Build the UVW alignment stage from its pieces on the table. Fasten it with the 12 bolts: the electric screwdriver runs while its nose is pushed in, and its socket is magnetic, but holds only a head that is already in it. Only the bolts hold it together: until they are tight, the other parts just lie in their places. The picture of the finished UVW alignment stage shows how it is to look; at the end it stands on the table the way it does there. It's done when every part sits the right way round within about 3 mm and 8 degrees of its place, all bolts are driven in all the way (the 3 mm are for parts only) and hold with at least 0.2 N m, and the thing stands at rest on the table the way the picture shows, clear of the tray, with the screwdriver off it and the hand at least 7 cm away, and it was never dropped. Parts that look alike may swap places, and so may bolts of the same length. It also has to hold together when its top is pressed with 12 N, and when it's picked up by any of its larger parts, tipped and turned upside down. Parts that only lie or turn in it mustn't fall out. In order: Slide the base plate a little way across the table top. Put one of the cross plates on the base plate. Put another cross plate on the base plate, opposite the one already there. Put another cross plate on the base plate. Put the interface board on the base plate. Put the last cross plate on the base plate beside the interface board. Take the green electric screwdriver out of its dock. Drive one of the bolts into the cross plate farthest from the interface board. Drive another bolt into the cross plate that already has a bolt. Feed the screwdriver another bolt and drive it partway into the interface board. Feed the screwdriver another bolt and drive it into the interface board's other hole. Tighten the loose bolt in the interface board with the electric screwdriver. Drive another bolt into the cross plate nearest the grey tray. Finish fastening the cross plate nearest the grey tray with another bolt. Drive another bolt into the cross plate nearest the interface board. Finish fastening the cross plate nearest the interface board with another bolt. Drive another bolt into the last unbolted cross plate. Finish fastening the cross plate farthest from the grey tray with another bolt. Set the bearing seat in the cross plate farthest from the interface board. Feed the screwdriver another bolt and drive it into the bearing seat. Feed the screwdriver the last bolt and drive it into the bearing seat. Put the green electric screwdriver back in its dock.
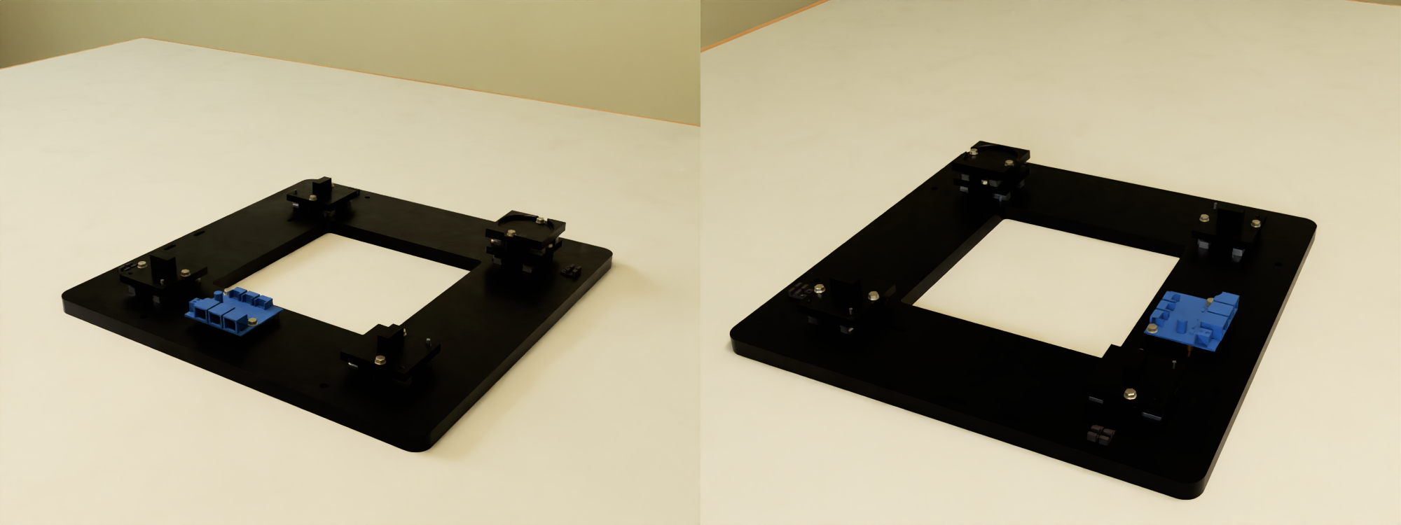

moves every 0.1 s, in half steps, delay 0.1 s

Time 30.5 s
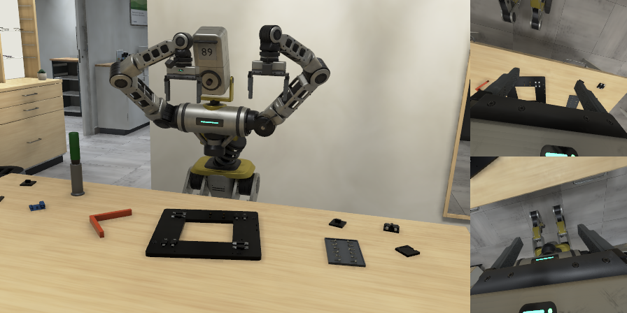C516 R455569663500600500403500525110e394548681 L531561636500600500597500475110e580538678

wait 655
R500496500 L500496500
R500486500e500486500 L500486500e500486500
R500472500e500470500 L500472500e500470500
R500460500e498458499 L500460500e503458499
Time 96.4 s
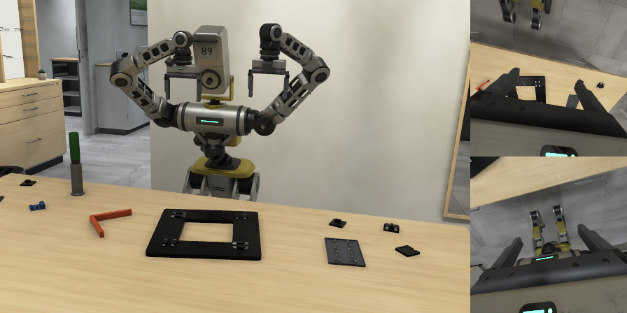C516 R455565663500600500403500525110e394545681 L531557636500600500597500475110e580535678

R500452500e498450499 L500452500e503450499
R500442500e498440499 L500442500e502440501
R500436500e498432499 L500436500e503432499
R500432500e496428495 L500432500e505426499
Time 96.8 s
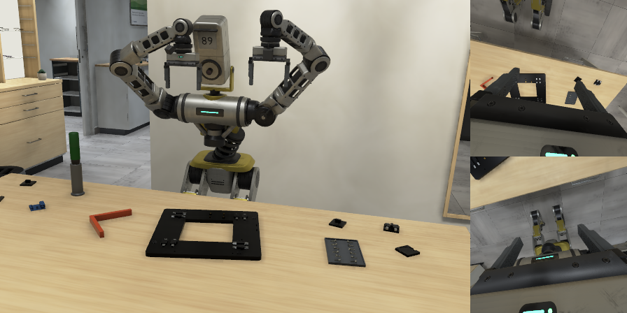C516 R455553663500600500403500525110e394533682 L531545636500600500597500475110e579524678

R500434500e494424491 L500432500e509422496
R500436500e491426488 L500436500e516420496
R502442501e488428481 L500444500e520422494
R500452500e487438476 L500452500e525426490
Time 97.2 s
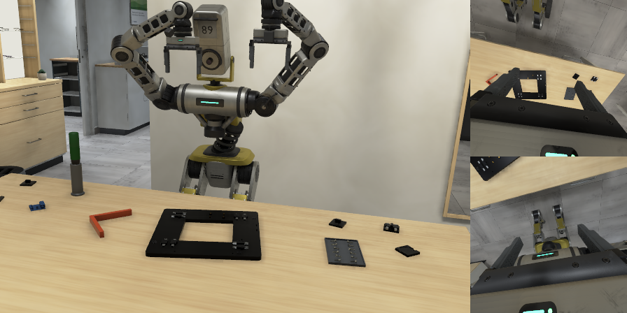C516 R455538663501600500403501525110e395520684 L531530636499600500597501475110e576512679

R500464500e486448473 L500462500e526438488
R500476500e485460475 L500476500e526450488
Re486476477 Le524466491
R500498500
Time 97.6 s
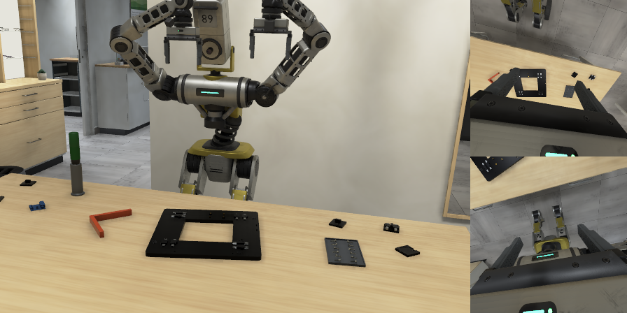C516 R455534663500600500403500525110e394513681 L531526636500600500597500475110e579505678

hold
hold
hold
R500498500
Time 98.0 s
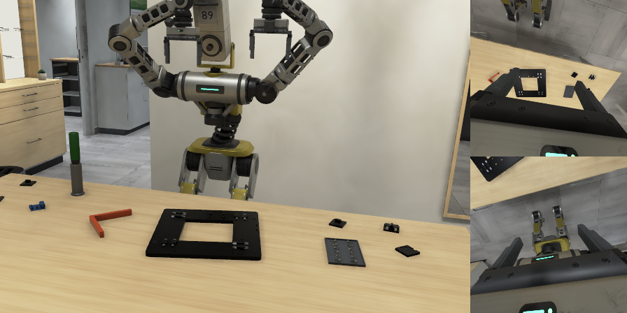C516 R455534663500600500403500525110e394513681 L531526636500600500597500475110e579504678

hold
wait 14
B507500500
B520500500
B536500500
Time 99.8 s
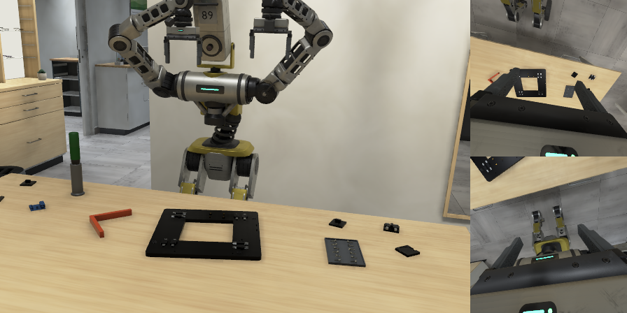C516 R455534662500600500403500525110e393513678 L531526635500600500597500475110e578504675

B548500500
B556500500
B559500500
B557500500
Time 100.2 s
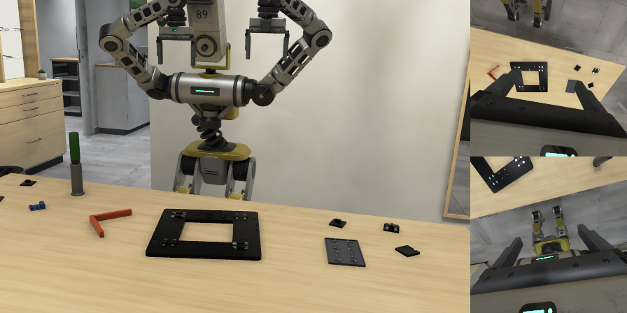C516 R449534640500600500403500525110e387513656 L525526614500600500597500475110e573504653

B550500500
B539500500
B525500500
B510500500
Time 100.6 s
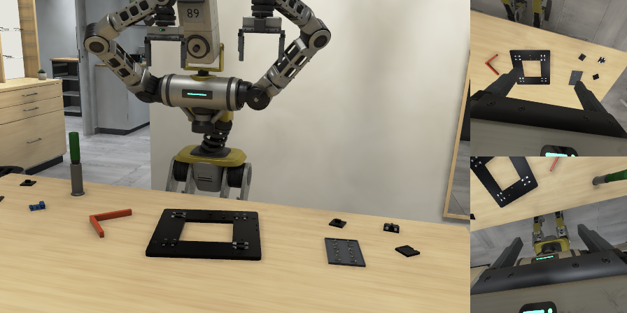C516 R444534619500600501403500525110e383513638 L520526593500600500597500475110e568504635

hold
hold
hold
hold
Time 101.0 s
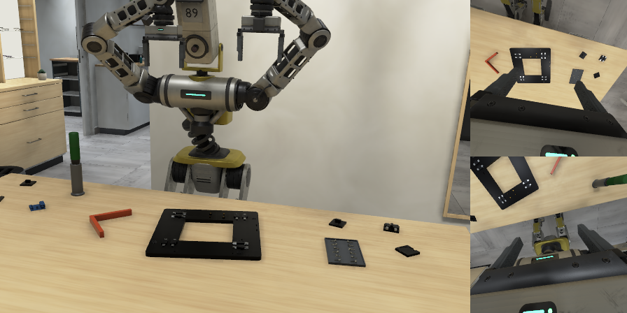C516 R444534620500600500403500525110e383513638 L520526593500600500597500475110e568504635

hold
hold
hold
hold
hold
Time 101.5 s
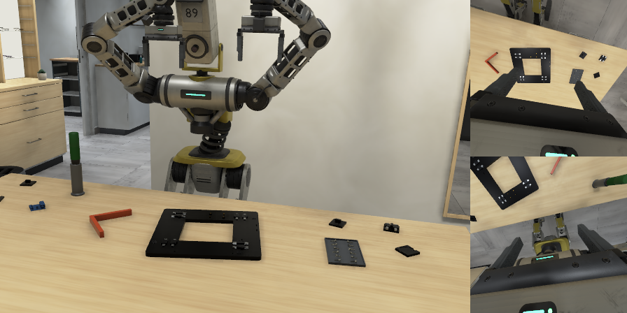C516 R444534620500600500403500525110e383513638 L520526593500600500597500475110e568504635

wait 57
R501504498500502500494 L503504499
R509520494501506498500e498498503 L508518498
R516538486502514497500 L515536495
R523556481503522495500 L522552495
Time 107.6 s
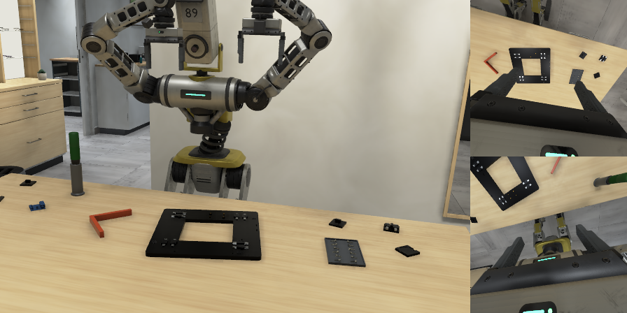C516 R446540618502600501405501532104e382514638 L522531593500600500597500475110e571506635

R529572475505526496500 L527566493
R537584471506530494500 L532578489
R539592470504534493500e506526475 L535588489
R538596469504534493500 L537594492
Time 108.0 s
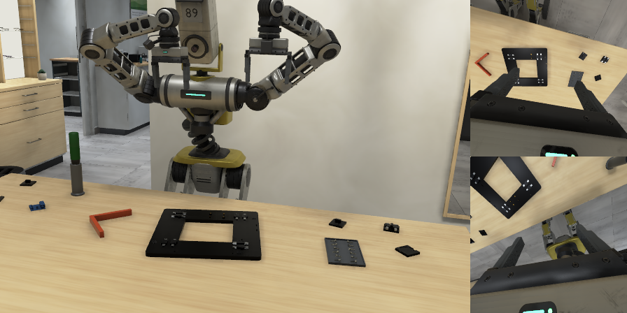C516 R453556613506600504414503551104e383519633 L528546591500600500597500475110e580516634

R538596469505534491500 L538594495
R539594467505536491500 L537594492
R538592465504536493500e517530473 L537594492
R539592463504534493500 L536592491
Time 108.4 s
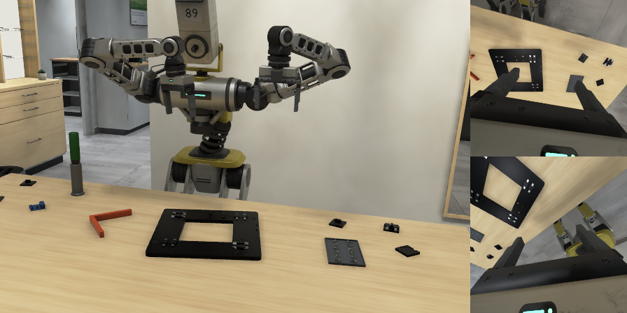C516 R461576605512599506430504572104e386526626 L536567589500600500597500475110e590533634

R541594464505534491500 L533586492
R542596462505536491500 L529572492
R542596462504536493500 L524556496
R542594465504534493500e533538473 L516540496
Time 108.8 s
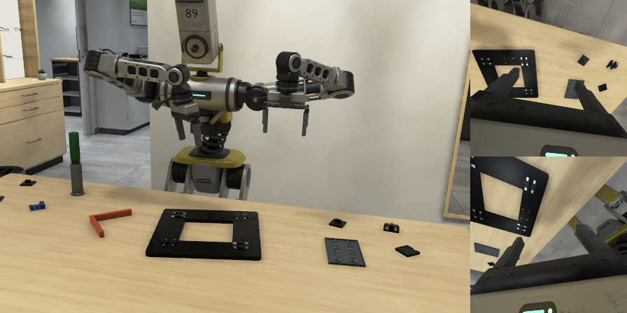C516 R470597597519598506452504587104e392536619 L543583587500600500597500475110e594549633

R541592467505534491500 L509528496
R541592464502536492500 L504514500
R542594462502536492500 L502504501
R539590463504534493500
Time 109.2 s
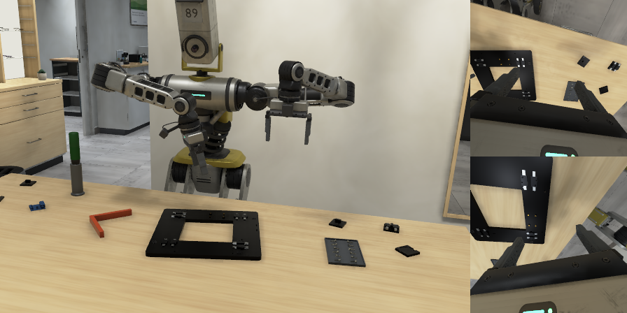C516 R479618590525597503476503597104e400546614 L544587587500600500597500475110e595553633

R535586465504532493500
R532574470504528493500
R526562476503524495500
R518544483500518496500
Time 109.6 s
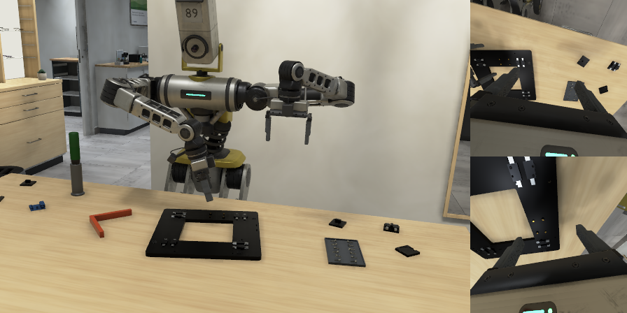C516 R485634584530595501497500600104e407557611 L544587587500600500597500475110e595553633

R509528489499510497500
R506512494
R501504498500502500500
hold
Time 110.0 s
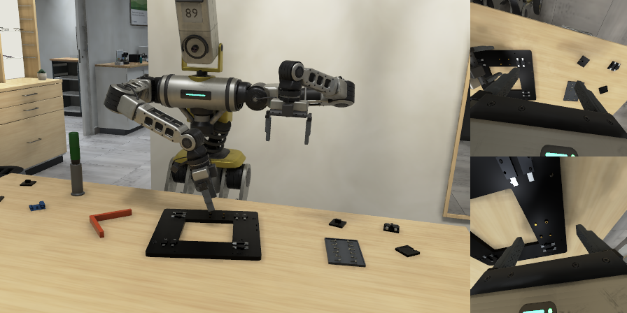C516 R487638582531595500502500600104e409560610 L544587587500600500597500475110e595553633

hold
hold
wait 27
R500504500
R500516500
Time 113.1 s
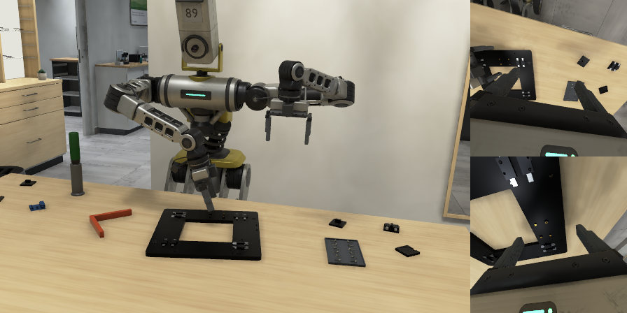C516 R487638582531595500502500600104e408560610 L544587587500600500597500475110e595553633

R500530500
R500538500
R501536498
R500530500
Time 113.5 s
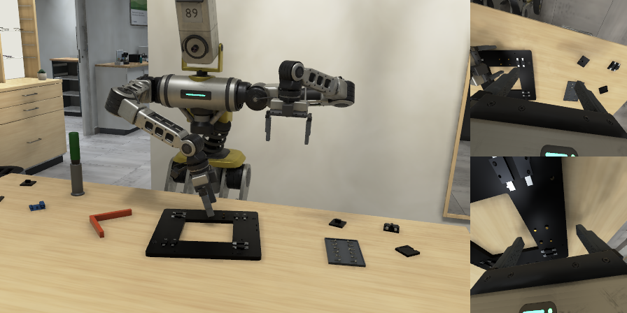C516 R487644582531595500502499600104e410564610 L544587587500600500597500475110e595553633

R500522500
R500516500
R501510498
hold
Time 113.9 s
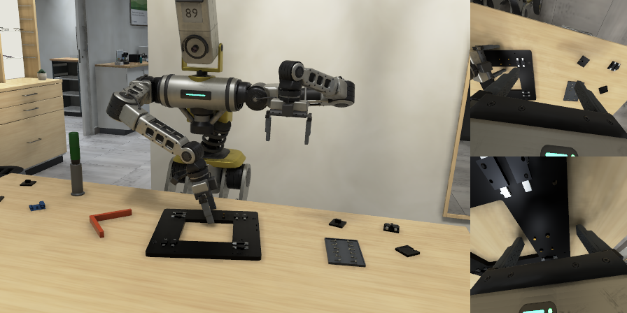C516 R487649582531595500502500600104e410567611 L544587587500600500597500475110e595553633

hold
R500500500500500500468
hold
hold
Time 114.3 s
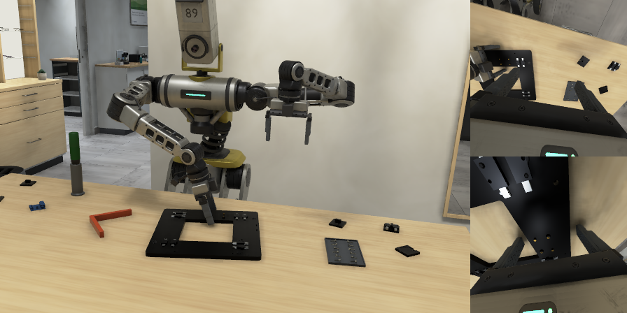C516 R487649582531595500502500600083e411567611 L544587587500600500597500475110e595553633

R500500500
hold
hold
R500500500500500500490
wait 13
R499500513
R500500528e496482500
R501500548
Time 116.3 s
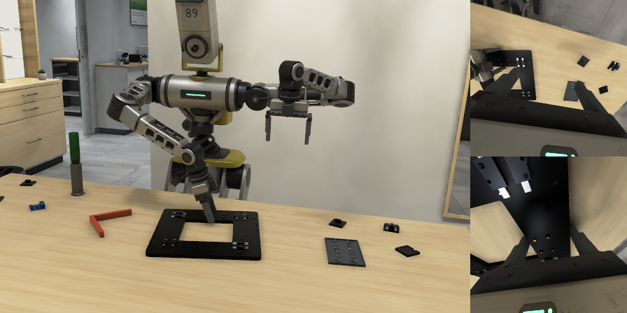C516 R487649582531595499502500600079e410566610 L544587587500600500597500475110e595553633

R502498567
R505498573
R505498564
R506500555
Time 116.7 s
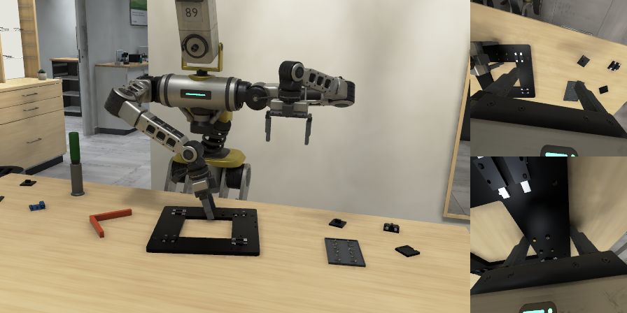C516 R486649590530595497503502600079e409562610 L544587587500600500597500475110e595553633

R505500545
R504486540
R504486533
hold
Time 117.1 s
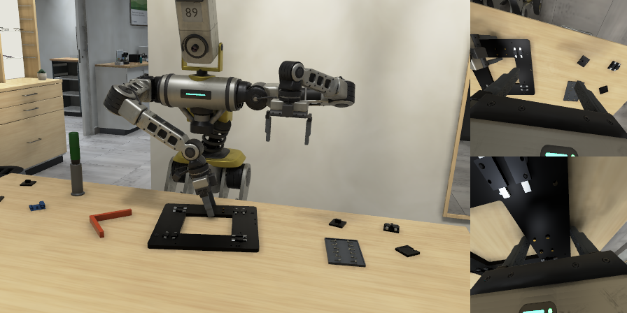C516 R486649595530595499503500600079e408561611 L544587587500600500597500475110e595553634

hold
hold
hold
hold
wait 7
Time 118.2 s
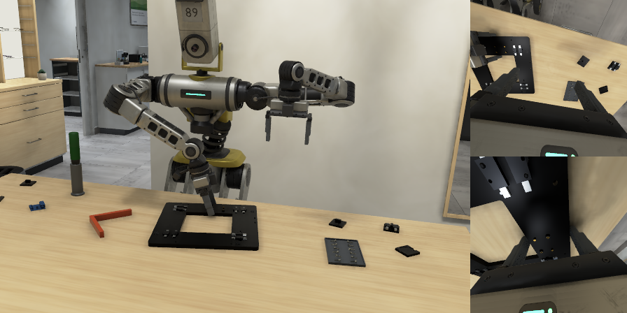C516 R486649596530595499503500600079e409560610 L544587587500600500597500475110e595553633

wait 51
R506502509501498498527 L502502501500498500460
L510514499500490500460
R504498505 L524528496500482500460
R500480496 L536542491500472500487
R498462496 L542552488500464500500
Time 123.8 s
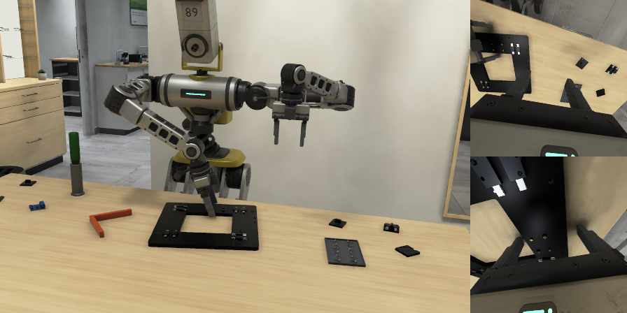C516 R487649597531595500502500600106e408560610 L547591586500600500599500484065e595564634

R491446499 L549560488500458500500e498576522
R477440503 L555564487500454500500e501550533
R449448511 L558566486499452497500e503530537
R426462518 L557566483499452497500e504518535
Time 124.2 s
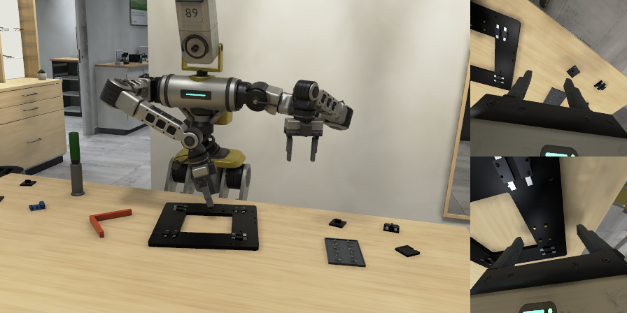C516 R481636598531595499502500600106e401552612 L560606583499600500598501521065e595577640

R412472521 L556568485499452497500
R409478522e418468535 L557570488500452500500
R412476521 L558570486500452500500
R419476521 L557568483498452499500
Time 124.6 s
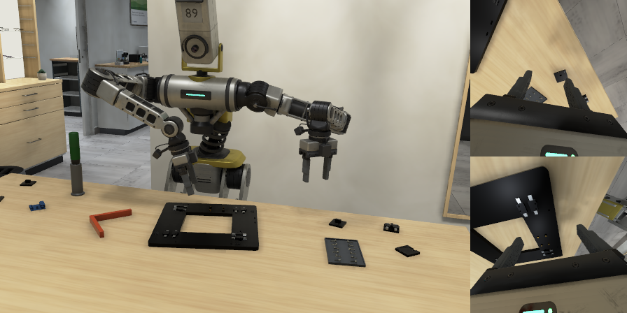C516 R465631602531595499502500600106e383545620 L571619580499600500586500551065e595582646

R430480518 L554566484498452499500
R444484515 L550564486498456499500
R460488511 L545556488500462500500
R474494508 L537542490500470500500
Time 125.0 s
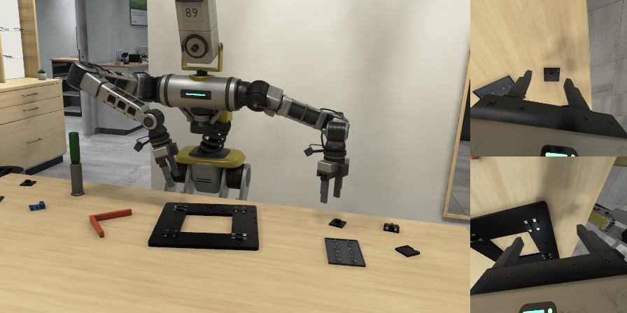C516 R451627606531595499502500600106e371543628 L582634577500600500564500577065e594585648

L526528492499478497500
R496500500 L516518496498486499500
hold
L501502498500498500500
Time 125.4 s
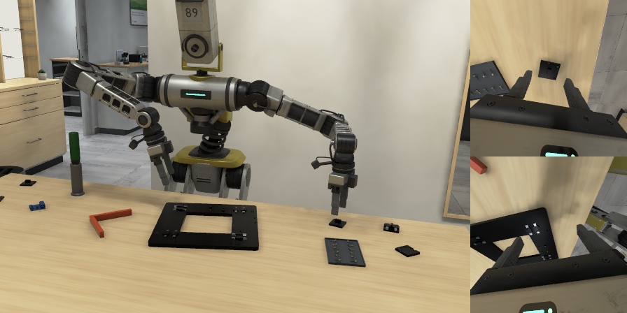C516 R449626606531595500502500600106e370543629 L587639576500600500552500585065e594586648

hold
L500500500
hold
hold
hold
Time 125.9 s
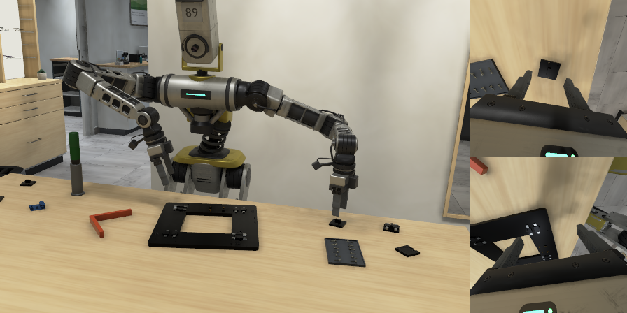C516 R449626606531595500502500600106e370543629 L587639576500600500552500585065e594586647

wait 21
L500502500
L498518499
L498536499
L498542499
L498538499
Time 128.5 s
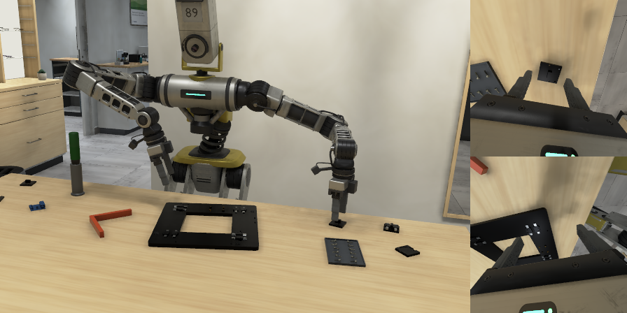C516 R449626606531595500502500600106e370543629 L587645575500600500552500585065e594587647

L500528500
L500520500
L500510500
hold
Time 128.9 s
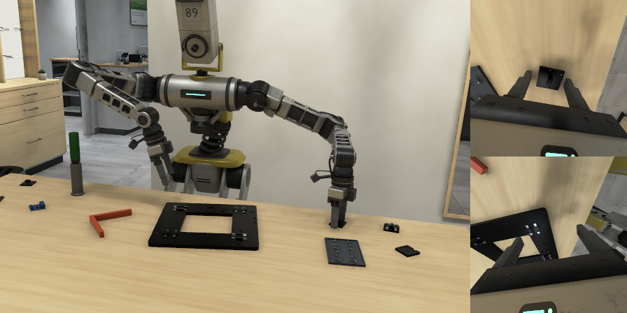C516 R449626606531595500502500600106e370543629 L587650575500600500552500585065e593588647

hold
L499500502500500500475
hold
hold
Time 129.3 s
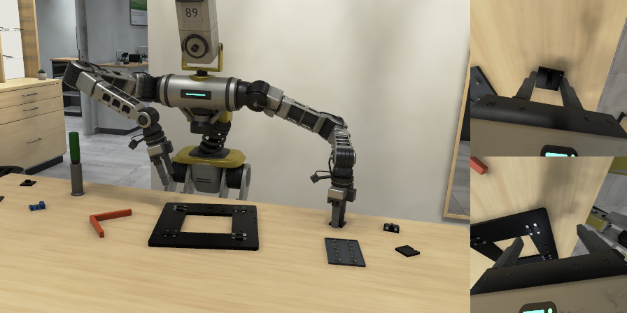C516 R449626606531595500502500600106e370543629 L587650575500600500552500585046e593588647

hold
hold
hold
L500500500500500500490
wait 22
L500492500
L500474500
L497454498
L490436497500504500500
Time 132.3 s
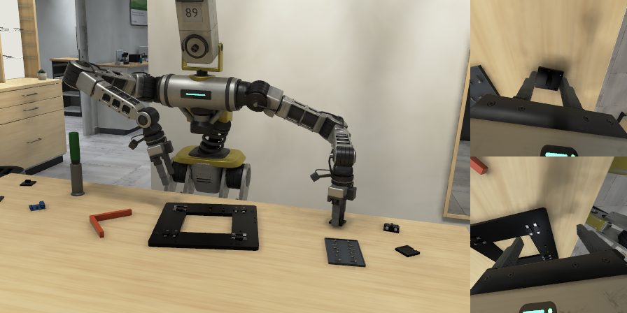C516 R449626606531595500502500600106e370543629 L587646575500600500552500585046e594586647

L472438488503512499500
L439460473503524499500
L427482465501528498500e507436446
L439494473500522500500
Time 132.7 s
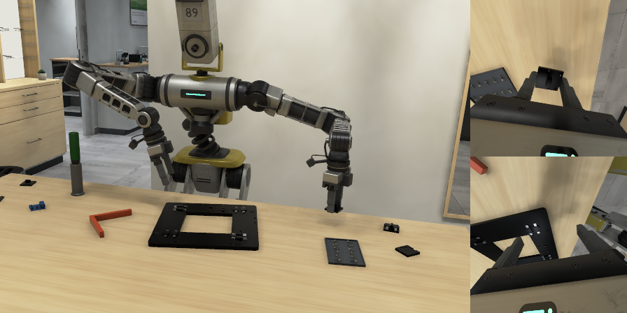C516 R449626606531595500502500600106e370543629 L578636572501600501562498578046e595577639

L455498482499516502500
L463500484499514502500e493504477
L464500483500514500500
L452500478500518500500
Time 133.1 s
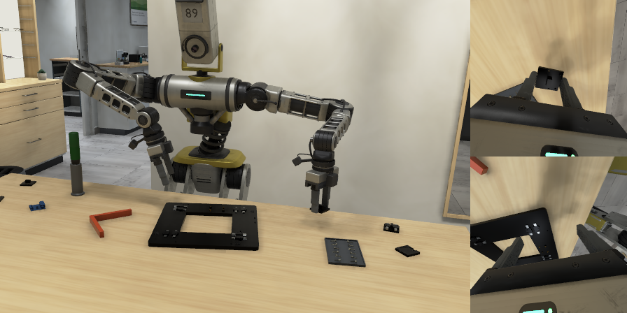C516 R449626606531595500502500600106e370544629 L568635568501600501571499570046e594576633

L430498469500526500500
L411498462500534500500
L406498459499538497500
L406498459498538499500
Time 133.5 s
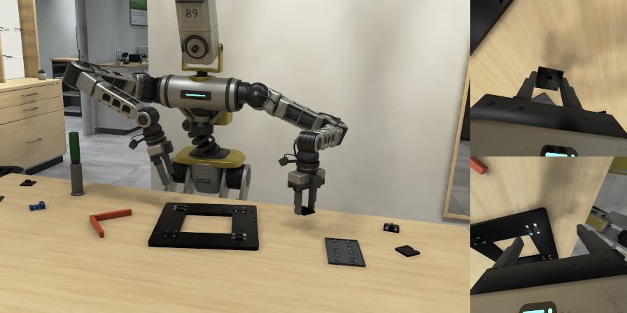C516 R449626606531595500502500600106e370543629 L552635561502600501584498554046e584590622

L405500456500536500500e437526434
L405502456500536500500e438506432
L403500455498536499500
L404500458498536499500
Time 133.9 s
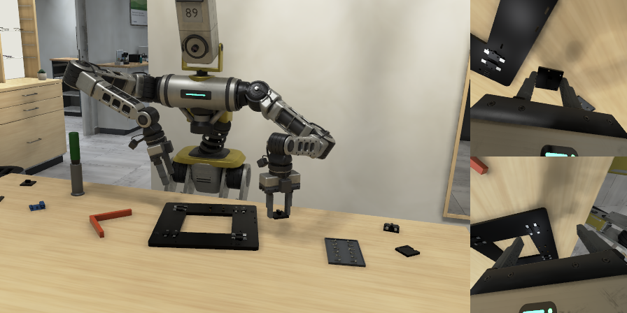C516 R449626606531595500502500600106e370543629 L529635551503600500597497525046e569594607

L407498460500536500500
L417502464500532500500e437488450
L431510472500526500500
L451518480500518500500
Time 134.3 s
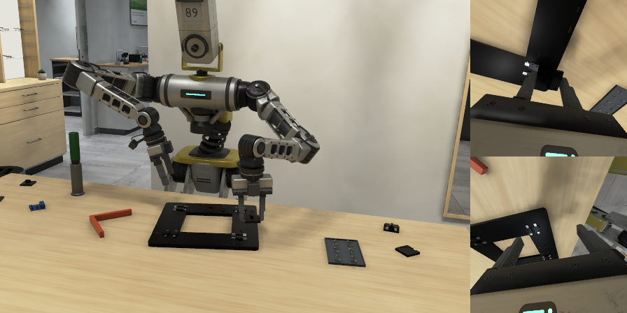C516 R449626606531595500502500600106e370543629 L512636544504600500600496504046e555593597

L477524488
L495522497
L500514500
L500504500500502500500
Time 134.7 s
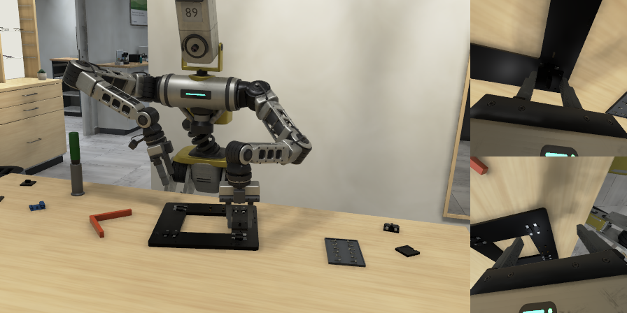C516 R449626606531595500502500600106e370543629 L508640542504600500600496498046e552594596

hold
hold
hold
hold
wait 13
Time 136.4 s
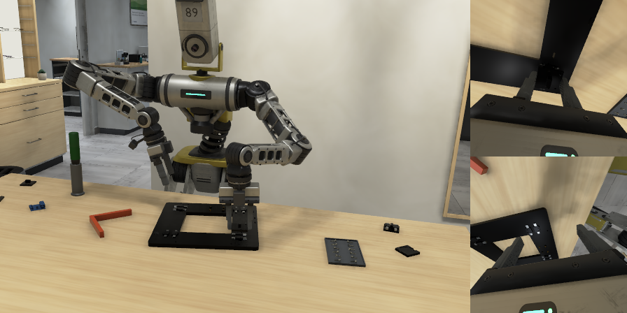C516 R449626606531595500502500600106e370543629 L508640542504600500600496497046e552594596

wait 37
L500508500
L500520500
L500520500
L498514499
L499510502
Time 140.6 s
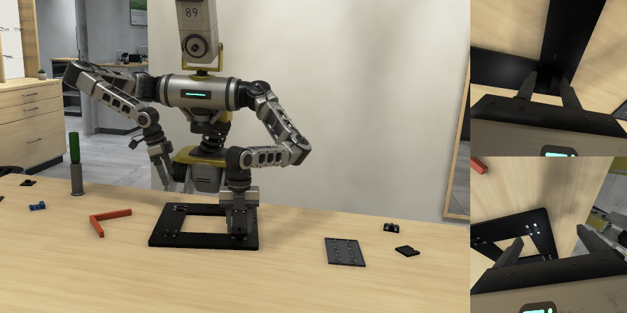C516 R449626606531595500502500600106e370543629 L508643542504600500600496497046e552595597

L499508502
L500506500
L500508500
hold
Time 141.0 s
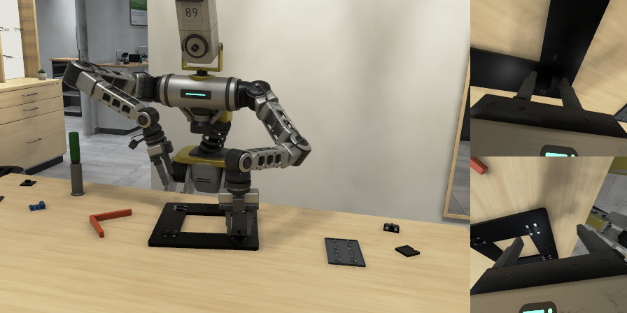C516 R449626606531595500502500600106e370543629 L508645542504600500600496497046e552596597

hold
hold
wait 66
R497496501499502502460 L500502500500500500515
R488482500499504502460
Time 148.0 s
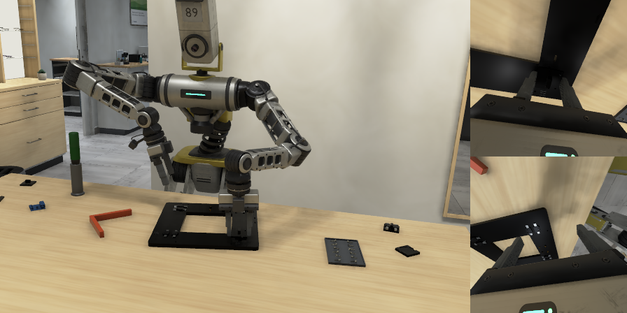C516 R448625607530595499503500600071e370543629 L508646542504600500600496497061e552596597

R475466499500508500478 L500496500
R461448499501512498500 L500480500
R451436500500514500500 L499464497
R443426498500516500500 L499454497
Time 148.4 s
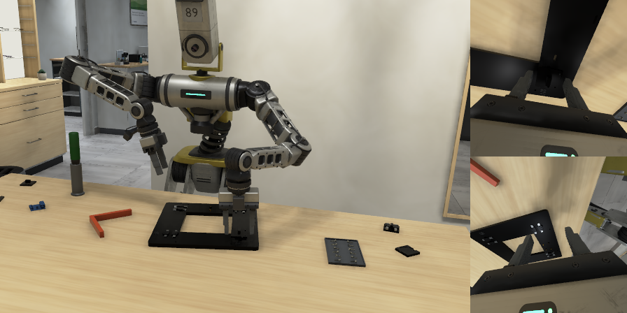C516 R439613607530595496512500599064e363538638 L507641542504600500600496497061e552594596

R437420497500516500500e458472573 L500452500
R436414498500516500500 L500462500
R436416501502518501500 L500474500
R427422500502520501500 L500488500
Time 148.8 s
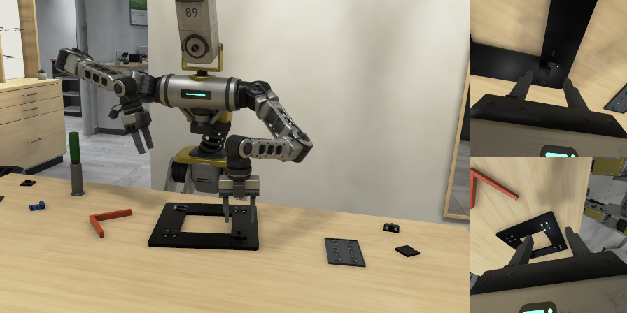C516 R427597606530595493523500597064e354534654 L508634542504600500600496497061e553591595

R416434500502522501500
R406454501500526500500
R400472500500528500500
R391484499502528501500e477530568
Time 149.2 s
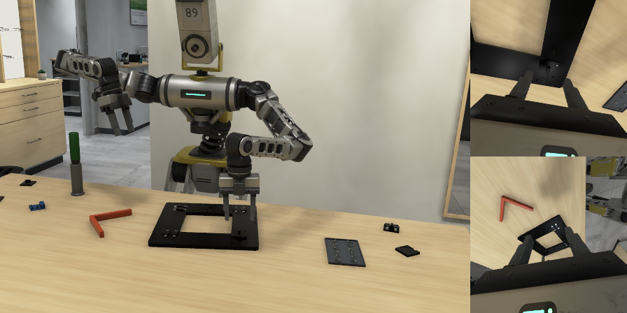C516 R407586607529595487541500591064e347538671 L507633542504600500600496497061e553591595

R387490497502530501500
R390492496501530503500
R392492497501530503500
R392492497502530501500
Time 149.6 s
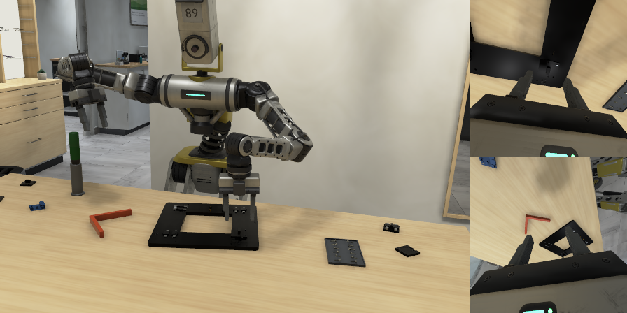C516 R384584607525595482559500581064e344545683 L507633542504600500600496497061e553591595

R390494496500530500500
R390500496499530502500
R391504499501530503500
R390508501502530501500e499508518
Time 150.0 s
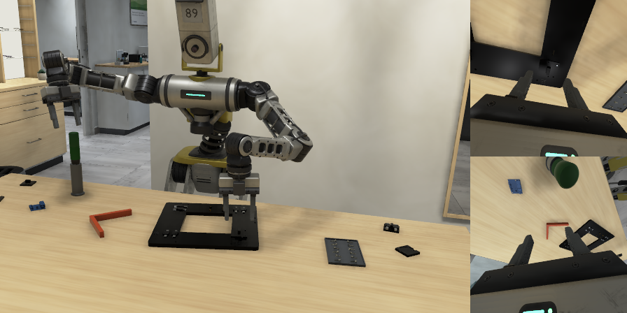C516 R361583607521595477576499565064e343551689 L507633542504600500600496497061e553591595

R390510501502530501500
R390512501499530502500
R390518501499530502500
R392524500501528503500
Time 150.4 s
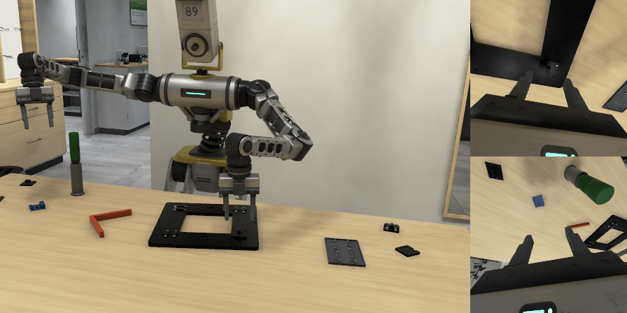C516 R334587608515595472589499545064e343552691 L507633542504600500600496497061e553591595

R400534500501526503500
R412554498499524502500
R427574498500520500500
R443590498500516500500
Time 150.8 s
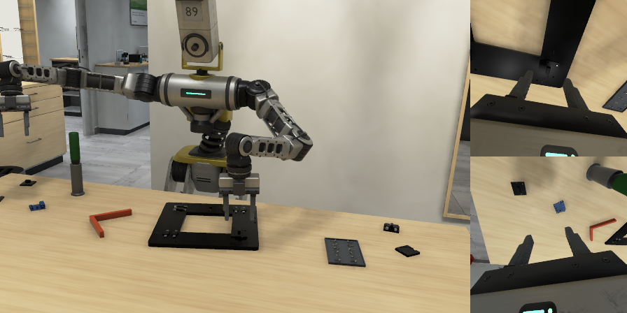C516 R318597608511595471595499531064e343553688 L507633542504600500600496497061e553591595

R454600498499512502500
R459600498499512502500
R460598501501512503500
R461596499499512502500
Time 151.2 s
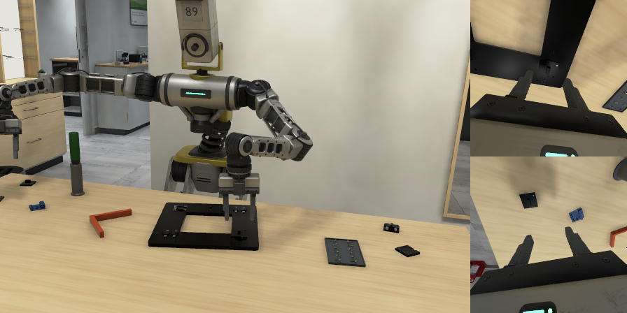C516 R308618608507595470598499522064e342556685 L507633542504600500600496497061e553591595

R463592499499512502500
R468578499500510500500
R475562499500508500500
R482544499
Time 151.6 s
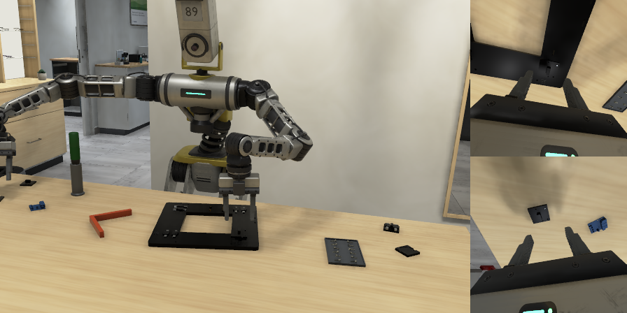C516 R301636608505595470599499514064e343560677 L507633542504600500600496497061e553591595

R488528500499502502500
R493512500499502502500
hold
hold
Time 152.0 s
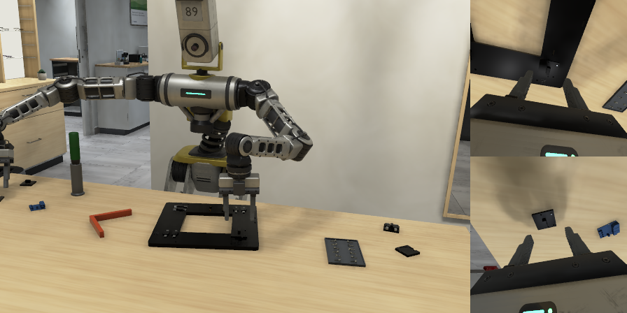C516 R299639608504595469599500513064e343562675 L507633542504600500600496497061e553591595

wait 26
R500504500
R498522499
R495538497
R495542497
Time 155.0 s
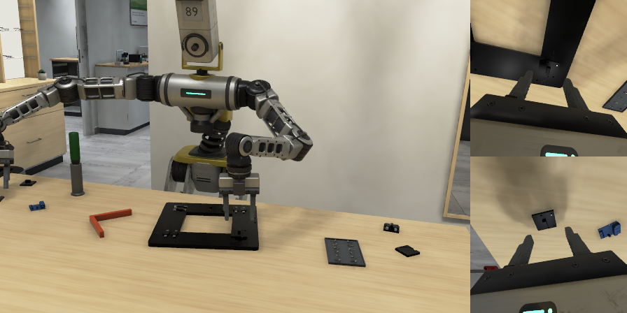C516 R299642608504595469599500513064e343564672 L508633542504600500600496497061e553591595

R497536498
R497524501
R497516501
hold
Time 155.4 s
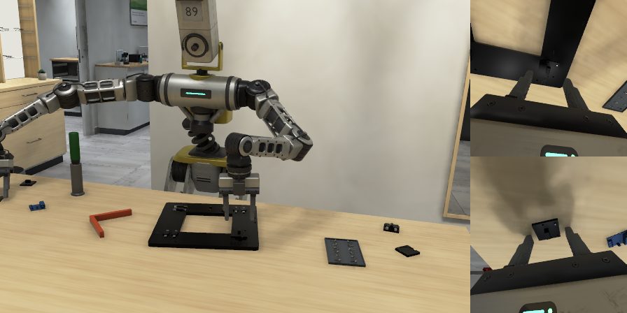C516 R298649608504595469599500513064e344567669 L507633542504600500600496497061e553591595

hold
R501500498500500500475
R500500500
hold
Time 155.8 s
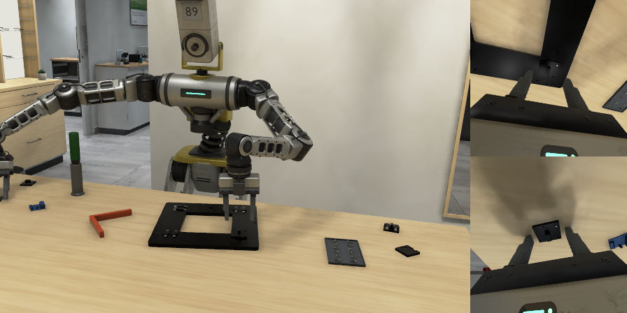C516 R298649607504595469599500513046e344568669 L507633542504600500600496497061e553591595

hold
hold
hold
R500500500500500500490
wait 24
R500490500
R500474500
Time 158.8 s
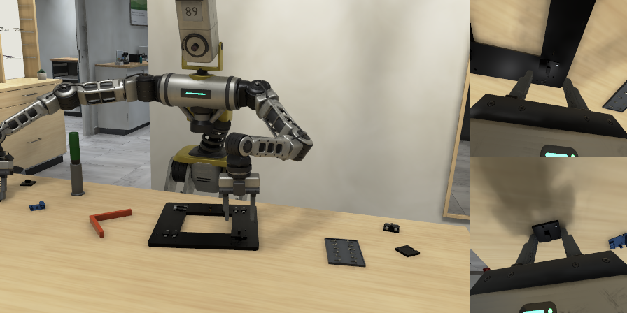C516 R298648608504595469599500513046e344567669 L507633542504600500600496497061e553591595

R500452500
R502434497501498498500
R510420495499492497500
R524410496500486500500
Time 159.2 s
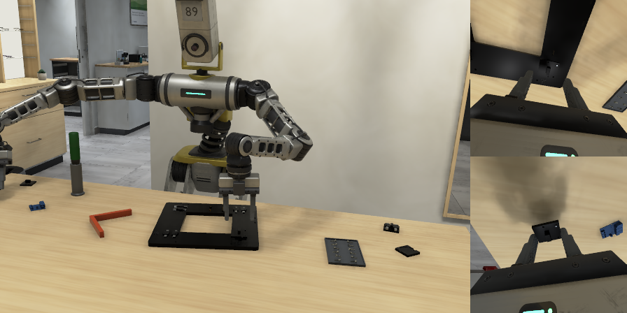C516 R299635607506595469599499516046e343561674 L507633542504600500600496497061e553591595

R534404495500482500500
R541402494500478500500
R544402496501476498500
R546402498501476498500
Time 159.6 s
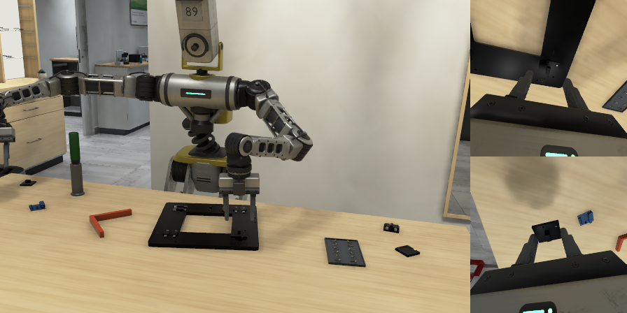C516 R307614606510595470595500531046e343556682 L507633542504600500600496497061e553591595

R548402499501476498500e502476513
R550402498500474500500
R559412496500470500500
R576428495501462498500
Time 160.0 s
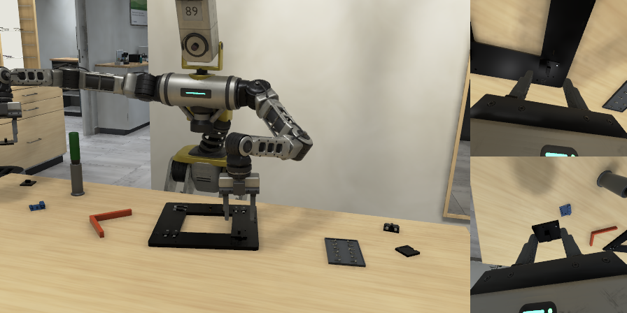C516 R320592605516595473586500551046e343551684 L507633542504600500600496497061e553590595

R590446491501456498500
R595468490501452498500
R597484491501450498500
R596490493500450500500e503486488
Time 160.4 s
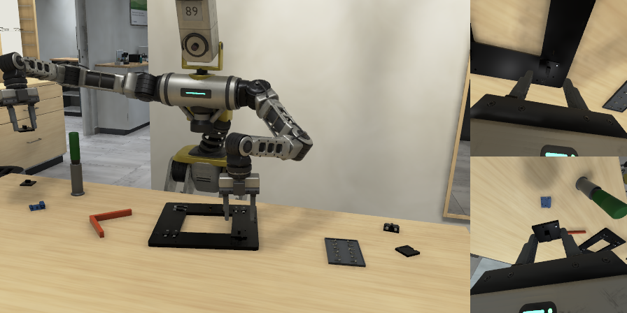C516 R341586603525595481562499579046e343550682 L507633542504600500600496497061e553590595

R597490494500450500500
R598488496499450497500
R597492498501450498500
R598494496500450500500
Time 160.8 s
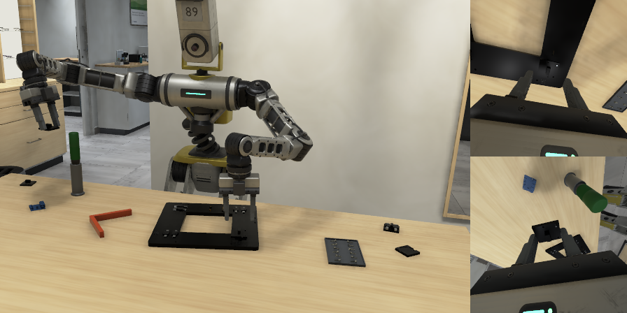C516 R362583602529595492529499596046e344547678 L507633542504600500600496497061e553591595

R598498496500450500500
R597502498501450498500e509482461
R595506497501450498500
R594508496498450499500
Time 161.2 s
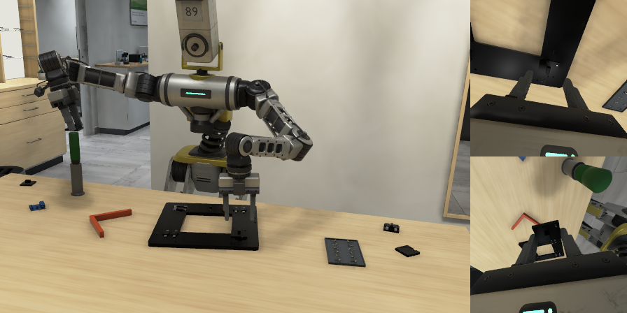C516 R380584601531595502496499600046e346543669 L507633542504600500600496497061e553591595

R594510496498450499500
R593508493501452498500e525480440
R593508493501452498500
R591506497500450500500
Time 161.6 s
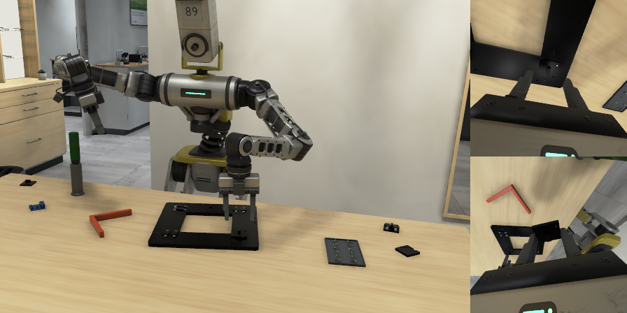C516 R400586600528595513460499592046e351539656 L507633542504600500600496497061e553591595

R590508498500450500500
R589510496500450500500e546486432
R589518493498452499500
R589532493498452499500
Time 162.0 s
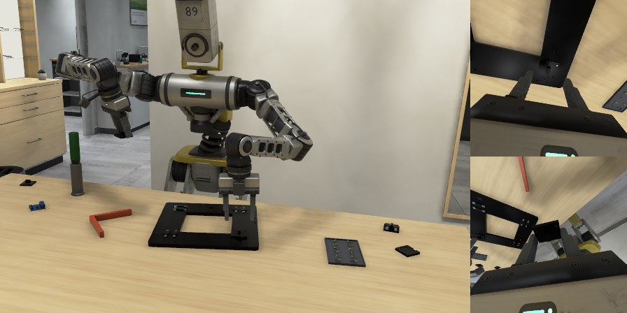C516 R420588599521595522429499570046e361537641 L507633542504600500600496497061e553591595

R583552494500454500500
R574568494500460500500
R568578492501464498500e555530444
R563584492499466497500
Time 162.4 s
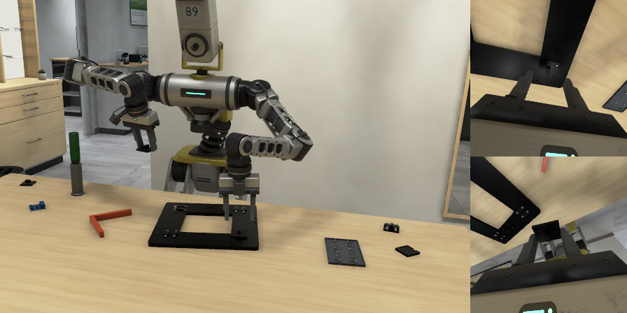C516 R438604597513595529409499542046e373542627 L507633542504600500600496497061e553591595

R563586492498466499500
R563584492497466501500
R561582492500466500500
R560582494500468500500
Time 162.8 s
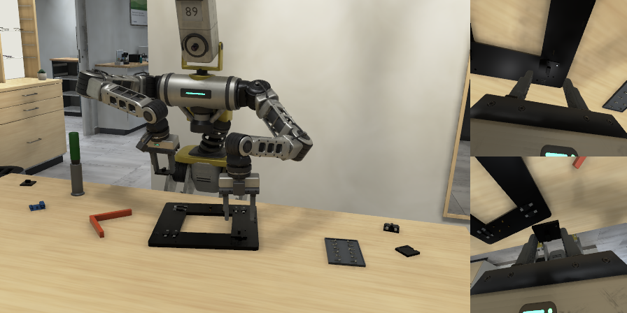C516 R450620596506595531402499520046e387552616 L507633542504600500600496497061e553591595

R551580496498472499500e567542475
R540570499498478499500 Le500500500
R525556497498486499500e537532490
R513540498 Le499492502
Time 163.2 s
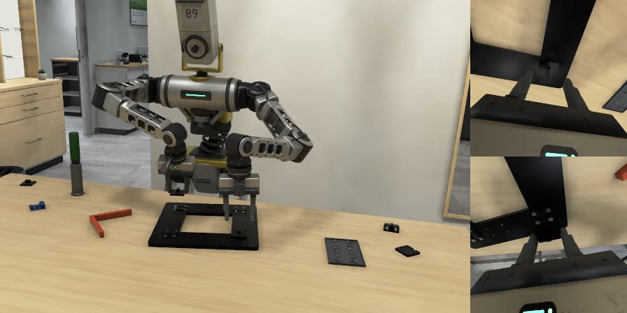C516 R459635595501595531400500504046e399560612 L507633542504600499600496497061e553591595

R503530499500498500500e505522499
Le499492502
Re499508502
Le500492500
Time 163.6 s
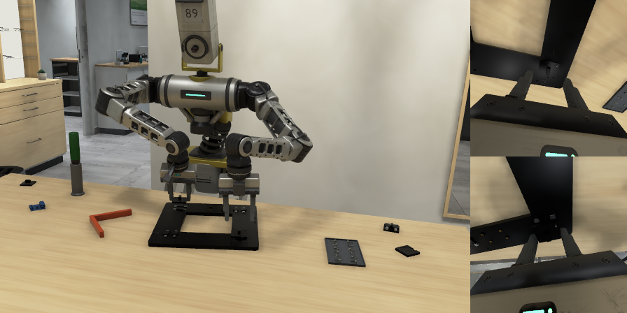C516 R459639595501595531400500502046e400562612 L507633542504600500600496497061e552590595

R499504502
hold
hold
hold
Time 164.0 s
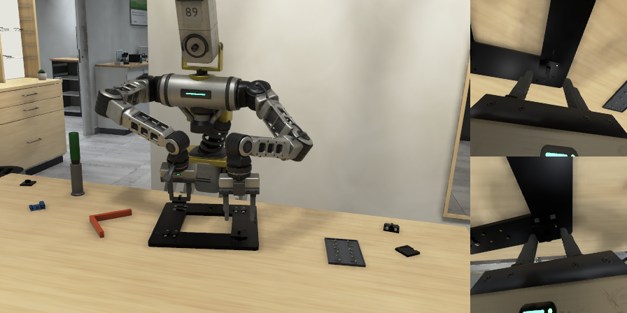C516 R459639595501595531400500503046e400564612 L507633542504600500600496497061e553591595

hold
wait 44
R500504500
R499516497e508502498
R499522497499500502500
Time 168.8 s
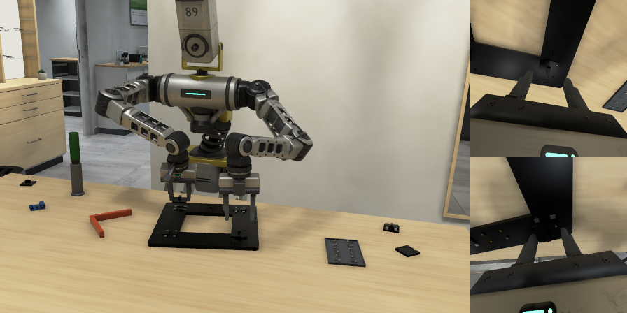C516 R459641595501595531400500503046e400564612 L507633542504600500600496497061e553591595

R501518498
R500512500
R500508500
R500506500
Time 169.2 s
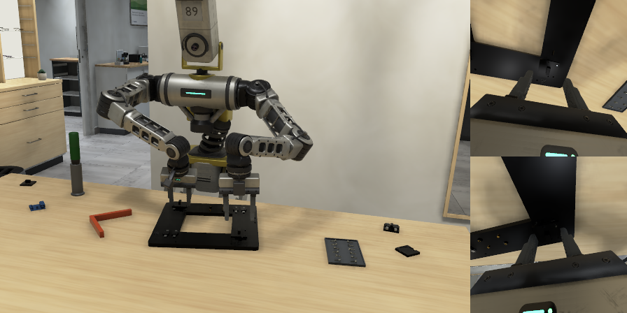C516 R459644594500595531400499503046e401565612 L507633542504600500600496497061e553590595

R500506500
R500506500
hold
hold
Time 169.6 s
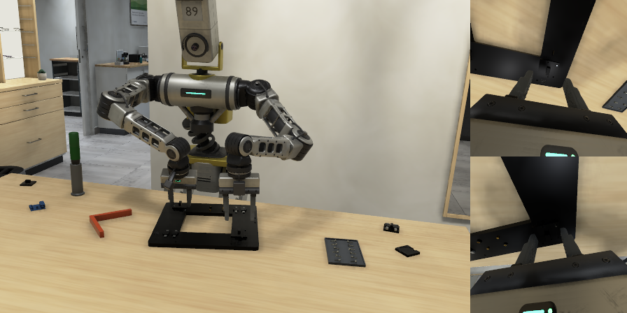C516 R460645594500595531400499503046e402566612 L507633542504600500600496497061e553590595

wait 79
R498502499500500500515 L504500500500498500500
L520500505500492500500
R498498499 L540502511500488500500
R499478502 L561504516500482500500
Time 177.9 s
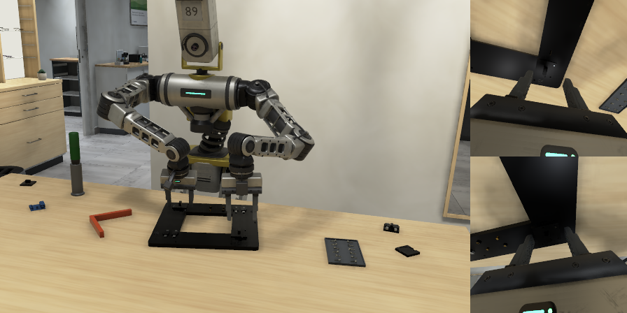C516 R459645594500595531400499503061e402566612 L512633543504600500600496502061e556590597

R496458502 L575504520500478500500
R486442503497502501500 L589504523500474500500
R468440506495506501500 L596504523499472502500
R438456514487510502500 L599504522499470502500e563490550
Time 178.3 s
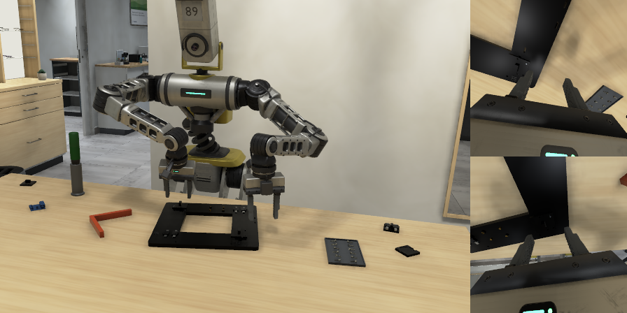C516 R454632596500596527400499506061e396559613 L533634548503600500597497523061e570589605

R412474517483512501500 L600504524500470500500
R401484520480514502500 L599504525500470500500
R399488520480514502500e406466558 L602504525500470500500
R400488521482514503500 L602506525500470500500
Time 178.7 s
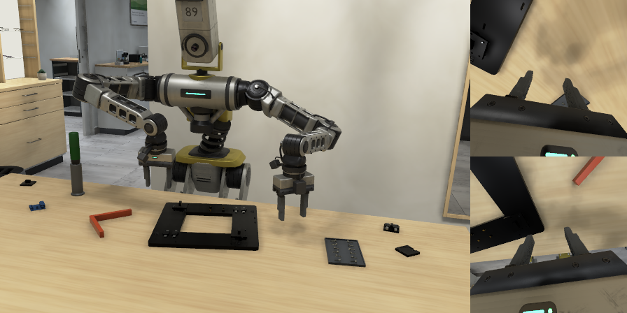C516 R433629600501599512401499516061e375551624 L555635553503600500589497545061e583584617

R409488519483512501500 L603508523500470500500
R425490515485510502500 L603506523499470502500
R441494513489510503500 L601506522499470502500
R458494507492508502500 L601506522500470500500
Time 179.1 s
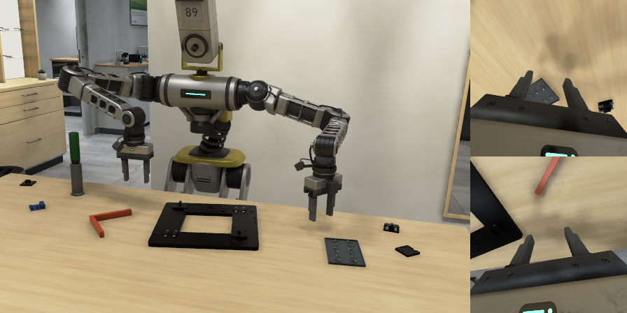C516 R419627603501600503403500523061e361548637 L574637557501600500579499561061e591575626

R472496504 L600508524500472500500
R487498502 L600508524500472500500
R496500500499500502500 L602506525500470500500
L602506525500470500500
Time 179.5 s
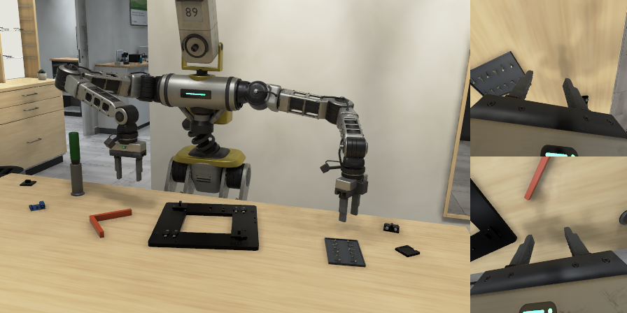C516 R415627604500600500403500525061e358548641 L596638562501600501564499577061e594566632

R500500500500500500500 L599506525499470502500
L596508523499472502500
L591506520498474499500
L576504518500476500500
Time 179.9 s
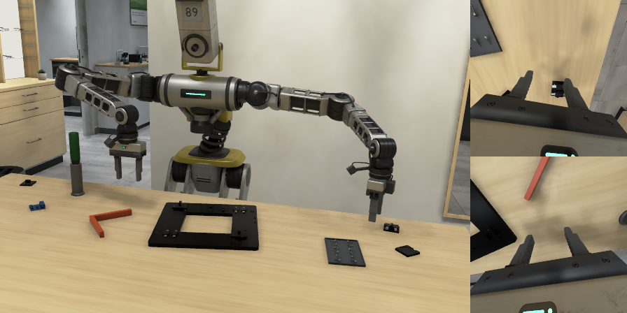C516 R415627604500600500403500525061e358548641 L617640566500600500546500589061e595565632

L562502514500482500500
L546502509500488500500
L529502506501492498500
L512500503
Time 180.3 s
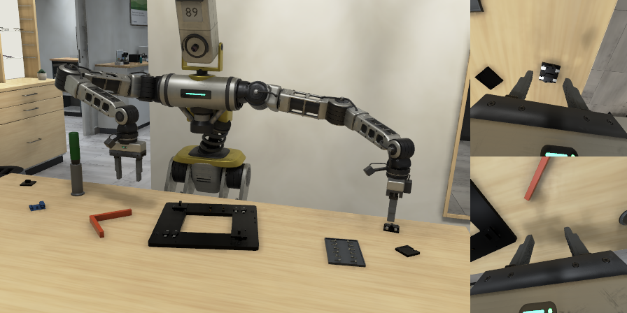C516 R415627604500600500403500525061e358548641 L628640569500600500536500593061e594569631

hold
hold
hold
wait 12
L500506500
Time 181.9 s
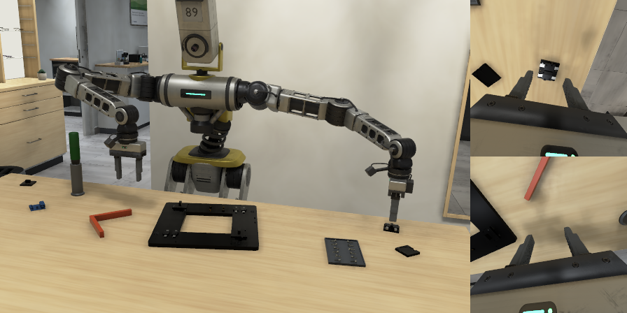C516 R415627604500600500403500525061e358548641 L628640569500600500536500593061e594569630

L501520498
L501534498
L498538499
L498534499
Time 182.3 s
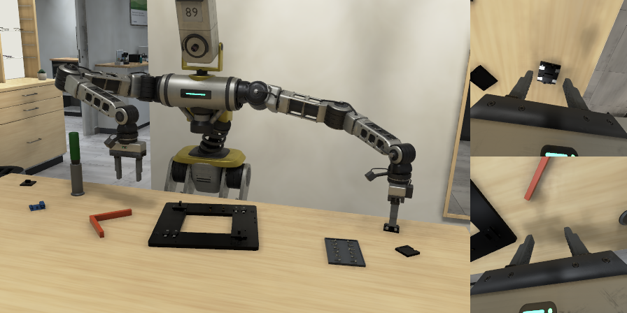C516 R415627604500600500403500525061e358548641 L628646569500600500536500593061e593573629

L500524500
L499516502
L499508502
hold
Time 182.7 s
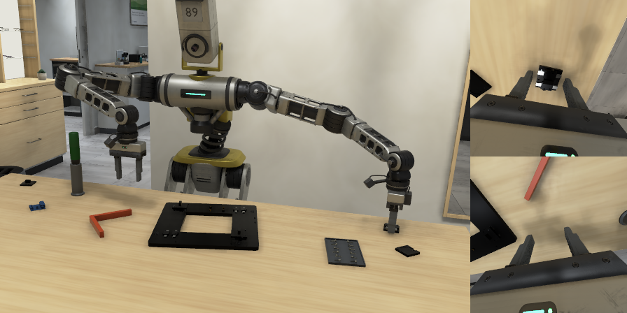C516 R415627604500600500403500525061e358548641 L627650569500600500536500593061e592575628

hold
L500500500500500500475
hold
hold
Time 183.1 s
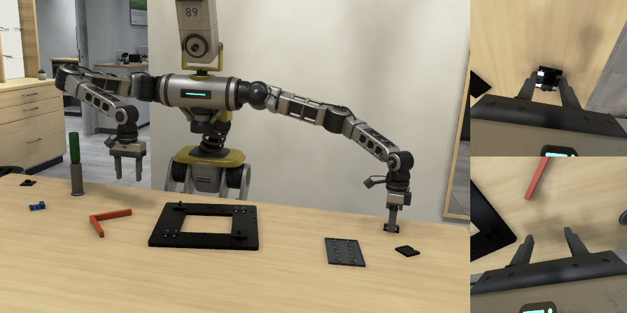C516 R415627604500600500403500525061e358548641 L627650569500600500536500593043e592575628

hold
hold
L500500500500500500490
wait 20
L500492500
L500474500
L498454499
L489436498500496500500
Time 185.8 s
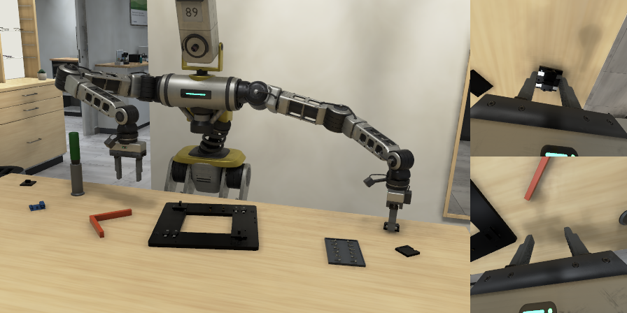C516 R415627604500600500403500525061e358548641 L627646569500600500536500593043e593572630

L468436495500490500500
L435458488500480500500
L407484488501470503500
L397496489501466503500
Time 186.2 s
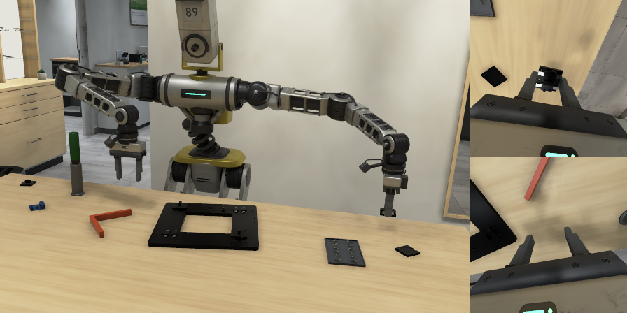C516 R415627604500600500403500525061e358548641 L615635567500600500522500597043e595561634

L393498487499464502500
L394498482500464500500
L393498480500466500500
L392500481500466500500
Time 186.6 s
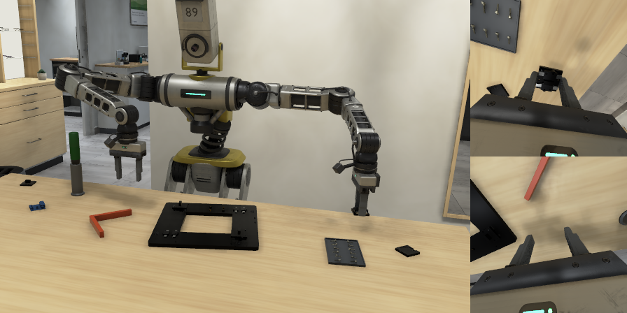C516 R415627604500600500403500525061e358548641 L595635564500600500500500600043e595562633

L391500483499464502500
L394500482499464502500
L394498482500464500500
L393498484500464500500
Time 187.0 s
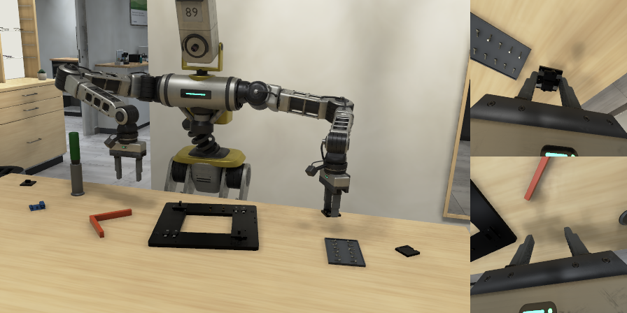C516 R415627604500600500403500525061e358548641 L571635561500600500474500597043e592573628

L393496484500464500500
L394498482502466501500
L393498480500466500500
L392502481500466500500
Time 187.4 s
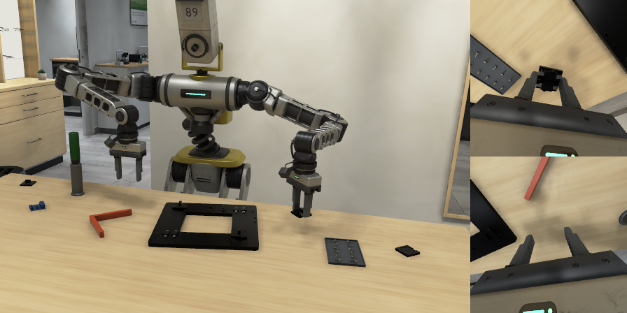C516 R415627604500600500403500525061e358548641 L548634557500600501450499587043e583586618

L393502484499464502500
L393498484500464500500
L394496482500466500500
L393498480500466500500e429510447
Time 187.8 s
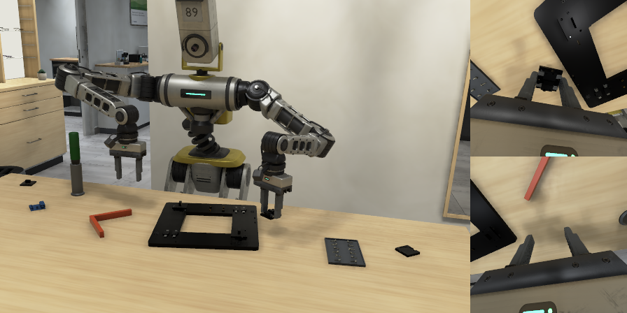C516 R415627604500600500403500525061e358548640 L525634554500600500429500571043e568594607

L393500480499466502500e433492448
L393498480499464502500
L394500482500464500500
L393498484500466500500
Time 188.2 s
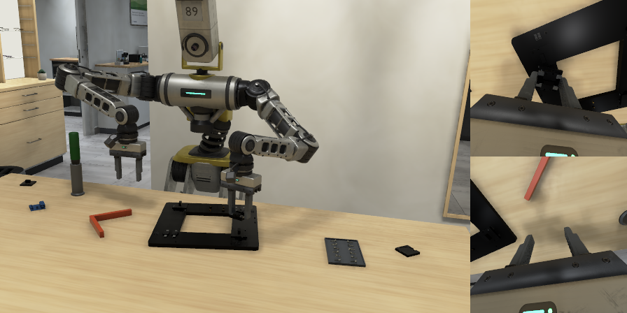C516 R415627604500600500403500525061e358548640 L502634550499600501413499550043e551594596

L393498484500466500500
L394500482499466502500
L397500482497466501500
L398498483498466499500
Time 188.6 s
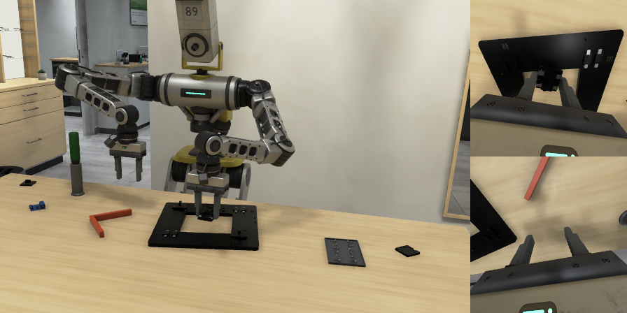C516 R415627604500600500403500525061e358548640 L476634546500600500403500523043e530594591

L405502487500468500500
L422510490499474502500
L446520493499482502500
L474526496
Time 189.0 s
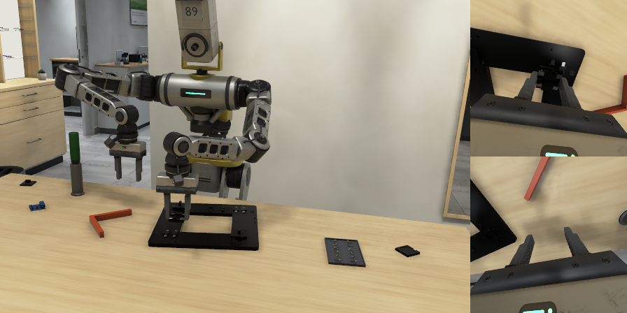C516 R415627604500600500403500525061e358548640 L460636544500600501400500505043e513591590

L494524499
hold
hold
hold
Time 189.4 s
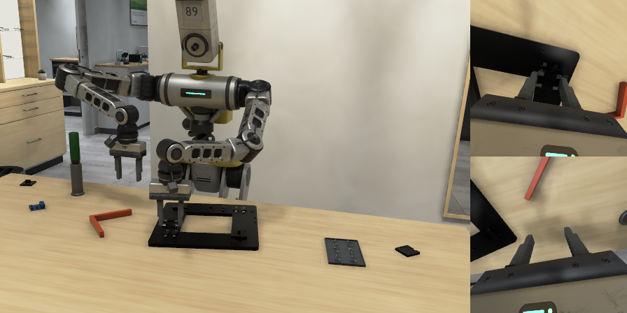C516 R415627604500600500403500525061e358548640 L458640543499600500400499503043e513592591

hold
hold
hold
hold
hold
hold
hold
hold
hold
hold
L500500500
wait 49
L500502500
L499512497
L499520497498500499500
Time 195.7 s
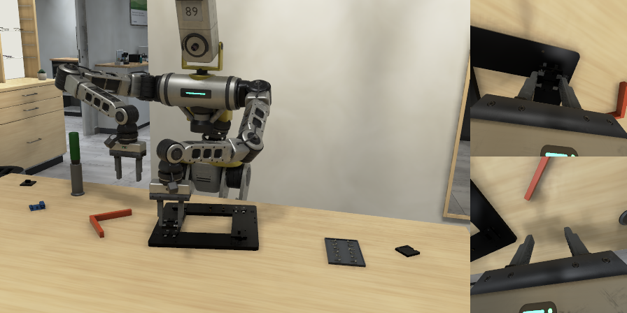C516 R415627604500600500403500525061e358548640 L458641543499600500400499503043e512592591

L498518499
L500512500
L500508500
L500506500
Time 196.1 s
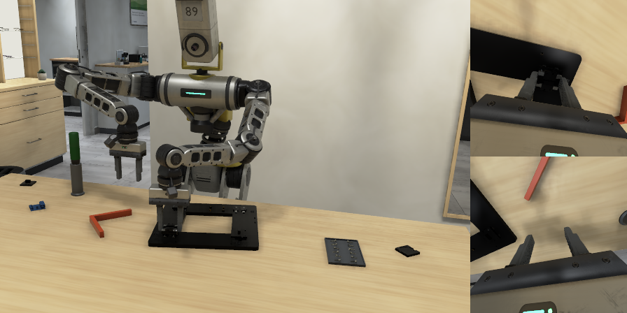C516 R415627604500600500403500525061e358548640 L458644543500600500400500503043e512593591

L499506502
L499506502
hold
L498502499
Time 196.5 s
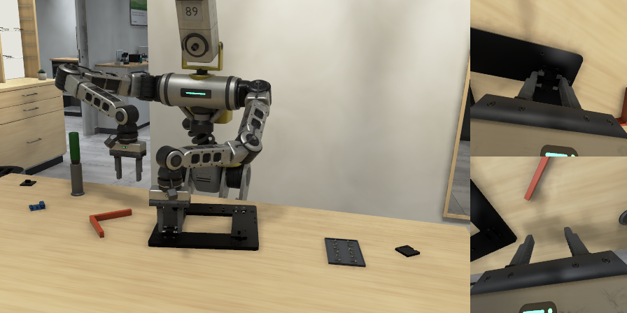C516 R415627604500600500403500525061e358548640 L458645543500600500400500503043e512593591

L498502499
hold
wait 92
R496502500500504500503 L498502499500500500514
R486502496501512498500
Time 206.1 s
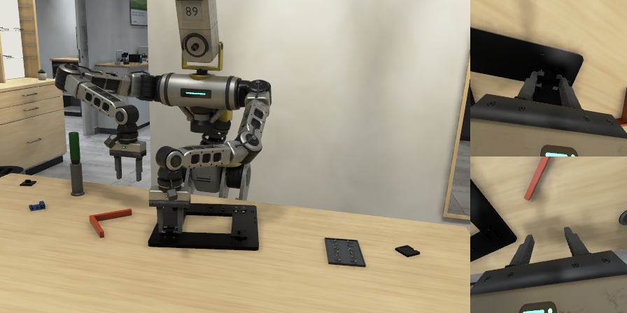C516 R415627604500600500403500526063e358548641 L458645543500600500400500503048e512593591

R474504496500524496500 L498492499
R465506495501532494500 L501472498
R458506496501538494500 L508454498500502500500
R453506493501544494500 L517444499500506500500
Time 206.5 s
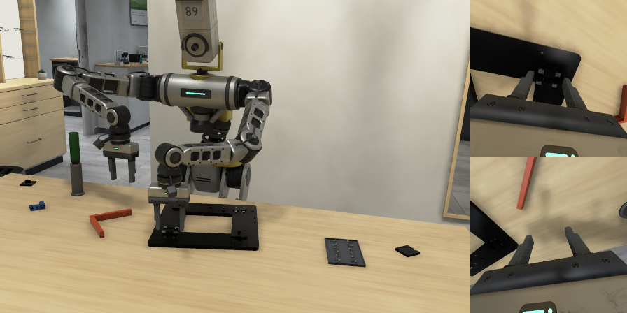C516 R408628603504600501412503546064e354550646 L458640543500600500400500504057e512591590

R451508492500546493500e476506539 L540448499500514500500
R450508493501546491500 L569464502500526500500
R449506492501548491500 L591480504502534501500e585512503
R449508492502548492500 L600490505502538501500
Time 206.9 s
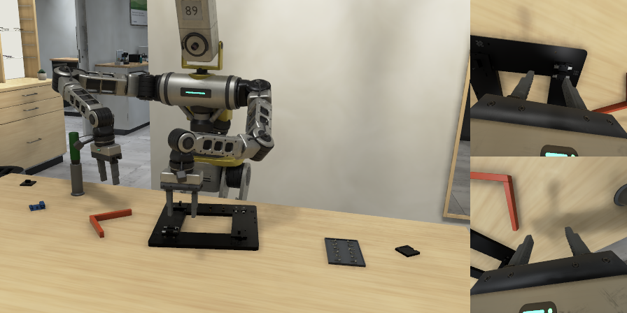C516 R397629601510599499433508574064e349552655 L472631543500600500402500521057e526591589

R449510492501546494500 L599492502500540500500
R450510493501546494500 L599492502501538498500e593484509
R448510494501548491500e489504533 L601492503501538498500
R448508494501548491500 L601492503501538498500
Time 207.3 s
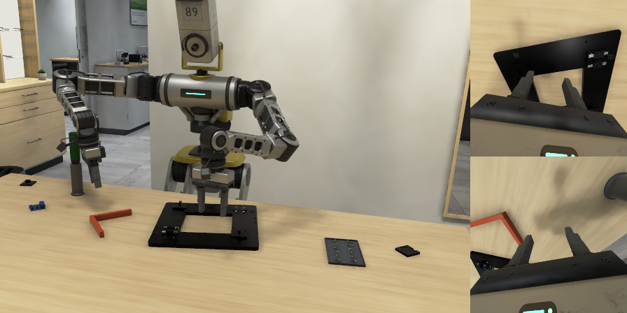C516 R386632600515599496464510593064e346554663 L494629543500600499412500548057e546589591

R449506492500546493500 L600492505502538501500
R449508492501546494500 L601492503502538501500
R447508491502548492500 L599494502500538500500
R448508489501548491500 L596494500501536498500
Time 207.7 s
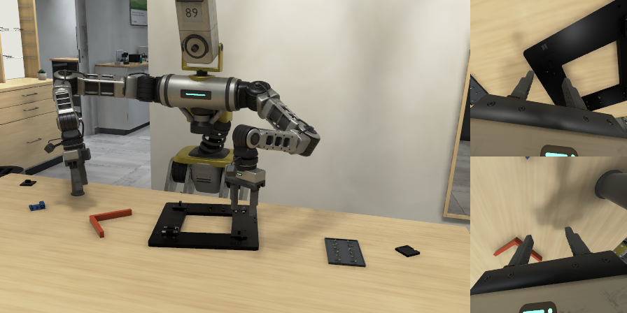C516 R375633598518598491499510600064e344556669 L515628544500600500429500571057e562586598

R448508489500548493500 L587492499501532498500
R447508491501546494500 L575494499500528500500
R449510492502546492500 L557496499500522500500
R447510491501548491500e498500511 L538498500500514500500
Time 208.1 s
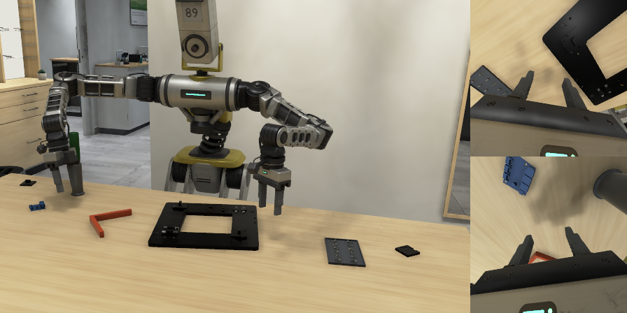C516 R362635596520597484539507592064e343558672 L532626543500600500447500585057e571582603

R445508490500548493500 L522500499500508500500
R447508491501546494500 L510500499
R447510491502546492500
R448508489500546493500
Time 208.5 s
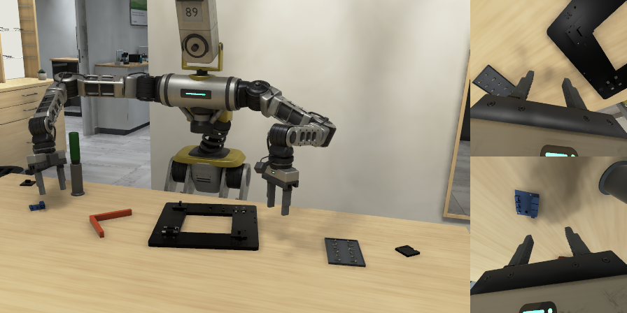C516 R352637595519596479565504576064e343558674 L534626543500600500449500586057e573581604

R451508492500542493500
R459508494501534494500
R470506496502526497500
R480504495501518498500
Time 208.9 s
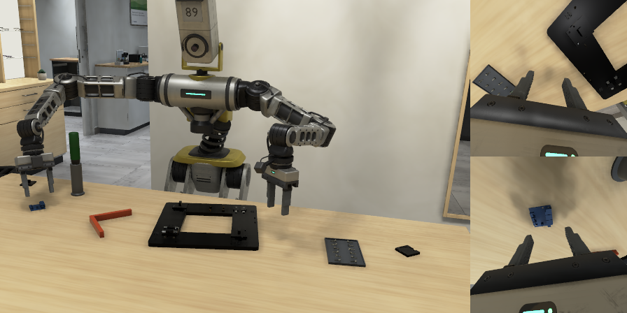C516 R343638593517595475583500556064e343559673 L534626543500600500449500586057e573581604

R488502497498510499500
hold
hold
hold
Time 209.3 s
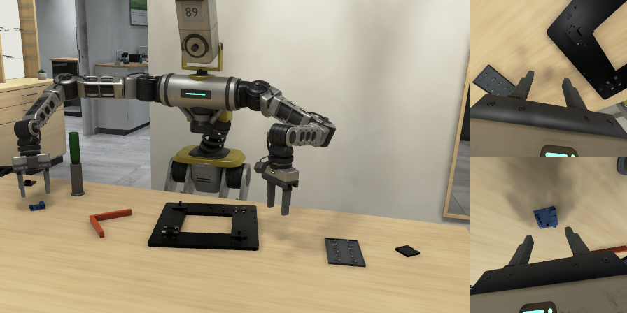C516 R341639593516595473586500552064e343559674 L534626543500600500449500586057e573581604

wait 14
R500504500
R500522500
R499538502
R501542503
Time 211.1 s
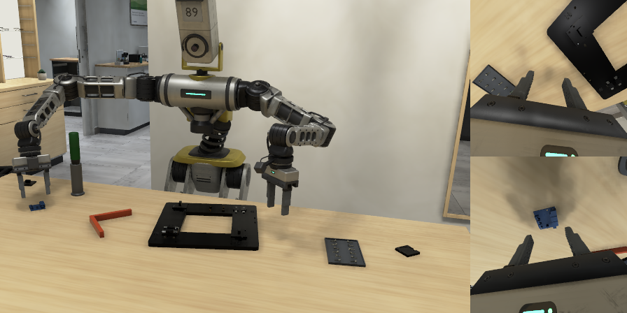C516 R341642593516595473585500552064e343561672 L534626543500600500449500586057e573581604

R499536502
R500526500
R500518500
hold
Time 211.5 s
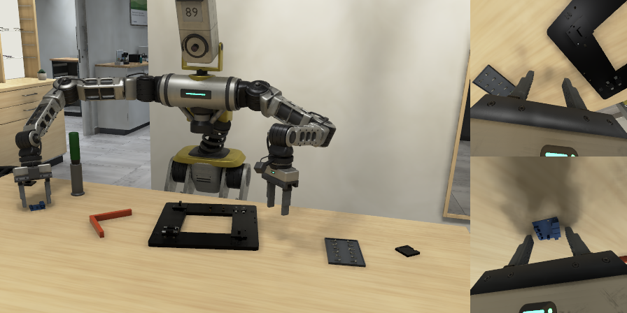C516 R341649593516595473585500552064e344563670 L534626543500600500449500586057e573581604

hold
R500500500500502500474
R500500500
hold
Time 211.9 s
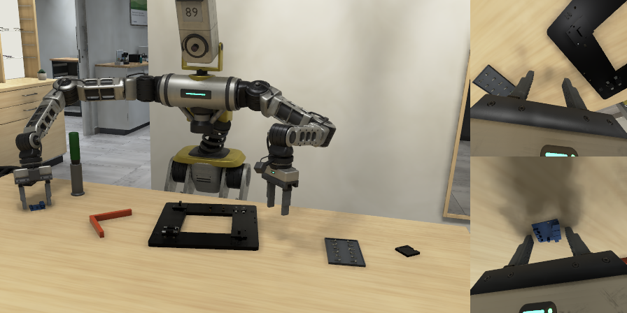C516 R341649593516595473586500551045e344563670 L534626543500600500449500586057e573581604

hold
hold
hold
R500500500500500500490
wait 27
R500490500
R501472498
R505450499e497478512
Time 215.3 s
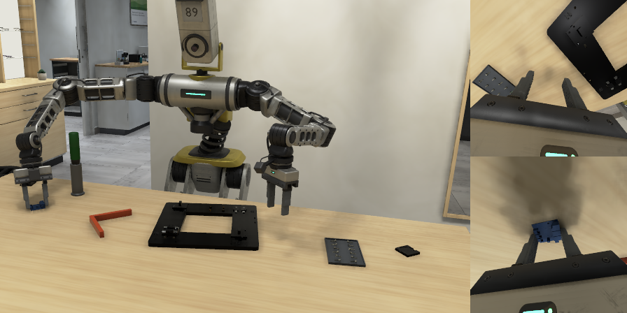C516 R341648593516595473586500551045e344562671 L534626543500600500449500586057e573581604

R514434499
R538438500
R572464501
R595486502
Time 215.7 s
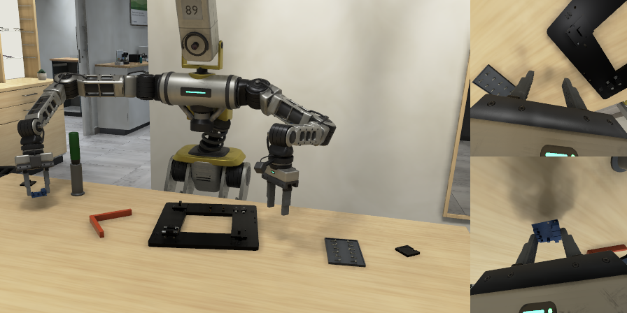C516 R347636593516595473586500551045e343558675 L534627543500600500449500586057e573580604

R606498499
R610500499e505490477
R614496501
R612494500
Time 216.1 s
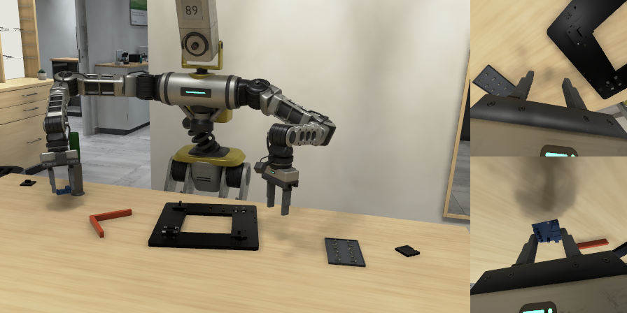C516 R373634593516595473586500551045e344556671 L534626543500600500449500586057e573580604

R608500500
R605502501501498498500e516490447
R606500503
R606498503500494500500
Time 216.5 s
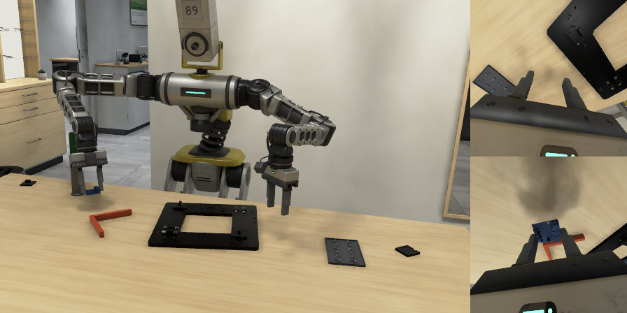C516 R393635593516595474585500552045e347554660 L534627543500600500449500586057e573582604

R606498503500488500500
R606500503500480500500e537494427
R608500503498472499500
R611500502501466498500
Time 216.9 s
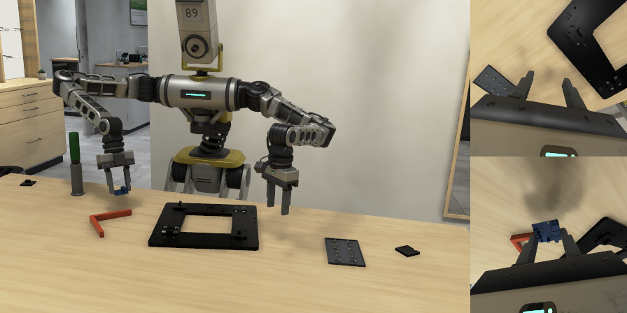C516 R416634593519595475579500561045e355553644 L534626543500600500449500586057e573581604

R611500502501462498500e557498425
R609500501500462500500
R612498500498462499500
R613500503500462500500
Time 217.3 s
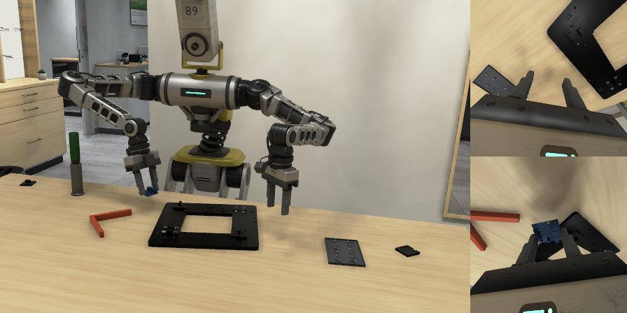C516 R440634593525595482559500581045e368554628 L534626543500600500449500586057e573581604

R614498501500462500500e586504440
R613500503500462500500
R610502504498462499500
R607502504498464499500
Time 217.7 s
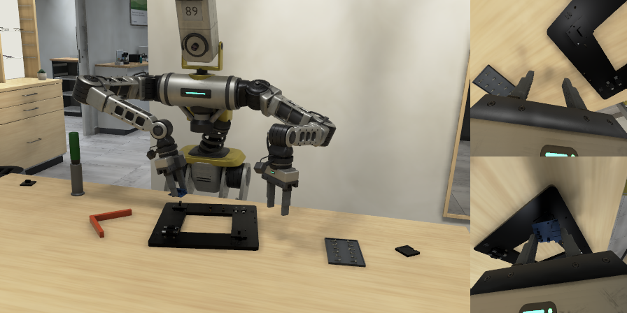C516 R465634594528595490534500594045e387556616 L534626543500600500449500586057e573581604

R603498504498464499500
R593500505500468500500
R578512503500474500500
R556522501500482500500
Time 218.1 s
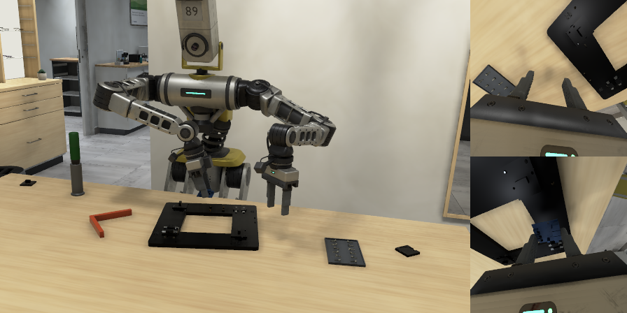C516 R486635594530595497509500600045e405560611 L534626543500600500449500586057e573581604

R525526501498490499500
R504522500
R498512499
hold
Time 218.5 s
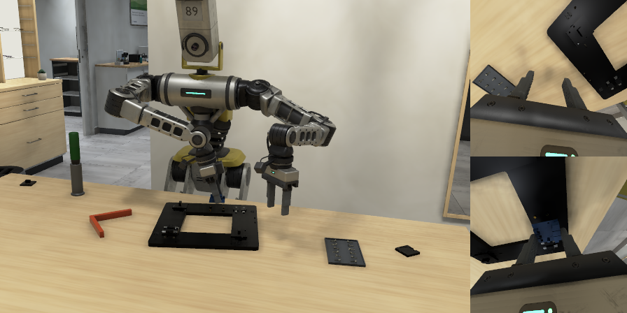C516 R491640594530595499503501600045e408564611 L534626543500600500449500586057e573581604

hold
hold
hold
R500500500
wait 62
R500502500
R500510500499500502500
R500522500496498502500
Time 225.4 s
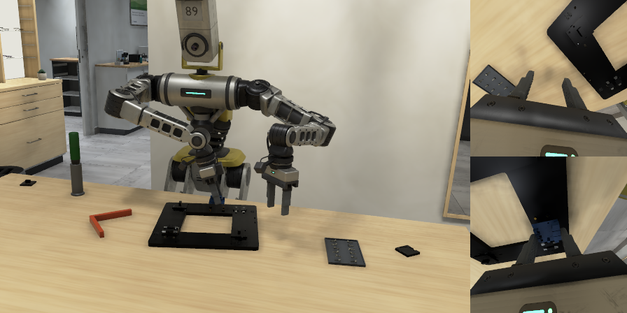C516 R491640594530595498503501600045e409564611 L534626543500600500449500586057e573581604

R502522501
R500514500
R500508500
R500508500
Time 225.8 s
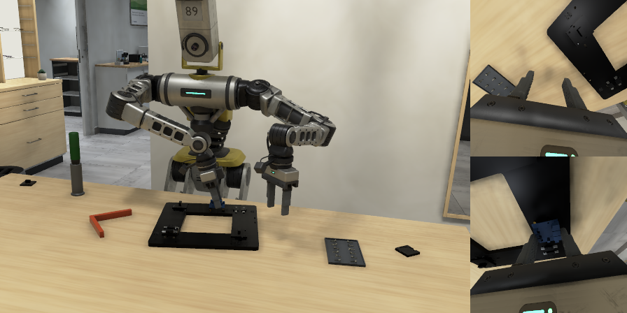C516 R491644594529596497502502600045e410566611 L534626543500600500449500586057e573581604

R502508501
R502508501
hold
hold
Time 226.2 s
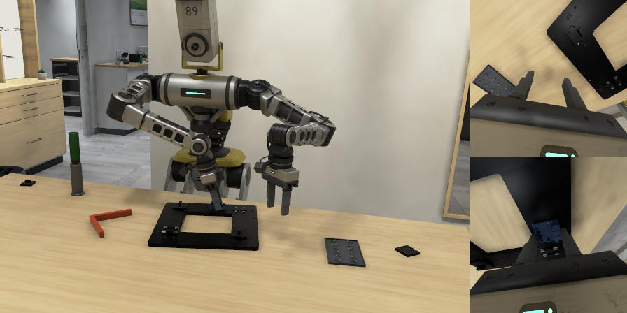C516 R492645594530595497502502600045e410567611 L534626543500600500449500586057e573581604

hold
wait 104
R500502500500500500515
hold
hold
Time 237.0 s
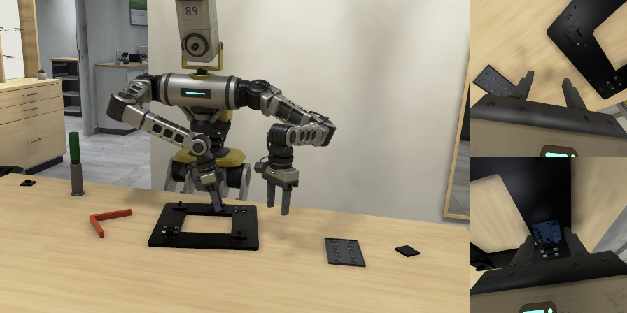C516 R492646595530595497502502600060e410567611 L534626543500600500449500586057e573581604

hold
R500496500
R500480500
R500460500e497468498
R493440503499502502500
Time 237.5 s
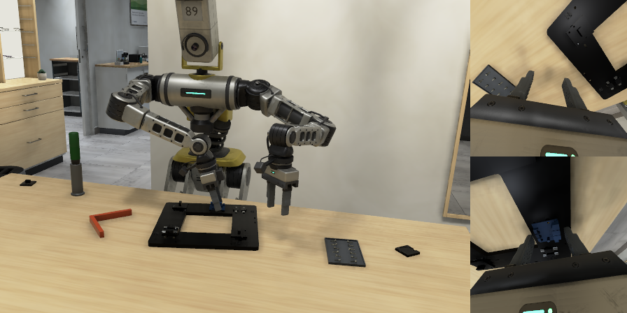C516 R492643594530595497502502600060e409564610 L534626543500600500449500586057e573581604

R481426507500506500504
R459420513500510500500
R439420516500514500497
R429422517500516500500
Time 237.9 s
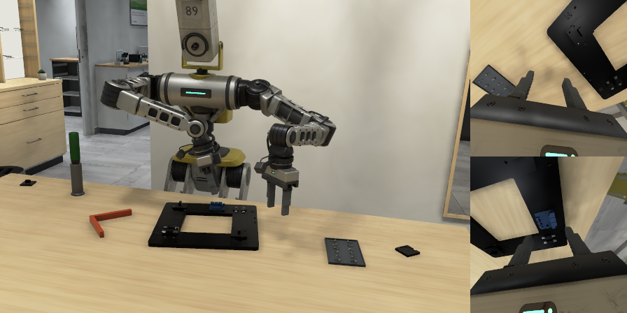C516 R484625597529595494509503600061e399552612 L534626543500600500449500586057e573581604

R426424518501518498500
R425424520503518499500
R422424521502518501500
R421422522502518501500
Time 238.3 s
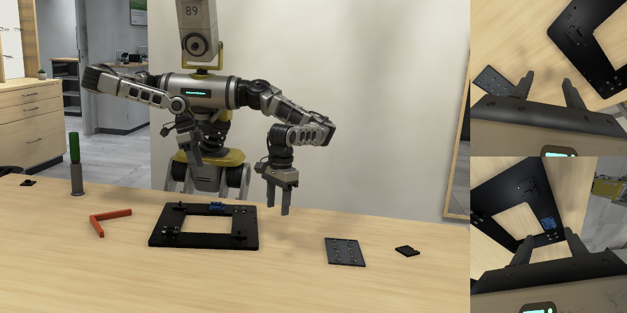C516 R469610601529595491521503598061e382541621 L534626543500600500449500586057e573581604

R424422522500518500500
R422426521500520500500e430462570
R418430523502520501500
R410446525503522499500
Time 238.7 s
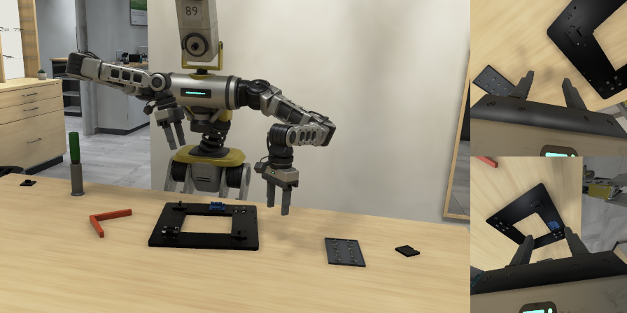C516 R453594606528595487535503594061e367534636 L534627543500600500449500586057e573581604

R402462527503524499500
R394480529502526501500
R392488531502526501500
R391494532502526501500e442532615
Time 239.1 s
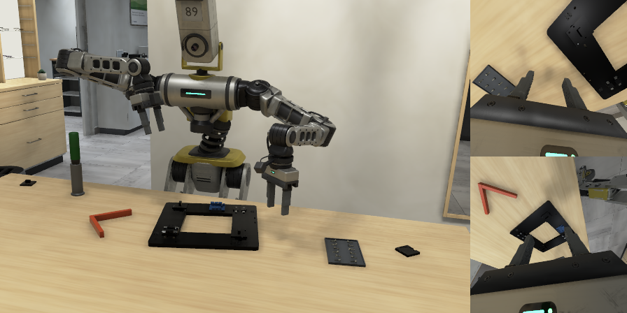C516 R431586612525595482551502586061e351538657 L534626543500600500449500586057e573581604

R390496531500526500500
R392496531500526500500
R394496532503526499500
R394496532502526501500
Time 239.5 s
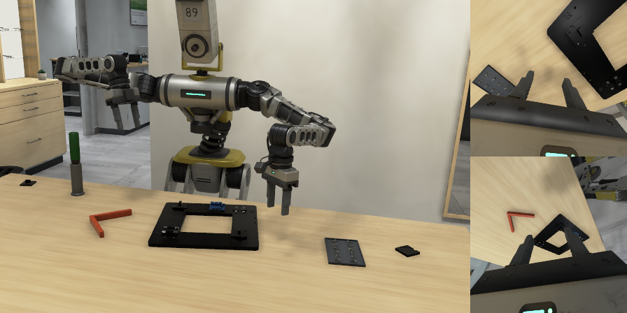C516 R406585620522595477568502573061e343548682 L534626543500600500449500586057e573581604

R391494530502526501500
R390494531502526501500
R390494531502526501500
R390496531502526501500
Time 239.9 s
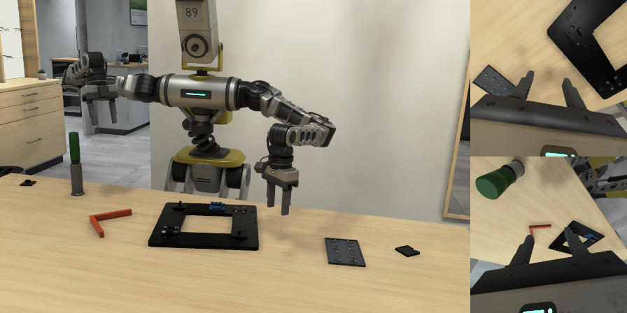C516 R383583627518595474581501559061e344559701 L534626543500600500449500586057e573581604

R390498531502526501500
R390502531503526499500
R390506531502526501500e517532541
R390512534502526501500
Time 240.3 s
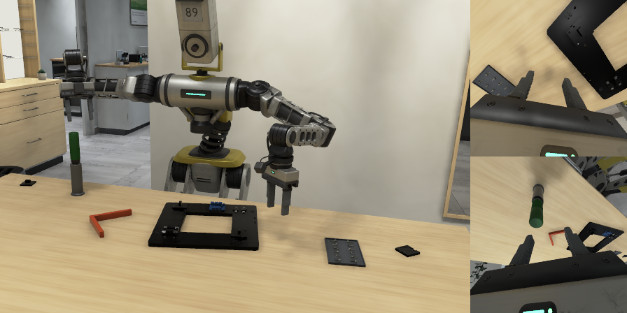C516 R363583633514595472589500545061e348566712 L534626543500600500449500586057e573581604

R392516535500526500500
R393522533500526500500
R392526531502526501500e510514518
R399542528502524501500
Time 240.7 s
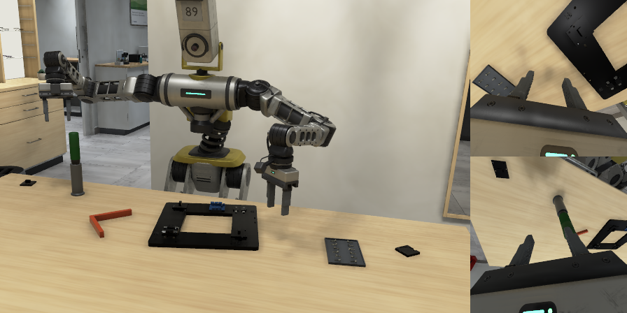C516 R341587640509595469596500527061e351570718 L534626543500600500449500586057e573581604

R411562523502520501500
R429584520502516501500e514514520
R445598518502514501500
R453604516500512500500
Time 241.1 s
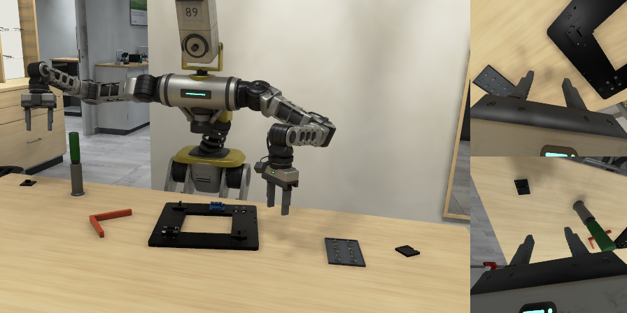C516 R324601645505595469599499513061e354573722 L534626543500600500449500586057e573581604

R456604518500510500500e512512514
R459604517501510503500
R460600516501510503500
R466590514500508500500e499506495
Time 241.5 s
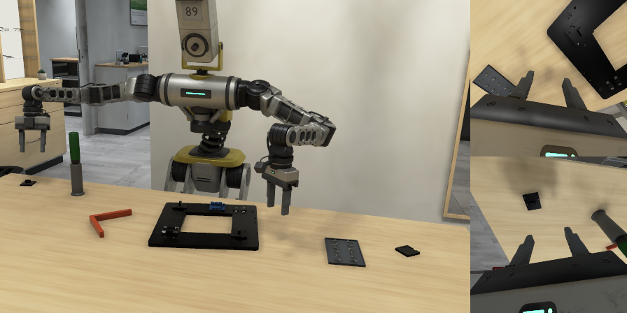C516 R314626649502595469600499505061e355574724 L534626543500600500449500586057e573581604

R471576508500506500500
R478556505499506502500
R485536502
R493518500
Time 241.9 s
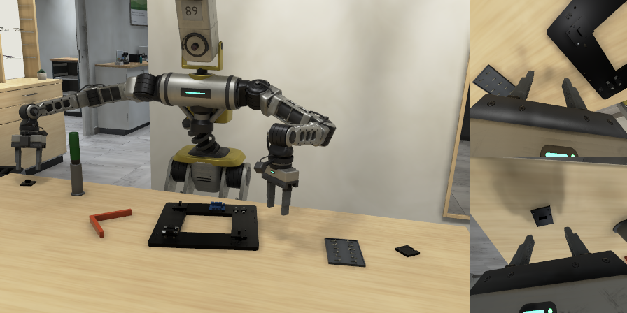C516 R309638650501595469600499501061e354575722 L534626543500600500449500586057e573581604

hold
hold
hold
hold
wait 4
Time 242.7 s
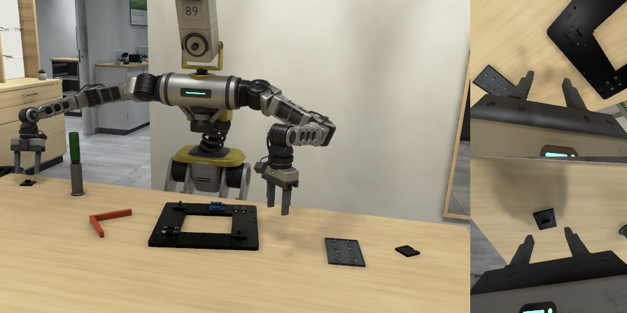C516 R309639650500595469600500501061e354575722 L534626543500600500449500586057e573581604

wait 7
R500510500
R498530499e497506493
R498540499502500501500
R496538500
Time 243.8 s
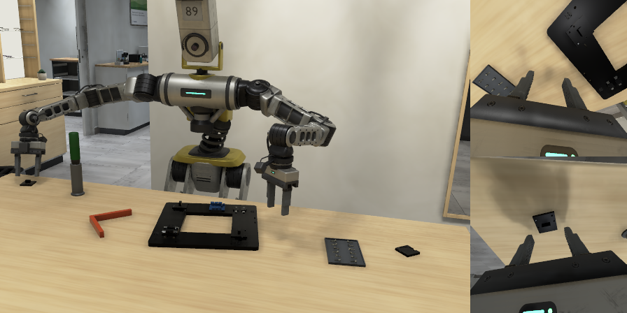C516 R308644650500595469600500501061e354575721 L534626543500600500449500586057e573581604

R497528498
R498520499
R500512500
hold
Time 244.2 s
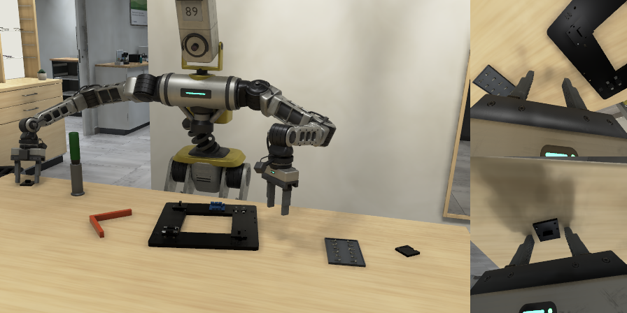C516 R308649650500595469600500501061e353575719 L534626543500600500449500586057e573581604

hold
R500500500500500500475
hold
hold
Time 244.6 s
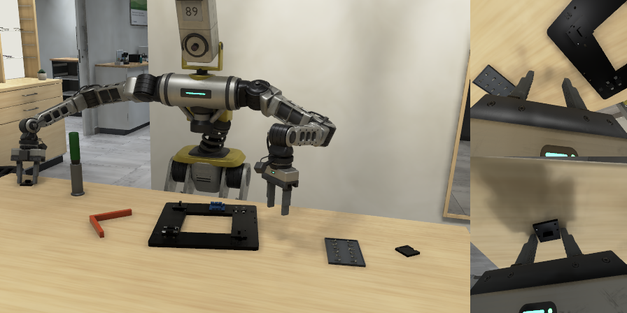C516 R308649650500595469600500501043e353575719 L534626543500600500449500586057e573581604

hold
hold
hold
R500502500500500500490
hold
hold
L500500500
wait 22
R500500500
R500484500
R500464500e506504509
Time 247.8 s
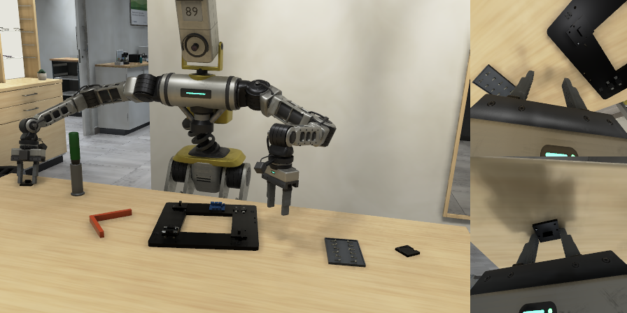C516 R308648650500595469600500501043e353575719 L534626543500600500449500586057e573581604

R502442501
R503426499
R508414498501500498500e504496512
R512404496
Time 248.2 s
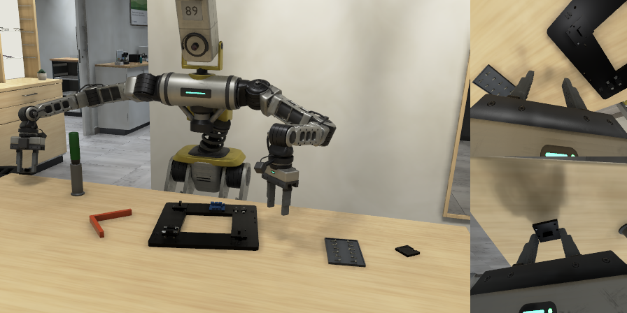C516 R309633650500595469600500501043e354574722 L534627543500600500449500586057e573581604

R515394495
R515388495e498494496
R516388493
R515390490
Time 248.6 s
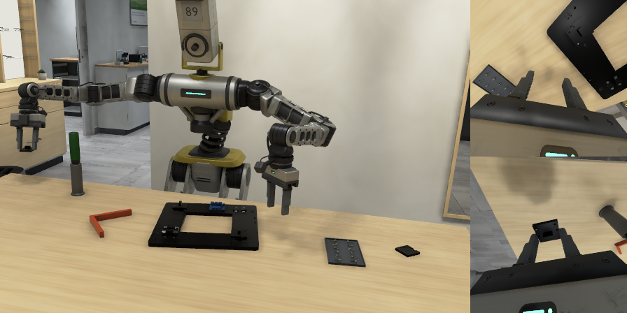C516 R312609649500595469600500501043e354573722 L534626543500600500449500586057e573581604

R520392491e484486476
R521394492
R530398490
R541406487
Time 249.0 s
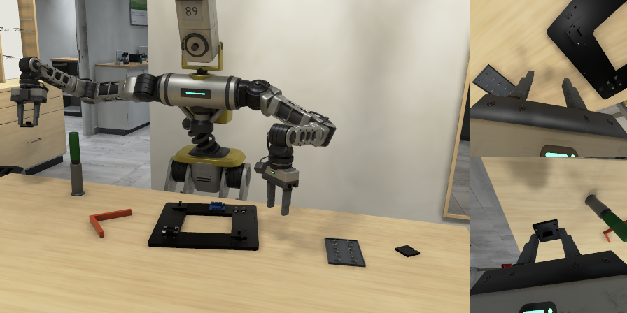C516 R318584647500595469600500501043e351569717 L534626543500600500449500586057e573581604

R561430481
R585460472
R597482468500502500500
R601494468
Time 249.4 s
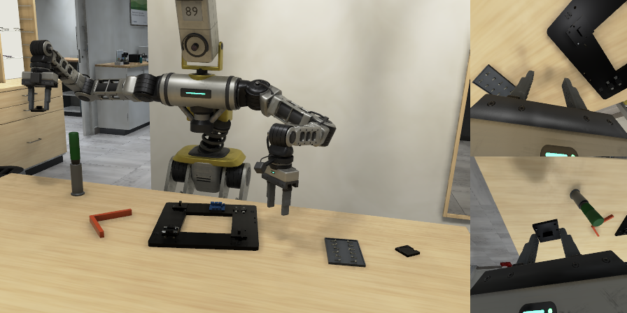C516 R336576641499595470600501500043e349566715 L534626543500600500449500586057e573581604

R604500467
R604504467
R606504468
R606502468
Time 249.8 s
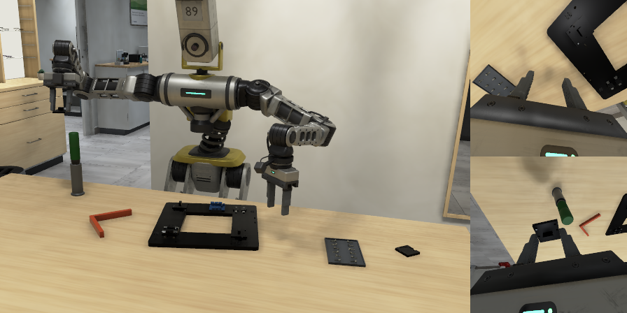C516 R355576635499595470600501500043e347563711 L534626543500600500449500586057e573581604

R606500468
R606502468499500497500
R606502468
R606502468
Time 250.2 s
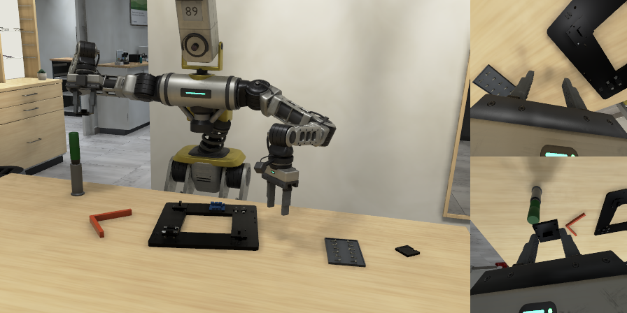C516 R380576628499595470600500499043e344557700 L534626543500600500449500586057e573581604

R606502468
R604500467e504442402
R604500467498502499500
R606500468
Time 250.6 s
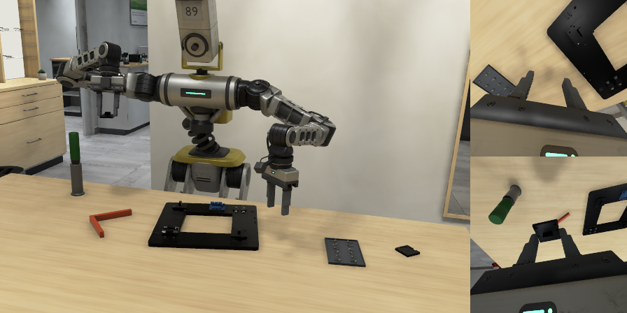C516 R400576621499595470600501498043e344545678 L534626543500600500449500586057e573581604

R609502468e541436387
R608500465
R607498467
R606498468
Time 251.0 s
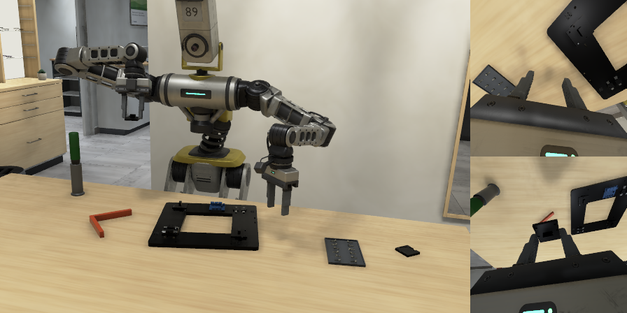C516 R426577614499595469600501498043e355532653 L534626543500600500449500586057e573581604

R606500468
R606500468e591460420
R604506467
R603514469
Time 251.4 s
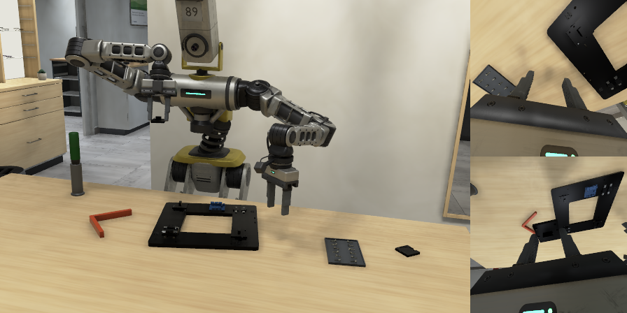C516 R445577608499595469600501498043e374523635 L534626543500600500449500586057e573581604

R588540474499502497500
R570570477
R545590480
R527598486e538536465
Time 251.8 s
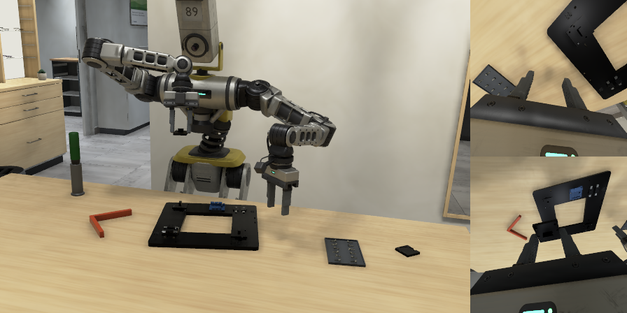C516 R461593603499595470600500497043e390527623 L534626543500600500449500586057e573581604

R521600489
R521600489
R519590493
R516574496
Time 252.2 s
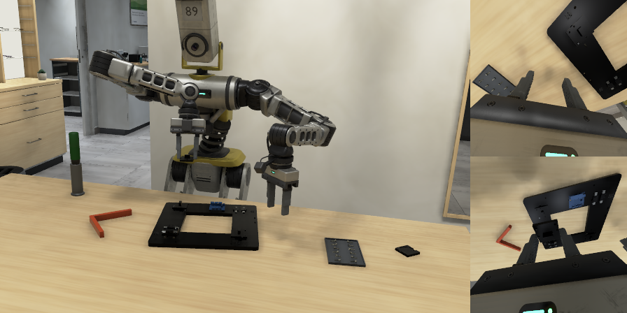C516 R466613601499595469600500497043e397536616 L534626543500600500449500586057e573581604

R513554498
R508536498
R504520498
hold
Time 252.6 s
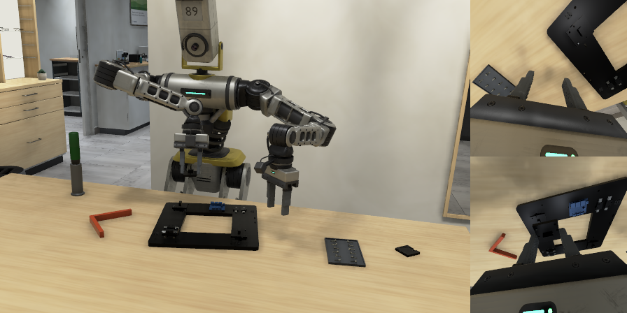C516 R467620600499595469600500497043e400542614 L534626543500600500449500586057e573581604

hold
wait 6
L498500499 B497500496
R493500500500502500500 L489500495500504500500 B490500485
R482498503500506500500 L470500489500508500500 B481500471
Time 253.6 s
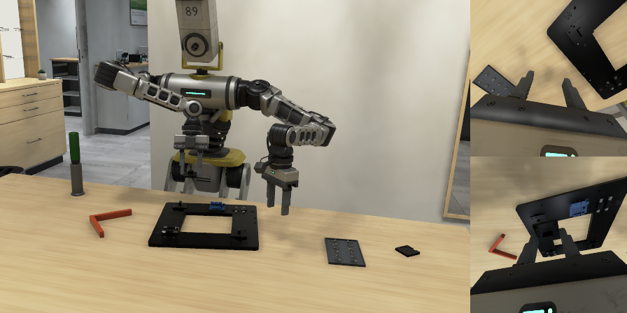C516 R466620602499595469600500495043e399542617 L532627543500600500451500587057e571581603

R470498507499510502500 L449498483500510500500 B471501457
R465500507499512502500e479490511 L440498483500510500500 B463502445
R467500508500512500500 L440498487498510499500 B457503436
R470498510500510500500 L449498492498510499500 B453503430
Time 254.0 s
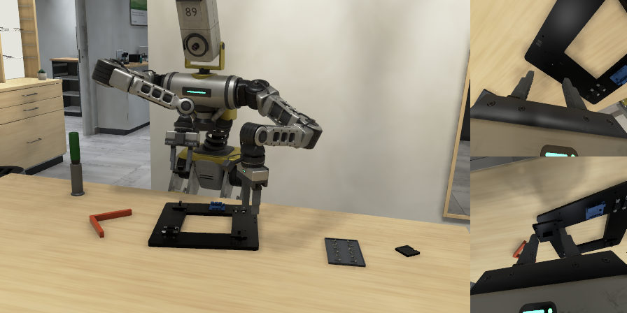C516 R453620617492595470597500475043e390540646 L506627547500600501469499595057e552583598

R478498510500508500500 L460498497500508500500 B451503427
R486500508 L474500501500506500500 B451503427
L488502500 B454503430
R504500498 L504502498500498500500 B458503436
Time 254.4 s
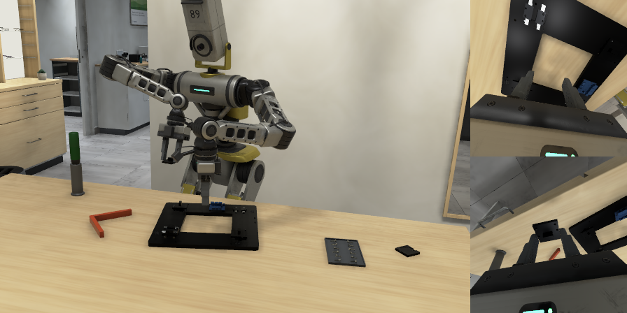C516 R443620646485595473587500451043e389540687 L476626564500600500496500600057e534583602

R512500491502498501500 L519500495500496500500 B464502445
R517500487502494501500 L536500491499494502500 B471501457
R522500483500490500500 L548502490499492502500 B480501470
R525500478500488500500 L558502489500488500500 B490501485
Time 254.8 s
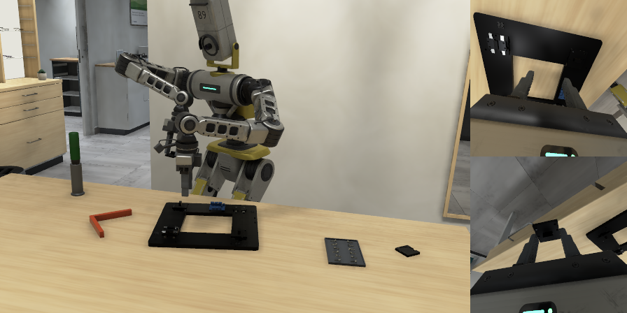C516 R445620663481595476580501440043e397541708 L467626577500600499508501600057e533583607

R530502474500488500500 L564502487502488501500 B496500500
R532502475501488498500 L569502486502488501500 B495500515
R532500478500486500500 L572500493500486500500 B488499530
R535498481497486501500 L573498495500486500500 B480499543
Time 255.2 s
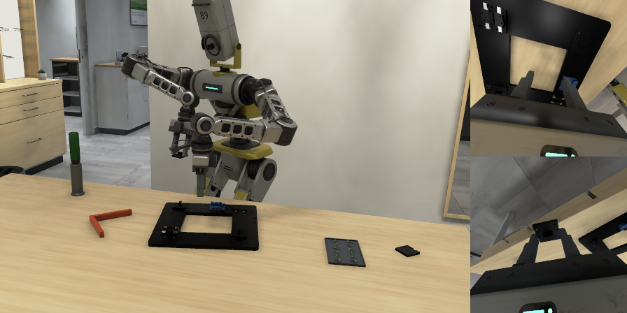C516 R454620659485595474586500449043e404542702 L485627576500600500497500600057e553581613

R534498483498488499500 L571498499500488500500 B474499554
R531498484500488500500e524498484 L563500501500488500500 B471499563
R528500489500490500500 L553500504500490500500 B468498570
R523500493500492500500 L541500506500492500500 B467497573
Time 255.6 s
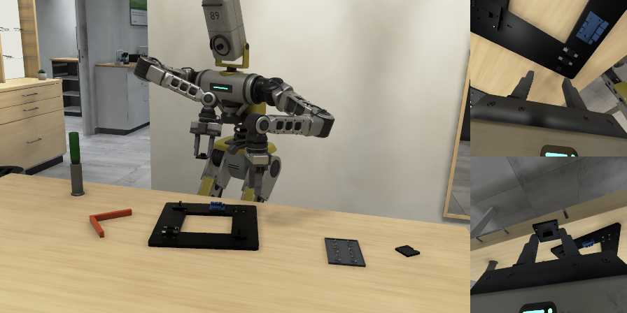C516 R485620658493595470597500477043e424542691 L539627589500600499468500595057e591577639

R515498498 L526498507 B467497573
R505498499500498500500 L511498505 B468498571
R497500501 L498500499 B471499565
R490500501498502499500 L483500494502502501500 B475499555
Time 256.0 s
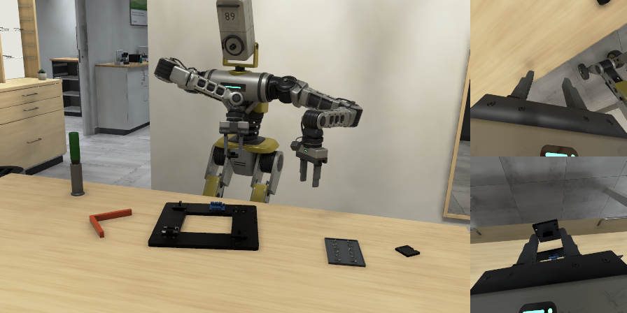C516 R510620668500595469600500500043e443542687 L579626613500600499447500585057e618576673

R479500499498506499500 L466502486503506499500 B480499544
R471500498500510500500 L454502479501508498500 B486499531
R467500501502512501500 L448500473498510499500 B493500517
R465502500502510501500 L445500471500512500500 B500500508
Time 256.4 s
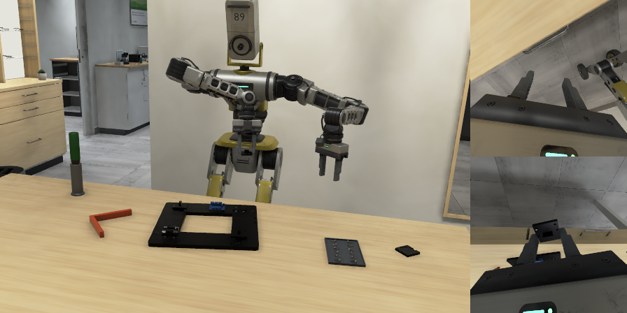C516 R516620674501595469600500504043e447542687 L587626622500600500443500582057e622579684

R473502498500508500500 L460500478 B506500513
R493500500500502500500 L488500493 B513500527
R516500500500496500500 L525502513500496500500 B519501542
R529500499500490500500 L547502526500490500500 B524501553
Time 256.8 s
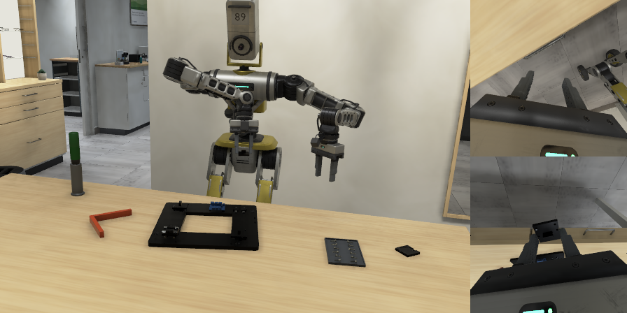C516 R516620671502595469600500507043e450542677 L588626620500600500441500581057e624580685

R529500502500490500500 L550502530500488500500 B527502563
R527500505500490500500 L539500528500490500500 B530502570
R523500505500492500500 L531500526500492500500 B532502573
R514500504500494500500 L518500520 B533502574
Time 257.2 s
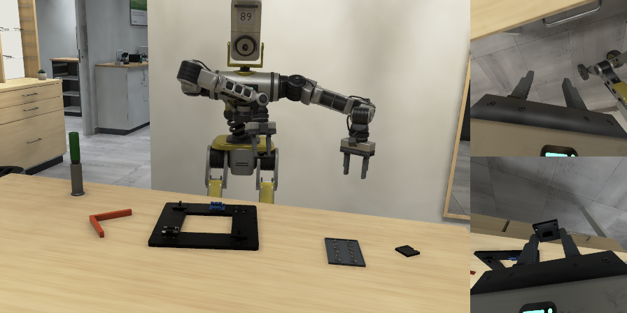C516 R537620662510595471594500533043e470543653 L620626632500600500422500562057e638577704

L508498510500498500500 B532502571
L500500500 B529502566
R494500499500504500500 L493500489500502500500 B525502557
R487500494500506500500 L486500477500506500500 B520501547
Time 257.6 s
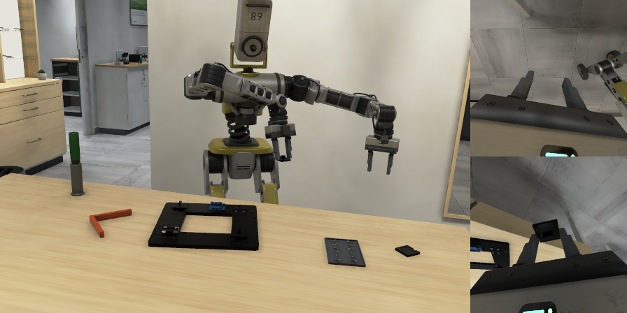C516 R555620655516595474585500553043e490543634 L642626644500600500410500544057e645577717

R481500489500508500500 L479500466500508500500 B515500534
R474500484500510500500 L471500455500510500500 B509500520
R470498484500512500500 L467500447500512500500 B504500505
R468498483500512500500e475490492 L464498443501514498500 B506500489
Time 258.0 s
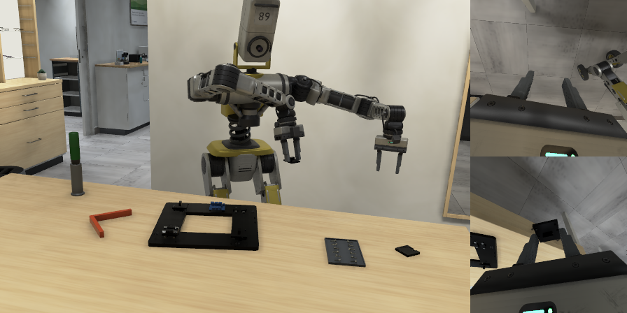C516 R558620651517595474584500555043e493542626 L646627642499600500409500542057e644580712

R465500481500514500500 L459498440501514498500 B513500474
R466502479500514500500 L457502439500514500500 B523499461
R468502483500512500500 L459504445500512500500 B531499449
R471500487500512500500 L461500453500512500500 B537498439
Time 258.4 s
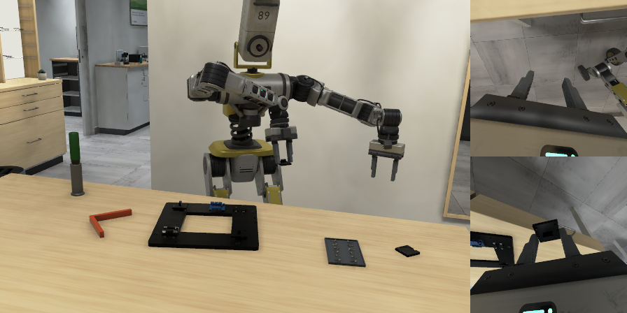C516 R546620638512595471592500538043e479541620 L631627613500600500419500558057e638582678

R473500491502512501500 L463500461500510500500 B541498432
R477500495502508501500 L469498470500508500500 B543497428
R483500497500506500500 L476500481500506500500 B544497427
R491500499 L486500492498504499500 B542497428
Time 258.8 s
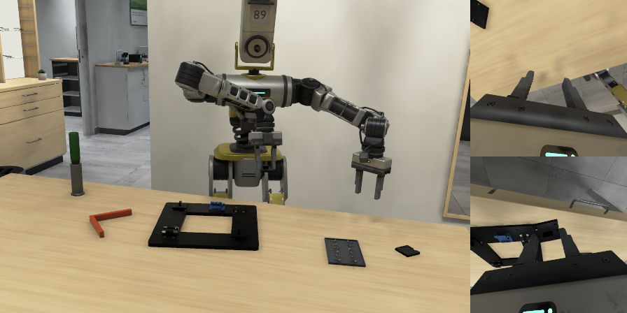C516 R526620615503595470599500511043e457541613 L601626568499600501438499578057e623582629

L498500499498500499500 B539497433
R506500501500498500500 L510498506 B535498441
R513500501500494500500 L522498513500494500500 B529499451
R522498499500492500500 L536500517500492500500 B521499464
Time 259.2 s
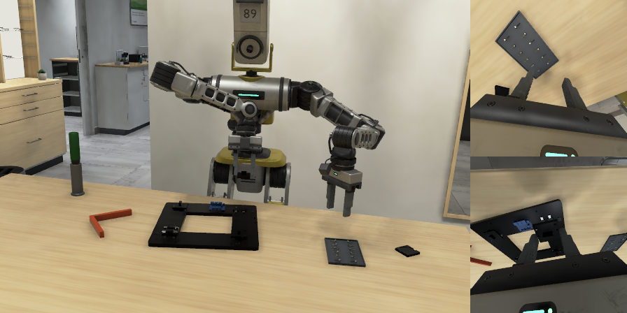C516 R508620599497595470600500492043e442541610 L573626539500600500454500589057e610582597

R528498500500490500500 L546500521500490500500 B513499478
R532498501500488500500 L555498524499488502500 B506500491
R533500496498488499500 L555500524499488502500 B509500499
R527500498498492499500e524496496 L547500519500492500500 B518500501
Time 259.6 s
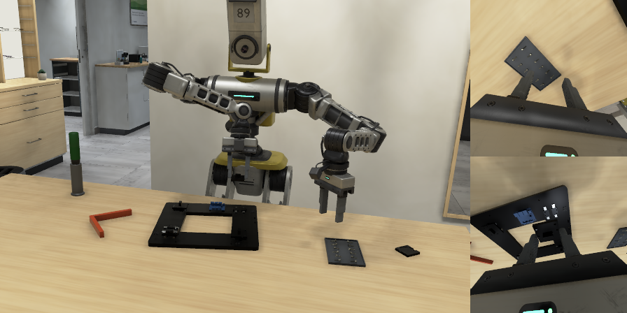C516 R508620594498595470600500494043e443542607 L574626535500600500452500588057e614582595

R514500497500496500500 L525502508500496500500 B523500500
R505500496 L509502501 B516500499
R503500502500498500500 L502498504500498500500
R502498504 L501496505
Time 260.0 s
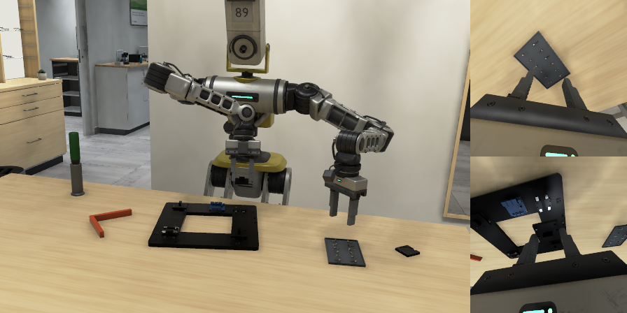C516 R510620586499595470600500497043e443541600 L577627530500600500449500586057e615581591

hold
hold
hold
hold
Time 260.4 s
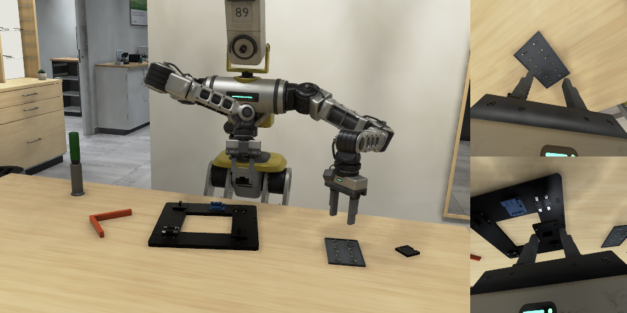C516 R510620587499595469600500498043e443541601 L577626530500600500449500586057e615581591

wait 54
R500504500
R498516503
R499532506
R499550509
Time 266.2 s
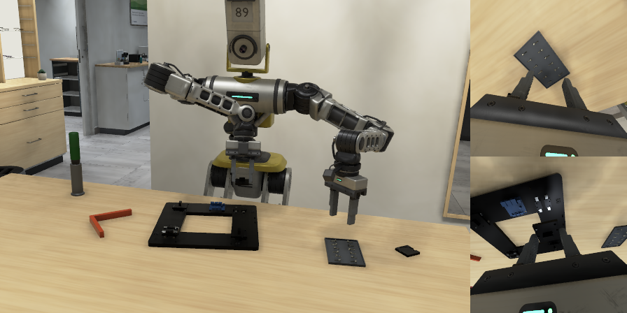C516 R509622587499595469600500498043e444543600 L577626530500600500449500586057e615581591

R501560510
R499558509
R499550506
R499538502
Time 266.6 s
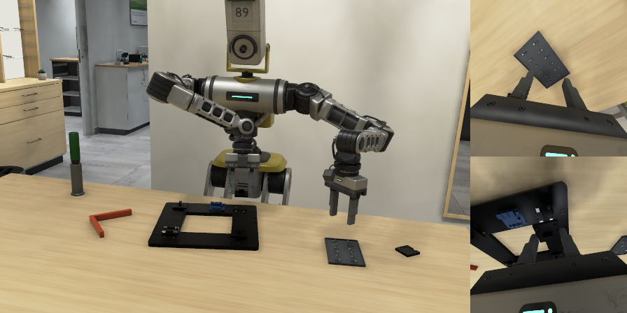C516 R509634589499595469600500498043e446551598 L577626530500600500449500586057e615581591

R499526497
R499512497
hold
hold
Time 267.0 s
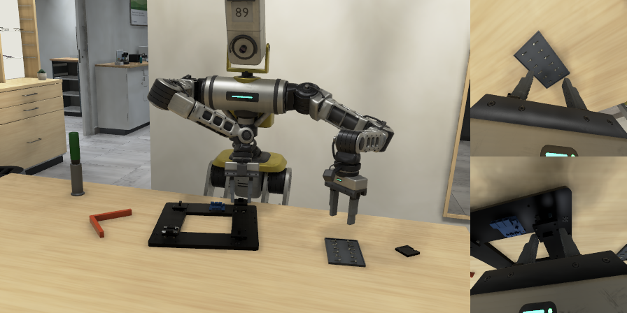C516 R509639589499595469600500498043e446553598 L577626530500600500449500586057e615581591

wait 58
R500502500
R499512502
R496520502e503508499
R497518501
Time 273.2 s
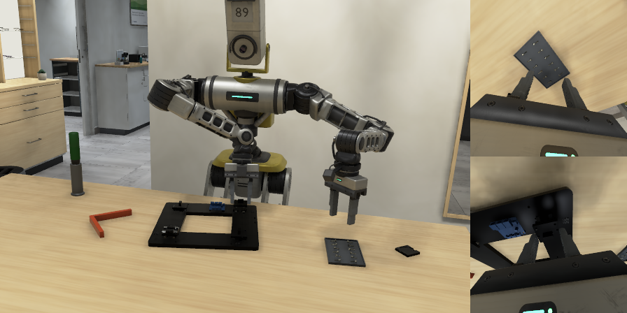C516 R509641589499595469600500498043e447554598 L577627530500600500449500586057e615581591

R500512500
R502508501
R502508501
R501506498
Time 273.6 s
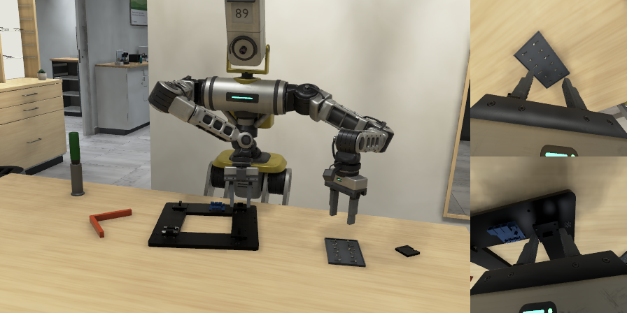C516 R509644589499595469600500498043e447556598 L577626530500600500449500586057e615581591

R501506498
hold
R500504500499500497500
hold
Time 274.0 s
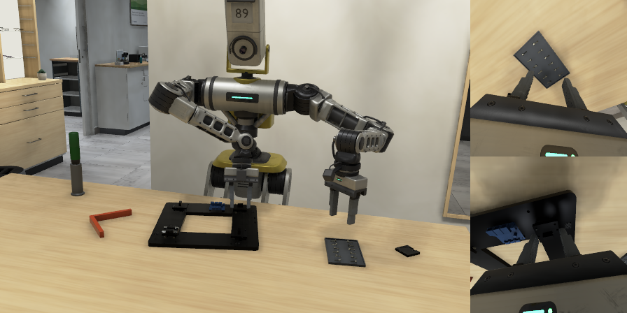C516 R509644589499595469600500498043e447556598 L577626530500600500449500586057e615581591

hold
hold
R501500498500500500500
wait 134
R501502498500500500515
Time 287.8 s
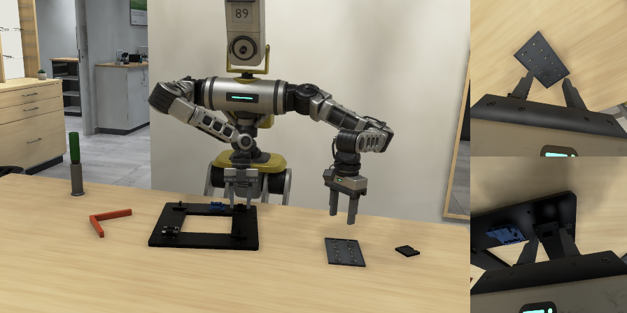C516 R509644589500595469600500498043e447556598 L577626530500600500449500586057e615581591

hold
R500500500
R500484500
R500466500
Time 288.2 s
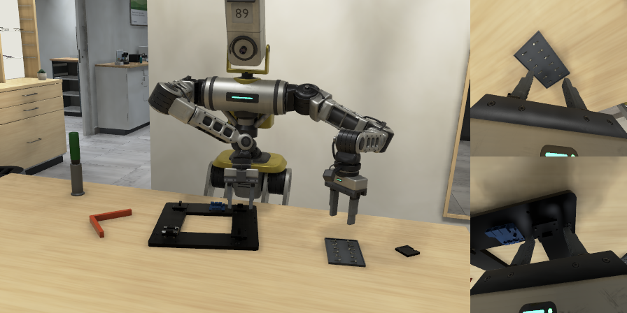C516 R509643589500595469600500498058e447556598 L577626530500600500449500586057e615581591

R492446502e485458505
R482432506500500500504
R462428509
R435432514
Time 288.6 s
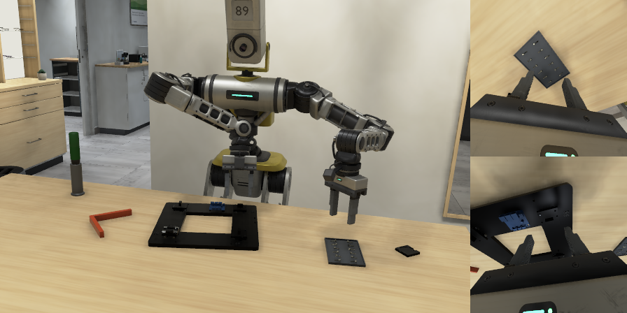C516 R505630590500595469600500498062e441546600 L577627531500600500449500586057e615580591

R420432517
R414432518e406446558
R414432518
R412432521
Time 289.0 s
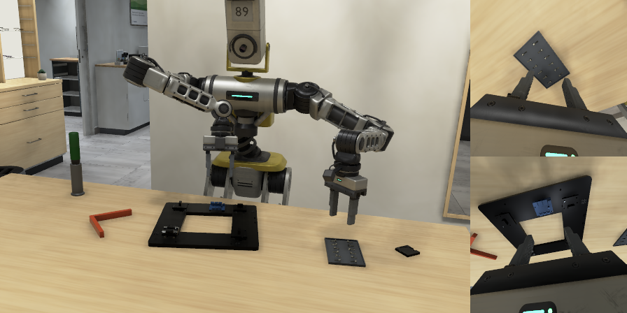C516 R487615594500595469600499498062e420535612 L577627530500600500449500586057e615581591

R418428523500498500500
R429422520501494503500e426466595
R447412514501492505500
R463400508501488505500
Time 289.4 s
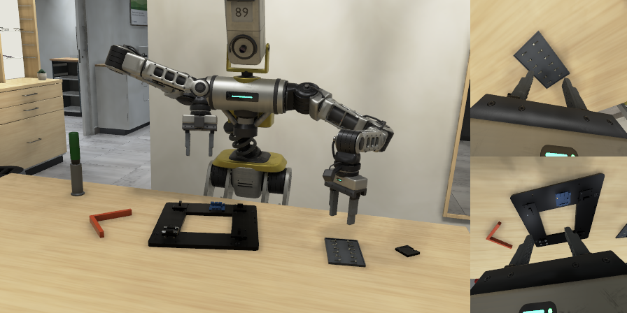C516 R471595599500595469600501502062e404528632 L577626530500600500449500586057e615581591

R466398505503480507500
R460402508504474509500
R451428512504464512500
R442460514506456513500
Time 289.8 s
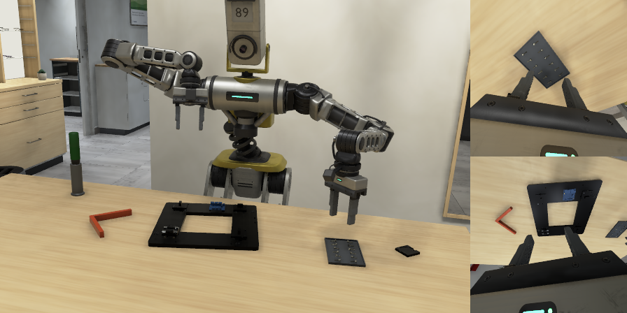C516 R462577602500596471596507525062e397527646 L577626530500600500449500586057e615581591

R436484513505454515500e466530552
R435494514505452515500
R437498515504452516500
R439500516505452515500
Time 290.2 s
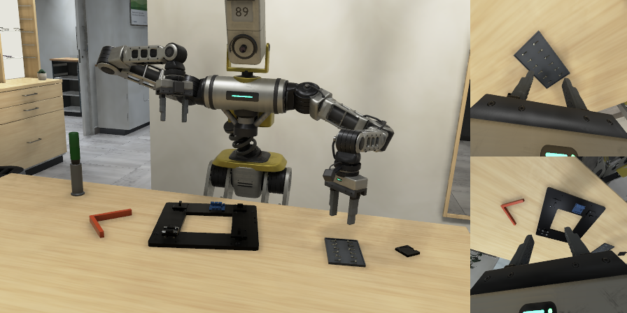C516 R450576605500597474583514554062e390534657 L577626530500600500449500586057e615581591

R439500516507452516500
R436502517506452518500
R434502516504452516500
R432502515505452515500
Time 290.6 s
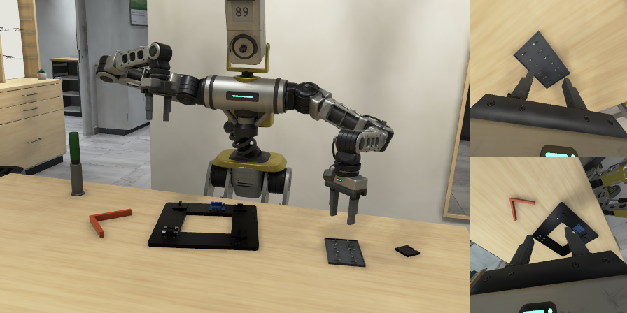C516 R436576608498597478557520580062e386543667 L577626530500600500449500586057e615581591

R434500516505452515500
R434500516504450516500
R437500515504450516500
R437500515505452515500
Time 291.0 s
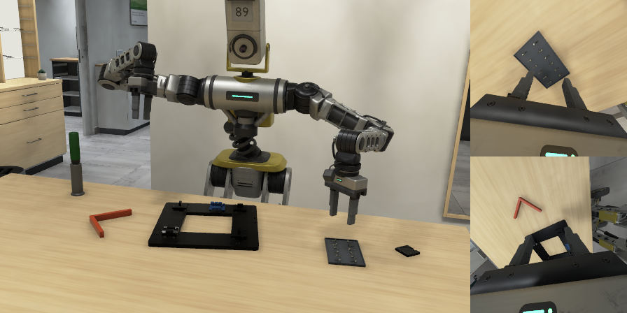C516 R422576612495598480522521595062e385550677 L577626530500600500449500586057e615581591

R437500515505452515500
R436500517505452515500
R436500517504452516500
R434500516504452516500
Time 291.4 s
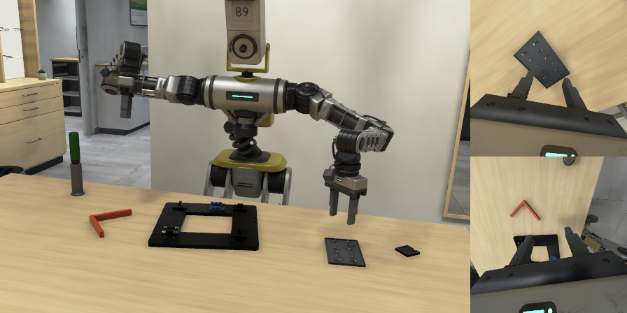C516 R406576616491598480480518596062e386556685 L577626530500600500449500586057e615581591

R432500515505452515500
R432500515505450515500
R434500516506450518500e505524519
R435500514504452516500
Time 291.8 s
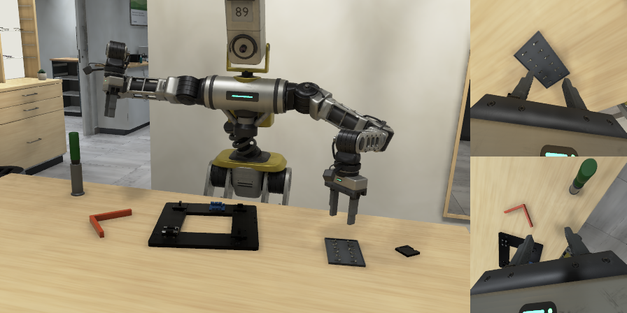C516 R394576619488597480449511586062e387561690 L577627530500600500449500586057e615581591

R436506513504452516500
R438516514504452516500
R431530517503458514500e511526528
R421542518504468509500
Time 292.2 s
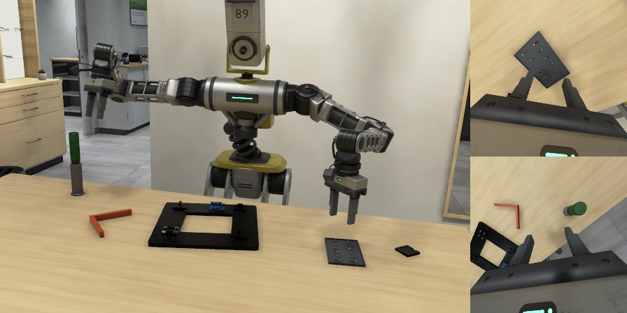C516 R380580622485596478423502564062e389565696 L577626530500600500449500586057e615582591

R419538518503480507500
R427524516
R445512513
R463508508
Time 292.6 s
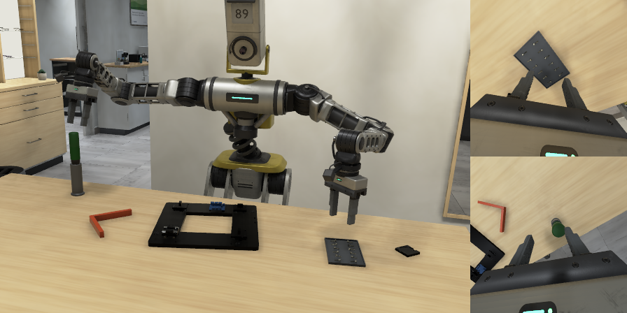C516 R363586626485596478418500557062e390567699 L577626530500600500449500586057e615582591

R478504505
hold
hold
hold
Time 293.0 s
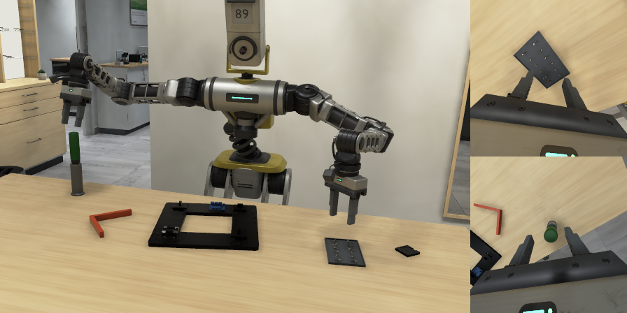C516 R362586627484596478418499557062e390567699 L577626530500600500449500586057e615582591

hold
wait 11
R500504500
R500520500
R499538502
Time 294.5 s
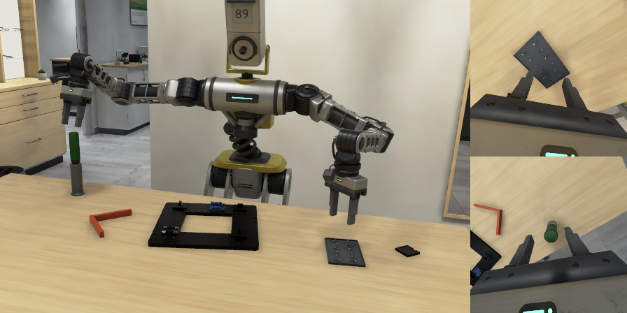C516 R362588627484596478418499557062e391568700 L577626530500600500449500586057e615582591

R498552503
R500558504
R500558504
R498550503
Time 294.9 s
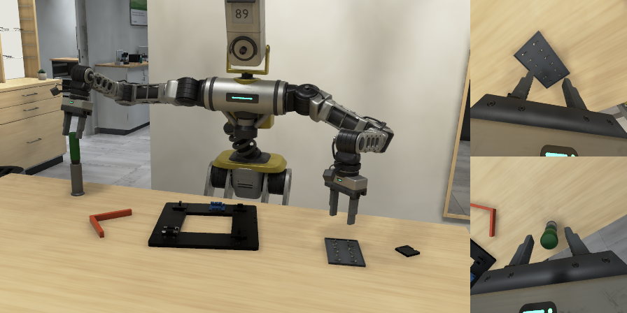C516 R361600628484596478418499557062e393569704 L577626530500600500449500586057e615582591

R499538502e506512509
R502526501
R500518500
R500512500
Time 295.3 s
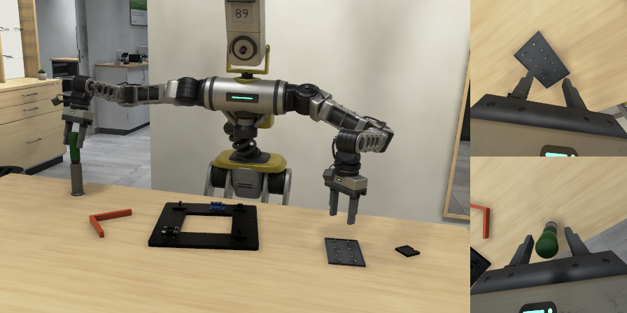C516 R361606628484596478418499557062e394571706 L577626530500600500449500586057e615581591

R500506500
hold
hold
R500500500500500500460
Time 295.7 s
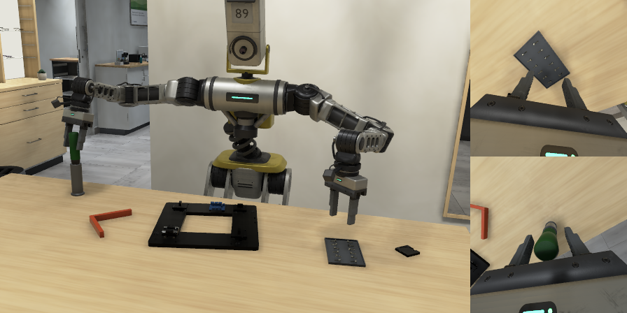C516 R361607628484596478418499557062e394571706 L577626530500600500449500586057e615581591

R500500500500500500460
R500500500500500500460
R499500502500500500490
R499500502500500500490
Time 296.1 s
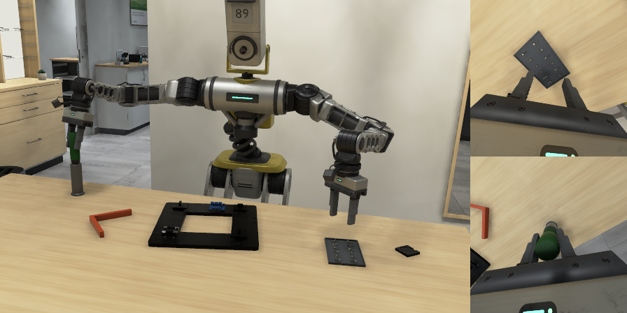C516 R362607628485596478418500557033e394571706 L577626530500600500449500586057e615581591

R499500502502500501490
hold
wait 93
L500500500500500500460
L504506498500508500460
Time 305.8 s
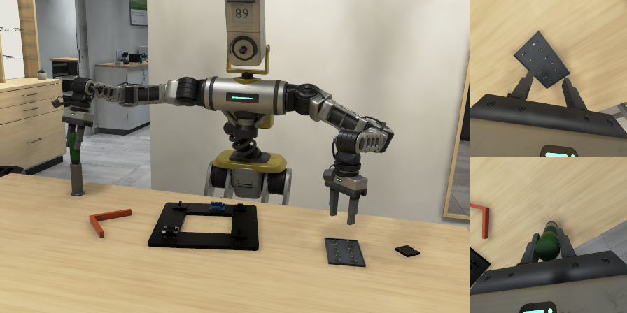C516 R362607628485596478418500557033e394571706 L577626530500600500449500586053e615581591

L509512496500516500460
L514520492500524500500
L518524490500530500500
L522528487500538500500
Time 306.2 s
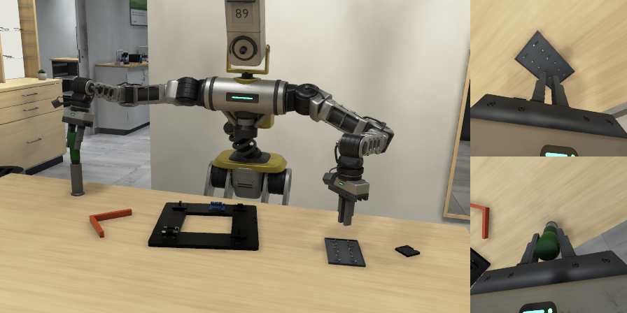C516 R362607628485596478418500557033e394571706 L580631528500600500467500594013e615582591

R499498502 L523532486500542500500
R499482502 L523534486500544500500
R501460503 L522532487498542499500
R502434501 L518528490498536499500
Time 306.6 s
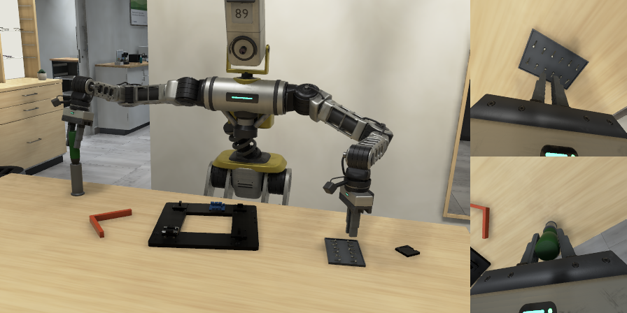C516 R362604628484596478418499557033e394570705 L585637526500600500495500600013e615583591

R501420498 L517524492500528500500
R500414496 L511516493500520500500
R502412497e485488467 L507510497500514500500
R511412497
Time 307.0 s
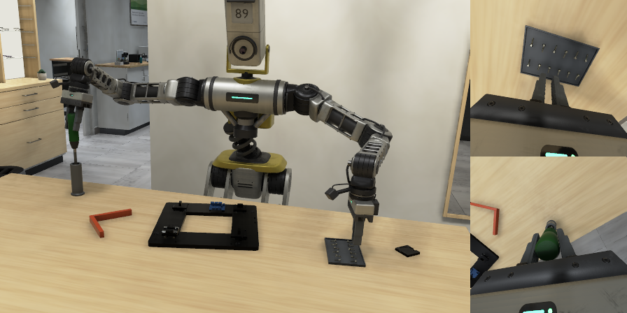C516 R362586628485596478418499557033e391567700 L587641524500600500511500599013e614583591

R521418496 L502502501
R554446488
R587478480
R603494476
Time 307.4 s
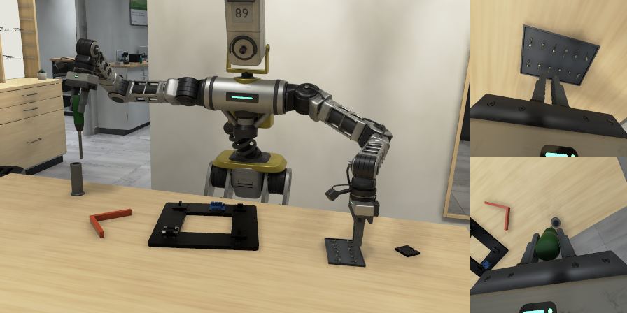C516 R373574625484596478418499557033e389564695 L587641524500600500512500599013e614583591

R609496475
R610496473
R608496472
R608498472
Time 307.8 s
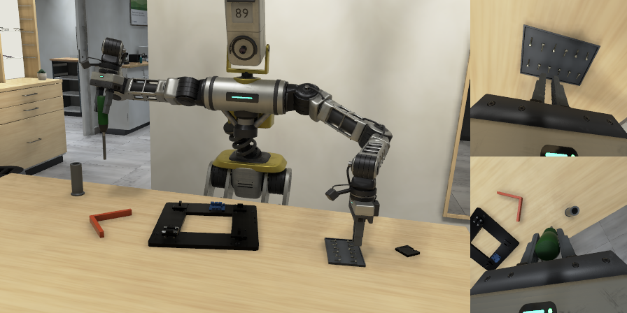C516 R396573619484596479418499557033e387559689 L587641524500600500512500599013e614583591

R609500475
R610500473
R610500473
R609500470498498499500e505444419
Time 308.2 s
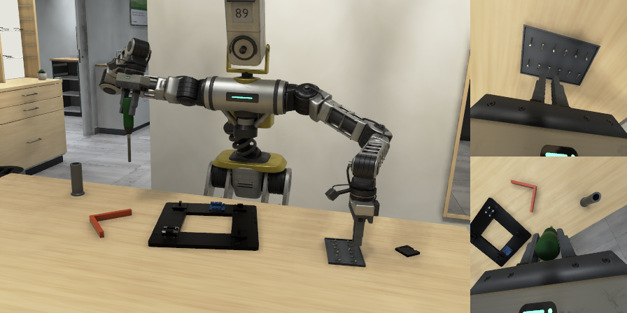C516 R419573614483596479418498557033e385551675 L587641524500600500512500599013e614583591

R609500470
R610498473500494500500
R612500474501488498500e534440406
R612500474499482497500
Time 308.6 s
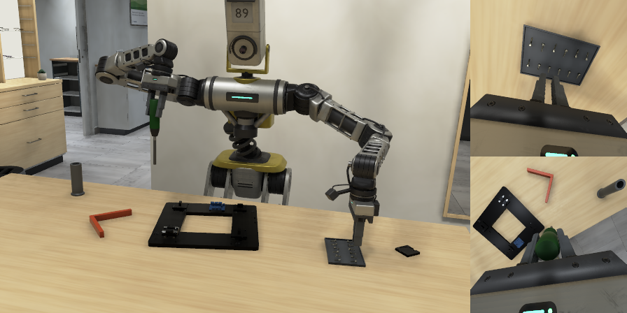C516 R442573607484596478415498553033e390538655 L587641524500600500512500599013e614584591

R612498474499478497500
R613498472501474498500e561452411
R611498471501472498500
R611498471498472499500
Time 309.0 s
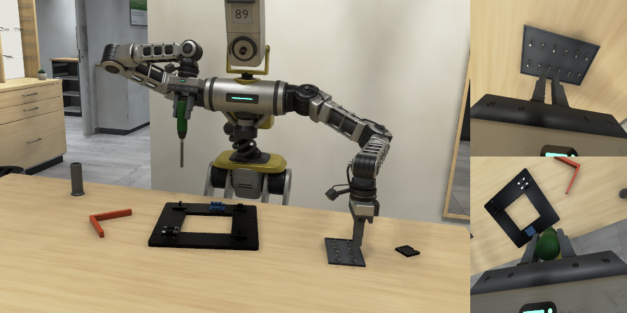C516 R465573601489596475407498536033e403528636 L587641524500600500512500599013e614584591

R611498471498472499500e579470424
R611500471501472498500
R610500473501472498500
R612500474499470497500e587486445
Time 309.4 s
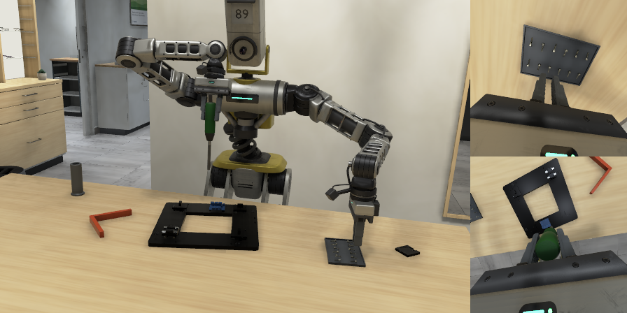C516 R488573596494596474401498517033e420523620 L587641524500600500512500599013e614584591

R613498475499470497500
R613498475498472499500
R614498474498472499500
R612496474498472499500
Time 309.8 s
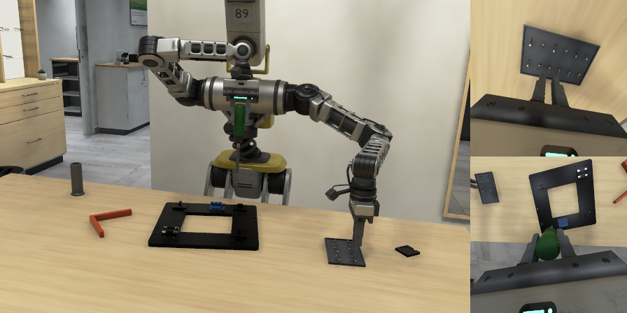C516 R512573590500596473400498496033e441522610 L587641524500600500512500599013e614584591

R606498476499472497500
R593500477499476497500e578506487
R578500479499480497500
R557498483498486499500
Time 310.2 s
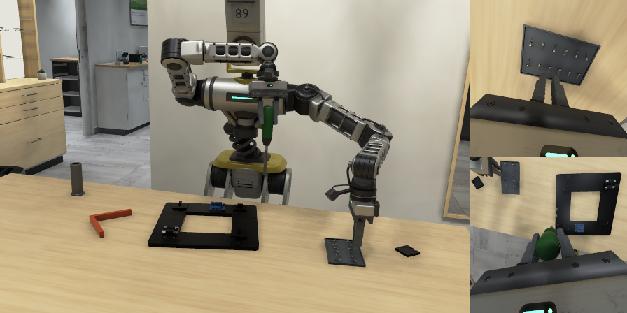C516 R532573586505596474402499478033e458523606 L587641524500600500512500599013e614584591

R539498486500490500500
R521498492
hold
L500500500
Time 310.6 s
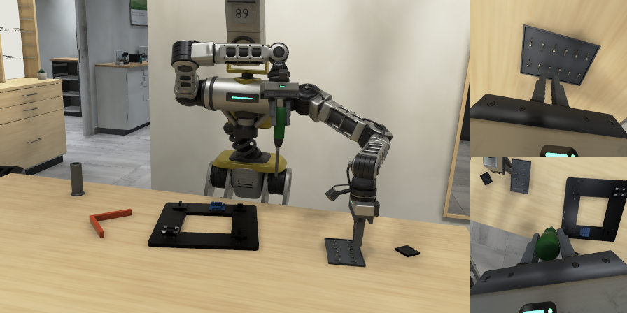C516 R538573584506596474404499474033e463524606 L587641524500600500512500599013e614584591

hold
hold
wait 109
L500512500
L501528498
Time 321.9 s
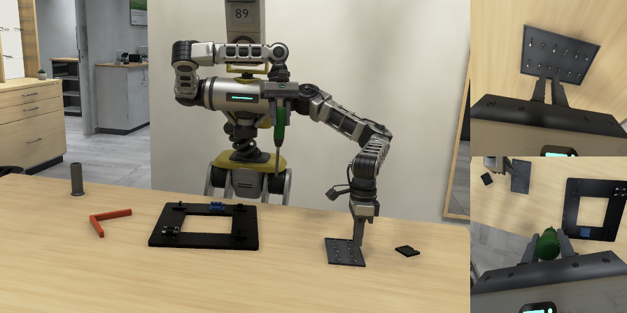C516 R538573584506596474403499474033e463524606 L588642524500600500512500599013e614584591

L500532500500502500500
L500526500
L500518500
L500514500500500500495
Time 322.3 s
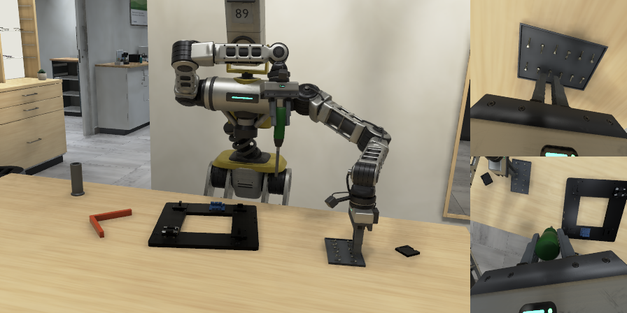C516 R538573584506596474403499474033e463524606 L588648524500600500513500599013e613586591

L500508500
hold
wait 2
L498500499
L493502500
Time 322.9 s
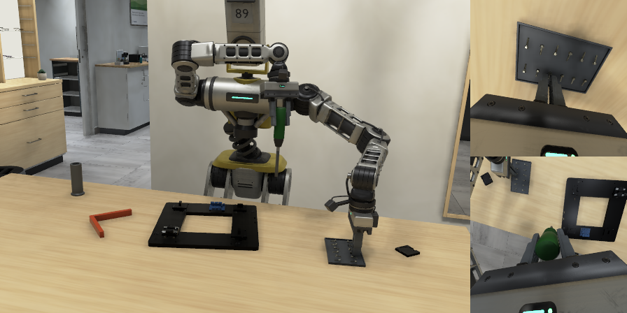C516 R538573584506596474403499474033e463524606 L588649524500600500513500599005e613586591

hold
L496500500500500500495
hold
hold
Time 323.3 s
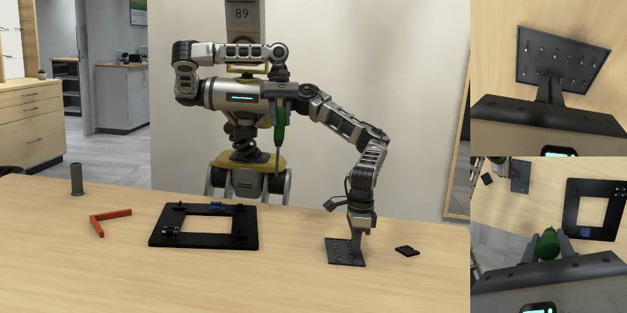C516 R538573584506596474403499474033e463524606 L586649524500600500513500599002e612586591

L499484502
L498466503
L487458518500498512500
L468460537502498527500
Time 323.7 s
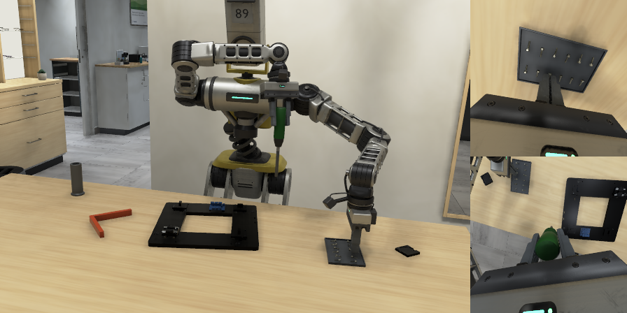C516 R538573584506596474403499474033e463524606 L586645525499600500512501599002e615585592

L451470557503498542500
L438480572503496549500
L432486578503496553500
L430486577503496556500
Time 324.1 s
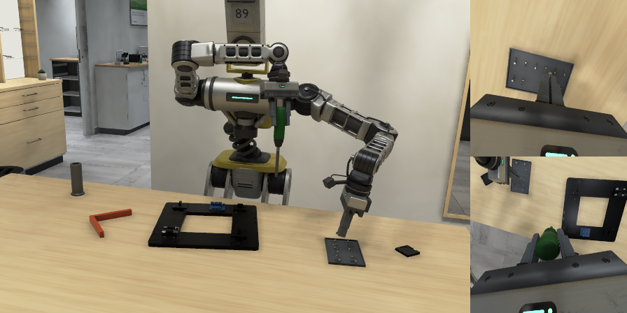C516 R538573584506596474404499474033e463524606 L573639540465594501509503600002e625583603

L431484575503496556500
L432484573503496556500
L434482574503496556500
L435480575503498556500
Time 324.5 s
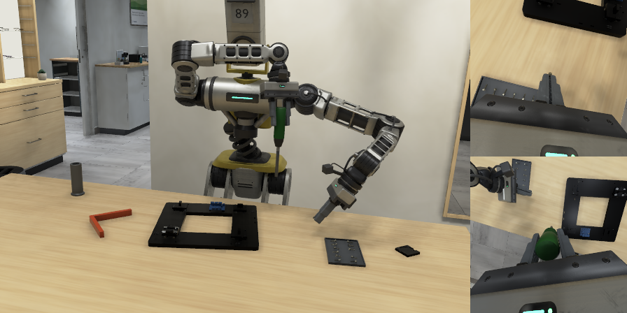C516 R538573584506596474404499474033e463524606 L560636554434575502506503600002e633578615

L438480575503498556500
L439480573503496556500
L442480572503494553500
L446480570502496550500
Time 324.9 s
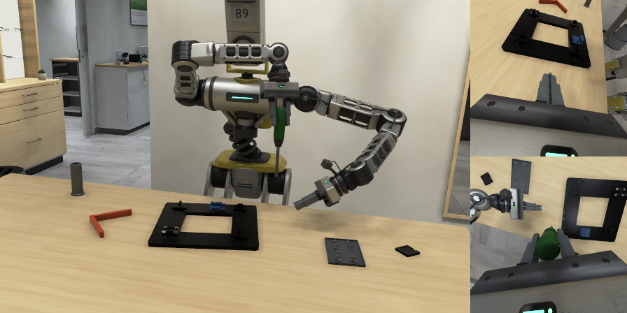C516 R538573584506596474403499474033e463524606 L547631570410543501502502600002e636575621

L452480560502496546500
L460482551502496539500
L470486538501498529500
L480492525500500519500
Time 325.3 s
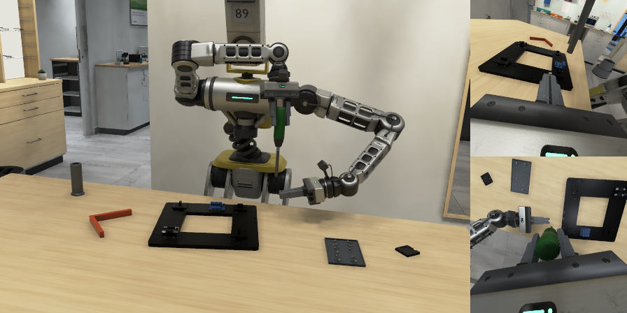C516 R538573584506596474403499474033e463524606 L538627583401513499499500600002e636582626

L489496514501500510500
hold
hold
hold
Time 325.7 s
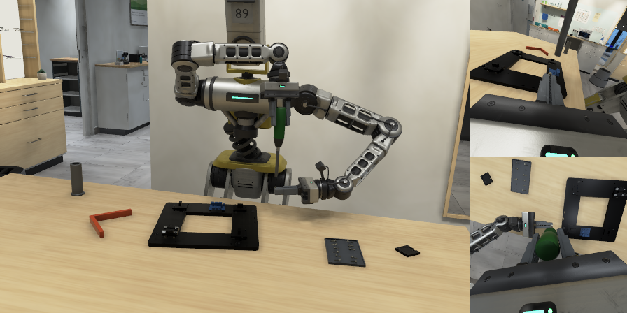C516 R538573584506596474403499474033e463524606 L536627585400507499499499600002e635584627

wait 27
R498506499
R498520499
R497530498
R498530499
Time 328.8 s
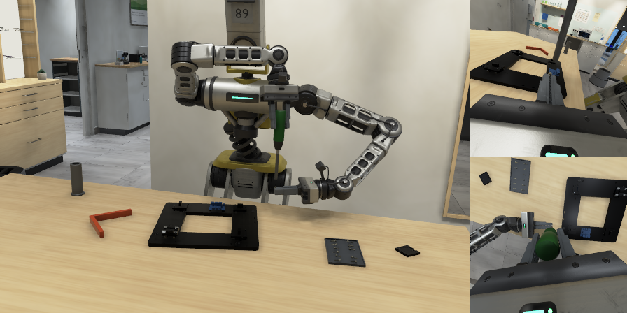C516 R537578583506596474404499474033e462526605 L536627585400507499499499600002e635584627

R500526500
R500518500
R501512498 L500498500
R501512498
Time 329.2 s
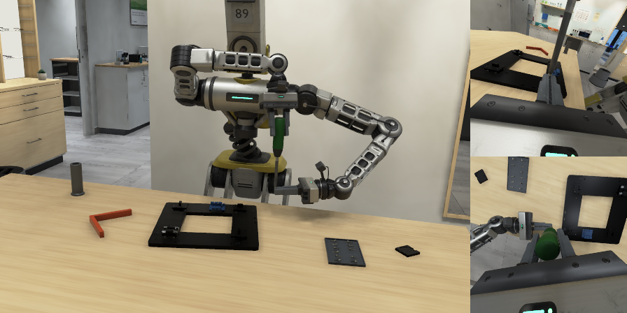C516 R537581583506596474403499474033e462528604 L536627585400507499499499600002e635584627

R501512498
R500514500
R500514500
hold
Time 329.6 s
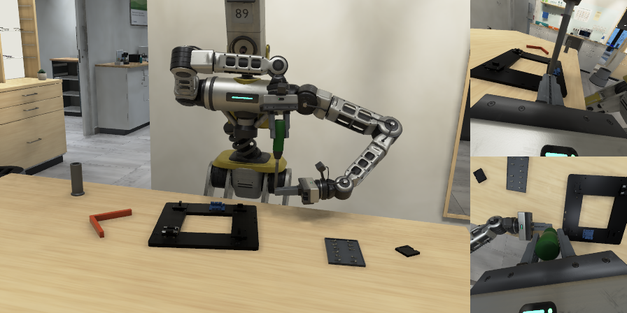C516 R538583583506596474404499474033e462528604 L536627585400508499499499600002e635584627

hold
hold
hold
hold
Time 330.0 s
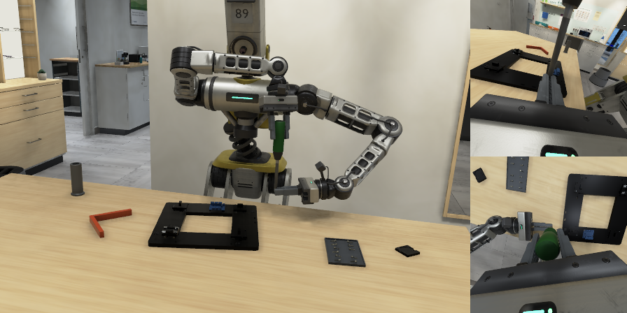C516 R538583583506596474404499474033e462529604 L536627585400508499499499600002e635584627

R500504500
R498498499 L500496500499500502500
R498496499
hold
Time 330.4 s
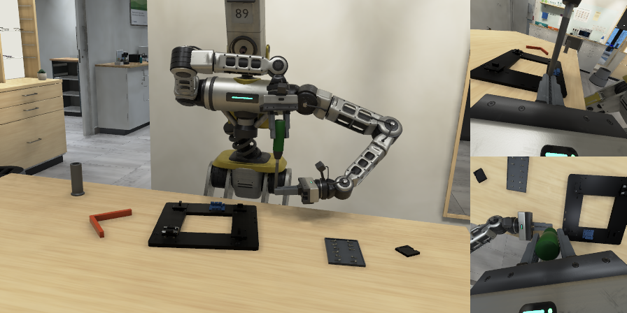C516 R537582583507596474404499474033e462528604 L536627585400508499499500600002e635584627

hold
hold
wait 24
L500498500499500502514
L500498500499500502510
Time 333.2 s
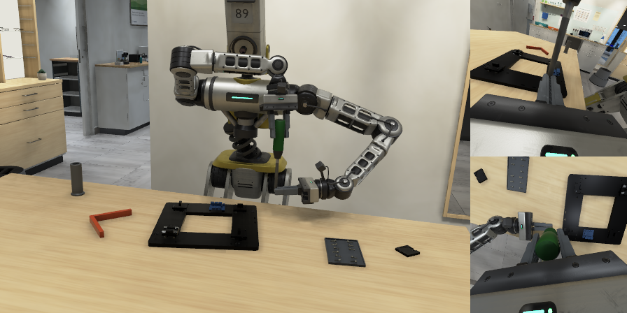C516 R538582583507596474404500474033e462528604 L536627585400508499499500600002e635584627

hold
hold
R499498502 L502498501
R498484499 L517498499500500500500
R493468496 L535500496500500496500
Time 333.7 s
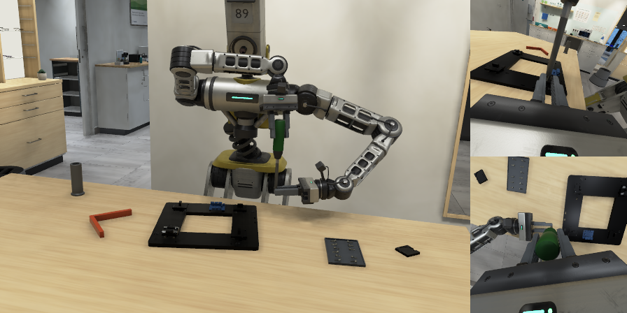C516 R537582583507596474404499474033e462528604 L536626585400507499499500600012e636583627

R473470483 L545508480499502483500
R446486470 L545516464498502468500
R423502458 L547520449498504457500
R412510452 L552522441500504451500
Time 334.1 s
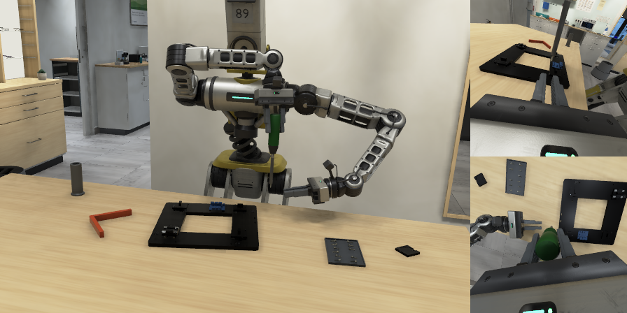C516 R529578578506596474404499474033e452528604 L546628580403523500500501600012e637573624

R410512448 L555522433498504450500
R408514447 L555522433497504447500
R407512446 L555520433497502447500
R407512446e434518516 L555520433497502447500
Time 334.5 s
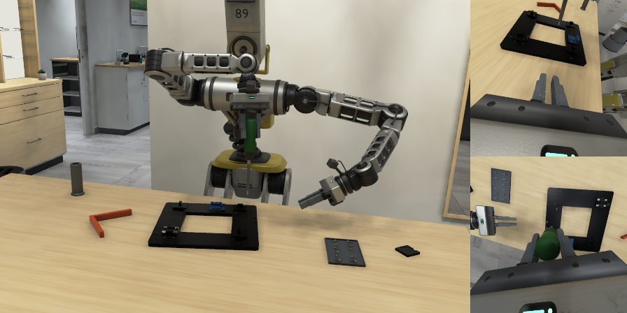C516 R510581567506596474404499474033e436533606 L557633565418558502504502600012e636573620

R407512446 L558522435497504447500
R407514448 L560522436497504447500
R406514450 L563522435497502444500
R406514450 L563520435495502446500
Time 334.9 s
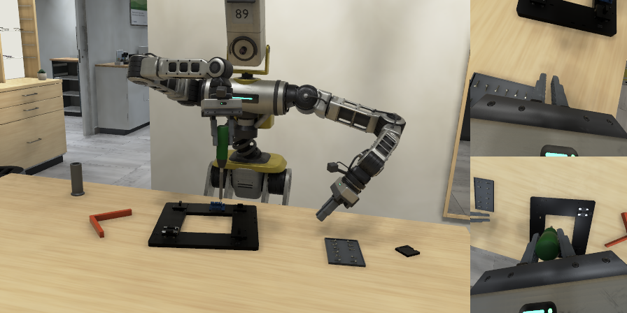C516 R489585556506596474404499474033e424538610 L570637551446584502508502600012e631581612

R407512448 L561516434497504447500
R409512449 L558514435498504450500
R423516458 L550510444498504457500
R443522467 L543508456498504464500
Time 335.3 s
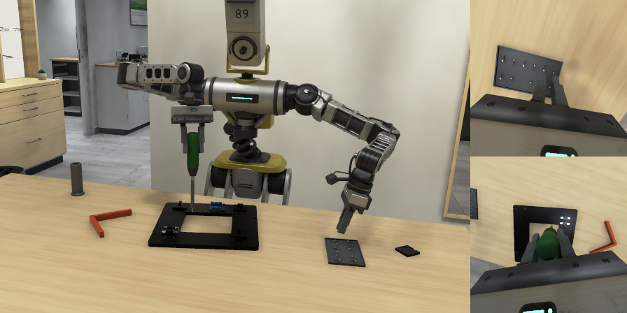C516 R469588545506596474404499474033e416543613 L582640537481598501510501599012e622585601

R469524481 L531506468498502473500
R490524494 L520504479500502481500
R499516502 L510502492499502490500
hold
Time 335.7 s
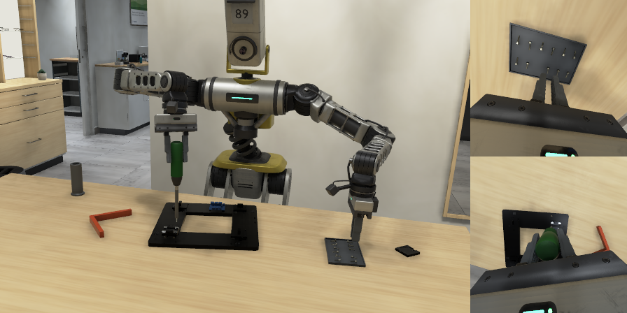C516 R463593542506596474404499474033e415546613 L588641530499600500512500599012e618586596

L500500500
hold
L500500500
hold
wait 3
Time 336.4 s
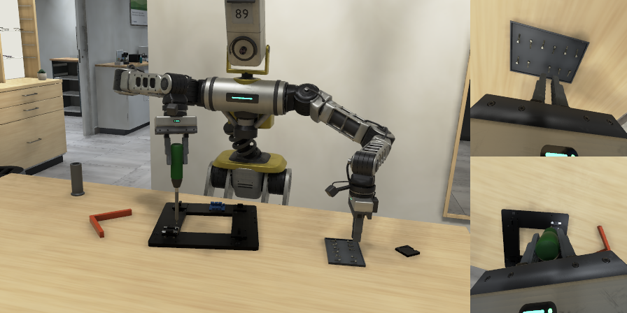C516 R463594542506596474403499474033e415546613 L588641530500600500512501599012e618586596

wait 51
R500504500
R499516502
R498522503
R498518503
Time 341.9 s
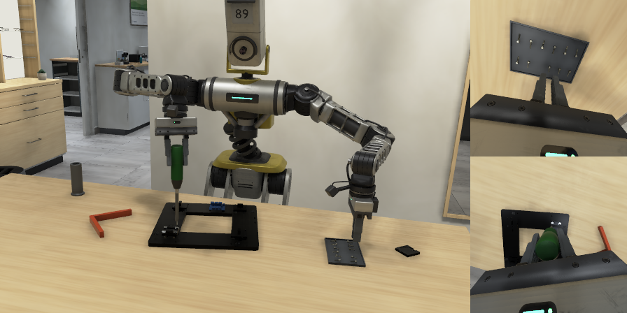C516 R463597542506596474404499474033e414547613 L588641530500600500512501599012e618586596

R502510501e499498502
R502506501
R502504501
R500506500
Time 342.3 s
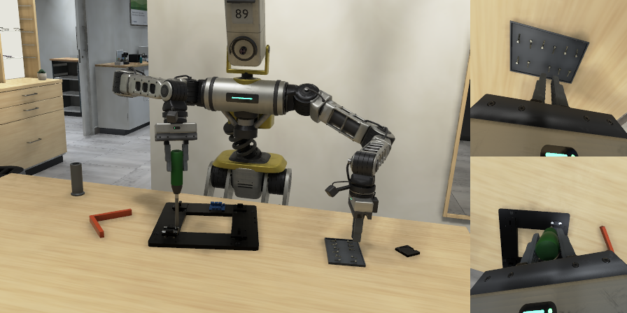C516 R463599542506596474403499474033e414547613 L588641530500600500512501599012e618586596

R500504500
R500502500
hold
hold
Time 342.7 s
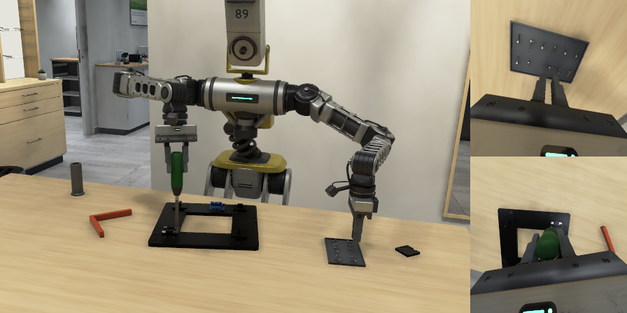C516 R463600542506596474403499474033e414548613 L588641530500600500512501599012e618586596

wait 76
R500502500
R500508500
R500512500
R500512500
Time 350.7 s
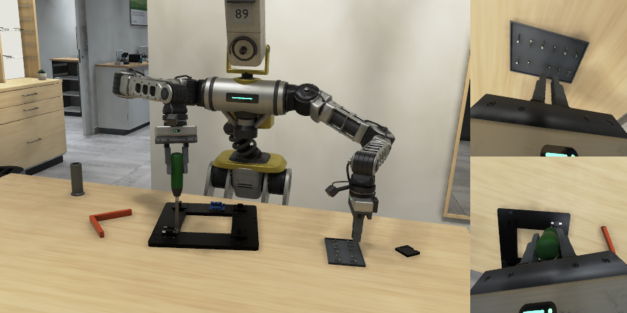C516 R463601542506596474403499474033e414548613 L588641530500600500512501599012e618586596

R499516502
R500514500
hold
R500512500
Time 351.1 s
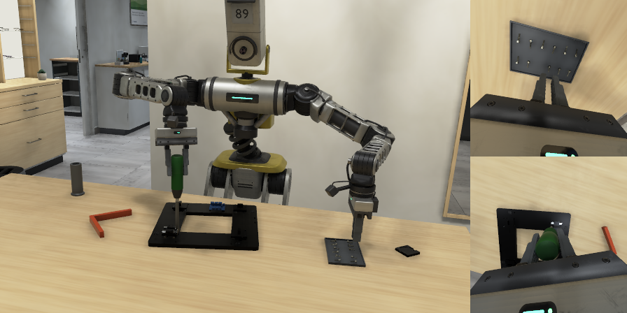C516 R464602543506596474403499474033e414549613 L588641530500600499512501599012e618586596

hold
hold
hold
hold
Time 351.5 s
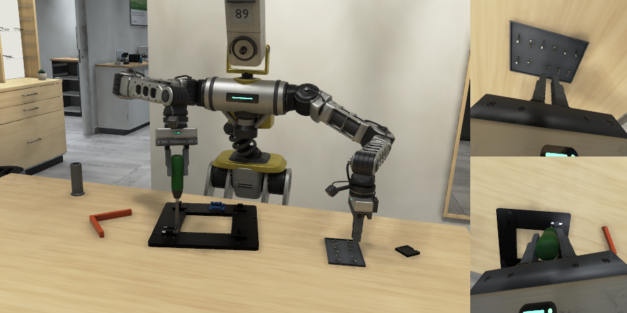C516 R464602543506596474403499474033e414549613 L588641530499600499512501599012e618586596

Re496524500
R498512499
R498514499
hold
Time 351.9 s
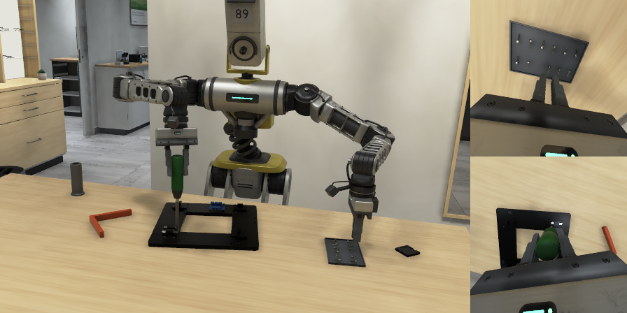C516 R464602543506596474404499474033e414552612 L588641530499600499512501599012e618586596

R500514500
L501506498501498498500
L500522500501492498500
L497534501500488500500
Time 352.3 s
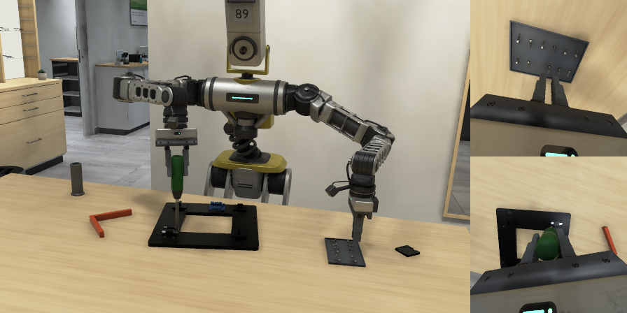C516 R464602543506596474403499474033e414552612 L589643530500600500509500600012e618587596

R498514499 L499534502500490500500
L500526500500494500500
L498518499
R500514500 L498512499500498500495
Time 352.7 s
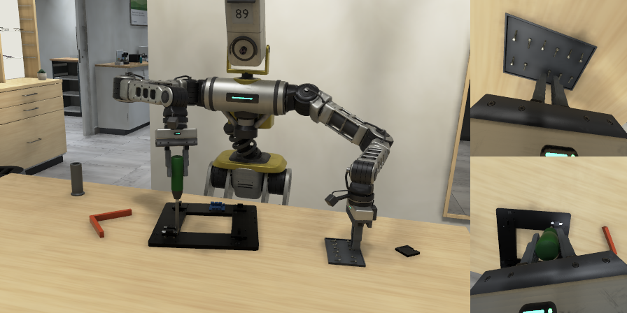C516 R464603543506596474404499474033e414552612 L588649530500600500504500600012e617589596

hold
hold
R498514499
L498502499
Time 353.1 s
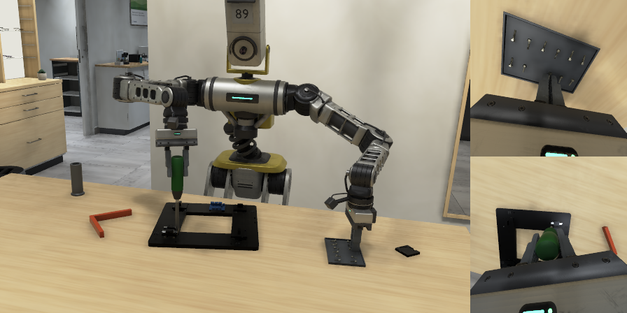C516 R464603543506596474403499474033e414552612 L588649530500600500504500600004e617589596

L496502500
L494504499
L496502500
R500514500 L496502500500500500495
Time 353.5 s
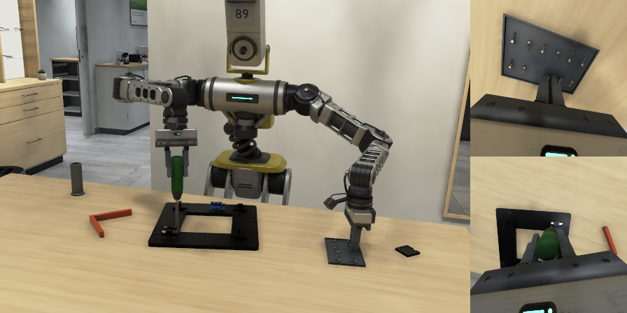C516 R464603543506596474404499474033e414552612 L588649530500600500504500600004e617589596

L496502500
L497496501
L500480500
L495464504501500505500
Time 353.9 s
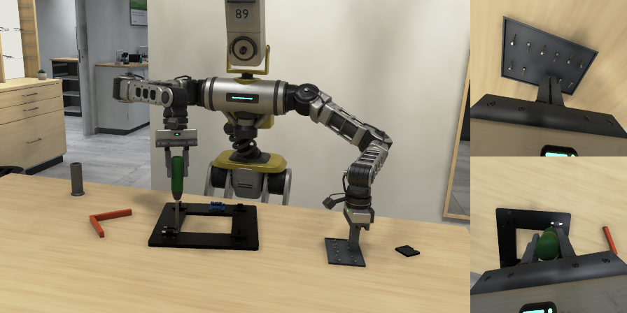C516 R464603543506596474403499474033e414552612 L587648531500600499504501600002e617589596

L476458520501500517500
L457462540500500531500
R500514500 L443472555501498545500
L436482564501498552500
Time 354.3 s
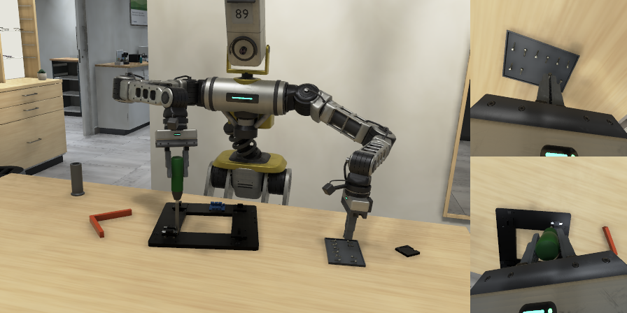C516 R464603543506596474403499474033e414552612 L581640537484599499504501600002e624586602

L433484567502498555500
L433484567502500555500
R498514499 L435484568501500557500
L435484568501498557500
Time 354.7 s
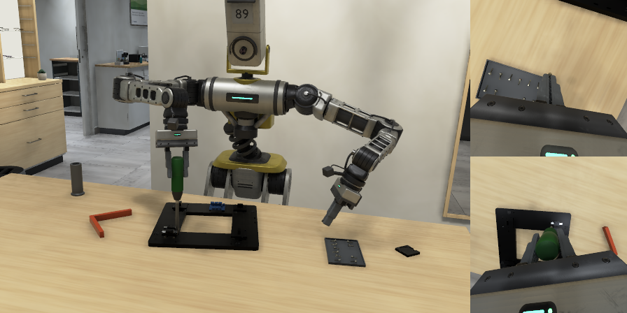C516 R464603543506596474404499474033e414552612 L567637551447585500502501600002e633580614

R498516499 L436480567502498555500
L437478565502498555500
R500516500 L437480565501498557500
L438482563500498554500
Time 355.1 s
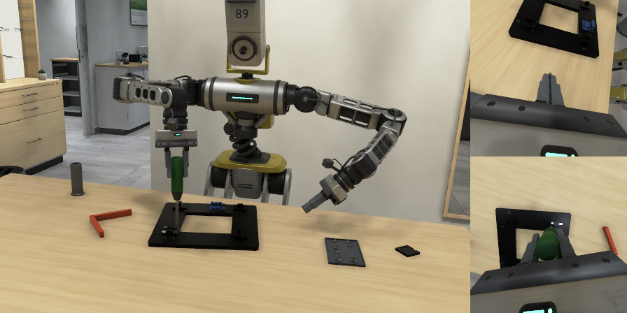C516 R463603543506596474404499474033e414552612 L553632566418557500501501600002e637574622

L441482562501498552500
L447482561500498549500
L454484552500500542500
L462486540500500535500
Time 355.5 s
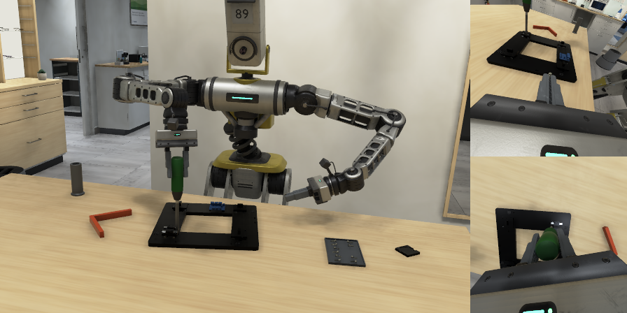C516 R464603543506596474404499474033e414552612 L541629580403523499499500600002e637581627

L472490527501500526500
L482496517501500514500
L493498508500500507500
L496500502
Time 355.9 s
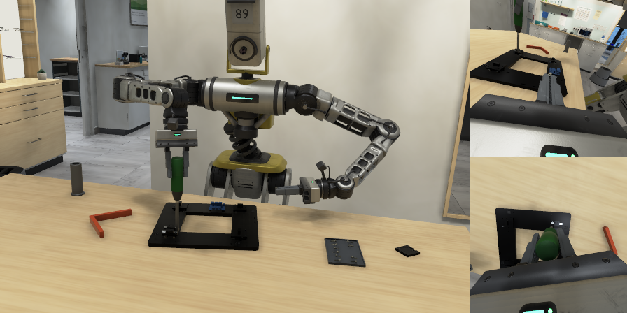C516 R464603543506596474404499474033e414552612 L536627585400507499499500600002e635588631

hold
hold
hold
hold
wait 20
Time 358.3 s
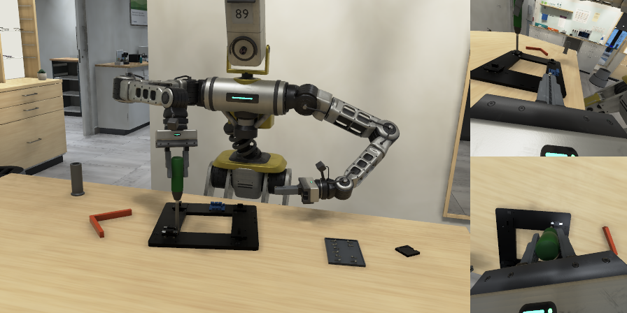C516 R464603543506596474403499474033e414552612 L536627586400507499499500600002e635588631

hold
hold
hold
hold
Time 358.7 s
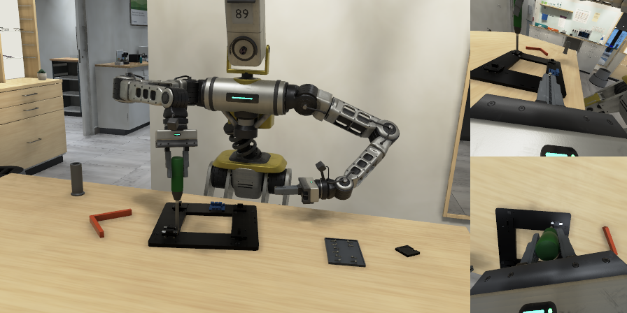C516 R464603543506596474403499474033e414552612 L536627586400507499499500600002e635588631

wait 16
R500508500
R499490502
R499466502
R497442501
R500418500
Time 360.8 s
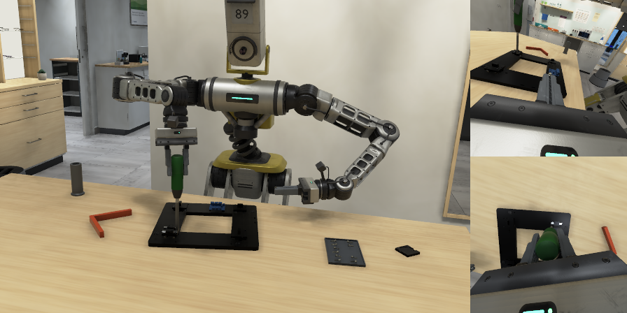C516 R463599543506596474403499474033e414549613 L536627585400507499499500600002e635588631

R503418502
R513424506
R525432513
R544448524
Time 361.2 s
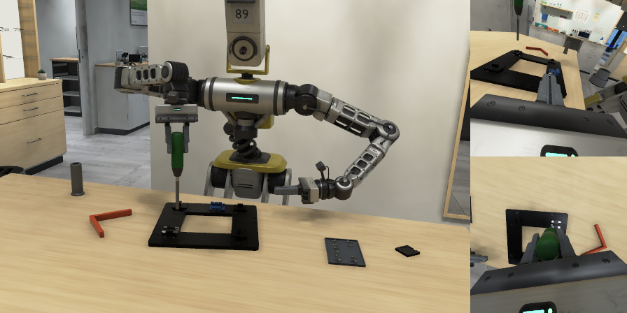C516 R465582544506596474404499474033e417542613 L536627585400507499499500600002e635588631

R569472540
R585488549
R591492551e532478489
R591494551
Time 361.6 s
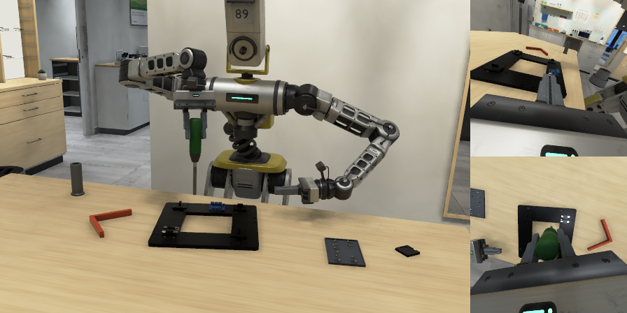C516 R480577552506596474403499474033e423537610 L536627585400507499499500600002e635588631

R593496554
R594496557
R594496557
R592494556
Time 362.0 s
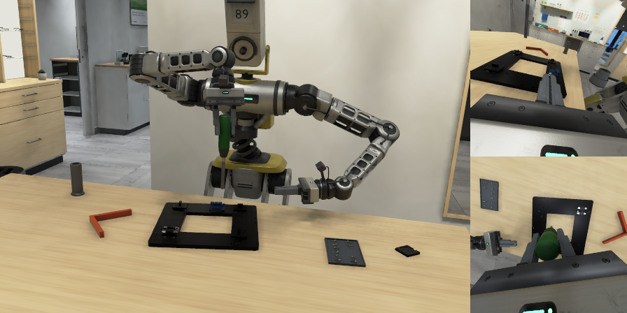C516 R503576565506596474403499474033e434533607 L536627585400507499499500600002e635588631

R593496554
R592496553
R589498550
R581496547
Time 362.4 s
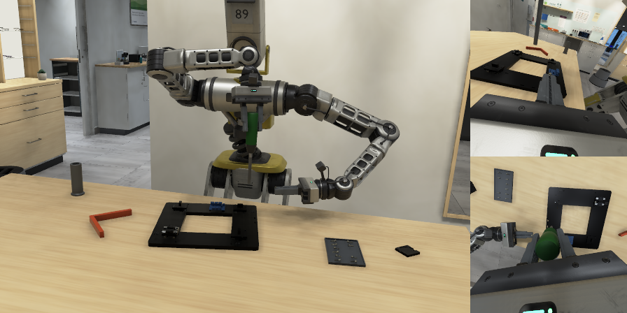C516 R523575576506596474403499474033e449529604 L536627585400507499499500600002e635588631

R569496540e559482503
R555496533
R538496523
R523496512
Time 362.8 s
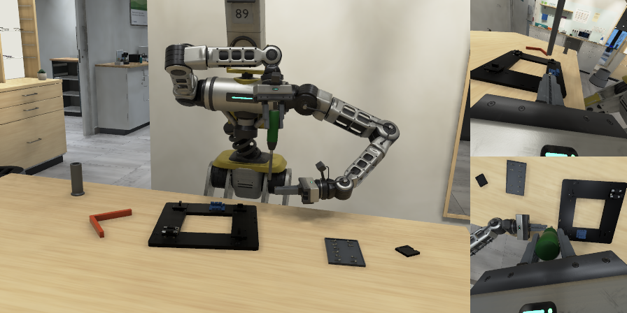C516 R535575583506596474403499474033e460526605 L536627585400507499499500600002e635588631

R510496506
hold
R500498500
hold
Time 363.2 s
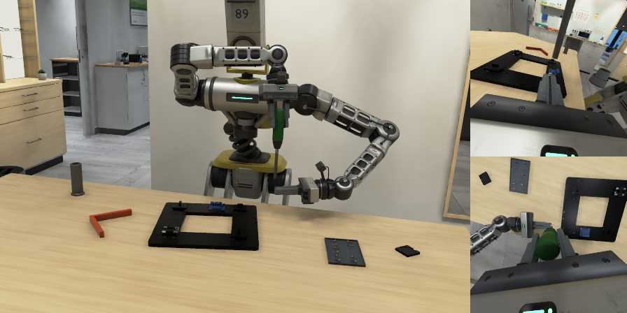C516 R537575584506596474403499474033e462526605 L536627585400507499499500600002e635588631

hold
hold
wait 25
R500510500
R503526499
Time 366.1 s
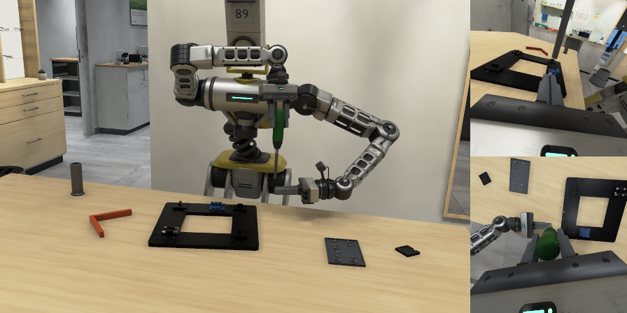C516 R537575584506596474403499474033e462527605 L536627585400507499499500600002e635588631

R503532499
R503526502
R501518503 L500498500
R499514502
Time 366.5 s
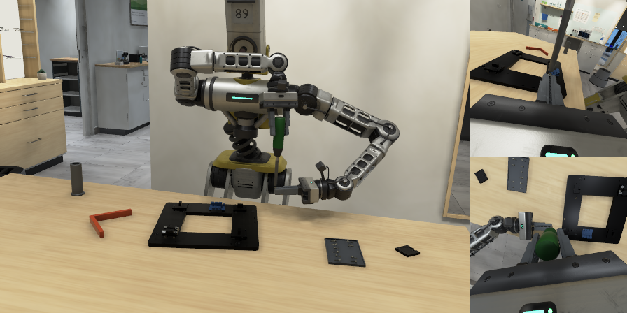C516 R537581584506596474404499474033e462529603 L536627585400507499499500600002e635588631

R500512500
R500516500
R500514500
hold
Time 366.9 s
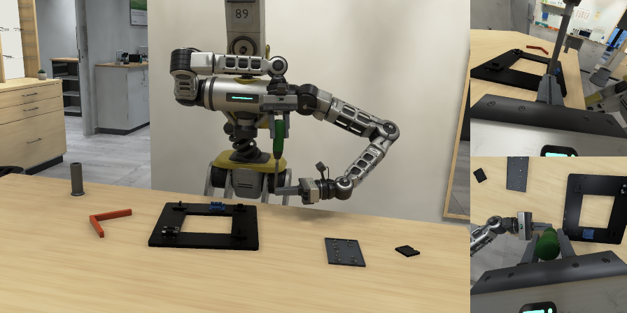C516 R538583584507596474404500474033e462530603 L536627585400508499499499600002e635588631

hold
hold
hold
L500496500
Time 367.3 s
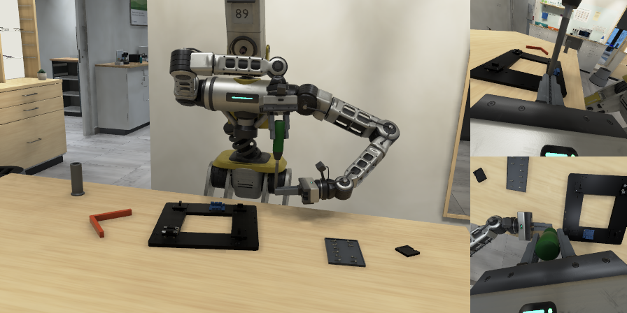C516 R537583584507596474404499474033e462530603 L536627585400508499499500600002e635588631

R499500502
R499494502
R499494502
hold
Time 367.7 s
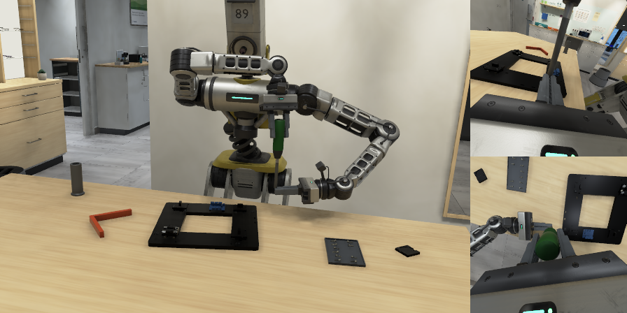C516 R537582584506596474403499474033e462530603 L536627585400507499499500600001e635588631

hold
hold
R500500500
hold
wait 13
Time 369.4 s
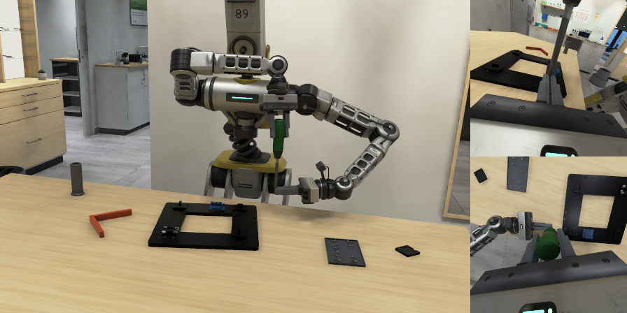C516 R537582584506596474403499474033e462530603 L536627585400507499499500600001e635588631

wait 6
L500500500500500500514
L500500500500500500511
hold
hold
R500496500 L502500501
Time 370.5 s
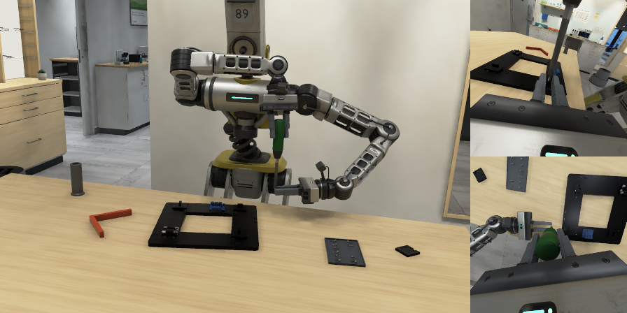C516 R537583584506596474403499474033e462530603 L536627585400507499499500600012e635588631

R499480502 L517500499
R496464500 L535500496500500496500
R473466486 L545506480499502483500
R445482471 L548514464498502468500
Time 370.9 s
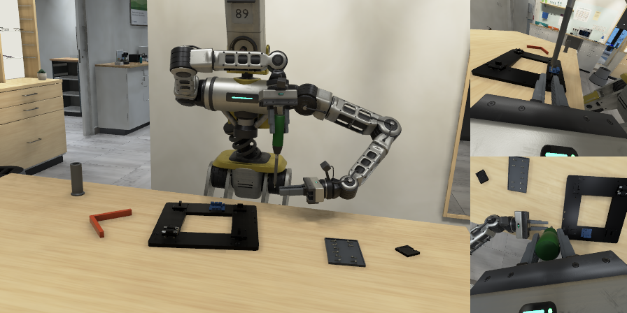C516 R535577583506596474404499474033e460528604 L542627584401512499499500600012e637582630

R420498458 L548518452498504457500
R410508452 L549520446498504450500
R406514450 L553522443497504447500
R405516452 L557522441496504449500
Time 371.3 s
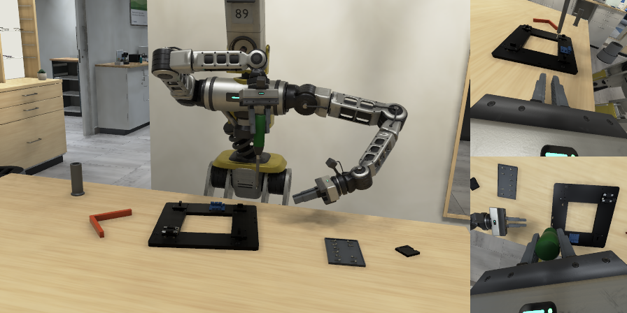C516 R517579573506596474404499474033e443531604 L553631572411546502503502600012e638570623

R407514453 L556522438496504449500
R409510449 L556522438499502448500
R409510449 L558520439498502445500
R410510452 L561518441498504445500
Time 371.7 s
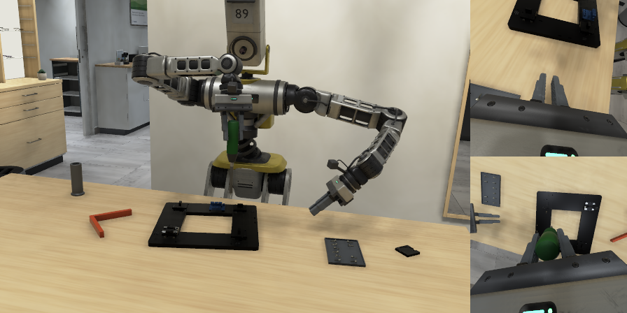C516 R494582561506596474404499474033e428537608 L567636557439579502507502600012e635576619

R408510451e446516523 L562518444497504447500
R409512449 L562518444497504447500
R407512448 L560516443497504447500
R406512450 L558514444496504449500
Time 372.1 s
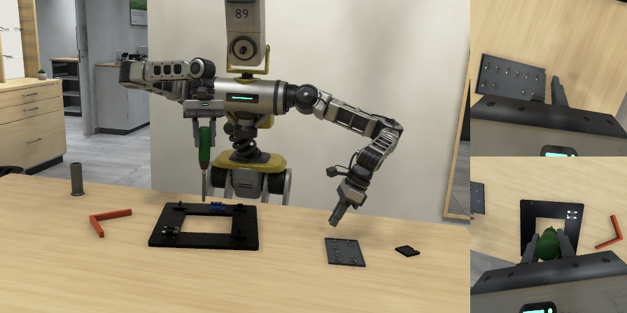C516 R477585552506596474404499474033e418541612 L579639546469595502510501600012e629584610

R407514453 L551512451496502456500
R412512456 L541510459498502464500
R427516463 L529508471499504474500
R446522470 L519506481500502481500
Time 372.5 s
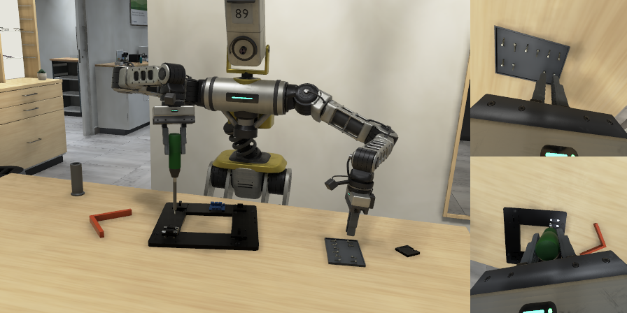C516 R456589542507596474404499474033e412545615 L588641537497600500512500599012e622587601

R473524483 L510502492499500490500
R491522495 L504500498
R500514500 L502500501
R502504501
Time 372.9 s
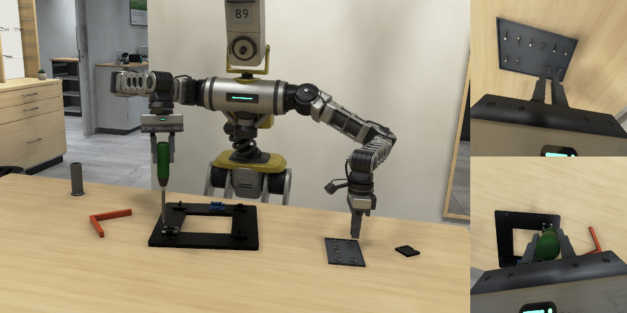C516 R454593540506596474404499474033e412548615 L589641536500600500512500599012e621587600

hold
hold
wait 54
R500502500
R499514502
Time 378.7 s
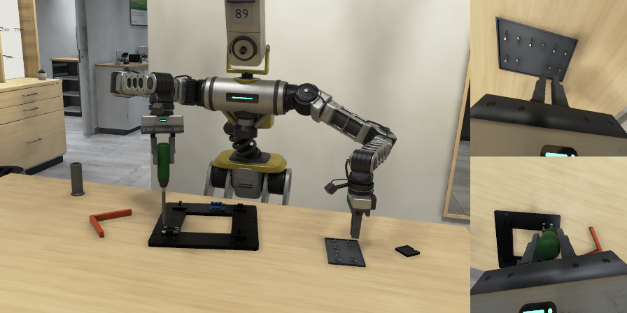C516 R454593540506596474404499474033e412548615 L589641536500600500512500599012e621587600

R499522502
R501520503
R501512503
R501508503
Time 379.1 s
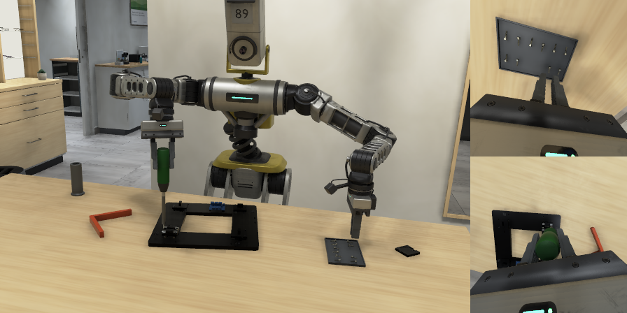C516 R454598541506596474404499474033e411550615 L589641536500600500512500599012e621587600

R500506500
R502506501
R502506501
hold
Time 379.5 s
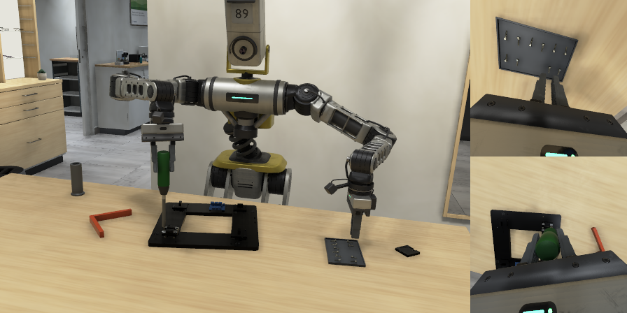C516 R455599541506596474404499474033e411551615 L589641536500600500512500599012e621587600

hold
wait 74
R500498500
R500502500
R500508500
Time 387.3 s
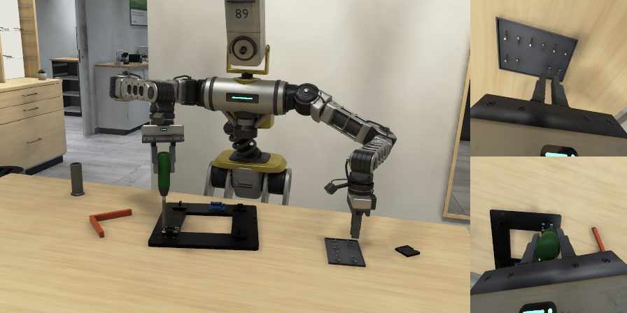C516 R454600541506596474404499474033e411551615 L589641536500600500512500599012e621587600

R500510500
R500510500
R500512500
R500514500
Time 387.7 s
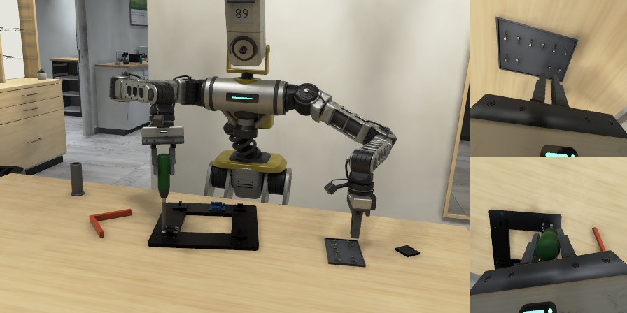C516 R454601541506596474403499474033e411552615 L589641536500600500512500599012e621587600

R500512500
R500512500
hold
hold
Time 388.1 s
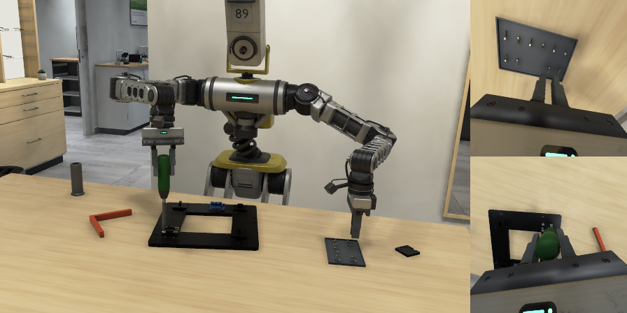C516 R454602541506596474403499474033e411552615 L589641536500600500512500599012e621587600

hold
hold
Re497518501
R500512500
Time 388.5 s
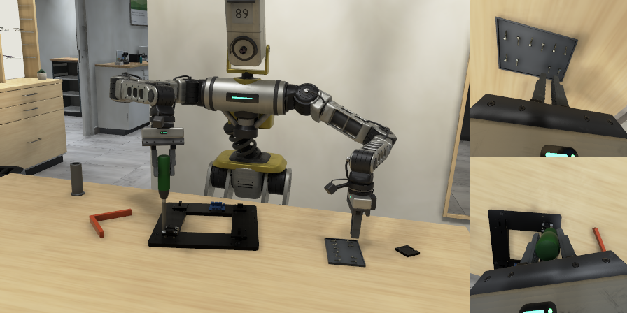C516 R455602541506596474403499474033e411553615 L589641536500600500512500599012e621587600

R500514500
hold
hold
R500514500 L500510500500498500500
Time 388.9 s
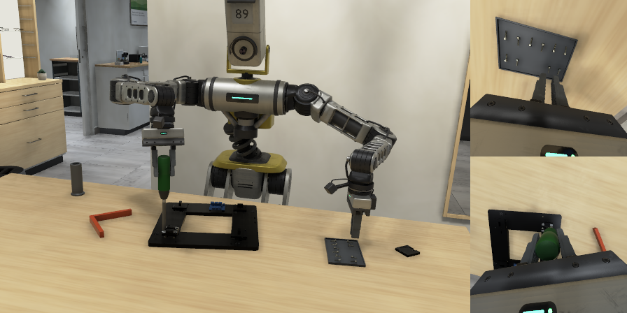C516 R455602541506596474404499474033e411554615 L589641536500600500512500599012e621587600

L500520500500492500500
L498528499500490500500
L498526499500490500500
L501522498500492500500
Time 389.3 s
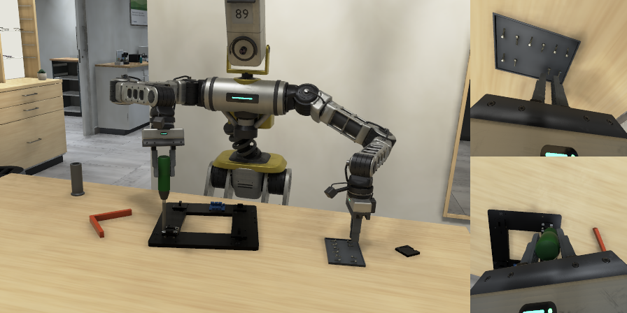C516 R455602541506596474403499474033e411554615 L589646536499600500506500600012e621589601

R500514500 L501516498500494500500
L500514500
L500512500500500500495
L500508500
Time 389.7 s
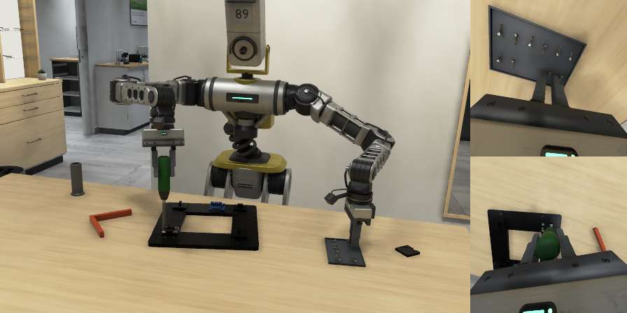C516 R455603541506596474403499474033e411554615 L589649536499600500503500600012e620590601

R500514500
hold
R500514500
L497502498
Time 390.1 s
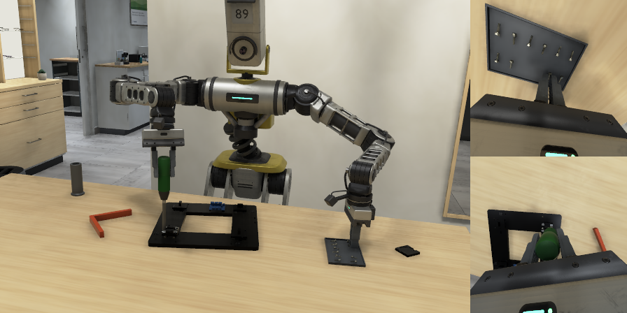C516 R455603541506596474403499474033e411554615 L589649536499600500503500600005e620590601

R500514500 L494504499
L493504500
R500514500 L493502500500500500495
hold
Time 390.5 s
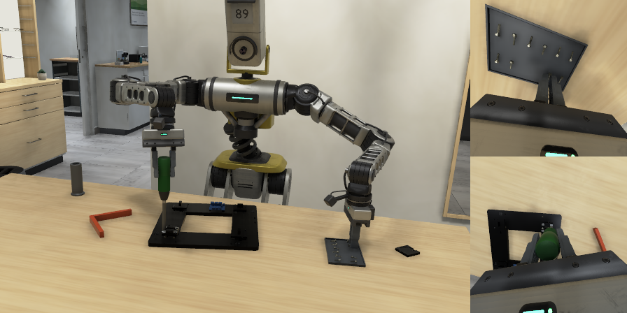C516 R455603541506596474403499474033e411554615 L589649536500600500503500600005e620590601

R500514500
L497488498
R500514500 L497470501
L487458511501500510500
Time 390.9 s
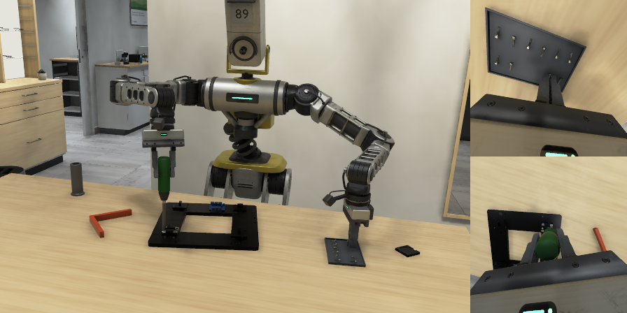C516 R455603541506596474403499474033e411554615 L588646536500600500503500600002e620589601

L468460525502500524500
L452472541500498538500
R500514500 L438482551500498549500
L431488559500500554500
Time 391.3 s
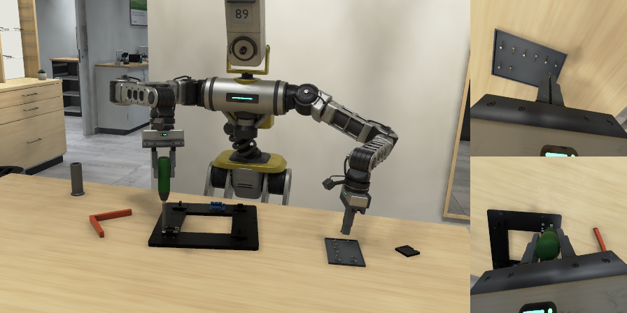C516 R455603541506596474403499474033e411554615 L580640543480598500502501600002e627586608

L431488559502500555500
L432484562501498557500
R500514500 L432482562501498557500
L432482562500498554500
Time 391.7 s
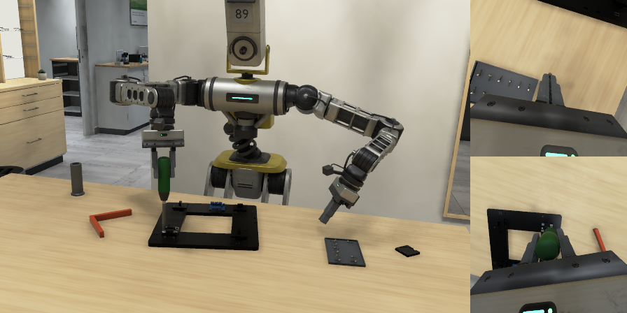C516 R455603541506596474404499474033e411555615 L564637558439579500501501600002e634579618

L436482559500500554500
R500516500 L437482558501500557500
L437482558502498555500
L438480556501498552500e499542539
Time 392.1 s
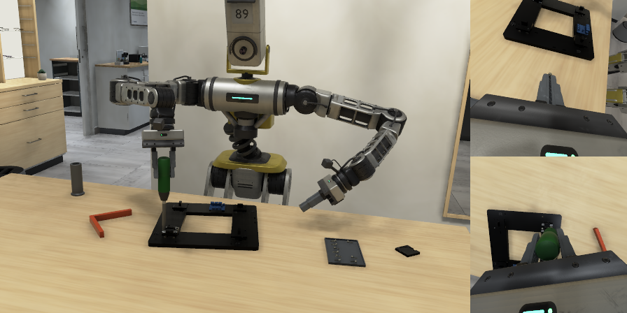C516 R455603541506596474403499474033e411555615 L552633570415553500501500600002e637577624

L441478555499498551500
L449480549500498547500
L459482541499500539500
L470486531501500529500
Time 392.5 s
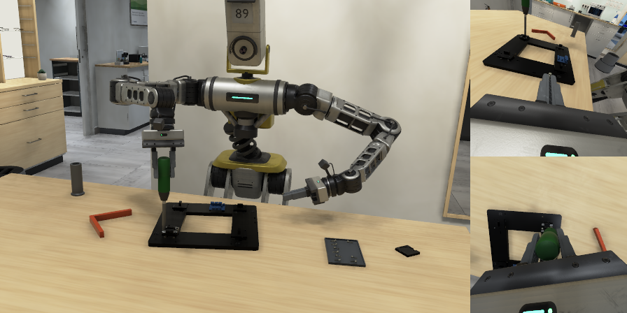C516 R455603541506596474403499474033e411554615 L539628582401516499499500600002e634591635

L479492523502500520500
L488496512500500512500
hold
L498502499
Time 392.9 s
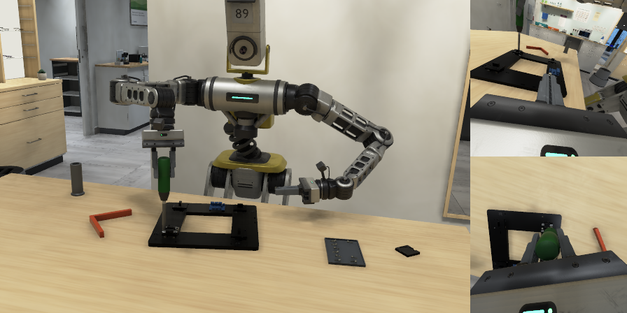C516 R455603541506596474403499474033e410554615 L536627585400506499499500600002e632596638

hold
hold
hold
hold
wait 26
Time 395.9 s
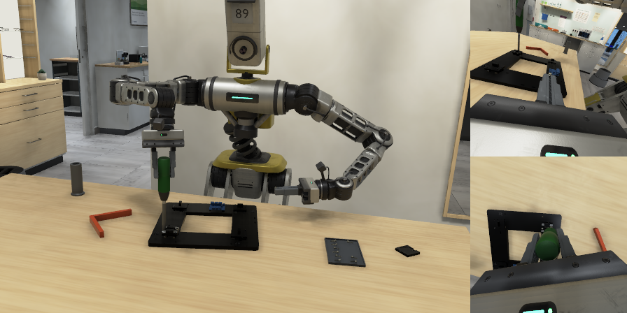C516 R455603541506596474403499474033e410554615 L536627585400507499499500600002e632596638

hold
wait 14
R500502500
R502484501
R502460501
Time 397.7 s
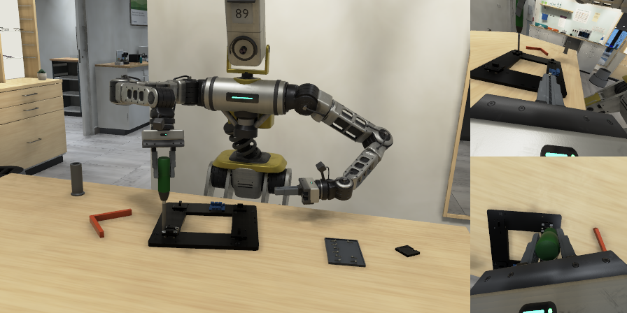C516 R454602541506596474403499474033e411554615 L536627585400507499499500600002e632596638

R502434501
R503420499
R501422498
R511428505
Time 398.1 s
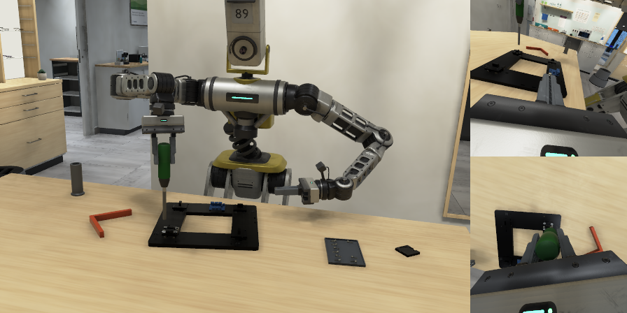C516 R455587541506596474403499474033e412547614 L536627585400507499499500600002e632596638

R527434514
R552452527
R574474540
R589490547
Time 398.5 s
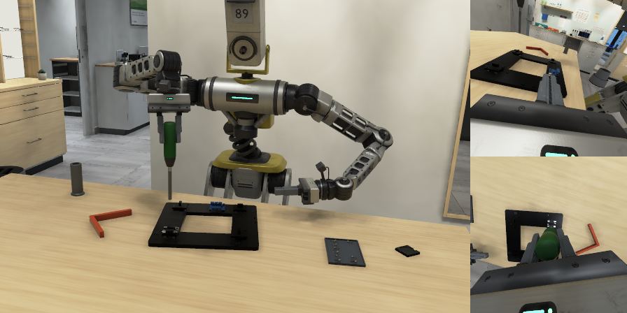C516 R463577545506596474404499474033e416542613 L536627585400507499499500600002e632596638

R592496549
R592496549e533480485
R592494549
R590494548
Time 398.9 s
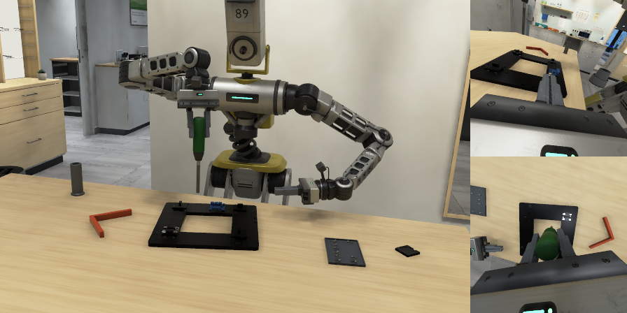C516 R483576555506596474403499474033e423538610 L536627585400507499499500600002e632596638

R589496550
R591498551
R593496552
R594494553
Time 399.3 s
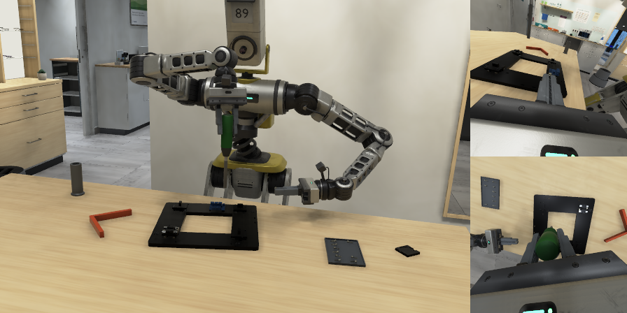C516 R502576565506596474403499474033e435534606 L536627585400507499499500600002e632596638

R594494553
R593494552
R591494551e575478499
R581494544
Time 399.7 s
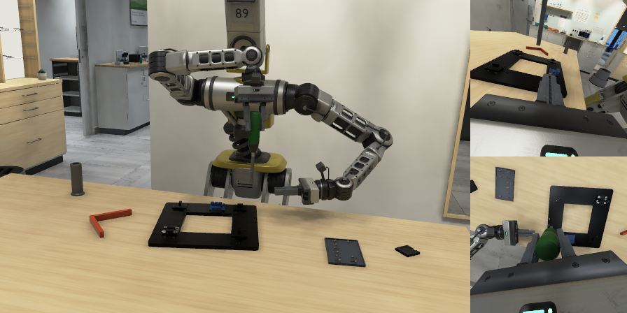C516 R523575576506596474403499474033e451530603 L536627585400507499499500600002e632596638

R566496533
R549496523
R532498517
R517498510
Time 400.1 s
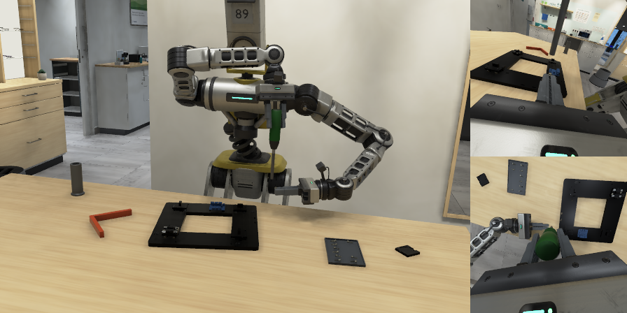C516 R536575583506596474403499474033e462528604 L536627585400507499499500600002e632596638

hold
hold
hold
hold
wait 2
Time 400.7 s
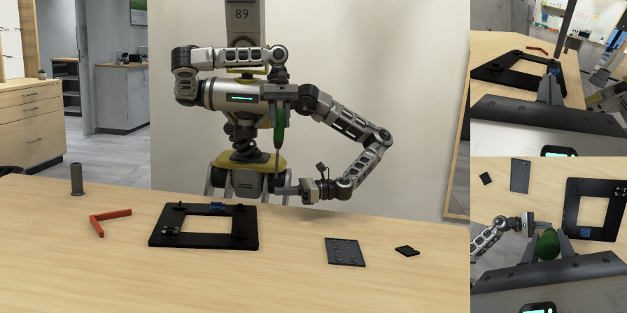C516 R537575584506596474404499474033e462528604 L536627585400507499499500600002e632596638

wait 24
R500510500
R501526498
R501532498
R501526498
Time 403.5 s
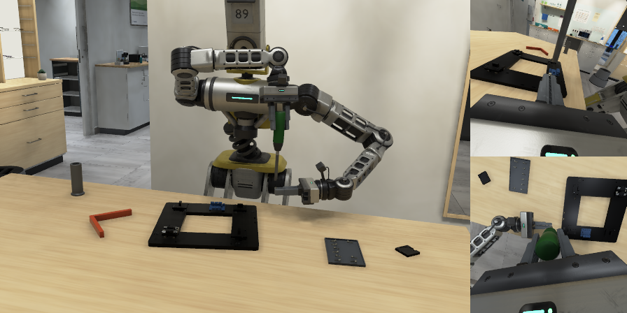C516 R537578583506596474403499474033e462530603 L536627585400507499499500600002e632596638

R500520500
R500516500 L500498500
R502514501
R501514503
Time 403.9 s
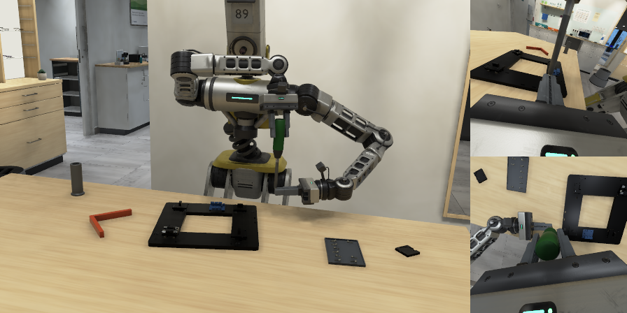C516 R538583583506596474403499474033e462532602 L536627585400507499499500600002e632595638

R501514503
hold
hold
hold
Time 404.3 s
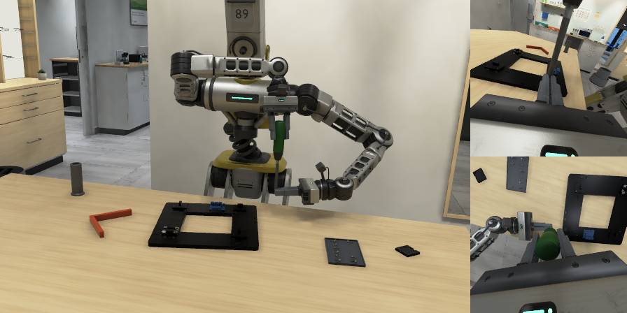C516 R538584583506596474403499474033e462532602 L536627585400508499499500600002e633595638

hold
hold
R499502502
R499494502
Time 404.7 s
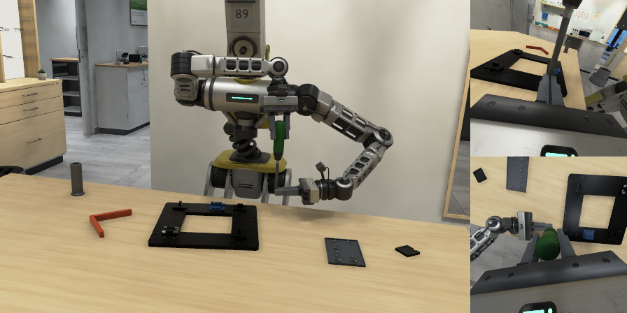C516 R538584583506596474404499474033e462532602 L536627585400507499499500600002e632595638

hold
R500500500
hold
hold
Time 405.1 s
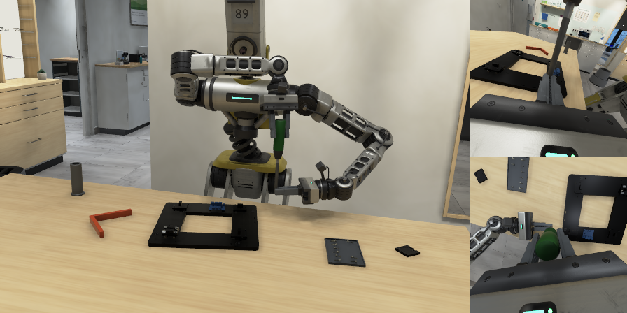C516 R538583583506596474403499474033e462532602 L536627585400507499499500600002e632596638

hold
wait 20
L500498500500500500514
L500500500500500500510
hold
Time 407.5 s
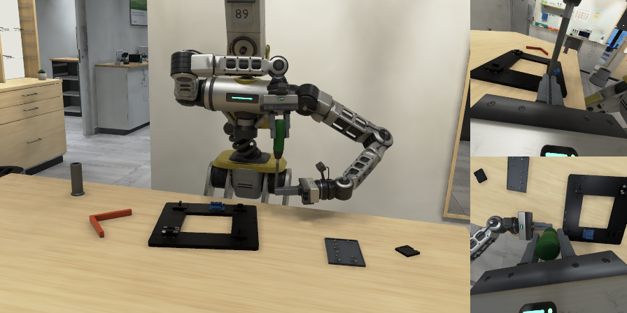C516 R538583584506596474404499474033e462532602 L536627585400507499499500600016e633595638

hold
R500496500
R500484500 L512500500
R497468501 L529500499501500498500
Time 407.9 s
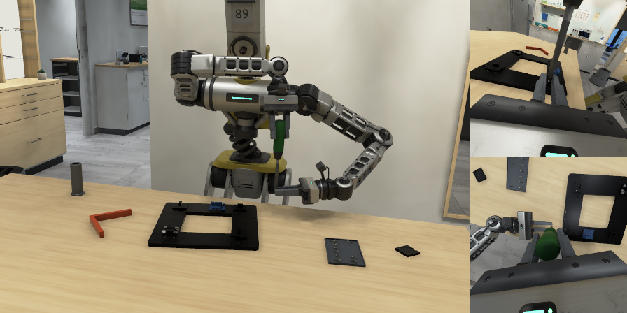C516 R538583584506596474404499474033e462532602 L536627585400507499499500600012e633595638

R480468502 L540504484498502487500
R456484504 L541512467496506472500
R431504505 L536518452494508459500
R416522507 L536522445494508452500
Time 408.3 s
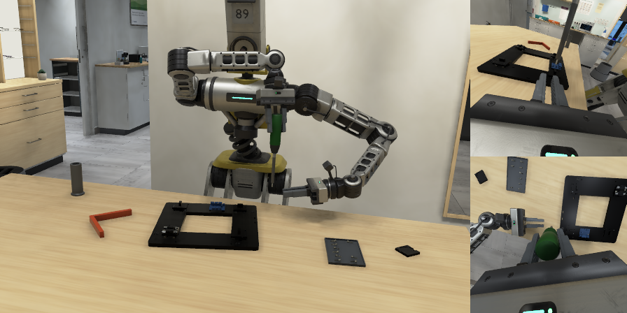C516 R531578584506596474404499474033e454530603 L544628580402521501502502600012e636586632

R407530511500500500500 L540522438493508449500
R404534512 L544522435492508448500
R406532508 L544522435492508448500
R410528506 L541522436493508446500
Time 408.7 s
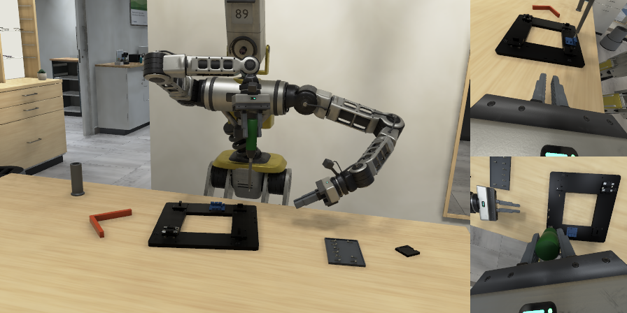C516 R511585586507596473404499474033e433535606 L553633567417555505509505599012e635581621

R421528506e425518527 L542520434493508446500
R440532506 L547516435493508446500
R466532505 L548516433492508448500
R487528502 L546516432492508448500
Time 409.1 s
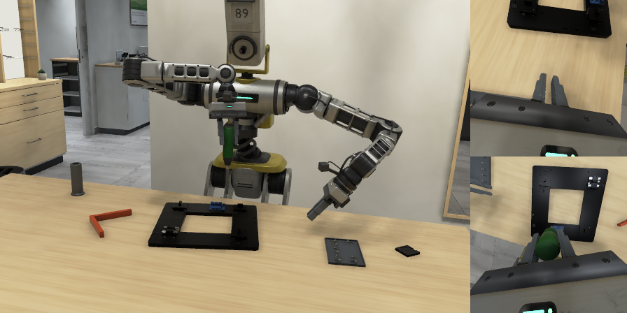C516 R496593588507596473404499474033e421540611 L564638551449586505519505598012e628586610

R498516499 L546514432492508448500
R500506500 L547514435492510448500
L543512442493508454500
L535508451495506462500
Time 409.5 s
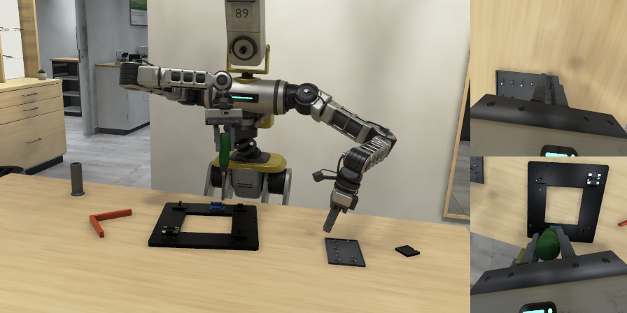C516 R496596588506596474404499474033e420541610 L572640538479598503525503597012e619589598

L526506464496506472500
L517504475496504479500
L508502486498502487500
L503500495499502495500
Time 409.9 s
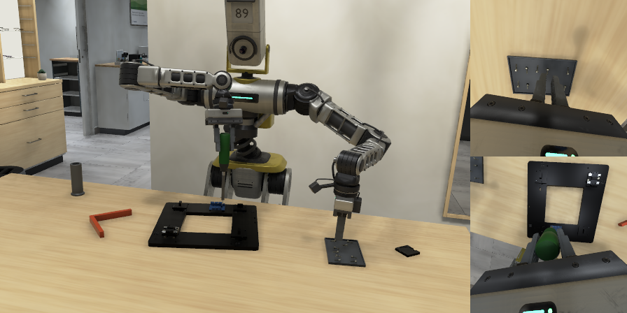C516 R496595588506596474404499474033e420541610 L577641531500600500529500596012e614589593

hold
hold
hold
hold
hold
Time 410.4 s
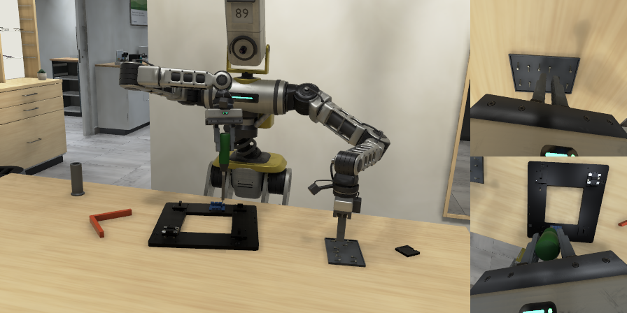C516 R496595588506596474404499474033e420541610 L578641531500600500529500596012e614589593

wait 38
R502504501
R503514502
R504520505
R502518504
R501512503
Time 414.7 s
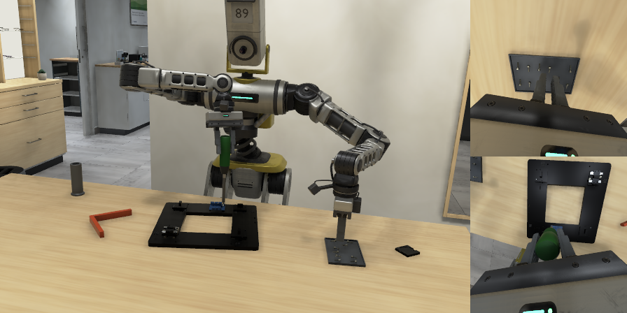C516 R496599588506596473404499474033e421543609 L578641531500600500529500596012e614589593

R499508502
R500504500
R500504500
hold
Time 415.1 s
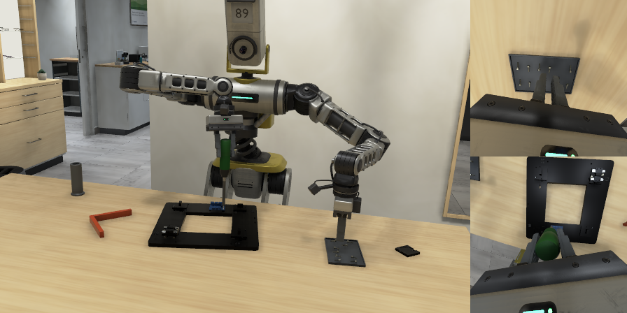C516 R496601588506596473404499474033e421544609 L578641531500600500529500596012e614589593

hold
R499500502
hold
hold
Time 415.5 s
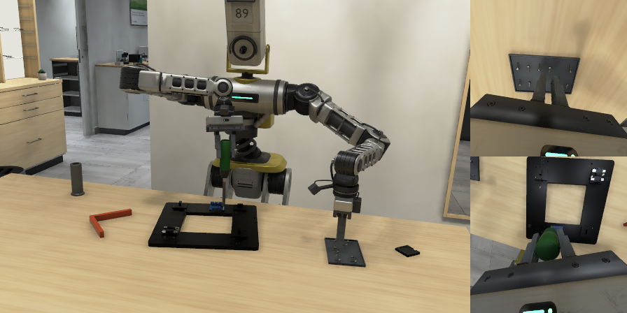C516 R496601588506596473404499474033e421544609 L578641531500600500529500596012e614589593

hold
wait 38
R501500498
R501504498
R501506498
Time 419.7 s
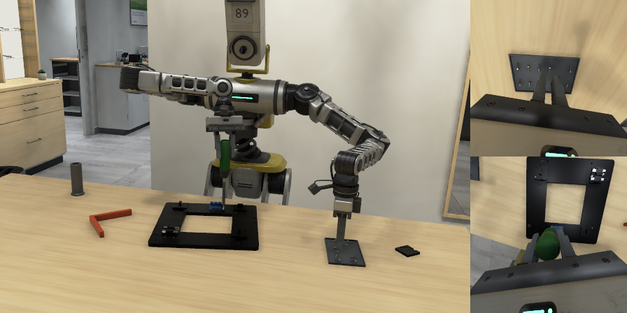C516 R496602588506596474404499474033e421544609 L578641531500600500529500596012e614589593

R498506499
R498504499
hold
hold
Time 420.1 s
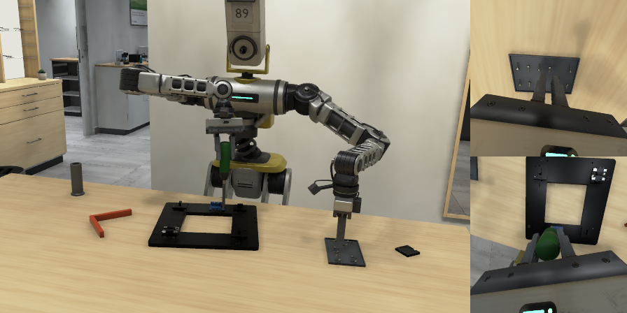C516 R496603588506596474404499474033e421545609 L578641531500600500529500596012e614589593

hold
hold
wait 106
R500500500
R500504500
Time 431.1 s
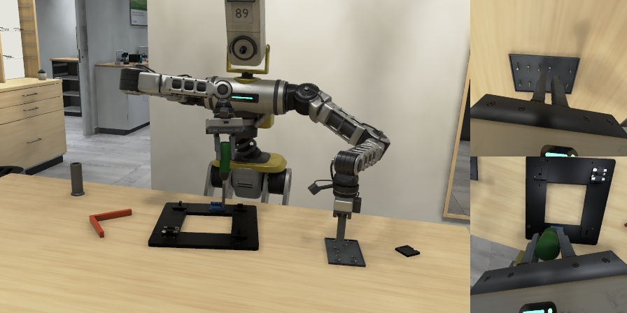C516 R496603588506596473404499474033e421545609 L578641531500600500529500596012e614589593

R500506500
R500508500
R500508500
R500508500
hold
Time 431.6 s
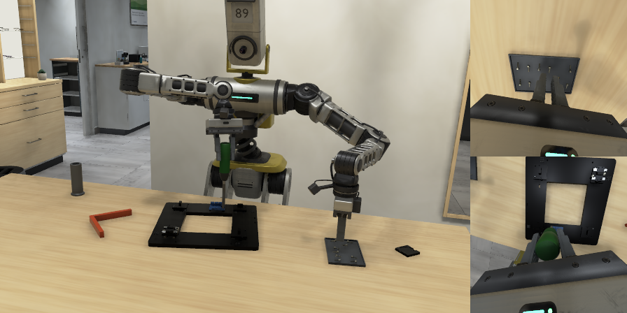C516 R496603588506596474404499474033e421545609 L578641531500600500529500596012e614589593

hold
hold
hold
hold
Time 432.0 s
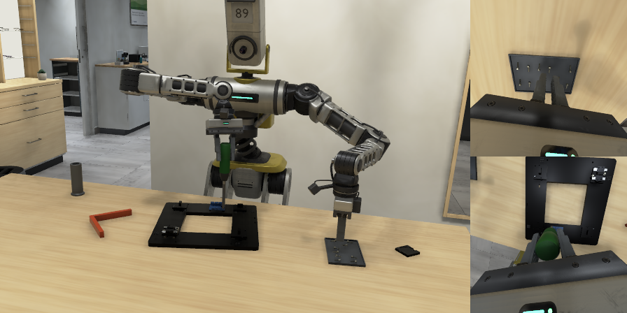C516 R496603588506596474404499474033e421545609 L578641531500600500529500596012e614589593

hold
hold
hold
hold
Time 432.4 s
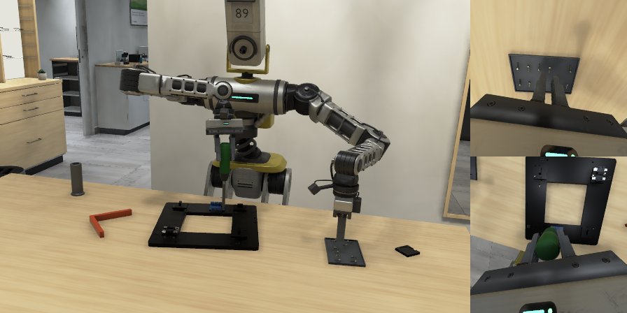C516 R496604588506596474404499474033e421545609 L578641531500600500529500596012e614589593

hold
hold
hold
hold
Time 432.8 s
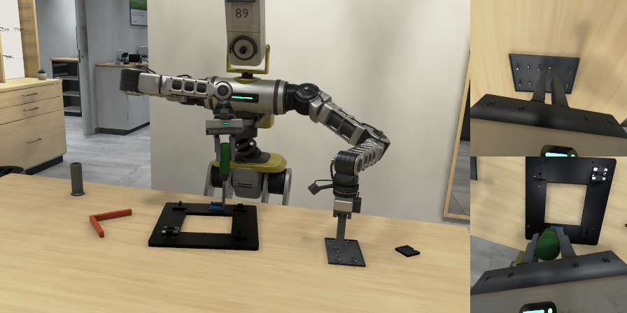C516 R496604588506596474404499474033e421545609 L578641531500600500529500596012e614589593

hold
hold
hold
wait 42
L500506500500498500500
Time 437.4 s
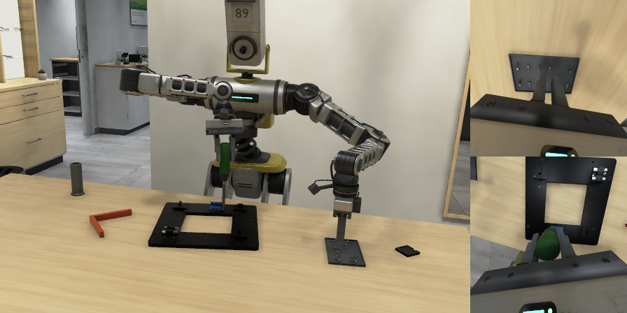C516 R496604588506596474404499474033e421545609 L578641531500600500529500596012e614589593

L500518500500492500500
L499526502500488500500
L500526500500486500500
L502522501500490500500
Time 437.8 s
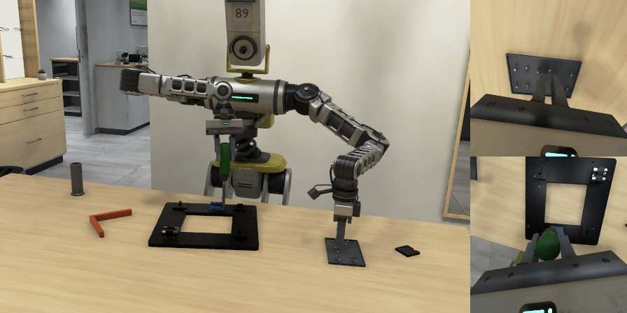C516 R496604588506596474404499474033e421545609 L578646531500600500521500598012e613590594

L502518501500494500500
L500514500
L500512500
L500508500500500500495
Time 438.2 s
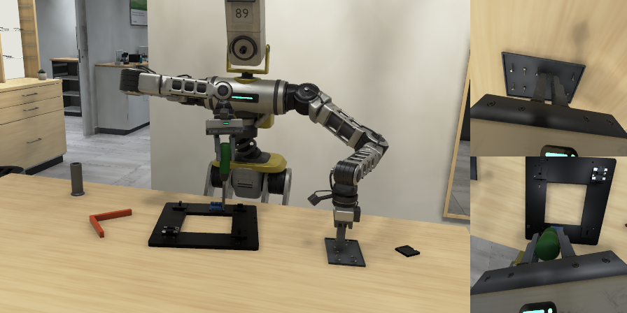C516 R496604588506596474404499474033e421545609 L578649531500600500519500598012e613591594

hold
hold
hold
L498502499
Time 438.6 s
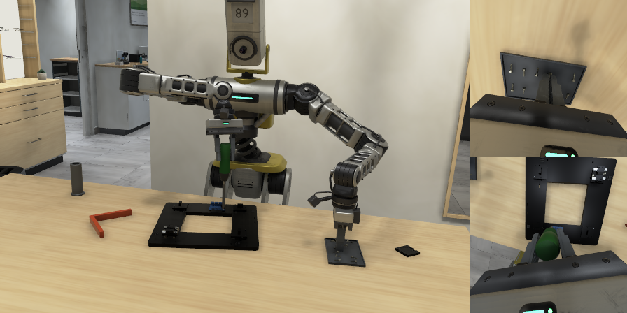C516 R496604588506596474404499474033e421545609 L578649531500600500519500598004e613591594

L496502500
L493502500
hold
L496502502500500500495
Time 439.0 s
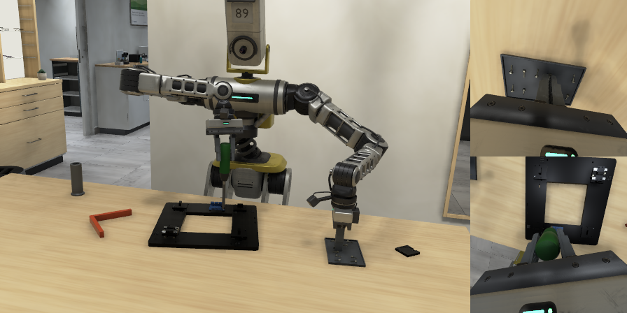C516 R496604588506596473404499474033e421545609 L577649531500600500519500598003e612592594

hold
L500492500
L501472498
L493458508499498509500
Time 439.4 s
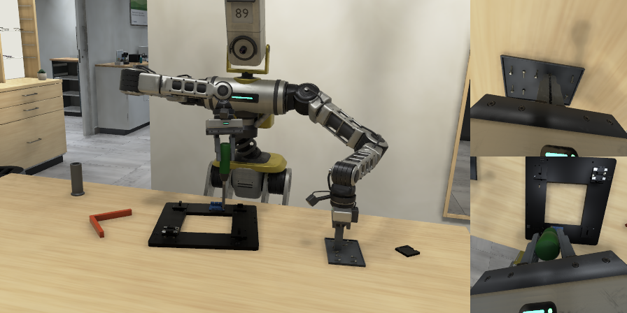C516 R496604588506596474404499474033e421545609 L576646531499600500519500598002e613591594

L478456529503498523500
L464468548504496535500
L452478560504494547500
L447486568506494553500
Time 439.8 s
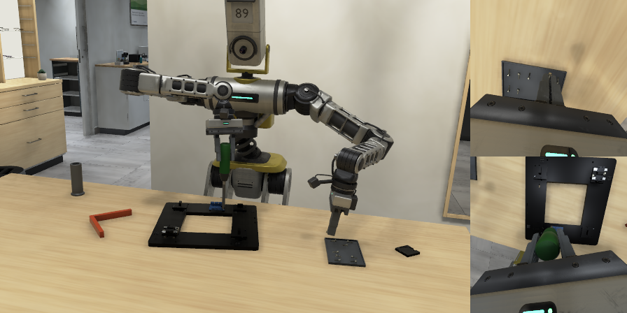C516 R496604588506596474404499474033e421545609 L570640541476597501516502599002e621589601

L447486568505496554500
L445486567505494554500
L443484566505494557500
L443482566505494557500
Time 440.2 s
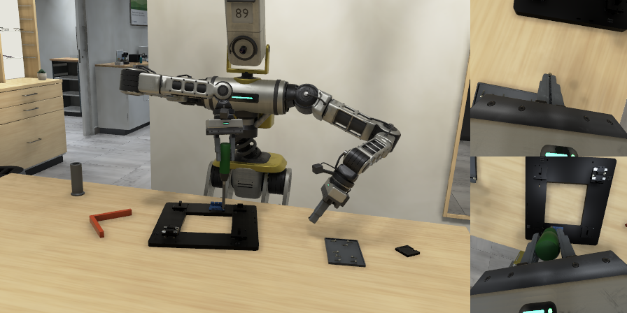C516 R496604588506596474404499474033e421545609 L558637555440580503510504599002e630585614

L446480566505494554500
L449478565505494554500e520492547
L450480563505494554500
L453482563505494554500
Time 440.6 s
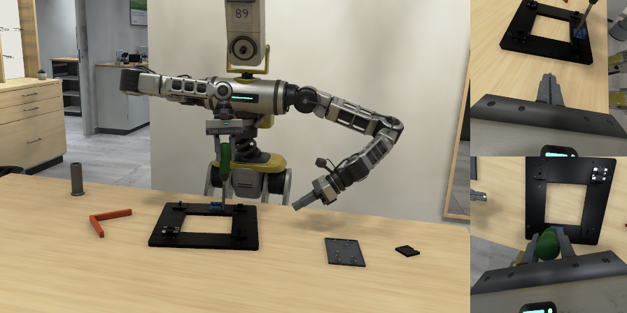C516 R496604588506596473404499474033e421546609 L547632570414550502504503600002e635583624

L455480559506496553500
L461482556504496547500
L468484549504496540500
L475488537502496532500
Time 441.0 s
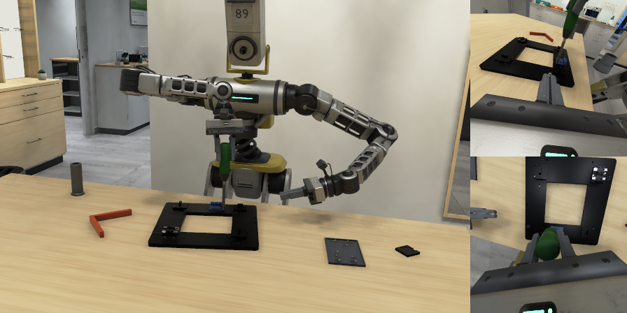C516 R496604588506596474404499474033e421545609 L539628582402518500500501600002e633593636

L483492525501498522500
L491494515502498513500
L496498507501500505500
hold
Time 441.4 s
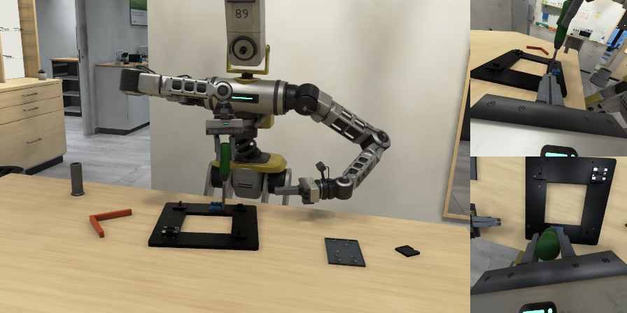C516 R496604588506596473404499474033e421545609 L536627585400507499498500600002e631598641

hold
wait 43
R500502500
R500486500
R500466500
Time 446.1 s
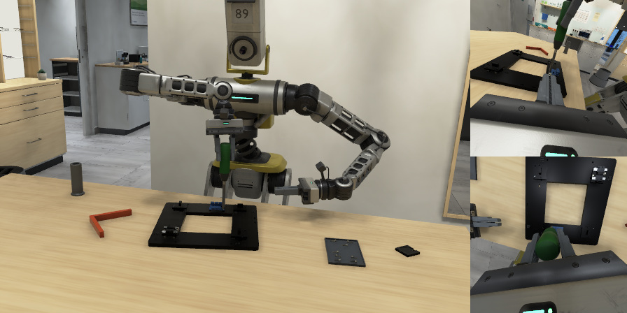C516 R496603588506596474404499474033e421545609 L536627585400507499499500600002e631598641

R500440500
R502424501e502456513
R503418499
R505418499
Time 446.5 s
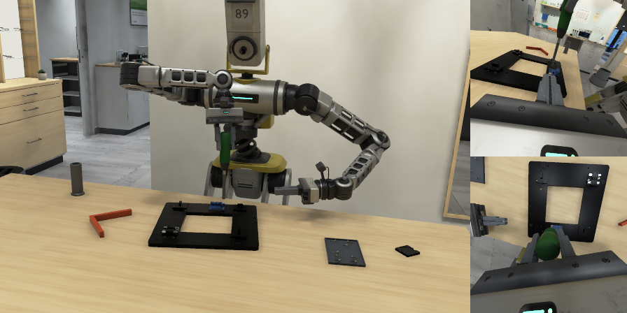C516 R496590588506596474404499474033e421537611 L536627585400507499499500600002e631598641

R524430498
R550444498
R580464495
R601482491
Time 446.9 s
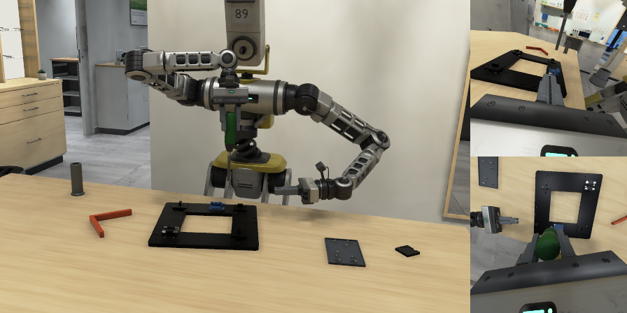C516 R504576587506596474404499474033e431530609 L536627585400507499499500600002e631598641

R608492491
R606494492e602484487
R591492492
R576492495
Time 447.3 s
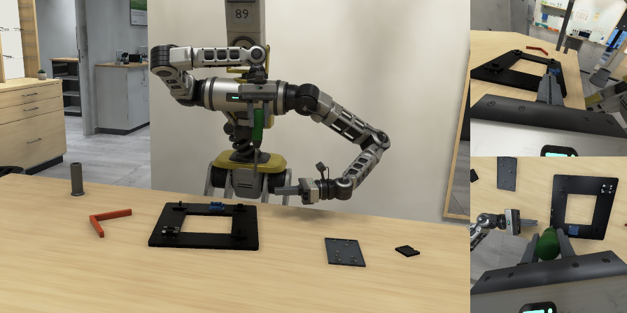C516 R526575585506596474404499474033e453527605 L536627585400507499499500600002e631598640

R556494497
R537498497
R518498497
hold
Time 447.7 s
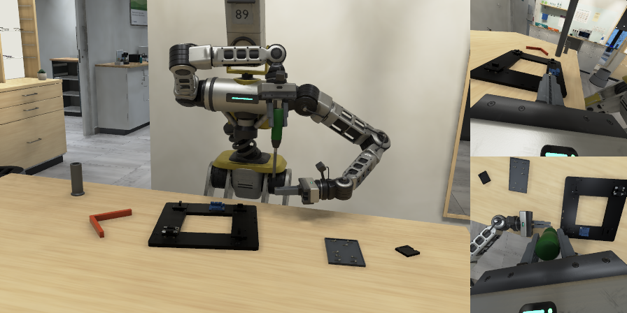C516 R537574585506596474404499474033e462527605 L536627585400507499499500600002e631598640

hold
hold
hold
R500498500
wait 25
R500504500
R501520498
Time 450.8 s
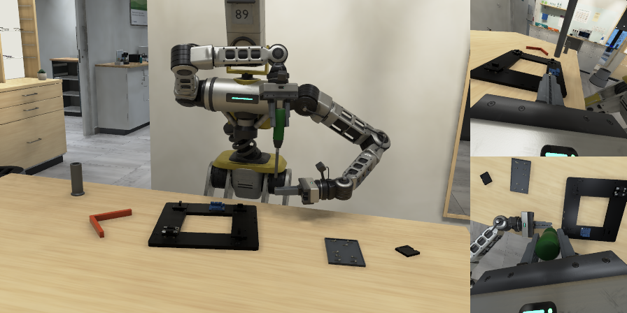C516 R537574584506596474404499474033e462527605 L536627585400507499499500600002e631598641

R500532496
R501532498
R502524501
R501516503 L500498500
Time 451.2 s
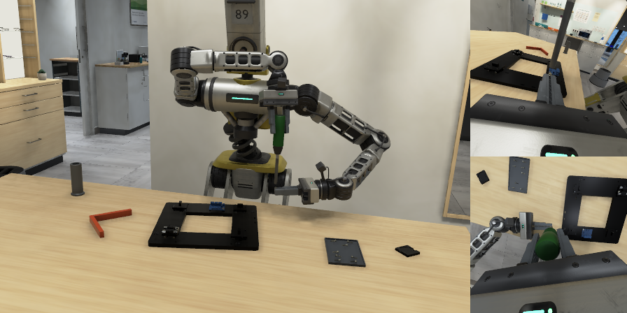C516 R538580584506596474404499474033e462530603 L536627585400507499499500600002e631598641

R499514502
R500514500
R500514500
R500510500
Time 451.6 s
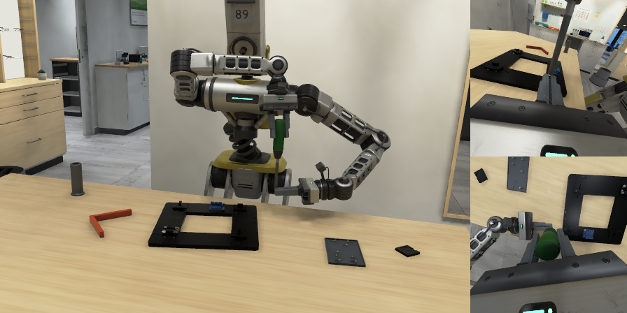C516 R538583584506596473404499474033e462531603 L536628585400508499499499600002e631598640

R499510502
R499506502
hold
R500504500
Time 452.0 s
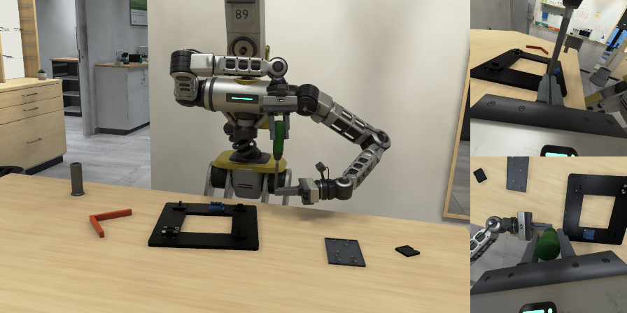C516 R538584584506596473404499474033e462531603 L536627585400508499499500600002e631598640

R500504500
R500498500 L500496500
R499494502
R499496502
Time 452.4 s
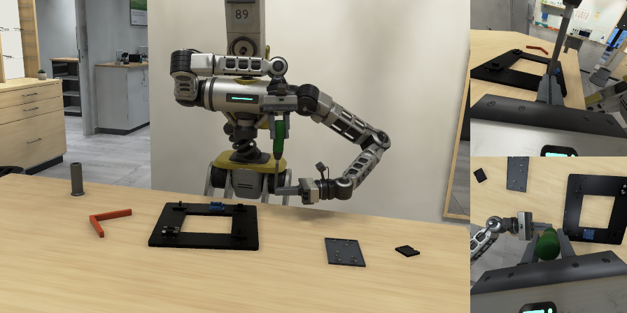C516 R538583584506596473404499474033e462531603 L536627585400507499499500600002e631598640

hold
hold
hold
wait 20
L500500500500500500514
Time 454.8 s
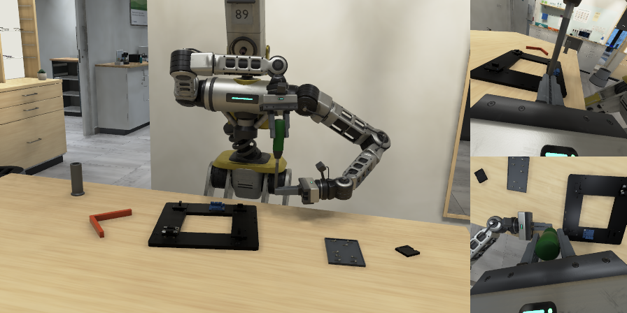C516 R538583584507596473404499474033e462531603 L536627585400507499499500600002e631598640

L500500500500500500510
hold
hold
R500492500 L505500499
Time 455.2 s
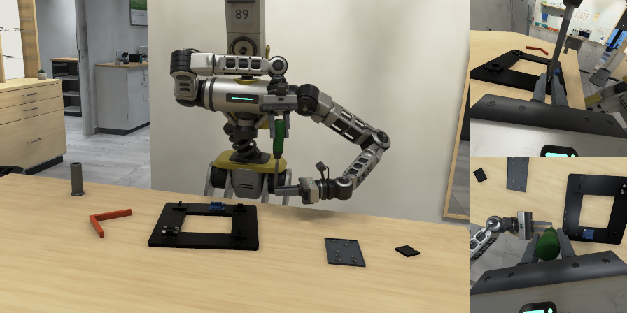C516 R537583584506596474404499474033e462531603 L536627585400507499499500600012e631598640

R500476500 L522500499
R492468502 L538500491500500493500
R466478505 L545506469499502478500
R440494510 L546516448497504466503
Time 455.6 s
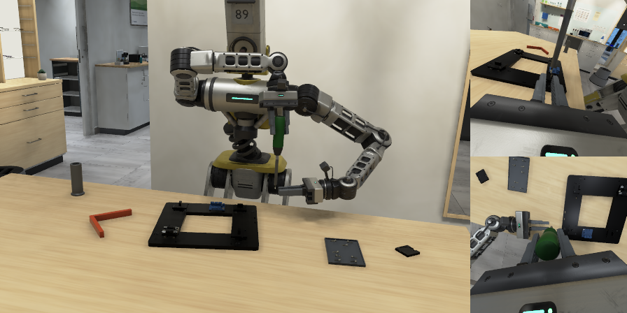C516 R536579584506596474404499474033e459529604 L542627584401511499499500600012e634593639

R419508514 L546522432496506456500
R409518519 L550524425496506449495
R404522519 L553520420495506446500
R402522518e405512522 L555518417494506447500
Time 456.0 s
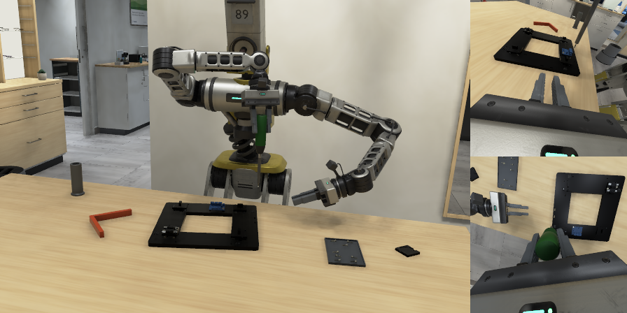C516 R519581588507596473404499474033e440531606 L552632569410544502504503600010e635583624

R404522519 L556520415494504447500
R407522518 L555520417495504446500
R408524517 L555518417495506446500
R416526515 L555518417494506447500
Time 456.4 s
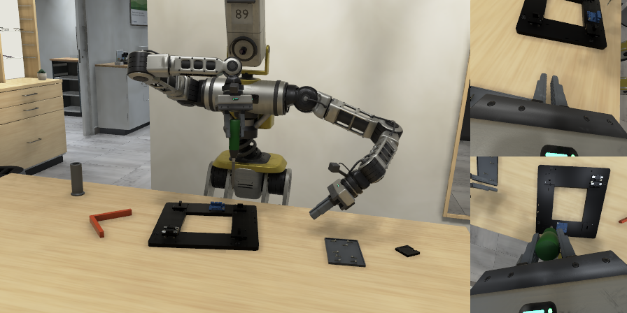C516 R498586592507596473404499474033e420535613 L564636551434575504509503600010e629587612

R435528514 L555518417494506447500
R458528512 L557516418494506447500
R479526504e481510512 L556514419494506447500
R495522501 L552512426495506450500
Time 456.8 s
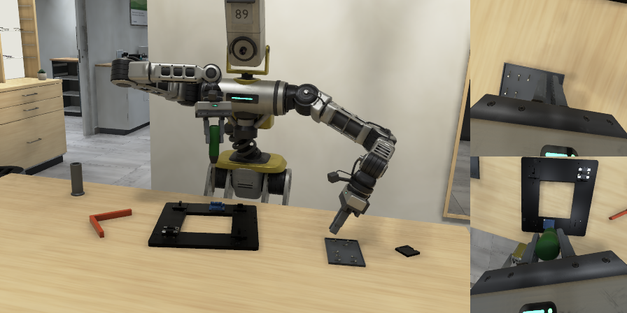C516 R486592595507596473404499474033e410540618 L576639533467594503514502599010e618589597

L543512437495506457500
L535510451496504467500
R500498500 L525506463497504477500
L516504477498504485500
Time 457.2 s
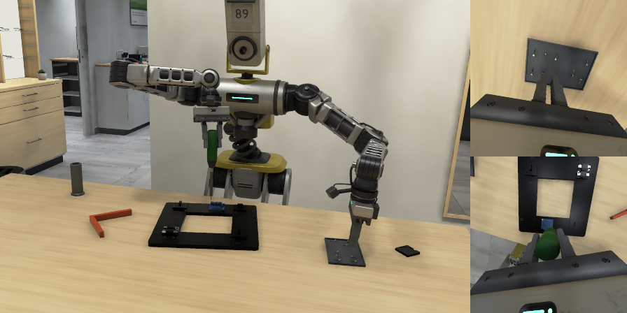C516 R486595595506596474404499474033e410541618 L585641520495600501518500598010e609587588

hold
L501502498
hold
hold
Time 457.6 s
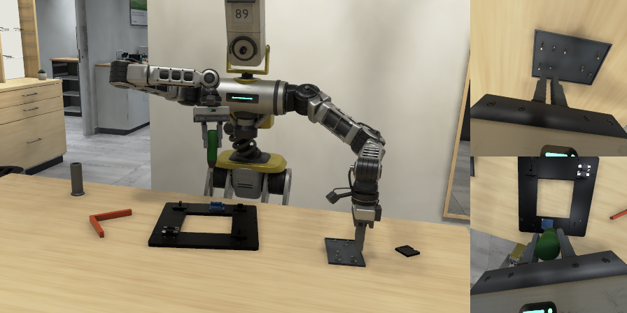C516 R486595595506596474404499474033e410541618 L587642518500600500519500598010e608587587

hold
hold
L500500500
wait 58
R500502500
R500514500
R499524502
R499522502
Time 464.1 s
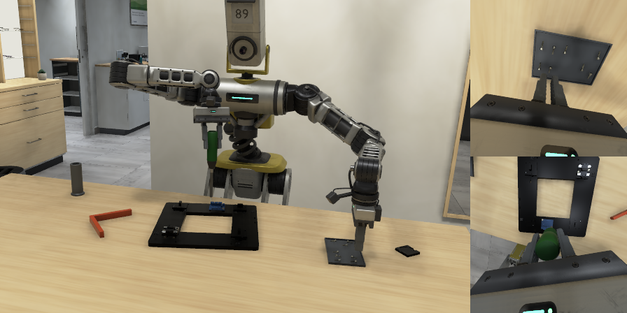C516 R486597594506596473404499474033e410542618 L587642518499600500519500598010e608587587

R498514499
R498508499
R500504500
R502504501
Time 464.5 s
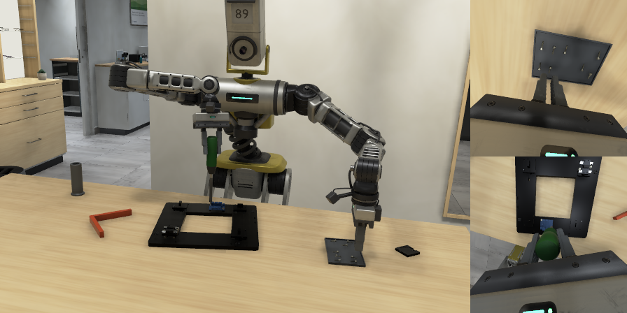C516 R485600594506596473404499474033e410544617 L587642518500600500519500598010e608587587

R502504501
hold
hold
hold
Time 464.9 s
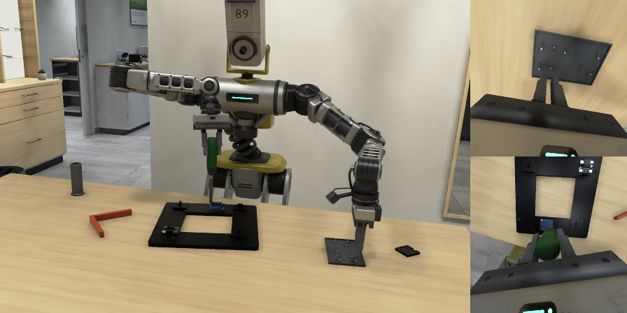C516 R485601594506596474404499474033e410544617 L587642518500600500519500598010e608587587

hold
hold
hold
hold
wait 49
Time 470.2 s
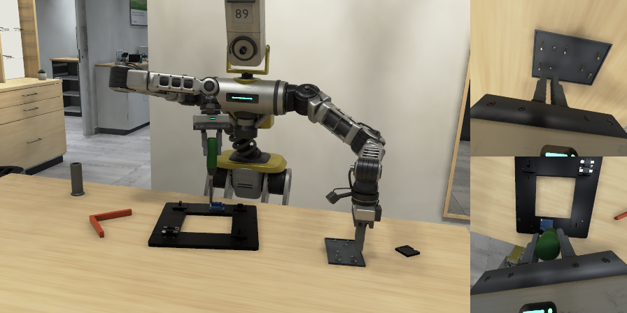C516 R485601594506596474404499474033e410544617 L587642518500600500519500598010e608587587

hold
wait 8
R500500500
R500502500
R499506502
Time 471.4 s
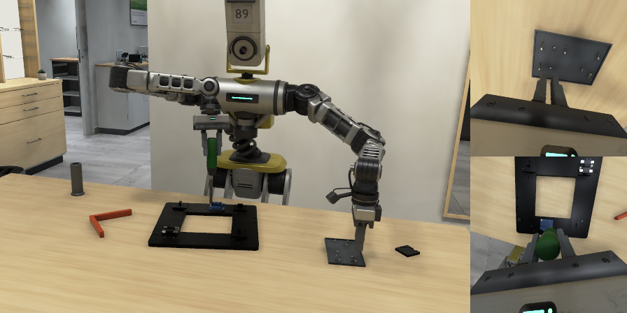C516 R485602594506596474404499474033e410544617 L587642518500600500519500598010e608587587

R499508502
R500506500
hold
hold
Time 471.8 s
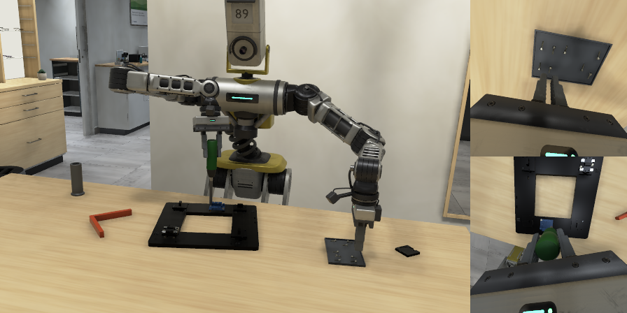C516 R485603594506596474404499474033e410545617 L587642518500600500519500598010e608587587

hold
hold
hold
hold
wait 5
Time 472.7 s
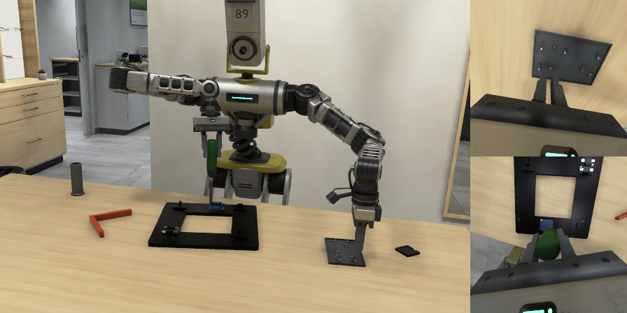C516 R485603594506596473404499474033e410545617 L587642518499600500519500598010e608587587

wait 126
R500502500
R500504500
R500508500
hold
R500508500
hold
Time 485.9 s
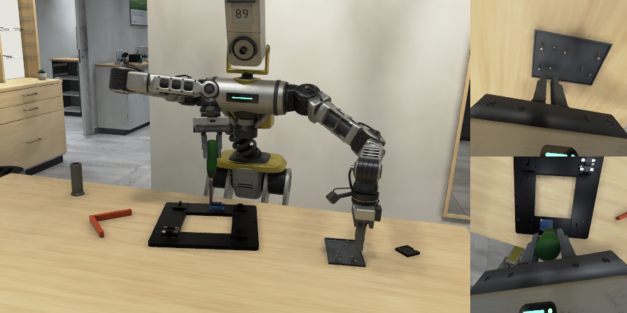C516 R485603594506596473404499474033e410545617 L587642518499600500519500598010e608587587

R498508499
hold
R500508500
R500510500
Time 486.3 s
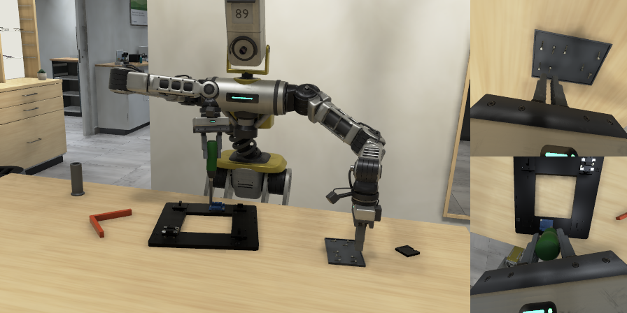C516 R485604594506596473404499474033e410546617 L587642518499600500519500598010e608587587

hold
hold
R498510499
hold
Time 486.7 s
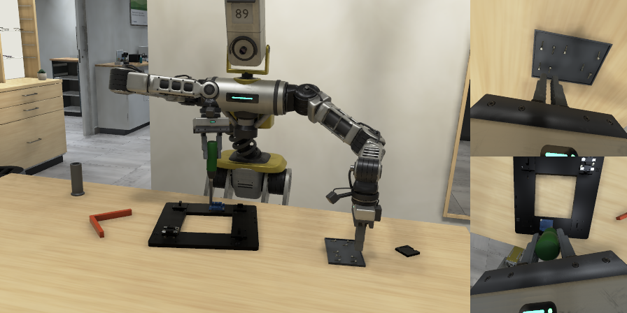C516 R485604594506596473404499474033e410546617 L587642518499600500519500598010e608587587

hold
R500510500
hold
R500510500
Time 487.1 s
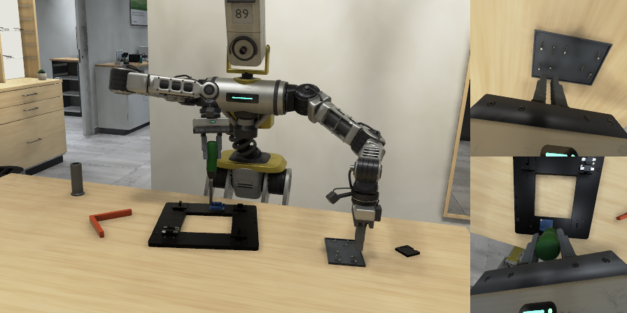C516 R485604594506596473404499474033e410546617 L587642518499600500519500598010e608587587

hold
hold
hold
hold
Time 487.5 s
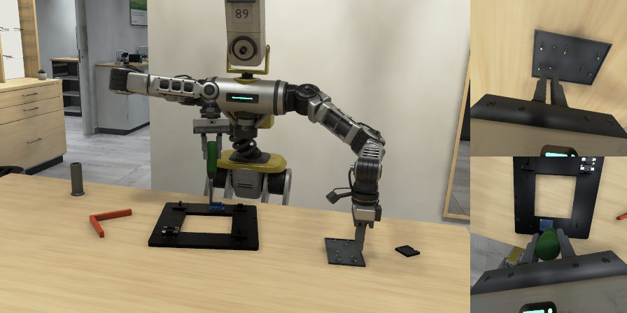C516 R485604594506596473404499474033e410546617 L587642518499600500519500598010e608587587

hold
Re496566491
hold
R498510499
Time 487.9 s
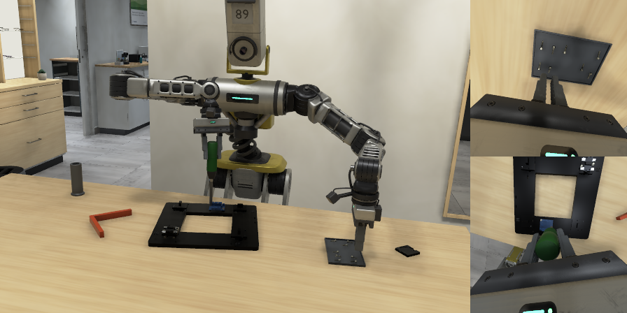C516 R485604594506596473404499474033e410554615 L587642518500600500519500598010e608587587

R498510499
L500504500
L500518500500502500500
L500532500500506500500
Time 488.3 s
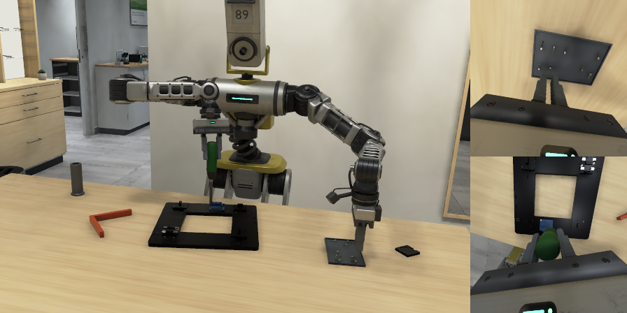C516 R485605594506596473404499474033e410554616 L587643518499600500520500598010e608588587

R500510500 L500532500500506500500
L500524500500504500500
L500518500
L500514500500500500503
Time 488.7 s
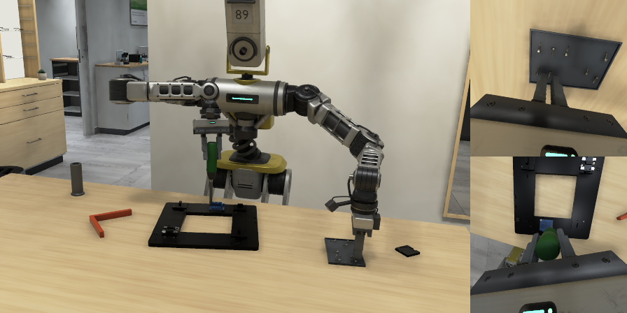C516 R485605594506596473404499474033e410554615 L587649518499600500523500597010e607589587

L500508500500500500503
R500510500 L500502500500500500495
hold
hold
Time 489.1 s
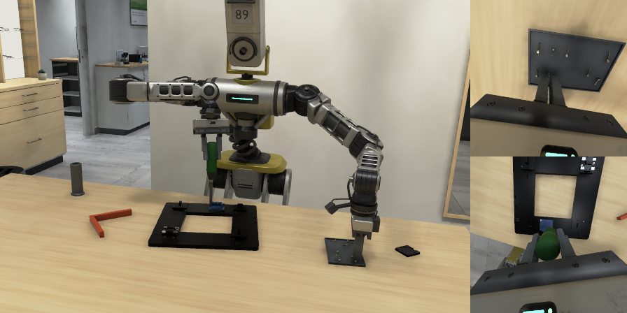C516 R485605594506596473404499474033e410554615 L587649518499600500523500597006e607590588

R498510499 L496502500
L494502499
R500510500 L493502500
R500512500 L495502501500500500495
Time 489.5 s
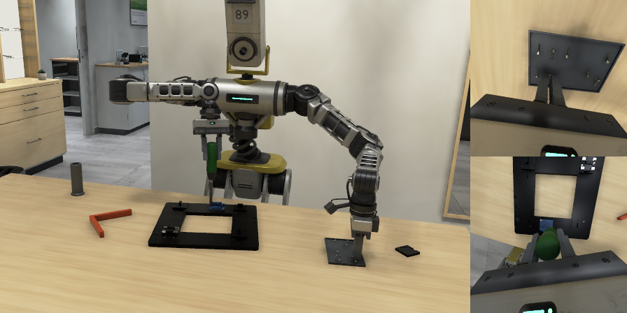C516 R485605594506596473404499474033e410554615 L586649518500600500523500597006e606590587

hold
hold
hold
L501498498
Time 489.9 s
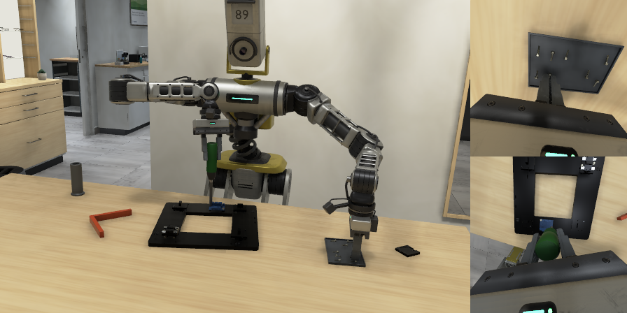C516 R485605594506596473404499474033e410554615 L586649519500600500523500597002e606590587

L500482500
L497466505501500503500
L481458524501498514500
L466460545504496528500
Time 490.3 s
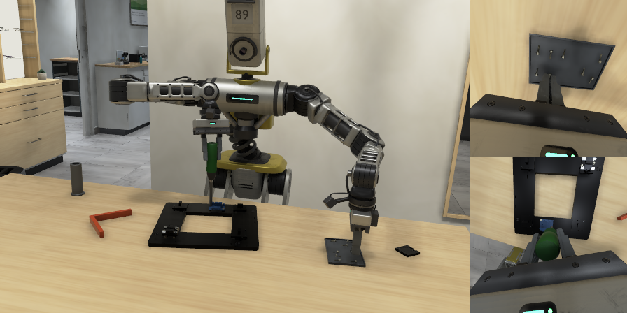C516 R485605594506596473404499474033e410554615 L584643521495600500522501598002e610588589

L452472564506496541500
L439484578507494551500
L433488583506492555500
L431486582506492555500
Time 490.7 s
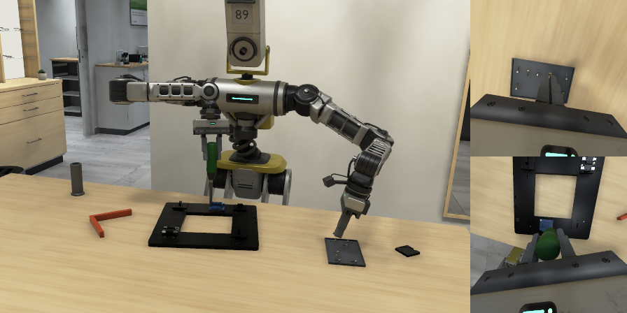C516 R485605594506596473404499474033e410554615 L572639536462593503517504598002e621589601

L433482583506494555500
L434480582506494555500
L435482580506494555500
L435484580506492555500
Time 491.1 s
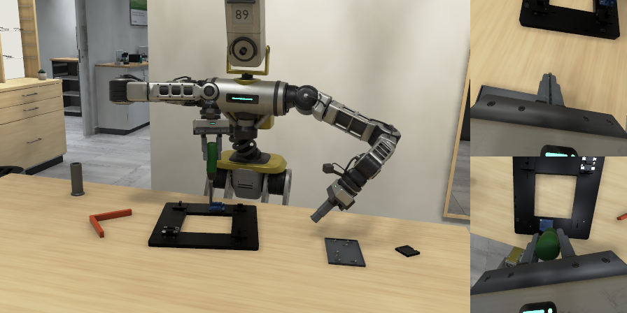C516 R485605594506596473404499474033e410554615 L558635554429571504510505599002e631586615

L437482581506492555500e520496559
L440480580506494555500
L441478579506494555500
L445478574507494551500
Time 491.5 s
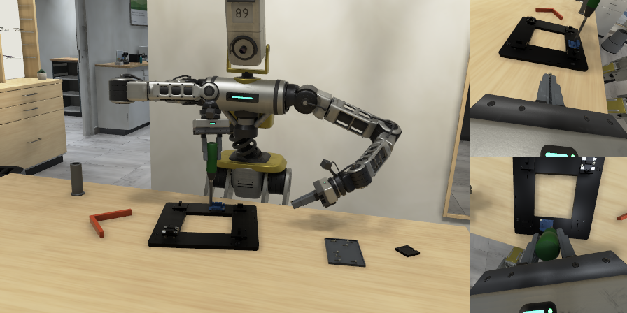C516 R485605594506596473404499474033e410554615 L544630574405532502503502600002e634588628

L454480564505494543500
L464484551504494535500
L473490537502496527500
L482494526501498517500
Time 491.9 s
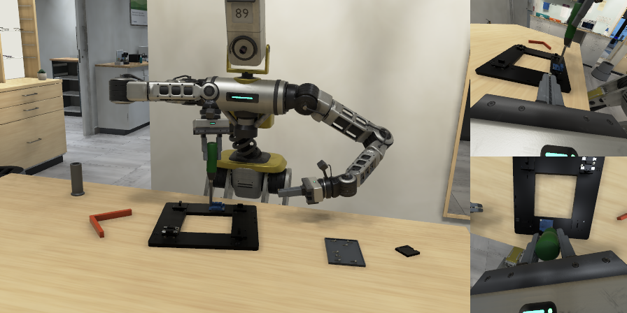C516 R485605594506596473404499474033e410554615 L537627583401511499499500600002e631597639

L490498513502500508500
hold
hold
hold
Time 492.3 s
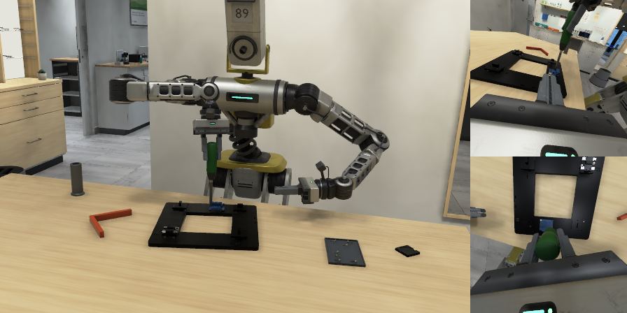C516 R485605594506596473404499474033e410554615 L536627585400507499499499600002e631599641

L500500500
hold
hold
hold
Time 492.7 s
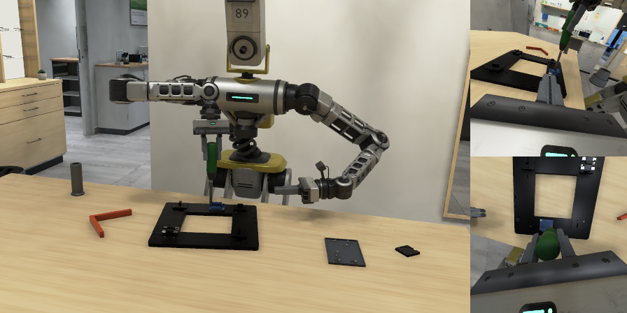C516 R485605594506596473404499474033e410554615 L536627585400507499499499600002e631599641

hold
hold
hold
hold
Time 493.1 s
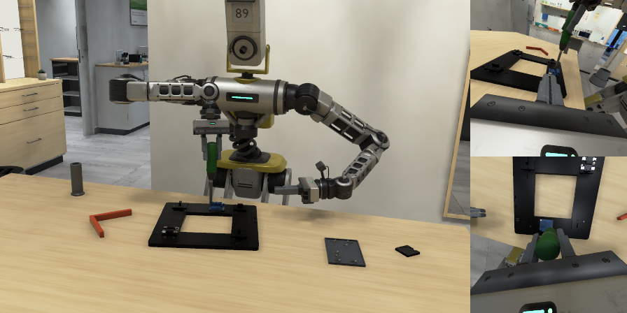C516 R485605594506596473404499474033e410554615 L536627585400507499499499600002e631599641

R500510500
R500494500
R503474499
R511460493
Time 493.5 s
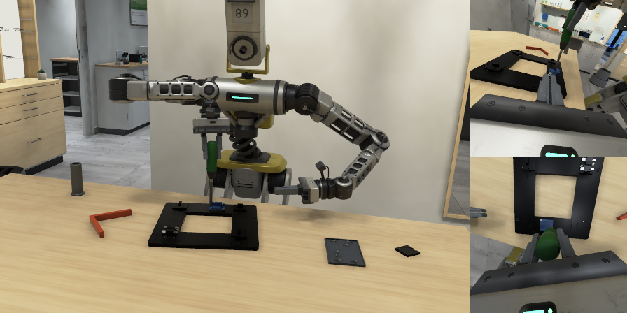C516 R486603594506596474404499474033e410552615 L536627585400507499499499600002e631599641

R525450482
R538462472
R551482466
R541504476
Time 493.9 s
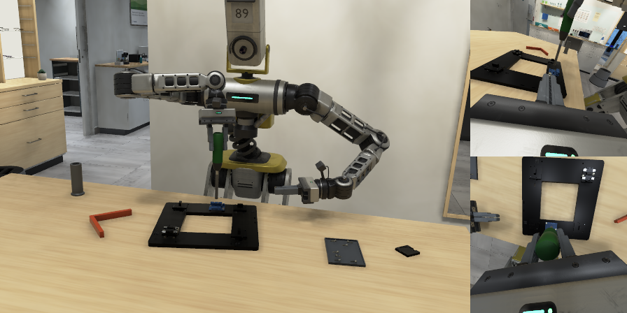C516 R493596589506596474404499474033e418548610 L536627585400507499499499600002e631599641

R519518488
R504516498
hold
hold
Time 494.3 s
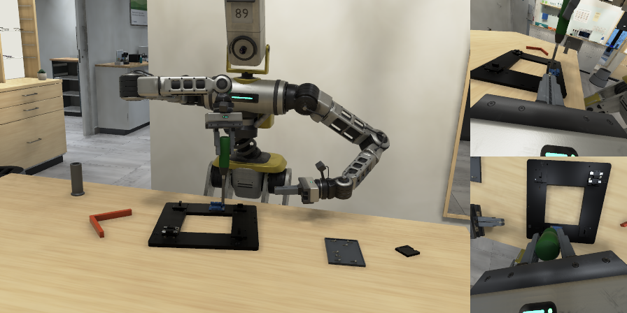C516 R496598588506596474404499474033e420550608 L536627585400507499499499600002e631599641

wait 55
R500500500
R502508501
R502518501
R502516501
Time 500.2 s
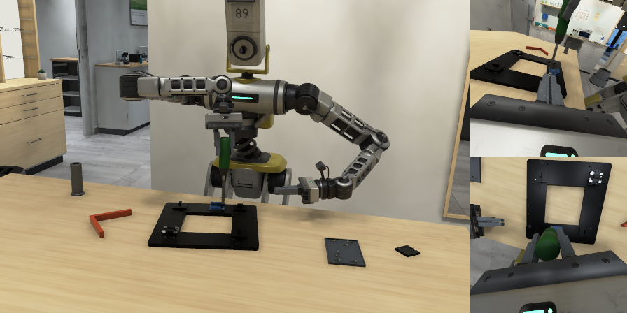C516 R496600588506596473404499474033e420551608 L536627585400507499499499600002e631599641

R501510503
R501508503
R500508500
hold
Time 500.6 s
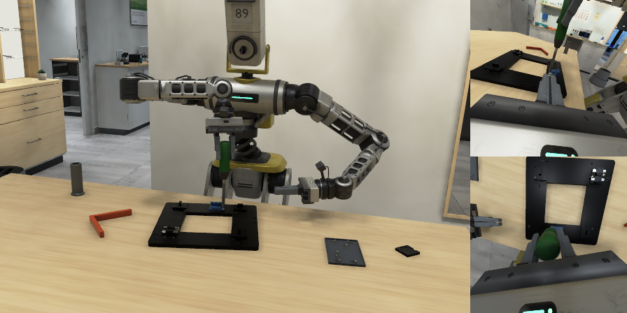C516 R496603588506596474404499474033e420552608 L536627585400507499499499600002e631599641

hold
hold
hold
hold
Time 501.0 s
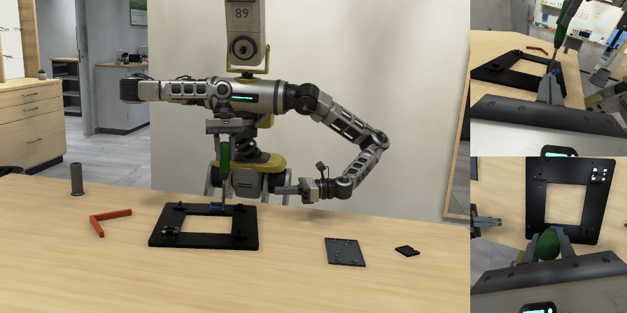C516 R496603588506596474404499474033e420552608 L536627585400507499499499600002e631599641

hold
hold
hold
hold
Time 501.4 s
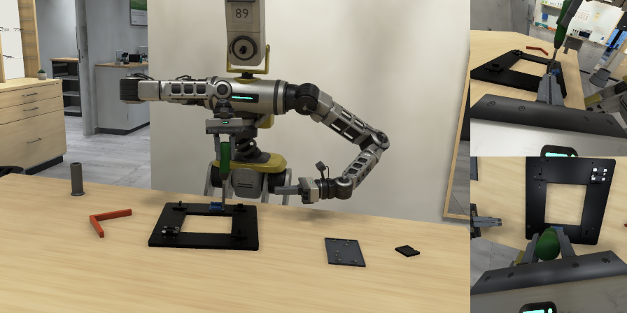C516 R496603588506596474404499474033e420552608 L536627585400507499499499600002e631599641

hold
hold
hold
hold
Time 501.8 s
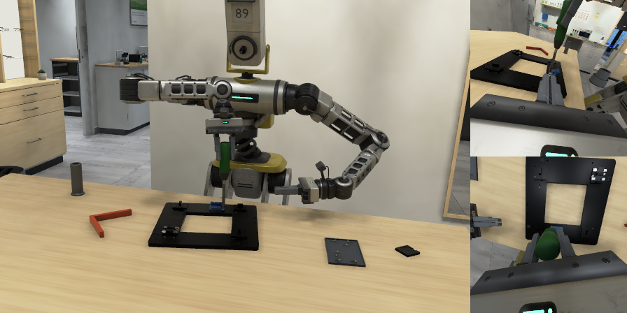C516 R496603588506596474404499474033e420552608 L536627585400507499499499600002e631599641

hold
hold
hold
hold
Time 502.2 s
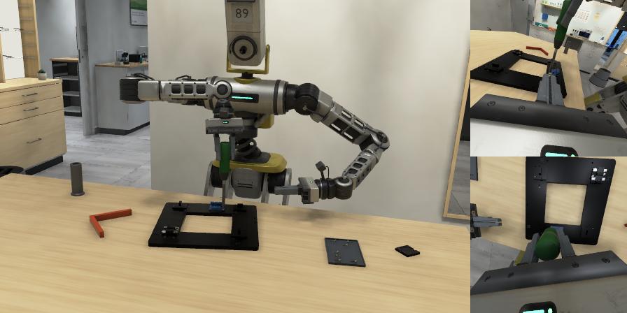C516 R496603588506596474404499474033e420552608 L536627585400507499499499600002e631599641

hold
hold
hold
hold
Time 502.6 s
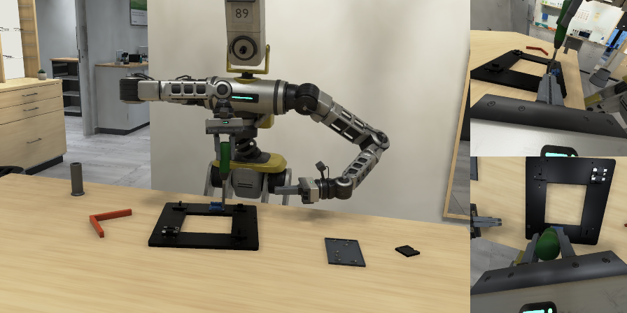C516 R496603588506596474404499474033e420552608 L536627585400507499499499600002e631599641

hold
hold
hold
hold
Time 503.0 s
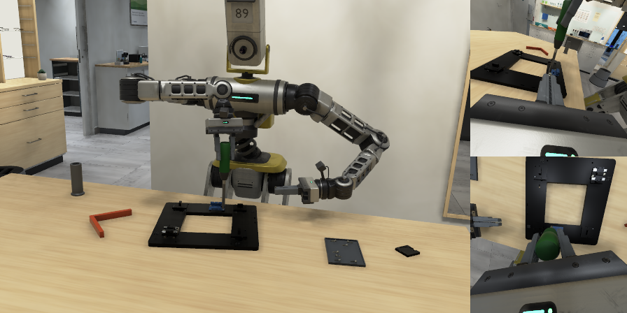C516 R496603588506596474404499474033e420552608 L536627585400507499499499600002e631599641

hold
hold
hold
hold
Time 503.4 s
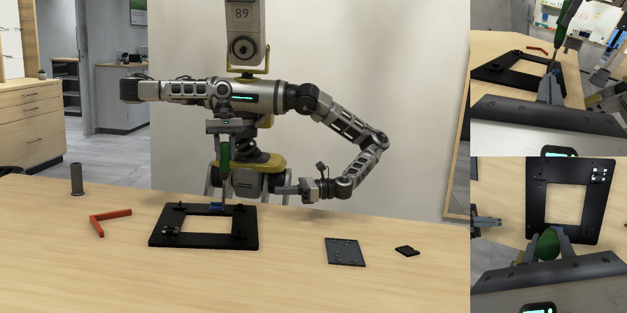C516 R496603588506596474404499474033e420552608 L536627585400507499499499600002e631599641

hold
hold
hold
hold
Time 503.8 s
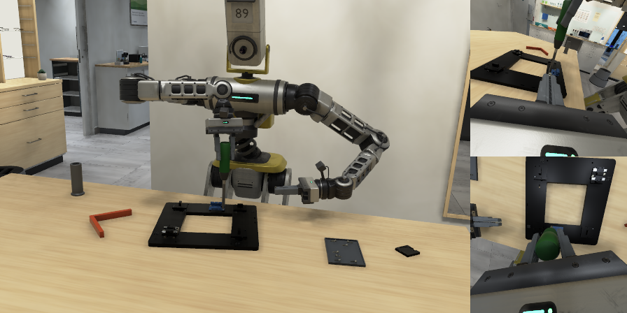C516 R496603588506596474404499474033e420552608 L536627585400507499499499600002e631599641

hold
hold
hold
hold
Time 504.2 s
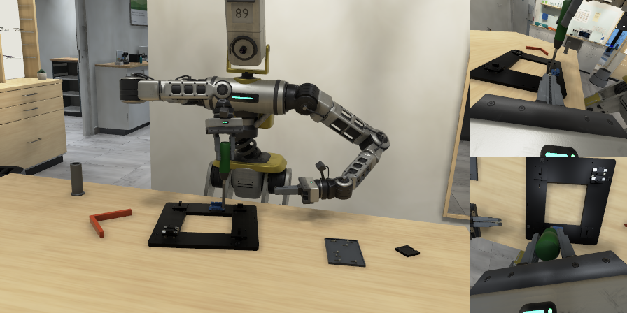C516 R496603588506596474404499474033e420552608 L536627585400507499499499600002e631599641

hold
hold
hold
hold
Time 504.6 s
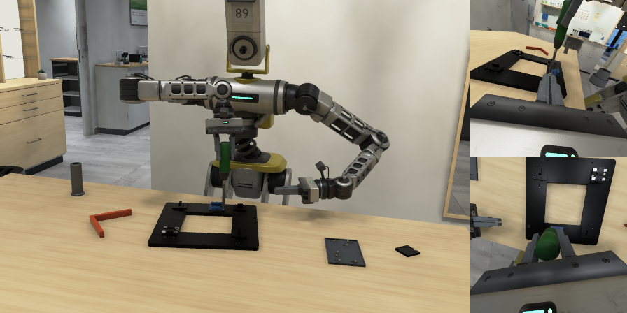C516 R496603588506596474404499474033e420552608 L536627585400507499499499600002e631599641

hold
hold
hold
hold
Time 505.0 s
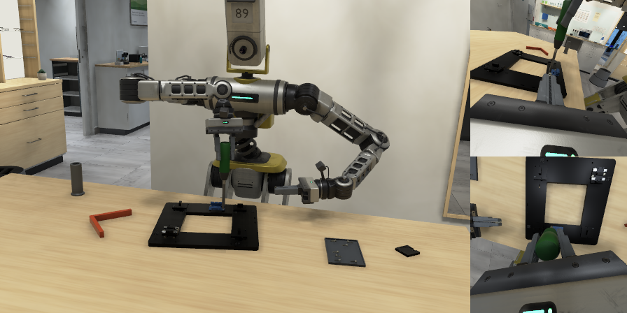C516 R496603588506596474404499474033e420552608 L536627585400507499499499600002e631599641

hold
hold
hold
hold
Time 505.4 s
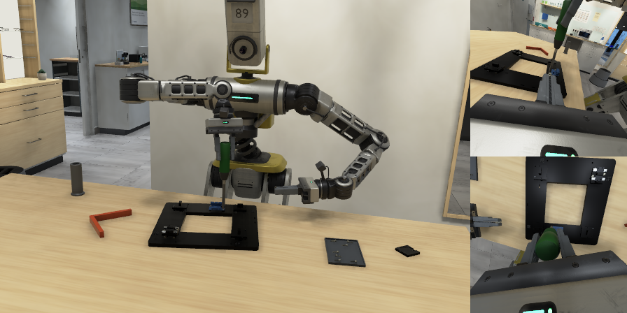C516 R496603588506596474404499474033e420552608 L536627585400507499499499600002e631599641

hold
hold
hold
R500504500
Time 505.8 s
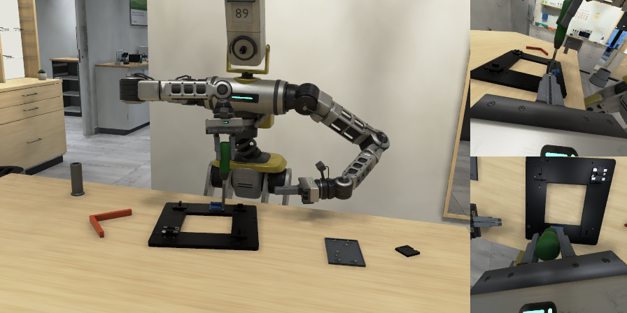C516 R496603588506596474404499474033e420552608 L536627585400507499499499600002e631599641

R500506500
R500508500
hold
R500508500
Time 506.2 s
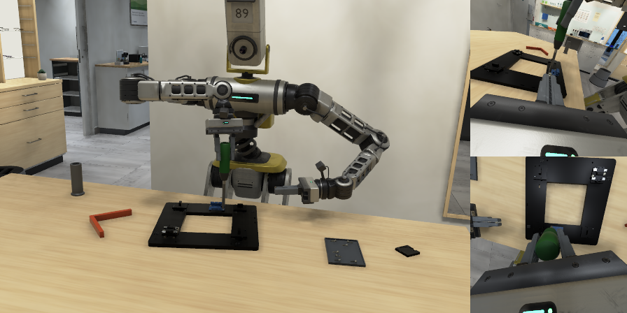C516 R496603588506596474404499474033e420552608 L536627585400507499499499600002e631599641

hold
R498506499
R498506499
R500508500
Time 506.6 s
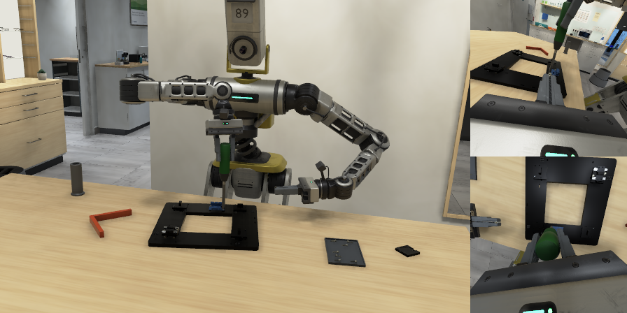C516 R496604588507596474404499474033e420553608 L536627585400507499499499600002e631599641

R500508500
R500508500
hold
R498508499
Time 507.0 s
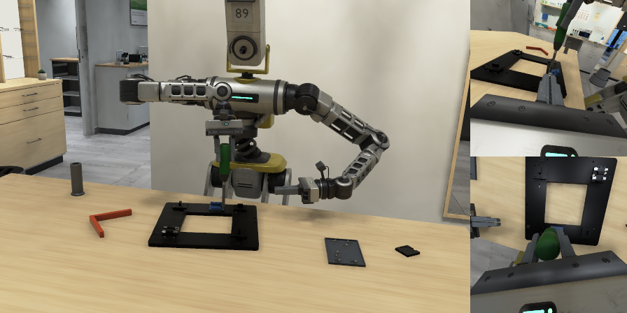C516 R496604588507596473404499474033e420553608 L536627585400507499499499600002e631599641

R498510499
hold
hold
R500510500
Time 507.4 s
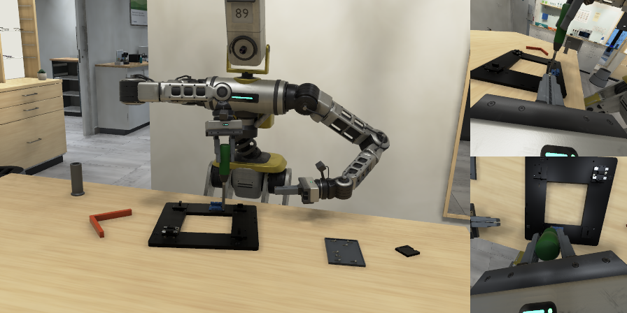C516 R496605588507596474404499474033e420553608 L536627585400507499499499600002e631599641

hold
hold
R498510499
hold
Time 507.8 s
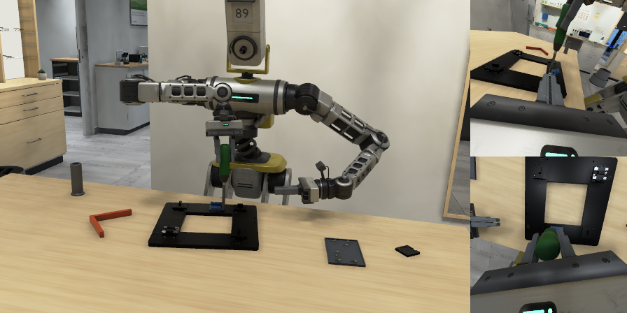C516 R496605588507596473404499474033e420553608 L536627585400507499499499600002e631599641

hold
hold
R501510498
hold
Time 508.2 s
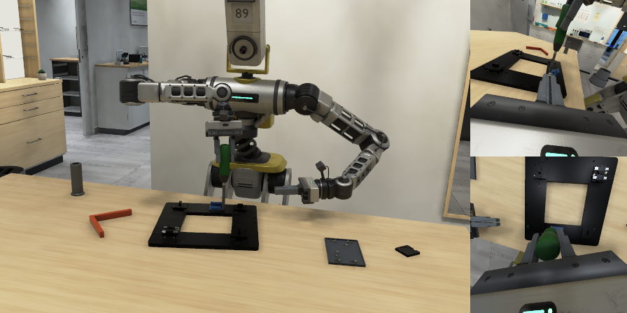C516 R496605588507596474404499474033e420553608 L536627585400507499499499600002e631599641

R498510499
R498510499
hold
hold
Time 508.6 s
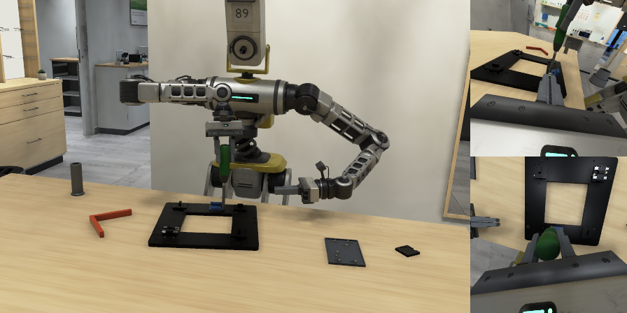C516 R496605588507596474404499474033e420553608 L536627585400507499499499600002e631599641

hold
hold
hold
hold
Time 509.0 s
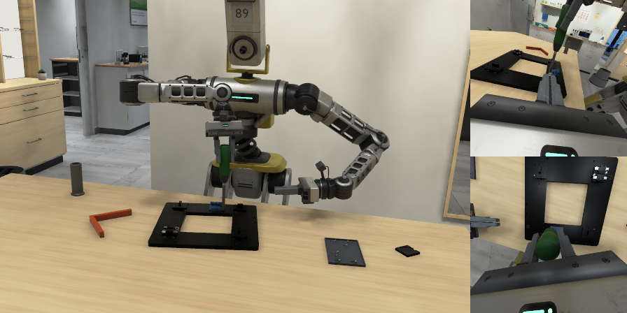C516 R496605588507596474404499474033e420553608 L536627585400507499499499600002e631599641

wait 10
Re502538497
hold
hold
hold
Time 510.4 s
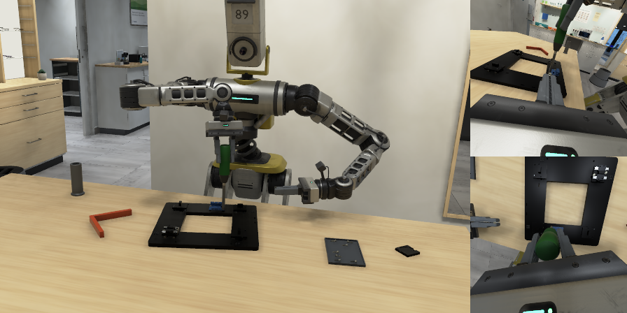C516 R496605588506596474404499474033e421557607 L536627585400507499499499600002e631599641

hold
hold
hold
hold
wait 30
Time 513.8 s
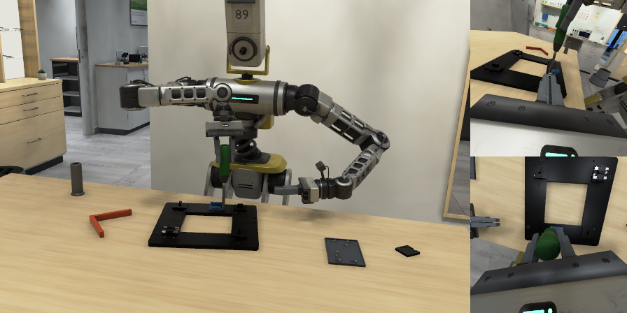C516 R496605588506596474404499474033e421557607 L536627585400507499499499600002e631599641

hold
hold
hold
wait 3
R500494500
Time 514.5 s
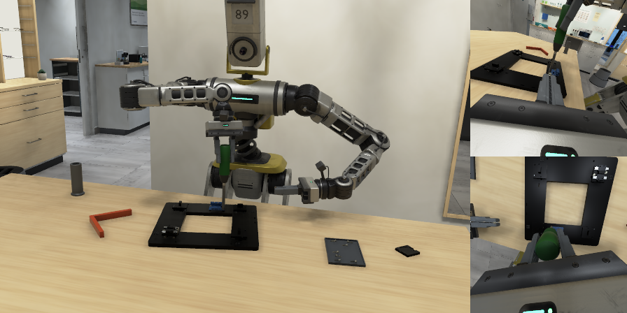C516 R496605588506596474404499474033e421557607 L536627585400507499499499600002e631599641

R500476500
R498454499
R499434497
R501428498
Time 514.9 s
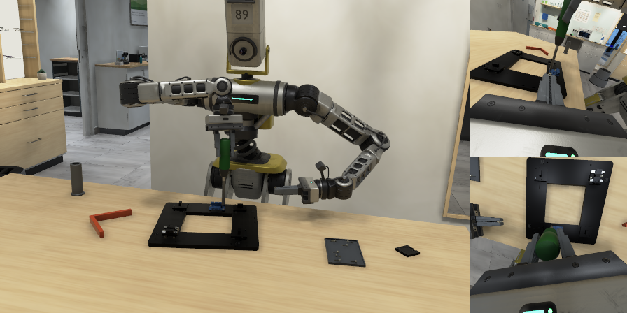C516 R496596588506596474404499474033e421553608 L536626585400507499499499600002e631599641

R504428500
R507428500
R515428498
R538444495
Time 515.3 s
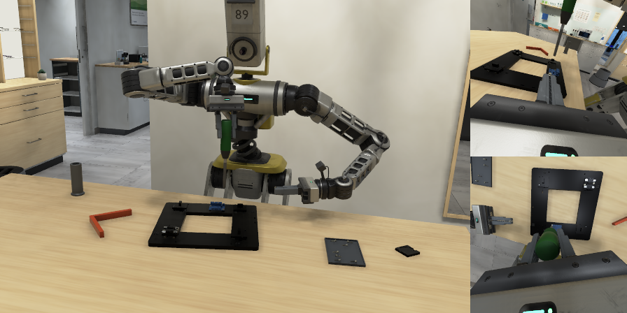C516 R498581587506596474404499474033e424544608 L536627585400507499499499600002e631599641

R567462494
R589478493
R596486493
R596490493
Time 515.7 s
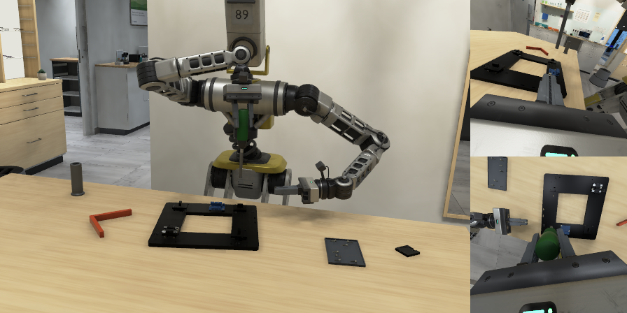C516 R515575586506596474404499474033e441538602 L536627585400507499499499600002e631599641

R593492493
R580492492
R565494493
R546494493
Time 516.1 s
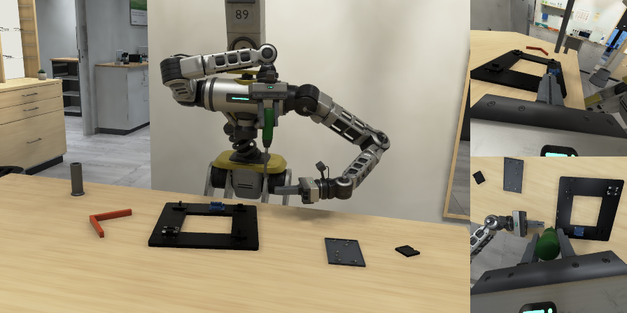C516 R533574584506596474404499474033e458536601 L536627585400507499499499600002e631599641

R531496495
R515496498
R507498500
hold
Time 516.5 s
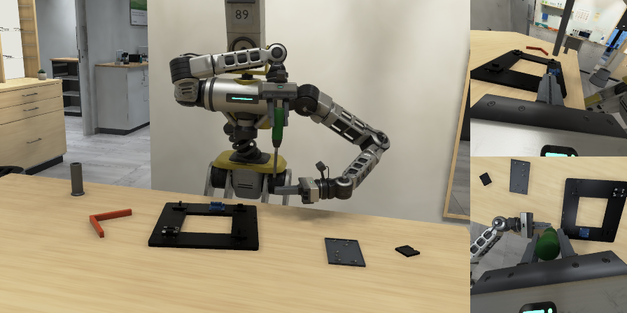C516 R537573583506596474404499474033e462535601 L536627585400507499499499600002e631599641

hold
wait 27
R500502500
R502516501
R503530502
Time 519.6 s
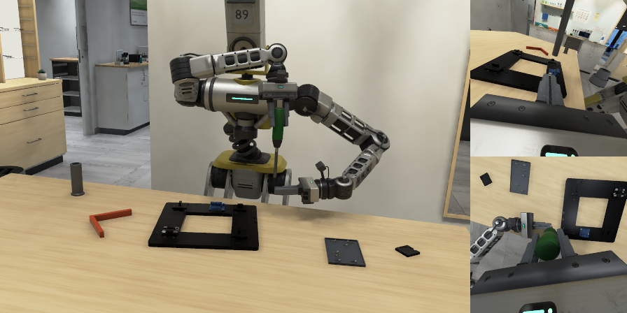C516 R537574583506596473404499474033e462536601 L536627585400507499499499600002e631599641

R503532502
R502528501
R502522501
R502516501
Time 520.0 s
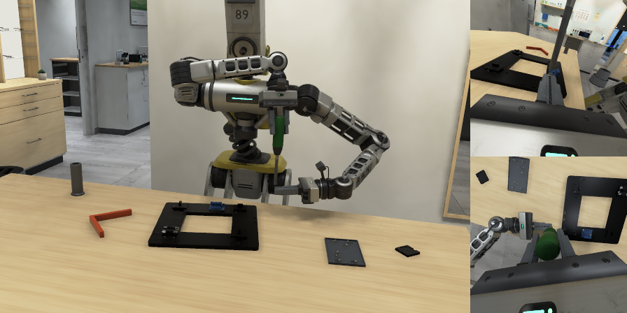C516 R537581583506596473404499474033e462539600 L536627585400507499499499600002e631599641

R500512500
R500514500
R500512500
hold
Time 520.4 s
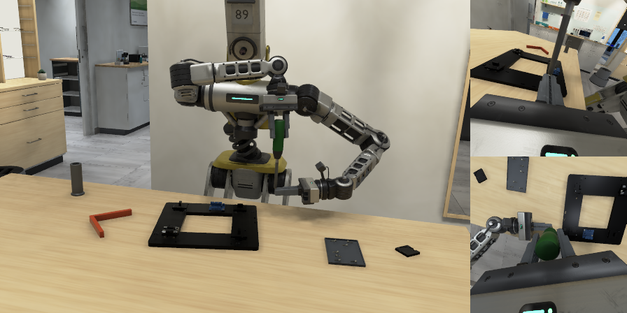C516 R537583583507596474404499474033e462540600 L536627585400508498498499600002e631599641

hold
L500494500
hold
hold
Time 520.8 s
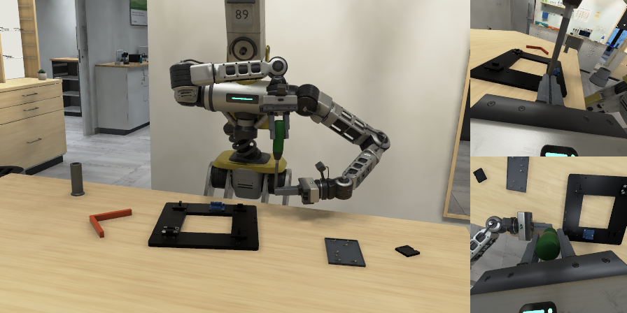C516 R537583583507596474404499474033e462540600 L536627585400508499499499600002e631599641

R500500500
R500494500
R500496500
hold
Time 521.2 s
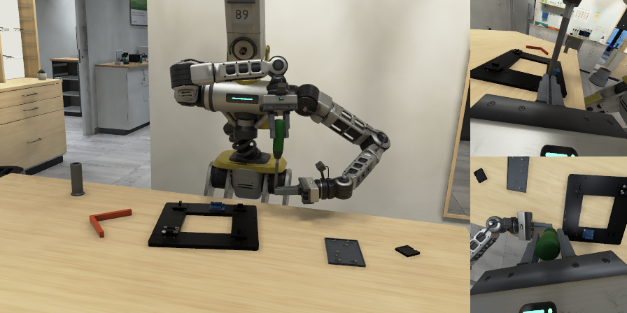C516 R537582583506596474404499474033e462539600 L536627585400507499499499600001e631599641

hold
hold
hold
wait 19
L500500500499500502514
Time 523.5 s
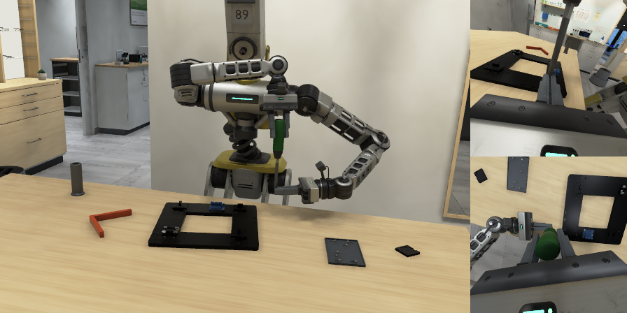C516 R537582583506596474404499474033e462539600 L536627585400507499499499600001e631599641

L500500500499500502511
hold
L500500500
R498488499 L507500500501500498500
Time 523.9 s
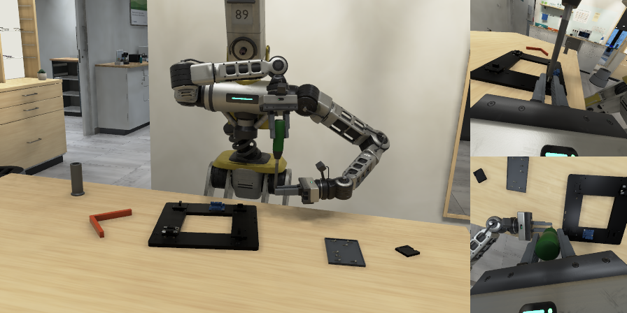C516 R537583583506596474404499474033e462540600 L536627585400507499499500600012e631599641

R498468499 L526500499
R487464487 L538502488499500490500
R469482462 L540510466498502476500
R451504435 L534518444500504462500
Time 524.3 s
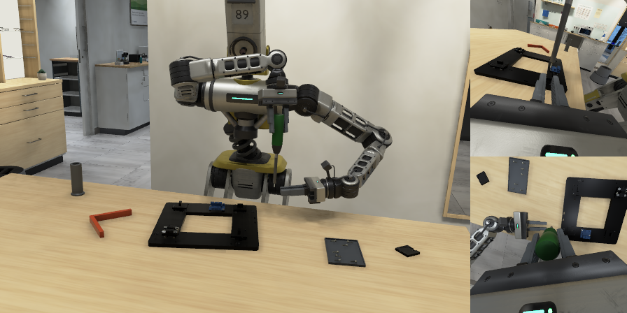C516 R533578578506596473404499474033e460538600 L544628580402519499500500600012e634593639

R443518421 L533522431499504452500
R439522419 L537522424496504449500
R438522418 L541520422496504449500
R437524419 L543520421497504447500
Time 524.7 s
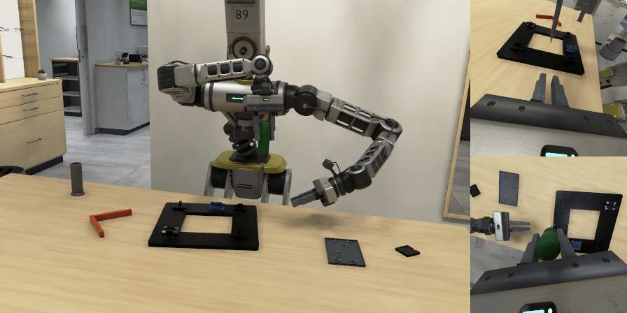C516 R520583560507596474404499474033e450543599 L552633564416554502504502600012e635584624

R437524419 L546520420497502447500
R441526427 L545520418497502447500
R454528441 L544520419497502447500
R468530460 L544518419497504447500
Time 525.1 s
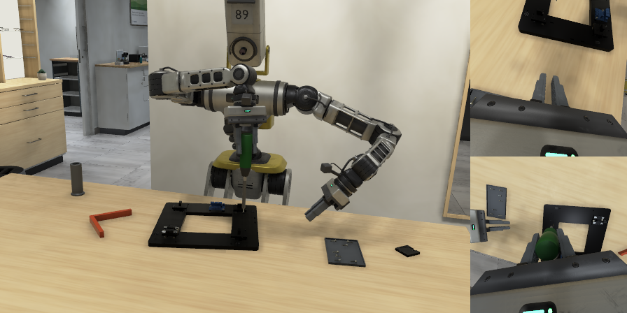C516 R508590546507596474404499474033e445548599 L561637546443582502507502600012e628588611

R485530482 L545516418495504446500
R498522496 L544514419495504446500
R503510502 L546514425496504449500
L542512432498504454500
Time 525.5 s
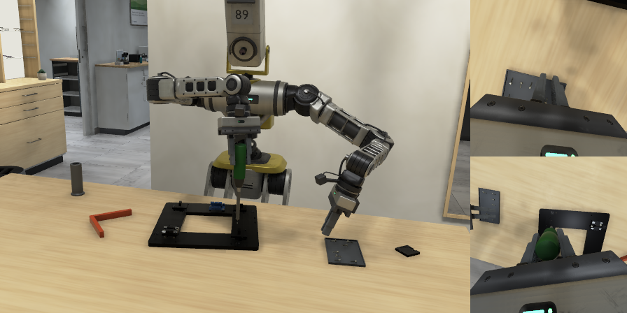C516 R507594545506596474404499474033e444550599 L570640531474596501510501600012e616590596

L535510439498504461500
L526508453498504468500
L518506466497502477500
L510504480497502486500
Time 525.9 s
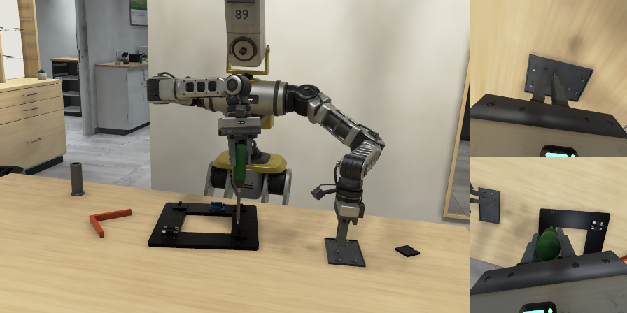C516 R507594545506596474404499474033e444550599 L576641520498600500511500599012e606588587

hold
hold
L500500500
hold
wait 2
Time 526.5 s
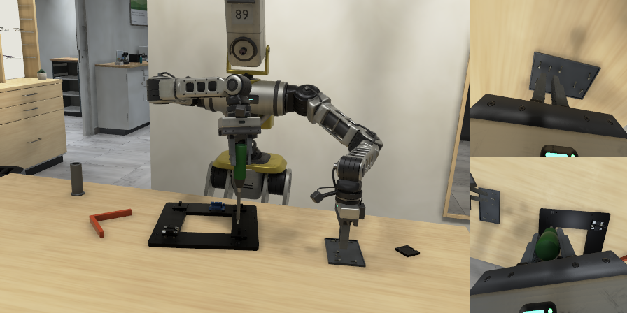C516 R507594545506596474404499474033e444550599 L577642520500600500512500599012e605588586

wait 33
R500500500
R500510500
R500520500
R502520501
R502514501
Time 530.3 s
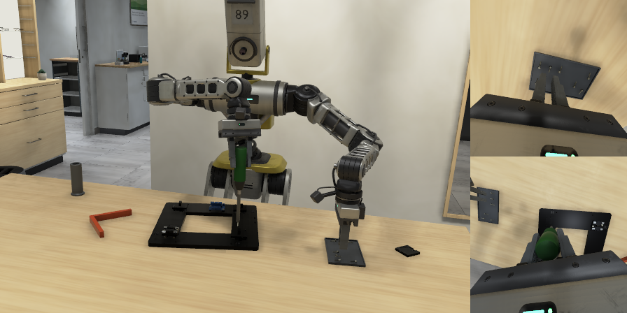C516 R507597545506596474404499474033e444552599 L577642520500600500512500599012e605588586

R502508501
R500506500
R500506500
R500506500
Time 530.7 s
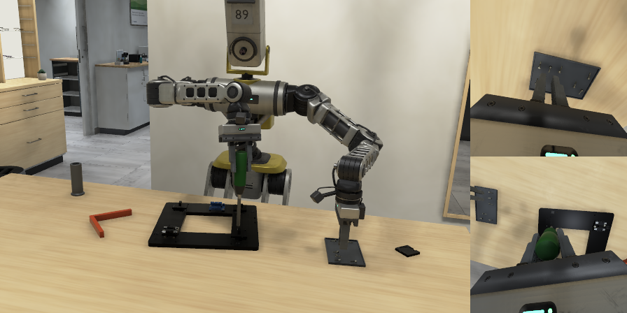C516 R508599545506596474404499474033e444553599 L577642520500600500512501599012e605588586

hold
hold
hold
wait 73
R500502500
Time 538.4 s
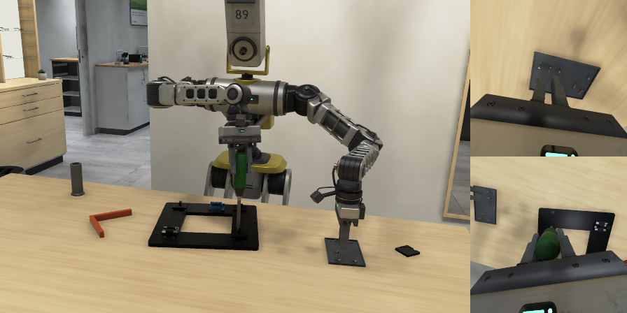C516 R508600545506596474404499474033e444553599 L577642520500600500512500599012e605588586

R500508500
R500512500
R501510503
R500510500
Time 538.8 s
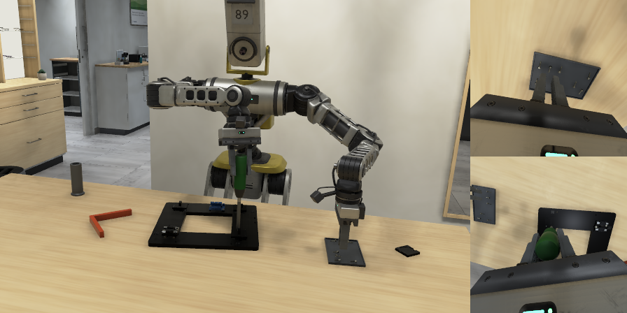C516 R508601545506596473404499474033e444554598 L577642520500600499512501599012e605588586

R500510500
R500510500
R500510500
hold
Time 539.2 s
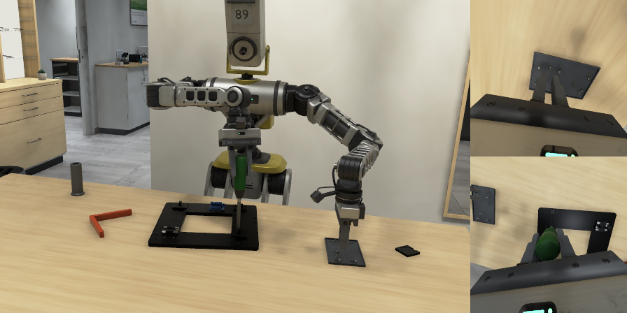C516 R508602545506596473404499474033e444554598 L577642520500600499512501599012e605588586

hold
hold
hold
hold
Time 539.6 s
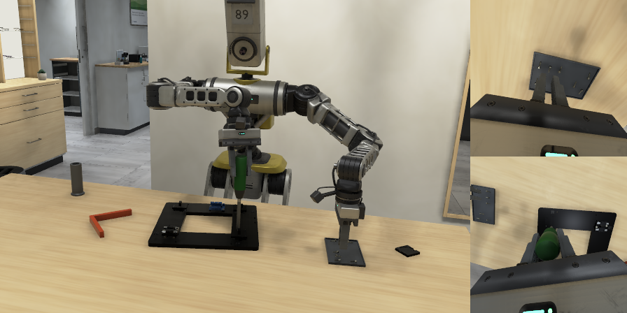C516 R508602545506596473404499474033e444554598 L577642520500600499512501599012e605588586

R500510500
R500512500
hold
hold
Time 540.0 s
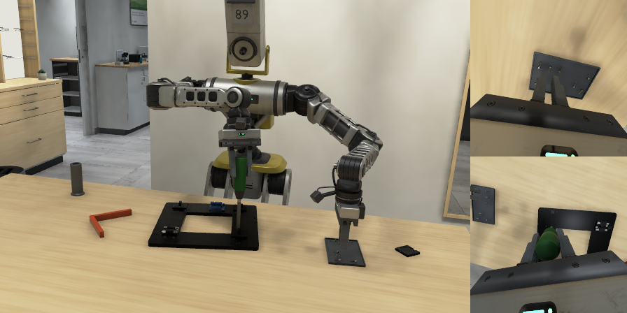C516 R508602545506596473404499474033e443555598 L577642520500600499512501599012e605588586

R500512500
L500506500
L500522500500504500500
L499534502500506500500
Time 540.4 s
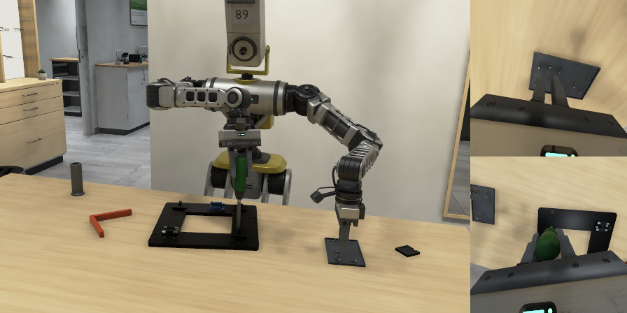C516 R508602545506596473404499474033e443555598 L577643520500600499513501599012e605589586

R500512500 L499530502501506498500
L497522501
R498512499 L498516499
R499514497 L501512498500500500495
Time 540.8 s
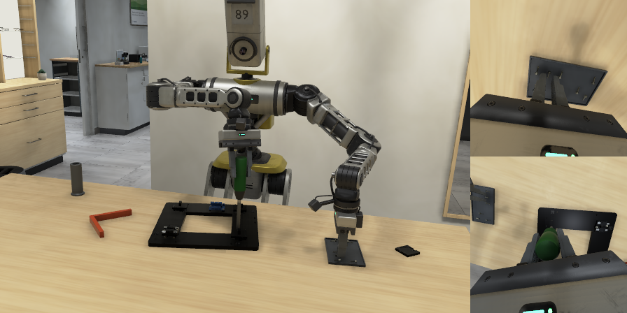C516 R508603545506596473404499474033e443555598 L576649520500600500516500599012e604590586

L501508498
L500504500
R500512500
hold
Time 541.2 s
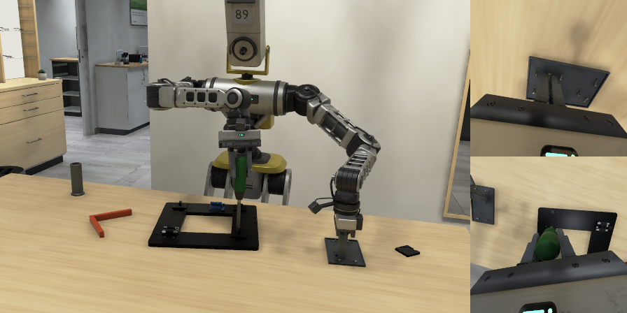C516 R508603545506596473404499474033e444555598 L576649520500600500516500599005e604591586

R500514500 L496500500
L494500499
L494500499
L497500498500500500495
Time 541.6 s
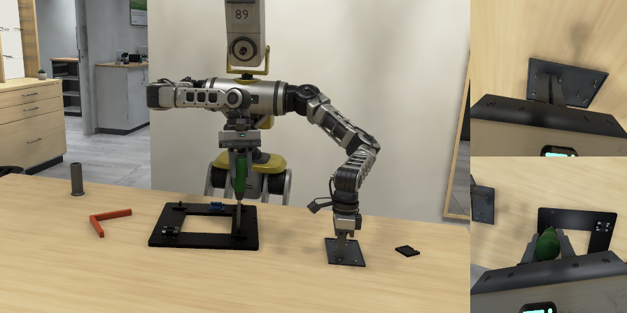C516 R508603545506596473404499474033e443555598 L575649520500600500516500599005e604591586

hold
hold
hold
L500496500
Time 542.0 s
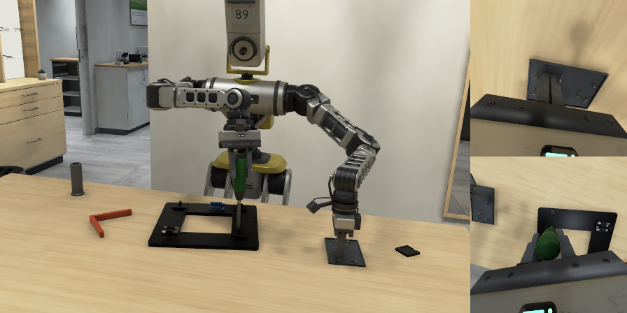C516 R508603545506596473404499474033e443555598 L575649520500600499516500599002e604591586

R500514500 L500480500
L496462507501500505500
L482458526503498518500
L469466547504496533500
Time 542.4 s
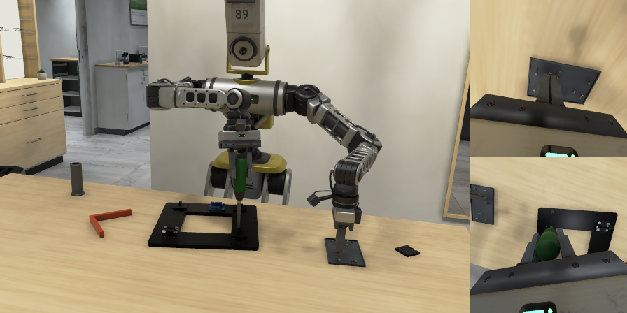C516 R508603545506596473404499474033e443555598 L572642524491600500515501599002e607589588

L458478566504496544500
L451486578504496551500
L447488583505496554500
L446486582506494555500
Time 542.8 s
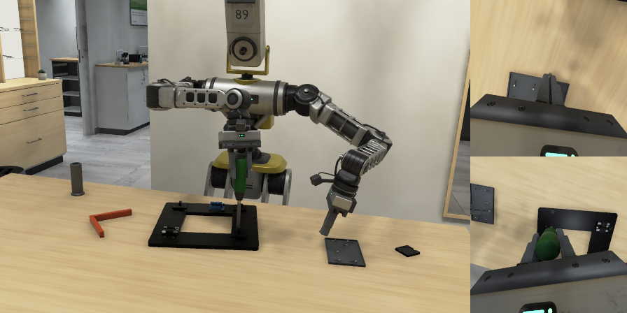C516 R508603545507596473404499473033e443555598 L564638538461592502512503599002e620590600

L447484580506494555500
L448482578503496556500
L449482577503496556500
R500514500 L451482578505496554500e529492564
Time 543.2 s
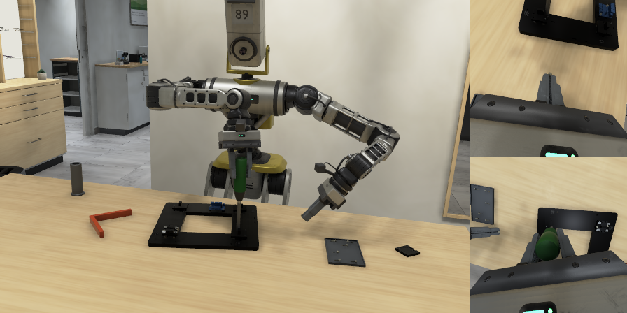C516 R508603545506596473404499474033e443555598 L553635556428569502507504600002e630587615

L451482578505496554500
L452482579505494554500
L453482577505494554500
L457484575505496550500
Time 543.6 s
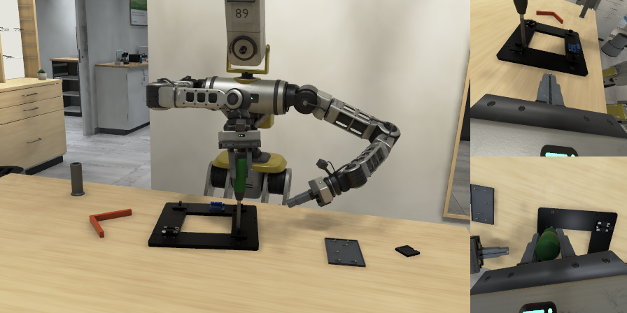C516 R508603545506596473404499474033e443555598 L541630575405531501501502600002e634590628

L466484564505496543500
L474486550503498534500
L481490535502498524500
L488494523502500515500
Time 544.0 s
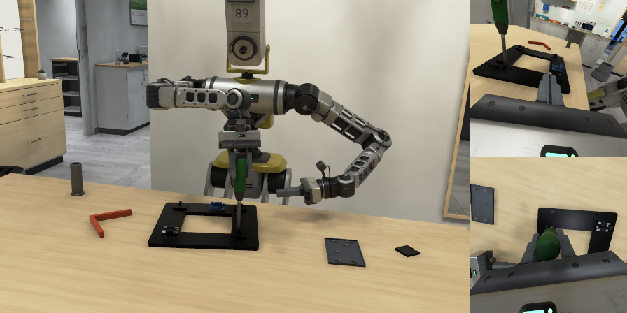C516 R508603545506596473404499474033e443555598 L536627584401510499499500600002e631599640

L495496511500500507500
hold
hold
hold
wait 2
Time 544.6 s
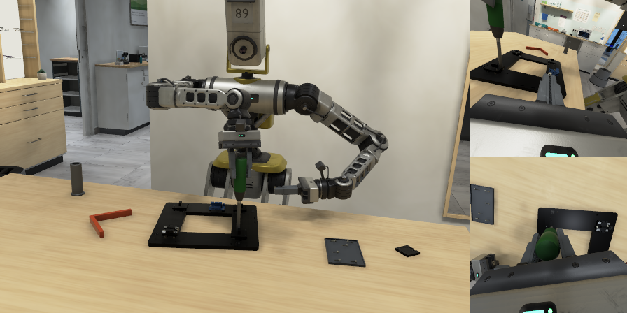C516 R508603545506596473404499474033e443555598 L536627586400507499499500600002e630600642

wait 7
R500506500
R500488500
R500464500
R500440500
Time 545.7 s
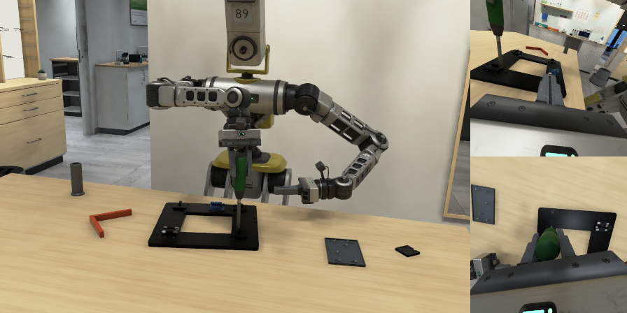C516 R507600545506596474404499474033e443553599 L536627585400507499499500600002e630600642

R500420500
R499418502
R505422508
R518430520
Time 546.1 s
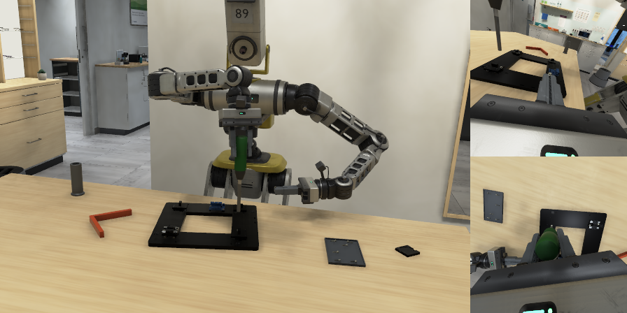C516 R508584546507596474404499474033e445545599 L536627585400507499499500600002e630600642

R534448540
R550470563
R557486579
R560494586
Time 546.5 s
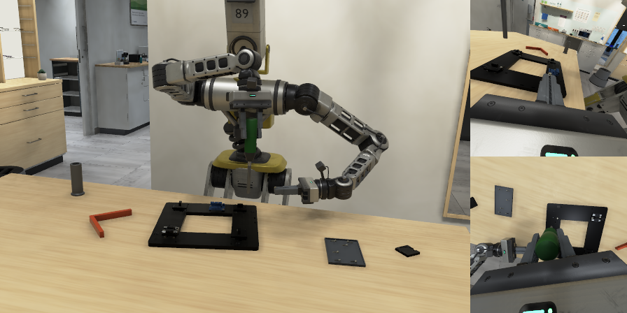C516 R519576560506596473404499474033e449539600 L536627585400507499499500600002e630600642

R560494586
R560492583
R557490576
R549494565
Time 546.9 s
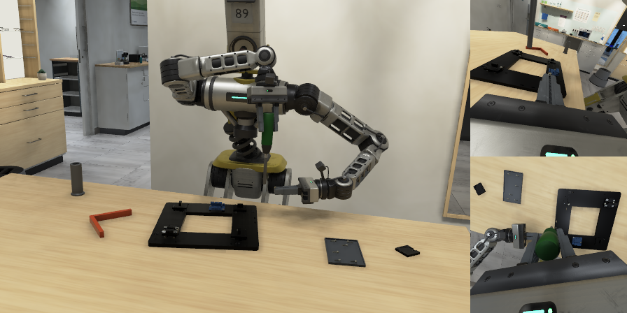C516 R531575575506596473404499474033e457536601 L536627585400507499499500600002e630600642

R539496552
R528496538
R517496522
R506498509
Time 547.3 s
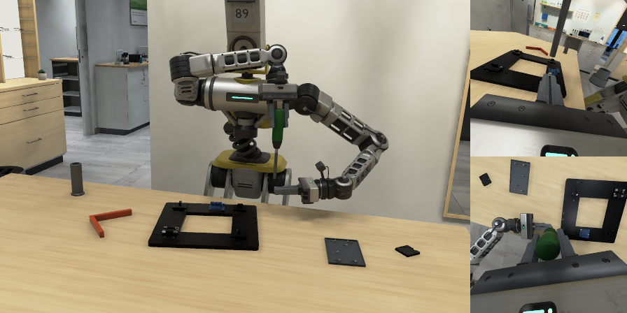C516 R537574584506596474404499474033e463534601 L536627585400507499499500600002e630600642

hold
hold
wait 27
R502510501
R502528501
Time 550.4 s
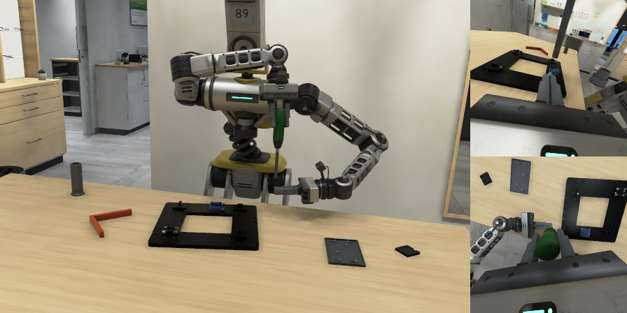C516 R537574584506596474404499474033e463534601 L536627585400507499499500600002e630600642

R500534500
R500528500
R500520500
R500516500
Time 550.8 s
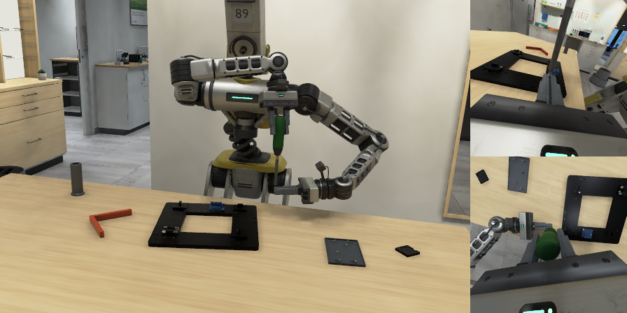C516 R537581584506596473404499474033e462537600 L536627585400507499499500600002e630600642

R500514500
R500516500
R500514500
hold
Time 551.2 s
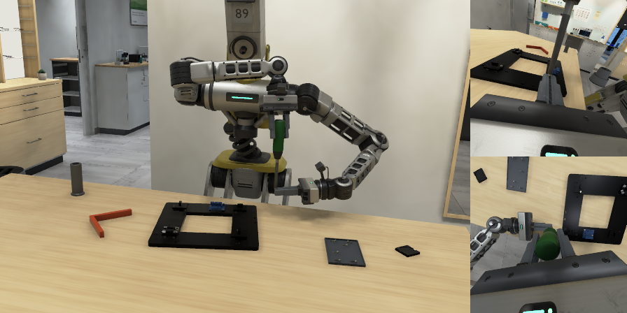C516 R537584583506596474403499474033e462538600 L536628585400508499499500600002e630599642

hold
hold
hold
hold
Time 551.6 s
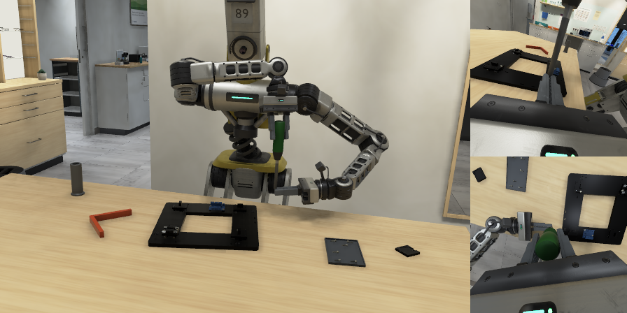C516 R537584584506596474404499474033e462538600 L536627585400508499499500600002e630599642

R500500500
R499494502
R499494502
hold
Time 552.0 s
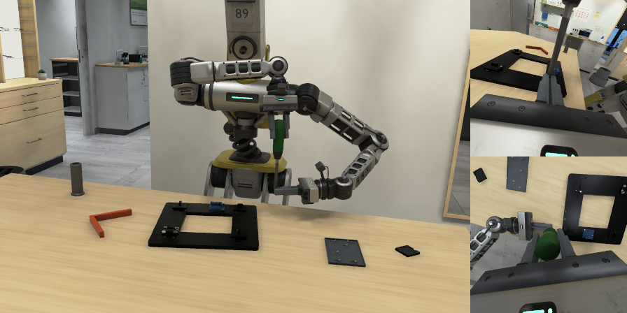C516 R537583584506596474404499474033e462538600 L536627585400507499499500600002e630599642

hold
hold
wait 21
L500500500500500500514
L500500500500500500510
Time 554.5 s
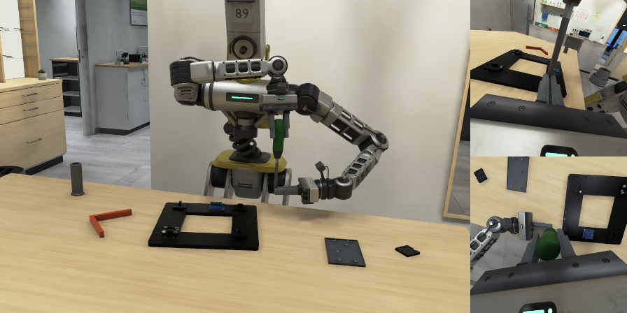C516 R537583584507596473404499474033e462538600 L536627585400507499499500600003e630600642

hold
hold
R500494500 L502500501
R500480500 L517498499502500501500
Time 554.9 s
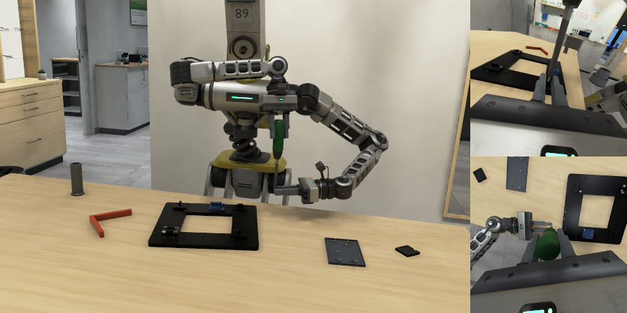C516 R537583584506596474404499474033e462538600 L536627585400507499499500600012e630599642

R498466496 L535498496505498499500
R487472476 L535502489517496492503
R473488448 L525506478530492485500
R460506427 L517510468540490480495
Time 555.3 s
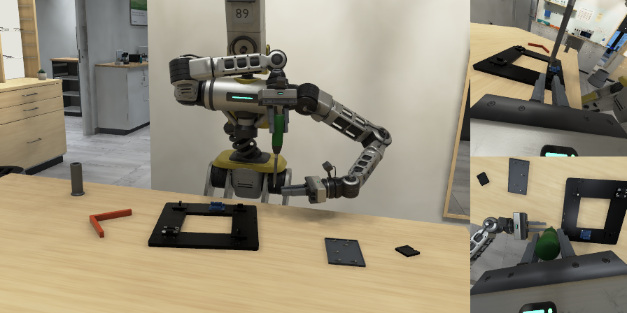C516 R535578578506596474404499474033e460537600 L543627583401513497495488599015e634593641

R457516417 L514512466547488477500
R453518415 L515512464547488477500
R451518414 L516512465547488477500
R449518415 L516510465547486477500
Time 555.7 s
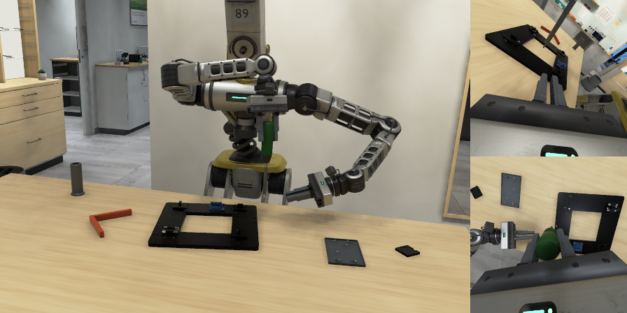C516 R524582560506596474404499474033e454541599 L546630575405531496482457588008e637582630

R449520415 L516510465547484477500
R449520418 L516510465545480476500
R452520422 L518510466543476475500
R461522437 L518510466542472477500
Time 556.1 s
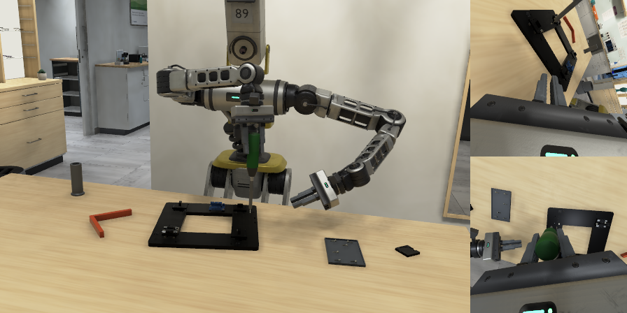C516 R512588541507596474404499474033e452545598 L550632567414551496458434562008e637576623

R472526453 L518510466540472477500
R486528473 L518510466540472477500
R495522490 L517510464541470476500
R502512501 L518510466541468476500
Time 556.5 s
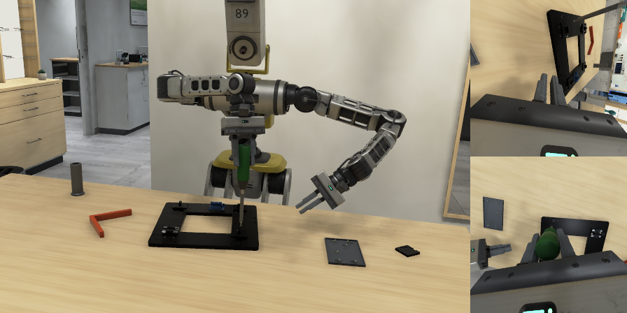C516 R509593536507596474404499474033e452549598 L553634560424565496438429535008e635578619

R501504503 L520510468538466476500
L518510466535464477500
L517508464531462476500
L519508465528460477500
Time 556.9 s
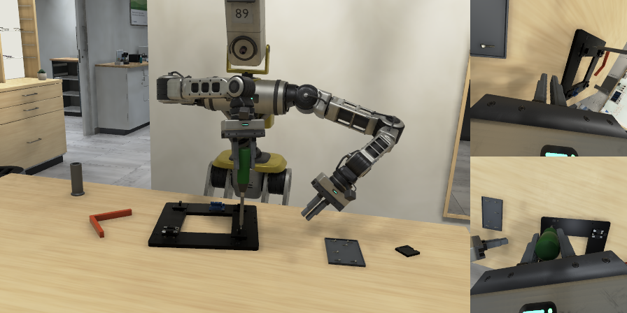C516 R509594536506596474404499474033e452549598 L557636552439579496421439494008e632581613

L518508466528458477500
L518508466528458477500
L521508466526458476500
L521508466524458475500
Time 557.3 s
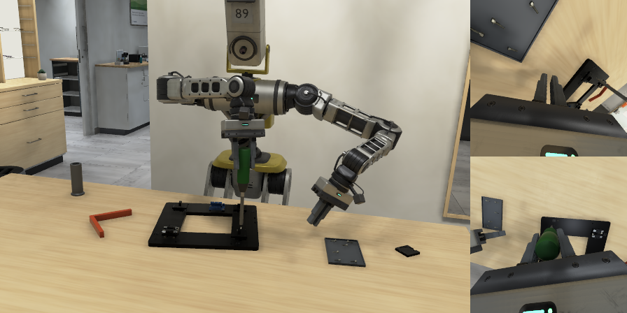C516 R509594536506596474404499474033e452549598 L562638544455589497419458458008e627584607

L520506468522456476500
L520508468519454476500
L521508466515454476500
L521506466512454477500
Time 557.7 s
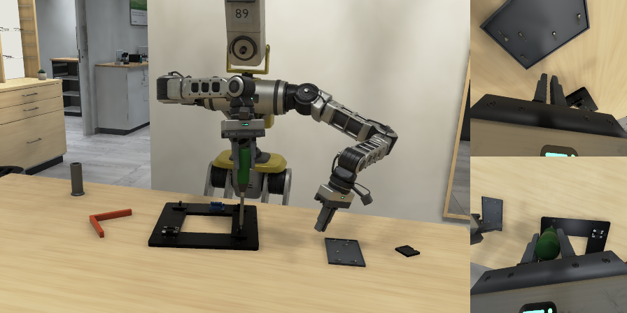C516 R509594536506596474404499474033e452549598 L565640538471596497431477432008e621587600

L519506465510452476500
L519506465510452476500
L518506466509454477500
L517504473508460479500
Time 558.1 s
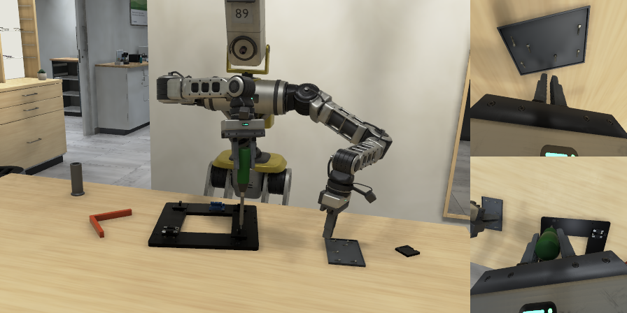C516 R509594536506596474404499474033e452549598 L570641530489599498456493410008e614588593

L515504479506468483500
L512502484503476488500
L506502490502484492500
L503500495
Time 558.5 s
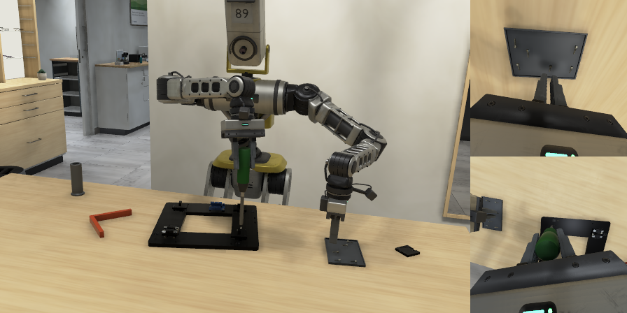C516 R509594536506596474404499474033e452549598 L572642527499600500474500404008e609588589

L501500498501498498500
hold
hold
hold
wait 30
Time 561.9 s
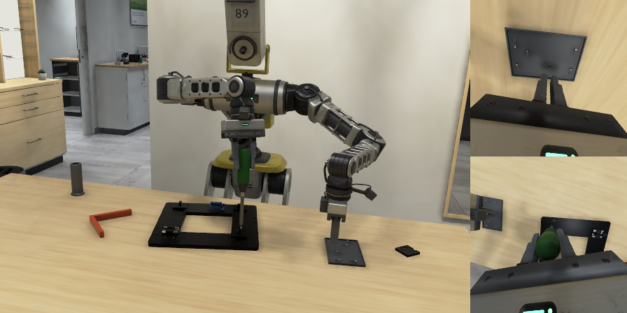C516 R509594536507596474404499474033e452549598 L572642526500600500475500403008e609588589

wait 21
R500500500
R498512499
R498522499
R498520499
R498512499
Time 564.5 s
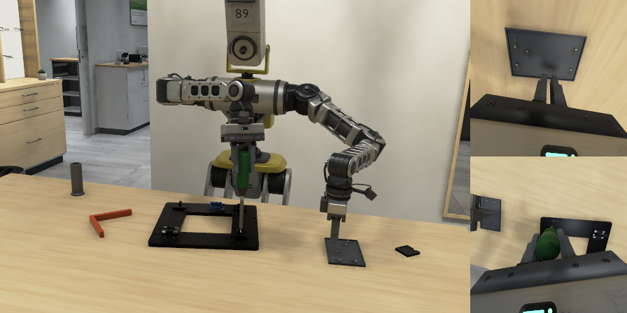C516 R509598536507596474404499474033e451551597 L572642526500600500475500403008e609588589

R500506500
R500504500
R503504499
R500504500
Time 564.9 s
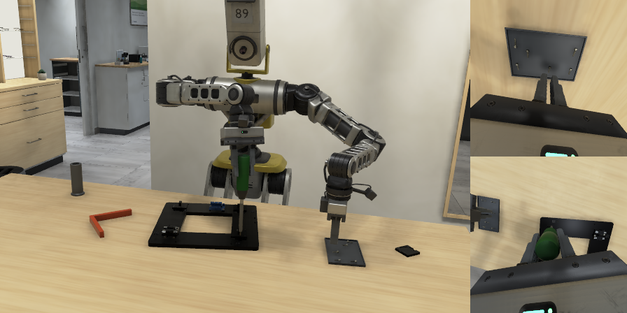C516 R509599535506596474404499474033e451552597 L572642526500600500475500403008e609588589

R500502500
hold
hold
hold
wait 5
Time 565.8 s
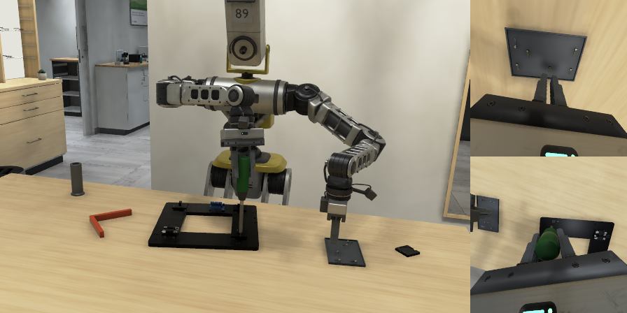C516 R509600535506596474404499474033e451552597 L572642526500600500475500403008e609588589

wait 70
R500500500
R500504500
R500510500
R500512500
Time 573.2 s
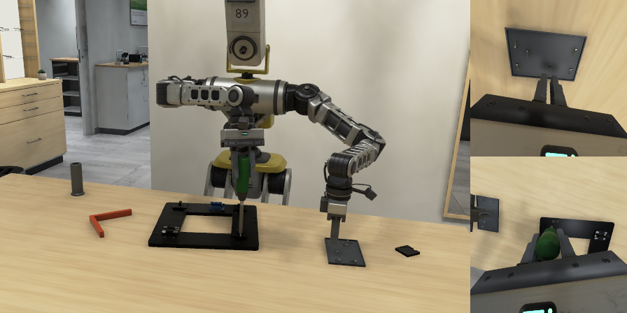C516 R509600535506596474404499474033e451553597 L572642526500600500475500403008e609588589

R500510500
R500512500
R500514500
R500512500
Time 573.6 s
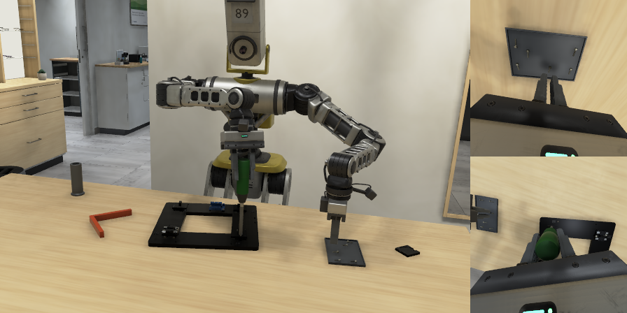C516 R509602535506596474404499474033e451553597 L572641526500600500475500403008e609588589

hold
hold
hold
hold
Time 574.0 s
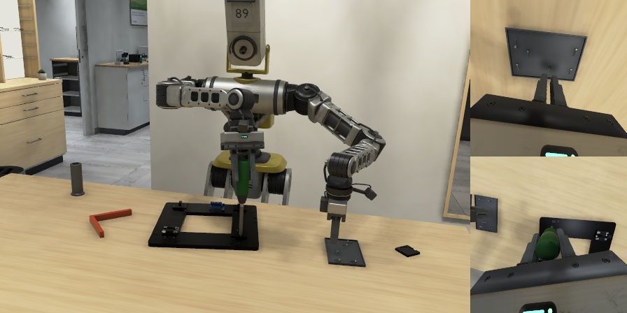C516 R509602535507596474404499474033e451554597 L572642526500600500475500403008e609588589

R500510500
hold
R501512498
R501512498
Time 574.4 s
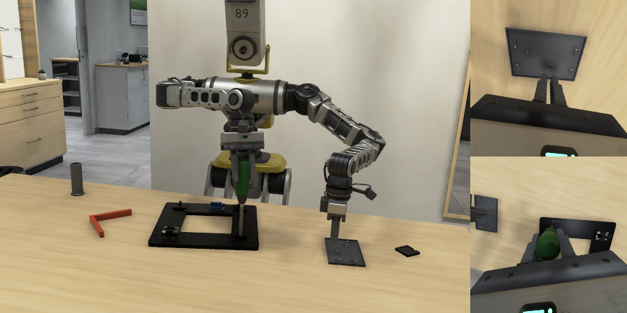C516 R509602536506596474404499474033e451554597 L572642526500600500475500403008e609588589

R500512500
R500512500 L500504500
L500518500500498500500
R501512498 L499532497500496500500
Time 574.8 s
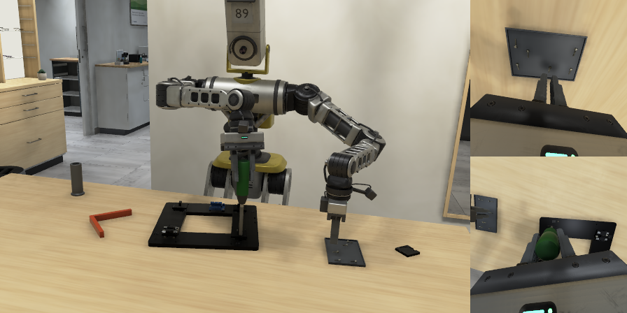C516 R509602536506596474404499474033e451554597 L572643527500600500475500403008e608589589

L499532497
R498514499 L500524500500498500500
L500518500
L501514498500498500503
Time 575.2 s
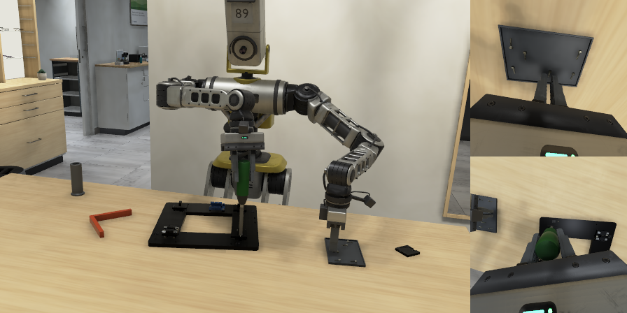C516 R509603536507596474404499474033e451554597 L572648527500600500477500403008e608590589

R501514498 L499508497500500500503
hold
L503500499500500500496
L508500498
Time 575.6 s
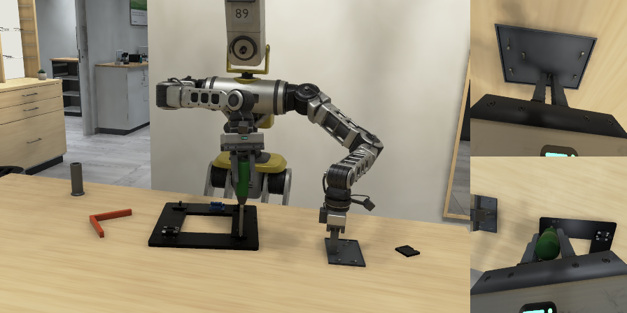C516 R509603536506596474404499474033e451554597 L572649526500600500477500403005e607591589

hold
R500514500 L504502498500500500495
hold
L501498498
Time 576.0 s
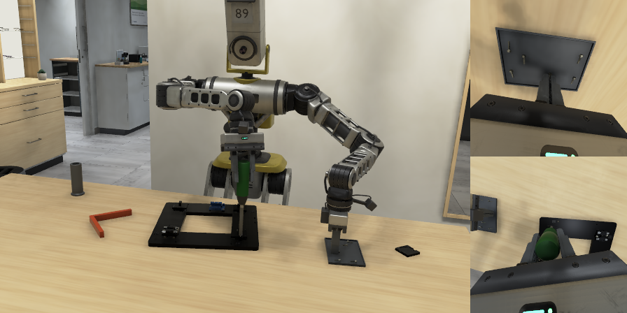C516 R509603536506596473404499474033e451554597 L573649526500600500477500403002e608591589

R501514498 L500482500
L497464501499502502500
L492460509498516508500
L486468519494530513500
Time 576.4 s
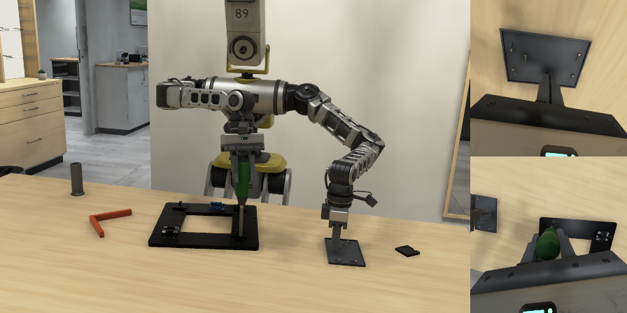C516 R509603536506596474404499474033e451554597 L573644526499600499475499403002e610589590

L481480528493540519500
R500514500 L477490530493546524500
L476496532492548525500
L473496533490548524500
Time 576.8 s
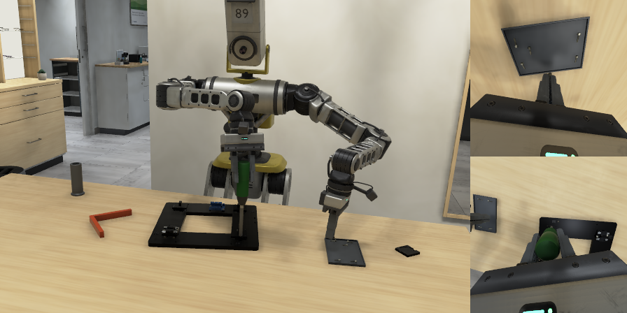C516 R509603536506596474404499474033e451554597 L569640533484599496448488416002e617587596

L474496536490548524500
R501514498 L475496537489548526500
L476494535485546524500
L478492533481544524500
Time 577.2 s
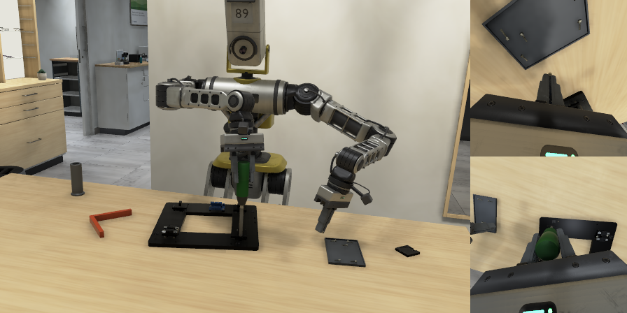C516 R509603536506596474404499474033e451554597 L563639541464593497425470441002e623586603

L476494532477544523500
R498514499 L476494532474544524500
L478494533474542524500
L478492533473542526500
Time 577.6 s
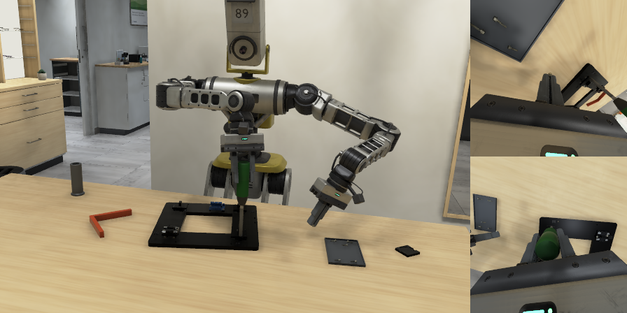C516 R509603536507596474404499474033e451554597 L558637549446584496419446478002e629584610

R501516498 L478492533473542526500
L476492535471540525500
L478492533468536522500
L478492533463534522500
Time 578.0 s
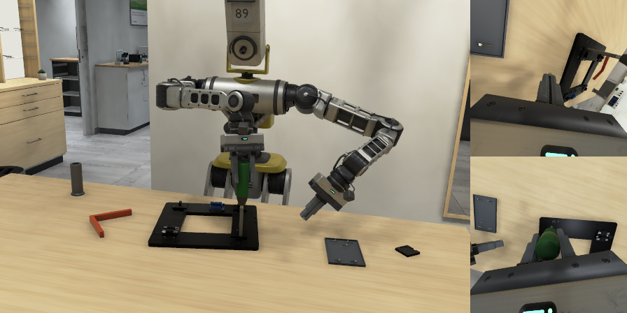C516 R509603536506596474404499474033e451554597 L553635556432573497427432510002e633581615

L478492533462532524500
L479492531459532524500
L478490533459530524500
L479490534459530524500
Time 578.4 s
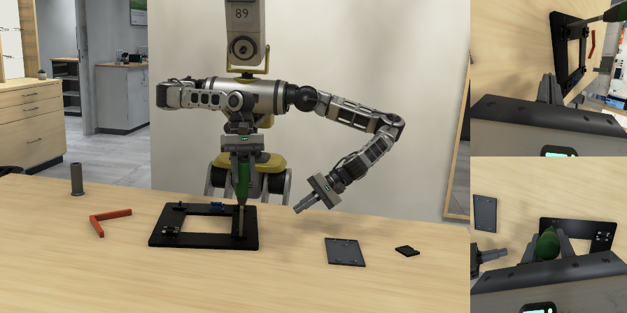C516 R509603536506596474404499474033e451554597 L548633564418557495449430550002e635579620

L476490535458528523500
L476490535456526522500
L479488534456522522500
L480488532453520523500
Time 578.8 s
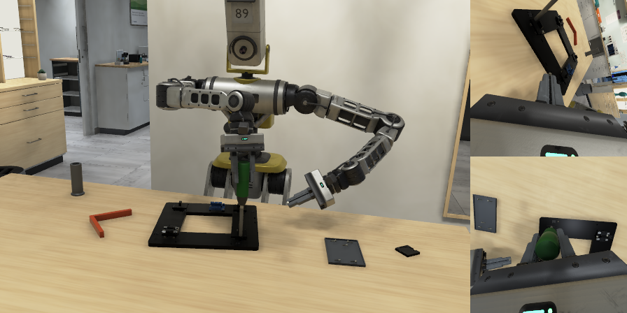C516 R509603536506596474404499474033e451554597 L543630572409540496472444578002e636581625

L480490532450516524500
L480492532450514524500
L480492532453514523500
L480492532454512521500
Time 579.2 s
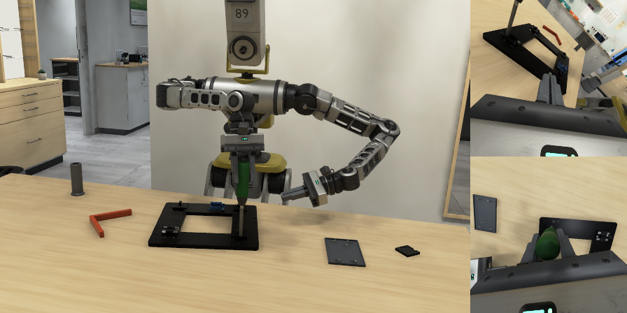C516 R509603536506596474404499474033e451554597 L540628578403524495487469594002e634592635

L484494530460510520500
L487494525466510517500
L492496516477508512500
L494498510486504508500
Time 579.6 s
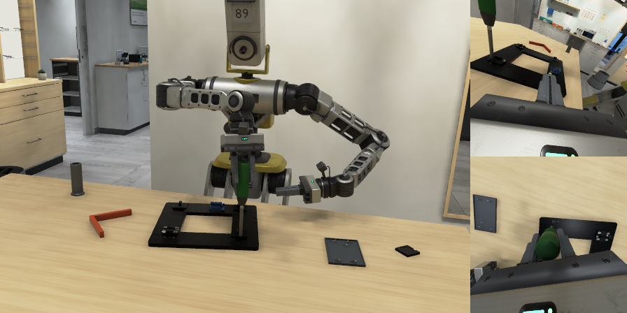C516 R509603536506596474404499474033e451554597 L536627584400509498497495600002e630600643

L497500505493502503500
hold
hold
hold
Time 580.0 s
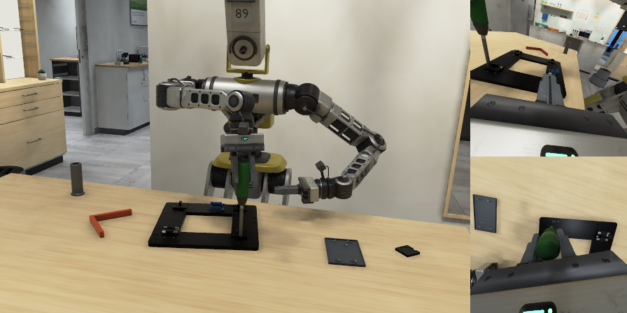C516 R509603536506596474404499474033e451554597 L536626586400507499499499600002e629601643

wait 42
R500512500
R501498498
R501478498
R501456498
R502432501
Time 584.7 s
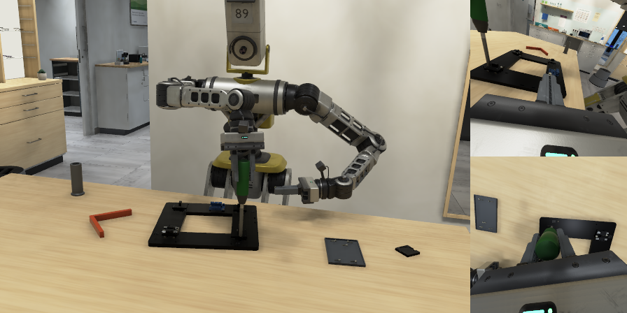C516 R509599535506596474404499474033e452552597 L536627585400507499499499600002e629601643

R502424504
R502426504
R507428511
R513434524
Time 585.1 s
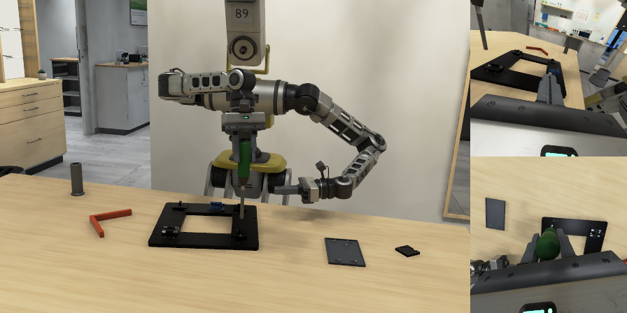C516 R510585536507596474404499474033e454544599 L536626585400507499499499600002e629601643

R526454549
R539476571
R545490584
R547494585
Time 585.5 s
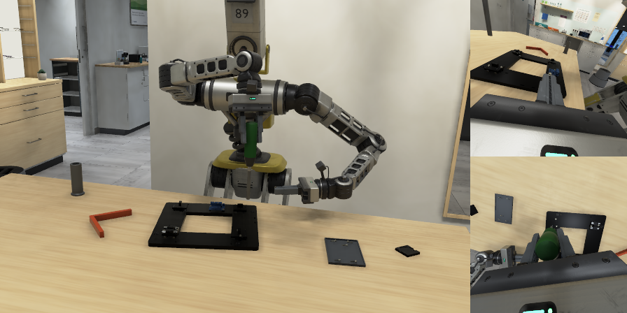C516 R518577550506596473404499474033e453539600 L536626585400507499499499600002e629601643

R549494586
R550494587
R550494587
R550494584
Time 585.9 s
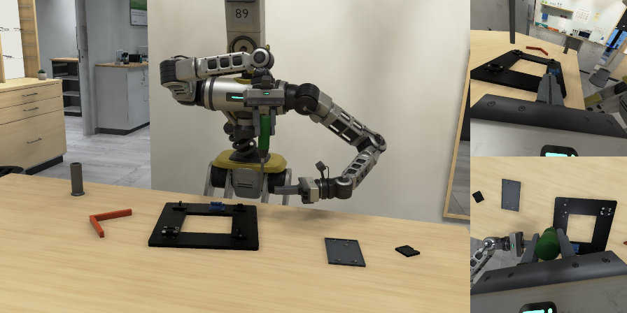C516 R529576568506596473404499474033e456536601 L536626585400507499499499600002e629601643

R543494575
R534496563
R522498544
R514496527
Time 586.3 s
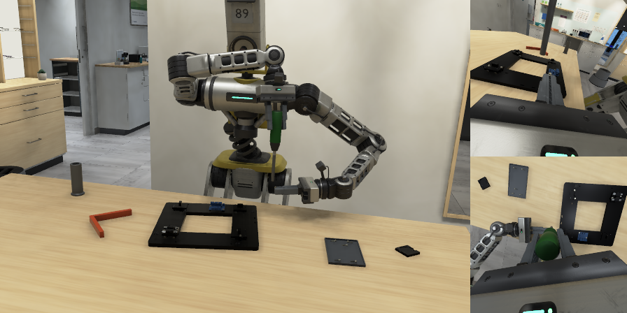C516 R536575581506596473404499474033e462534602 L536626585400507499499499600002e629601643

R507496516
R501498505
hold
hold
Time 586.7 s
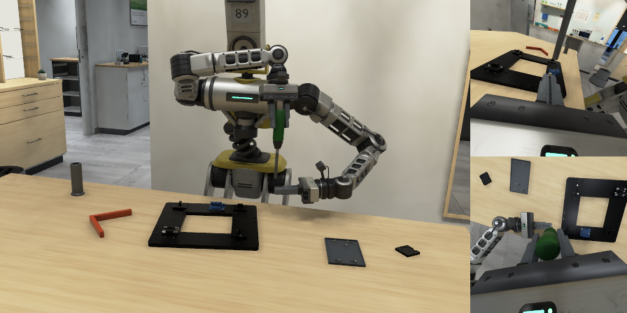C516 R537575584506596473404499474033e462533602 L536626585400507499499499600002e629601643

hold
hold
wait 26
R500502500
R502514501
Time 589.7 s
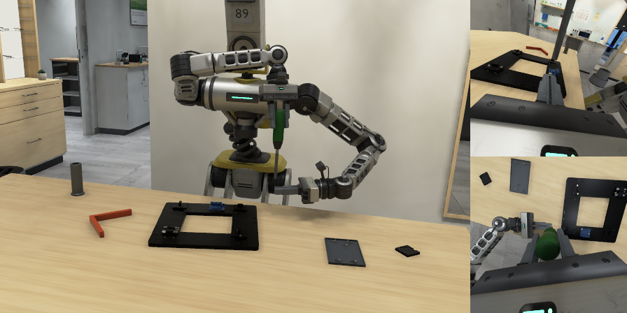C516 R537575583506596474404499474033e462533602 L536627585400507499499499600002e629601643

R502526501
R503526499
R503520499
R500516500
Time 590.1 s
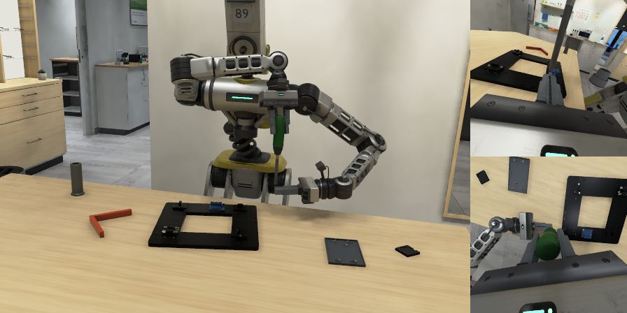C516 R538581583506596474404499474033e462536601 L536627585400507499499499600002e629601643

R500512500
R500510500
R500512500
R500510500
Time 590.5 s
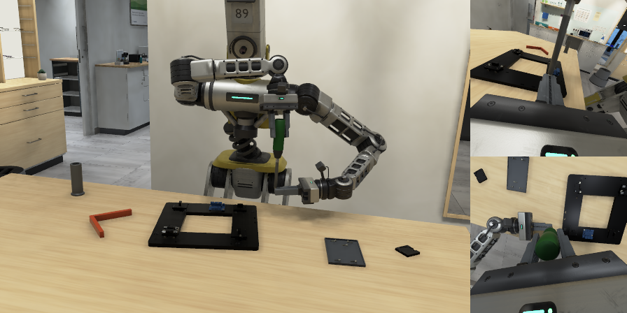C516 R538583583506596474404499474033e462537600 L536627585400508499498499600002e629601643

hold
hold
hold
hold
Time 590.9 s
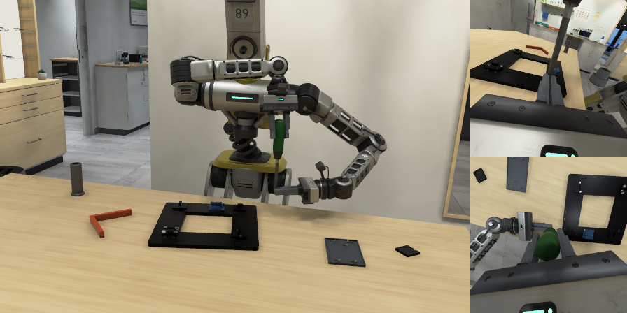C516 R538583583506596474404499474033e462537600 L536627585400508499499499600002e629601643

hold
R500498500
R500492500
R500494500
L500500500499500502500
hold
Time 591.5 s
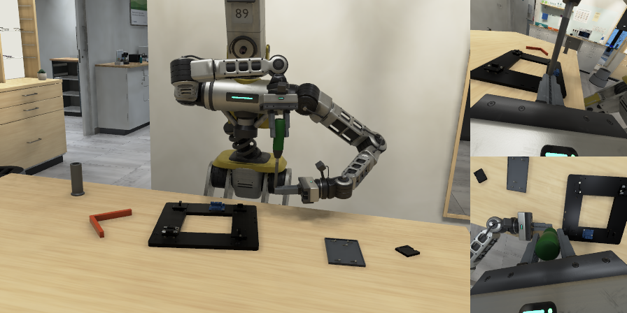C516 R538582583506596474404499474033e462536600 L536626585400507499499499600002e629602643

hold
hold
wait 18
L500500500500500500514
L500500500500500500510
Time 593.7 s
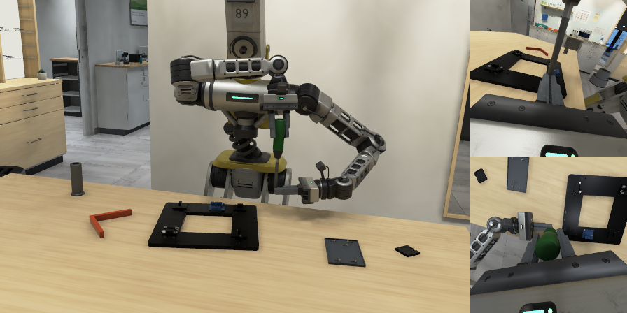C516 R538582583506596474404499474033e462537600 L536626585400507499499500600002e629602644

hold
hold
R500494500 L503500502
R500480500 L521498501501500498500
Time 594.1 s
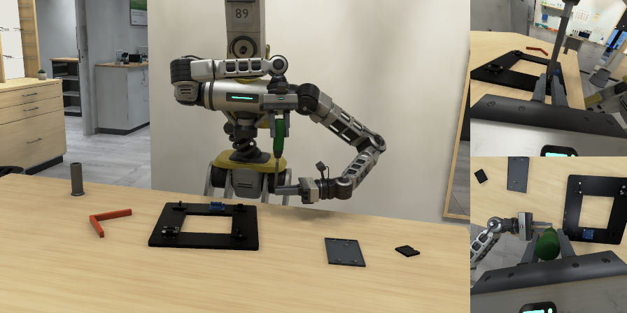C516 R538582583506596474404499474033e462536601 L536627585400507499499500600012e629602644

R496468502 L536498498505500496500
R470478507 L535502489517496492500
R443498510 L526506481532492486500
R421518511 L520508475541490483500
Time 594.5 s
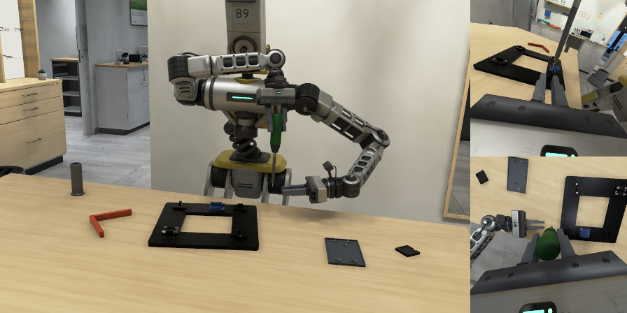C516 R529579585507596473404499474033e456535601 L544627582401515497494483598012e633595643

R410528513 L521510473546488479500
R408532512 L519512472547486477500
R413534513 L518512474546488479500
R428536510 L518510474546488479500
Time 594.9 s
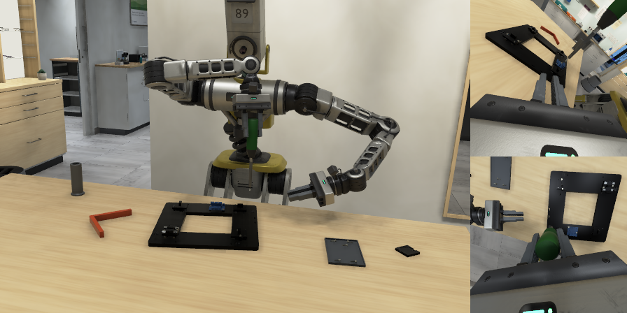C516 R512585587507596473404499474033e437540603 L547629577405530496482457588012e637583634

R448536508 L518510474546486479500
R473532507 L520510475546482479500
R491526504 L521510473544478478500
R499514502 L521508473541474478500
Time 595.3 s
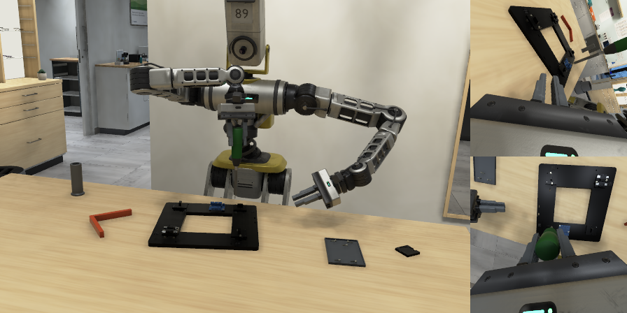C516 R505593589506596474404499474033e430544604 L552632571413549497460433563012e638572625

L522508471540472477500
L521510473540472477500
L521510473540472477500
L523510474540470477500
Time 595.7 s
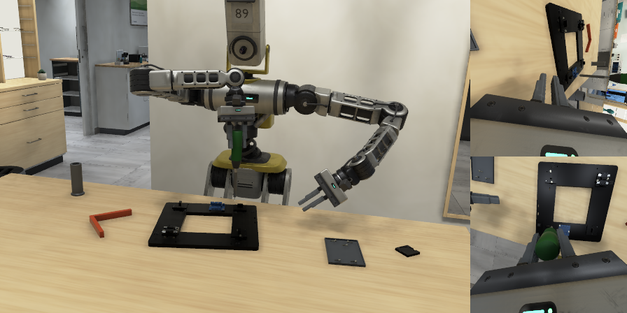C516 R505593589506596474404499474033e430545604 L557634565423564496438428531012e637571622

L523510474539470479500
L522510476536468480500
L523510474534464479500
L523510474532462478500
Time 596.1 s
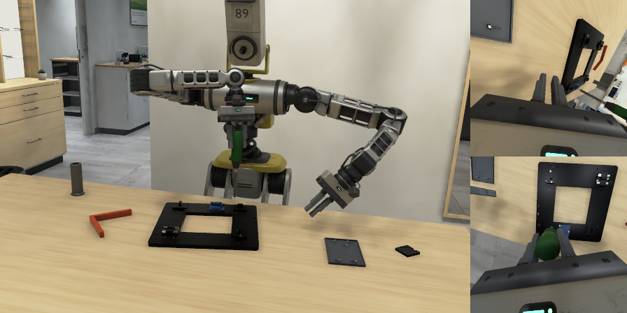C516 R505593589506596474404499474033e430545604 L561636560434575497425434500012e636575620

L523510474530460478500
L523508474528458477500
L523508474526458476500
L521508473525460478500
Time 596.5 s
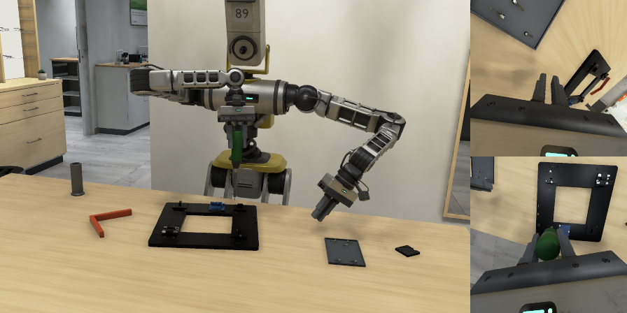C516 R505593589506596474404499474033e430545604 L566638553451587496421453460012e633579616

L523508474525458478500
L523506474523456477500
L521506473521456477500
L523508474515454479500
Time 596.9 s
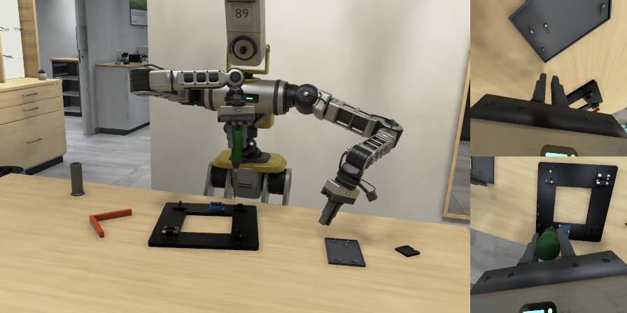C516 R505593589506596474404499474033e430545604 L570639548465594498431472434012e629584610

L526508473512454479500
R500498500 L526506473511454478500
L523504474509452477500
L522506476509454477500
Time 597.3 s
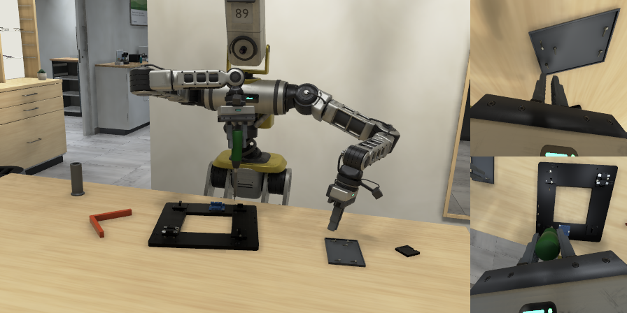C516 R505593589506596474404499474033e430545604 L576641542484599496459490409012e625587605

L521506477509456477500
L519504481507462481500
L514502485507468485500
L512502488505478489500
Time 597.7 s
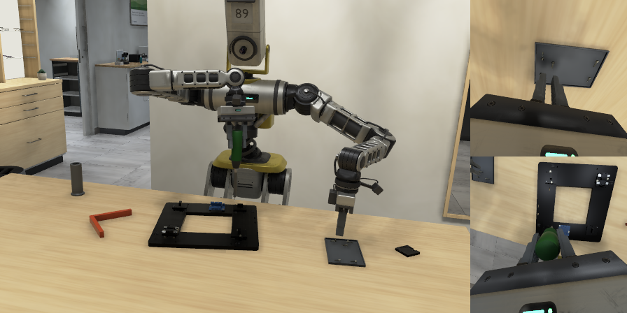C516 R505593589506596474404499474033e430545604 L580641538497600499484499401012e620589600

L507502492502486492500
L505500496500492496500
hold
hold
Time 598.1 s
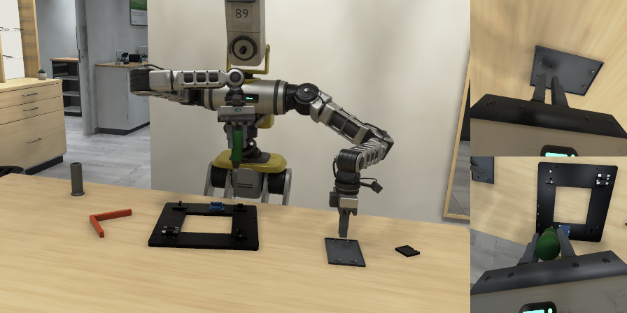C516 R505593589506596474404499474033e430545604 L581642537500600500488500401012e619589599

hold
hold
hold
hold
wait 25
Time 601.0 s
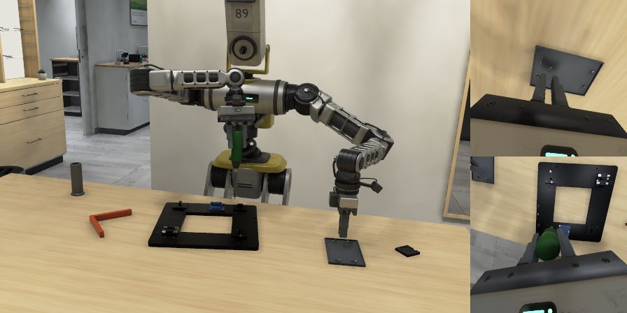C516 R505593589506596474404499474033e430545604 L581642537500600500488500401012e619589599

hold
hold
hold
hold
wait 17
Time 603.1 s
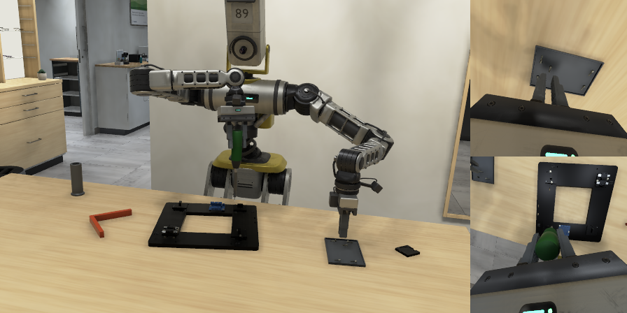C516 R505593589506596474404499474033e430545604 L581642537500600500488500401012e619589599

hold
hold
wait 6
R500502500
R500514500
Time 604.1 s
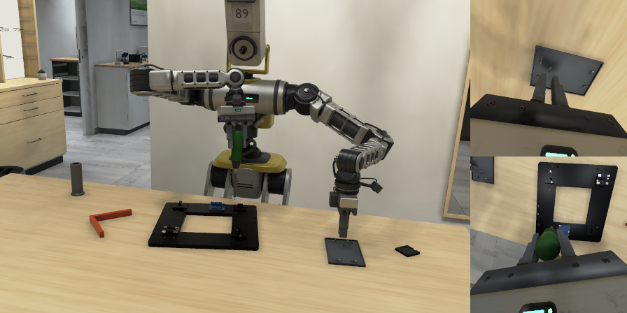C516 R505593588506596474404499474033e430545604 L581642537500600500488500401012e619589599

R502522501
R502520501
R502514501
R500510500
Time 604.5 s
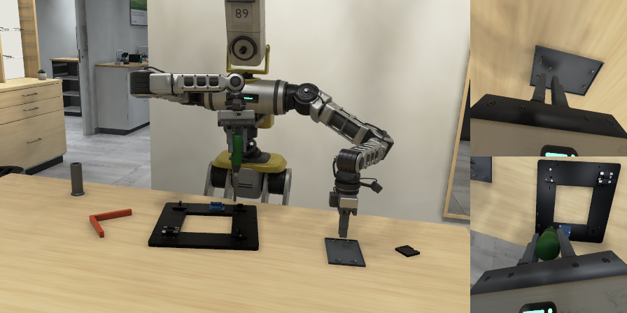C516 R505597588506596473404499474033e430547604 L581642537500600500488500401012e619589599

R500508500
R500506500
R500504500
hold
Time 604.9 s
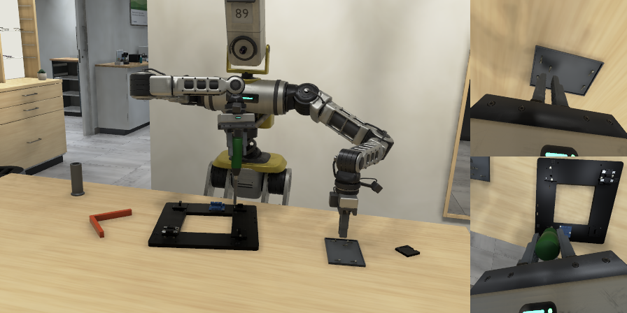C516 R505599588506596474404499474033e430548604 L581642537500600500488500401012e619589599

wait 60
R500500500
R498496499
R497494501
hold
R500500500
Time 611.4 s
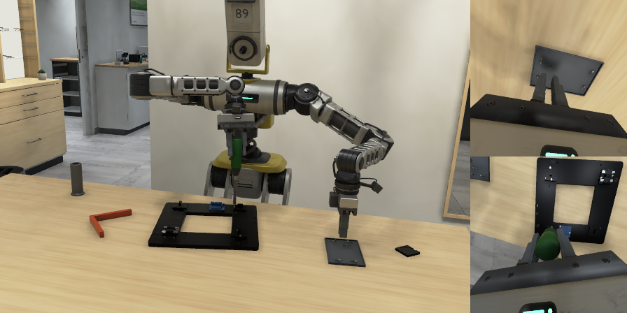C516 R505599589506596474404499474033e429548604 L581642537500600500488500401012e619589599

hold
R500504500
hold
hold
hold
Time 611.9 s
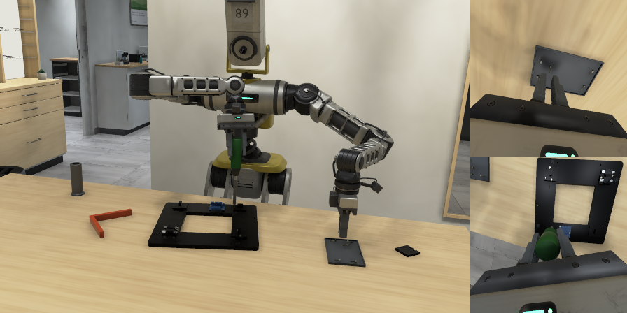C516 R505599589506596473404499474033e429548604 L581642537500600500488500401012e619589599

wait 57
R500500500
R502494501
R502494504
hold
R500500500
R500504500
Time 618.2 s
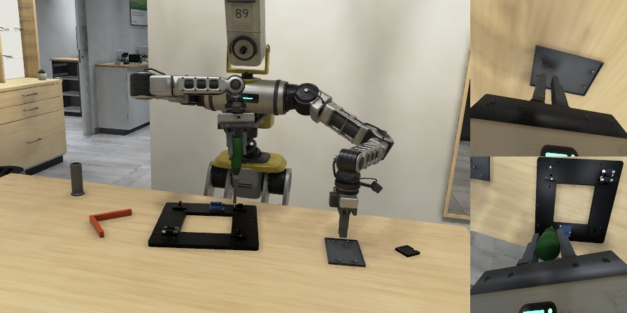C516 R505599589506596474404499474033e430548604 L581642537500600500488500401012e619589599

hold
R500500500
hold
hold
hold
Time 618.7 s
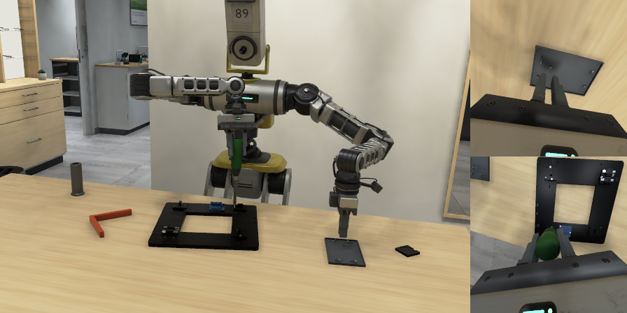C516 R505599589506596474404499474033e430548604 L581642537500600500488500401012e619589599

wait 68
R500500500
R500504500
R499506502
R499506502
R500506500
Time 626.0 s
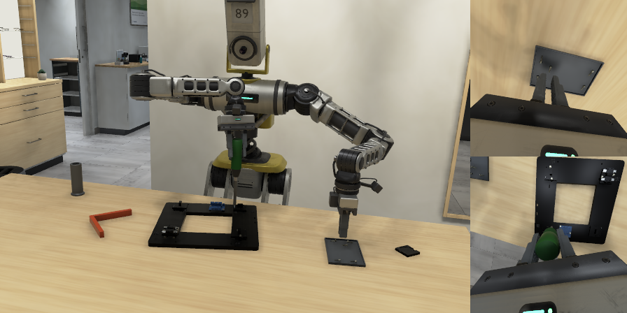C516 R505601589506596473404499474033e430549604 L581642537500600500488500401012e619589599

R500508500
R500512500
hold
hold
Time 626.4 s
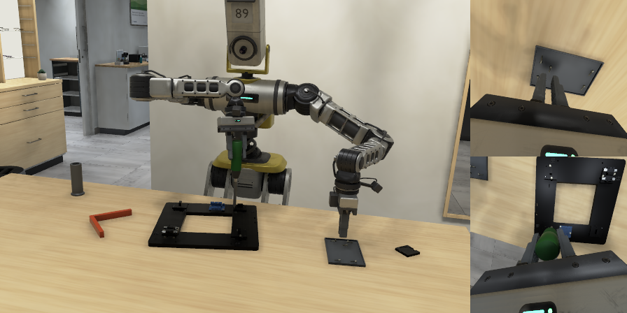C516 R505602589506596473404499474033e430549603 L581641537500600500488500401012e619589599

hold
hold
hold
hold
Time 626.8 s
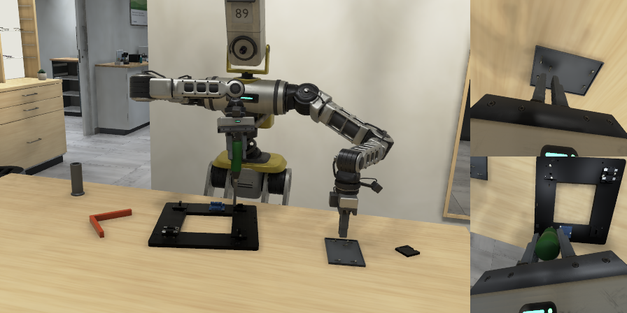C516 R505602589506596473404499474033e430549603 L581642537500600500488500401012e619589599

R500508500
hold
R500510500
hold
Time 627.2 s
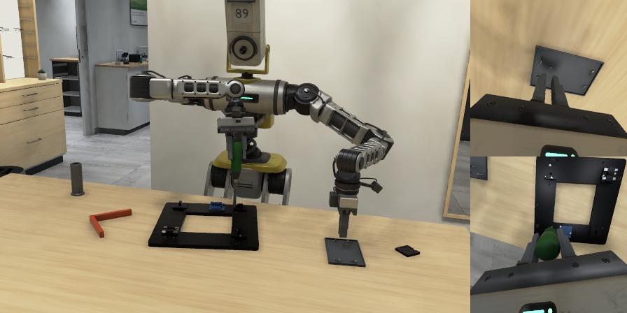C516 R505602589506596473403499474033e430550603 L581642537500600500488500401012e619589599

L501504498
R500508500 L501518498500504500500
R500510500 L501532498500506500500
L501532498
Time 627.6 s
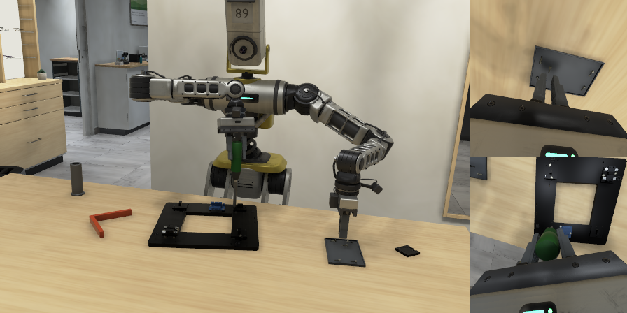C516 R505602589506596473404499474033e430550603 L581645537500600500486500401012e618590599

L501524498500502500500
L500518500
L500514500500500500495
R500510500
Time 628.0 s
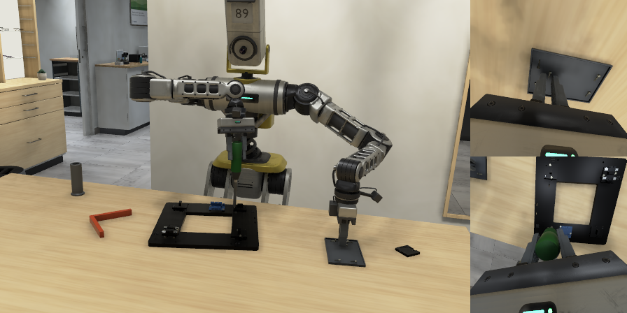C516 R505603589506596473404499474033e430550603 L581649537500600500485500401010e618592599

hold
R500512500
hold
L504502500
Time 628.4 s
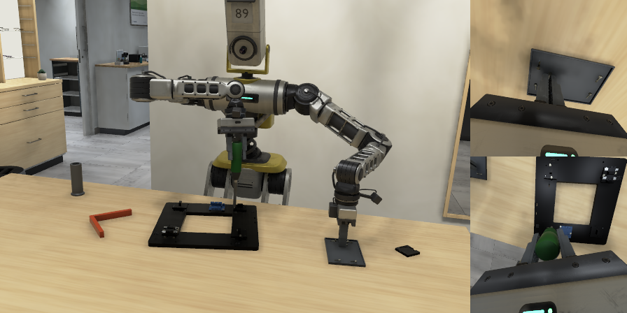C516 R505603589506596473404499474033e430550603 L581649537500600500485500401004e618592599

L508502498
hold
R500510500 L507502497500500500495
hold
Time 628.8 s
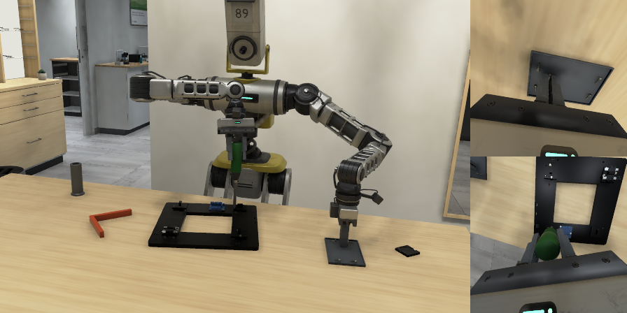C516 R505603589506596473404499474033e430550603 L582649537500600500485500401002e618592599

R500510500 L501498498
L501482498
L498464499500504500500
L491458506499516506500
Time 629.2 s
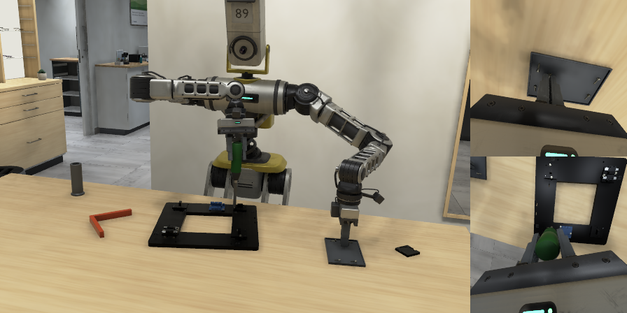C516 R505603589506596473404499474033e430550603 L582647537500600500485500401002e619590599

R500510500 L482466515494528513500
L476480520493538519500
L472490523491544523500
R500510500 L473494526490546524500
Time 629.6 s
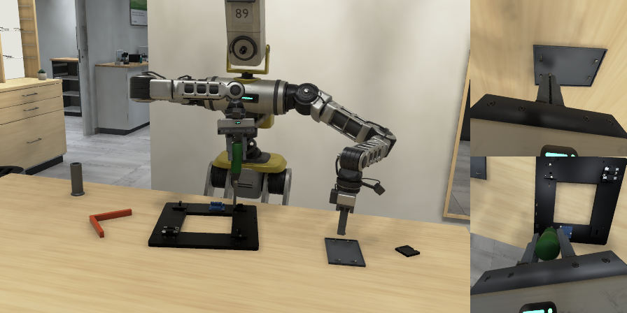C516 R505603589506596473404499474033e430550603 L578641540489599497463493407002e624587604

L473494528491548523500
L472494527491548523500
R500512500 L472494527490546524500
L472494527488546523500
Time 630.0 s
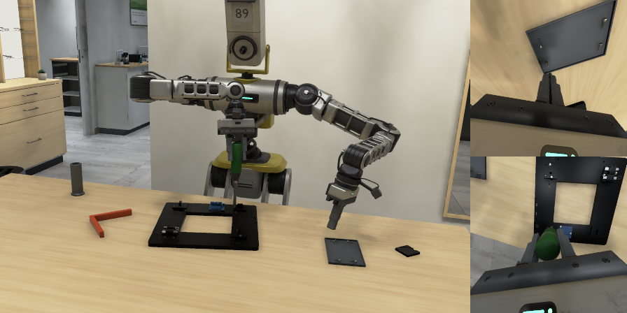C516 R505603589506596473404499474033e430550603 L572639547469595497433476430002e628584609

L473494526482546522500
L471496525479544523500
L471494525477542523500
L473494526475540522500
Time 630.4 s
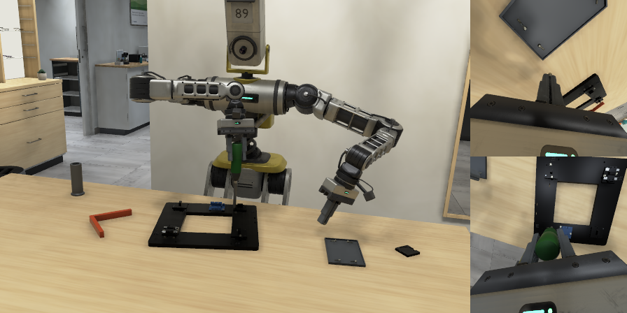C516 R505603589506596473404499474033e430550603 L565638553452588497420455459002e632581614

L473494526474540524500
L472494527474540524500
L473492528472540523500
L473492528470538522500
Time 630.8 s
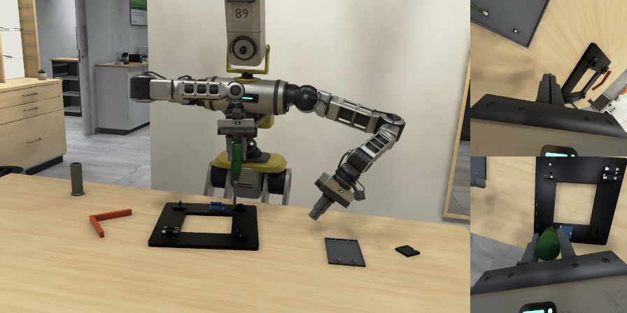C516 R505603589506596473404499474033e430550603 L560636558438579496422438489002e635578618

L474492527468536522500
L474492527466534521500
L474492527461532521500
L473492526460530523500
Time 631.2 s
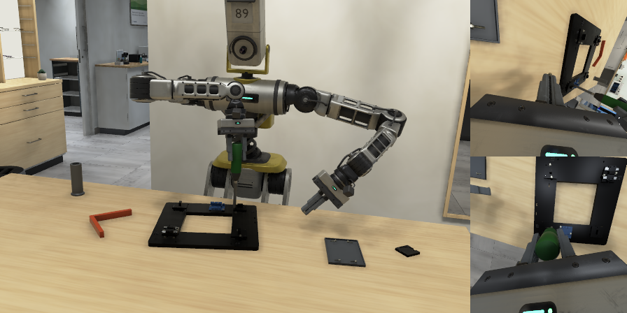C516 R505603589506596473404499474033e430550603 L555634564426567496435429525002e637574621

L476492525460528523500
L476490525460528523500
L474490527459528522500e499530521
L474490527459528522500
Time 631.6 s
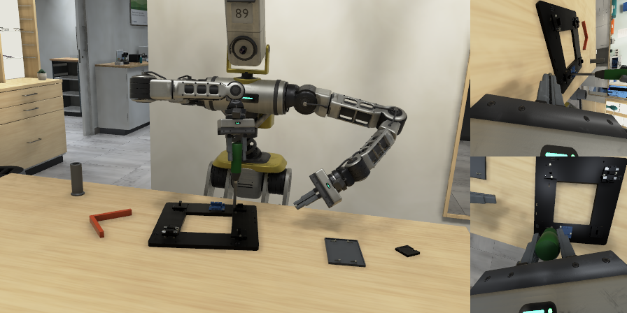C516 R505603589506596473404499474033e430550603 L549632570413550496458433562002e637577625

L474490527457524521500
L474490524456520522500
R500510500 L474492527453516523500
L477490526453514523500
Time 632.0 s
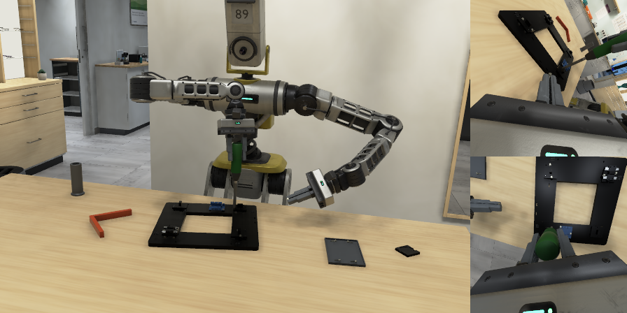C516 R505603589506596473404499474033e430550603 L544630575407536496477449583002e635588633

L477490526454512521500
L477490526454512521500
L477490526457512521500
L482492522464510518500
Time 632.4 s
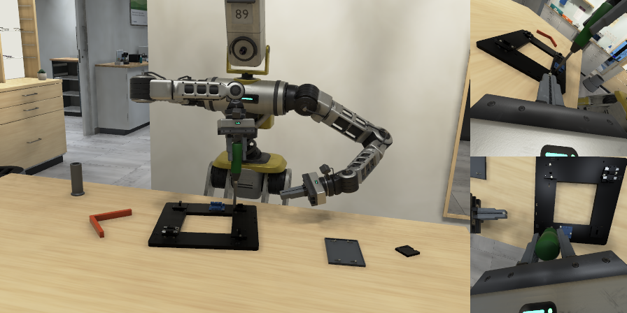C516 R505603589506596473404499474033e430550603 L539628581402518496492478597002e630600643

L485496517470508515500
R500512500 L490498513478506510500
L492498509487504506500
L495498504493502503500
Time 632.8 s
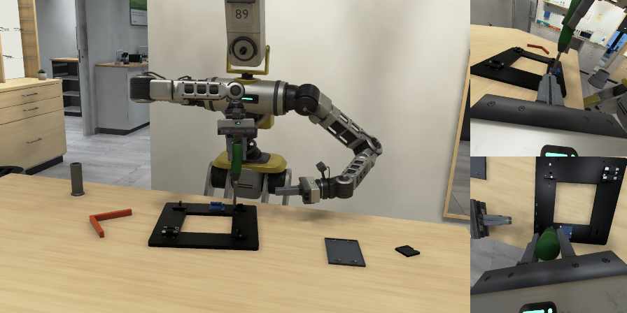C516 R505603589506596473404499474033e430550603 L536627585400508498498498600002e626606647

hold
hold
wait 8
R500510500
R500498500
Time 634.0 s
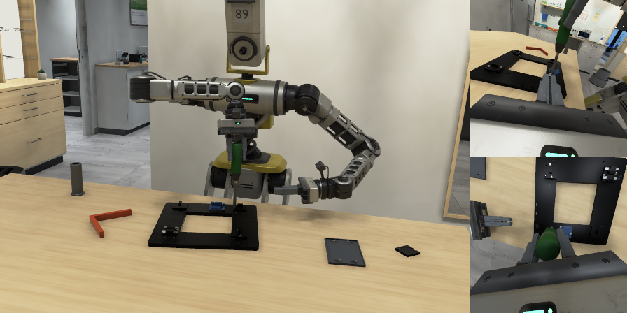C516 R505603589506596473403499474033e430550603 L536626585400507499499500600002e626606647

R500482500
R502460501
R502434501
R502424501
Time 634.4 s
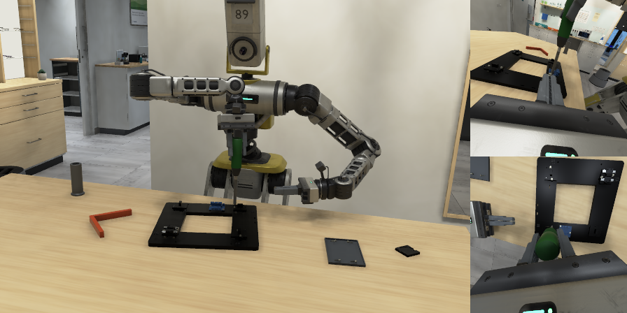C516 R505595589506596474404499474033e430546604 L536626585400507499499499600002e626606647

R500424500
R507426500
R520430498
R545448492
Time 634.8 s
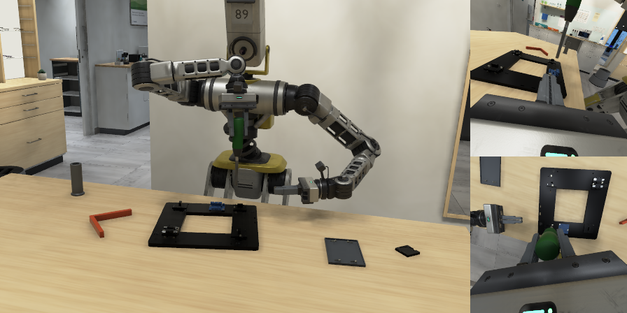C516 R508578589506596474404499474033e433538605 L536626585400507499499499600002e626606647

R572468485
R588484483
R593490486
R583492487
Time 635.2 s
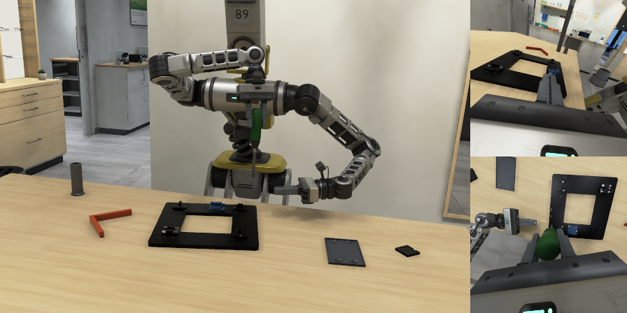C516 R527575585506596474404499474033e450534602 L536627585400507499499499600002e626606647

R570492489
R550494491
R534496495
R518498497
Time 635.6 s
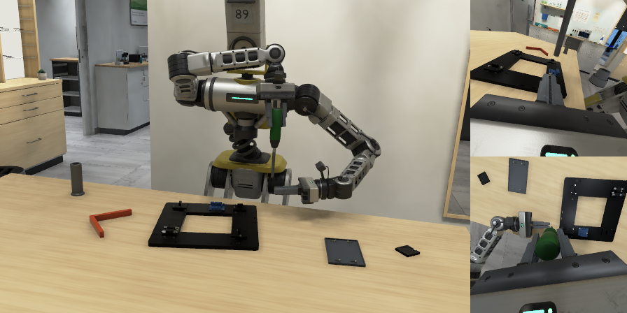C516 R537574583506596474404499474033e462533602 L536627585400507499499499600002e626606647

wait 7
R500498500
hold
hold
hold
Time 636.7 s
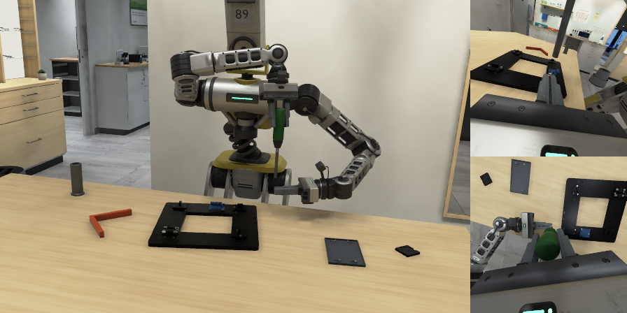C516 R537574583506596474404499474033e462533602 L536627585400507499499499600002e626606647

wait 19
R500504500
R503518499
R503530499
R502530501
R499524502
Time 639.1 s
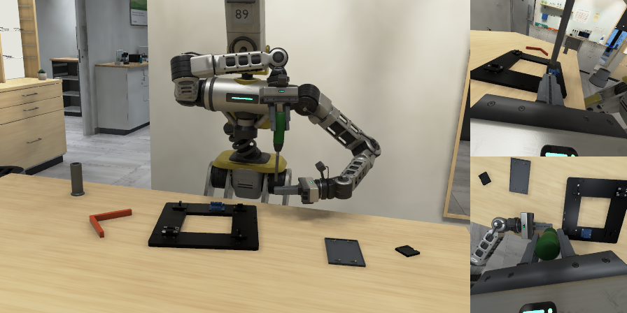C516 R538579583506596474404499474033e462535601 L536627585400507499499499600002e626606647

R499518502
R500516500
R500514500
R500514500
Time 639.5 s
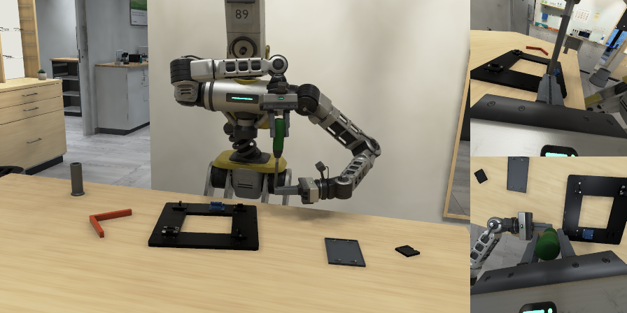C516 R538582583506596474404499474033e462537601 L536627585400508499499499600002e626606647

hold
R500508500
R500504500
R500504500
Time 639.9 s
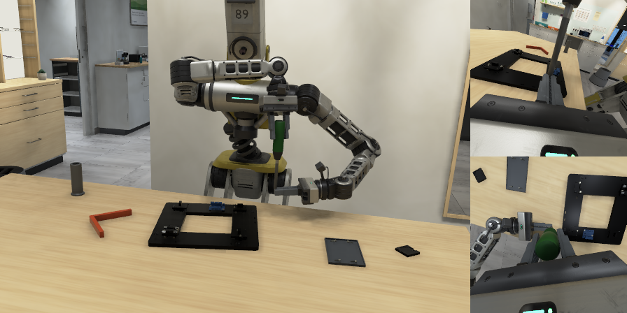C516 R537583583506596474404499474033e462537600 L536627585400508499499499600002e626606647

hold
R500504500
R500498500
R500494500
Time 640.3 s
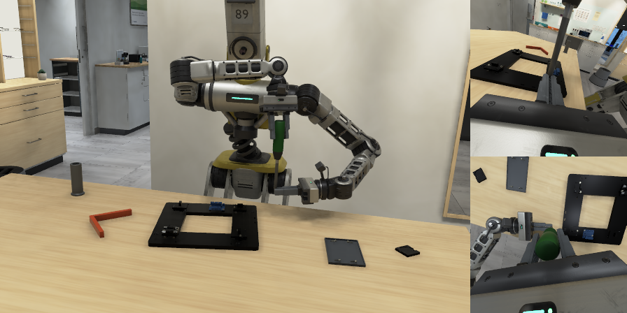C516 R537583583506596474404499474033e462537600 L536627585400508499499499600002e626606647

R500496500
hold
hold
hold
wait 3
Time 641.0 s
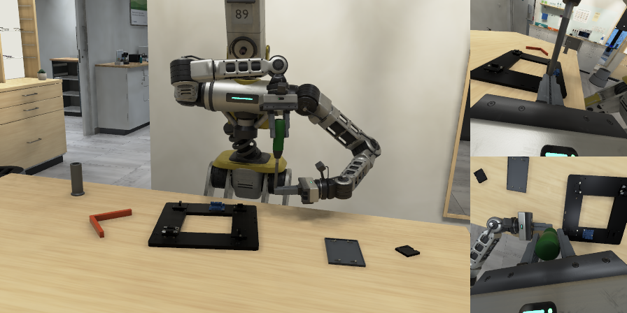C516 R537582583506596474404499474033e462537601 L536627585400507499499499600001e626606647

hold
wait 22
L500500500500500500514
L500500500500500500511
hold
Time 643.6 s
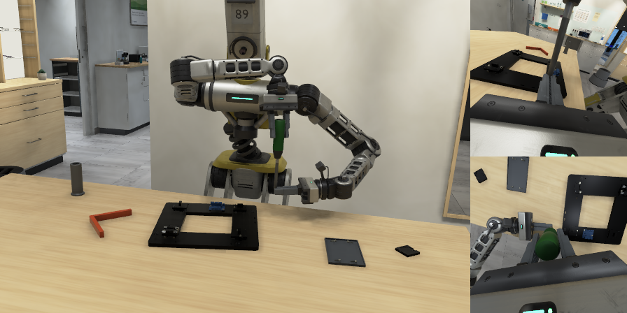C516 R537583583506596474404499474033e462537601 L536627585400507499499499600014e626606647

hold
R500496500 L502500501
R499480502 L516498500
R495464504 L534498497499500497497
R470478510 L544504485499502483507
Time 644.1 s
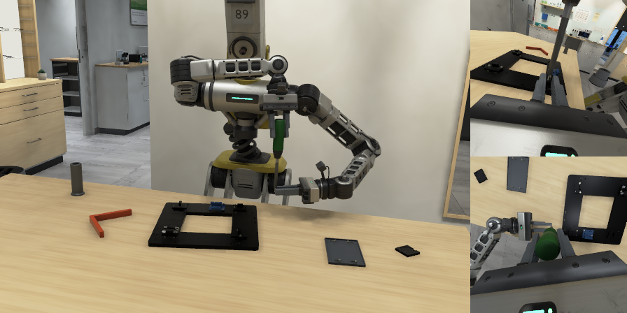C516 R537580583506596474404499474033e462535601 L538626585400507499499499600009e627605648

R443508517 L548514471498502468500
R419530521 L550520456498504457500e540430445
R412540521 L554522449498504450500
R425544520 L554524446497504447500
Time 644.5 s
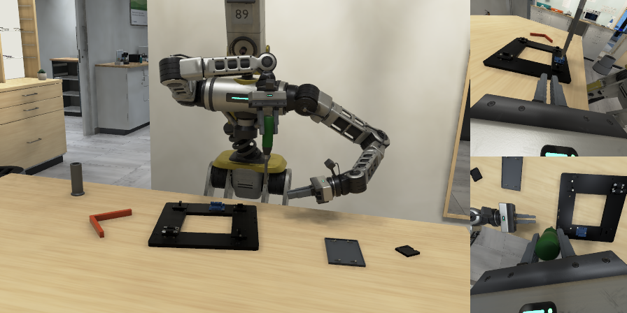C516 R524583587507596473404499474033e446538601 L549629578405532501501501600009e635591637

R443544517 L554524446497504447500
R470538510 L557522445497504447500
R489530503 L560520443496502449500
R500516500 L562520444496502449500
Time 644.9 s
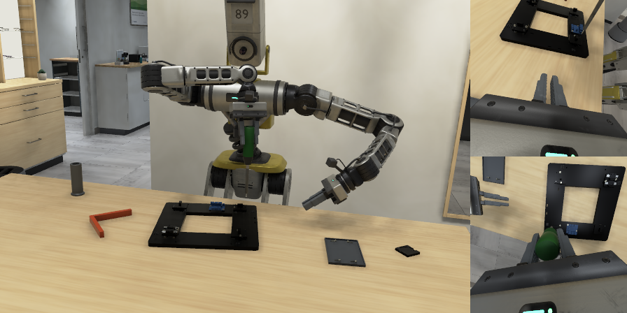C516 R514592590506596473404499474033e439543602 L562635564428569502505503600009e636578624

L560520448497504447500
R499498502 L560518448497504447500
L561516446497504447500
R500498500 L560514448497502447500
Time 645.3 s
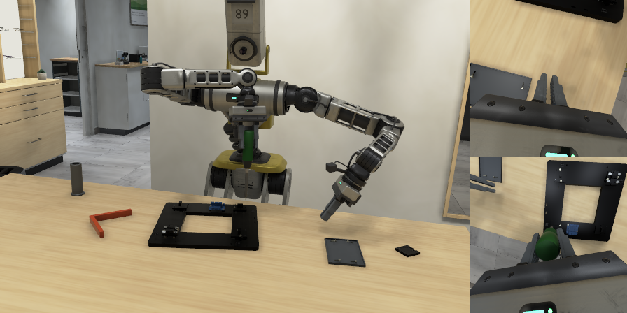C516 R514593590506596474404499474033e438543602 L576639553460592502509502600009e632584615

L557514448498502450500
L550512456498504457500
L541508464498504464500
L530504474498502473500
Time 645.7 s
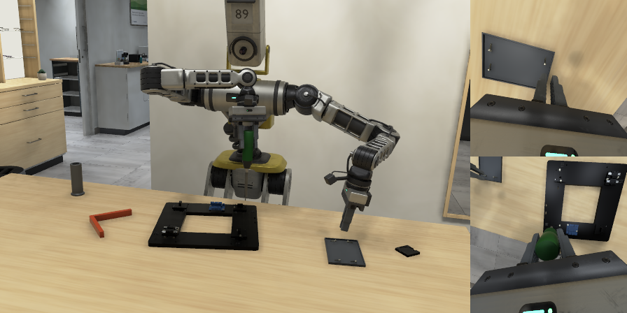C516 R514593590506596474404499474033e439543602 L586641544489599501511500599009e625588606

L520502482499502483500
L510502492499502490500
hold
L500500500
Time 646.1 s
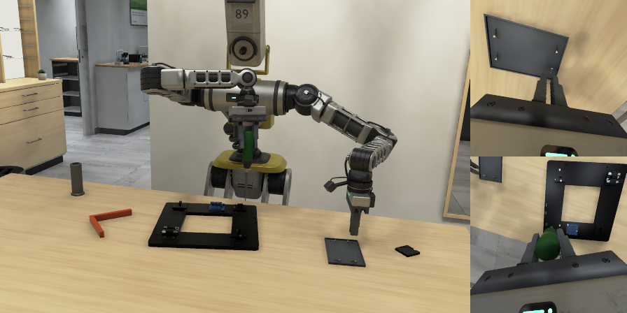C516 R514593590506596474404499474033e439543602 L589642540500600500512500599009e623589604

hold
hold
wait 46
R502504501
R502518504
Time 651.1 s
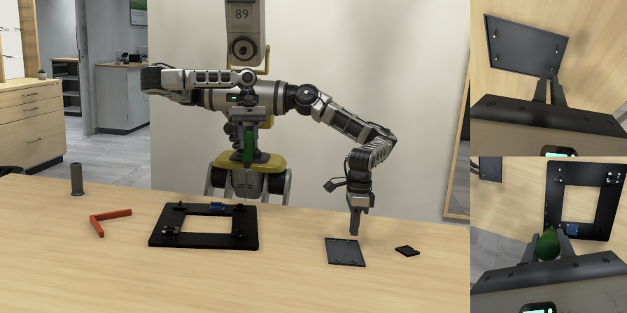C516 R514594590506596473403499474033e439543602 L589642540500600500512500599009e623589604

R502524504
R501518503
R499512502
R500508500
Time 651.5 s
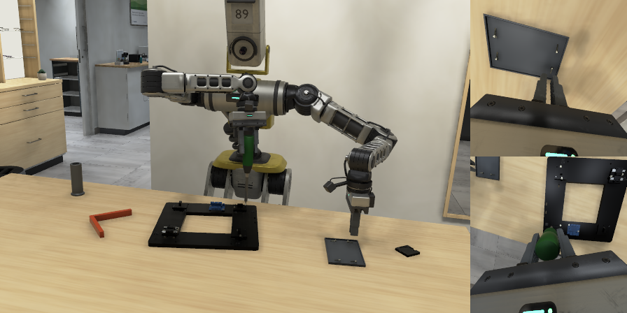C516 R515598591506596474404499474033e439545601 L589642540500600500512500599009e623589604

R500508500
R500506500
R500504500
hold
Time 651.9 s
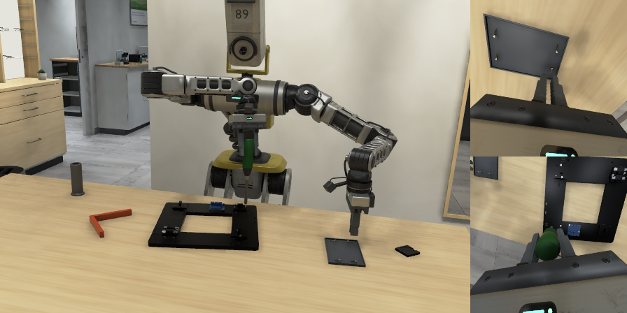C516 R514600590506596473404499474033e439546601 L589642540500600500512500599009e623589604

hold
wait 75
R500504500
R500508500
R499512502
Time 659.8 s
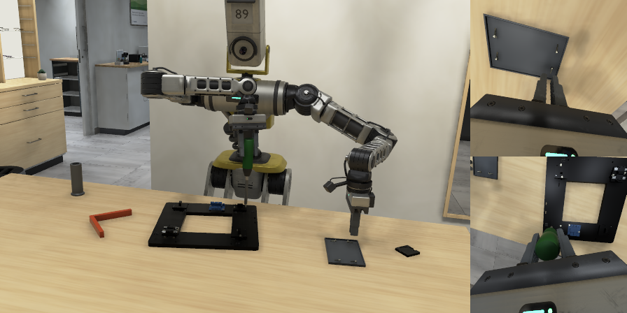C516 R514601590506596474404499474033e439547601 L589642540500600500512500599009e623589604

R499512502
R500514500
hold
hold
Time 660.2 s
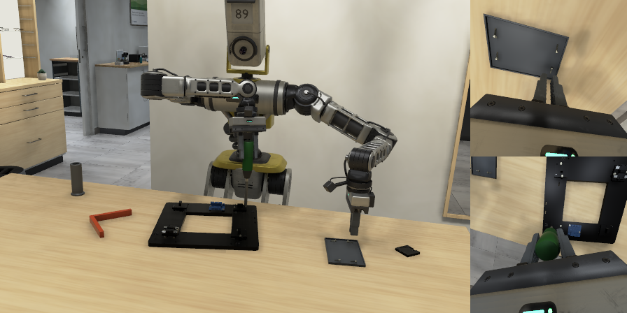C516 R514602590506596473404499474033e439547600 L589641540500600500512500599009e623589604

R500510500
hold
L500500500
hold
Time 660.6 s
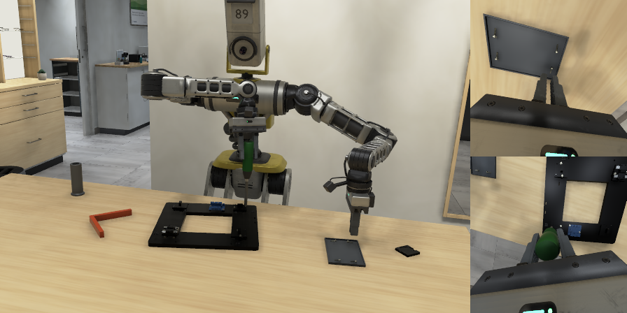C516 R515602590506596473403499474033e439547600 L589642540500600500512500599009e623589604

hold
hold
hold
R500510500
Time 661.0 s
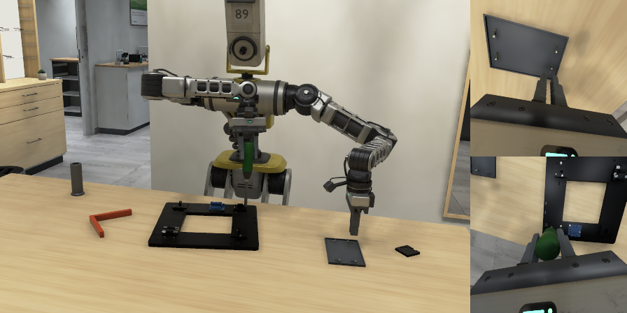C516 R515602590506596473404499474033e439547600 L589642540500600500512500599009e623589604

hold
hold
L500502500
L500516500
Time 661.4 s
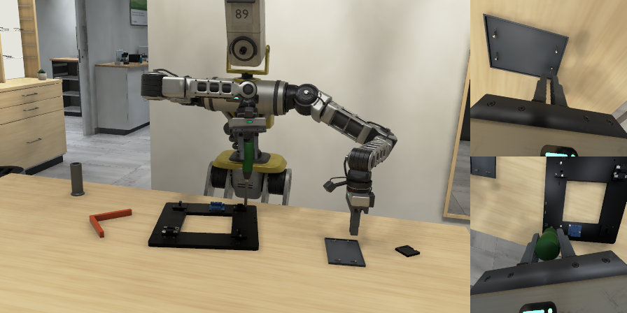C516 R515602590506596473404499474033e439548600 L589641540500600500512500599009e623589604

L502534501
L502536501
L502526501500502500500
L500516500
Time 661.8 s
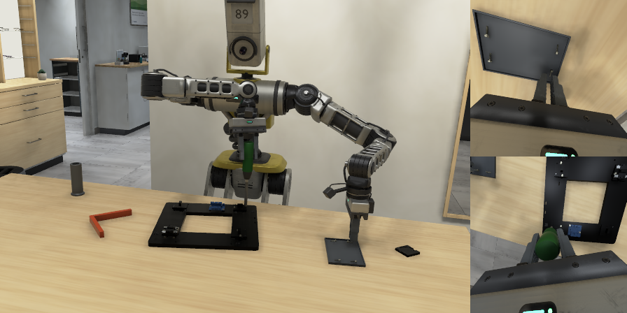C516 R515603590506596473404499474033e439548600 L590648541500600500513500599009e623591605

R500510500 L500514500
hold
L498504499
hold
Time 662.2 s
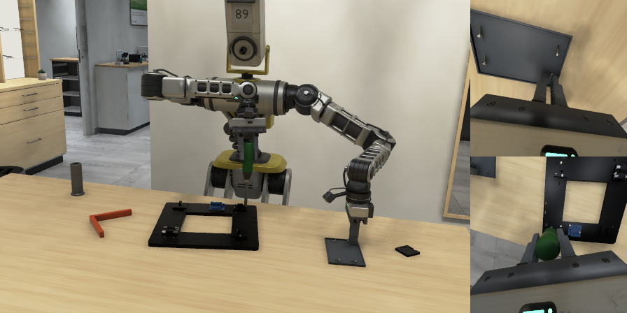C516 R515603590506596473404499474033e439548600 L590649541500600500513500599010e623591605

hold
R500510500
hold
hold
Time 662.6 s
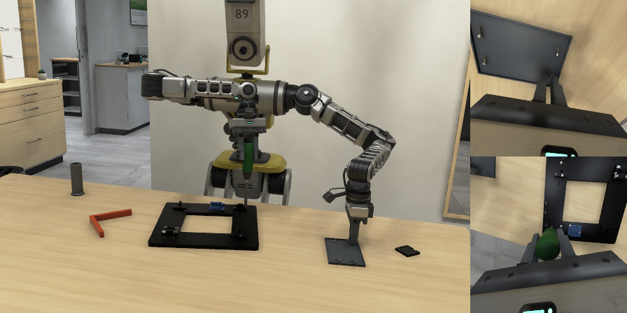C516 R515603590506596473404499474033e439548600 L590649541500600500513500599009e623591605

hold
L500502500499500502503
L500502500499500502503
L500502500502500501497
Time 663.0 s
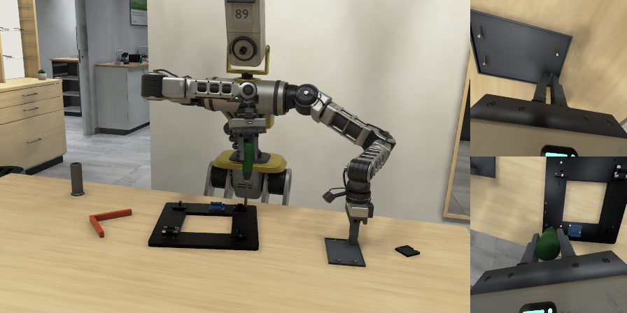C516 R515603590506596473404499474033e439548600 L590649541500600499513501599012e623591605

hold
hold
R500510500 L497502498
L494502499
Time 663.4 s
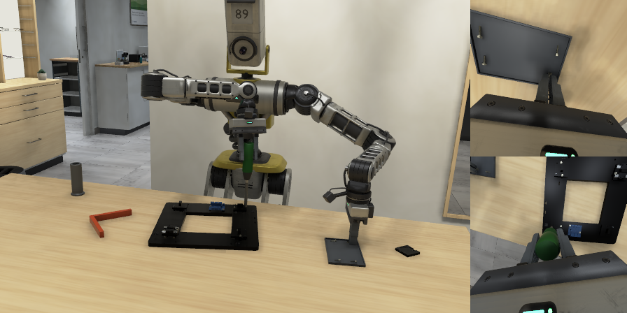C516 R515603591506596473404499474033e439548600 L590649541500600500513500599004e623591605

L493502500
L495502501500500500495
R500510500
hold
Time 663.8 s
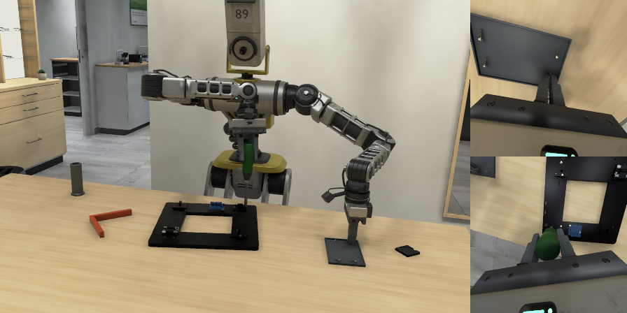C516 R515603591506596473404499474033e439548600 L589649541500600500513500599004e622591605

hold
hold
hold
hold
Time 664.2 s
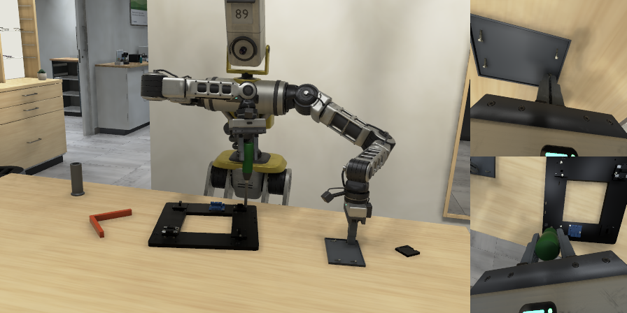C516 R515603591506596473404499474033e439548600 L588649541500600500513500599002e622591605

R500512500 L500486500
L499468502
L484458511500498512500
L463460527502498527500
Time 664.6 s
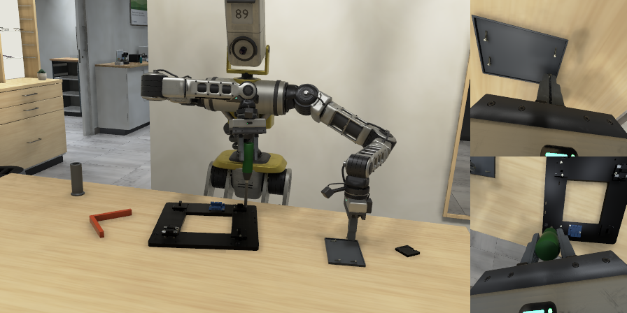C516 R515603591506596473404499474033e439548600 L587644542497600500512501599002e624589605

L446472542503498542500
L437482550503496549500
L432484555503496553500
L430482553503496556500e529478548
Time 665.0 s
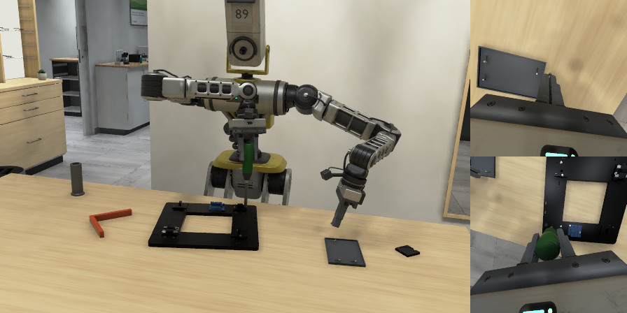C516 R515603591506596473404499474033e439548600 L572638554459591501509503600002e631585614

L432482555503496556500
L433482553505496554500
L431480552505496554500
L432482550502496555500
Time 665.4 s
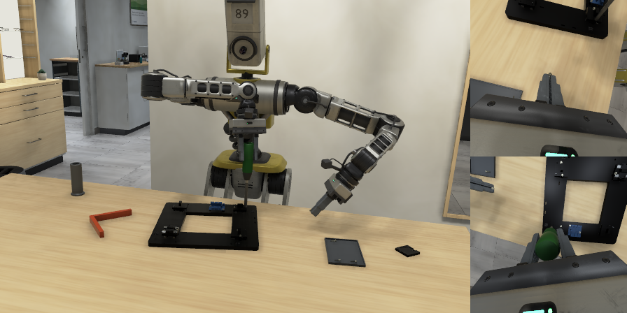C516 R515603591506596473404499474033e439548600 L558634566427568502505502600002e636580623

L436482552502496555500
L439482554505496554500e495554555
L443480552503496553500
L444478550504496551500
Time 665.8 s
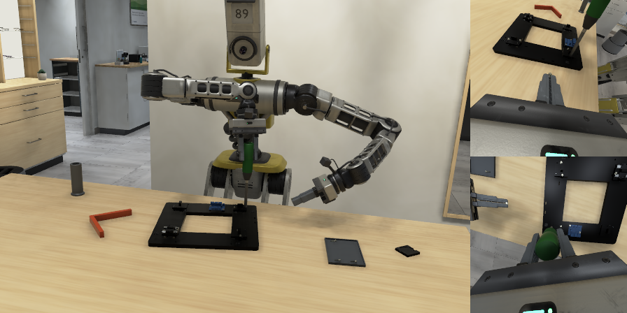C516 R515603591506596473404499474033e439548600 L546630576408539501502502600002e635589634

L451480543504496544500
L459484533502498539500
L470490526501498529500
L480494518500498519500
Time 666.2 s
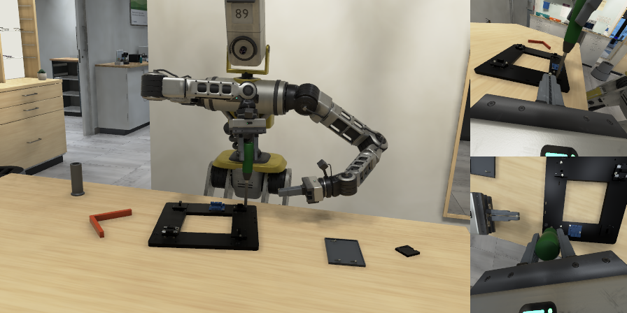C516 R515603591506596473404499474033e439548600 L537627584401511499499500600002e628603644

L489496510
L498500503501500503500
L500502500
hold
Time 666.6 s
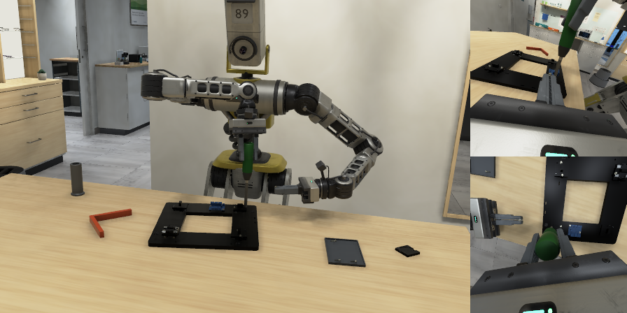C516 R515603591506596473404499474033e439548600 L536626585400507498498500600002e627604646

hold
hold
hold
hold
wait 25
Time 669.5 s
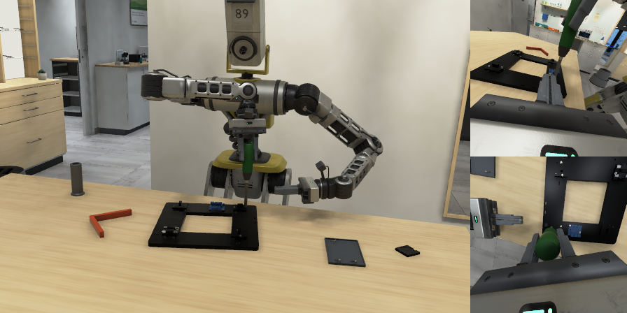C516 R515603591506596473404499474033e439548600 L536626585400507498498500600002e627604646

hold
hold
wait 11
R500510500
R500496500
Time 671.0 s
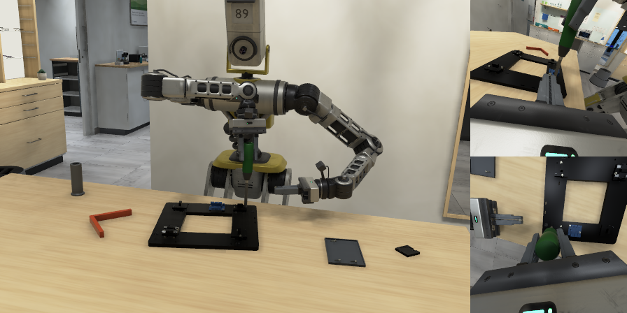C516 R515603591506596473404499474033e439548600 L536626585400507498498500600002e627604646

R499478502
R499454502
R497430501
R498422499
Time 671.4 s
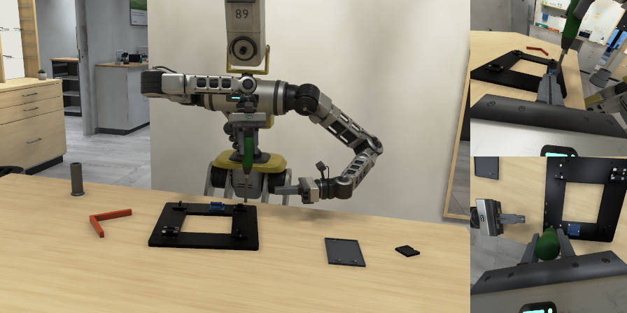C516 R514594591506596474404499474033e439543601 L536626585400507498498500600002e627604646

R501422498
R514426497
R530434493
R554452484
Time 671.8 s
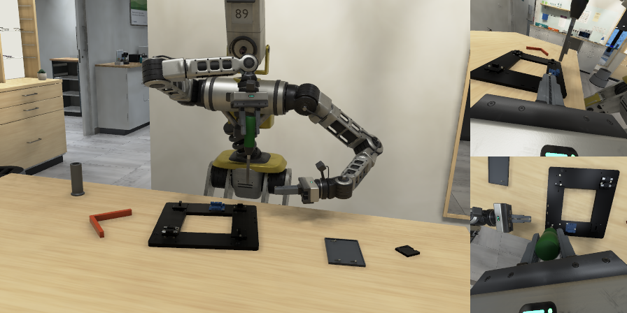C516 R517579590506596474404499474033e442535603 L536626585400507498498500600002e627604646

R574470475
R577484474
R567490478
R549494485
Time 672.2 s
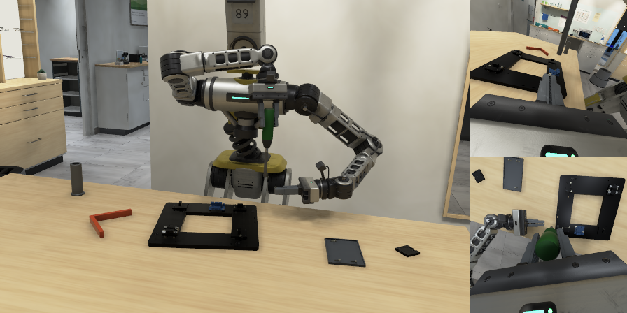C516 R532574585506596474404499474033e458533602 L536626585400507498498500600002e627604646

R534496490
R518498494
hold
hold
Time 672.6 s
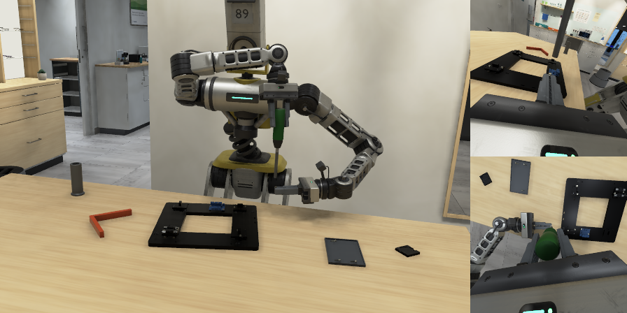C516 R537574583506596474404499474033e462533602 L536626585400507498498500600002e627604646

hold
hold
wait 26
R502510501
R503526499
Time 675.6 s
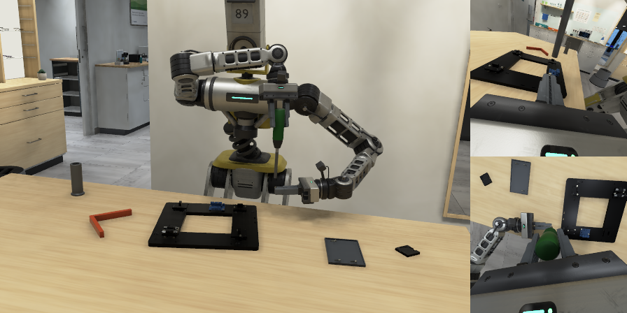C516 R537575583506596473404499474033e462533602 L536626585400507498498500600002e627604646

R503532499
R502526501
R501520503
R501518503
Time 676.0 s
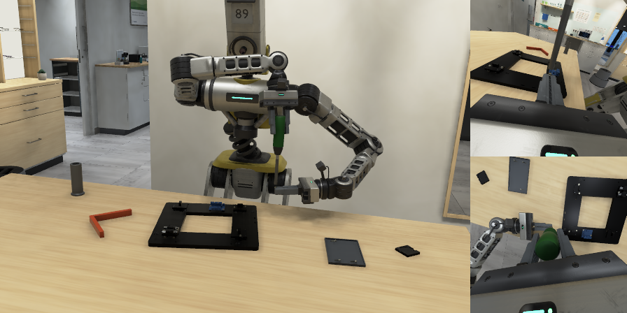C516 R537581583506596473404499474033e462536601 L536626585400507498498500600002e627604646

R502514501
R502514501 L500496500
R502514501
hold
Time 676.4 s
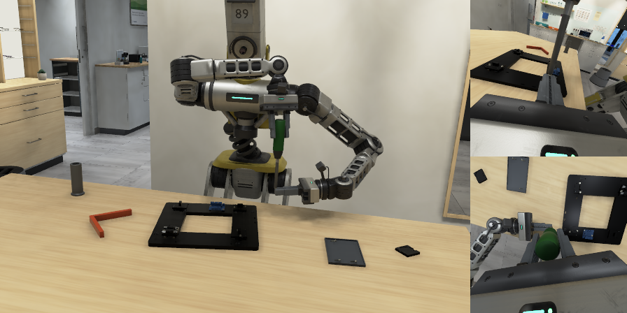C516 R538583583506596473403499474033e462537601 L536627585400508498498500600002e627604646

hold
hold
hold
hold
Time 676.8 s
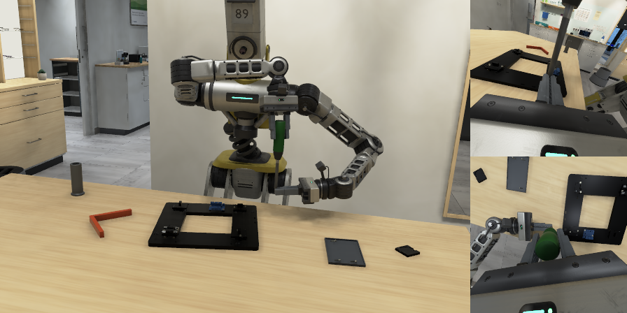C516 R538583583506596474404499474033e462537600 L536627585400508499498500600002e627604646

R500500500
R499494502
R499496502
hold
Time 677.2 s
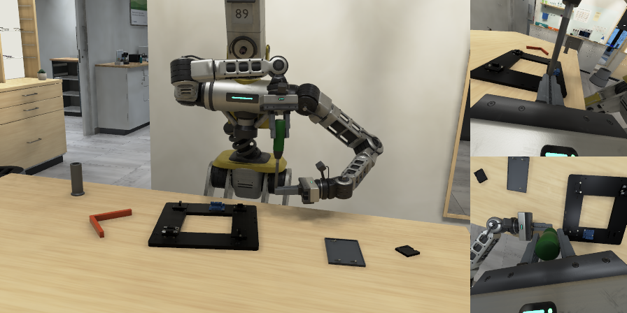C516 R538582583506596473404499474033e462536601 L536626585400507499499500600002e627604646

hold
hold
hold
hold
hold
hold
R500500500
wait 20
L500500500500500500514
L500500500500500500510
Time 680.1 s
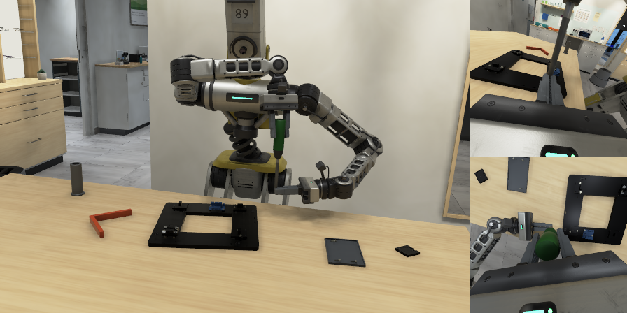C516 R538582583506596473404499474033e462536601 L536627585400507498498500600002e627604646

hold
R500498500
R500490500 L509500501
R500472500 L526500499503500499500
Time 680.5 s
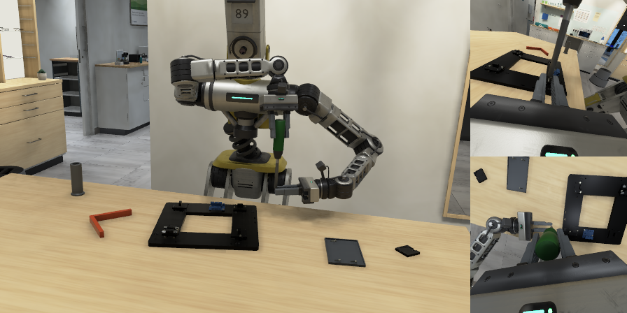C516 R538583583506596474404499474033e462536601 L536626585400507499498500600012e627604646

R487466502 L535500493510498495500
R461476502 L529504480523494488500
R432492501 L518508466535490484503
R410504502 L514508462543490479500
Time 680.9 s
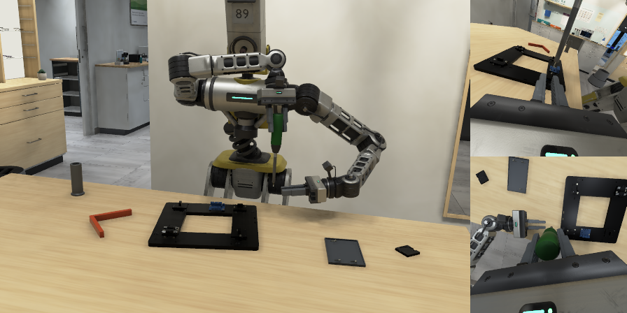C516 R532577584506596473404499474033e455534601 L542627582401513497495488599013e631598643

R399512504 L515510460547488477495
R398514506 L513512459547488477500
R398514506 L513514459547488477500
R399516504 L515512460545486476500
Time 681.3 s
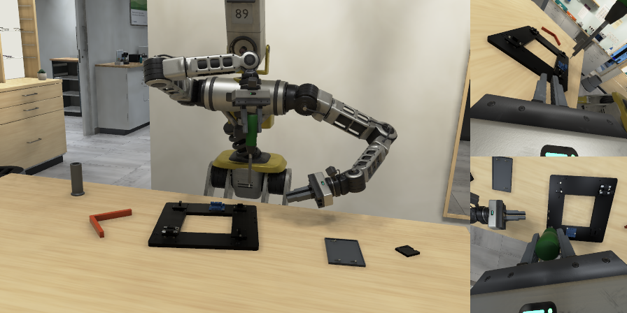C516 R511580585507596473404499474033e433538605 L545629573405531496483457589010e635587631

R400516503 L518512459545482476500
R403514502 L518512459543478475500
R404512500 L518510459542474477500
R401512501 L518508459540472477500
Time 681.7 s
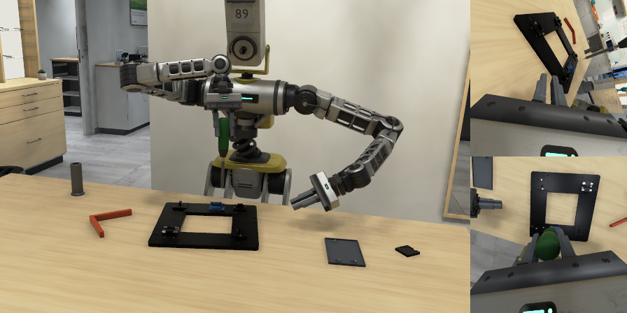C516 R487584585507596473404499474033e414544614 L549632563414551496459434563010e635581622

R403512502 L518510459540472477500
R406514501 L519512460541472476500
R416518500 L518512462541470476500
R433524502e456518557 L519510460538468476500
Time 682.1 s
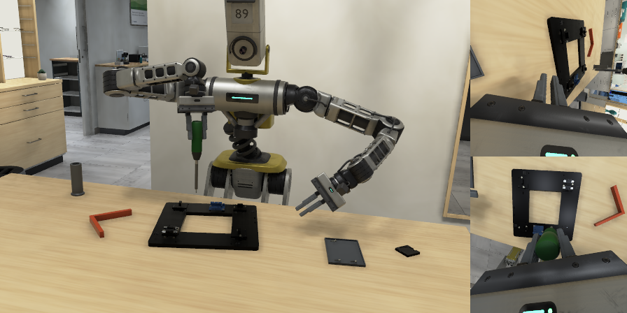C516 R469587586507596473404499474033e399551629 L553634556424565496439430536010e632583616

R457526505 L518508459535466477500
R482524503 L518508459532464478500
R497520501 L518508459531462476500
L518510459529460475500
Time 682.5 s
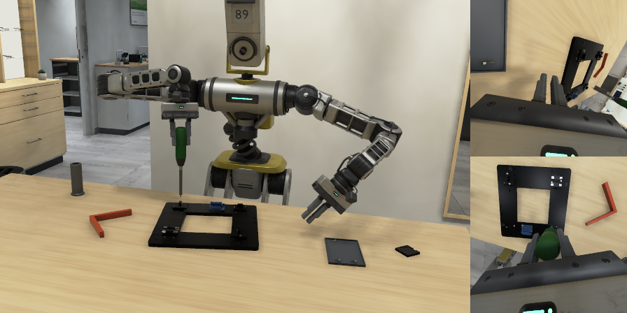C516 R461593586507596473404499474033e395554634 L557636546439579497421439496010e628586609

L519510458526458476500
L519508458524458475500
L519508460524458475500
L519508460523458477500
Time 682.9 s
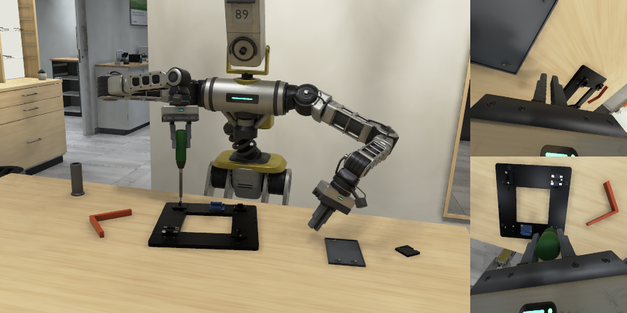C516 R461594586506596474404499474033e395554634 L560638538454589496418455465010e622588601

L522508460521456477500
L520506459517454475500
L520506459513454475500
L519506460510454476500
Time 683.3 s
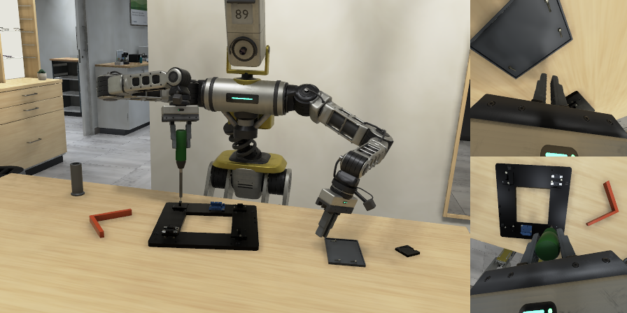C516 R461594586506596474404499474033e395554634 L565640529471596497429477434010e614588593

L519508460510454476500
L518508462507454476500
L517506464506458478500
L516504470507464481500
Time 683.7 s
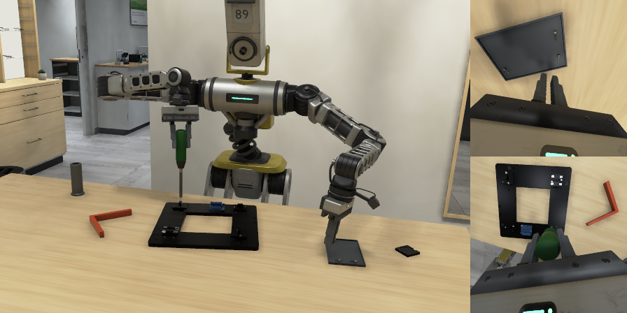C516 R461594586506596474404499474033e395554634 L569641521489599497453492412010e606587586

L512502477507472485500
L508502484503480490500
L506502490501488494500
hold
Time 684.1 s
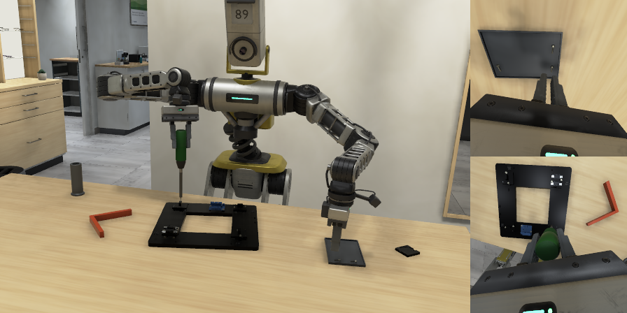C516 R461594586506596474404499474033e395554634 L571642516499600500470500405010e600586582

hold
hold
L500500500
hold
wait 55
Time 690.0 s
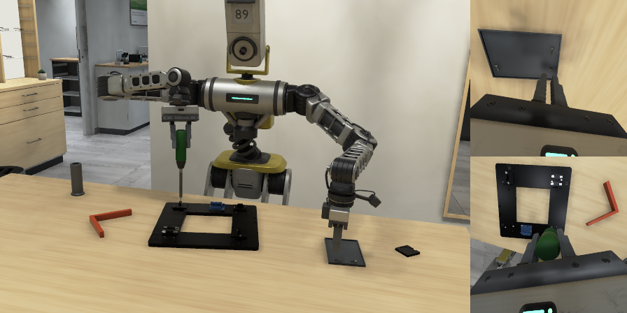C516 R461594586506596474404499474033e395554634 L571642515500600500471500404010e600586582

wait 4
R499500502
R499510502
R500522500
R500520500
R500514500
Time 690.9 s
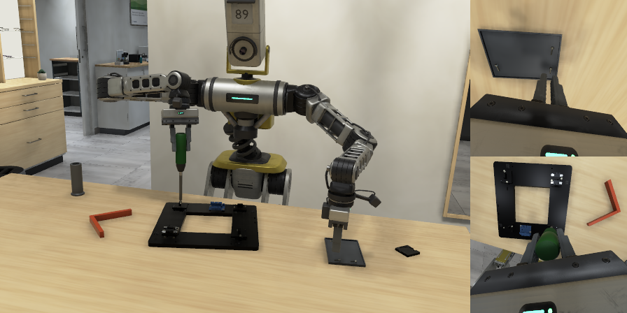C516 R461597586506596474404499474033e394556634 L571642515500600500471500404010e600586582

R500508500
R500506500
R500504500
R500504500
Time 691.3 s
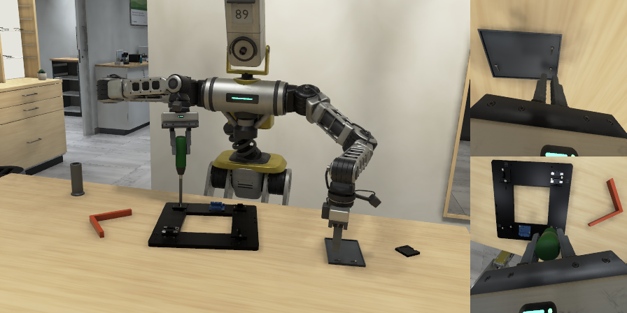C516 R461599586506596474404499474033e394557634 L571642515500600500471500404010e600586582

hold
hold
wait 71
R499500502
R499506502
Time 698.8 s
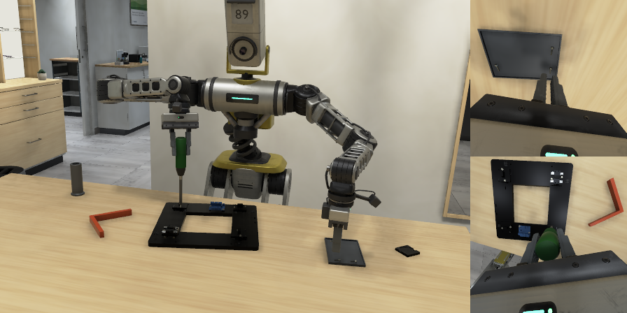C516 R461600586506596474404499474033e394557634 L571642515500600500471500404010e600586582

R500512500
R500512500
R500510500
R500512500
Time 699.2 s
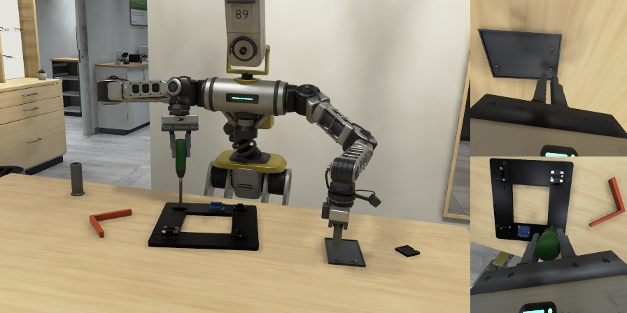C516 R461602586507596473404499474033e394558635 L571642516500600500471500404010e600586582

R500510500
hold
R500510500
hold
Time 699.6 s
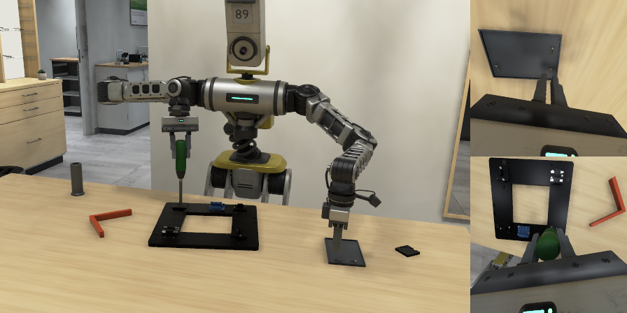C516 R461602586506596473404499474033e394558634 L571642516500600500471500404010e600586582

R500508500
hold
hold
Re501528498
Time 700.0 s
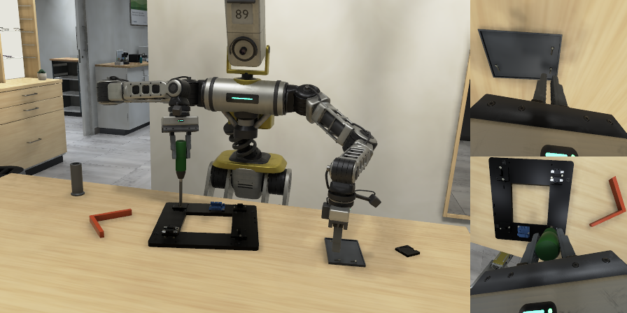C516 R461602586506596473404499474033e394558634 L571642516500600500471500404010e600586582

R500510500 Le500498500
Re500514500
hold
L499512502501496498500
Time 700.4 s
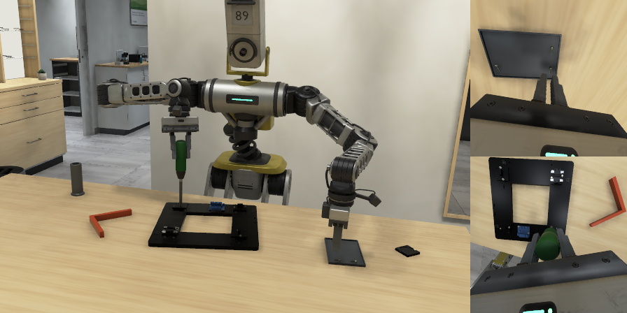C516 R461602586506596473404499474033e394561634 L571642516500600500471500404010e600588582

L498514496500492500500
L498526499500490500500
R500510500 L498526499500488500500
L498522499
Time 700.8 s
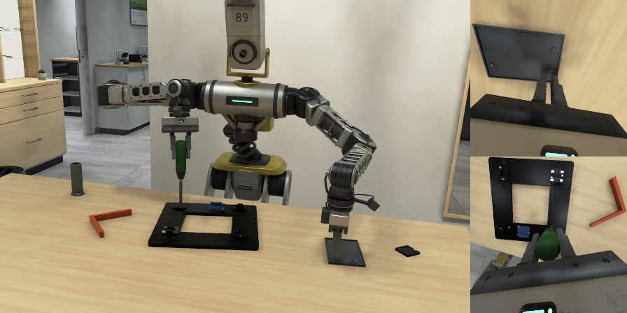C516 R461603586506596473404499474033e394561634 L571646515500600500478500403010e599590582

L498516499500496500500
L498512499
R500510500 L500510500
L500506500
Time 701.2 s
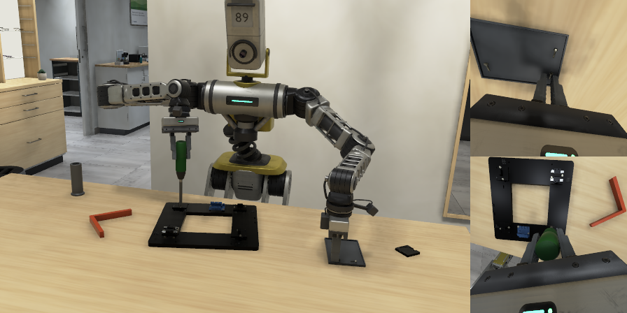C516 R461603586506596473404499474033e394561634 L571649515500600500479500402010e598591582

hold
hold
R499510502
hold
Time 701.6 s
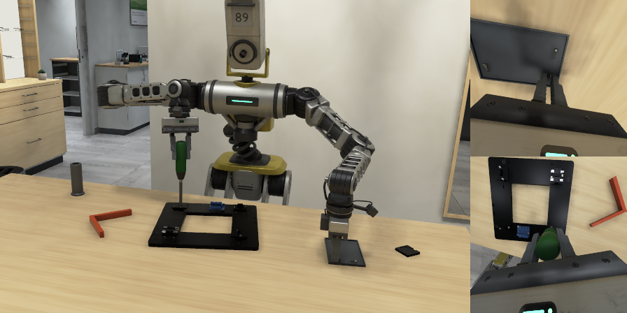C516 R461603586506596473404499474033e394561634 L571649515500600500479500402010e598591582

R500512500
hold
hold
hold
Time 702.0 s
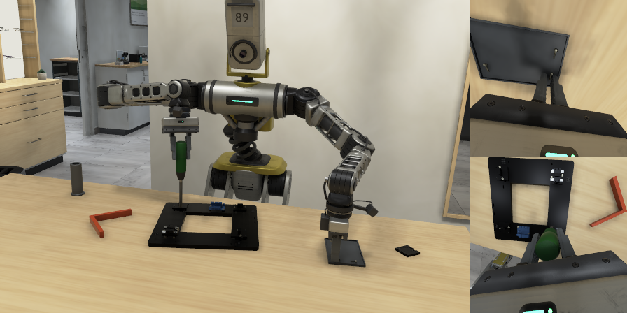C516 R461603586506596473404499474033e394562634 L571649515500600500479500402010e598591582

L500502500500500500503
L500502500500500500503
R500512500 L499502497500500500495
hold
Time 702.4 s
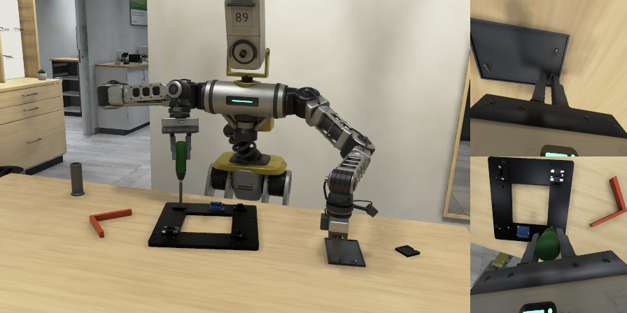C516 R461603586506596473404499474033e394562634 L571649515500600500479500402005e598591582

hold
hold
R500512500 L500502500
L504502498
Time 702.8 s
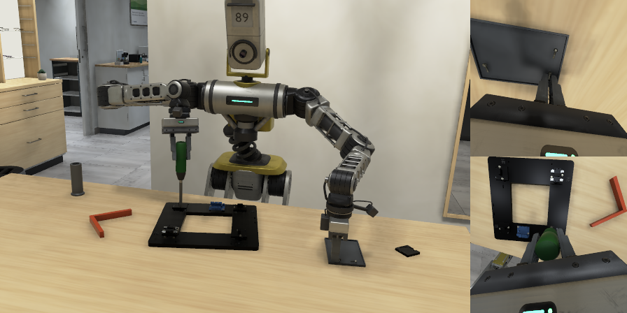C516 R461603586506596473404499474033e394562634 L571649515500600500479500402005e598591582

L505502499
L507502500
L504502500500500500495
L503502499
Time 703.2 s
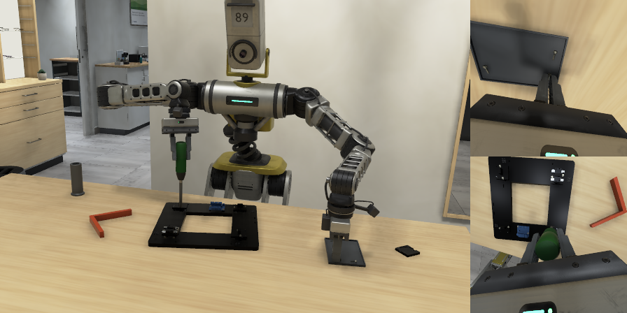C516 R461603586506596473404499473033e394562634 L572649515500600500480500402002e599591582

hold
R500512500
L500490500
L500472500
L493460503498508503500
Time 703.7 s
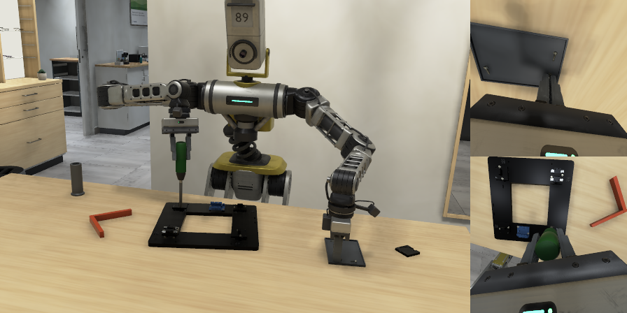C516 R461603586506596473404499474033e394562634 L572648515500600500479500402002e599590582

L486460515495522511500
L482470526494536517500
L479484534492544521500
L476492539492548525500
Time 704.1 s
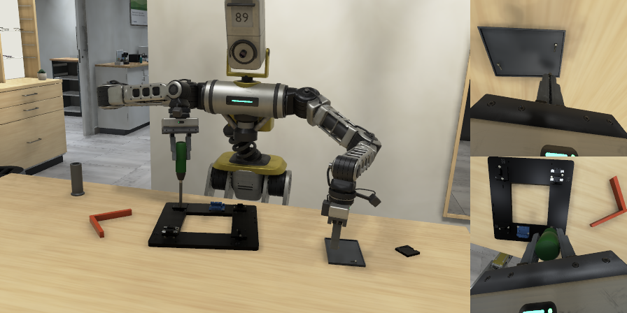C516 R461603586506596473404499474033e394562634 L569640519491600497461494408002e607589587

L475494541492548525500
L475494541490548524500
L475494541490550524500
L477494542487548525500
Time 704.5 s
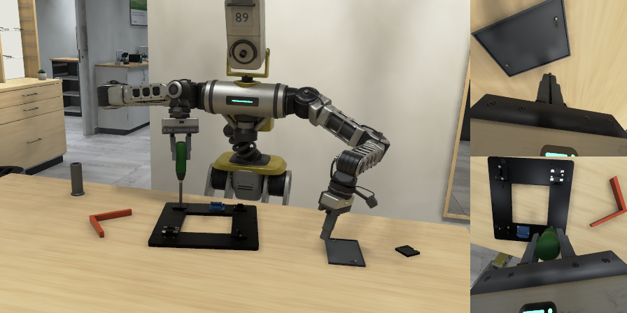C516 R461603586506596473404499474033e394562634 L563639530469595497431475432002e616590594

L477494542483546525500
L477494542478544524500
L477494542475544522500
L478492540474542524500
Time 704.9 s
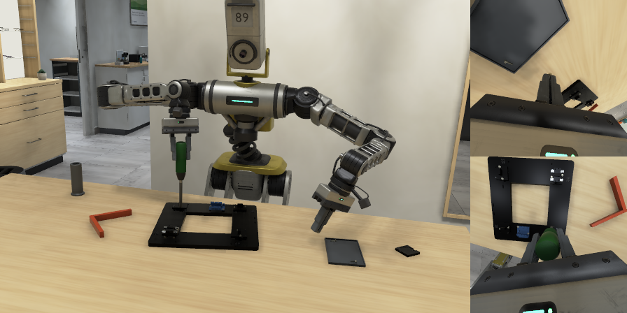C516 R461603586506596473404499474033e394562634 L559637538454589496420456459002e623589602

L478492540474542524500
L478494540474542524500
L478494540471542525500
L478492540469540524500
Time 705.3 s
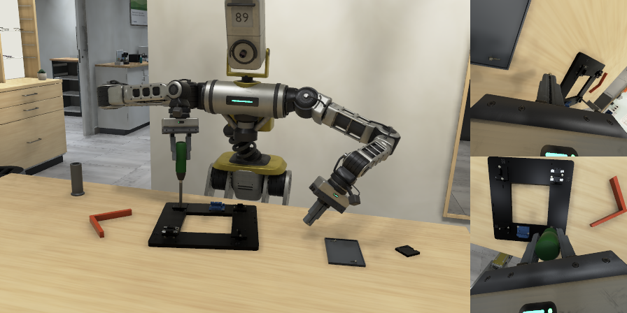C516 R461603586506596473404499474033e394562634 L554636547438578496422437495002e629587610

L478490540465536523500
L479492539462534524500
L479494539460532523500
L478494540459530524500
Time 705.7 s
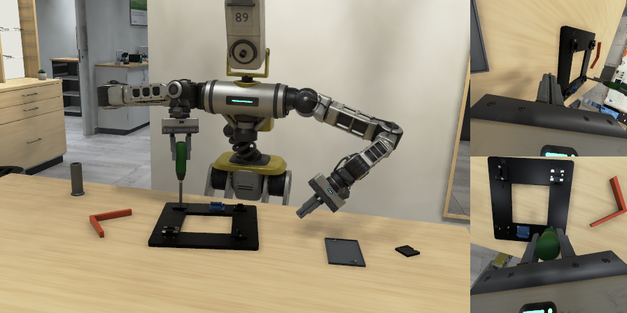C516 R461603586506596473404499474033e394562634 L550634556424565496438429532002e633584617

L478492540459530524500
L479490539458530523500
L478490540458528523500
L479490543456524522500
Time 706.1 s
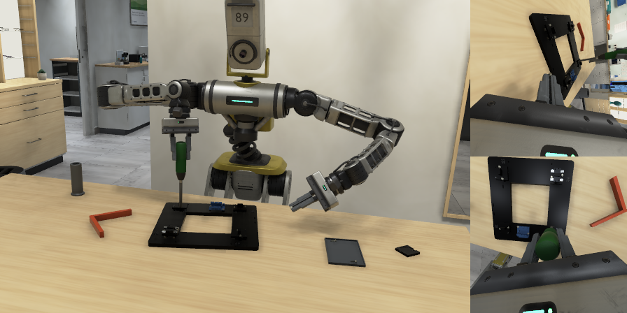C516 R461603586506596473404499474033e394562634 L545632564413549496461435565002e635584622

L479490543453520523500
L481490540452518525500
L481490540450516524500e492548551
L481488540452514522500
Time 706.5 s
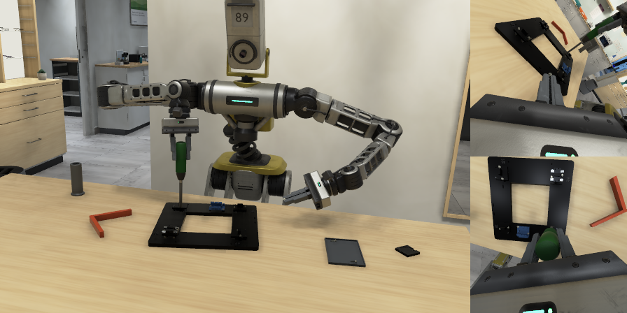C516 R461603586506596473404499474033e394562634 L541629575404529495484460590002e635590631

L482488541452512522500
L483490536457512521500
L483492532464510518500
L487494525470508515500
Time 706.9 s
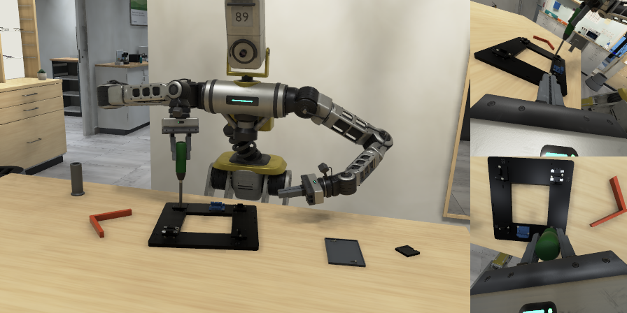C516 R461603586506596473404499474033e394561634 L537627583401512497495489599002e631601642

L492498516479506511500
L496500507490504505500
hold
hold
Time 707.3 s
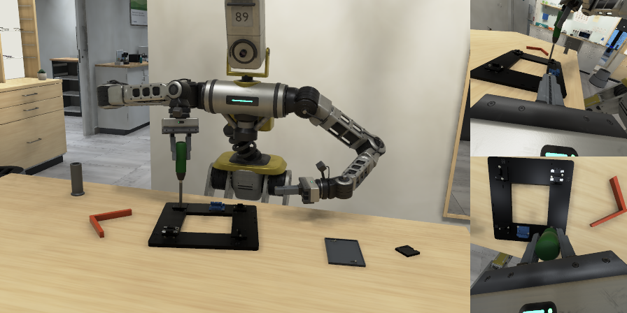C516 R461603586506596473404499474033e394561634 L536626585400507499499499600002e629604644

L500500500500500500500
hold
hold
hold
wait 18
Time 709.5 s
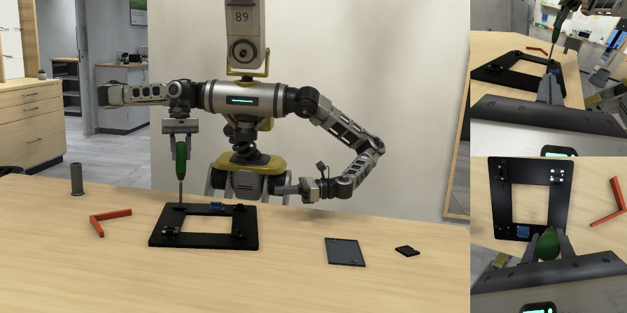C516 R461603586506596473404499474033e394561634 L536626585400507499499499600002e629604644

hold
hold
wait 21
R499500502
R499480502
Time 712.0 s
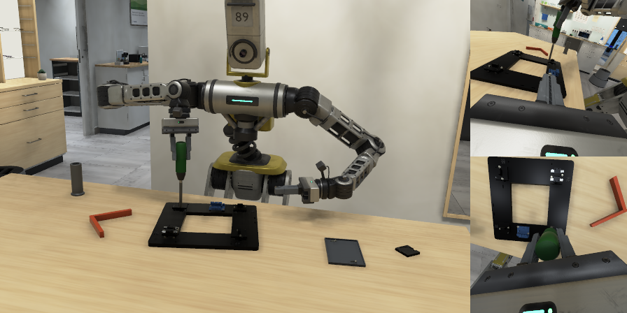C516 R461603586506596473404499474033e394561634 L536626585400507499499499600002e629604644

R499456502
R497432501
R497420501
R500416500
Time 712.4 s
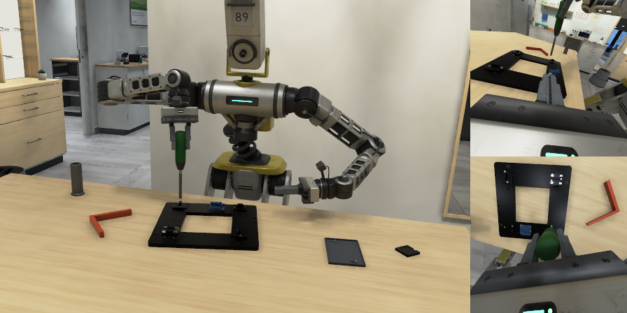C516 R461591587507596474404499474033e395556633 L536626585400507499499499600002e629604644

R516424500
R539436501
R568456497
R592478495e563462438
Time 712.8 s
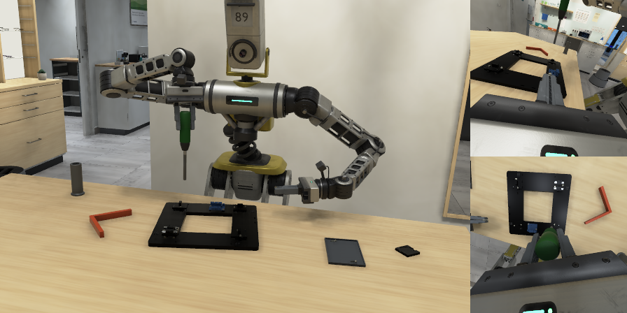C516 R471576586506596474404499474033e402548626 L536626585400507499499499600002e629604644

R606494494
R610496496
R611496498
R610496499
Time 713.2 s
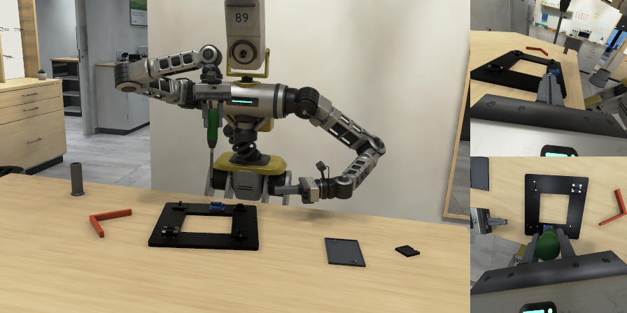C516 R495576585506596474404499474033e420541612 L536626585400507499499499600002e629605644

R610494499
R609494501
R609494498
R608494495
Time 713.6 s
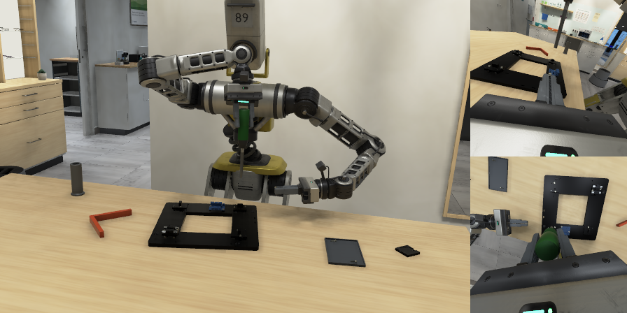C516 R516575585506596474403499474033e442536604 L536626585400507499499499600002e629605644

R596494495
R584494497
R562494498
R543496498
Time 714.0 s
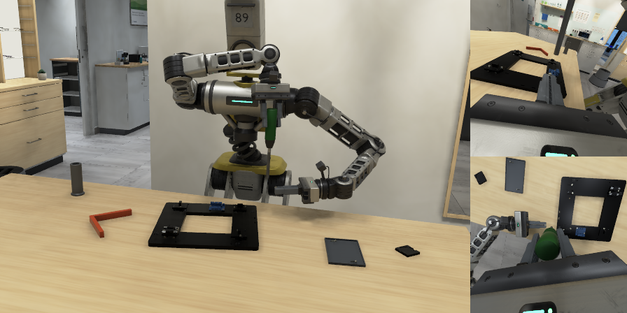C516 R534574584506596474404499474033e460534602 L536626585400507499499499600002e629605644

R523498500
R509498501
hold
hold
hold
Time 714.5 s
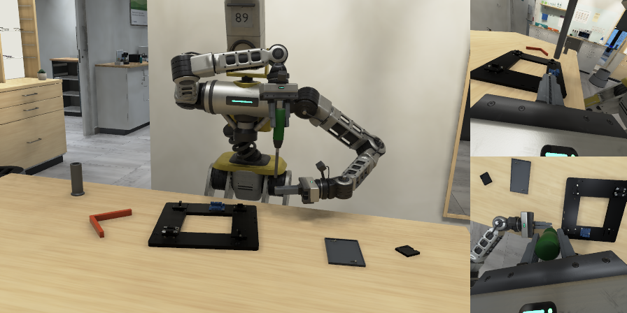C516 R537574584506596474404499474033e463534603 L536626585400507499499499600002e629605644

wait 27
R500504500
R503518499
R504530498
R503530499
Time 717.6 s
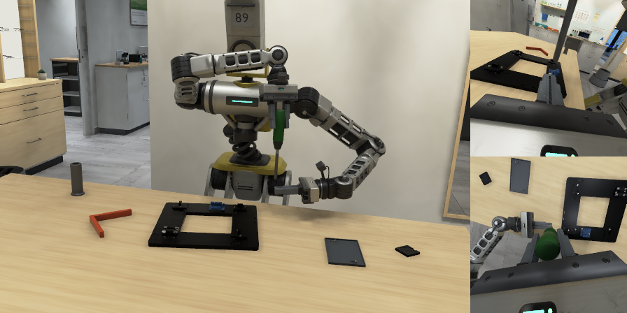C516 R538578584506596474404499474033e463536602 L536626585400507499499499600002e629605644

R500524500
R500516500
R501512498
R503514499
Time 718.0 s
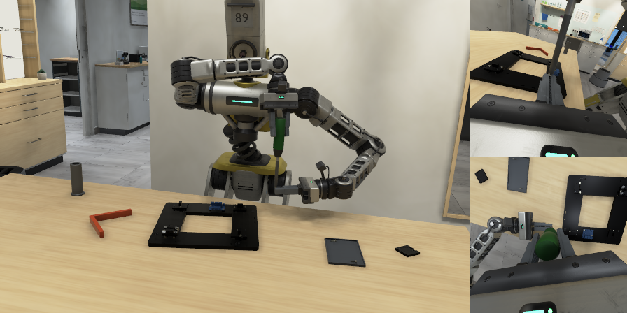C516 R538582583506596474404499474033e463538601 L536627585400507499499499600002e629605644

R500516500
R500512500
hold
hold
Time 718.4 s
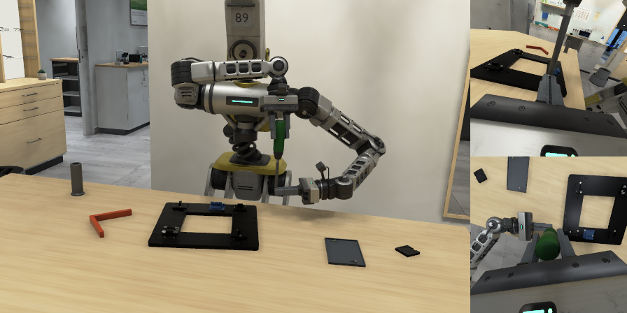C516 R538583583506596473404499474033e463538601 L536627585400508499499499600002e629604644

hold
hold
R500504500
R500498500
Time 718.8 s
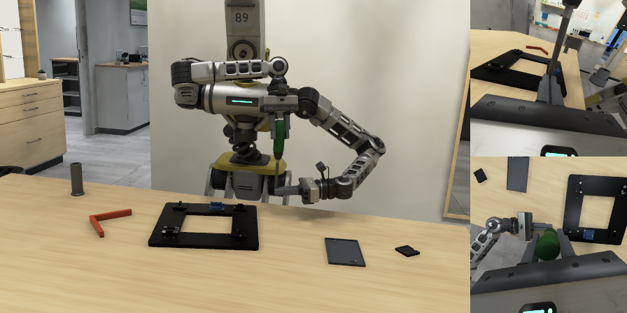C516 R538583583506596473404499474033e463538601 L536627585400508499499499600002e629605644

R499492502
hold
hold
L500500500
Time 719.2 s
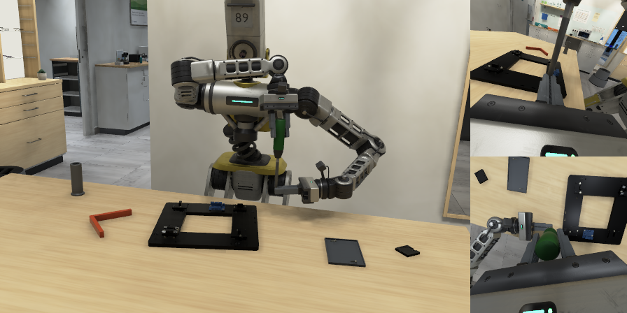C516 R538582583506596473404499474033e463538601 L536626585400507499499499600002e629605644

hold
hold
hold
hold
hold
R500500500
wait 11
L500500500500500500515
L500500500500500500510
hold
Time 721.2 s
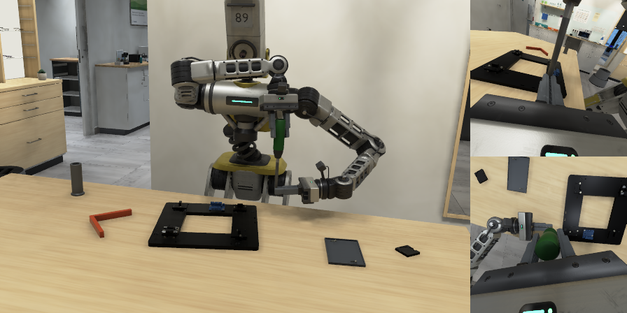C516 R538582583506596473404499474033e463538601 L536626585400507499499499600013e629605644

hold
R500492500 L504500500
R499476502 L516500500
R491466504 L525500501
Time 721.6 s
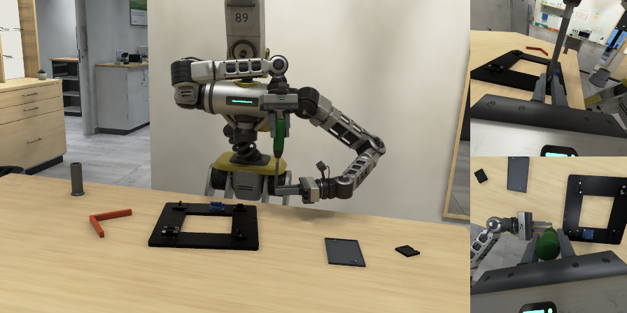C516 R538580584506596474404499474033e463537601 L538626585400507499499499600012e629604645

R466472505 L524500503
R437488508 L518500501
R414504511 L509500501
R403512514 L503500499
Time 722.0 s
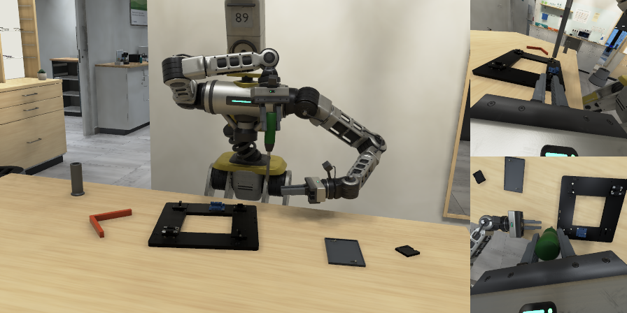C516 R526578585507596473404499474033e451537602 L542626585400507499499499600012e630603647

R398516513e397512515
R397516512
R394514513
R395514516
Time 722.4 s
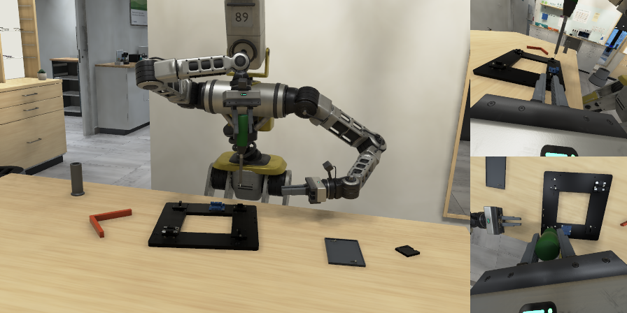C516 R504581588507596473404499474033e429540607 L542626585400507499499499600012e630602646

R397514515
R400516514
R400516514
R402514515
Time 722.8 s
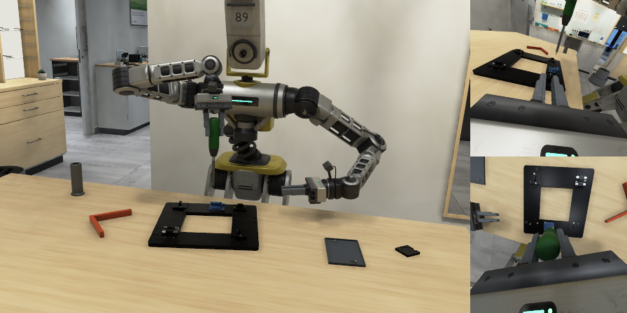C516 R479586592507596473404499474033e408547619 L542626585400507499499499600012e630602646

R405512515
R410512513e434524582
R427518509
R449524507
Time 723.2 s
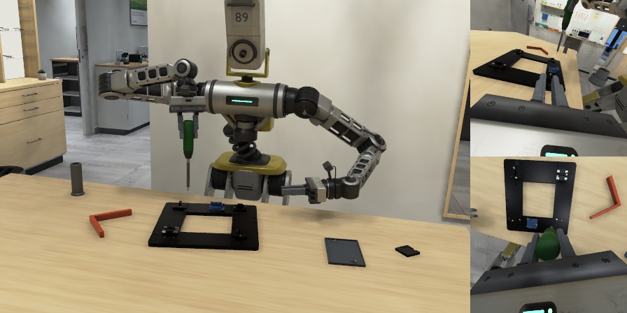C516 R463589594507596473404500474033e394553636 L541626585400507499499499600012e630603646

R475526503
R492522502
R499510502
hold
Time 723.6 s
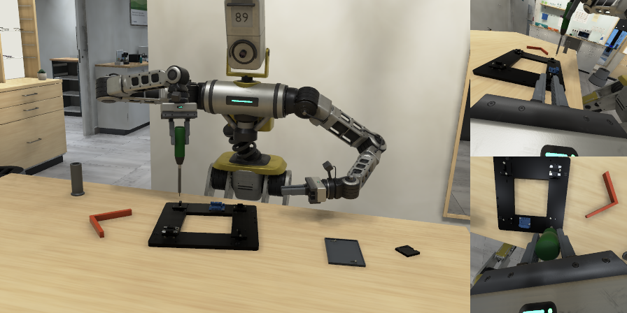C516 R459593595506596474404499474033e392556639 L542626585400507499499499600012e630603646

hold
hold
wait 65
R500500500
R500512500
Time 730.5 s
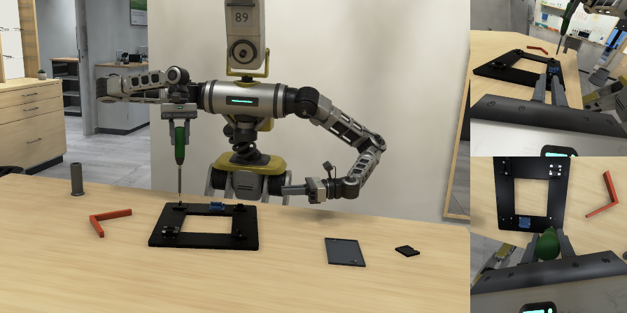C516 R459593595506596474404499474033e392556639 L542626585400507499499499600012e630603646

R502522501
R501522503
R498516503
R499510502
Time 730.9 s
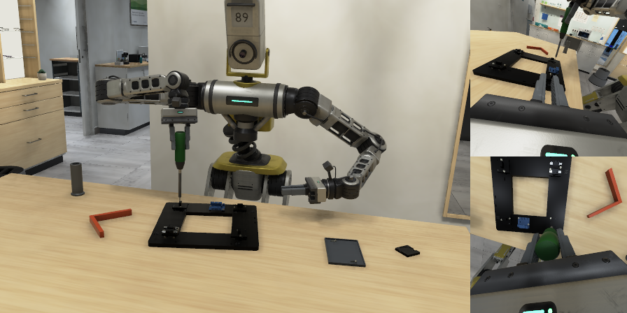C516 R459598595506596474404499474033e392559640 L542626585400507499499499600012e630603646

R500506500
R500506500
R500504500
R502502501
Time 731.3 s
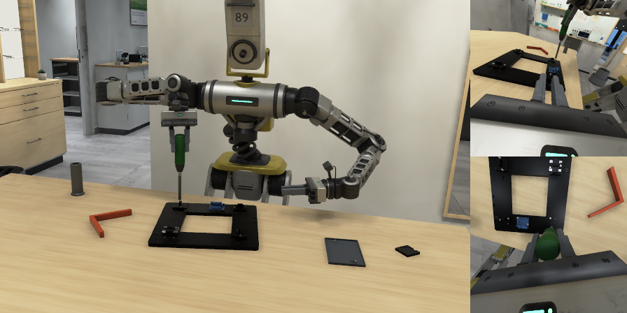C516 R459600595507596474404499474033e391559640 L542626585400507499499499600012e630603646

hold
hold
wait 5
R500500500
R500506500
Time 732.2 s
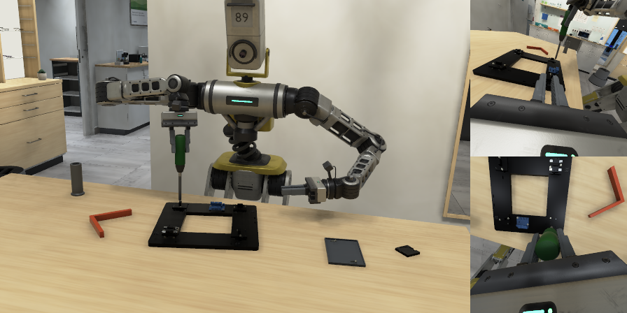C516 R460600595506596474404499474033e392560640 L542626585400507499499499600012e630603646

R500510500
R500510500
R500510500
R500514500
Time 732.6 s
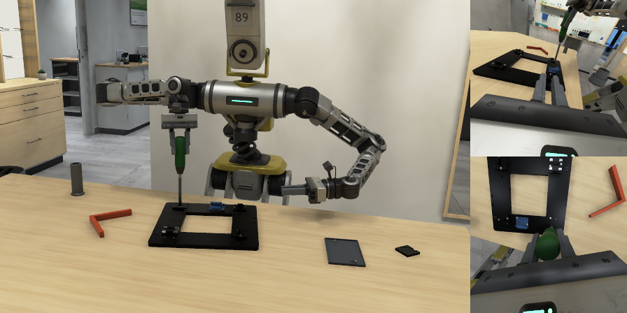C516 R460602595506596474404499474033e391560640 L542626585400507499499499600012e630602646

hold
hold
hold
hold
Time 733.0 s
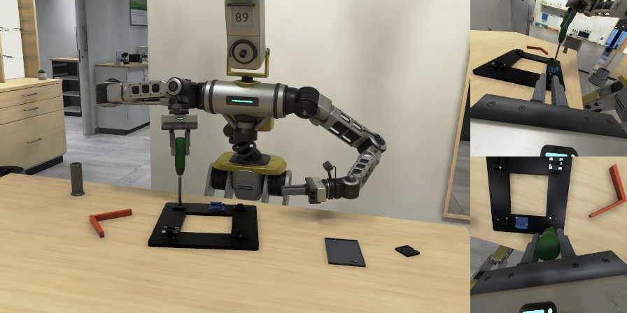C516 R460602595506596474404499474033e391561640 L542626585400507499499499600012e630603646

hold
hold
hold
Re501528498
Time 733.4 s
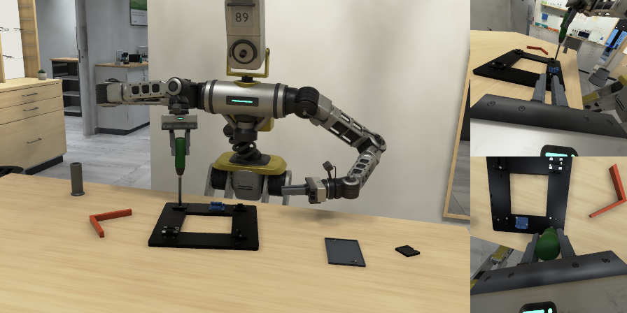C516 R460602595506596474404499474033e391561640 L542626585400507499499499600012e630603646

R500508500 Le500498500
R500510500e499514502
Le497494501
hold
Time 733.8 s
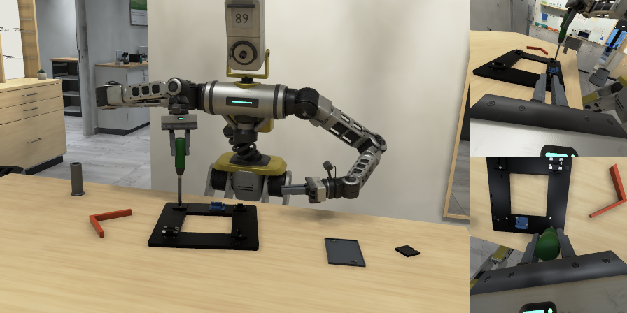C516 R460602595506596473404499474033e392563639 L542626585400507499499499600012e631603646

hold
R500510500
R500510500
hold
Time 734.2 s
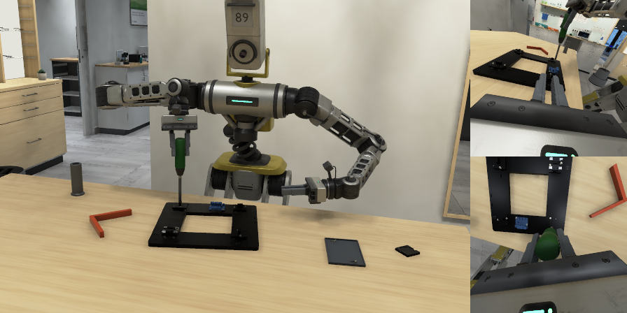C516 R460603595506596474404499474033e391563639 L542626585400507499499499600012e630603646

hold
R500510500
hold
R500512500
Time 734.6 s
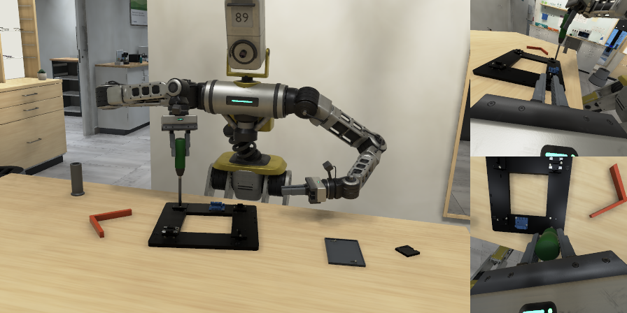C516 R460603595506596473404499474033e391563640 L542626585400507499499499600012e630603646

hold
hold
hold
hold
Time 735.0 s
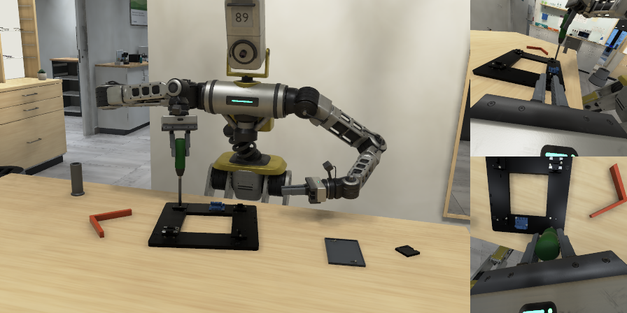C516 R460603595506596474404499474033e391563640 L542626585400507499499499600012e630603646

R500512500
hold
hold
hold
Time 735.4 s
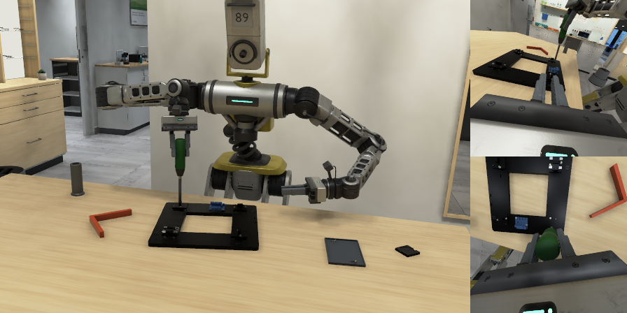C516 R460603595506596474404499474033e391563640 L542626585400507499499499600012e630603646

hold
hold
hold
hold
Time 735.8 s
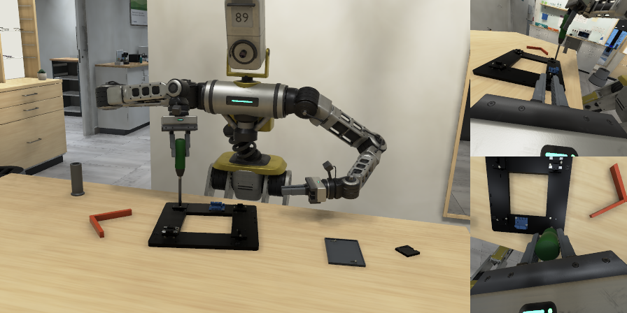C516 R460603595506596474404499474033e391563640 L542626585400507499499499600012e630603646

R500512500
hold
hold
hold
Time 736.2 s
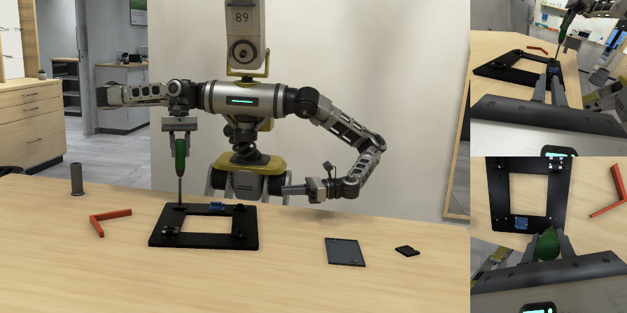C516 R460603595506596474404499474033e391563640 L542626585400507499499499600012e630603646

hold
hold
hold
hold
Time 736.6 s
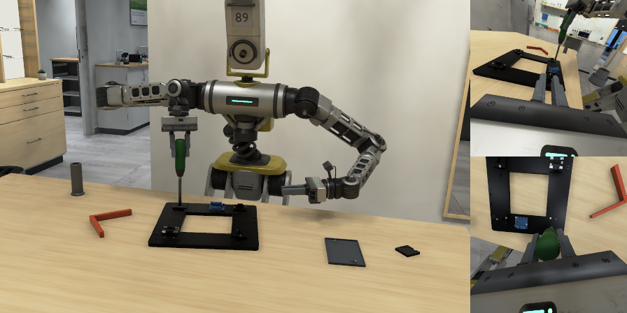C516 R460604595506596474404499473033e391563640 L542626585400507499499499600012e630603646

hold
hold
R500512500
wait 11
Re516592486
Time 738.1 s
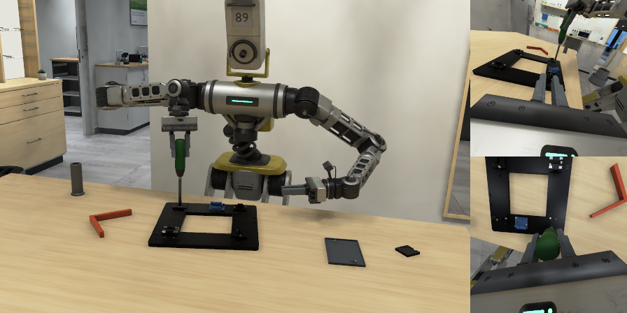C516 R460603595506596473404499473033e391563640 L542626585400507499499499600012e630603646

hold
hold
hold
R500510500
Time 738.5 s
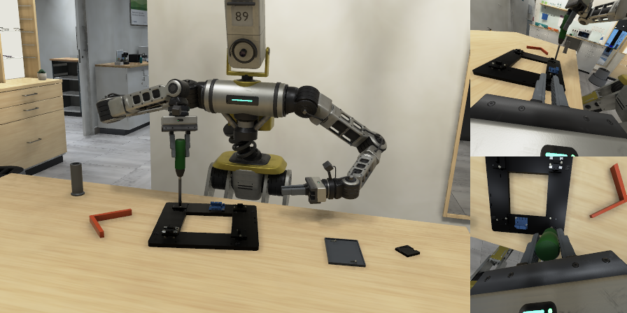C516 R460604595506596473404499474033e393574637 L542626585400507499499499600012e630602646

hold
hold
hold
R500512500
hold
hold
hold
hold
hold
hold
hold
hold
hold
hold
hold
hold
hold
hold
hold
hold
hold
hold
hold
hold
R500510500
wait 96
R500508500 L501500498501500498540
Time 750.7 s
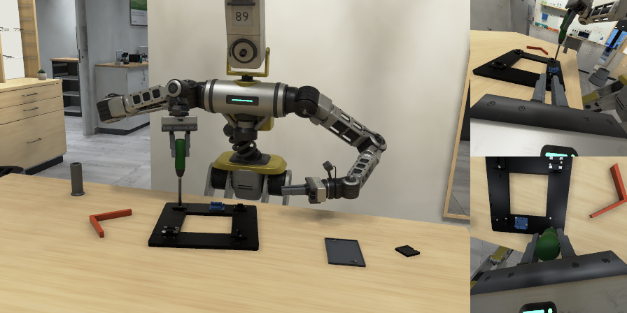C516 R460604595506596473404499474033e393574637 L542626585400507499499499600012e630602646

R500492500 L511504493502502492540
R498472499 L524506484506502483538
R496452500 L539510474510504471500
R488434500500502500500e497450498 L549514469515504464500
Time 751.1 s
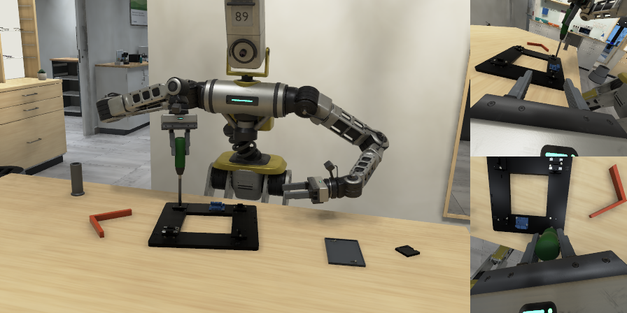C516 R459598595506596474404499474033e394571636 L546627582402519501500495600064e634595642

R464444497500508500500 L557518460516506458500
R434464493500516500500 L562518456518506455500
R411482493500522500500 L566516456517504452500
R401494494500524500500 L569514460516502451500
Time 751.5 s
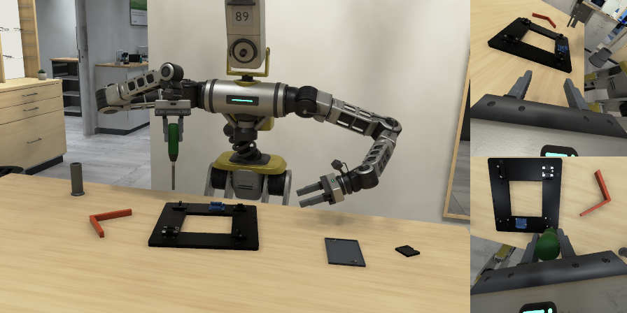C516 R449590594505596473402500482033e389566645 L558631574411545508501484599064e638578628

R395498495500526500500 L572512459515502453500e497472463
R394500494499526502500 L573512458513500452500
R398498494499524502500 L572516459514500450500
R403496495500522500500 L572516459512498449500
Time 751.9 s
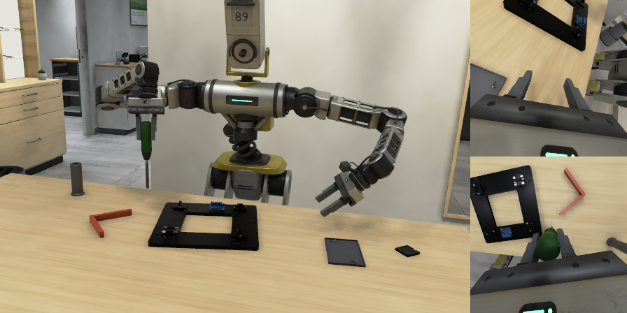C516 R424590593499596473400499502033e385565661 L575634564436576516493473596064e636578621

R414498495500520500500 L571516456511498451500
R430498495499518502500 L573514458510498450500
R451498496499512502500 L571514456508496449500
R468498499500508500500 L571514456506496448500
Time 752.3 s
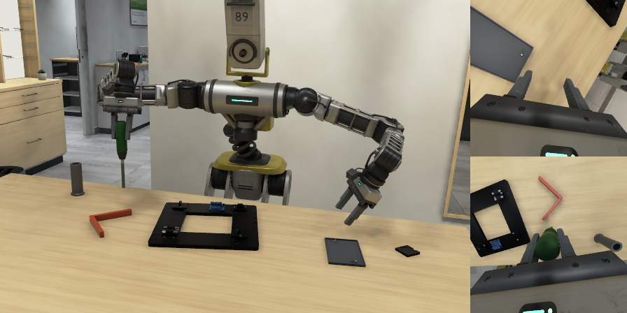C516 R410589592496596473401499514033e385565668 L589636556463591520481472594064e631585612

L573512458505496449500
R497498501 L573508458505496449500
L574506456503496448500
L572506455501498449500
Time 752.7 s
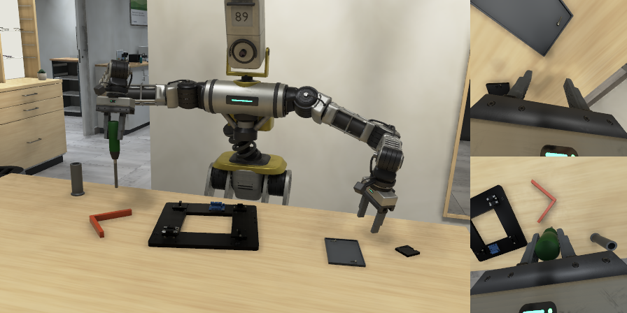C516 R407589593495596473401500517033e385565669 L605638546499597523467478592064e624587602

L569504455498498450500
L567504459499498452500
L558502463498498457500
L548502468498500464500
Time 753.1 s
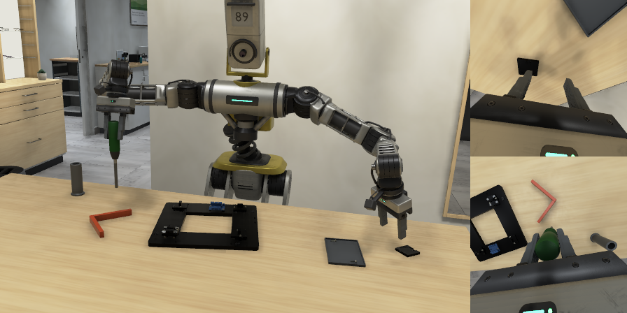C516 R407589593495596473401500517033e385565669 L621638537532592523458492591064e617587594

L533502476499500474500
L522502483499500483500
L511502490
L502502497499502497500
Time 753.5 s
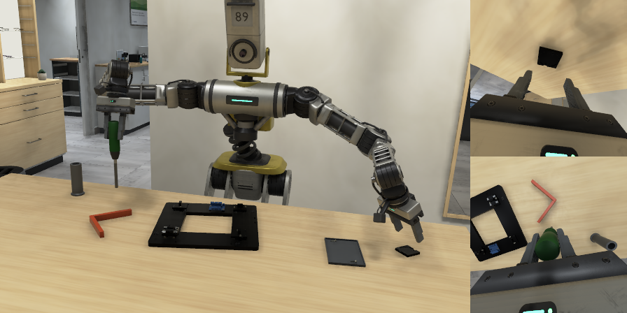C516 R407589592495596473401500517033e385565669 L628638532548585523457500590064e614587591

hold
hold
hold
hold
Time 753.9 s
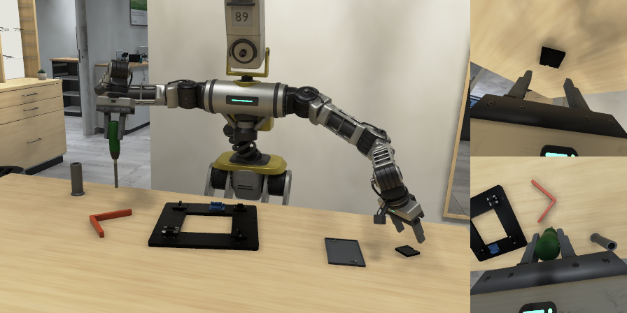C516 R407589593495596473401500517033e385565669 L627638532548585522457500591064e613587591

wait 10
L502512501
L503532499
L503544499
L500540500
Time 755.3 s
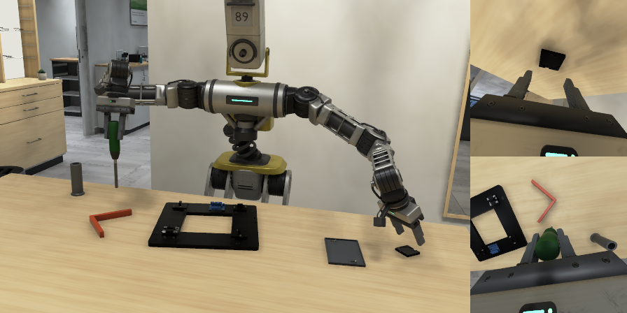C516 R407589593495596473401500517033e385565669 L628642532548585522457500590064e612589591

L500530500
L500520500
L502512501
hold
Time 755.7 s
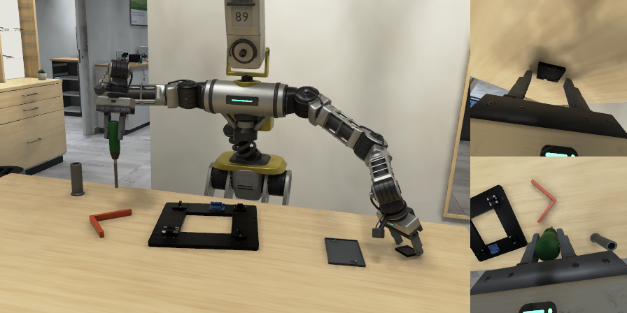C516 R407589592495596473401500517033e385565669 L628648532548585522457500591064e611590590

L500502500
L500500500500500500475
hold
R500498500
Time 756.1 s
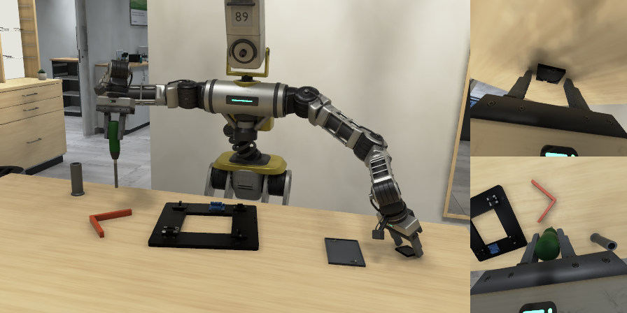C516 R407589593495596473401500517033e385565669 L628649532548585522457500591046e611590590

hold
hold
hold
L500500500500500500490
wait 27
L500492500
L499474502
L496454500
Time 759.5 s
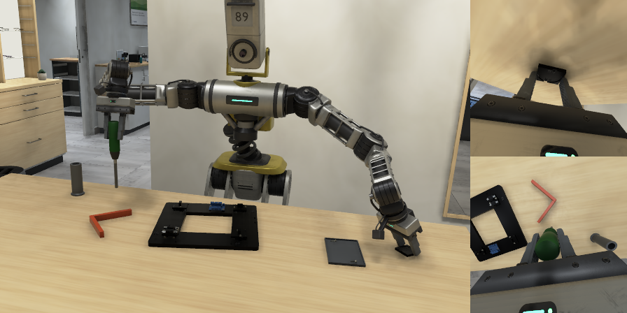C516 R407589592495596473401500517033e385565669 L628646532548585522458500591046e612590591

L488438500500504500500
L472438500500510500500e518474501
Re499496502 L442458502500522500500
R500498500 L415478505502530501500
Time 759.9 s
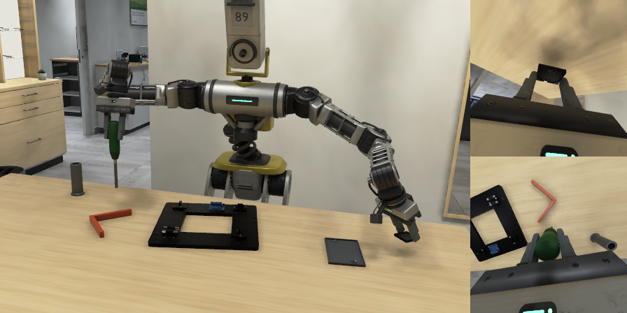C516 R407590592495596473401500517033e385565669 L623635532549585519463501593046e615585591

L399492504502534501500e497492493
L394498506500536500500e492488486
L395496504500536500500e485486482
L395496504501538503500e477484477
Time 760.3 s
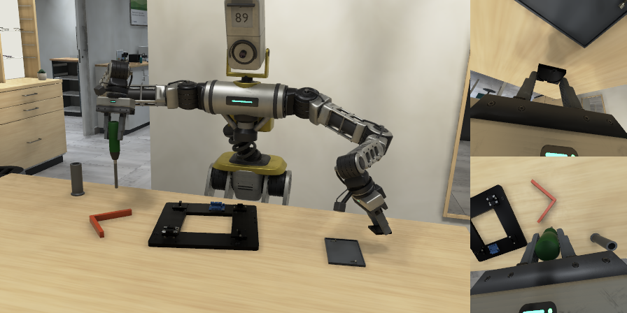C516 R407589592495596473401500517033e385565669 L599633533553585504492501600046e613583589

L396498502502538501500e471486471
Re499498502 L395498499500536500500e466484468
L397498500500536500500e460482466
L396496502499536502500
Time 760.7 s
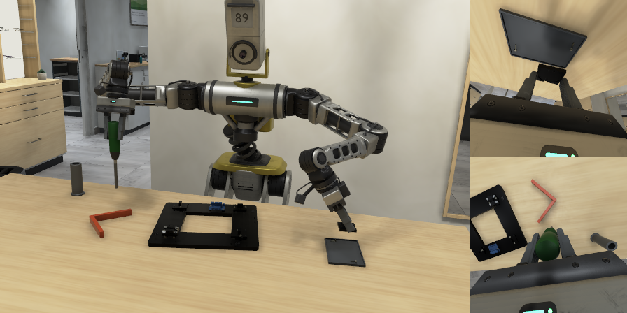C516 R407590592495596473401499517033e385564669 L579633534552585491516501599046e606579582

L393496503499536502500e450482467
L391494502500538500500
L390494504500538500500e438476467
L392498505502536501500
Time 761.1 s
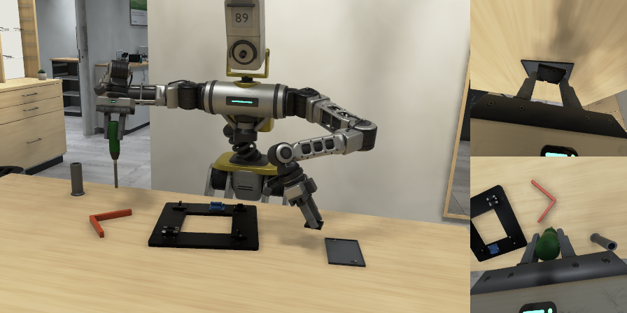C516 R407590592495596473401500517033e385564669 L556632535548585477543501590046e593576575

L396496502502536501500
L396500502499538502500
L392500505499538502500
L389500505499536502500
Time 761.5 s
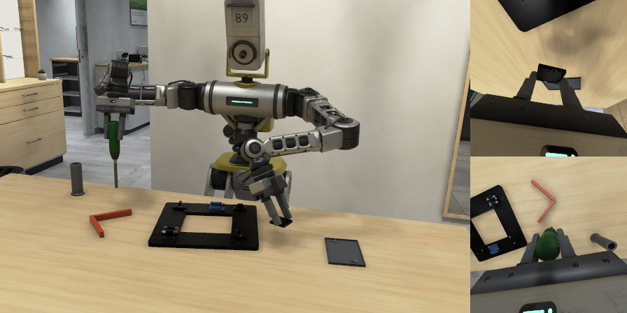C516 R407589592495596473401500517033e385564669 L533632536539585465566501575046e579575571

L390498504500536500500
L393496503500538500500
L391496502499538502500
L390498504499538502500
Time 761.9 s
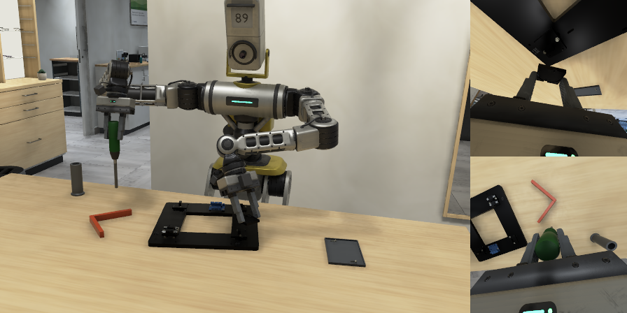C516 R407590592495596473401500517033e385564669 L509631537528585456584501554046e562575570

L390496508499536502500
L391496511499538502500
L391496511500538500500
L392496509500536500500
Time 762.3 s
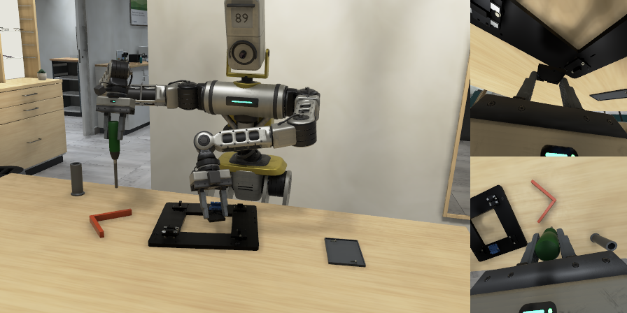C516 R407590592495596473401500517033e385564669 L485631539514585449596501529046e546573573

L392496509499536502500
L400498507499534502500
L421508503499528502500
L448518501499518502500
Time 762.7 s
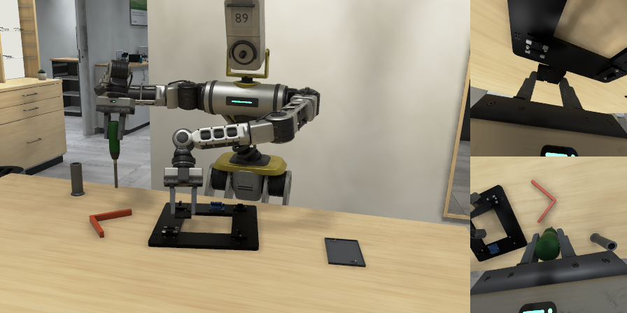C516 R407590592495596473401500517033e384564669 L463630540501585447600501504046e532573579

L477526500502508501500
L495524501
L502514501
hold
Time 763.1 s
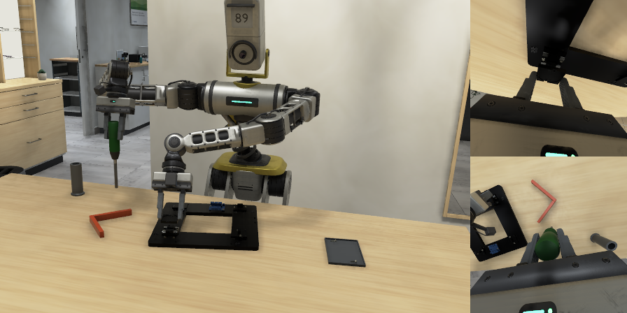C516 R407590592495596473401500517033e385564669 L458635541498585448600501498046e529576580

hold
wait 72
L500502500
L499514502
L498522503499502502500
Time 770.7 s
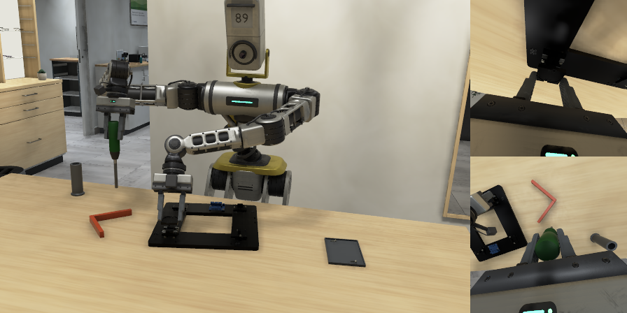C516 R407590592495596473401500517033e385564669 L458636541498585448600501498046e529576581

L499518502
L500512500
L500508500
L500506500
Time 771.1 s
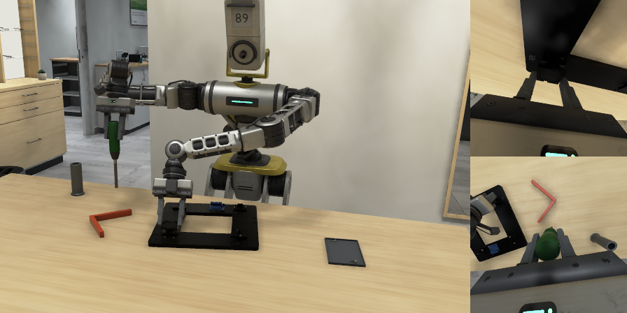C516 R407590592495596473401500517033e385564669 L458639541497585447600502497046e529578581

L500504500
hold
L503502499
hold
L504504500
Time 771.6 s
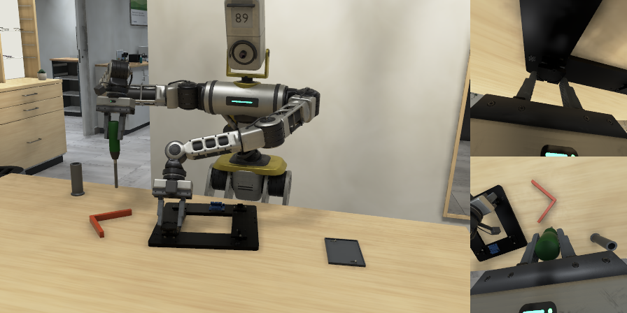C516 R407590592495596473401500517033e385564669 L458640541497585447600502497046e529578581

L503504502
hold
L501504503
hold
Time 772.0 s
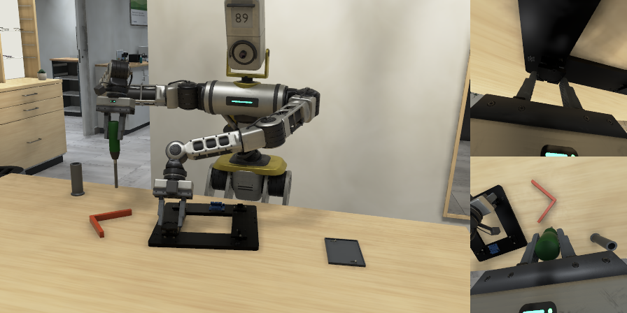C516 R407590592495596473401500517033e385564669 L458640541497585447600502497046e530578581

L497500501
hold
L498498499
L499498497500500500500
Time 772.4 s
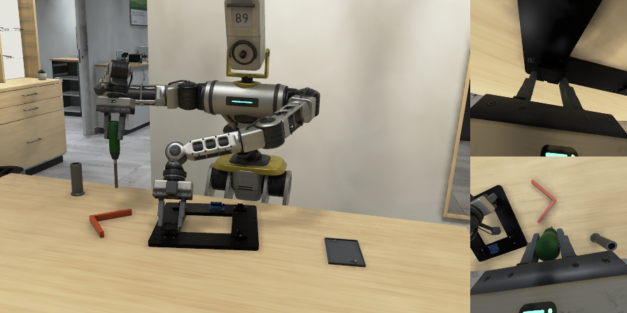C516 R407590592495596473401500517033e385564669 L458640541497585447600502498046e529578581

hold
L501500498
hold
L500500500
L500502500
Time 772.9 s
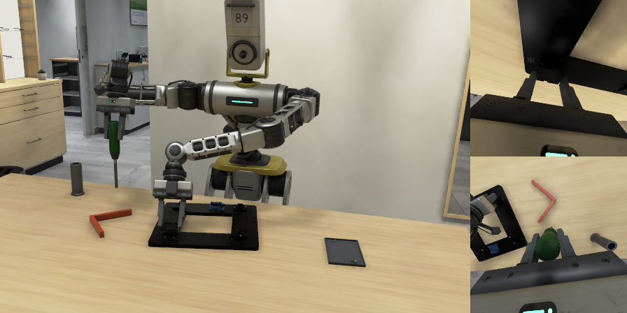C516 R407589592495596473401500517033e385564669 L458640541497585448600502497046e529578581

L500504500
hold
hold
L500502500
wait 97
R500496500 L500502500500500500515
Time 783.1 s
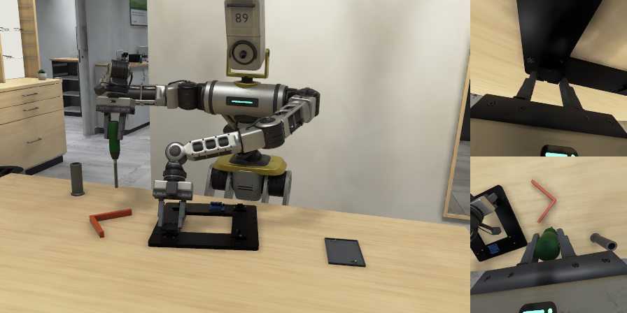C516 R407589592495596473401500517033e385564669 L458641541497585447600502497046e529578581

R500478500
R504458500 L500498500
R516444500 L499480502
R535442500500498500500 L502460501500498500500
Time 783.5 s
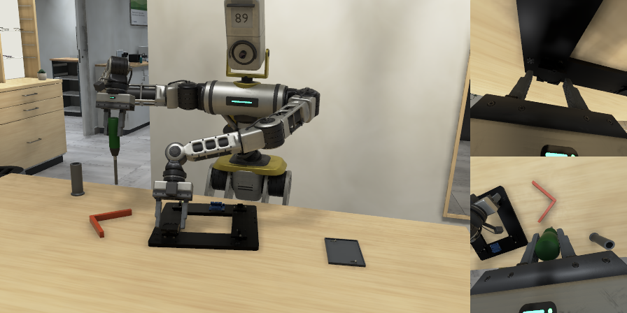C516 R408582592495596473401500517033e385563665 L458639541497585447600502497061e529578581

R564460499500494500500 L513446498502488501500
R589482496499490502500 L526444495503476502460
R604494495500488500500e513480445 L542466493503462502460
R606496494500490500500e516462447 L552492492505452503463
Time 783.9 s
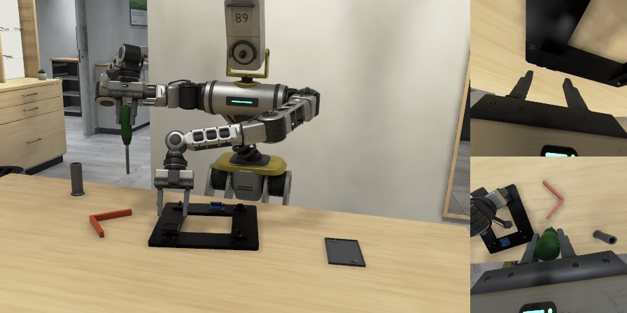C516 R423577592496596473401499511033e387560654 L462629541503586448599503510032e531573579

R606496494500490500500e522460441 L559504491507446504500
R609498494500488500500e529460433 L562506491508444502500
R610496492501488498500e536458429 L560508490506444501500
R610496492501490498500 L558508493505446503500
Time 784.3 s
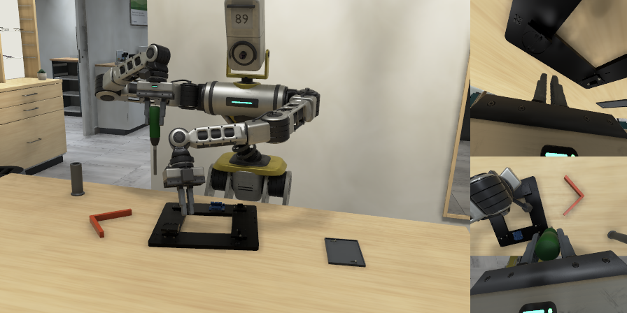C516 R449576590498596473400499502033e393551639 L476630538522589459585503553009e533574578

R610496492500490500500 L558506493507446504500
R612496493498490499500 L556504492507444504500e514514497
R611496495498490499500 L556506492505444503500
R610498496501488498500 L555506494505446503500
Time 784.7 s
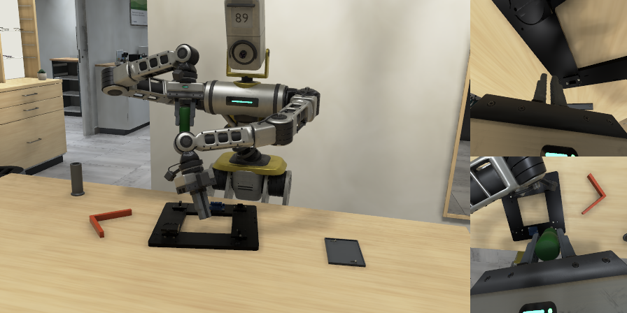C516 R470576588500596473400499496033e406545622 L487631537532591473560503580009e537576577

R609498494500488500500 L555504491503446507500
R608496491498490499500e586472447 L555506491500446507500
R607494493498490499500 L554506493500444507500
R606492494500490500500 L554506493500444507500
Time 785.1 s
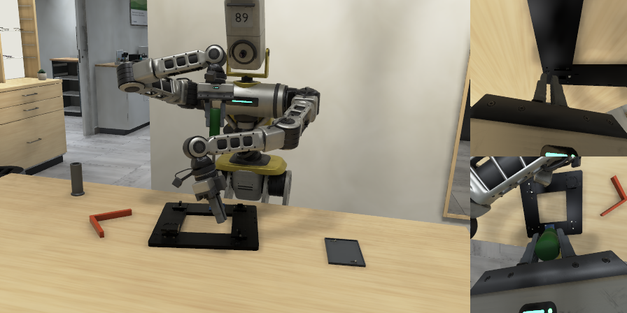C516 R493576587502596473401499488033e425540609 L499633535536593489523503597009e543578574

R606492494501490498500 L554506493500446507500
R609496494501488498500 L552508492499446506500
R607498493498488499500 L552506492499446506500
R604498491498490499500 L552506492500446507500
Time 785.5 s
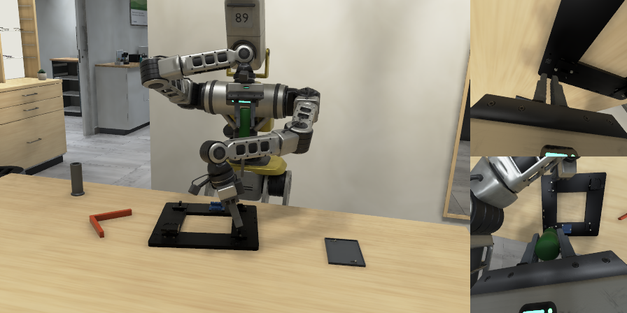C516 R517575585504596474402499480033e446537603 L510634533532595503482503598009e552580572

R590496491498492499500 L552506492500444507500
R573494495500492500500 L550506491499444506500
R551494496 L551504489497446505500
R533496496498496499500 L549502488497446505500
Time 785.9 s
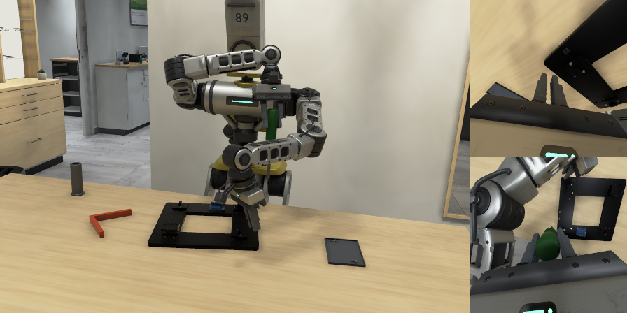C516 R536575583506596474403499474033e462536602 L522635531523596515439502580009e563582572

R514496499 L549504488495446504500
L550506491493446503500
R500498500 L550506491493444503500
L548506487493444503500
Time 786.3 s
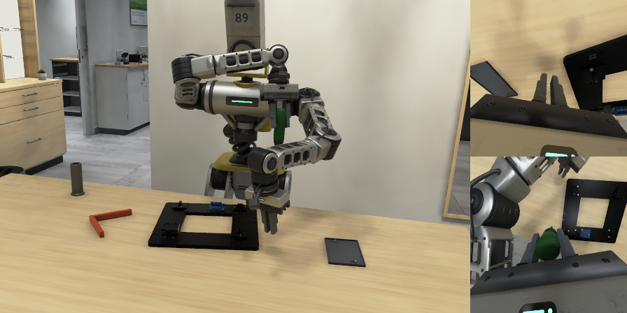C516 R538574583506596473404499473033e463536602 L532636528514597518415502553009e574584572

L550506486493446503500
L552506487492446502500e546514514
L550504486492444502500
L549506485495444501500
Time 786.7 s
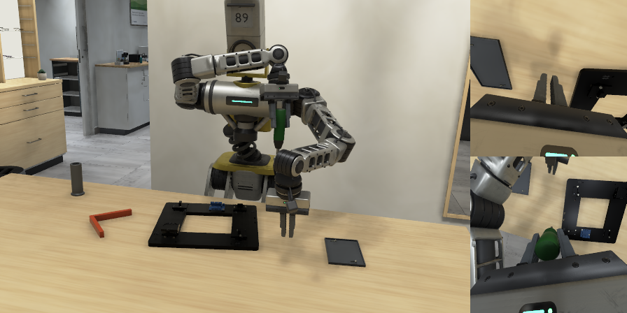C516 R538574583506596473404499473033e463535602 L543638525504599517401502514009e584586575

L550506483495446501500
L552506485493446500500
L552506487492446498500
L554508488493446496500
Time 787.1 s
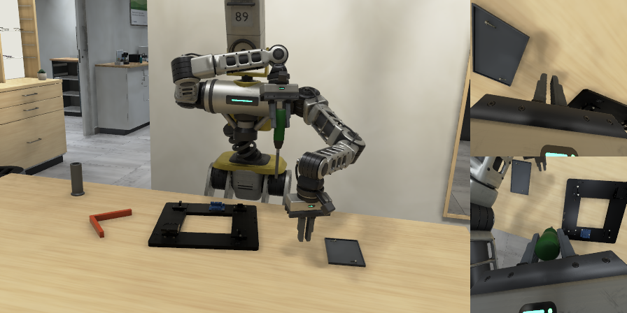C516 R538574583506596473404499473033e463535602 L555639522497599511405501468009e592587578

L555506487496446495500
L557502483496444495500
L556504485494444494500
L553506486493446496500
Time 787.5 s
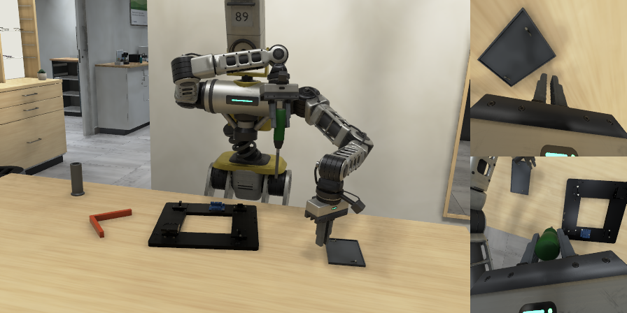C516 R538574583506596473404499473033e463535602 L566640519497600507423502436009e598587581

L550508486493446496500
L549506485496448495500
L543504487496454495500
L536502491496462495500
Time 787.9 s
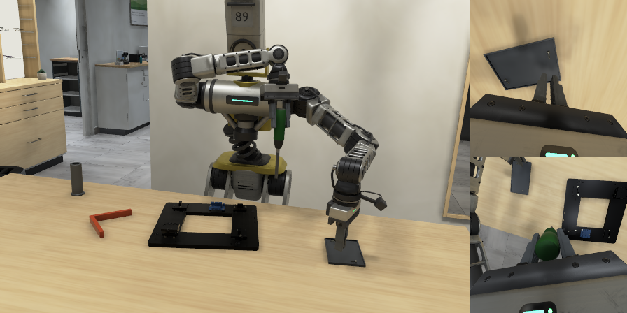C516 R538574583506596473404499473033e463535602 L576641515498600502454501411009e601587582

L526504495497474498500
L518502494498482499500
L509500496
hold
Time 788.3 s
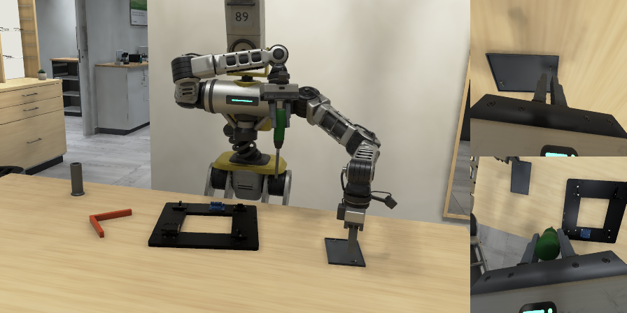C516 R538574583506596473404499473033e463535602 L582642514500600500471500404009e602587583

hold
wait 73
L500502500
L500510500500496500500
L497520501500490500500
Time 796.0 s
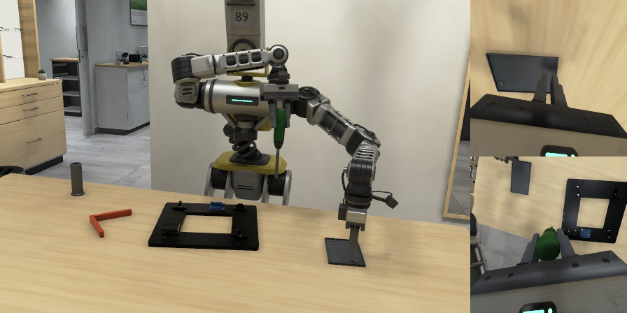C516 R538574583506596473404499473033e463535602 L582642514500600500471500404009e602587583

L497524501500488500500
L499524502500488500500
L500520500
L500516500500496500500
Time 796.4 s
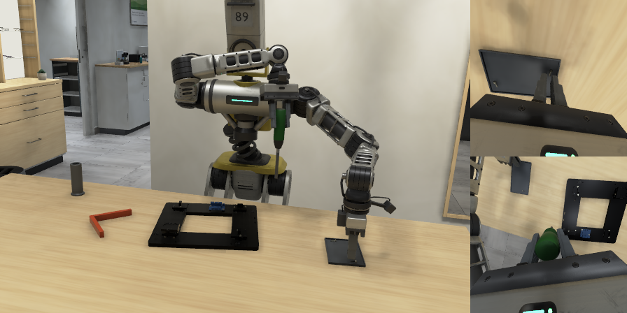C516 R538574583506596473404499473033e463535602 L581647514500600500479500402009e601589583

L500512500
L500510500
L500506500
hold
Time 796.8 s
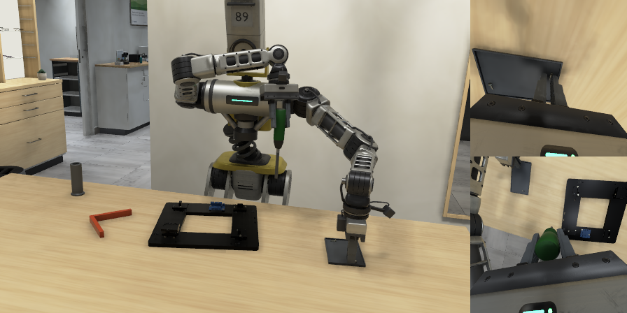C516 R538574583506596473404499473033e463535602 L581649514500600500480500402009e601590583

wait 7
L500502500500500500503
L500502500500500500503
L498502499500500500496
hold
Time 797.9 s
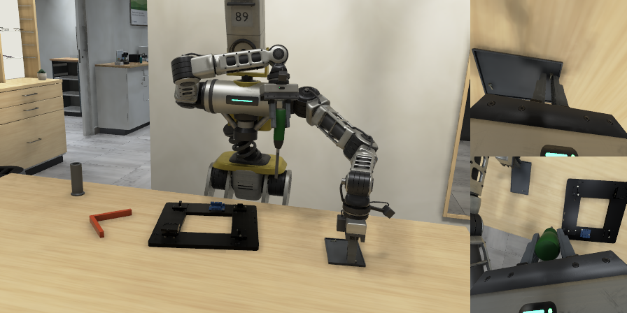C516 R538574583506596473404499473033e463535602 L581649514500600500480500402005e601590583

L500502500
L503502499
L505502499
L508504498
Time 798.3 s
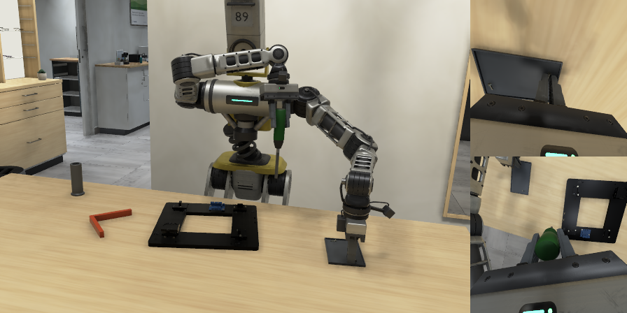C516 R538574583506596473404499473033e463535602 L581649514500600500480500402005e601590583

L507504500500500500495
hold
L504504500
hold
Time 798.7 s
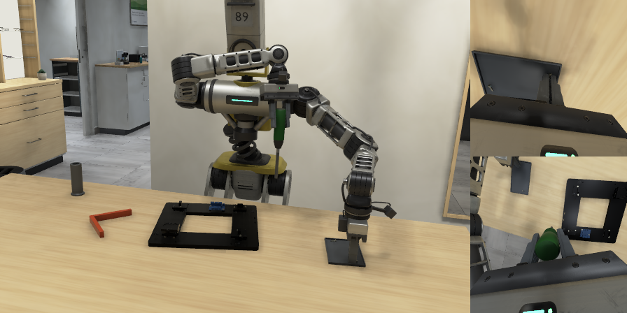C516 R538574583506596473404499473033e463535602 L582649514500600500480500402002e601590583

hold
L500488500
L500470500
L493456508497512505500
L485460521494526513500
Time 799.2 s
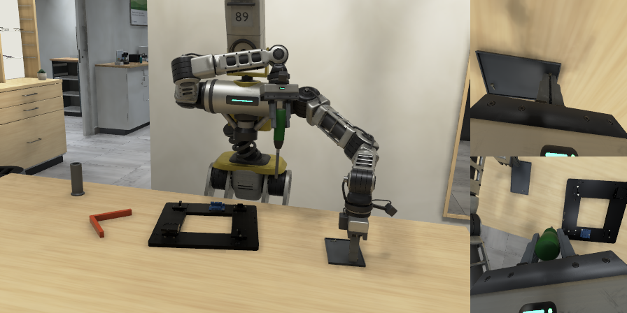C516 R538574583506596473404499473033e463535602 L582645514499600500479500402002e603588584

L478472533493538519500
L470484538491544523500
L468492541490548524500
L470494542492550525500
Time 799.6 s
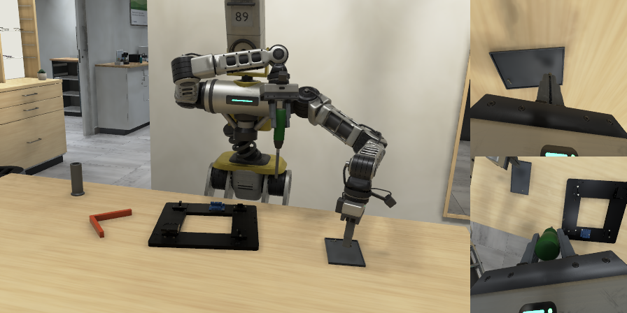C516 R538574583506596473404499473033e463535602 L576640522482598496449487415002e613589591

L471494541492550525500
L471494541490548524500
L471494543485548524500
L473494544481546524500
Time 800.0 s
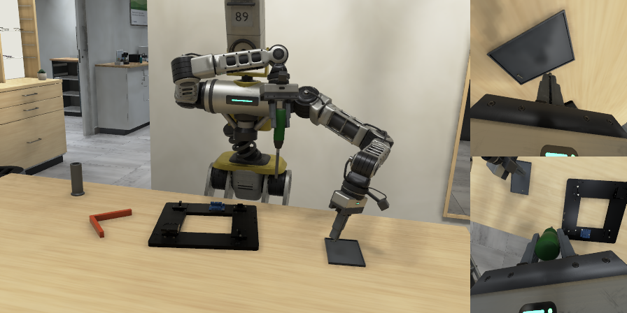C516 R538574583506596473404499473033e463535602 L571639530466594498428472436002e620589598

L473492544477544523500
L471494543476544525500
L471494541473542526500
L471492541473542526500
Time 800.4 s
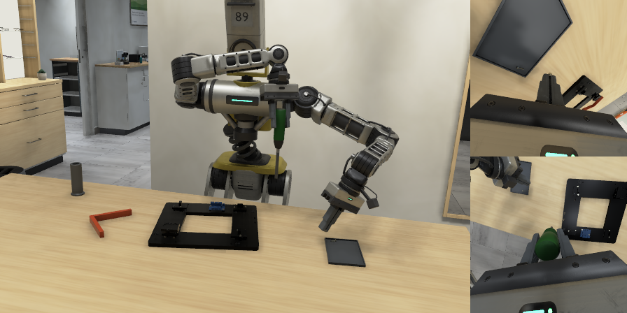C516 R538574583506596473404499473033e463535602 L565637540449586496419450469002e627587607

L471490543472542523500
L471490543472542523500
L471490543469538524500
L472492542464536525500
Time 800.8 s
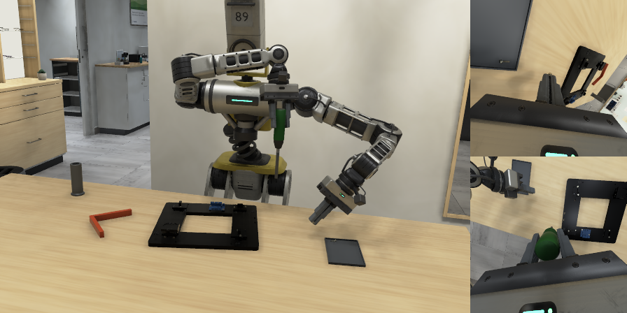C516 R538574583506596473404499473033e463535602 L558635549433574497426434506002e631585614

L473492540462534524500
L472490542459532524500
L472488542459530524500
L474488543458530523500e511502528
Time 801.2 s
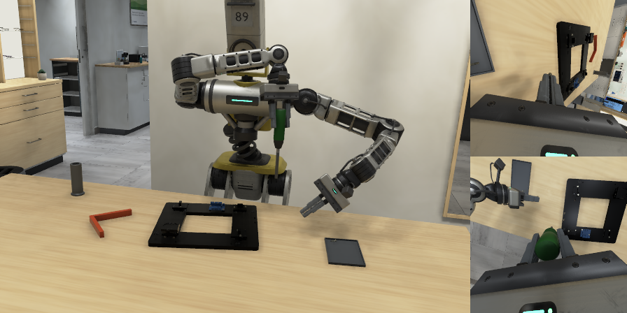C516 R538574583506596473404499473033e463535602 L553633558420560496444429543002e635582620

L472490542458528523500
L474490543458528523500
L474488543455524524500
L473490544453520523500
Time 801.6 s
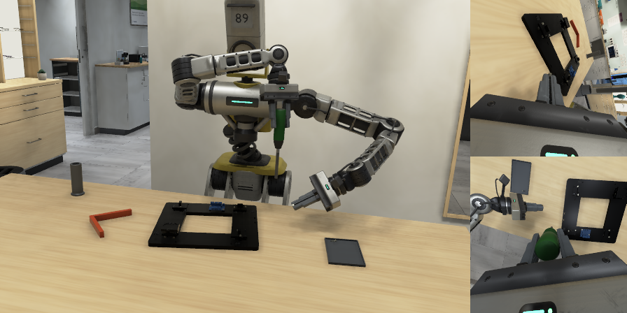C516 R538574583506596473404499473033e463536602 L547631567410544497468439573002e636585626

L472490542452516522500
L472488542450514524500
L474490543450514524500
L475490541453514523500
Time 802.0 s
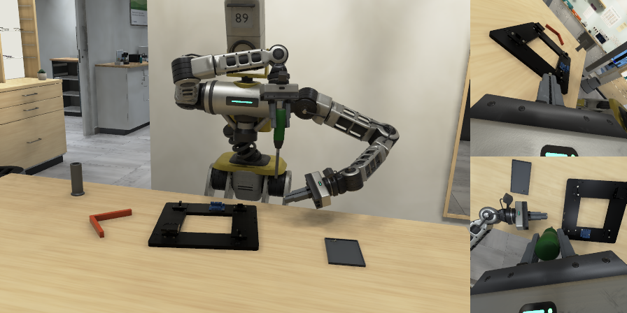C516 R538574583506596473404499473033e463536602 L541629576403526495486466593002e634596637

L478490536457512521500
L481492531464510518500
L485496524474508512500
L490498517483506508500
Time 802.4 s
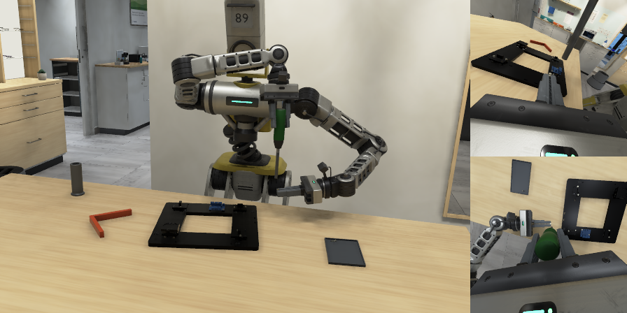C516 R538574583506596473404499473033e463536602 L537627584401510498497493600002e628606645

L494500510490502505500
L498500503
hold
hold
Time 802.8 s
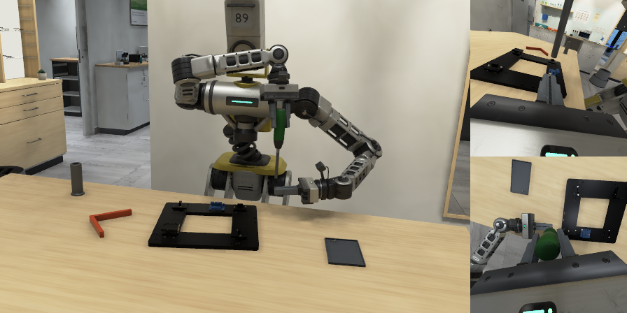C516 R538574583506596473404499473033e463536602 L536627585400507498498500600002e627608647

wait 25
R499500502
R501516503
R501532503
R502532501
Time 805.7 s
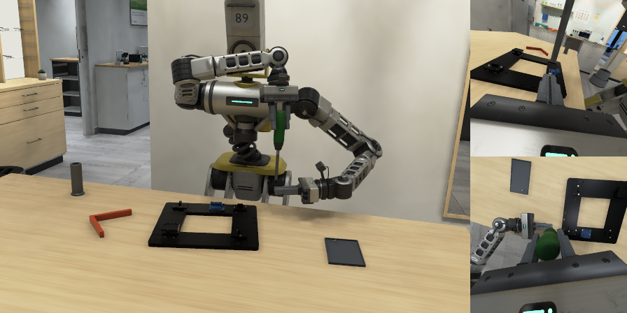C516 R538579583506596473404499473033e463537602 L536627585400507498498499600002e627608647

R500524500
R502518501 L500498500
R499516502
R499514502
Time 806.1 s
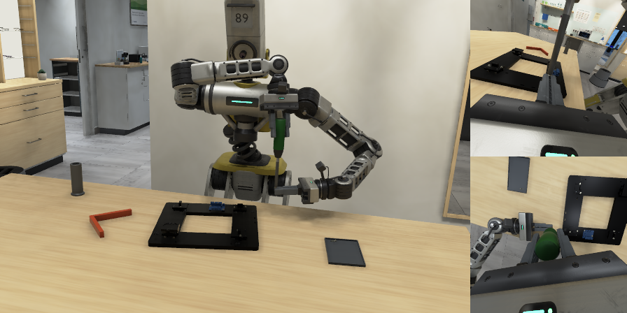C516 R538583583507596473404499473033e463539601 L536627585400507498498499600002e627607646

R499516502
R500512500
hold
hold
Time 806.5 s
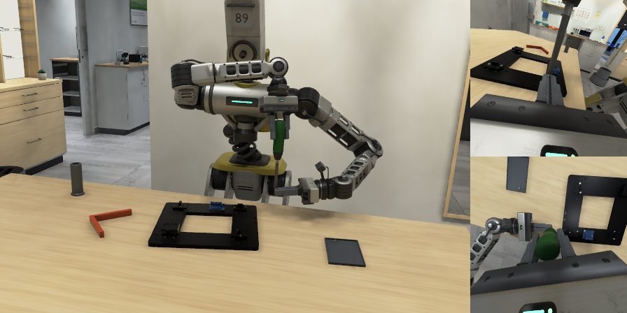C516 R538584583506596473404499473033e463540601 L536627585400507499499499600002e627607646

hold
hold
hold
R500500500
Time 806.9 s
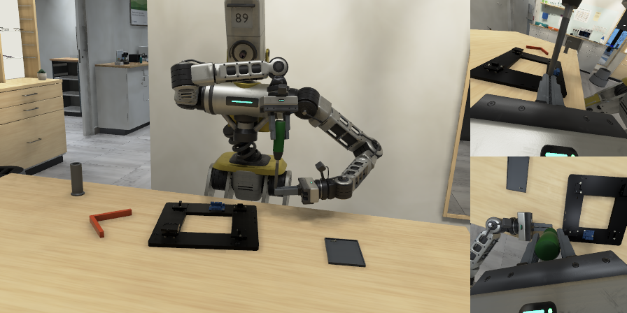C516 R538584583506596473404499473033e463540601 L536627585400507499498499600002e627607646

R500494500
R500494500
hold
hold
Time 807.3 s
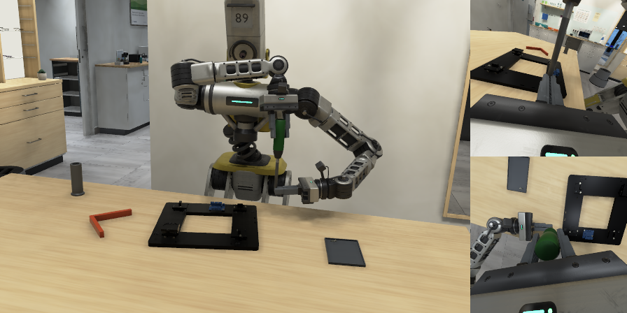C516 R538583583506596473404499473033e463539601 L536627585400507498498499600001e627607646

hold
hold
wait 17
L500500500500500500514
L500500500500500500511
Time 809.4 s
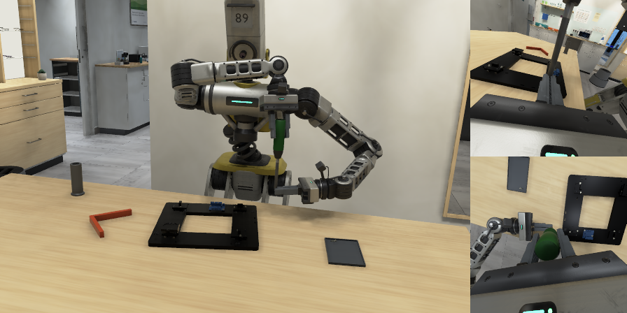C516 R538583583506596473404499473033e463539601 L536627585400507498498499600009e627607646

hold
hold
R500494500 L504500500
R498476499 L521500501501500498500
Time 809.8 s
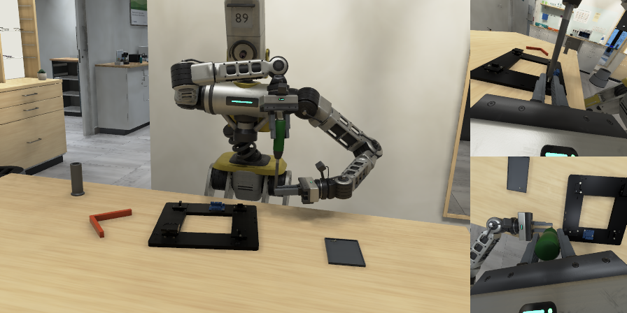C516 R538583583506596473404499473033e463539601 L536627585400507498498499600012e627607647

R489462495 L536500498507498497497
R464470483 L533504492521496492507
R437488469 L522508483534492486500
R417504456 L516510477545488480500
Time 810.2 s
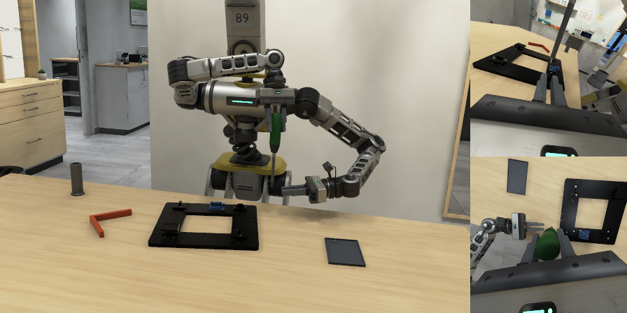C516 R531577580507596473404499473033e456538601 L543627583401514497495485599009e631601646

R409510454 L515510476548488478500
R404510451 L515510476548488478500
R402508450 L516510477548486478500
R401508451 L516510477548486478500
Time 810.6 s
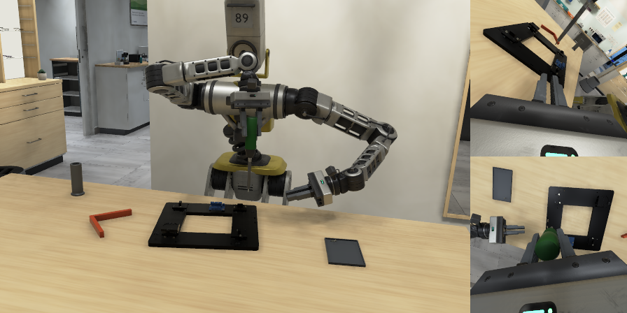C516 R510580569507596473404499473033e438543603 L546629578405531495480453586009e637588636

R401510454 L516510477547484480500
R401510454 L517510475547480480500
R401510454 L516510477546478479500
R403508452 L517510475543474479500
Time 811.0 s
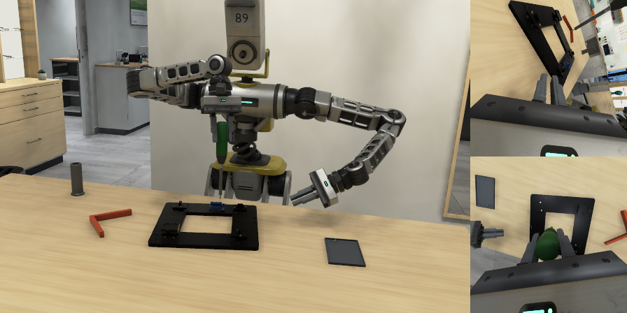C516 R486583558507596473404499473033e423547608 L550632572413549497458430558009e638574625

R403508452 L517510475541470478500
R403506452 L519510476541470478500
R408508456 L518510478541470478500
R423514460 L518510478541468478500
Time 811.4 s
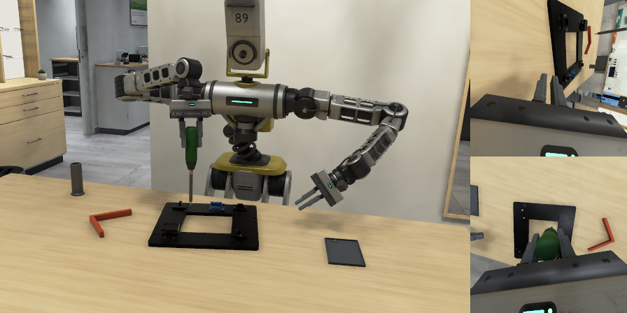C516 R468585550507596473404499473033e414551613 L553634568422562495439426528009e638572623

R443522470 L518510478541468478500
R470526484 L519508476540466477500
R491524495 L519508476537462478500
L519508476531460479500
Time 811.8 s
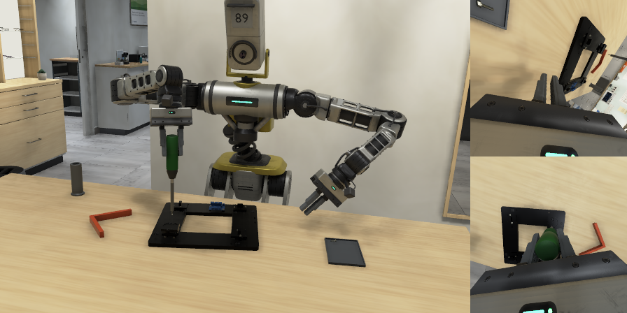C516 R460590546507596473404499473033e412555614 L558636562436577497424436486009e636578620

R502502501 L519508476530458478500
L519508476530456478500
L519508476528456477500
L519508476527456479500
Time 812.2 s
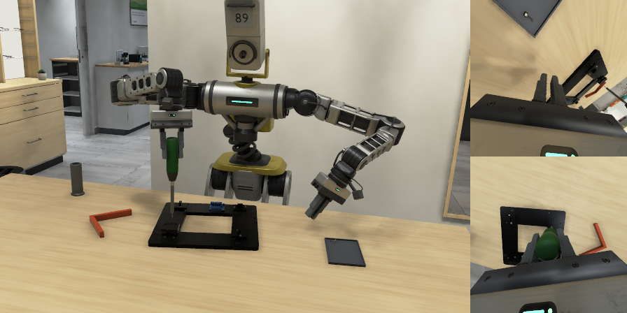C516 R460591546507596473404499473033e412555614 L561638558449586496425453454009e634583617

L521506477527456479500
L521506477525456478500
L519508476521454477500
L519508476516452477500
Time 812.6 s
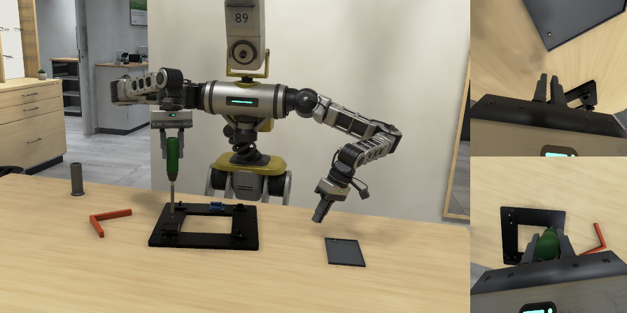C516 R460590546507596473404499473033e412555614 L566639552465594498439475424009e629588611

L521508477513450478500
L521506477511450478500
L519506476509450477500
L521504477509452477500
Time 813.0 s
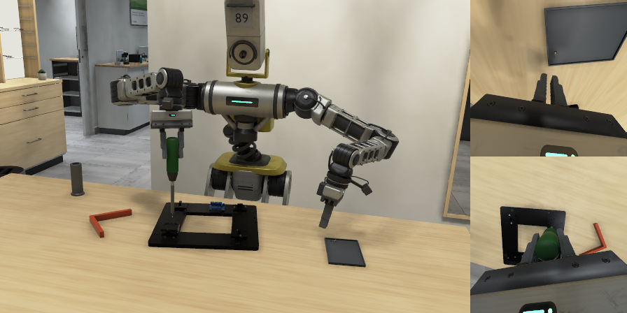C516 R460590546507596473404499473033e412555614 L570641547482598496469491405009e625592606

L520502479508454479500
L518502483509460482500
L514502485507466485500
L509504489505476489500
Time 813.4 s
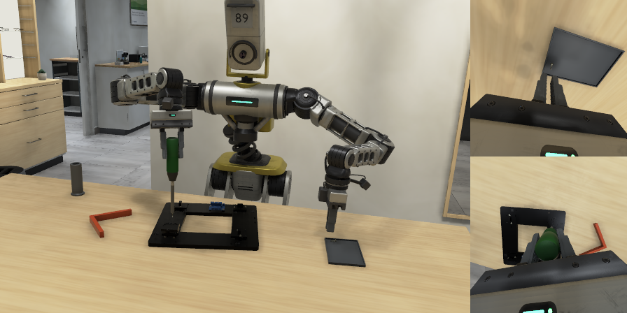C516 R460590545507596473404499473033e412555614 L574641543498600499500499400009e620594601

L506502494502486492500
hold
L500500500500498500500
hold
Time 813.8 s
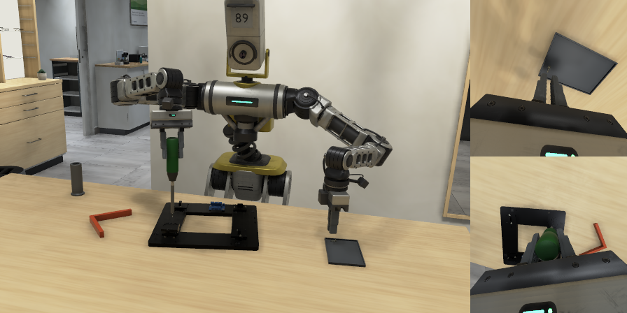C516 R460590546507596473404499473033e412555614 L574641543500600500505500400009e618594599

hold
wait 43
R499508502
R499520502
R501524503
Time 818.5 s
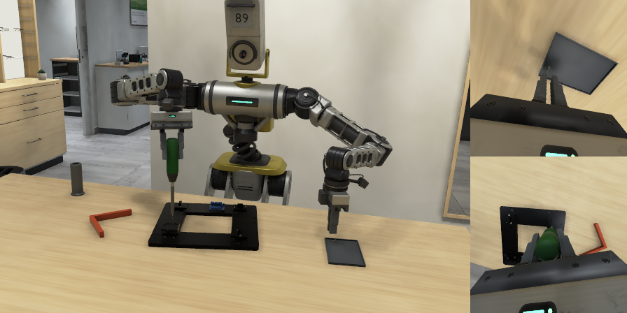C516 R460593546507596473404499473033e411556615 L574641543500600500505500400009e618595599

R501516503
R501512503
R502508501
R502506501
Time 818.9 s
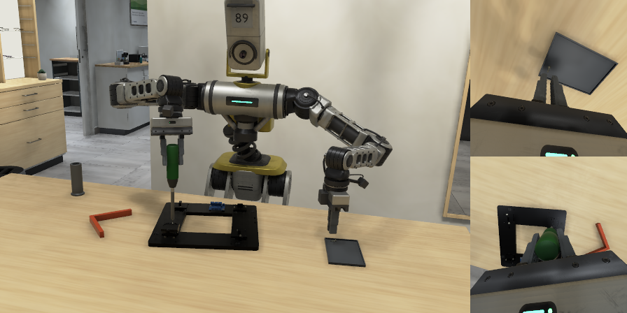C516 R460596546507596473404499473033e411557615 L574641543500600500505500400009e618594599

R502504501
R500504500
hold
hold
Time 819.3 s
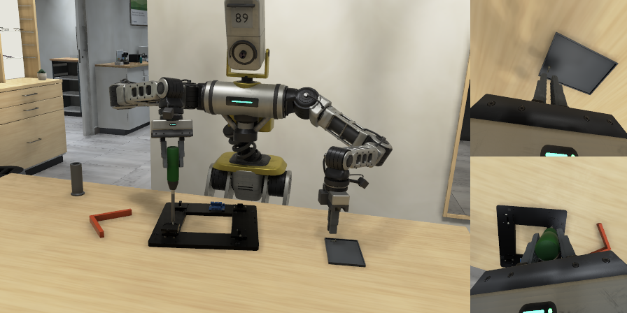C516 R460597546507596473404499473033e411558615 L574641543500600500505500400009e618594599

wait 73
R499500502
R499504502
R500510500
R500512500
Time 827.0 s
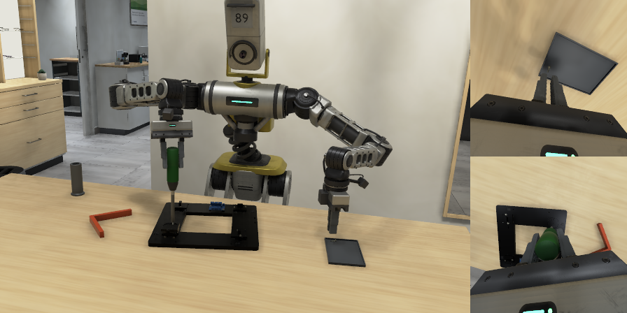C516 R460598546507596473404499473033e410559615 L574641543500600500505500400009e618594599

R500514500
R500516500
R500514500
hold
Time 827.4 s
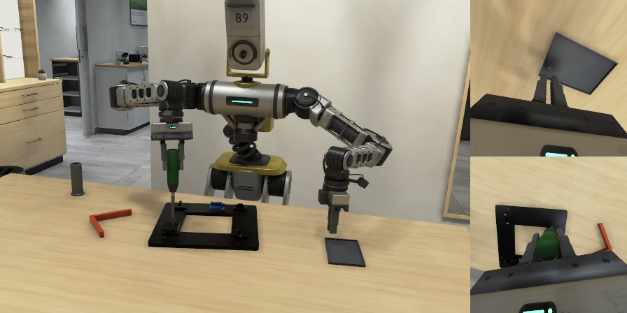C516 R460599546507596473404499473033e410559615 L574641543500600500505500400009e618594599

R500514500
hold
hold
hold
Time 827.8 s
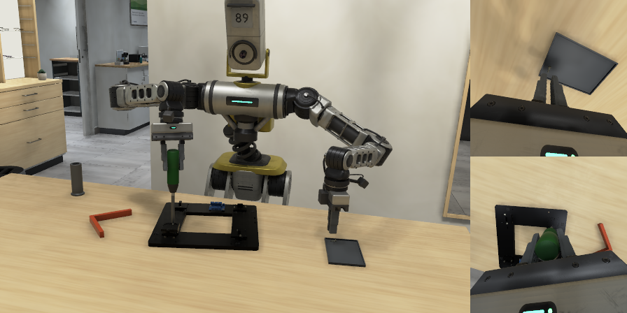C516 R460599546506596473404499473033e410559615 L574641543500600500505500400009e618595599

hold
hold
R500514500
hold
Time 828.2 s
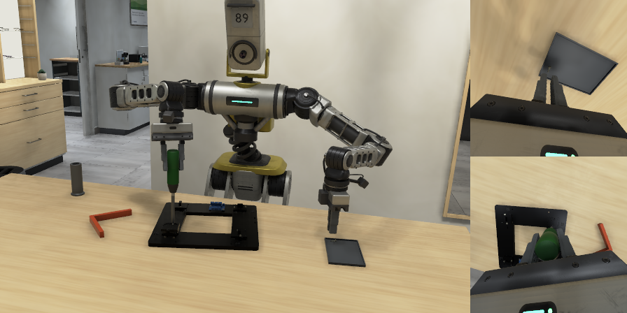C516 R460599546506596473404499473033e410559615 L574641543500600500505500400009e618595599

R500516500
hold
L501514498500504500500
R500518500 L502530497500506500500
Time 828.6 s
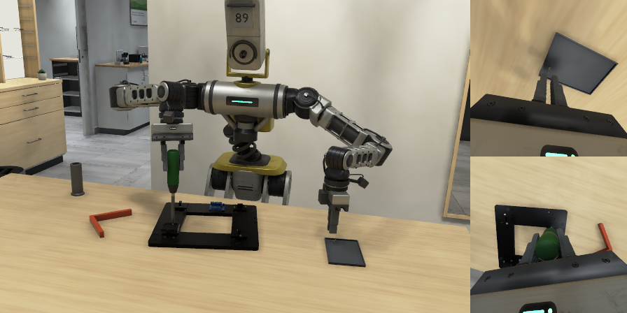C516 R460600546506596473404499473033e410559615 L574642543500600500504500400009e618595599

L501532498501506498500
L498526499500506500500
L498520499
L500516500
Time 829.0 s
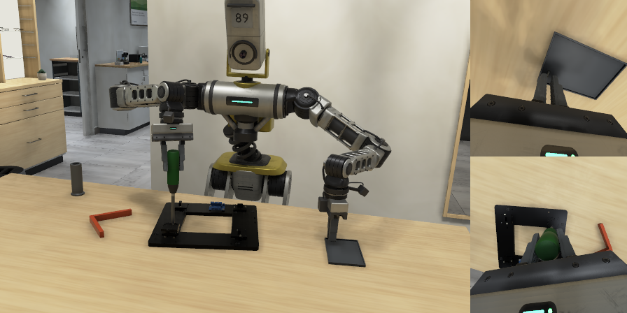C516 R460600546506596473404499473033e410559615 L574649542500600500500500400009e618596600

hold
hold
R498518499 L499502497
hold
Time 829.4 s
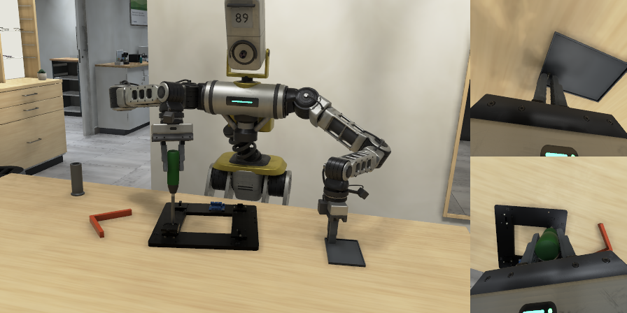C516 R460600546506596473404499473033e410559615 L574649542500600500500500400009e618597600

hold
L500500500
R500518500
hold
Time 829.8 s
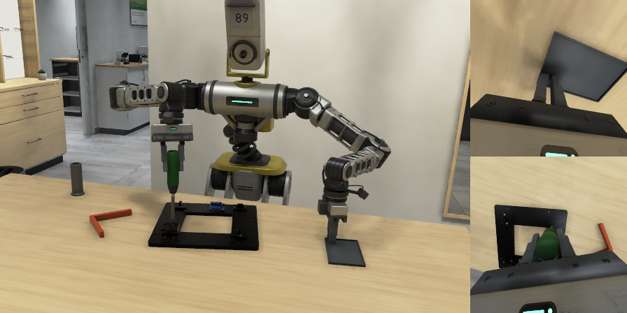C516 R460600546506596473404499473033e410560615 L574649543500600500500500400009e618597600

L500500500501500498503
L501500498501500498503
L498500499500500500497
hold
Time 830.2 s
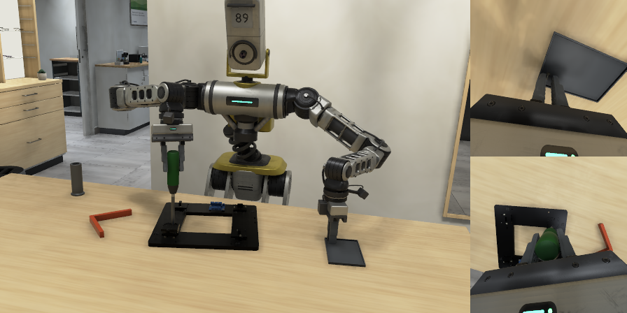C516 R460600546506596473404499473033e410560615 L574649542500600500500500400006e618597600

hold
L503502499
L505502499
L505502499
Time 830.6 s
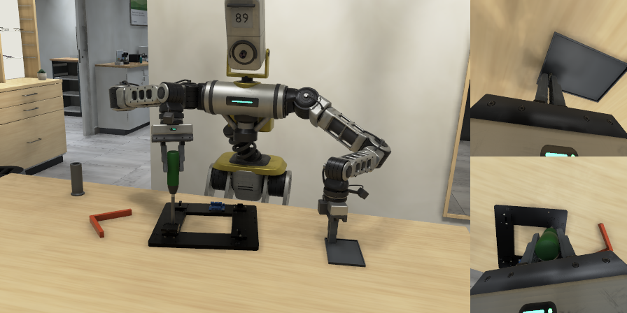C516 R460600546506596473404499473033e410560615 L575649542500600500500500400006e618597600

L505502499500500500495
R500516500
hold
R498516499 L500488500
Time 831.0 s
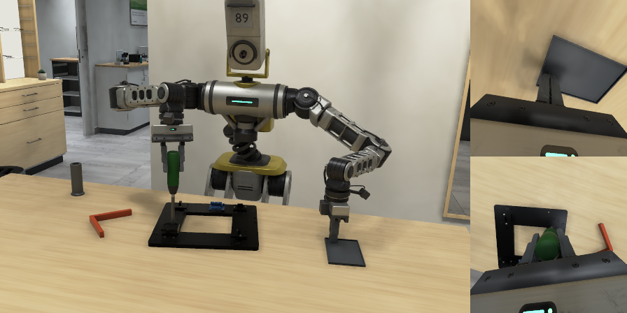C516 R460600546506596473404499473033e410560615 L576649542500600500500500400001e618596601

L500468500
L496458502500510504500
L488462509495524511500
L482476515492536516500
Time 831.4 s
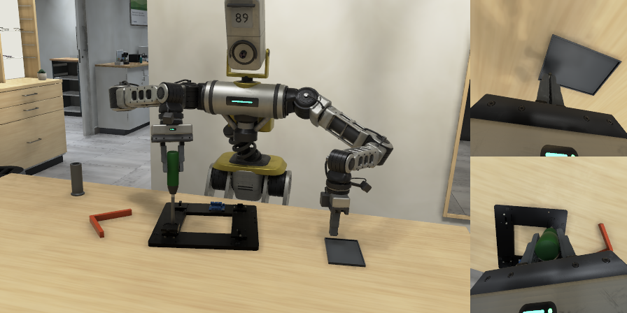C516 R460600546507596473404499473033e410560615 L574641544495600497488497401002e621593601

R500516500 L477488519492544521500
L476494520492548521500
L475496522491550523500
L474496524491550523500
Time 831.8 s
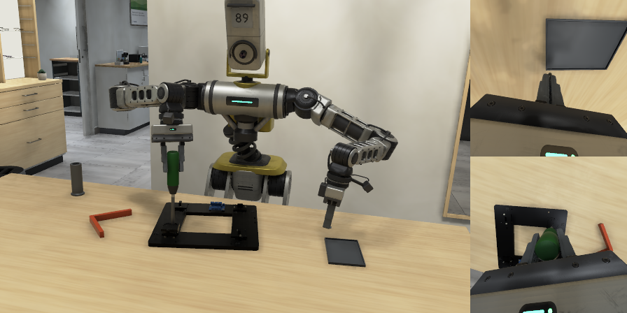C516 R460600546506596473404499473033e410560615 L569640549477597496455486412002e626590607

L474496527490550524500
L476496525488548523500
L475494522484546523500
L475494522479546523500
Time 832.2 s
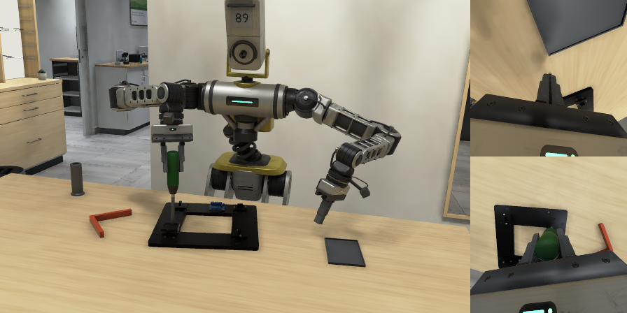C516 R460600546506596473404499473033e410560615 L564638554460592497431468435002e630587612

L477494523475544522500
L476494520473544521500
L476494520473544521500
L477494523475542522500
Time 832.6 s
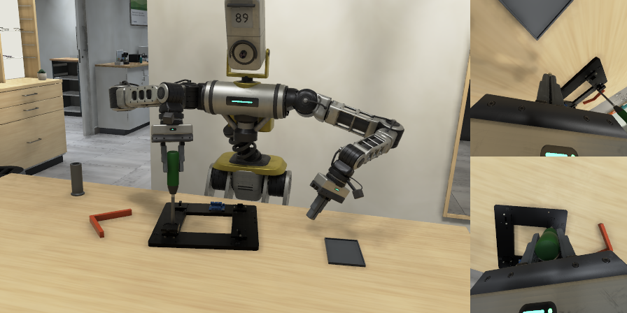C516 R460600546506596473404499473033e410560615 L559637559446584496422449463002e634583617

L477492523472542523500
L477492523470542522500
L478492524468540522500
L478492524465536523500
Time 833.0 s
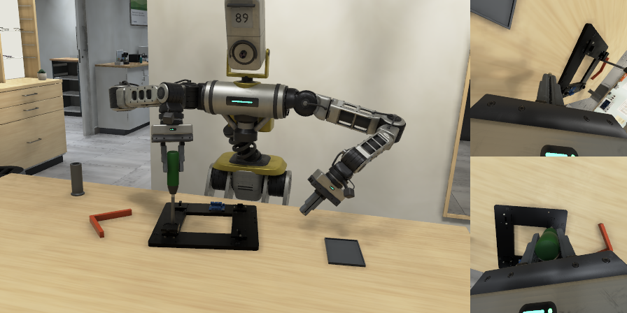C516 R460600546506596473404499473033e410560615 L554635564432573497427432500002e636579620

L479494523461532521500
L479492520460532520500
L478492521459532522500
L479492523459530522500e504508516
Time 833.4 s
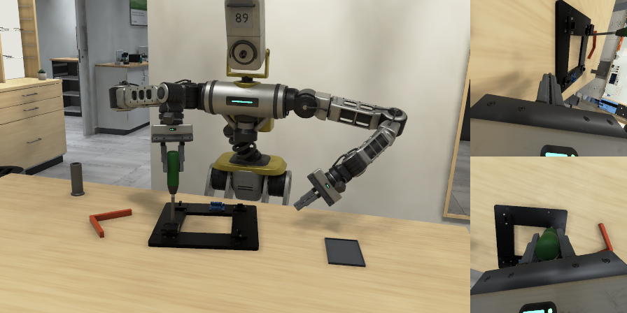C516 R460600546506596473404499473033e410560615 L549633570419558495446427541002e638575623

L479492523459530522500
L477490523458530523500
L477488523456526522500e493550535
L478490524454522521500
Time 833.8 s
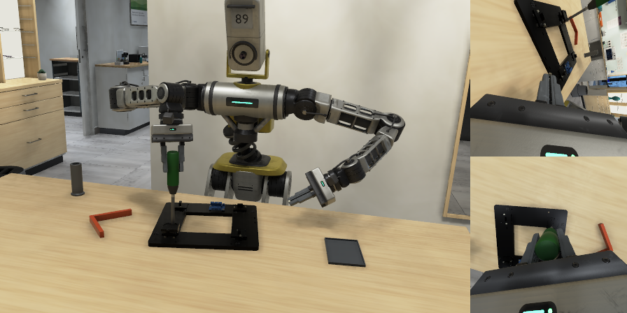C516 R460600546506596473404499473033e410560615 L545630575409542496469438572002e637583629

L478492524453518520500
R500518500 L478492521452516522500
L478490521452514522500
L479492520452512522500
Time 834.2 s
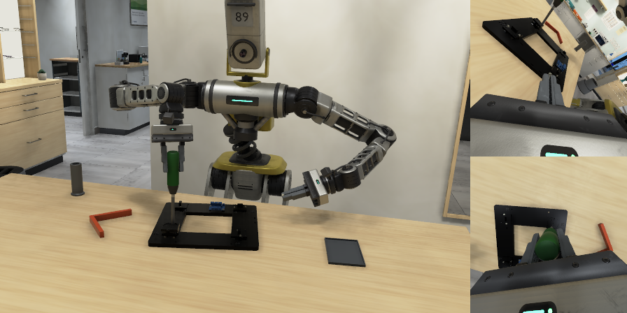C516 R460600546506596473404499473033e410559615 L541629579404527495484461591002e633597640

R498516499 L480494521453512520500
L483494520456512518500
L485492517465510516500
R500516500 L488494512473508514500
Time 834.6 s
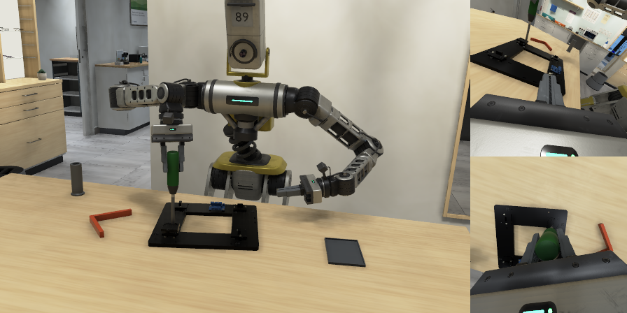C516 R460600546507596473404499473033e410559615 L537627584401511497496490599002e626608647

L492496509480506509500
L496498507488504504500
hold
hold
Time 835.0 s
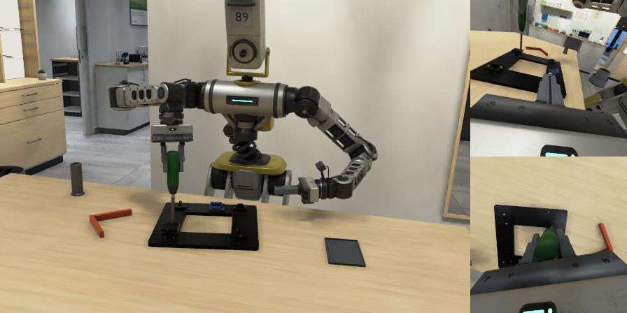C516 R460600546506596473404499473033e410559615 L536626586400507499499500600002e624611649

L499502497
hold
hold
hold
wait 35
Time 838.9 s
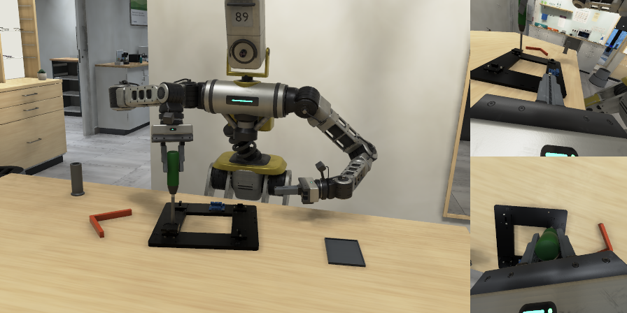C516 R460600546506596473404499473033e410559615 L536627585400507499499500600002e624611649

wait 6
R500512500
R500498500
R500476500
R499452502
R501426503
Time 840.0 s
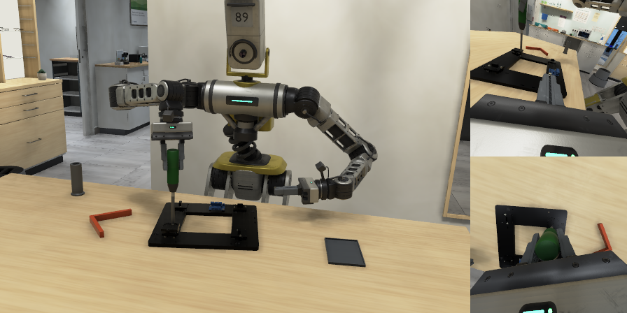C516 R460593546507596473404499473033e410557615 L536627585400507499499500600002e624611649

R503422502
R510426503
R529440513
R553456525500500500500
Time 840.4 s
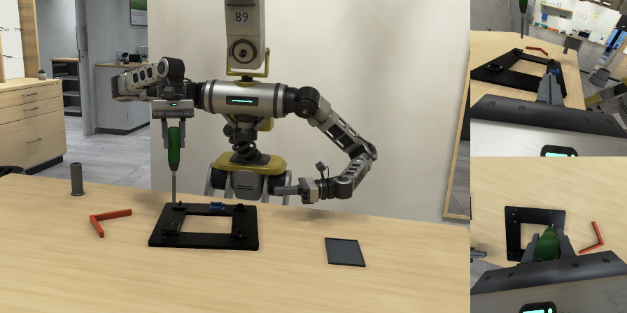C516 R463580548507596473404499473033e414550614 L536627585400507499499500600002e624611649

R576474537
R588488544
R593496547
R594498545
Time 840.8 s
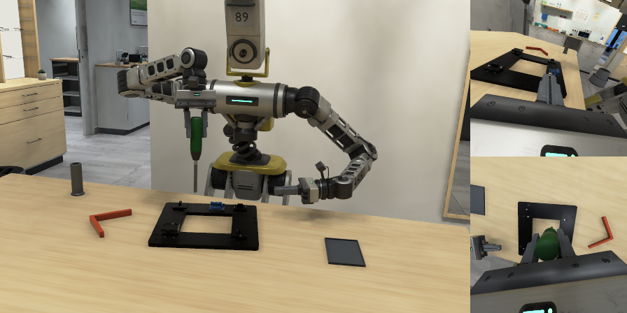C516 R481577556506596473404499473033e420546610 L536627585400507499499500600002e624611649

R596496546
R595494548
R592492549
R592494549
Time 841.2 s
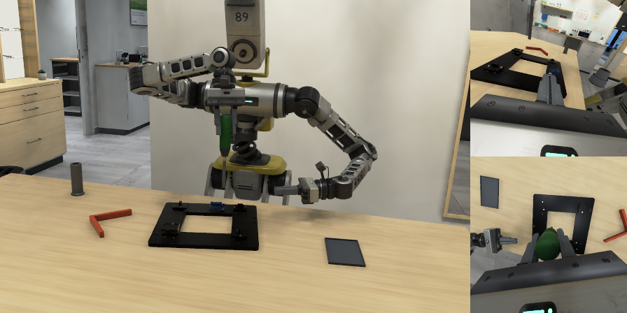C516 R504576567506596473404499474033e432542605 L536627585400507499499500600002e624611649

R595494548
R596496546
R592496544
R589496542
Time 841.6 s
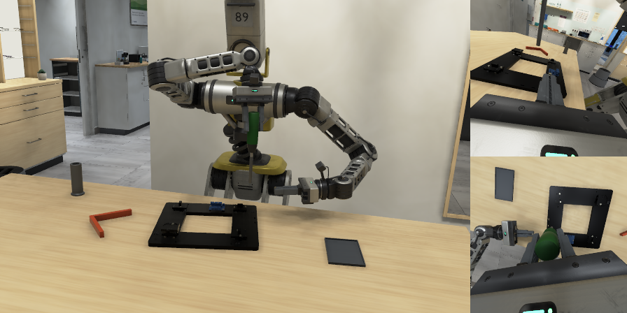C516 R522576576506596474404499474033e449539601 L536627585400507499499500600002e624611649

R575496538
R560496532
R543496521
R530498516
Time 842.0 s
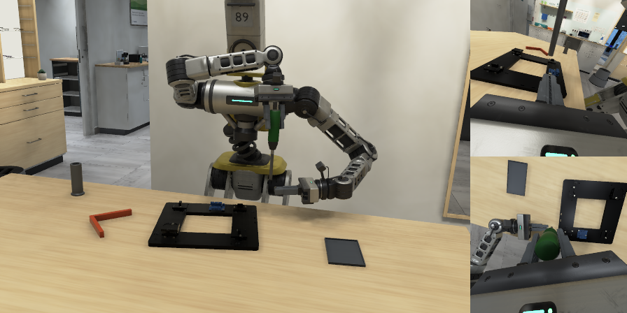C516 R535575583506596473404499473033e461536602 L536627585400507499499500600002e624611649

R515498509
hold
hold
hold
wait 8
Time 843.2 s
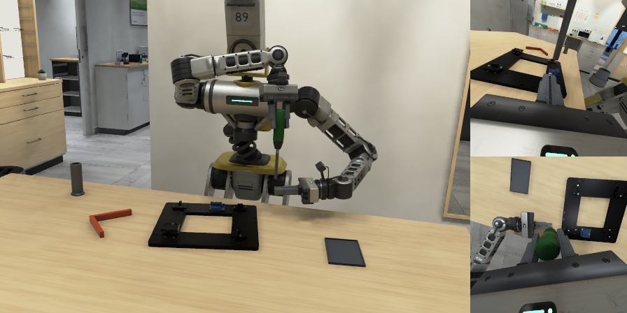C516 R537575584506596473404499473033e463536602 L536627585400507499499500600002e624611649

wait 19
R500504500
R501518498
R501528498
R500526500
R500520500
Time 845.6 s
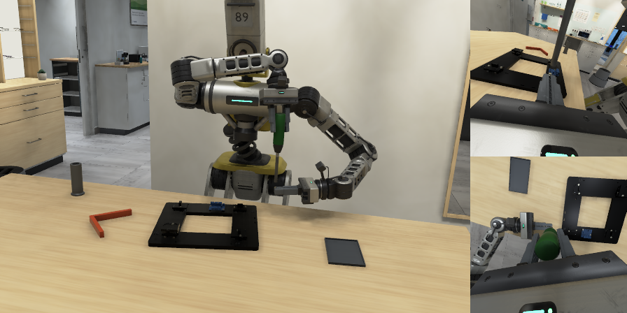C516 R538580583506596473404499473033e463538601 L536627585400507499499500600002e624611649

R500516500
R500514500
R500512500 L500498500
R500514500
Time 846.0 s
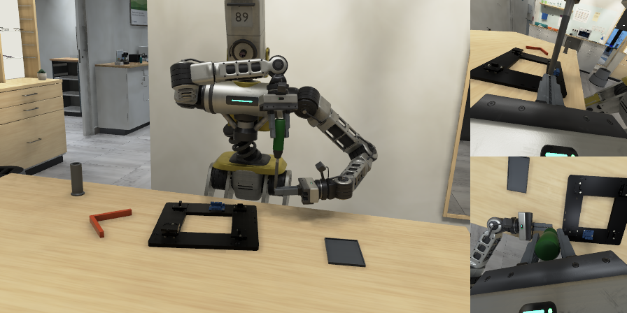C516 R538583583507596473404499473033e462540600 L536627585400508499499499600002e624611649

hold
hold
hold
hold
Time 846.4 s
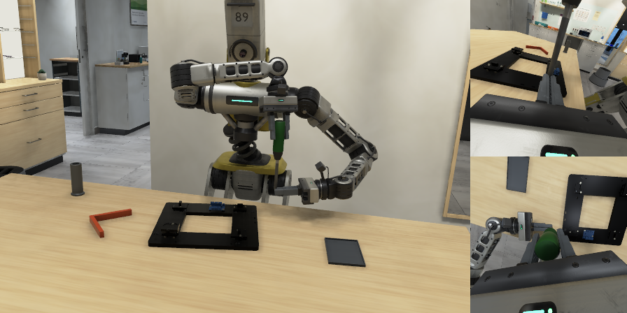C516 R538584583507596473404499473033e462540600 L536627585400508499499500600002e624611649

hold
R500504500
R500498500
R500494500
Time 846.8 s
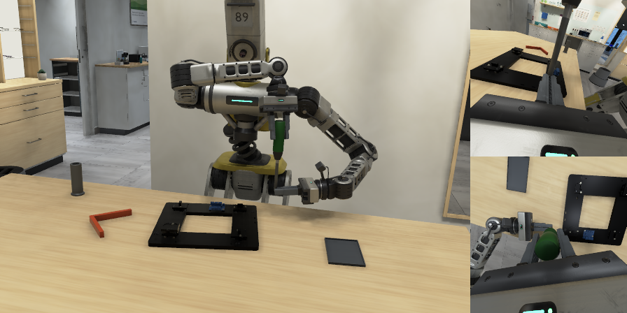C516 R538583583507596473404499473033e462540600 L536627585400508499499500600002e624611649

hold
R500500500
hold
hold
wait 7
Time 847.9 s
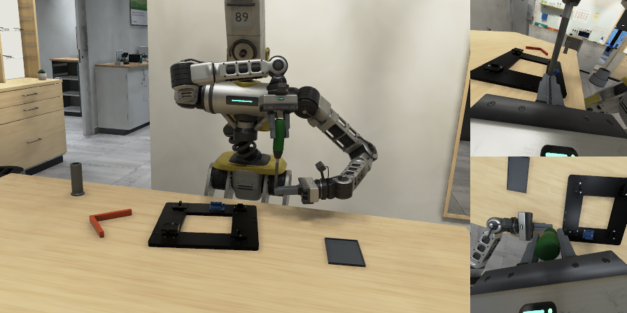C516 R538583583507596473404499473033e462539600 L536627585400507499499500600002e624611649

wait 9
L500500500500500500514
L500500500500500500510
hold
hold
R500492500 L503500502
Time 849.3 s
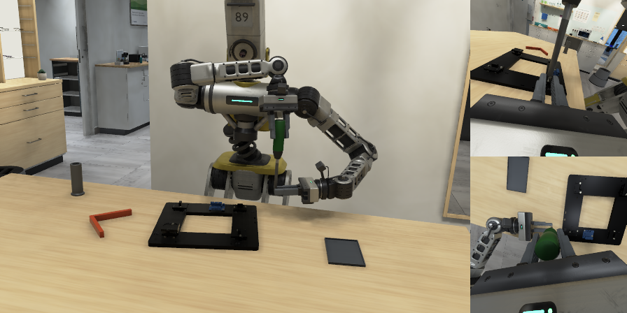C516 R538583583506596473404499473033e462540600 L536627585400507499499500600012e624611649

R498476499 L515500502
R489464495 L525500501
R466472482 L527498502
R444488466 L521498501
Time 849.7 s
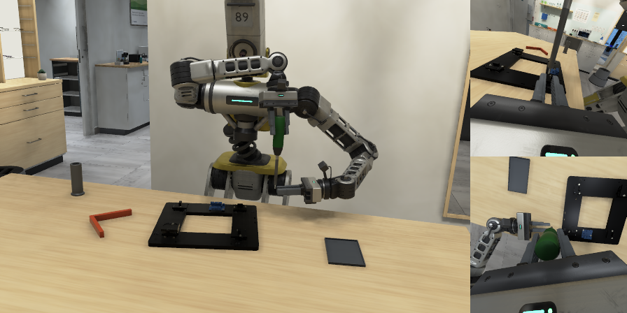C516 R536578582506596473404499473033e460538601 L540626585400507499499500600012e625609650

R424498452
R414504445
R411508446
R413512447
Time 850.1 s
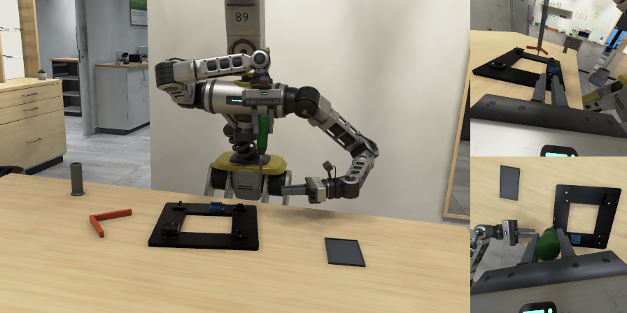C516 R519578572507596474404499473033e444541601 L541626585400507499499500600012e625609651

R411510446
R411508446
R409508445
R408508444
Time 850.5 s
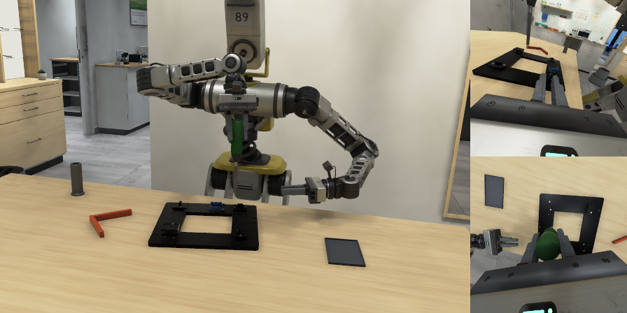C516 R497581559507596474404500473033e431545604 L541626585400507499499500600012e625609651

R408508447
R409510449
R411508450
R413506450
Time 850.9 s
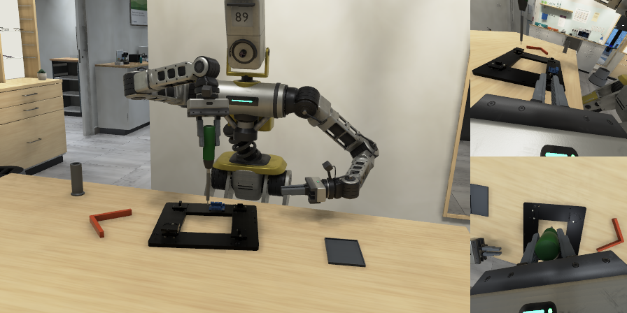C516 R480583549507596474404500473033e421549608 L541626585400507499499500600012e625609651

R415506448
R420510451
R435516461
R456520473
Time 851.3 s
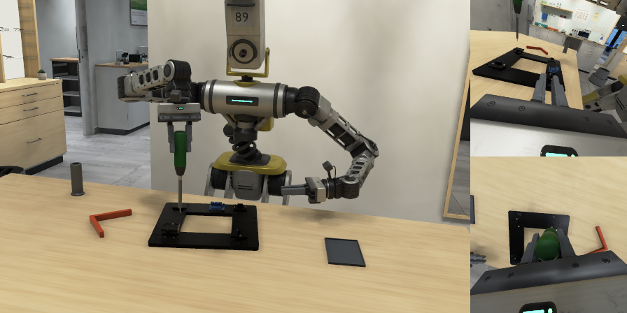C516 R461586538507596474404500473033e418552610 L541626585400507499499500600012e625609651

R479522488
R496520500
R501512503
hold
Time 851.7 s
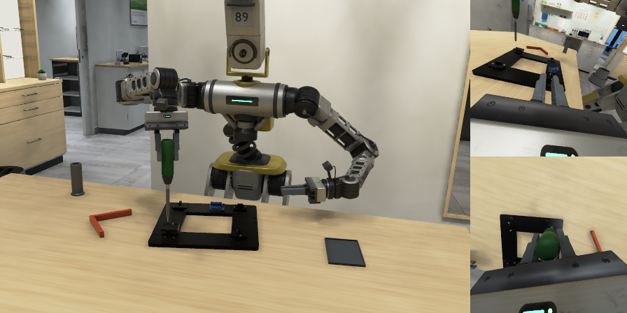C516 R458591536507596473404499473033e416554611 L541626585400507499499500600012e625609651

hold
hold
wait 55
R500504500
R501516503
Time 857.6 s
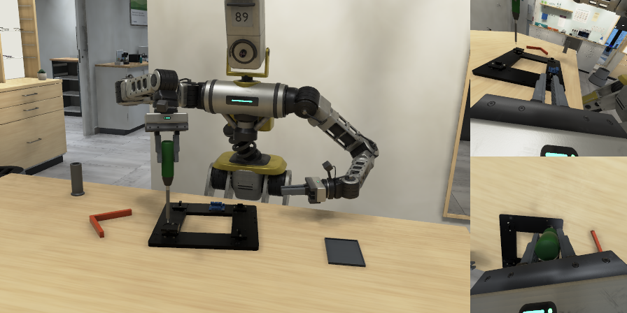C516 R458591536507596473404499473033e416554610 L541626585400507499499500600012e625609651

R501522503
R499518502
R500512500
R500508500
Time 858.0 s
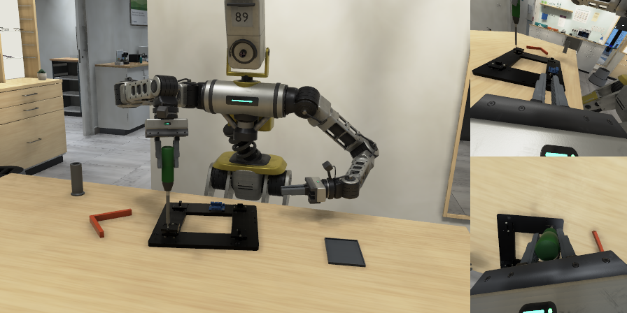C516 R458596537507596474404499473033e416556611 L541626585400507499499500600012e625609651

R499506502
R499504502
R500504500
hold
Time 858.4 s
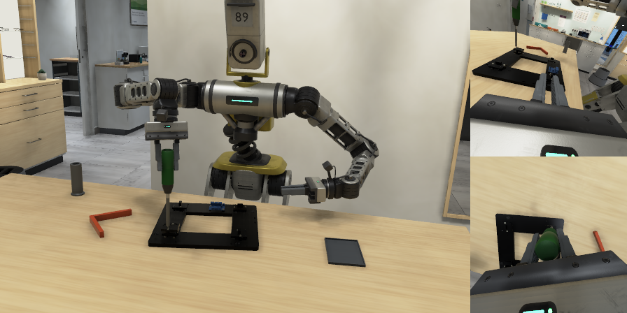C516 R458597537507596474404500473033e415557611 L541626585400507499499500600012e625609651

hold
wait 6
R500500500
R500504500
R500510500
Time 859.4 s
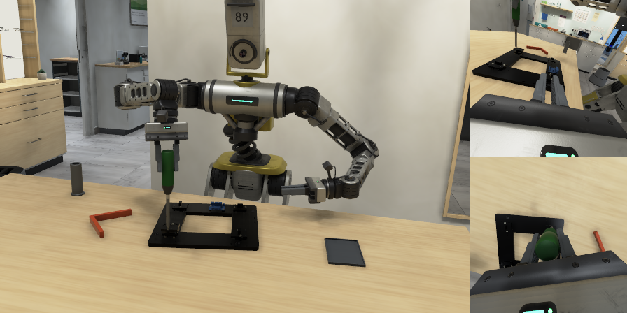C516 R458598537507596474404500473033e415557611 L541626585400507499499500600012e625609651

R500512500
R499512502
R500516500
hold
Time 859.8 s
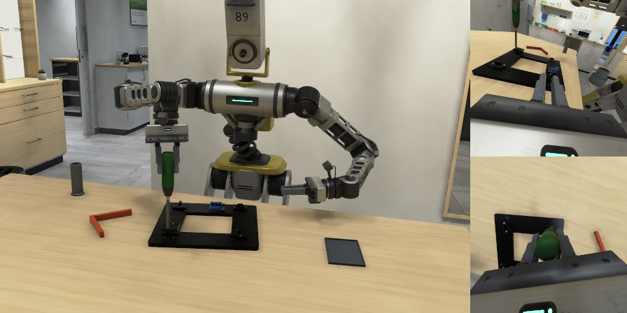C516 R458599537507596473404499473033e415558611 L541626586400507499499500600012e625609651

hold
R498512499
hold
hold
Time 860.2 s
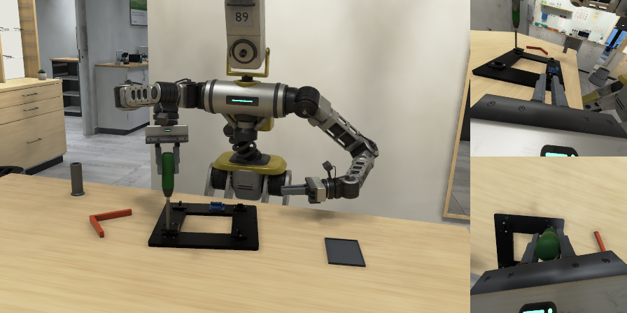C516 R458599537507596474404499473033e415558611 L541626586400507499499500600012e625609651

hold
hold
R500512500
hold
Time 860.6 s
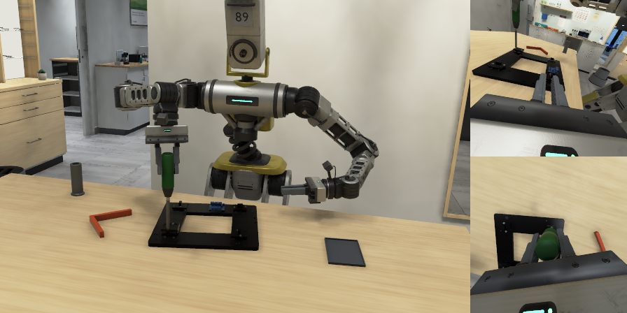C516 R458599537507596474404499473033e415558611 L541626586400507499499500600012e625609651

R498514499
R498514499
R498514499
R498514499
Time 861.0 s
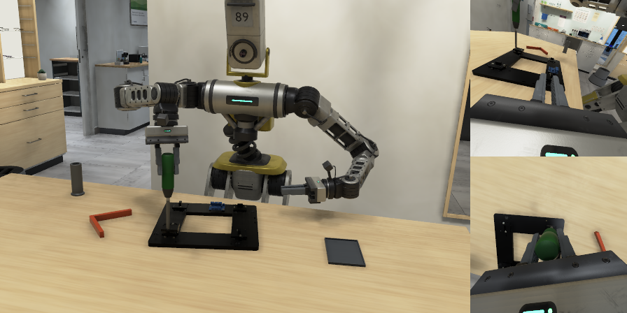C516 R458600537507596474404499473033e415558611 L541626586400507499499500600012e625609651

R498516499
hold
hold
R498516499
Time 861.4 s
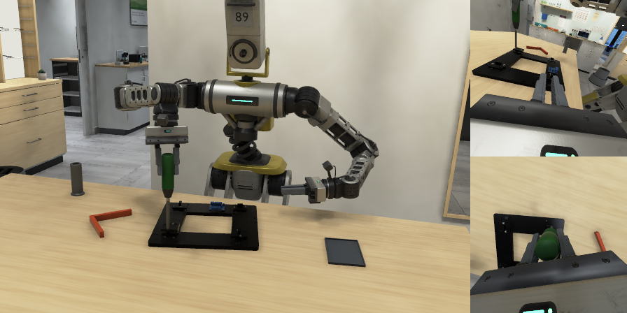C516 R458600537507596474404499473033e415559611 L541626586400507499499500600012e625609651

hold
hold
R498516499
hold
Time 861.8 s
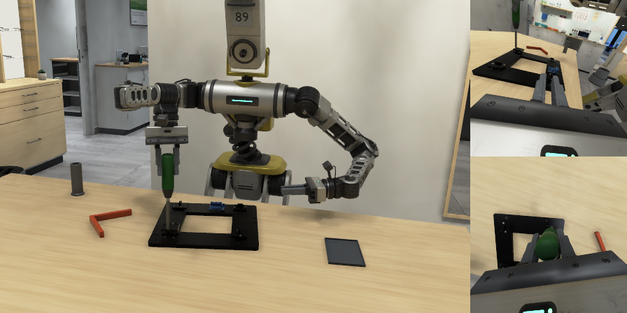C516 R458600537507596474404499473033e415559611 L541626586400507499499500600012e625609651

hold
R500516500
hold
R498516499
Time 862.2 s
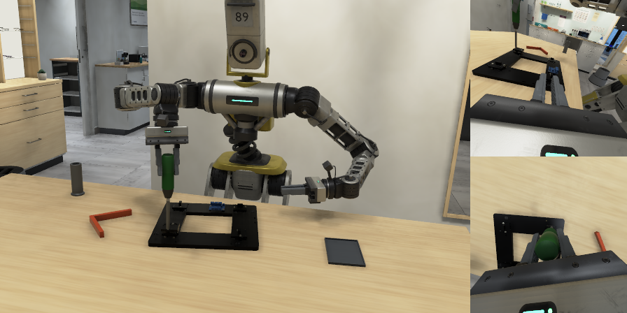C516 R458600537506596473404499473033e415559611 L541626586400507499499500600012e625609651

hold
hold
hold
hold
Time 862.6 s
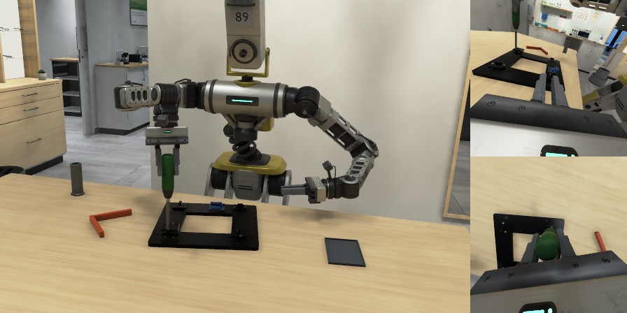C516 R458600537507596473404499473033e415559611 L541626586400507499499500600012e625609651

hold
hold
hold
hold
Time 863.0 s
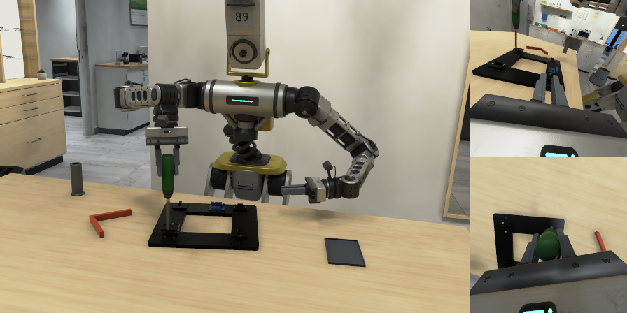C516 R458600537507596473404499473033e415559611 L541626586400507499499500600012e625609651

R498516499
hold
hold
hold
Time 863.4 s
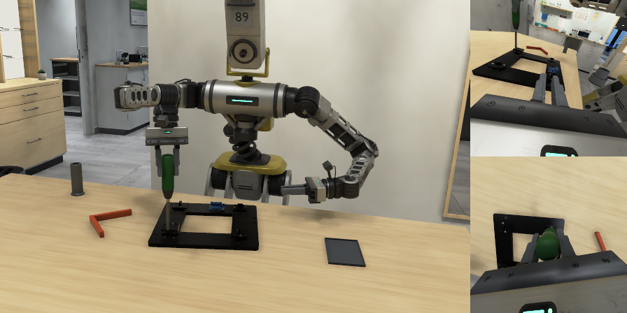C516 R458600537507596473404499473033e415559611 L541626586400507499499500600012e625609651

hold
R498516499
hold
hold
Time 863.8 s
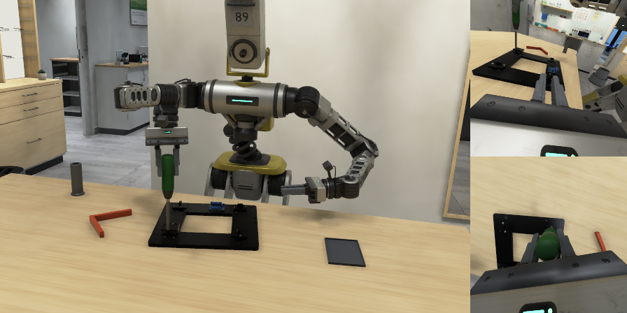C516 R458600537507596473404499473033e415559611 L541626586400507499499500600012e625609651

hold
hold
hold
hold
hold
R498518499
hold
hold
R498516499
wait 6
Re501522498
Le503498499
hold
hold
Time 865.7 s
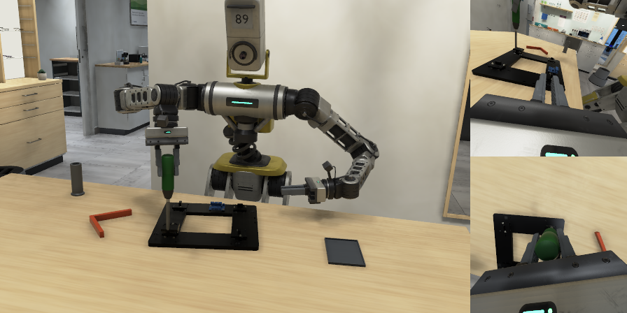C516 R458600537507596473404499473033e415560611 L541626586400507499499500600012e626608650

hold
R498518499
hold
hold
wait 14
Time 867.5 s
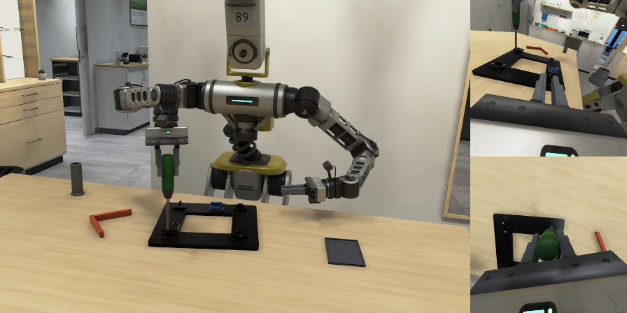C516 R458600537507596473404499473033e415560611 L541626586400507499499500600012e626609650

hold
hold
hold
hold
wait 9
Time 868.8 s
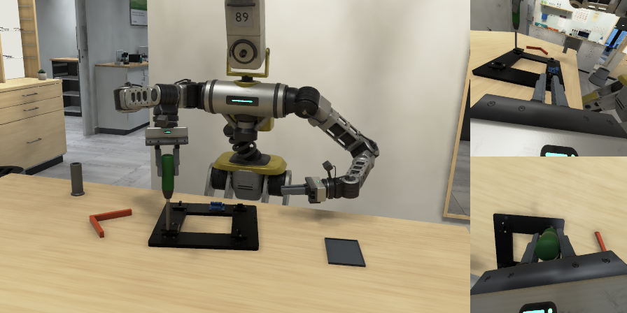C516 R458600537507596473404499473033e415560611 L541626586400507499499500600012e626609650

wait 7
R498516499 L501500498
R500502500 L507494497
R500482500 L513486494
R497458501 L515482495
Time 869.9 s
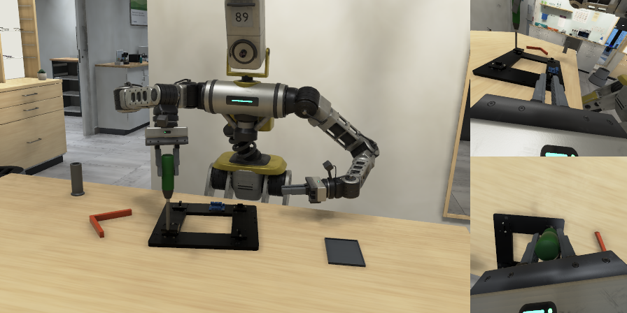C516 R458599537507596473404499473033e415559611 L542625585400507499499500600012e626608650

R492430505 L514486497
R476432525 L509492501
R456450546
R437466562
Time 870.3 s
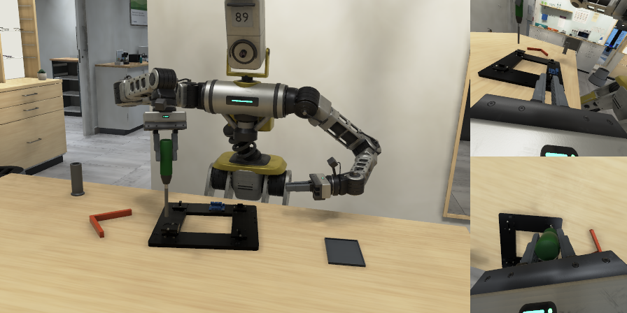C516 R454588540507596473404499473033e411554615 L545623585400507499499500600012e627606651

R430474570
R423480573 L501500498
R421480572502504501500
R419482572502512501500 L500500500
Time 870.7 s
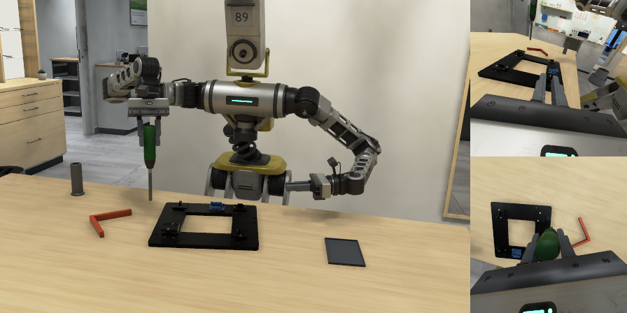C516 R439582555507596473404499474033e398554629 L545623584400507499499500600012e627606650

R419486572500524500500
R418488574500530500500
R416488577500532500500
R417488576501532498500
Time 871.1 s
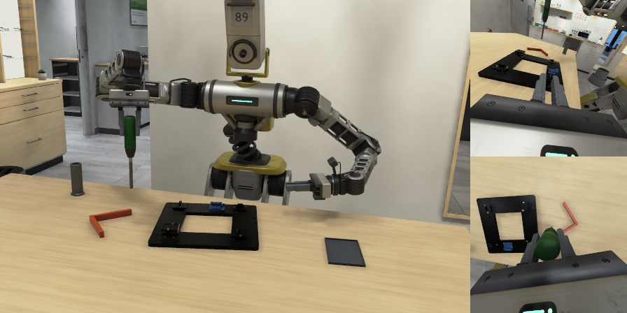C516 R419579573501596472400499494033e389556647 L545623584400507499499500600012e627606651

R415490575501534498500
R418490574500534500500
R421490576502534501500
R424488575502532501500
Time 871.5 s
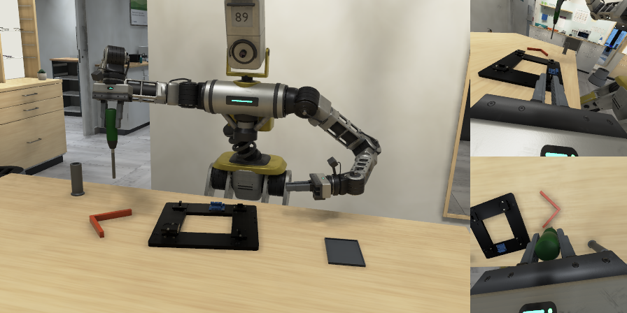C516 R404578587495596472401500516033e385558665 L545623584400507499499500600012e627606651

R423488573500532500500
R422488574500534500500
R419488575500534500500
R420490573500532500500
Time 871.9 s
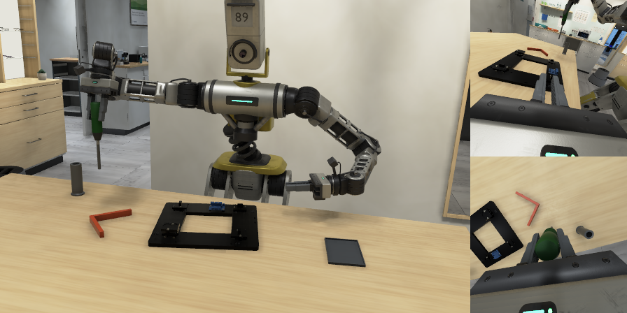C516 R387575604489596475408500540033e385560681 L545623584400507499499500600012e627606651

R424490571500530500500
R433496564502520501500
R441504555502510501500
R448508548
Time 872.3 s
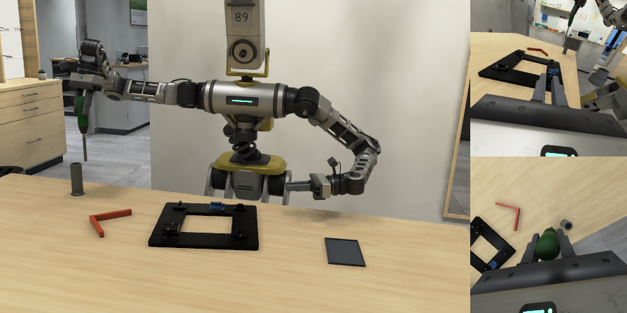C516 R371574618484596478417500556033e387562692 L545623584400507499499500600012e627606651

R452510544499502502500e509514531
R463508534
R476506525500500500500
R488502512
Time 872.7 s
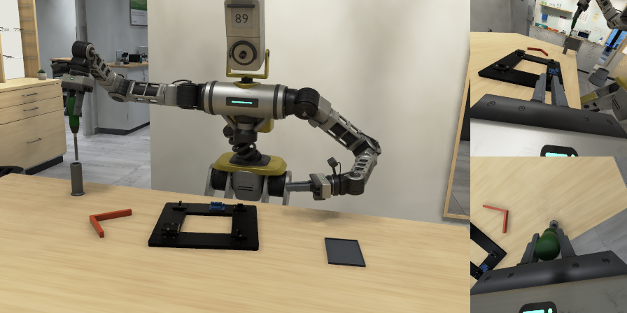C516 R362577627484596477418499557033e389564697 L545623584400507499499500600012e628607651

R497500505
hold
hold
hold
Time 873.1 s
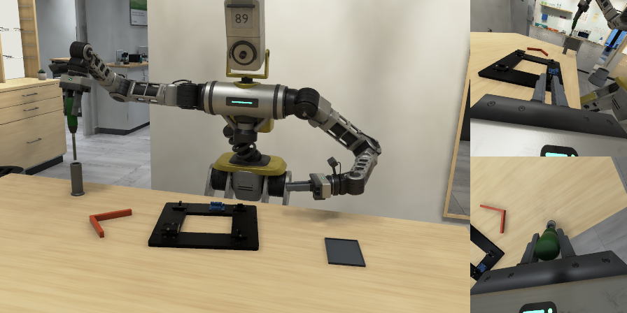C516 R361577628484596478418499557033e389564698 L545623584400507499499500600012e628607651

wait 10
R501504498
R502518497
R504534498
R504544498
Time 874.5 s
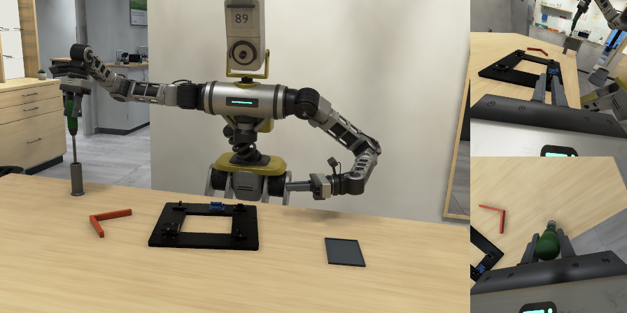C516 R362582627484596478418499557033e390564699 L545623584400507499499500600012e627607651

R503552499
R501564498e510508522
R501568498 Le500494500
R503560499e508506517
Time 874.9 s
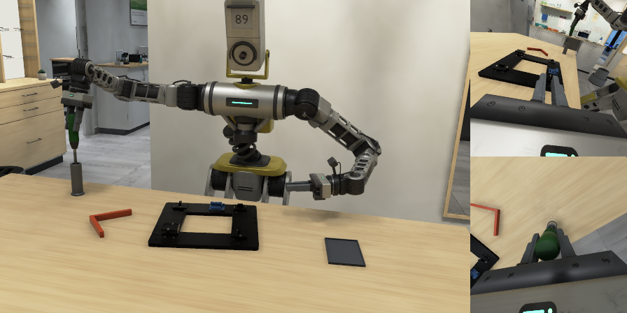C516 R362596627484596478418499557033e392564704 L545622584400507499499500600012e628607651

R503546502 Le497494501
R503534502e505510508
R500522500 Le497494501
R500518500e500510500
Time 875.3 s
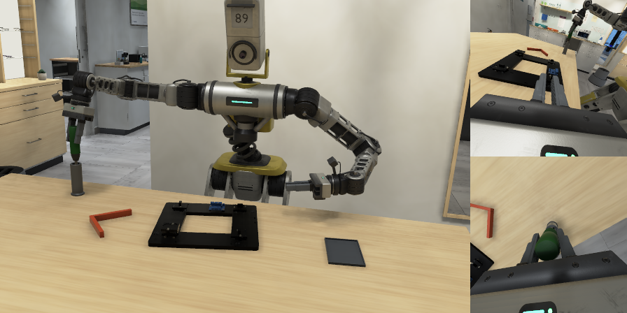C516 R362603627484596478418499557033e394564707 L545622584400507499499500600012e628607651

R498512499 Le497494501
R500514500e500510500
R500512500 Le500496500
R500514500e502508501
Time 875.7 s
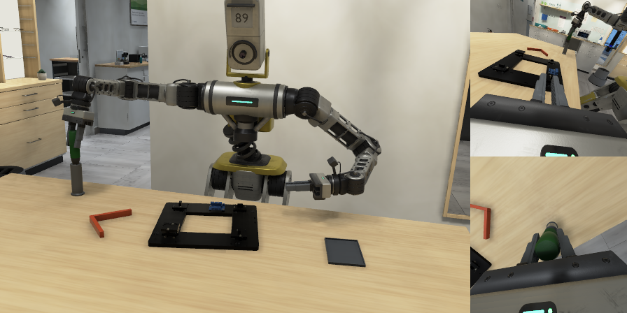C516 R362607627484596478418499557033e394565707 L545623584400507499499500600012e628607651

R501508498
R501506498
hold
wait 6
R502506497498500499529
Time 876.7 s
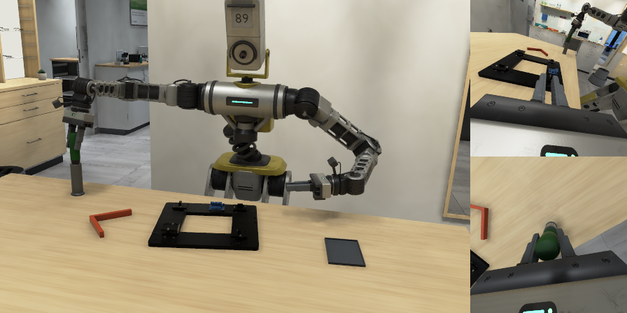C516 R362607627483596478418499557033e394565707 L545623585400507499499500600012e628607650

hold
hold
hold
R499490502
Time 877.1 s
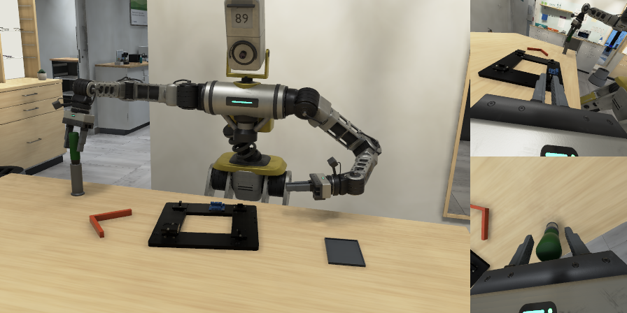C516 R362608627484596478418499557062e394565707 L545623584400507499499500600012e628607650

R499472502
R499452502
R499436502
R500426500
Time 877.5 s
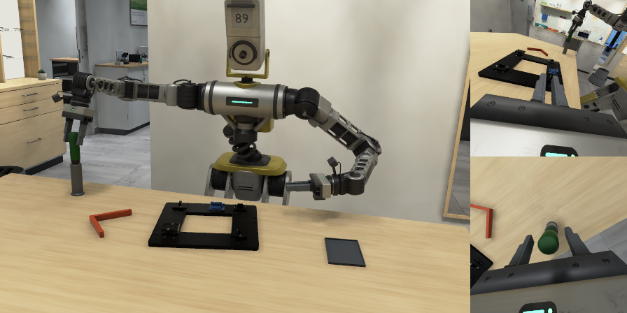C516 R362597627484596477418500557062e393565706 L545623584400507499499500600012e628607650

R502428501
R502440501
R500456500
R498472499
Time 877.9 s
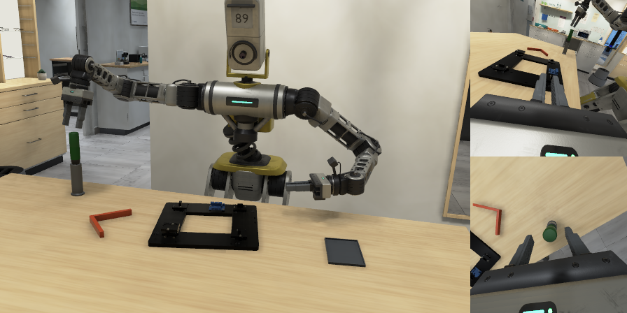C516 R362586628484596477418499557062e391564702 L545623584400507499499500600012e628607650

hold
R500498500
hold
hold
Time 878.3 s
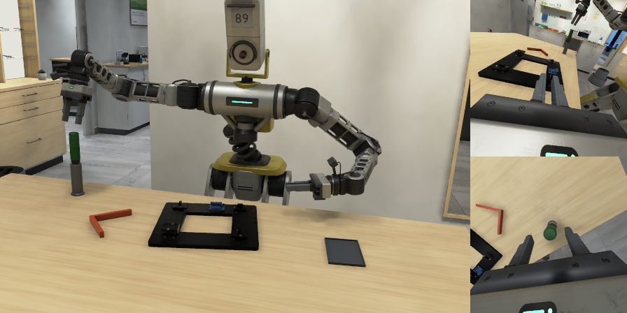C516 R362584627484596477418499557062e391564701 L545623584400507499499500600012e628607650

hold
hold
hold
hold
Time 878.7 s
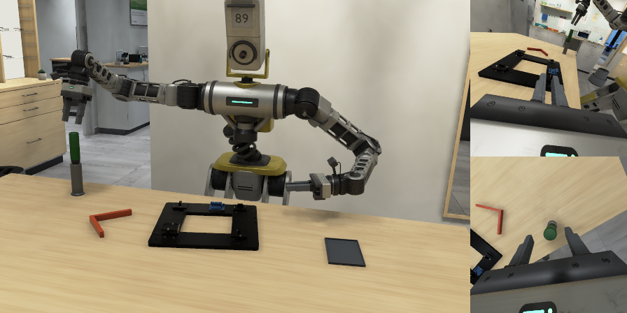C516 R362584627484596477418499557062e391564701 L545623584400507499499500600012e628607650

hold
hold
hold
hold
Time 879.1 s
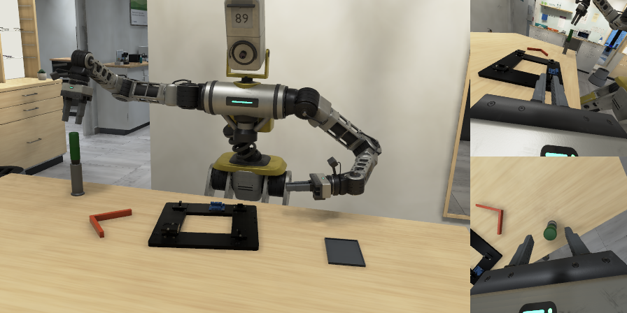C516 R362584627484596477418499557062e391564701 L545623584400507499499500600012e628607650

done
